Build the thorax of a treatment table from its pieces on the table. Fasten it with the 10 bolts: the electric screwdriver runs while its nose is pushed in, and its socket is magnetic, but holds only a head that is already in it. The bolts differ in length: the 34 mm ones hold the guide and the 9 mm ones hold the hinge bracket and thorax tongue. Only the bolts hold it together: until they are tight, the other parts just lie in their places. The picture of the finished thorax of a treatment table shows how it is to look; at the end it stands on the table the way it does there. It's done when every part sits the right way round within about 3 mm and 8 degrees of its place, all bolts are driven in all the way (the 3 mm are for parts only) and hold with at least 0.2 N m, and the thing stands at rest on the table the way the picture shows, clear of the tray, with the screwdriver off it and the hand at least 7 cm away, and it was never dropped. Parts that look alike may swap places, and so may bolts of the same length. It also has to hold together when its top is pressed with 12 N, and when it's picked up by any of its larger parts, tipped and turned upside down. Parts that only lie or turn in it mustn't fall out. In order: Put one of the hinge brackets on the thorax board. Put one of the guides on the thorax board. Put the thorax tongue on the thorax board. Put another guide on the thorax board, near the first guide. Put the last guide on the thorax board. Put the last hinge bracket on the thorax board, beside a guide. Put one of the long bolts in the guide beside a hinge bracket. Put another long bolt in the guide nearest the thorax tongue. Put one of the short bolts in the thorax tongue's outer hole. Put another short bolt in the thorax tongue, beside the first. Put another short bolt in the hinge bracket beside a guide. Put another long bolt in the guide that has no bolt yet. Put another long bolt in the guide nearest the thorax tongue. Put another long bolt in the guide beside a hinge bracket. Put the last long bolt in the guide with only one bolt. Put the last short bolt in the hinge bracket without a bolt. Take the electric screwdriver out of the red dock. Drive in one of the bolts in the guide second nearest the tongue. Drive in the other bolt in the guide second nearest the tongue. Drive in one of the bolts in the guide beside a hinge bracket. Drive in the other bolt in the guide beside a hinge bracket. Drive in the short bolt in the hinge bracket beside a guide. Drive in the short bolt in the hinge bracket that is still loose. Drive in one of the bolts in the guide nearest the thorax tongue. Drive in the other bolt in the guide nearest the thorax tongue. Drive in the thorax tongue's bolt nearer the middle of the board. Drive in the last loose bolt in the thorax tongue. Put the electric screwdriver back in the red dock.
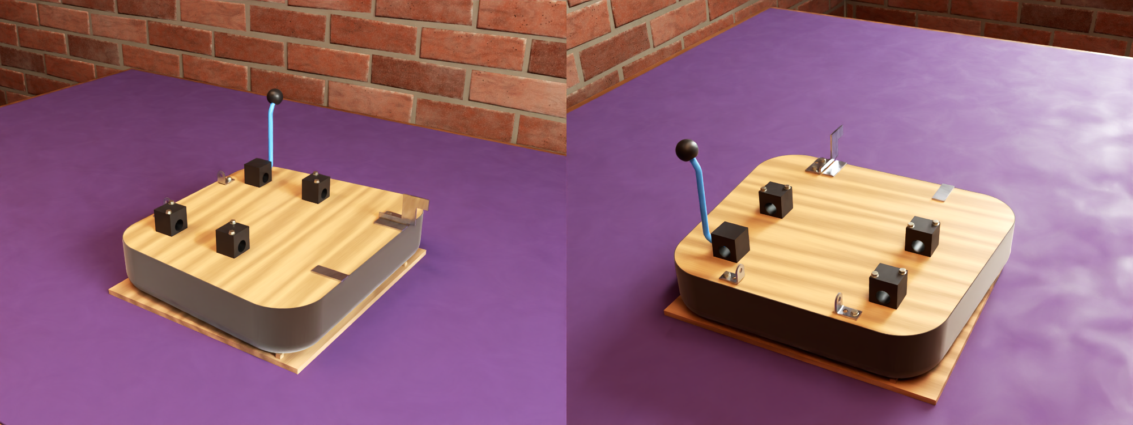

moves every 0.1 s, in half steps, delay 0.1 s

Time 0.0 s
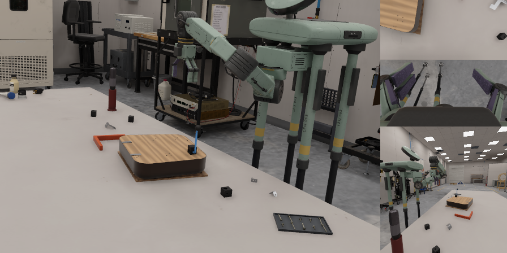C516 R497590716500600500442500582120e549560648

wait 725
R500490500
R500476500e500476500
R500462500e499458498
R500460500e499454498
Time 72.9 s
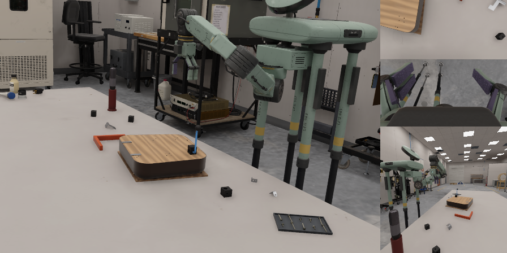C516 R497585716500600500442500582120e549556648

R500470500
R500484500
hold
hold
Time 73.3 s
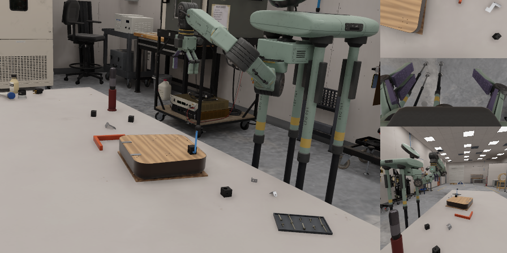C516 R497581716500600500442500582120e549552648

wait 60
R500500500500500500460
R506502492500492500460
R512508479498478501460
R524518463498460501460
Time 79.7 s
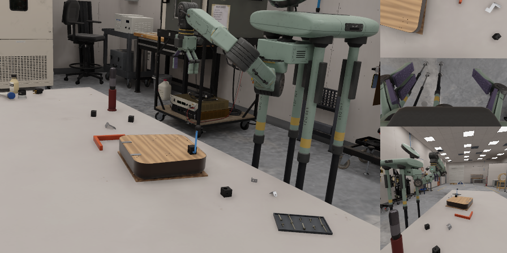C516 R498581715500600500439500579112e551552647

R533528452498446501460
R542534440498434501460
R549536430497422503460
R553536422497414503460
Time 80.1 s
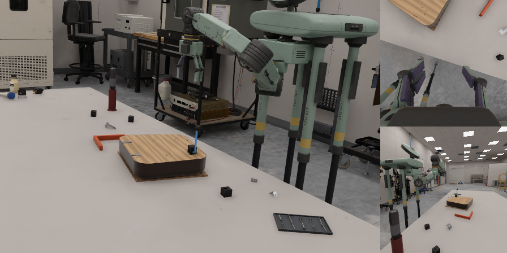C516 R505587703499600498412500547078e568552640

R554538418497410503460
R552540418497412503468
R550542421497414505500e612494502
R549544423497414505500
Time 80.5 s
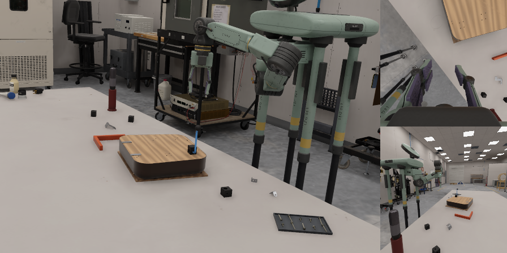C516 R516596686498600495401497483043e593551638

R551546423497412505500
R555546422498412507500
R559544420498412507500
R560544418498410507500e594532518
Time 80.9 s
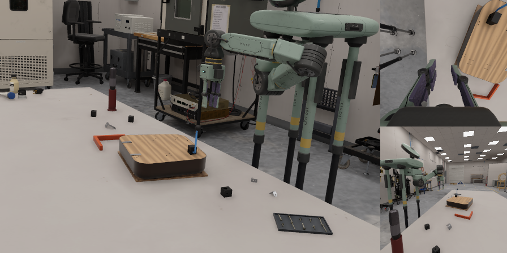C516 R528606669498600493432493427034e616552642

R557542423496414508500e581544516
R555544424497414509500
R555542422497412509500
R555542422497414509500
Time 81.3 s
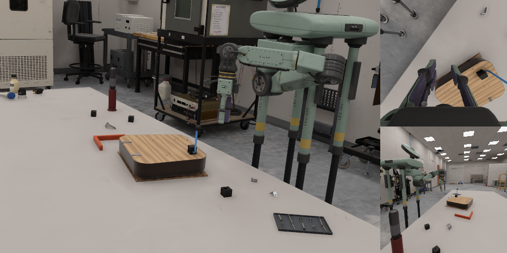C516 R540615652497599490492489401034e633559647

R552544420497414509500
R552544418497414511500
R554542420498414513500
R556540419498412513500
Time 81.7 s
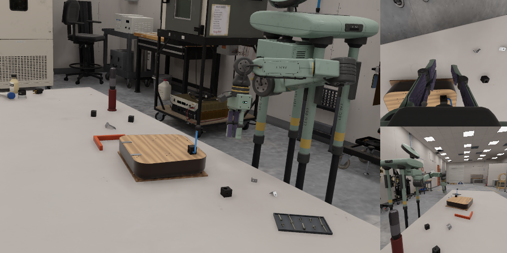C516 R551625635497599487553490416034e644562654

R554540418498414513500
R548540422498420513500
R542538434497432511500
R526534458498454507500
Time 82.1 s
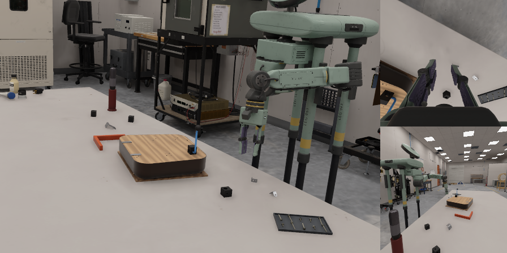C516 R562633618496599484592498461034e650566657

R512530477499478504500
R501520489
R497508497498498501500
R496502499
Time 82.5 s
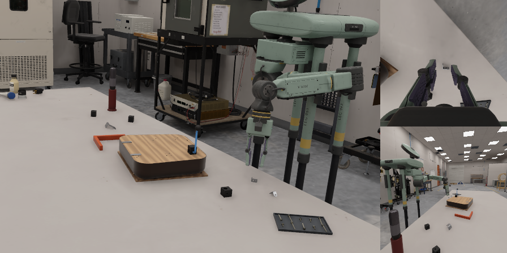C516 R565639613496598483597500476034e651568657

hold
hold
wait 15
R500502500500502500478
R499508498
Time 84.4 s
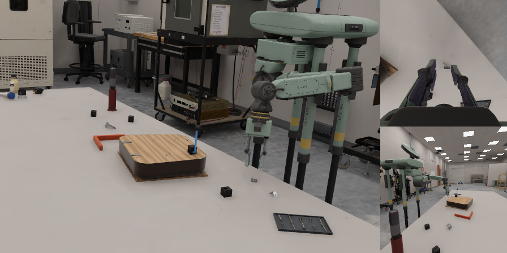C516 R564639613496598483597500477034e651568657

R501516496
R498526492500502500500
R498530492500504500494
R498528492
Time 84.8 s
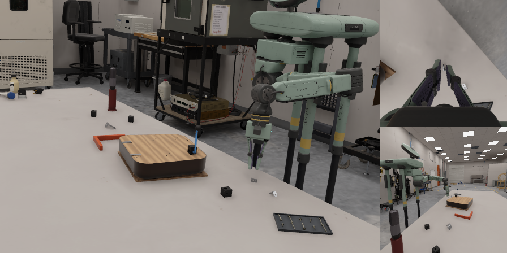C516 R564643612495598483597500475011e650571655

R496522495e498520494
R497516497
R499510498
R502504499
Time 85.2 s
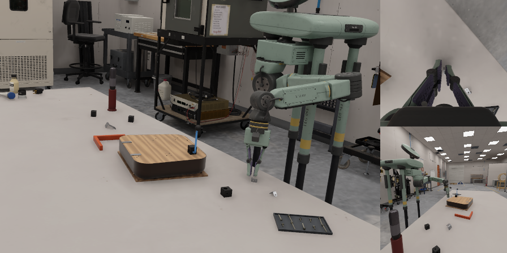C516 R563647611495598483597500474009e650574654

R502504499
R500502500
hold
hold
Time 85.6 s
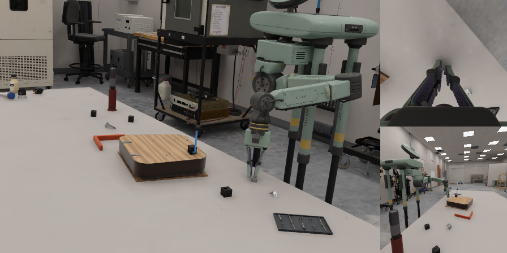C516 R563648611495598483597500474009e650574654

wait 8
R502504499
R501508497
hold
R500502500
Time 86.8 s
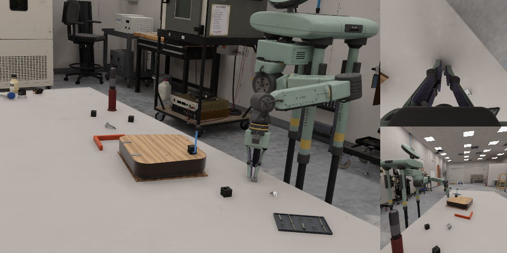C516 R564649611495598483597500474009e650575654

R500500500500500500491
hold
R500500500
hold
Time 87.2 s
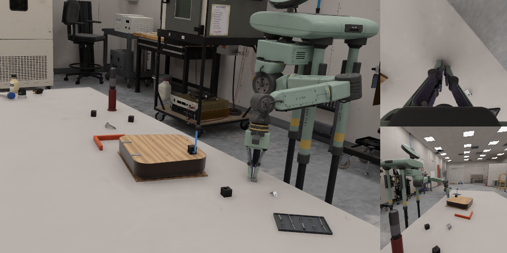C516 R564649611495598483597500474002e650575654

hold
hold
hold
hold
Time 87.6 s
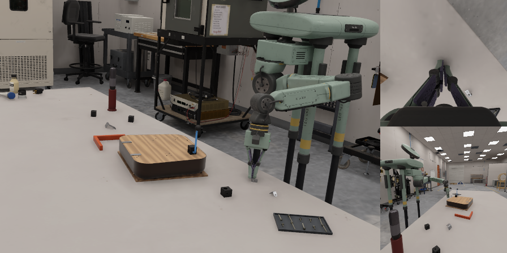C516 R564649611495598483597500474001e650575654

hold
hold
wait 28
R500492500501500502500
R502482499503498503500
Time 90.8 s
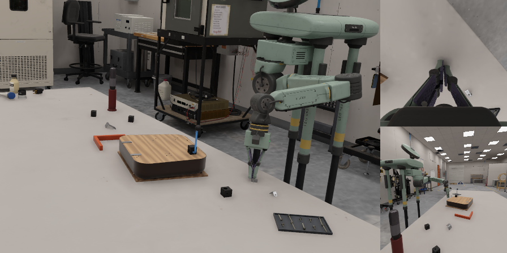C516 R564648611495598483597501474000e650574655

R501478496509490508500
R500480494518480517500
R501484491526470523500
R502488493531466526500
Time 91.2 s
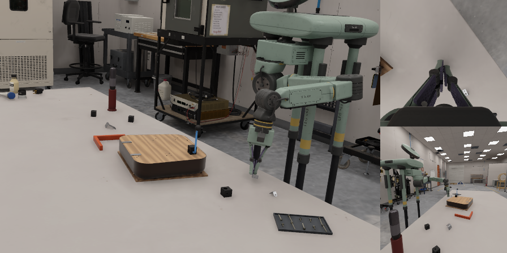C516 R564644610486599494598513488000e652577656

R501492491536464526500
R499494492536464526500
R501494491537464524500
R501494489538466521500
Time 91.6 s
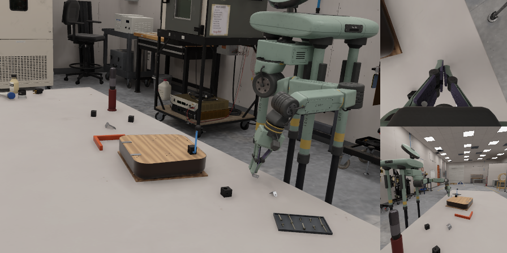C516 R564642608467593513593530520000e654585658

R501494489543466518500
R501496491545468515500
R501496491546472513500
R503496491548472512500
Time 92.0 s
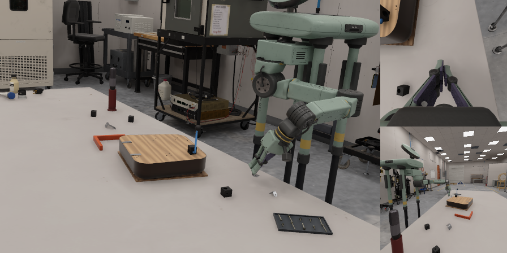C516 R565641606451581532581529551000e653592656

R503498491549474510500
R503500491549476508500
R501506491549478508500
R501512491544480507500
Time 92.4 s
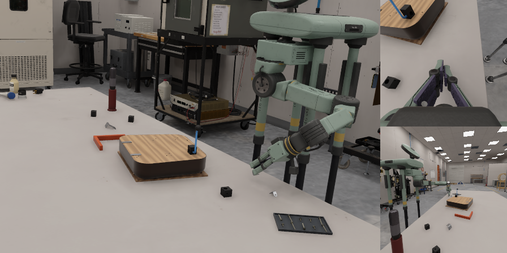C516 R565641604439563549569511572000e648598652

R500516494530488503500
R499520498515494501500
R498516501504498501500
hold
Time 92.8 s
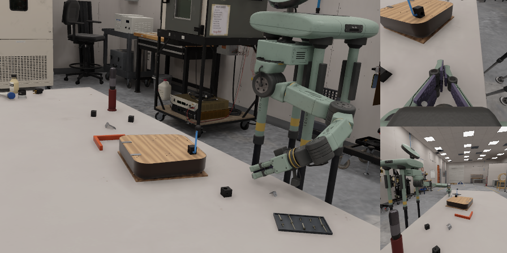C516 R565645603435554554564501577000e646602651

hold
R500500500
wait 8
R500502500
R500506500
R500508500
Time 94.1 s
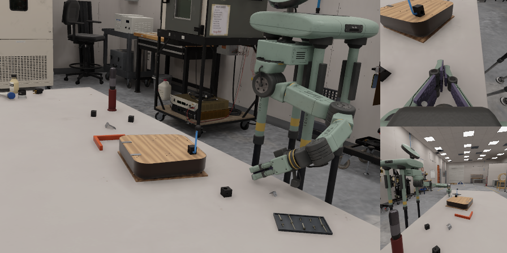C516 R565645603435554553564501577000e646603651

R500508500
R500506500
R500506500
R500506500
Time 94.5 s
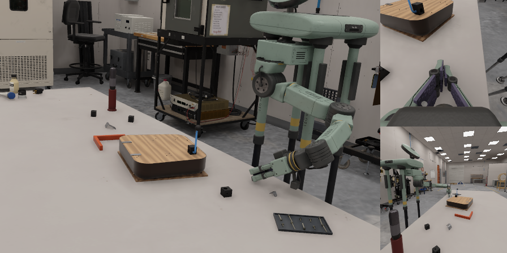C516 R565647603435554553564501577000e645603651

R500506500
R501508502
R500500500
hold
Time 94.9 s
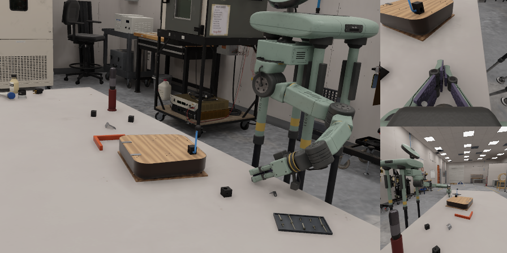C516 R565647603435554553564501577000e645604651

hold
hold
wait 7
R501500502500500500514
R501500502500500500505
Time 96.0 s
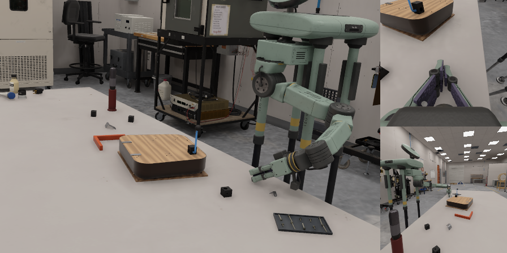C516 R565647603435554553564501577000e645603651

hold
hold
hold
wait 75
R501498497
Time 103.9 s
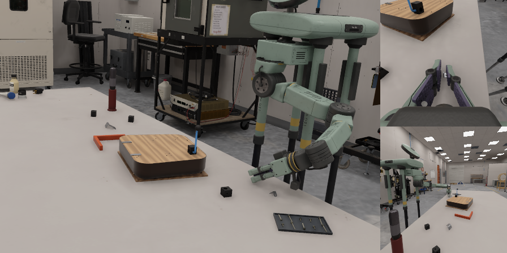C516 R565647603435554553564501577011e645603651

R505490494496502501500
R508484493489510504523
R508484493473522509500
R505486494458532513500
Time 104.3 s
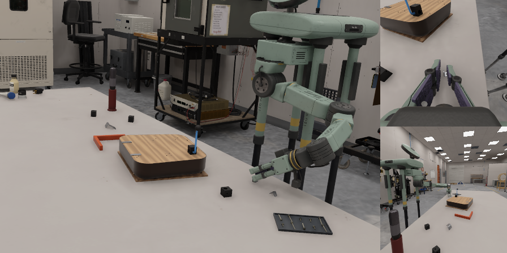C516 R567645602437557553570510571023e645602650

R501488497449540516500
R500490500444546516500
R500492500444548516500
R499492498446550515500
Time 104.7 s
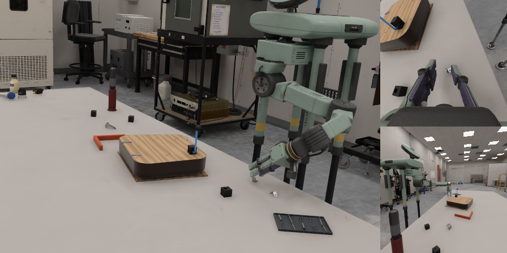C516 R567642602446570547584541536034e646600651

R500492500448550514500
R501494502450552514500
R501494502451556511500
R499494503452558509500
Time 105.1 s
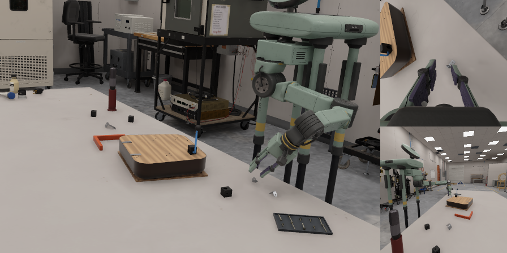C516 R567641602455581538583554484034e648599652

R497494503456560508500
R498494501458560505500
R498494501459564505500
R498492501463562503500
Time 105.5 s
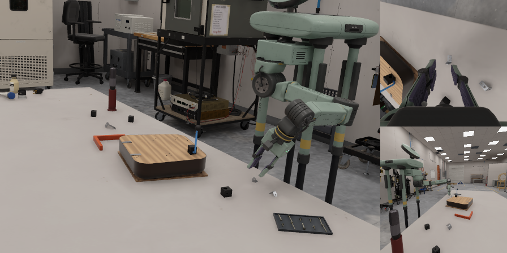C516 R566640602466590528561544434034e647597652

R498492501465564501500
R498492501466566498500
R498494501468568498500
R498494501471570495500
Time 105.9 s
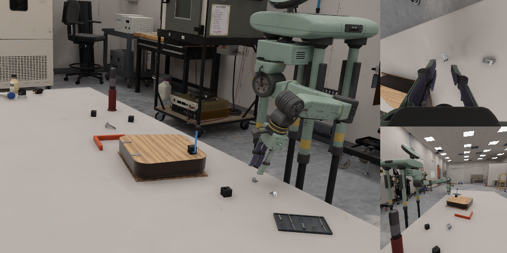C516 R566638602477596518521523405034e647594651

R498494501474570491500
R498494501476570491500
R500496500478570490500
R500496500480568490500
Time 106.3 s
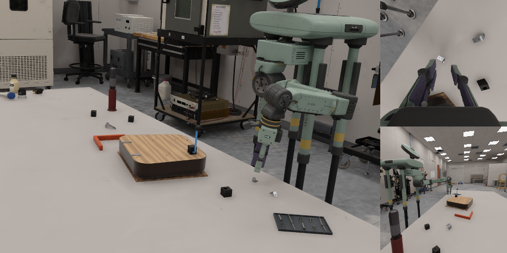C516 R566637602491599508471505404034e645590649

R499500503484564488500
R499504503486552490500
R498510501492530494500
R501512502497514497500
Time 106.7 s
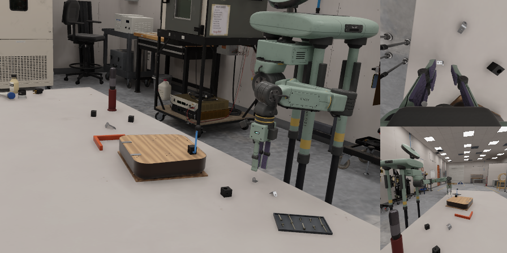C516 R565638603499600500438499421034e644588648

R501510502
hold
hold
hold
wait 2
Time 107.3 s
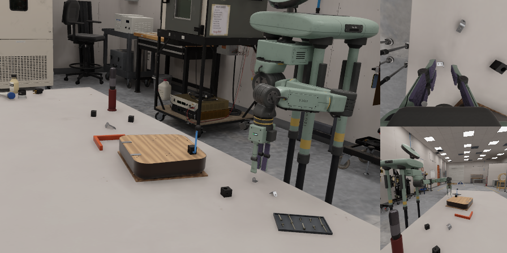C516 R565639603500600500437500423034e644589648

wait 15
R500504500500500500480
R500508500
R500518500500498500500
R498528501
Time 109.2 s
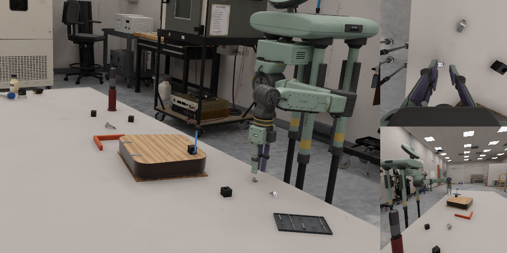C516 R565641603500600500437500422017e644589648

R499532503500496500493
R499528503
R501522502
R500516500
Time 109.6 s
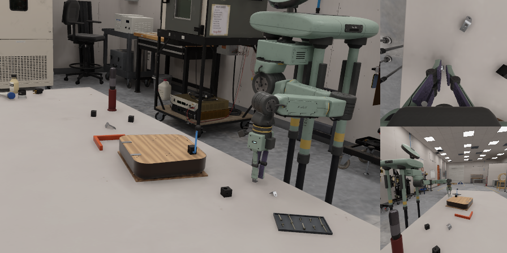C516 R565647603500600500438500421010e644592648

R499512498
hold
R500504500
hold
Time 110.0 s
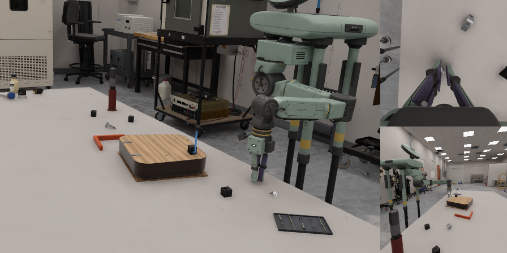C516 R565648603500600500438500421010e644593648

hold
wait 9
R502502499502500499500
R501504497
hold
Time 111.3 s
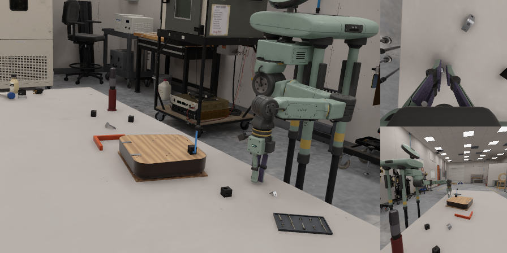C516 R565649603500600501438500421010e644593648

R500502500
R500500500500500500490
hold
R500500500
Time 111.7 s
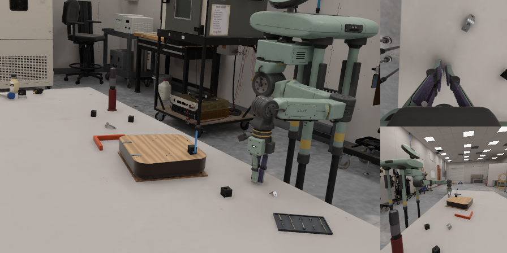C516 R565649603500600501438500421002e643593648

hold
hold
hold
hold
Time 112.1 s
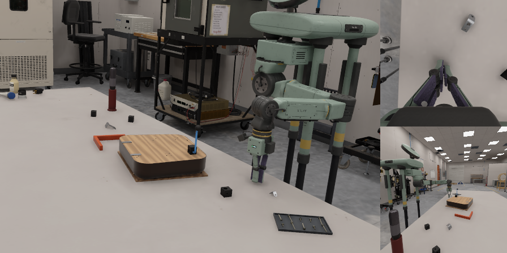C516 R565649603500600501438500421001e644593648

hold
hold
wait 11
R500490500
R498478501
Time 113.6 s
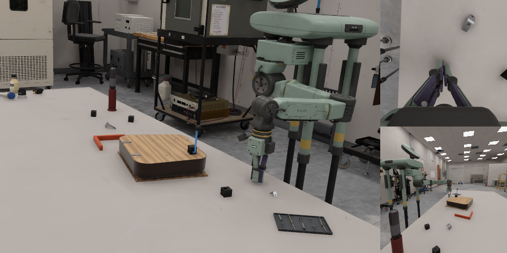C516 R565649603500600501438500421000e644593648

R495456504500504500500e497486497
R492434507500510500500
R487416511500520500500
R480402515500526500500e485426492
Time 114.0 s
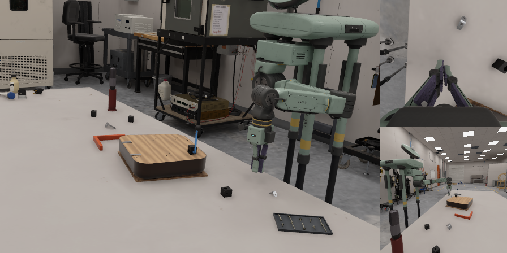C516 R564636604500600500433500426000e642587647

R462402518500542500500e474416490
R445414524500560500500e460414487
R430442531502574499500e452440482
R427462536500582500500
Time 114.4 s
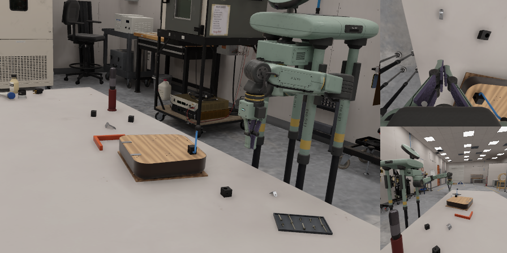C516 R553618609500600500409500459000e635571645

R427482540501586502500
R427494542501588502500
R425498541502588499500e447482479
R427500540500586500500e446474483
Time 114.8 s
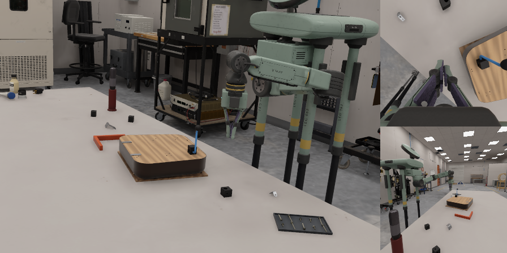C516 R537615618500600500402500522000e624569639

R425498543501588502500
R427498542501586502500
R427510540500586500500
R430530537500582500500
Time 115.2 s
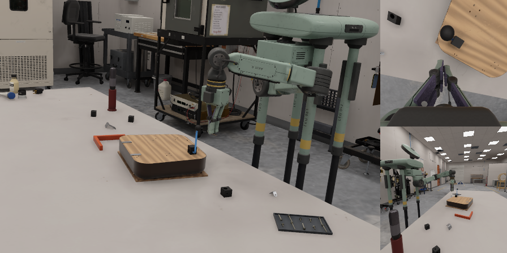C516 R522616627500600500435500576000e610570635

R445546526501562502500
R464550513501538502500
R483544505501520502500
R494536502
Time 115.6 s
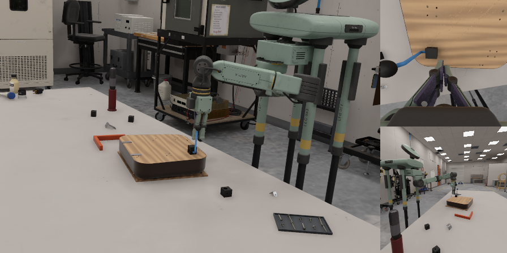C516 R513625631500600501464499593000e603576632

R500524500
hold
R500502500
hold
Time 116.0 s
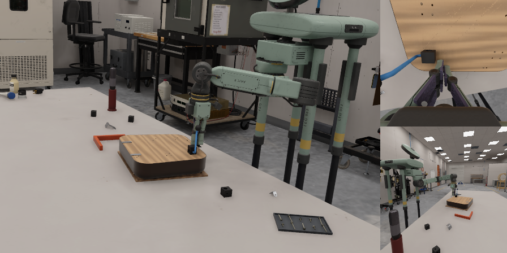C516 R513629631500600501464499593000e603578632

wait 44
R503502501
R503502501497502499500
R503500501
R502500499
R502502499
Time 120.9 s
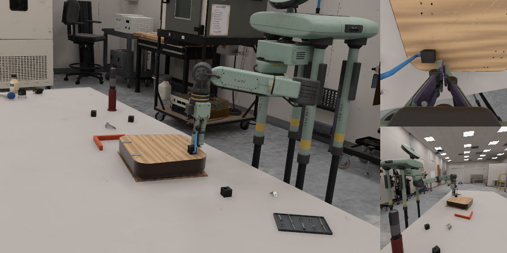C516 R514629632500600499465501594000e603577632

R502506499
R501508502
R500508500
R500506500
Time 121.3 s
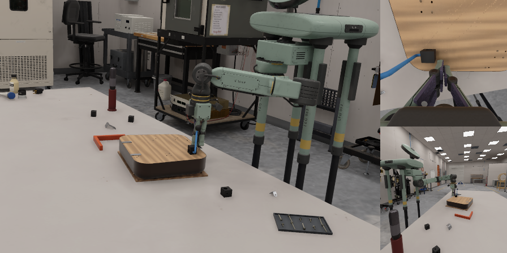C516 R514630632500600500465500594000e604578632

R500506500
R500508500
R500508500
R500506500
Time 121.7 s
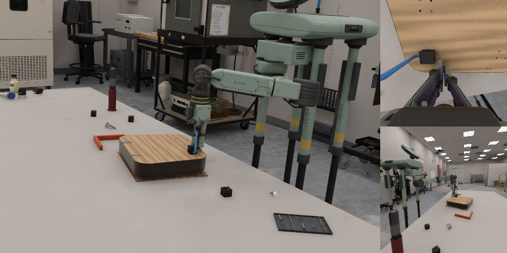C516 R514632632500600500465500594000e604579632

R500504500
R500508500
R500510500
R500500500
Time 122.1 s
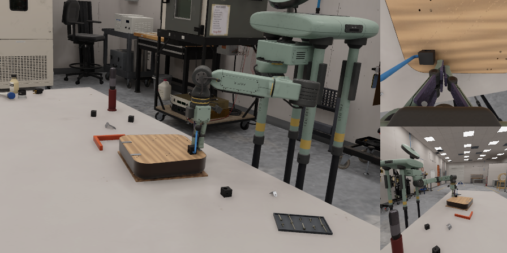C516 R514632632500600499465501594000e604579632

hold
hold
hold
hold
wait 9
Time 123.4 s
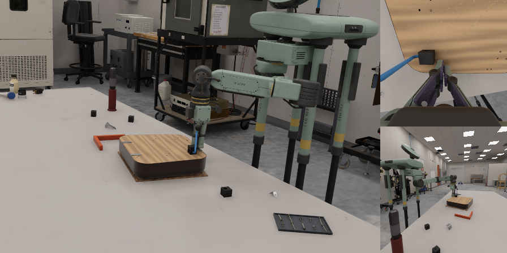C516 R514632632500600500465500594000e604579632

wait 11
R497500499501500502500
hold
R497498499
R497496499
hold
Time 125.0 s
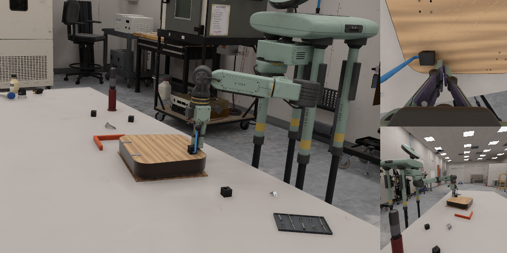C516 R513632631499600500465500594000e604579632

hold
R500502500
R500506500
R502508499
R502506499
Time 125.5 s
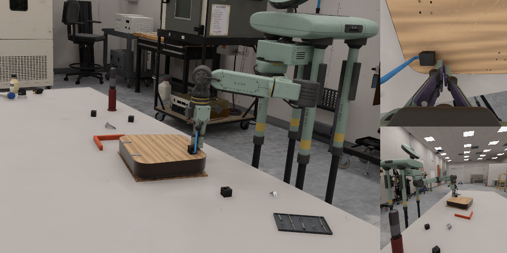C516 R513632631499600500465500594000e604580632

R500506500
R500508500
R500510500
R500500500
hold
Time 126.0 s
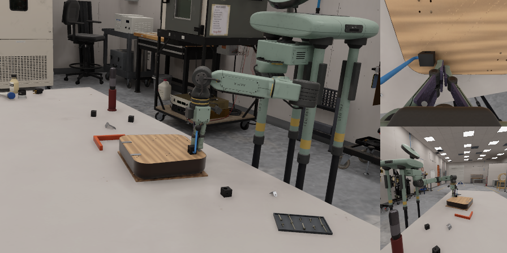C516 R513632631499600500465500594000e604579632

hold
hold
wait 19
R500502500500500500514
R500502500500500500504
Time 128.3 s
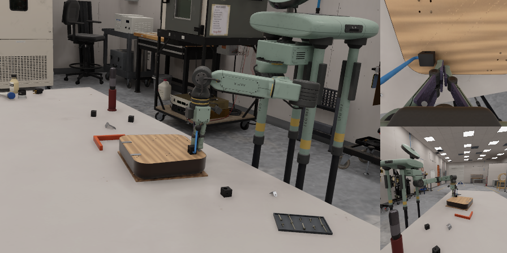C516 R513632631499600500465500594001e604580632

hold
R499500496
hold
hold
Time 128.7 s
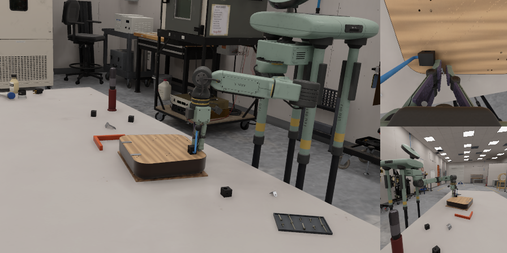C516 R514633631500600500465500594010e604580632

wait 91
R497492499
R497480499
R497458499
R500436500
R500416500498500501527
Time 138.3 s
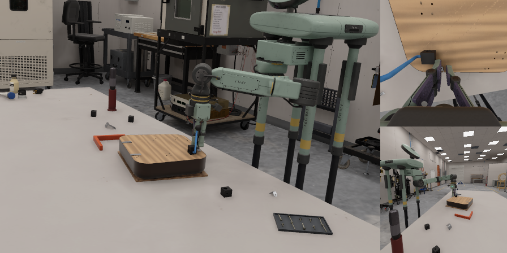C516 R513627631499600500465500594010e603576632

R498404501
R498398501
R503396501
R503392501
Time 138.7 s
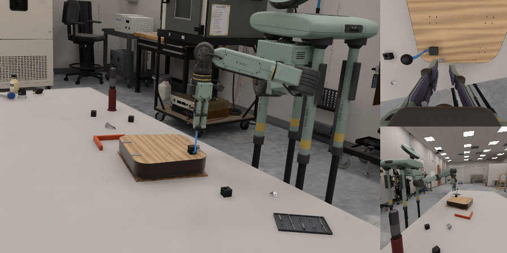C516 R513606631499600499465501594034e601565634

R503392503
R501414497503482501500
R502454487504452505500
R505490477504430507500
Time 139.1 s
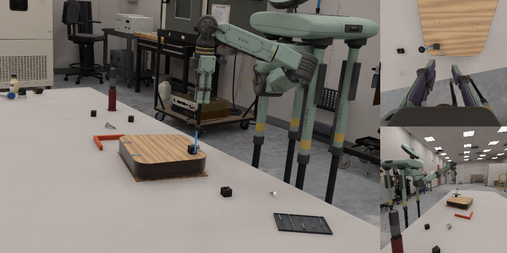C516 R514586631498600500456499590037e600556637

R509508474507420508500
R509516474507414508500e534492508
R508518472507416508500
R508516472509416510500
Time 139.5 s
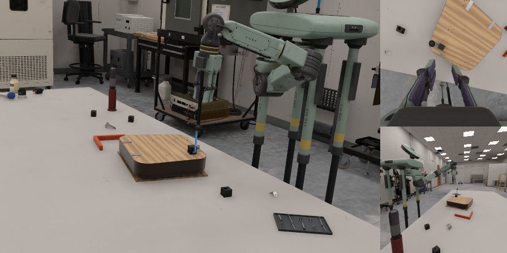C516 R515588626492600501413492549037e606554639

R509514474511416509500
R511514475513416508500
R513514475513416508500
R514514472516416510500e530518501
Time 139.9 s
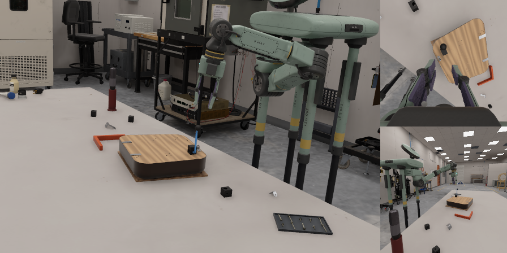C516 R517591620484599502402484489037e612554640

R513512475516418510500
R513512475518416509500
R512512477519416508500
R513512475519416508500
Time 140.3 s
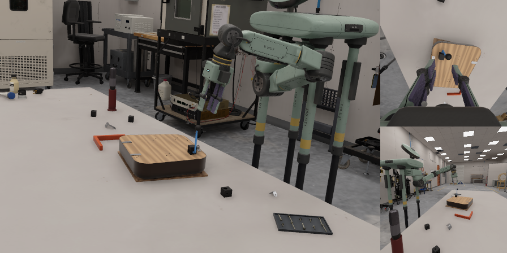C516 R520593615476597502428484433037e618556641

R512514473521416508500e526520502
R513510475522418510500
R513510475525418511500e527516506
R515508476525420511500
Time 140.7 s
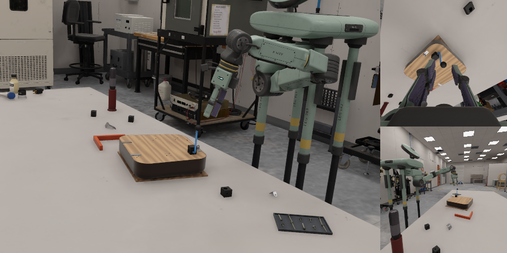C516 R522596609469595501481495402037e624558643

R517510476526418510500
R517510476528420510500
R517508474529422512500
R517508474530420514500
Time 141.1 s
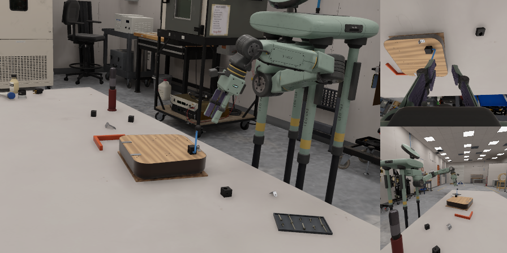C516 R526598604461592499539515409037e629558645

R519508475531420513500
R521508479533422512500e526514510
R522506478534422514500
R522506476534424514500
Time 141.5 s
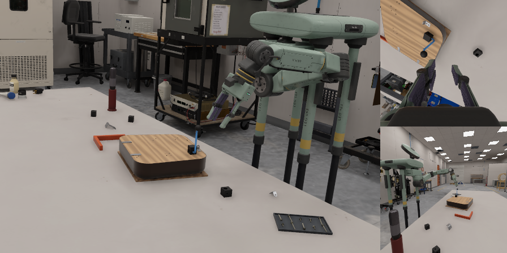C516 R530600599454589496578538451037e635559649

R520506477535424516500
R522508476537424518500
R524508476537426518500
R524506476537426518500e526510515
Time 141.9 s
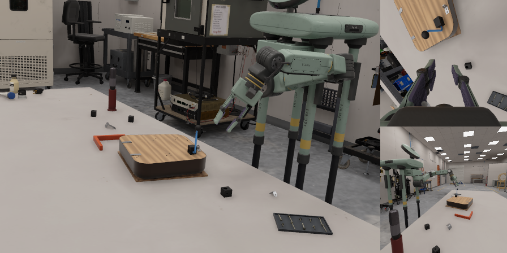C516 R535601594447585491584553511037e640557653

R524506476540426519500e526520510
R526506475540428521500
R528506474541428523500
R520504483531446517500
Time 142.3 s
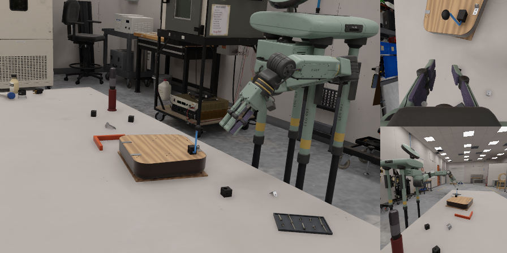C516 R540602588442580485555552566037e645558656

R510502491515474508500
R501500497
R500500500500500500500
hold
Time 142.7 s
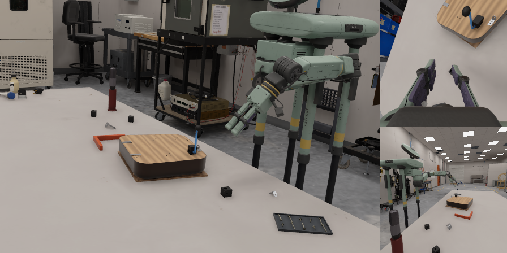C516 R542603587440578483538547580037e646557657

hold
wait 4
R507500496513482506500
R519500486528454516500e514506512
R529502480539436523500e522514516
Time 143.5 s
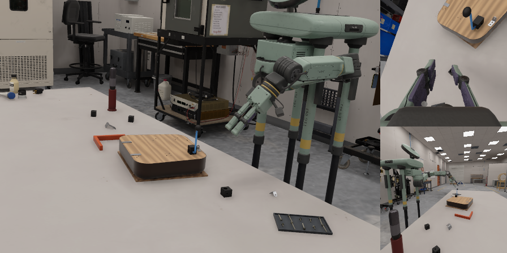C516 R543603586439577482529543586037e647557658

R531504478544434526500
R531506478545436528500
R529510480545436528500
R523538486534450521500
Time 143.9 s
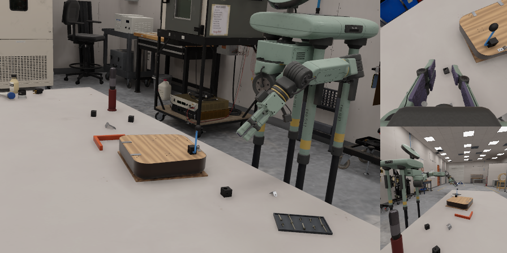C516 R549604581435572476478513597037e651557663

R510578493516476510500
R503608497
R499612498500500500500
R498600501
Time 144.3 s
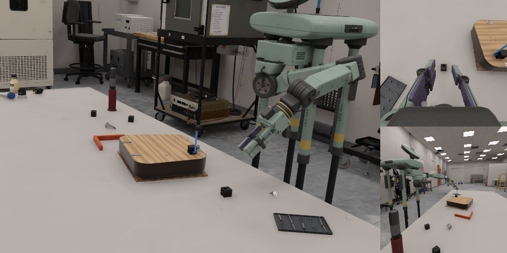C516 R551621579434570473462500592037e652563661

R498584501
R496558499
R489536499
R487518498
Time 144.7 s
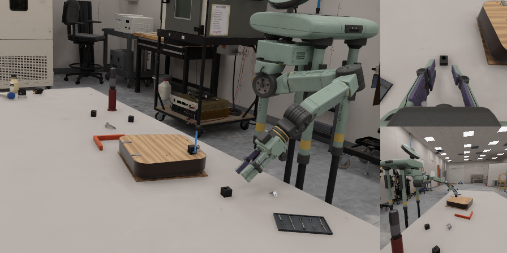C516 R550637579434570473462500592037e651569658

R493508498
R499502498
hold
hold
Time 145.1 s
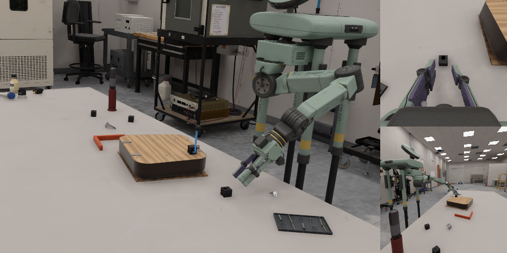C516 R549639579434571473462500592037e650569657

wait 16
R499502498
R494506495
R487514494
R479522492
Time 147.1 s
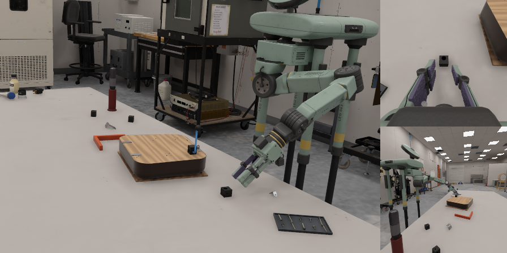C516 R548640578434571473462500592037e649569655

R474526491
R474524490
R481520492
R488516495
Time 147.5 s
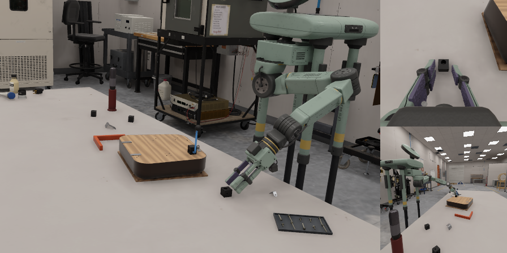C516 R542645576434571473462500592037e645571651

R493510498
R495504497
hold
R499502498
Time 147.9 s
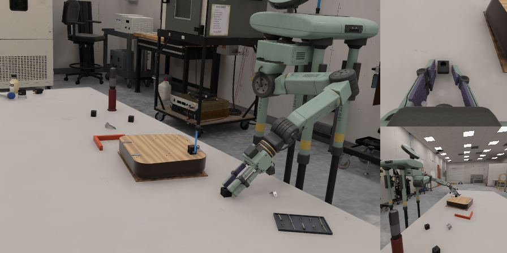C516 R541647576434570473462500592037e644572650

R500502500500500500463
hold
hold
hold
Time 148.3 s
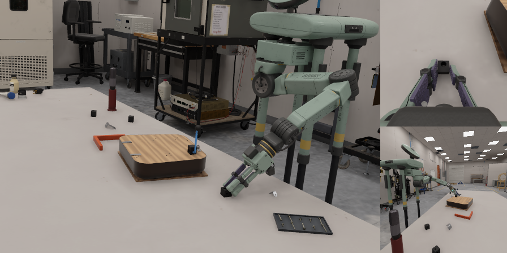C516 R541647576434570473462500592027e644572650

hold
hold
hold
hold
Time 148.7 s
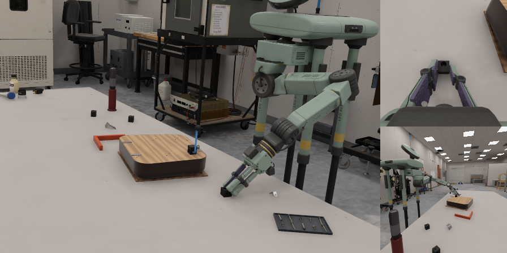C516 R541647576434570473462500592026e644572650

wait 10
R500494500
R500488500
R502474499
R502458499
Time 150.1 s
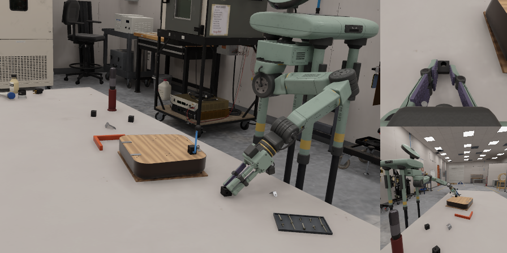C516 R541645576434571473462500592026e644571651

R502448499
R502446499
R500456500
R499470498e503494503
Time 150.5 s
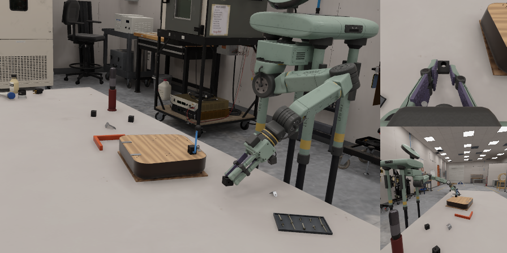C516 R542634576435571473462500592026e644565653

R497484499
hold
R498498501
hold
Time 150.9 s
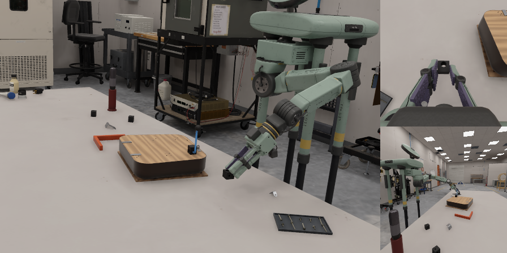C516 R542631576434571473462500592026e645565653

hold
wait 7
B507500500
B520500500
B536500500
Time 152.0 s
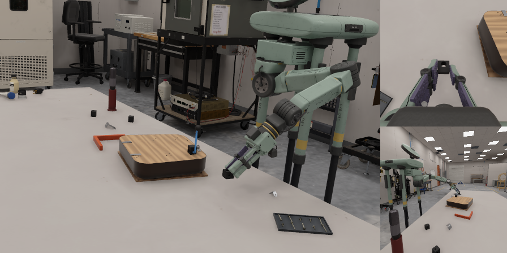C516 R541631575434570473462500592026e642565651

B548500499
B555500499
B556500499
B550500500
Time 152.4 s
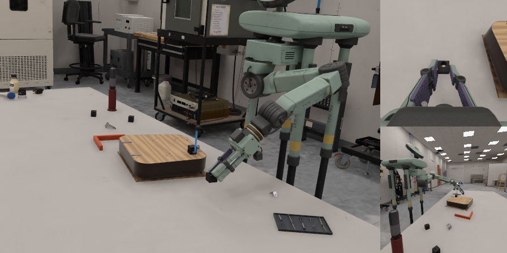C516 R523631563434571473462500593026e624565638

B540500500
B526501500
hold
hold
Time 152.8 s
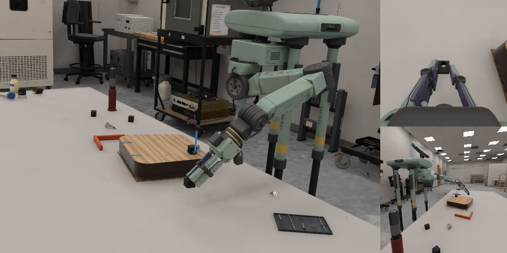C516 R510632554435571473462500593026e613565631

hold
hold
hold
hold
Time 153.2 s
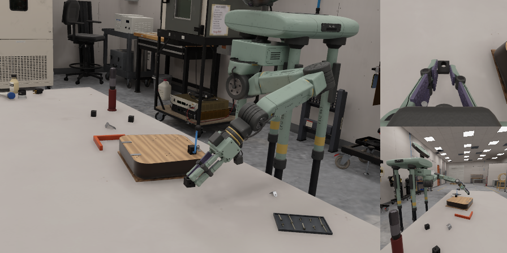C516 R511631554434571473462500593026e614565631

hold
hold
hold
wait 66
R500492500
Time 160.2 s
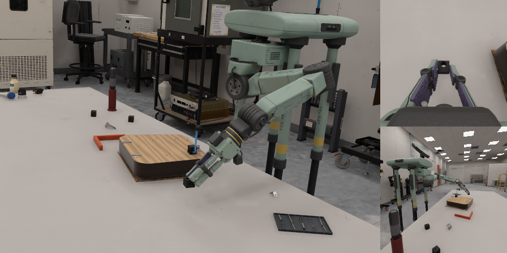C516 R511631554434571473462500593026e614565631

R501480502500502500500
R489472512494516494500
R472472530482536485500
R457478543474554479500
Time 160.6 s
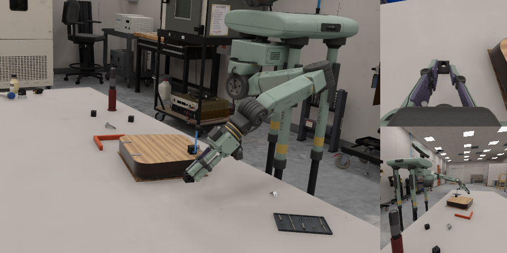C516 R508626557435572477474507596026e613563631

R453484551472564477500
R454488554472570479500
R457488556472572479500
R461486555472572484500
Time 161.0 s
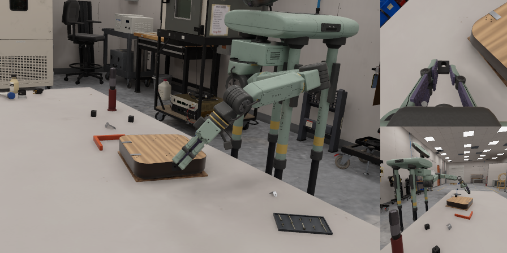C516 R499623569439579492526528592026e608564627

R461488556472572486500
R464490558473574488500
R466490559475574489500
R471490560476574491500
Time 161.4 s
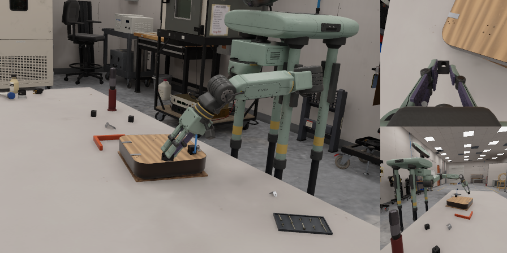C516 R491621581447585507571540558026e602566622

R473490561477576493500
R477488560478578497500
R478486557480578498500
R482486554483576499500
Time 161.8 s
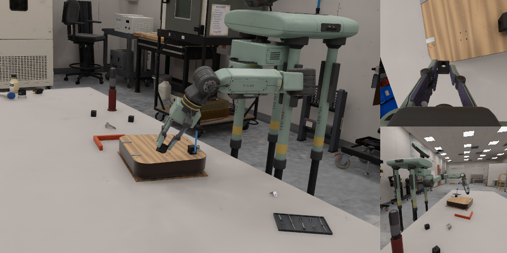C516 R486618594458589519590542504026e595568618

R482488556484578501500
R485492557486578502500
R487492559489580504500
R491492557489578506500
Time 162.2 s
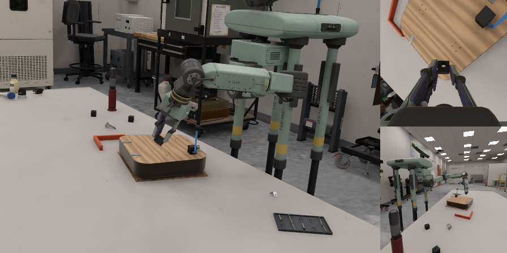C516 R483616606471591530576541449026e587571615

R492492555492578507500
R494494554494578506500
R492498555494580508500
R494500552497578509500
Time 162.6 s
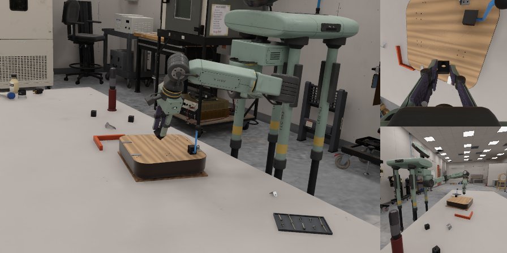C516 R482615618486592537532540414026e578574612

R497498549501578510500
R500496546504578511500
R503498547504580511500e461500496
R505500549506578511500e466470500
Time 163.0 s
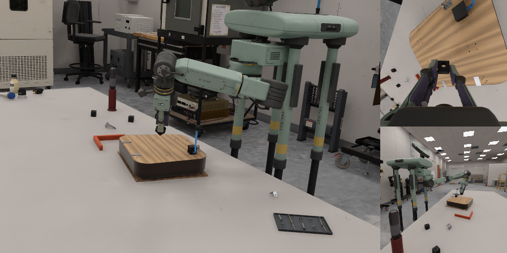C516 R482614628502591542477541412026e569577610

R505500549508580512500e465468501
R505500542512578513500e465472503
R506504538514576512500e464470505
R506502538517576514500e464462507
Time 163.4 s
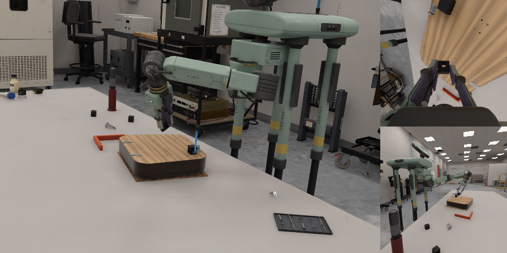C516 R483615637519588543429543444026e561570611

R508500537519578513500e462474506
R510500537521578512500e460482506
R509500535525574511500e462484506
R510500532526572510500e461490504
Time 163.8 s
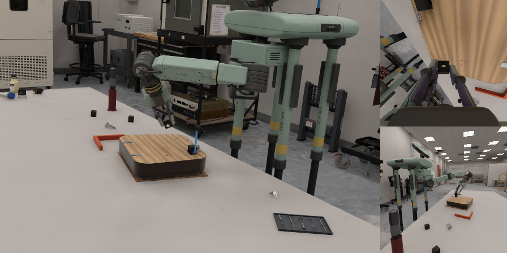C516 R485615645535584541408540498026e553565612

R510502530526574510500e460488506
R510504530530574509500e461490508
R512504530532572509500e461494508
R513504527534570508500e463492508
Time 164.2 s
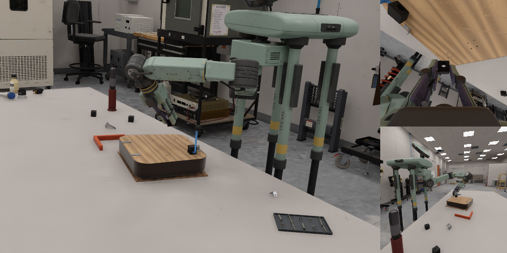C516 R487616652551579535420528553026e545563614

R512506525535570506500e461498508
R512508525537568505500e461498508
R512514524539564502500e461496510
R507524517528546502500e469498508
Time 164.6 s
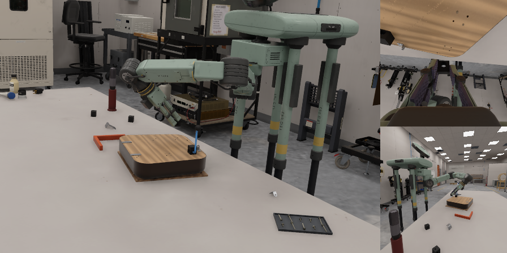C516 R490617657564572527456505590026e537562616

R504542507513520500500
R501546502
R500538500e497516497
R500524500
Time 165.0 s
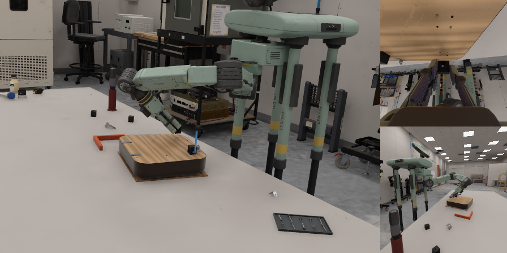C516 R490626658567570525464500593026e534566615

hold
R499504498
hold
hold
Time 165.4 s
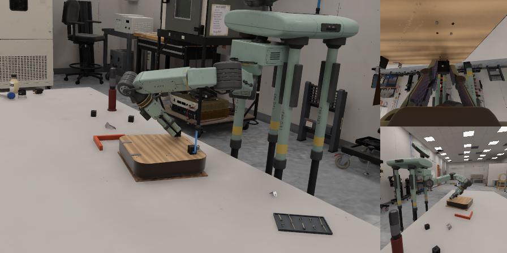C516 R490627658566570525464500593026e534567615

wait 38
R501500502501502502500
hold
hold
R500502500
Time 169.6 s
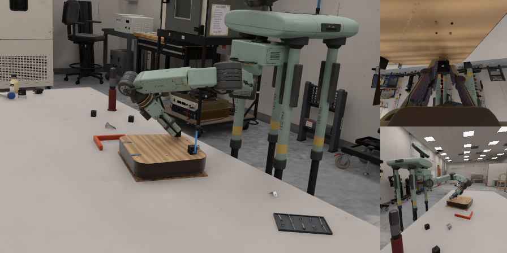C516 R491627658566571525465500594026e534567615

R500506500e495486506
R502510499
R502510499498500501500e494480508
R500510500
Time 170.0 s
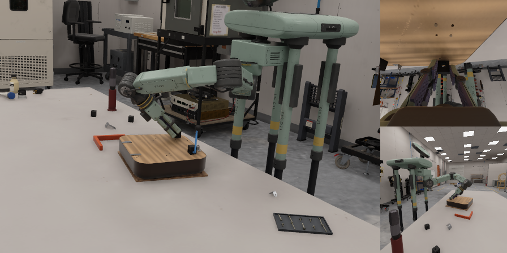C516 R491629658566571525465500594026e534564616

R498508501
R499508503
R501506502
R501506502
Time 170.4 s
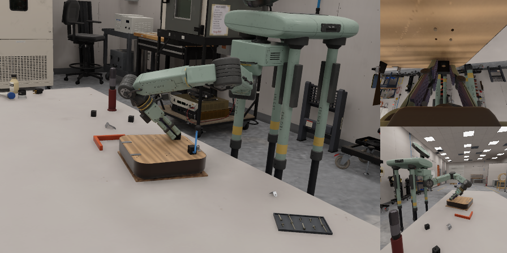C516 R491630658566571524465500594026e533564616

R500508500
R500500500500500500500
hold
hold
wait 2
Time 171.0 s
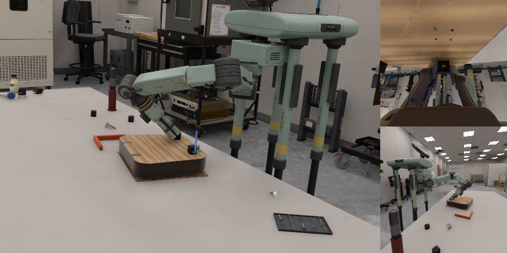C516 R491630658566571524465500594026e533564616

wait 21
R501500502500500500515
R501500502500500500511
hold
hold
hold
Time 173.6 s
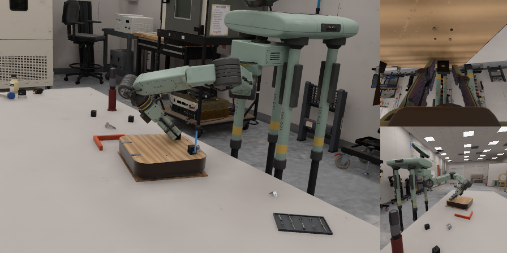C516 R491630659566571524465500594038e533564616

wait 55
R497496499
R489486497
R475480506499500504500
R456484527497500509500
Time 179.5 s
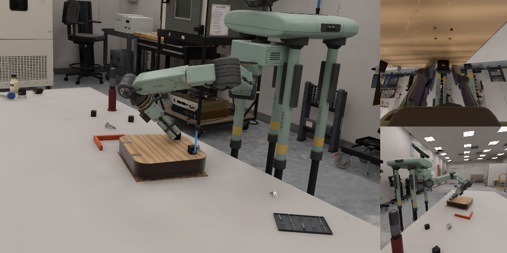C516 R489629658566571524465500594037e532563617

R442492550496502514500e456490520
R433504572494502521500
R432514583493502523500
R429518586493502525500e440496530
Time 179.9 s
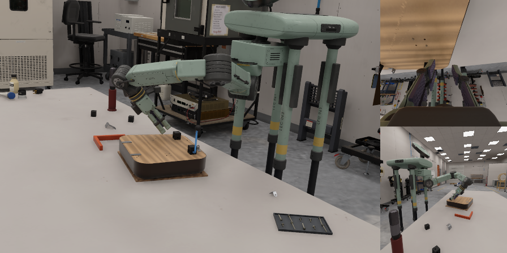C516 R476628671557580521466500594037e521562622

R428516584493500525500
R430512583493500525500
R432510583493502525500e444490543
R431510581491502526500
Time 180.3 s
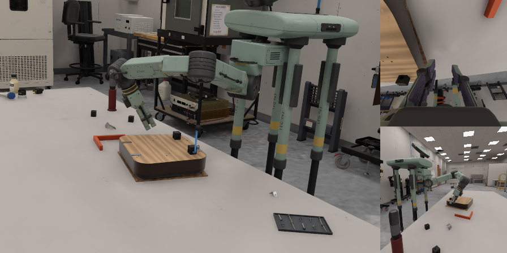C516 R462631689543589516468499595037e508561630

R429510581491502526500
R429508586493502525500e442506550
R429508588493502525500e442518550
R429510588491502526500
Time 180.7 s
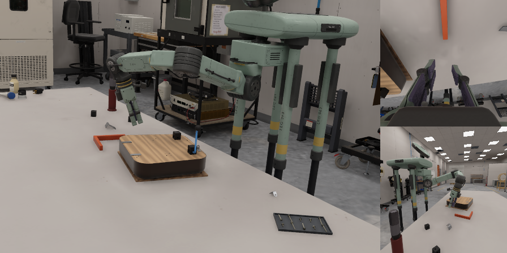C516 R447632706527596510470499595037e495562642

R431510585491502526500
R431512585491502526500
R431514581493502525500
R436514571495502523500
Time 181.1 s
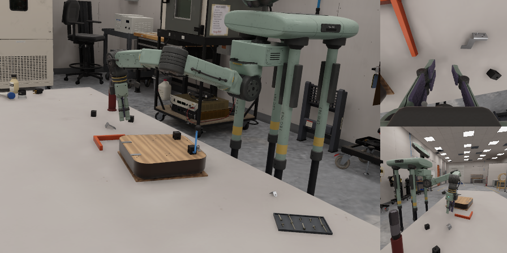C516 R432635725509600503472500596037e484562657

R453516551495500516500
R474522525497500509500
R490522507
R497512499
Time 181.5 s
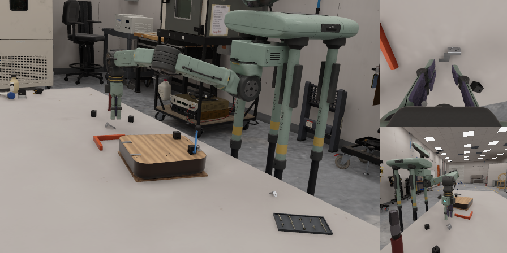C516 R424639734500600500472500596037e480564664

hold
hold
hold
hold
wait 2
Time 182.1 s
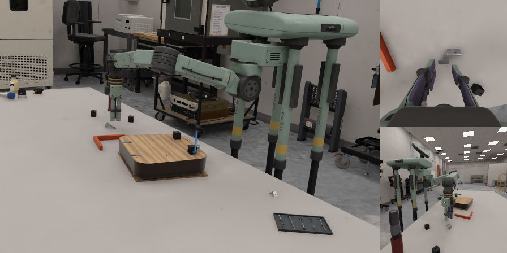C516 R424639734500600500472500596037e480564664

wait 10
R500504500500500500505
R500510500
R501520502
R499530503
R499534503500500500496
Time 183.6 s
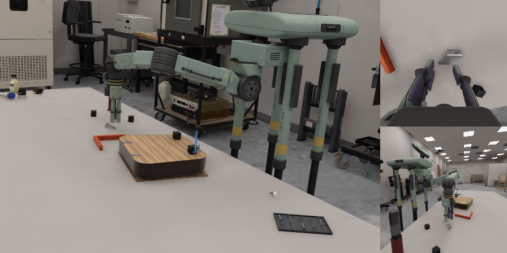C516 R424642734500600500472500596042e479566664

R498530501
R500522500
R500516500
R500510500
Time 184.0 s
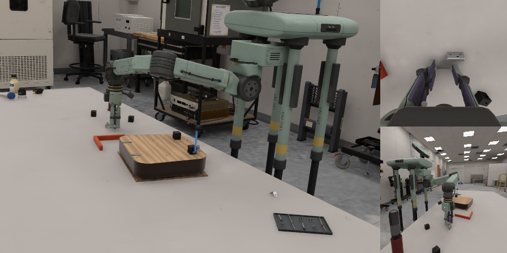C516 R424648734500600500472500596039e478569664

hold
R500502500
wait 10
R502500499
hold
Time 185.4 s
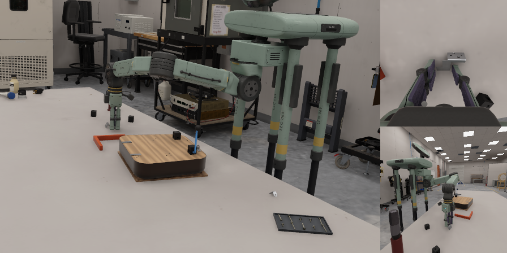C516 R424649734500600500472500596039e478569664

hold
R500502500
R500504500
R500504500
R500502500
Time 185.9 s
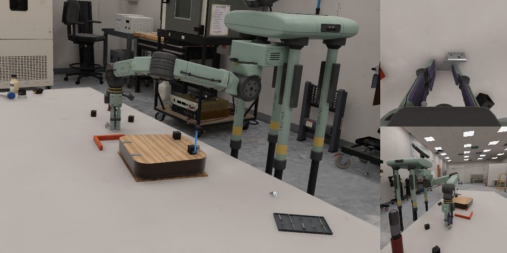C516 R424650734500600500472500596039e478569664

R500502500
R500504500
R499506498
R500500500
hold
R500500500
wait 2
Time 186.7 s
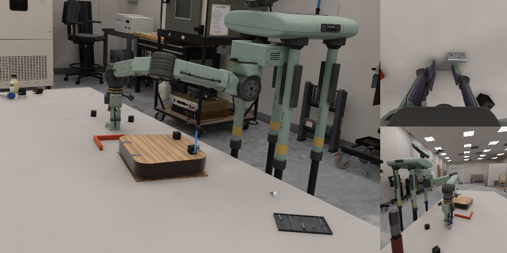C516 R424650734500600500472500596039e478570664

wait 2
R499502498
R501504497500502500462
hold
R500504500
hold
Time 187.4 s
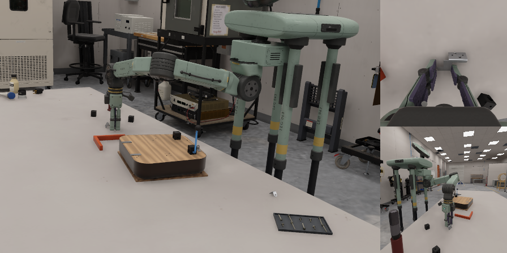C516 R424650734500600500473500596031e478570664

hold
hold
hold
hold
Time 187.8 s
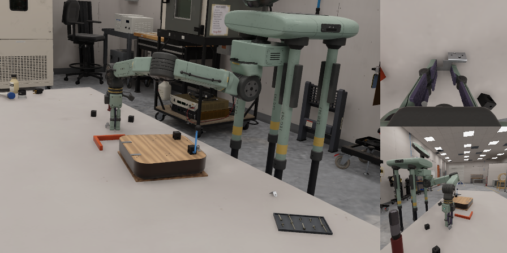C516 R424650734500600500473500596030e478570664

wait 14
R501500502
R501488502
R501470497503498501500
R508448485505494503500
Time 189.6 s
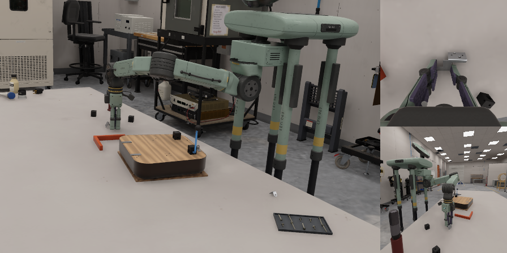C516 R424647734499600501473499596030e479568663

R514432472509488503500
R520418464512484505500
R526414456516482503500
R529416447518480505500e563494415
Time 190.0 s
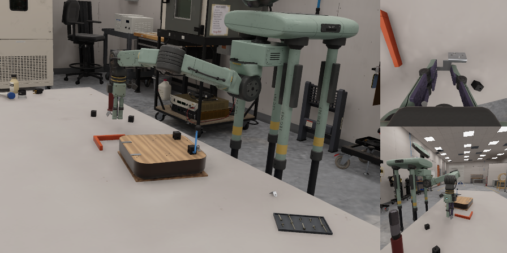C516 R428631726495599509463490592030e488560651

R534424435523476505500
R538444423527470504500
R544460415531468505500
R545480410535466504500
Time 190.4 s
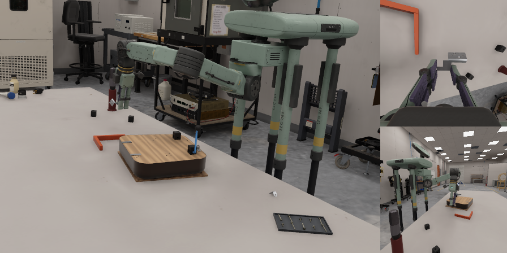C516 R436618711487596526446471579030e508562630

R542494409536466501500
R546498406537466499500
R549498403539468498500
R550496406539470496500
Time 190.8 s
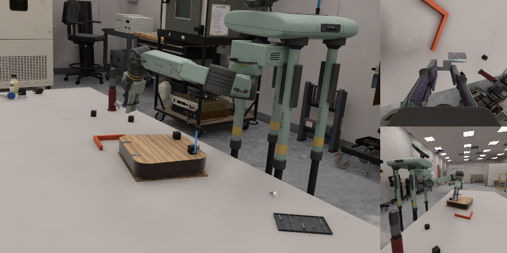C516 R446616691477586546429453553030e535575613

R549496409538470494500
R549496409539470492500
R548498407541474491500
R547498403541476489500
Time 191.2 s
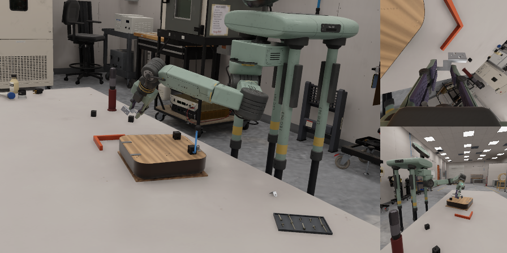C516 R456615671469571564419446521030e560591609

R546496401543476489500e585560511
R545496410542480487500
R548498407543480484500
R549498405543482484500
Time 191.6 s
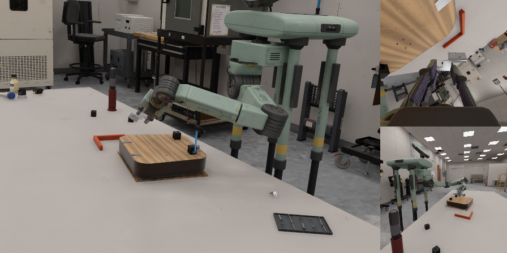C516 R466614651463552577413452490030e577604611

R551498402543484484500
R549498405543486484500e527526512
R549500405546488481500
R546506408546492481500e504512505
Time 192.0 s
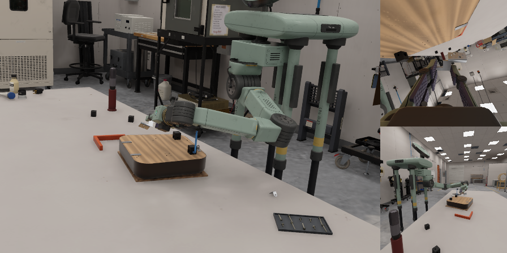C516 R477614629458529586411470467030e584611615

R544514413543494482500
R542526413543496482500e485512499
R536536423539498483500
R527540441527498487500
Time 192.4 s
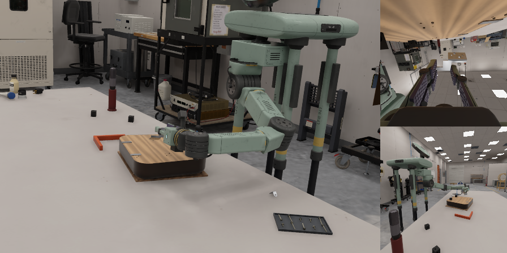C516 R486619611457506590410493457030e581614615

R517540461518500490500
R505536482
R497528497
R496516501
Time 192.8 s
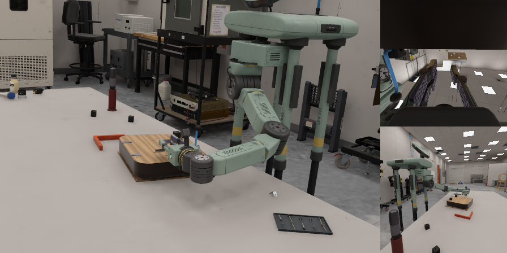C516 R488626606457501590410501457030e578617615

R498508501500500500500
hold
hold
hold
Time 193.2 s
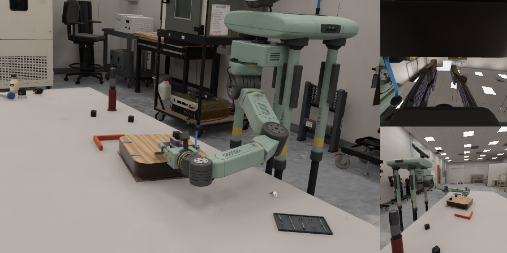C516 R488627606457501590410501457030e577618615

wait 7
R500502500
R500506500
R500506500
R500506500
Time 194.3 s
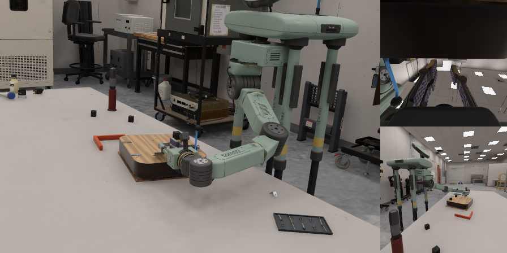C516 R488628606457501590410501457030e577618615

R498506501
R498506501
R498506501
R500500500
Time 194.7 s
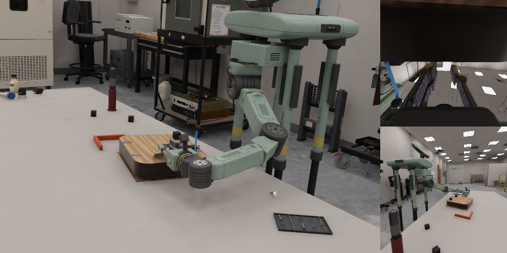C516 R488628606457500590410500457030e577619615

hold
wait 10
R500502500
R500504500
R501504497
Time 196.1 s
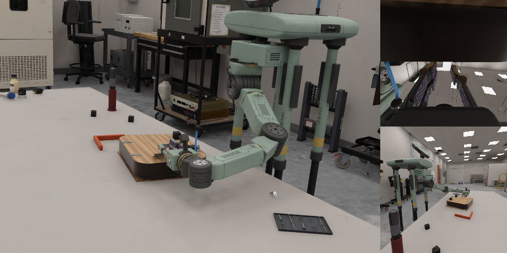C516 R488628606457501590410500457030e577619615

R503506495
R506508492
R507508489
R507510489
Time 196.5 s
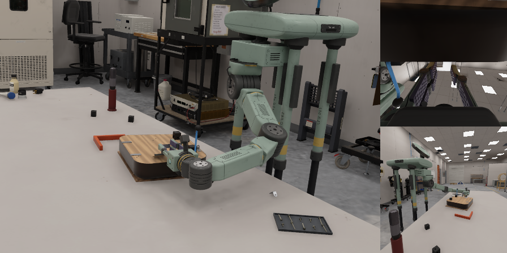C516 R489629605457500590410500457030e576619615

R505512490
R503512491
R503514491
R501514491
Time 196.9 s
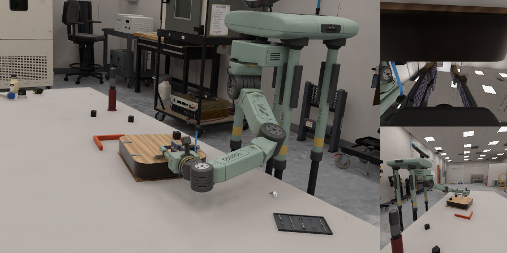C516 R490629603457499590410500457030e575619615

R501514491
hold
R499512496
hold
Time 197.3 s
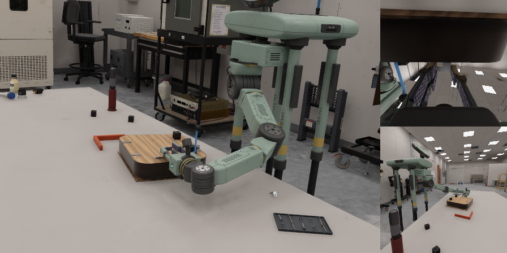C516 R490630602457499590410500457030e574619615

hold
R497508499
R497506499
hold
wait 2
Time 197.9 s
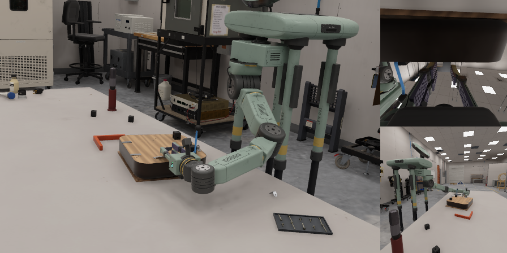C516 R490630602457500590410500457030e574619615

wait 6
R497506499497500499514
R497506499497500499511
R500502500
hold
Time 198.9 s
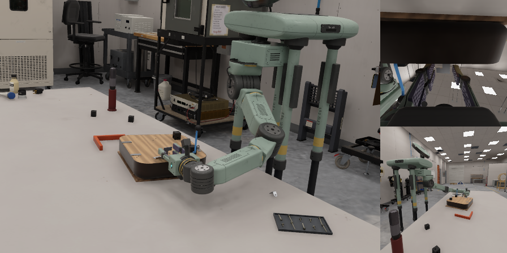C516 R490631602457501590410500457041e574619615

hold
hold
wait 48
R501498496
R506492486
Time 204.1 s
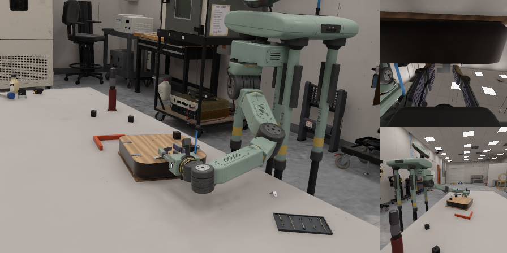C516 R490631602457501590410500457041e574619615

R509482482498498494493
R506468487495498483500
R503462497491498471500
R499472503485496459500
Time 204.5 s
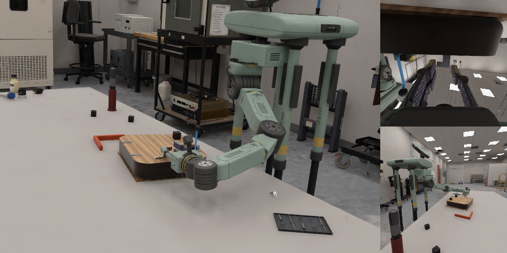C516 R491626599457507590410507456034e576612613

R495486506482494449500e524424490
R495492506481490447500
R498492507481486447500
R500490506480484450500
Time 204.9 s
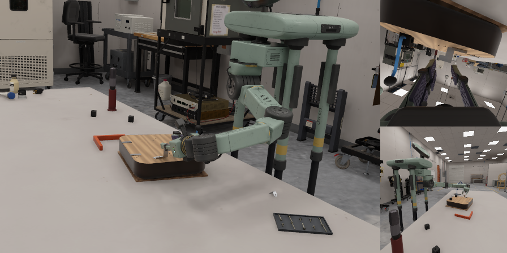C516 R490623600459534585420532449034e581596611

R498490507480482452500
R496490508478480452500e511410507
R498492507478476452500
R497492505477474455500
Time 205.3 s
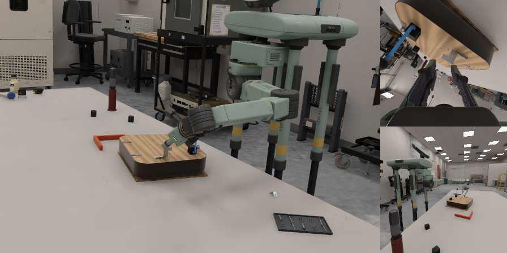C516 R490621602466560572443548433034e583578613

R497492503476472457500
R497490503477472459500
R497490505475468462500e497432518
R497490505474468464500e502464512
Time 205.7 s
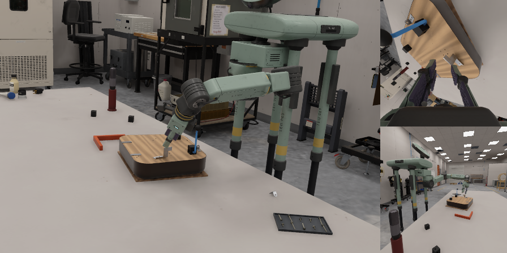C516 R489619603475581553475548416034e583561617

R499490504472466465500e502480508
R497490505471464467500e499488504
R497488505469462470500e496490501
R497490505468460472500e489496497
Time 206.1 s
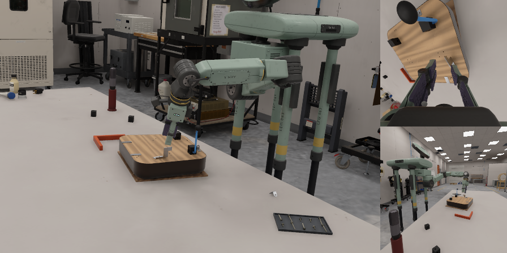C516 R489617604486595529508531405034e582558618

R497492505469462476500e486502496
R495496506471464480500e481506493
R497502503476470485500e481506493
R499512503484482490500
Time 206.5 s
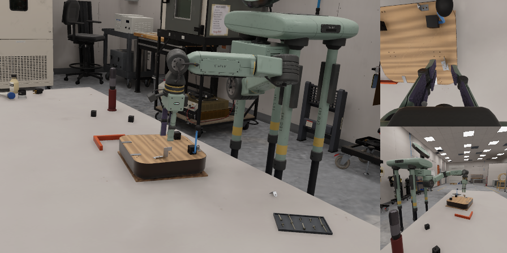C516 R488616605497600505537506407034e579559616

R501516502492492496500
R500510500
R500504500
R500502500
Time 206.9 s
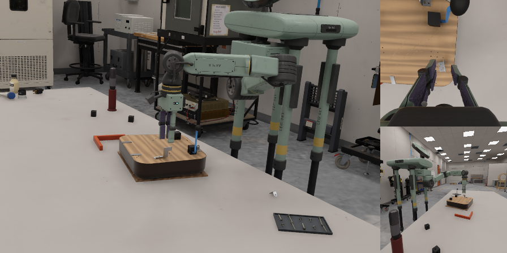C516 R488618605500600499543500410034e578558616

hold
hold
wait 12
R500500500500500500481
R500504500502498499500
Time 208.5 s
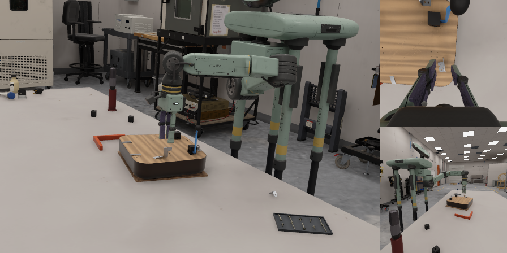C516 R488618605500600500543500410032e578558616

R500510500502494499500
R501520497503486501500
R503528497503480501496
R502528499503482501500
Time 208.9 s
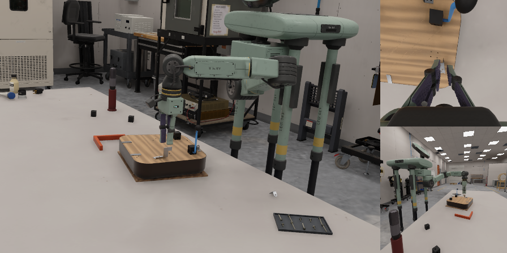C516 R489622605499600502551502414010e579560616

R501526502502488499500
R501520502
R500512500
R500508500
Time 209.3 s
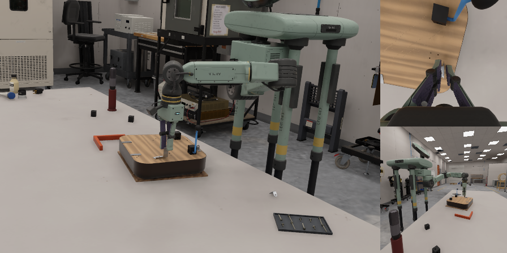C516 R489626605499600502555502417011e579561615

hold
hold
hold
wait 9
R500504500
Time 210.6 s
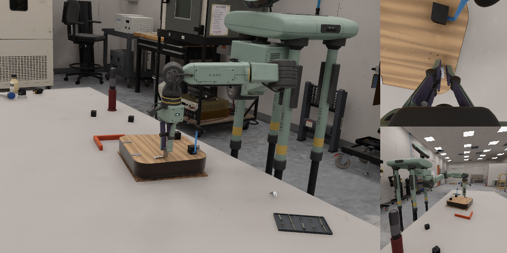C516 R489627605499600502555502417011e579562615

R500508500501500502500
R500508500
hold
hold
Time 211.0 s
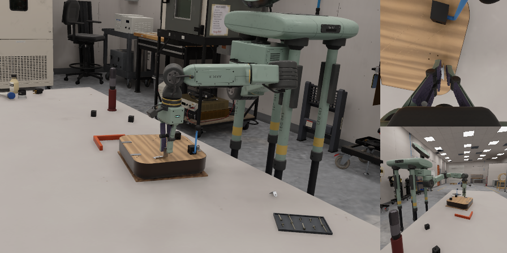C516 R489628605499600503555503417011e579563615

R498500501500500500490
hold
R500500500
hold
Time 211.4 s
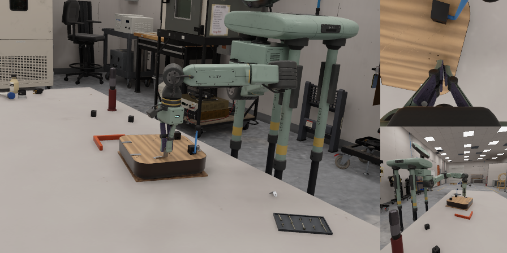C516 R489628605499600503555503417002e579563615

hold
hold
hold
hold
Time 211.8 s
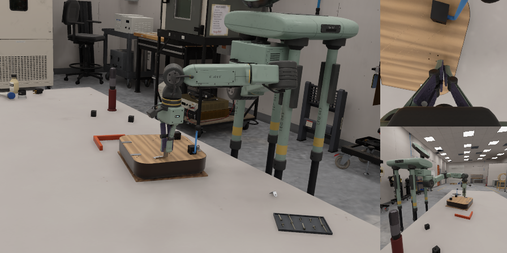C516 R489628605499600503555503417001e579563615

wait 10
R500496500
R499484498500502500500
R497474497500512500500
R487474498498536501500
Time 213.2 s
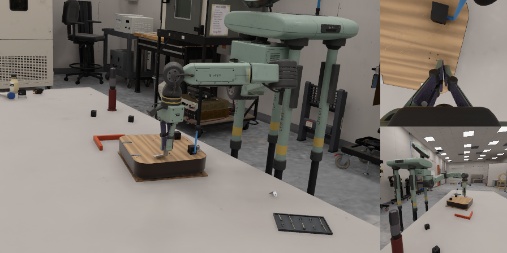C516 R488625605499600503552503415001e579562615

R479478498498562501500
R475486500498576501500
R473494500498582501500
R472498498499586503500
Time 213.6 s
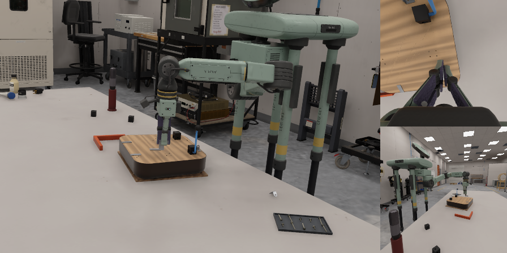C516 R483622605499600502503502400001e574564614

R472498496499586503500
R472498496498586501500
R472498496498588501500
R470500499498586501500
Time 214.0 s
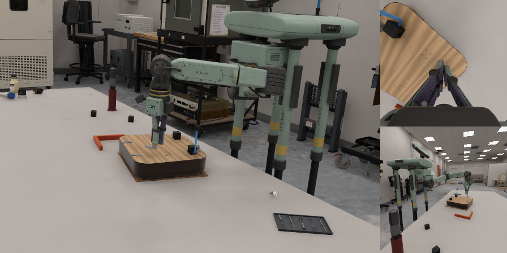C516 R477621604499600502442501418001e567568612

R472498498498584501500
R471498501498588501500
R473498500499586503500
R472498498498586501500
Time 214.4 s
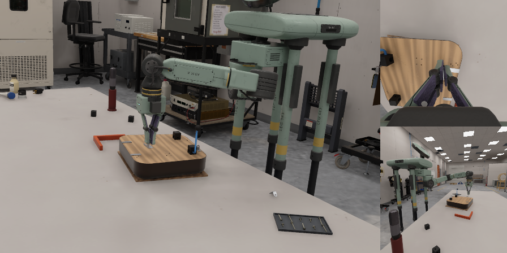C516 R471621604499600501405500468001e561571611

R472496496498586501500
R472496496500586500500
R472496496500586500500
R470498497498588501500
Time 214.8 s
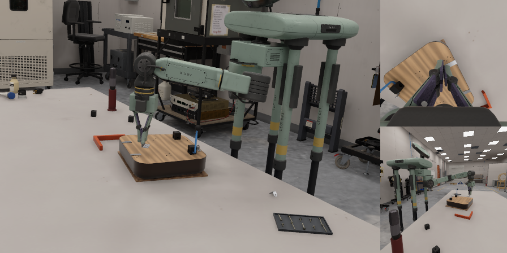C516 R465620603500600501405500530001e554573610

R470500499498586501500
R472500498498584501500
R472504498500584500500
R477512499500574500500
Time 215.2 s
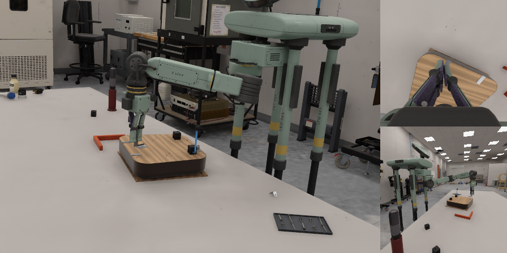C516 R459621603500600500441500581001e548575611

R483520499498556501500
R492522501498532501500
R498522501
R502514499500502500500
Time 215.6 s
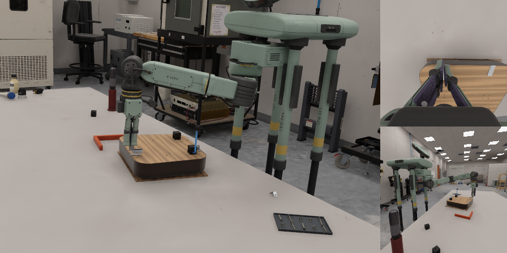C516 R457625603500600499465501594001e546578610

hold
R500500500
hold
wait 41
R498500501501502497500
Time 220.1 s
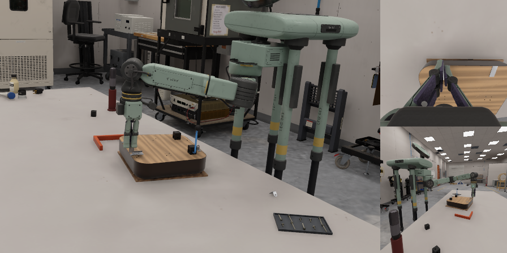C516 R457626603500600499465500594001e546578610

R498502501
R500506500
R500510500
R500510500
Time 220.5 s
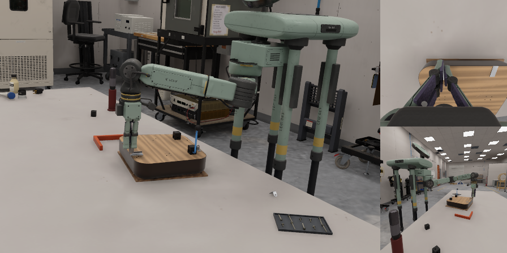C516 R457627603501600500465500594001e545579610

R500508500
R502506499
R501506502
R501506502
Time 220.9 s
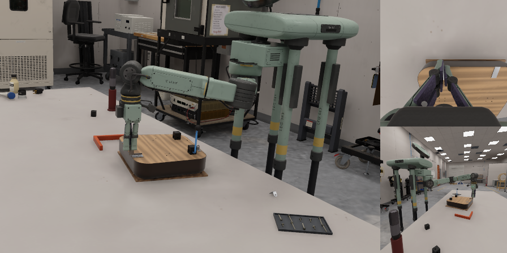C516 R457628603501600500465500594001e545579610

R500508500
R500510500
R500512500
R500500500
hold
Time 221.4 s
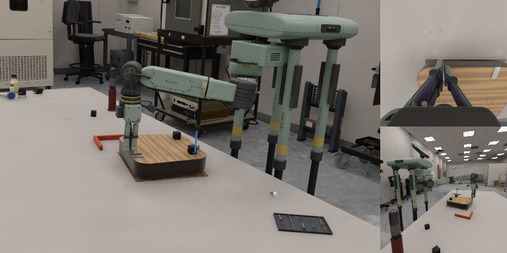C516 R457628603501600500466501594001e545579610

hold
hold
hold
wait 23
R500500500500500500514
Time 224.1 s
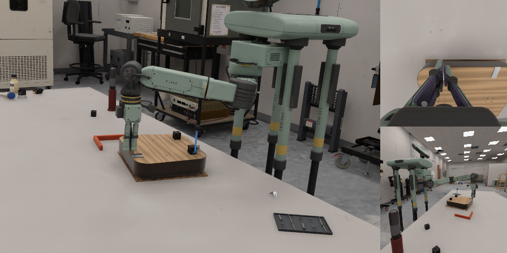C516 R457628603501600500465500594001e546579610

R500500500500500500505
hold
hold
hold
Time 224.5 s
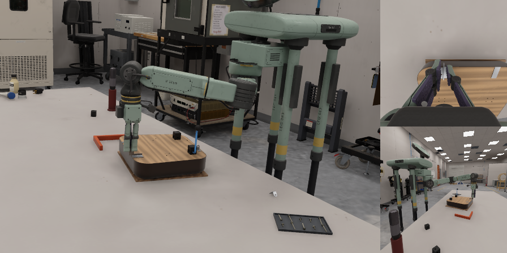C516 R457628603501600500466500594011e546579610

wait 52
R500494500
R498482501
R497462505500496500523
R496444514502490499500
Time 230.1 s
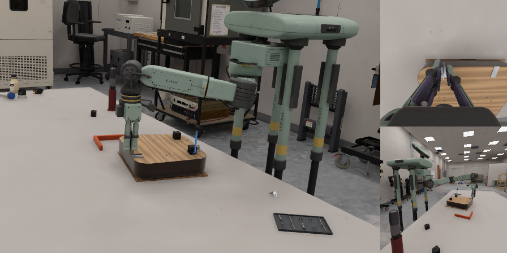C516 R457626603501600500465500594011e545577611

R495454537506470498500
R490482566510442499500
R488508588513424496500
R487518599515418493500
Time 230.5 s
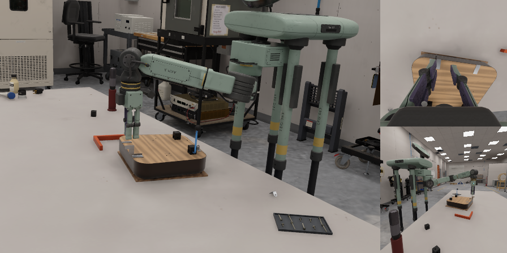C516 R455619614501600505439496579034e543574611

R488518600514416491500
R490516602515416489500
R489516602515416487500
R487518605515416482500
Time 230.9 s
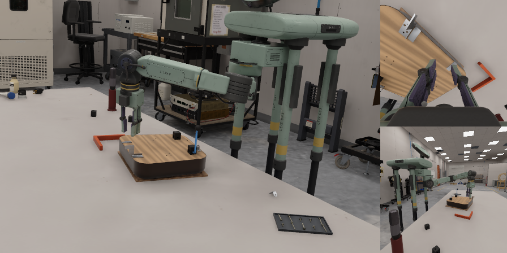C516 R453622635501599516404497529034e540575612

R487518605515416481500
R487514603515418481500
R487512603514420479500
R486512607515418474500
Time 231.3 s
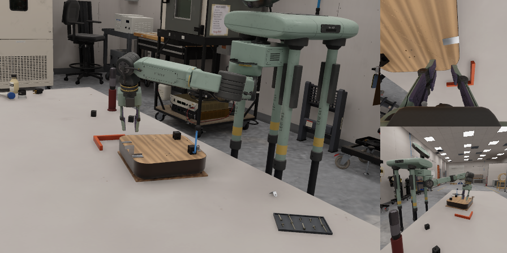C516 R450626657502596527406511469034e534573614

R487514605514420472500
R487514603514422472500e467480515
R487510603516420470500
R485506597514422466500
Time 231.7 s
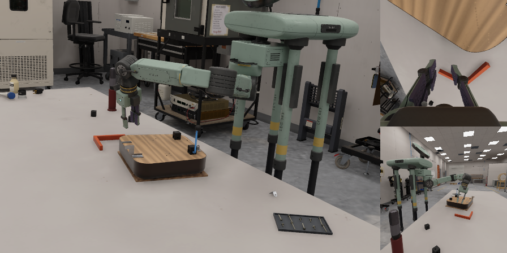C516 R448628680503593538442532425034e526569617

R484508595514424464500
R482510596514424464500
R483510598515424462500
R484510602514426458500
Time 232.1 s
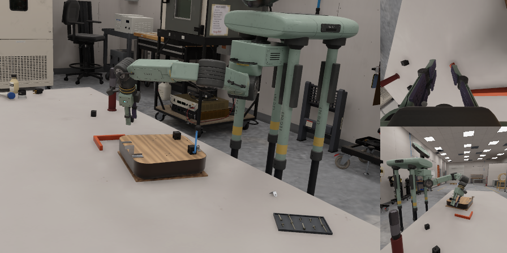C516 R445630701503588548502548412034e517565623

R484510600513430456500
R482512602515430455500
R482512607514428451500
R485510604513432450500
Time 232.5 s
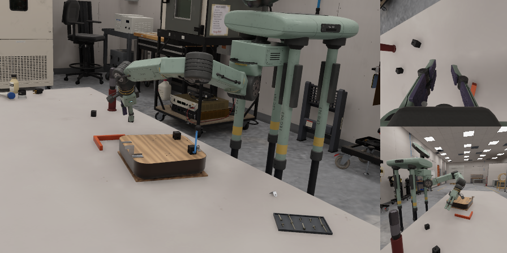C516 R442633722504581558559545433034e506562632

R487508603513432448500
R487508599513436448500
R489510592511442450500
R490516581511450457500
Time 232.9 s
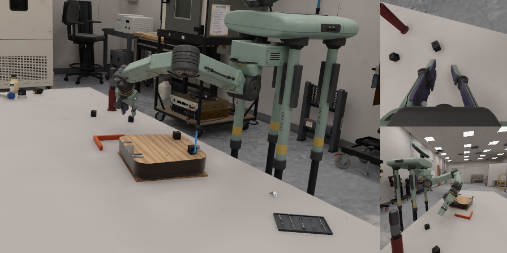C516 R439635744504574567595518474034e495559643

R492518561507464470500
R498518539504482486500
R500514519503494495500
R498508507
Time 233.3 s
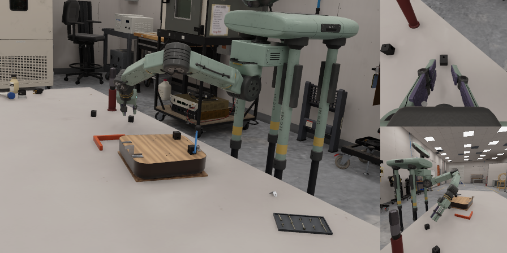C516 R438638755503571571600500495034e490560649

hold
hold
hold
hold
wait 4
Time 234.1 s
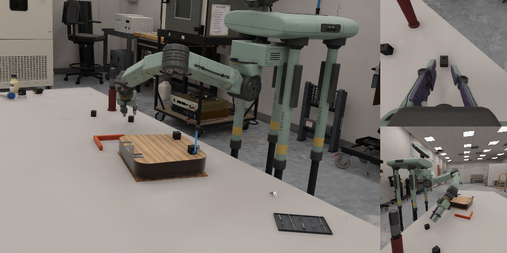C516 R438639756503570571600500495034e490561649

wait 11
R501504502
R502508508
R502516514
R502524520498500501500
R502528525
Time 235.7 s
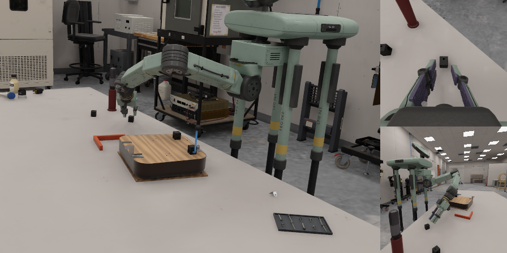C516 R438641758503570571600500495034e488562651

R502526525
R502520518
R502516512
R501510508
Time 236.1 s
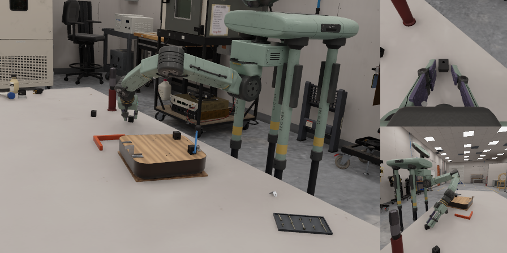C516 R439646763503571571600500495034e485564654

hold
hold
R500500500500500500466
hold
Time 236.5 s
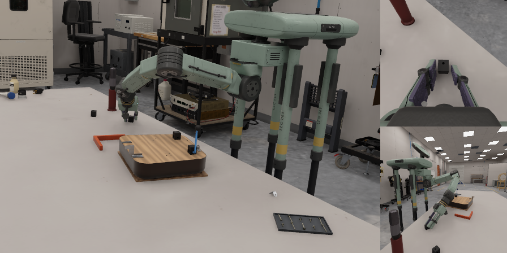C516 R439647763503571571600500495034e485564655

hold
hold
hold
hold
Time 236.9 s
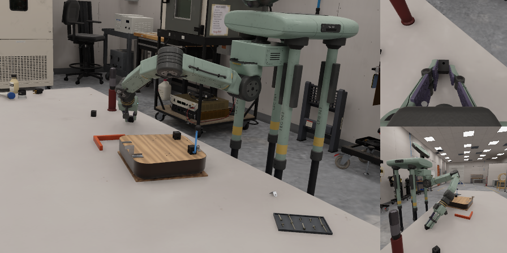C516 R439647763503571571600500495024e485564655

hold
hold
hold
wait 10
R500492500
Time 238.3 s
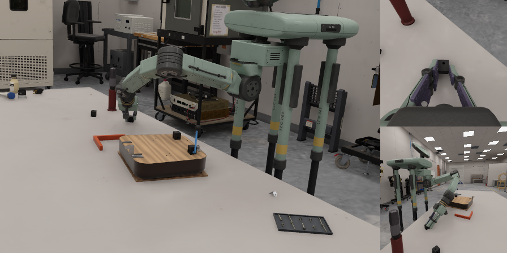C516 R439647763503571571600500495023e485564655

R501480497
R507472481501508510500
R514470451500522525500
R522472424500534540500
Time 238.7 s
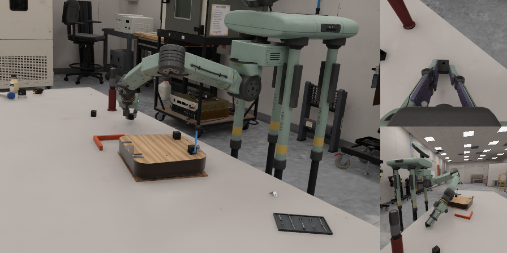C516 R440642759502571570599509488023e489561650

R528476405499542551500
R532480397499548555500
R536482394497550556500
R536480394497550558500
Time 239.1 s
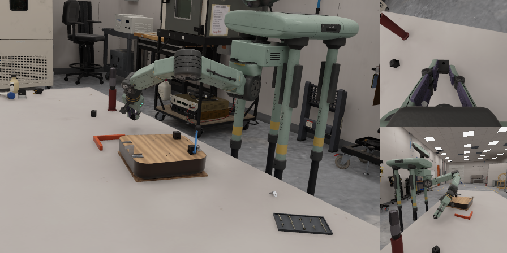C516 R447637737497572570579545458023e506564631

R534480395495550558500
R533480399494550554500
R537478400492550555500
R539480397492550555500
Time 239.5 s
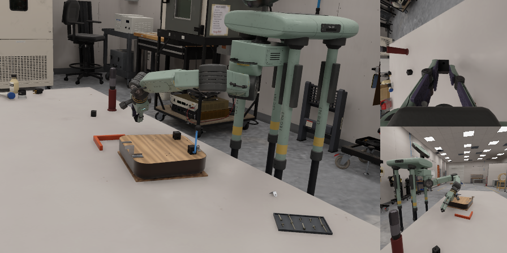C516 R454633715491572569534567434023e528572616

R537484394492550555500
R537486392491550557500
R538484396489550556500
R537482394487550557500
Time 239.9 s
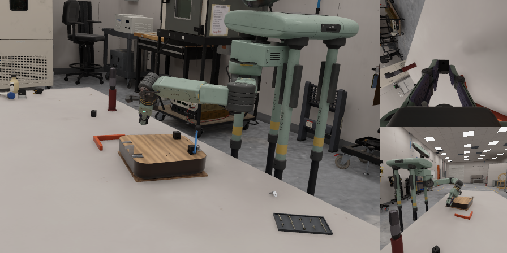C516 R462629692485572568480565427023e551585609

R532482391486550555500
R533484393486550555500
R536482394486550555500
R535480399484550555500
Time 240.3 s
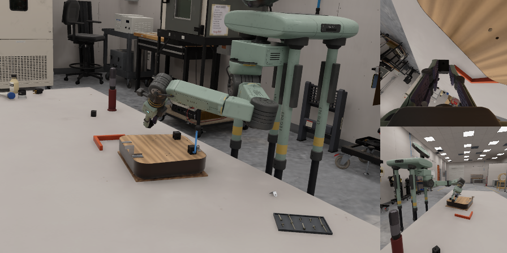C516 R469625669480571567432539438023e569598610

R528482405483548552500
R523490415485542545500
R518504431488534535500
R510518453491522524500
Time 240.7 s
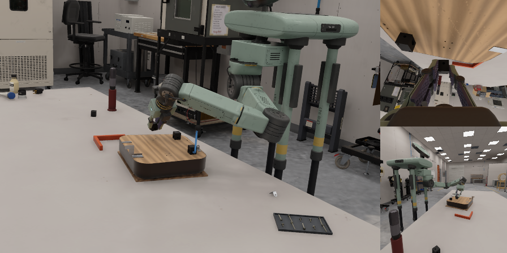C516 R475623651476571566409506460023e576606612

R503526478495512512500
R501522496
R502514499
hold
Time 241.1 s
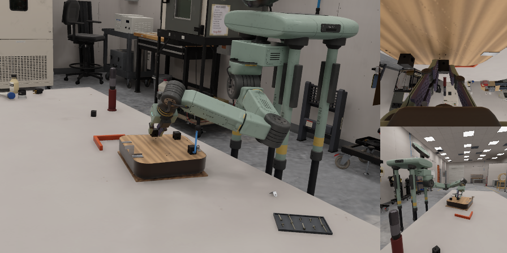C516 R475627648475571566406500465023e577610613

hold
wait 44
R503500501
hold
hold
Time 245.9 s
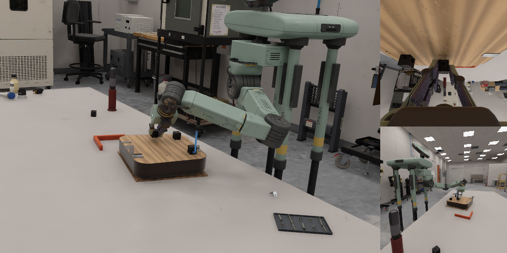C516 R476627648475571566406500465023e577610613

hold
R502504499
R502506499
R502508499
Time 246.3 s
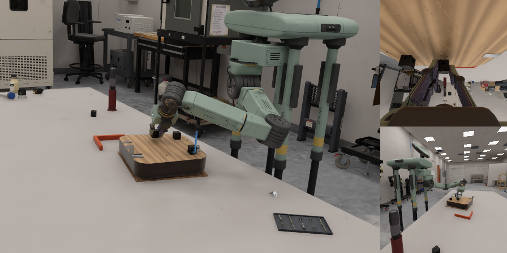C516 R476628648475571566406500465023e578610613

R500508500
R500508500
R500508500
R500506500
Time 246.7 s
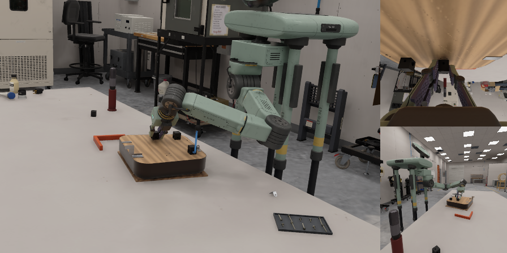C516 R476630648475571566406500465023e578611613

R500506500
R501506502
R500506500499500498500
R500508500
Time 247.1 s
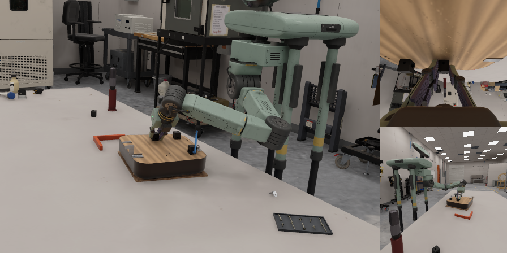C516 R476630648475571566406500465023e578612614

R500508500
R500500500500500500500
hold
hold
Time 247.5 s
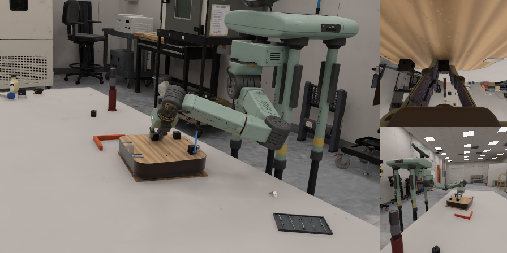C516 R476630648475571566406501465023e578612613

hold
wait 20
R500500500500500500515
R500500500500500500511
hold
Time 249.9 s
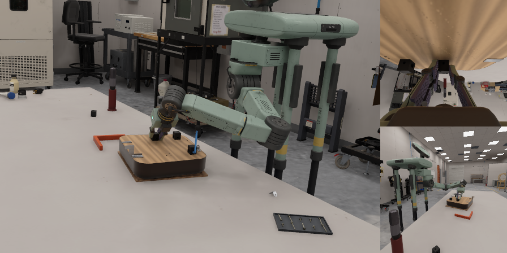C516 R476630648476571566406501465030e578612613

hold
hold
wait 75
R502492493
R504482486
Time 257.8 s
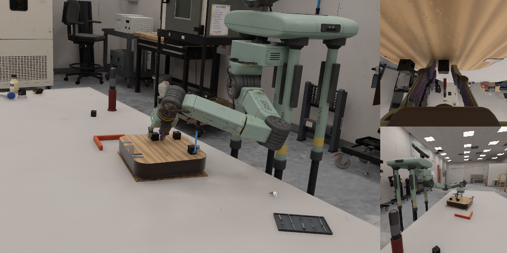C516 R476630648476571566406501465035e578612613

R503462489499498498500
R499444498502496493500
R477458528507484481500
R450490562511470467500
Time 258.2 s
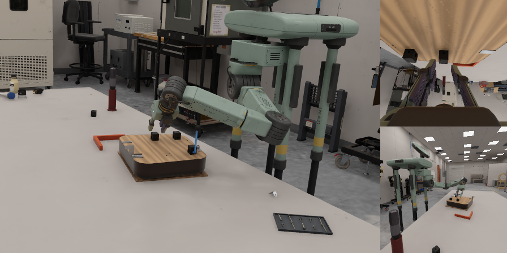C516 R475621649476571566409507460034e575605611

R438510583514462458500
R437514587515458455500
R442514588516458457500
R441514592515456455500
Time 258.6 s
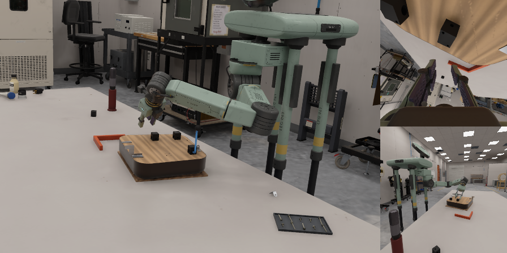C516 R462623667480571567431539439035e561597609

R439512593513456456500
R439508591513458456500
R436510588513458456500
R432516589513458456500
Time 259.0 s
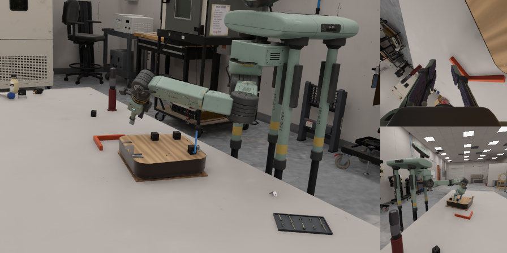C516 R449625686483571568469562428035e543588610

R432518584511458457500
R433516586511458457500
R436512588509458457500
R438510589509458455500
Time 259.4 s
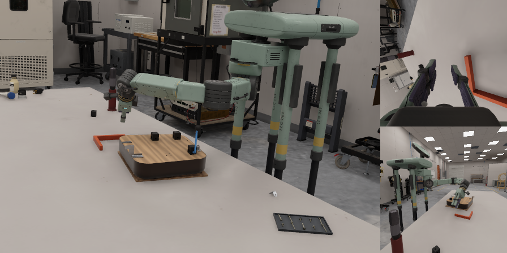C516 R435629705486571569513571430034e522581617

R436510590509456455500
R436514588509456457500
R434514590509456455500
R435514592509458455500
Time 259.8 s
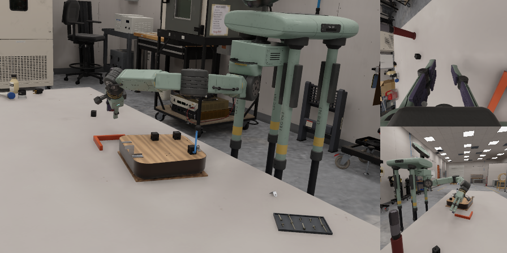C516 R422631724489571570556562446035e502575631

R436510590507458456500
R436510588506458454500
R437508585507458456500
R437508587507458456500
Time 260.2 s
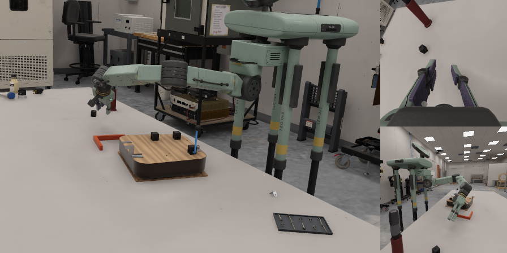C516 R408633743492571570587540470034e486573649

R436510588506456454500
R435514586504458455500
R446516574502464461500
R454516567502468468500
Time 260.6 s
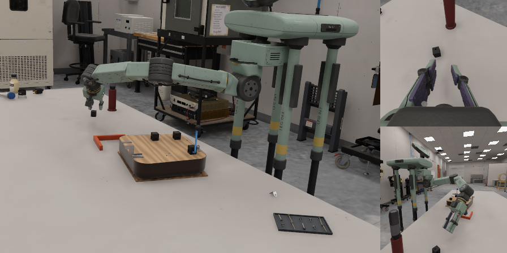C516 R396635761495570571600509498035e474576671

R471518547502480480500
R486518530502490493500
R496514514
R500506506
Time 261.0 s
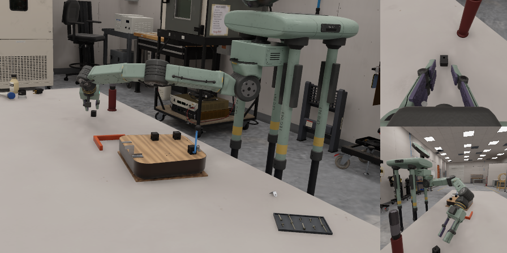C516 R392639768495570571600500507035e472579680

R499502503
hold
hold
hold
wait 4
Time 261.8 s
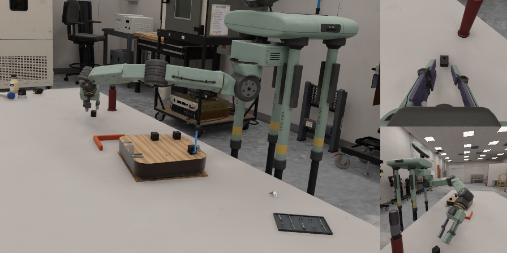C516 R392639769494570571600500508035e472579680

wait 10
R501504504
R501510508
R501518516
R500524521497500499500
R499526523
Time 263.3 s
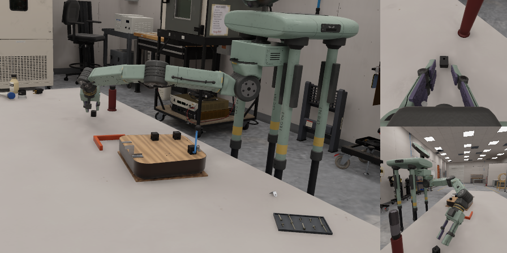C516 R392642771495570571600500507035e471581682

R499524523
R499520517
R497514511
R498508507
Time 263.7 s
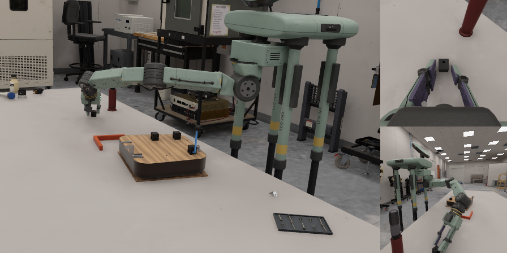C516 R392646775495571570600500507035e470584686

R499504504
hold
hold
R500500500500502500466
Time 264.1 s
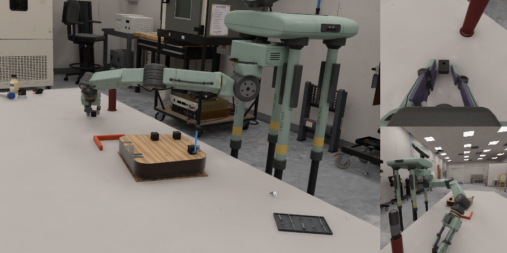C516 R392647776495571570600500507035e470584687

hold
R500500500500500500500
hold
hold
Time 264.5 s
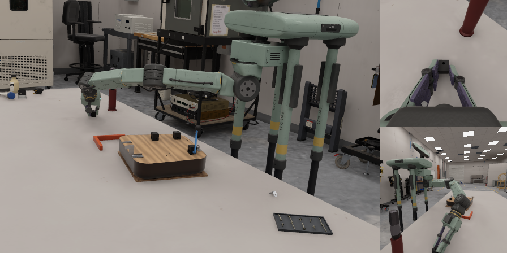C516 R392647776495571570600500507024e470584687

hold
hold
hold
hold
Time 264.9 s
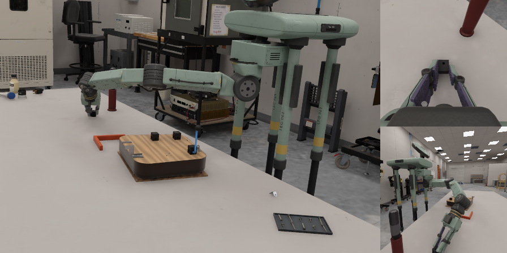C516 R392647776495571570600500507023e470584687

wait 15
R500494500
R502482499
R506462492499502504500
R513440475501508508500
R520426458500512513500
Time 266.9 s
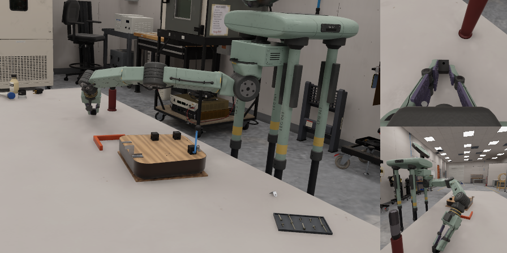C516 R393642775494571570600502506023e471579683

R525422448499516517500
R532424442498522521500
R538424435497524524500
R546432429496526527500e547446422
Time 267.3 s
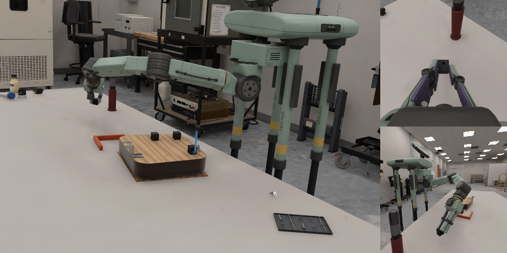C516 R398625764493571570598516493023e477568668

R553442422496528528500
R557456415498530532500
R557472408496532533500
R556486406496532533500
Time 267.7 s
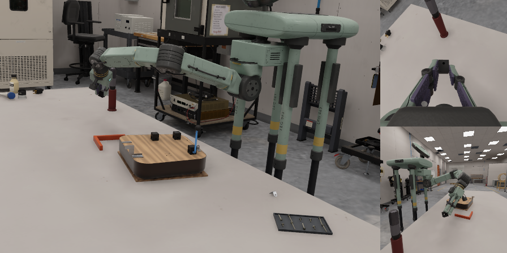C516 R410614746490571570589538474023e490560649

R553496410496534533500
R554504412494534533500
R556506413494532533500
R557504410494532535500
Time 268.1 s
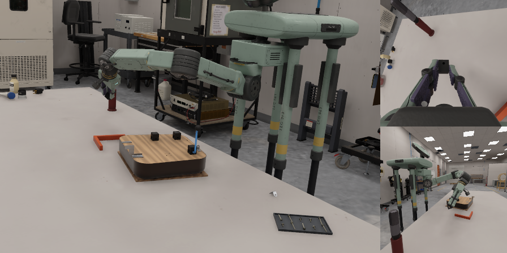C516 R421614727489571569568556453023e505563632

R557500410494532533500
R555498409494532533500
R554498405494534533500
R555498403492534534500
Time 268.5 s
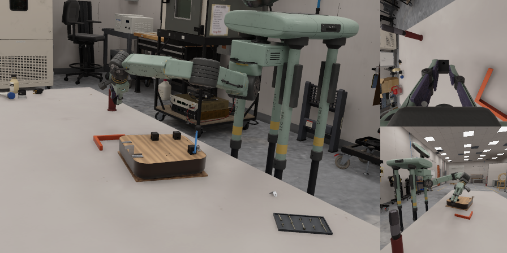C516 R433614708486571569540568438023e522569619

R555498403492534534500
R554498405492532534500
R556500405492532534500
R555500403492532534500
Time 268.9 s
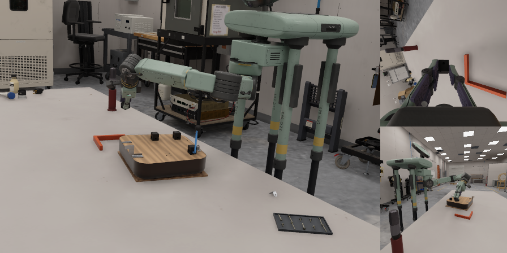C516 R444613687484571568506570429023e541578611

R554500407491532532500
R552500408491532532500
R552498408491532532500
R554498407491532532500
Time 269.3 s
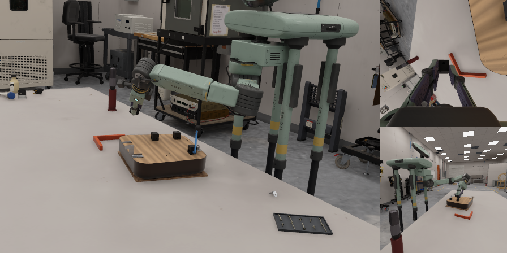C516 R456613667482571568472563427023e556587609

R554498412489532533500
R556498411490534535500
R558498412489532533500
R556500413489532533500
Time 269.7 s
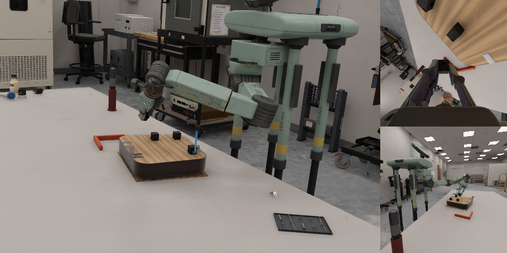C516 R468612648479571567442547433023e568596609

R552502412489532533500
R551510408489532533500
R552520408489532533500
R553528410489530531500e532510507
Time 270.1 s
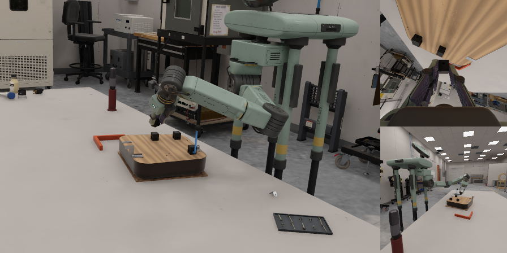C516 R479613629477571567419525446023e575603611

R552528412489530531500e535488506
R545530425490526526500e531480505
R532536450493518517500e523492505
R520540471495510510500
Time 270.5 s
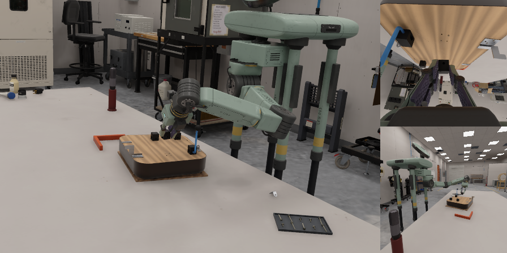C516 R489619613475570567407503462023e582601612

R506536486
R500524494
R499514498
R500508500
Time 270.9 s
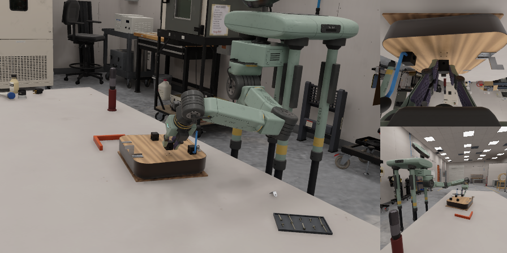C516 R490626610475571566406500465023e582604613

hold
R500500500
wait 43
R502500499
R502502499
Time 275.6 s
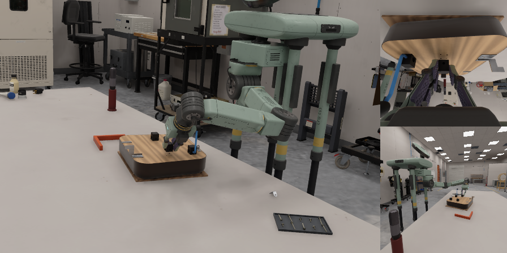C516 R491626610475571566406500465023e582604613

R500508500
R501510502
R500510500
R500508500
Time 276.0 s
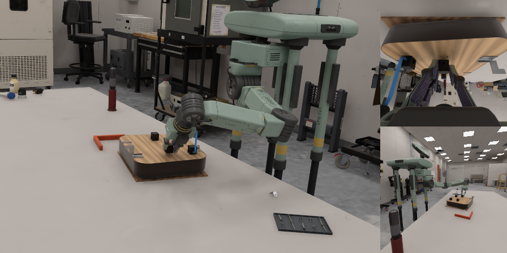C516 R491628610475571566406500465023e582605613

R500510500
R501510502
R500508500
R500506500
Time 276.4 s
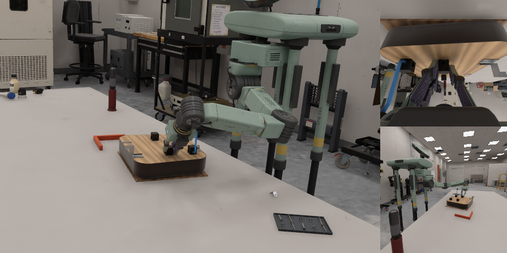C516 R491630610475570567406500465023e583606613

R501508497
R501510497
R500500500500500500500
R500500500497500499500
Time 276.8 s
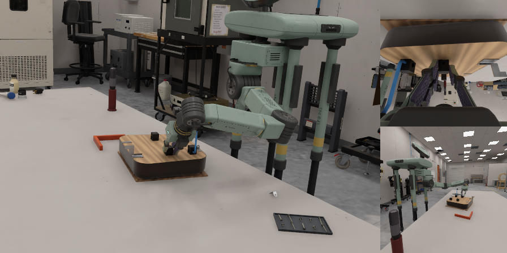C516 R491630610475570567406499465023e583606613

hold
hold
hold
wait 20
R499500498499498498500
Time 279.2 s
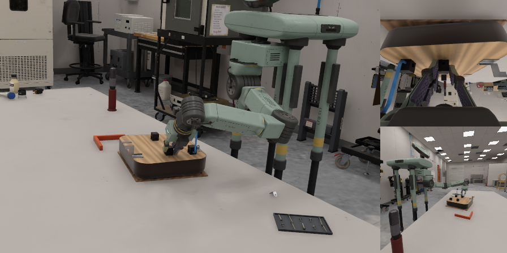C516 R491630610475571566406499465023e583606613

hold
R499498498
R497498499502500499500
R497500499
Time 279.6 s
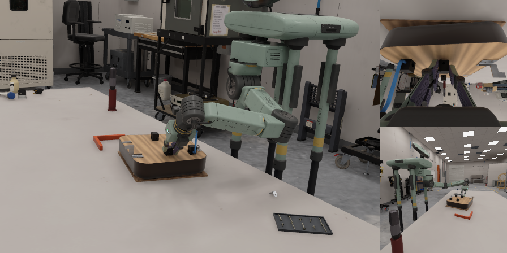C516 R490630609475571566407500464023e582605613

R500504500
R500506500
R500506500
R500508500
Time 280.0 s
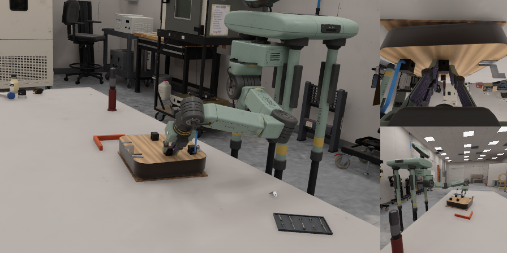C516 R490630609475570567407501465023e582606613

R500510500
R500500500500500500500
hold
hold
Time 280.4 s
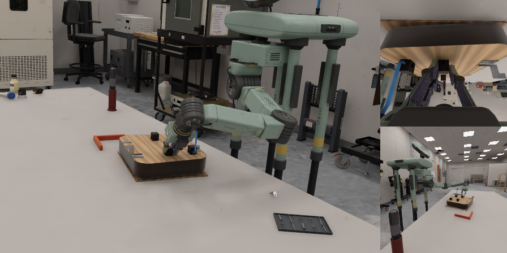C516 R490630609475570567406501465023e582606613

hold
hold
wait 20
R499500498499500498515
R499500498499500498511
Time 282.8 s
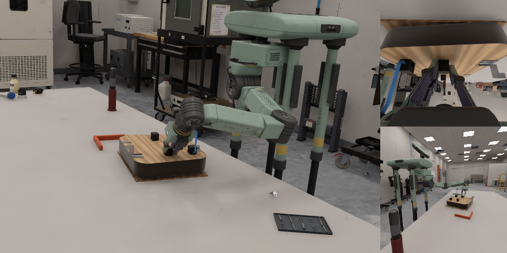C516 R490630609475570567407501465025e582606613

hold
hold
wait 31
R501498497
R503490495
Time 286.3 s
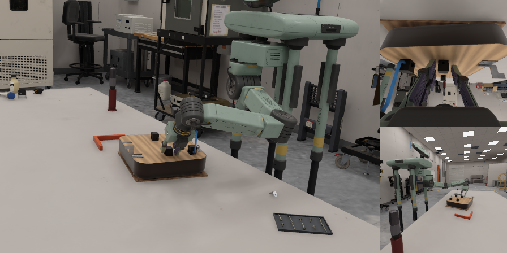C516 R490630609476571566407501465035e582605613

R503478489e501478497
R503466484e503458495
R503454484e502450493
R503448491
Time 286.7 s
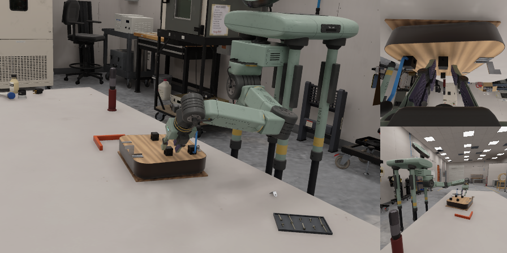C516 R491625607476571566407501464035e582598612

R501452496
R500466500
R501484502
hold
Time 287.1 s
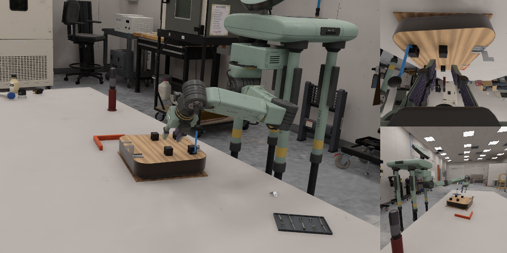C516 R491616606476571566407501465035e581594611

R500498500
hold
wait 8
B500501500
B499504500
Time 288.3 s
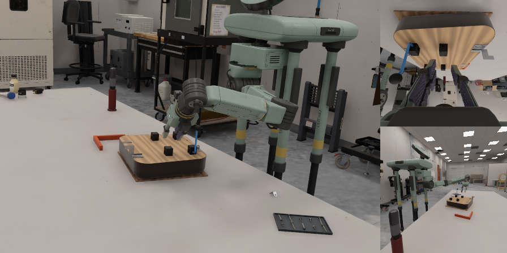C516 R491616606476571566407501465035e581594611

B497509500
B496513500
B494518500
B493522501
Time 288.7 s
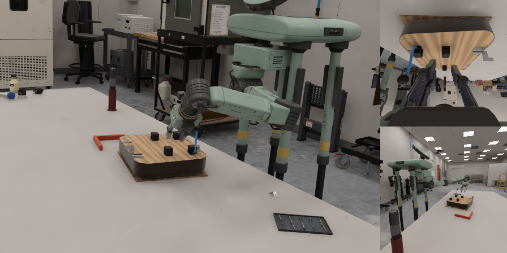C516 R496616602476571566406501465035e585594608

B492526501
B491530501
B490533500
B489536500
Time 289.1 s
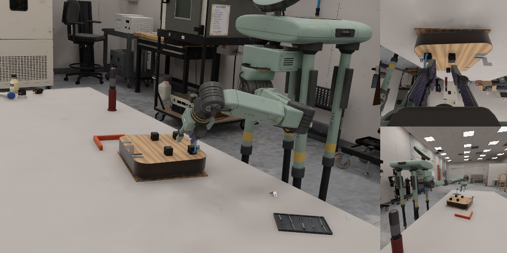C516 R506616594476571566407501464035e596594600

B488538500
B488540501
B487542501
R500500500 B486544501
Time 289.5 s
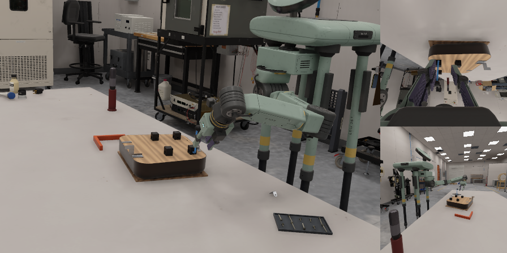C516 R521616583476571566407501464035e610594589

B487544501
B487544501
B487544500
B487543500
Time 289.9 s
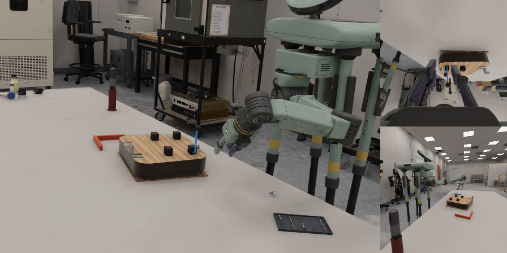C516 R537616571475571566407501464035e626594577

B487543501
B487540501
B488538501
B489535500
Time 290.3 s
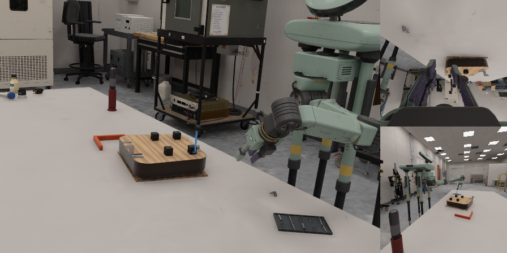C516 R552616559475571566407501464035e641594566

B490533500
B491530500
B492526501
B493522501
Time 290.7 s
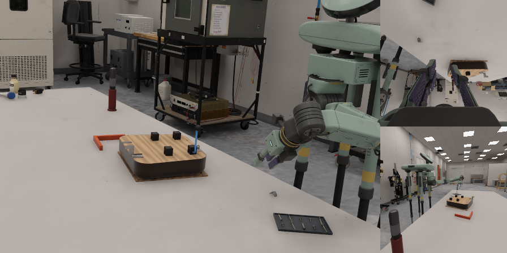C516 R563616551475571566407501464035e652594557

B494518500
B496513500
B498508500
B499504500
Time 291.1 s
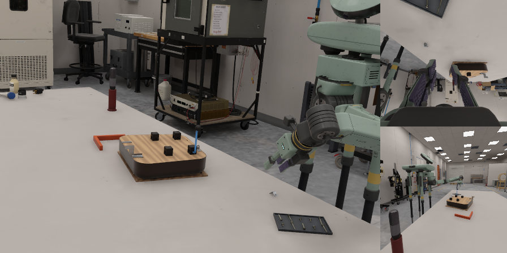C516 R568616547475571566407501464035e657594554

hold
hold
hold
hold
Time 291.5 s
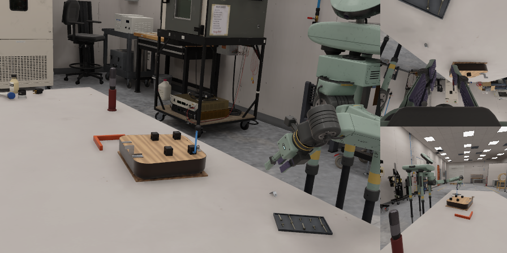C516 R568616547475571566407501464035e657594553

hold
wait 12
R501502504502492493500
R502504508503482482500
R506508513505468469500
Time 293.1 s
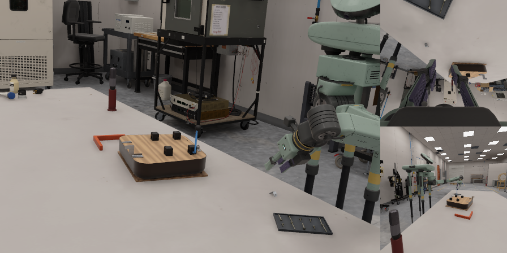C516 R568616548475571565410507458035e658593554

R508514518506456460500
R511516522508446453500
R510518526510440446500
R512518525510434444500e530442516
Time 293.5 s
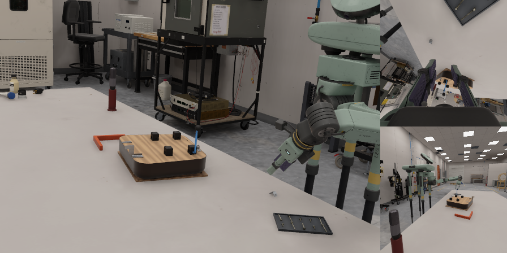C516 R570619552477576560439537430035e664586556

R512516525508432447500
R514516525508428447500
R514518523509430449500
R513518521508428451500
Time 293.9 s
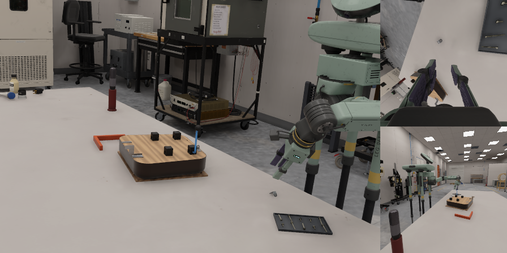C516 R573623558478582553499554416035e670573560

R514518523508428453500
R514518525508426453500e511454522
R511516522507426456500e513482515
R512518524507424456500e518498511
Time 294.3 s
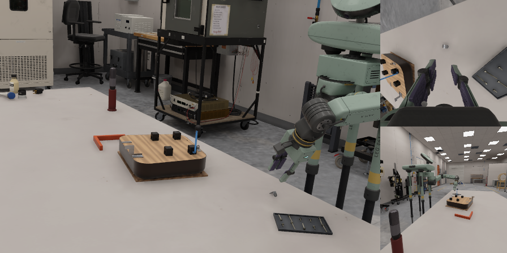C516 R576627563480586546559548435035e673563564

R514516523506424458500e519500508
R512520525506422460500e518500509
R510520526504420461500e516500510
R510520526505420463500e513502508
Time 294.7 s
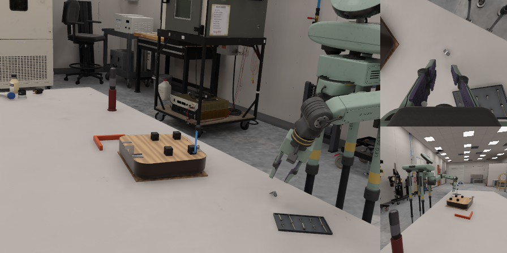C516 R578631568482590539595527482035e676563566

R508516525504420465500e512504505
R509518522503426470500e509506503
R509520520504434473500e507504502
R503522516503454482500
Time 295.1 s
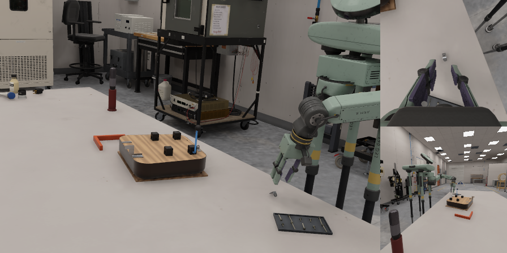C516 R580635573484594531593504535035e678564567

R499522511501476491500
R499516504
R501506502499498498500
hold
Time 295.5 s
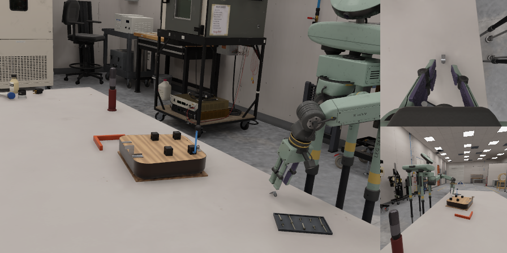C516 R580639574484594530589500545035e678563567

hold
hold
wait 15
R499504503500500500489
R499508503
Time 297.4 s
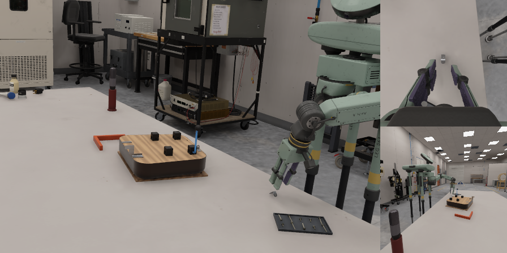C516 R580639574485594530589500545034e677563567

R497518505
R494526508
R495530510500500500495e494520489
R495528510
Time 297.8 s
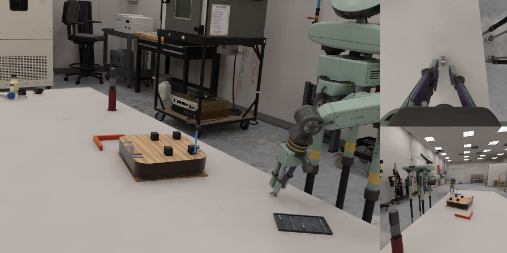C516 R579644576485594530589500545018e676565565

R496522508
R497514505
R499510503
R499506503
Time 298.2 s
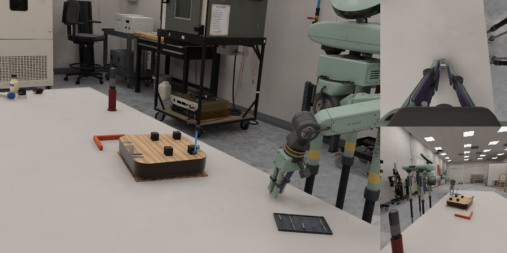C516 R579647577485594530589500545019e675567564

hold
hold
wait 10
R500502500
hold
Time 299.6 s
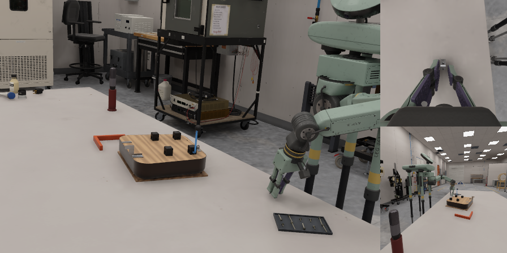C516 R578648577485594530589500545019e675567564

R500502500
R498502501
hold
R500502500
R499502498
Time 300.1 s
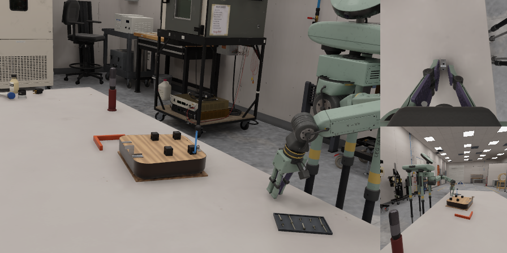C516 R578648578485594530589500545019e675567564

R499504498
hold
R500500500
hold
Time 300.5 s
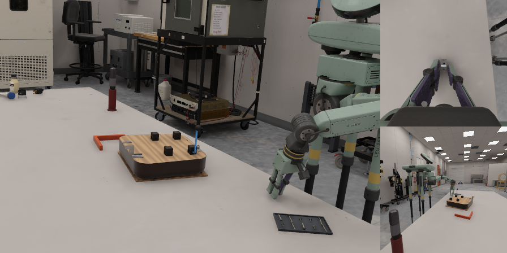C516 R578649577485594530589500545019e675567564

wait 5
R500502500
R500502500503500501481
hold
R502504499500500500500
R500502500
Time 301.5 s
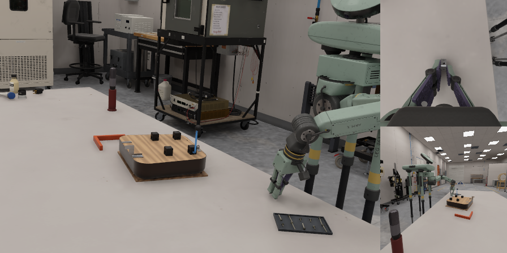C516 R578649577484594531589500545012e675568564

hold
hold
hold
hold
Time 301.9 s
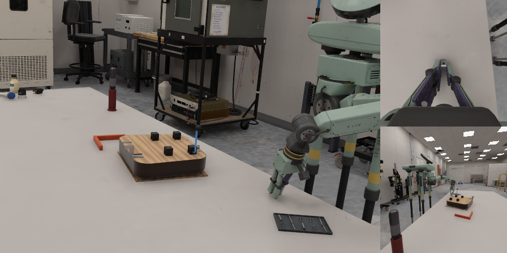C516 R578649577484594531589500545011e675568564

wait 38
R500492500
R500480500500502500500
R499476503501518508500
R498478501500540521500
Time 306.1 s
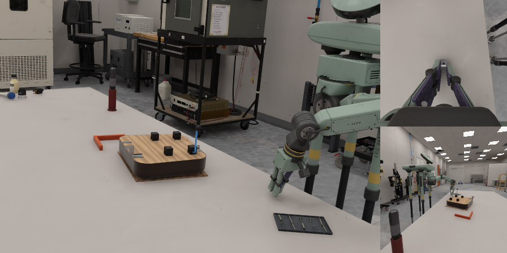C516 R578645577484594531591502541011e676568564

R499486498500556534500
R501490497498566540500
R502494499497568543500
R503496501495570544500
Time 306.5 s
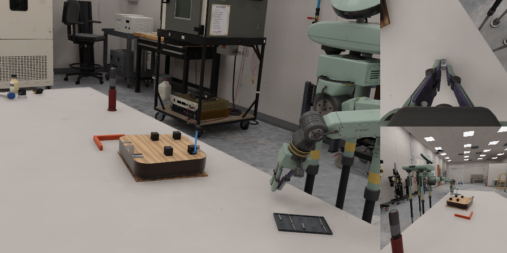C516 R578643577475588540596529497011e683582565

R502498499496568545500
R502498499494566546500
R502498499492564549500
R502498499489562550500
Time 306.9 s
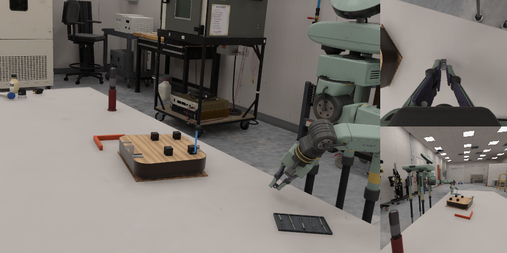C516 R579642577468580550568556454011e686599567

R502498499488562554500e504586518
R501498497486558555500
R501500497485556559500
R500500500483556560500
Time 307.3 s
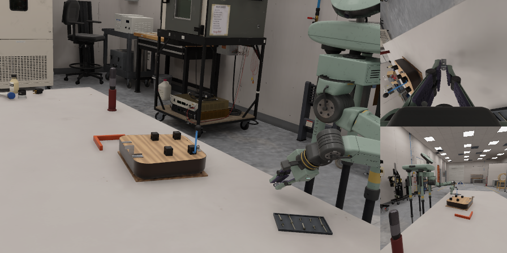C516 R579642577460571559515568428011e687616571

R502498499481552560500
R502496499480548563500
R502498499480546563500
R501498497476546564500
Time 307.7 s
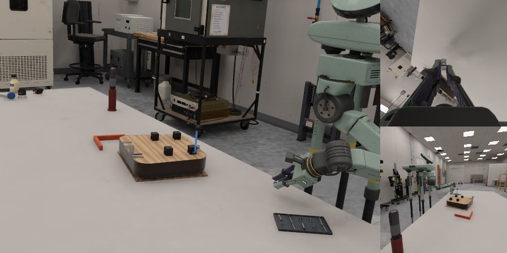C516 R579641576453559565459551424011e685631577

R501500497477544566500
R499500498478540564500
R500506500480534557500
R502514499483526545500
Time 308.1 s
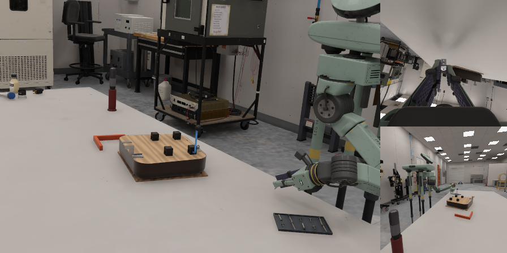C516 R580641576448547572424513437011e680643582

R502520499488516529500
R500522500
R501516502
R501508502
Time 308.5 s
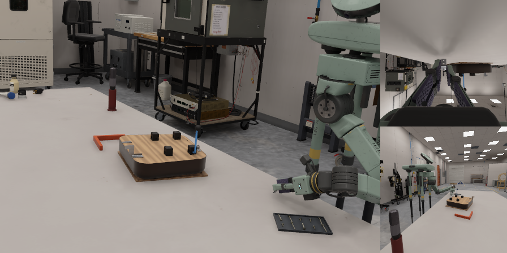C516 R580646576447544573419499442011e678648586

hold
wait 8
R500502500
hold
R500504500
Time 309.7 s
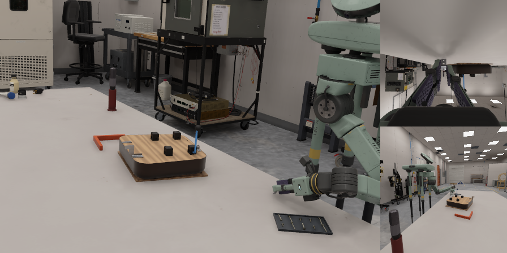C516 R580646576448544573419499442011e678648586

R500506500
R500506500
R500506500
R502508499
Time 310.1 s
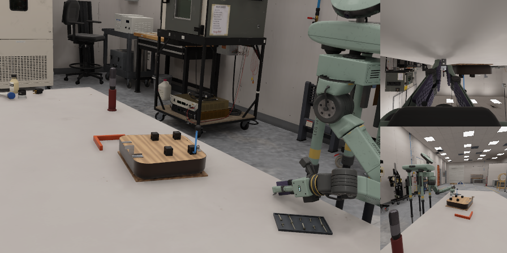C516 R580647576447544573419499442011e678649586

R500500500
hold
hold
hold
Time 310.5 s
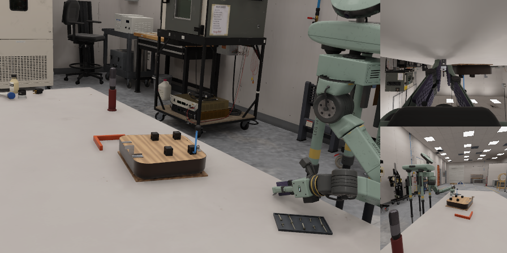C516 R580647576448544573419499442011e678649586

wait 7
R500500500500500500515
R502500499500500500511
hold
R500500500
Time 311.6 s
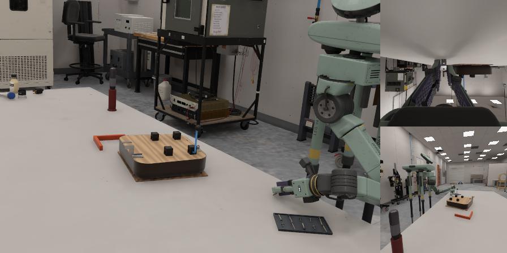C516 R580647576448544573419499442022e678649586

hold
hold
hold
hold
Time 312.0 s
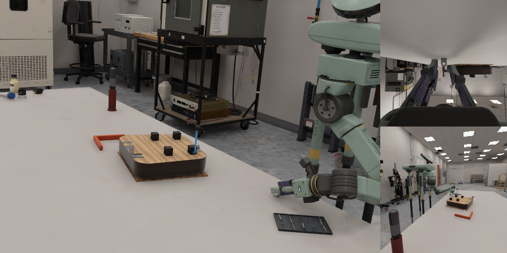C516 R580647576448544573419499442023e678649586

hold
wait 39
R502500499500500500512
R505492494501500497500
R509484489499496492500
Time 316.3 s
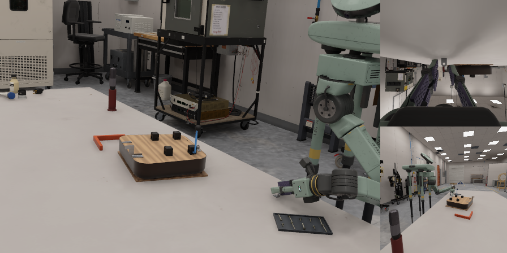C516 R580647576448544573419500442033e679648586

R509482489499490477500
R506484492498480461500
R501486497497474451500
R500486500495470445500
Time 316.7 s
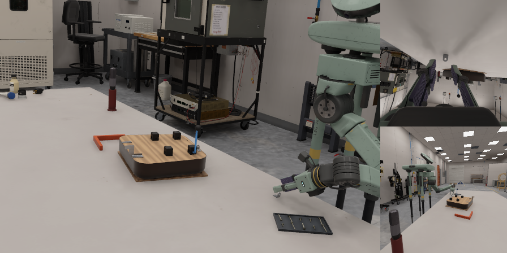C516 R582643574452558566429519432035e683638580

R501488502493466446500
R499490503492462448500
R497490505491460451500
R497488505489458453500
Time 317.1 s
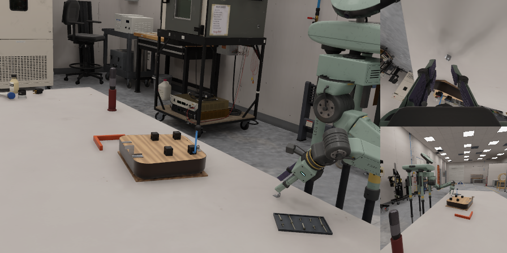C516 R581641575464579550461536415035e685621572

R497488505487456454500
R499490504486454456500
R499492504483450461500
R501490502482450464500
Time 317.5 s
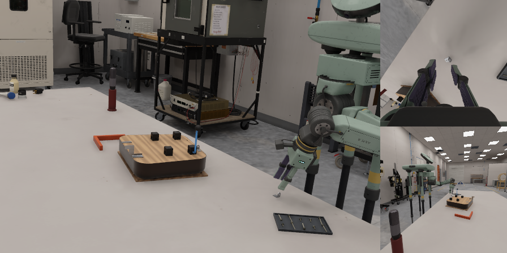C516 R581639576478593530504532405035e683602565

R499490504479448467500
R499490504478448469500
R499494503477450474500
R499498503478456478500
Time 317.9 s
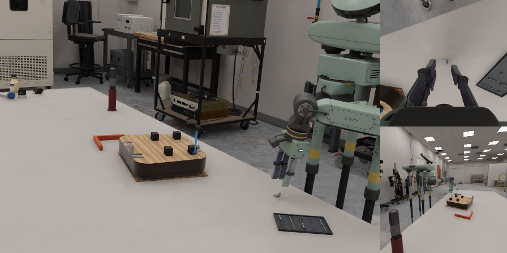C516 R581637576492599509544511411035e675584560

R499506504484468484500
R499512503491482492500e479488492
R501512502497492497500
R501508502
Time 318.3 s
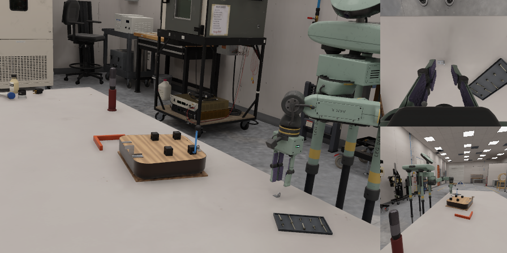C516 R581639577499600500558500419035e670579559

hold
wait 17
R500500500500500500479
R500504500
R502512499
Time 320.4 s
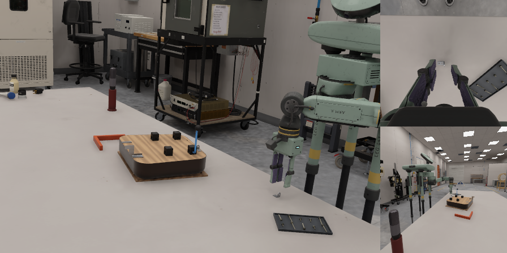C516 R581639577499600500558500419035e670579558

R501522497
R501528497
R499528498500498500500
R499526498500498500478
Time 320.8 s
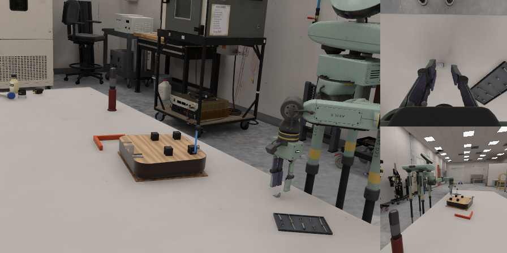C516 R581644577500600500558500419028e670582558

R499520498
R500514500
R500508500
hold
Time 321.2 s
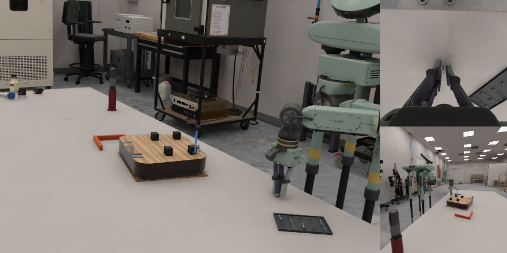C516 R581648576500600500559500419010e670583558

hold
hold
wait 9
R500504500
R500508500
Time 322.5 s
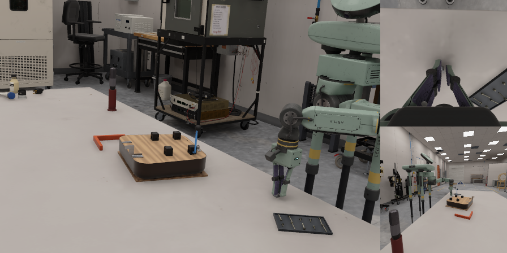C516 R581648576500600500559500419010e670583558

hold
hold
R500500500500500500490
hold
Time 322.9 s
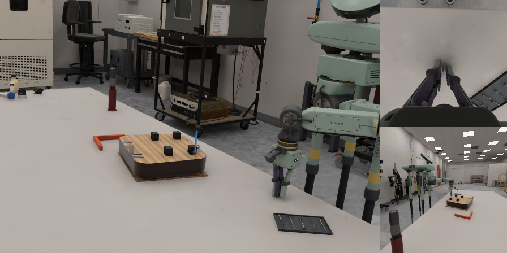C516 R581649576500600500559500419009e670584558

hold
hold
hold
hold
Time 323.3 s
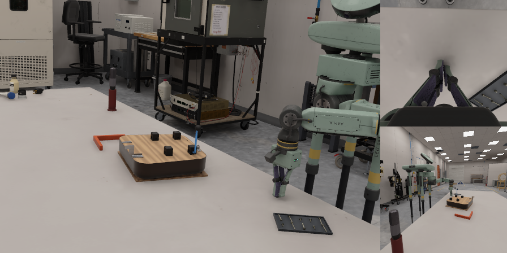C516 R581649576500600500559500419001e670584558

hold
hold
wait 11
R500498500
R500488500
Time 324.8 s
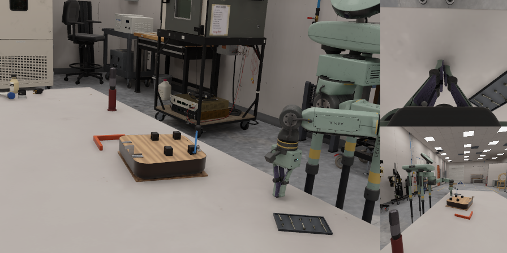C516 R581649576500600500559500419000e670584558

R499474503
R495454510
R488434516
R480418523500502500500
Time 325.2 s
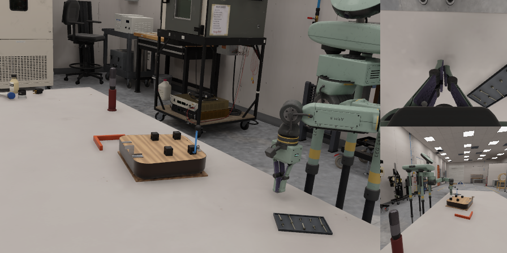C516 R580642578499600500559500419000e668578558

R471412528502504499500
R458412541502506499500
R447418551502506499500
R440440561500506500500e410458489
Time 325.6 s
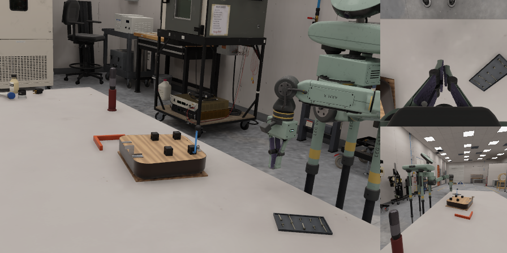C516 R573623585499600500556501417000e657568557

R434462569500506500500
R432480576500508500500
R431490579500508500500
R427496580501508502500
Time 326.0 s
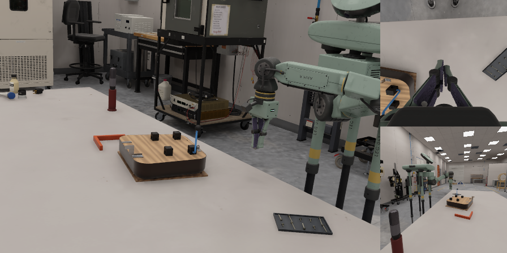C516 R559616600500600500552500415000e634560556

R424500579503508501500e387488513
R423500581503508501500e376518512
R427500580501508502500e383522521
R427500580501508502500
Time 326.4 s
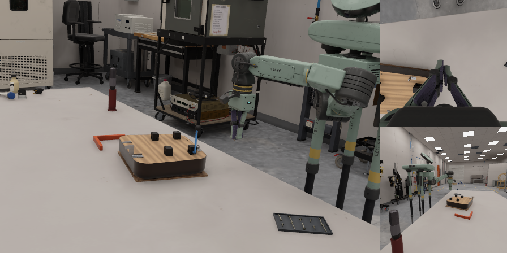C516 R543615618500600501547501412000e609561560

R428500577501508502500
R428500576501508502500
R425500574501508502500
R423502575501508502500e409504558
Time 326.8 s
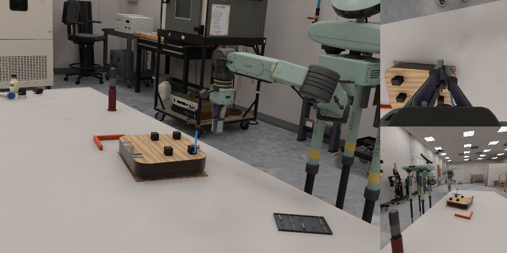C516 R528615635500600501542501409000e588559571

R426508576499508503500
R429524575499508503500
R433540567501506502500
R450548547501504502500
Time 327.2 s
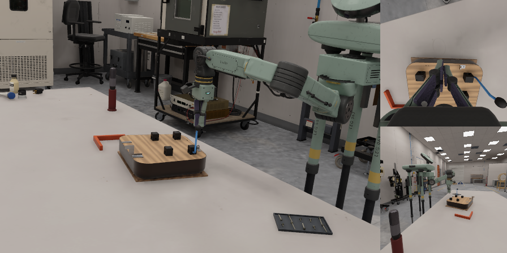C516 R513618651500600500537500407000e571562585

R467546529501504502500
R485538511
R496530499
R501518497
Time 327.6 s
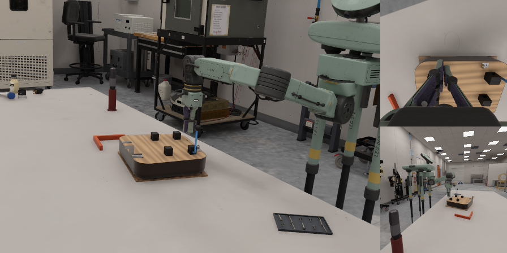C516 R507627657500600500535500406000e566566588

hold
hold
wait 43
R501500497
R501500496
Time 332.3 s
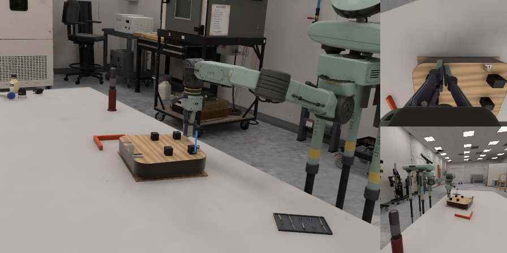C516 R507629656500600501535501406000e566566588

R499502496499498498500
R499504498
R500506500
R500508500
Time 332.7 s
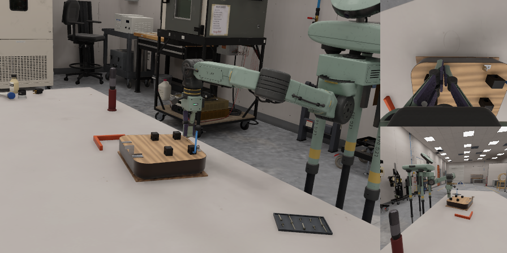C516 R507630656501600500535500406000e566566588

R501508502
R501508502
R500506500
R498506501
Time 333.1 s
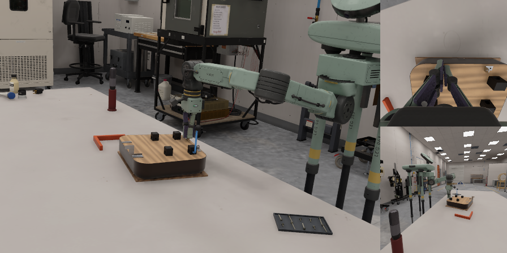C516 R507631656501600500535500406000e566567588

R500506500
R500506500
R501506497
R503510497
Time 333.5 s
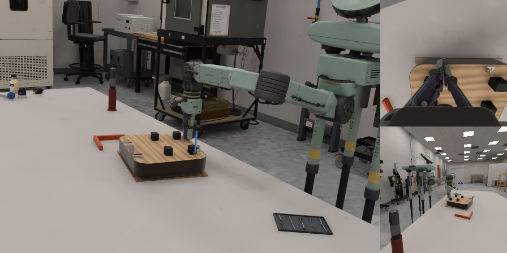C516 R507632656500600500535500406000e566567587

R503512497
R500500500
R502500499499500498500
R500500500
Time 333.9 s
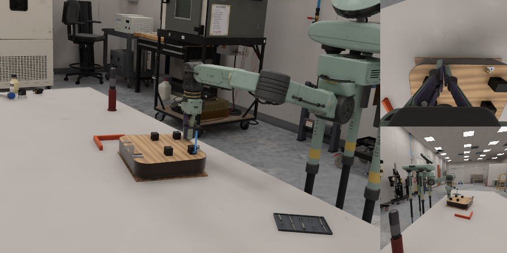C516 R507632656501600500535500406000e566567587

hold
hold
hold
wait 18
R502500499500500500514
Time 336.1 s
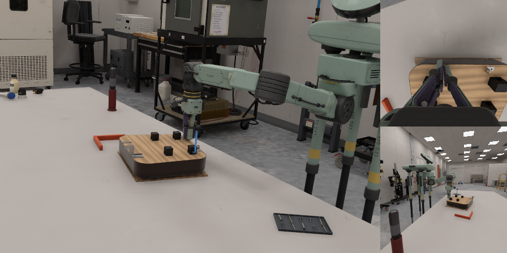C516 R507632656501600500535500406000e566567587

R502500499500500500504
hold
hold
hold
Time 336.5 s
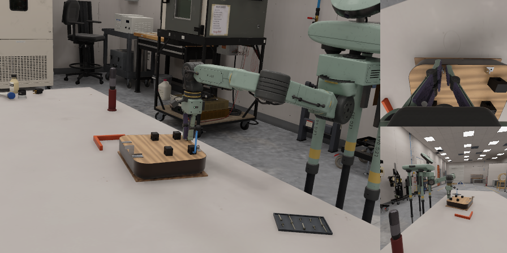C516 R507632656500600500535500406010e566567587

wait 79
R500498500
R500488500
R499474498500500500504
R501454496
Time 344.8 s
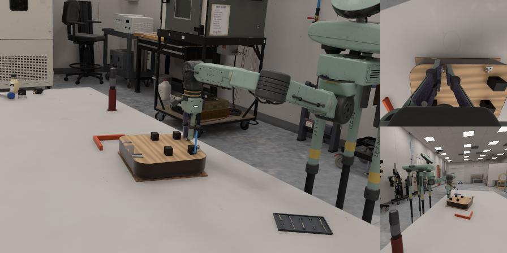C516 R507629656501600500535500406012e567566587

R508444485500496500500
R527464460500488500497
R548492434500480500500
R562506419500474500500
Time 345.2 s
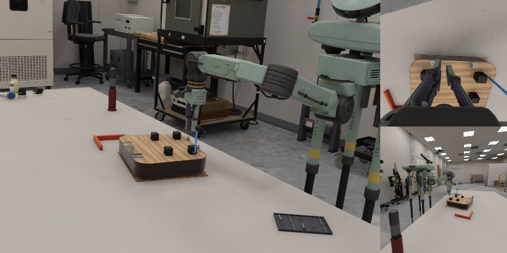C516 R513622648500600500543500410011e574562581

R566508416499472498500
R565506414499474498500
R566504410499474498500
R567504414499474498500e594502447
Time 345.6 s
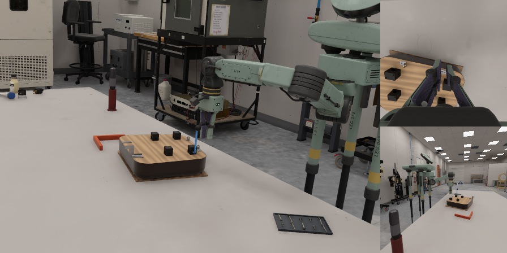C516 R526623629500600500560500420011e593560567

R569508413499474498500
R565508414500474500500
R561506415500474500500
R561506414499472498500
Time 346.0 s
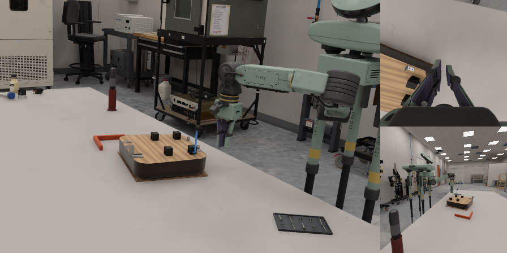C516 R540625611499600500574501433011e615561558

R559508414499474498500
R563508415499474498500
R564504417499474498500
R565504414499474498500e598512498
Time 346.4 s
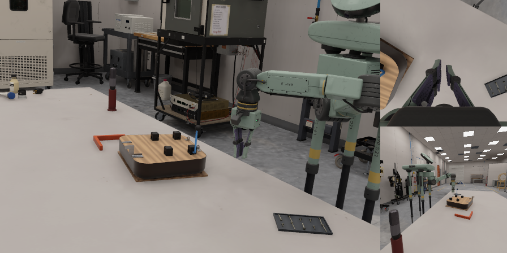C516 R553626593500600500586501449011e636561556

R566506412499474498500
R564506412499474498500
R562506411499474498500
R559508414500474500500
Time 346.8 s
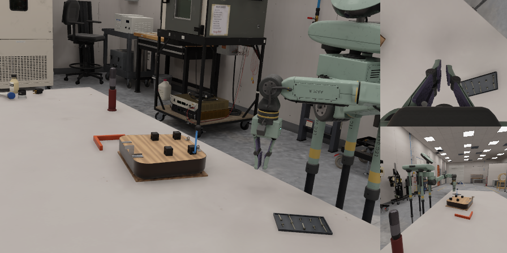C516 R567627573500600501594500466011e656564557

R559510416498474501500
R563508413497474499500
R561506415499474498500
R553508424500478500500e545516517
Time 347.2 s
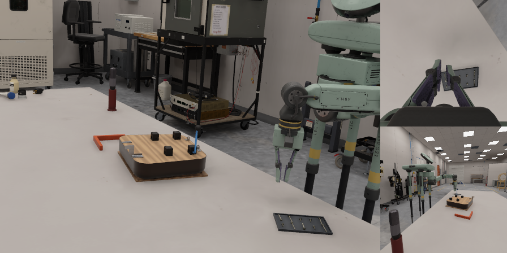C516 R580629555500600501599500485011e670566561

R544508435498482501500
R536506449497486499500
R528504464499488498500
R515504482
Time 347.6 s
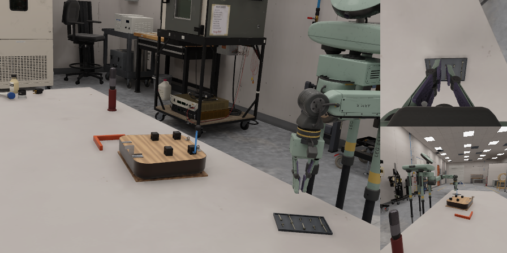C516 R588630544500600500600500496011e676568564

hold
hold
R500500500
hold
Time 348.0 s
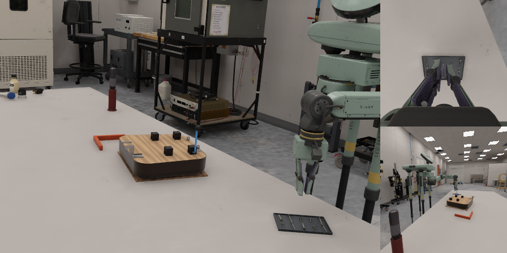C516 R589630543500600500600500497011e676569564

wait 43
R498502501
R492508496500496500500
R484518490500492500500
R476532485500488500500
R471542480498486501500
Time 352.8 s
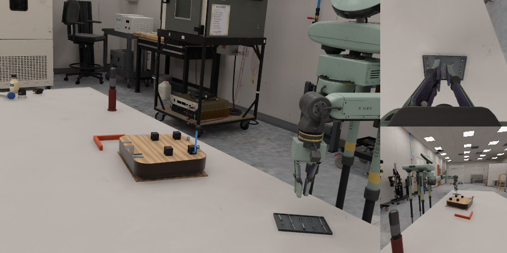C516 R586633542500600500600500501011e673570562

R474546483498488501500
R481542487
R489532493
R495522497500498500500
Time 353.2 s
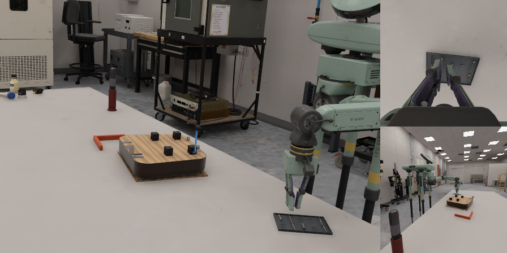C516 R581642538500600500600500507011e669574559

R500512500
R500506500
hold
hold
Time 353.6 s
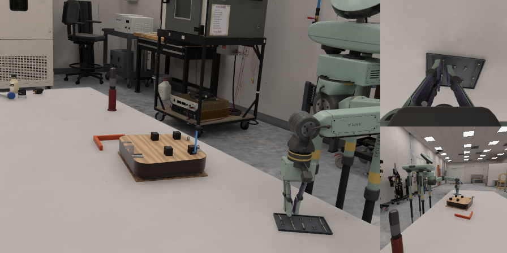C516 R581645538500600500600500508011e668575559

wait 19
R500502500
R500508500
R501512502499502503500
R501512502
R501512502500500500500
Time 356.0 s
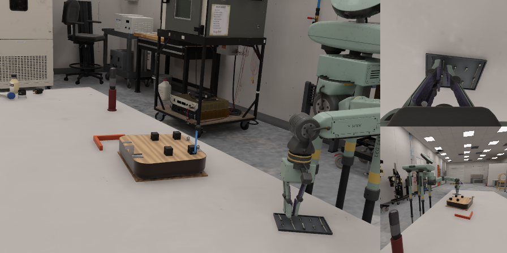C516 R581646538499600500600501508011e669576559

R500512500
R500510500
R502508499
R502506499
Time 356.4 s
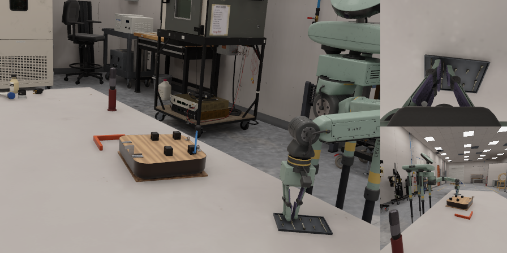C516 R581649538499600500600501508011e669577559

R499506498
R499506498
hold
R500500500
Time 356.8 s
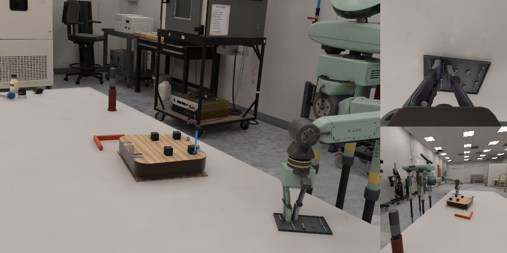C516 R581650538500600500600500508011e669577558

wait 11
R500502500500500500489
hold
hold
hold
hold
hold
R499502498
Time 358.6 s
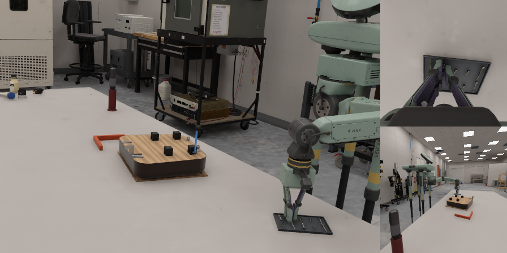C516 R581650538500600500600500508004e669577559

hold
hold
hold
hold
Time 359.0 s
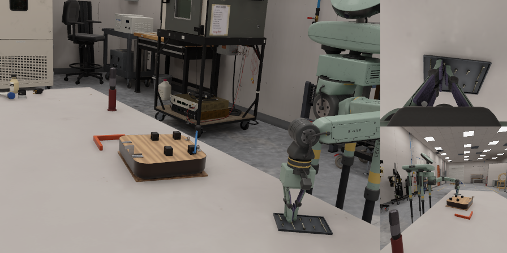C516 R581650538500600500600501508004e669577558

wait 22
R500496500
R500484500
R497464505500504500500
R492446513500510500500
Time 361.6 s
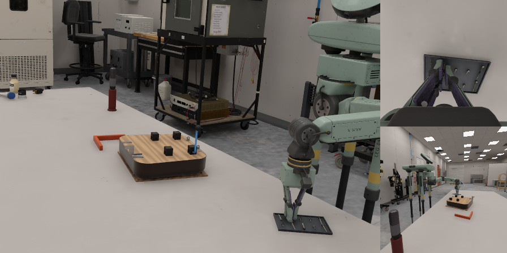C516 R581647538499600500600501508004e669575559

R483430524500518500500
R474418536500526500500
R465412549502534499500
R459420561502542499500
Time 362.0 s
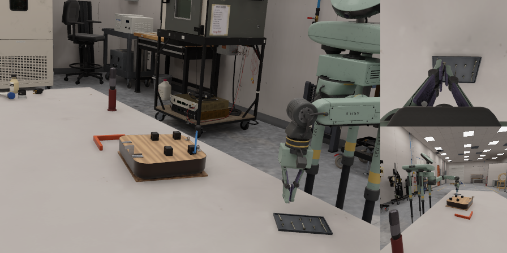C516 R577632544499600499600501492004e666567560

R451438570500550500500
R446454580500558500500
R445470583501562497500
R441486584502566499500
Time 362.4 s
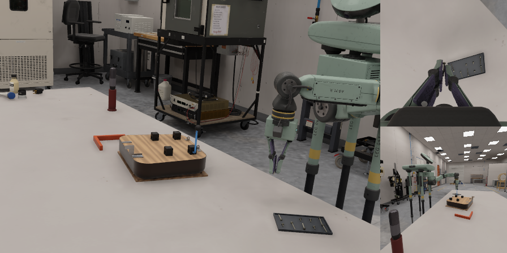C516 R567619560499600499589500455004e655563558

R439498585502566499500e427512481
R439500586500564500500
R437500593500566500500
R441498592501564502500
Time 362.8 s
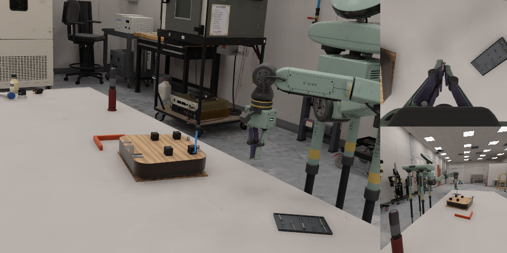C516 R554618579500600499558499418004e638564555

R443500590503566501500
R443502590502566499500
R441502590500566500500
R441498590501564502500
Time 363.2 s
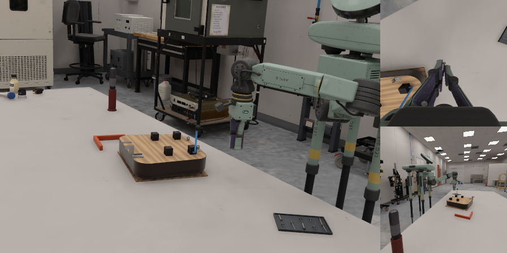C516 R541618598501600500512500401004e618565556

R441496590501564502500
R441498590501566502500
R442506588500568500500
R442512588502566499500e405524539
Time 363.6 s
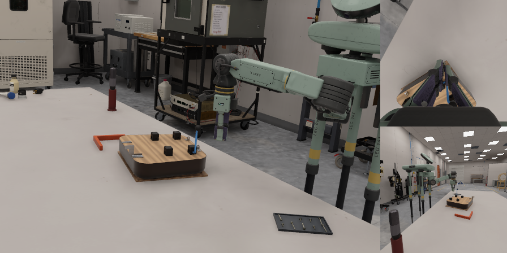C516 R529618618500600499464500407004e597566563

R444520587503564501500
R445530585501560502500
R454536571501550502500
R466540551501538502500
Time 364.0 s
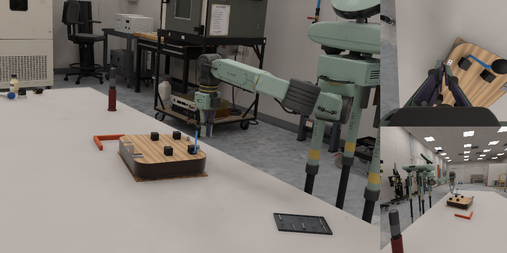C516 R517623636501600500426500432004e579572573

R477540528501522502500
R487532512501510502500
R495524504
R500512500
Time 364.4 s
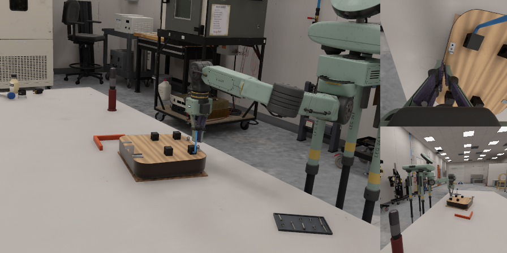C516 R513630642500600500417500444004e574575576

hold
R500500500
hold
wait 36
R498500501499500498500
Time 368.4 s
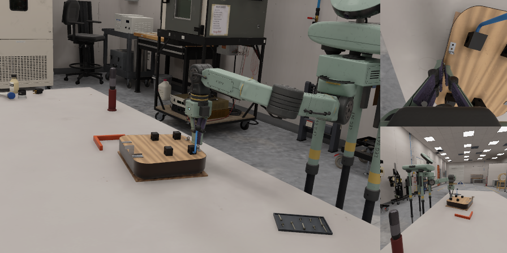C516 R513631642500600500417500444004e575576576

hold
hold
R498500501497502499500
hold
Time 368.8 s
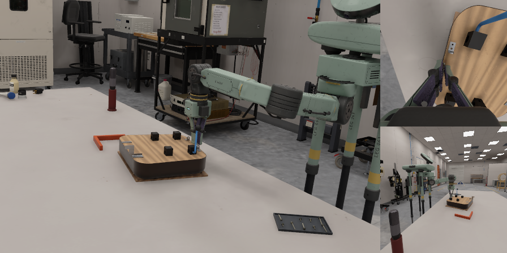C516 R513631642501600499417500444004e574575576

R499504503
R500506500
R499506498
R499506498
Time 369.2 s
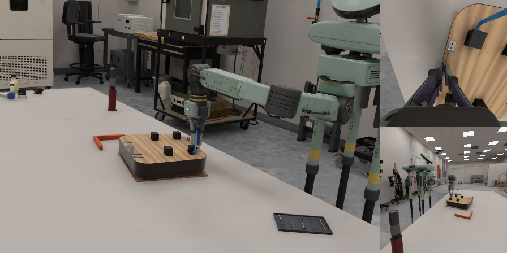C516 R512632642501600499417500445004e573576577

R500506500
R500504500
R500504500
R500504500
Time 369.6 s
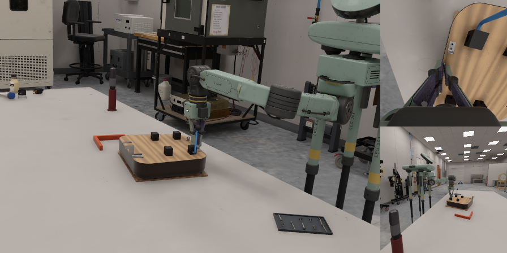C516 R512633642501600499417500445004e573576577

R499504503
R499504503500500500514
R500500500500500500505
hold
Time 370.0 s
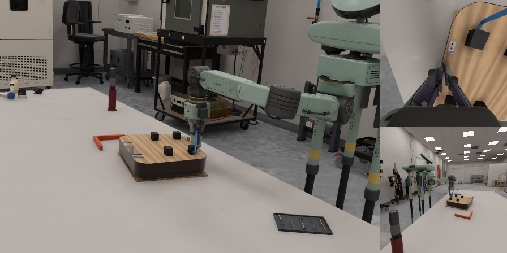C516 R512634642501600499417500444011e573576577

hold
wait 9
R500500500500500500505
R501496497505504503500
R501492497511506507500
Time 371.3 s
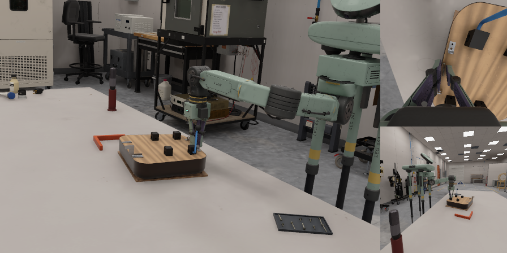C516 R513633642501600499417500445016e574577576

R502490493519506513497
R503490491529506518500
R507492489534504523500
R509496489539500523500
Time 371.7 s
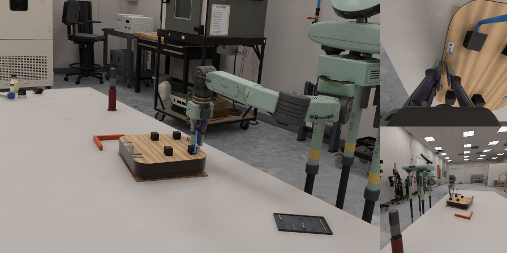C516 R513631641491598515414500449013e585584566

R509500489541500525500
R507502489540500525500
R505502490539500523500
R504502492539500523500
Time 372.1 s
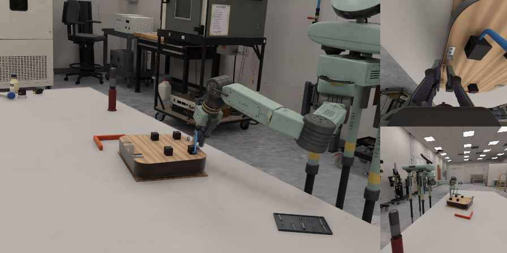C516 R515631638474587542414499448013e602601557

R503504491538500521500
R504504492531500519500
R503504495523500514500
R501502497515500508500
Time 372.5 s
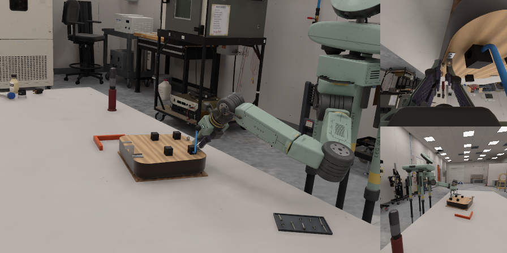C516 R516632636462568562414499448013e615619557

R499502498508500504500
R500500500
hold
hold
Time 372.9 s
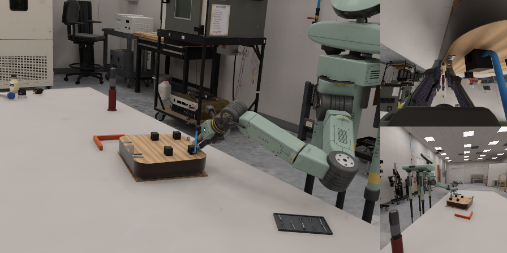C516 R516632636460564566414500448013e617622557

hold
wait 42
R501502502
R499502504500498500500
R498504507500496500500
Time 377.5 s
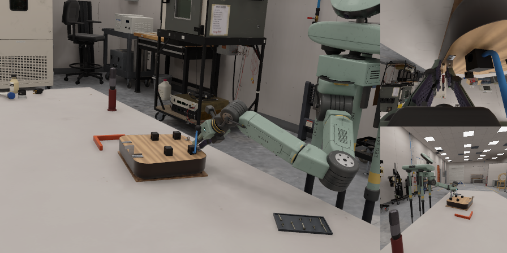C516 R516632636460564565415500448013e617622557

R498506507500496500500
R501506508500496500500
R500504506500496500500
R501502504
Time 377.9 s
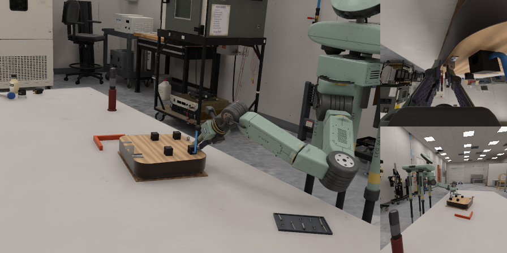C516 R515633638458564564416500445013e617622558

hold
hold
R500500500500500500487
hold
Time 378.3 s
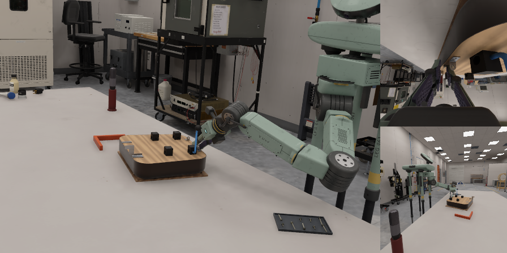C516 R516633638458564564416500445013e617622558

hold
hold
hold
hold
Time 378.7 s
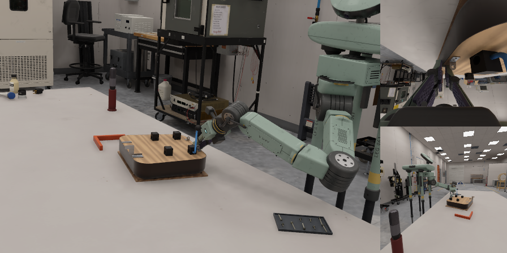C516 R516633638458564564416500445007e617622558

hold
hold
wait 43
R500494500
R499484503498500501500
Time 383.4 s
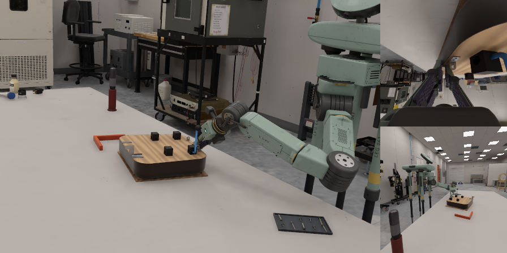C516 R516633638458564564416500445006e617622557

R495474506488508510500
R491466511474520525500
R488468516461528536500
R485476519452534540500
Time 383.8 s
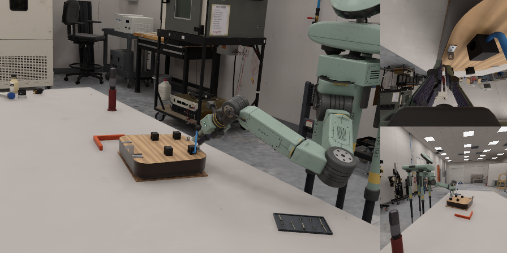C516 R514627640456567560413483454006e612614556

R483484520448538540500
R481486521447540538500e459454505
R481486521446542536500
R481486521446542534500
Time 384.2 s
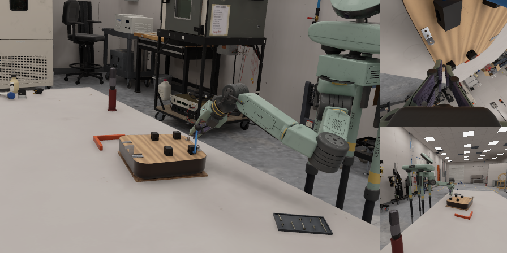C516 R511623644450573546416447494006e603604557

R484486522445542530500
R484484522444544528500
R484484522443544525500
R486486521442544523500
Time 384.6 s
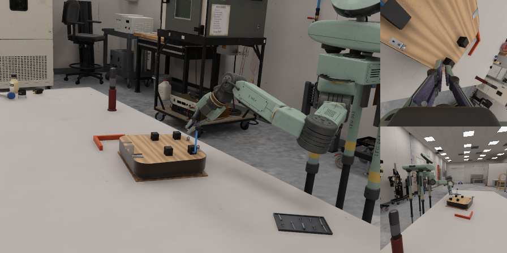C516 R507621649445578531436437544006e593589561

R488486521443546518500
R488486523440548515500
R486484521441546513500
R486484521440546511500
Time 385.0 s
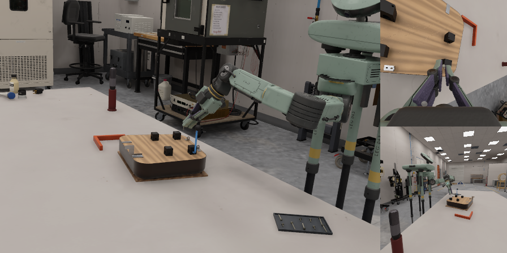C516 R504618654443580516466459585006e584573568

R487492519446542507500e465444547
R490500520449540506500
R492512513463528503500
R494518508482514502500
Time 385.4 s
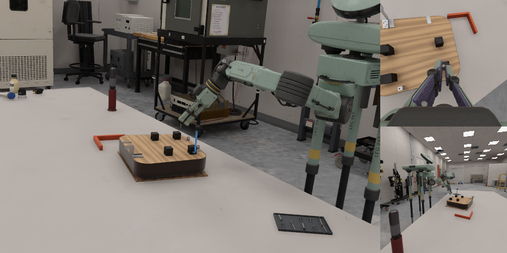C516 R502617658441581502496495600006e578563577

R499520503496504499500
R500512500
hold
R500500500500500500500
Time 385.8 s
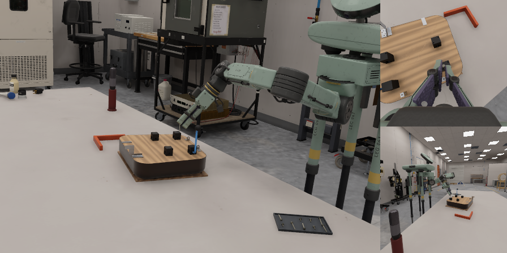C516 R501620659441581500499500600006e577563578

hold
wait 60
R500500500497500499500
hold
R502500499
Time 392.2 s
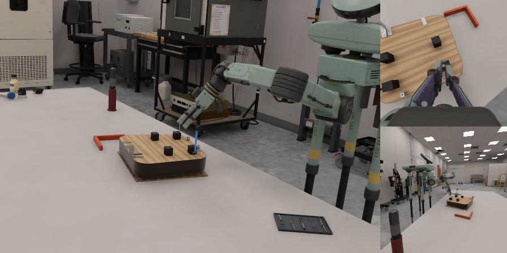C516 R501620659441581499500501600006e577563578

R501500497498500501500
hold
R500500500498500501500
R501500502497500499500
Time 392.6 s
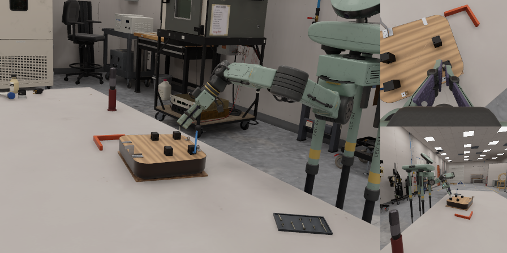C516 R501620658441581498499502600006e577562578

R500500500497500499500
R500498500498500501500
R500502500
R500506500
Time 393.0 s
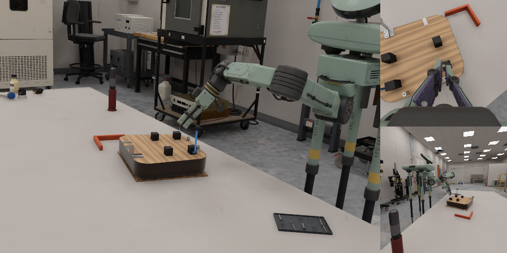C516 R501620658441581497499503600006e576562579

R500508500
R500506500
R500504500
R500504500
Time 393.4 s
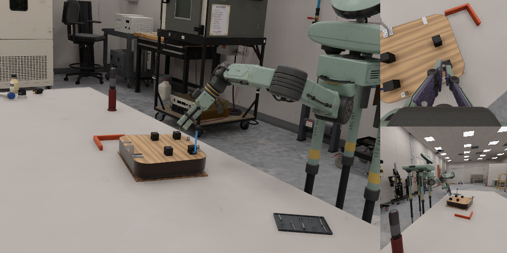C516 R501621658441581497500503600006e576562579

R502504499
R502504499
R500506500
R499508503
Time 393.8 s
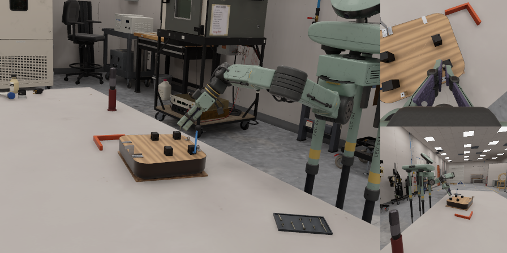C516 R502622658441581497500503600006e576563579

R501510502
R500510500
R500510500
R500508500
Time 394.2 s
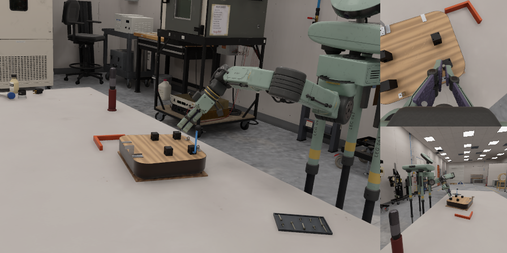C516 R502624659441581497499503600006e575564579

R500508500
R500510500
R500510500
R500510500
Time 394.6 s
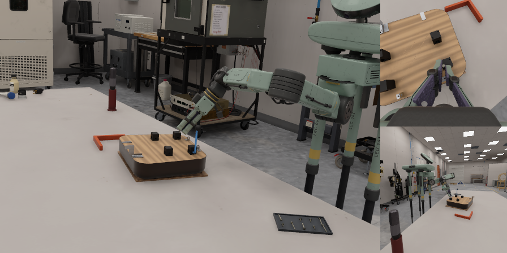C516 R502626659441581497499503600006e575565579

R500506500
hold
R500500500
hold
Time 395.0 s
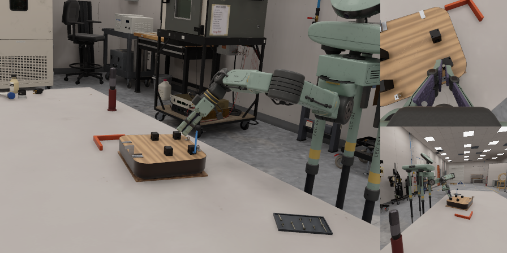C516 R502627659441581497499503600006e575565579

hold
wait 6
R500500500500500500514
R500500500500500500505
hold
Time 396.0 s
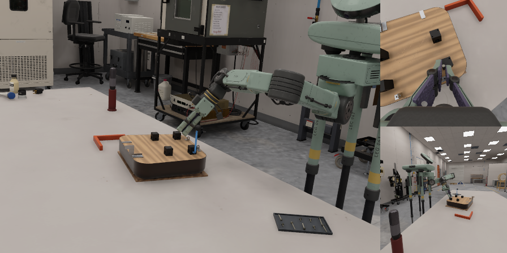C516 R502627659441581497499503600012e575565579

hold
hold
hold
hold
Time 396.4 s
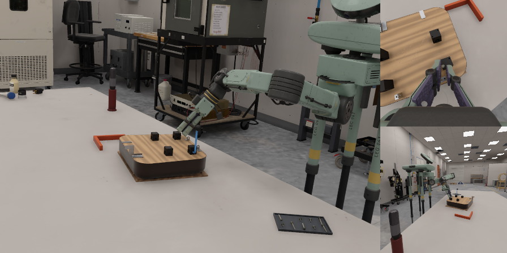C516 R502627659441581497499503600012e575565579

hold
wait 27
R500498500
R501486497
R504476492499498498500
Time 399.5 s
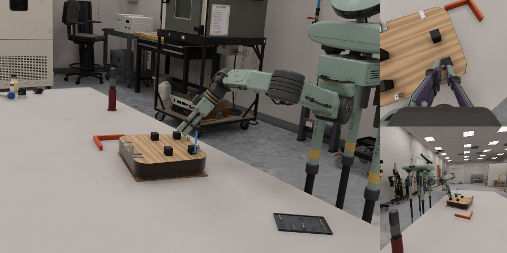C516 R502626658441581497500503600011e575564579

R520478471505492496500
R539488445510486493500e552506454
R554500420515480489500
R557508410517476488500
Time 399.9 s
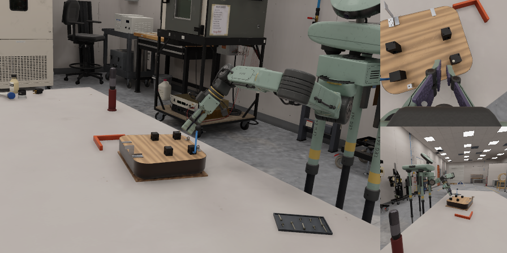C516 R509623648445584497490497599011e585565570

R559510410517474488500
R563512408515474487500
R561514409515472487500
R561516407515472487500
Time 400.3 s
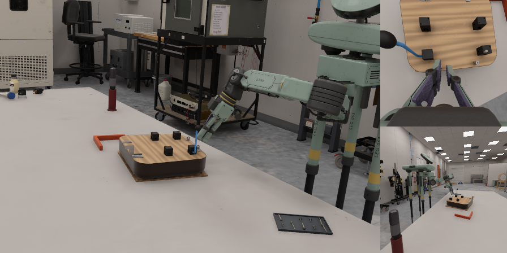C516 R522625628453588498470487595011e606569558

R559516410515472487500e597530467
R558518412513472488500
R560518412513472488500
R561516409510472486500
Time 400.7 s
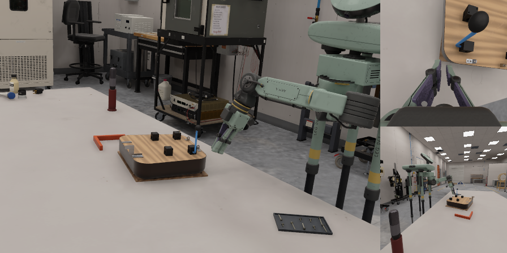C516 R534629609461592498451481585011e628575552

R564514404510472486500
R568514403510472486500
R568514403510472486500
R564512406508472487500
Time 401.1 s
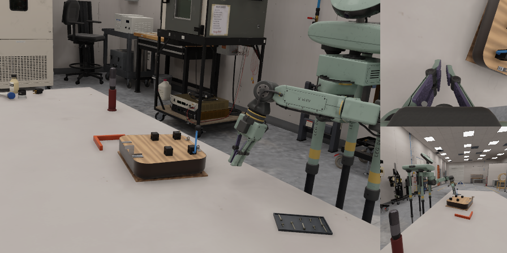C516 R548632588471596499433480571011e649578553

R561510409508470487500
R560508412506470487500
R563508408506470486500
R568510405506470486500
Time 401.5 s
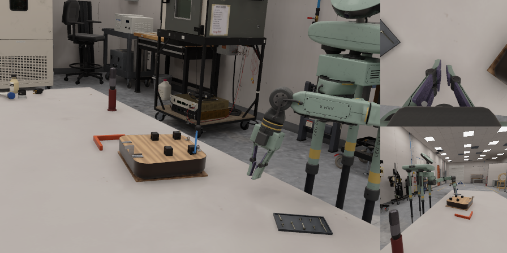C516 R561634569480598499417483553011e663579556

R566514405504470486500
R564516404504470486500
R560514405504470486500
R561512403502470487500
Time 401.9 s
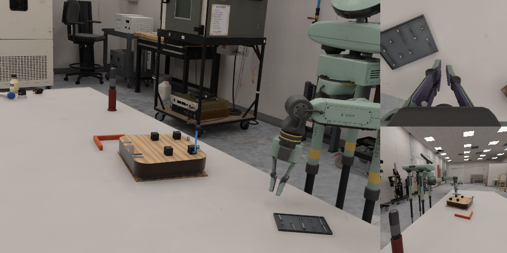C516 R575637548490599500406490533011e671579559

R559510408500472487500
R558512412500472487500
R544520434501478489500
R528530457499486492500
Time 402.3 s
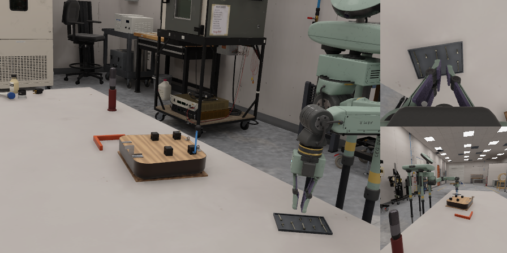C516 R587640530498600501401498514011e673579560

R512532479
R503526495497498499500
R498514501
hold
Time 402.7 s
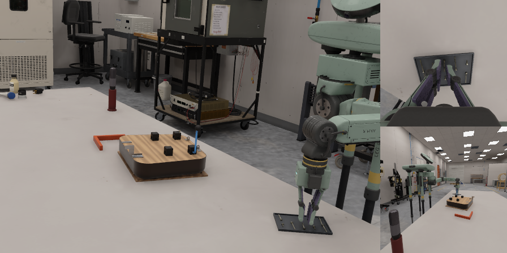C516 R588645528500600500401500511011e673581560

hold
R499500503
hold
hold
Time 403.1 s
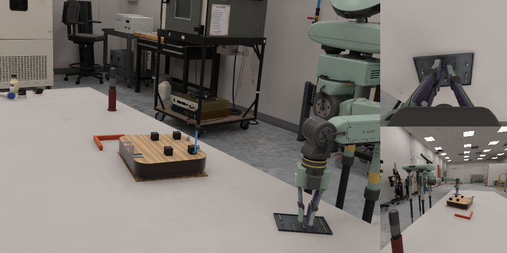C516 R588645528500600500401500511011e673581560

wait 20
R500502500
R498506501500498500500
R499508503
R499510503
R501512502
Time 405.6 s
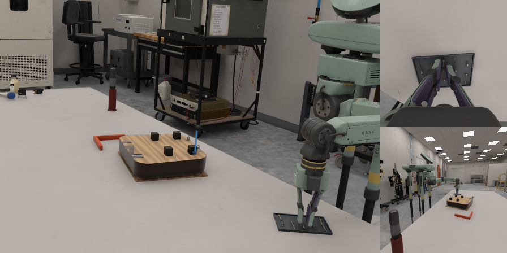C516 R588646528500600500401500510011e673581559

R500512500
R500510500
R502508499
R502508499
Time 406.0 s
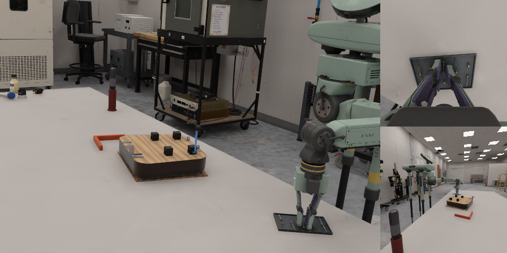C516 R588649528500600500401500510011e673582559

R500506500
R500506500
R500500500
hold
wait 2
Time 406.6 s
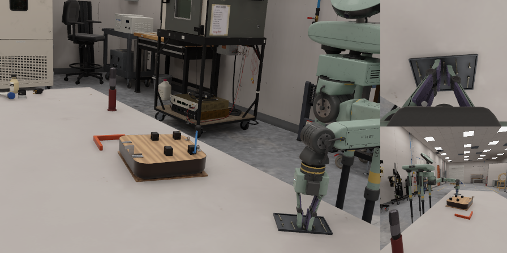C516 R588650528500600500401500510011e673583559

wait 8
R500502500
R500502500500500500489
hold
hold
hold
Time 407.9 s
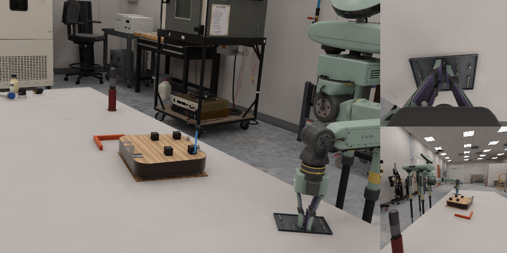C516 R588650528500600500401500510004e673583559

hold
hold
hold
hold
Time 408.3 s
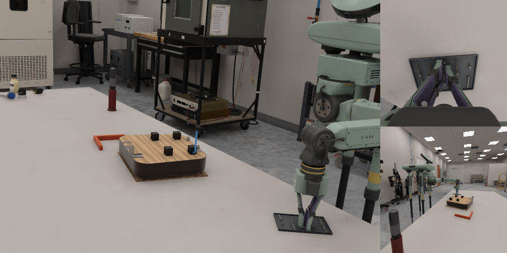C516 R588650528500600500401500510004e673583559

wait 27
R498490501
R497478499
R486468517500496500500
R470466543500492500500
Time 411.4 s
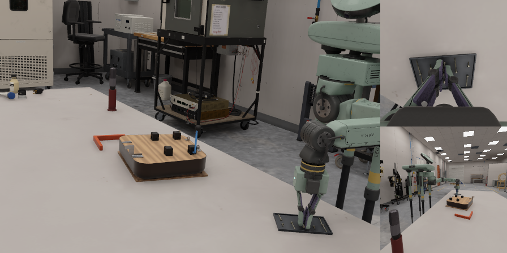C516 R588647528500600500401500510004e672581559

R452468568500488500500
R448476580502486499500
R444478587502484499500
R441480590500484500500
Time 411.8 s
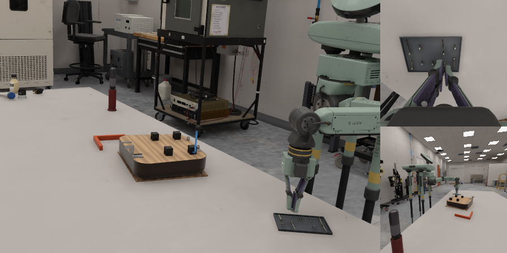C516 R578641543500600500400500501004e666576558

R437480593501484502500
R436482596503484501500
R438482595503484501500
R442484594500484500500
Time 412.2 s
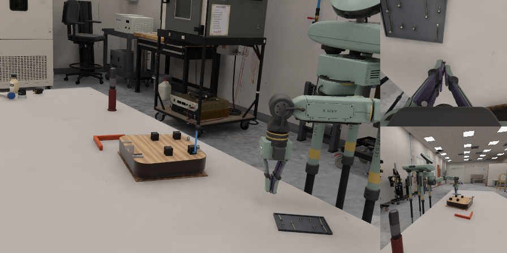C516 R565636563500600500401500489004e653571555

R439482593500484500500
R437480593503484501500
R441482590503484501500
R443484592501484502500
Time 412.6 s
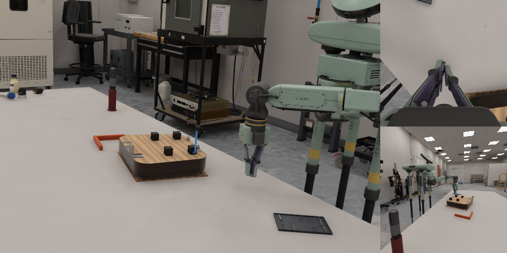C516 R552633583500600500403500477004e636566554

R438484595500484500500
R434482595500484500500
R434480590501484502500e402490521
R435480592501482502500e400514521
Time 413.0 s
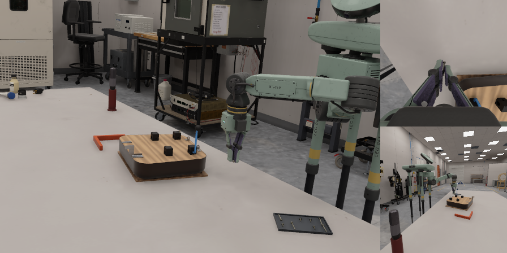C516 R539629603500600499406500466004e614562558

R439484593501482502500
R437486593500484500500
R437480592501484502500
R439476591501484502500e411496549
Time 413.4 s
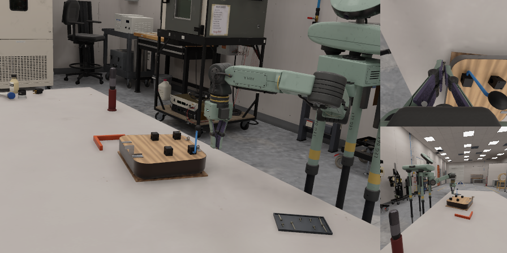C516 R526625623500600499411500454004e593561567

R442478588501484502500e411520549
R448488582501486502500
R464512558502490499500
R483538526
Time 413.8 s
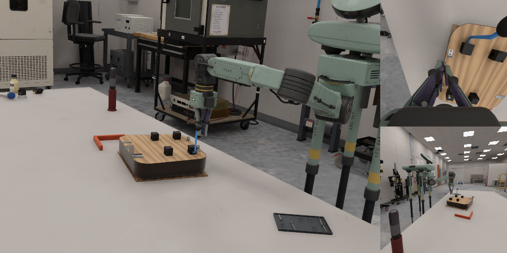C516 R514622642500600500417500444004e577563578

R495548504501498502500
R499538496
R499522496
R499510498
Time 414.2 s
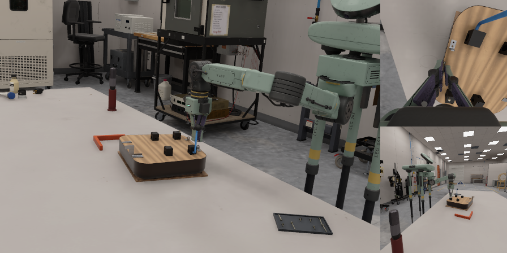C516 R513630643500600500418500443004e576567577

R499504498
hold
R500500500
hold
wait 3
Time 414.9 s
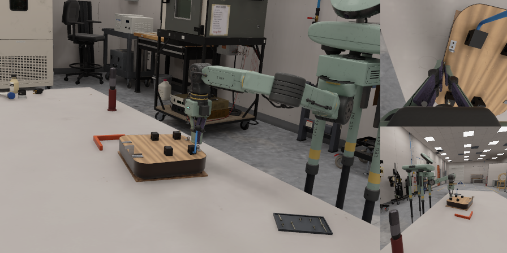C516 R513631643499600500418500443004e576567577

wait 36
R500500500502502499500
hold
R499502498503500501500
hold
R499502498
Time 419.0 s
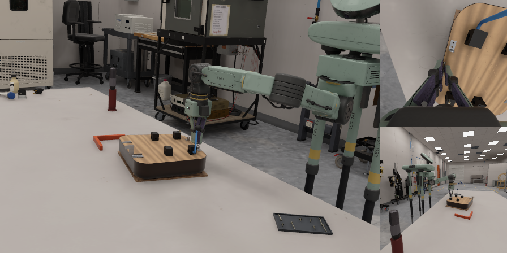C516 R513631643499600501417500444004e576568576

R500504500
R500508500
R500510500
R497510499
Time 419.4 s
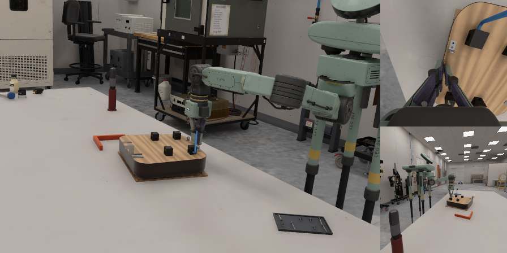C516 R513632642499600501417500444004e576569576

R500508500
R501506502
R501504502
R500504500
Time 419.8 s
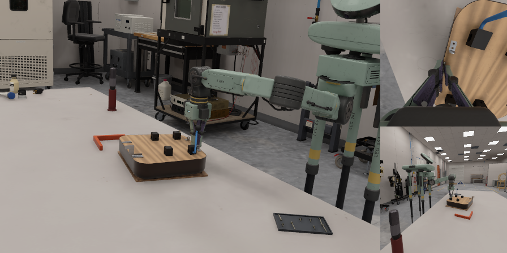C516 R513634643499600501417500444004e576569576

R500500500
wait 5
R500500500500500500514
R500500500500500500505
hold
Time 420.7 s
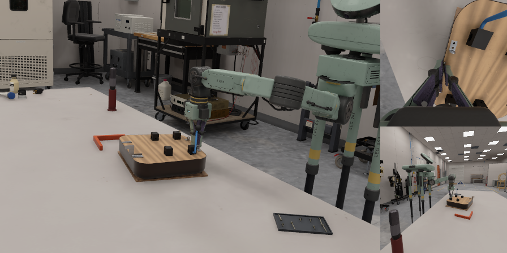C516 R513634643499600502417500444011e576569576

hold
hold
hold
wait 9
R499502498502502499505
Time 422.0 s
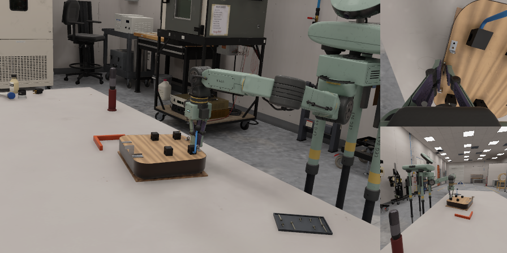C516 R513634643499600501417500444011e576569576

R499498498505506503500
R501494496508508506500
R505492494516508512496
R506490492524506515500
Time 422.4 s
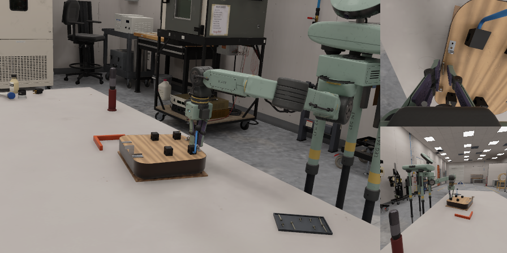C516 R513633642495600508415500448013e580571572

R506492486532504521500
R508496485539502523500
R508498485541500523500
R508500487539500523500
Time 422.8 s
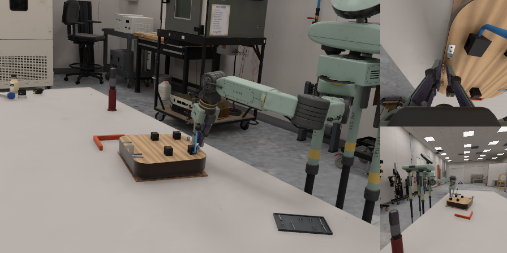C516 R514631639480592534414500449013e595583560

R507502489539500523500
R506504492539500523500
R504504492536500522500
R505504494531500519500
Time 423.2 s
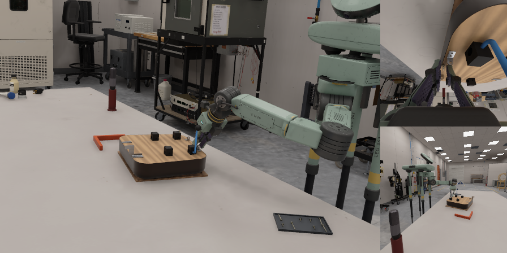C516 R516632637466575557414499449013e612603554

R505502496524500515500
R501502497516500510500
R500502500508500504500
hold
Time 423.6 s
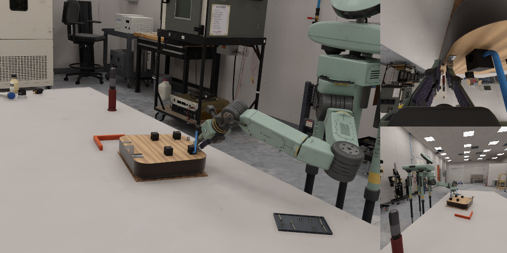C516 R516632636460564566414499449013e619613555

R500500500
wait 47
R501500502
R499502504
R499504504500498500500
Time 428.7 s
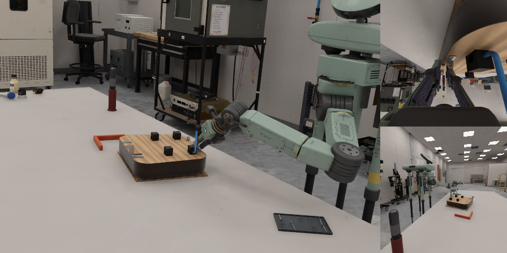C516 R516632636460564566414499449013e618613555

R499504504
R497504505
R497502505
R497502505500498500500
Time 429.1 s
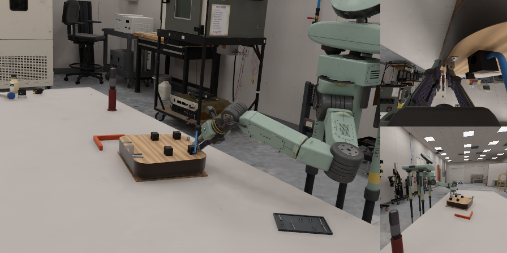C516 R516633638460564565415499448013e618614555

hold
hold
hold
R500500500500500500487
hold
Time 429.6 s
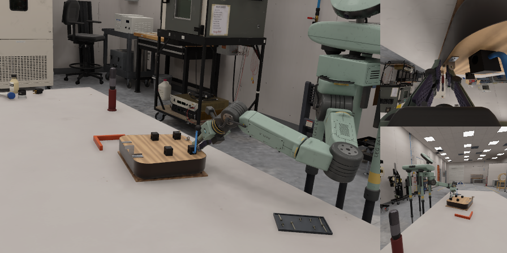C516 R516633638459564565415499447012e618613555

hold
hold
hold
hold
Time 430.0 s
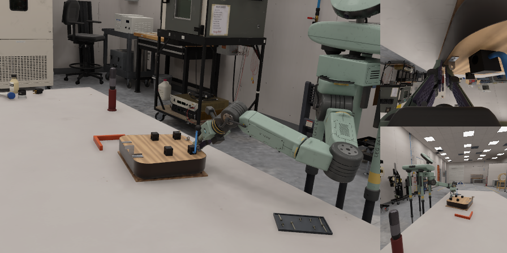C516 R516633638459564565415499447006e618613555

hold
hold
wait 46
R500498500
R500486500
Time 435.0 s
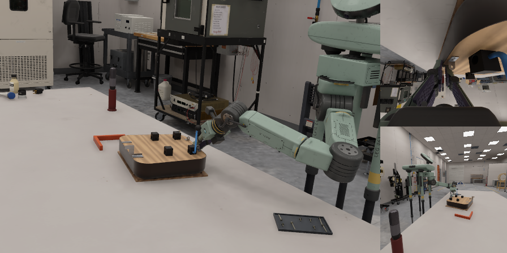C516 R516633638459564565415499447006e618613555

R500470500
R498446501
R494432500495500497500
R483440493481502492500
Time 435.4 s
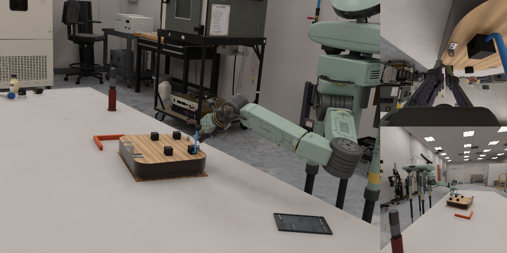C516 R515623638459565564415499447006e615607554

R474460485467502488500
R468478479459502484500
R467490477457502482500
R467496477457502482500
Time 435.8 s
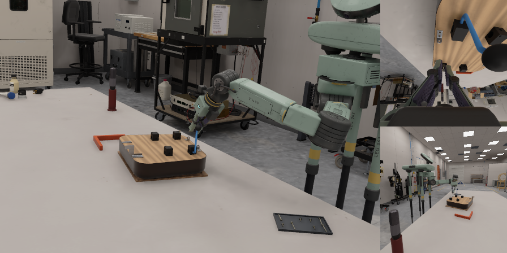C516 R509617634469584544414495450006e601585557

R466496479455502483500
R466496479456504480500
R466498479456504480500
R466498479456504480500
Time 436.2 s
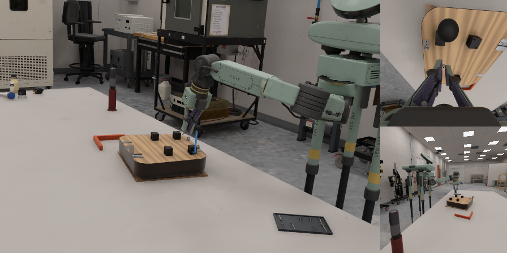C516 R502617630483597516411492455006e586569568

R469498481458504480500
R469496481458504480500
R469496481457504478500
R468496479457504478500
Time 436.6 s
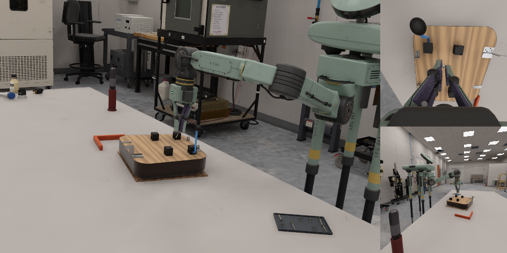C516 R495616625498599486409493460006e572560585

R466498479459504477500
R466498479459504477500
R466500479459504477500
R472506479464504478500
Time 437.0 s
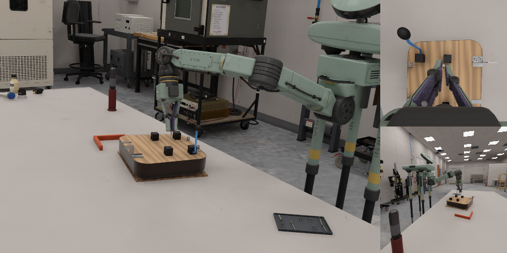C516 R488615621514590458407497464006e559560604

R480516483471502482500
R488524489482502489500
R496528495
R499520498
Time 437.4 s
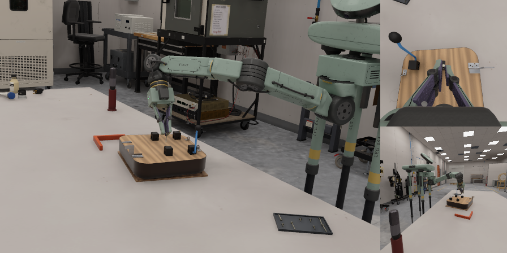C516 R485619619521581445406500465006e554564613

R501510497
R500504500500500500500
hold
R500500500
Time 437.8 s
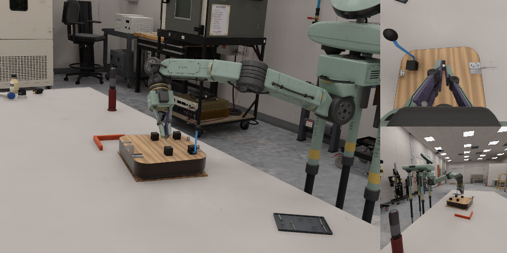C516 R485620619521581445406500465006e553565612

hold
hold
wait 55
R500500500499500498500
hold
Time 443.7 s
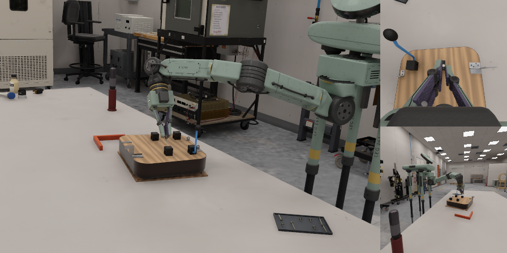C516 R485620619521581445406500465006e553565613

R500502500
R500504500
R500506500
hold
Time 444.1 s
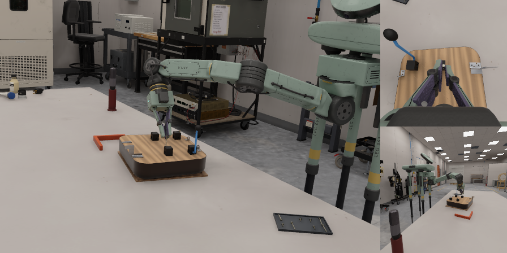C516 R485620619521581445406501465006e553565613

R500502500
R500502500
hold
R497502499
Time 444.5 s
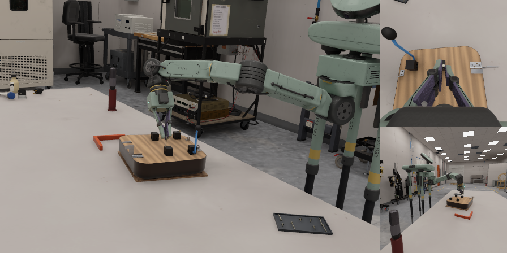C516 R485621619521581445406501465006e553565613

R500506500
R502510499
R502510499
R502510499
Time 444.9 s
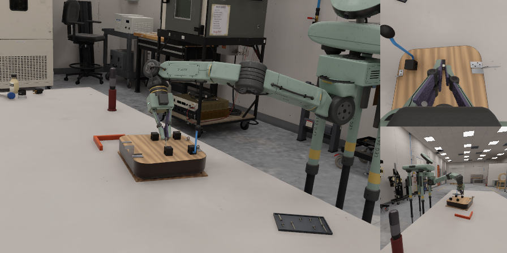C516 R485622619521581445406501465006e553566612

R500510500
R498510501
R498512501
R498512501
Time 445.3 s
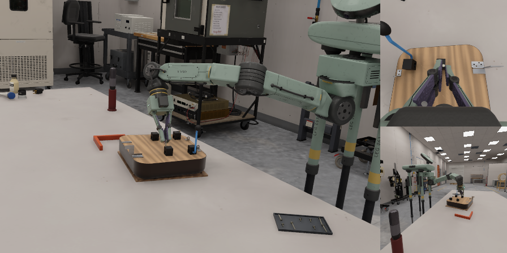C516 R485625619521581445406501465006e553567612

R499512498
R500510500
R500508500
hold
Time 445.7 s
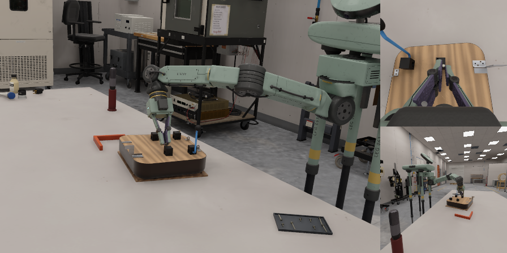C516 R485627619521581445406501465006e552568612

R500500500
hold
hold
hold
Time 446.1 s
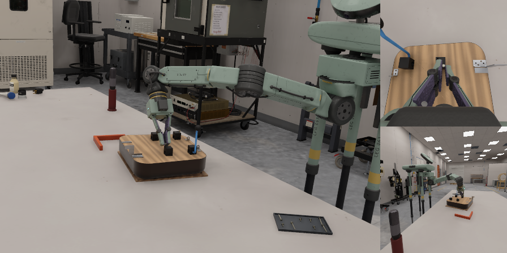C516 R485627619521581445406501465006e552568612

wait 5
R500500500500500500515
R500500500500500500505
hold
hold
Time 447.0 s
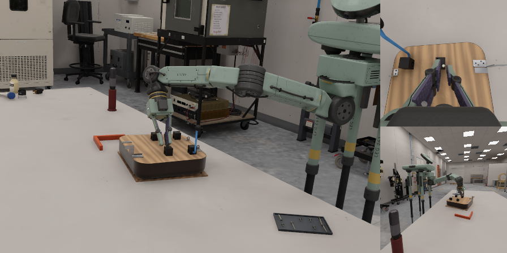C516 R485627619521581445406501465016e552568612

hold
hold
hold
hold
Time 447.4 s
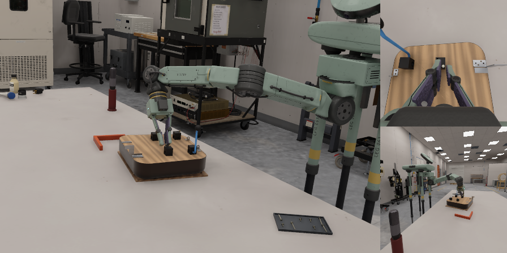C516 R485627619521581445406501465011e552568612

hold
hold
hold
hold
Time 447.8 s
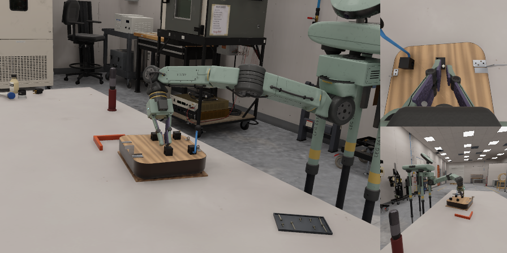C516 R485627619521581445406501465011e552568612

hold
hold
hold
hold
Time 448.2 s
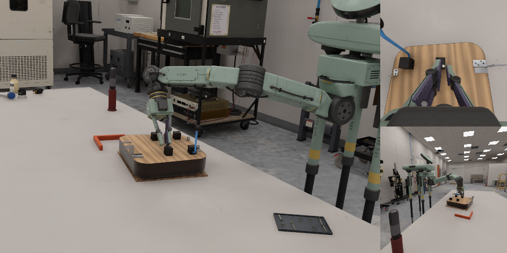C516 R485627619521581445406501465011e552568612

hold
hold
hold
hold
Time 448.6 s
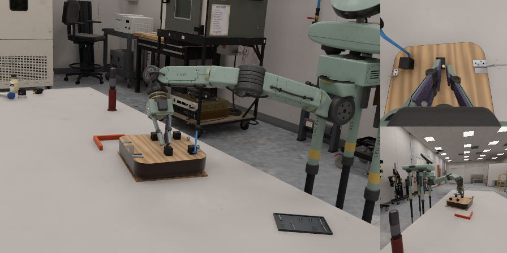C516 R485627619521581445406501465011e552568612

hold
hold
hold
hold
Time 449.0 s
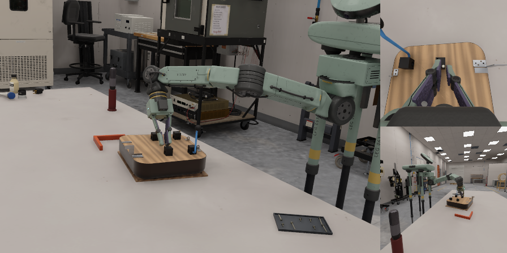C516 R485627619521581445406501465011e552568612

hold
hold
hold
hold
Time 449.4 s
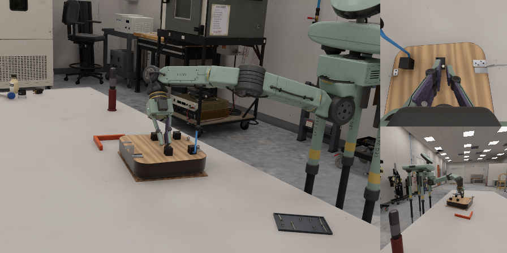C516 R485627619521581445406501465011e552568612

hold
hold
hold
hold
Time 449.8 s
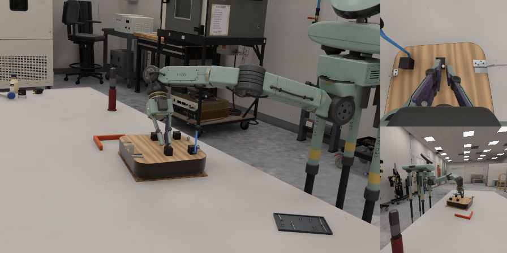C516 R485627619521581445406501465011e552568612

hold
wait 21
R500496500
R500484500
R502466499
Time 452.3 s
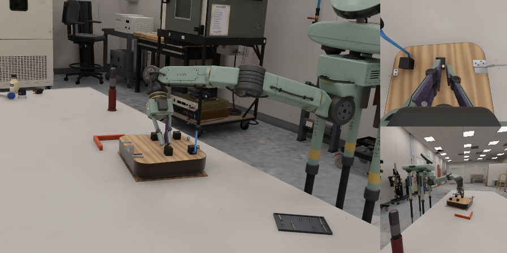C516 R485626619521581445406501465011e553567612

R506442498501498502500
R515426489500490506500
R536422474500480515500
R555428462501468523500
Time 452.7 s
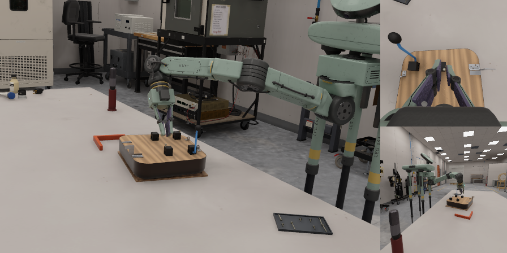C516 R487614617521582446408497461011e557559608

R566434452500460527500
R573446447501456529500
R576466442503454528500
R584480435503448530500
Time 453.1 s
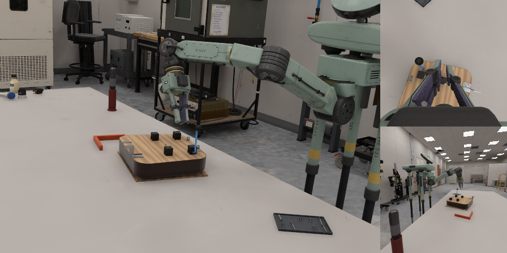C516 R501601607518586452425480437011e573548592

R590492434503446530500e596488413
R594496432503444530500e602502413
R588500434505444528500e602510424
R589500432506442525500e605520427
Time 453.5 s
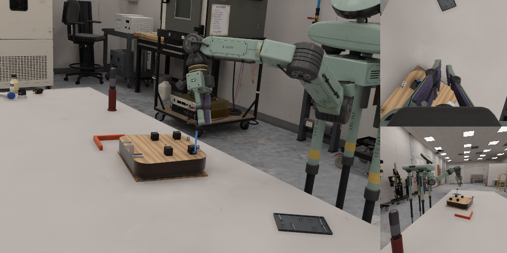C516 R520599593514591461460469414011e595546574

R588500432506442525500
R584502435505442523500
R587502439507440521500
R588500440509442520500
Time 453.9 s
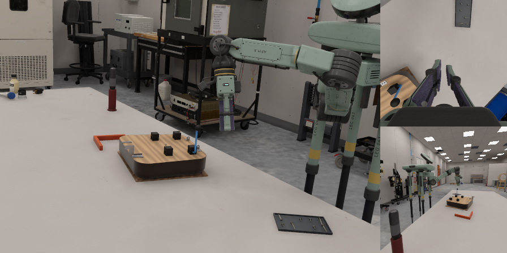C516 R538599579511595470505469405011e619548564

R591500435509442520500e618514481
R590498434508442518500
R592500433507440517500
R589502438509442514500
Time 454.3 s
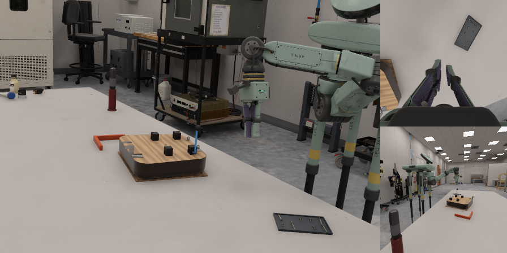C516 R558599565507598480549479416011e645551561

R589506442510442512500
R587520443510442512500
R579540439509444510500
R570558442509448508500
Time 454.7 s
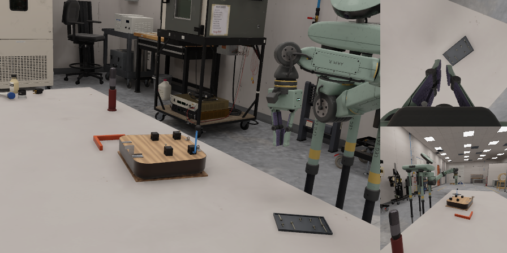C516 R576602552504599489582491443011e665555564

R561572447509456508500
R550580459506466506500
R544590467505470503500e540552502
R538594473505474503500
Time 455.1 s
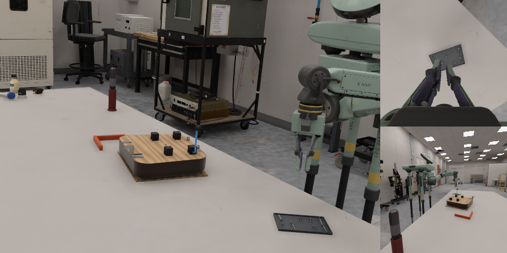C516 R588618542501600496595498470011e676565565

R532592475505478503500
R527584479503482501500
R517568486500488500500
R507556496500494500500
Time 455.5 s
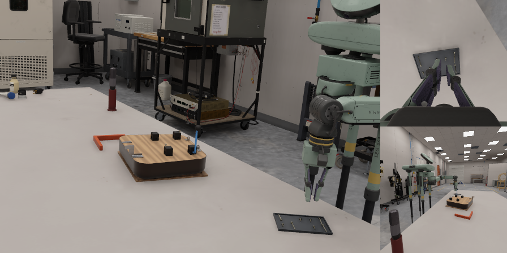C516 R595637537500600500599500485011e681575565

R501540502500498500500
R499528503
R500512500
hold
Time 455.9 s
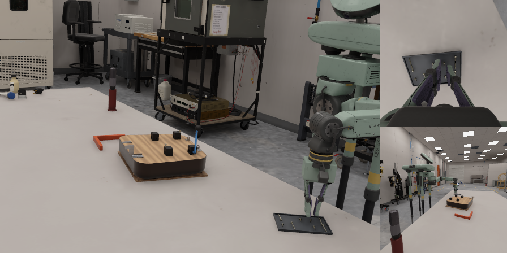C516 R595644536500600500599500487011e681577565

R501502502
hold
R500500500
hold
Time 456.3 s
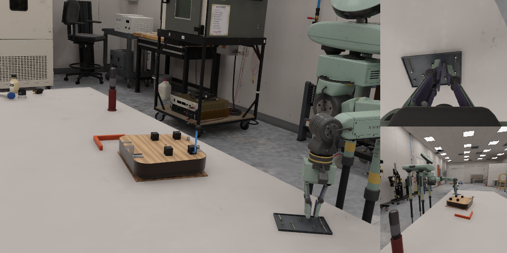C516 R595645537500600500599500487011e681578565

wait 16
R500502500
R502508499
R501512497500502500500
R499514498
R499512498
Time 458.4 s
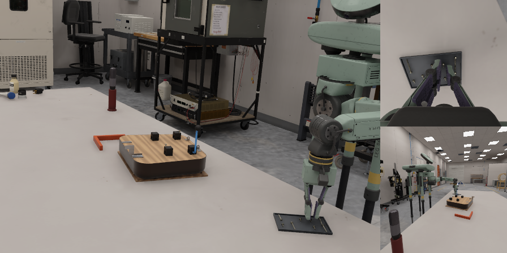C516 R595646536500600500599500486011e681579564

R500512500
R500510500
R500510500
R500508500
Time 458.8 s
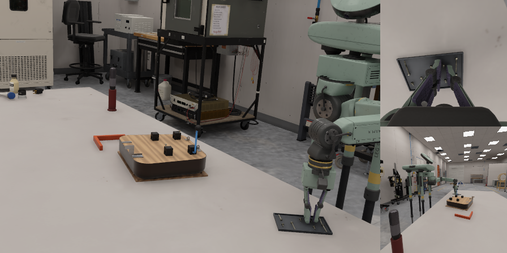C516 R595649536500600500599500486011e681580564

R500506500
R500500500
hold
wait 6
R501502502500500500489
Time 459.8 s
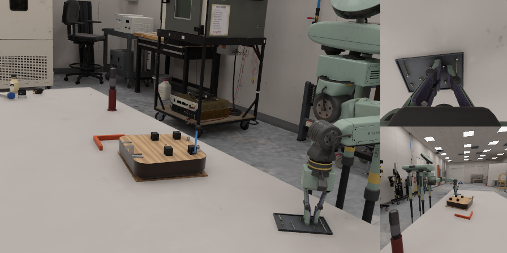C516 R595650536500600500599500486011e681580564

hold
hold
R500502500
hold
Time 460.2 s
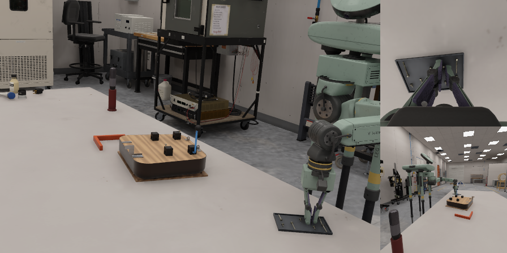C516 R595650537500600500599500486007e681580564

hold
hold
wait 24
R500496500
R500486500
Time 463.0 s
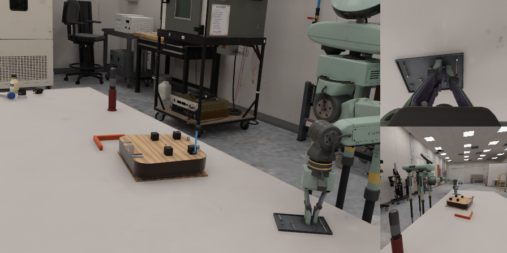C516 R595650537500600500599500486006e681580564

R495466504500502500500
R486444515500504500500
R476428529500508500500
R467422542500510500500
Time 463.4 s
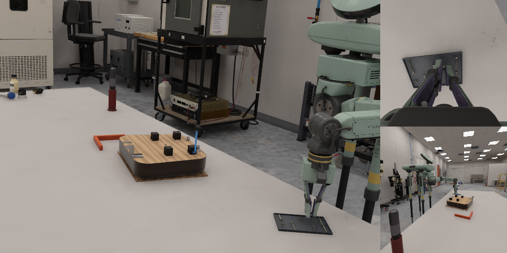C516 R593641539500600499599500484006e680574565

R460422553502512499500
R452424559502514499500
R445434564500516500500
R440450569500518500500
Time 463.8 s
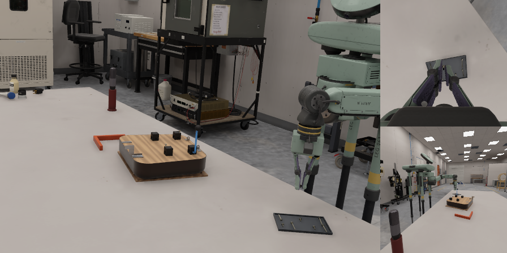C516 R584624550500600499597500475006e673565563

R435468573502518499500
R429486575502518499500
R428496577503520501500
R429500581501520502500e424496480
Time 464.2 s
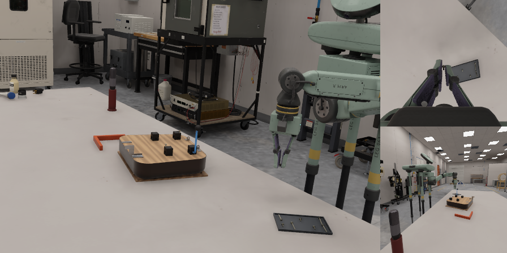C516 R570618566501600500592499462006e658560559

R432500584501520502500
R429500588501520502500e408508481
R429500586500520500500e399524480
R427500586500520500500
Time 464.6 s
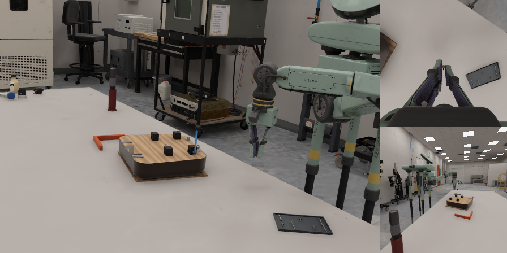C516 R555618585500600500586500448006e638562556

R427498582501518502500
R428496584503520501500
R431498581503520501500
R429500581501520502500e398500524
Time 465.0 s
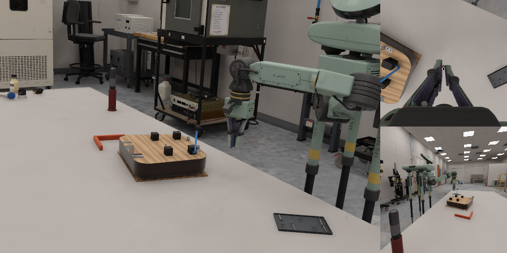C516 R540618603500600500577500436006e616560558

R429500581501520502500
R427502582500520500500
R429500581501520502500
R430496583501520502500
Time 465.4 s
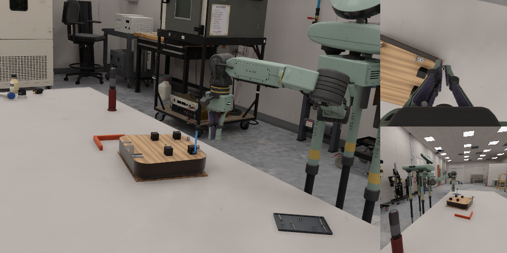C516 R525618620501600500567500426006e594560567

R432496584501518502500
R432498591501520502500
R432502591501520502500
R431502585501520502500
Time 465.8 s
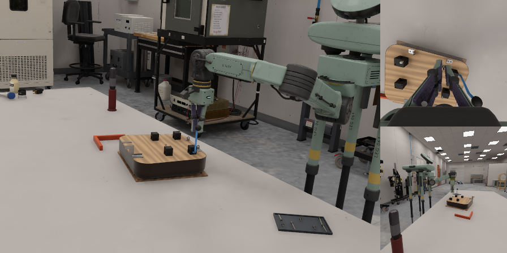C516 R511617639501600501555500417006e575561581

R429506581501518502500
R432514576501518502500
R431524574501520502500
R433534574499518503500
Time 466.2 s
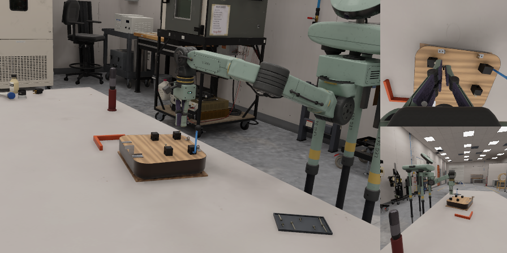C516 R496620657501600501543500410006e560565598

R440540569499516503500
R454542553501512502500
R471538528501508504500
R488530510
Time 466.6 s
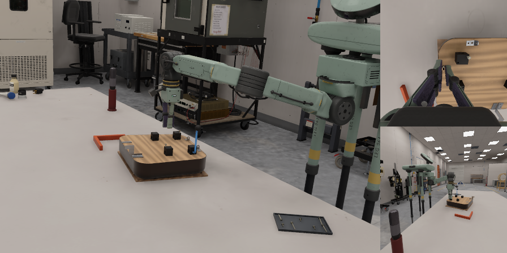C516 R485628670501600500533500406006e552571611

R498522501
R499514498
R499506496
hold
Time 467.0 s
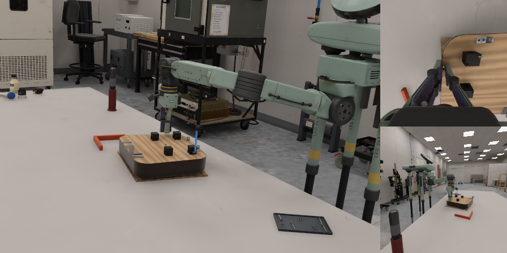C516 R484632671500600500532501405006e552572611

hold
hold
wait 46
R500500500499498498500
R501498502
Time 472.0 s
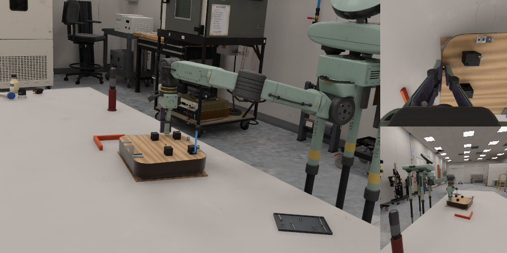C516 R484632671500600500533500405006e552572611

R501498502498498501500
hold
R500500500498498501500
hold
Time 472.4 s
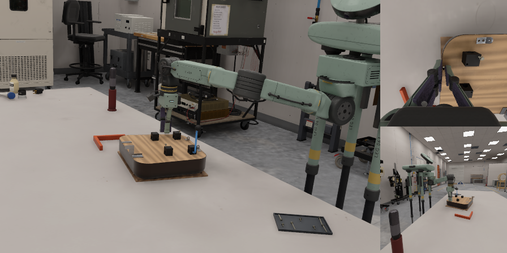C516 R484632671500600499534499406006e552572611

hold
R500504500
R500508500
R500508500
R500506500
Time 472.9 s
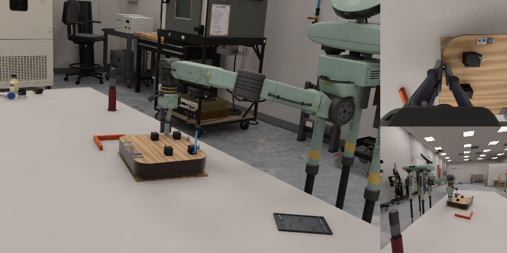C516 R484633671500600499534499406006e552572611

R500504500
R502504499
R502504499
R500504500500500500514
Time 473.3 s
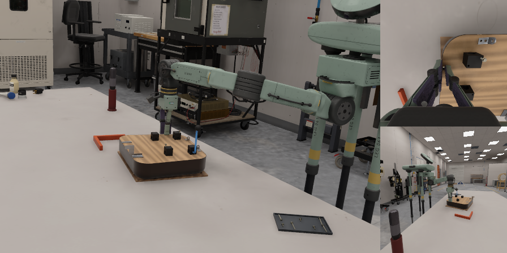C516 R485634671500600499534499406006e552572611

R500502500499500498504
R500500500500500500500
hold
hold
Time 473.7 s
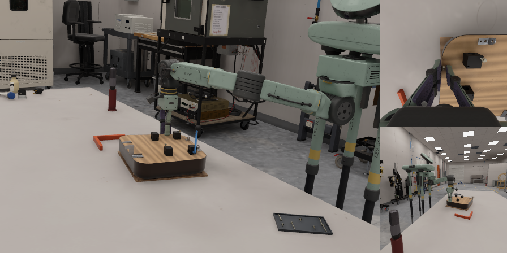C516 R485634671500600499534499406010e552572611

hold
hold
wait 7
R500500500500500500503
R500498500499502504500
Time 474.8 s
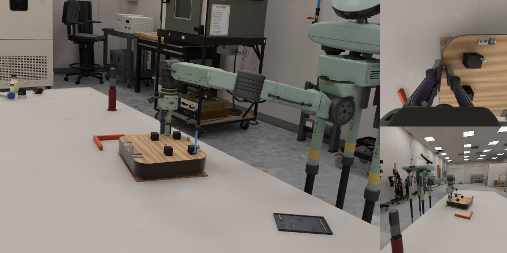C516 R485634671500600499534499406011e552572611

R501494502497502511500
R503492501494502521500
R504492501490502528500
R507494502488502535500
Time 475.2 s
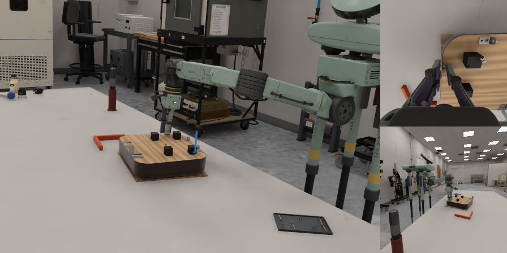C516 R485632671486599495533500405013e554568607

R507494502487500538500
R509498503486500540500e517474482
R509500501486500540500e511496482
R509500501486500540500
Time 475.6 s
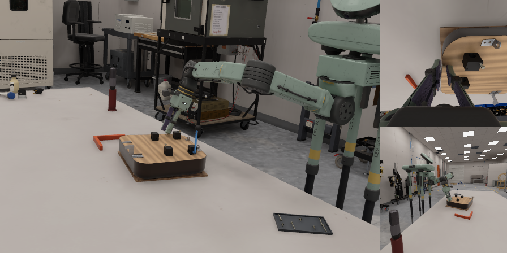C516 R487632672458590485532500405013e558563603

R507500502486500540500e500508494
R507500502486500540500e494520495
R507504502486500540500
R507504502484500543500
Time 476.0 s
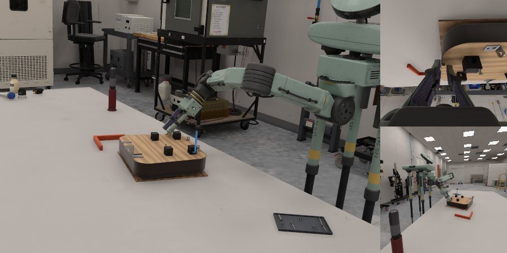C516 R488632672433571477532500405013e557565603

R506502500486500540500
R507504502486500540500
R505506503486500540500
R505508503487500538500e479504547
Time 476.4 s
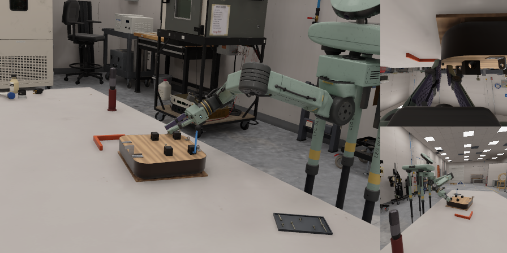C516 R490633672415545471532500405013e554567609

R505508503488500533500
R503504503491500524500
R503504503494500514500
hold
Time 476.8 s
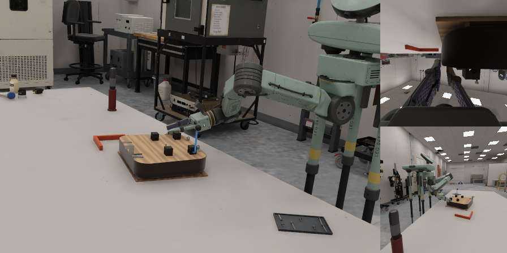C516 R491634673409527469532500405013e551568616

hold
hold
R500502500
hold
hold
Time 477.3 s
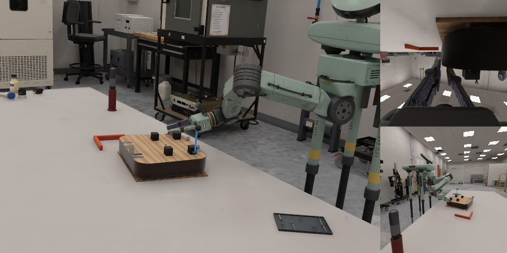C516 R491634673409526469532500405013e551569617

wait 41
R500500500500498500500
R497500499500496500500
R496500499500492500500
R494500502500484500500
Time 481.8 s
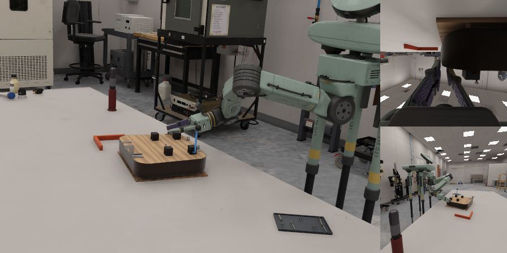C516 R490634673410526466535500406013e550569618

R492500502500480500500e489510537
R493500504500478500500e490496549
R496500501501480502500e494492546
R498500501501486502500
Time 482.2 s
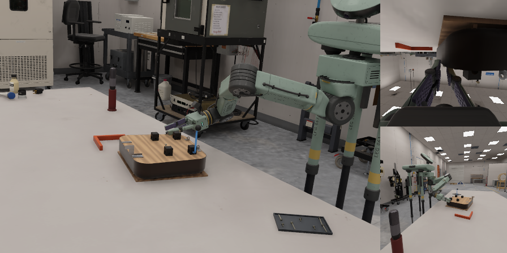C516 R489634673415526453549500413013e548570626

R498500501500492500500
R498498501500496500500
hold
hold
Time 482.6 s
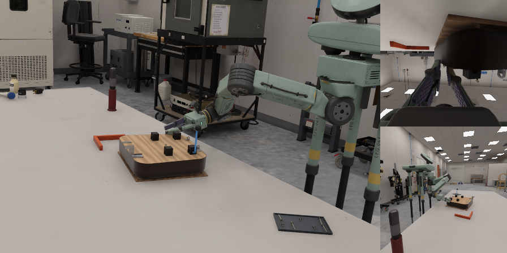C516 R489634673417525450552501415013e548570628

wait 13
R497500499
hold
R499500496
hold
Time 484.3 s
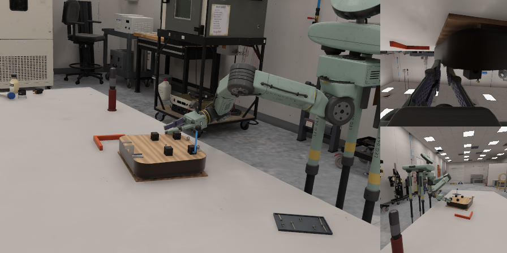C516 R488634673417525450552501415013e548570628

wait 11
R503498501
hold
hold
hold
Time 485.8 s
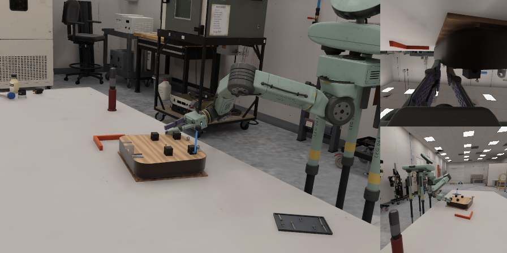C516 R489634673417525450552501415013e548570628

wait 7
R500500500500500500487
hold
hold
hold
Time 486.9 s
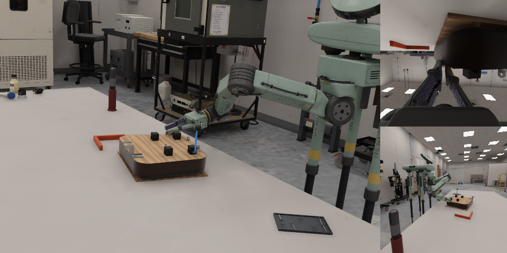C516 R488634673417525450552501414006e548570628

hold
hold
hold
hold
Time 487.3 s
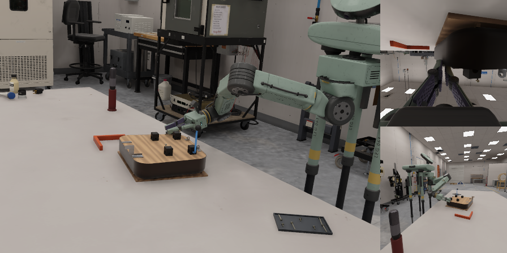C516 R488634673417525450552501414005e548570628

hold
hold
hold
hold
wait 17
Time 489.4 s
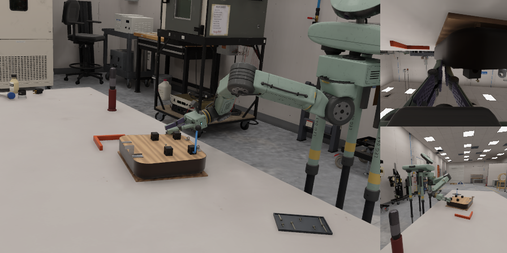C516 R488634673417525450552501414005e548570628

hold
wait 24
R501492497
R503482497
R501458489506498500500
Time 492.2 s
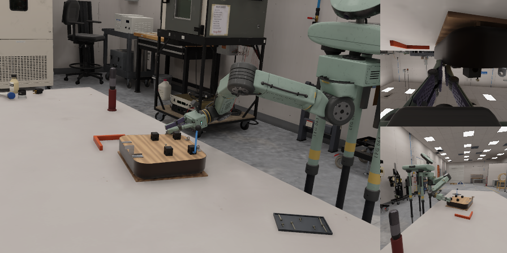C516 R489632673417525450552501414005e548569628

R496436480515496500500
R490422470525494498500
R485416459535490497500e538450429
R481424447546486498500
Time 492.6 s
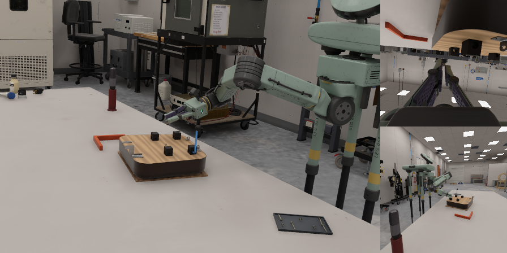C516 R487617667420535451556515418005e554560615

R480442445552482498500
R478466438556476497500
R478484431558474496500
R477496428557472494500
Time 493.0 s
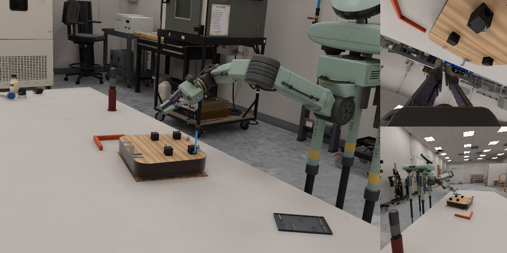C516 R482608654429556458568542440005e562561598

R476500430554468493500
R476502432552466492500
R478502431550464492500
R478502429549462491500
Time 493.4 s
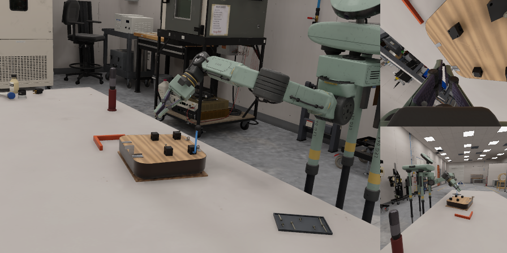C516 R477608639442575467582554478005e566569587

R476500430546458487500
R477500434542456487500
R481502435541454485500
R481506435539454483500
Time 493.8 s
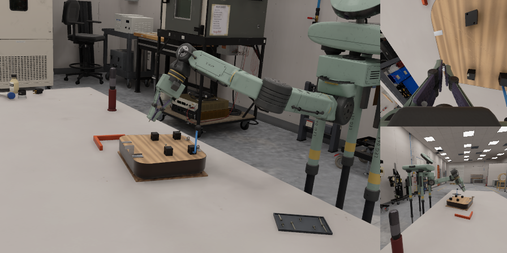C516 R473608625460589479587545522005e567575584

R478506431536452482500
R477506436531452480500
R480510437529452478500
R480520437526452477500
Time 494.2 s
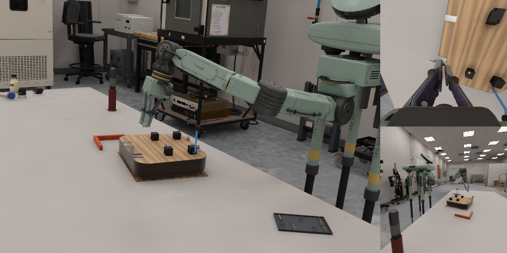C516 R468610611480598492577521561005e562577589

R478534438522454478500
R482546449517460482500
R489554466508474487500
R494558481504486492500
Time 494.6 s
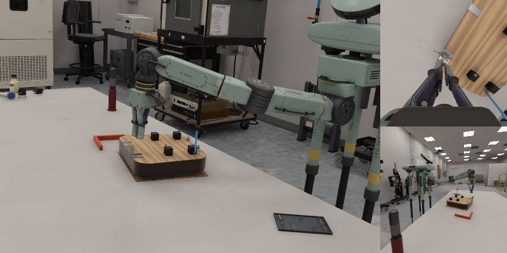C516 R465619600495600503558501581005e555579600

R496552495
R496544501
R499532503
R501524502
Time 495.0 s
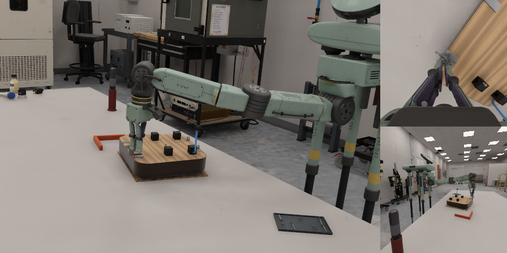C516 R464629600496600503557500582005e555584599

R500510500
hold
hold
R500500500
hold
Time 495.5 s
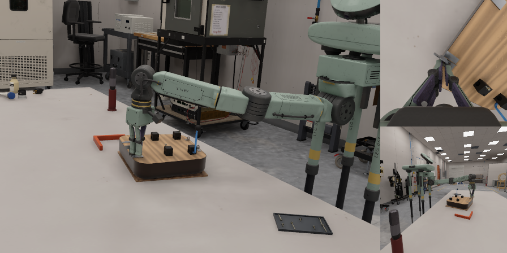C516 R464630600496600503557500582005e555584598

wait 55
R500500500498500501500
R500500500497500499500
R498500501497500499500
R499500503
R501500502498500501500
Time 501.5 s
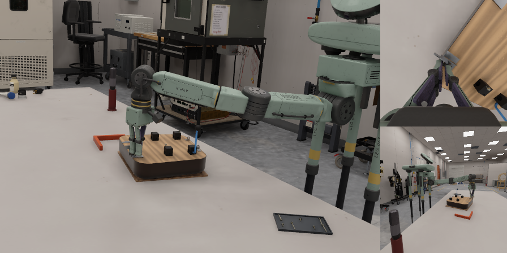C516 R464630600496600501557501582005e555584599

R500500500498500501500
R498500501497500499500
R499500503
R499500503498500501500
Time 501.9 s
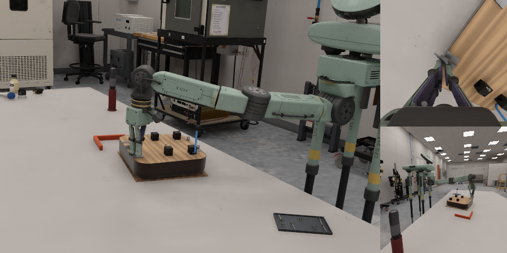C516 R464630600497600500557502582005e555584600

R501502502
R500506500
R498506501
R498506501
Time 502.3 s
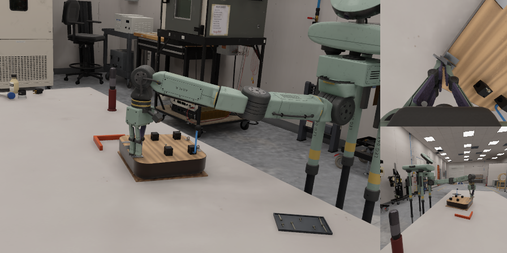C516 R464631601496600499556503582005e555585599

hold
R500502500
R500504500
hold
R500500500
hold
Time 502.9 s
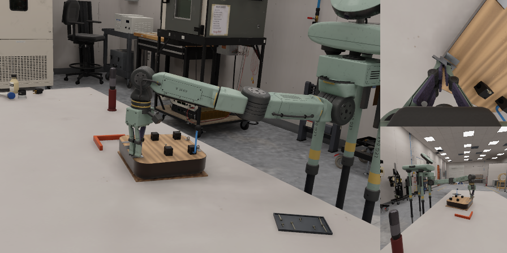C516 R463631601496600499556503582005e555585599

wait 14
R501500497502500499500
R501498497503500501500
hold
R500500500503500501500
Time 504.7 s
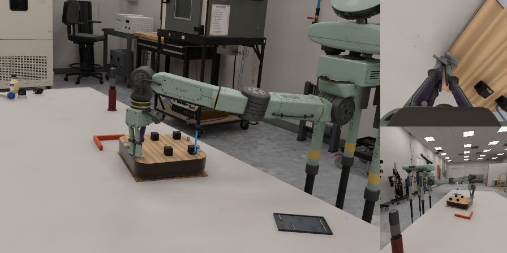C516 R464631600496600500557502582005e555585599

hold
R502502499
R502502499
R500504500
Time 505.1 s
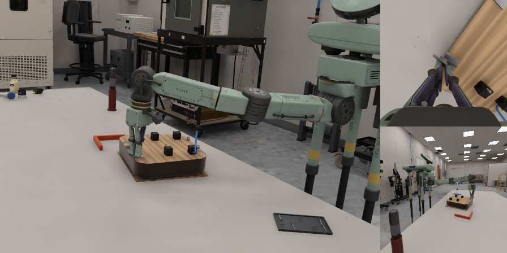C516 R464631601495600501557501582005e556585598

hold
R500506500
hold
R499504498
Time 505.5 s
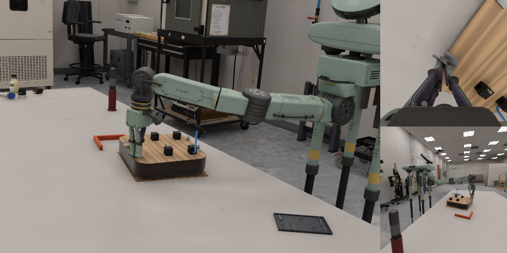C516 R464632601495600501556501583005e556586598

R499504498
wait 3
R500500500
hold
hold
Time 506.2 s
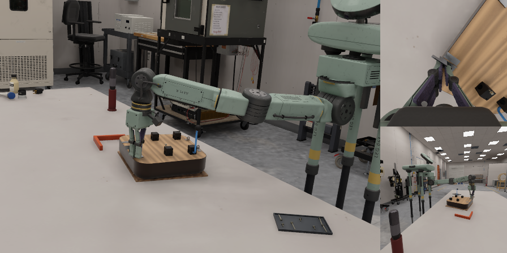C516 R464632600495600502556501583005e556586598

hold
hold
hold
hold
hold
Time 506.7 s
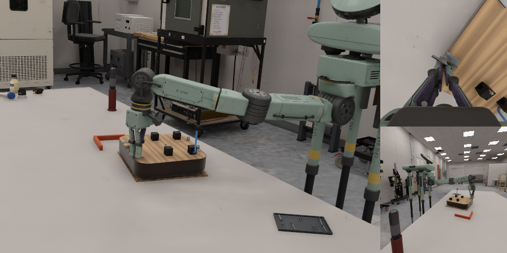C516 R464632600495600501556501583005e556586598

hold
hold
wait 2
R500502500500500500514
R500502500500500500503
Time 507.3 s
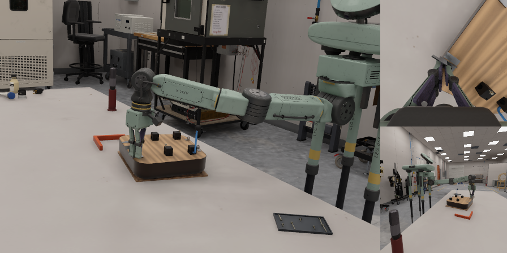C516 R464632600495600501556501583005e556586598

hold
hold
hold
hold
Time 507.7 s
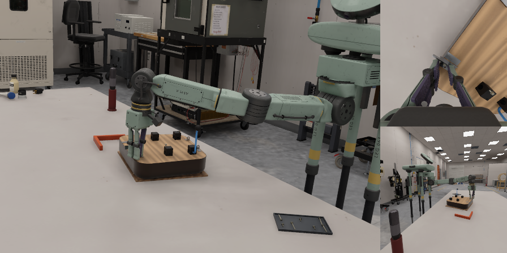C516 R464633600495600501556501583020e556586598

hold
hold
hold
hold
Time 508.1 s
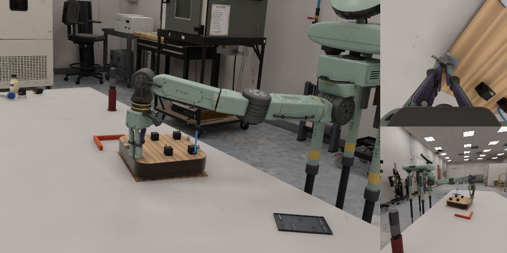C516 R464633600495600501557501582008e556586598

hold
hold
hold
hold
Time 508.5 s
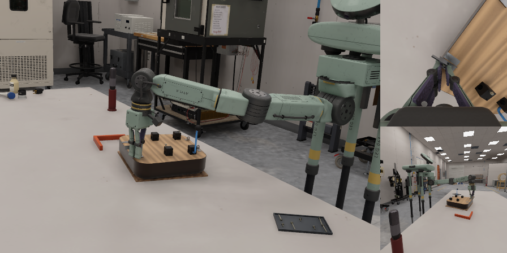C516 R464633600495600501556501583008e556586598

hold
hold
hold
hold
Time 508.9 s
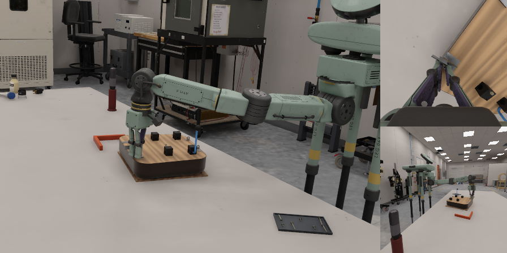C516 R464633600495600501556501583008e556586598

hold
hold
hold
hold
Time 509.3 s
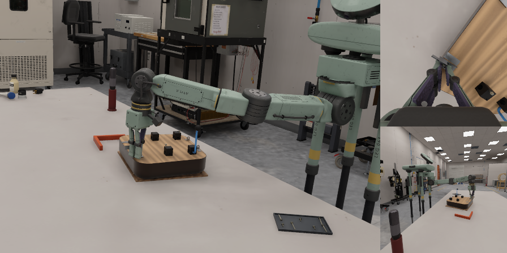C516 R464633600495600501556501583008e556586598

hold
hold
hold
hold
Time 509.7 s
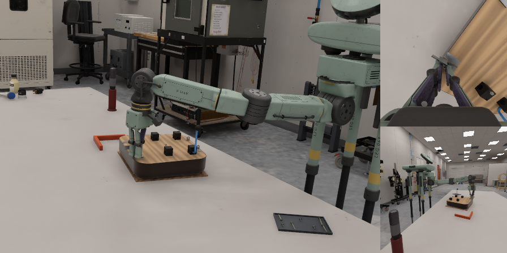C516 R464633600495600501556501583008e556586598

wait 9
R500498500
R502486499
R510474497500502500503
R529466486500506500500
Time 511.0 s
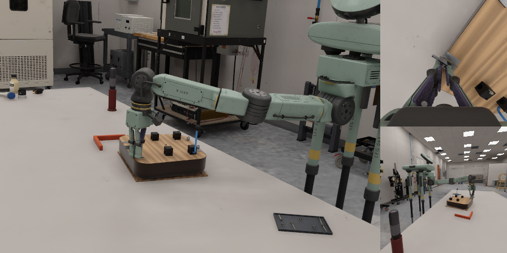C516 R464631600495600501557501582008e556584597

R551468475500512500500
R575482459500518500500
R591500450499522498500
R601510447499524498500
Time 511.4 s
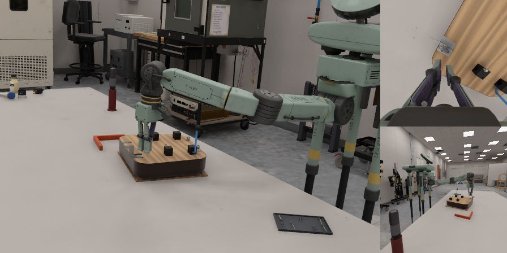C516 R476626594495600501565503576011e569585579

R603510448499526498500
R600510451501526497500e593498430
R597514450501526496500
R597514448499526496500
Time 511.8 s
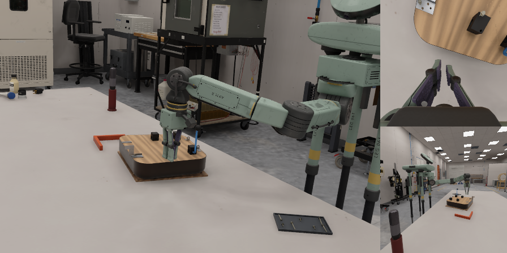C516 R497628583495600501577503563011e589587563

R599510448499526498500e598492452
R599512448501524497500e600484460
R598514446501524497500
R601516449501526496500
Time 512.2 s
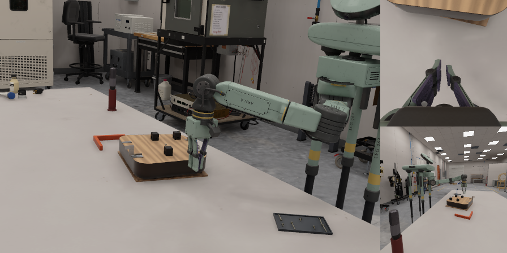C516 R518630572496600501588503548011e610585554

R601510455499526496500
R599510456499526498500
R598512452499526498500
R598512452501526497500
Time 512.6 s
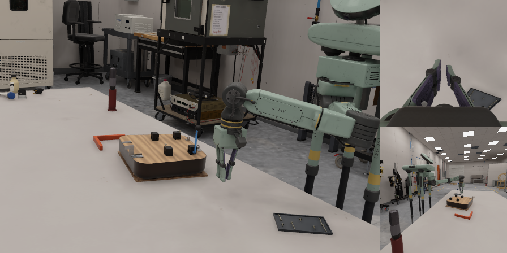C516 R539633562497600500595503531011e632588551

R601510453501524497500e600484506
R599508454499524498500
R597508450499526498500
R596512451499526498500
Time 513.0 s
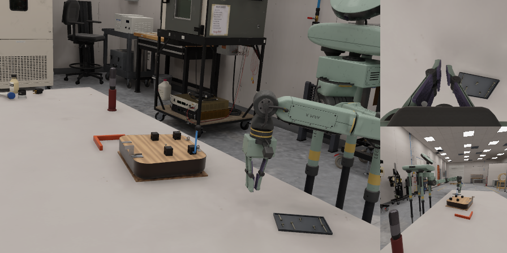C516 R560635551498600500599502512011e653587553

R597514450499524498500
R601512449499524498500
R592510454499522498500
R571520465499516498500
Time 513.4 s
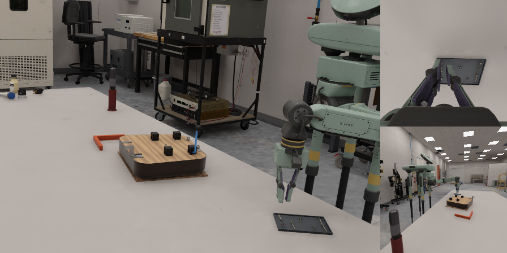C516 R581638540499600500600501494011e671590558

R546528479499512498500
R520530491
R505526496
R497516499
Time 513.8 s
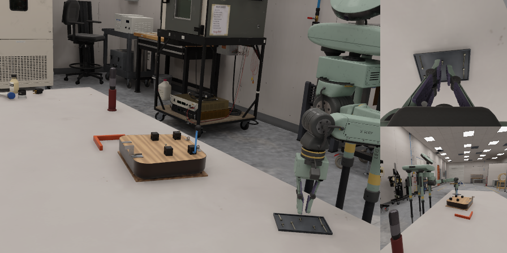C516 R589643536499600500599501487011e676593560

hold
R498500501
hold
hold
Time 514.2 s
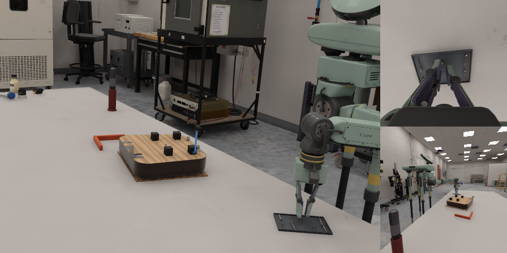C516 R589644536499600500599500487011e676593560

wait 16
R500502500
R498506501
R498510501500498500500
R497512499500496500500
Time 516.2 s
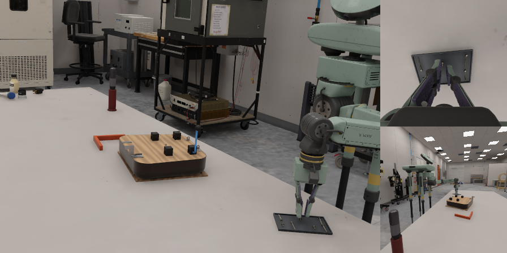C516 R589645536499600500599501487011e676593560

R497512499
R498512501
R499510503
R501510502
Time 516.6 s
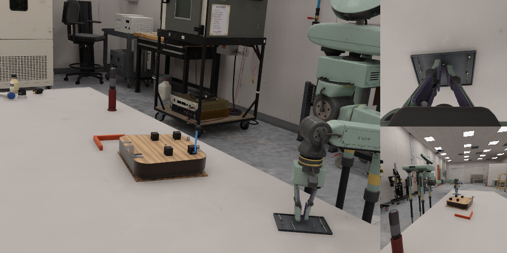C516 R588648536500600500599500489011e675595560

R500510500
R500508500
R500506500
R500506500
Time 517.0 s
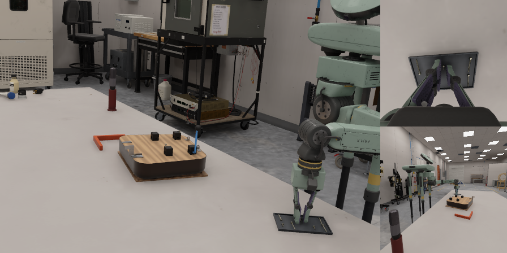C516 R588650537500600500599500489011e675595560

R500500500
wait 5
R500500500500500500495
R500500500500500500489
hold
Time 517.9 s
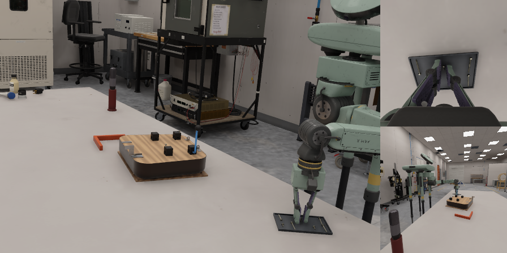C516 R588650537500600500599500489007e675595560

hold
hold
hold
hold
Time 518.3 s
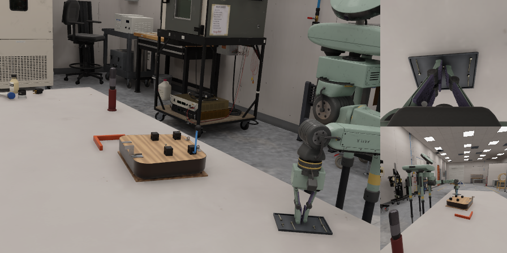C516 R588650537500600500599500489006e675595560

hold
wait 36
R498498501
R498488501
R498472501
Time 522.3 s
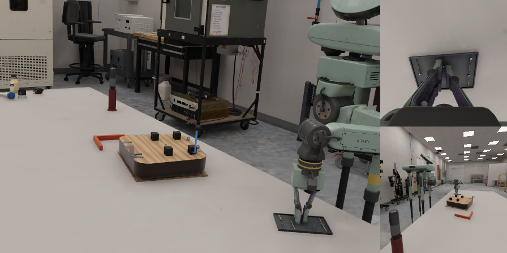C516 R588649537500600500599500489006e675595560

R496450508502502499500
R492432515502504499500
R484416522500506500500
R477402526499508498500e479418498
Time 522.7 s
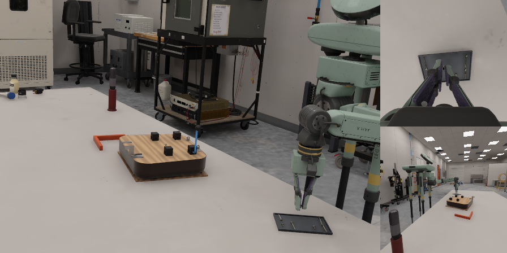C516 R586635539499600500599501486007e674587559

R470398533499508498500
R467400536502508499500e470408505
R465404543503510501500e470408512
R461408548500512500500
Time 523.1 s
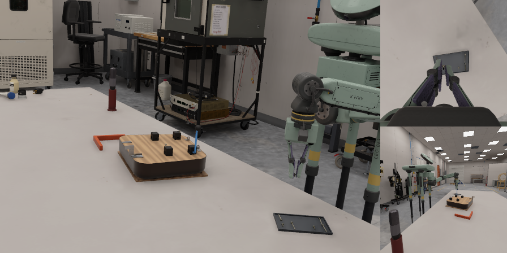C516 R580614547500600500598500480007e667568561

R451418558500514500500
R442434562502516499500
R436452571502518499500e436474491
R431464581500520500500e426486486
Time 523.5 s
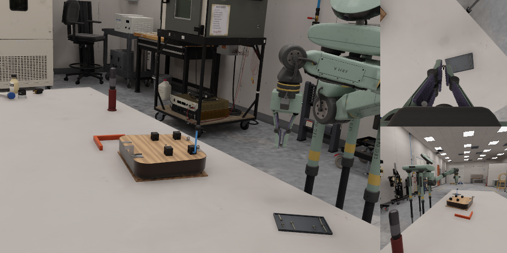C516 R568599561500600500595500468006e655558560

R432480583500520500500
R429490586501520502500
R431498587501520502500
R432500589500520500500
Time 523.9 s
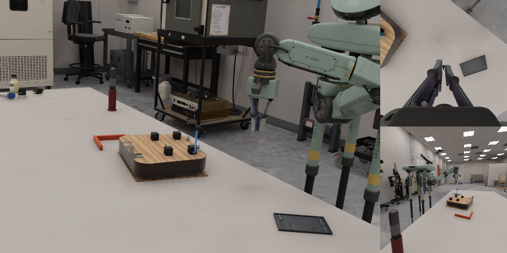C516 R553596579500600500589500455006e639555559

R433504586502520499500
R431506581503520501500e412498507
R429506579501520502500
R429504581501522502500e405502520
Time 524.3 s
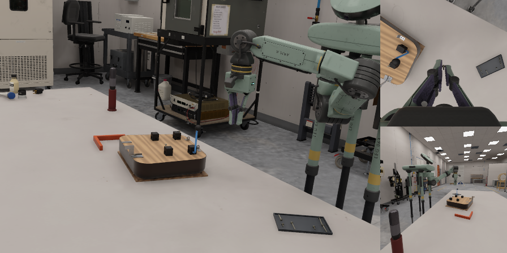C516 R539597597501600500581499442006e619552562

R427498588501522502500e393520519
R428498590501520502500
R432498589501520502500e401506538
R436498588500520500500
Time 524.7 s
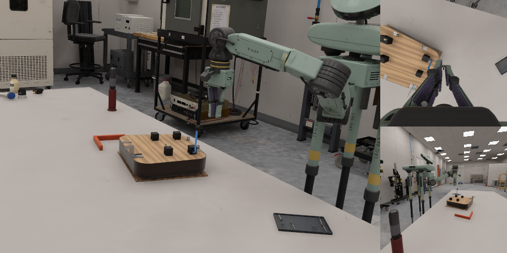C516 R523596616501600500571499430006e597555568

R431498587501520502500
R427498586501522502500
R430498583501522502500
R432500583501520502500
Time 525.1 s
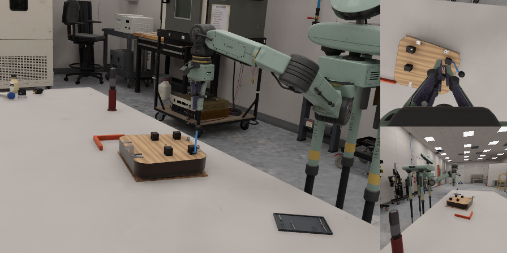C516 R509596635501600500559499419006e578554582

R433508578499520503500
R432518576499520503500
R433536574501520502500
R435556571501518502500
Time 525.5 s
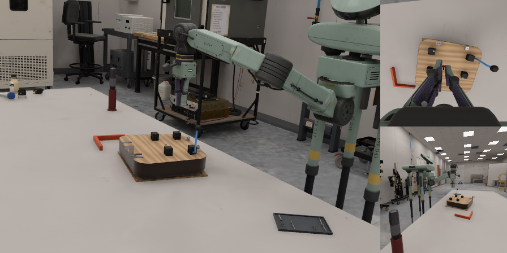C516 R495600652501600500547499412006e564557598

R441574565501516502500
R449582556501514504500
R454588546501512504500
R460584538501510502500
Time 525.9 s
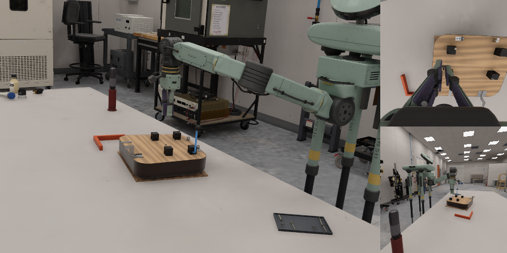C516 R484616665501600500537500407006e554567610

R467574529501508502500
R479560519501506502500
R488546508
R494532500
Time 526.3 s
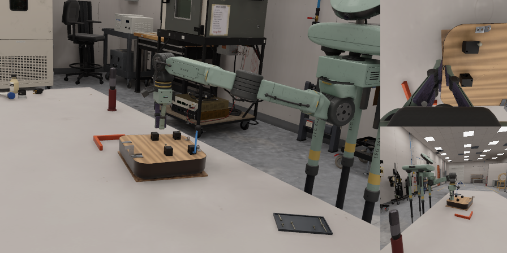C516 R479630670501600500533500405006e550574615

R499518498
R501508497
hold
hold
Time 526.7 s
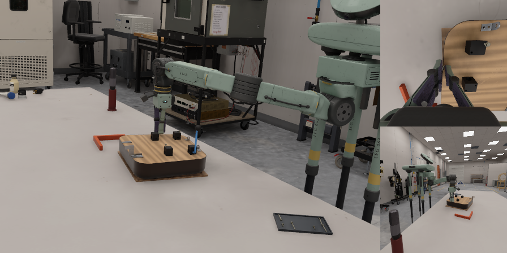C516 R479632670500600500533500405006e550575615

hold
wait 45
R500500500498498501500
R502498499498496501500
R502498499500494500500
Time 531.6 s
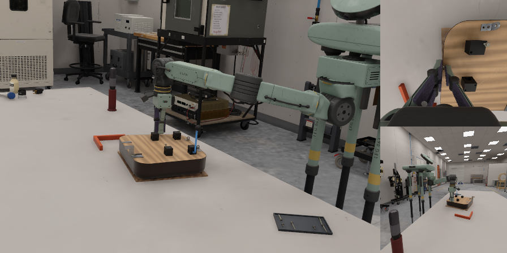C516 R479632670500600499534499406006e550575615

R502498499501494502500
hold
R503500501498496501500
R503500501498494501500
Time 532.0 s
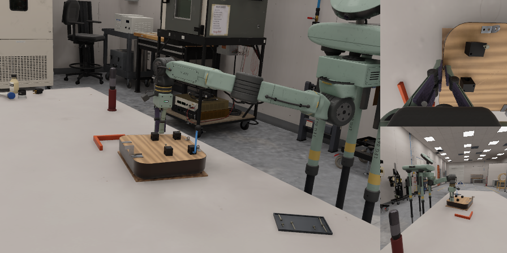C516 R479632670499600499537500407006e550574614

hold
R502500499501496502500
R502502499501496502500
R500504500
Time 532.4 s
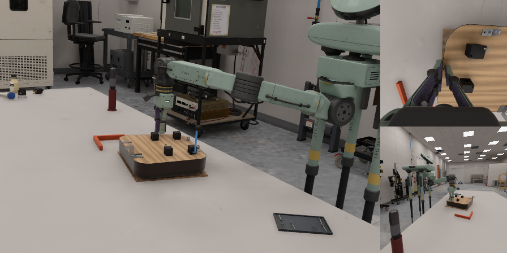C516 R480632670498600499540500409006e551574613

R500506500
R500506500
R500504500
R500504500
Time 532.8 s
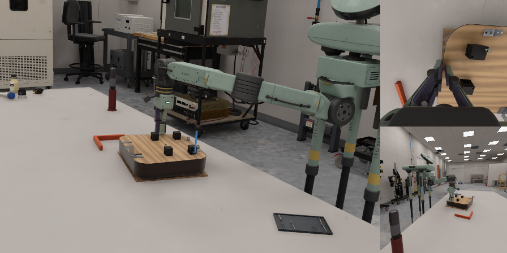C516 R479633670498600499541500409006e551574613

R500504500
R502504499
R502504499500500500514
R502504499500500500504
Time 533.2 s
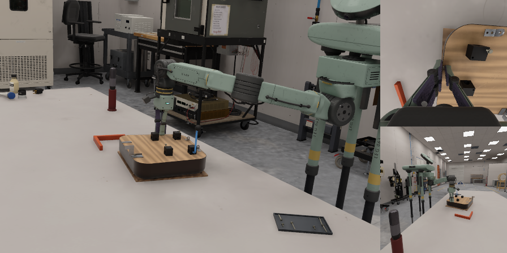C516 R480634670498600499540500409008e551575613

R500500500
hold
hold
hold
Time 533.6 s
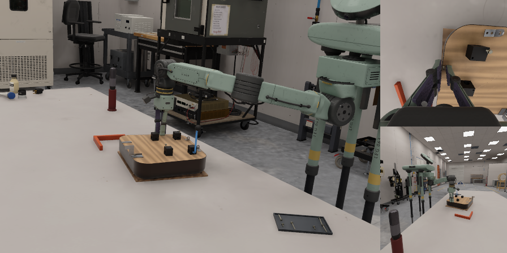C516 R480634670498600499540500409010e551575613

hold
hold
hold
hold
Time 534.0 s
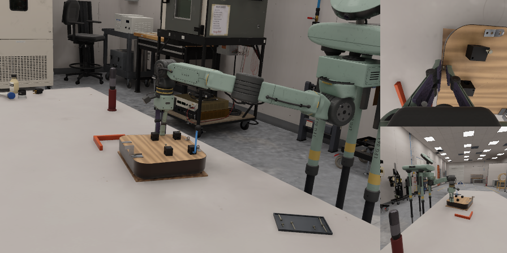C516 R480634670498600499541500409010e551575613

hold
hold
hold
R500500500500500500503
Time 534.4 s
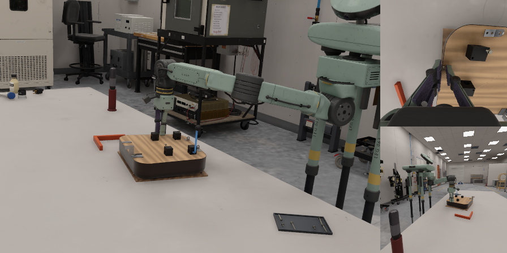C516 R480634670498600499541500409010e551575613

R500496500499504503500
R500494500496510508500
R501492502493512519500
R503492501491510526500
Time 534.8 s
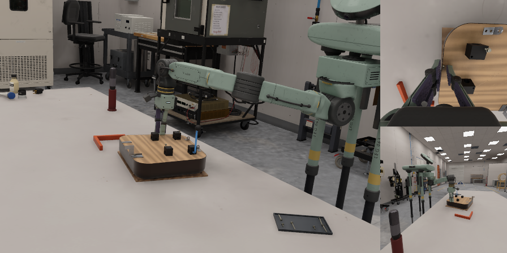C516 R480633670491600496535500406013e552573611

R507492502489506533500
R509494501487502538500
R509496503486500540500
R509498503486500540500
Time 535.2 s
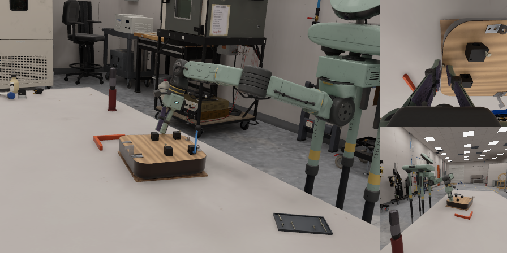C516 R481631670465593488533500406013e556566605

R509500501486500540500e508496487
R507500502486500540500e501510489
R506502505486500540500
R507500502486500540500
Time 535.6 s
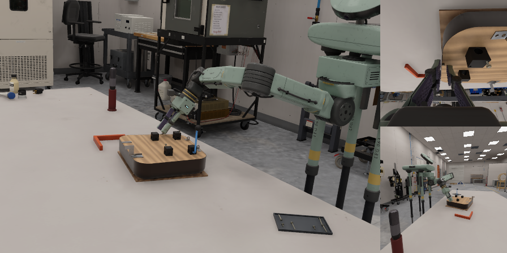C516 R483631671439576479533500406013e557565603

R507502502486500540500
R507504502486500540500
R508508504484500541500
R507508502484500541500
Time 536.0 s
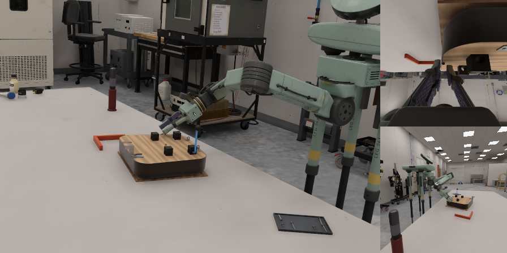C516 R485632671419552472533500406013e555565608

R505508503486500536500
R504508501489500533500
R503506501491500524500e488508533
R503504501494500514500e493494530
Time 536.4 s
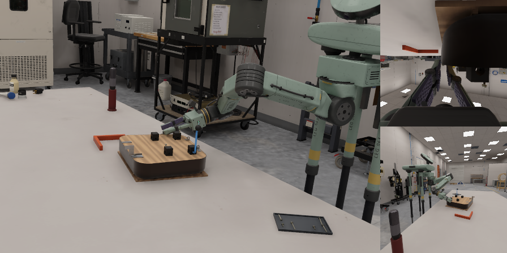C516 R486634671410529469532500405013e552568614

R501500502498500507500
hold
hold
hold
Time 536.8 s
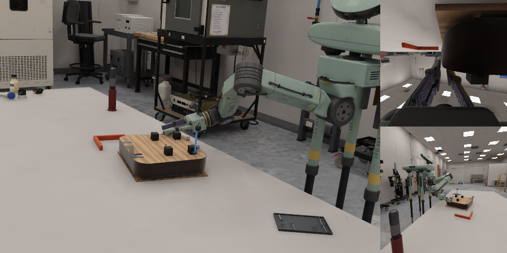C516 R486634672409526469532500405013e552567616

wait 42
R500500500498498501500
R500500500498496501500
R498500501500494500500
R494500500501488502500
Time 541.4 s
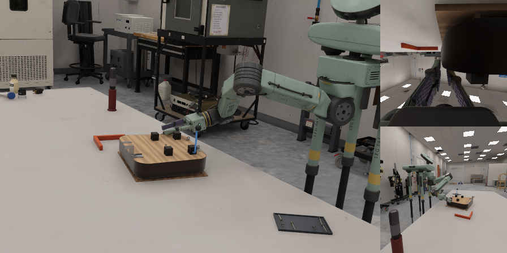C516 R486634672409526467534500406013e551568618

R492500502499482503500
R493502504498482501500
R494502502498484501500
R496502499498488501500
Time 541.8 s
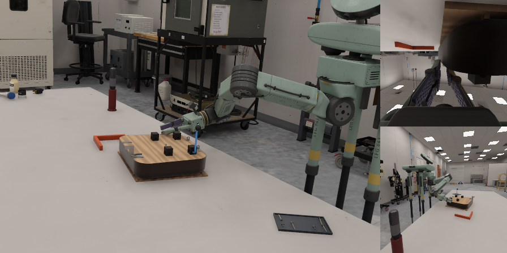C516 R484634672414525456545499411013e549572623

R496502501500492500500
R498500501
hold
hold
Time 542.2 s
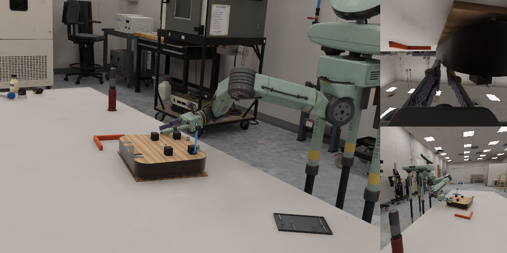C516 R484634672416525452549499413013e548573625

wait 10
R500500500500500500487
hold
hold
hold
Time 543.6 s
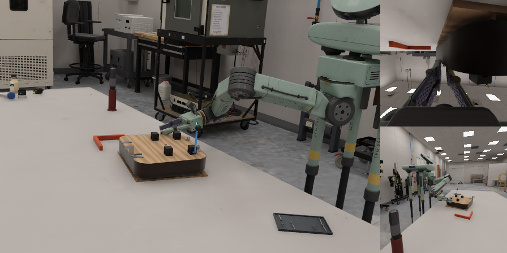C516 R484634672416525452549499413007e548573625

hold
hold
hold
hold
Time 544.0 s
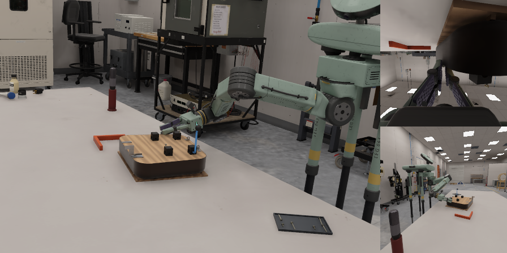C516 R484634672416525452549499413006e548573625

hold
hold
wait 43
R500496500
R500486500
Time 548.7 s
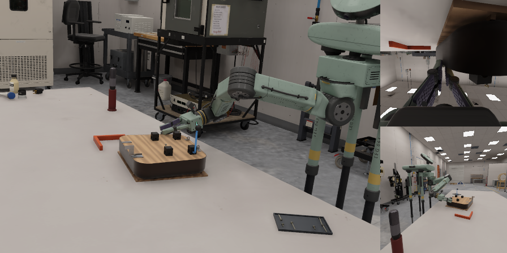C516 R484634672416525452549499413006e548573625

R499468496504498501500
R496448487513498502500e516464472
R493434471525494500500
R492428454542490499500
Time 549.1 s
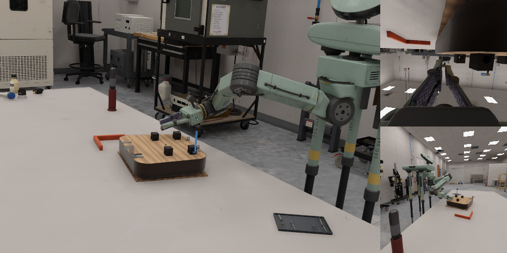C516 R483624669417529453551508414006e551566619

R489436440552486498500
R486458435558482498500
R483476434561478500500
R486492435560476498500
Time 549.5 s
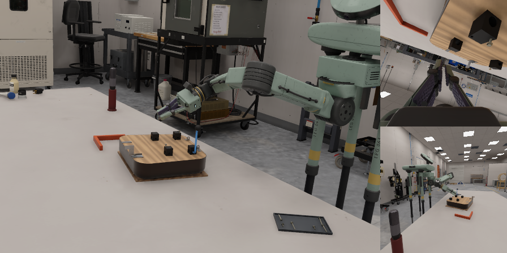C516 R480614656423549459562540432006e560566599

R486498437558474496500e534532430
R486500435557470494500
R483502434556468493500
R484502436554466491500
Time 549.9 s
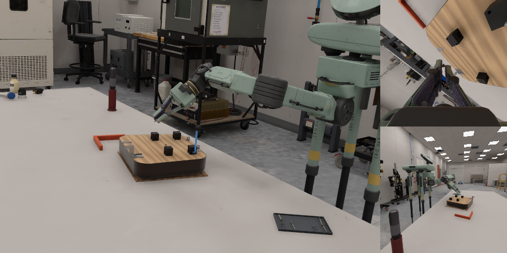C516 R477614642434568469575558468006e566573585

R486502437551464490500
R488502435549460489500
R487502433546458487500
R484502431546456485500
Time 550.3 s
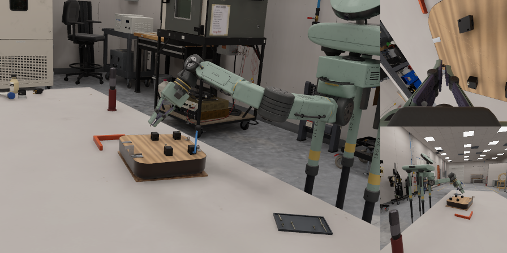C516 R474614628448583480583555513006e570581579

R486500435543454484500
R488500437540452481500
R493504437538454480500
R492516435535450478500
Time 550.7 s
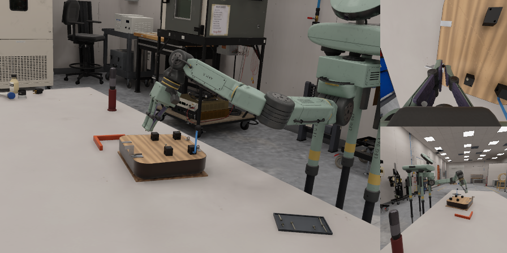C516 R471614615465594492577533555005e569585580

R493530437531452478500
R492544450523460480500
R494548460516470484500
R497546476510482491500
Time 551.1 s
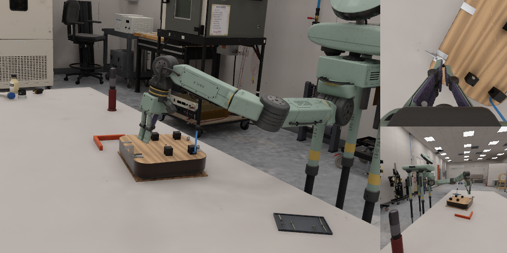C516 R470623604481598503560510580005e566588583

R498544486505490496500
R496536495
R496524499
R499512503
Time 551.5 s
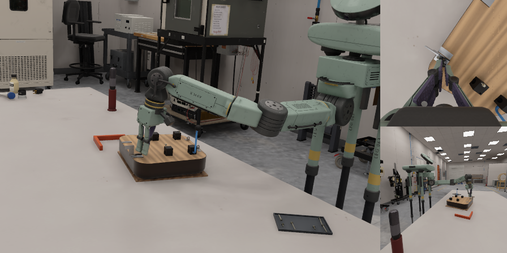C516 R469630602482598504556507582005e566592583

hold
hold
hold
hold
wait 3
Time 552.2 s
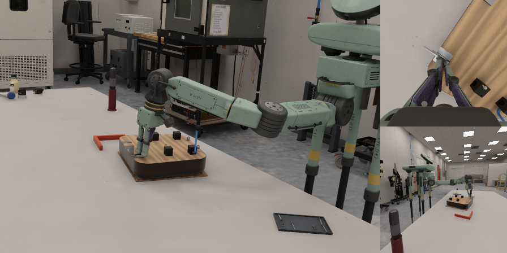C516 R469631602482598504556507582005e566592583

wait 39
R501500502501500497500
hold
hold
R501498502499500498500
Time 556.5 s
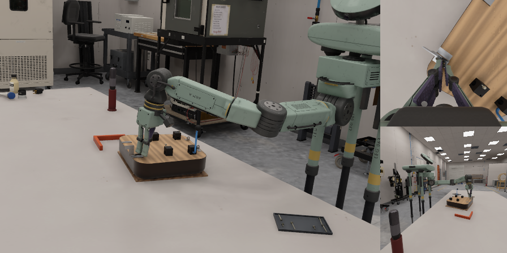C516 R469631602483599504556506582005e565592583

hold
R501500502499500498500
R500504500
R500506500
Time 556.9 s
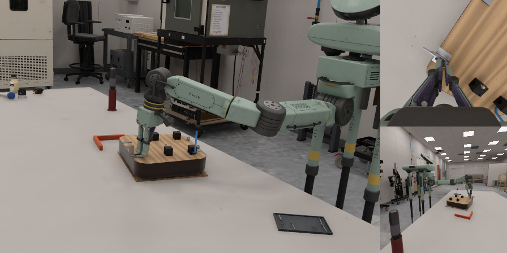C516 R469631603485599504556505582005e565591584

hold
R500502500
R498502501
R498504501
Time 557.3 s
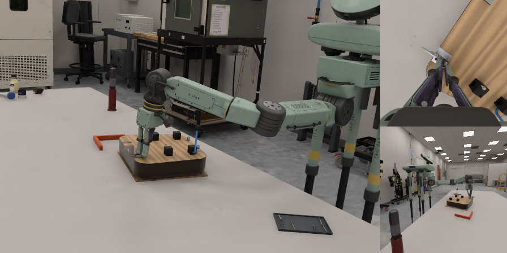C516 R469631603485599504556505582005e565592584

R500504500
R502504499
hold
R500500500
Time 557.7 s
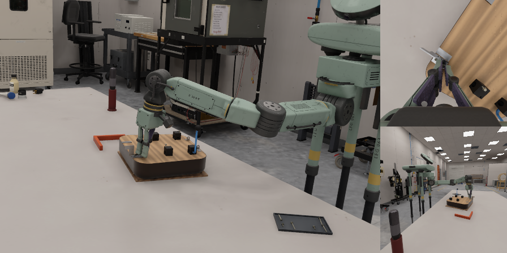C516 R469632603484599504556506582005e565592584

hold
hold
hold
hold
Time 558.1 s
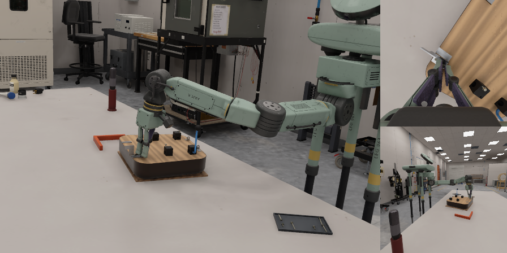C516 R469632603485599504556505582005e565592584

hold
hold
hold
hold
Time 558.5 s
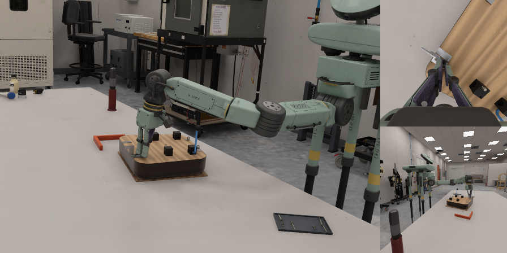C516 R469632603485599504556505582005e565592584

hold
hold
hold
hold
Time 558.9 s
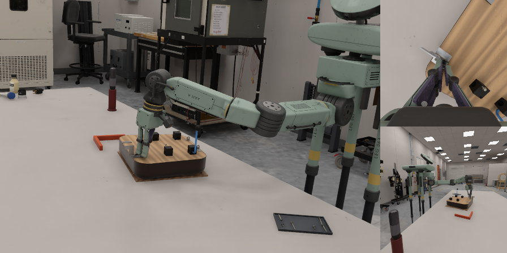C516 R469632603485599504556505582005e565592584

hold
hold
hold
R502500499
R502500499503500501500
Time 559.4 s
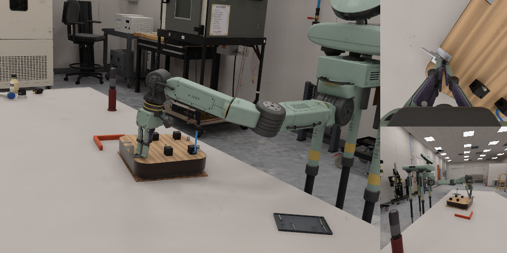C516 R469632603485599504556505582005e565592584

R501500497
hold
R501500502
R501502502
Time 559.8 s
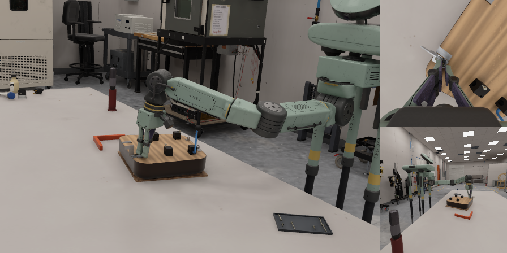C516 R469632602484599505556505582005e565592583

hold
R500504500
hold
R500500500
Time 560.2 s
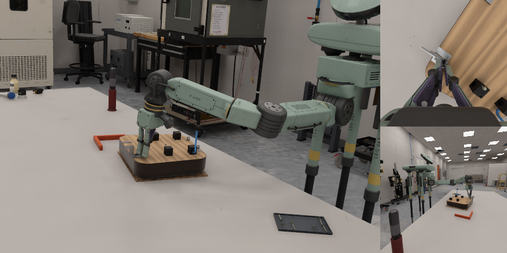C516 R469632603484599505556505582005e565592583

hold
hold
hold
hold
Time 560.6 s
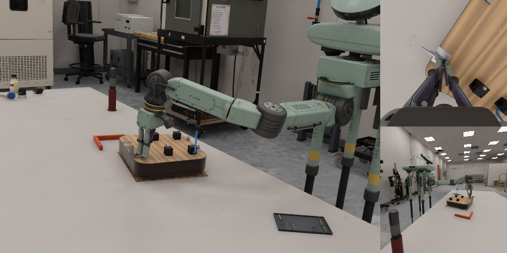C516 R469632603484599505556505582005e565592583

hold
hold
hold
hold
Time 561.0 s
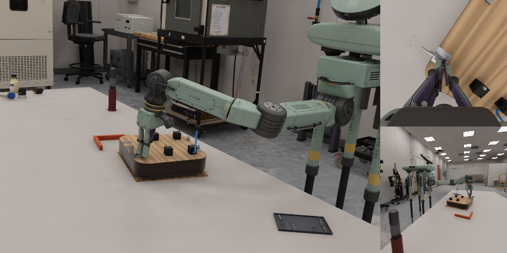C516 R469632603484599505556505582005e565592583

hold
hold
hold
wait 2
R500496500
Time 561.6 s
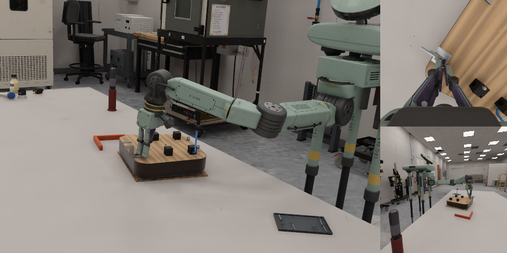C516 R469632603484599505556505582005e565592583

hold
R500494500
hold
hold
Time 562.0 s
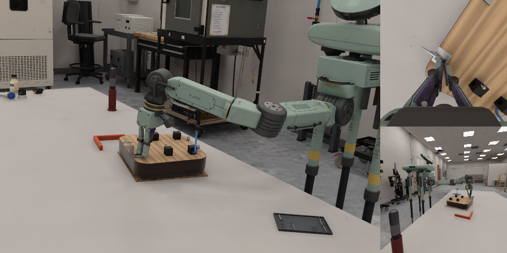C516 R469631603484599505556505582005e565592583

hold
hold
hold
hold
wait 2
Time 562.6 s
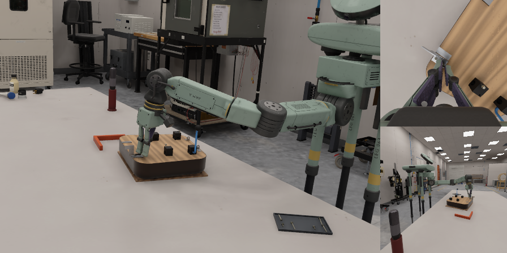C516 R469631603484599505556505582005e565592583

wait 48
R499500498498500501500
hold
R500500500498500501500
R500500500497500499500
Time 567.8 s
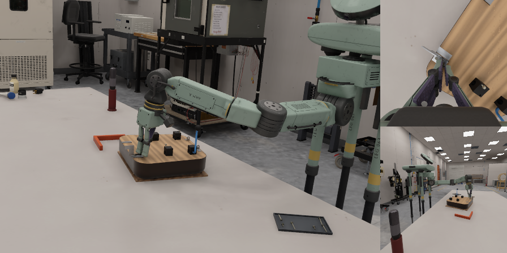C516 R469631602484599504556506582005e565592583

R500500500
R500500500498500501500
R500500500
R500500500498500501500
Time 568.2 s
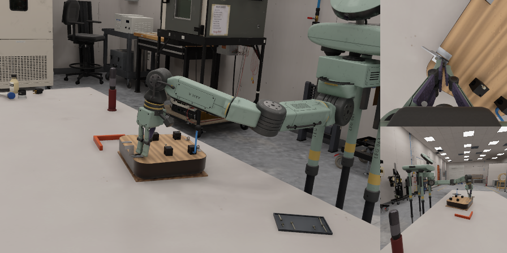C516 R469631602484599503556507582005e565591583

hold
R498504501
hold
R500504500
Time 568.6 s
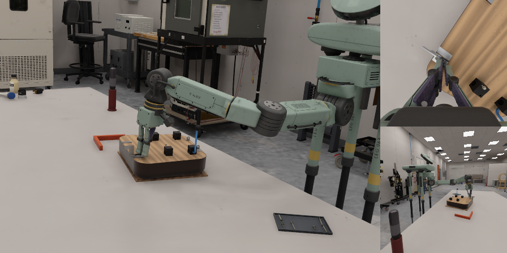C516 R469631602484599502556507582005e565592583

R502502499
R502504499
hold
R500502500
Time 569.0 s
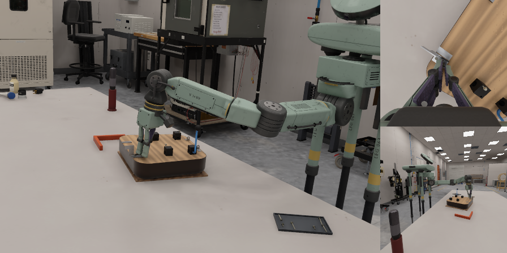C516 R469632602484599502556508582005e565592583

R499504498
hold
R500500500
hold
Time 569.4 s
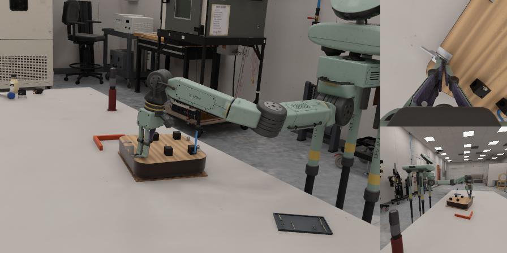C516 R469632602484599502556507582005e565592583

hold
hold
hold
hold
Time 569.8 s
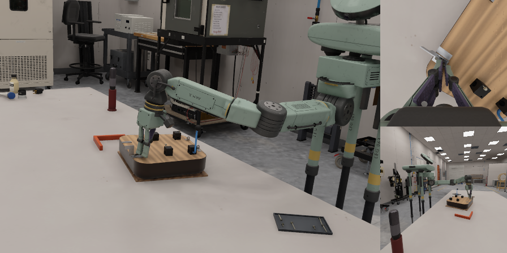C516 R469632602484599502556507582005e565592583

hold
hold
hold
hold
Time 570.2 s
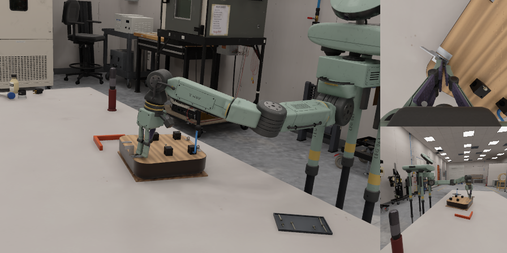C516 R469632602484599502556507582005e565592583

hold
hold
hold
hold
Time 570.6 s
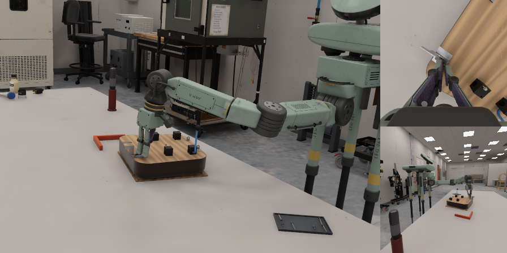C516 R469632602484599502556507582005e565592583

R498500501
R498500501498500501500
R498500501
R498498501
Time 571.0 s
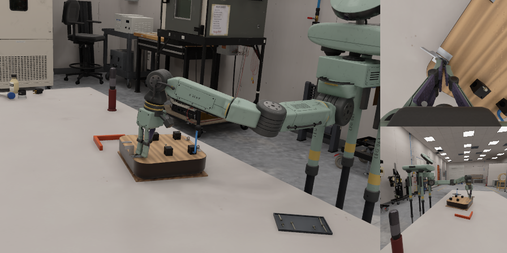C516 R469632603483599501556508582005e565592583

hold
R501502502
hold
R500504500
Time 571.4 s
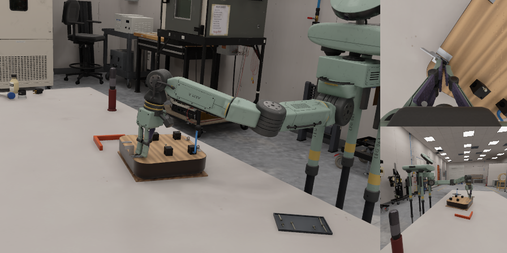C516 R469632603483599501556508582005e565592583

hold
hold
hold
hold
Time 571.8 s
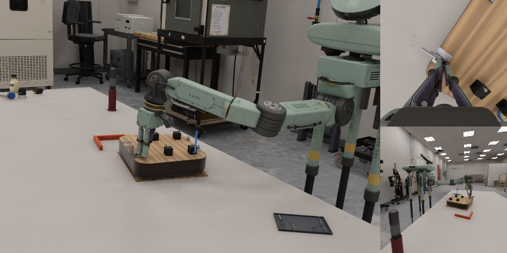C516 R469632603483599501556508582005e565592583

hold
hold
hold
hold
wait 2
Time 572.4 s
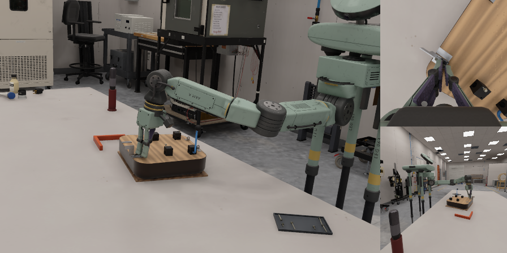C516 R469632603483599501556508582005e565592583

hold
hold
hold
R500504500
hold
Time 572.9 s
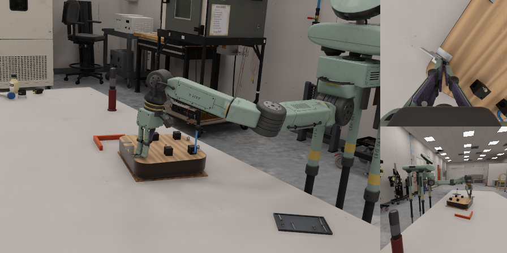C516 R469632603483599501556508582005e565592583

hold
hold
hold
hold
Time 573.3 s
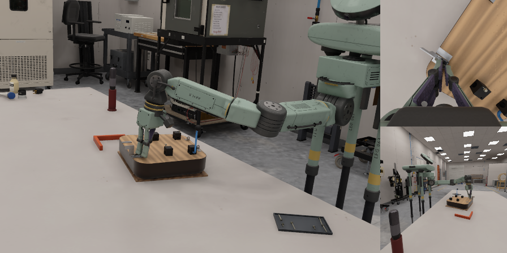C516 R469632603483599501556508582005e565592583

hold
hold
hold
hold
hold
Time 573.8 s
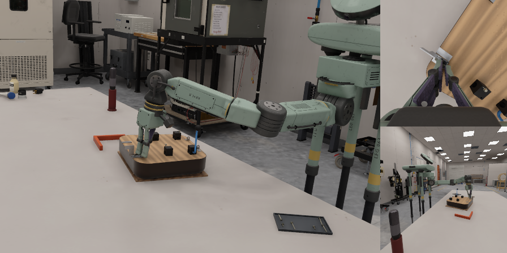C516 R469632603483599501556508582005e565592583

hold
hold
hold
R500500500
R498498501
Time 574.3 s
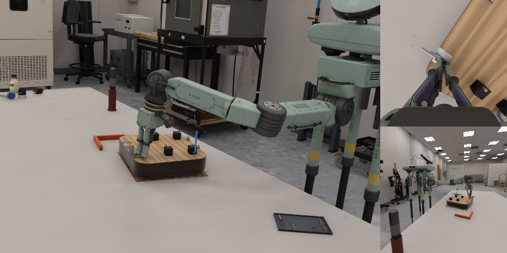C516 R469632603483599501556508582005e565592583

R498496501
hold
R499498498
hold
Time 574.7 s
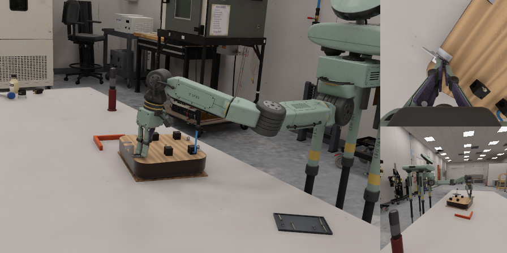C516 R469632603483599501556508582005e565591584

hold
hold
hold
hold
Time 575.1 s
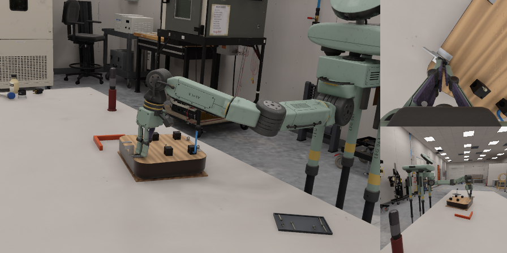C516 R469631603483599501556508582005e565591584

hold
hold
hold
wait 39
R503500501
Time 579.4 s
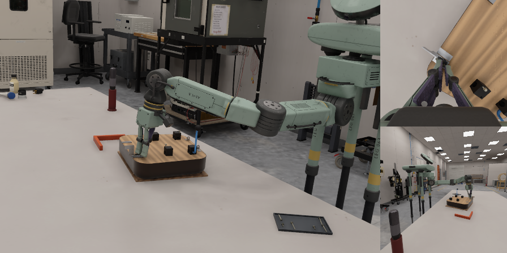C516 R469631603483599501556508582005e565591584

hold
R502500499501500502500
hold
R500500500503500501500
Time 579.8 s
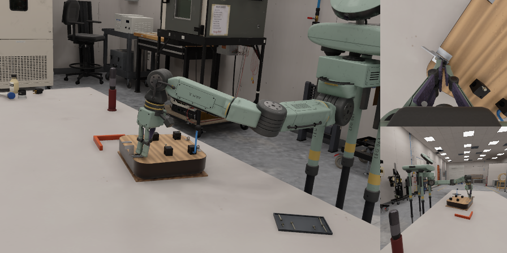C516 R469631603483598502556509582005e566592583

hold
R500504500
R501504502
R501504502
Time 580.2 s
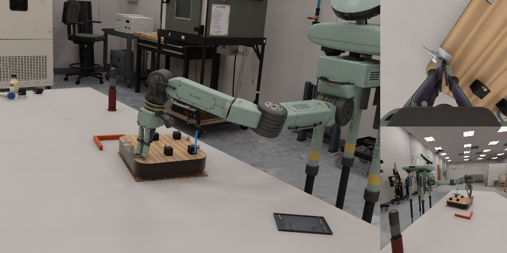C516 R469632603482598503556508582005e566592583

hold
R500504500
hold
R500500500
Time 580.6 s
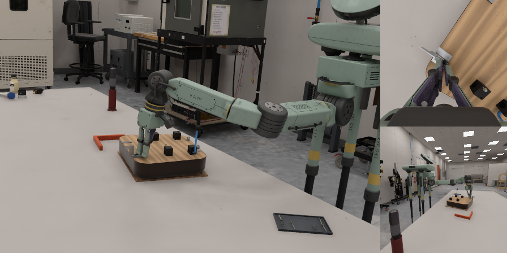C516 R469632603482598502556508582005e566592582

hold
hold
hold
hold
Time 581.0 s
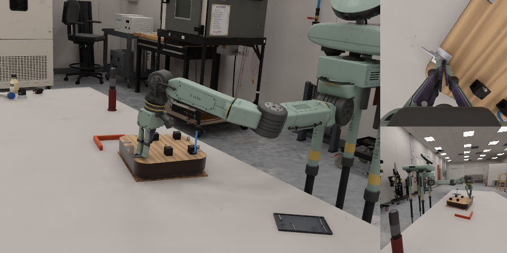C516 R469632603482598503556508582005e566592582

hold
hold
hold
hold
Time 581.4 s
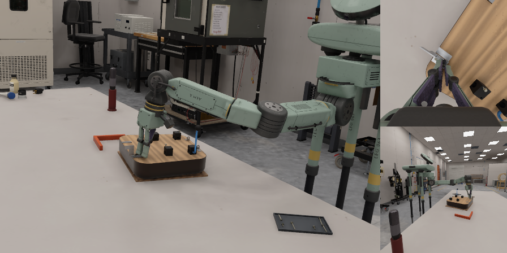C516 R469632603482598502556508582005e566592582

hold
hold
hold
hold
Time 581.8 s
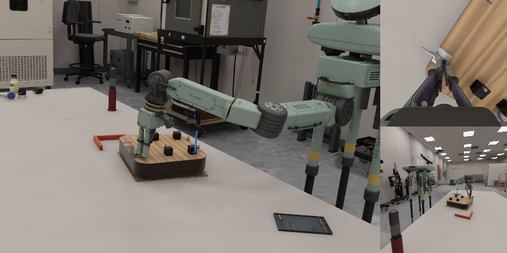C516 R469632603482598502556508582005e566592582

R500502500
R500504500
hold
hold
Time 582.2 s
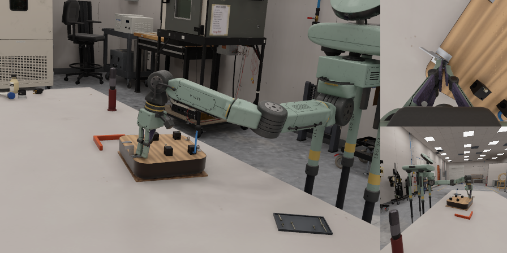C516 R469633603482598502556508582005e566592582

hold
hold
hold
hold
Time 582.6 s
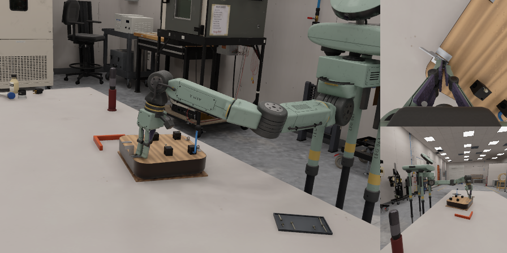C516 R469633603482598502556508582005e566593582

hold
hold
hold
hold
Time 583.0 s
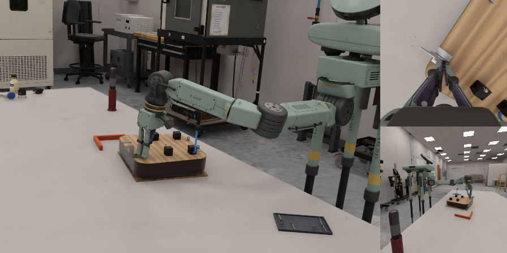C516 R469633603482598502556508582005e566593582

R501500502500500500514
R501500502500500500503
hold
hold
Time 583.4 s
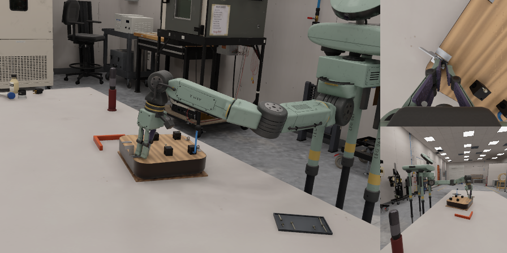C516 R469633603482598502556508582008e566593582

hold
hold
hold
hold
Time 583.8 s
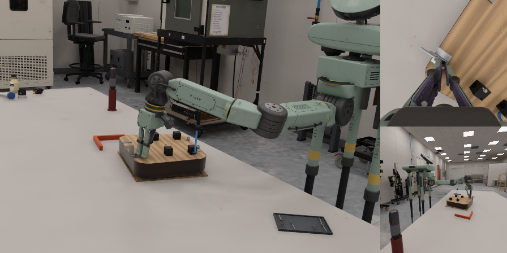C516 R469633603482598502556508582008e566593582

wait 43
R500498500
R500488500
R502476499500500500503
R518470490500504500500
R538470480497508499500
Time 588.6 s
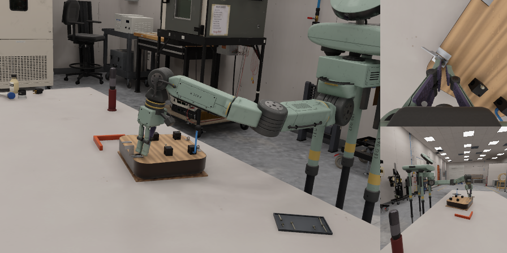C516 R470628602482598503557508582011e567591581

R562486463497512497500
R582504453497516497500
R592512447499518496500
R593508449498518494500
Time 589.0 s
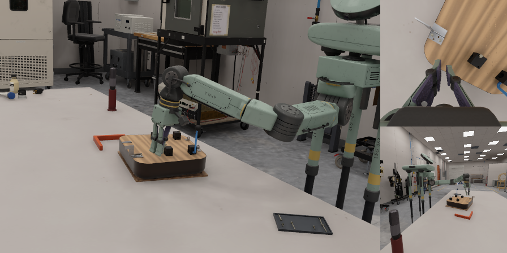C516 R486628593484599502566509575011e580592569

R593506449498518494500
R594508447498520494500
R595510442496520495500e590496454
R591508444498518494500
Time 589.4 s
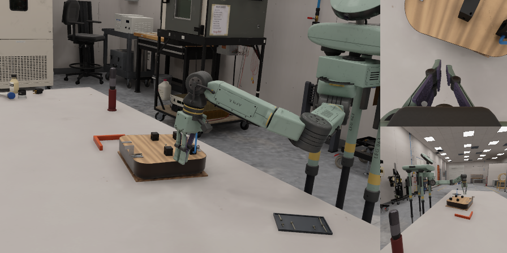C516 R506629582487599501576509565011e598594558

R591508444498518494500e588494468
R591512444498520494500e594480472
R590512446498520494500
R591510450499518496500
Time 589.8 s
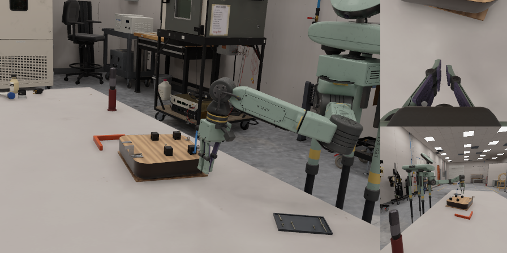C516 R525631570490599501584508553011e618591552

R594512447499518496500
R595508442498518494500
R591508444498518494500e590488499
R592512446498518494500e592474504
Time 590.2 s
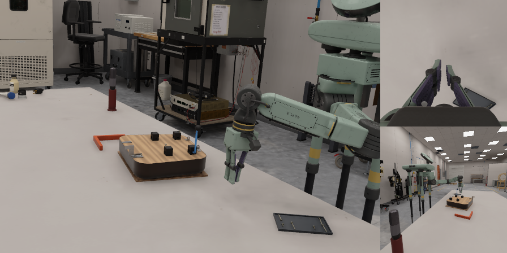C516 R545633558492600501591507541011e638592551

R591512444499520496500
R592512446499520496500
R594510445498518494500
R596504446498518494500
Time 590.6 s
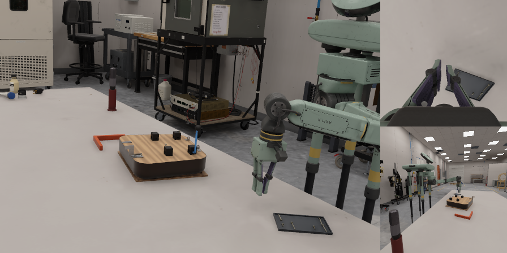C516 R564636546495600500596505528011e656591553

R596504446499518496500
R593510449501518496500e571494526
R593514449500518494500e568478529
R588514453498518494500
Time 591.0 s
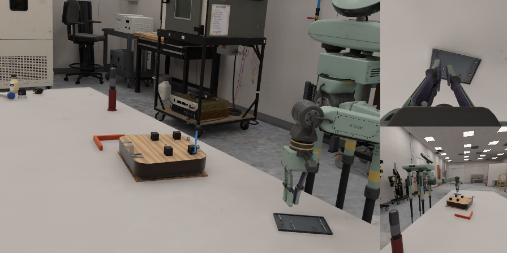C516 R585637535498600501599502515011e672589559

R569520465499514496500
R547528477499508498500
R523532486
R503526495
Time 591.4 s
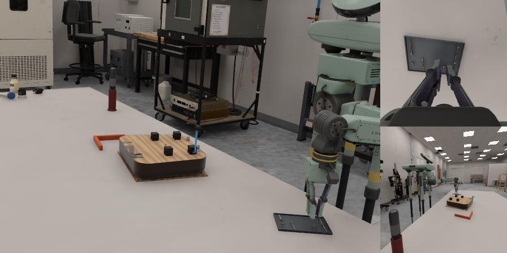C516 R596643529499600500600501508011e680591562

R497516499
R498506501
hold
hold
hold
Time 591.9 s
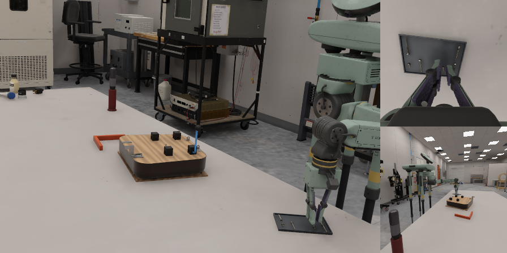C516 R595645529500600500600500508011e679592562

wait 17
R500504500500502500500
R500508500
R500510500
R500512500
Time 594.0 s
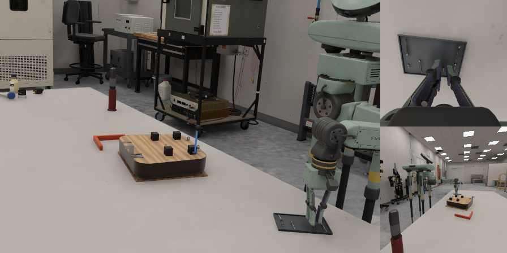C516 R595646529500600500600500507011e679593562

R500512500
R500510500
R500510500
R497508499
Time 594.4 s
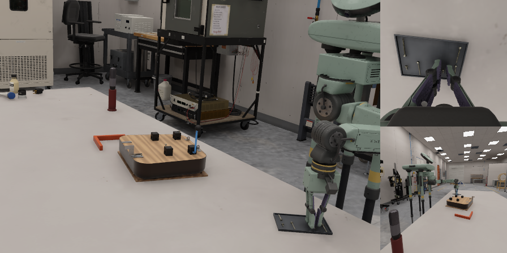C516 R595649529500600500600500507011e679594562

R497508499
R500506500
R500506500
hold
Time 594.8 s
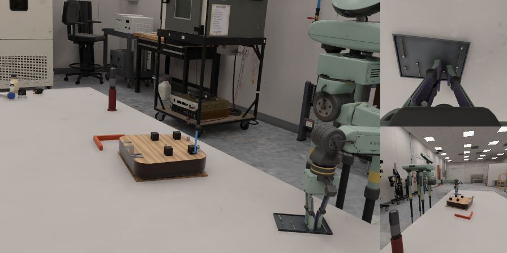C516 R595650529500600500600500507011e679594562

R500500500
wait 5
R500500500500500500489
hold
hold
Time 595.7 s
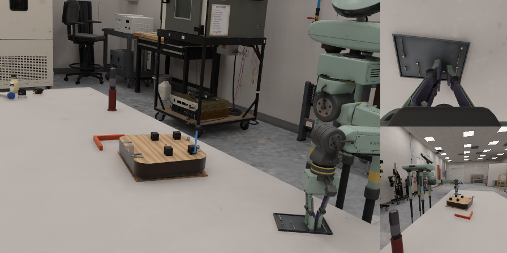C516 R595650529500600500600500507007e679594562

hold
hold
hold
hold
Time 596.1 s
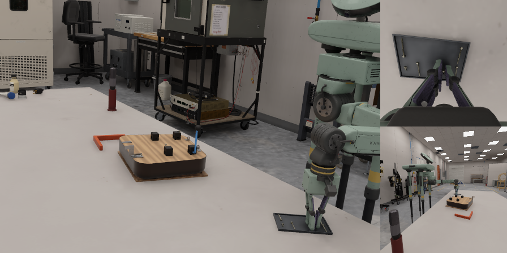C516 R595650529500600500600500507006e679594562

hold
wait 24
R500494500
R499482503
R494466508500502500500
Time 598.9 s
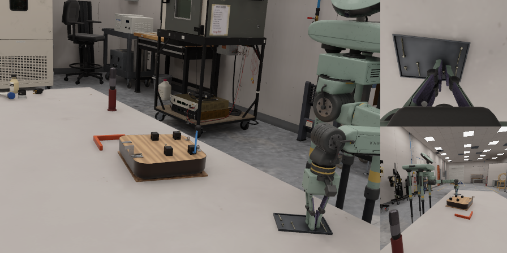C516 R595649529500600500600500507006e679593562

R485446518500504500500
R474432531500508500500
R465426547500512500500
R460428559502516499500e474446491
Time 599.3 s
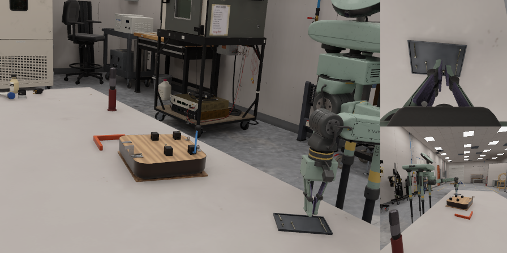C516 R591637534499600499600501503006e676586561

R454426567502518499500e470428493
R448434575502520499500
R445450583502520499500
R440474588502522499500
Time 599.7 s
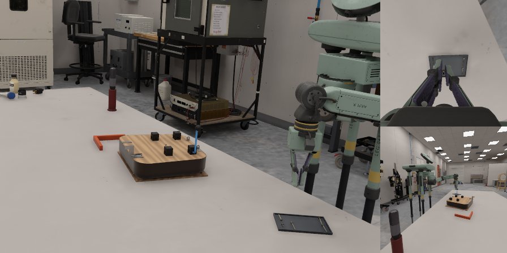C516 R581622549500600500599500489006e669574559

R436488590501522502500
R435496592501524502500
R436500590502524499500
R434500588502524499500
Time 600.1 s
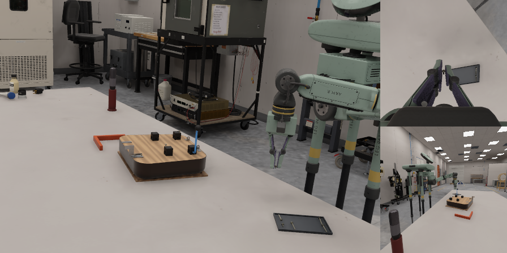C516 R568619568500600499596500472006e654570555

R433498586501522502500
R432494589501524502500
R436494588500524500500e405492497
R438496589500522500500
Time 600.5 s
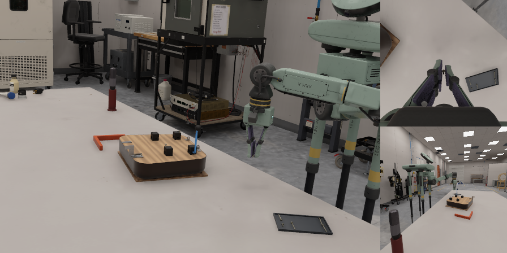C516 R554619587500600500590500456006e634567554

R439500586501522502500
R435500586503524501500
R432498584503522501500
R431496585501522502500
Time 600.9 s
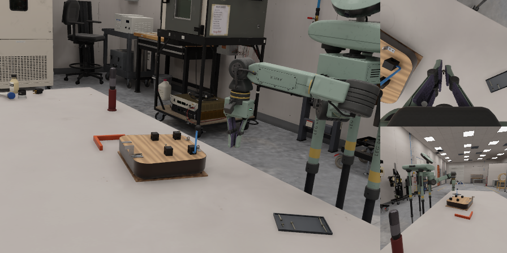C516 R541618606500600500581500441006e612565557

R433500586501524502500
R436502588500524500500e400504540
R436502590500524500500
R437500587501524502500
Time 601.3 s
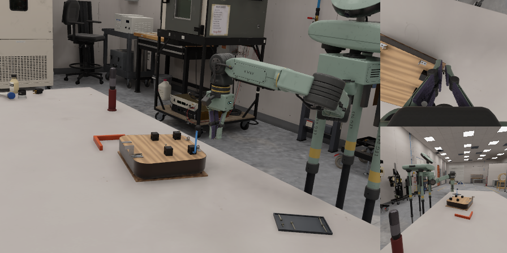C516 R526618625501600500570499428006e590564567

R439500585501522502500
R437500587501522502500
R437500592501524502500
R437504592501524502500
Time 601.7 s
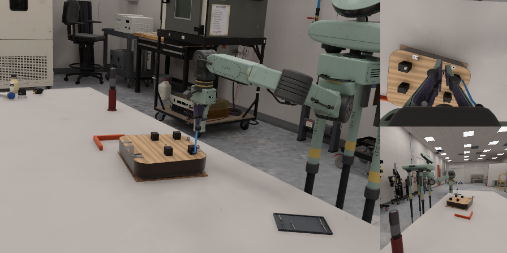C516 R513618644501600500556499417006e572564581

R436512588501522502500
R435522586501522502500
R438528583501522502500
R447532576501520502500
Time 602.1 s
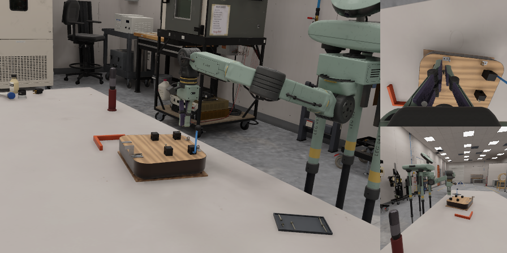C516 R500622663501600500542499409006e558568599

R459534557501514502500
R473534534501508502500
R485532513501504502500
R494526500501502502500
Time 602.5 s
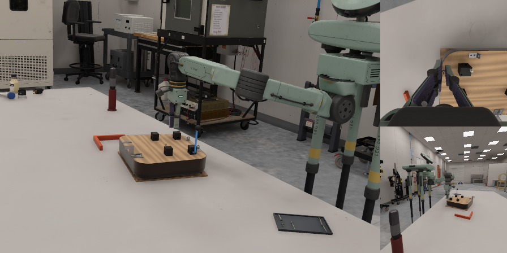C516 R492628674501600500533500406006e553572608

hold
R499504498
hold
hold
hold
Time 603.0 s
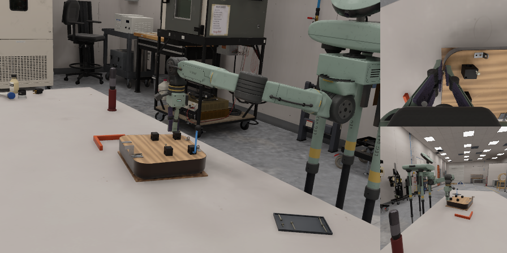C516 R492631674500600500533500405006e553573608

R500500500
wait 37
R502500499
hold
R501500497502502499500
R501502497
R501502497
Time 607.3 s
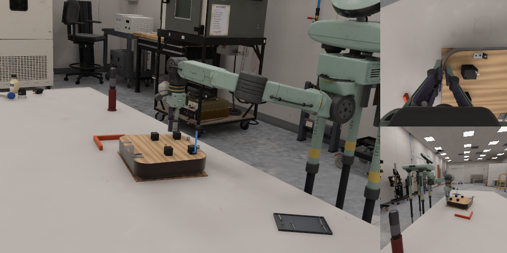C516 R492631674501600501532501405006e553573607

R502502499500502500500
hold
R499500498
R499500498502502499500
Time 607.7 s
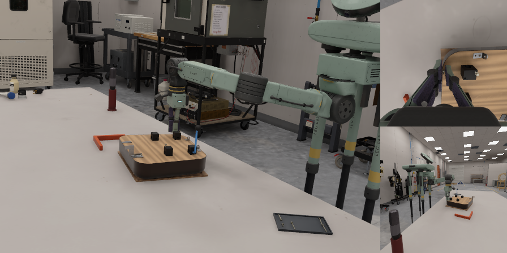C516 R492632674501600501531501405006e553573606

R501500497
R501502497
R499506498
R500508500
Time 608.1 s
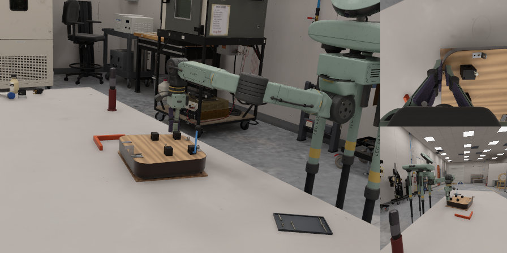C516 R492632673501600502530501405006e553574606

R501508502
R503508501
R502506499
R500506500
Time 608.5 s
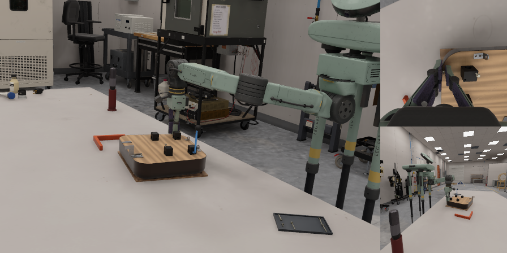C516 R493634673501600502530501405006e553574605

R500500500
hold
hold
hold
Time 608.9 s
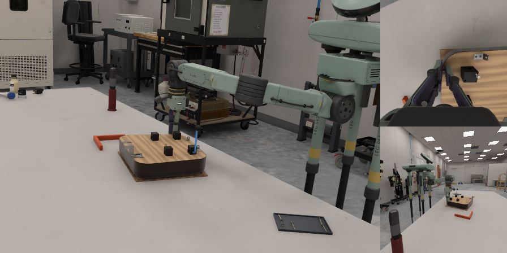C516 R493634673501600502530501405006e553574606

hold
hold
R500500500500500500515
R500500500500500500504
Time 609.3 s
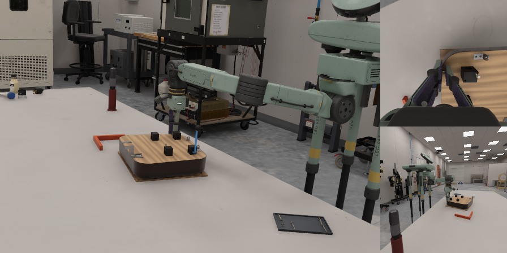C516 R493634673501600502530501405007e553574606

hold
hold
hold
hold
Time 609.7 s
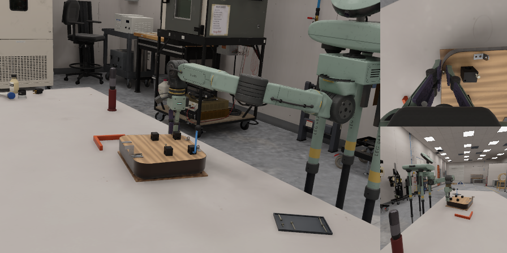C516 R493634673501600502530501405010e553574606

hold
hold
hold
hold
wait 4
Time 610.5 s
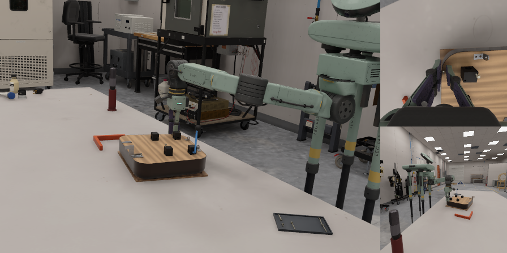C516 R493634673501600502530501405010e553574606

hold
hold
hold
hold
R500500500499500503503
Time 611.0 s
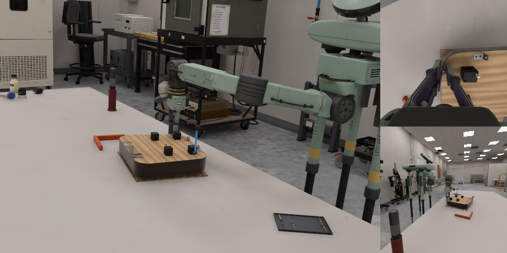C516 R493634673501600502530501405010e553574606

R500498500497498505500
R502494499495496510500
R502492499492496521500
R500492500489498531500
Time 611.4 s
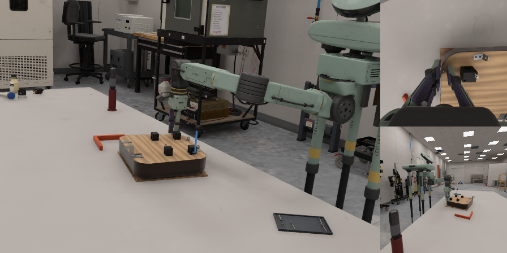C516 R493633673492600498532501405013e555571604

R500494500486498536500
R501496502485500538500
R501498502486500540500
R500498500486500542500
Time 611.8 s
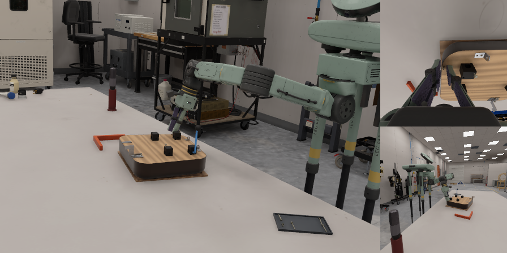C516 R493632673465593488533500405013e558564602

R501498502486500542500e504490499
R503500501486500540500e496512501
R503502501484500541500
R504502501484500541500
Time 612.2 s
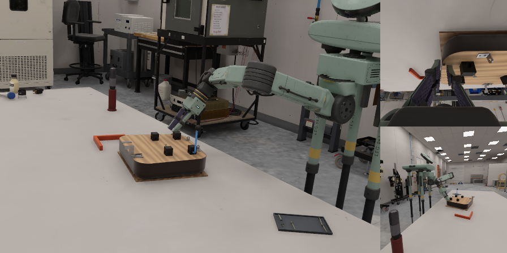C516 R493632673438576479533500405013e557564603

R507500502486500540500
R507504502486500540500
R505508503484500543500
R506508505486500540500
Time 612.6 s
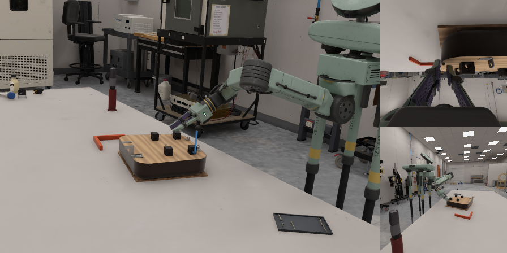C516 R494632674419551472532500405013e555564609

R508506504487500538500e478506551
R505504503489500531500
R503504501492500521500
R502504499496500514500
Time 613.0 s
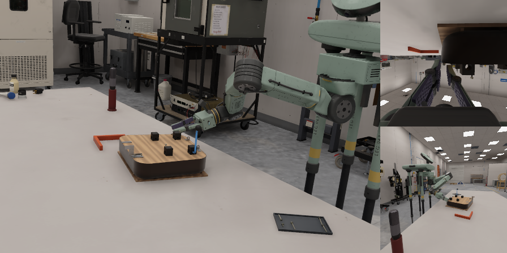C516 R496634675409529469532500405013e551566618

R502500499
hold
hold
hold
hold
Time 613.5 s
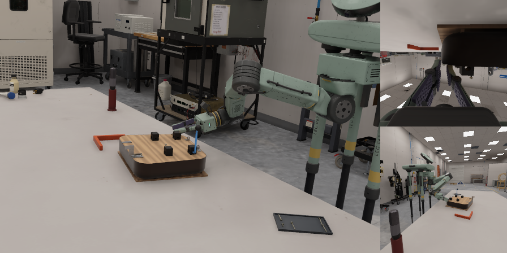C516 R496634674409526469532501405014e550567619

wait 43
R500500500498498501500
R498502501498494501500
R494502502500490500500
R492500502500486500500
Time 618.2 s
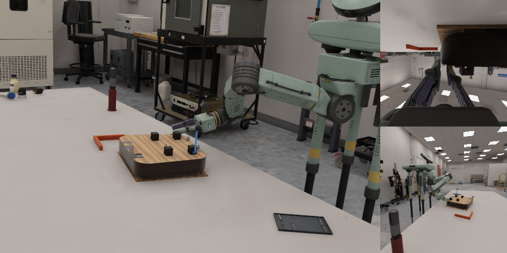C516 R495634675410526466536500407013e550568621

R492502502499484498500e491506532
R494504502499482498500e493500538
R494502502498486501500e494496533
R496502501498490501500e497494524
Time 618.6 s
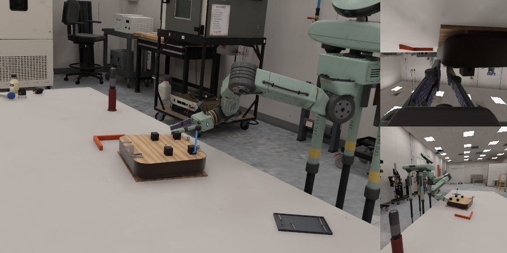C516 R494635675415526455546499411013e548569627

hold
hold
hold
R500500500500500500487
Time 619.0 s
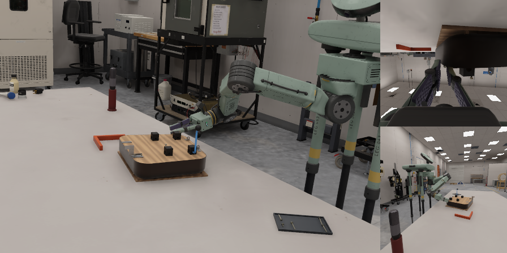C516 R494635675416526453548499412013e548568629

hold
hold
hold
hold
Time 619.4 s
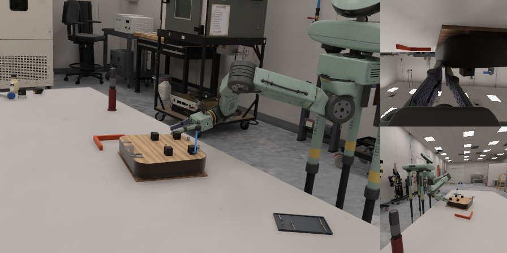C516 R494635675416526453548499412006e548568629

hold
hold
hold
hold
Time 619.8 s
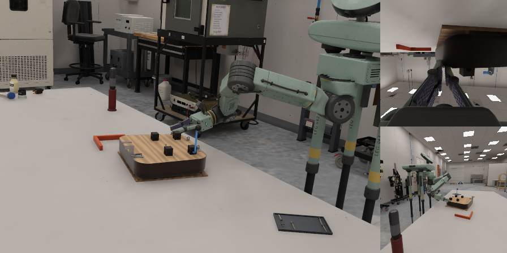C516 R494635675416526453548499412005e548568629

hold
hold
hold
hold
hold
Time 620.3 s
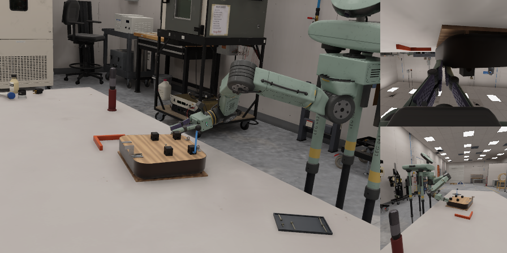C516 R494635675416526453548499412005e548568629

hold
hold
hold
hold
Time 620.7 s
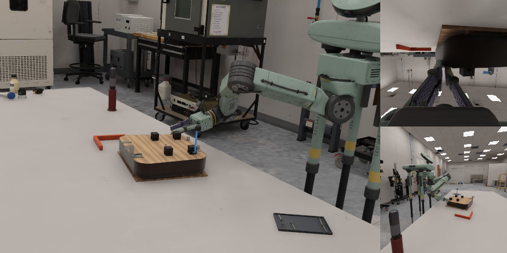C516 R494635675416526453548499412005e548568629

hold
hold
hold
hold
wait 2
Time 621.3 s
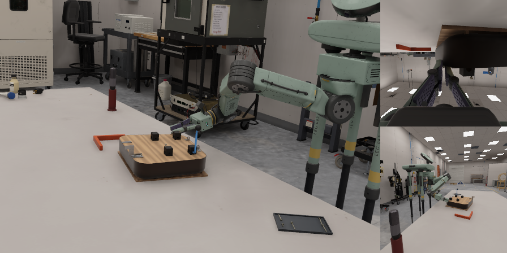C516 R494635675416526453548499412005e548568629

hold
hold
hold
hold
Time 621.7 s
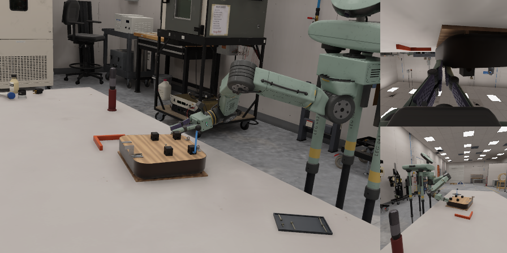C516 R494635675416526453548499412005e548568629

hold
hold
hold
hold
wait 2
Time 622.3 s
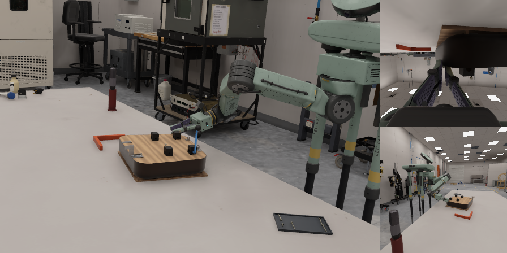C516 R494635675416526453548499412005e548568629

hold
hold
hold
hold
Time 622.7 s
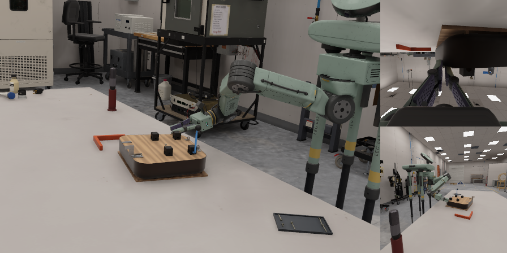C516 R494635675416526453548499412005e548568629

hold
hold
hold
hold
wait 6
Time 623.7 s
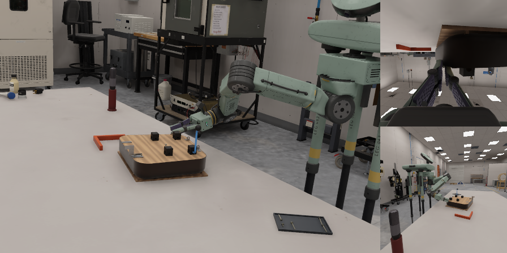C516 R494635675416526453548499412005e548568629

hold
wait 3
R500498500
R500488500
R500474500501500497500
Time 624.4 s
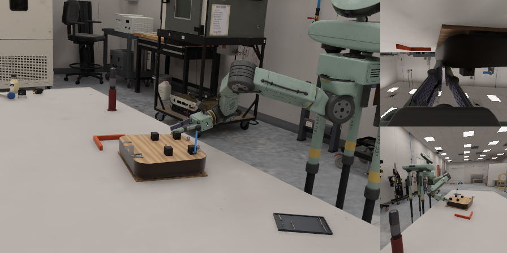C516 R494634675415526453548499412005e548568629

R499456496500500494500
R499448492500502487500e520450477
R503462489498506473500
R508484487497508459500
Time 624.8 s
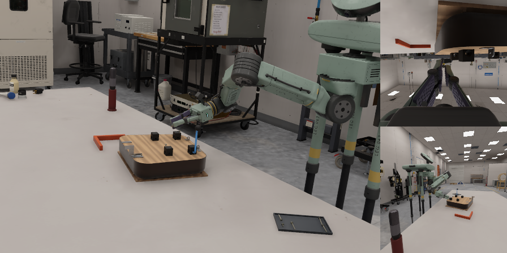C516 R494625674418535455546493411005e552559624

R510494484497510451500e522492436
R512496484497514451500e518510431
R511498482499516452500e515524430
R509498482500516454500e515522441
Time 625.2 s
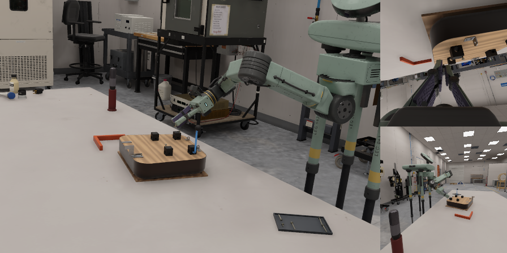C516 R496624670431561461532477408005e556559610

R508498481502518453500
R509498482502520455500
R509496482505522456500
R510498484507522456500
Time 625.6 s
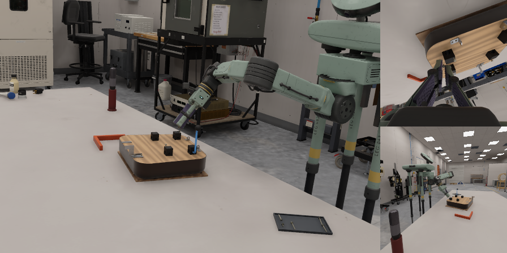C516 R498623667450581471509471405005e560561601

R511498482507524456500
R511498482509526457500
R509498482512526458500
R510500484513526460500
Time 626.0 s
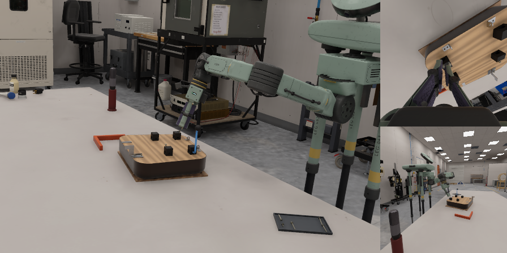C516 R501623663474595484483479404005e562564595

R510504486513528462500
R512510486514526464500e498520492
R510520486513522469500
R508528491510516478500
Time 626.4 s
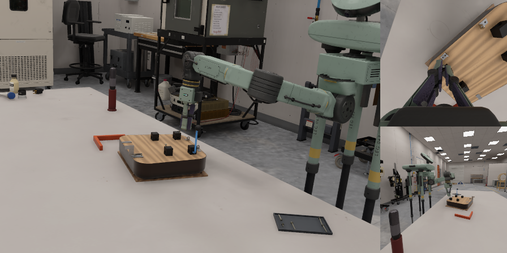C516 R503625660498600496462496408005e561569592

R505530494
R502526499501502497500
R500516500500500500500
R500508500
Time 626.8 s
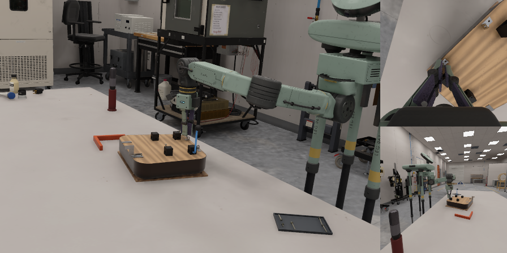C516 R503630659503600499459500409005e561573592

hold
hold
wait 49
R498500501
hold
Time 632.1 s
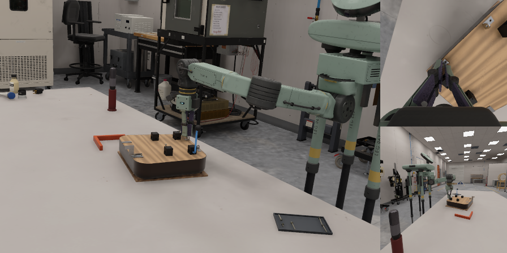C516 R503630659503600499459500409005e561573592

R498500501501500497500
hold
R500500500502500499500
hold
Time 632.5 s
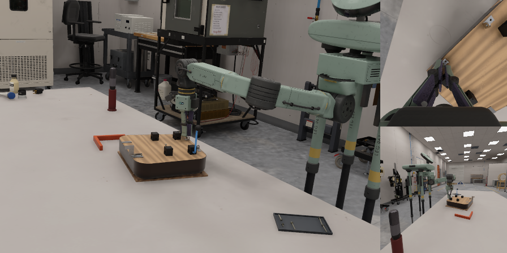C516 R503630659504600499459501409005e561574592

R500502500
R500504500
R500506500
R500504500
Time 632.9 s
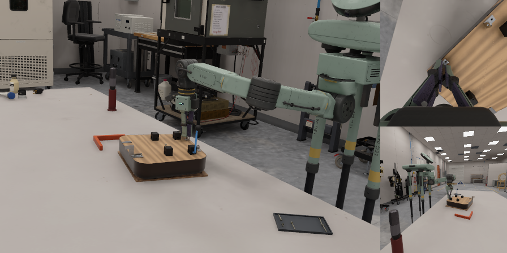C516 R503631659504600500459501409005e561574592

R500504500
hold
R500504500
R500504500
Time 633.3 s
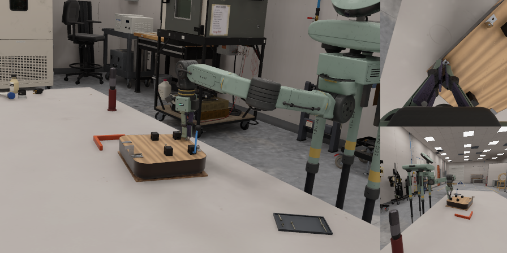C516 R503631659504600500459501409005e561574592

R500504500
R500502500
R502502499
R502504499
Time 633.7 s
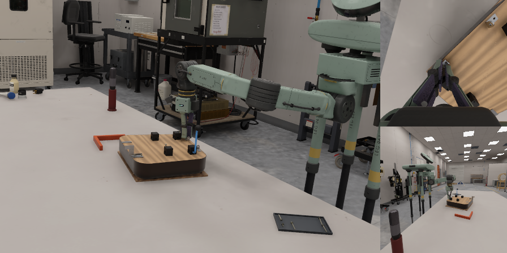C516 R503632659504600500459501409005e561575592

hold
hold
hold
hold
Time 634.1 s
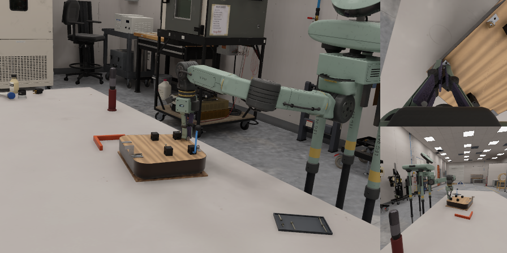C516 R503632659504600500459501409005e561575592

hold
hold
hold
hold
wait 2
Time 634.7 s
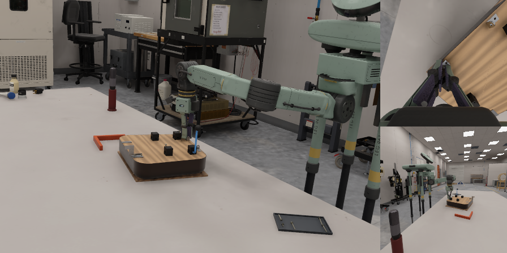C516 R503632659504600500459501409005e561575592

hold
R500502500500500500514
R500502500500500500504
hold
hold
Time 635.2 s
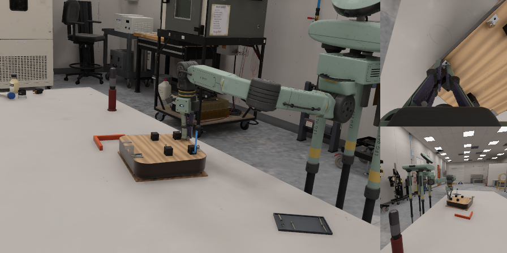C516 R503633659504600500459501409010e561575592

hold
hold
hold
hold
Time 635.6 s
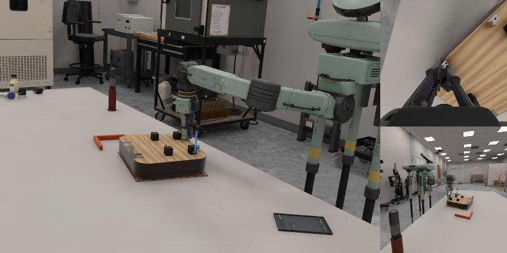C516 R503633659504600500459501409010e561575592

hold
hold
hold
hold
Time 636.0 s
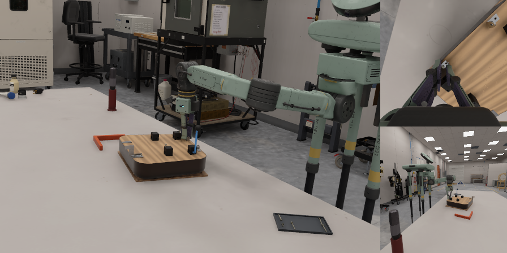C516 R503633659504600500459501409010e561575592

hold
hold
hold
hold
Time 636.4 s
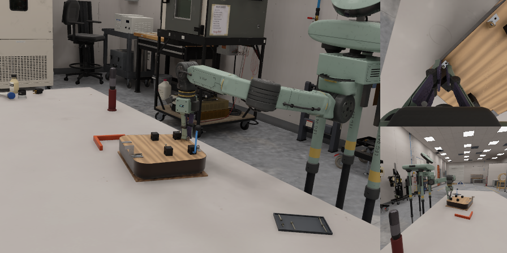C516 R503633659504600500459501409010e561575592

hold
hold
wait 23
R500492500
R498480501
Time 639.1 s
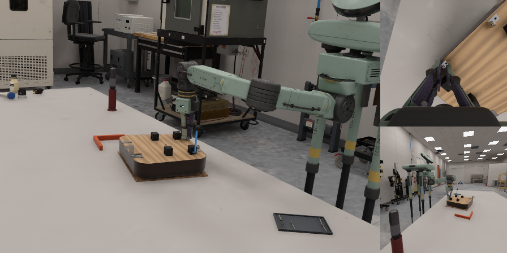C516 R503633659504600500459501409010e561575592

R498462501500500500504
R500444500
R512436484500492500500
R530438455500480500497
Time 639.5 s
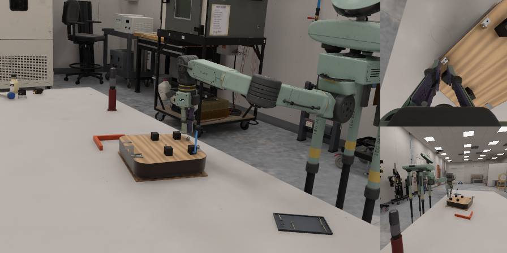C516 R503623659504600500459501409014e562569592

R544450427497468499500
R551462417497462499500
R556474411500458500500
R557488408500456500500
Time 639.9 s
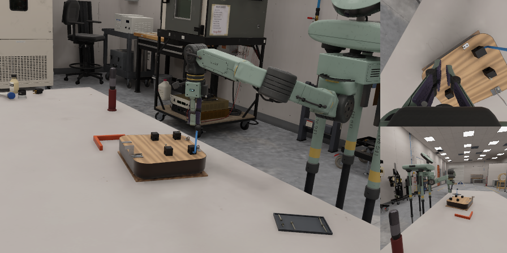C516 R513613644503600500482500402011e576563578

R556498406497456499500
R555502409497458499500
R554500407498458501500e589502449
R555498403500458500500
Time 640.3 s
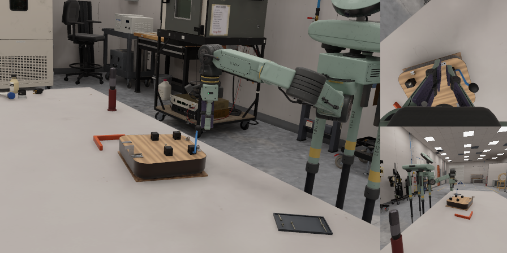C516 R524613624502600500514500401011e595562565

R554500405499458498500
R554502405497458499500
R556502405497458499500
R556502405500458500500
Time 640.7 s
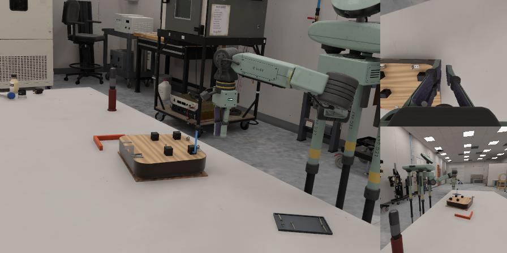C516 R536613604502600500543499410011e615562558

R558502404500456500500
R558498404498458501500
R558496404497458499500
R558494404497456499500e580504500
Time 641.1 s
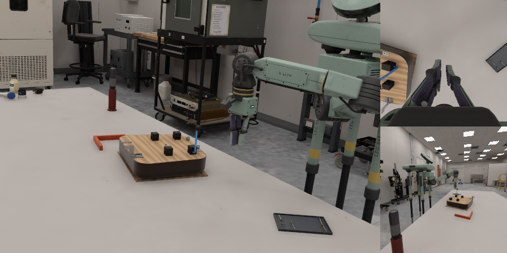C516 R548612583501600500570500428011e635562555

R557496408500458500500
R562500411500458500500
R564504410497458499500
R561508409497458499500
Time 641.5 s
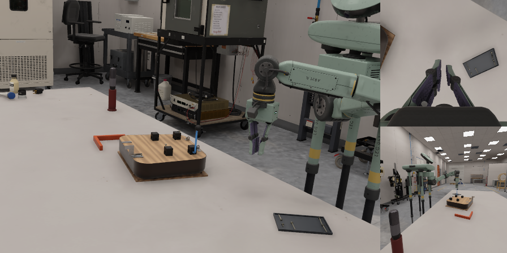C516 R561612563501600501589500454011e652563557

R554518413498460501500
R554534413500460500500
R548554422500464500500
R538570433498470501500
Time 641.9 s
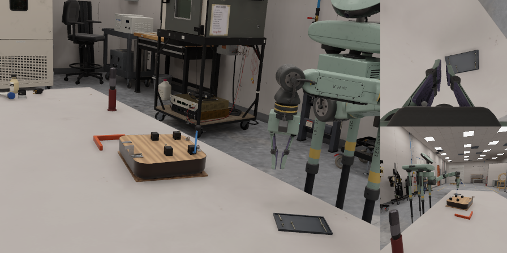C516 R573617545500600501598500482011e662567558

R529580440498474501500
R527582447498476501500
R522576457498482501500
R512564473498488501500
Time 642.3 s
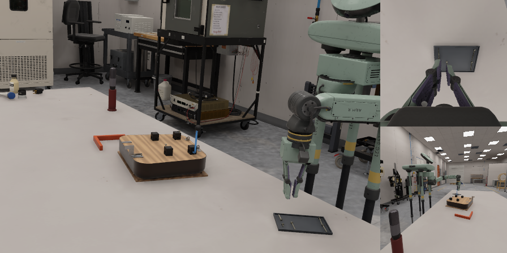C516 R579634532500600501600500501011e666575558

R505550488e503530495
R501536497
R501522502
R502512499
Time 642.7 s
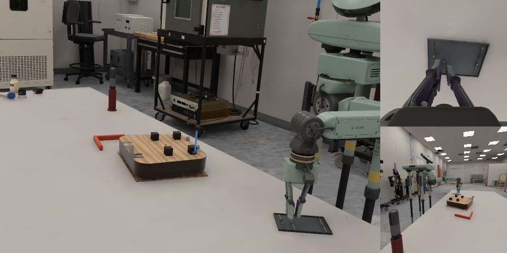C516 R580644530500600500600500505011e667580557

R499504498
hold
hold
hold
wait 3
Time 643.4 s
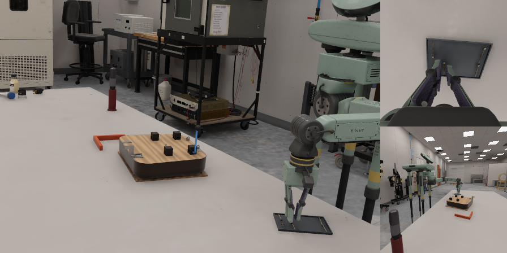C516 R580645529500600500600500504011e667580557

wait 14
R501506502
R503510501
R502512499
R502512499
R501512497
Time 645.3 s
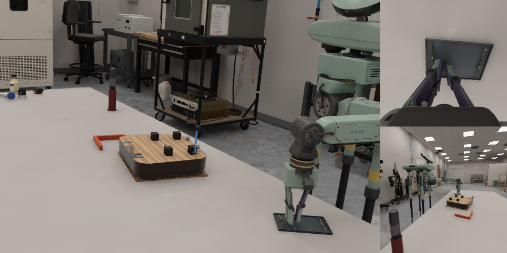C516 R581647530500600500600500504011e667581557

R501512497
R499510498
R500508500
R501506502
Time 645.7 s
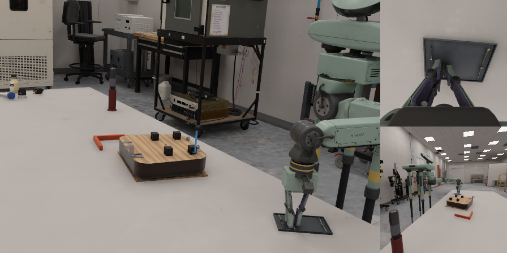C516 R581649529500600500600500504011e667582557

R501506502
R499506503
R500500500
hold
hold
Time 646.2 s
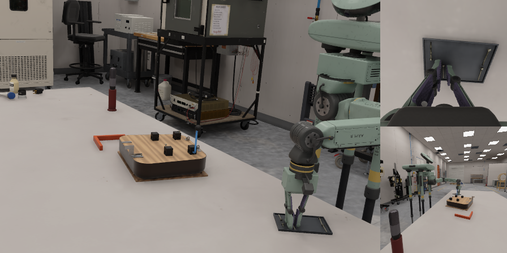C516 R581650529500600500600500504011e667582557

hold
hold
hold
R499500503500500500489
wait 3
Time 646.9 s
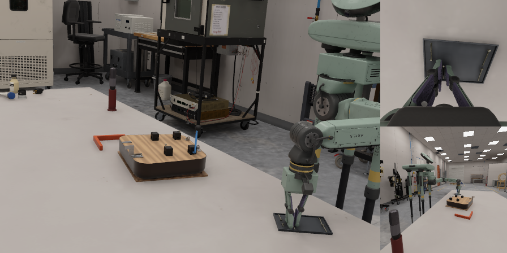C516 R581650530500600500600500504007e667582557

hold
hold
hold
hold
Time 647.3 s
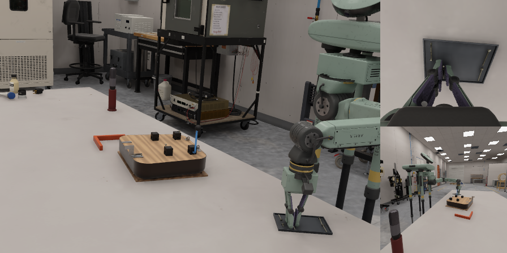C516 R581650530500600500600500504006e667582557

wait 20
R499488498
R502474499
R498454507500506500500
R495438516500514500500
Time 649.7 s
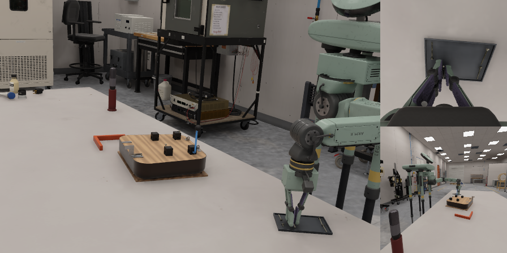C516 R581646530500600500600500504006e667579557

R481424531502522499500
R470416545502530499500
R460420559499540498500
R454428567500548500500
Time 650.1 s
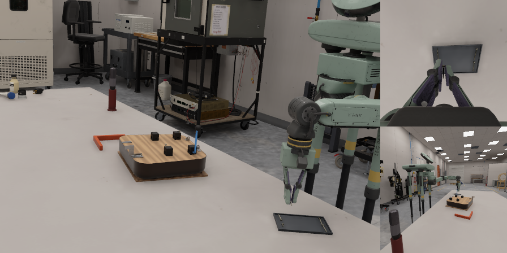C516 R576629537500600500599500485006e664571557

R451448577502554499500
R446468588502562499500
R442484594500566500500
R437494592500566500500e434506483
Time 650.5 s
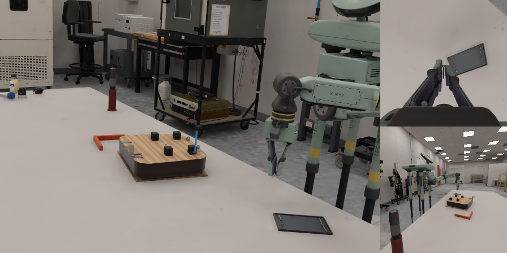C516 R566619555500600500584500446006e654567556

R435496592502566499500
R437496592502564499500
R436496596501566502500
R440500595501564502500
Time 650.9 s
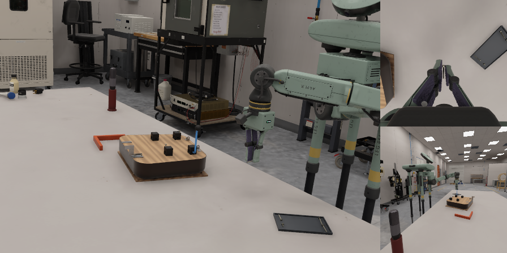C516 R552618575501600500549499413006e637568553

R441502599500566500500
R442502600502566499500
R444500600503566501500
R448500594501564502500
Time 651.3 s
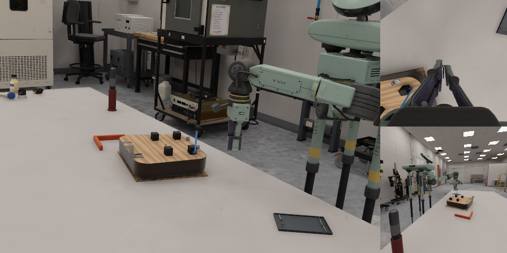C516 R540619596501600500502500400006e616568555

R446500595501566502500e405512524
R444500594500566500500
R441500590502566499500
R442502588501564502500
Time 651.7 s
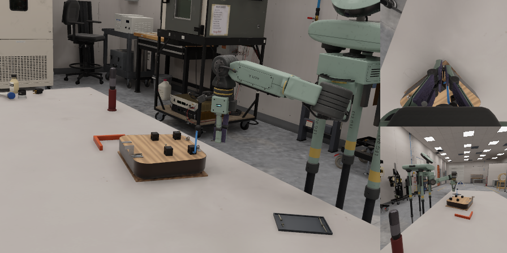C516 R528618616501600499455500411006e596570562

R444514589501562502500
R448528586501560502500
R457538570501548502500
R470542551501532502500
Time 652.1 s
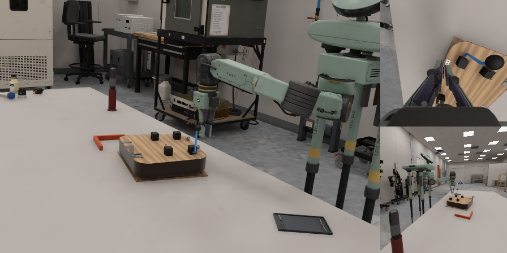C516 R517622635500600500420500439006e579573572

R484538530501518502500
R495534512
R501522502
R501510497
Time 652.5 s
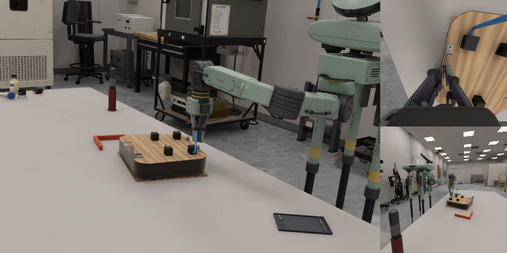C516 R514630640500600499414500449006e575577574

R501502497
hold
hold
hold
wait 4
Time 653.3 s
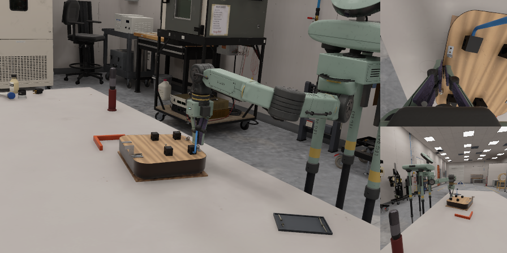C516 R514631640500600500414499449006e576577574

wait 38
R500502500501500497500
R499502503
R499502503501500497500
hold
R500500500502500499500
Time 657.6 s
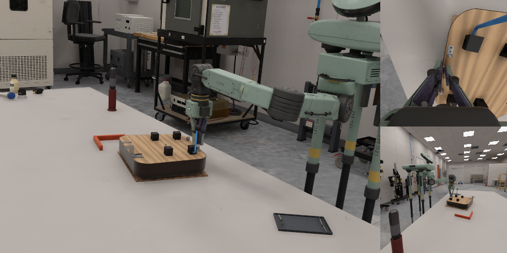C516 R514631640501600500414501449006e575577574

R498500501502500499500
R498502501501500497500
R500506500
R500510500
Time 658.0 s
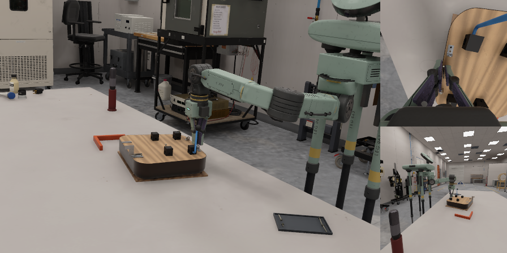C516 R514631640502600501414503449006e575578575

R500512500
R501510502
R500508500
R500506500
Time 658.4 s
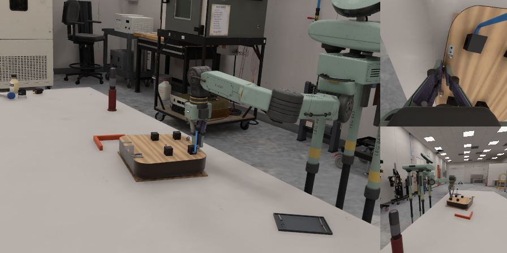C516 R514634640502600501414503449006e575579574

R500500500
hold
hold
hold
hold
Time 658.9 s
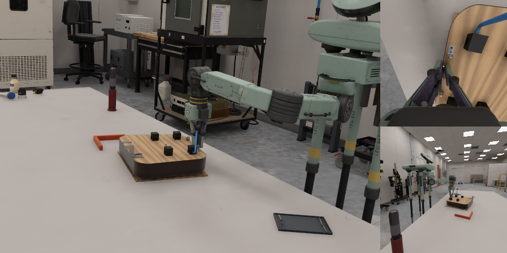C516 R514634640502600501414503449006e575579574

hold
R500500500500500500515
R502500499500500500505
hold
hold
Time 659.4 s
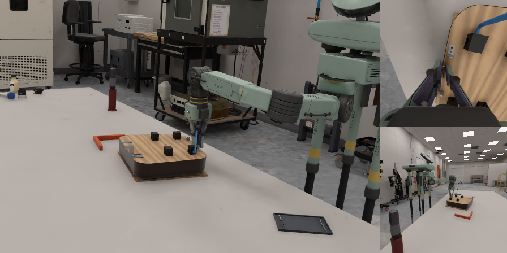C516 R514633640502600501414503449011e575579574

hold
hold
hold
hold
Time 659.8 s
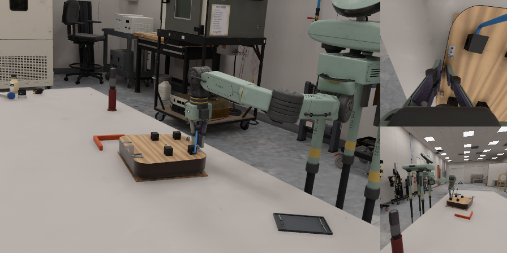C516 R514633640502600501414503449011e575579574

hold
hold
hold
hold
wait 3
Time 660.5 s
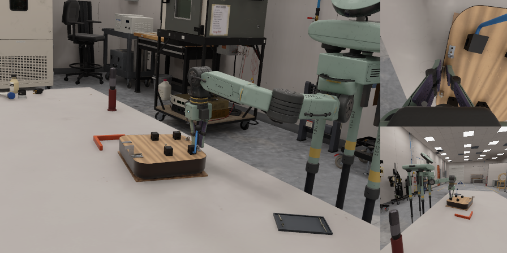C516 R514633640502600501414503449011e575579574

R499500498501500502505
R499496498504500505500
R500492500507500508500
R502490499517502514497
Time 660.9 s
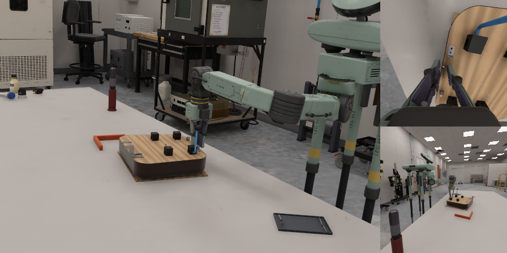C516 R514633640499600504414501449016e577579573

R503490495527502519500
R501492491534500523500
R502496493537500524500
R504498492539500523500
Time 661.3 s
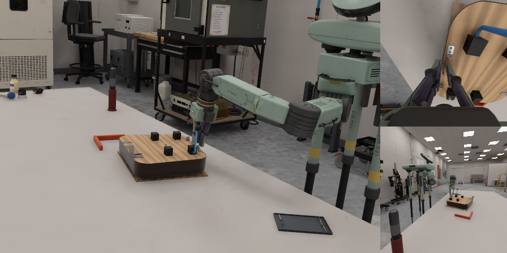C516 R514631639484595526414500450013e589589563

R503498491541500523500
R505500490541500523500
R506504494539500523500
R505506494536500522500
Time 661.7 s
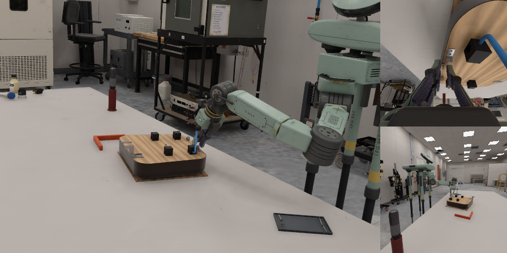C516 R516631637469580552414500449013e606608557

R503504495531500519500
R503502497524500515500
R502500499516500510500
hold
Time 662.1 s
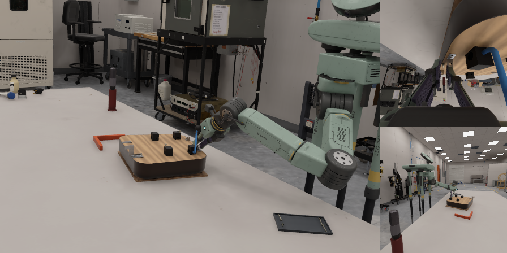C516 R516631636461565565414499449013e616622558

R500502500
hold
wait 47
R501502502
R499504504500498500500
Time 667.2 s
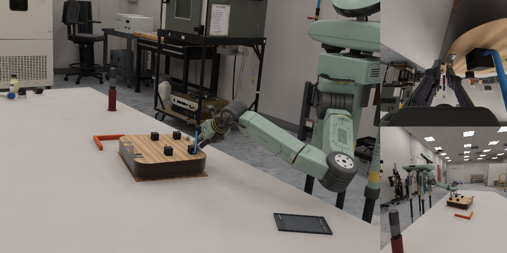C516 R516632636461564566414499449013e617623558

R500504506
R500504506500498500500
R500504506500496500500
R499504504
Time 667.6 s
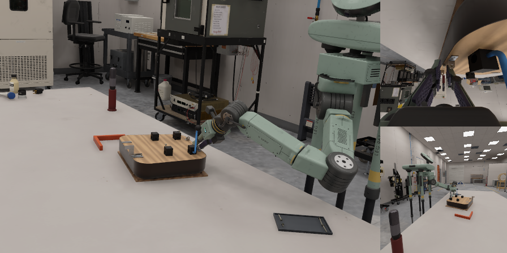C516 R516633638460564565415500447013e617623559

R498504501
hold
hold
R500500500500500500487
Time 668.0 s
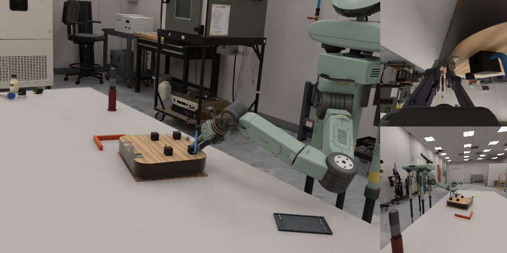C516 R516633638459564565415499447013e617623559

hold
hold
hold
hold
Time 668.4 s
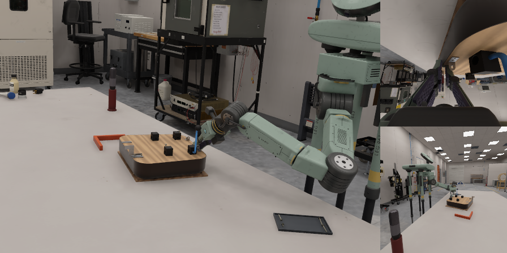C516 R516633638459564565415499447007e617623559

hold
hold
hold
hold
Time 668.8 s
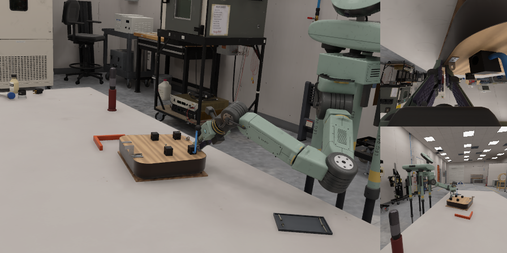C516 R516633638459564565415499447006e617623559

hold
hold
hold
hold
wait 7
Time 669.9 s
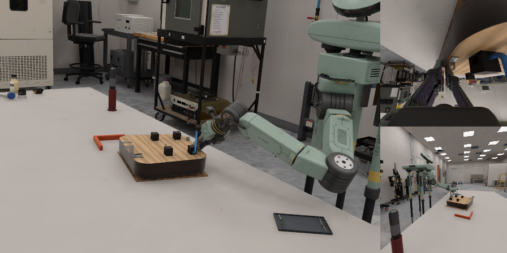C516 R516633638459564565415499447006e617623559

hold
hold
hold
hold
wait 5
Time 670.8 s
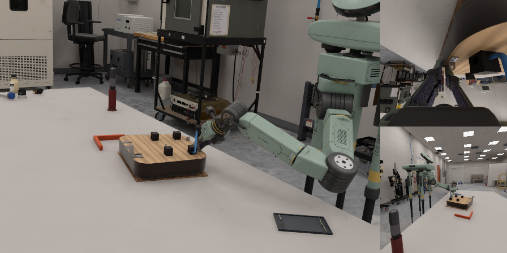C516 R516633638459564565415499447006e617623559

hold
hold
hold
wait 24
R500494500
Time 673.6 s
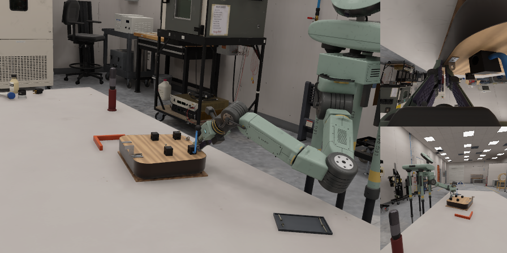C516 R516633638459564565415499447006e617623559

R498484501
R499464503
R501444502
R499426504495502506500
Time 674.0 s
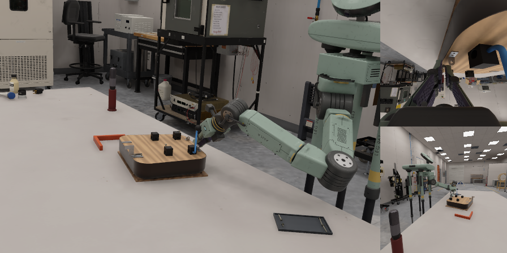C516 R516628638459564565415500447006e615619558

R492414507487508512500
R480418510474518523500
R470434512460526532500
R466458513453530538500
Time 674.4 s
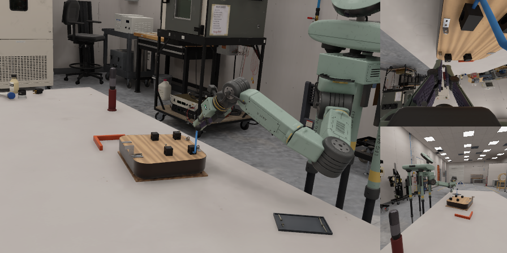C516 R513611640457568559412482456006e606604556

R464476512449534537500
R461488510448534535500
R460496513446536534500
R462500514445538530500e454454521
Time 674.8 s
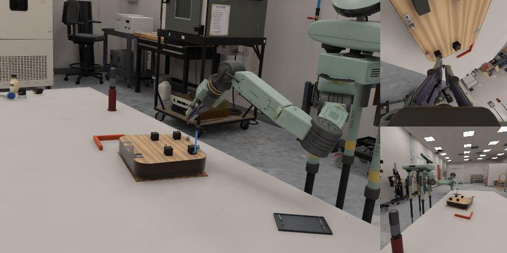C516 R505606642450575544415448492006e596592559

R462502512443538526500
R460502513442538523500
R462500514443538520500
R464500513442540516500
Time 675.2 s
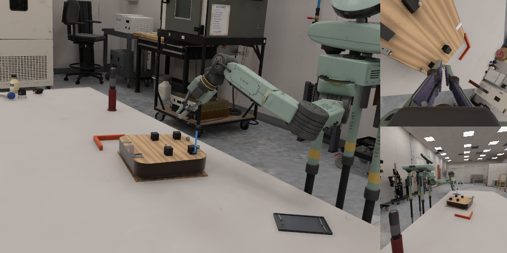C516 R497607645446580526430440539006e587581565

R462500514442542514500
R462500514443540512500
R462500514442540508500
R464508512442540504500
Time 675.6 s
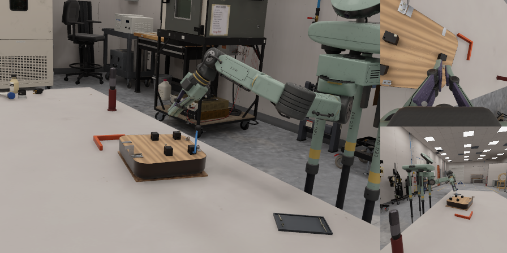C516 R489607648443582508454460579006e578569574

R466524511444538501500
R472538511452532501500
R478548509465524501500
R487546504479514500500
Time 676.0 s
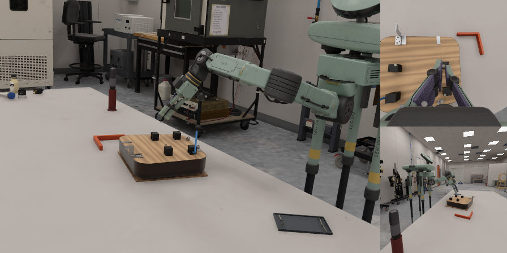C516 R482613651442581492477494597006e570564584

R494536502492506501500
R499522503
R500510500
R502504499
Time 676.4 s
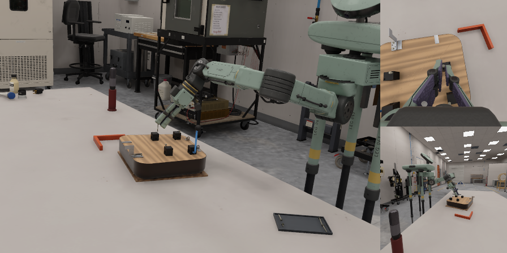C516 R481619651441580489482500598006e569566584

hold
hold
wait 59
R497500499
hold
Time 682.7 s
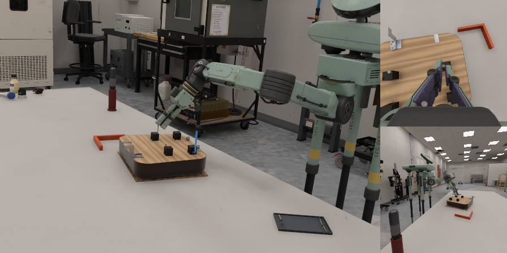C516 R481620651441580490482499598006e569566584

hold
R500504500
R500508500
hold
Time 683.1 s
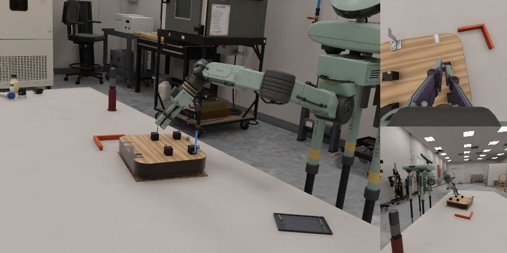C516 R480620651441580490482500598006e569566584

R500504500
hold
R500504500
hold
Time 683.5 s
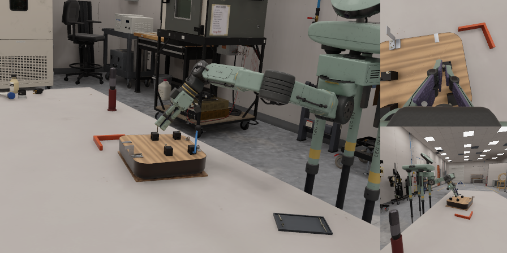C516 R480621651441580490482499598006e569567584

R500504500
R500508500
R500512500
R500500500
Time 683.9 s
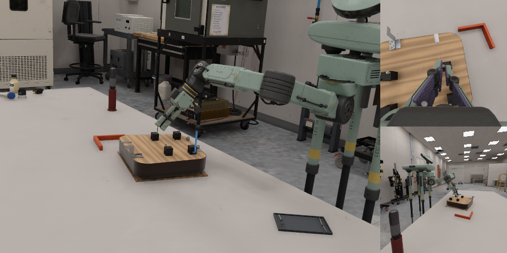C516 R481621651441580489482500598006e569567584

hold
hold
hold
hold
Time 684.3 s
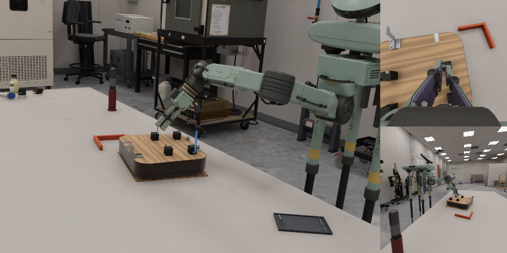C516 R480621651441580490482499598006e569567584

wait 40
R502500499
R502498499498500501500
hold
hold
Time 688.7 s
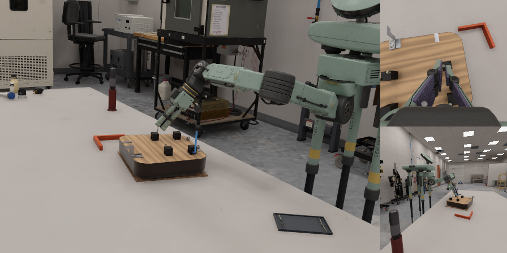C516 R481621651441580489482500598006e569566584

hold
R500500500498500501500
R500502500
hold
R502504499
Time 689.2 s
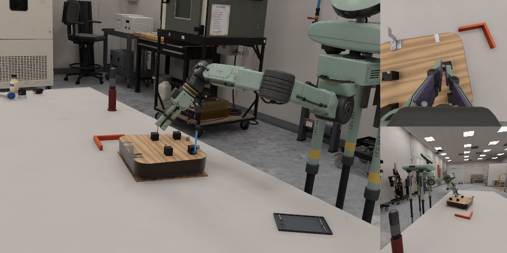C516 R481621651441580488482501598006e569566585

hold
R500502500
R500506500
R501510502
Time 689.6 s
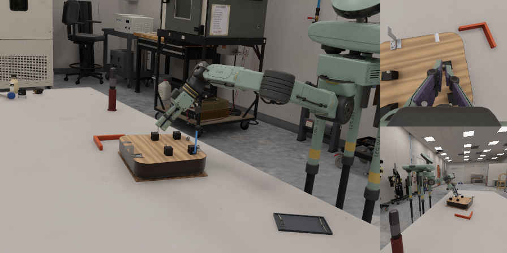C516 R481621651441580488482501598006e569566584

R500510500
R500510500
R500510500
R500510500
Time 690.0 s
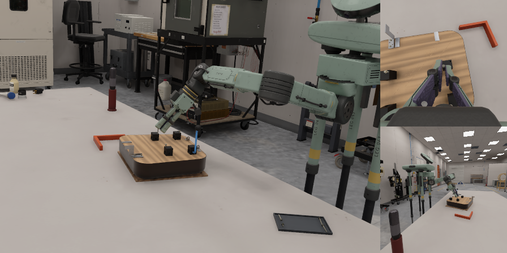C516 R481624651441580488482501598006e569567584

R500510500
R500510500
R500510500
R500512500
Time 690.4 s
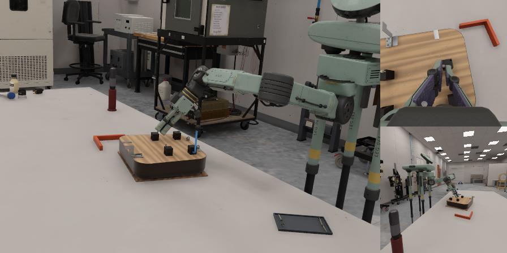C516 R481626651441580488482501598006e568568584

hold
hold
hold
hold
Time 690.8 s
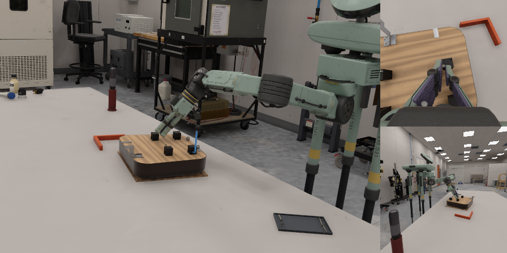C516 R481627651441580488482501598006e568569584

R500500500
hold
hold
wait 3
R500500500500500500514
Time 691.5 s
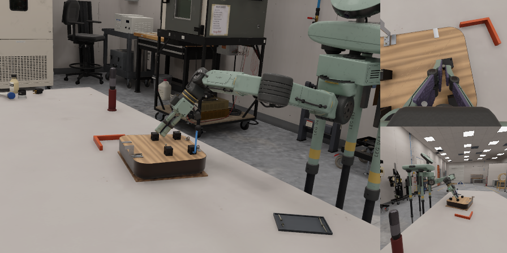C516 R481627651441580488482501598006e568569584

R500500500500500500505
hold
hold
hold
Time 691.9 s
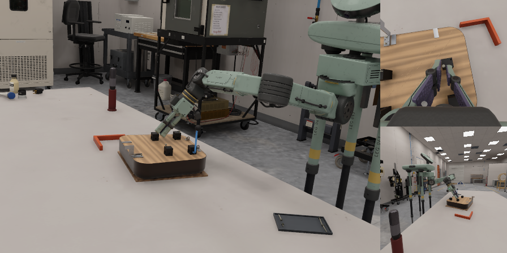C516 R481627651441580488482501598012e568569584

hold
hold
hold
hold
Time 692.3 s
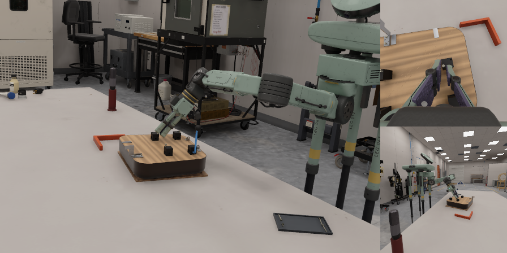C516 R481627651441580488482501598011e568569584

hold
hold
hold
hold
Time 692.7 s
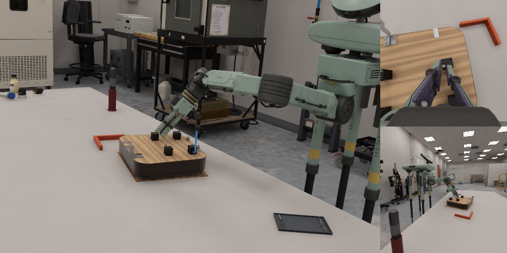C516 R481627651441580488482501598011e568569584

hold
hold
hold
hold
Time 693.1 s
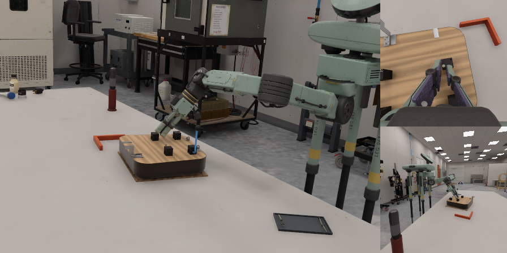C516 R481627651441580488482501598011e568569584

hold
hold
hold
hold
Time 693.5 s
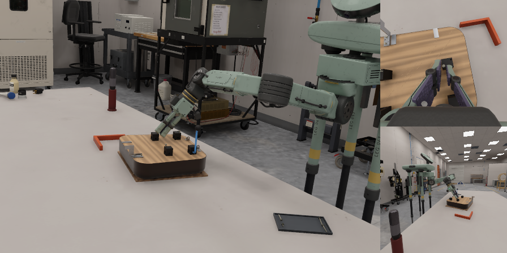C516 R481627651441580488482501598011e568569584

hold
hold
hold
hold
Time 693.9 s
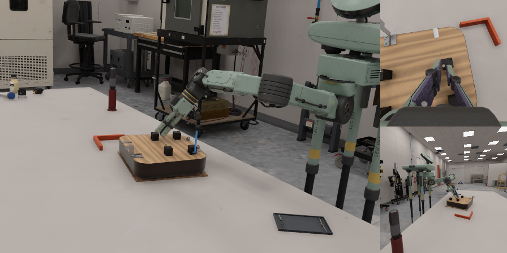C516 R481627651441580488482501598011e568569584

hold
hold
hold
hold
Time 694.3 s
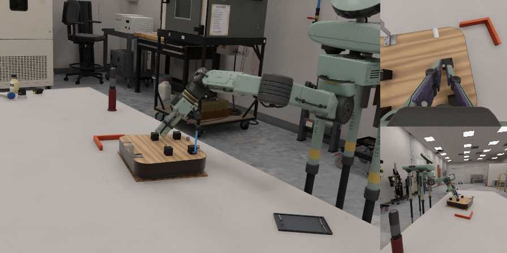C516 R481627651441580488482501598011e568569584

hold
hold
hold
hold
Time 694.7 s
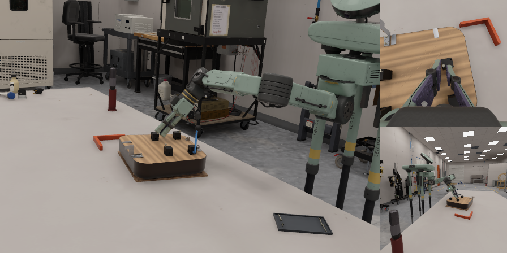C516 R481627651441580488482501598011e568569584

hold
hold
hold
hold
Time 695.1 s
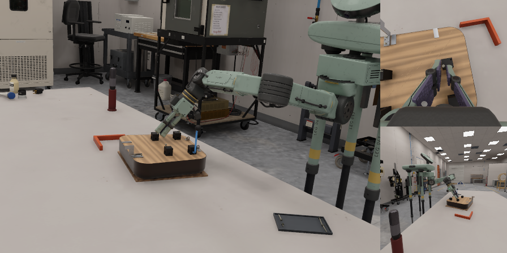C516 R481627651441580488482501598011e568569584

hold
hold
hold
hold
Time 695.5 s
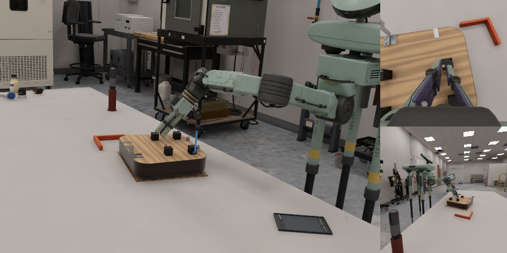C516 R481627651441580488482501598011e568569584

hold
hold
hold
hold
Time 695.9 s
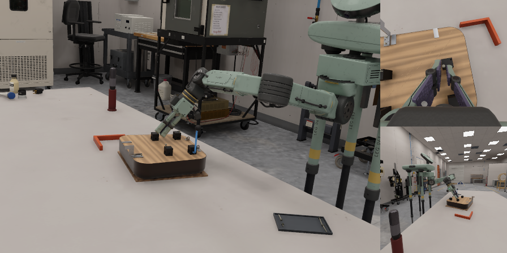C516 R481627651441580488482501598011e568569584

hold
hold
hold
hold
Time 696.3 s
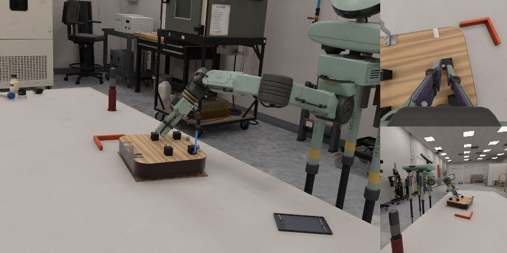C516 R481627651441580488482501598011e568569584

hold
hold
hold
hold
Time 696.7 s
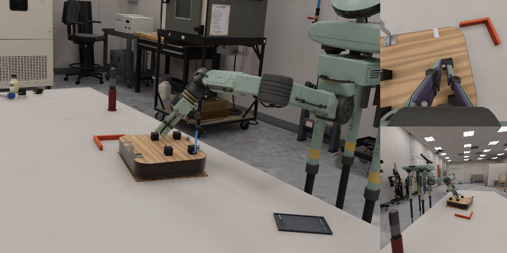C516 R481627651441580488482501598011e568569584

hold
hold
hold
hold
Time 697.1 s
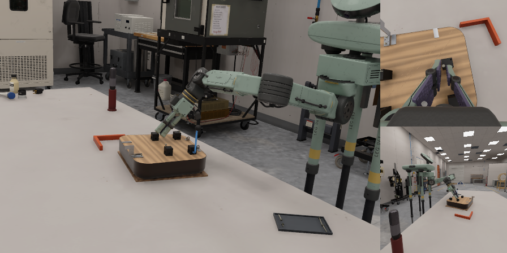C516 R481627651441580488482501598011e568569584

R500492500
R502478499
R508458491502498499500
R514438479505496496500
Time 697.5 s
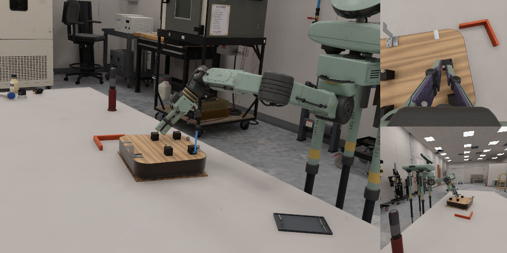C516 R482623651441580488481501598011e569567584

R523420467507492496500
R533410460509488495500
R540410454511486494500e540492466
R545414444513484494500e540510460
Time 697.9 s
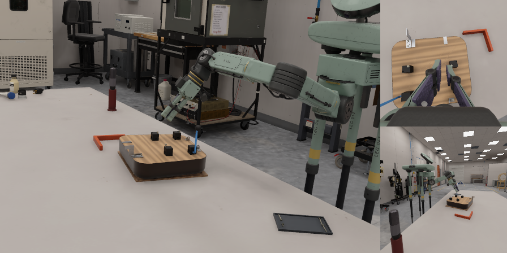C516 R488604642444582489474495596012e578561578

R550434432514480491500
R558450425514478491500
R565468421515476489500
R569484419517474488500e568512455
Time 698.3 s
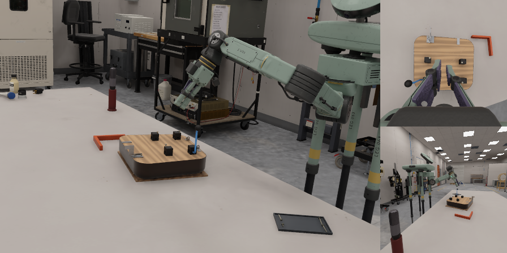C516 R500593627451587491459487590011e590561569

R570496417517472488500
R571498414517470486500
R571500412515470487500
R570502410515472487500e585504471
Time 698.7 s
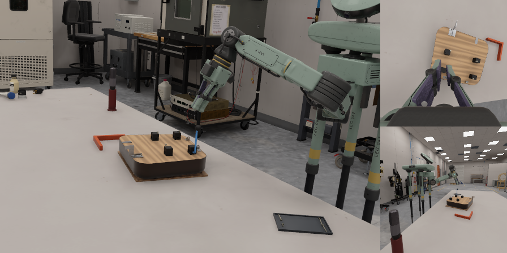C516 R515592609460591492441481578011e606564560

R570504409515470487500
R570502410513470488500
R569502415513472488500
R573502412512470486500
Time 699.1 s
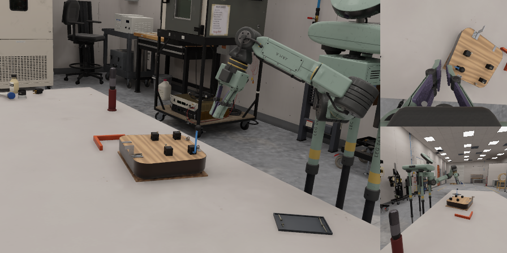C516 R529592591469595494424479562011e623566555

R575500411510468486500
R570500417508470487500e566498498
R569504415508470487500e568490503
R570508410508470487500e568486508
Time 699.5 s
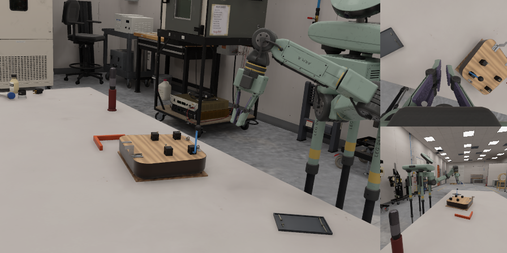C516 R545592572480598496411483542011e639566554

R569516413508470487500e567474514
R565526421506472486500
R562542426504472486500
R553562430505476488500
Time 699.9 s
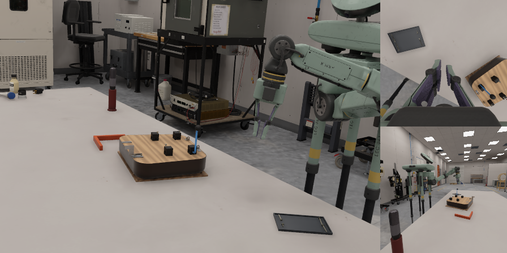C516 R559598554490599498403490521012e651565556

R546580441503478491500
R540592456502482493500
R533600464502486493500
R524598469501488496500
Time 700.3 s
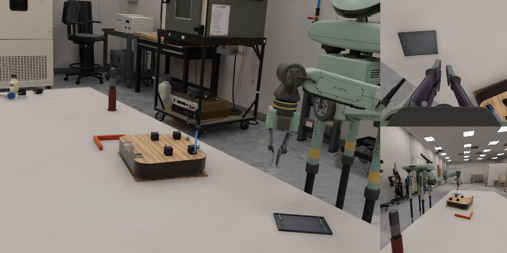C516 R567617544496600500400496507011e658574555

R521596472501490496500
R523592474501490496500
R521586479501492496500
R514570485
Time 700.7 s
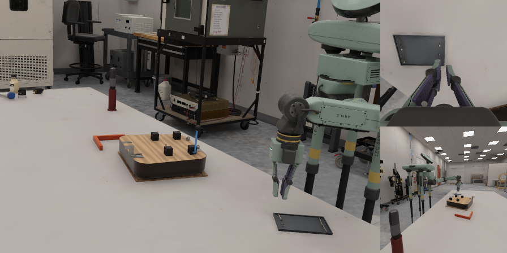C516 R572637538499600501400499500011e661583555

R508552491497498499500
R503536495
R502522499
hold
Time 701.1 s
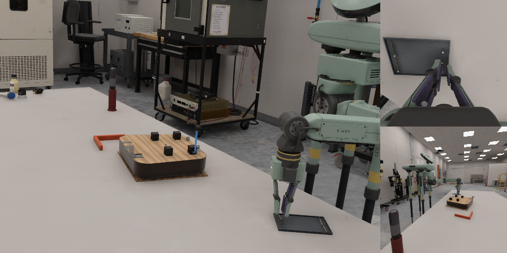C516 R573645537500600500400500499011e662587555

hold
hold
hold
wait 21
R503504501
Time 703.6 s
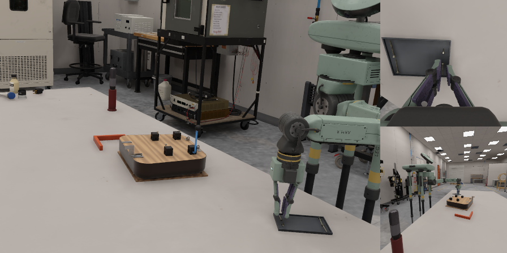C516 R573645537500600500400500499011e662587555

R504508501502502499500
R504510501
R503510501
R503508501
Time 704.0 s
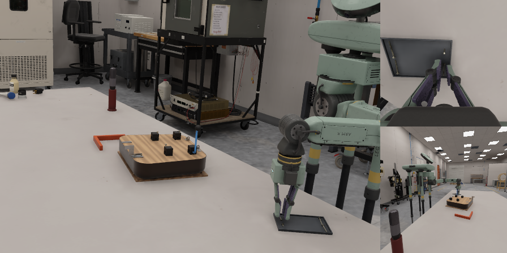C516 R574647537500600500400500500011e662588555

R504506499
R506504498
R506502500
R505502503
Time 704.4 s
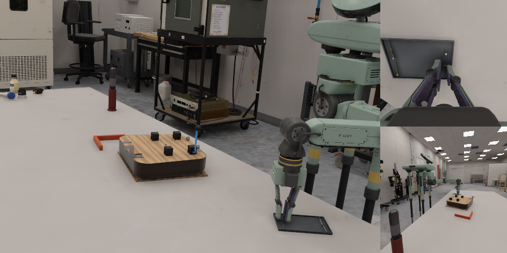C516 R575648537500600500400500500011e663588555

R505502503
R504504501
R501504497
R499506498
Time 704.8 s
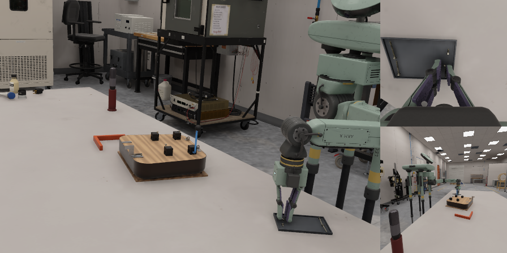C516 R576649537500600500400500500011e664588555

hold
R500504500
hold
hold
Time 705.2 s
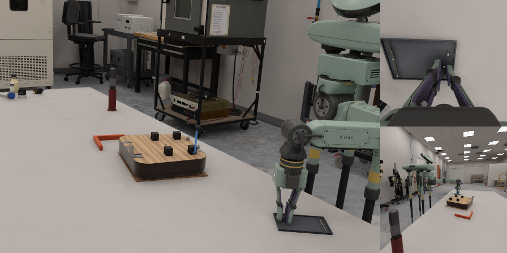C516 R576650537500600500400500500011e664589555

R500500500
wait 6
R500502500
R500502500500500500489
hold
hold
R500502500
hold
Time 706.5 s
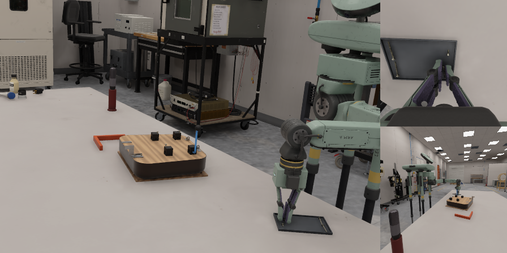C516 R576650537500600500400500500007e664589555

hold
hold
hold
hold
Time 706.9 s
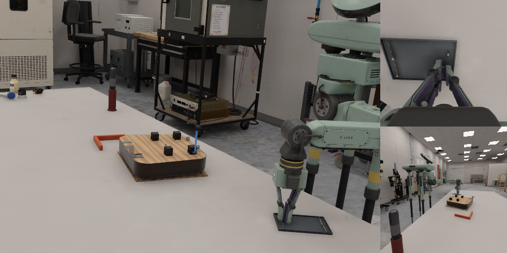C516 R576650537500600500400500500006e664589555

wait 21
R500492500
R499478503
R492454507
R485434513500498500500
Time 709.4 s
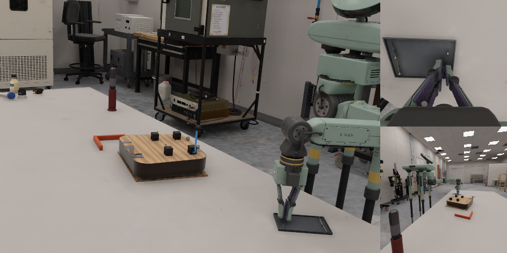C516 R575645538500600500400500500006e664586555

R479418528500496500500
R475414546500494500500
R468418558500492500500
R461426563500490500500
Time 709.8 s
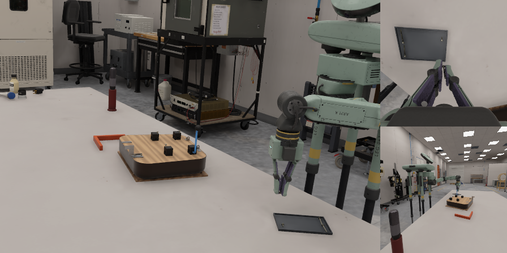C516 R570627546499600500400499496006e660577555

R454446571502490499500
R448466582502488499500
R444482587500486500500
R448490586500486500500
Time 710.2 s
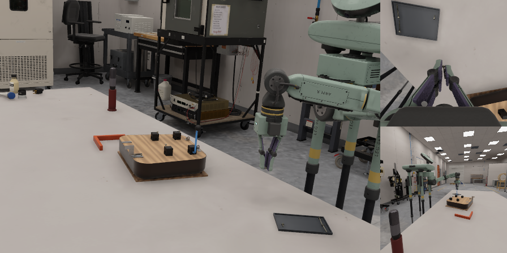C516 R559619563500600499401500487006e648569554

R450494585503486501500
R451496589503486501500
R449500590501488502500
R447504590500488500500
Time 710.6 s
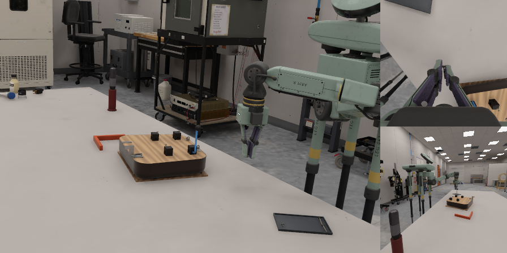C516 R549618582500600500403500477006e635565554

R443504592500486500500
R441504592501486502500
R441504590501486502500
R440506588501486502500
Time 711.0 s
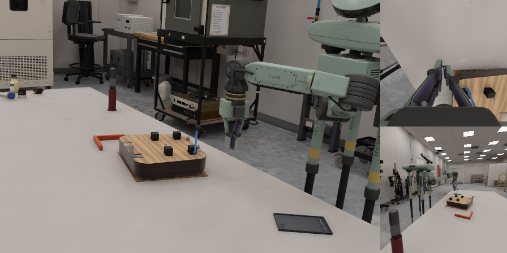C516 R537619601500600499406500467006e616561558

R443504590501486502500e405510526
R446500593500488500500
R446502593502488499500e407506538
R444506594501486502500
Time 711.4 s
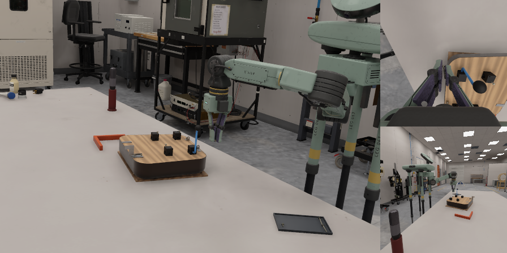C516 R525619621501600500409500458006e596561565

R448520586501486502500
R453532576501488502500
R466538557501492502500
R477542541501494502500
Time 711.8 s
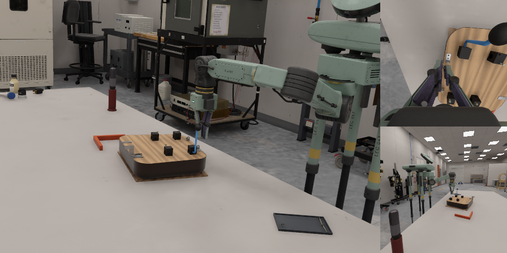C516 R515625637500600500413500450006e580563575

R490536520
R497528509
R501516502
R500506500
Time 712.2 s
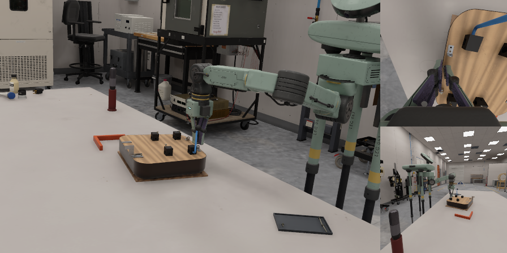C516 R514631640500600500414500449006e578565576

R500502500
hold
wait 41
R500500500500502500500
R500500500500504500500
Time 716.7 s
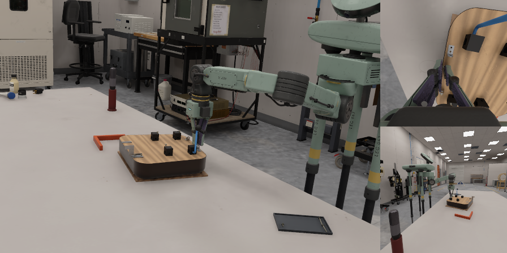C516 R514632640500600500414500450006e578565576

R500500500501506502500
R500500500501506502500
R500500500501506502500
R502500499500506500500
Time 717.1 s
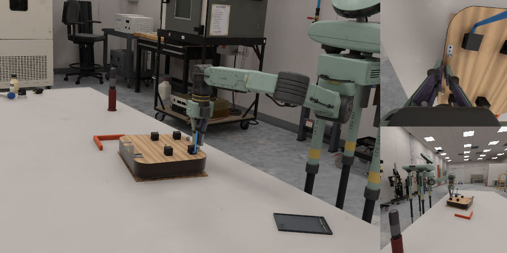C516 R514632640499600500412499453006e578566575

R502500499498506501500
R502500499498506501500
R500500500501506502500
R499500498501504502500
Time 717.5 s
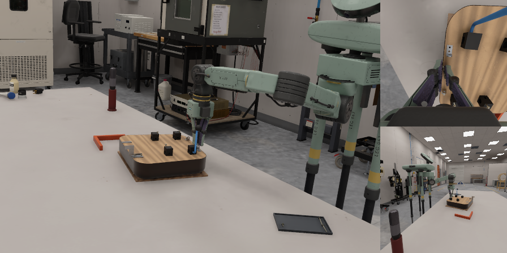C516 R514632640498600500409498458006e578566575

R499502498
R498504501
R498508501
R498508501
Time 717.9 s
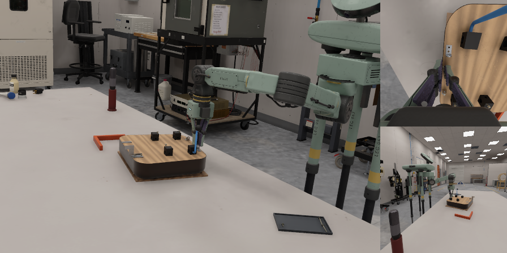C516 R514632640497600500409498458006e578566575

R500506500
R501504502
R501504502
R500504500
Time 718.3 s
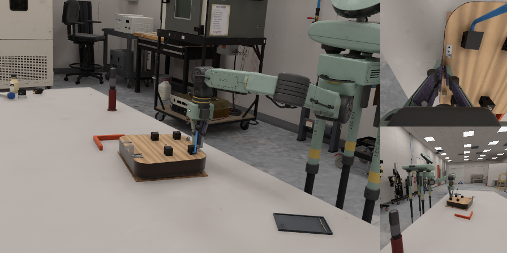C516 R514633640497600500409497458006e578567575

R500504500
R500504500500500500515
R500500500500500500505
hold
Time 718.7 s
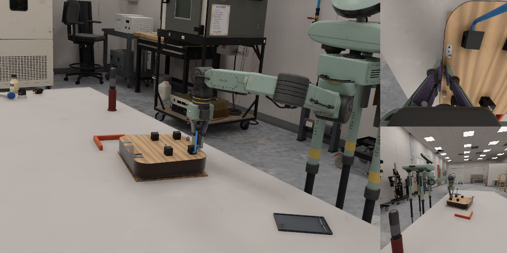C516 R514634640497600500409497458011e578567575

hold
hold
hold
hold
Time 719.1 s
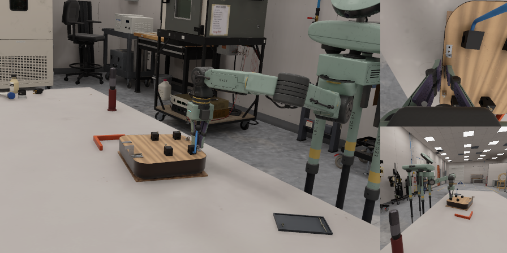C516 R514634640497600500409497458011e578567575

hold
hold
hold
hold
hold
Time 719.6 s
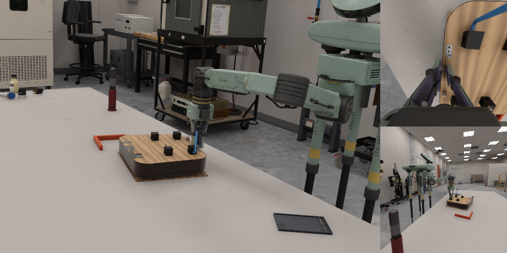C516 R514634640497600500409497458011e578567575

hold
R500500500500498500505
R500496500504492501500
R501492497511486501500
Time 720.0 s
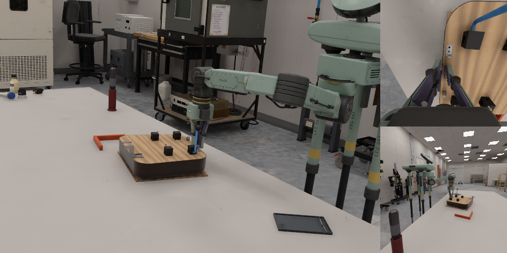C516 R514633641497600501410498456017e578567575

R503490495521486506496
R502490493530490514500
R504492492536496520500
R503494495539498523500
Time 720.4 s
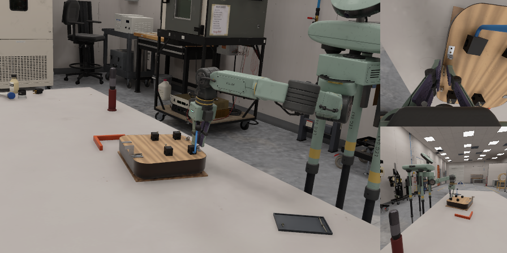C516 R515631639488597520414500449013e588573566

R503498495539500523500
R502500493539500523500
R503502491539500523500
R505502490539500523500
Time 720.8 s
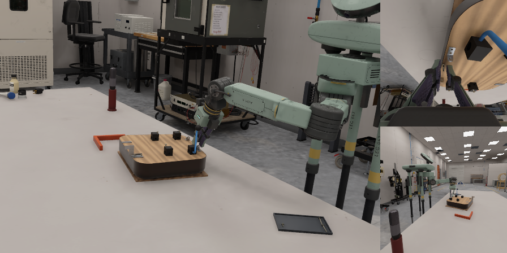C516 R515631638472584546414500449013e604590556

R506502492536500522500
R505504494533500519500
R503504497524500515500
R501502497514500510500
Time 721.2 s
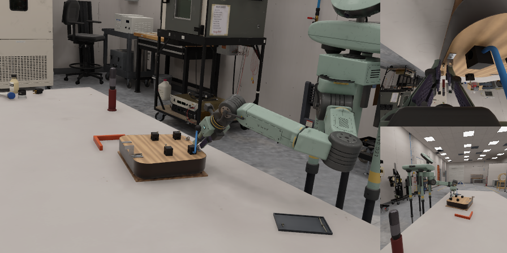C516 R516632636461567564414500449013e617608554

hold
hold
hold
hold
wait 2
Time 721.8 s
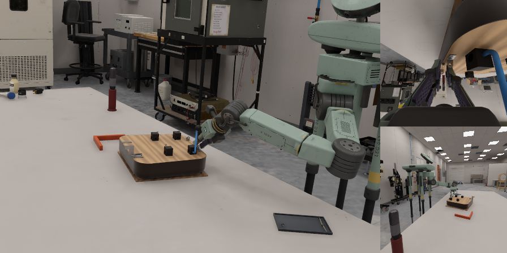C516 R516632636460564565414499449013e619610554

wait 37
R500502500
R501504502
R499504503502498499500
R497504505
R498504507500496500500
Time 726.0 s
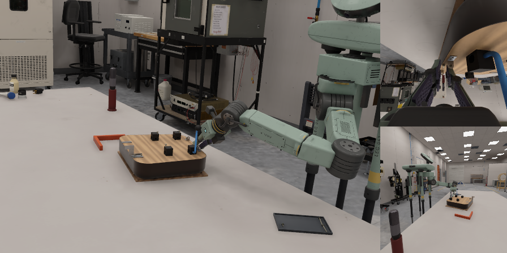C516 R516632637460564566415500448013e619611554

R500506506500496500500
R500504506
R497504505500498500500
hold
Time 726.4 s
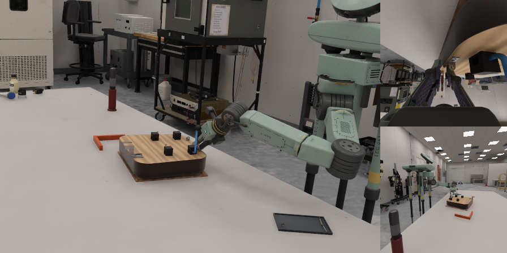C516 R516633638458564565416500446013e618611554

hold
hold
R501500502502500499487
hold
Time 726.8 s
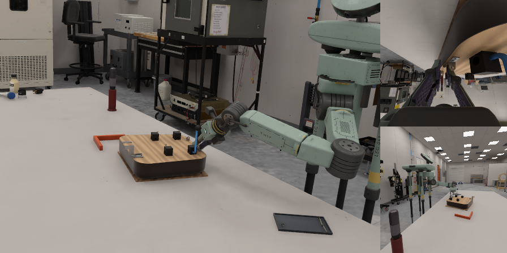C516 R516633638458564565416500446013e618611554

R500500500500500500500
hold
hold
hold
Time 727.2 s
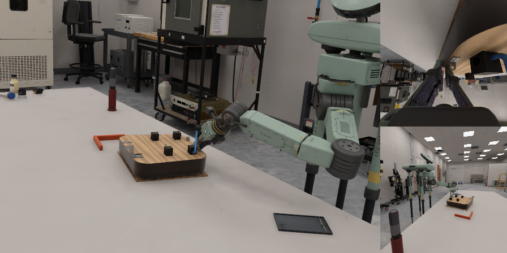C516 R516633638458564565416500446006e618611554

hold
hold
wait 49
R500496500
R498484501
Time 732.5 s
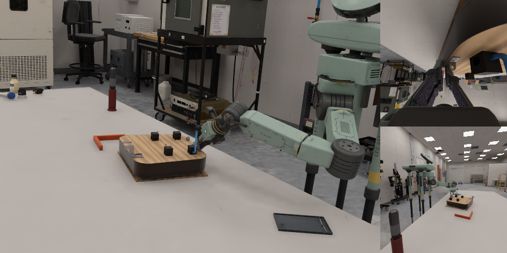C516 R516633638458564565416500446006e618611554

R498464501
R502440499
R501422496504494492500
R491412486511480475500
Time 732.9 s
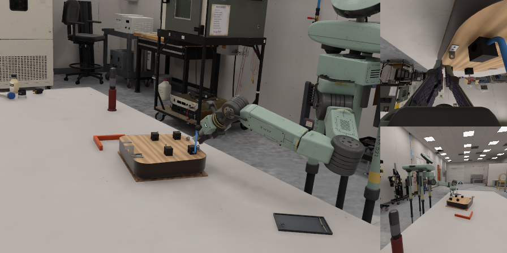C516 R516624638458564565416501445006e617604553

R483418478521464460500
R481436473527452447500
R480462469529446440500
R478482469529444440500
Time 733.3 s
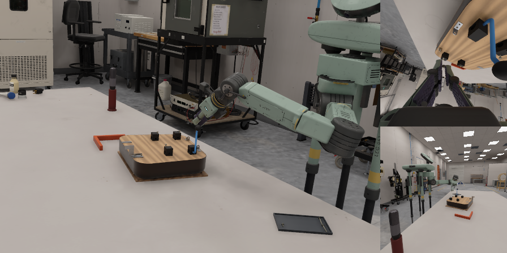C516 R512609633461567563440534428006e613589553

R478492469529442438500
R478498469525442442500
R477500467524442442500
R475500468524440442500
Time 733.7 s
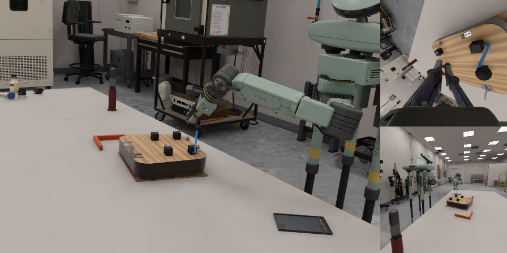C516 R508607627466571562496564424006e610578555

R476500470524438442500
R478500471522438443500
R478500471522438443500
R476500472521436441500
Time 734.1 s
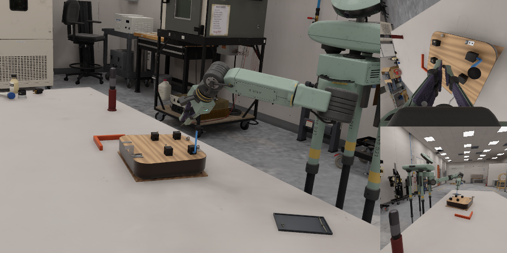C516 R503607620470574560555565447006e607568558

R474502471519434441500
R476504470517434442500
R478508469516434445500e473478519
R478520469515436447500e473500513
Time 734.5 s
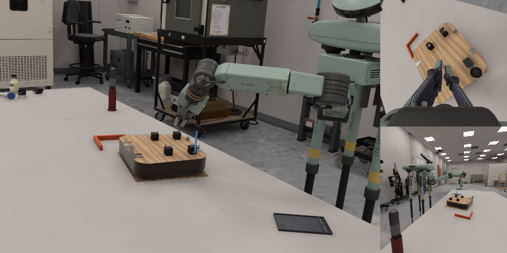C516 R497608614475578557593535492006e601560563

R480534471512442452500
R482544476511452461500
R487544485507468475500
R494540494503482489500
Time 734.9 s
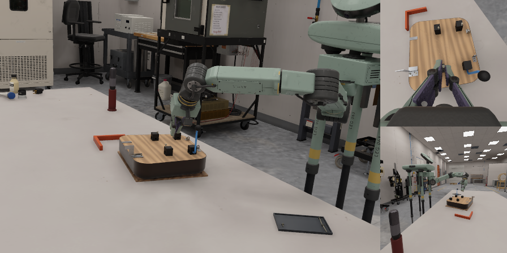C516 R493615609479581555595503531006e595561565

R498528501
R500516500
R502508499
hold
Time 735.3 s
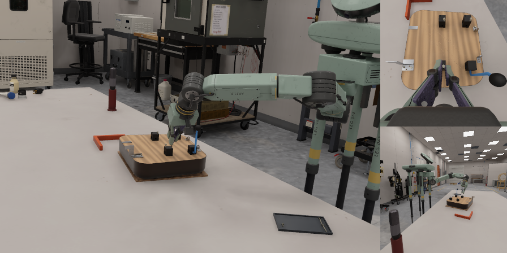C516 R493620608479581555594501535006e595563565

hold
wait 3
R500498500501500497500
hold
R500500500500500500500
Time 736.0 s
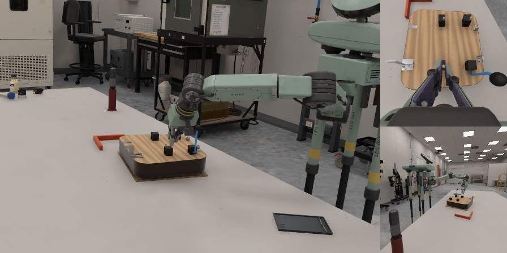C516 R493620608479581555594500535006e595563565

R500502500
hold
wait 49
R500498500
R500498500501500502500
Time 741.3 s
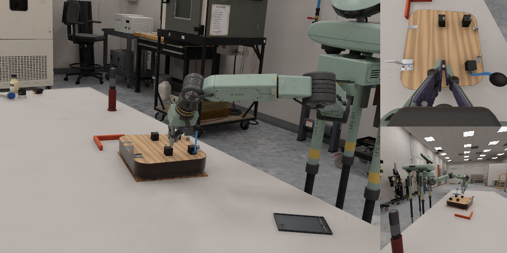C516 R493620608479581555594500535006e595563565

hold
R501500502499500503500
R499500503499500503500
R500500500499500503500
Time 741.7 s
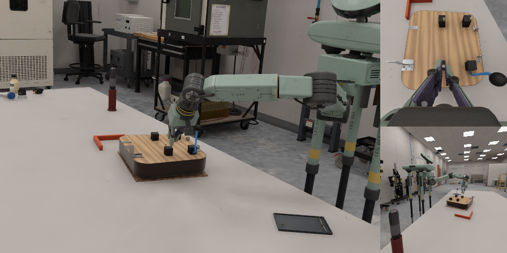C516 R493620608478581554594502535006e596562565

R502500499501500502500
R502500499501500502500
R500500500499500503500
R500502500499500503500
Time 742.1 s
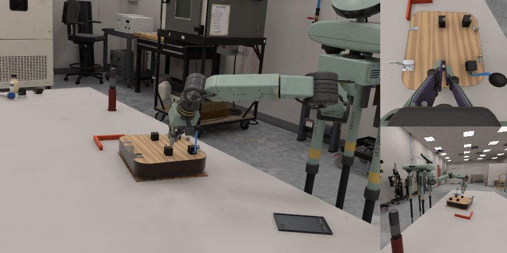C516 R493620608477581554594503535006e597562564

R498504501
R498506501
R498506501
R500504500
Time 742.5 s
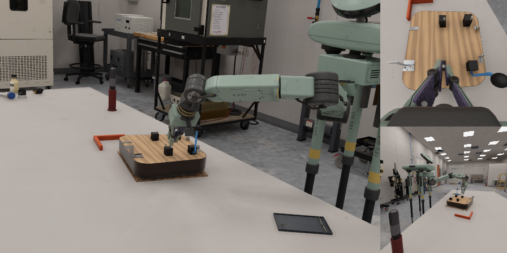C516 R493621609476581554593504535006e597563564

R499504498
hold
R500506500
R500508500
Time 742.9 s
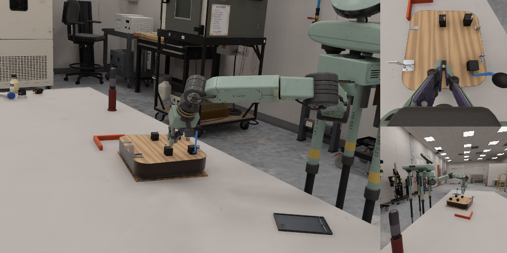C516 R493621608476580554594504535006e597563564

R500500500500500500500
hold
hold
hold
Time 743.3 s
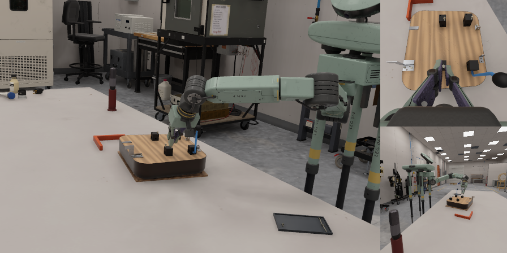C516 R493621608476580554594504535006e597563564

hold
hold
hold
hold
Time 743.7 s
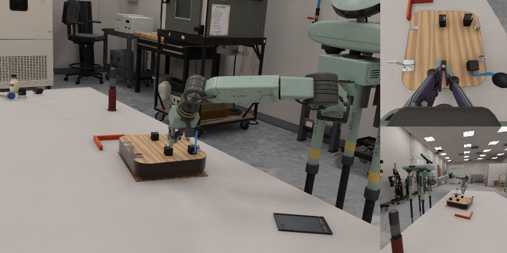C516 R493621608476580554593504535006e597563564

hold
hold
hold
hold
hold
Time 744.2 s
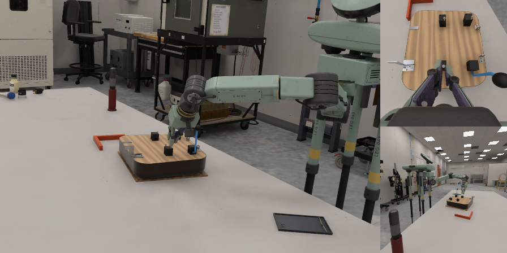C516 R493621608476580554593504535006e597563564

hold
hold
hold
hold
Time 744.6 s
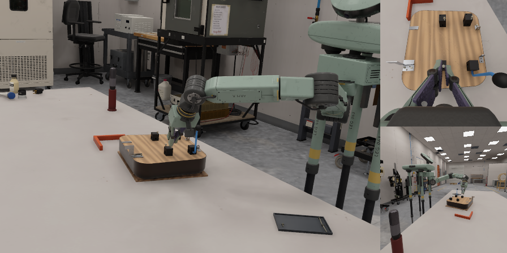C516 R493621608476580554593504535006e597563564

hold
hold
hold
hold
hold
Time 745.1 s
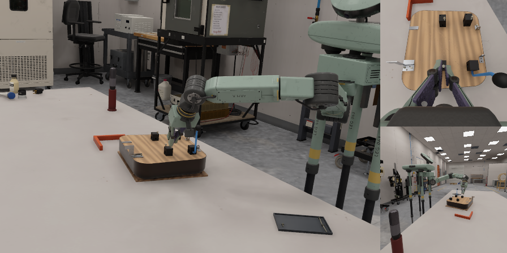C516 R493621608476580554593504535006e597563564

hold
hold
hold
hold
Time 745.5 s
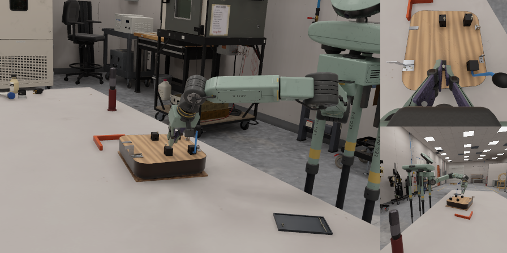C516 R493621608476580554593504535006e597563564

hold
hold
hold
hold
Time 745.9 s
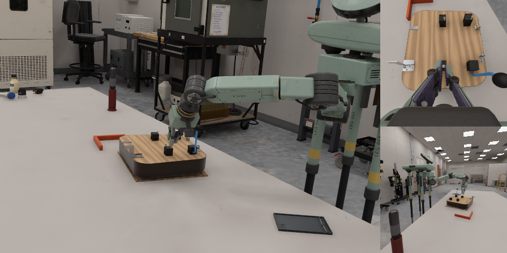C516 R493621608476580554593504535006e597563564

hold
hold
hold
hold
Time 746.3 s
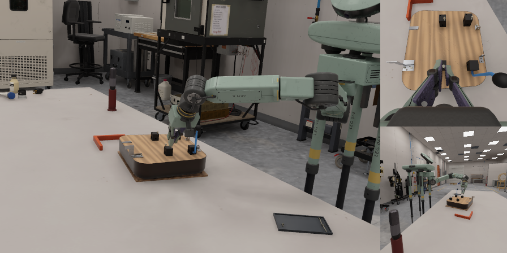C516 R493621608476580554593504535006e597563564

hold
hold
hold
hold
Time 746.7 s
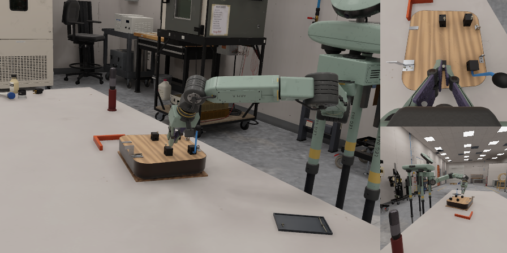C516 R493621608476580554593504535006e597563564

hold
hold
hold
hold
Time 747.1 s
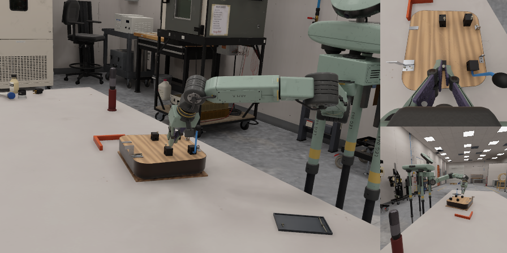C516 R493621608476580554593504535006e597563564

hold
hold
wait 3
R502498499
R504496499501500497500
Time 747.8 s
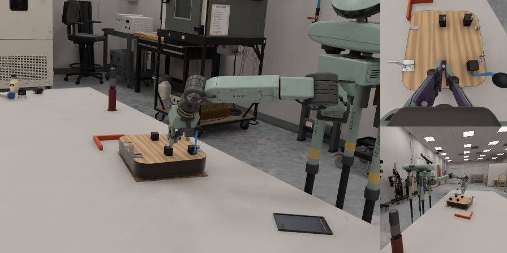C516 R493621608476580554593504535006e597563564

hold
hold
hold
R500502500
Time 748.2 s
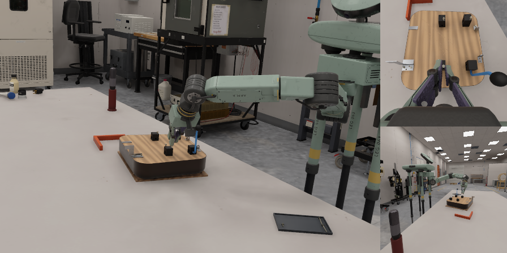C516 R493621608477580555594503535006e597563564

R500504500
R500504500
R501504502
R500506500
R500510500
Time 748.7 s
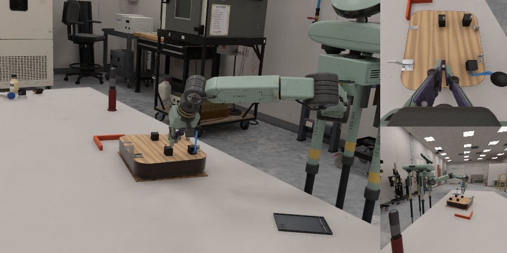C516 R493621608476580555594503535006e597563564

R500500500
hold
hold
hold
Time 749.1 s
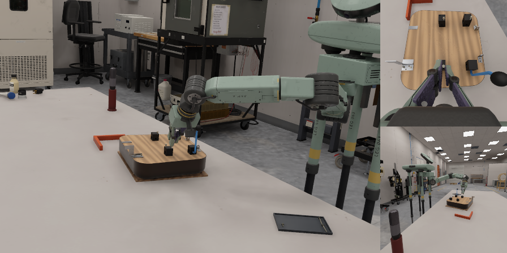C516 R493621608477580555594503535006e597563564

hold
hold
hold
hold
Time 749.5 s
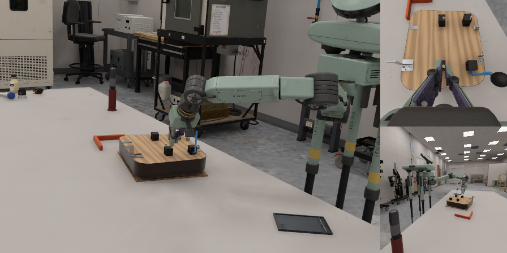C516 R493621608477580555594503535006e597563564

hold
hold
hold
hold
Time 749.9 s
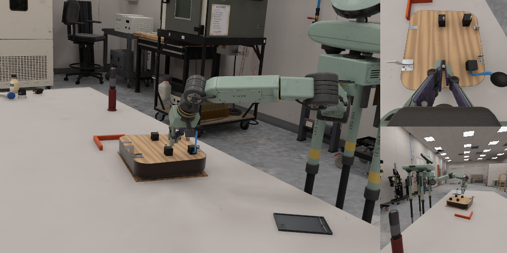C516 R493621608477580555594503535006e597563564

hold
hold
hold
hold
hold
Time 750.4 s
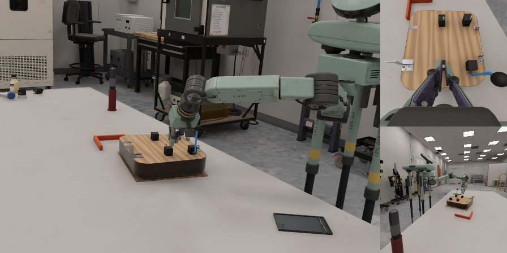C516 R493621608477580555594503535006e597563564

hold
hold
hold
hold
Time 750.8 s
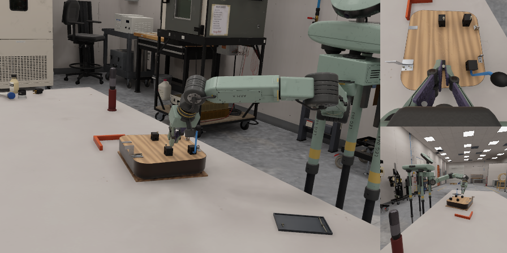C516 R493621608477580555594503535006e597563564

hold
hold
hold
hold
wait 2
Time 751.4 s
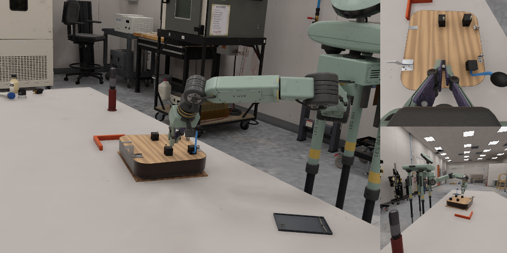C516 R493621608477580555594503535006e597563564

hold
hold
hold
hold
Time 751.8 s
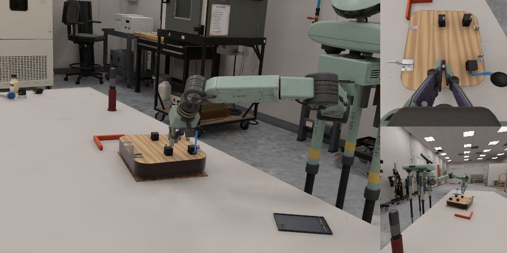C516 R493621608477580555594503535006e597563564

hold
hold
hold
hold
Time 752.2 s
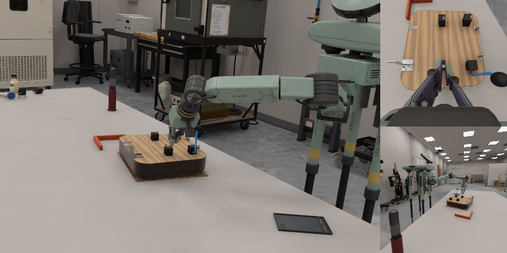C516 R493621608477580555594503535006e597563564

hold
hold
hold
hold
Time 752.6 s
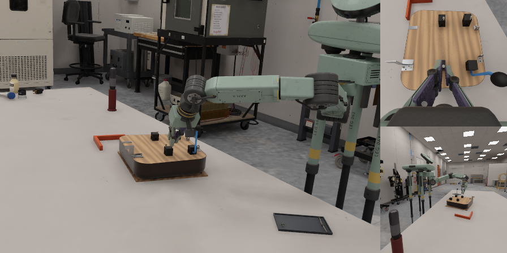C516 R493621608477580555594503535006e597563564

hold
hold
hold
hold
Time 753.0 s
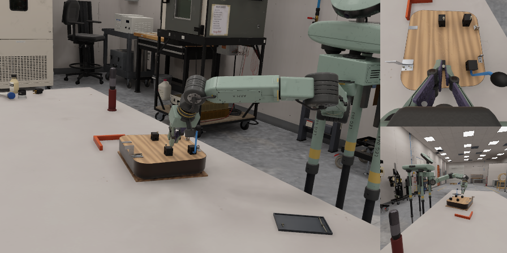C516 R493621608477580555594503535006e597563564

hold
hold
R500498500
R501496502
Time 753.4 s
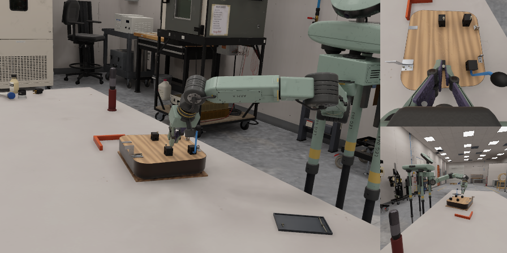C516 R493621608477580555594503535006e597563564

R501494502
hold
hold
hold
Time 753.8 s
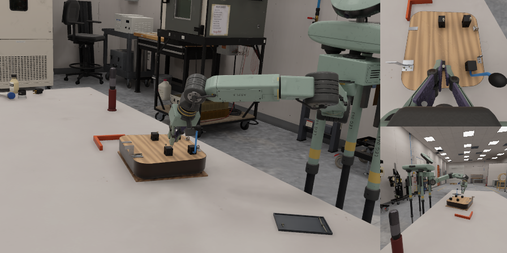C516 R493620609477580555594503535006e597563564

hold
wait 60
R499498498
R497498499
R497500499501500502500
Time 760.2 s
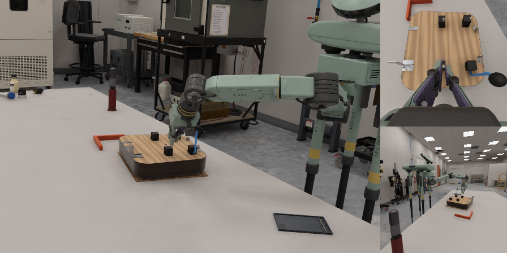C516 R493620608477580555594503535006e597563564

R498502501
R500502500
R500504500
R500504500
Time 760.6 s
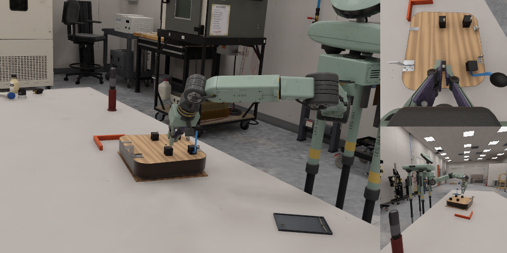C516 R493621608476580555594504535006e597563564

R500504500
hold
R500502500
R500502500
R498506501
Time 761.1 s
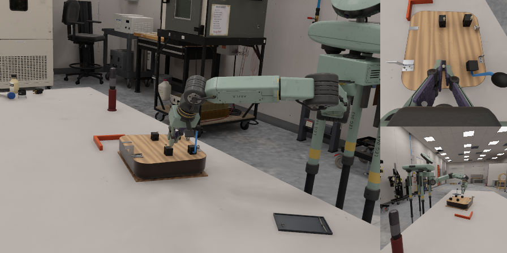C516 R493621608476580555593504535006e597563564

R498508501
R498512501
R500510500
R500510500
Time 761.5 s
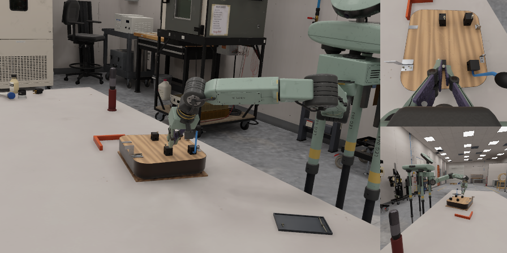C516 R493623608476580555594504535006e597564564

R500510500
R500510500
R500510500
R500510500
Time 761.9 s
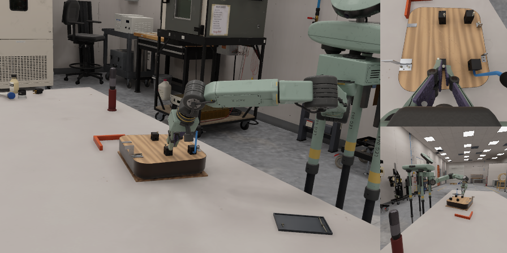C516 R493625608476580555594504535006e596565563

R500510500
hold
hold
hold
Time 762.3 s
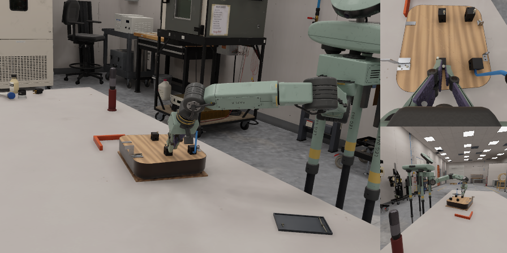C516 R493627608476580555594504535006e596566563

hold
hold
hold
hold
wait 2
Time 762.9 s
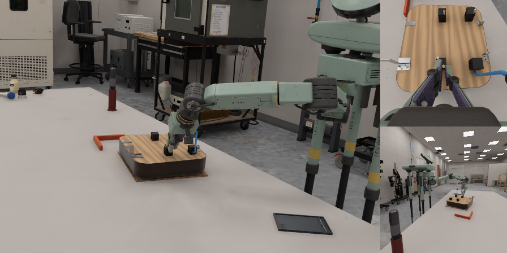C516 R493627608476580555594504535006e596566563

hold
hold
R500502500500500500514
R500502500500500500505
hold
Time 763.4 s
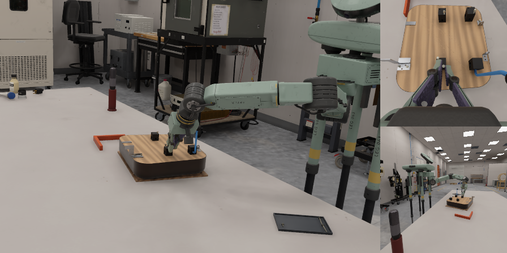C516 R493627608476580555594504535012e596566563

hold
hold
hold
hold
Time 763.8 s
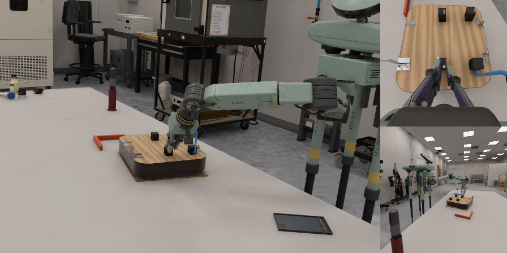C516 R493627608476580555594504535011e596566563

hold
hold
hold
hold
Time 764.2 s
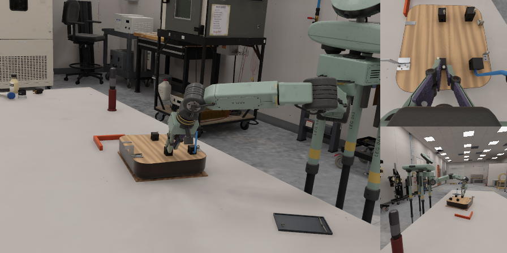C516 R493627608476580555594504535011e596566563

hold
hold
hold
hold
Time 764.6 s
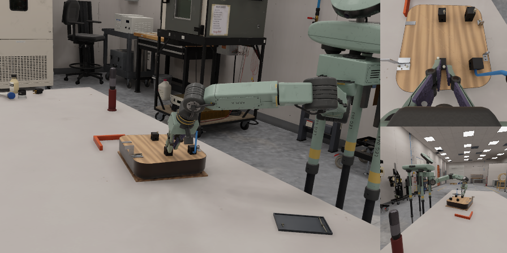C516 R493627608476580555594504535011e596566563

hold
hold
hold
hold
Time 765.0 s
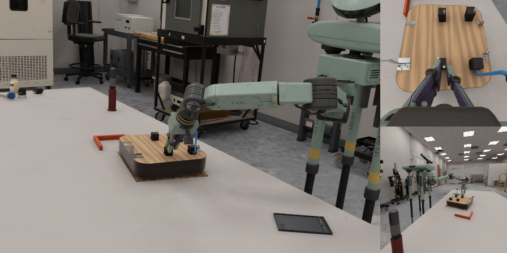C516 R493627608476580555594504535011e596566563

hold
hold
hold
hold
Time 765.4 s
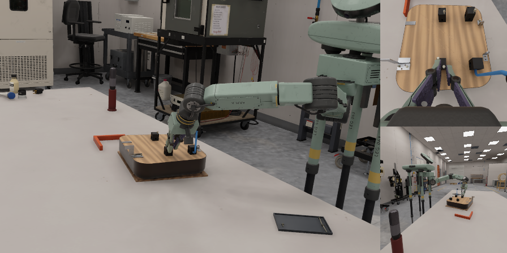C516 R493627608476580555594504535011e596566563

hold
hold
hold
hold
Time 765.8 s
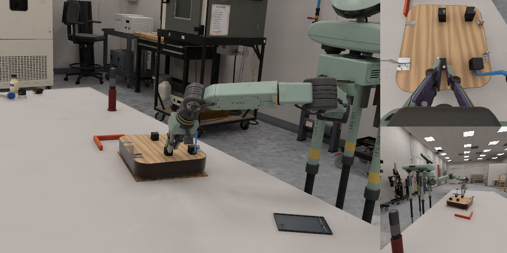C516 R493627608476580555594504535011e596566563

hold
hold
hold
hold
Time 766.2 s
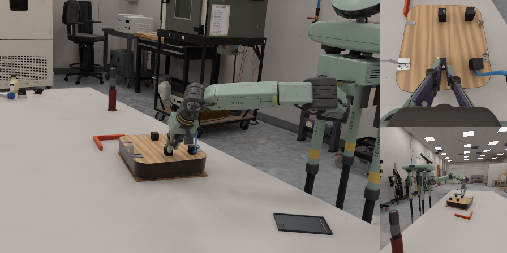C516 R493627608476580555594504535011e596566563

hold
hold
hold
hold
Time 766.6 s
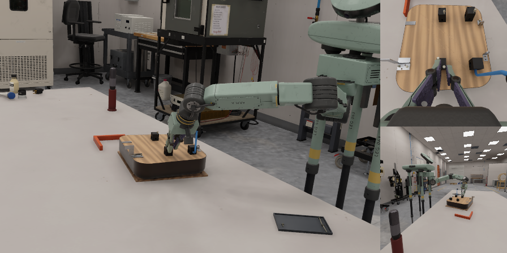C516 R493627608476580555594504535011e596566563

hold
hold
hold
hold
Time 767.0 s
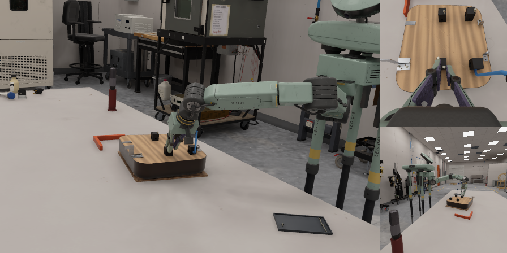C516 R493627608476580555594504535011e596566563

hold
hold
hold
hold
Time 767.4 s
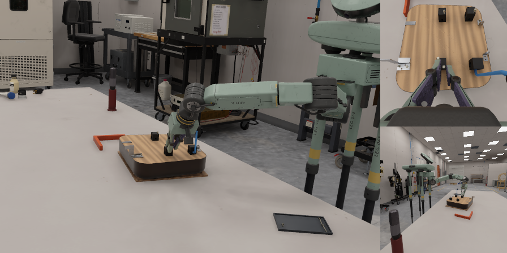C516 R493627608476580555594504535011e596566563

hold
hold
hold
hold
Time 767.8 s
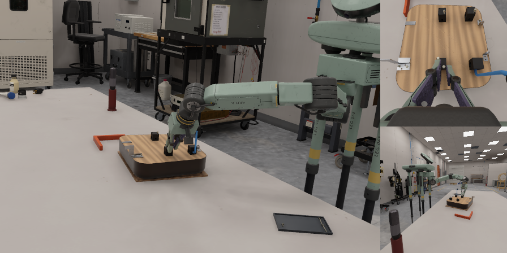C516 R493627608476580555594504535011e596566563

hold
hold
hold
hold
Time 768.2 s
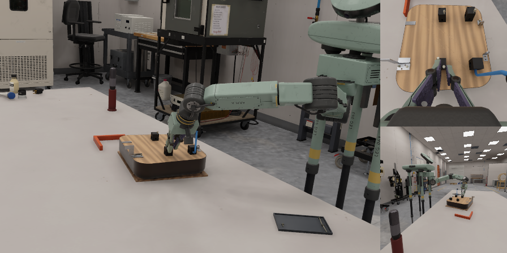C516 R493627608476580555594504535011e596566563

hold
R500496500
R501486497
R508478493498500501500
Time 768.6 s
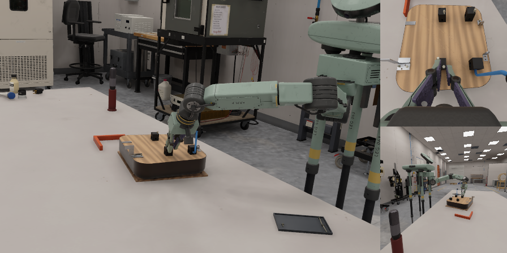C516 R493626608476580555594504535011e596565563

R529478478496502499500
R554486464491504499500
R572502450487504498500e563482482
R582516442486506496500e572504475
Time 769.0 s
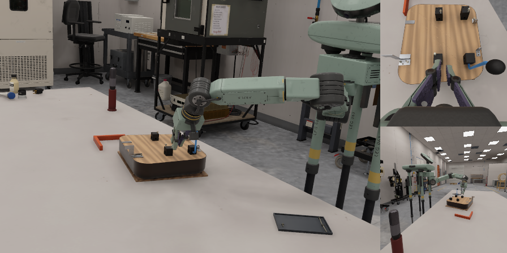C516 R501623603477583551594505534011e606561561

R584516440486506496500
R586514439486506496500e574500483
R586512441486506496500e576512480
R586514441486508496500
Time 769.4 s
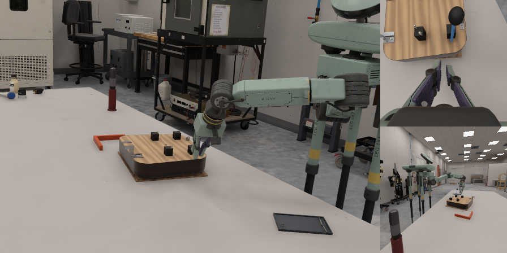C516 R519626590480588543595507530011e622562556

R584516442486508496500
R586516441486508496500
R587514439486506494500e572500502
R585514437486506494500e571522498
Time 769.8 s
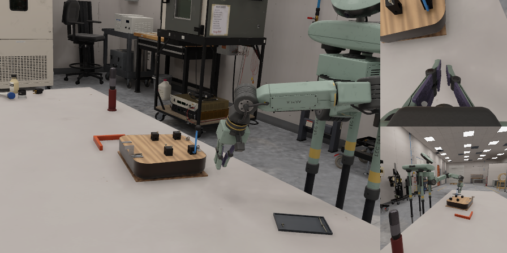C516 R537629577484593534597508524011e638561556

R585516437486508494500
R584514440486508496500
R584514440486506494500
R584512440486506494500
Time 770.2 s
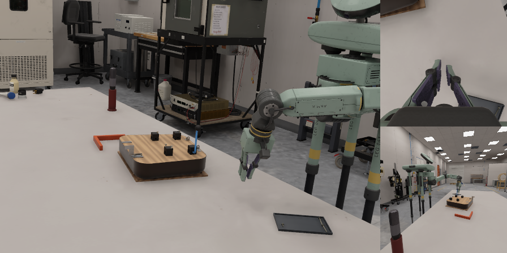C516 R555632564488596525598507518011e653563557

R586508435486508494500e562496518
R584506435486508494500
R586510435486506494500
R585514437486506494500
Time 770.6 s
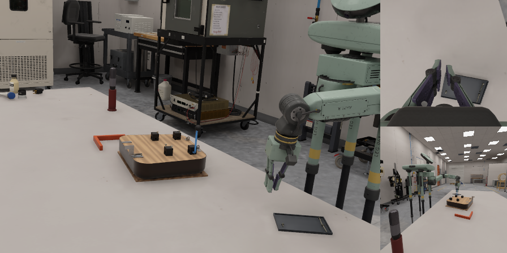C516 R573634550493599515599505513011e666562562

R587518439487508494500
R590518440487508494500
R583514444487506494500
R572514450488504495500
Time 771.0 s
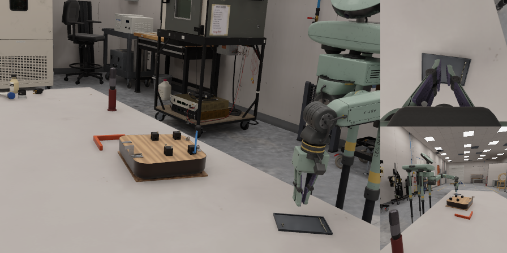C516 R592638537497600506600502507011e677562567

R554520460491504497500
R534528475493504498500
R515528489
R504524499
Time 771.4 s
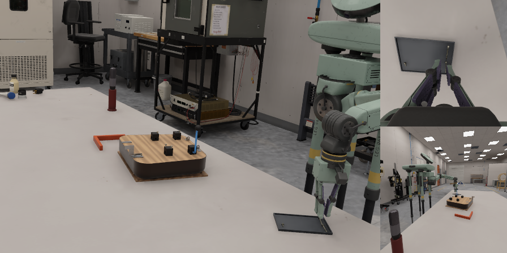C516 R602642529499600500600501504011e682563569

R500514500
R500508500
hold
hold
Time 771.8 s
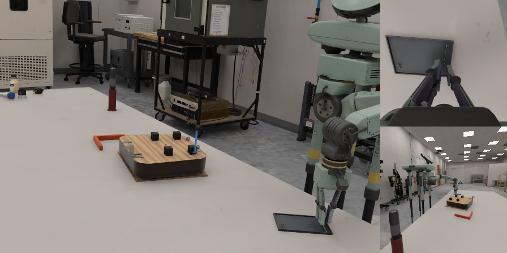C516 R602645529499600500600501504011e682564568

hold
hold
hold
hold
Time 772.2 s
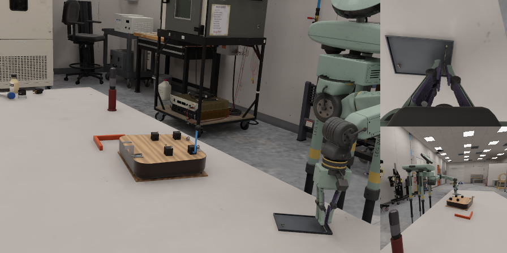C516 R602645529499600500600501504011e682564568

hold
hold
hold
hold
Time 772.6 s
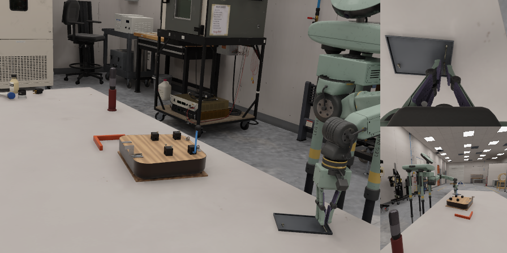C516 R602645529499600500600501504011e682564568

hold
hold
hold
hold
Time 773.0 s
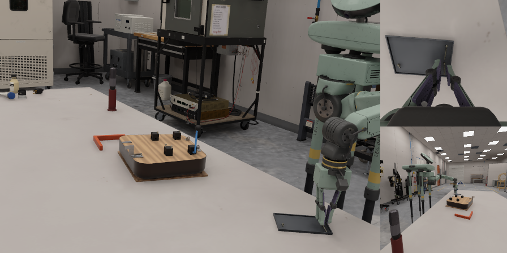C516 R602645529499600500600501504011e682564568

hold
hold
hold
hold
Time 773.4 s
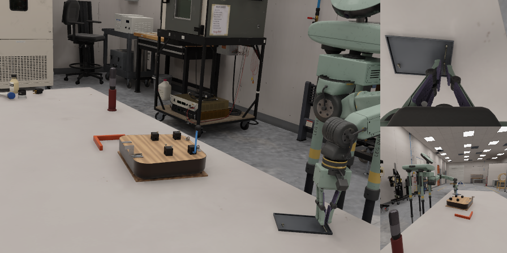C516 R602645529499600500600501504011e682564568

hold
hold
hold
hold
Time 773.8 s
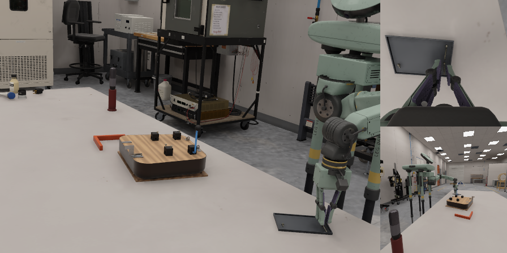C516 R602645529499600500600501504011e682564568

hold
hold
hold
R500502500
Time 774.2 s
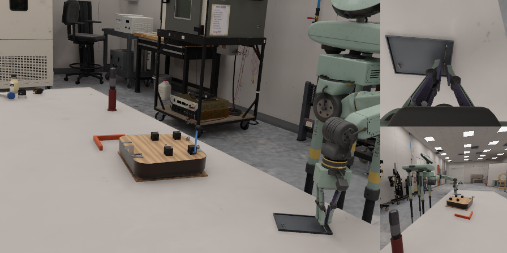C516 R602645529499600500600501504011e682564568

R501506497
R501510497499500498500
R501512497
R500512500
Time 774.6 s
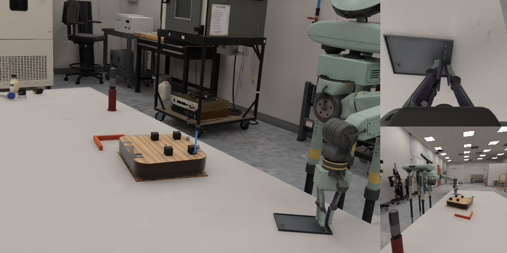C516 R602646529500600499600500504011e681565568

R500510500
R498506501
R496502499
R494502500
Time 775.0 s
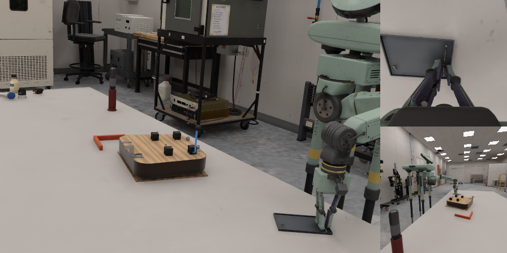C516 R602648529500600499600500504011e681566567

R494502500
hold
R496500501
R494502502
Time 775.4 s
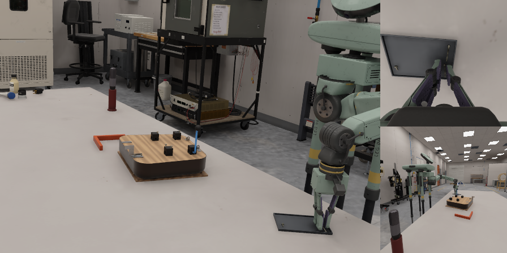C516 R601648529500600499600500504011e680566567

hold
R498504501
R500506500
R500508500
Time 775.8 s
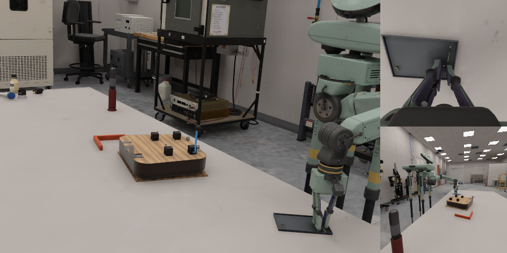C516 R600649529500600500600500504011e679566567

hold
R500500500
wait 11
R500502500
R500502500500500500489
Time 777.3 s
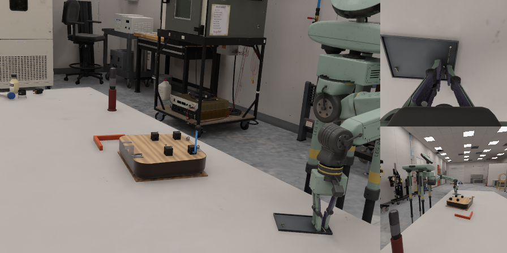C516 R600650529500600499600500504011e680566567

hold
hold
R500496500
hold
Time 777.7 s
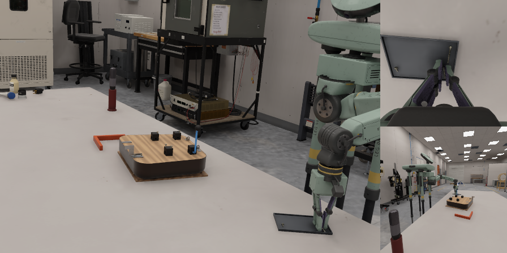C516 R600649529500600500600500504006e680566567

R500504500
hold
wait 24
R500496500
R500484500
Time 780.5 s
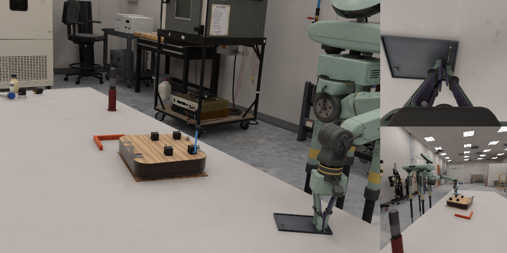C516 R600650529500600500600500504006e680566567

R497466505500502500500
R490448514502508499500
R476430524502518499500e501496502
R465418536500526500500e495498497
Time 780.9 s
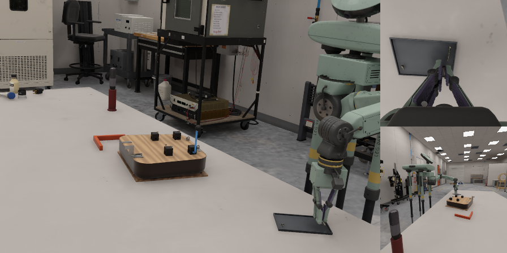C516 R599641531500600500600500500006e680563568

R459414549500534500500
R452420559502540499500e477496488
R446436568502546499500e472512479
R443456577502554499500
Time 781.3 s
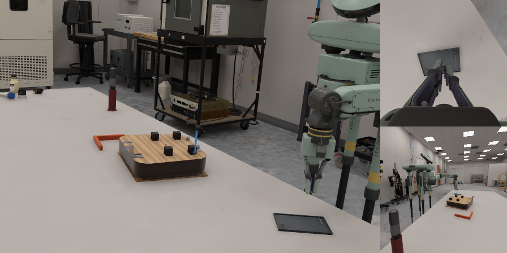C516 R590624542500600499597500474006e676562566

R439474586502558499500
R436492588502558499500
R432500591502560499500
R433500593500560500500
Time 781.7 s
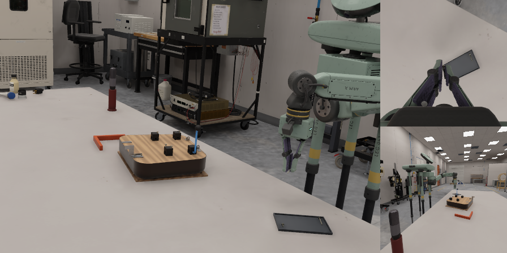C516 R577619560501600500577499437006e665561561

R433496593501560502500
R434498588503560501500
R431500587502560499500
R431500587502560499500
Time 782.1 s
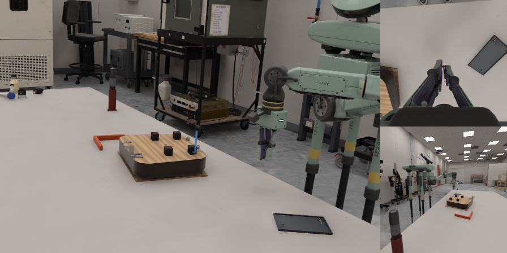C516 R563619579501600500542499409006e647561557

R432500589501560502500
R431502587501560502500e396514495
R430502583501560502500
R428502584502560499500
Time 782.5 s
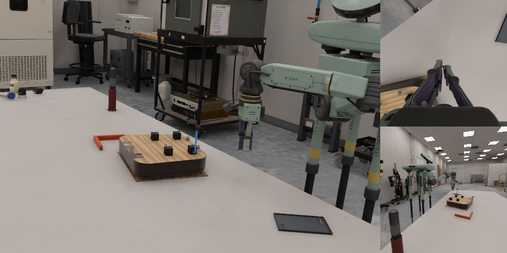C516 R548619598501600499499499400006e624563556

R429500586503560501500
R429498586501560502500
R431500581501560502500
R433504580501558502500
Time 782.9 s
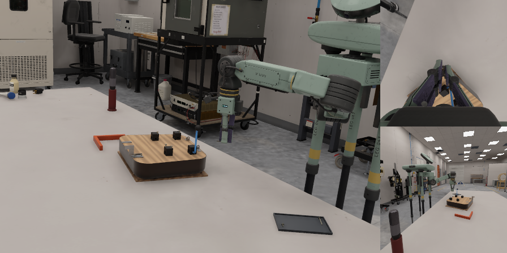C516 R533619616501600500456500410006e601564562

R434514582501558502500
R436526583501556502500
R444534575501550502500e423512548
R456538558501538502500
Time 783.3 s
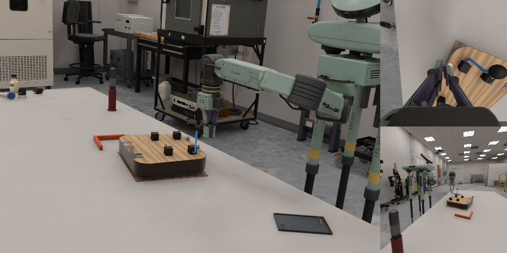C516 R519622634501600500423500436006e581567572

R472538536501524502500
R486536515
R496528501
R499514498
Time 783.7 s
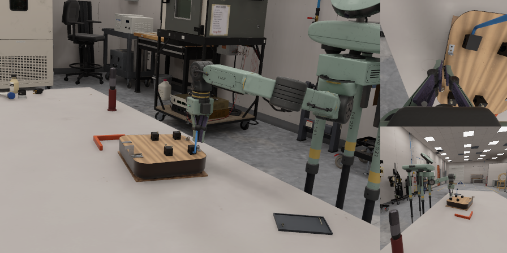C516 R514630641500600500414500449006e576571575

R499506498500500500500
hold
hold
R500500500
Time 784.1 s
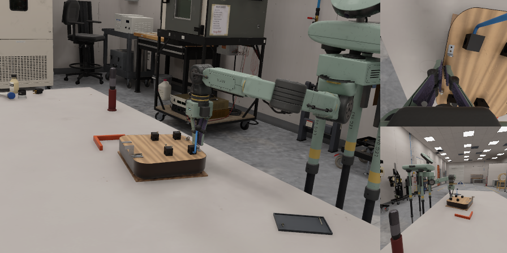C516 R514632641500600500414500449006e576571575

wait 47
R500500500500502500500
R500500500500504500500
R500500500500504500500
R500500500500506500500
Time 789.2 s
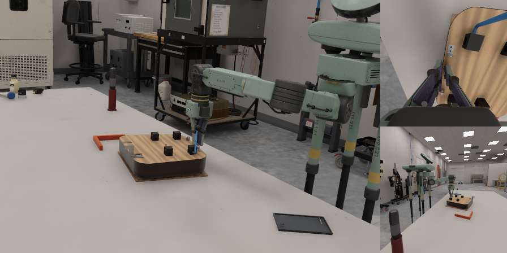C516 R514632641500600500413500451006e576571575

R499500498502506499500
R499502498502506499500
R500502500499506498500
R502500499
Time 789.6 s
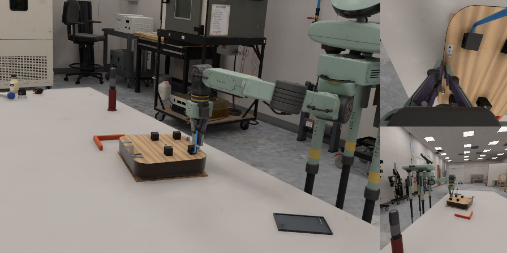C516 R514632640501600500411501455006e576572575

R502498499500504500500
R499498498500506500500
R500500500500506500500
R500506500
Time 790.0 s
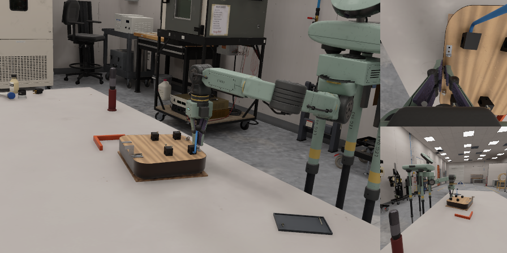C516 R514632640501600500409501458006e576572575

R500508500
R499508498
R499508498
R498506501
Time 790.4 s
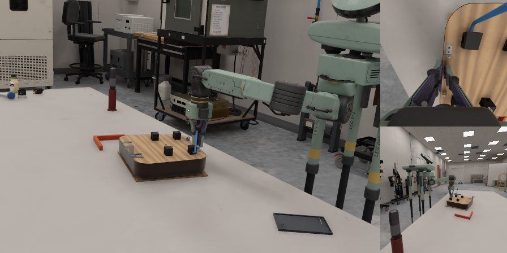C516 R514633640501600500409501458006e576573575

R498506501
hold
R500500500
hold
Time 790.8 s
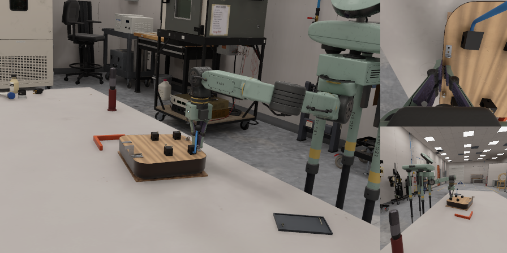C516 R514634640501600500409501458006e576573575

hold
hold
hold
hold
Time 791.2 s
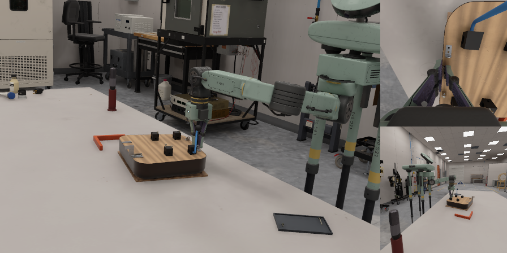C516 R514634640501600500409501458006e576573575

R500500500500500500514
R500500500500500500505
hold
hold
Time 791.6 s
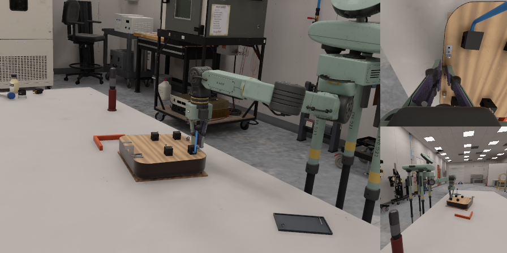C516 R514634640501600500409501458011e576573575

hold
hold
hold
hold
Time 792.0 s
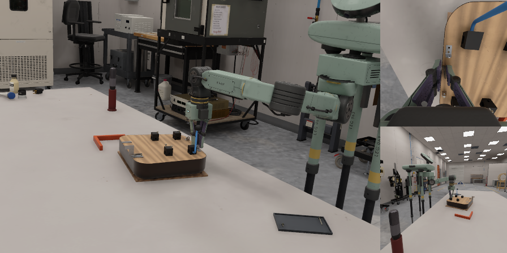C516 R514634640501600500409501458011e576573575

hold
hold
hold
hold
hold
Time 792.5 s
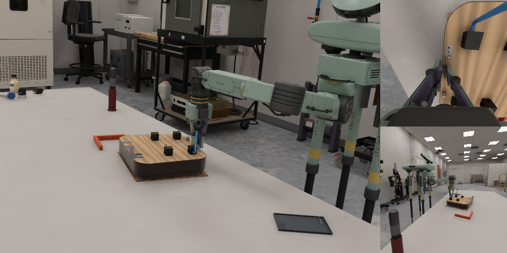C516 R514634640501600500409501458011e576573575

hold
hold
R500500500500498500505
R502498499503492501500
R502494499508488506500
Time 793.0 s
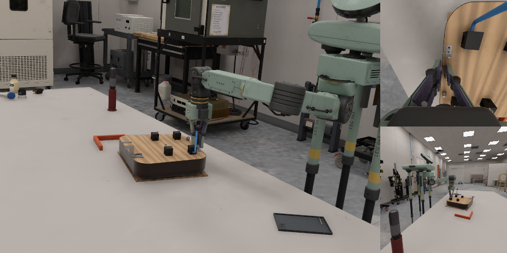C516 R514633640501600500410501457013e576573575

R501490497518488511497
R503490495528488516500
R504494492536492520500
R506496492539498523500
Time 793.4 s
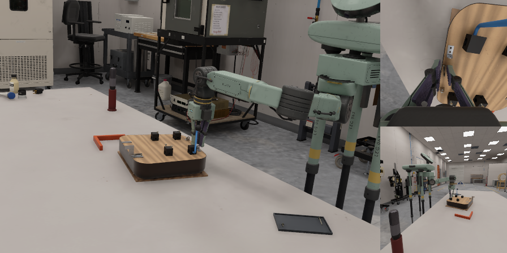C516 R514632639491598515414500449013e586579566

R504498492541500525500
R504498492541500525500
R504500492539500523500
R504502492539500523500
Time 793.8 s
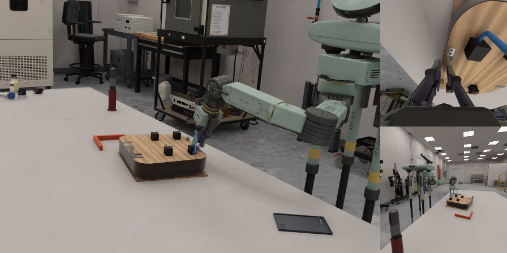C516 R515631638475587543414500449013e603596556

R505504494538500521500
R503506495533500519500
R503504495524500515500
R501502497516500510500
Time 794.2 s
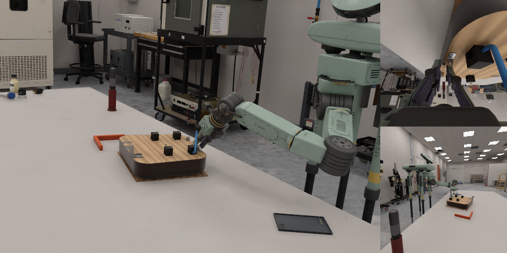C516 R516632636463568563414500449013e616614555

hold
hold
hold
hold
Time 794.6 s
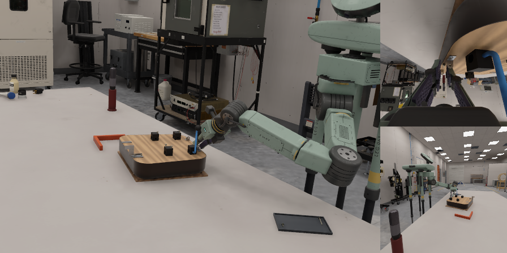C516 R516632636461564566414500449013e618617556

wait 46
R501502502
R501502504500498500500
R500502506500496500500
R498502507500496500500
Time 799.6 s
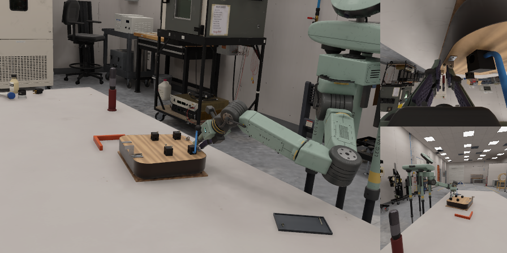C516 R516632637460564565415500448013e618617556

R498504507498494501500
R498504507
R499502504500496500500
hold
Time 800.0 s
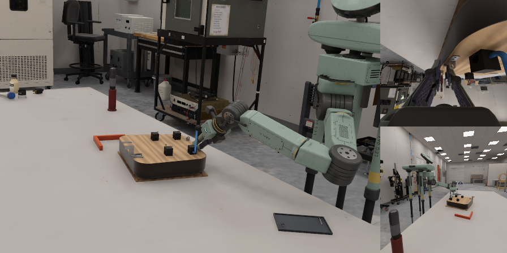C516 R516633638458565564417500445013e618616556

hold
R500500500500500500487
hold
hold
hold
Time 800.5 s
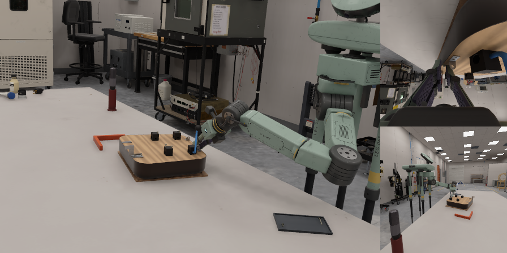C516 R516633638458565563417500445007e618616556

hold
hold
hold
hold
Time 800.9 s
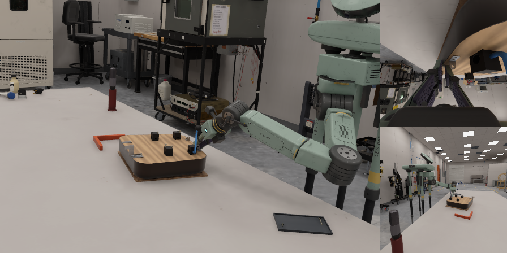C516 R516633638458565563417500445006e618616556

hold
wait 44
R500492500
R500480500
R499460503496500499500
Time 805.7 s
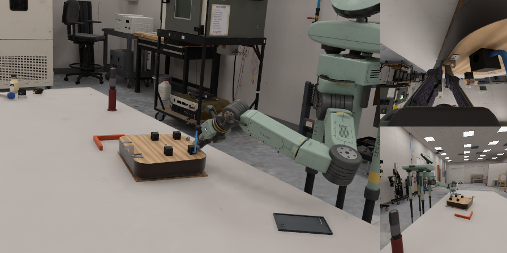C516 R516631638458565563417500445006e617615555

R492436509489502499500
R486418515480502496500
R481412521470502493500
R478424524462504491500
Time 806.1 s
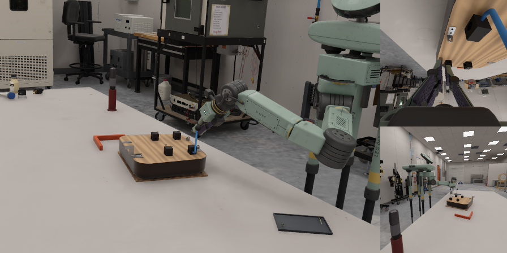C516 R513615641460574554416494446006e606596555

R477450528457506489500
R476474531454506487500
R474484531454506487500
R474490531454508487500
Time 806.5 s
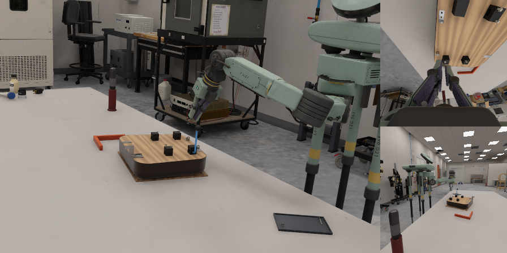C516 R508608647470591528413486454006e588571566

R474496531453508485500
R474500529455508483500e421440594
R473498527455508483500e420464599
R473498527454508481500
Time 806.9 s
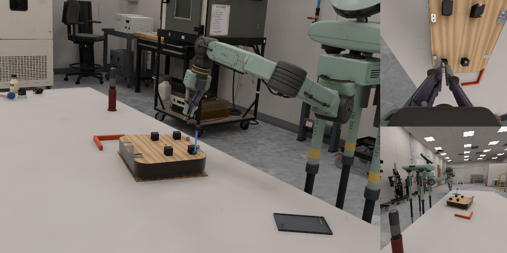C516 R503607654482598498408483465006e571558586

R472500526456508480500
R473502527457508478500
R475504527457508478500
R476512529457508476500
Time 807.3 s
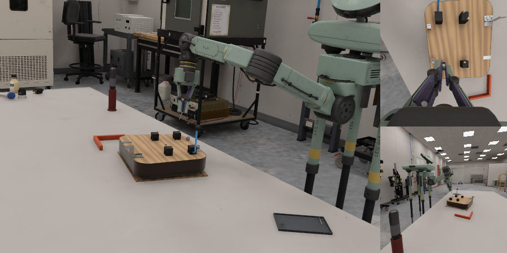C516 R497607659497594467404489475006e558555611

R476524529460508475500
R479538528466508477500
R484550522474506483500e475530588
R490550514482504491500
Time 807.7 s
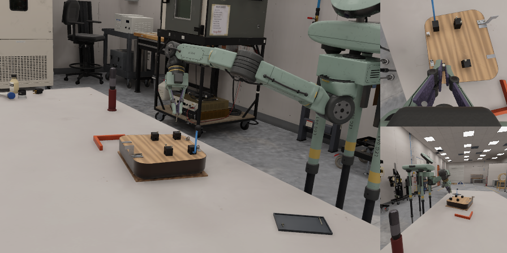C516 R493614665510583445402499481006e550560634

R494542506492502496500
R498528501
R499514498
hold
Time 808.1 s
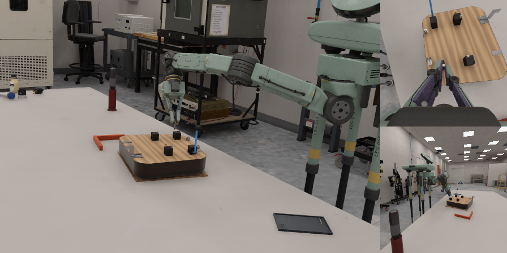C516 R492620666511581442402500482006e549564637

hold
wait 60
R498500501499500498500
hold
R500500500
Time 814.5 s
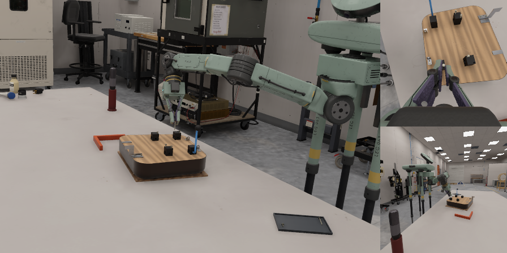C516 R492620666511581442402501482006e549564638

hold
R501498497501500497500
hold
R499502498
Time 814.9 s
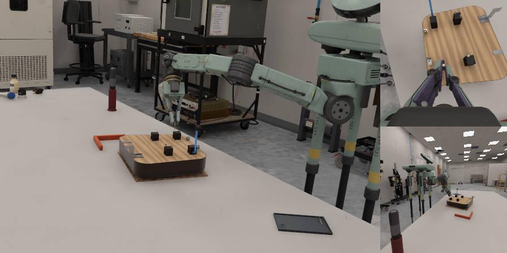C516 R492620666512581442402502482006e549564637

R500506500
R500508500
hold
R500502500
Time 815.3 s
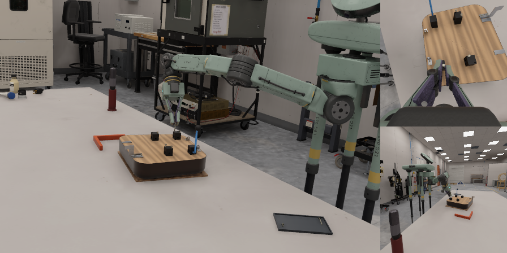C516 R492621666512581442402502482006e548565637

R500502500
R500504500e501494504
hold
R500506500e502490506
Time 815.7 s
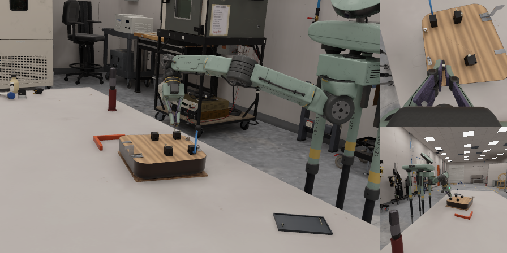C516 R492621666512581442402502482006e549564638

R498508501
R499510503
R500512500
R502512499
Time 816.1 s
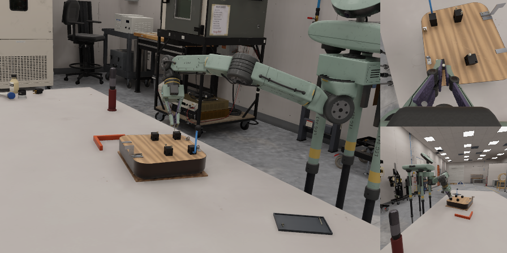C516 R492623666512581442402502482006e549564638

R502510499
R501510502
R500512500
R500512500
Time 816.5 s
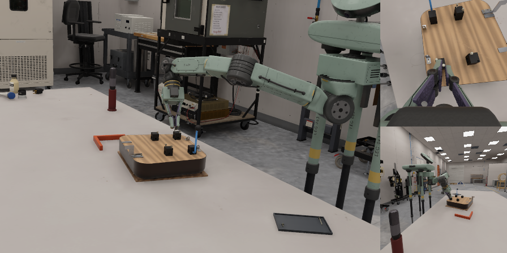C516 R492626666512581442402502482006e548565638

R500510500e501498502
R500508500
hold
hold
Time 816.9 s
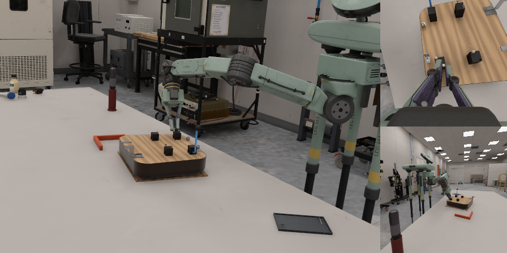C516 R492628666512581442402502482006e548565638

hold
hold
hold
hold
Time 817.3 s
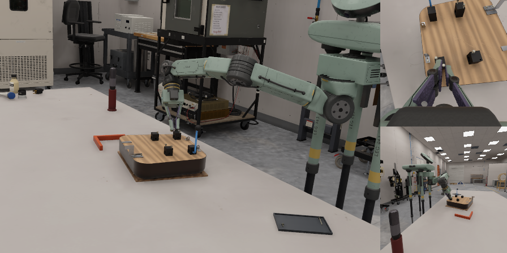C516 R492628666512581442402502482006e548565638

hold
hold
hold
hold
R500500500500500500514
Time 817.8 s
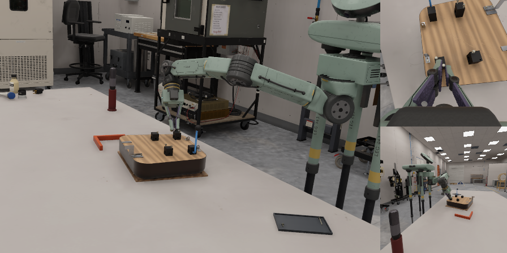C516 R492628666512581442402502482006e548565638

R500500500500500500505
hold
hold
hold
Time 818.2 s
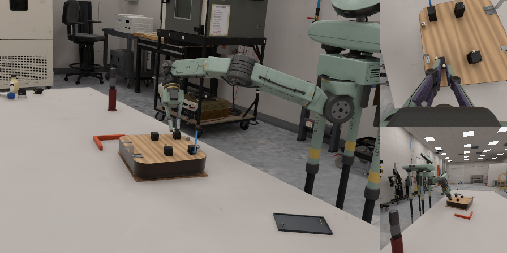C516 R492628666512581442402502482011e548565638

hold
hold
hold
hold
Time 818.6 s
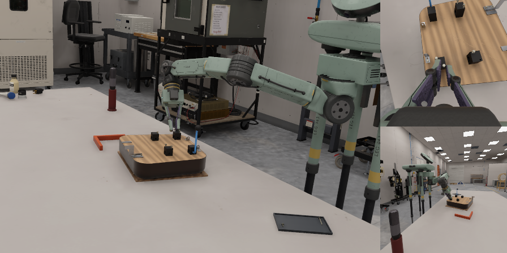C516 R492628666512581442402502482011e548565638

hold
hold
hold
hold
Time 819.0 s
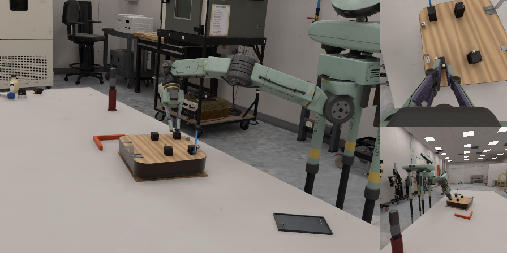C516 R492628666512581442402502482011e548565638

hold
hold
hold
hold
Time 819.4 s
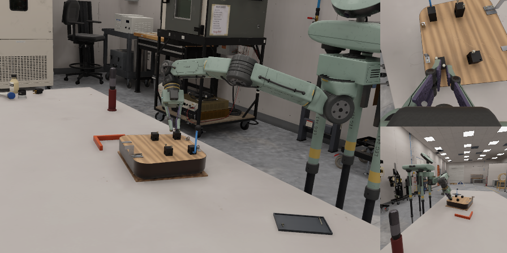C516 R492628666512581442402502482011e548565638

hold
hold
hold
hold
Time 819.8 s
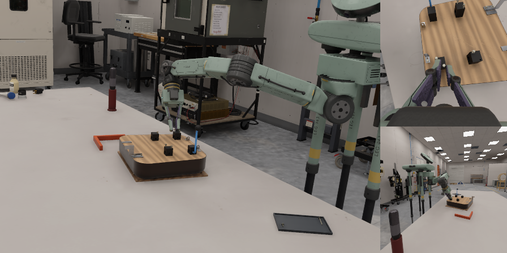C516 R492628666512581442402502482011e548565638

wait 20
R500498500
R500488500
R500476500
R506460492501496502500
R515450482502492506500
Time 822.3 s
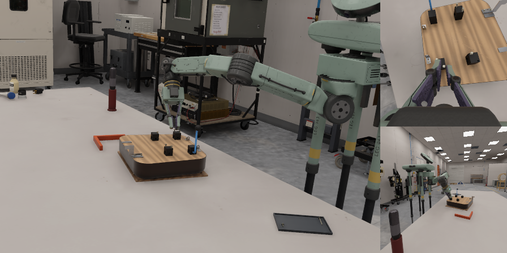C516 R492623665512581442402502481011e549562638

R535464459503480516500
R558494438503466524500
R568512424505456528500
R573516420505452530500
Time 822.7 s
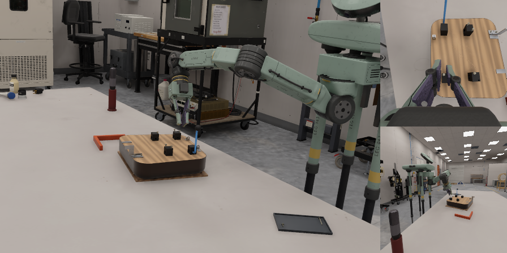C516 R503620653511584447409487461011e556553619

R573514418505452530500e556482386
R572512416507452527500e558508379
R568514417508452525500e562512386
R571514419506450525500e567518388
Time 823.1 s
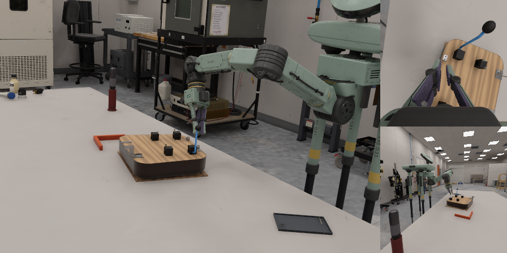C516 R518622636509589455432472432011e568551595

R574516417506450525500e578518395
R574518416508450525500
R574518416507448523500e597524408
R571516419507448521500e599534414
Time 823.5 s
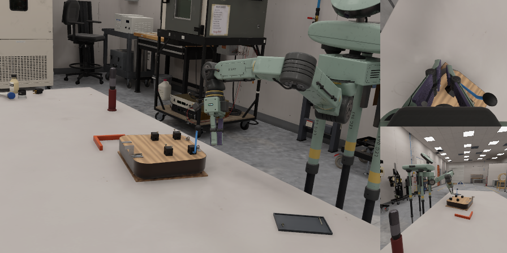C516 R533625618507592462467466412011e587554574

R567516422508450518500
R567514422508450518500
R567510422508450518500
R567510422507448517500
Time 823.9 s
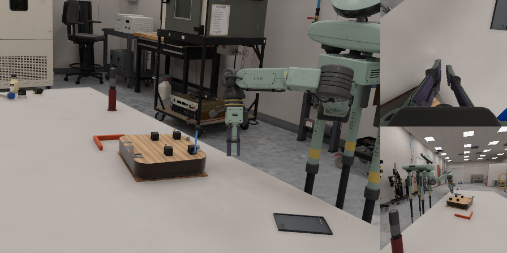C516 R547628601505595471506470405011e612558560

R573512420507446517500e631518471
R574512422509448514500
R573514418509448514500
R568514417508448512500
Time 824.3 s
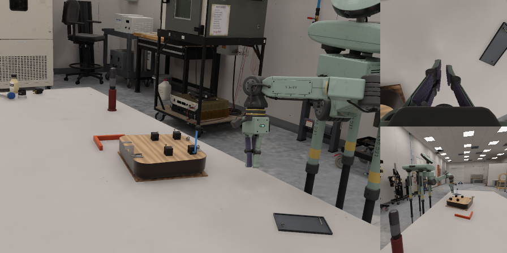C516 R563631584504598479546480414011e641562556

R569514419508448512500
R567514422507448510500
R571514421509448510500
R574512417509448510500
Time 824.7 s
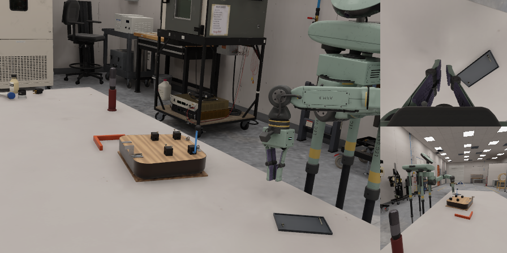C516 R578634566502599487577490437011e665567559

R574512416509446508500e588530533
R571512419510448505500
R569514421510448505500
R568516424509450503500
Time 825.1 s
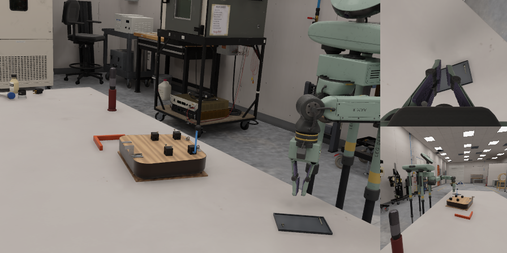C516 R593637548500600496596499471011e682573566

R553522441507462502500
R537528459504474501500
R521532481502486499500
R507528496500494500500
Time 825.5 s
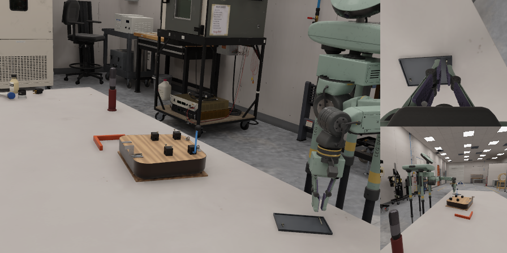C516 R602642539499600500600501492011e687577569

R501520502
hold
R500504500
hold
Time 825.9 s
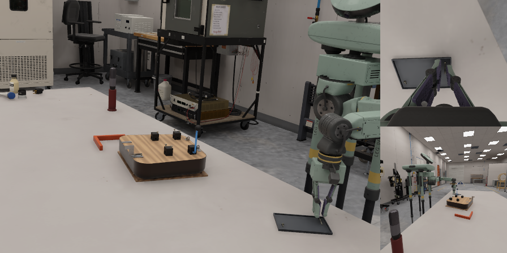C516 R602645539499600500600501493011e688578569

hold
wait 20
R503504501
R503508503
R505512503
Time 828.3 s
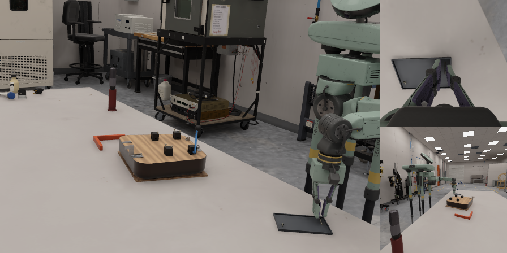C516 R602646539499600500600501493011e688578569

R503512501499498498500
R498510501499494498500
R492506501500488500500
R490504501500478500500
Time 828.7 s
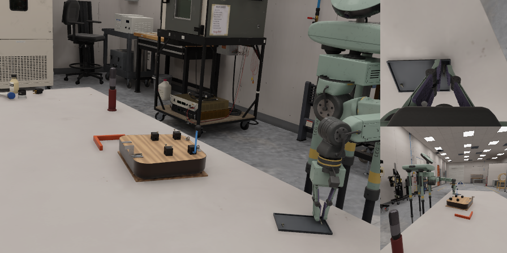C516 R602648540500600500600500496011e687579568

R490502501500472500500
R490500501500476500500
R492500501500482500500
R496500499500490500500
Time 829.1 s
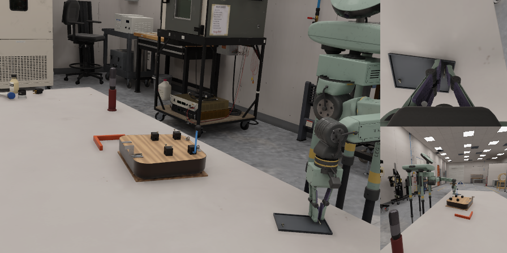C516 R600648540500600500599500513011e685578567

hold
hold
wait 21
R500498500
R501486497500502500500
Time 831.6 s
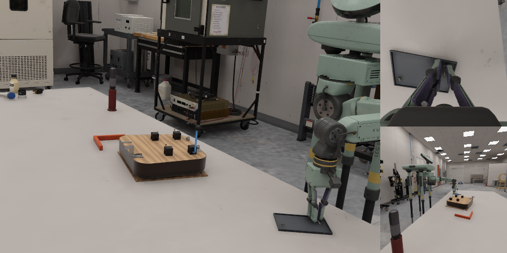C516 R600648540500600500599500516011e685578567

R503474495
R505468490500506500500
R506474487500510500500
R504494492
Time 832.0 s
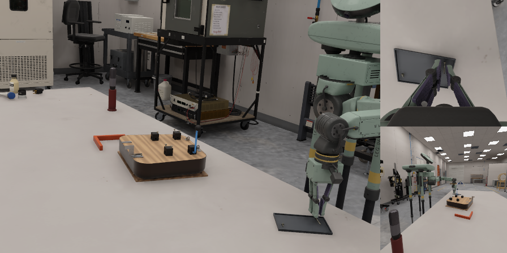C516 R600643538500600500599500513011e686575568

R501512497
R500516500
R500510500
hold
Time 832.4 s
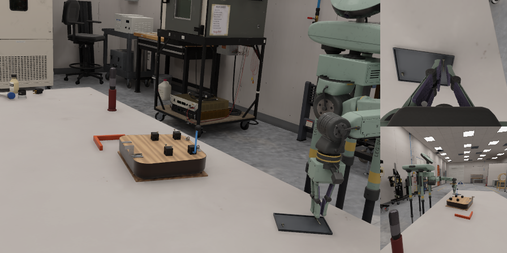C516 R601645538500600500599500511011e686577568

hold
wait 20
R500502500
R500506500
R500510500
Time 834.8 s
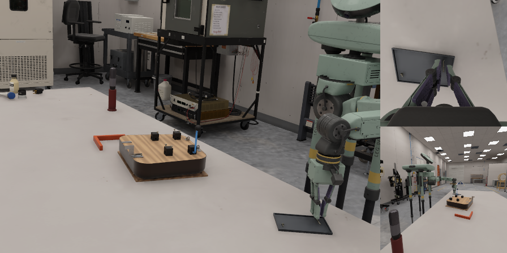C516 R601645538500600500599500511011e686577568

R498512501
R500512500
R500512500e502514499
R502510499
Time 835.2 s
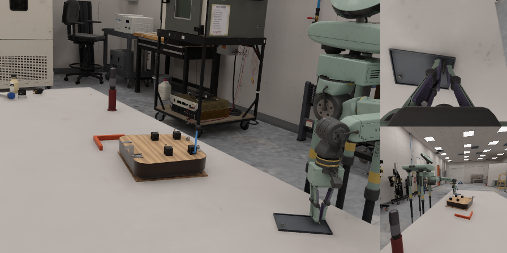C516 R601648538500600500599500511011e686579567

R502510499
R502508499
R501508502
hold
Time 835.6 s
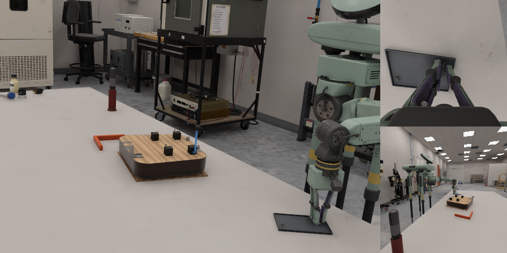C516 R601650538500600500599500511011e686580567

R500500500
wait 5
R501500502500500500494
R501500502500500500494
R500500500500500500489
hold
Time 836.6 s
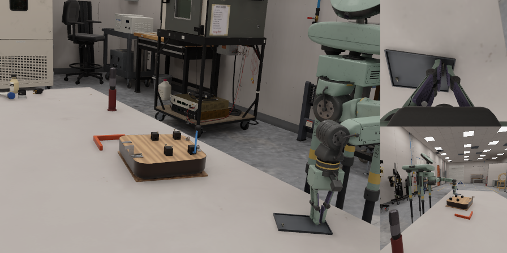C516 R601650538500600500599500511005e686580567

hold
hold
hold
hold
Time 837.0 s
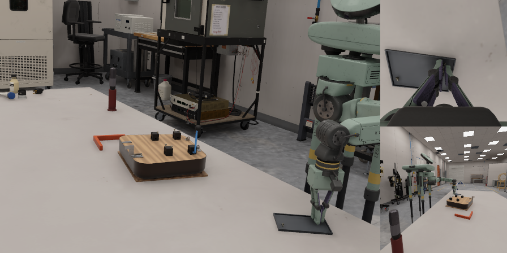C516 R601649538500600500599500511004e686580567

hold
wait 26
R498494501
R498482501
R494462506500504500500
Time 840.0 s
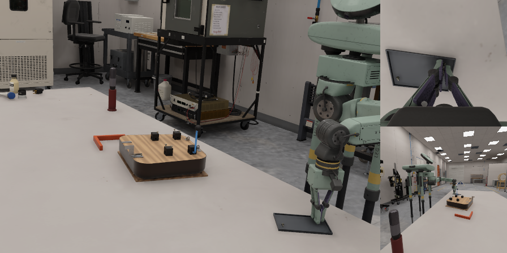C516 R601648538500600500599500511004e686579567

R486444515500510500500
R476428524500518500500
R467414534500528500500
R458414545502536499500
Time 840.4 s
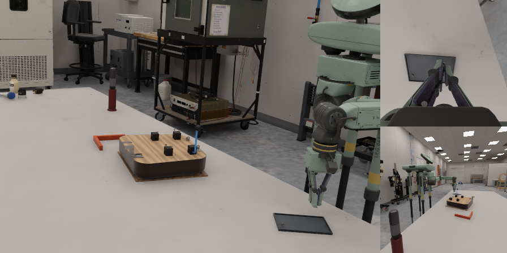C516 R596633543500600499600500498004e683571568

R453424557502542499500
R448444567502548499500
R440462574500554500500
R434480578502558499500
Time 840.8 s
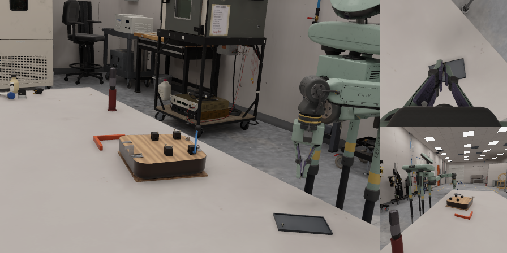C516 R585620556500600499593500464004e675566564

R432492584502560499500e433506467
R432498584503560501500
R433498578501560502500
R430498577501560502500
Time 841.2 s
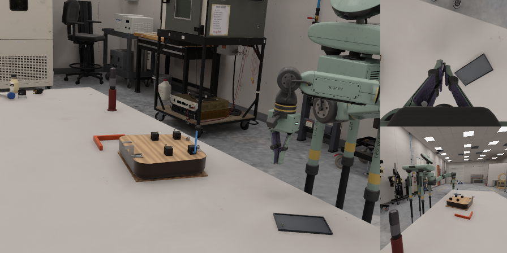C516 R571619574500600500569500427004e659566558

R427498582500562500500
R430500583500560500500
R431500587503560501500
R434500582503558501500
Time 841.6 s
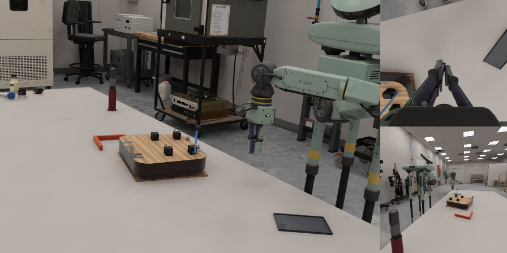C516 R556619592500600500530500405004e638566555

R429502579500560500500
R428502576500560500500
R424502579501562502500
R427498582501560502500
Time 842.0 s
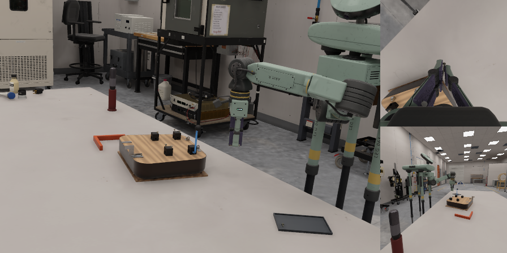C516 R541619609501600500485500401004e614566557

R431494585501560502500
R431498585501558502500e395514538
R431510585503558501500
R432522583503558501500
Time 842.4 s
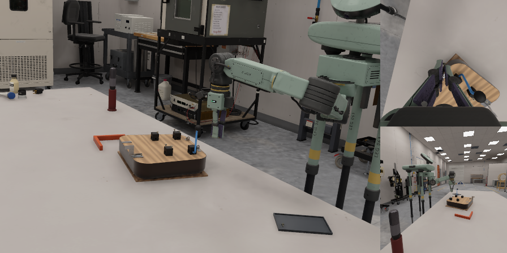C516 R526619628501600500444500417004e590569566

R436530575501556502500
R449536558501544502500
R465540541501532502500
R479538521501518502500
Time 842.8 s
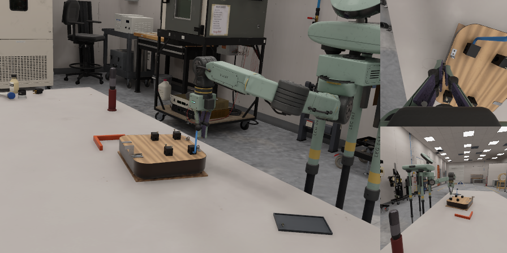C516 R515626641501600500419501441004e576573575

R492532507
R498522501
R499510498
hold
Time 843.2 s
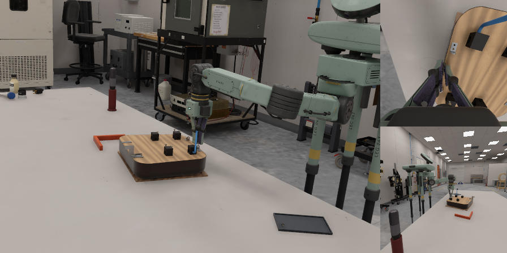C516 R514631642500600500418500443004e574576575

hold
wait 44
R498500501
R497500499
R497500499501500502500
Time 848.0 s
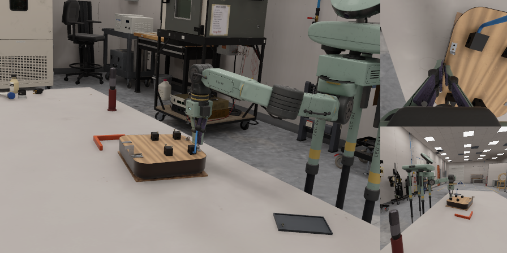C516 R513631642500600500418500443004e574576576

R497500499
R497500499
R497500497501498502500
R499504498
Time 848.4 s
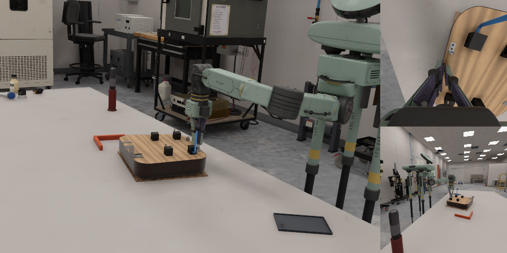C516 R513631642499600500418500443004e575576575

R500506500
R500510500
R498510501
R500508500
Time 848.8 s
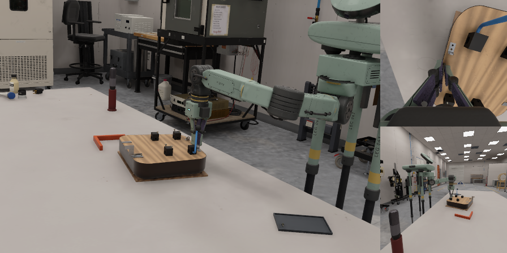C516 R513633641499600501418499442004e575577575

R500504500
R500504500
R499504498
R500500500
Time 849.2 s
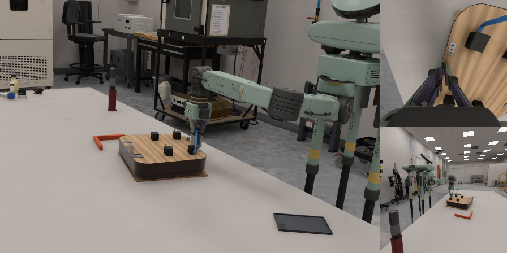C516 R513633642498600501418499442004e575577575

hold
hold
hold
hold
hold
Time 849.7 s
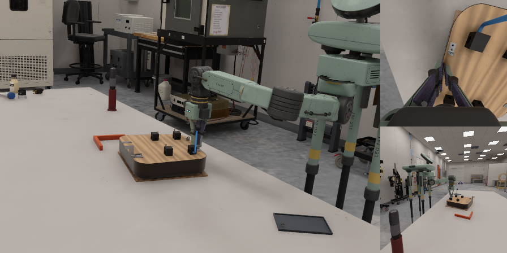C516 R513633642499600501418499442004e575577575

R499500498500500500514
R499500498500500500505
hold
hold
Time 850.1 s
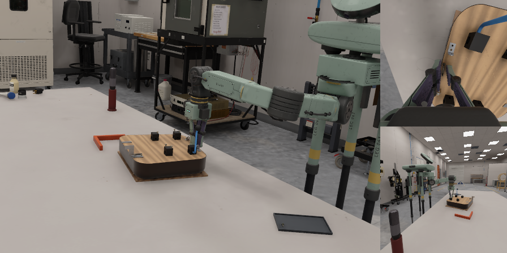C516 R513633641499600501418499442011e575577575

hold
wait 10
R500500500500502500505
R502496499505508503500
R503492497511512507500
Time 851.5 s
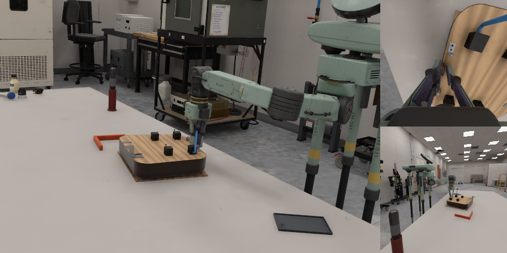C516 R513633641498600502417499444016e576577574

R504490492521510512497
R505490490530508516500
R506494487536504520500
R506496487539502523500
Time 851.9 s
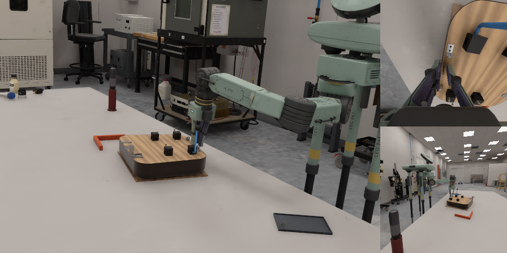C516 R514631639487597522414500449013e587586565

R506500487539500523500
R507502489539500523500
R506502492539500523500
R505502494539500523500
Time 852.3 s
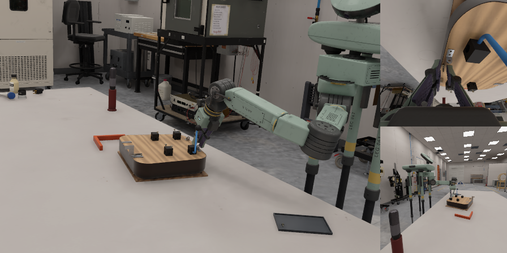C516 R515631637471583548414500449013e604604557

R505504494536500520500
R503504495529500518500
R501502497519500513500
R500500500513500506500
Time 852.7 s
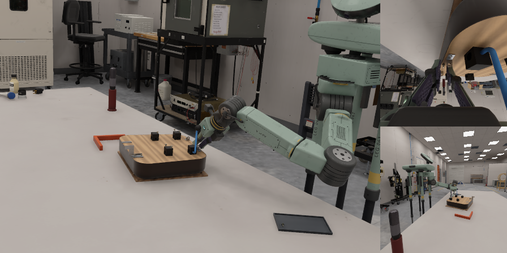C516 R516632636461566564414499449013e616620557

R500500500505500503500
hold
hold
hold
hold
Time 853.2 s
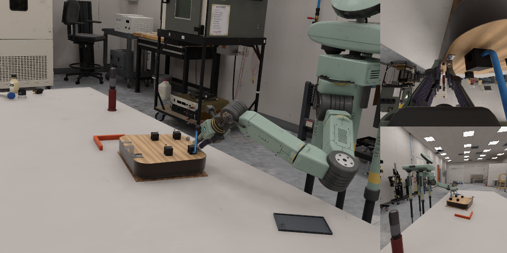C516 R516632636461565565414499449013e617622558

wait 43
R500502500
R501502502
R501504504500498500500
R502504506500496500500
R500506506500494500500
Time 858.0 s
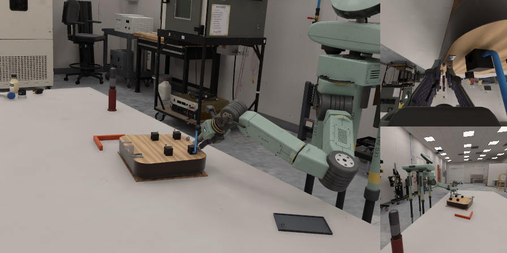C516 R516632636460565565414499448013e617622558

R500504506500494500500
R500504506
R500502506500496500500
hold
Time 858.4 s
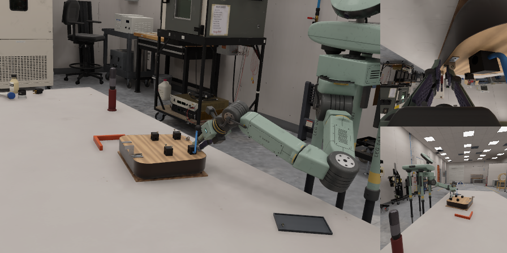C516 R516633638458565564416499445013e617622558

hold
hold
R500500500500500500487
hold
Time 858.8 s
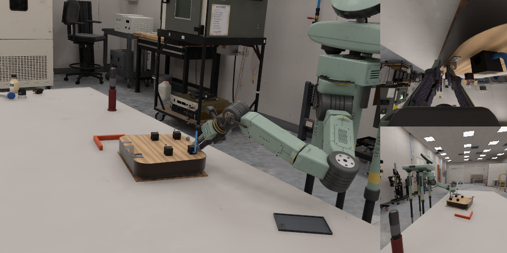C516 R516633638457565563417500444013e617622558

hold
hold
hold
hold
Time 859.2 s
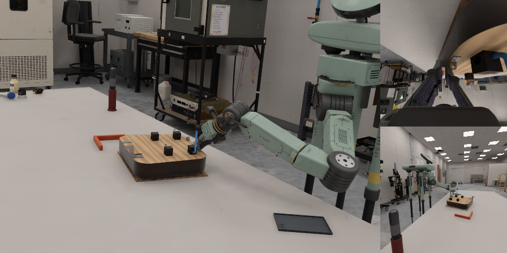C516 R516633638457565563417500444006e617622558

hold
hold
hold
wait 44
R500492500
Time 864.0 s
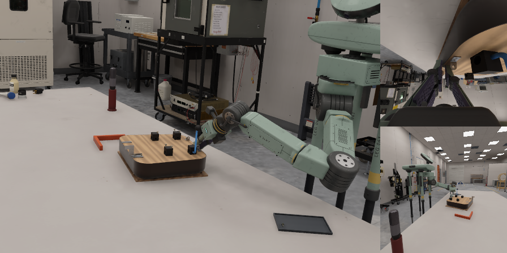C516 R516633638457565563417500444006e617622558

R502480499
R498460501497500499500
R490442503493502498500
R477450507480502496500
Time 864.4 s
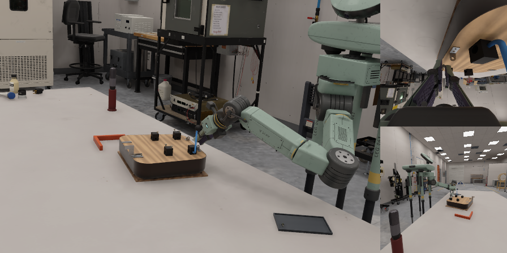C516 R515625638458566562417499445006e614616556

R466472513467504494500
R457488518457504491500
R452492520455504489500
R450492520455506489500
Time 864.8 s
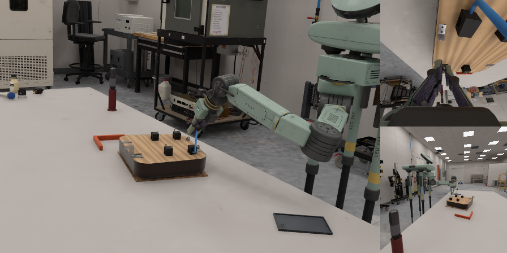C516 R507621642465584542414489449006e595594560

R450492520454506487500
R450490522454506487500
R452490522456506487500
R452492520455508485500
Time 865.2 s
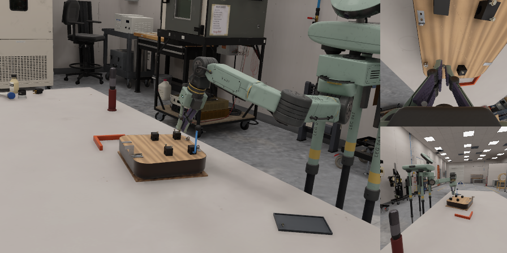C516 R496619647475596513411483459006e575575575

R452492520455508483500
R452492522457508482500
R453490523458508480500
R454492521457508478500
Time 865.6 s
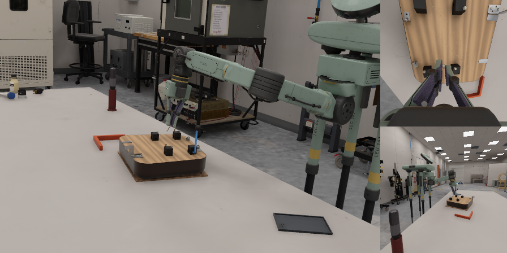C516 R486617651489598484406484470006e559566600

R454494521457508478500
R452494522457508478500
R453492523459508475500
R462498518464508478500
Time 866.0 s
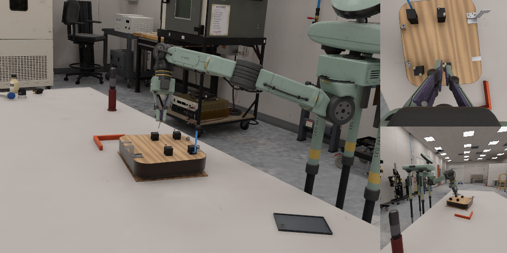C516 R476615656504590456403493478006e548567632

R466510513471506482500
R477518505479504488500
R488524502487504494500
R496524499
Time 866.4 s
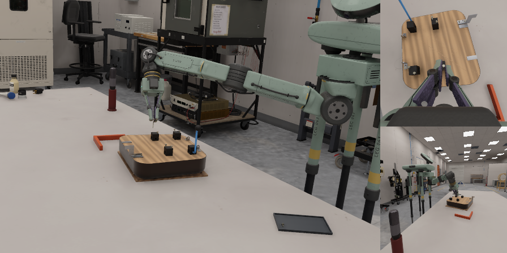C516 R472617658511581442402500482006e547575657

R499518496
R499510498
hold
hold
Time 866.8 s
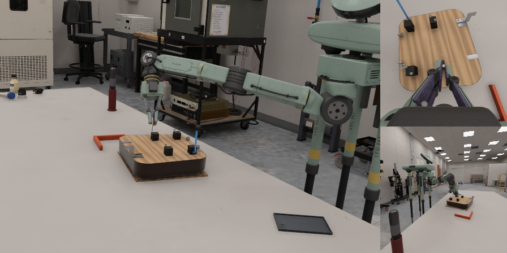C516 R471620658510581442402500482006e547576656

R499502498
hold
hold
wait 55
R500500500499500498500
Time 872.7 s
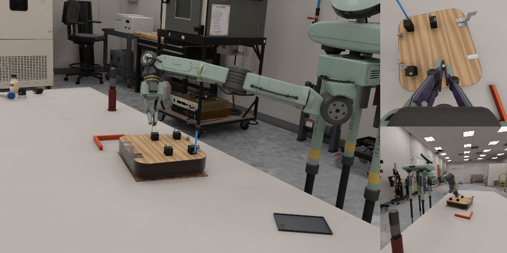C516 R471620658510581442402500482006e547576656

hold
R500502500499500498500
R502500499499500498500
R500500500499500498500
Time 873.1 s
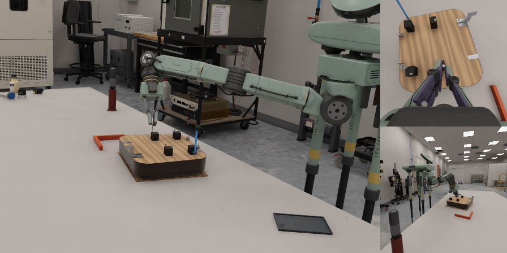C516 R471620658512580441402501482006e547577658

R499500498499500498500
R499500498499500498500
R499500498499500498500
R500500500499500496500
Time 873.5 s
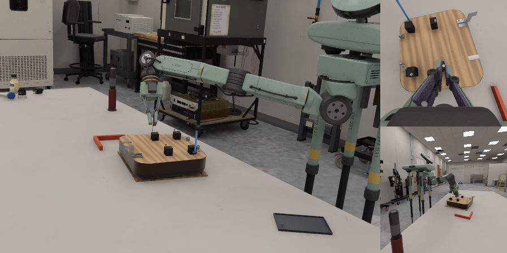C516 R471620657513580441402503482006e548579661

Re512526557
R501502502
R500504500
R500506500e495496485
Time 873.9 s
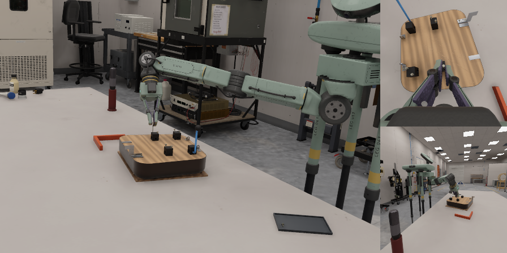C516 R471621657514579441402504482006e549582668

R500506500
R500502500502500499500
R500504500
hold
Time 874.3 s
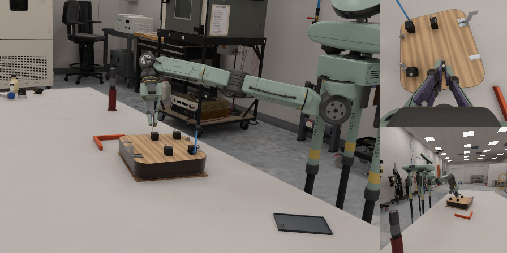C516 R471621657514580441402504482006e548581666

R500506500e496498489
R500512500
R500500500e501502504
hold
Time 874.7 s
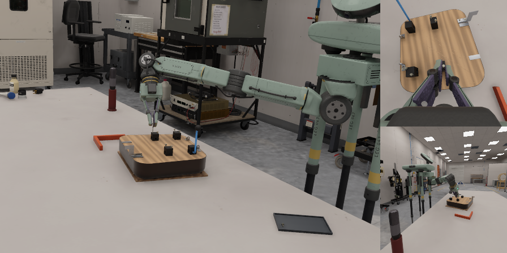C516 R472621657514580441402504482006e548581665

hold
hold
hold
hold
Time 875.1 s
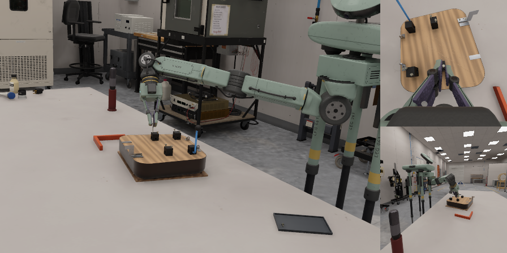C516 R472621657514580441402504482006e548581666

hold
hold
hold
hold
hold
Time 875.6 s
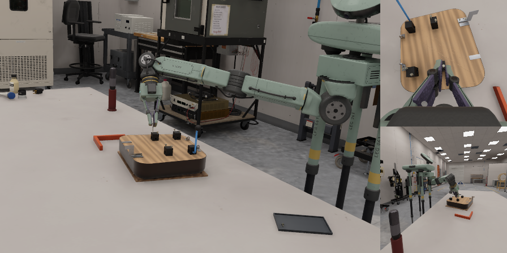C516 R471621657514580441402504482006e548581666

hold
hold
hold
hold
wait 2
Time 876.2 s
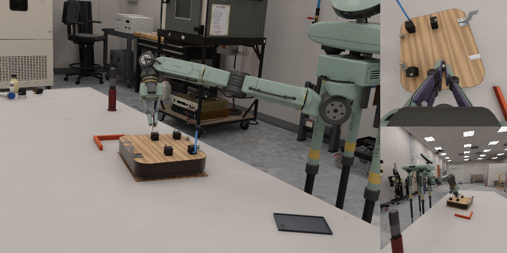C516 R471621657514580441402504482006e548581666

hold
hold
hold
hold
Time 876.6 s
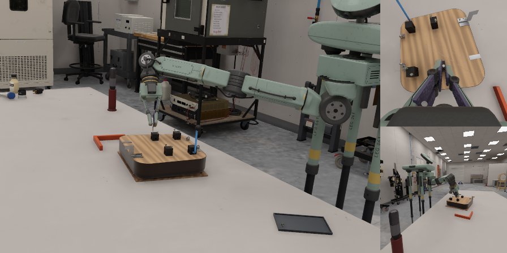C516 R471621657514580441402504482006e548581666

hold
hold
hold
hold
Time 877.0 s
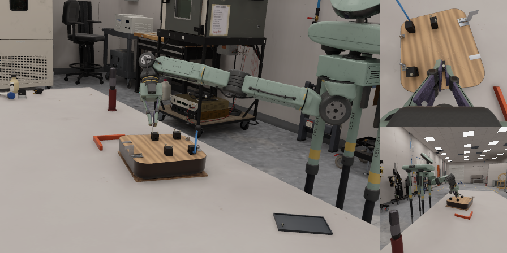C516 R471621657514580441402504482006e548581666

hold
hold
hold
hold
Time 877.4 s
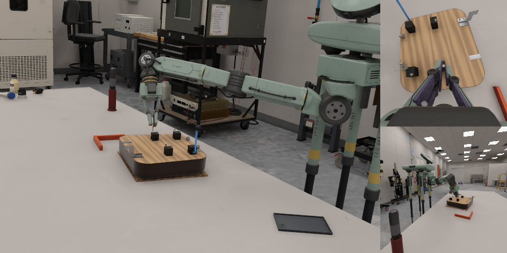C516 R471621657514580441402504482006e548581666

hold
hold
hold
hold
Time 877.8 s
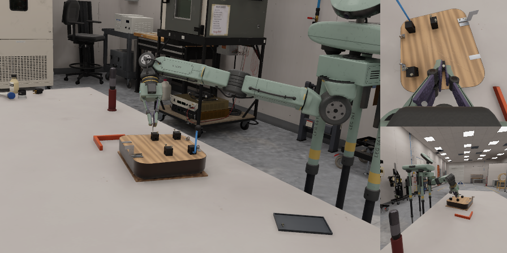C516 R471621657514580441402504482006e548581666

hold
hold
hold
hold
hold
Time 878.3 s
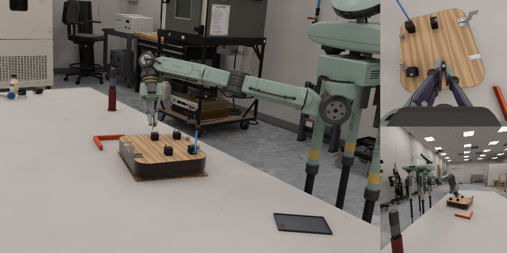C516 R471621657514580441402504482006e548581666

hold
hold
hold
hold
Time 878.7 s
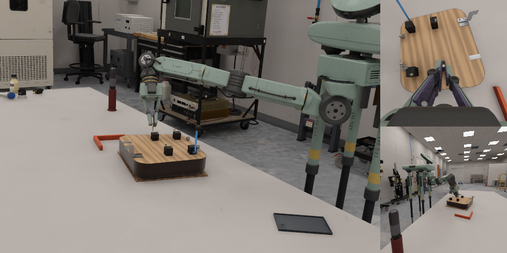C516 R471621657514580441402504482006e548581666

hold
hold
hold
hold
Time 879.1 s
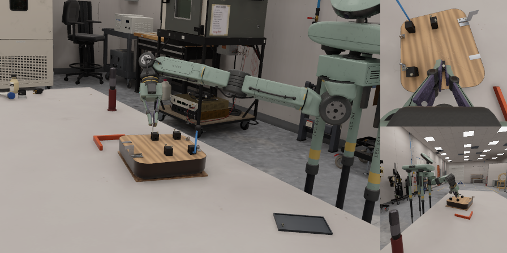C516 R471621657514580441402504482006e548581666

hold
R499498503e499494490
R499498503499500503500e499492490
hold
R500500500
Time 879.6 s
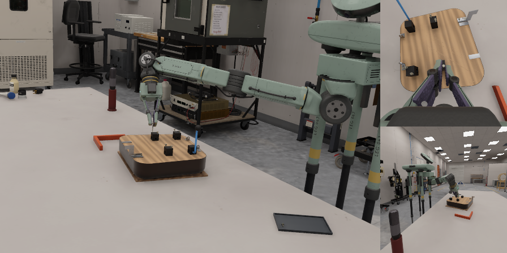C516 R471621658513579441402503482006e548581664

R500500500
hold
R497502499
R498502501
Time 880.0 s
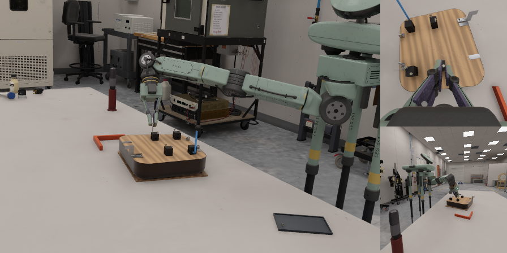C516 R471621658513580441402503482006e548581664

R501504502e498500494
R500508500
R501510497
R502512499
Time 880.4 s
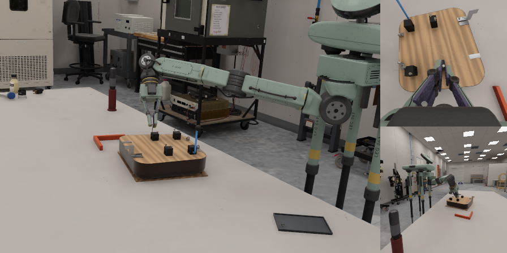C516 R471623658513579441402503482006e548581662

R500510500
R498510501
R498510501
R500510500
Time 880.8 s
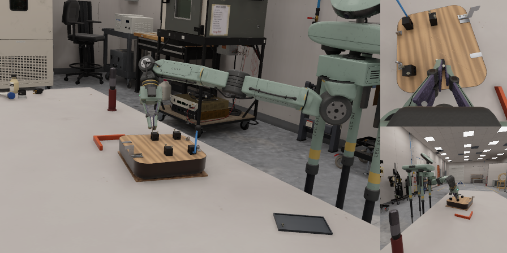C516 R471625658513580441402503482006e547581662

R500508500
R500510500
R501512502
hold
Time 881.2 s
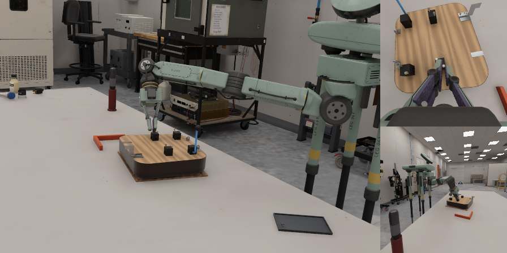C516 R471627658513580441402503482006e547582661

R500502500
hold
hold
hold
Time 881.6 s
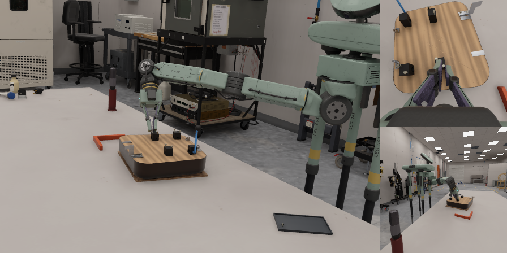C516 R471627658513580441402503482006e547582661

hold
hold
hold
hold
hold
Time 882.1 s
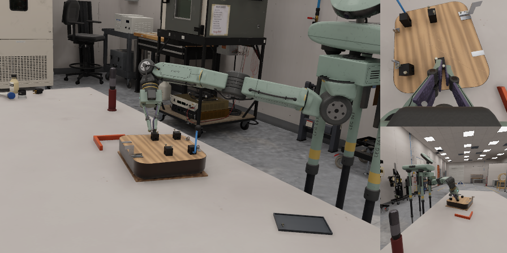C516 R471627658513580441402503482006e547582661

R500500500500500500515
R500500500500500500505
hold
hold
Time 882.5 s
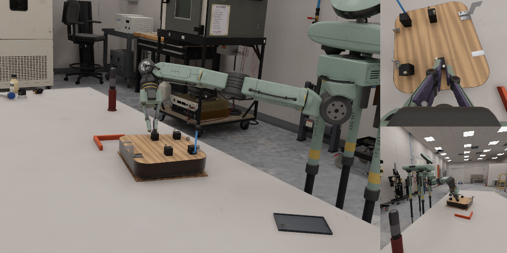C516 R471627658513580441402503482011e547582661

hold
hold
hold
hold
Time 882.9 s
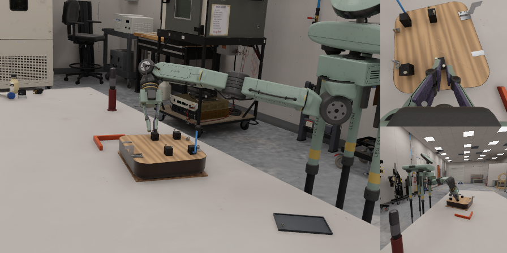C516 R471627658513580441402503482011e547582661

hold
hold
hold
hold
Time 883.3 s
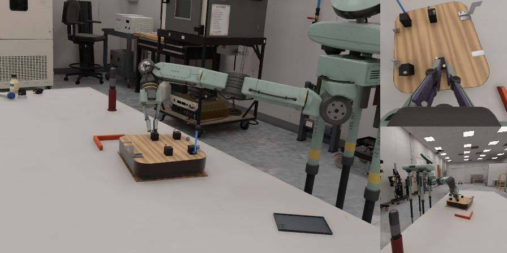C516 R471627658513580441402503482011e547582661

hold
hold
hold
hold
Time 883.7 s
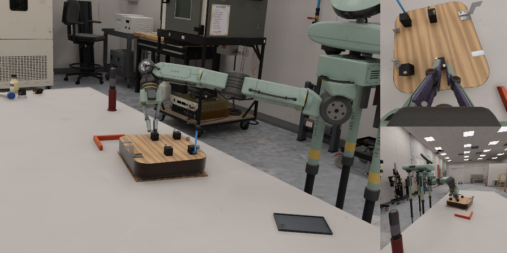C516 R471627658513580441402503482011e547582661

hold
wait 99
R500498500502500499500
R499494498504500501500
R499488498509500503500
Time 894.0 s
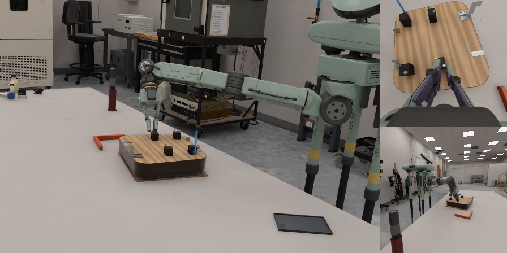C516 R471627658513580442402503482011e547581660

R499482496512500505500
R499476496514500504500
R499472498518500503500
R501470497513500502500
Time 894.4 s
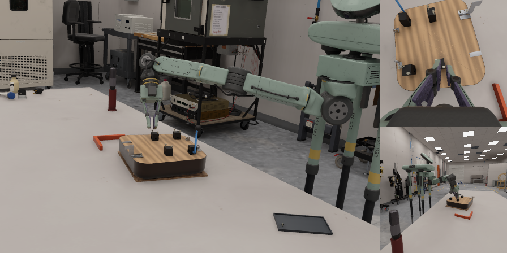C516 R471622657511586450402502482011e546575650

R505470494507498502500
R514466483502490506500
R526452464502480512500
R541442445503470516500
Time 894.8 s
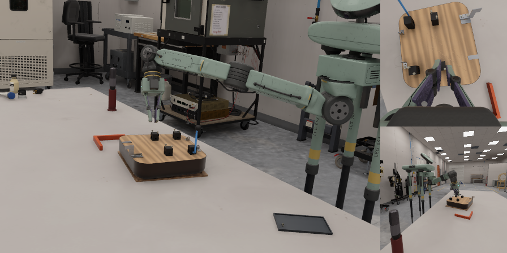C516 R474614654510588454403498476011e548568639

R553438435504464518500
R559444429504460518500
R564450423504456520500
R566466416505454522500e560454391
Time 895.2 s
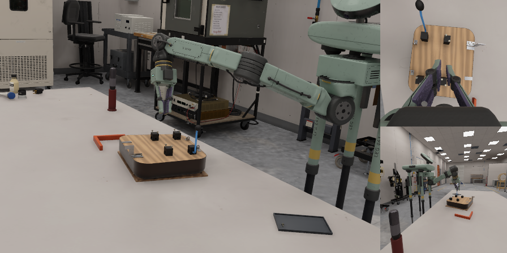C516 R486602639509591459415485450011e556557615

R567484414505452522500
R566496416504450520500
R562500417505450517500
R559500416505450517500
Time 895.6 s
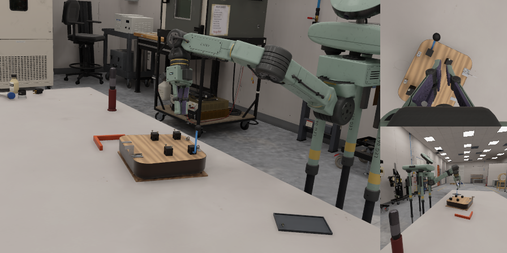C516 R500600621507593465441475423011e571550593

R559502414505450517500
R563504415505450517500e581494424
R564502419505450517500e579514425
R566500418505450515500
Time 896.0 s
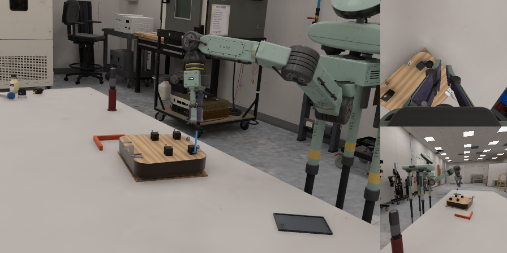C516 R512600603506596471476473407011e588549577

R571502414505448515500
R573500414507448515500
R569498415506450513500e595504457
R566498416506450511500
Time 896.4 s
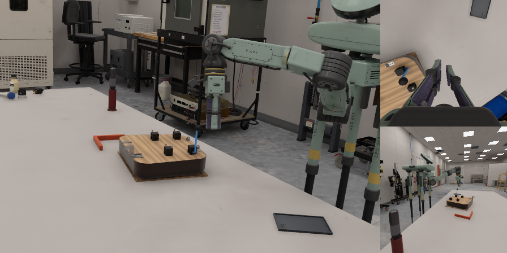C516 R528600584504597477515477404011e609550565

R566498416506450511500
R566500416507448510500
R565502414507448510500
R563502415507448510500
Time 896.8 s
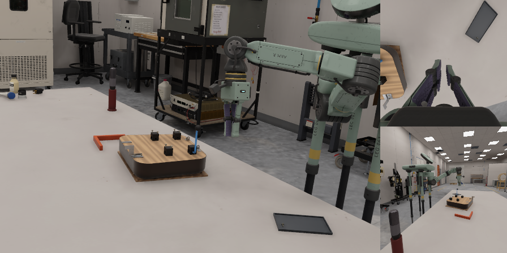C516 R541600566504599484551485416011e627551561

R564498417505448509500
R566502416506448506500
R566512418506450506500
R563528421506452506500
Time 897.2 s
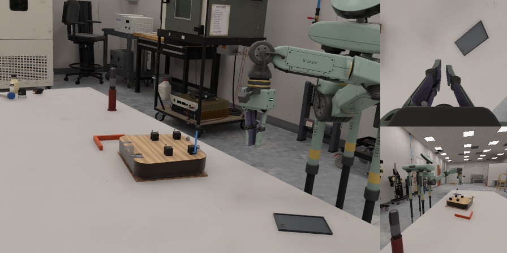C516 R555601548502600490580493441011e643553560

R560540424506454505500
R553556430506458505500
R546570439506464505500
R539584445505468503500
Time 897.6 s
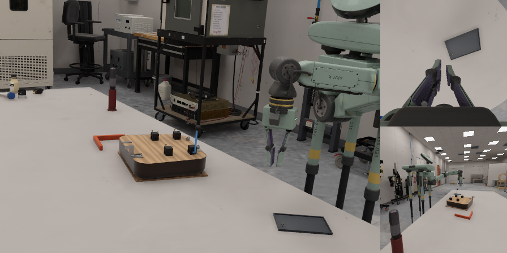C516 R566613533501600496595498468011e653559559

R533592452504472501500e523552486
R530594457503474501500
R529590459503476501500
R524578469503480501500
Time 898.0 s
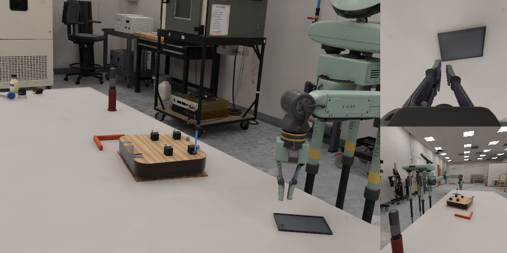C516 R573632523500600499599500488011e657570556

R517566482501486502500
R510548491500494500500
R506534498
R500520500
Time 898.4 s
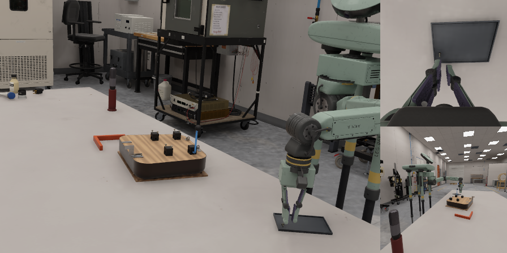C516 R576643521500600501600500494011e659576555

R500510500
hold
hold
hold
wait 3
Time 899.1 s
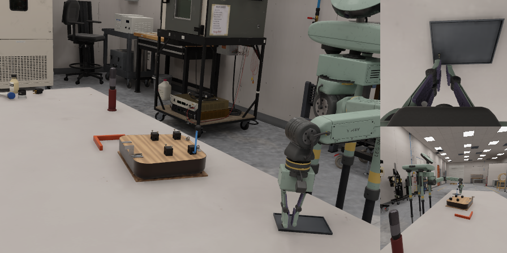C516 R576645521500600500600500494011e659576555

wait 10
R501502502
R499506503500498500500
R499512503
R499516504
R499514504
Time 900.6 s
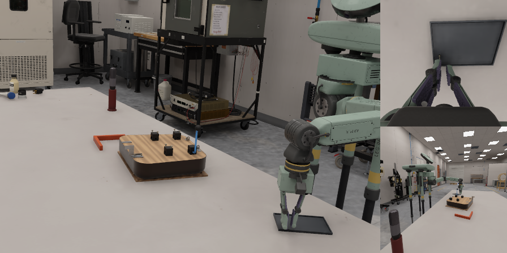C516 R575647522500600500600500494011e659577555

R499510504
R500506506
R501502508
R501500510
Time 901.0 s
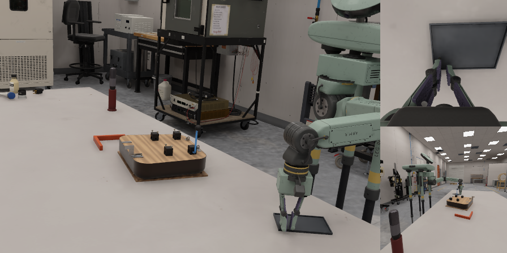C516 R575648523500600500600500494011e659578555

R501500510
R501500510
R501500508
hold
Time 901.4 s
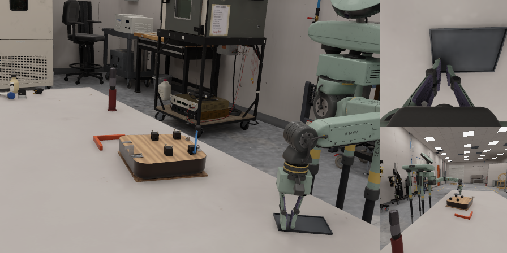C516 R576648525500600500600500494011e660577555

hold
hold
hold
hold
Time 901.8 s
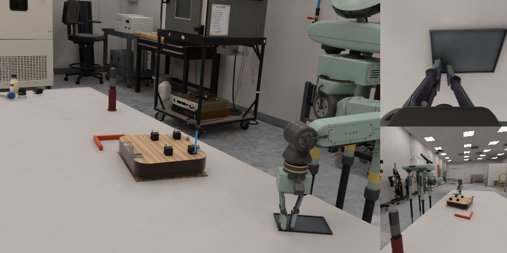C516 R576648525500600500600500494011e660577555

hold
hold
hold
hold
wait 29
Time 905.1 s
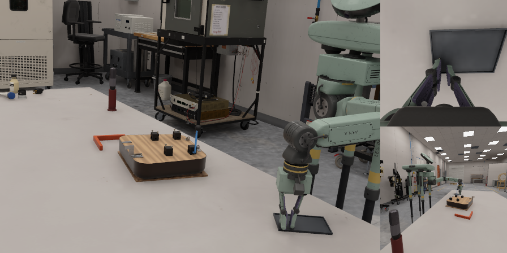C516 R576648525500600500600500494011e660577555

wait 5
R500496500
R500488500
R499476503
R494466513
R489474518
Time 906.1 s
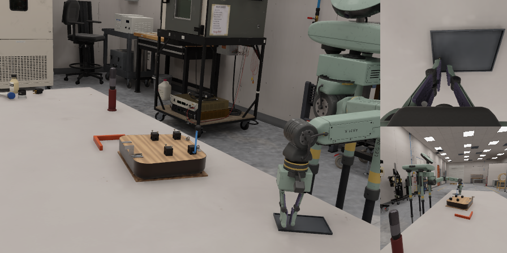C516 R575645525500600500600500494011e660575556

R492494519
R495510512
R499516504
R500512500
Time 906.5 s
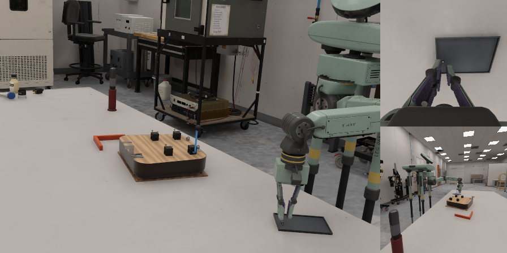C516 R574644529500600500600500494011e660575556

R498508501
hold
hold
hold
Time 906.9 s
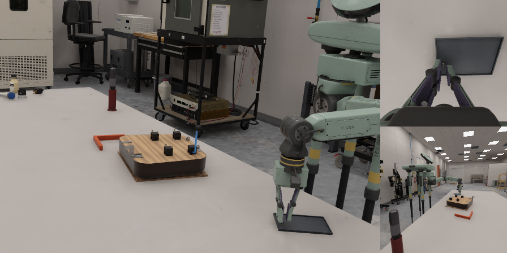C516 R574645529500600500600500494011e660575556

hold
hold
hold
hold
hold
R500500500498500501500
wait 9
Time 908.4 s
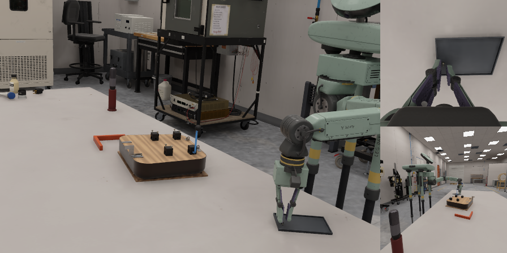C516 R574645529500600499600500494011e660575556

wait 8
R500504500500498500500
R500508500500496500500
R500512500
R500512500
R502508499
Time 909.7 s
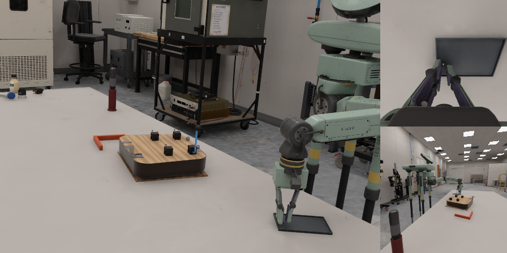C516 R574647529500600500600500496011e660576555

R504504501
R506502500
R506502500
R506502500
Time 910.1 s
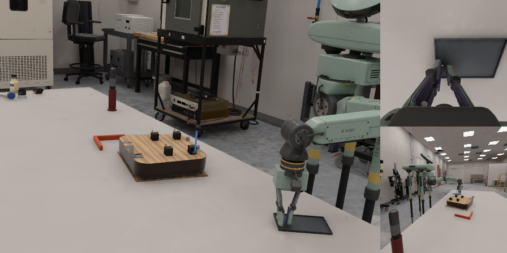C516 R575648529500600499600500496011e661576556

R507502502
R498500501
hold
hold
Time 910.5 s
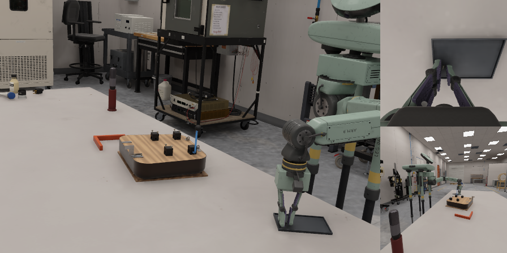C516 R575648529500600499600500496011e661576556

hold
hold
hold
hold
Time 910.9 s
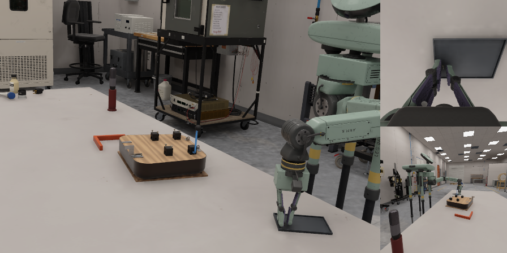C516 R575648529500600499600500496011e661576556

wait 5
R502498499
R504498499
hold
R504500499
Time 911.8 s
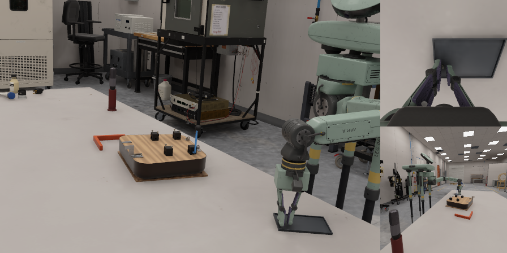C516 R575648529500600499600500496011e661576556

R504502499
R504502499
R500504500
R500504500
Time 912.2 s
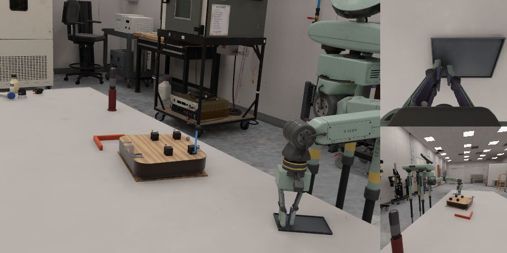C516 R576648529500600499600500496011e662576556

R499506503502500499500
R501504502
R500504500
R501504497
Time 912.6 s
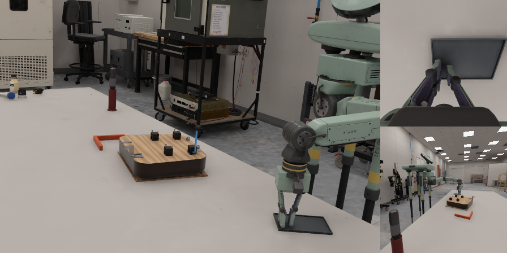C516 R576649529500600500600500496011e661577556

R500504500
R500504500
hold
R500500500
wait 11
R500502500
R500502500500500500494
R500502500500500500494
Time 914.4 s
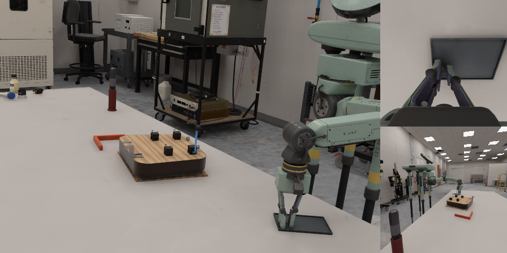C516 R576650529500600500600500496011e661577556

R500502500500500500495
R500496500
hold
R500504500
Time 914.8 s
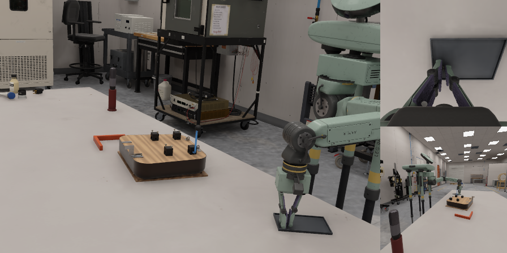C516 R576649529500600500600500496006e661577556

hold
hold
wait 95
R500496500
R498482501
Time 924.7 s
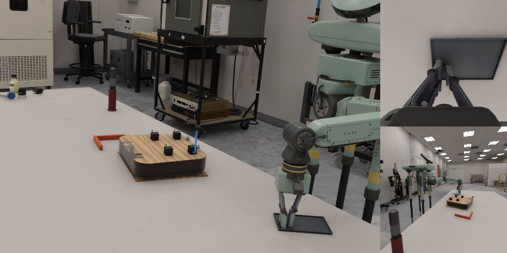C516 R576650529500600500600500496006e661577556

R496462501
R494442506500502500500
R488424516500506500500
R484410528500508500500
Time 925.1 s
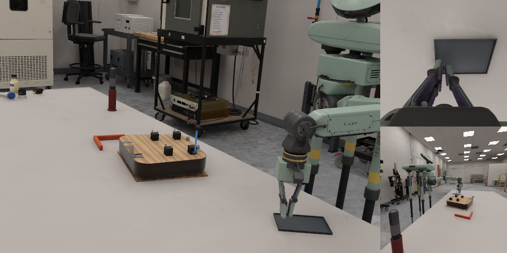C516 R575638530500600500600500494006e661571557

R478402536500508500500
R474400536500508500500
R470404537502510499500
R468408544502512499500
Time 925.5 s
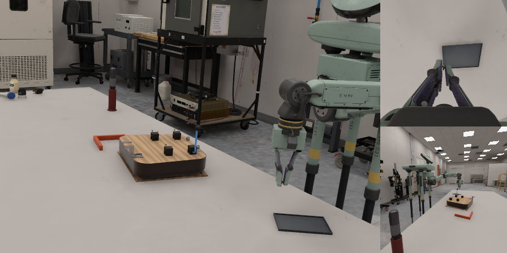C516 R569617538500600500599500488006e657560559

R463414554500514500500
R461424563500514500500
R454436573502518499500e455486498
R447456576502520499500e445510484
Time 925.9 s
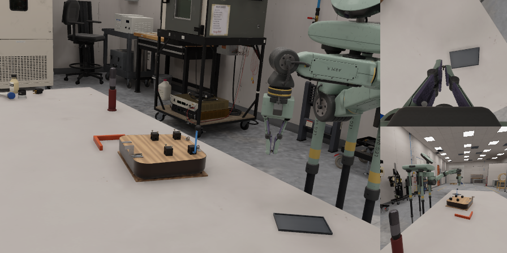C516 R561600551500600500597500477006e650553560

R439472585500522500500
R439484591500522500500
R442492594500522500500
R441498592502522499500
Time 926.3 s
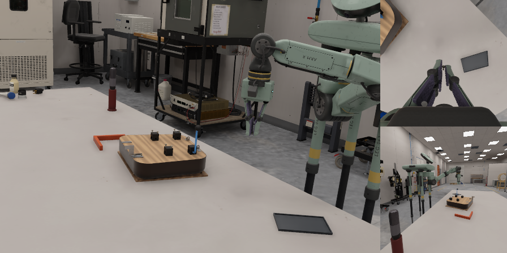C516 R549596571500600500592500461006e637552559

R441502590502522499500
R444502589501522502500e429498508
R443500592501522502500e420514505
R443498590501522502500e409526506
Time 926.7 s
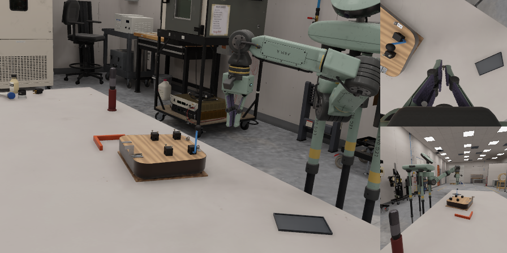C516 R536596590500600500585500447006e620552561

R441498592502522499500
R442500594500522500500
R440502595501522502500
R439504593501522502500
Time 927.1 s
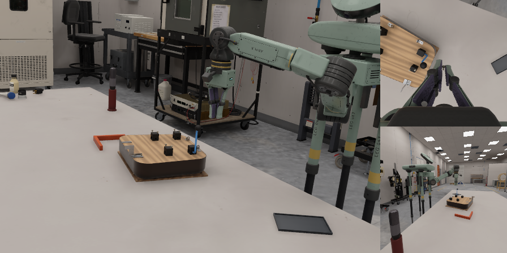C516 R524596611500600500575500433006e601552567

R440504588501522502500e415504542
R436502590501522502500
R436500588501522502500
R437498587501522502500
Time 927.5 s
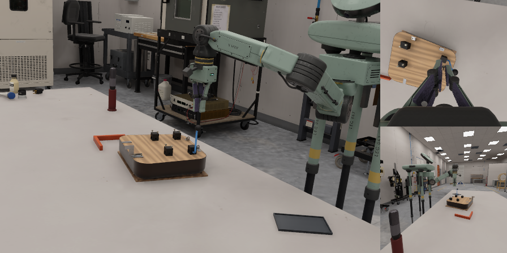C516 R511596629500600500563500422006e583553578

R438500589501522502500
R438508589501522502500
R442522588501522502500
R447540584501520502500
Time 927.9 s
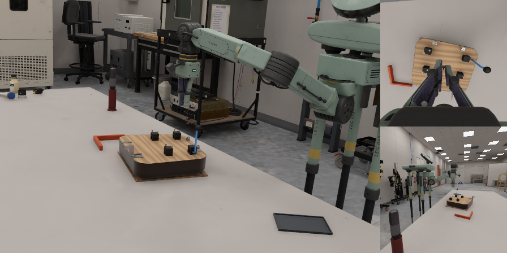C516 R498598649500600500549500413006e567555593

R452558578501518502500
R457574568501516502500
R463582556501514502500
R465588549501512502500
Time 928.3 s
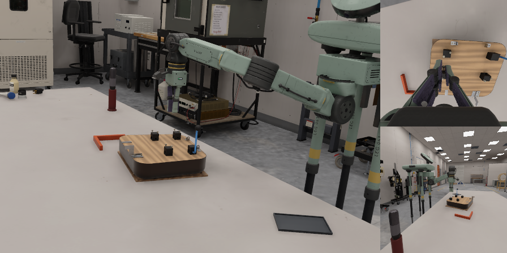C516 R489613664500600500538500408006e557563605

R468580539501510502500
R477570528501508502500
R488556514
R495542504
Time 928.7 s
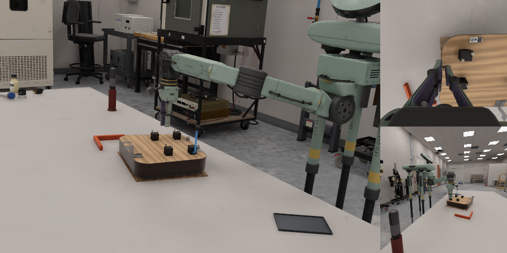C516 R484627671500600500533500406006e552570611

R498526501
R500512500
R502506499
hold
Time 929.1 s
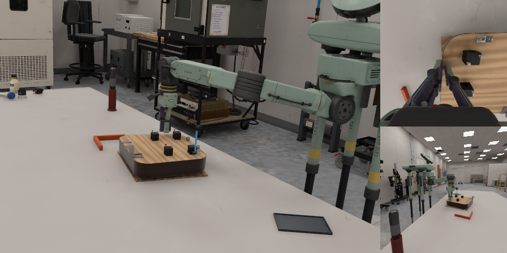C516 R484631671499600501533501406006e552572611

hold
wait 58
R500500500500496500500
R500502500500494500500
R500502500500494500500
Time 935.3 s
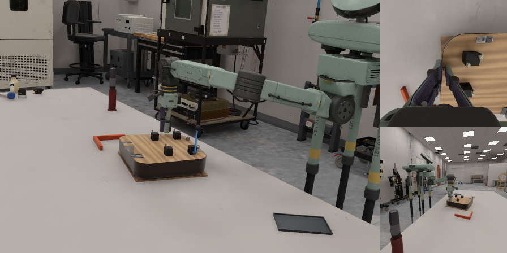C516 R484631671499600501535501406006e552572610

R500500500500494500500
R500500500502492499500
R502500499502492499500
R503498501500494500500
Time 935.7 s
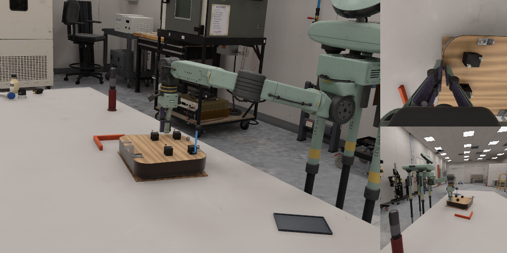C516 R484631671500600501539501408006e552572610

R503498501500494500500
R503500501500494500500
R500502500
R501504502500498500500
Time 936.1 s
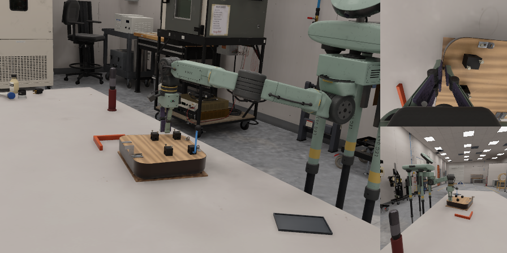C516 R485631671500600501543501410006e552572610

R501508502
R500510500
R497510499
R499508498
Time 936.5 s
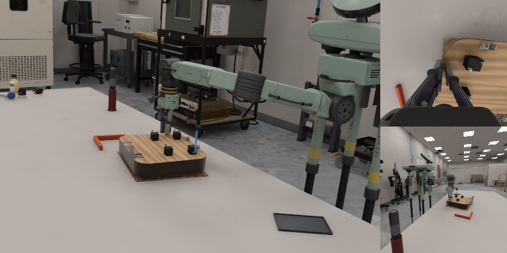C516 R485633671500600501544501410006e552573610

hold
R500502500
R500500500
hold
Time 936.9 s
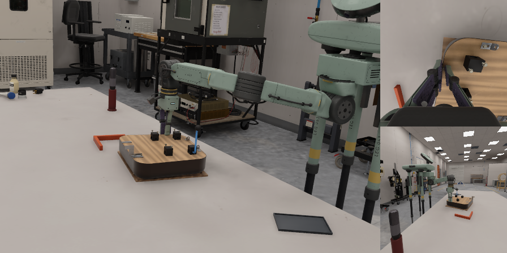C516 R485634671500600501544501410006e552573610

hold
hold
hold
hold
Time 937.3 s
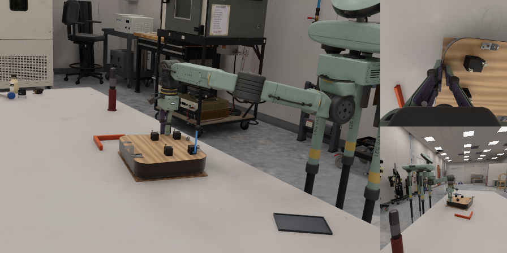C516 R485634671500600501544501410006e552573610

R500500500500500500504
hold
hold
hold
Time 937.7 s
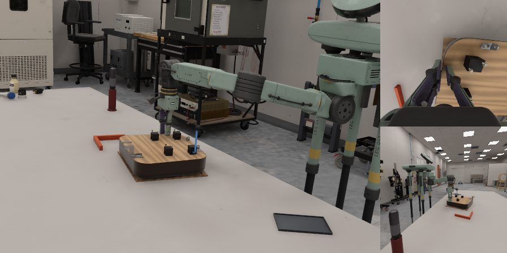C516 R485634671500600501544501410010e552573610

hold
hold
hold
hold
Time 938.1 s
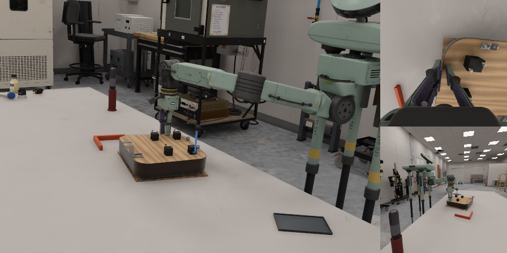C516 R485634671500600501544501410010e552573610

hold
hold
hold
hold
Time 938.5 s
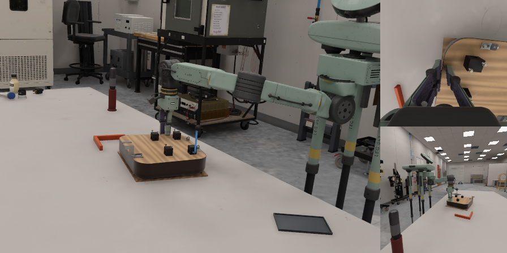C516 R485634671500600501544501410010e552573610

hold
hold
hold
hold
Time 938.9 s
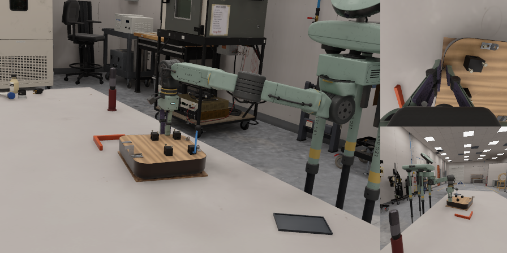C516 R485634671500600501544501410010e552573610

hold
hold
R500500500500502500503
R500498500497508503500
R501496502495512510500
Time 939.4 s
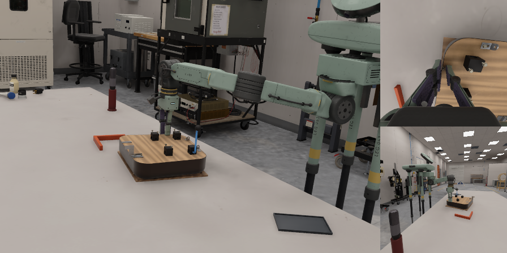C516 R485633671499600501543501410013e552573610

R503494503490516520500
R505492503486516530500
R508490504486510536500
R509494503486504540500
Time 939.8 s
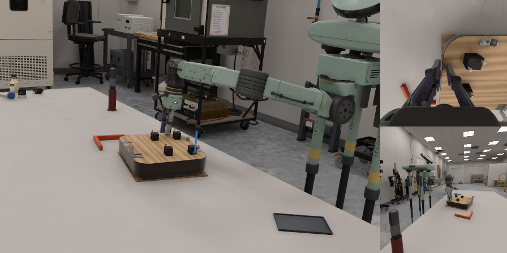C516 R485632672482598494533500406013e555567606

R509498503486502540500
R508498504486500542500e510492484
R507498502486500542500e505506488
R507502502486500542500
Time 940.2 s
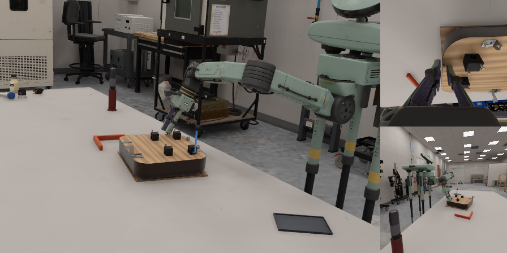C516 R487631672453587485532500405013e558564603

R506502500484500541500e495506506
R507500502486500540500e487522506
R507506502486500540500
R505506503484500543500
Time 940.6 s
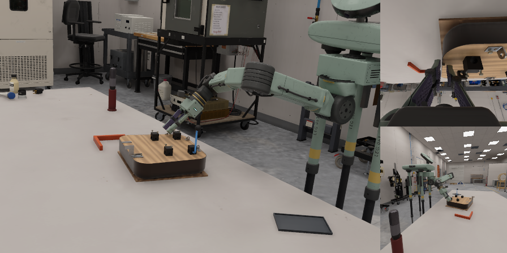C516 R489632672430567477532500405013e556566604

R506506505484500543500
R507506502486500540500
R507506502488500535500e483504545
R505504503489500531500
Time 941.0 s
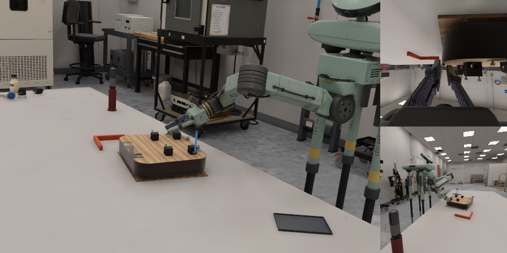C516 R490633673413540471532500405013e552568612

R503500503492500521500
R503502501496500514500
R502502499
hold
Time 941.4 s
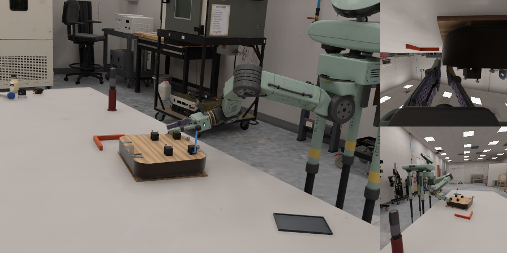C516 R491634673408526470531500405013e551569616

hold
hold
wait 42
R498500501500498500500
R496500499
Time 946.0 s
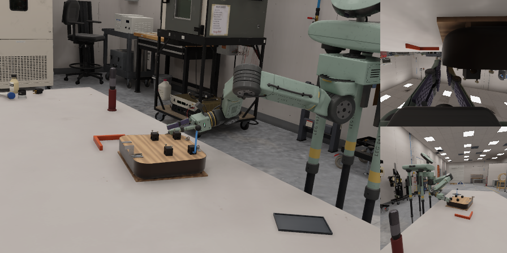C516 R491634673409526469532500405013e551569616

R495502497500496500500
R494504495500494500500
R493504498500492500500
R491502499500490500500
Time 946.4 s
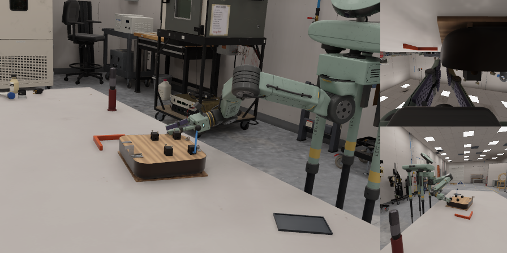C516 R489634673410526466536500407013e550571617

R494500500500492500500
R496500501500496500500
R497500499500498500500
hold
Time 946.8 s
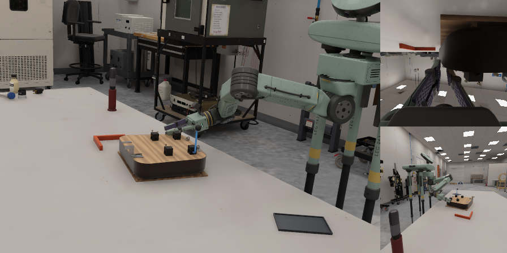C516 R488634673411526462540500408013e549572619

hold
R500500500500500500487
hold
hold
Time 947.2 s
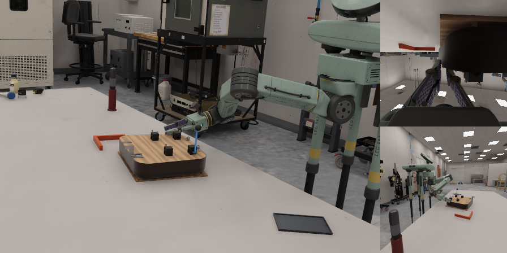C516 R488634673411526462540500408007e549572619

hold
hold
hold
hold
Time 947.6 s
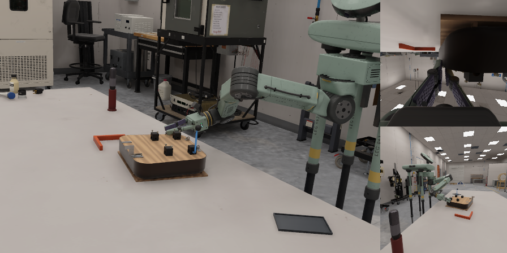C516 R488634673411526462540500408006e549572619

hold
hold
hold
hold
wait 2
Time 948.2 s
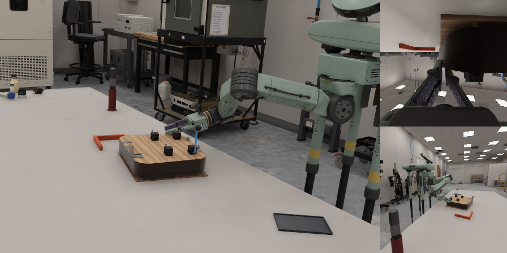C516 R488634673411526462540500408006e549572619

hold
hold
hold
hold
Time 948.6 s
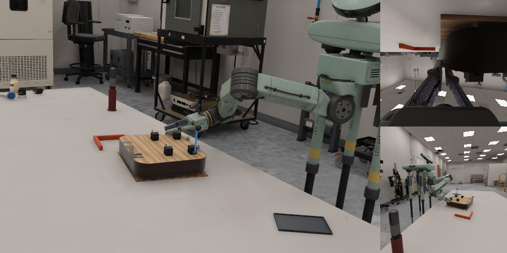C516 R488634673411526462540500408006e549572619

hold
hold
hold
hold
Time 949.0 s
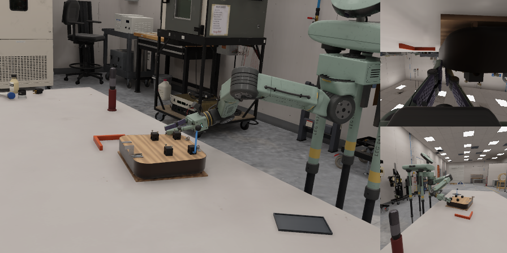C516 R488634673411526462540500408006e549572619

hold
hold
hold
hold
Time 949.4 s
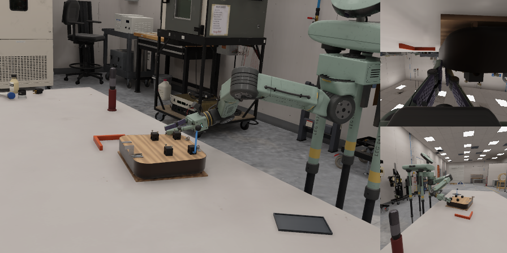C516 R488634673411526462540500408006e549572619

hold
hold
hold
hold
hold
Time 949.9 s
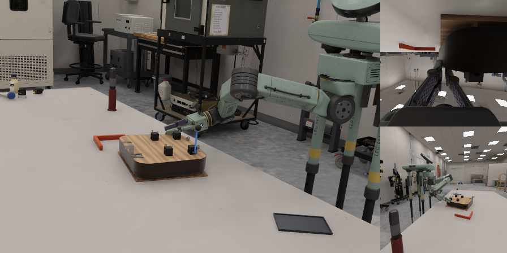C516 R488634673411526462540500408006e549572619

hold
hold
hold
hold
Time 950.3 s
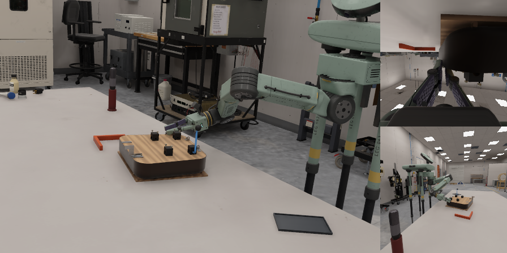C516 R488634673411526462540500408006e549572619

hold
hold
hold
hold
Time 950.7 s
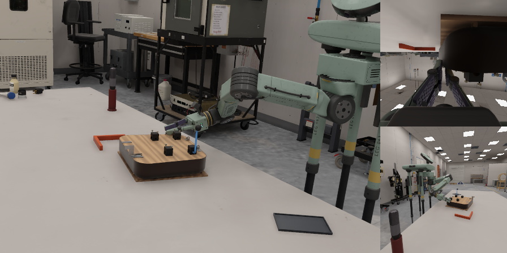C516 R488634673411526462540500408006e549572619

hold
hold
hold
hold
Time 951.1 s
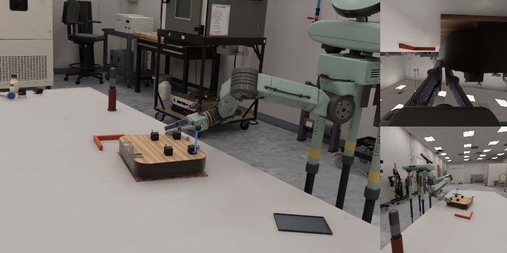C516 R488634673411526462540500408006e549572619

hold
hold
hold
hold
hold
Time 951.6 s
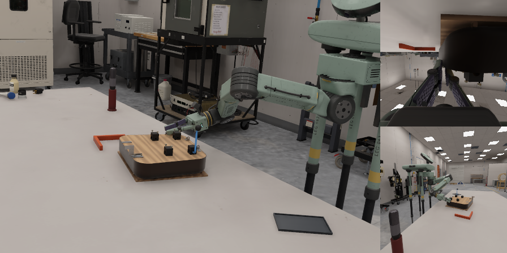C516 R488634673411526462540500408006e549572619

hold
hold
hold
hold
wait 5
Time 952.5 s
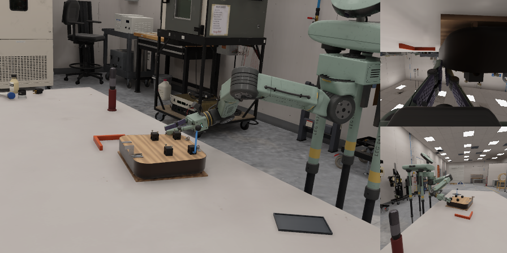C516 R488634673411526462540500408006e549572619

R500490500
R500476500e506478500
R501452502
R503434501496502495500
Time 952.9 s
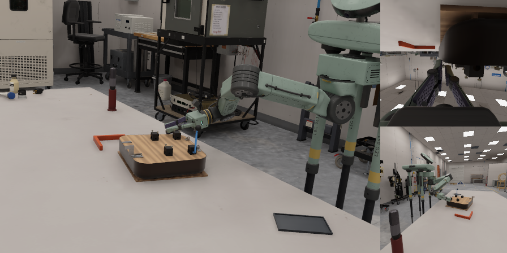C516 R488629673411526462540500408006e550568618

R508440491479508479500
R514460479459518463500
R519482473447524454500e530460457
R520494471446528450500e522506436
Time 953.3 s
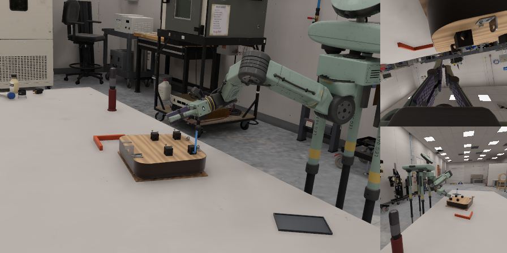C516 R491620669414537464525468409006e557556612

R518502471449530451500e517524436
R516502472447534452500e521518441
R518502471447540452500e524516444
R517502469449542453500e524520442
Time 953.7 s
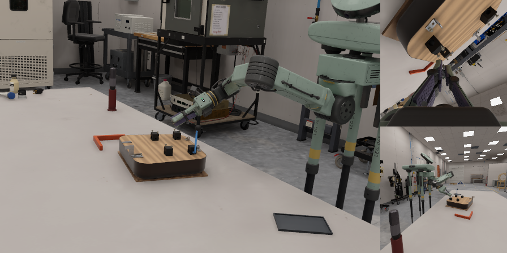C516 R495620663422552467487434427006e561560599

R517502469452544454500e525514448
R519502473454546454500e526510456
R519502473456548455500e527504460
R520502471456552455500e529508459
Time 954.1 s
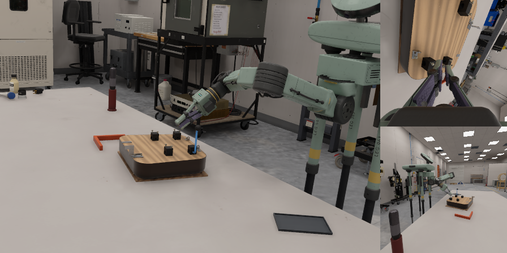C516 R499621657431567471443426464006e566563589

R518500471461554458500
R518500471461556458500e531500465
R518500471464558461500e524514465
R519506469466560460500
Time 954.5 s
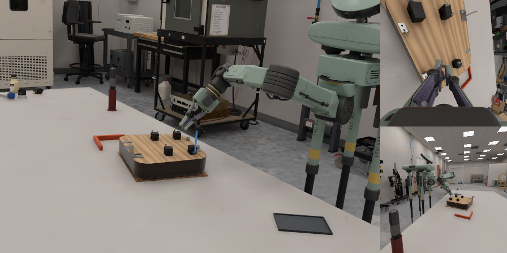C516 R503621651442579477418444513006e573564582

R517504469471562461500
R518502471471566463500
R518502471476566464500e528500476
R519502469476568466500
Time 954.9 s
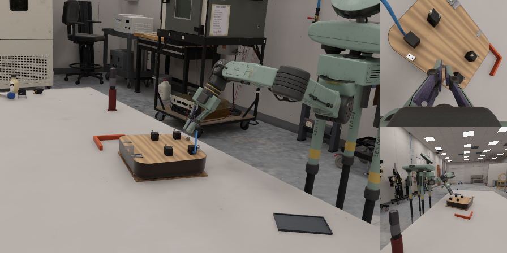C516 R507621644456588484425474560006e579562576

R520502471481568466500
R520502471483572468500
R520504471486572469500
R520504471486574471500
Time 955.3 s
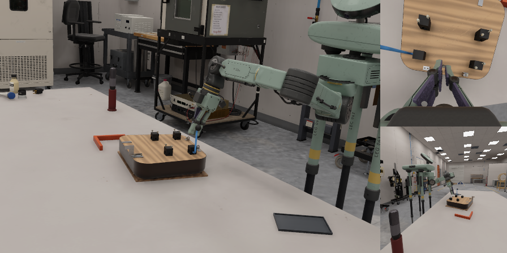C516 R511622638471595491463498593006e584564572

R521502472491574473500
R521500472493576473500
R522504470498576473500
R521512472501572477500
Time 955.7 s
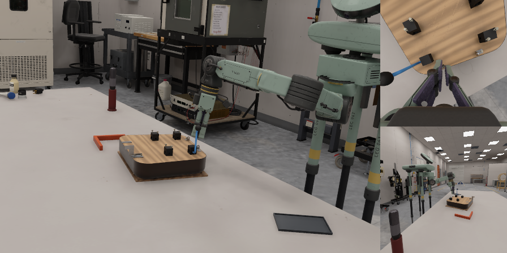C516 R516622632487599498516504599006e586568568

R516524478503560482500
R510532480502546487500
R507534489499526492500
R503530497
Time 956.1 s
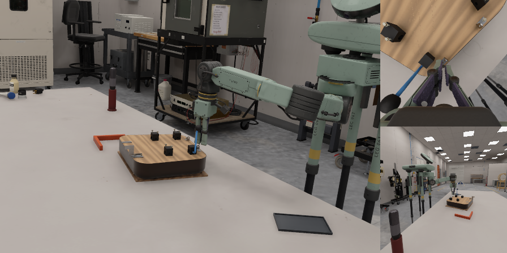C516 R518628628498600502548499588006e587575566

R501518502500502500500
R498506501
hold
hold
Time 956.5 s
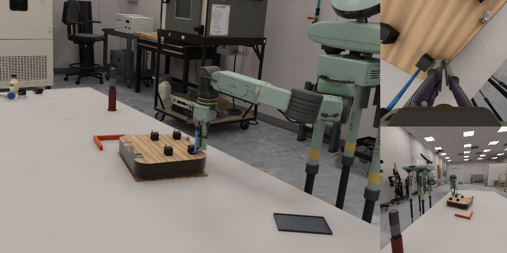C516 R518631628498600502549499587006e586576566

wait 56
R502502499
R502502499502500499500
hold
hold
R499500498502500499500
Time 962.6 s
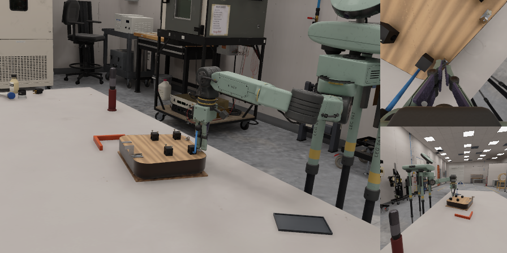C516 R518631628498600503549499587006e587576566

hold
R499500498502500499500
hold
R500500500502500499500
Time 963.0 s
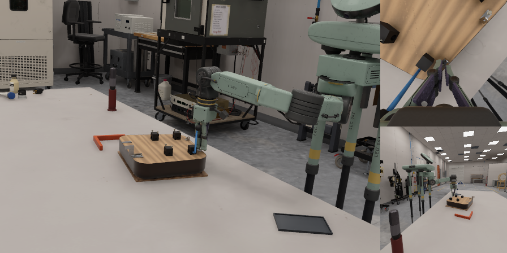C516 R518631627498600504549497587006e587577566

R500504500
R500508500
hold
hold
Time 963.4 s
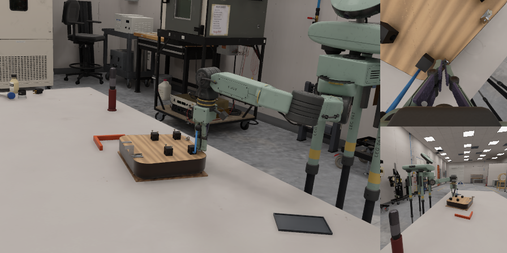C516 R518632627499600505549497587006e587578565

R500502500
hold
R498502501
hold
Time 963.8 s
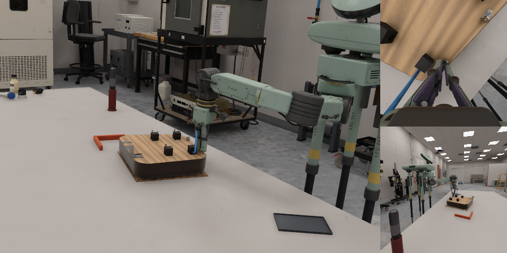C516 R518632627498600505549497587006e587578565

R500504500
hold
hold
hold
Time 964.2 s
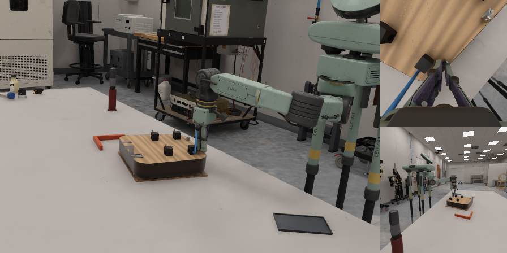C516 R518633627499600505549497587006e587578565

hold
hold
hold
hold
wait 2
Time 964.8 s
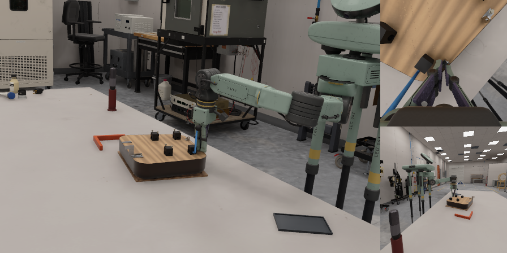C516 R518633627499600505549497587006e587578565

hold
hold
R500500500500500500514
R500500500500500500504
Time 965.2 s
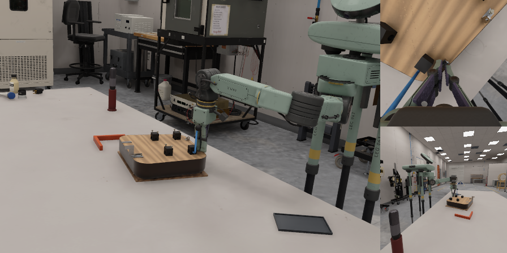C516 R518633627499600505549497587006e587578565

hold
hold
hold
hold
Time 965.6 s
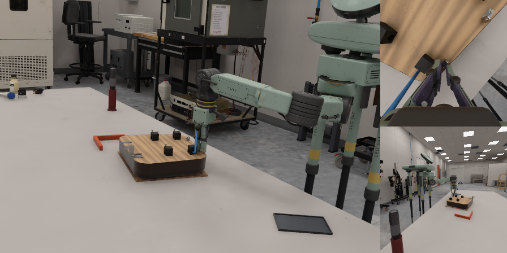C516 R518633627499600505549497587010e587578565

hold
hold
hold
hold
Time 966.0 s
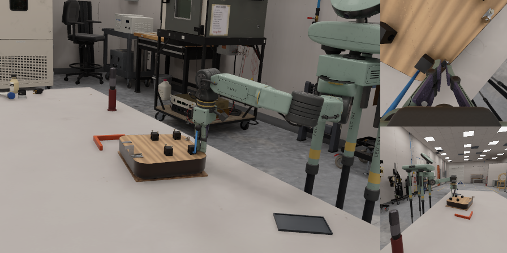C516 R518633627499600505549497587010e587578565

hold
hold
hold
hold
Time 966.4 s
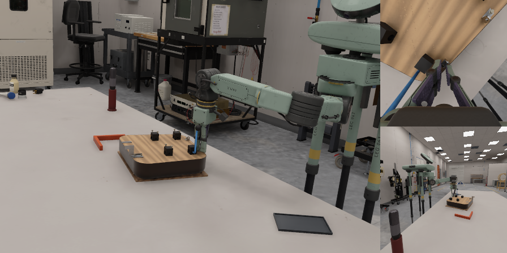C516 R518633627499600505549497587010e587578565

hold
hold
hold
hold
hold
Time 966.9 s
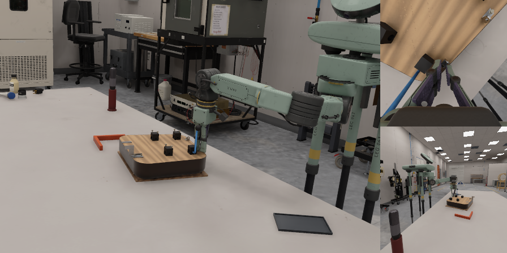C516 R518633627499600505549497587010e587578565

hold
hold
hold
hold
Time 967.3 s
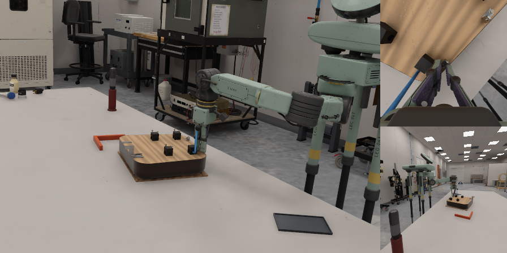C516 R518633627499600505549497587010e587578565

hold
hold
hold
hold
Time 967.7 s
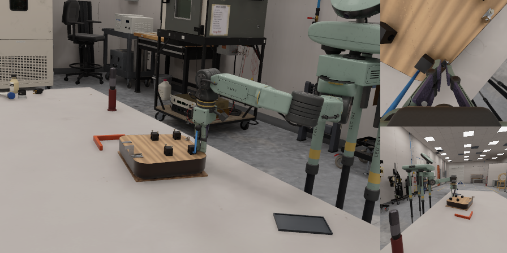C516 R518633627499600505549497587010e587578565

hold
hold
hold
hold
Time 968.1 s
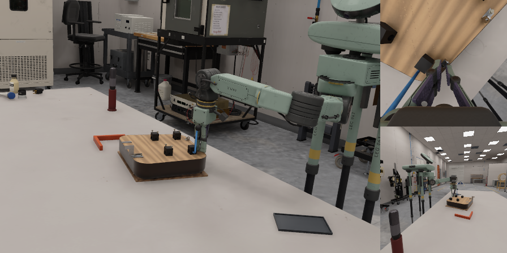C516 R518633627499600505549497587010e587578565

hold
hold
hold
hold
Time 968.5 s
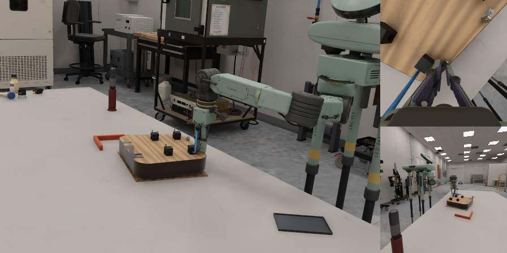C516 R518633627499600505549497587010e587578565

hold
hold
hold
hold
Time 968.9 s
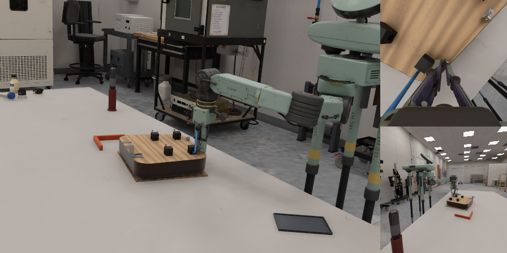C516 R518633627499600505549497587010e587578565

hold
hold
hold
hold
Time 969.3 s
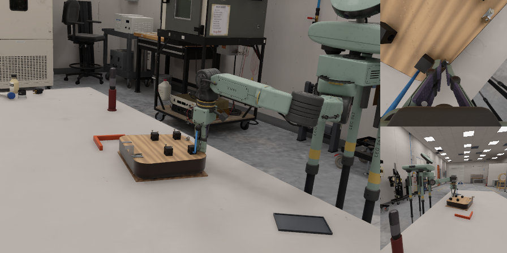C516 R518633627499600505549497587010e587578565

hold
hold
hold
hold
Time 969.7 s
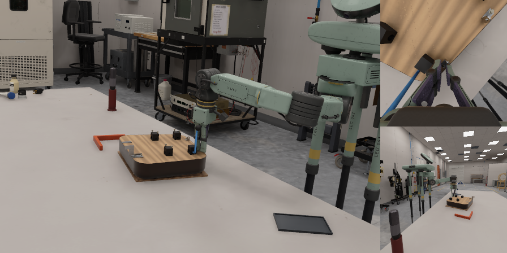C516 R518633627499600505549497587010e587578565

hold
hold
hold
hold
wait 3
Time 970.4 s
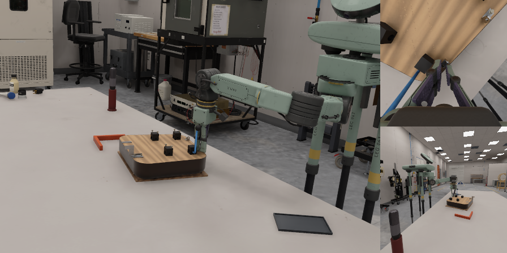C516 R518633627499600505549497587010e587578565

hold
hold
hold
hold
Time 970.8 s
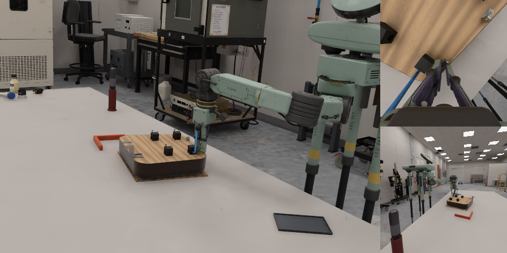C516 R518633627499600505549497587010e587578565

hold
hold
hold
hold
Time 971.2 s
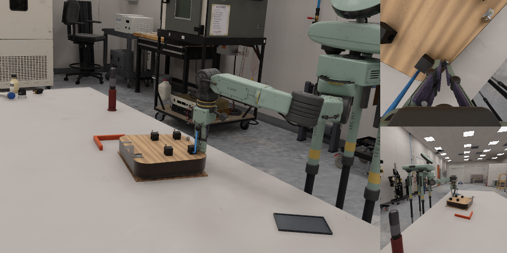C516 R518633627499600505549497587010e587578565

hold
hold
hold
hold
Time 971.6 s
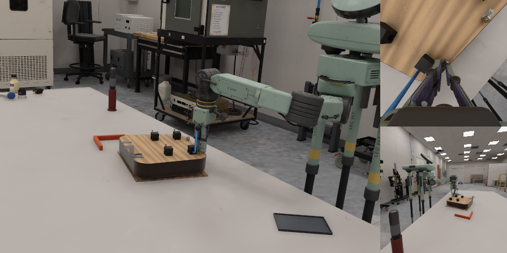C516 R518633627499600505549497587010e587578565

hold
hold
hold
hold
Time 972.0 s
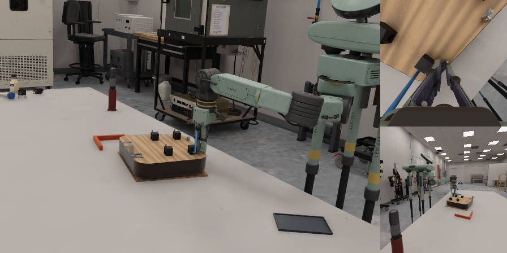C516 R518633627499600505549497587010e587578565

hold
hold
hold
hold
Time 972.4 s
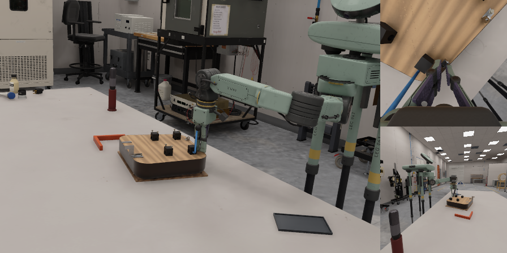C516 R518633627499600505549497587010e587578565

hold
hold
hold
hold
hold
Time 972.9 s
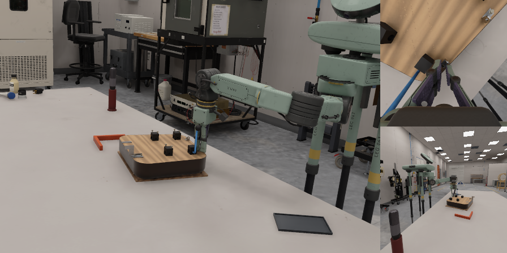C516 R518633627499600505549497587010e587578565

hold
hold
hold
hold
hold
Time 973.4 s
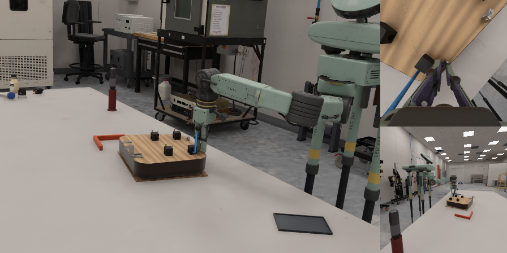C516 R518633627499600505549497587010e587578565

hold
hold
hold
hold
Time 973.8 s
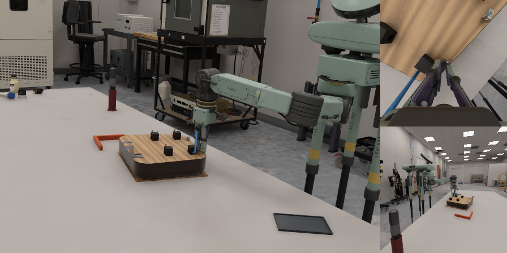C516 R518633627499600505549497587010e587578565

hold
hold
hold
hold
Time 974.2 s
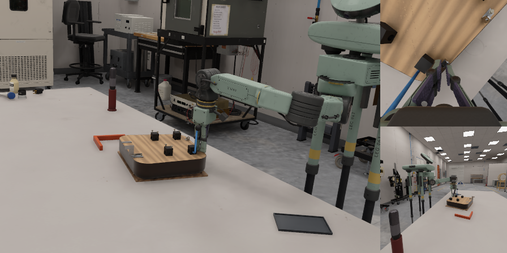C516 R518633627499600505549497587010e587578565

hold
hold
hold
hold
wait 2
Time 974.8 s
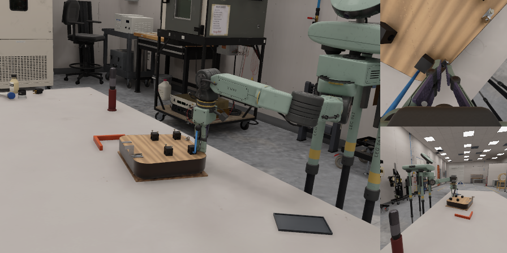C516 R518633627499600505549497587010e587578565

hold
hold
hold
hold
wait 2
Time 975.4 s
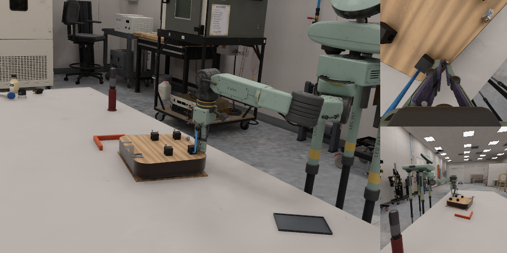C516 R518633627499600505549497587010e587578565

hold
hold
hold
hold
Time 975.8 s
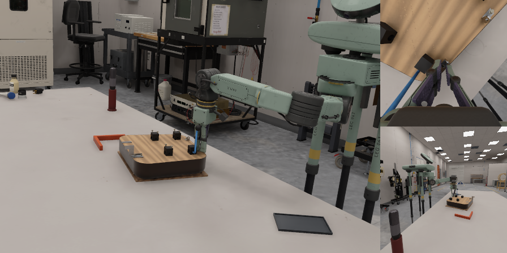C516 R518633627499600505549497587010e587578565

hold
hold
hold
hold
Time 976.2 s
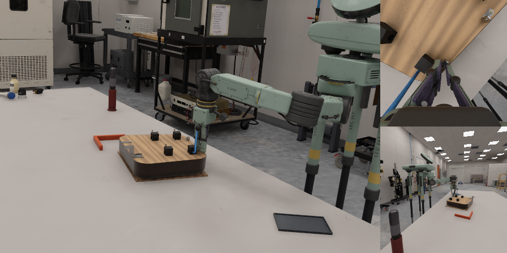C516 R518633627499600505549497587010e587578565

hold
hold
hold
hold
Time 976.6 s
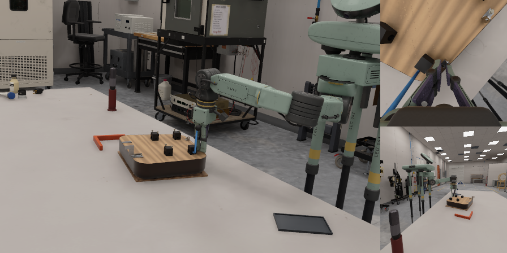C516 R518633627499600505549497587010e587578565

hold
hold
hold
hold
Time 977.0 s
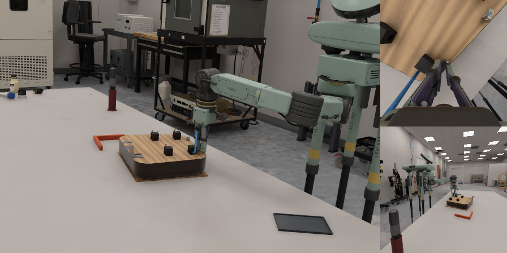C516 R518633627499600505549497587010e587578565

hold
hold
hold
hold
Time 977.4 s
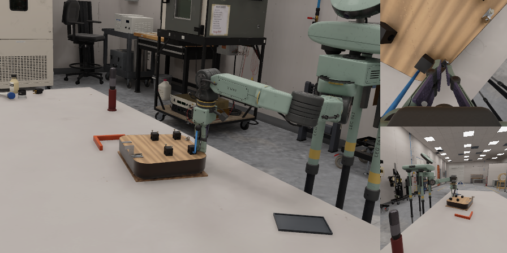C516 R518633627499600505549497587010e587578565

hold
hold
hold
hold
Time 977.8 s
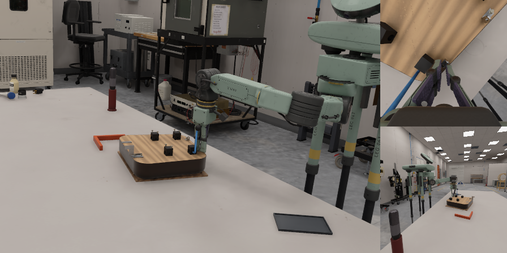C516 R518633627499600505549497587010e587578565

hold
R500498500
R501492502
R501482502
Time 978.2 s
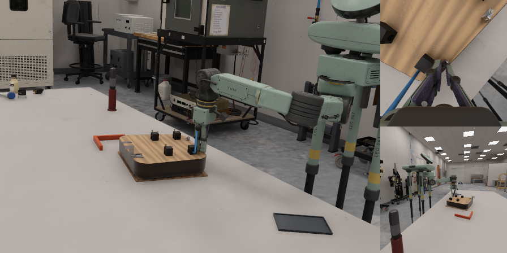C516 R518632628499600505549497587010e587577566

R501464504
R502450506
R501440504
R501440502
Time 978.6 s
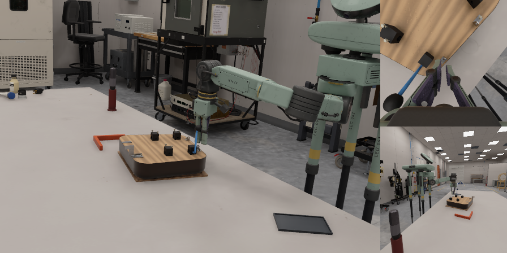C516 R519622628498600505549497587010e587573567

R500454500
R501472502
R501488502
R498494501
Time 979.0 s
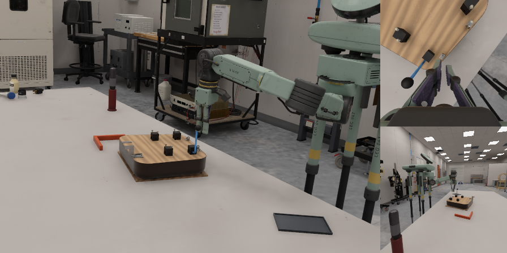C516 R519615629499600505549497587010e587569568

hold
hold
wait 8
B500498500
B501495500
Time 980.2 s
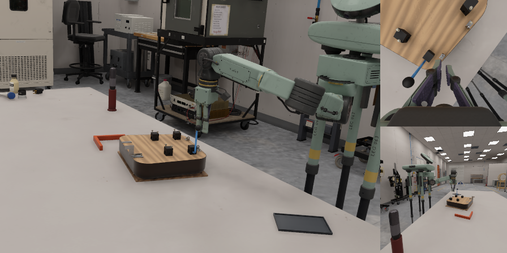C516 R518615629499600505549497587010e587569568

R500500500 B502492500
B502489500
B503486500
B504482500
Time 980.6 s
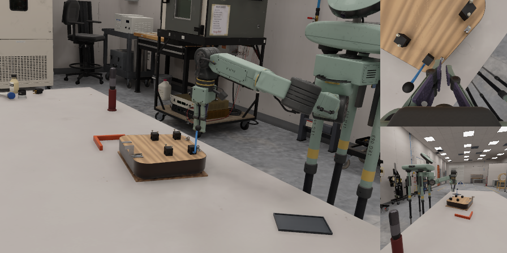C516 R515615632498600505549497587010e583569571

B504479500
B504476500
B505474501
B506471501
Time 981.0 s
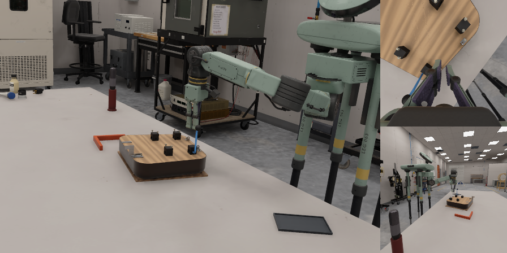C516 R508615639498600505549497587010e576569578

B506468500
B507467500
B507465500
B508462501
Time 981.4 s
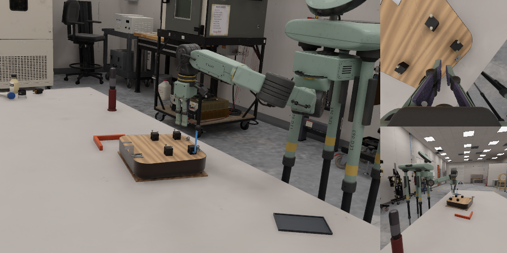C516 R497615648498600505549497587010e566569587

B508460500
B508458500
B508457500
B509456501
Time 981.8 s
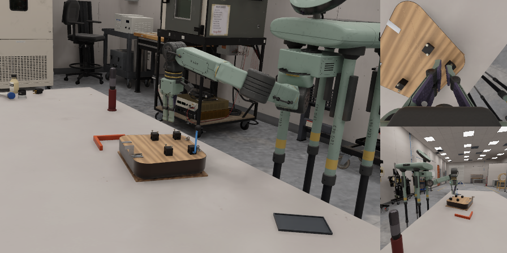C516 R484615660499600505549497587010e553569600

B509456501
B509454501
B509454500
B509454500
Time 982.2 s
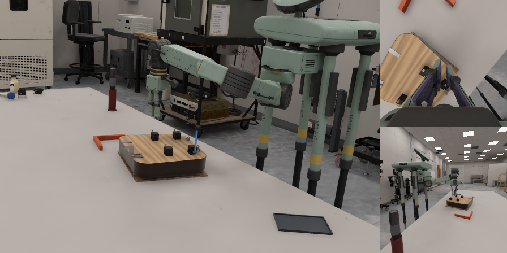C516 R470615674499600505549497587010e538569613

B509454500
B509455500
B509454500
B509454501
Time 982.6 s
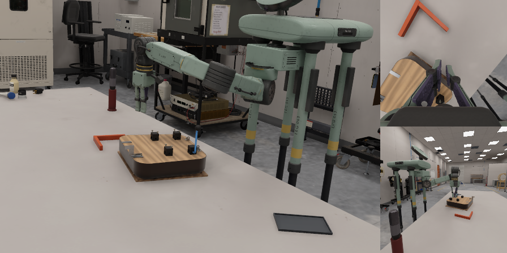C516 R455615687499600505549497587010e524569626

B509455501
B508456501
B508458500
B508460500
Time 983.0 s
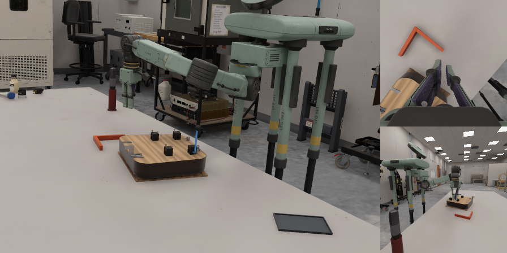C516 R442615700499600505549497587010e510569639

B508461500
B507463500
B507465500
B506468501
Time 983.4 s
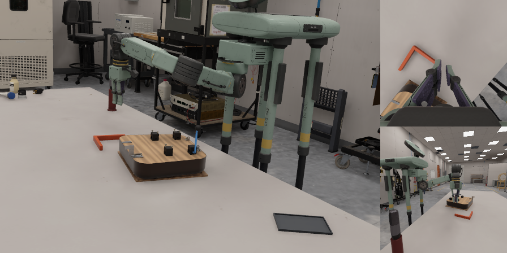C516 R430615711499600505549497587010e498569650

B506471501
B505473500
B505476500
B504478500
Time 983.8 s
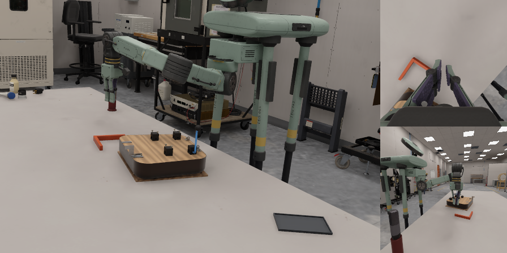C516 R421615719499600505548497587010e490569658

B504481500
B503485500
B502488500
B502491500
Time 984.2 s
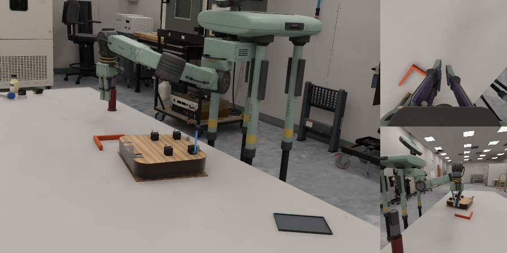C516 R416615723499600505548497587010e485569663

B501494500
hold
hold
hold
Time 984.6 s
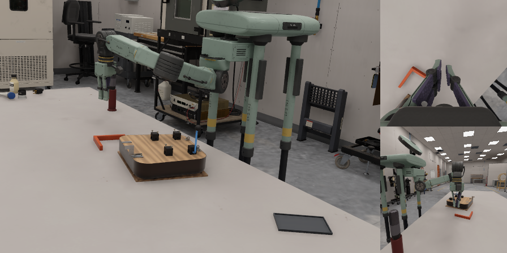C516 R415615724499600505548497587010e484569664

hold
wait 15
R500500500500500500540
R499496511500496500540
R497492524500492500540
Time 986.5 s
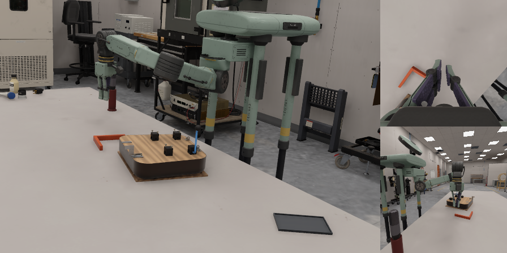C516 R415615724499600505548497588014e483569664

R494484542500486500534
R493478557499480498500
R491474576499472498500
R491472589499468498500
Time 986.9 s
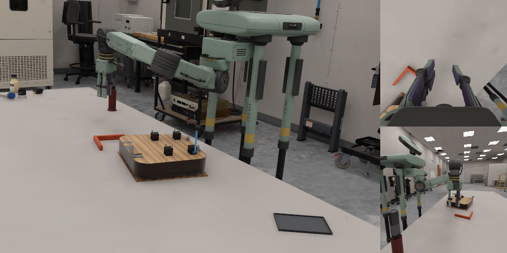C516 R414611734499600504537497593050e477564671

R492468599499468498500
R494468599499468498500
R494468600500466500500
R492468601498466501500e450484573
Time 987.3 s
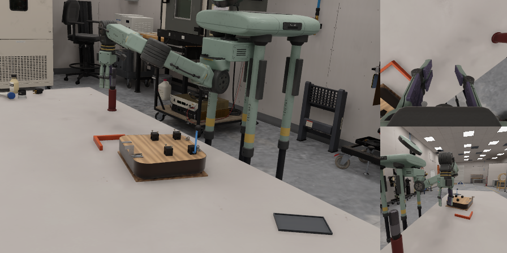C516 R412604755499600503514497599052e466557685

R492468599499468498500
R491470595499468498500
R494470594500466500500
R496470600501466502500e466490584
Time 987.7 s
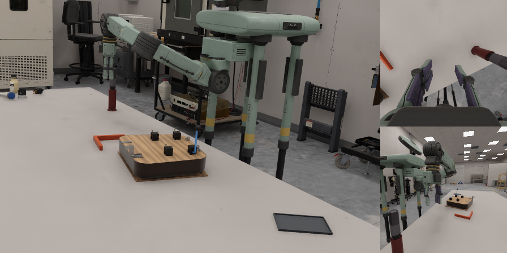C516 R410598776500600502489498599052e457552703

R494470599500468500500e461506588
R490468600500466500500
R489466598498466501500
R491464595498468501500
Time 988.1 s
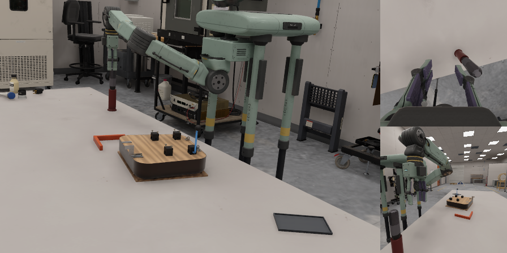C516 R409591797500600501464499593052e451551723

R491472585500472500500
R493484569501476502500
R496500545501484502500
R497514518501492502500
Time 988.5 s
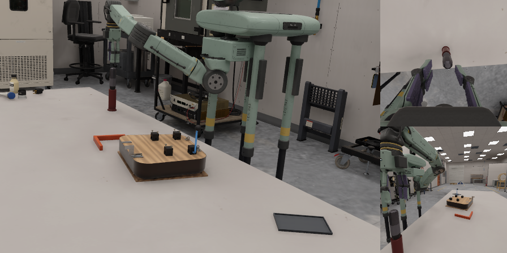C516 R408586814500600500447500585052e451550739

R499516503
R499510498
R500504500
hold
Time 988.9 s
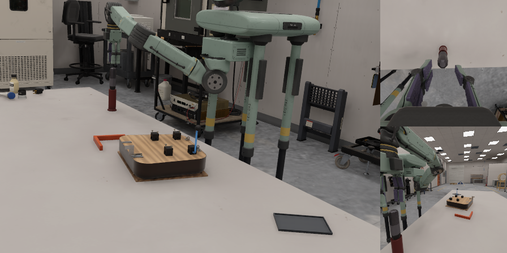C516 R408588815500600500445500583052e450551739

hold
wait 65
R500502500
R502508499
R504516499
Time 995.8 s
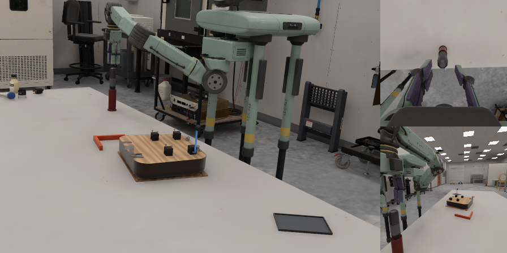C516 R408589815500600500445499584052e450551738

R504528499
R502540499
R499544498
R499548498
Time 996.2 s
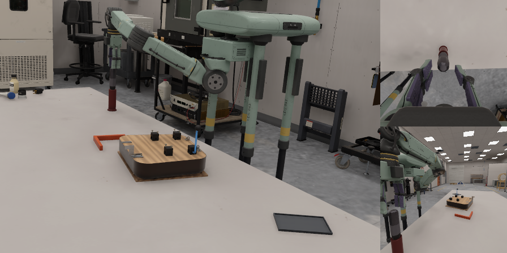C516 R408597815500600500445500584052e449554736

R499548498500502500500
R500546500
R500544500
R500542500
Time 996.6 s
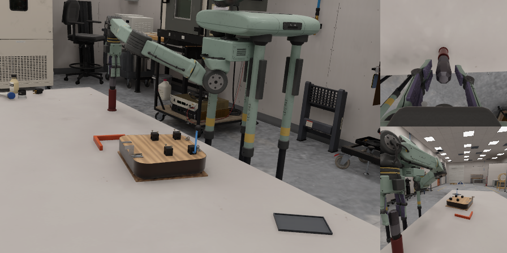C516 R408607815500600500446500584052e447558734

R500534500
R503522501
R501512502
R500506500
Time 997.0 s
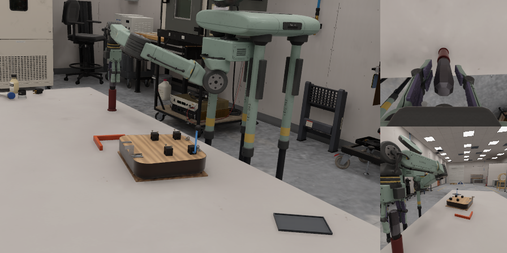C516 R408612815500600500446500584052e446560733

R500502500
hold
R500500500500500500460
R500500500500500500460
R500500500500500500460
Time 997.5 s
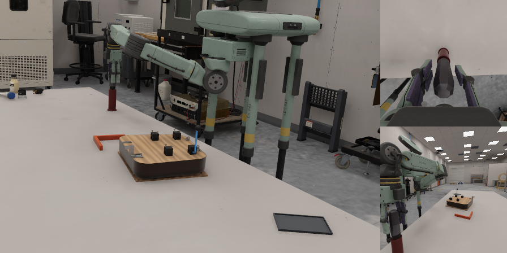C516 R408612815500600500446500584050e446561733

R500500500500500500460
R500500500500500500463
hold
hold
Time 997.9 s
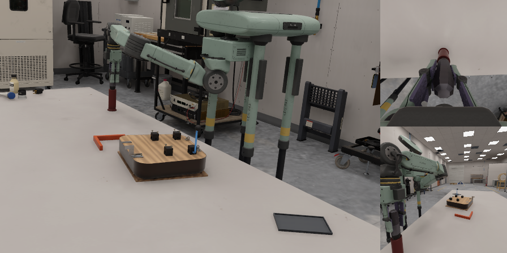C516 R408612815500600500446500584031e446561733

hold
hold
hold
hold
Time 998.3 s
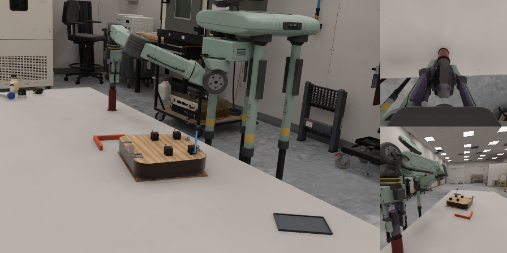C516 R408612815500600500446500584031e446561733

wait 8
R500496500
R500488500
R499470498
R499450498
R500434500
R500422500
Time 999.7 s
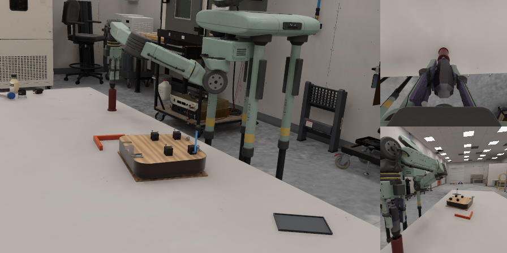C516 R408605815500600500446500584031e448557734

R500414500
R502412499
R502422499
R499432496
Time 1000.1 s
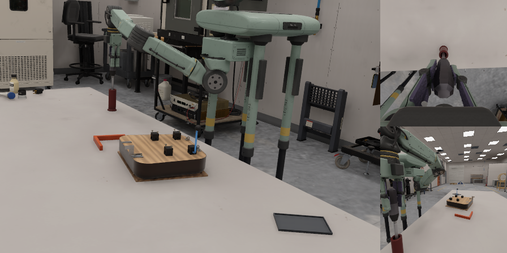C516 R408588815500600500446500584031e451550738

R499450496
R499464498
R501480502
R501490502
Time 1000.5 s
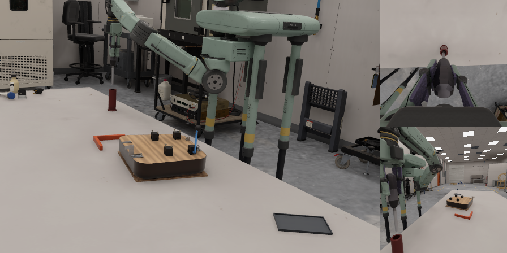C516 R408578814500600500446500584031e452547741

hold
R500498500
hold
hold
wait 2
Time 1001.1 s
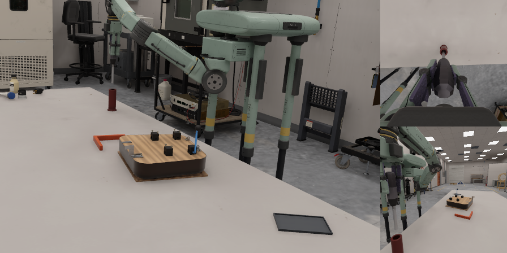C516 R408578814500600500446500584031e453547741

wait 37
R506498492
R513498475
R520498456
R523500440
R528502428
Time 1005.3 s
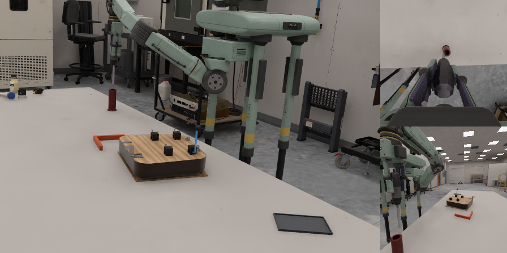C516 R411578808499600500446499584031e453546730

R533502414e509512411
R539500404
R540500395
R541500397
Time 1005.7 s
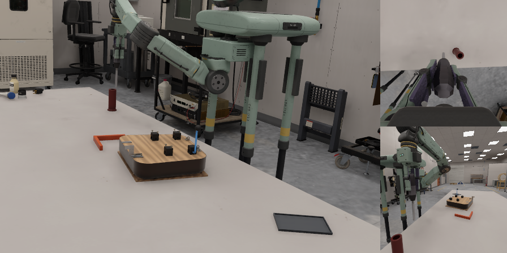C516 R418579789499600501446499584031e458547709

R541500397
R540502395
R540502395
R541502397e559510416
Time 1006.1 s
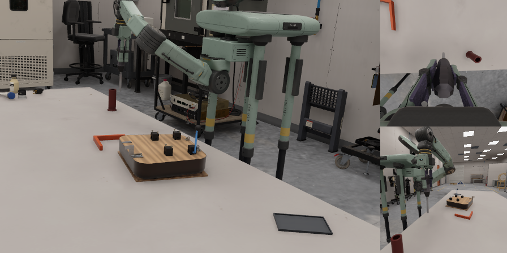C516 R426579767499600501446499584031e467550689

R541502397
R540502395
R539502399
R539502397e578516435
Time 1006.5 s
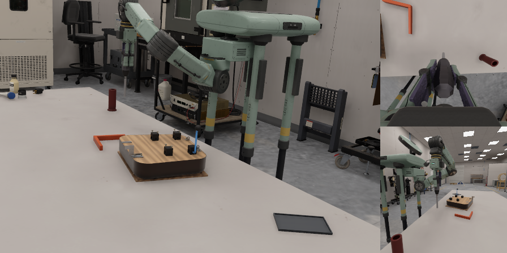C516 R435580745499600501446499584031e481555672

R539500397e595498442
R539500399e604492450
R542502401e595506455
R543504398e601506461
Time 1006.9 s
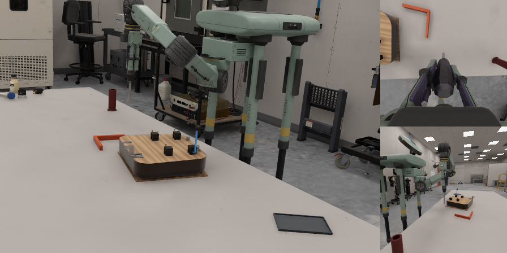C516 R443581723499600500446499584031e502556660

R539504399e607494474
R539502399e608492482
R539500399e599496489
R539498397e594498493
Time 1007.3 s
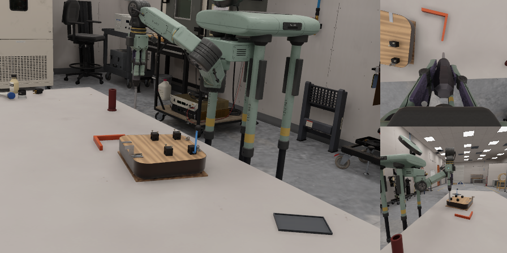C516 R451582702499600500446499584031e524555655

R539496399e580506495
R541494399e581498504
R541496399e576500509
R543496398e574490516
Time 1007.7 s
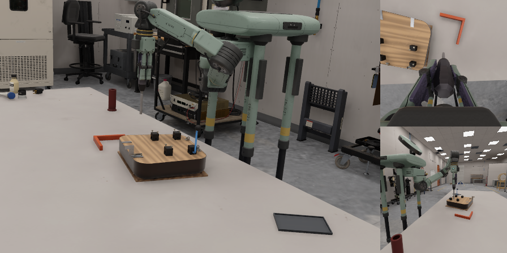C516 R460582680499600501446499584031e542556655

R543498398e563496513
R539500404
R533506418
R522512438e521516500
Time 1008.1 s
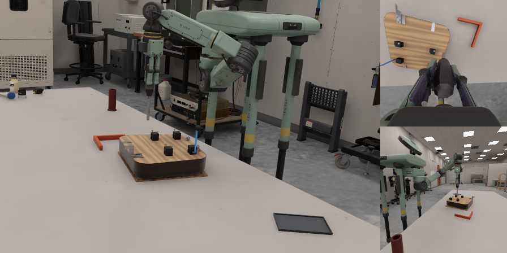C516 R468582659499600500446499584031e552558657

R512518467e518502503
R503518489e513492506
R499512498e509486510
R500504500
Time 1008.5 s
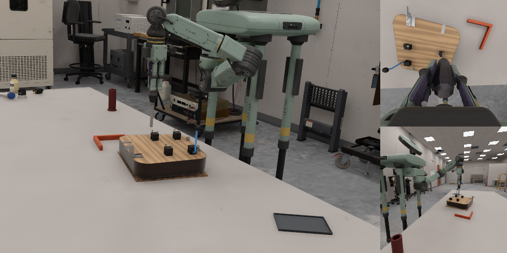C516 R471586653500600500446500584031e555557658

hold
hold
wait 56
R501498502
R501500504
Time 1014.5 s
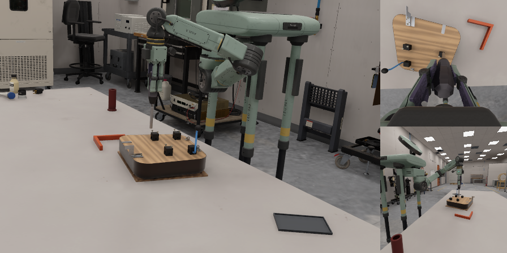C516 R471586653500600500446500584031e555557658

hold
R503498501
R503498501
R505498503
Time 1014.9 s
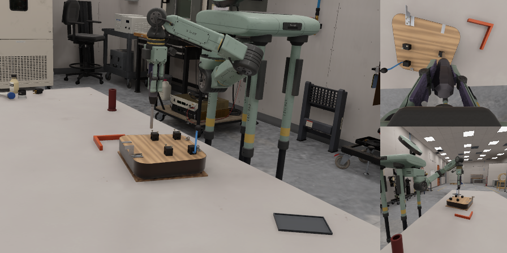C516 R471586653500600500446500584031e556557658

hold
R503496503
R503498503
R503498503
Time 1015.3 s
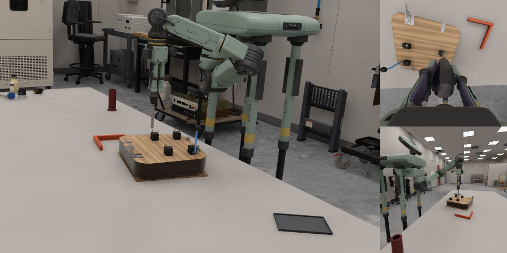C516 R472586654500600500446500584031e556557658

R503502501
R503504501e505496503
R500506500
R500504500
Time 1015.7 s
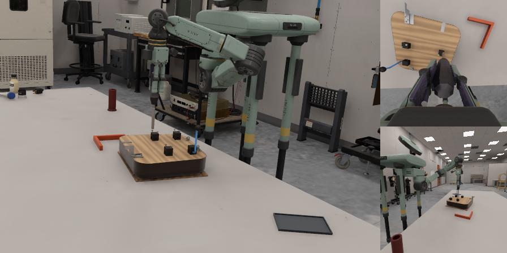C516 R472587654500600500446500584031e557557659

R500504500
R500504500
hold
hold
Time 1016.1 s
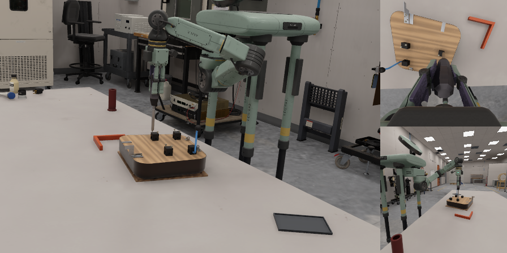C516 R472588654500600500446500584031e557557658

hold
hold
hold
hold
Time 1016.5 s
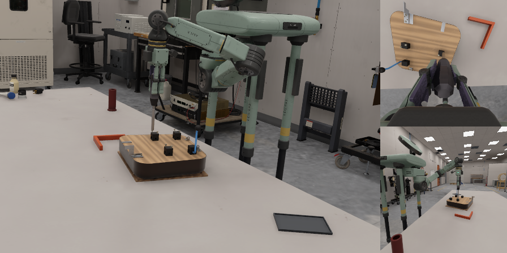C516 R472588654500600500446500584031e557557658

hold
hold
hold
hold
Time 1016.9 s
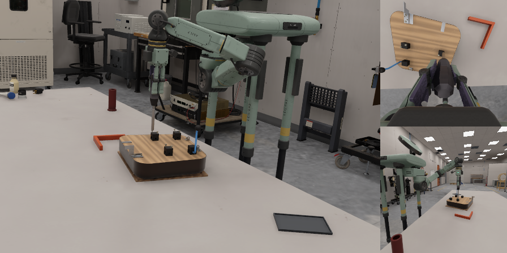C516 R472588654500600500446500584031e557557658

hold
R500504500
R500508500
hold
R501508497
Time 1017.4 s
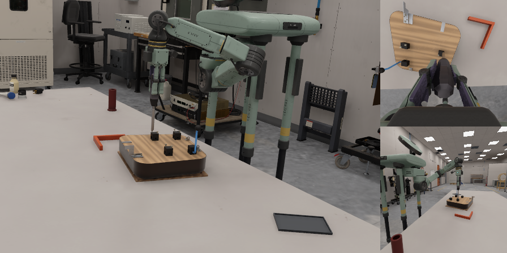C516 R472589654499600500446499584031e558558658

R501508497
R499508498
R500508500
R498508501
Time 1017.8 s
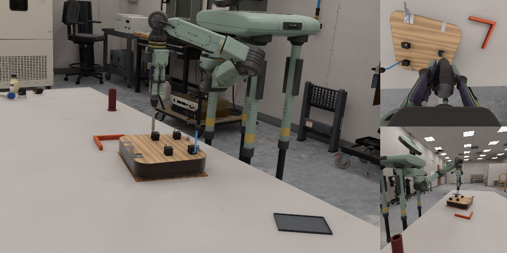C516 R472589654500600499446501584031e558558658

hold
hold
R500506500
hold
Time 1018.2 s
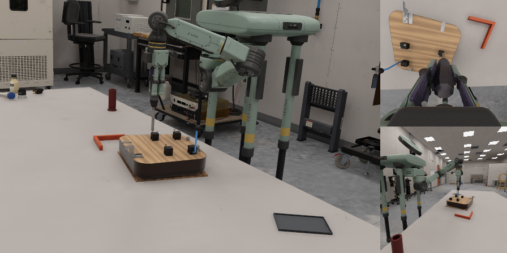C516 R472589654499600500446499584031e558558658

Re488538483
hold
R499510498
hold
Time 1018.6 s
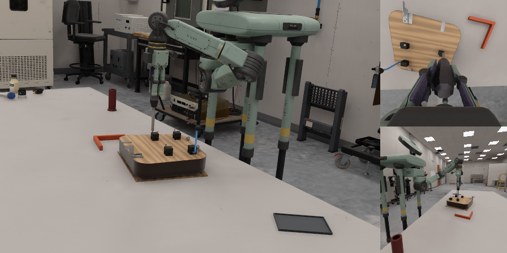C516 R472590654499600501446499584031e556563656

R500508500
R499510498
hold
hold
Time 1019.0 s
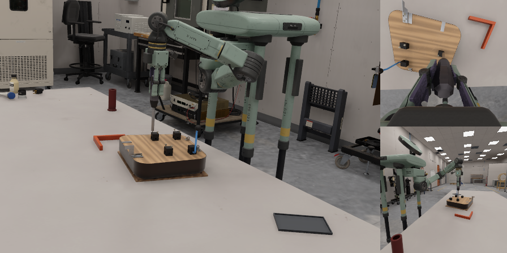C516 R472590654499600500446499584031e556563656

R499510498
hold
hold
R500510500
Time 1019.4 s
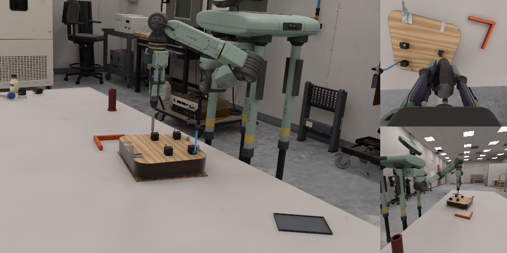C516 R472590654499600500446499584031e556563656

hold
R499512498
hold
R499510498
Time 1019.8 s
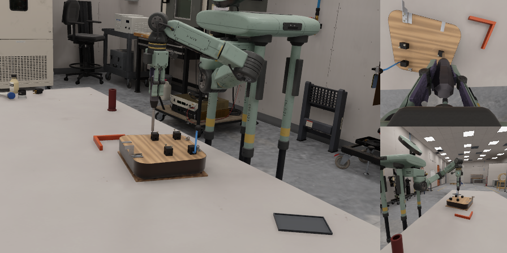C516 R472590654499600500446499584031e556563656

hold
hold
hold
R499510498
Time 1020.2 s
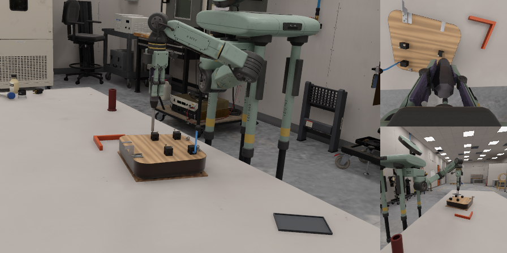C516 R472590654499600500446499584031e556563656

hold
R499512498
hold
hold
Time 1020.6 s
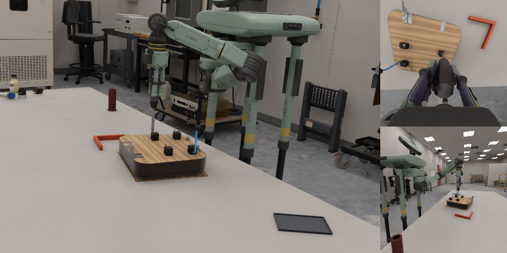C516 R472591654499600500446499584031e556563656

hold
hold
hold
hold
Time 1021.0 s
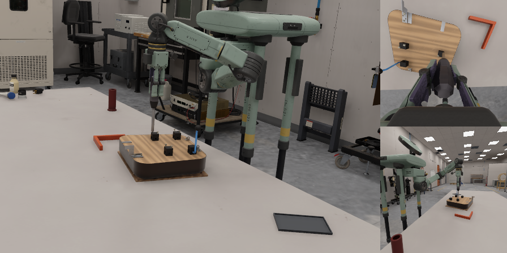C516 R472591654499600500446499584031e556563656

hold
hold
hold
hold
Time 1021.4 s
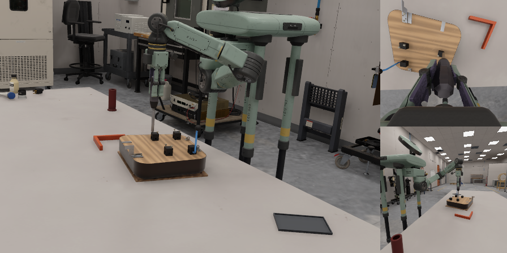C516 R472591654500600500446499584031e556564656

R500510500
hold
R499512498
hold
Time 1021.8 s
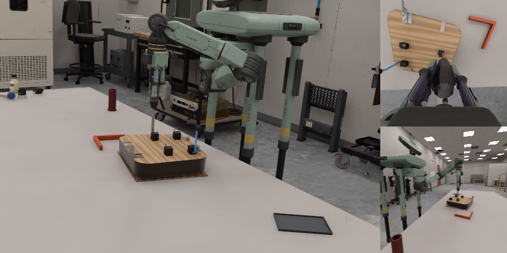C516 R472591654499600500446500584031e556564656

R499510498
hold
hold
hold
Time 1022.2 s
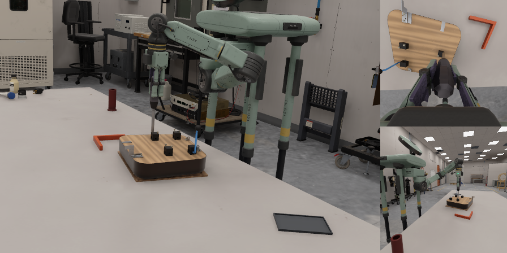C516 R472591654500600500446499584031e556564656

R499512498
hold
hold
hold
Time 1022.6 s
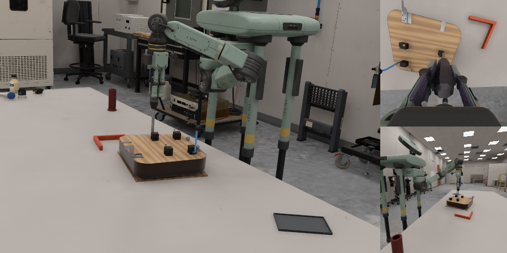C516 R472591654500600500446499584031e556564656

hold
hold
hold
hold
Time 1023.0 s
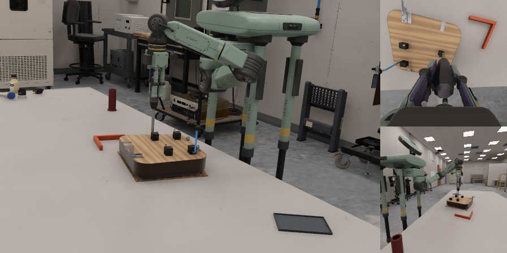C516 R472591654500600500446499584031e556564656

hold
hold
R500510500
hold
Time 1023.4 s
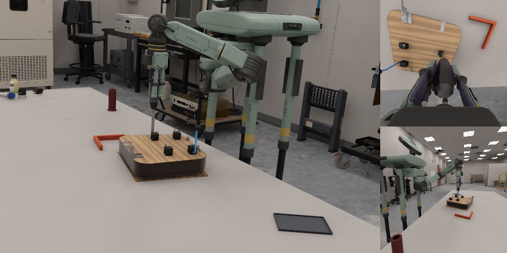C516 R472591654499600500446499584031e556564656

hold
hold
hold
hold
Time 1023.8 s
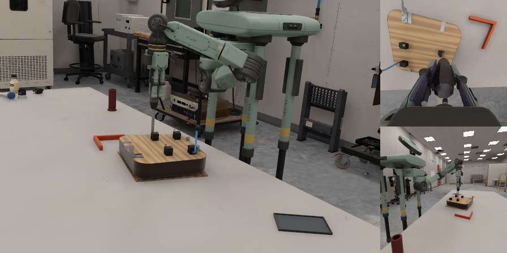C516 R472591654499600500446500584031e556564656

Re472572471
hold
hold
R501510497
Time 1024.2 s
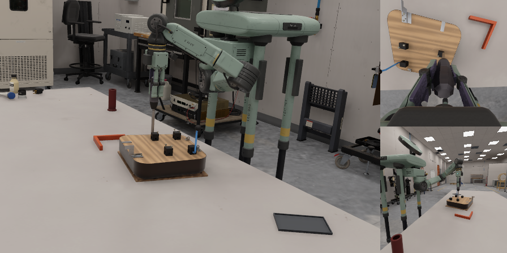C516 R472591654499600500446499584031e552572652

hold
hold
hold
hold
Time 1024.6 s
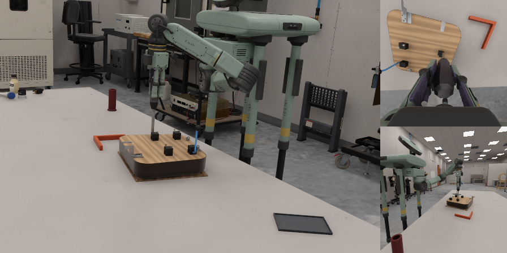C516 R472591654499600500446499584031e553572652

hold
hold
hold
hold
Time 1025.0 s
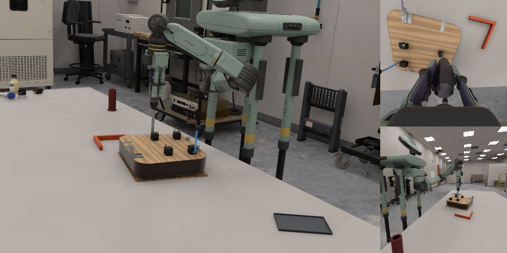C516 R472591654499600500446499584031e553572652

hold
hold
R499508498
R499502498e506486505
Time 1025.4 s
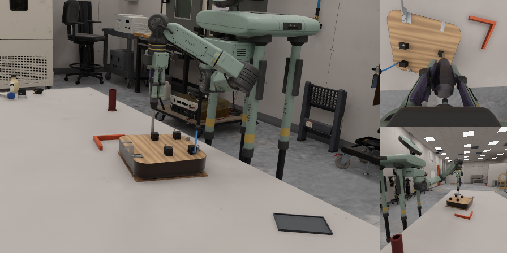C516 R472591654499600500446499584031e553572652

R499494498e509472508
R499488498e509470510
R501484497e508470512
R501474497e506464513
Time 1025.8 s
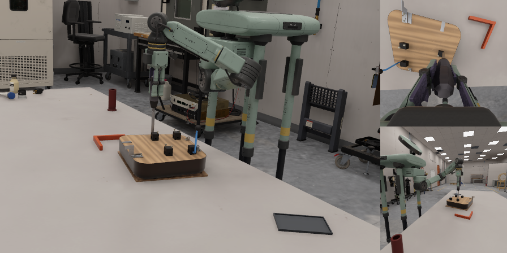C516 R472590654500600501446499584031e554567654

R510468491e514458517
R520468477e522458522
R519484473e524468522
R512502484e519480515
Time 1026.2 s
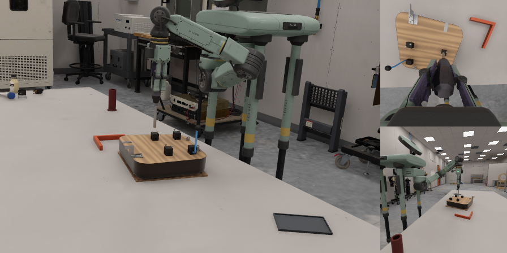C516 R475584650499600500446499584031e558559658

R505512494
R502508499
R502502499
hold
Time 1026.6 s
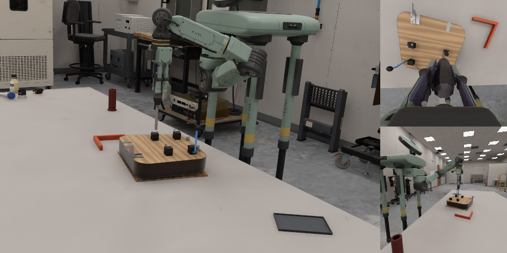C516 R476586649500600500446500584031e559558659

hold
hold
hold
hold
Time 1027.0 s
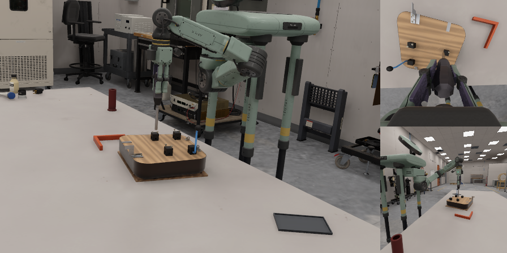C516 R476586649500600500446500584031e559558659

hold
hold
hold
hold
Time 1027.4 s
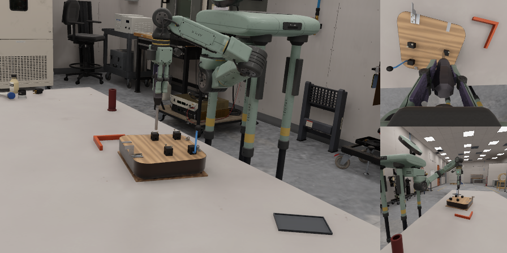C516 R476586649500600500446500584031e559558658

hold
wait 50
R503498501
hold
R503498501
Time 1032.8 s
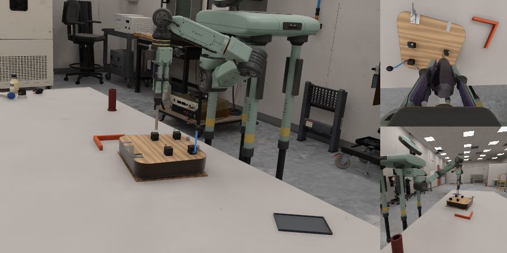C516 R476586649500600500446500584031e560559659

R503498503
R505498503503500501500
hold
R503498501
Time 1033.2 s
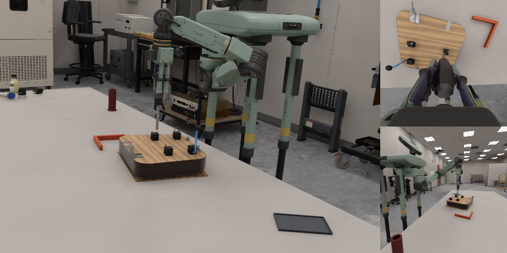C516 R477586650499600501446499584031e560559659

R503498503
R505498503
R503500501
R503504501e505496503
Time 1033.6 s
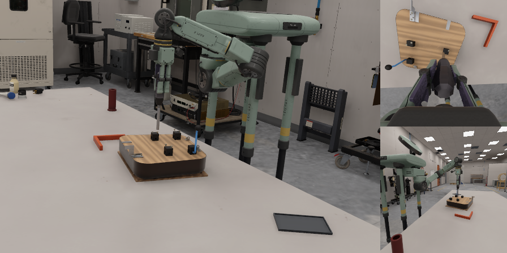C516 R477586650499600501446499584031e561559659

R501506502
R501504502
R500504500
R500504500
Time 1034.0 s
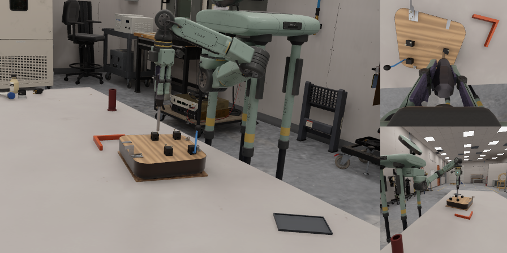C516 R477588650499600501446499584031e562559659

R500502500
hold
hold
hold
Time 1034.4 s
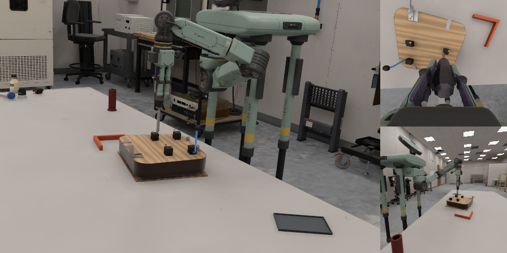C516 R477588650499600501446499584031e562560659

hold
hold
hold
hold
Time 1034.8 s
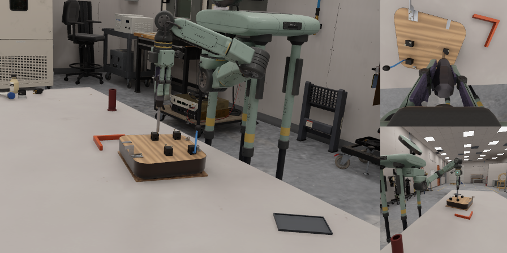C516 R477588650499600501446499584031e562560659

hold
hold
hold
R500500500
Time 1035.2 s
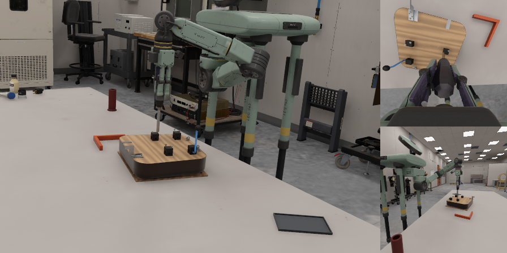C516 R477588650499600501446499584031e562560659

R500506500
R498510501
R499512498
R499512498
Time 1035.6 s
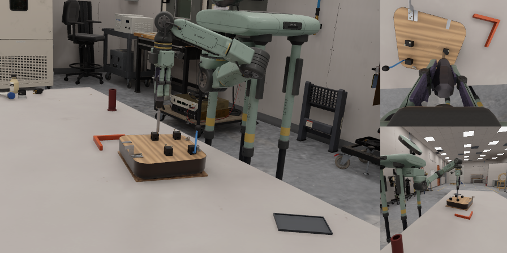C516 R477589650499600501446499584031e562560659

hold
R500508500
hold
R499510498
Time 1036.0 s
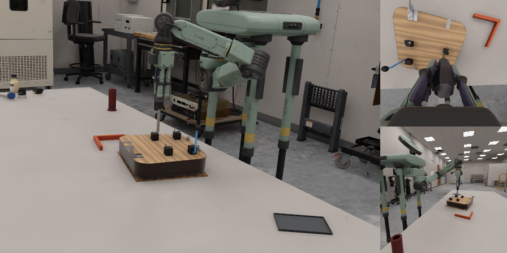C516 R477590650499600501446499584031e562560659

hold
hold
hold
hold
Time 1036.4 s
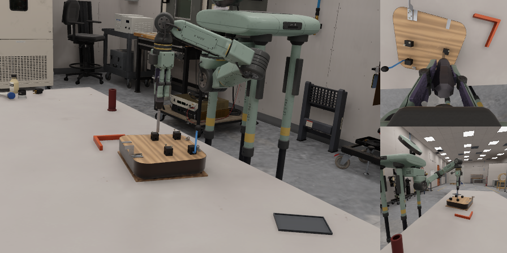C516 R477590650499600501446498584031e562561659

Re490540482
hold
R497510499
R500510500
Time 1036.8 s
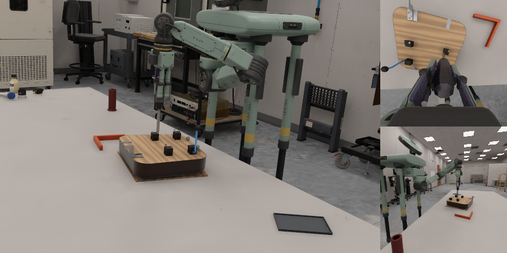C516 R477590650499600501446498584031e560565656

R500510500
hold
R497512499
hold
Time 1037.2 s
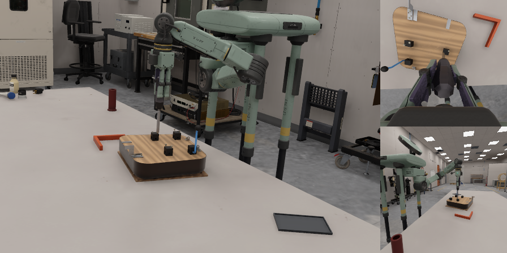C516 R477590650499600501446499584031e560565656

hold
hold
hold
hold
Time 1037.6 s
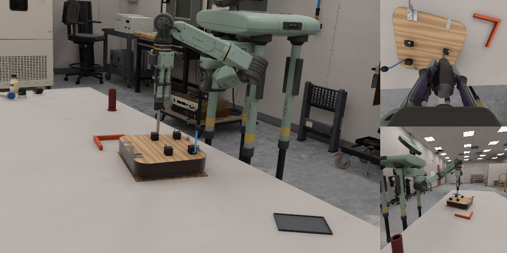C516 R477590650499600501446499584031e560565656

hold
hold
hold
R499512498
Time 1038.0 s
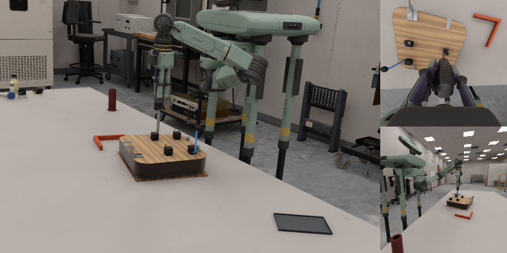C516 R477590650499600501446499584031e560565656

hold
hold
hold
hold
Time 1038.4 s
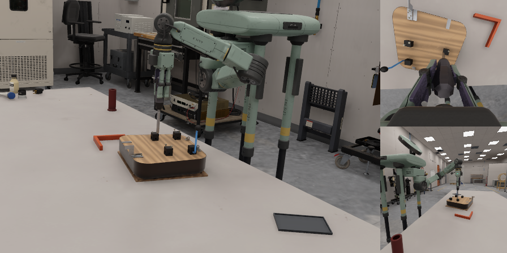C516 R477591650499600501446499584031e560565656

hold
hold
R500512500
hold
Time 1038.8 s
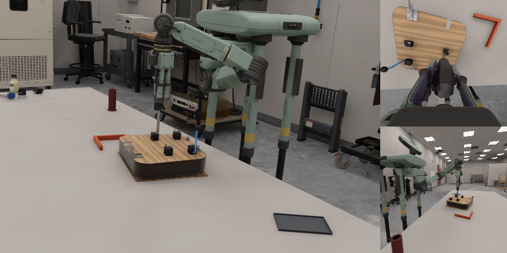C516 R477591650499600501446499584031e560565656

hold
hold
hold
hold
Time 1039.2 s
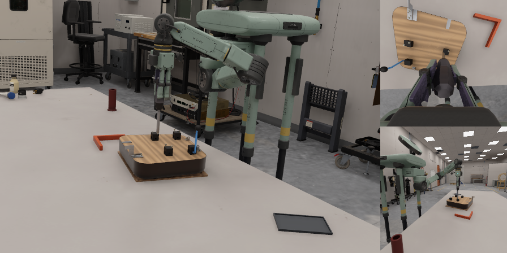C516 R477591650499600501446499584031e560565656

hold
R499512498
hold
hold
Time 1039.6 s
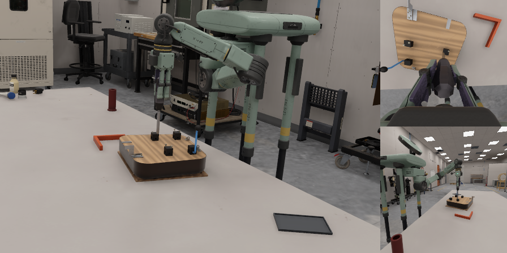C516 R477591650499600501446498584031e560566656

hold
hold
hold
hold
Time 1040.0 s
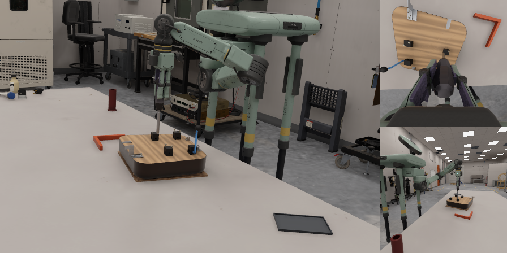C516 R477591650499600501446498584031e560566656

hold
R498512501
hold
hold
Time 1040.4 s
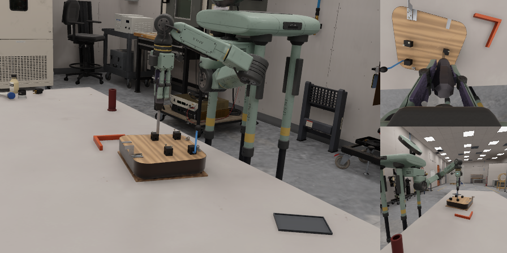C516 R477591650499600501446499584031e560566656

R499512498
hold
hold
hold
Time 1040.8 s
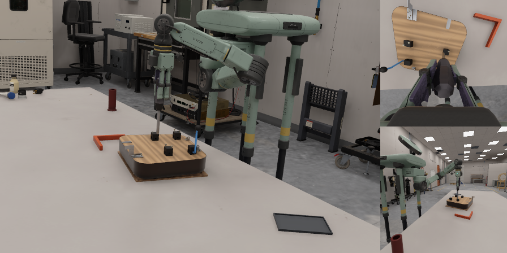C516 R477591650499600501446499584031e561566656

hold
hold
hold
hold
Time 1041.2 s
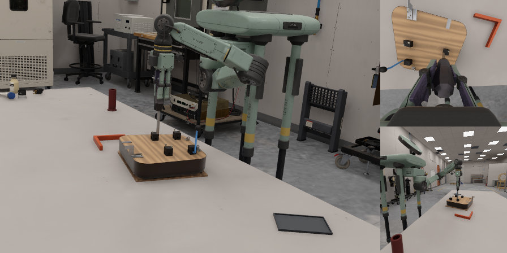C516 R477591650499600501445498583031e561566656

hold
hold
hold
hold
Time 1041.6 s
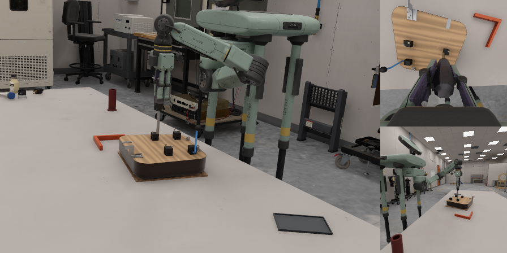C516 R477591650499600501446498584031e561566656

Re480562477
hold
hold
hold
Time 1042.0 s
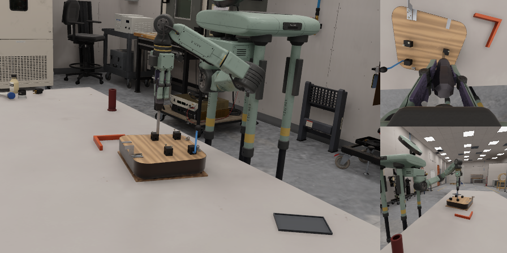C516 R477591650499600501446498584031e557573653

hold
hold
hold
hold
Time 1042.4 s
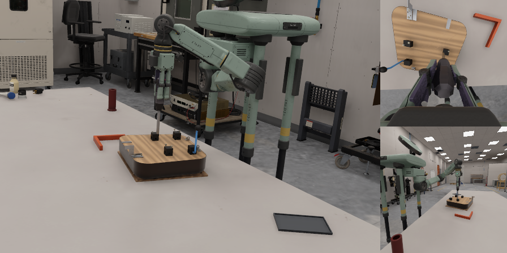C516 R477591650499600501446498584031e558573653

hold
hold
hold
hold
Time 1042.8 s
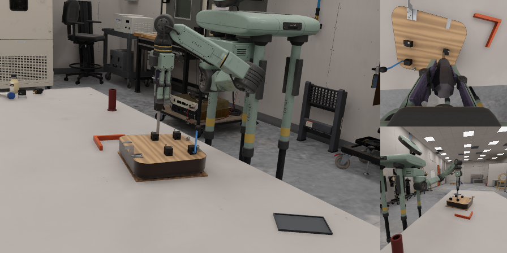C516 R477591650499600501446498584031e558573653

hold
hold
R497508499e505498503
R499502498e508486506
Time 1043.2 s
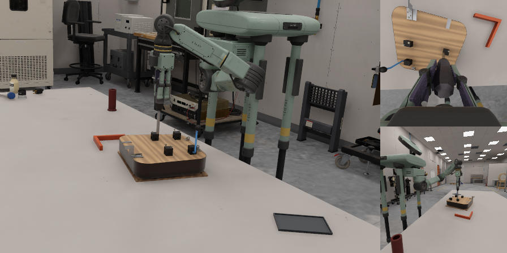C516 R477591650499600501446498584031e558572654

R499496498e509478508
R498488501e507472510
R500482500e508470512
R503472501e509464514
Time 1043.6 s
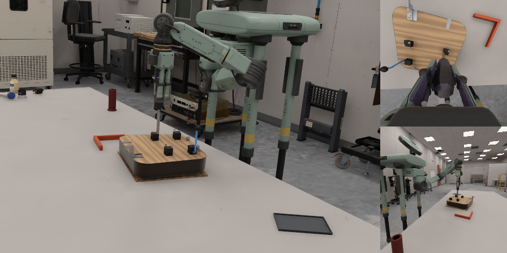C516 R477589650499600501446498584031e559567655

R522468516e529454526
R544472534e556444545
R559480546498500501500e568458550
R561488548
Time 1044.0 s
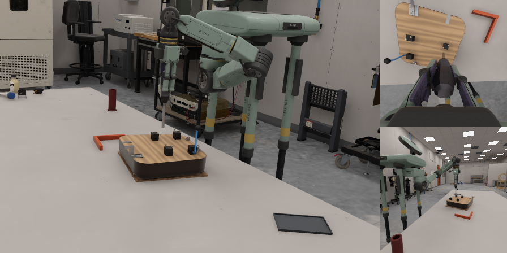C516 R485584656499600500446499584031e569557663

R545500536
R522512516
R506514505
R500508500
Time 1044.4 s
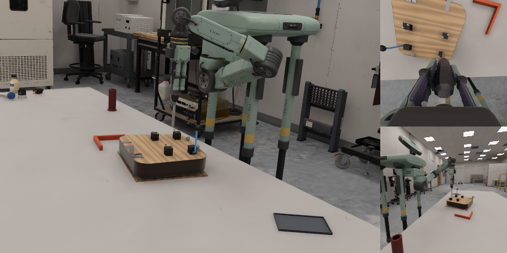C516 R491586661499600500446499584031e575559666

R500502500
hold
hold
hold
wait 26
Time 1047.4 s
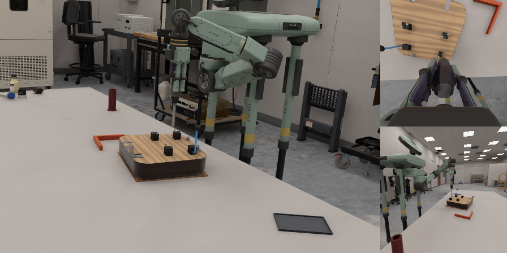C516 R491586661499600500446499584031e575560666

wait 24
R503498501
R503498503
R505498503
R503496503
R503498503
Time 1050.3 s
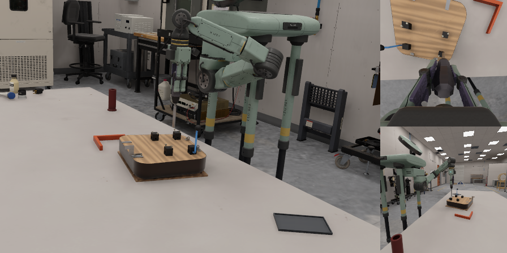C516 R492586661499600500446499584031e576560666

R503498503
R505498503
R505498503498500501500
R505498503
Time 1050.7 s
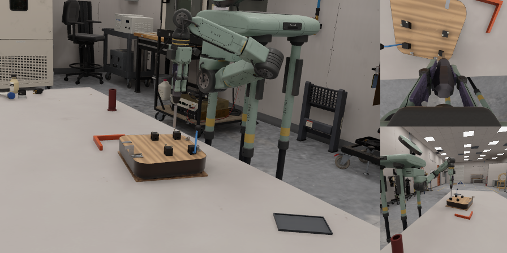C516 R493586662499600500446500584031e577560666

R503498503e506494506
R503502501
R500506500
R500506500
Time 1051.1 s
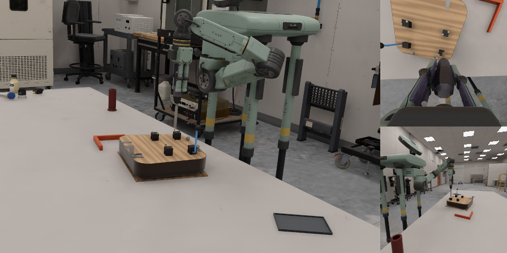C516 R493587662499600499446500584031e578560667

R498506501
R501504502
R501502502
hold
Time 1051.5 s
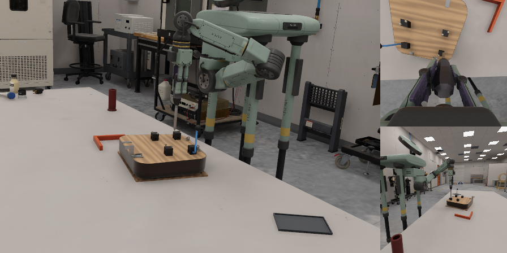C516 R493588662499600499446500584031e578561667

hold
hold
hold
hold
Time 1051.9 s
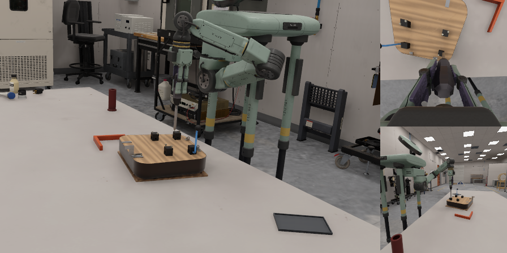C516 R493588662499600499446500584031e578561667

hold
hold
hold
hold
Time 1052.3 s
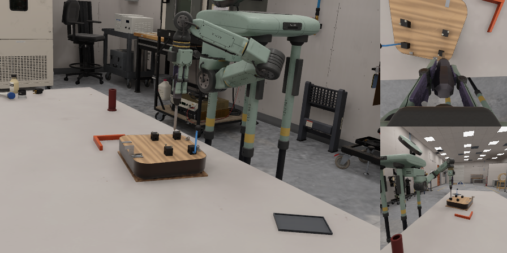C516 R493588662499600499446500584031e578561667

hold
hold
R498502501
R497506499
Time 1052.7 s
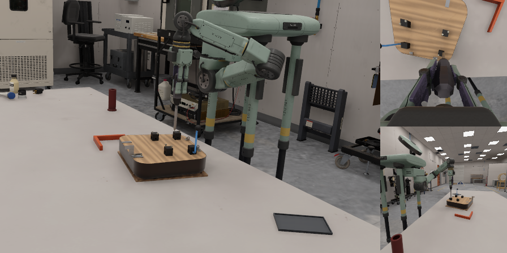C516 R493588662498600499446500584031e578561667

R499510498
hold
R500506500
hold
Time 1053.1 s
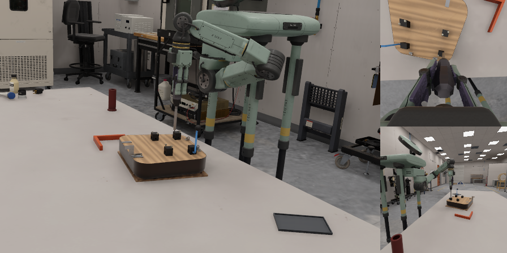C516 R493589662499600499446500584031e578561667

R500508500
R499508498
hold
hold
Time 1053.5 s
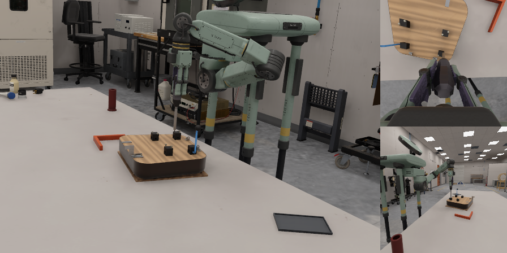C516 R493590662499600499446500584031e578561667

R500506500
hold
Re480558464
hold
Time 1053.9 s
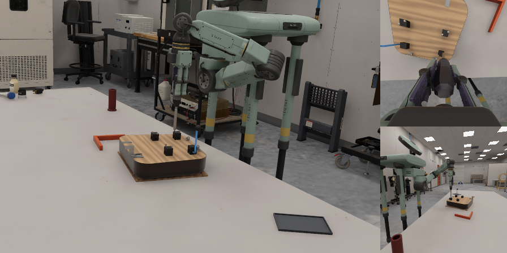C516 R493589662498600499446500584031e576566664

R499510498
R500508500
R500508500
R497510499
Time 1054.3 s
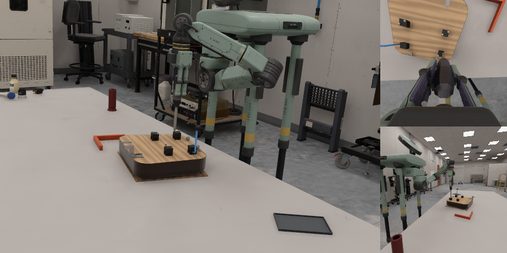C516 R493590662499600499446500584031e575568662

hold
hold
R500510500
hold
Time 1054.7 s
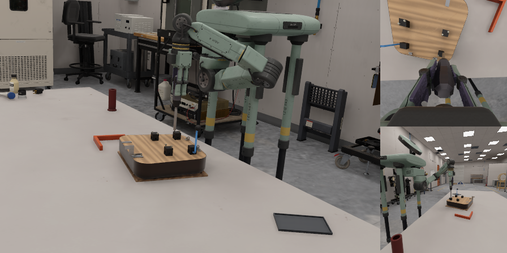C516 R493590662499600499446500584031e575568662

hold
hold
R499510498
hold
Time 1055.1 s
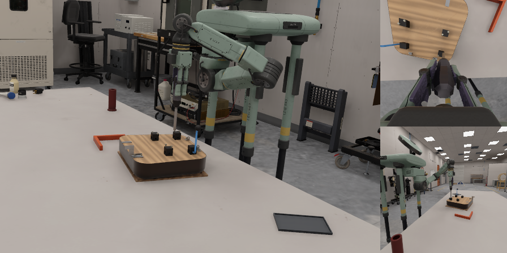C516 R493590662499600499446500584031e575569662

hold
hold
R500510500
hold
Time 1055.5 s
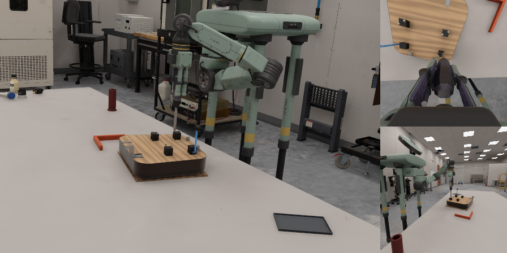C516 R493590662499600499446500584031e575569662

hold
R497512499
hold
hold
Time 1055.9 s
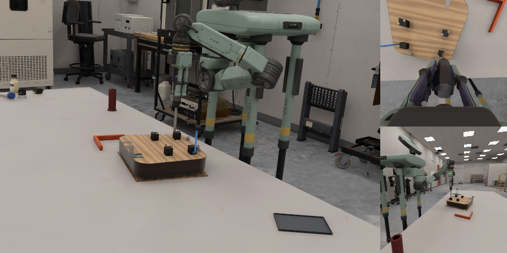C516 R493591662499600499446500584031e575569662

R500510500
hold
hold
hold
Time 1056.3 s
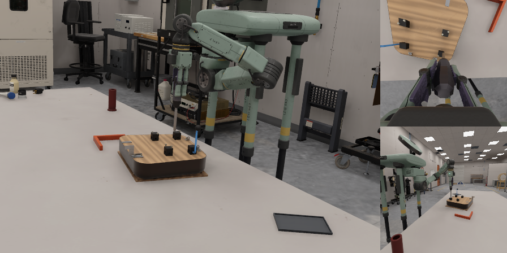C516 R493591662499600499446500584031e575569662

R499510498
hold
hold
R498512501
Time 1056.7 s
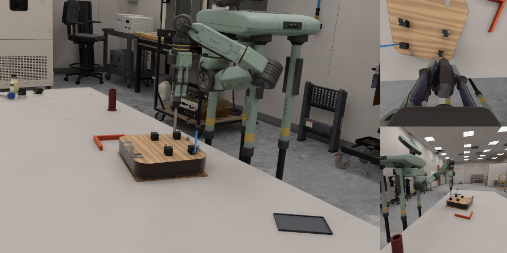C516 R493591662499600500446500584031e575569662

hold
hold
R499510498
hold
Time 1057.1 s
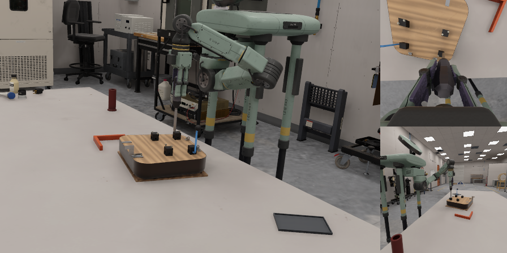C516 R493591662499600499446500584031e575569662

hold
R500510500
hold
R500512500
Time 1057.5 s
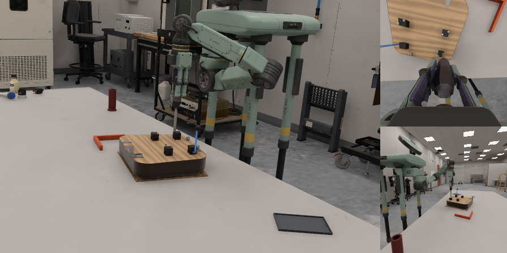C516 R493591662499600499446500584031e575569662

hold
hold
R497510499
hold
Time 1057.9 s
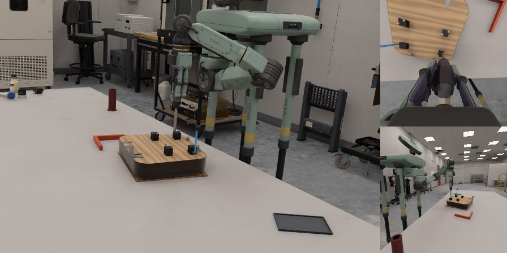C516 R493591662499600499446500584031e575569662

hold
R500510500
R500512500
hold
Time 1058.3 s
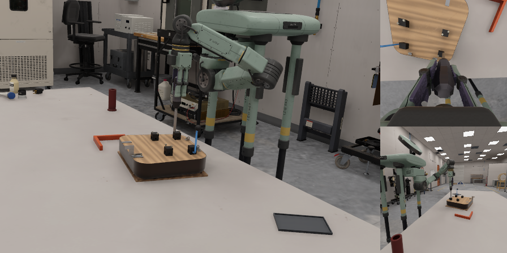C516 R493591662499600499446500584031e575569662

R499510498
hold
hold
R500512500
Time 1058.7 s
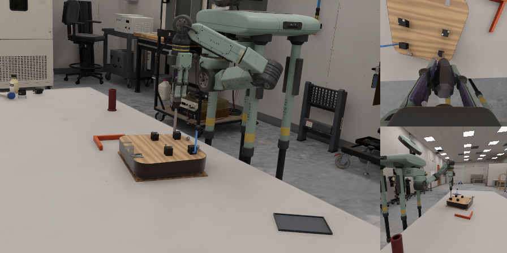C516 R493591662499600499446500584031e575569662

hold
hold
hold
hold
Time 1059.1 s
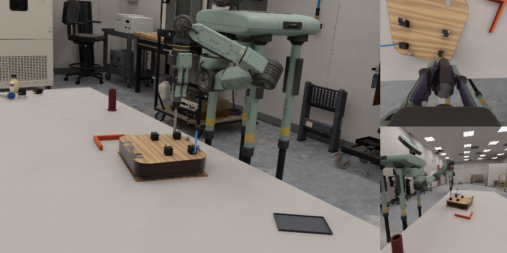C516 R493591662498600499446500584031e575569662

hold
hold
Re483540480
hold
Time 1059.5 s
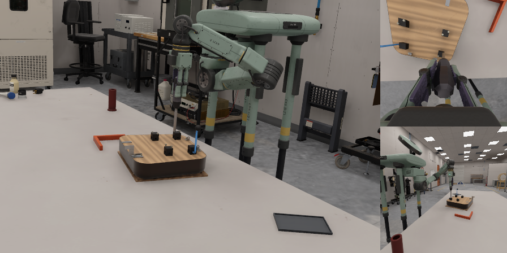C516 R493591662498600499446500584031e574572661

hold
hold
hold
hold
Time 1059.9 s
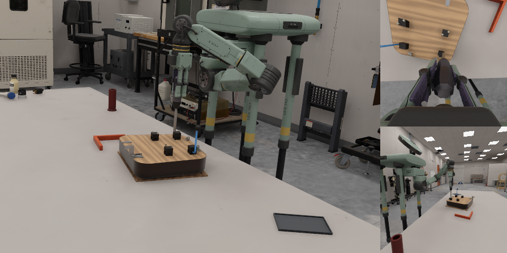C516 R493591662498600499446500584031e573574660

hold
hold
hold
hold
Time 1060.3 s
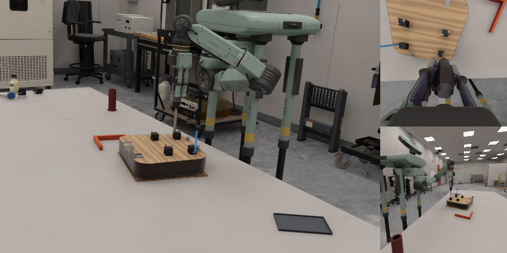C516 R493591662498600499446500584031e573574660

hold
hold
hold
hold
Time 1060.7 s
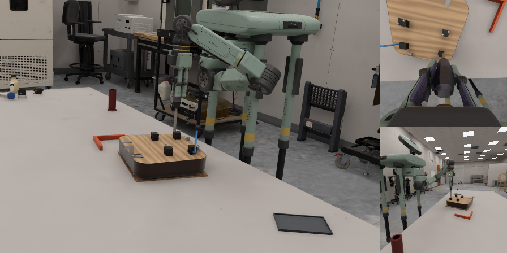C516 R493591662498600499446500584031e573574660

hold
hold
hold
hold
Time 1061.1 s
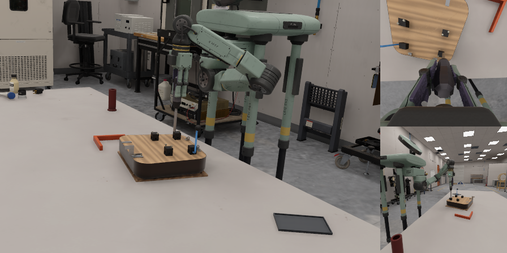C516 R493591662498600499446500584031e573574660

hold
hold
hold
hold
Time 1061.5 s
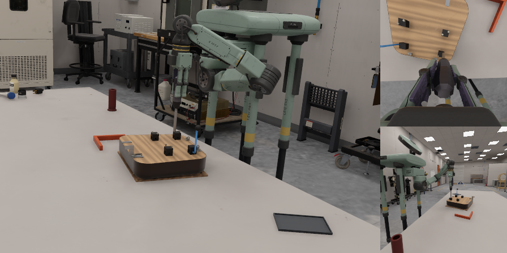C516 R493591662498600499446500584031e573574660

hold
hold
hold
hold
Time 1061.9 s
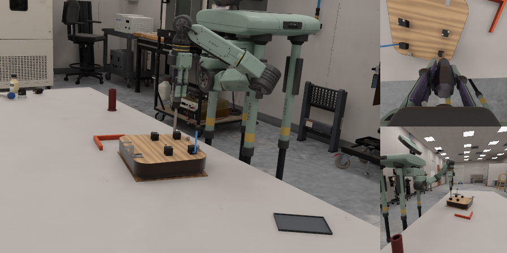C516 R493591662498600499446500584031e573574660

hold
hold
hold
hold
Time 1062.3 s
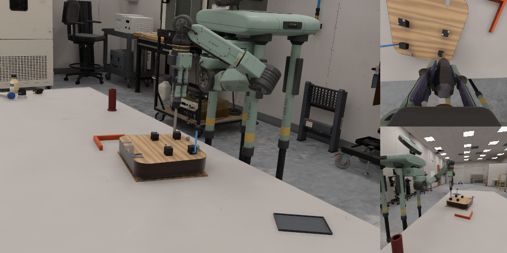C516 R493591662498600499446500584031e573574660

hold
hold
hold
hold
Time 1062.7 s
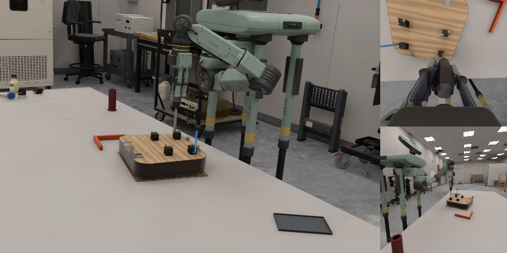C516 R493591662498600499446500584031e573574660

R498506501
R498500501e507486508
R498494501e509474514
R500488500e511472515
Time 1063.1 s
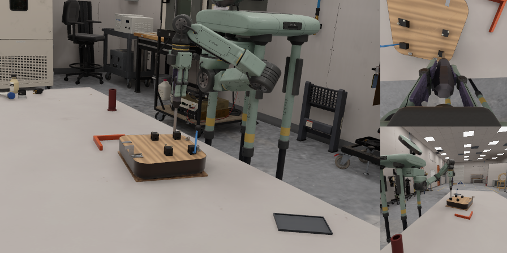C516 R493590662499600499446500584031e574571661

R499482498e509468514
R501472497e507464515
R508468487e510462520
R518470471502500499500e517460526
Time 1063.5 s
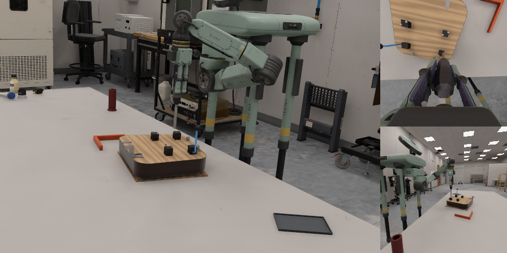C516 R493586661499600499446500584031e576564664

R518484471e519468526
R512504486e515480520
R504512499
R502508499
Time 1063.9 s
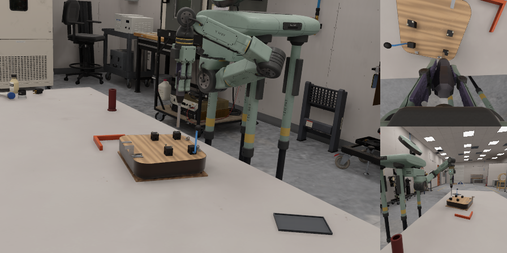C516 R496585657499600500446499584031e579559668

hold
hold
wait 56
R503498501
hold
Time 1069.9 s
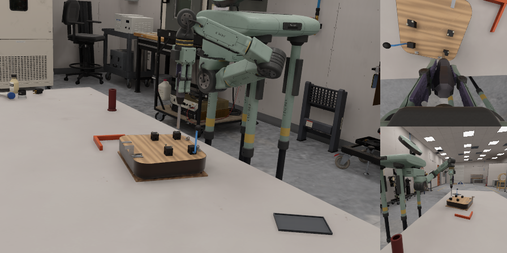C516 R496586657499600500446499584031e579560668

R503498503501500497500
R503498503
R503500503
hold
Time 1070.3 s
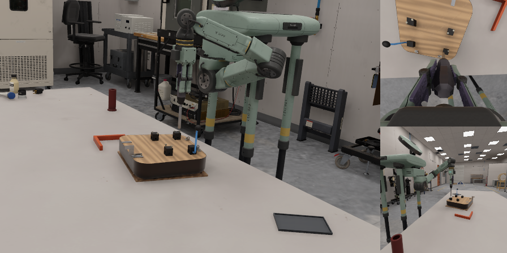C516 R497586658500600501446499584031e579560669

R503498501
R503498501
hold
R503502501
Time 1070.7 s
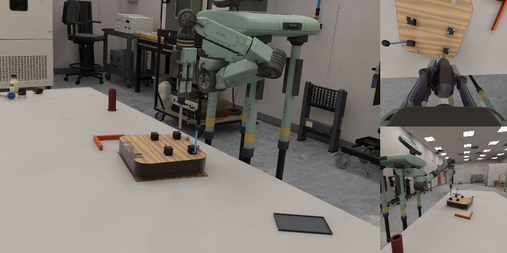C516 R498586658500600501446499584031e580560669

R500506500
R500508500
R502508499
R502508499
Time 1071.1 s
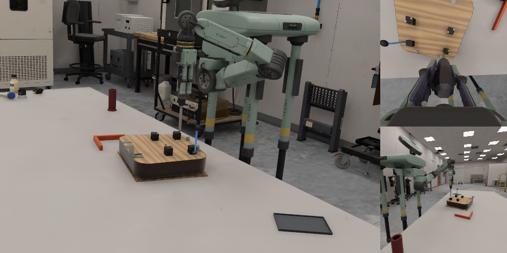C516 R498588658500600501446499584031e580561669

hold
R500502500
hold
hold
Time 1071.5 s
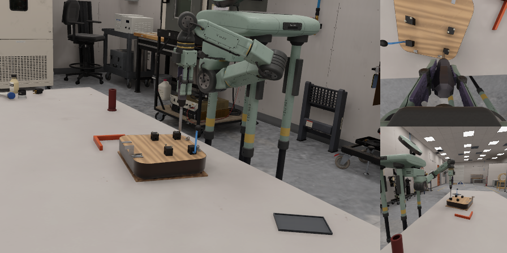C516 R498588658500600501446499584031e581561669

hold
hold
hold
hold
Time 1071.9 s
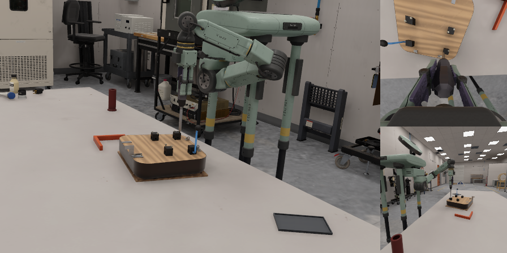C516 R498588658500600501446499584031e581561669

hold
hold
hold
hold
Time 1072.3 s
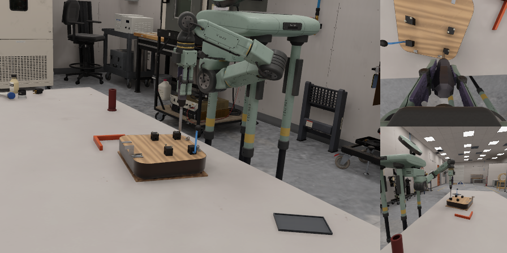C516 R498588658500600501446499584031e581561669

R500506500
R500508500
R500508500
hold
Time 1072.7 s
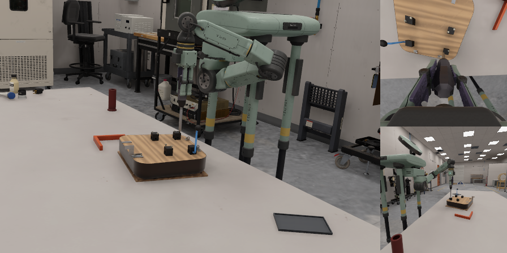C516 R498589658500600501446499584031e581562668

R500508500
hold
R500508500
R500508500
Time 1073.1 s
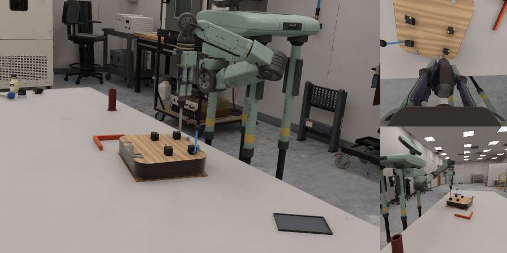C516 R498589658500600501446499584031e581562668

R500508500
hold
hold
hold
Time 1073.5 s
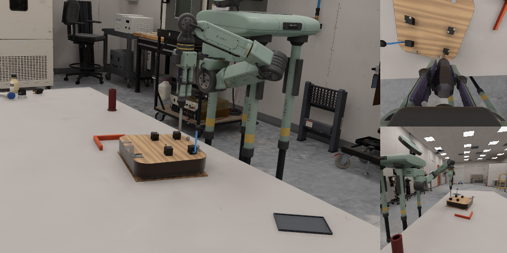C516 R498590658500600501446499584031e581562668

Re481554466
hold
R499510498
hold
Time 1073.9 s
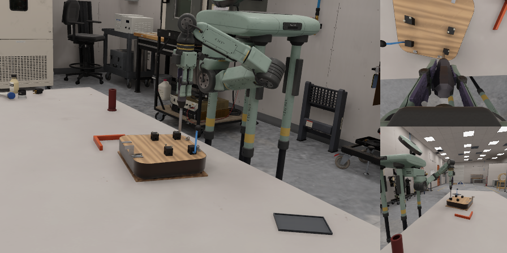C516 R498590658500600501446499584031e578569664

R500508500
R500508500
R500510500
hold
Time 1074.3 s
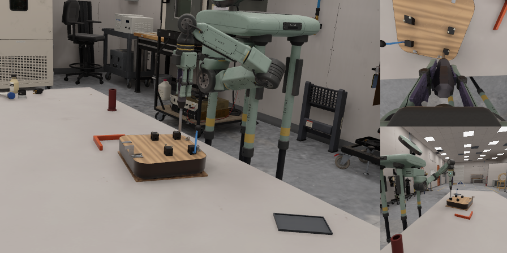C516 R498590658500600501446499584031e578569664

hold
hold
R500510500
hold
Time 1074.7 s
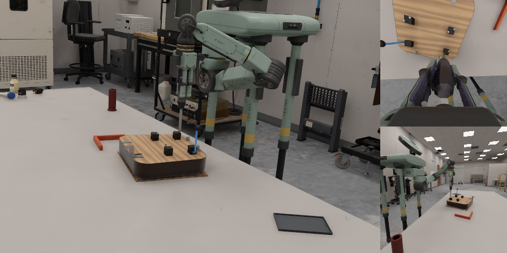C516 R498590658500600501446499584031e578569664

hold
hold
R500510500
hold
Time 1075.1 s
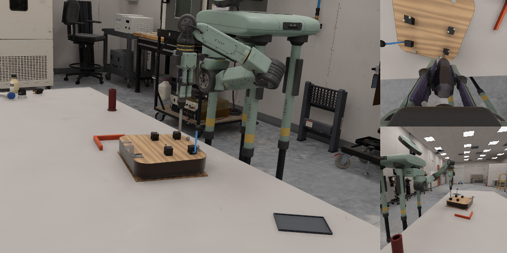C516 R498590658500600500446500584031e578569664

hold
R499510498
hold
R500510500
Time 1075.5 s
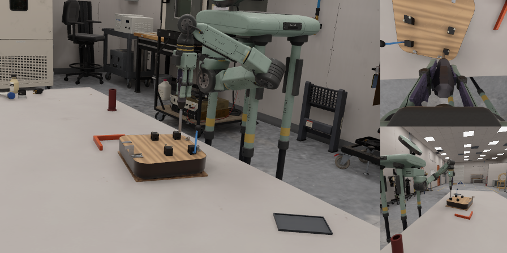C516 R498591658500600501446499584031e578569664

hold
R500510500
hold
R500512500
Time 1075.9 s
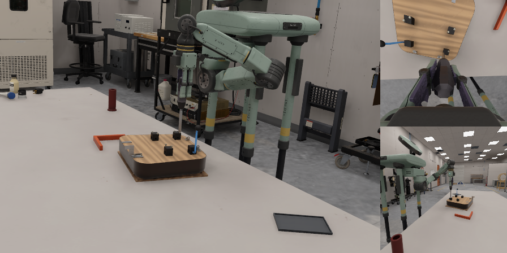C516 R498591658500600501446500584031e578569664

hold
R500510500
hold
hold
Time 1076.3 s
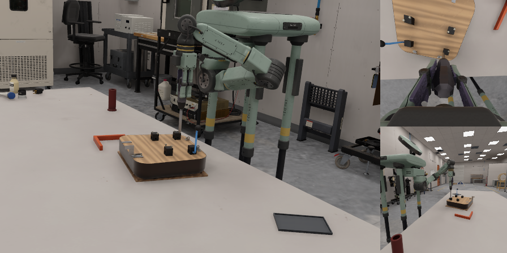C516 R498591658500600500446500584031e578569664

hold
R500510500
hold
hold
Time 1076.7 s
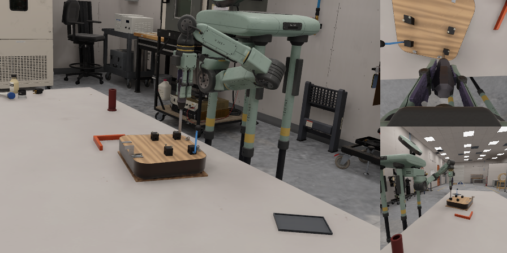C516 R498591658500600500446500584031e579570664

R499510498
hold
R500512500
R500510500
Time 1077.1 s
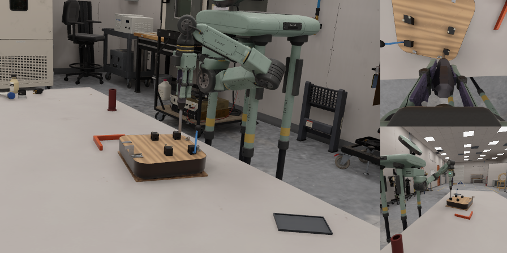C516 R498591658500600501446499584031e578570664

hold
hold
R500510500
hold
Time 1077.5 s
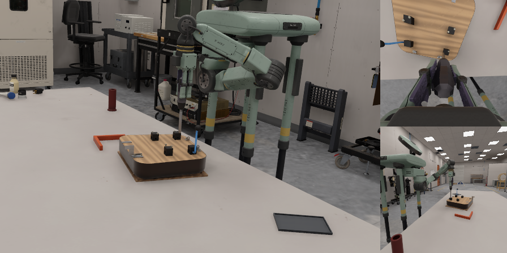C516 R498591658500600501446499584031e578570664

hold
R500510500
hold
R500512500
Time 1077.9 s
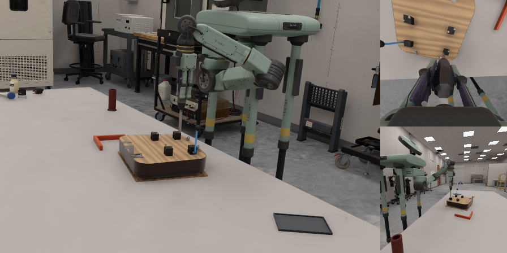C516 R498591658500600500446500584031e579570664

hold
R499510498
hold
R500510500
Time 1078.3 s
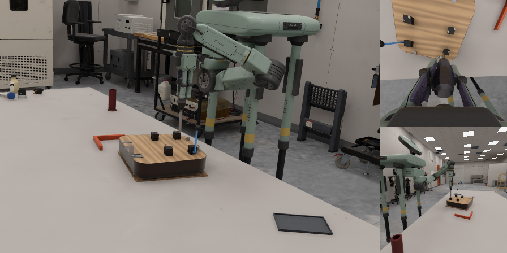C516 R498591658500600501446499584031e578570664

hold
R500510500
hold
hold
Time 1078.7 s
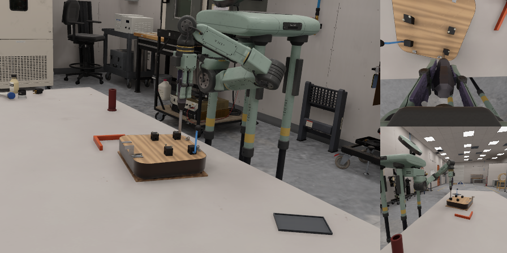C516 R498591658500600501445499584031e579570664

hold
hold
Re492526488
hold
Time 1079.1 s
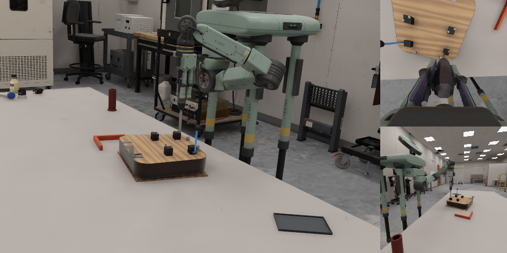C516 R498591658500600500446500584031e578571663

hold
hold
hold
hold
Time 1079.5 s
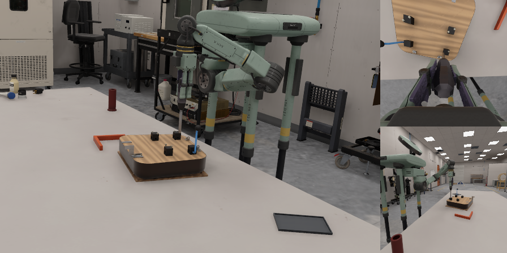C516 R498591658500600501446499584031e577573663

hold
hold
hold
hold
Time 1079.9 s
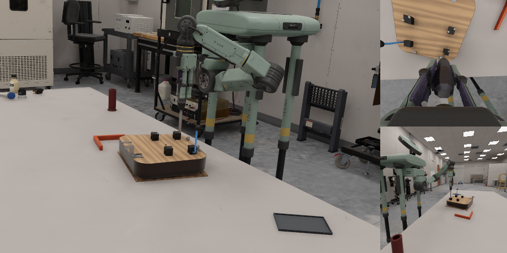C516 R498591658500600501446499584031e577573663

hold
hold
R500508500
R499504498e506488506
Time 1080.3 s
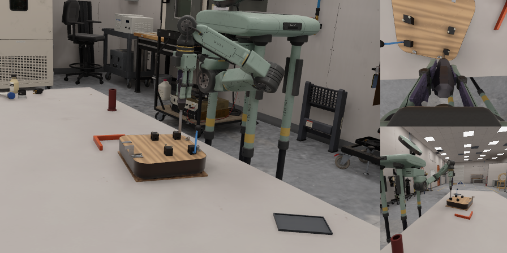C516 R498591658500600501446499584031e577573663

R499496498e508476512
R500490500e509470514
R503486501e507470515
R504476501e507466517
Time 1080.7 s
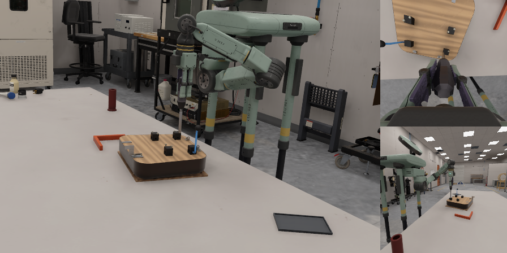C516 R498590658500600501446499584031e579567665

R515482500e518470524
R529506499498500501500e539482536
R532524500e544492539
R519524500e530492528
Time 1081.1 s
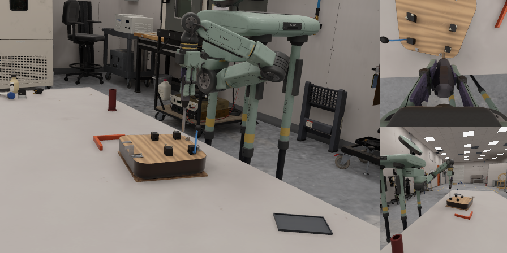C516 R502590658500600500446500584031e585563672

R506518500
R500508500
R500502500
hold
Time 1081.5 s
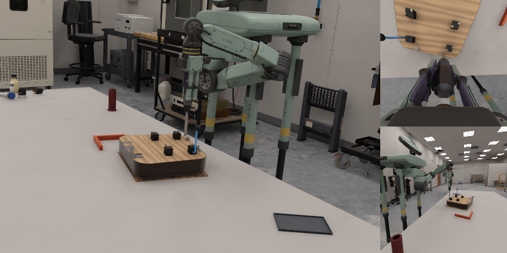C516 R503593658500600500446500584031e587562673

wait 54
R503498501
hold
R503498503
R503498503
R505498503
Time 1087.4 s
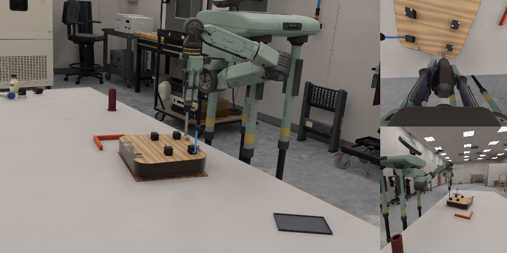C516 R504593658500600500446500584031e587563673

R504498501501500502500
R504498501e506496506
R503498501
R501498504
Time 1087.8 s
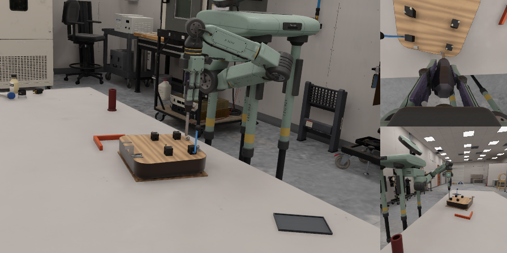C516 R505593659499600500446499584031e589563674

hold
R503502501
R503506501
R502508499
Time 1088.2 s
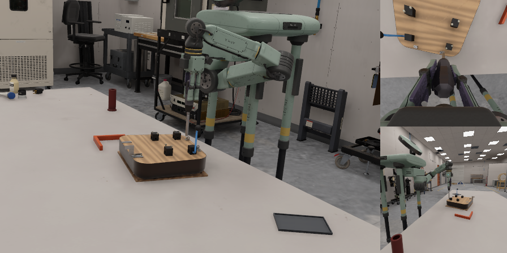C516 R505594659499600500446499584031e589563675

R500506500
R501504502
R501502502
R500500500
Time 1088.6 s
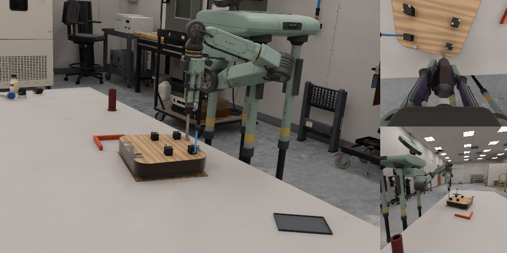C516 R505595659499600500446499584031e590564675

hold
hold
hold
hold
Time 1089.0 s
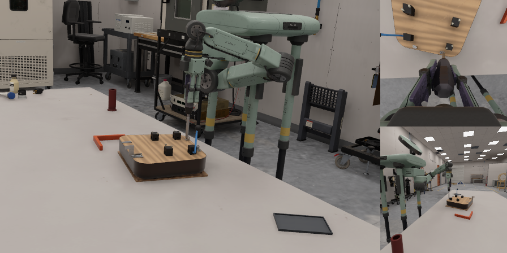C516 R505595659499600500446499584031e589564674

hold
hold
hold
hold
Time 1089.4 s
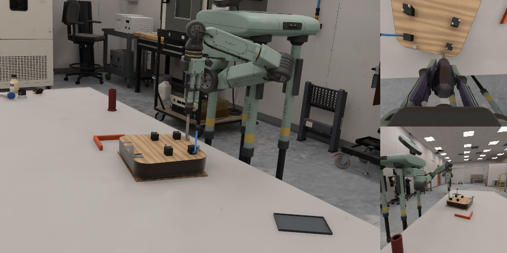C516 R505595659499600500446499584031e589564674

hold
hold
R500496500
R500492500
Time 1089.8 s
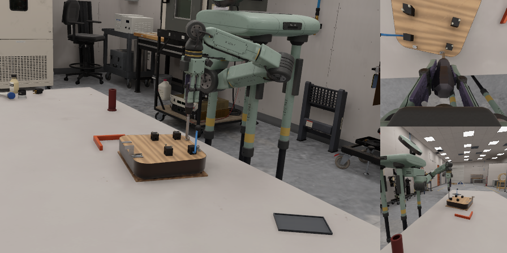C516 R505595659499600500446499584031e589564674

R499494498
hold
hold
R498500501
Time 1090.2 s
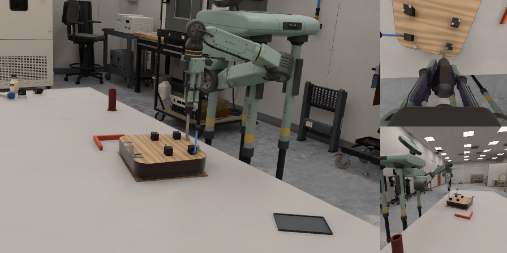C516 R505595659499600500446499584031e589564674

R498502501
R500502500
hold
hold
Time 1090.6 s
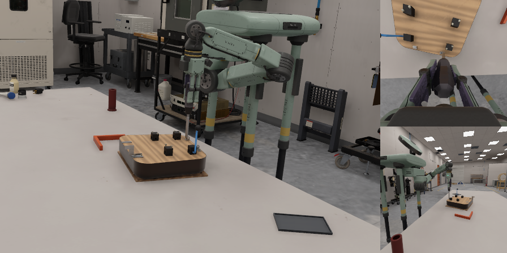C516 R505595659499600500446499584031e589564674

hold
hold
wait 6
R501502502
R499506503
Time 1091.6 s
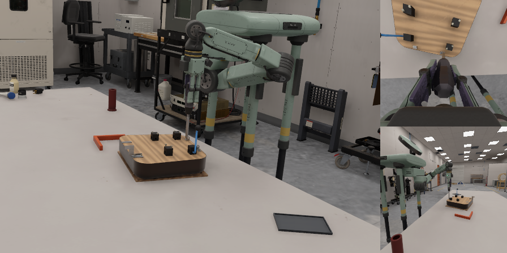C516 R505595659499600500446499584031e589564674

R499510503
R498510501
R500508500
R500508500
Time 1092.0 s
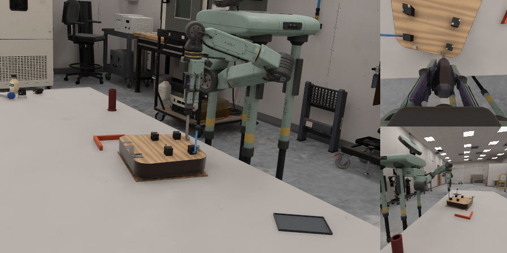C516 R505596659499600500446500584031e589564674

R500508500
R500508500
R498508501
hold
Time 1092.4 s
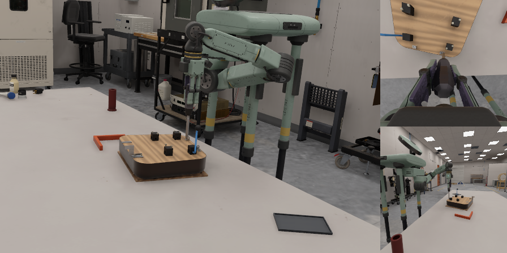C516 R505597659500600500446500584031e589565674

hold
hold
hold
Re485564465
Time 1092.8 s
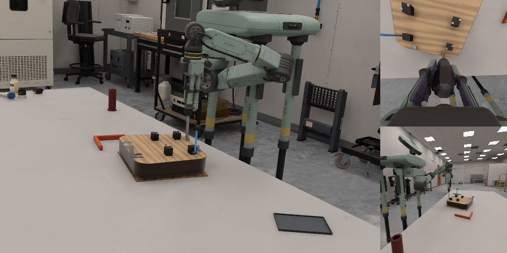C516 R505597659500600500446500584031e589565674

hold
R499510498
R500508500
hold
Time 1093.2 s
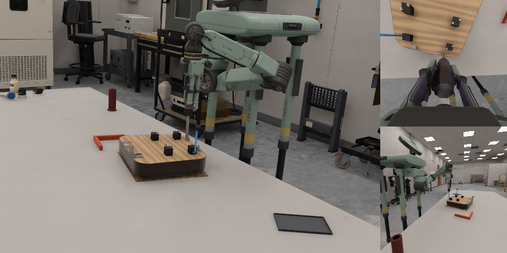C516 R505597659499600500446500584031e587572670

R497510499
hold
hold
R500510500
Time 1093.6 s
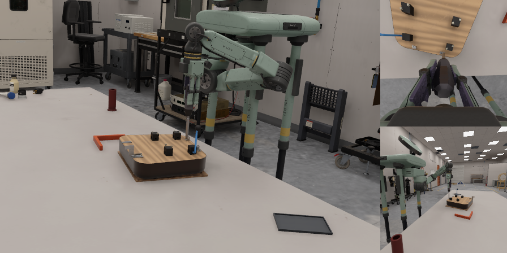C516 R505597659500600500446500584031e587572670

hold
hold
hold
hold
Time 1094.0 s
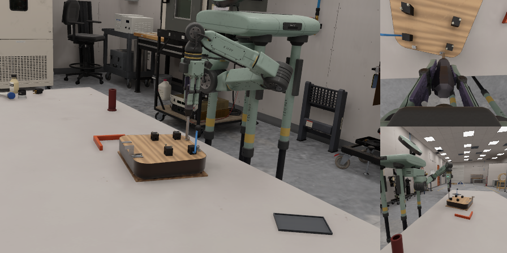C516 R505597659499600500446500584031e587572670

R498510501
hold
hold
hold
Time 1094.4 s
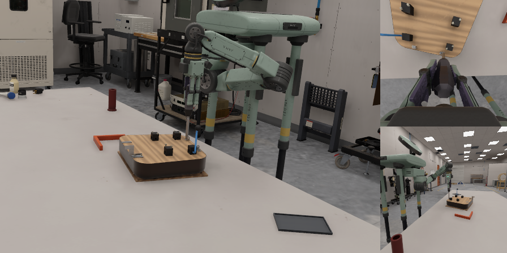C516 R505597659500600500446500584031e587572670

R499512498
hold
R498510501
R498510501
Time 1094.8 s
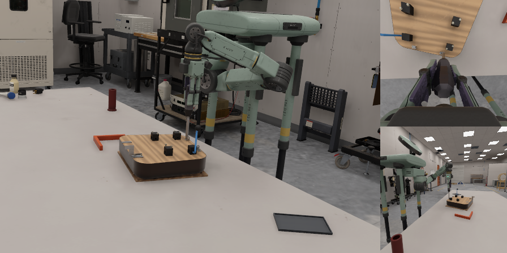C516 R505598659500600500446500584031e587573670

hold
hold
hold
R498510501
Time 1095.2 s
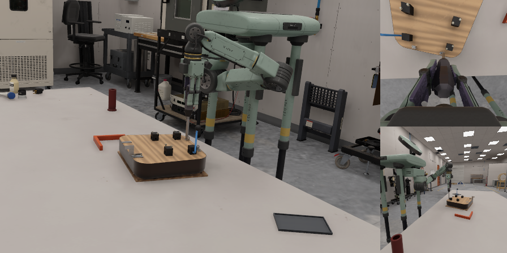C516 R505598659500600500446500584031e587573670

hold
R500512500
hold
R497510499
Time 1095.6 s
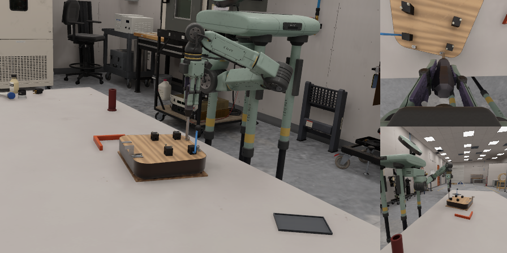C516 R505598659499600500445500584031e587573670

hold
hold
hold
hold
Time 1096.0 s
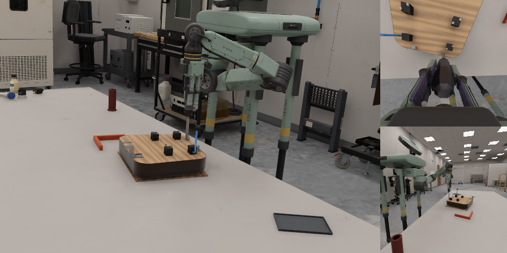C516 R505598659500600500446500584031e587573669

hold
Re483560472
hold
hold
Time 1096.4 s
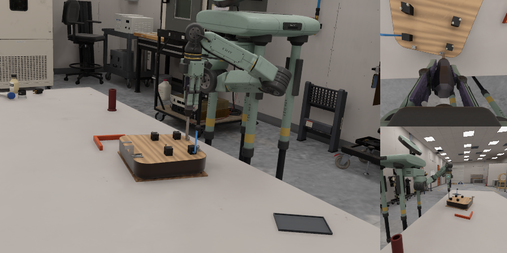C516 R505598659500600500446500584031e584579666

R500510500
hold
hold
hold
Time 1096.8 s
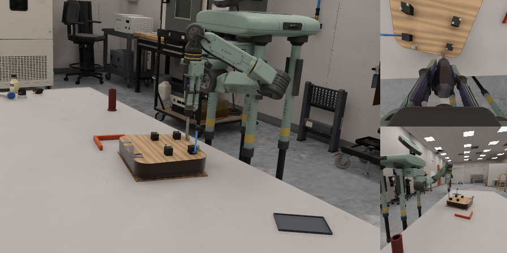C516 R505598659500600500446500584031e584579666

hold
hold
hold
hold
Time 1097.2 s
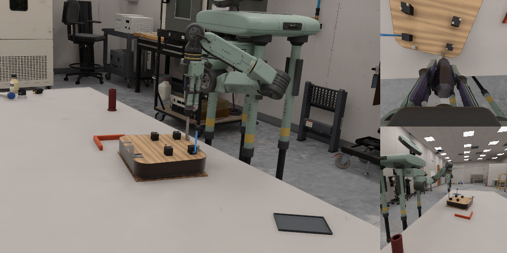C516 R505598659500600500446500584031e584579666

hold
hold
R498506501
R497502499e507490508
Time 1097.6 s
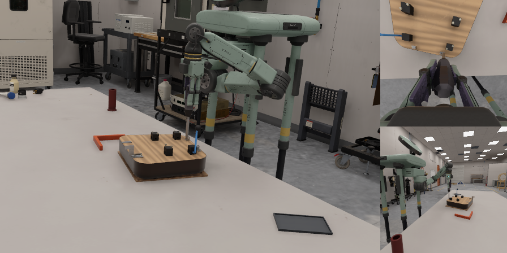C516 R505598659500600500446500584031e584579666

R499496498e510476512
R499490498e511474513
R499484498e508470512
R498476501e504466513
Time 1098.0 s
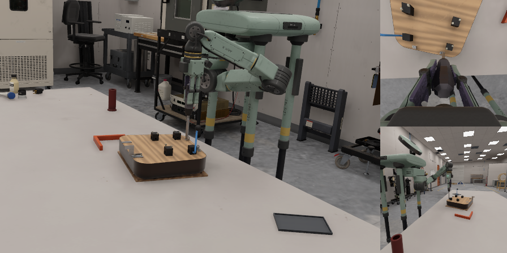C516 R505596659500600501446499584031e586574668

R502460493498498501500e507446523
R506452479500494500500e509428535
R514460451500488500500e506440532
R521484426500482500500
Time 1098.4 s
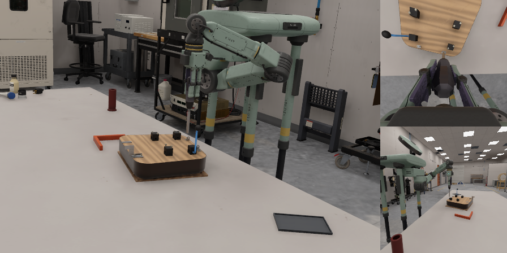C516 R506588654499600501442499582031e587561674

R528502409500478500500e499500498
R530504404498476501500
R531506412497478499500
R530512423497482499500
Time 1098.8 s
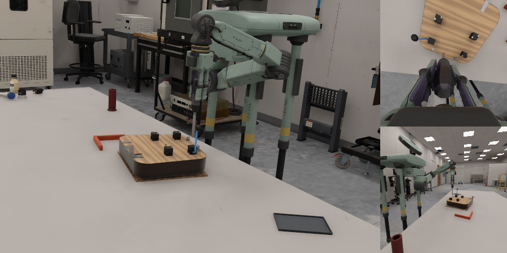C516 R512588635499600501430499571031e586562673

R522518449498488501500
R512520477498494501500
R504516492
R501508497
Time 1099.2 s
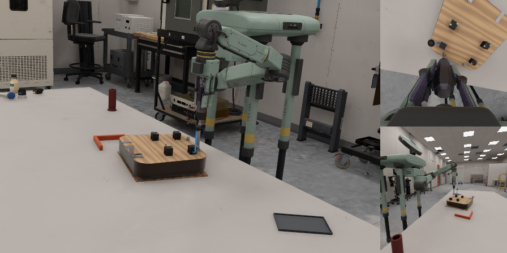C516 R515592628499600500426499567031e587565672

hold
R500500500
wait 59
R503498501
hold
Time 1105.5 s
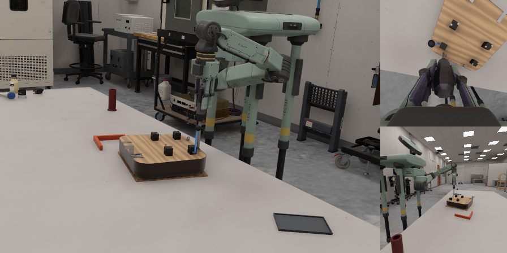C516 R515593627499600500426499567031e587565672

R505498503
hold
R503498501
R503498501
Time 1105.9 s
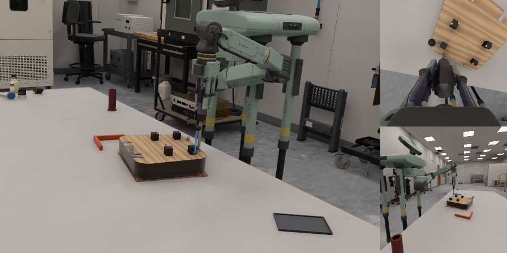C516 R516593628499600500426499567031e587565672

R505500503e505490509
Re506482513
R503498501501500502500e504480513
R503496503e505482515
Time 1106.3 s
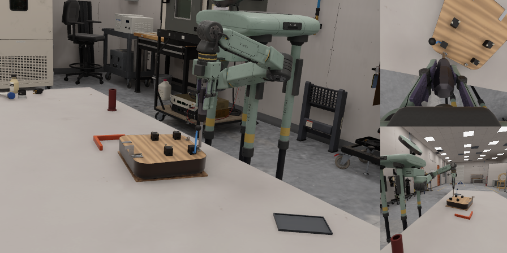C516 R516593628499600500426499567031e589562674

R503500503
R501502502
R501506502
R500508500
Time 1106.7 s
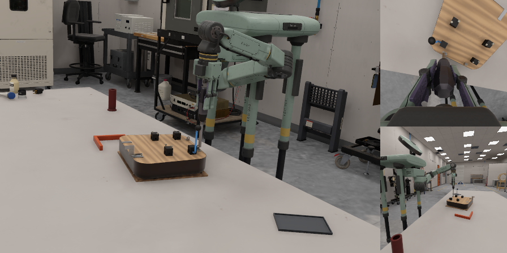C516 R517594628498600500426499567031e589562676

R500506500
R500504500
hold
R502500499
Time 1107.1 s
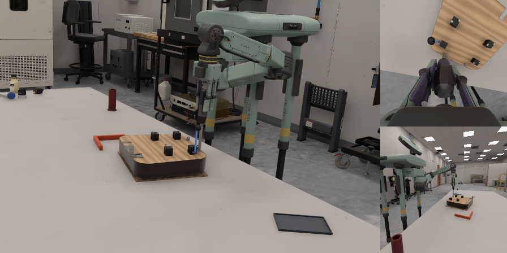C516 R517595628498600500426499567031e589562676

hold
hold
hold
hold
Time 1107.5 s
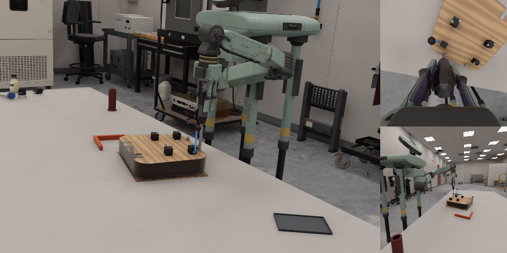C516 R517595628498600500426498567031e590562676

hold
hold
hold
hold
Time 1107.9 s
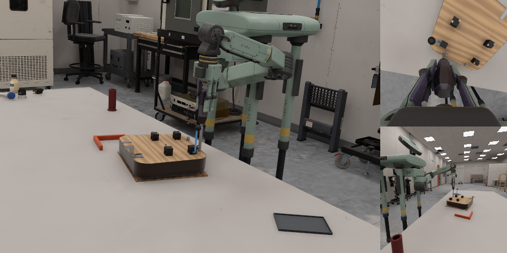C516 R517595628498600500426499567031e590562676

hold
R500496500
R500494500
R500494500
R499496498
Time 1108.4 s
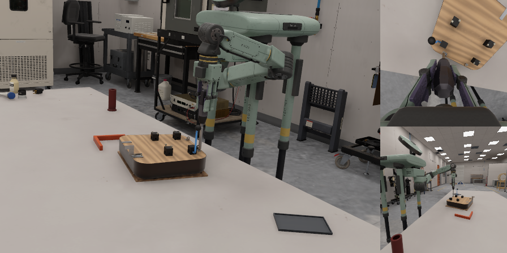C516 R517595628498600500426499567031e589562676

hold
R500500500
hold
R501502502
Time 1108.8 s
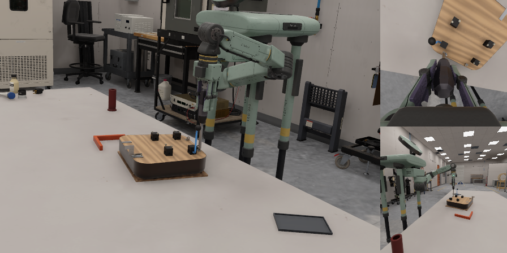C516 R517595628498600500426499567031e589562675

hold
hold
hold
hold
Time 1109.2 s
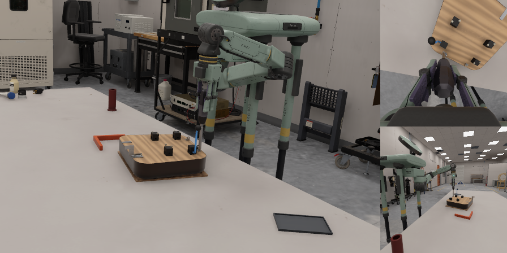C516 R517595628498600500426499567031e589562675

hold
hold
hold
hold
hold
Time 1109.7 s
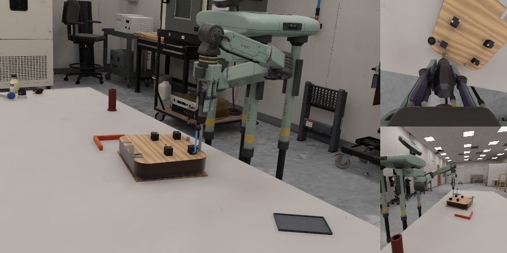C516 R517595628498600500426499567031e589562675

hold
hold
R500496500
R500494500
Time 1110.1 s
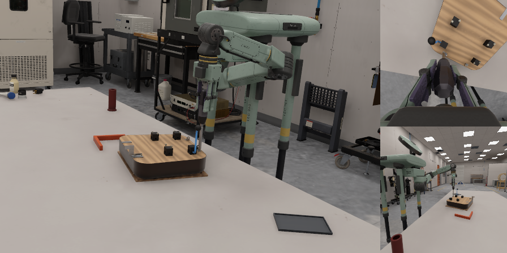C516 R517595628498600500426499567031e589562675

hold
R497496499
R497498499
R500500500
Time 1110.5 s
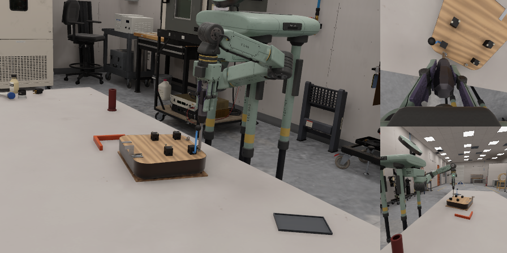C516 R517595628498600500426499567031e589562675

R501502502
R500504500
hold
hold
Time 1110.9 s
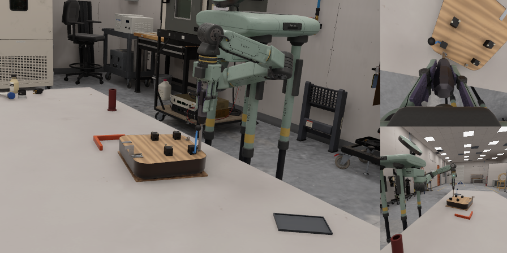C516 R517595628498600500426499567031e589562675

hold
hold
hold
hold
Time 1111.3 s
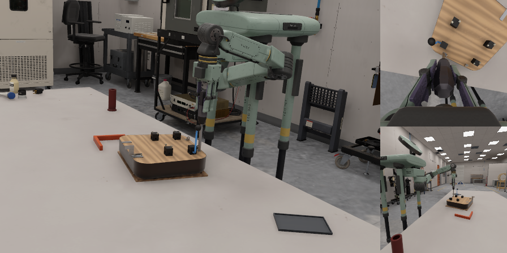C516 R517595628498600500426499567031e589563675

hold
hold
hold
hold
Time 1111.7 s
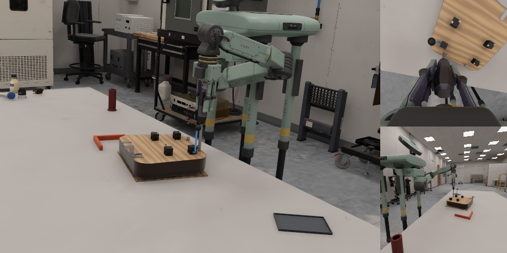C516 R517595628498600500426499567031e589562675

hold
R501496502
R501492502
hold
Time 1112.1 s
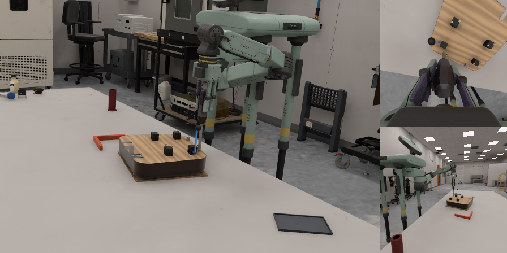C516 R517595628498600500426499567031e589562675

R501496502
R499500503
hold
R500502500
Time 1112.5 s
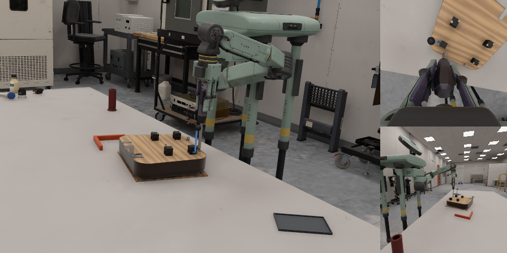C516 R516595629498600500426499567031e589562675

R502502499e503494503
R502502499
hold
hold
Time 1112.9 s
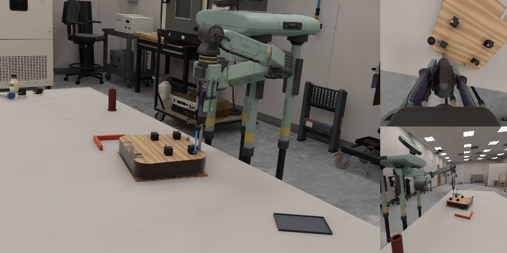C516 R517595628498600500426499567031e590562676

hold
hold
hold
hold
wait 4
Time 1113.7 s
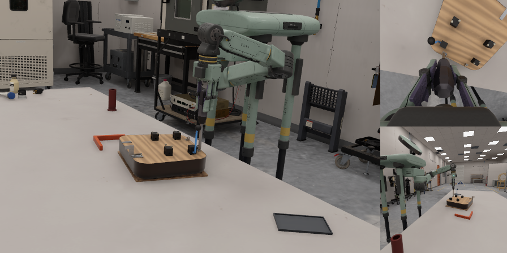C516 R517595628498600500426499567031e590562676

R498504501
R498508501
R498508501
R497508499
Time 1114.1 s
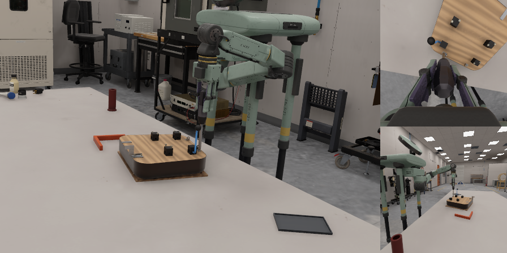C516 R517596628499600500426499567031e589562676

R497508499
R498510501
hold
R501508502
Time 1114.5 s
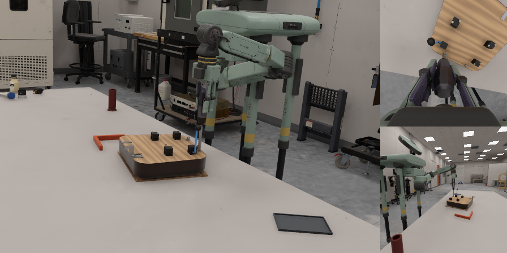C516 R516596628499600499426500567031e590562676

hold
hold
hold
hold
Re498540480
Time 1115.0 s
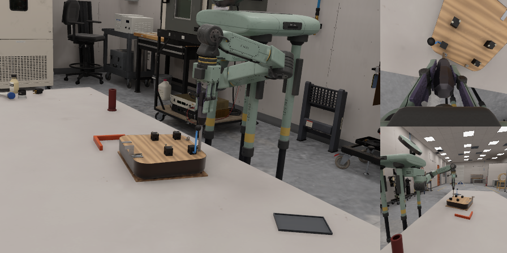C516 R516596628499600499426500567031e590562676

hold
R500506500
R501500502e500488506
R499498503e500476513
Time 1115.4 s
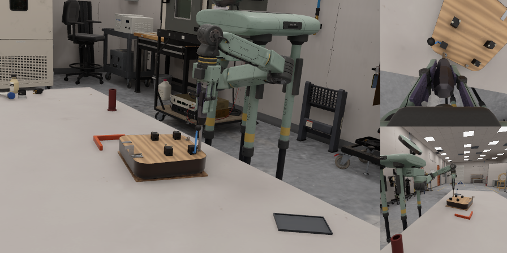C516 R517596628498600499426499567031e589565674

R499496503e499476511
R499494503
R500492500
R500490500
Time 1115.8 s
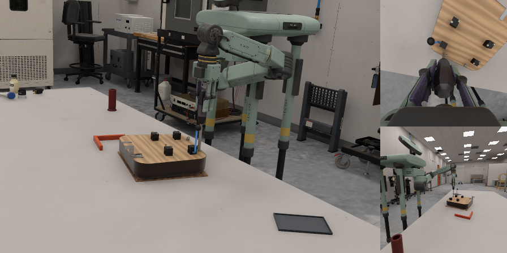C516 R516595629498600500426499567031e589562675

hold
hold
hold
hold
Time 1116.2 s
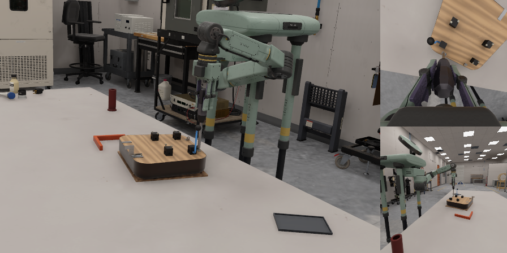C516 R516594629498600500426499567031e589562675

hold
hold
hold
hold
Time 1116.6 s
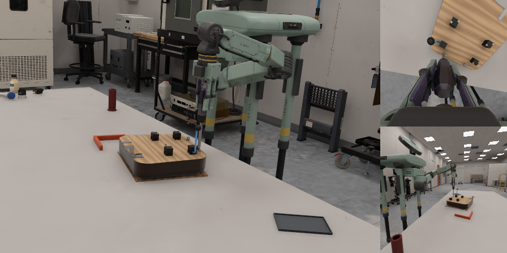C516 R516594629498600500426499567031e589562675

hold
hold
hold
hold
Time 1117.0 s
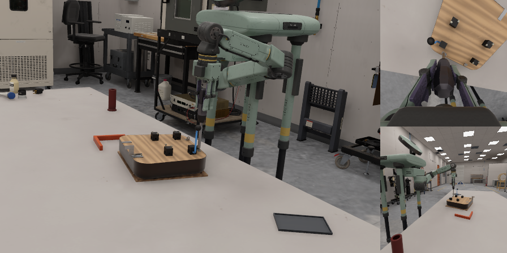C516 R516594629498600500426499567031e589562675

R500494500
R499488498
R496486495
R494486489499500498500
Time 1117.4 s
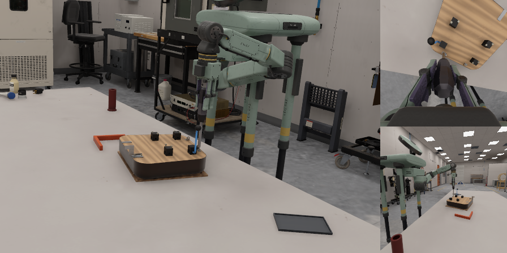C516 R516593628498600500426499567031e588561675

R493492490
R496502493
R499508498
hold
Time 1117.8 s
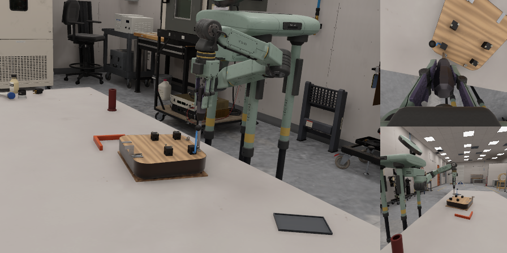C516 R515592626499600500426499567031e587561674

R501500502
hold
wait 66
R503498501
R503498503
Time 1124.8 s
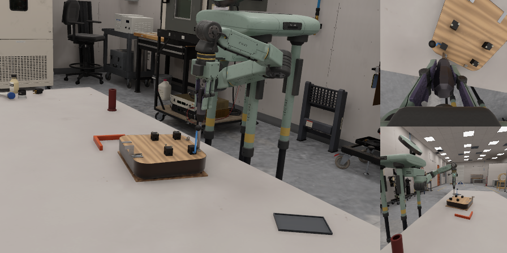C516 R515593627499600500426499567031e587561674

hold
R501498504
R503498503502500499500
hold
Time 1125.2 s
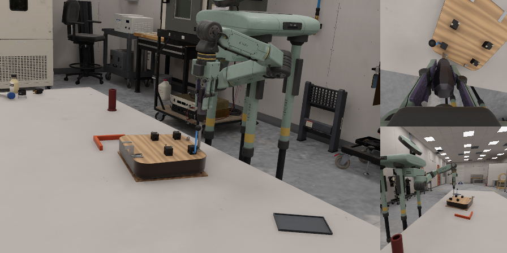C516 R516593627499600500426499567031e588561674

R503498501
R503498503501500502500
R503498503
R503500501e502496506
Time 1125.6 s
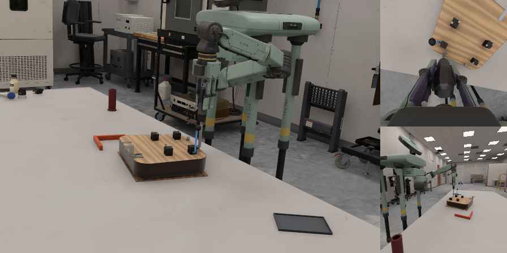C516 R516593628499600501426498567031e588561675

R500504500
R500504500
R500504500
R500504500
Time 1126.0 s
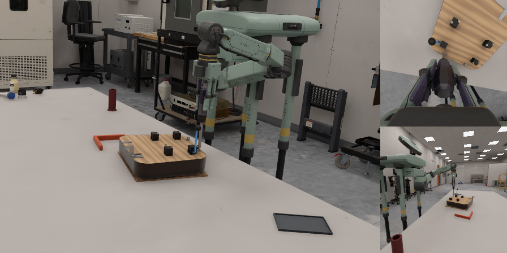C516 R517594628499600501426498567031e589561675

hold
hold
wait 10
R499498503
hold
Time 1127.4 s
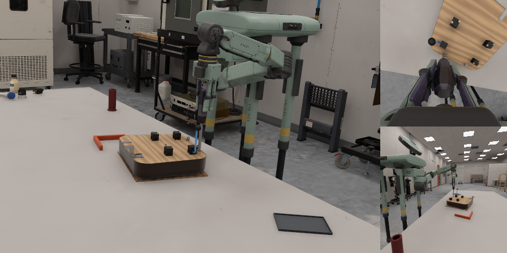C516 R516595628499600501426498567031e589562675

R499496503497500499500
hold
hold
R501498502
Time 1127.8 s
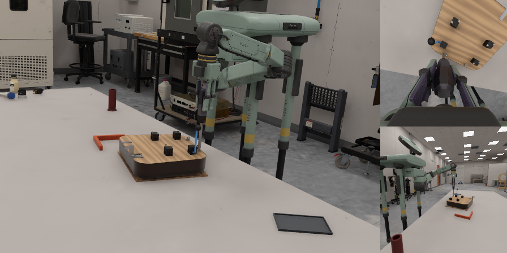C516 R516594628499600500426499567031e589561675

R499498503498500501500
hold
hold
hold
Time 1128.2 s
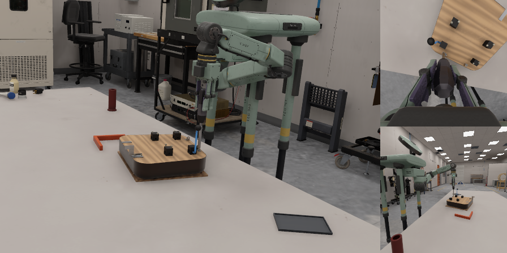C516 R516594629499600499426500567031e589561676

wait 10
R502498499
R502498499502500499500
hold
R501498497503500501500
R501498497
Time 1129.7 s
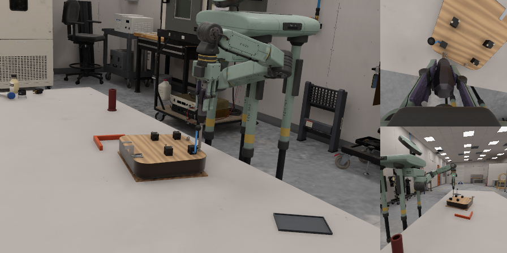C516 R516594628499600500426499567031e589561675

hold
R499498498
hold
R500498500
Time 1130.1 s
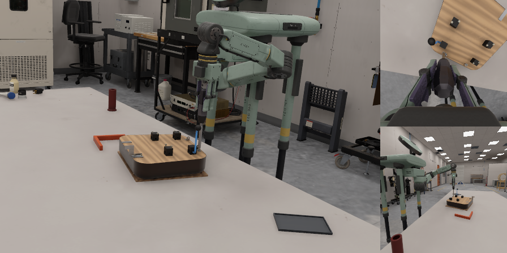C516 R516594628499600501426498567031e589562675

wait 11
R501498502
R499498503499500498500
R499500503
R499500503
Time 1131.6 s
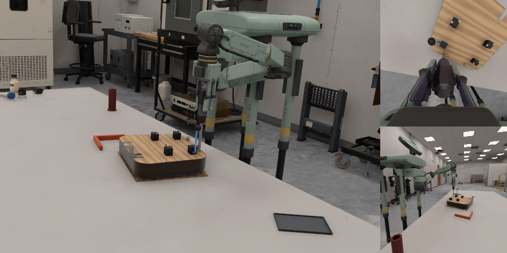C516 R516594628499600501426499567031e588561675

R498498501
hold
R498496501497500499500
hold
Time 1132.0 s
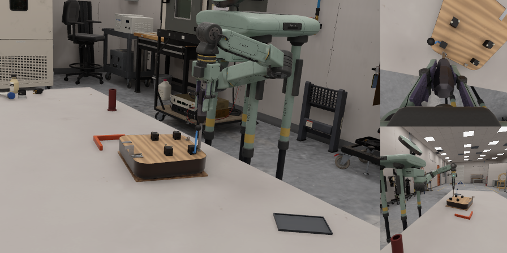C516 R516595628499600501426499567031e588561675

hold
R500498500
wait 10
R501502502
R501504502
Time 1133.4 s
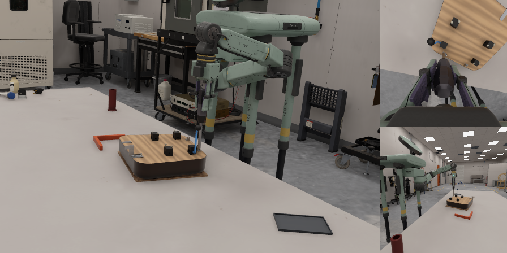C516 R516595628500600500426500567031e588561675

R500504500
R500500500
R503500501
hold
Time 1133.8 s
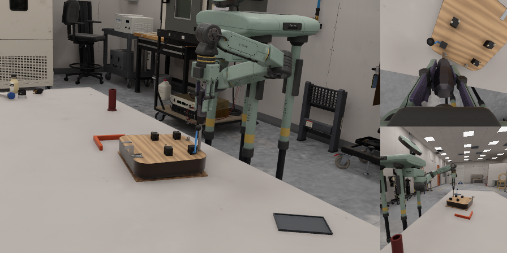C516 R516595629500600499426500567031e589561675

R504500501
R503500501
R503500501
hold
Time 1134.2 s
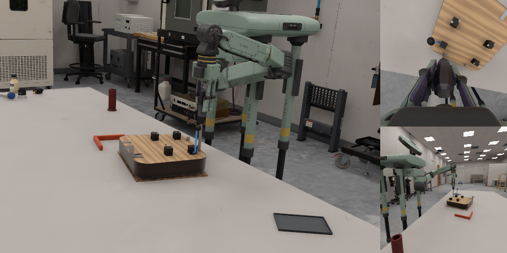C516 R516595629499600499426500567031e589562676

hold
hold
hold
hold
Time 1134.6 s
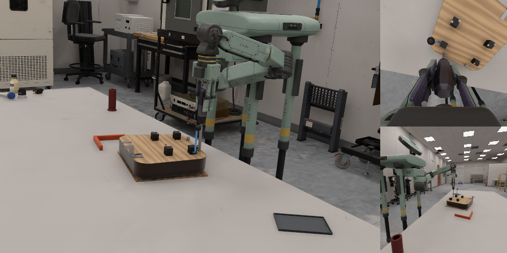C516 R516595629499600499426500567031e589562676

hold
hold
hold
hold
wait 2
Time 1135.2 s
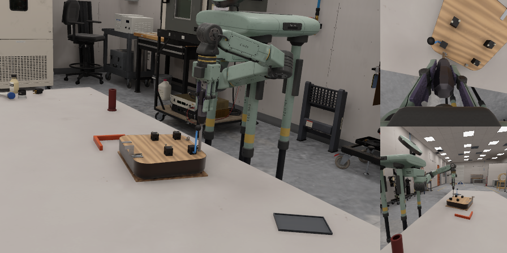C516 R516595629499600499426500567031e589562676

R503504501
R503506501
R503508501
R500508500
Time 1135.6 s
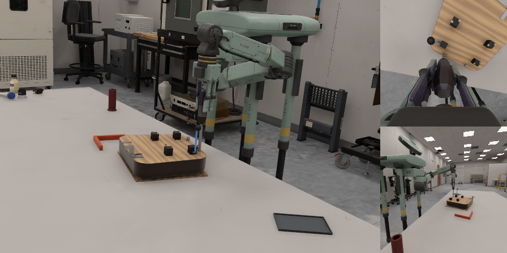C516 R517596629499600499426500567031e590562676

R500508500
R502508499
R503510501
hold
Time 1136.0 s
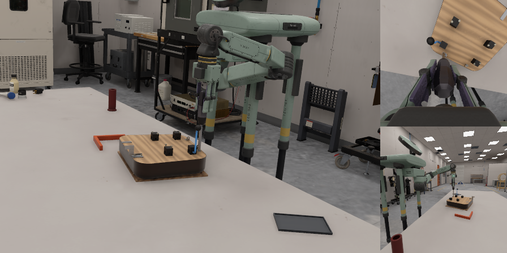C516 R516596629498600499426500567031e590563676

hold
hold
R502508499
hold
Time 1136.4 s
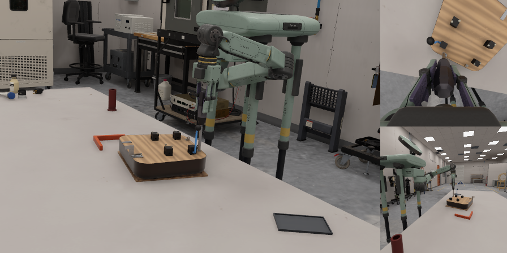C516 R516596629498600499426500567031e590563676

hold
Re496530480
hold
R502510499
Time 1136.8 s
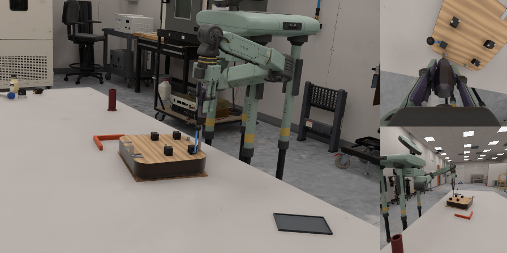C516 R516596629498600499426500567031e590566674

R502510499
hold
R502512499
hold
hold
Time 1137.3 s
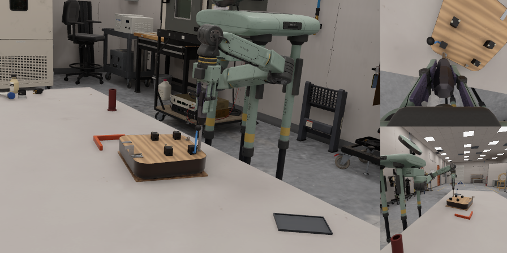C516 R516596629498600499426499567031e590567674

R502510499
hold
hold
R503512501
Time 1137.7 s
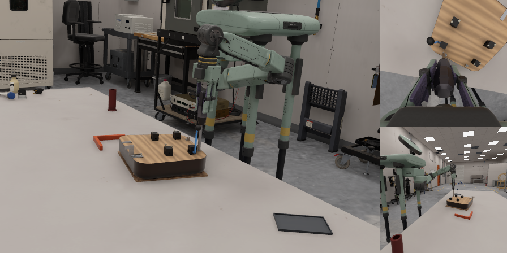C516 R516596629498600499426499567031e590567674

hold
hold
R502510499
hold
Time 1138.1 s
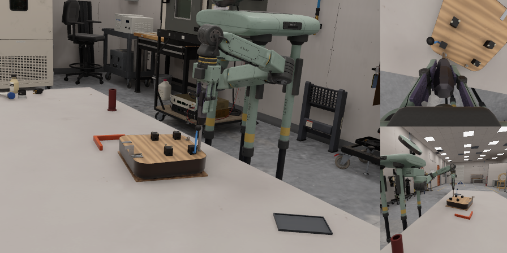C516 R516596629498600499426500567031e590567674

R502512499
hold
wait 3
R502510499
hold
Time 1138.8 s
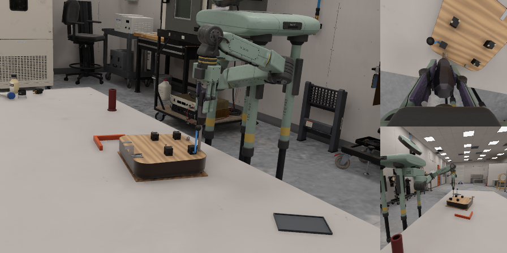C516 R516596629498600499426500567031e590567674

R502512499
hold
hold
hold
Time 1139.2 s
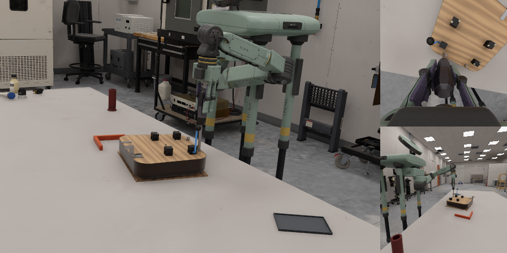C516 R516596629498600499426499567031e590567674

hold
R502510499
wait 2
R503512501
hold
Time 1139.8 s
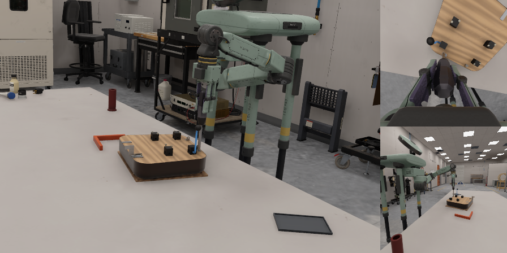C516 R516596629498600499426499567031e590567674

hold
hold
hold
hold
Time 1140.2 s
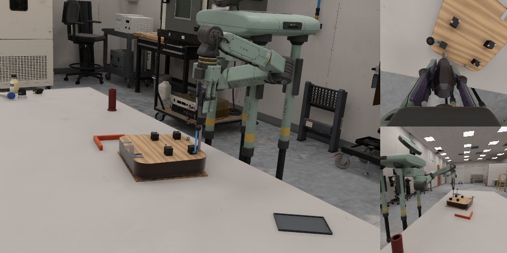C516 R516596629498600498426500567031e590567674

R502510499
hold
R502512499
hold
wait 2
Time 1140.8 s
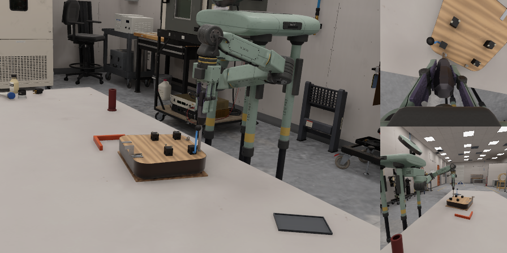C516 R516596629498600499426500567031e590567674

hold
hold
hold
hold
hold
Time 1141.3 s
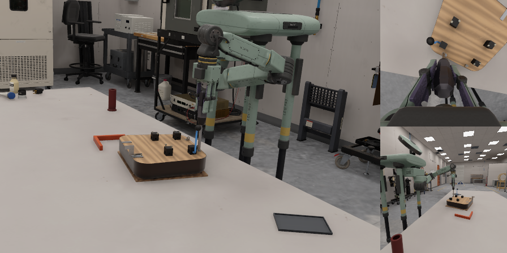C516 R516596629498600499426500567031e590567674

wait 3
R502508499
R502502499e497482503
R502498499e496472508
R500494500e495470510
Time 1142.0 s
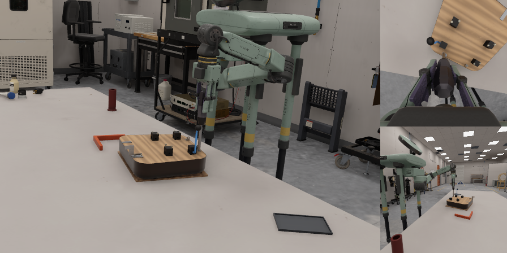C516 R516596629498600499426499567031e590564675

R502492499
R502490499
R501490502
hold
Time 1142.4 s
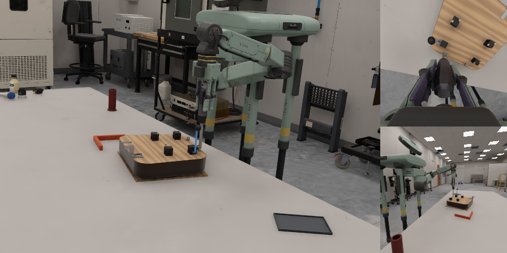C516 R517594629500600500426500567031e589561675

R500498500
hold
hold
hold
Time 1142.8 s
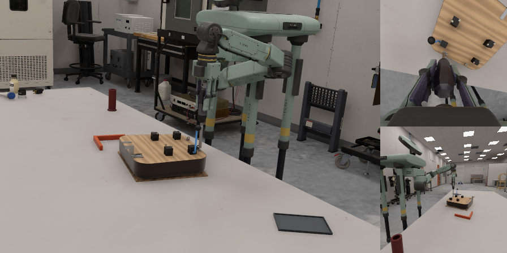C516 R517594629500600500426500567031e589561675

hold
hold
hold
hold
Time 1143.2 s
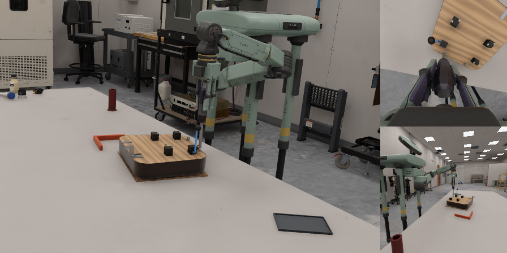C516 R516594629500600500426500567031e589561675

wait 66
R500496500
R500490500
R497484499
R491482492
R488488487501500502500
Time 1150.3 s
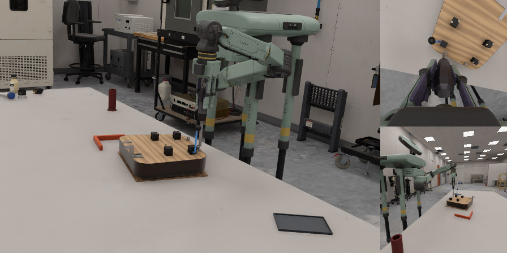C516 R516592628500600500426500567031e588560675

R491500490
R497508497
R500506500500500500500
R500502500
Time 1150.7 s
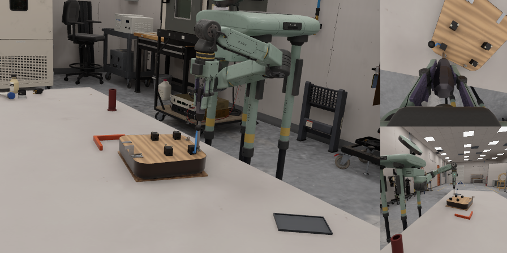C516 R515593627499600500426499567031e587561674

R500500500
hold
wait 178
R501498502
R503498503
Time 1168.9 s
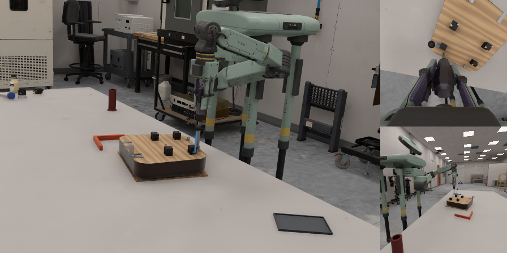C516 R515593627499600500426499567031e587561674

R505498503e504494507
R505498503
R505498503
R505498503
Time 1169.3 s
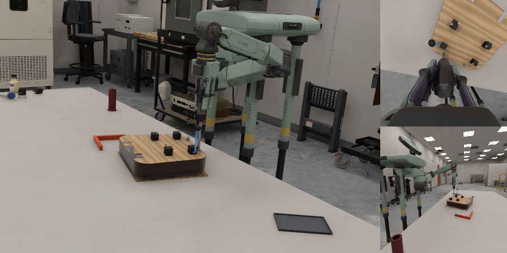C516 R516593627499600500426499567031e588560675

R506498505
hold
R501498504
R504498505498500501500
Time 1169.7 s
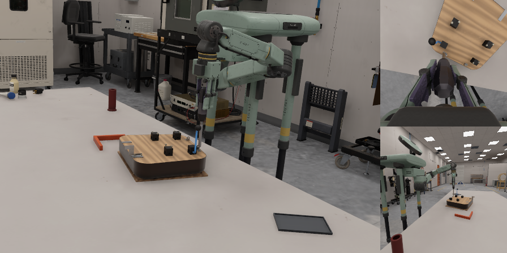C516 R516593628499600500426499567031e588560675

R504500505
R503502503
R500506500
R498508501
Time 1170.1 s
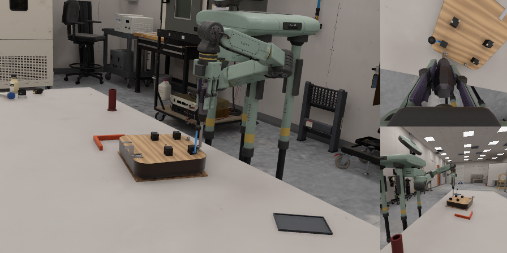C516 R517594629499600499426500567031e590561676

R499508503
R501506502
hold
hold
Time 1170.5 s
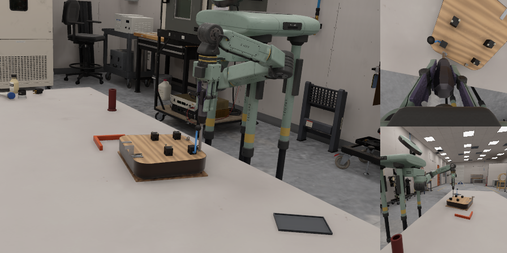C516 R517595629499600499426500567031e590562676

hold
hold
hold
hold
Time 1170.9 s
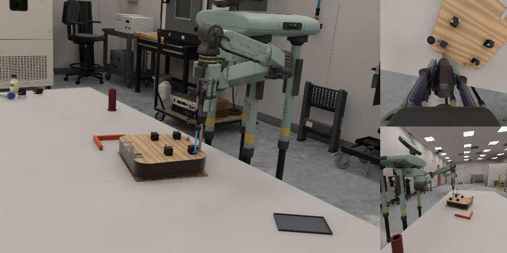C516 R517595629499600499426500567031e590562676

hold
hold
hold
hold
hold
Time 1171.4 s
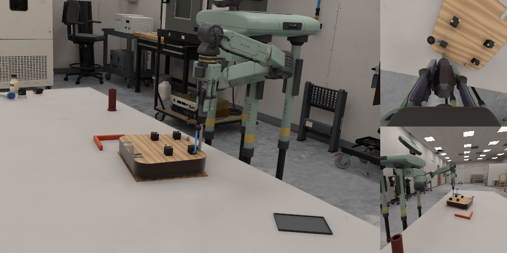C516 R517595629499600499426500567031e590562676

R499502498
R497506499
R497508499
R500508500
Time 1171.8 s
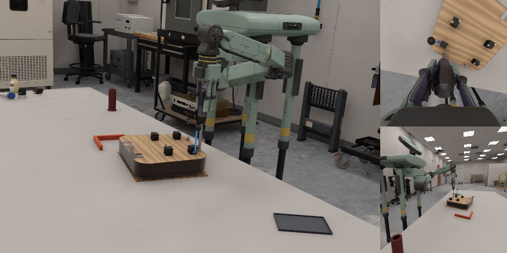C516 R516596629499600498426500567031e590562676

R501508502
R501508502
R501508502
R500510500
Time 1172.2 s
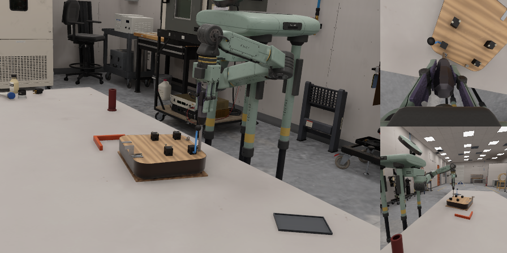C516 R516596629499600498426500567031e590562676

hold
hold
hold
hold
hold
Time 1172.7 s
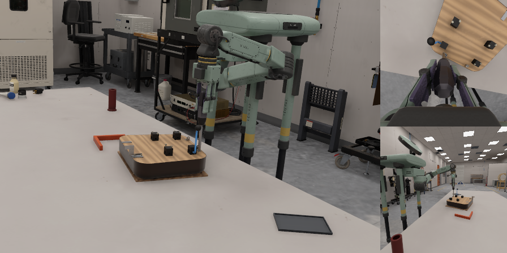C516 R516596629499600498426500567031e590562676

Re498534482
R501504502
R500502500e497500499
R500498500e499478509
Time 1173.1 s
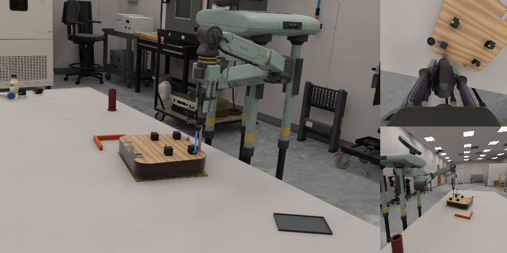C516 R516596629499600498426500567031e590565674

R501494502e499474509
R501492502
R501488502
hold
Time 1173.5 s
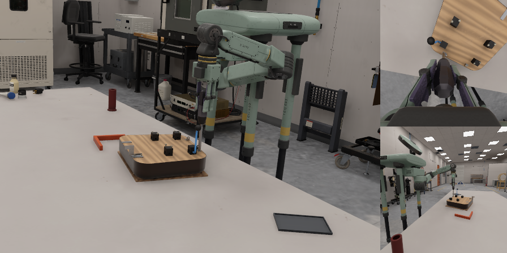C516 R516595629499600499426500567031e590562675

R501494502
hold
hold
R500498500
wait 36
R500496500
R502490499
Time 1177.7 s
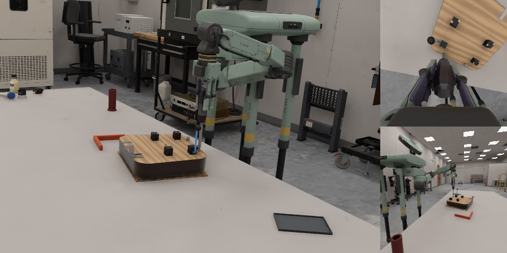C516 R516594629499600499426500567031e590561675

R499484496
R495484491502500499500
R493490490
R494502494
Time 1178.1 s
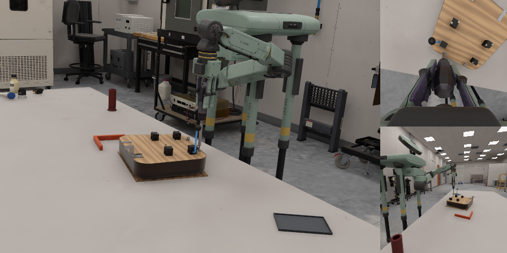C516 R516592628499600500426499567031e588560674

R497508497
R500506500
R500502500
hold
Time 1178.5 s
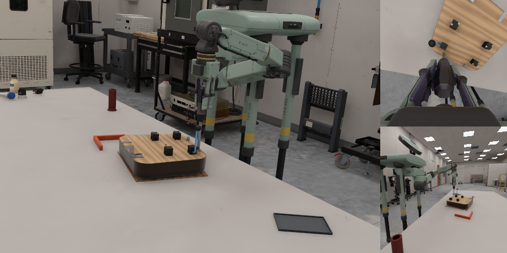C516 R515593627499600500426499567031e588561674

hold
hold
hold
hold
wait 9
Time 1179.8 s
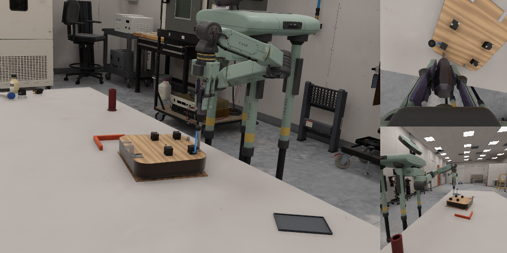C516 R515593627499600500426499567031e588561674

hold
hold
hold
hold
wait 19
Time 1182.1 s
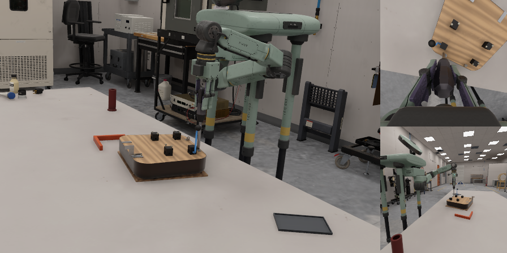C516 R515593627499600500426499567031e588561674

hold
hold
hold
hold
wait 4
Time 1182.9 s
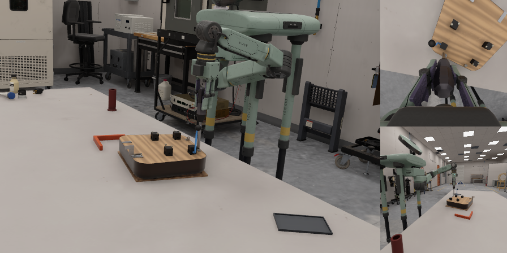C516 R515593627499600500426499567031e588561674

hold
hold
hold
hold
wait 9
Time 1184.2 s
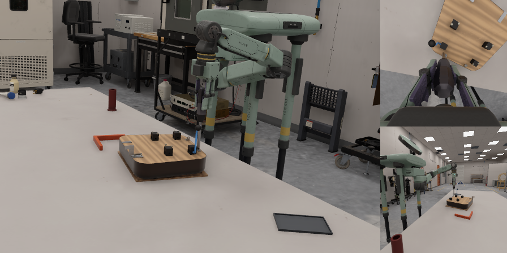C516 R515593627499600500426499567031e588561674

hold
hold
hold
hold
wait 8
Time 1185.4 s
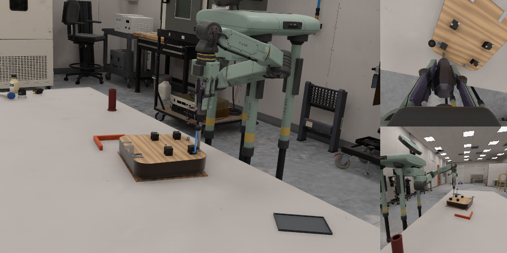C516 R515593627499600500426499567031e588561674

hold
hold
hold
hold
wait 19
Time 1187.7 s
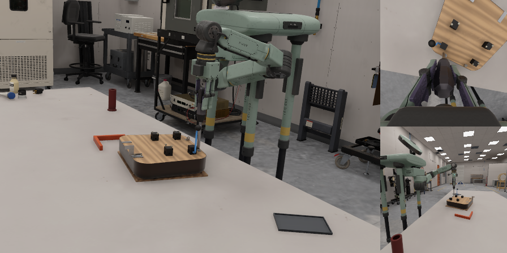C516 R515593627499600500426499567031e588561674

hold
hold
hold
hold
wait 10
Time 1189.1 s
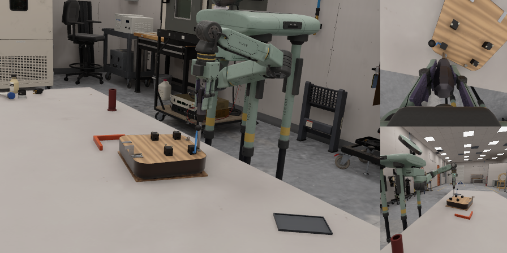C516 R515593627499600500426499567031e588561674

hold
hold
hold
hold
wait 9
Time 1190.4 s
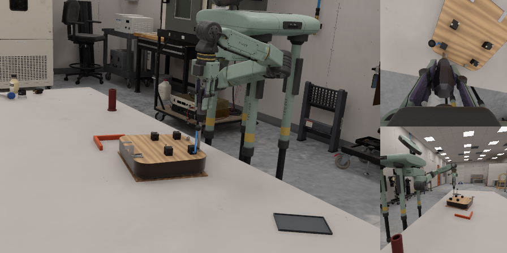C516 R515593627499600500426499567031e588561674

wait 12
R501498502
hold
R503496503e500492506
hold
R503498501
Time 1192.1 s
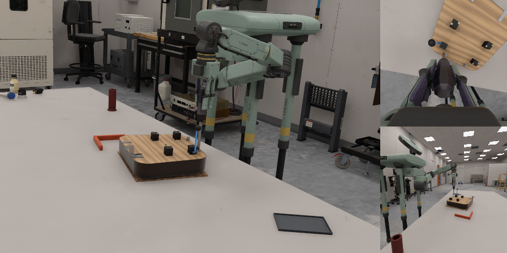C516 R516593628499600500426499567031e588560675

R503498501502500499500
R503500503
R503498503
hold
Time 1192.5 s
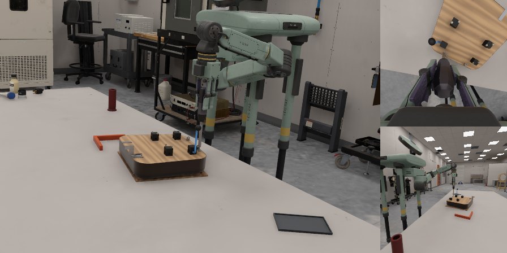C516 R516593628500600501426499567031e588560675

R503498501
R501502502
R501504502
R500504500
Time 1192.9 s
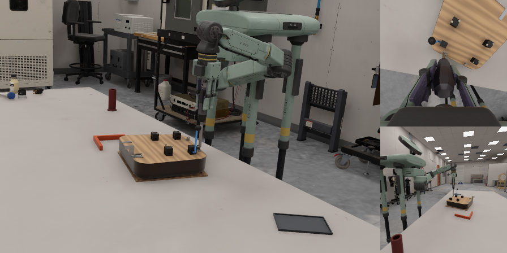C516 R516594628500600501426499567031e588561675

R500502500
hold
hold
R500498500
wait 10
R501498502
R503498501
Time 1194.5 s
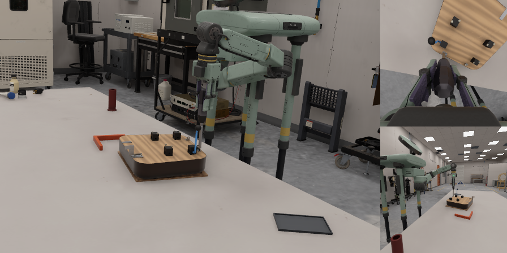C516 R516594628500600501426499567031e589561675

R503498501498500501500
R503496501
R501496502499500503500
R501496502
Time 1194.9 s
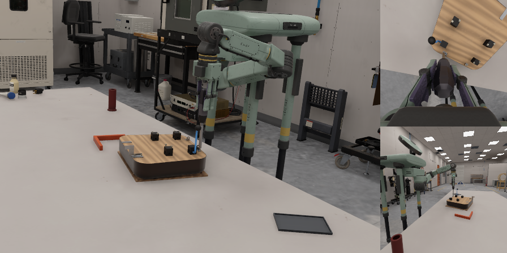C516 R517594629499600500426499567031e589561676

hold
R501496502
hold
hold
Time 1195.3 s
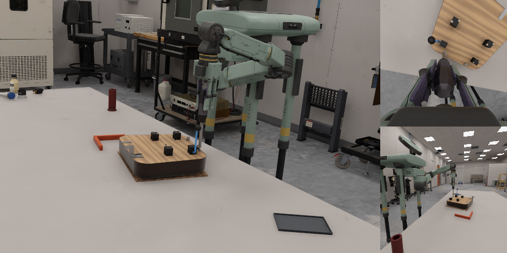C516 R517594629498600500426499567031e590561676

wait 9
R502498499
hold
R501498497
hold
R499498498502500499500
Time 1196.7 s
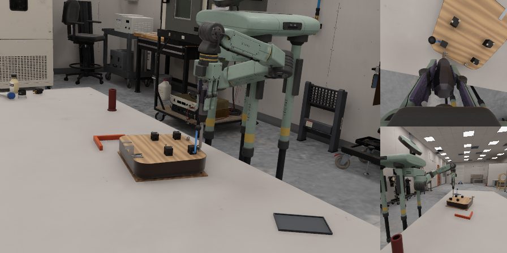C516 R517594628498600500426499567031e590561676

R499500498
hold
hold
hold
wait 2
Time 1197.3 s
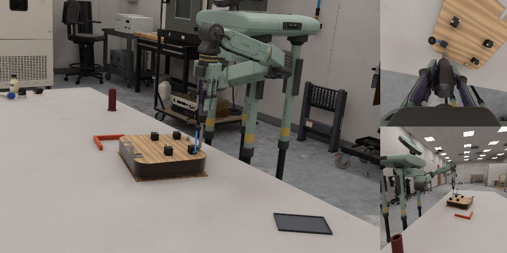C516 R517594628499600501426498567031e589561675

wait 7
R498500501
hold
R500502500
R502502499
R500498500
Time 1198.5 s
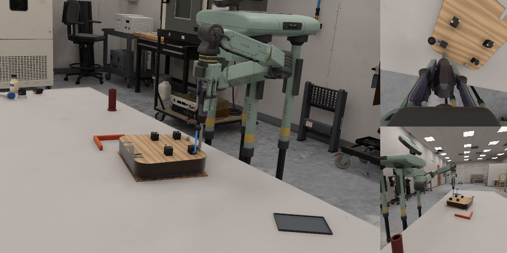C516 R517594628498600501426498567031e589562675

R500498500
hold
hold
hold
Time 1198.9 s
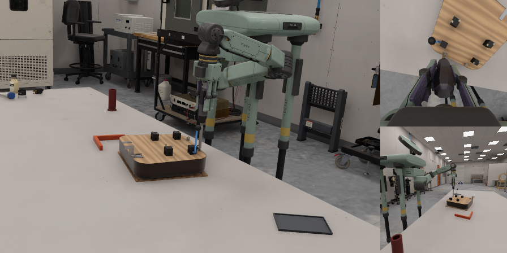C516 R517595628499600501426498567031e589562675

hold
hold
hold
hold
hold
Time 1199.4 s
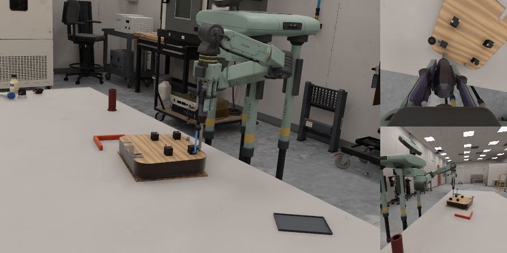C516 R517595628499600501426498567031e589562675

hold
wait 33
R502496499
R500496500
hold
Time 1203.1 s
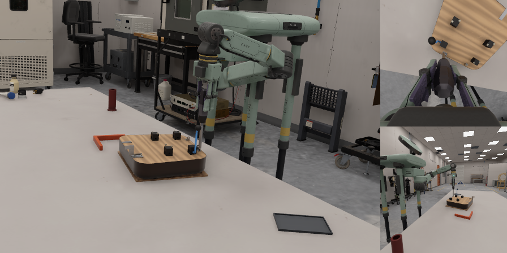C516 R517594628499600501426498567031e589562675

R498498501
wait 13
R498500501
R498502501
hold
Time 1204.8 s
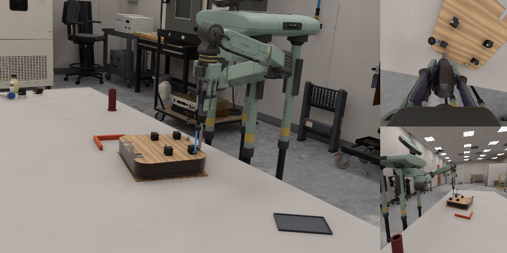C516 R517594628499600501426498567031e589562675

R500498500
hold
hold
hold
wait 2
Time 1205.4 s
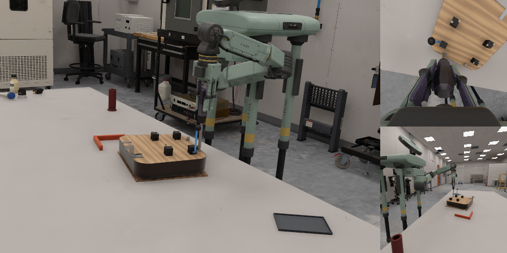C516 R517594628499600501426498567031e589562675

hold
hold
hold
hold
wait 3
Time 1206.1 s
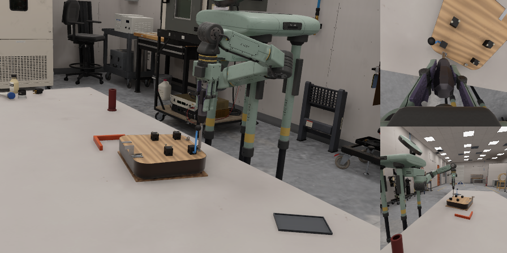C516 R517594628499600501426498567031e589562675

hold
hold
R500496500
hold
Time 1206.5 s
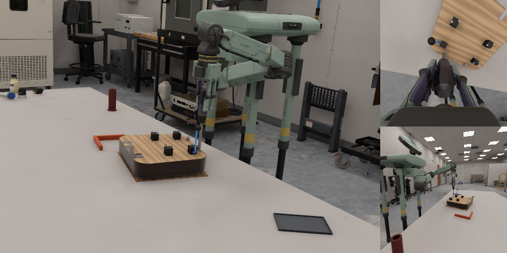C516 R517594628499600501426498567031e589562675

hold
hold
hold
hold
hold
hold
hold
hold
hold
hold
hold
hold
hold
R502498499
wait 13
R502500499
R502502499
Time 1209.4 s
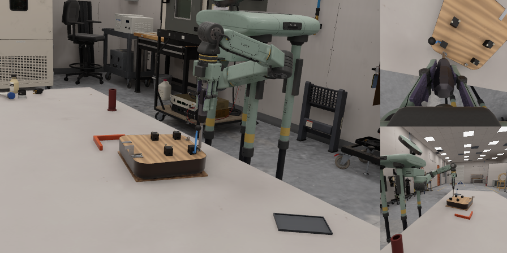C516 R517594628499600501426498567031e589562675

R500502500
R500502500
R500502500
hold
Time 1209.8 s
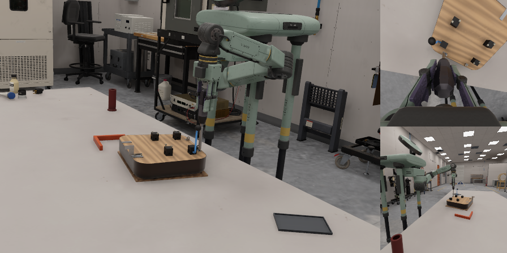C516 R517595628499600501426498567031e589562675

R500500500
R500502500
R501502502
R500502500
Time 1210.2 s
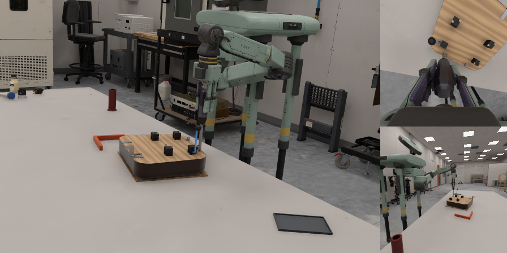C516 R517596628498600501426498567031e589562675

R500498500
hold
hold
hold
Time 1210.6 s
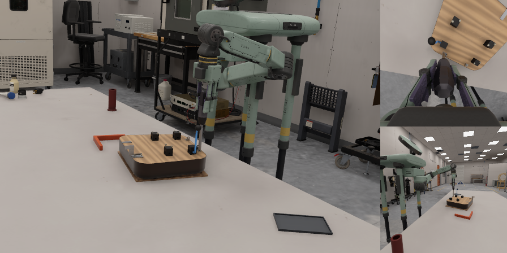C516 R517596628498600501426498567031e589562675

hold
hold
hold
hold
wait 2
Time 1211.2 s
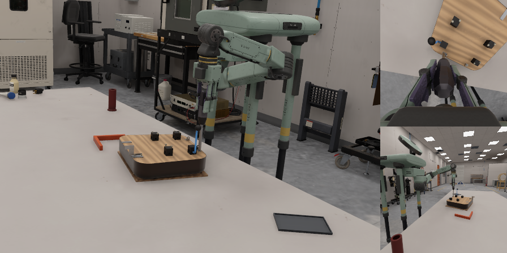C516 R517596628498600501426498567031e589562675

hold
hold
hold
hold
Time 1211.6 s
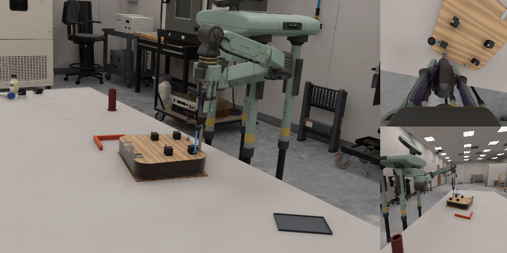C516 R517596628498600501426498567031e589562675

hold
hold
hold
hold
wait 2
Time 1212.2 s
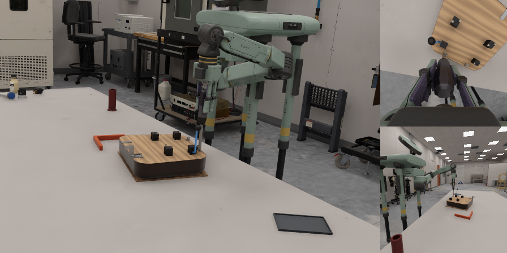C516 R517596628498600501426498567031e589562675

hold
hold
hold
hold
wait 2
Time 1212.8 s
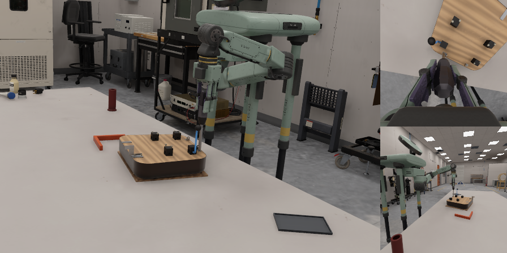C516 R517596628498600501426498567031e589562675

hold
hold
hold
hold
hold
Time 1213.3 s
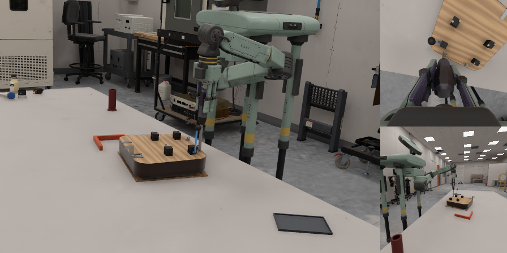C516 R517596628498600501426498567031e589562675

hold
hold
hold
hold
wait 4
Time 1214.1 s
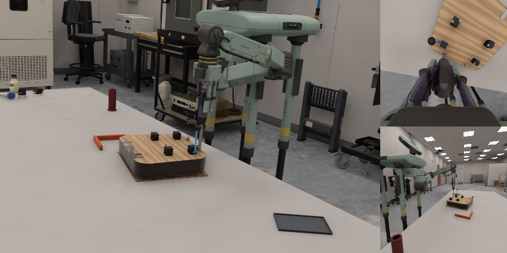C516 R517596628498600501426498567031e589562675

hold
hold
hold
R502502499
R502508499
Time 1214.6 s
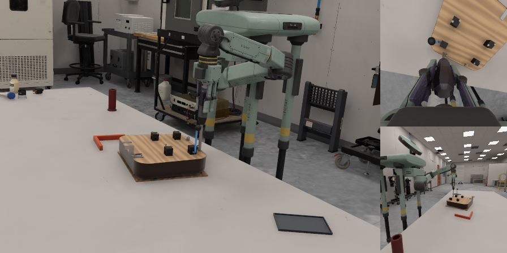C516 R517596628498600501426498567031e589563675

R502512499
R500512500
hold
R500508500
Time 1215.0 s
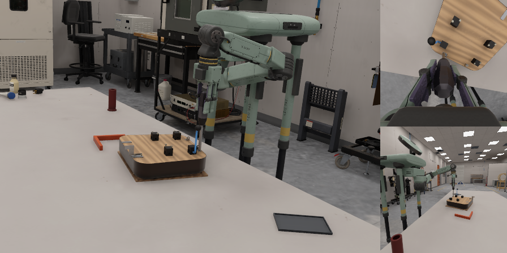C516 R517597628498600501426498567031e590563675

R500510500
hold
R500510500
hold
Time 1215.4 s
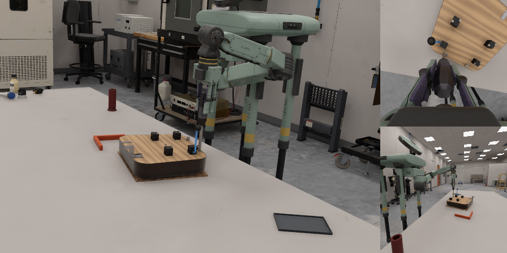C516 R517597628498600501426498567031e590563675

hold
hold
Re498536482
hold
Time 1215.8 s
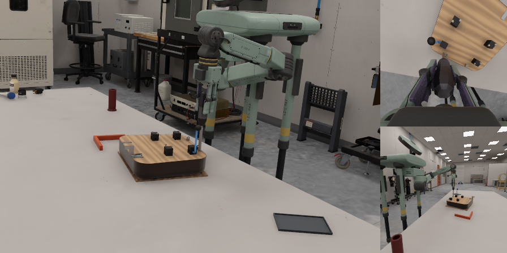C516 R517597628498600500426498567031e590566674

hold
hold
R500510500
hold
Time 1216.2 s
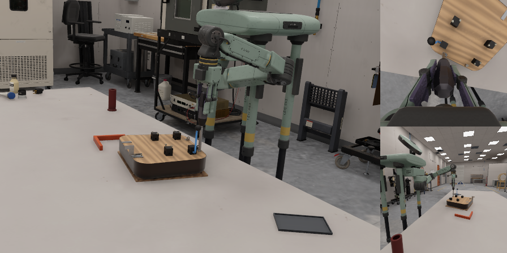C516 R517597628498600501426498567031e590568673

hold
R500512500
hold
hold
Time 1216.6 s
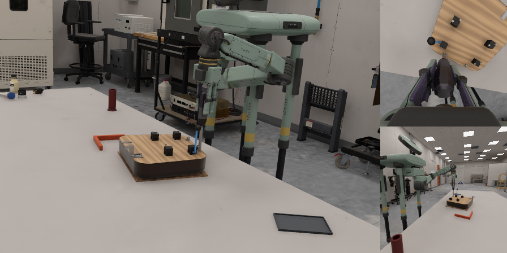C516 R517597628498600501426498567031e590568673

hold
hold
R500512500
hold
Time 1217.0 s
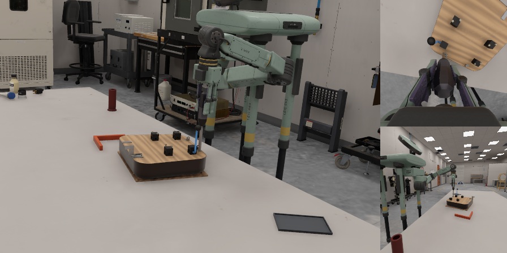C516 R517597628498600501426498567031e590568673

hold
hold
R500512500
hold
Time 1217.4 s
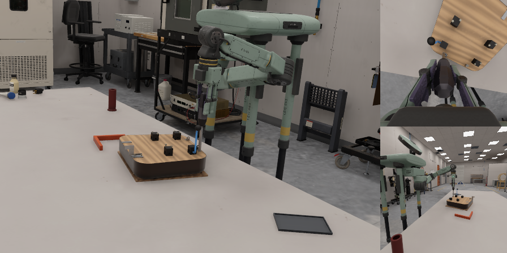C516 R517597628498600501426498567031e590568673

hold
hold
R499512498
hold
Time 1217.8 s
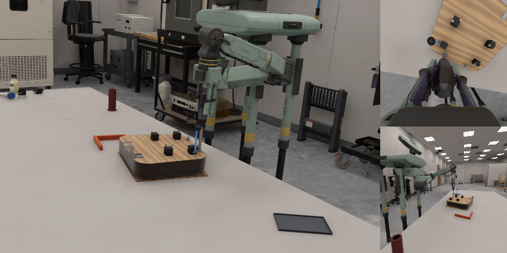C516 R517598628498600501426498567031e590568673

R500512500
hold
hold
hold
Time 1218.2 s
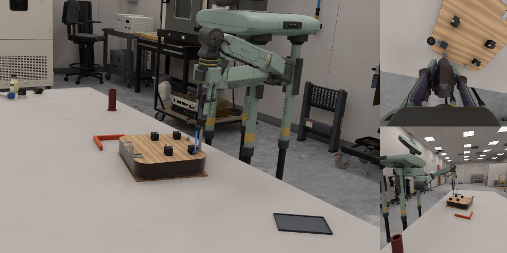C516 R517598628498600500426498567031e590568673

R500512500
hold
hold
hold
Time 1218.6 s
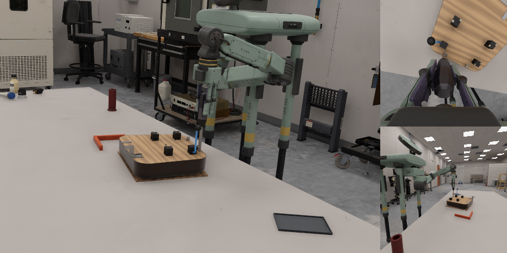C516 R517598628498600500425498567031e590568673

hold
R501514497
hold
hold
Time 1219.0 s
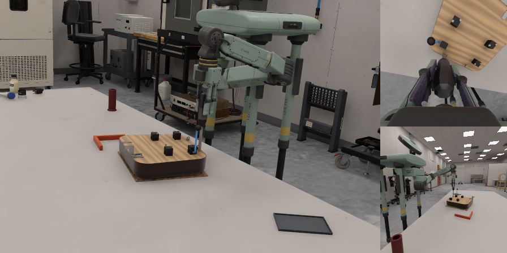C516 R517598628498600501426498567031e590568673

R500514500
hold
Re486576469
hold
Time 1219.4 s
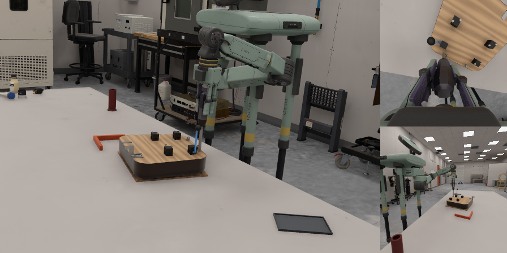C516 R517598628498600500426498567031e589574670

hold
hold
hold
hold
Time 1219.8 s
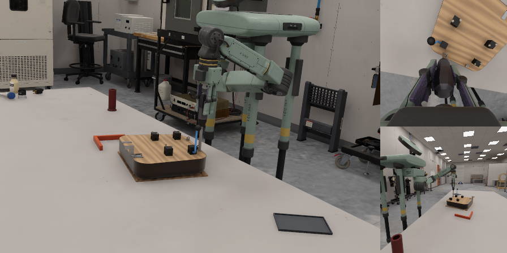C516 R517598628498600500426498567031e588577669

hold
hold
hold
hold
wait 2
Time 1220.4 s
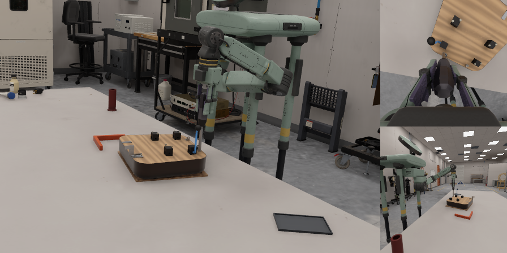C516 R517598628498600501426498567031e588577669

hold
hold
hold
hold
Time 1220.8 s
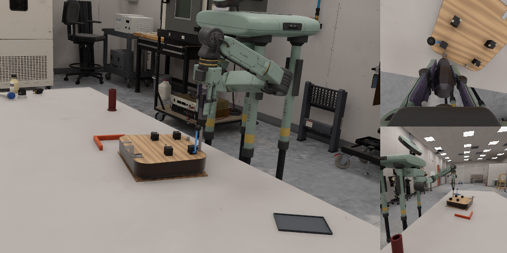C516 R517598628498600501426498567031e588577669

hold
hold
hold
hold
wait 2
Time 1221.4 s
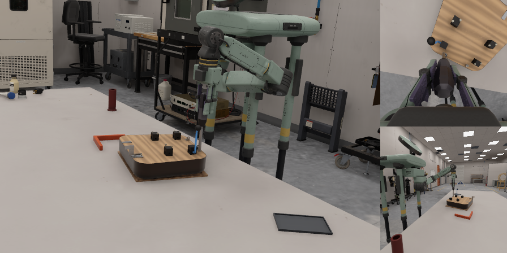C516 R517598628498600501426498567031e588577669

hold
hold
hold
hold
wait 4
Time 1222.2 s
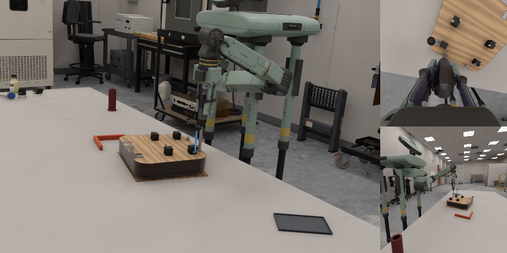C516 R517598628498600501426498567031e588577669

hold
hold
hold
hold
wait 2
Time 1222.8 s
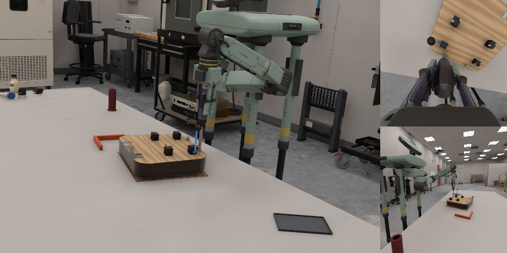C516 R517598628498600501426498567031e588577669

R500512500
R500506500e503490503
R500500500e504478507
R502492499e503472510
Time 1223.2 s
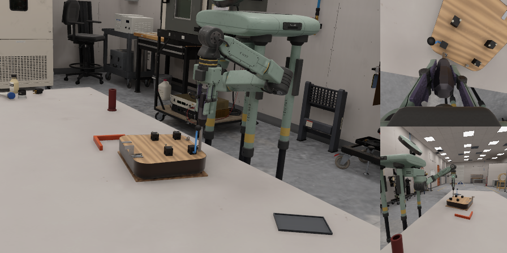C516 R517597628498600501426498567031e588574670

R502488499e501472510
R500480500e499466509
R497466499e493452511
R490454495e485446507
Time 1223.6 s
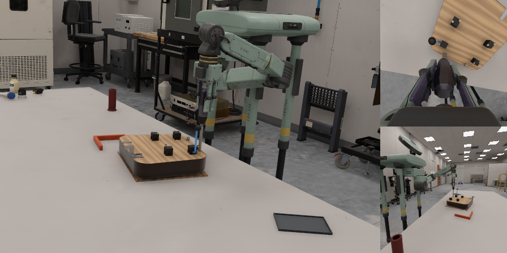C516 R517593628499600501426498567031e588567672

R474452485
R446464463
R424484447499500498500
R419488442
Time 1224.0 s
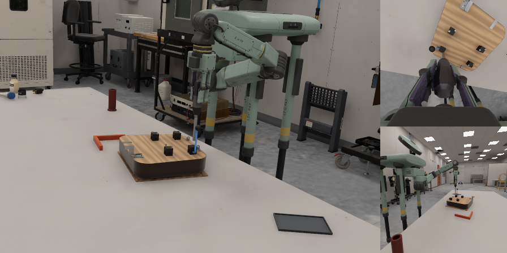C516 R507586621499600502426498567031e577560666

R420486446
R431490455
R447500465
R471510480
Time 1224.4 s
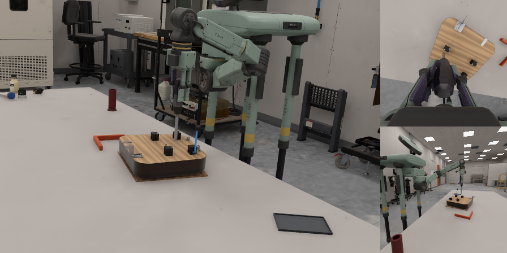C516 R492584611500600501426499567031e560558659

R489514491
R499508498498500501500
hold
R501500502
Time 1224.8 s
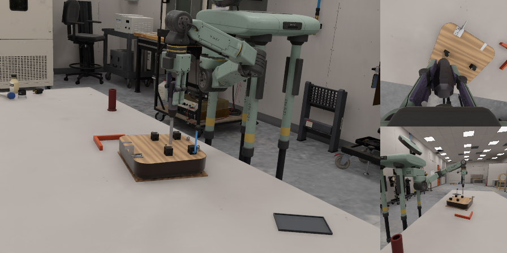C516 R491586610499600500426499567031e559559658

R500500500
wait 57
R501498502
hold
R503498503
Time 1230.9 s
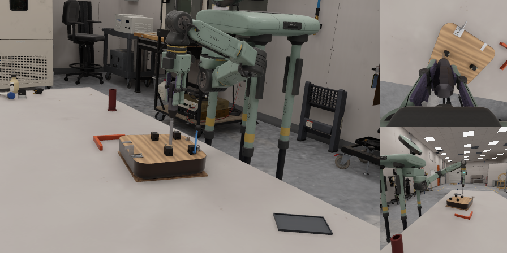C516 R491587610499600500426499567031e560559658

R503496503
R503496503
R503496503
hold
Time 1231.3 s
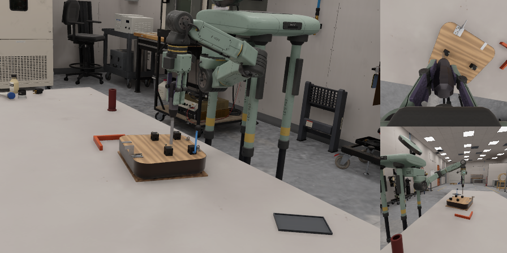C516 R491586611499600500426499567031e561559659

R501498504
R501498504
R501498504
R503500503
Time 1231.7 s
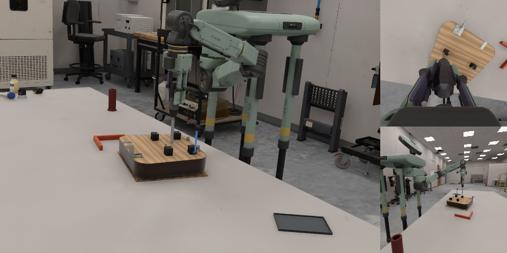C516 R492586611499600500426499567031e561559659

R501502502
R500504500
R500504500
R502504499
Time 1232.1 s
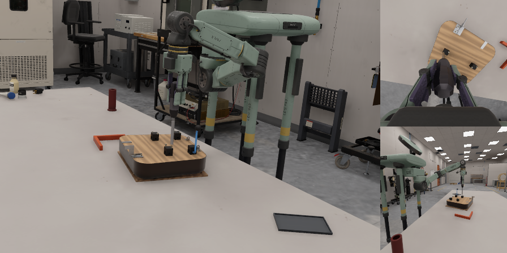C516 R492587612499600500426499567031e562560659

R502502499
R500502500
hold
hold
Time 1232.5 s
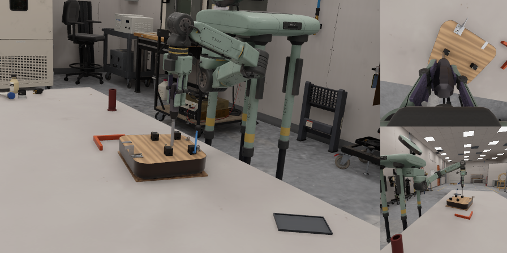C516 R492588612499600500426499567031e562560659

hold
hold
hold
hold
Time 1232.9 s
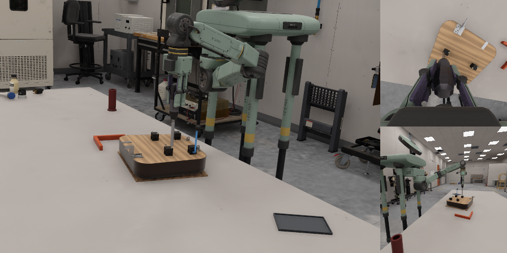C516 R492588612499600500426499567031e562560659

hold
hold
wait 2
R500502500
R498508501
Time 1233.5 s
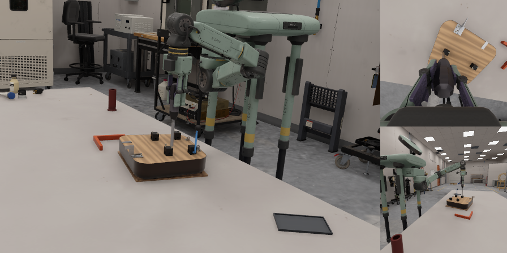C516 R492588612499600500426499567031e562560659

R498512501
R499512498
R499510498
R500510500
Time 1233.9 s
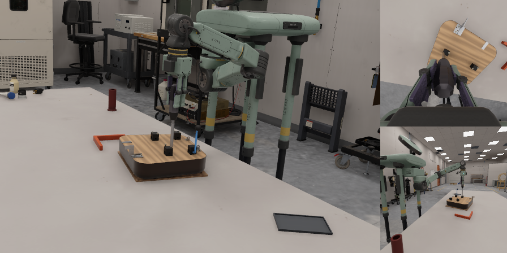C516 R492589612499600501426499567031e562561658

R500510500
hold
R499510498
hold
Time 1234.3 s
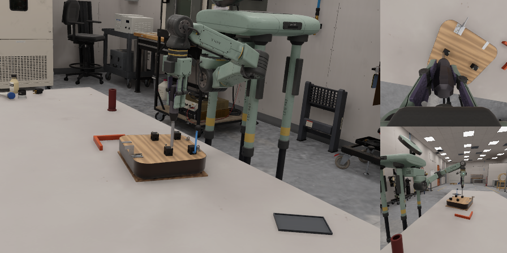C516 R492590612500600500426500567031e562561658

hold
hold
hold
hold
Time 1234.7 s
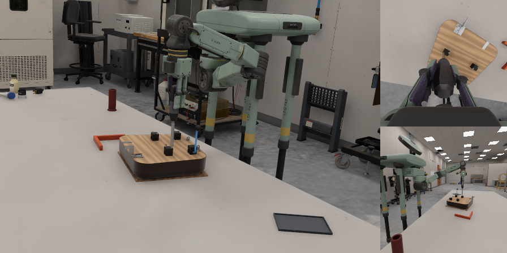C516 R492590612500600500426500567031e562561658

R500510500
hold
R499512498
hold
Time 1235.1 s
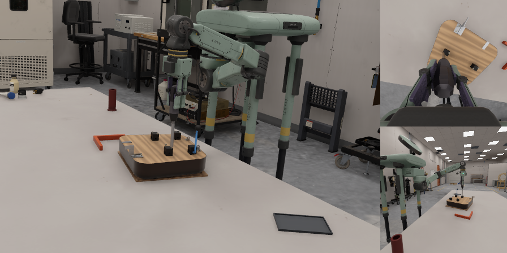C516 R492590612500600500426500567031e562561658

hold
R498512501
hold
R499512498
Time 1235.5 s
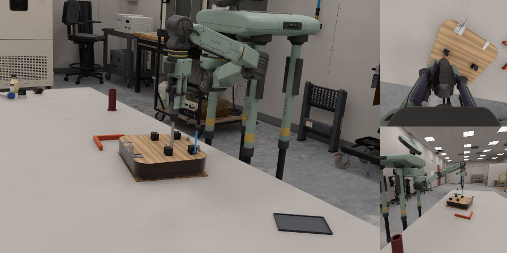C516 R492590612500600500426500567031e562561658

hold
R499514498
hold
hold
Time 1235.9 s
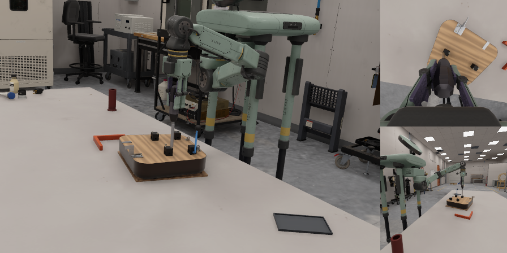C516 R492590612500600500426500567031e562561658

hold
hold
hold
hold
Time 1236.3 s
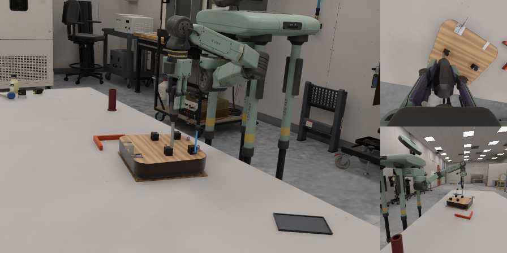C516 R492591612500600500426500567031e562561658

hold
hold
R499514498
hold
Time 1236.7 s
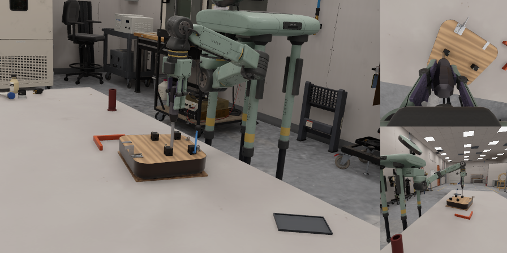C516 R492591612500600500426500567031e562561658

hold
hold
hold
hold
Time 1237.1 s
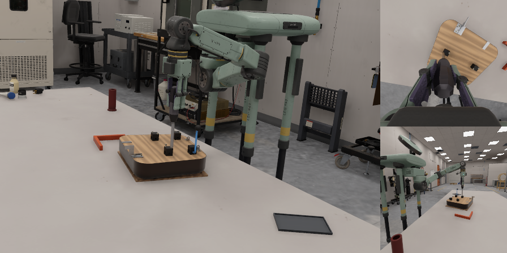C516 R492591612500600500426500567031e562561658

hold
hold
hold
R499514498
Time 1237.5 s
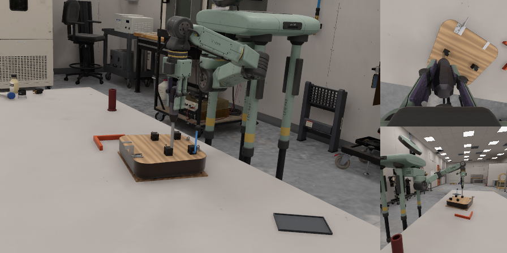C516 R492591612500600500426500567031e562562658

hold
hold
hold
hold
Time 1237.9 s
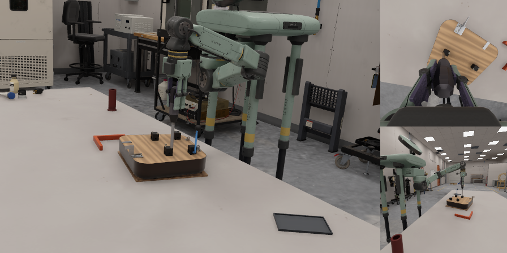C516 R492591612500600500426500567031e562562658

hold
hold
hold
R497514499
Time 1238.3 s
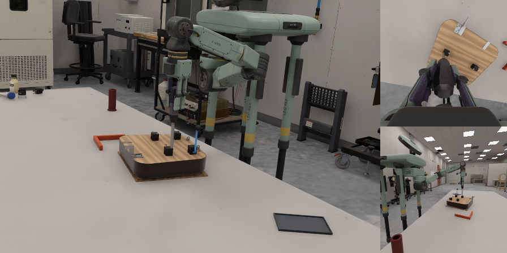C516 R492591612500600500426500567031e562562658

hold
hold
hold
hold
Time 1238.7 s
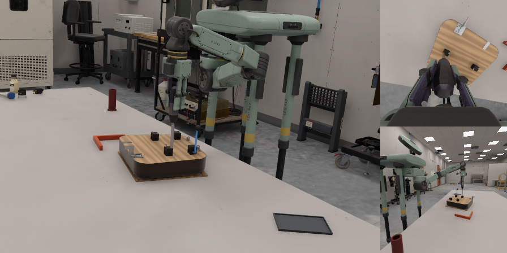C516 R492591612500600500426500567031e562562658

hold
hold
hold
R499514498
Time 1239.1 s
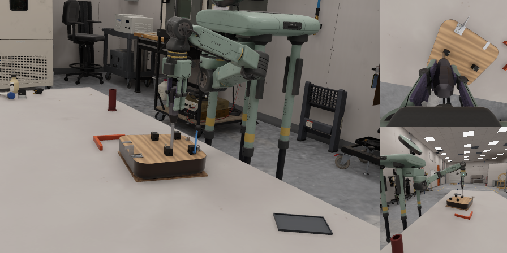C516 R492591612500600500426500567031e562562658

hold
hold
hold
hold
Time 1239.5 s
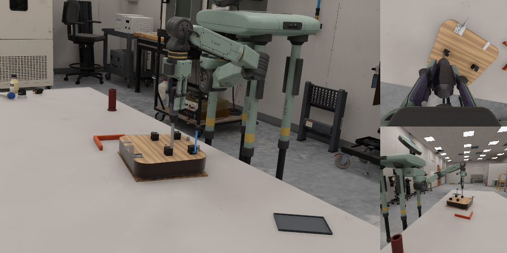C516 R492591612500600500425500567031e562562658

hold
hold
hold
hold
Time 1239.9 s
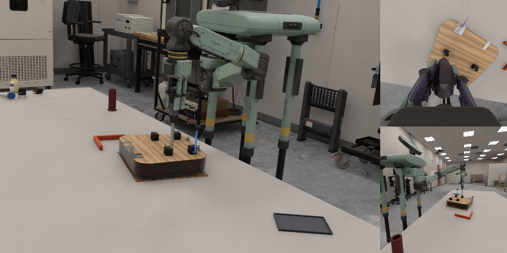C516 R492591612500600500426500567031e562562658

Re497544484
hold
hold
hold
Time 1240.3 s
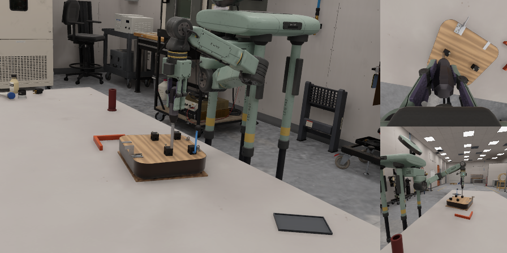C516 R492591612500600500426500567031e561566656

hold
hold
hold
hold
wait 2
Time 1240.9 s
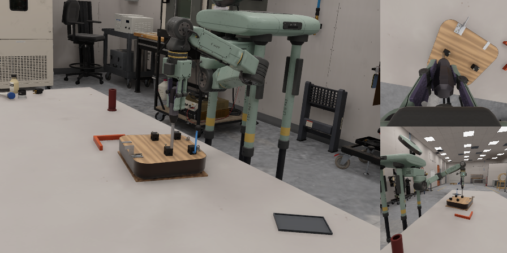C516 R492591612500600500426500567031e561566656

hold
hold
hold
hold
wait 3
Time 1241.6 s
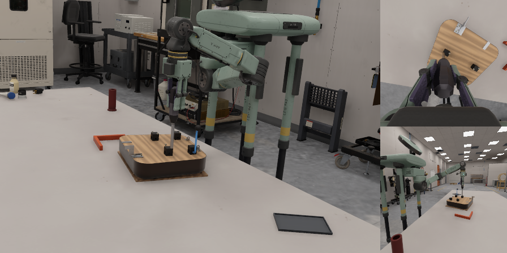C516 R492591612500600500426500567031e561566656

hold
hold
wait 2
R499512498
R499506498
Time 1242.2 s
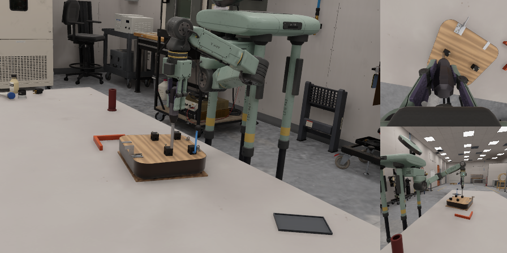C516 R492591612500600500426500567031e561566656

R499500498e504488507
R498494501e503476510
R498488501
R496480499
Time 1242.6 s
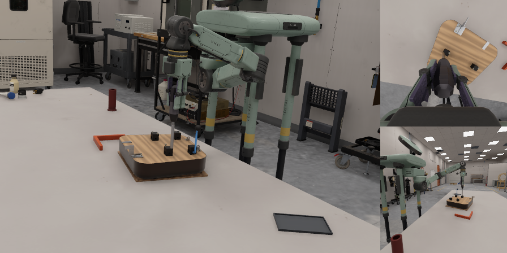C516 R492590612500600500426500567031e562563658

R492468502
R478468509e480474502
R464474513
R472494511
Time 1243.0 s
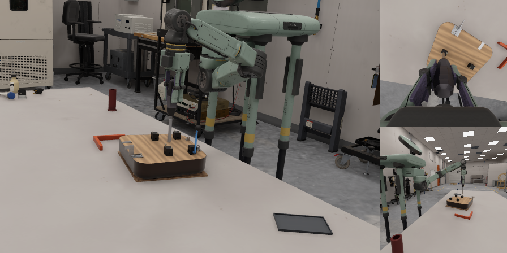C516 R487584613499600500426499567031e557559658

R487510504
R498512501
hold
hold
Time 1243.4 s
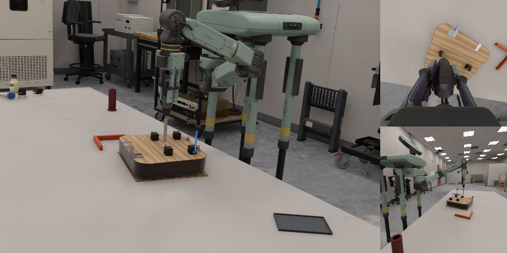C516 R485586614499600500426499567031e557560657

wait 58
R501498502
R501496504
R503496503
R503498503
hold
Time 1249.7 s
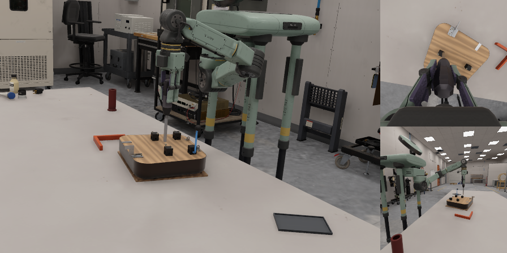C516 R486586614499600500426499567031e558559657

R501498502
hold
R503498503
hold
R501498504
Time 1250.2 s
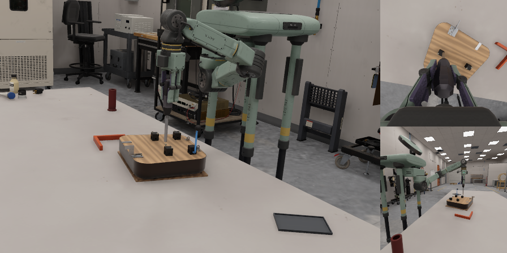C516 R486586615499600500426499567031e558560658

R501502504
R503506501
R502508499
R500508500
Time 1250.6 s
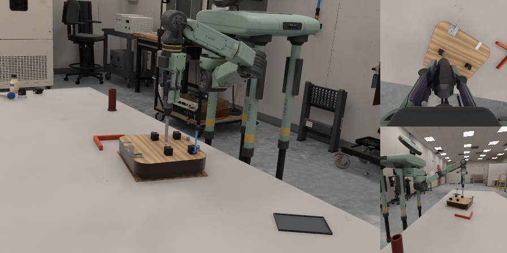C516 R487587615499600500426499567031e559560658

R501506502
R500504500
hold
R500500500
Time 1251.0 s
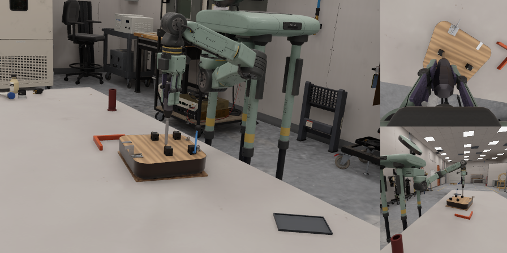C516 R487589615499600500426499567031e559561657

hold
hold
hold
hold
hold
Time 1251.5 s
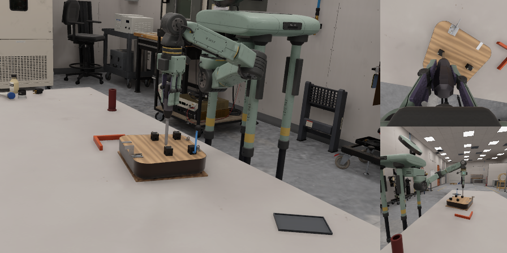C516 R487589615499600500426499567031e560561658

hold
hold
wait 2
R500504500
R498508501
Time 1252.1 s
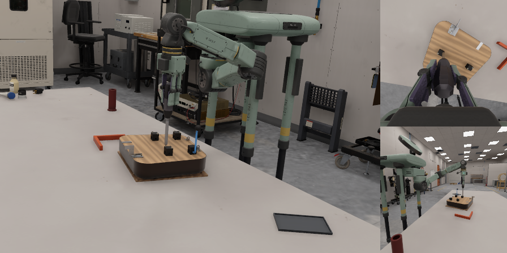C516 R487589615499600500426499567031e560561657

R498512501
R498514501
hold
hold
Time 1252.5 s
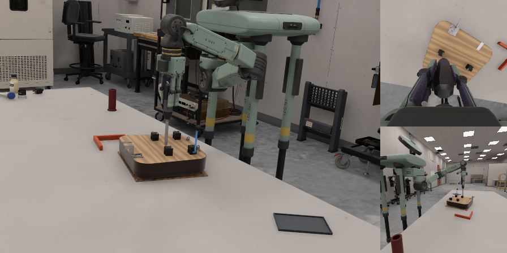C516 R486590616500600500426500567031e560561657

R500510500
R500512500
hold
hold
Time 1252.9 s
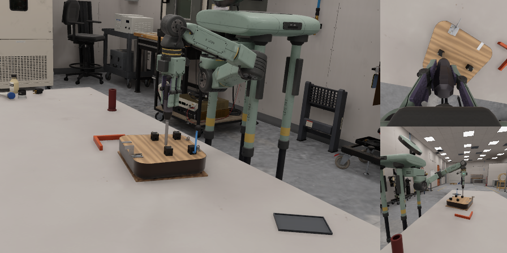C516 R487590616500600500426500567031e560562657

hold
hold
Re500516494
hold
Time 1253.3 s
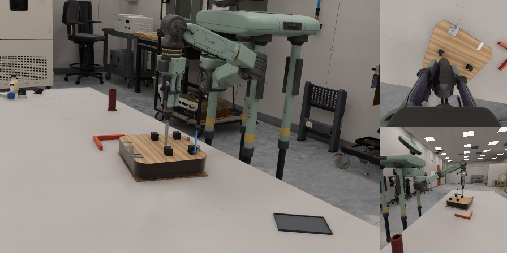C516 R487590616500600500426500567031e560563657

hold
R500512500
hold
hold
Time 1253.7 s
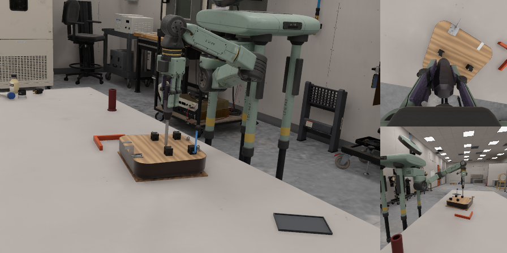C516 R487590616499600499426500567031e560563657

hold
R499512498
hold
hold
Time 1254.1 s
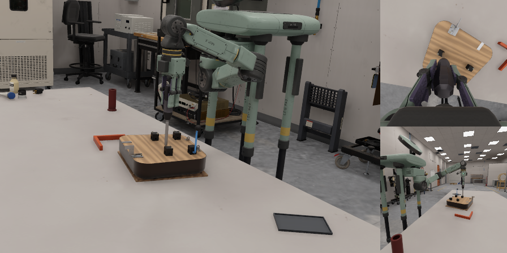C516 R487590616499600500426500567031e560563657

hold
R500512500
hold
hold
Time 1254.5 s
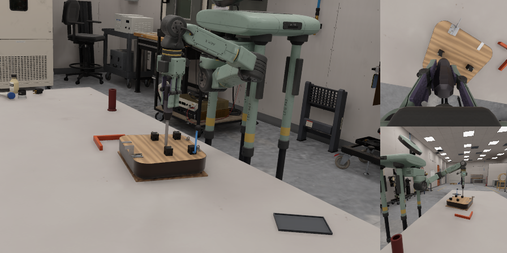C516 R487590616499600499426500567031e560563657

R497512499
hold
hold
R500512500
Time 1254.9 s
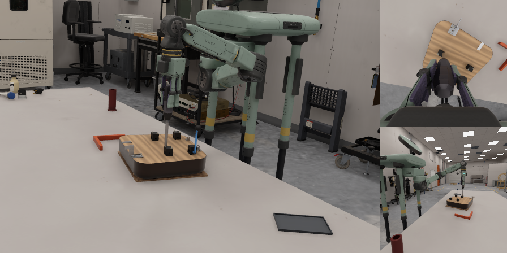C516 R486591616500600500426500567031e560563657

hold
hold
R499514498
hold
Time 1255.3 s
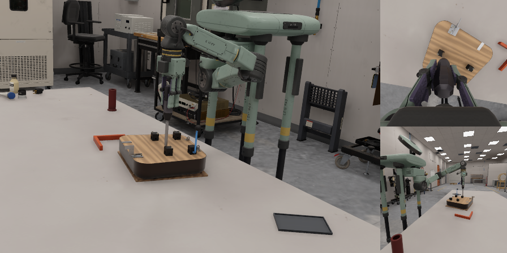C516 R487591616499600499426500567031e560563657

R499512498
hold
R500512500
hold
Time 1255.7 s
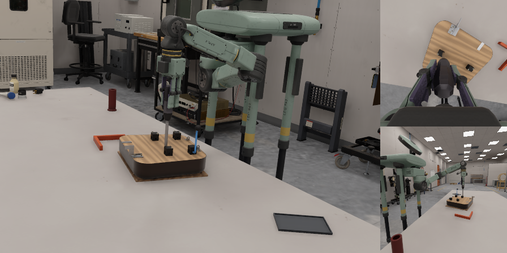C516 R487591616499600500426500567031e560564657

hold
hold
R497514499
hold
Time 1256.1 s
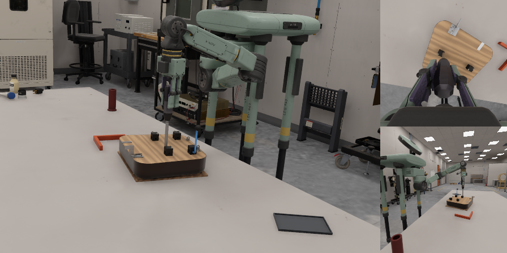C516 R487591616499600500426500567031e560564657

R500512500
R500512500
hold
hold
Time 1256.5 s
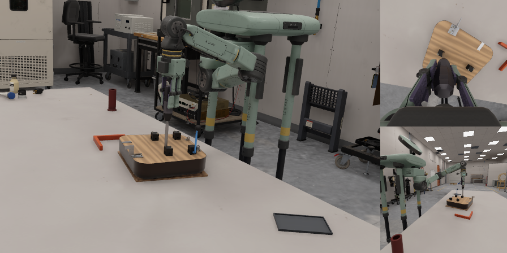C516 R487591616499600499426500567031e560564657

R499512498
R499514498
hold
hold
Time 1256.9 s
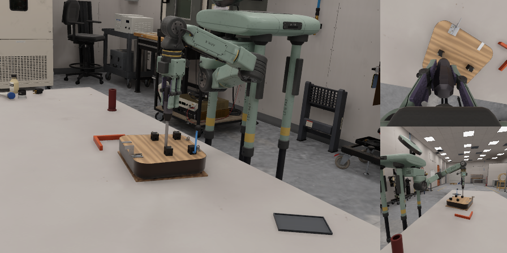C516 R487591616499600500426500567031e560564657

R500512500
hold
hold
hold
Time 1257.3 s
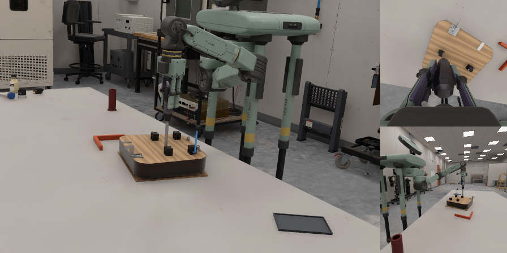C516 R487591616499600500426500567031e560564657

R497512499
hold
R500514500
R500512500
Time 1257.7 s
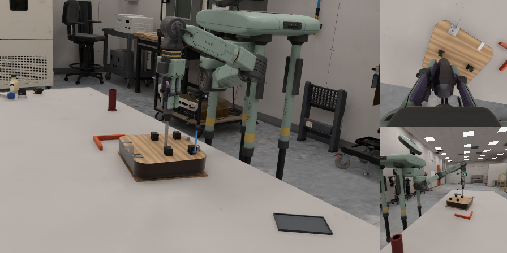C516 R487591616500600500425500566031e560564657

hold
hold
hold
hold
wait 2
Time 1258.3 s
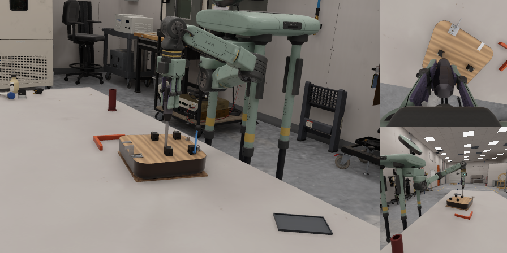C516 R487591616499600500426500567031e560564657

Re496534489
hold
hold
hold
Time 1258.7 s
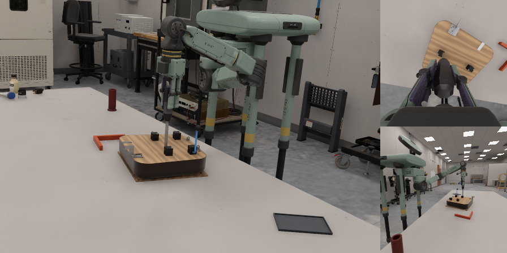C516 R487591616499600500426500567031e559567655

hold
hold
hold
hold
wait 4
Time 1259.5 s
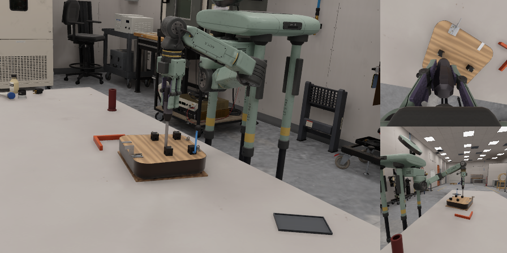C516 R487591616499600499426500567031e559567655

hold
hold
hold
hold
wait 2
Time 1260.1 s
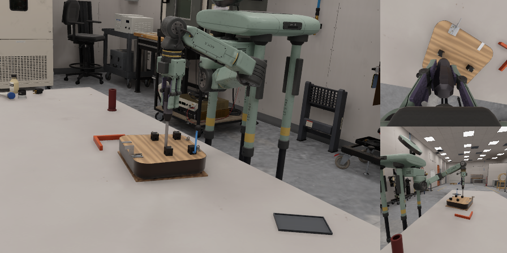C516 R487591616499600499426500567031e559567655

hold
hold
hold
hold
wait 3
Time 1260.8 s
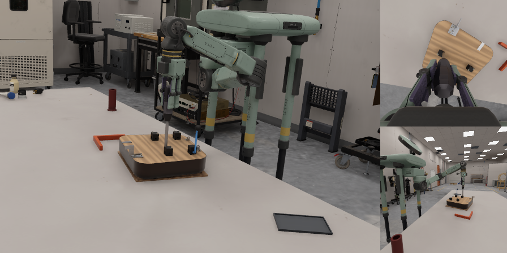C516 R487591616499600499426500567031e559567655

hold
hold
hold
hold
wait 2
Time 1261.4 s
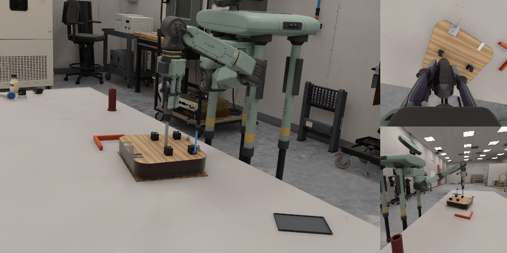C516 R487591616499600499426500567031e559567655

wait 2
R500510500
R500504500e501492504
R500498500e502480508
R498492501
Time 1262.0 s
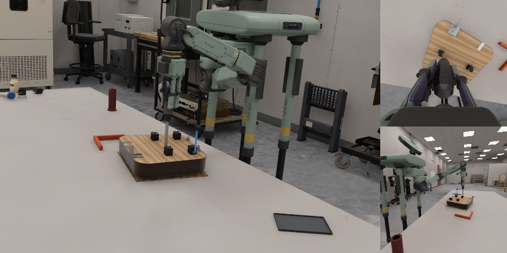C516 R487591615499600500426500567031e560565656

R498486501e498478507
R498480501
R488474495
R467484481
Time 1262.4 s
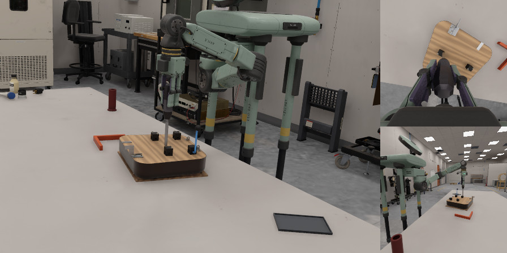C516 R486588615499600500426499567031e558562657

R444500463
R430510453
R429512454
R435512460
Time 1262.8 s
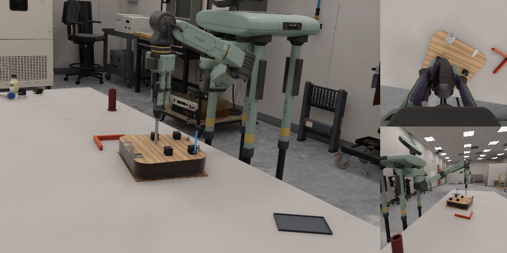C516 R474588608500600501426499567031e542561653

R453516471
R477520486
R494518495
R502510499
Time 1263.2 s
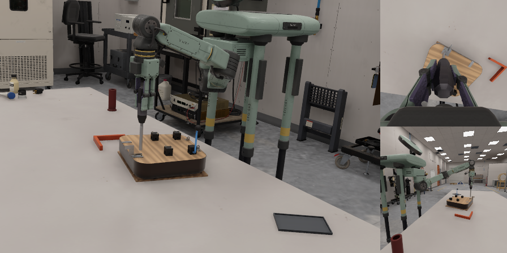C516 R466592603500600500426499567031e535563652

R502502499
hold
hold
R500498500
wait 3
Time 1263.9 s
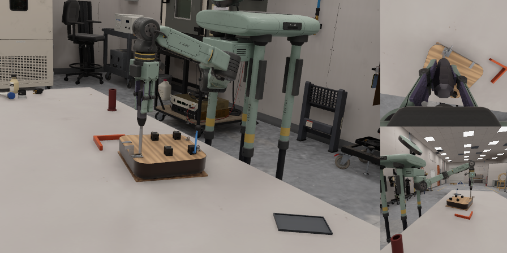C516 R466593603499600500426499567031e535563652

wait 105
R500498500499500498500
R501498502
hold
R503498503
R503498503
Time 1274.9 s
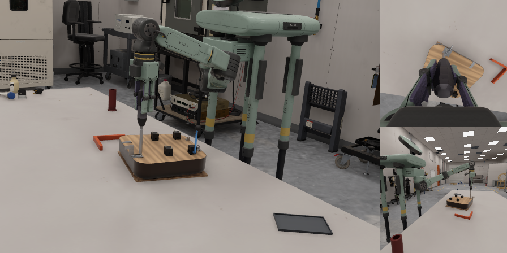C516 R466593603500600500426500567031e535563652

hold
R501498502
R501498504
hold
R501498504
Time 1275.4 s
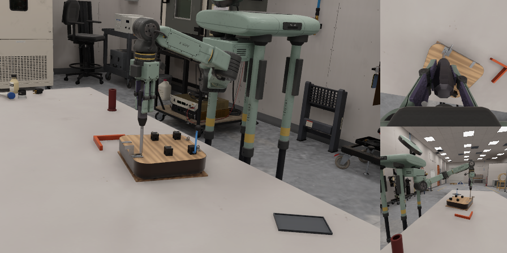C516 R466593604500600500426500567031e536563652

R501500502
R500502500
R500504500
R500504500
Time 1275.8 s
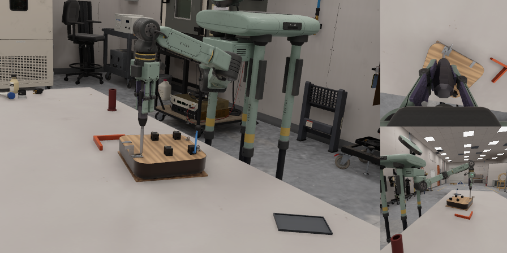C516 R466594604500600500426500567031e536563652

R502502499
hold
hold
hold
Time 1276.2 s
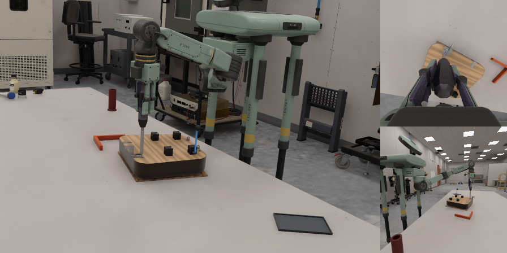C516 R467595604500600500426500567031e537564652

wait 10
R501496502
hold
R503496501
hold
hold
hold
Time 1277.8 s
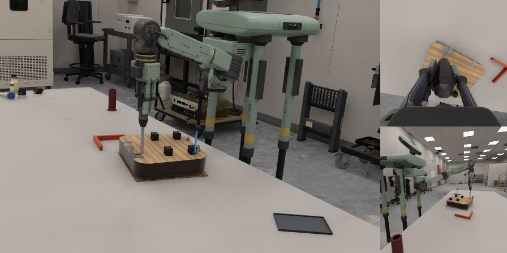C516 R467594604500600500426500567031e537564652

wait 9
R500500500501500502500
hold
hold
R501498502
hold
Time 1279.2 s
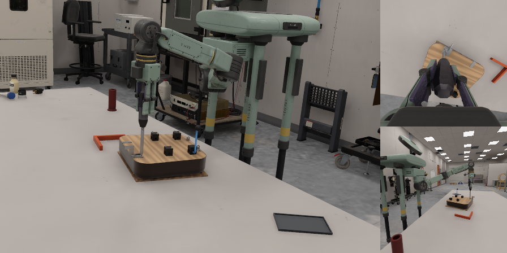C516 R467595604499600500426499567031e538564652

hold
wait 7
R500500500
R498502501
R498502501
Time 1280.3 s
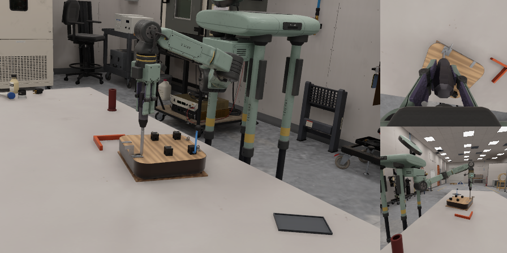C516 R467595604499600500426499567031e538564652

hold
hold
hold
R498498501
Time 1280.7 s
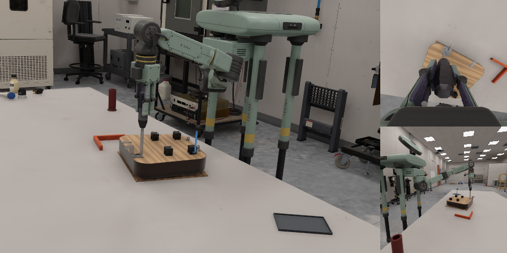C516 R467595604499600500426499567031e538564652

hold
R497498499
hold
hold
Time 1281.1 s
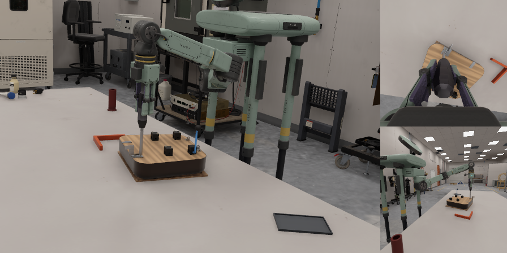C516 R466595604499600500426499567031e537564652

hold
hold
hold
hold
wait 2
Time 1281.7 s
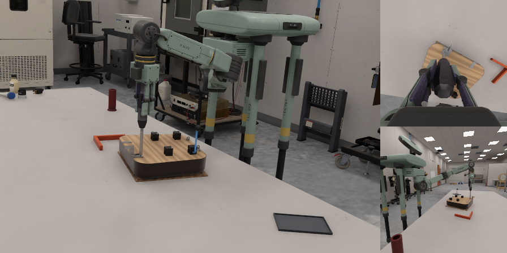C516 R466595604500600500426500567031e537564652

hold
hold
hold
hold
R500500500
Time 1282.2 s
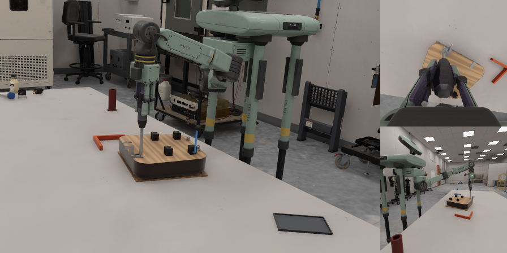C516 R466595604500600500426500567031e537564652

R500506500
R500512500
R500514500
hold
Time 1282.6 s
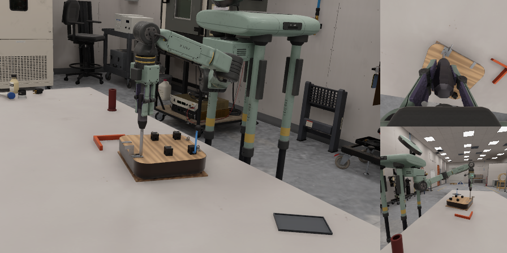C516 R466596604500600500426500567031e537565652

R500510500
R500512500
hold
hold
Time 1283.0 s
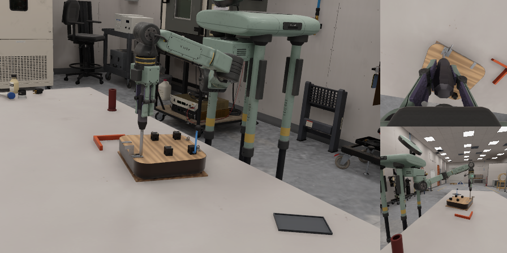C516 R466597604500600500426500567031e538565652

hold
hold
hold
hold
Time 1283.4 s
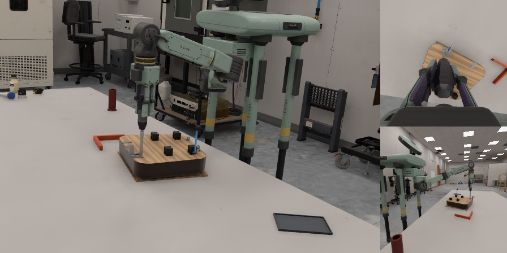C516 R466597604500600500426500567031e538565652

hold
R500512500
hold
hold
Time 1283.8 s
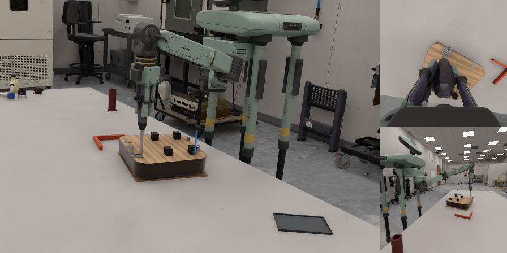C516 R466597604500600500426500567031e538565652

R499514498
hold
hold
hold
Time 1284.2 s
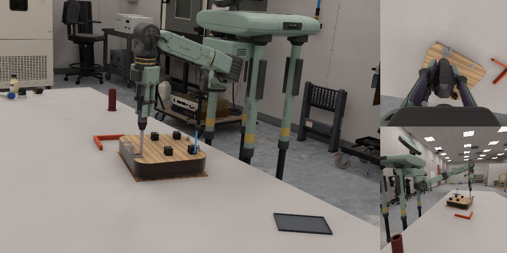C516 R466597604500600500426500567031e538565652

hold
hold
R500514500
hold
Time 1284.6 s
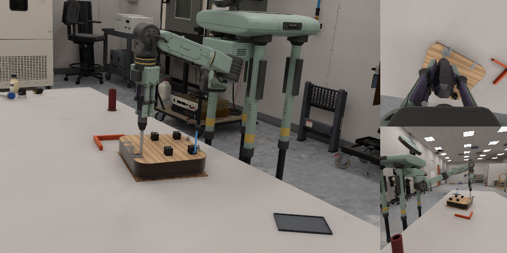C516 R466597604500600500426500567031e538565652

hold
hold
hold
hold
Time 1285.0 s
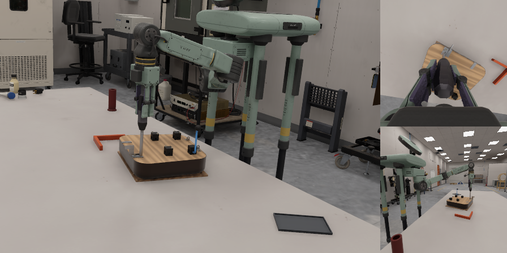C516 R466597604500600500426500567031e538565651

R499514498
hold
hold
R500514500
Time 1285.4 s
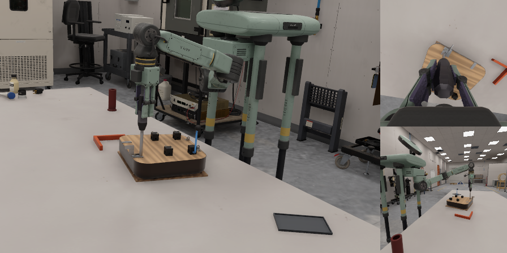C516 R466598604500600500426500567031e538565651

hold
hold
hold
R499514498
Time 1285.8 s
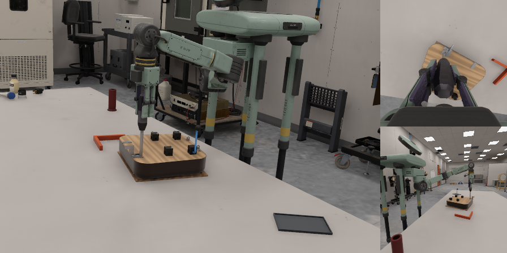C516 R466598604499600500426500567031e538565651

hold
hold
R500514500
hold
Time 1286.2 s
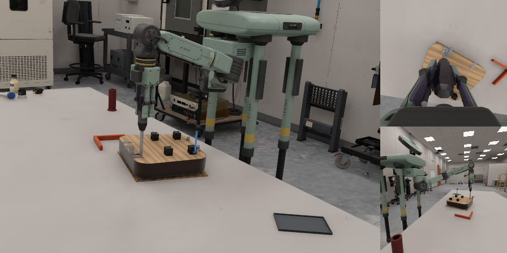C516 R467598604499600500425500566031e538565651

hold
hold
hold
hold
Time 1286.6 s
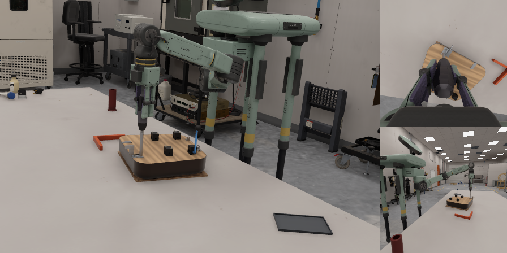C516 R466598604499600500426500567031e538565651

hold
hold
hold
hold
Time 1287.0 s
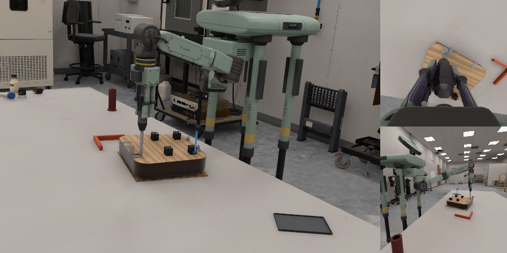C516 R466598604499600500426500567031e538565651

hold
hold
hold
hold
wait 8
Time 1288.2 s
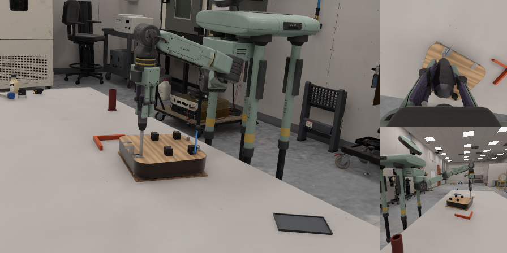C516 R466598604499600500426500567031e538565651

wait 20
R500510500
R498504501
R500496500
R500488500
R498482501500498500500
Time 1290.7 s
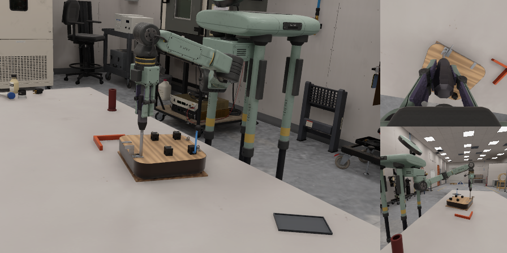C516 R466597604500600500426500567031e538565652

R493470498500492500500
R480466490500474500500
R469476481500458500500
R472496484500464500500
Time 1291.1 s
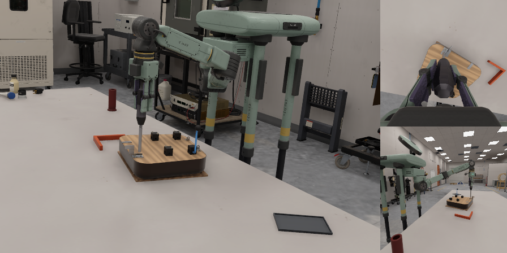C516 R464591602500600501418499557031e530561653

R484512490498480501500
R496512495
R500504500
hold
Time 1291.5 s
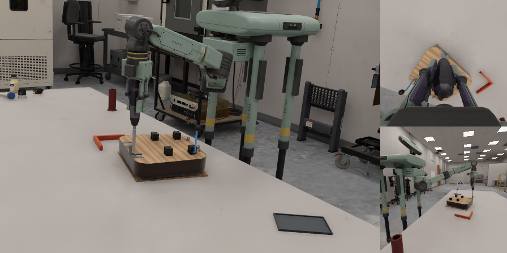C516 R461593600500600500411500545031e529562652

hold
R500500500
hold
hold
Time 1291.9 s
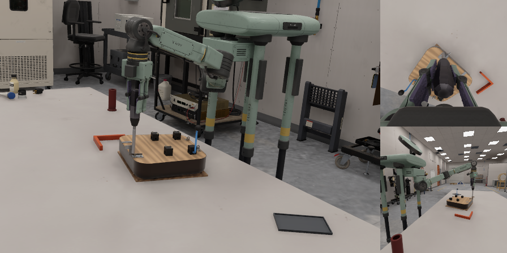C516 R460593601499600500411500545031e529562652

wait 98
R501496502
R501496504
R502498506
R504498505
R503498503
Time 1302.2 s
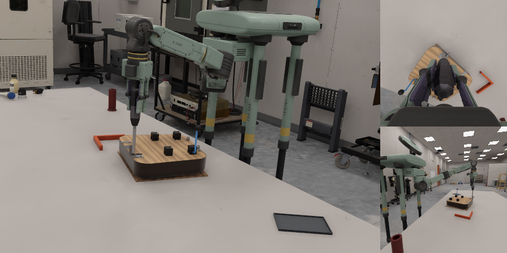C516 R461593601499600500411500545031e530562652

R503498503
R502498506
R502498506498500501500
R502498506
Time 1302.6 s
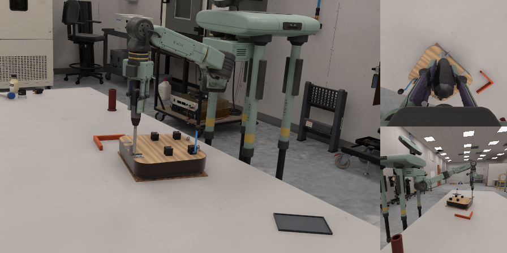C516 R461593602499600500411500545031e531562652

R504498505
R501500504
R501504502
R500504500
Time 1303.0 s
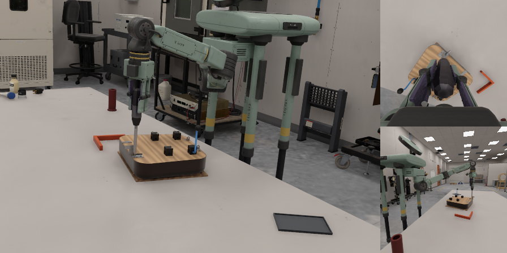C516 R461594603499600499411500545031e532563652

R500502500
R500500500
hold
hold
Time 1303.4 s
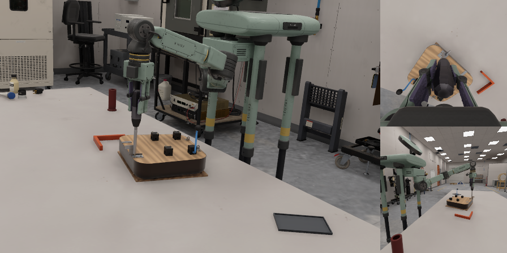C516 R461595603499600499411500545031e532563652

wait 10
R501498497
hold
R502498499503500501500
R500498500
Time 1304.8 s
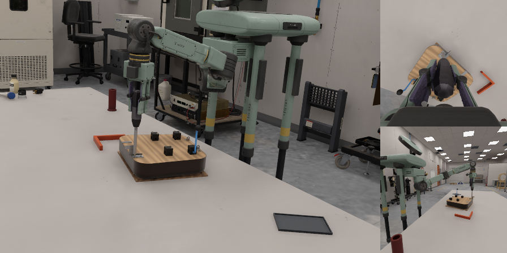C516 R462595603499600499411499545031e532563652

hold
R500498500
hold
hold
hold
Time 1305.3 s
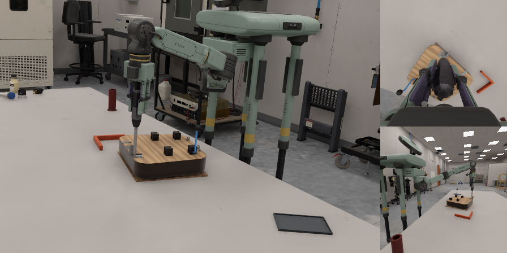C516 R462595603499600500411499545031e532563652

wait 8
R501498502499500498500
R499500503497500499500
R497500503
hold
hold
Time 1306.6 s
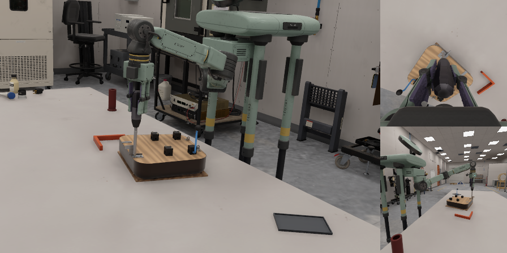C516 R461595603499600499411500545031e532563652

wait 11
R502496499
R502496499502500499500
R501496497
hold
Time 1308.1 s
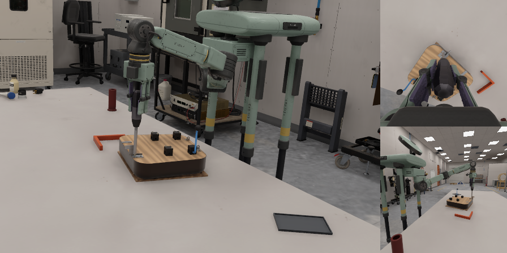C516 R462595603499600500411499545031e532563652

R502498499
R502496499503500501500
R501496497
hold
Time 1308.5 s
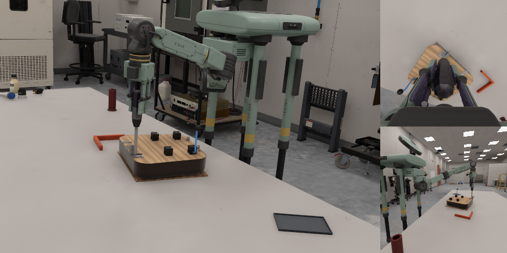C516 R462594602499600501411498545031e531563652

hold
hold
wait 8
R503504501
R503508501
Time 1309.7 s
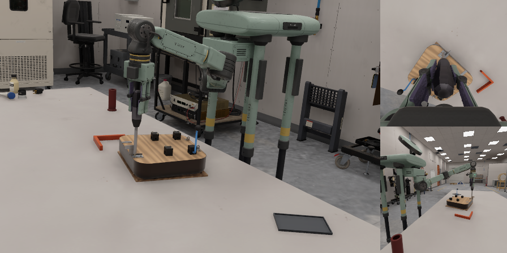C516 R462595602499600501411498545031e532563652

hold
hold
R500502500
R499502498
hold
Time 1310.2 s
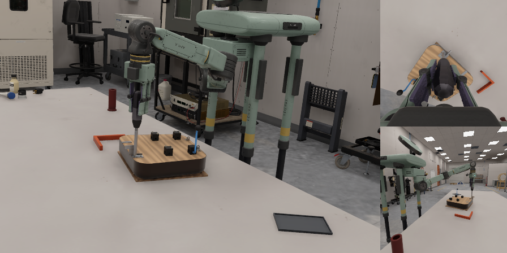C516 R462595602499600501411498545031e532564652

R499502498
R499502496
hold
hold
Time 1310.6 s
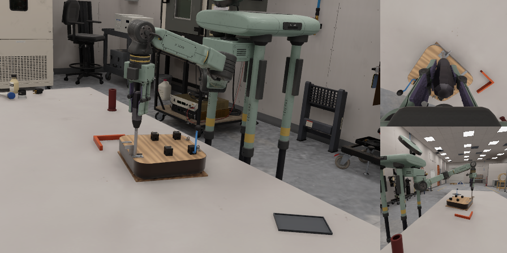C516 R462595602499600502411498545031e531564652

hold
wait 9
R497502499
hold
R495502497
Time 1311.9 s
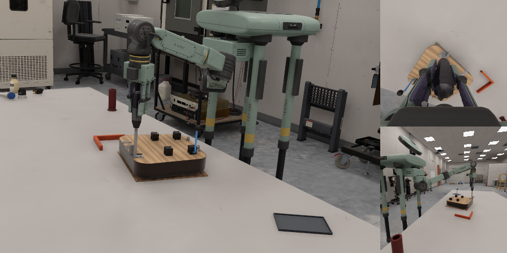C516 R462595602499600501411499545031e531563652

hold
hold
hold
hold
hold
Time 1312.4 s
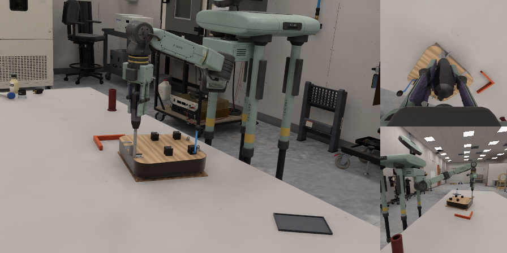C516 R461596601500600502411499545031e530564652

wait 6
R500500500
R499504498
R499510498
R499514498
hold
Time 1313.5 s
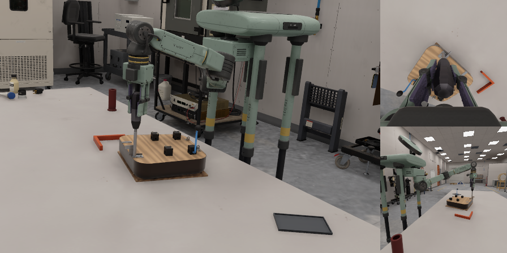C516 R461596601500600502411499545031e530564652

R499510498
R499512498
hold
R499512498
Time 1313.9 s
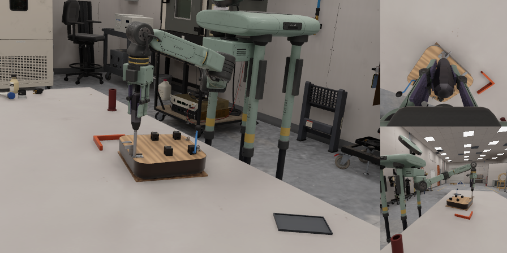C516 R461597601499600501411499545031e531564652

hold
hold
hold
hold
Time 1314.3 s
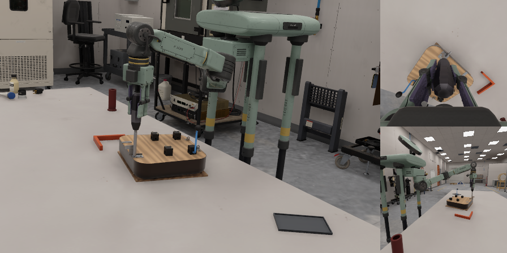C516 R461597601499600501411499545031e531564651

hold
hold
R497512499
hold
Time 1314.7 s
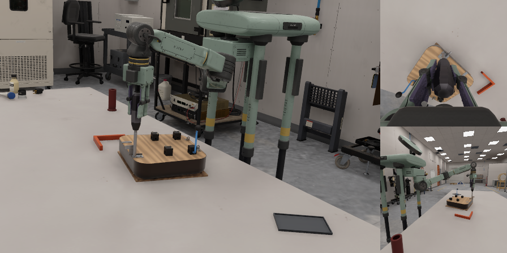C516 R461597601499600501411499545031e530564651

R499514498
hold
hold
R499514498
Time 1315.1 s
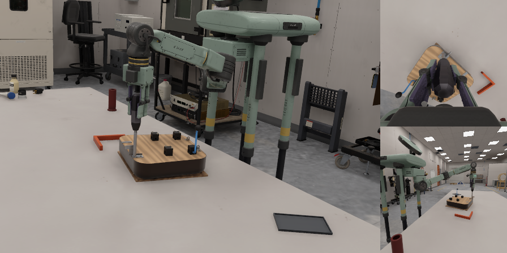C516 R461597601499600501411499545031e531565651

hold
R499514498
hold
hold
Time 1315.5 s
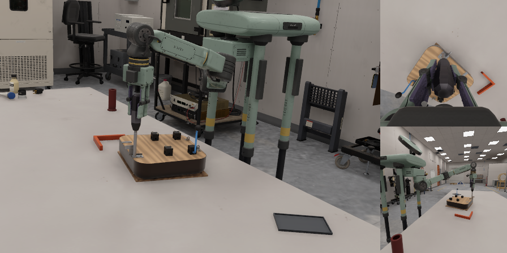C516 R461597601499600501411499545031e531565651

R497516499
hold
R499514498
hold
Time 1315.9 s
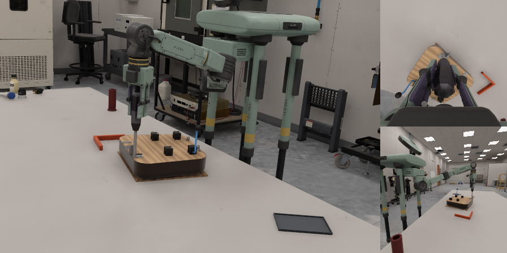C516 R461597601499600501411499545031e531565651

R499514498
R497516499
hold
R499514498
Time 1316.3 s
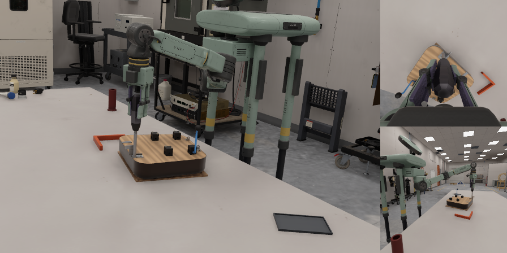C516 R461598601499600501411499545031e531565651

hold
R499514498
hold
hold
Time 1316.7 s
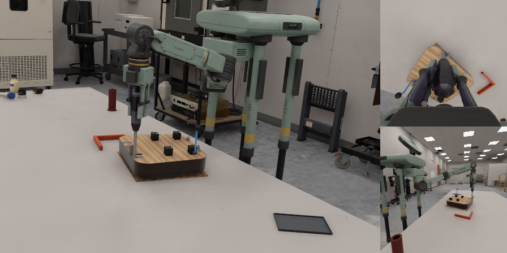C516 R461598601499600501410499544031e531565651

R497516499
hold
R499516498
hold
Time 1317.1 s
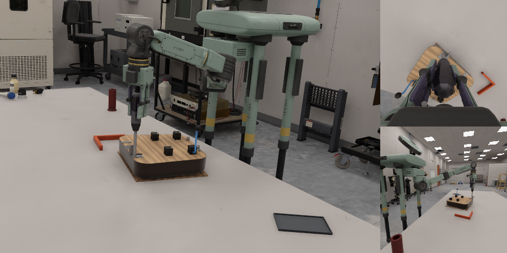C516 R461598601499600501411499545031e531565651

hold
hold
hold
hold
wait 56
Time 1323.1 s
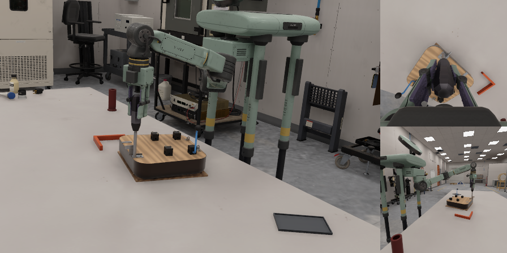C516 R461598601499600501411499545031e531565651

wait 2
R499514498
R499510498
R501502497
R500494500
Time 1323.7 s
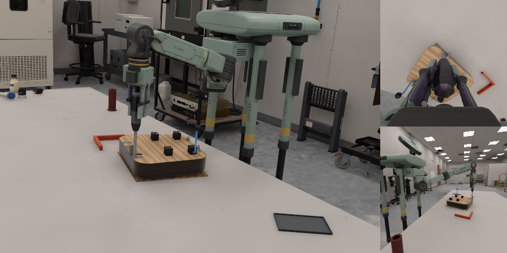C516 R461597601499600501411498545031e531565651

R500488500
R501480502
R501462502
R501438504
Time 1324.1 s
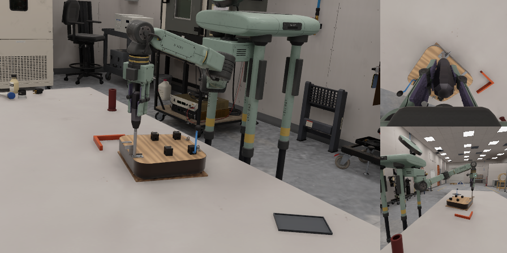C516 R462593601499600501411498545031e530562652

R497430516
R485446551
R476472583
R473490601
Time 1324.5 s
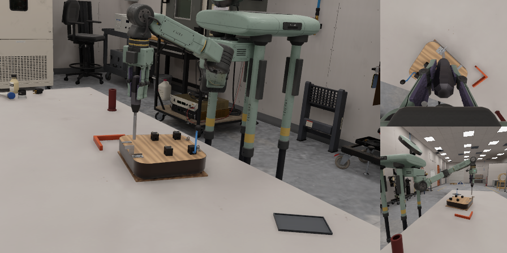C516 R459582611499600500411499545031e530557654

R474498603
R475498605502500499500
R475494605e511484507
R475494605
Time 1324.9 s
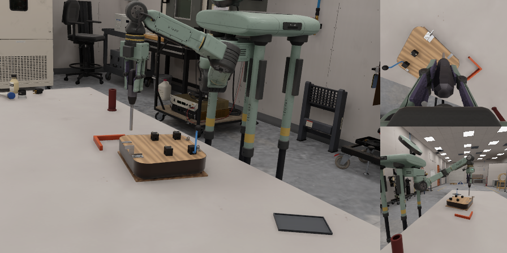C516 R453582633499600500411499545031e535555655

R476496604
R473498607
R471498608
R471500606
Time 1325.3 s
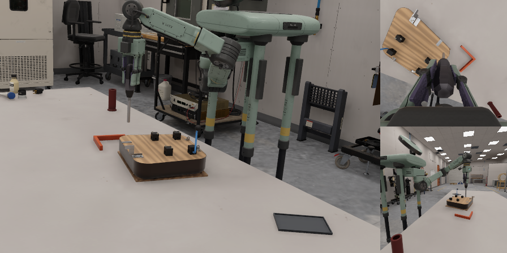C516 R448581655499600500411499545031e533552657

R471500608
R474496603
R473494605e467472515
R473494607500500500500e459478515
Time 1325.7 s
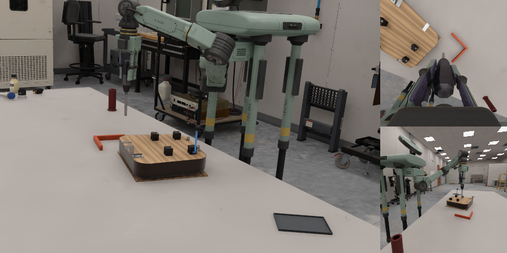C516 R442581678499600500411499545031e527547659

R474494609e441498506
R472496610
R472498610e433494515
R473498607e425504515
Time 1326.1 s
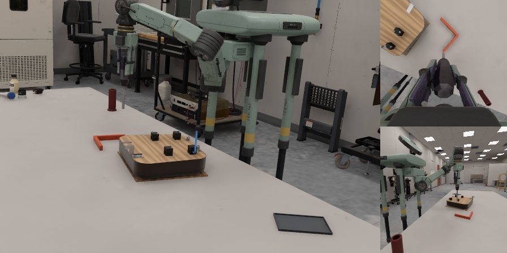C516 R437580701499600500411500545031e514546662

R474496609
R471498606e416504527
R471498606e414506534
R469500608e415502542
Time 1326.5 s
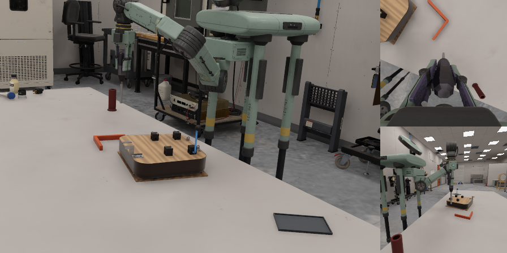C516 R431580724500600500411500545031e496547668

R471498608e412506547
R473496605
R472496603e425498560
R472498603e422508565
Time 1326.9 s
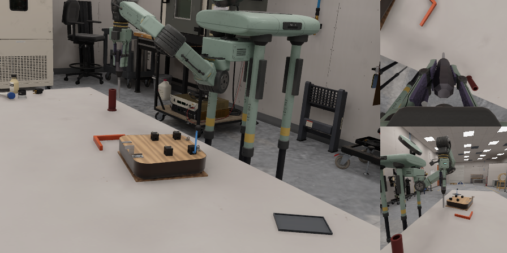C516 R425580747500600500411500545031e479546679

R473500607
R472500603
R471494601
R471496606
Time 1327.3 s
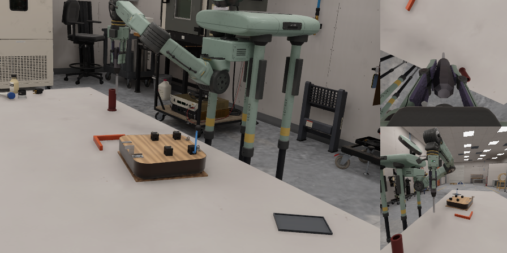C516 R420580769500600500411500545031e465546696

R470498610500500500500
R470496610
R471494606
R475494607
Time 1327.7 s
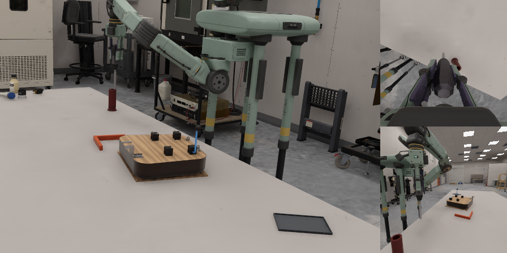C516 R414579793501600500411501545031e456545718

R478494602
R477494593
R480496576
R485504547
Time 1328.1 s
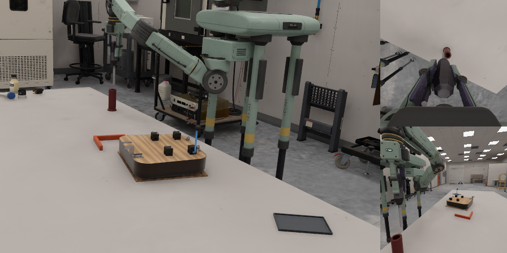C516 R409579813501600500411501545031e453546739

R492508521
hold
R499500498
hold
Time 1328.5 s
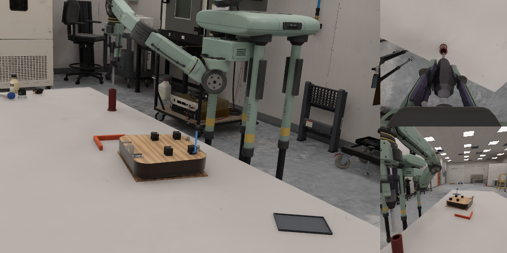C516 R408580816500600500411500545031e452547742

R499498498
hold
hold
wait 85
R502504499
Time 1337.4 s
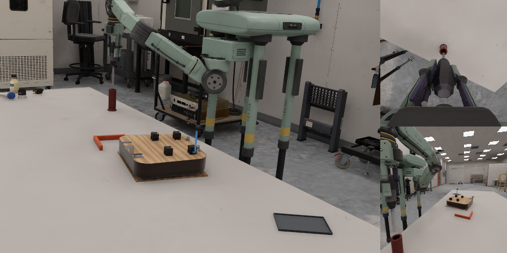C516 R408580816500600500411500545031e452547742

R501514497
R501530496
R501542497
R503550497
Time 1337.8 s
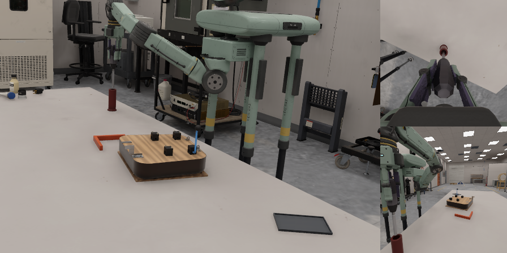C516 R409586815500600500411500545031e451549739

R503552497501500502500
R501550497
R498548501
R498550501
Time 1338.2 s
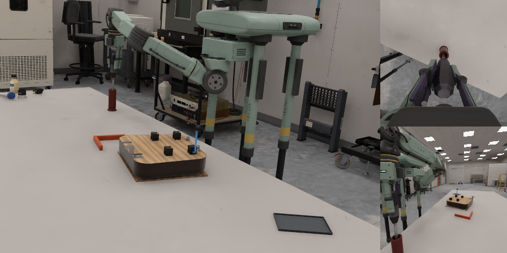C516 R409598815499600500411499545031e449554735

R501550502
R500548500
R499546498
R499532496
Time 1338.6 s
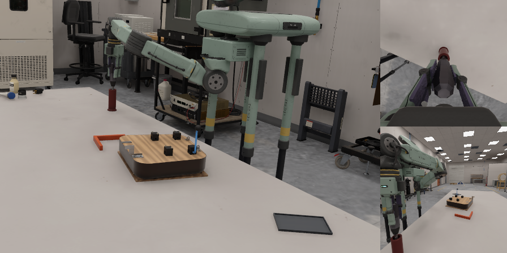C516 R409609815499600500411499545031e447558733

R499518498
R500506500
R503502501
hold
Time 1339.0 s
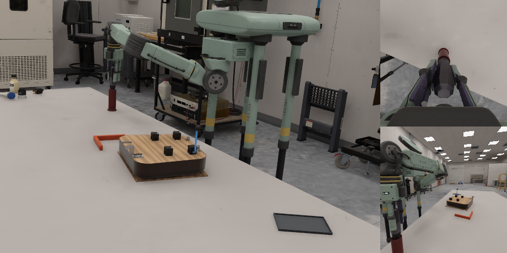C516 R409611815499600500411499545031e447560732

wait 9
R500500500
R502502499
R500504500
R500498500
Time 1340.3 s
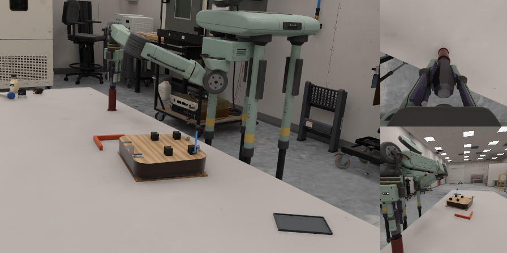C516 R409612815499600501411498545031e447560732

hold
hold
hold
hold
hold
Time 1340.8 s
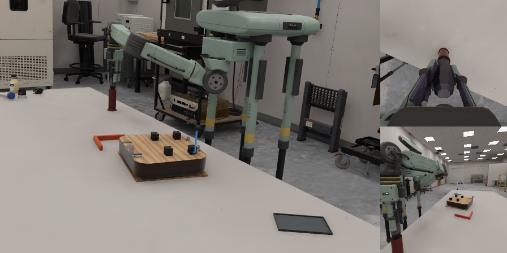C516 R409612815499600500411499545031e447560733

R500498500500500500521
hold
R500500500
hold
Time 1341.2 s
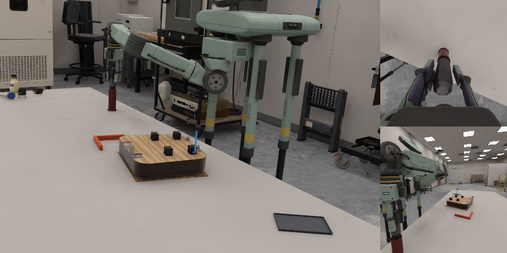C516 R409611815499600500411499545051e447560733

hold
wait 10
R500494500
R500486500
R503470501
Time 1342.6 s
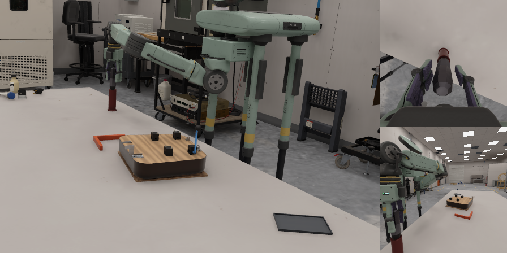C516 R409611815499600500411499545052e447559733

R504454501
R502438499
R499426498
R499426498
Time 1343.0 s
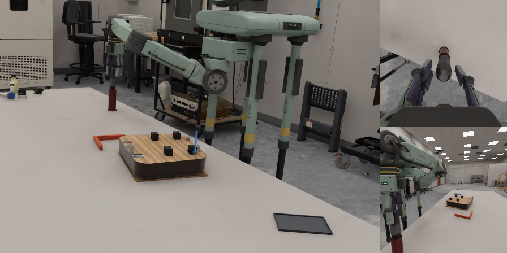C516 R409600815499600501411499545052e449554735

R500436500
R501456502
R499470503
R498488501
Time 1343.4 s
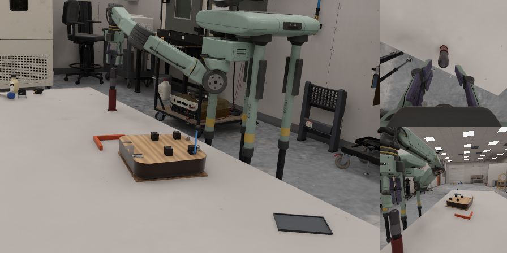C516 R409588815499600501411499545052e451550737

R500494500
hold
hold
hold
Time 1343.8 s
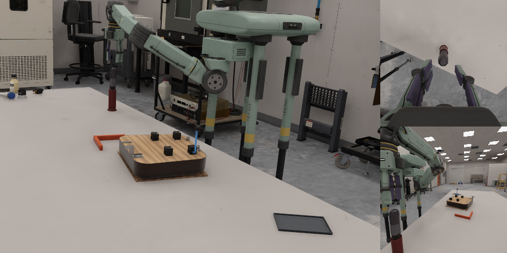C516 R409586815499600500411499545052e451550738

hold
hold
hold
hold
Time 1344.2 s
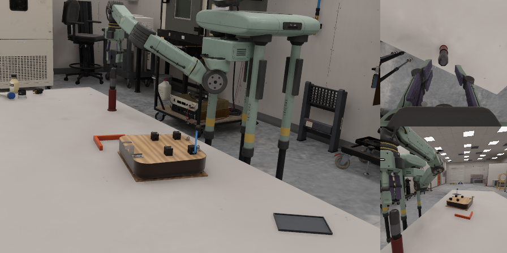C516 R409586815499600500411499545052e451550738

hold
hold
hold
hold
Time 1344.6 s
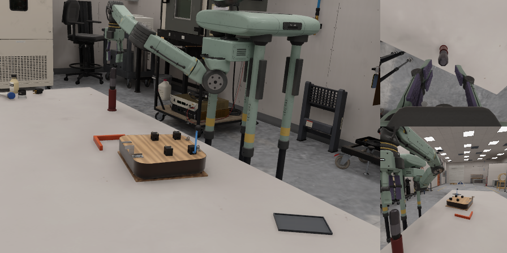C516 R409587815499600500411499545052e451550738

done
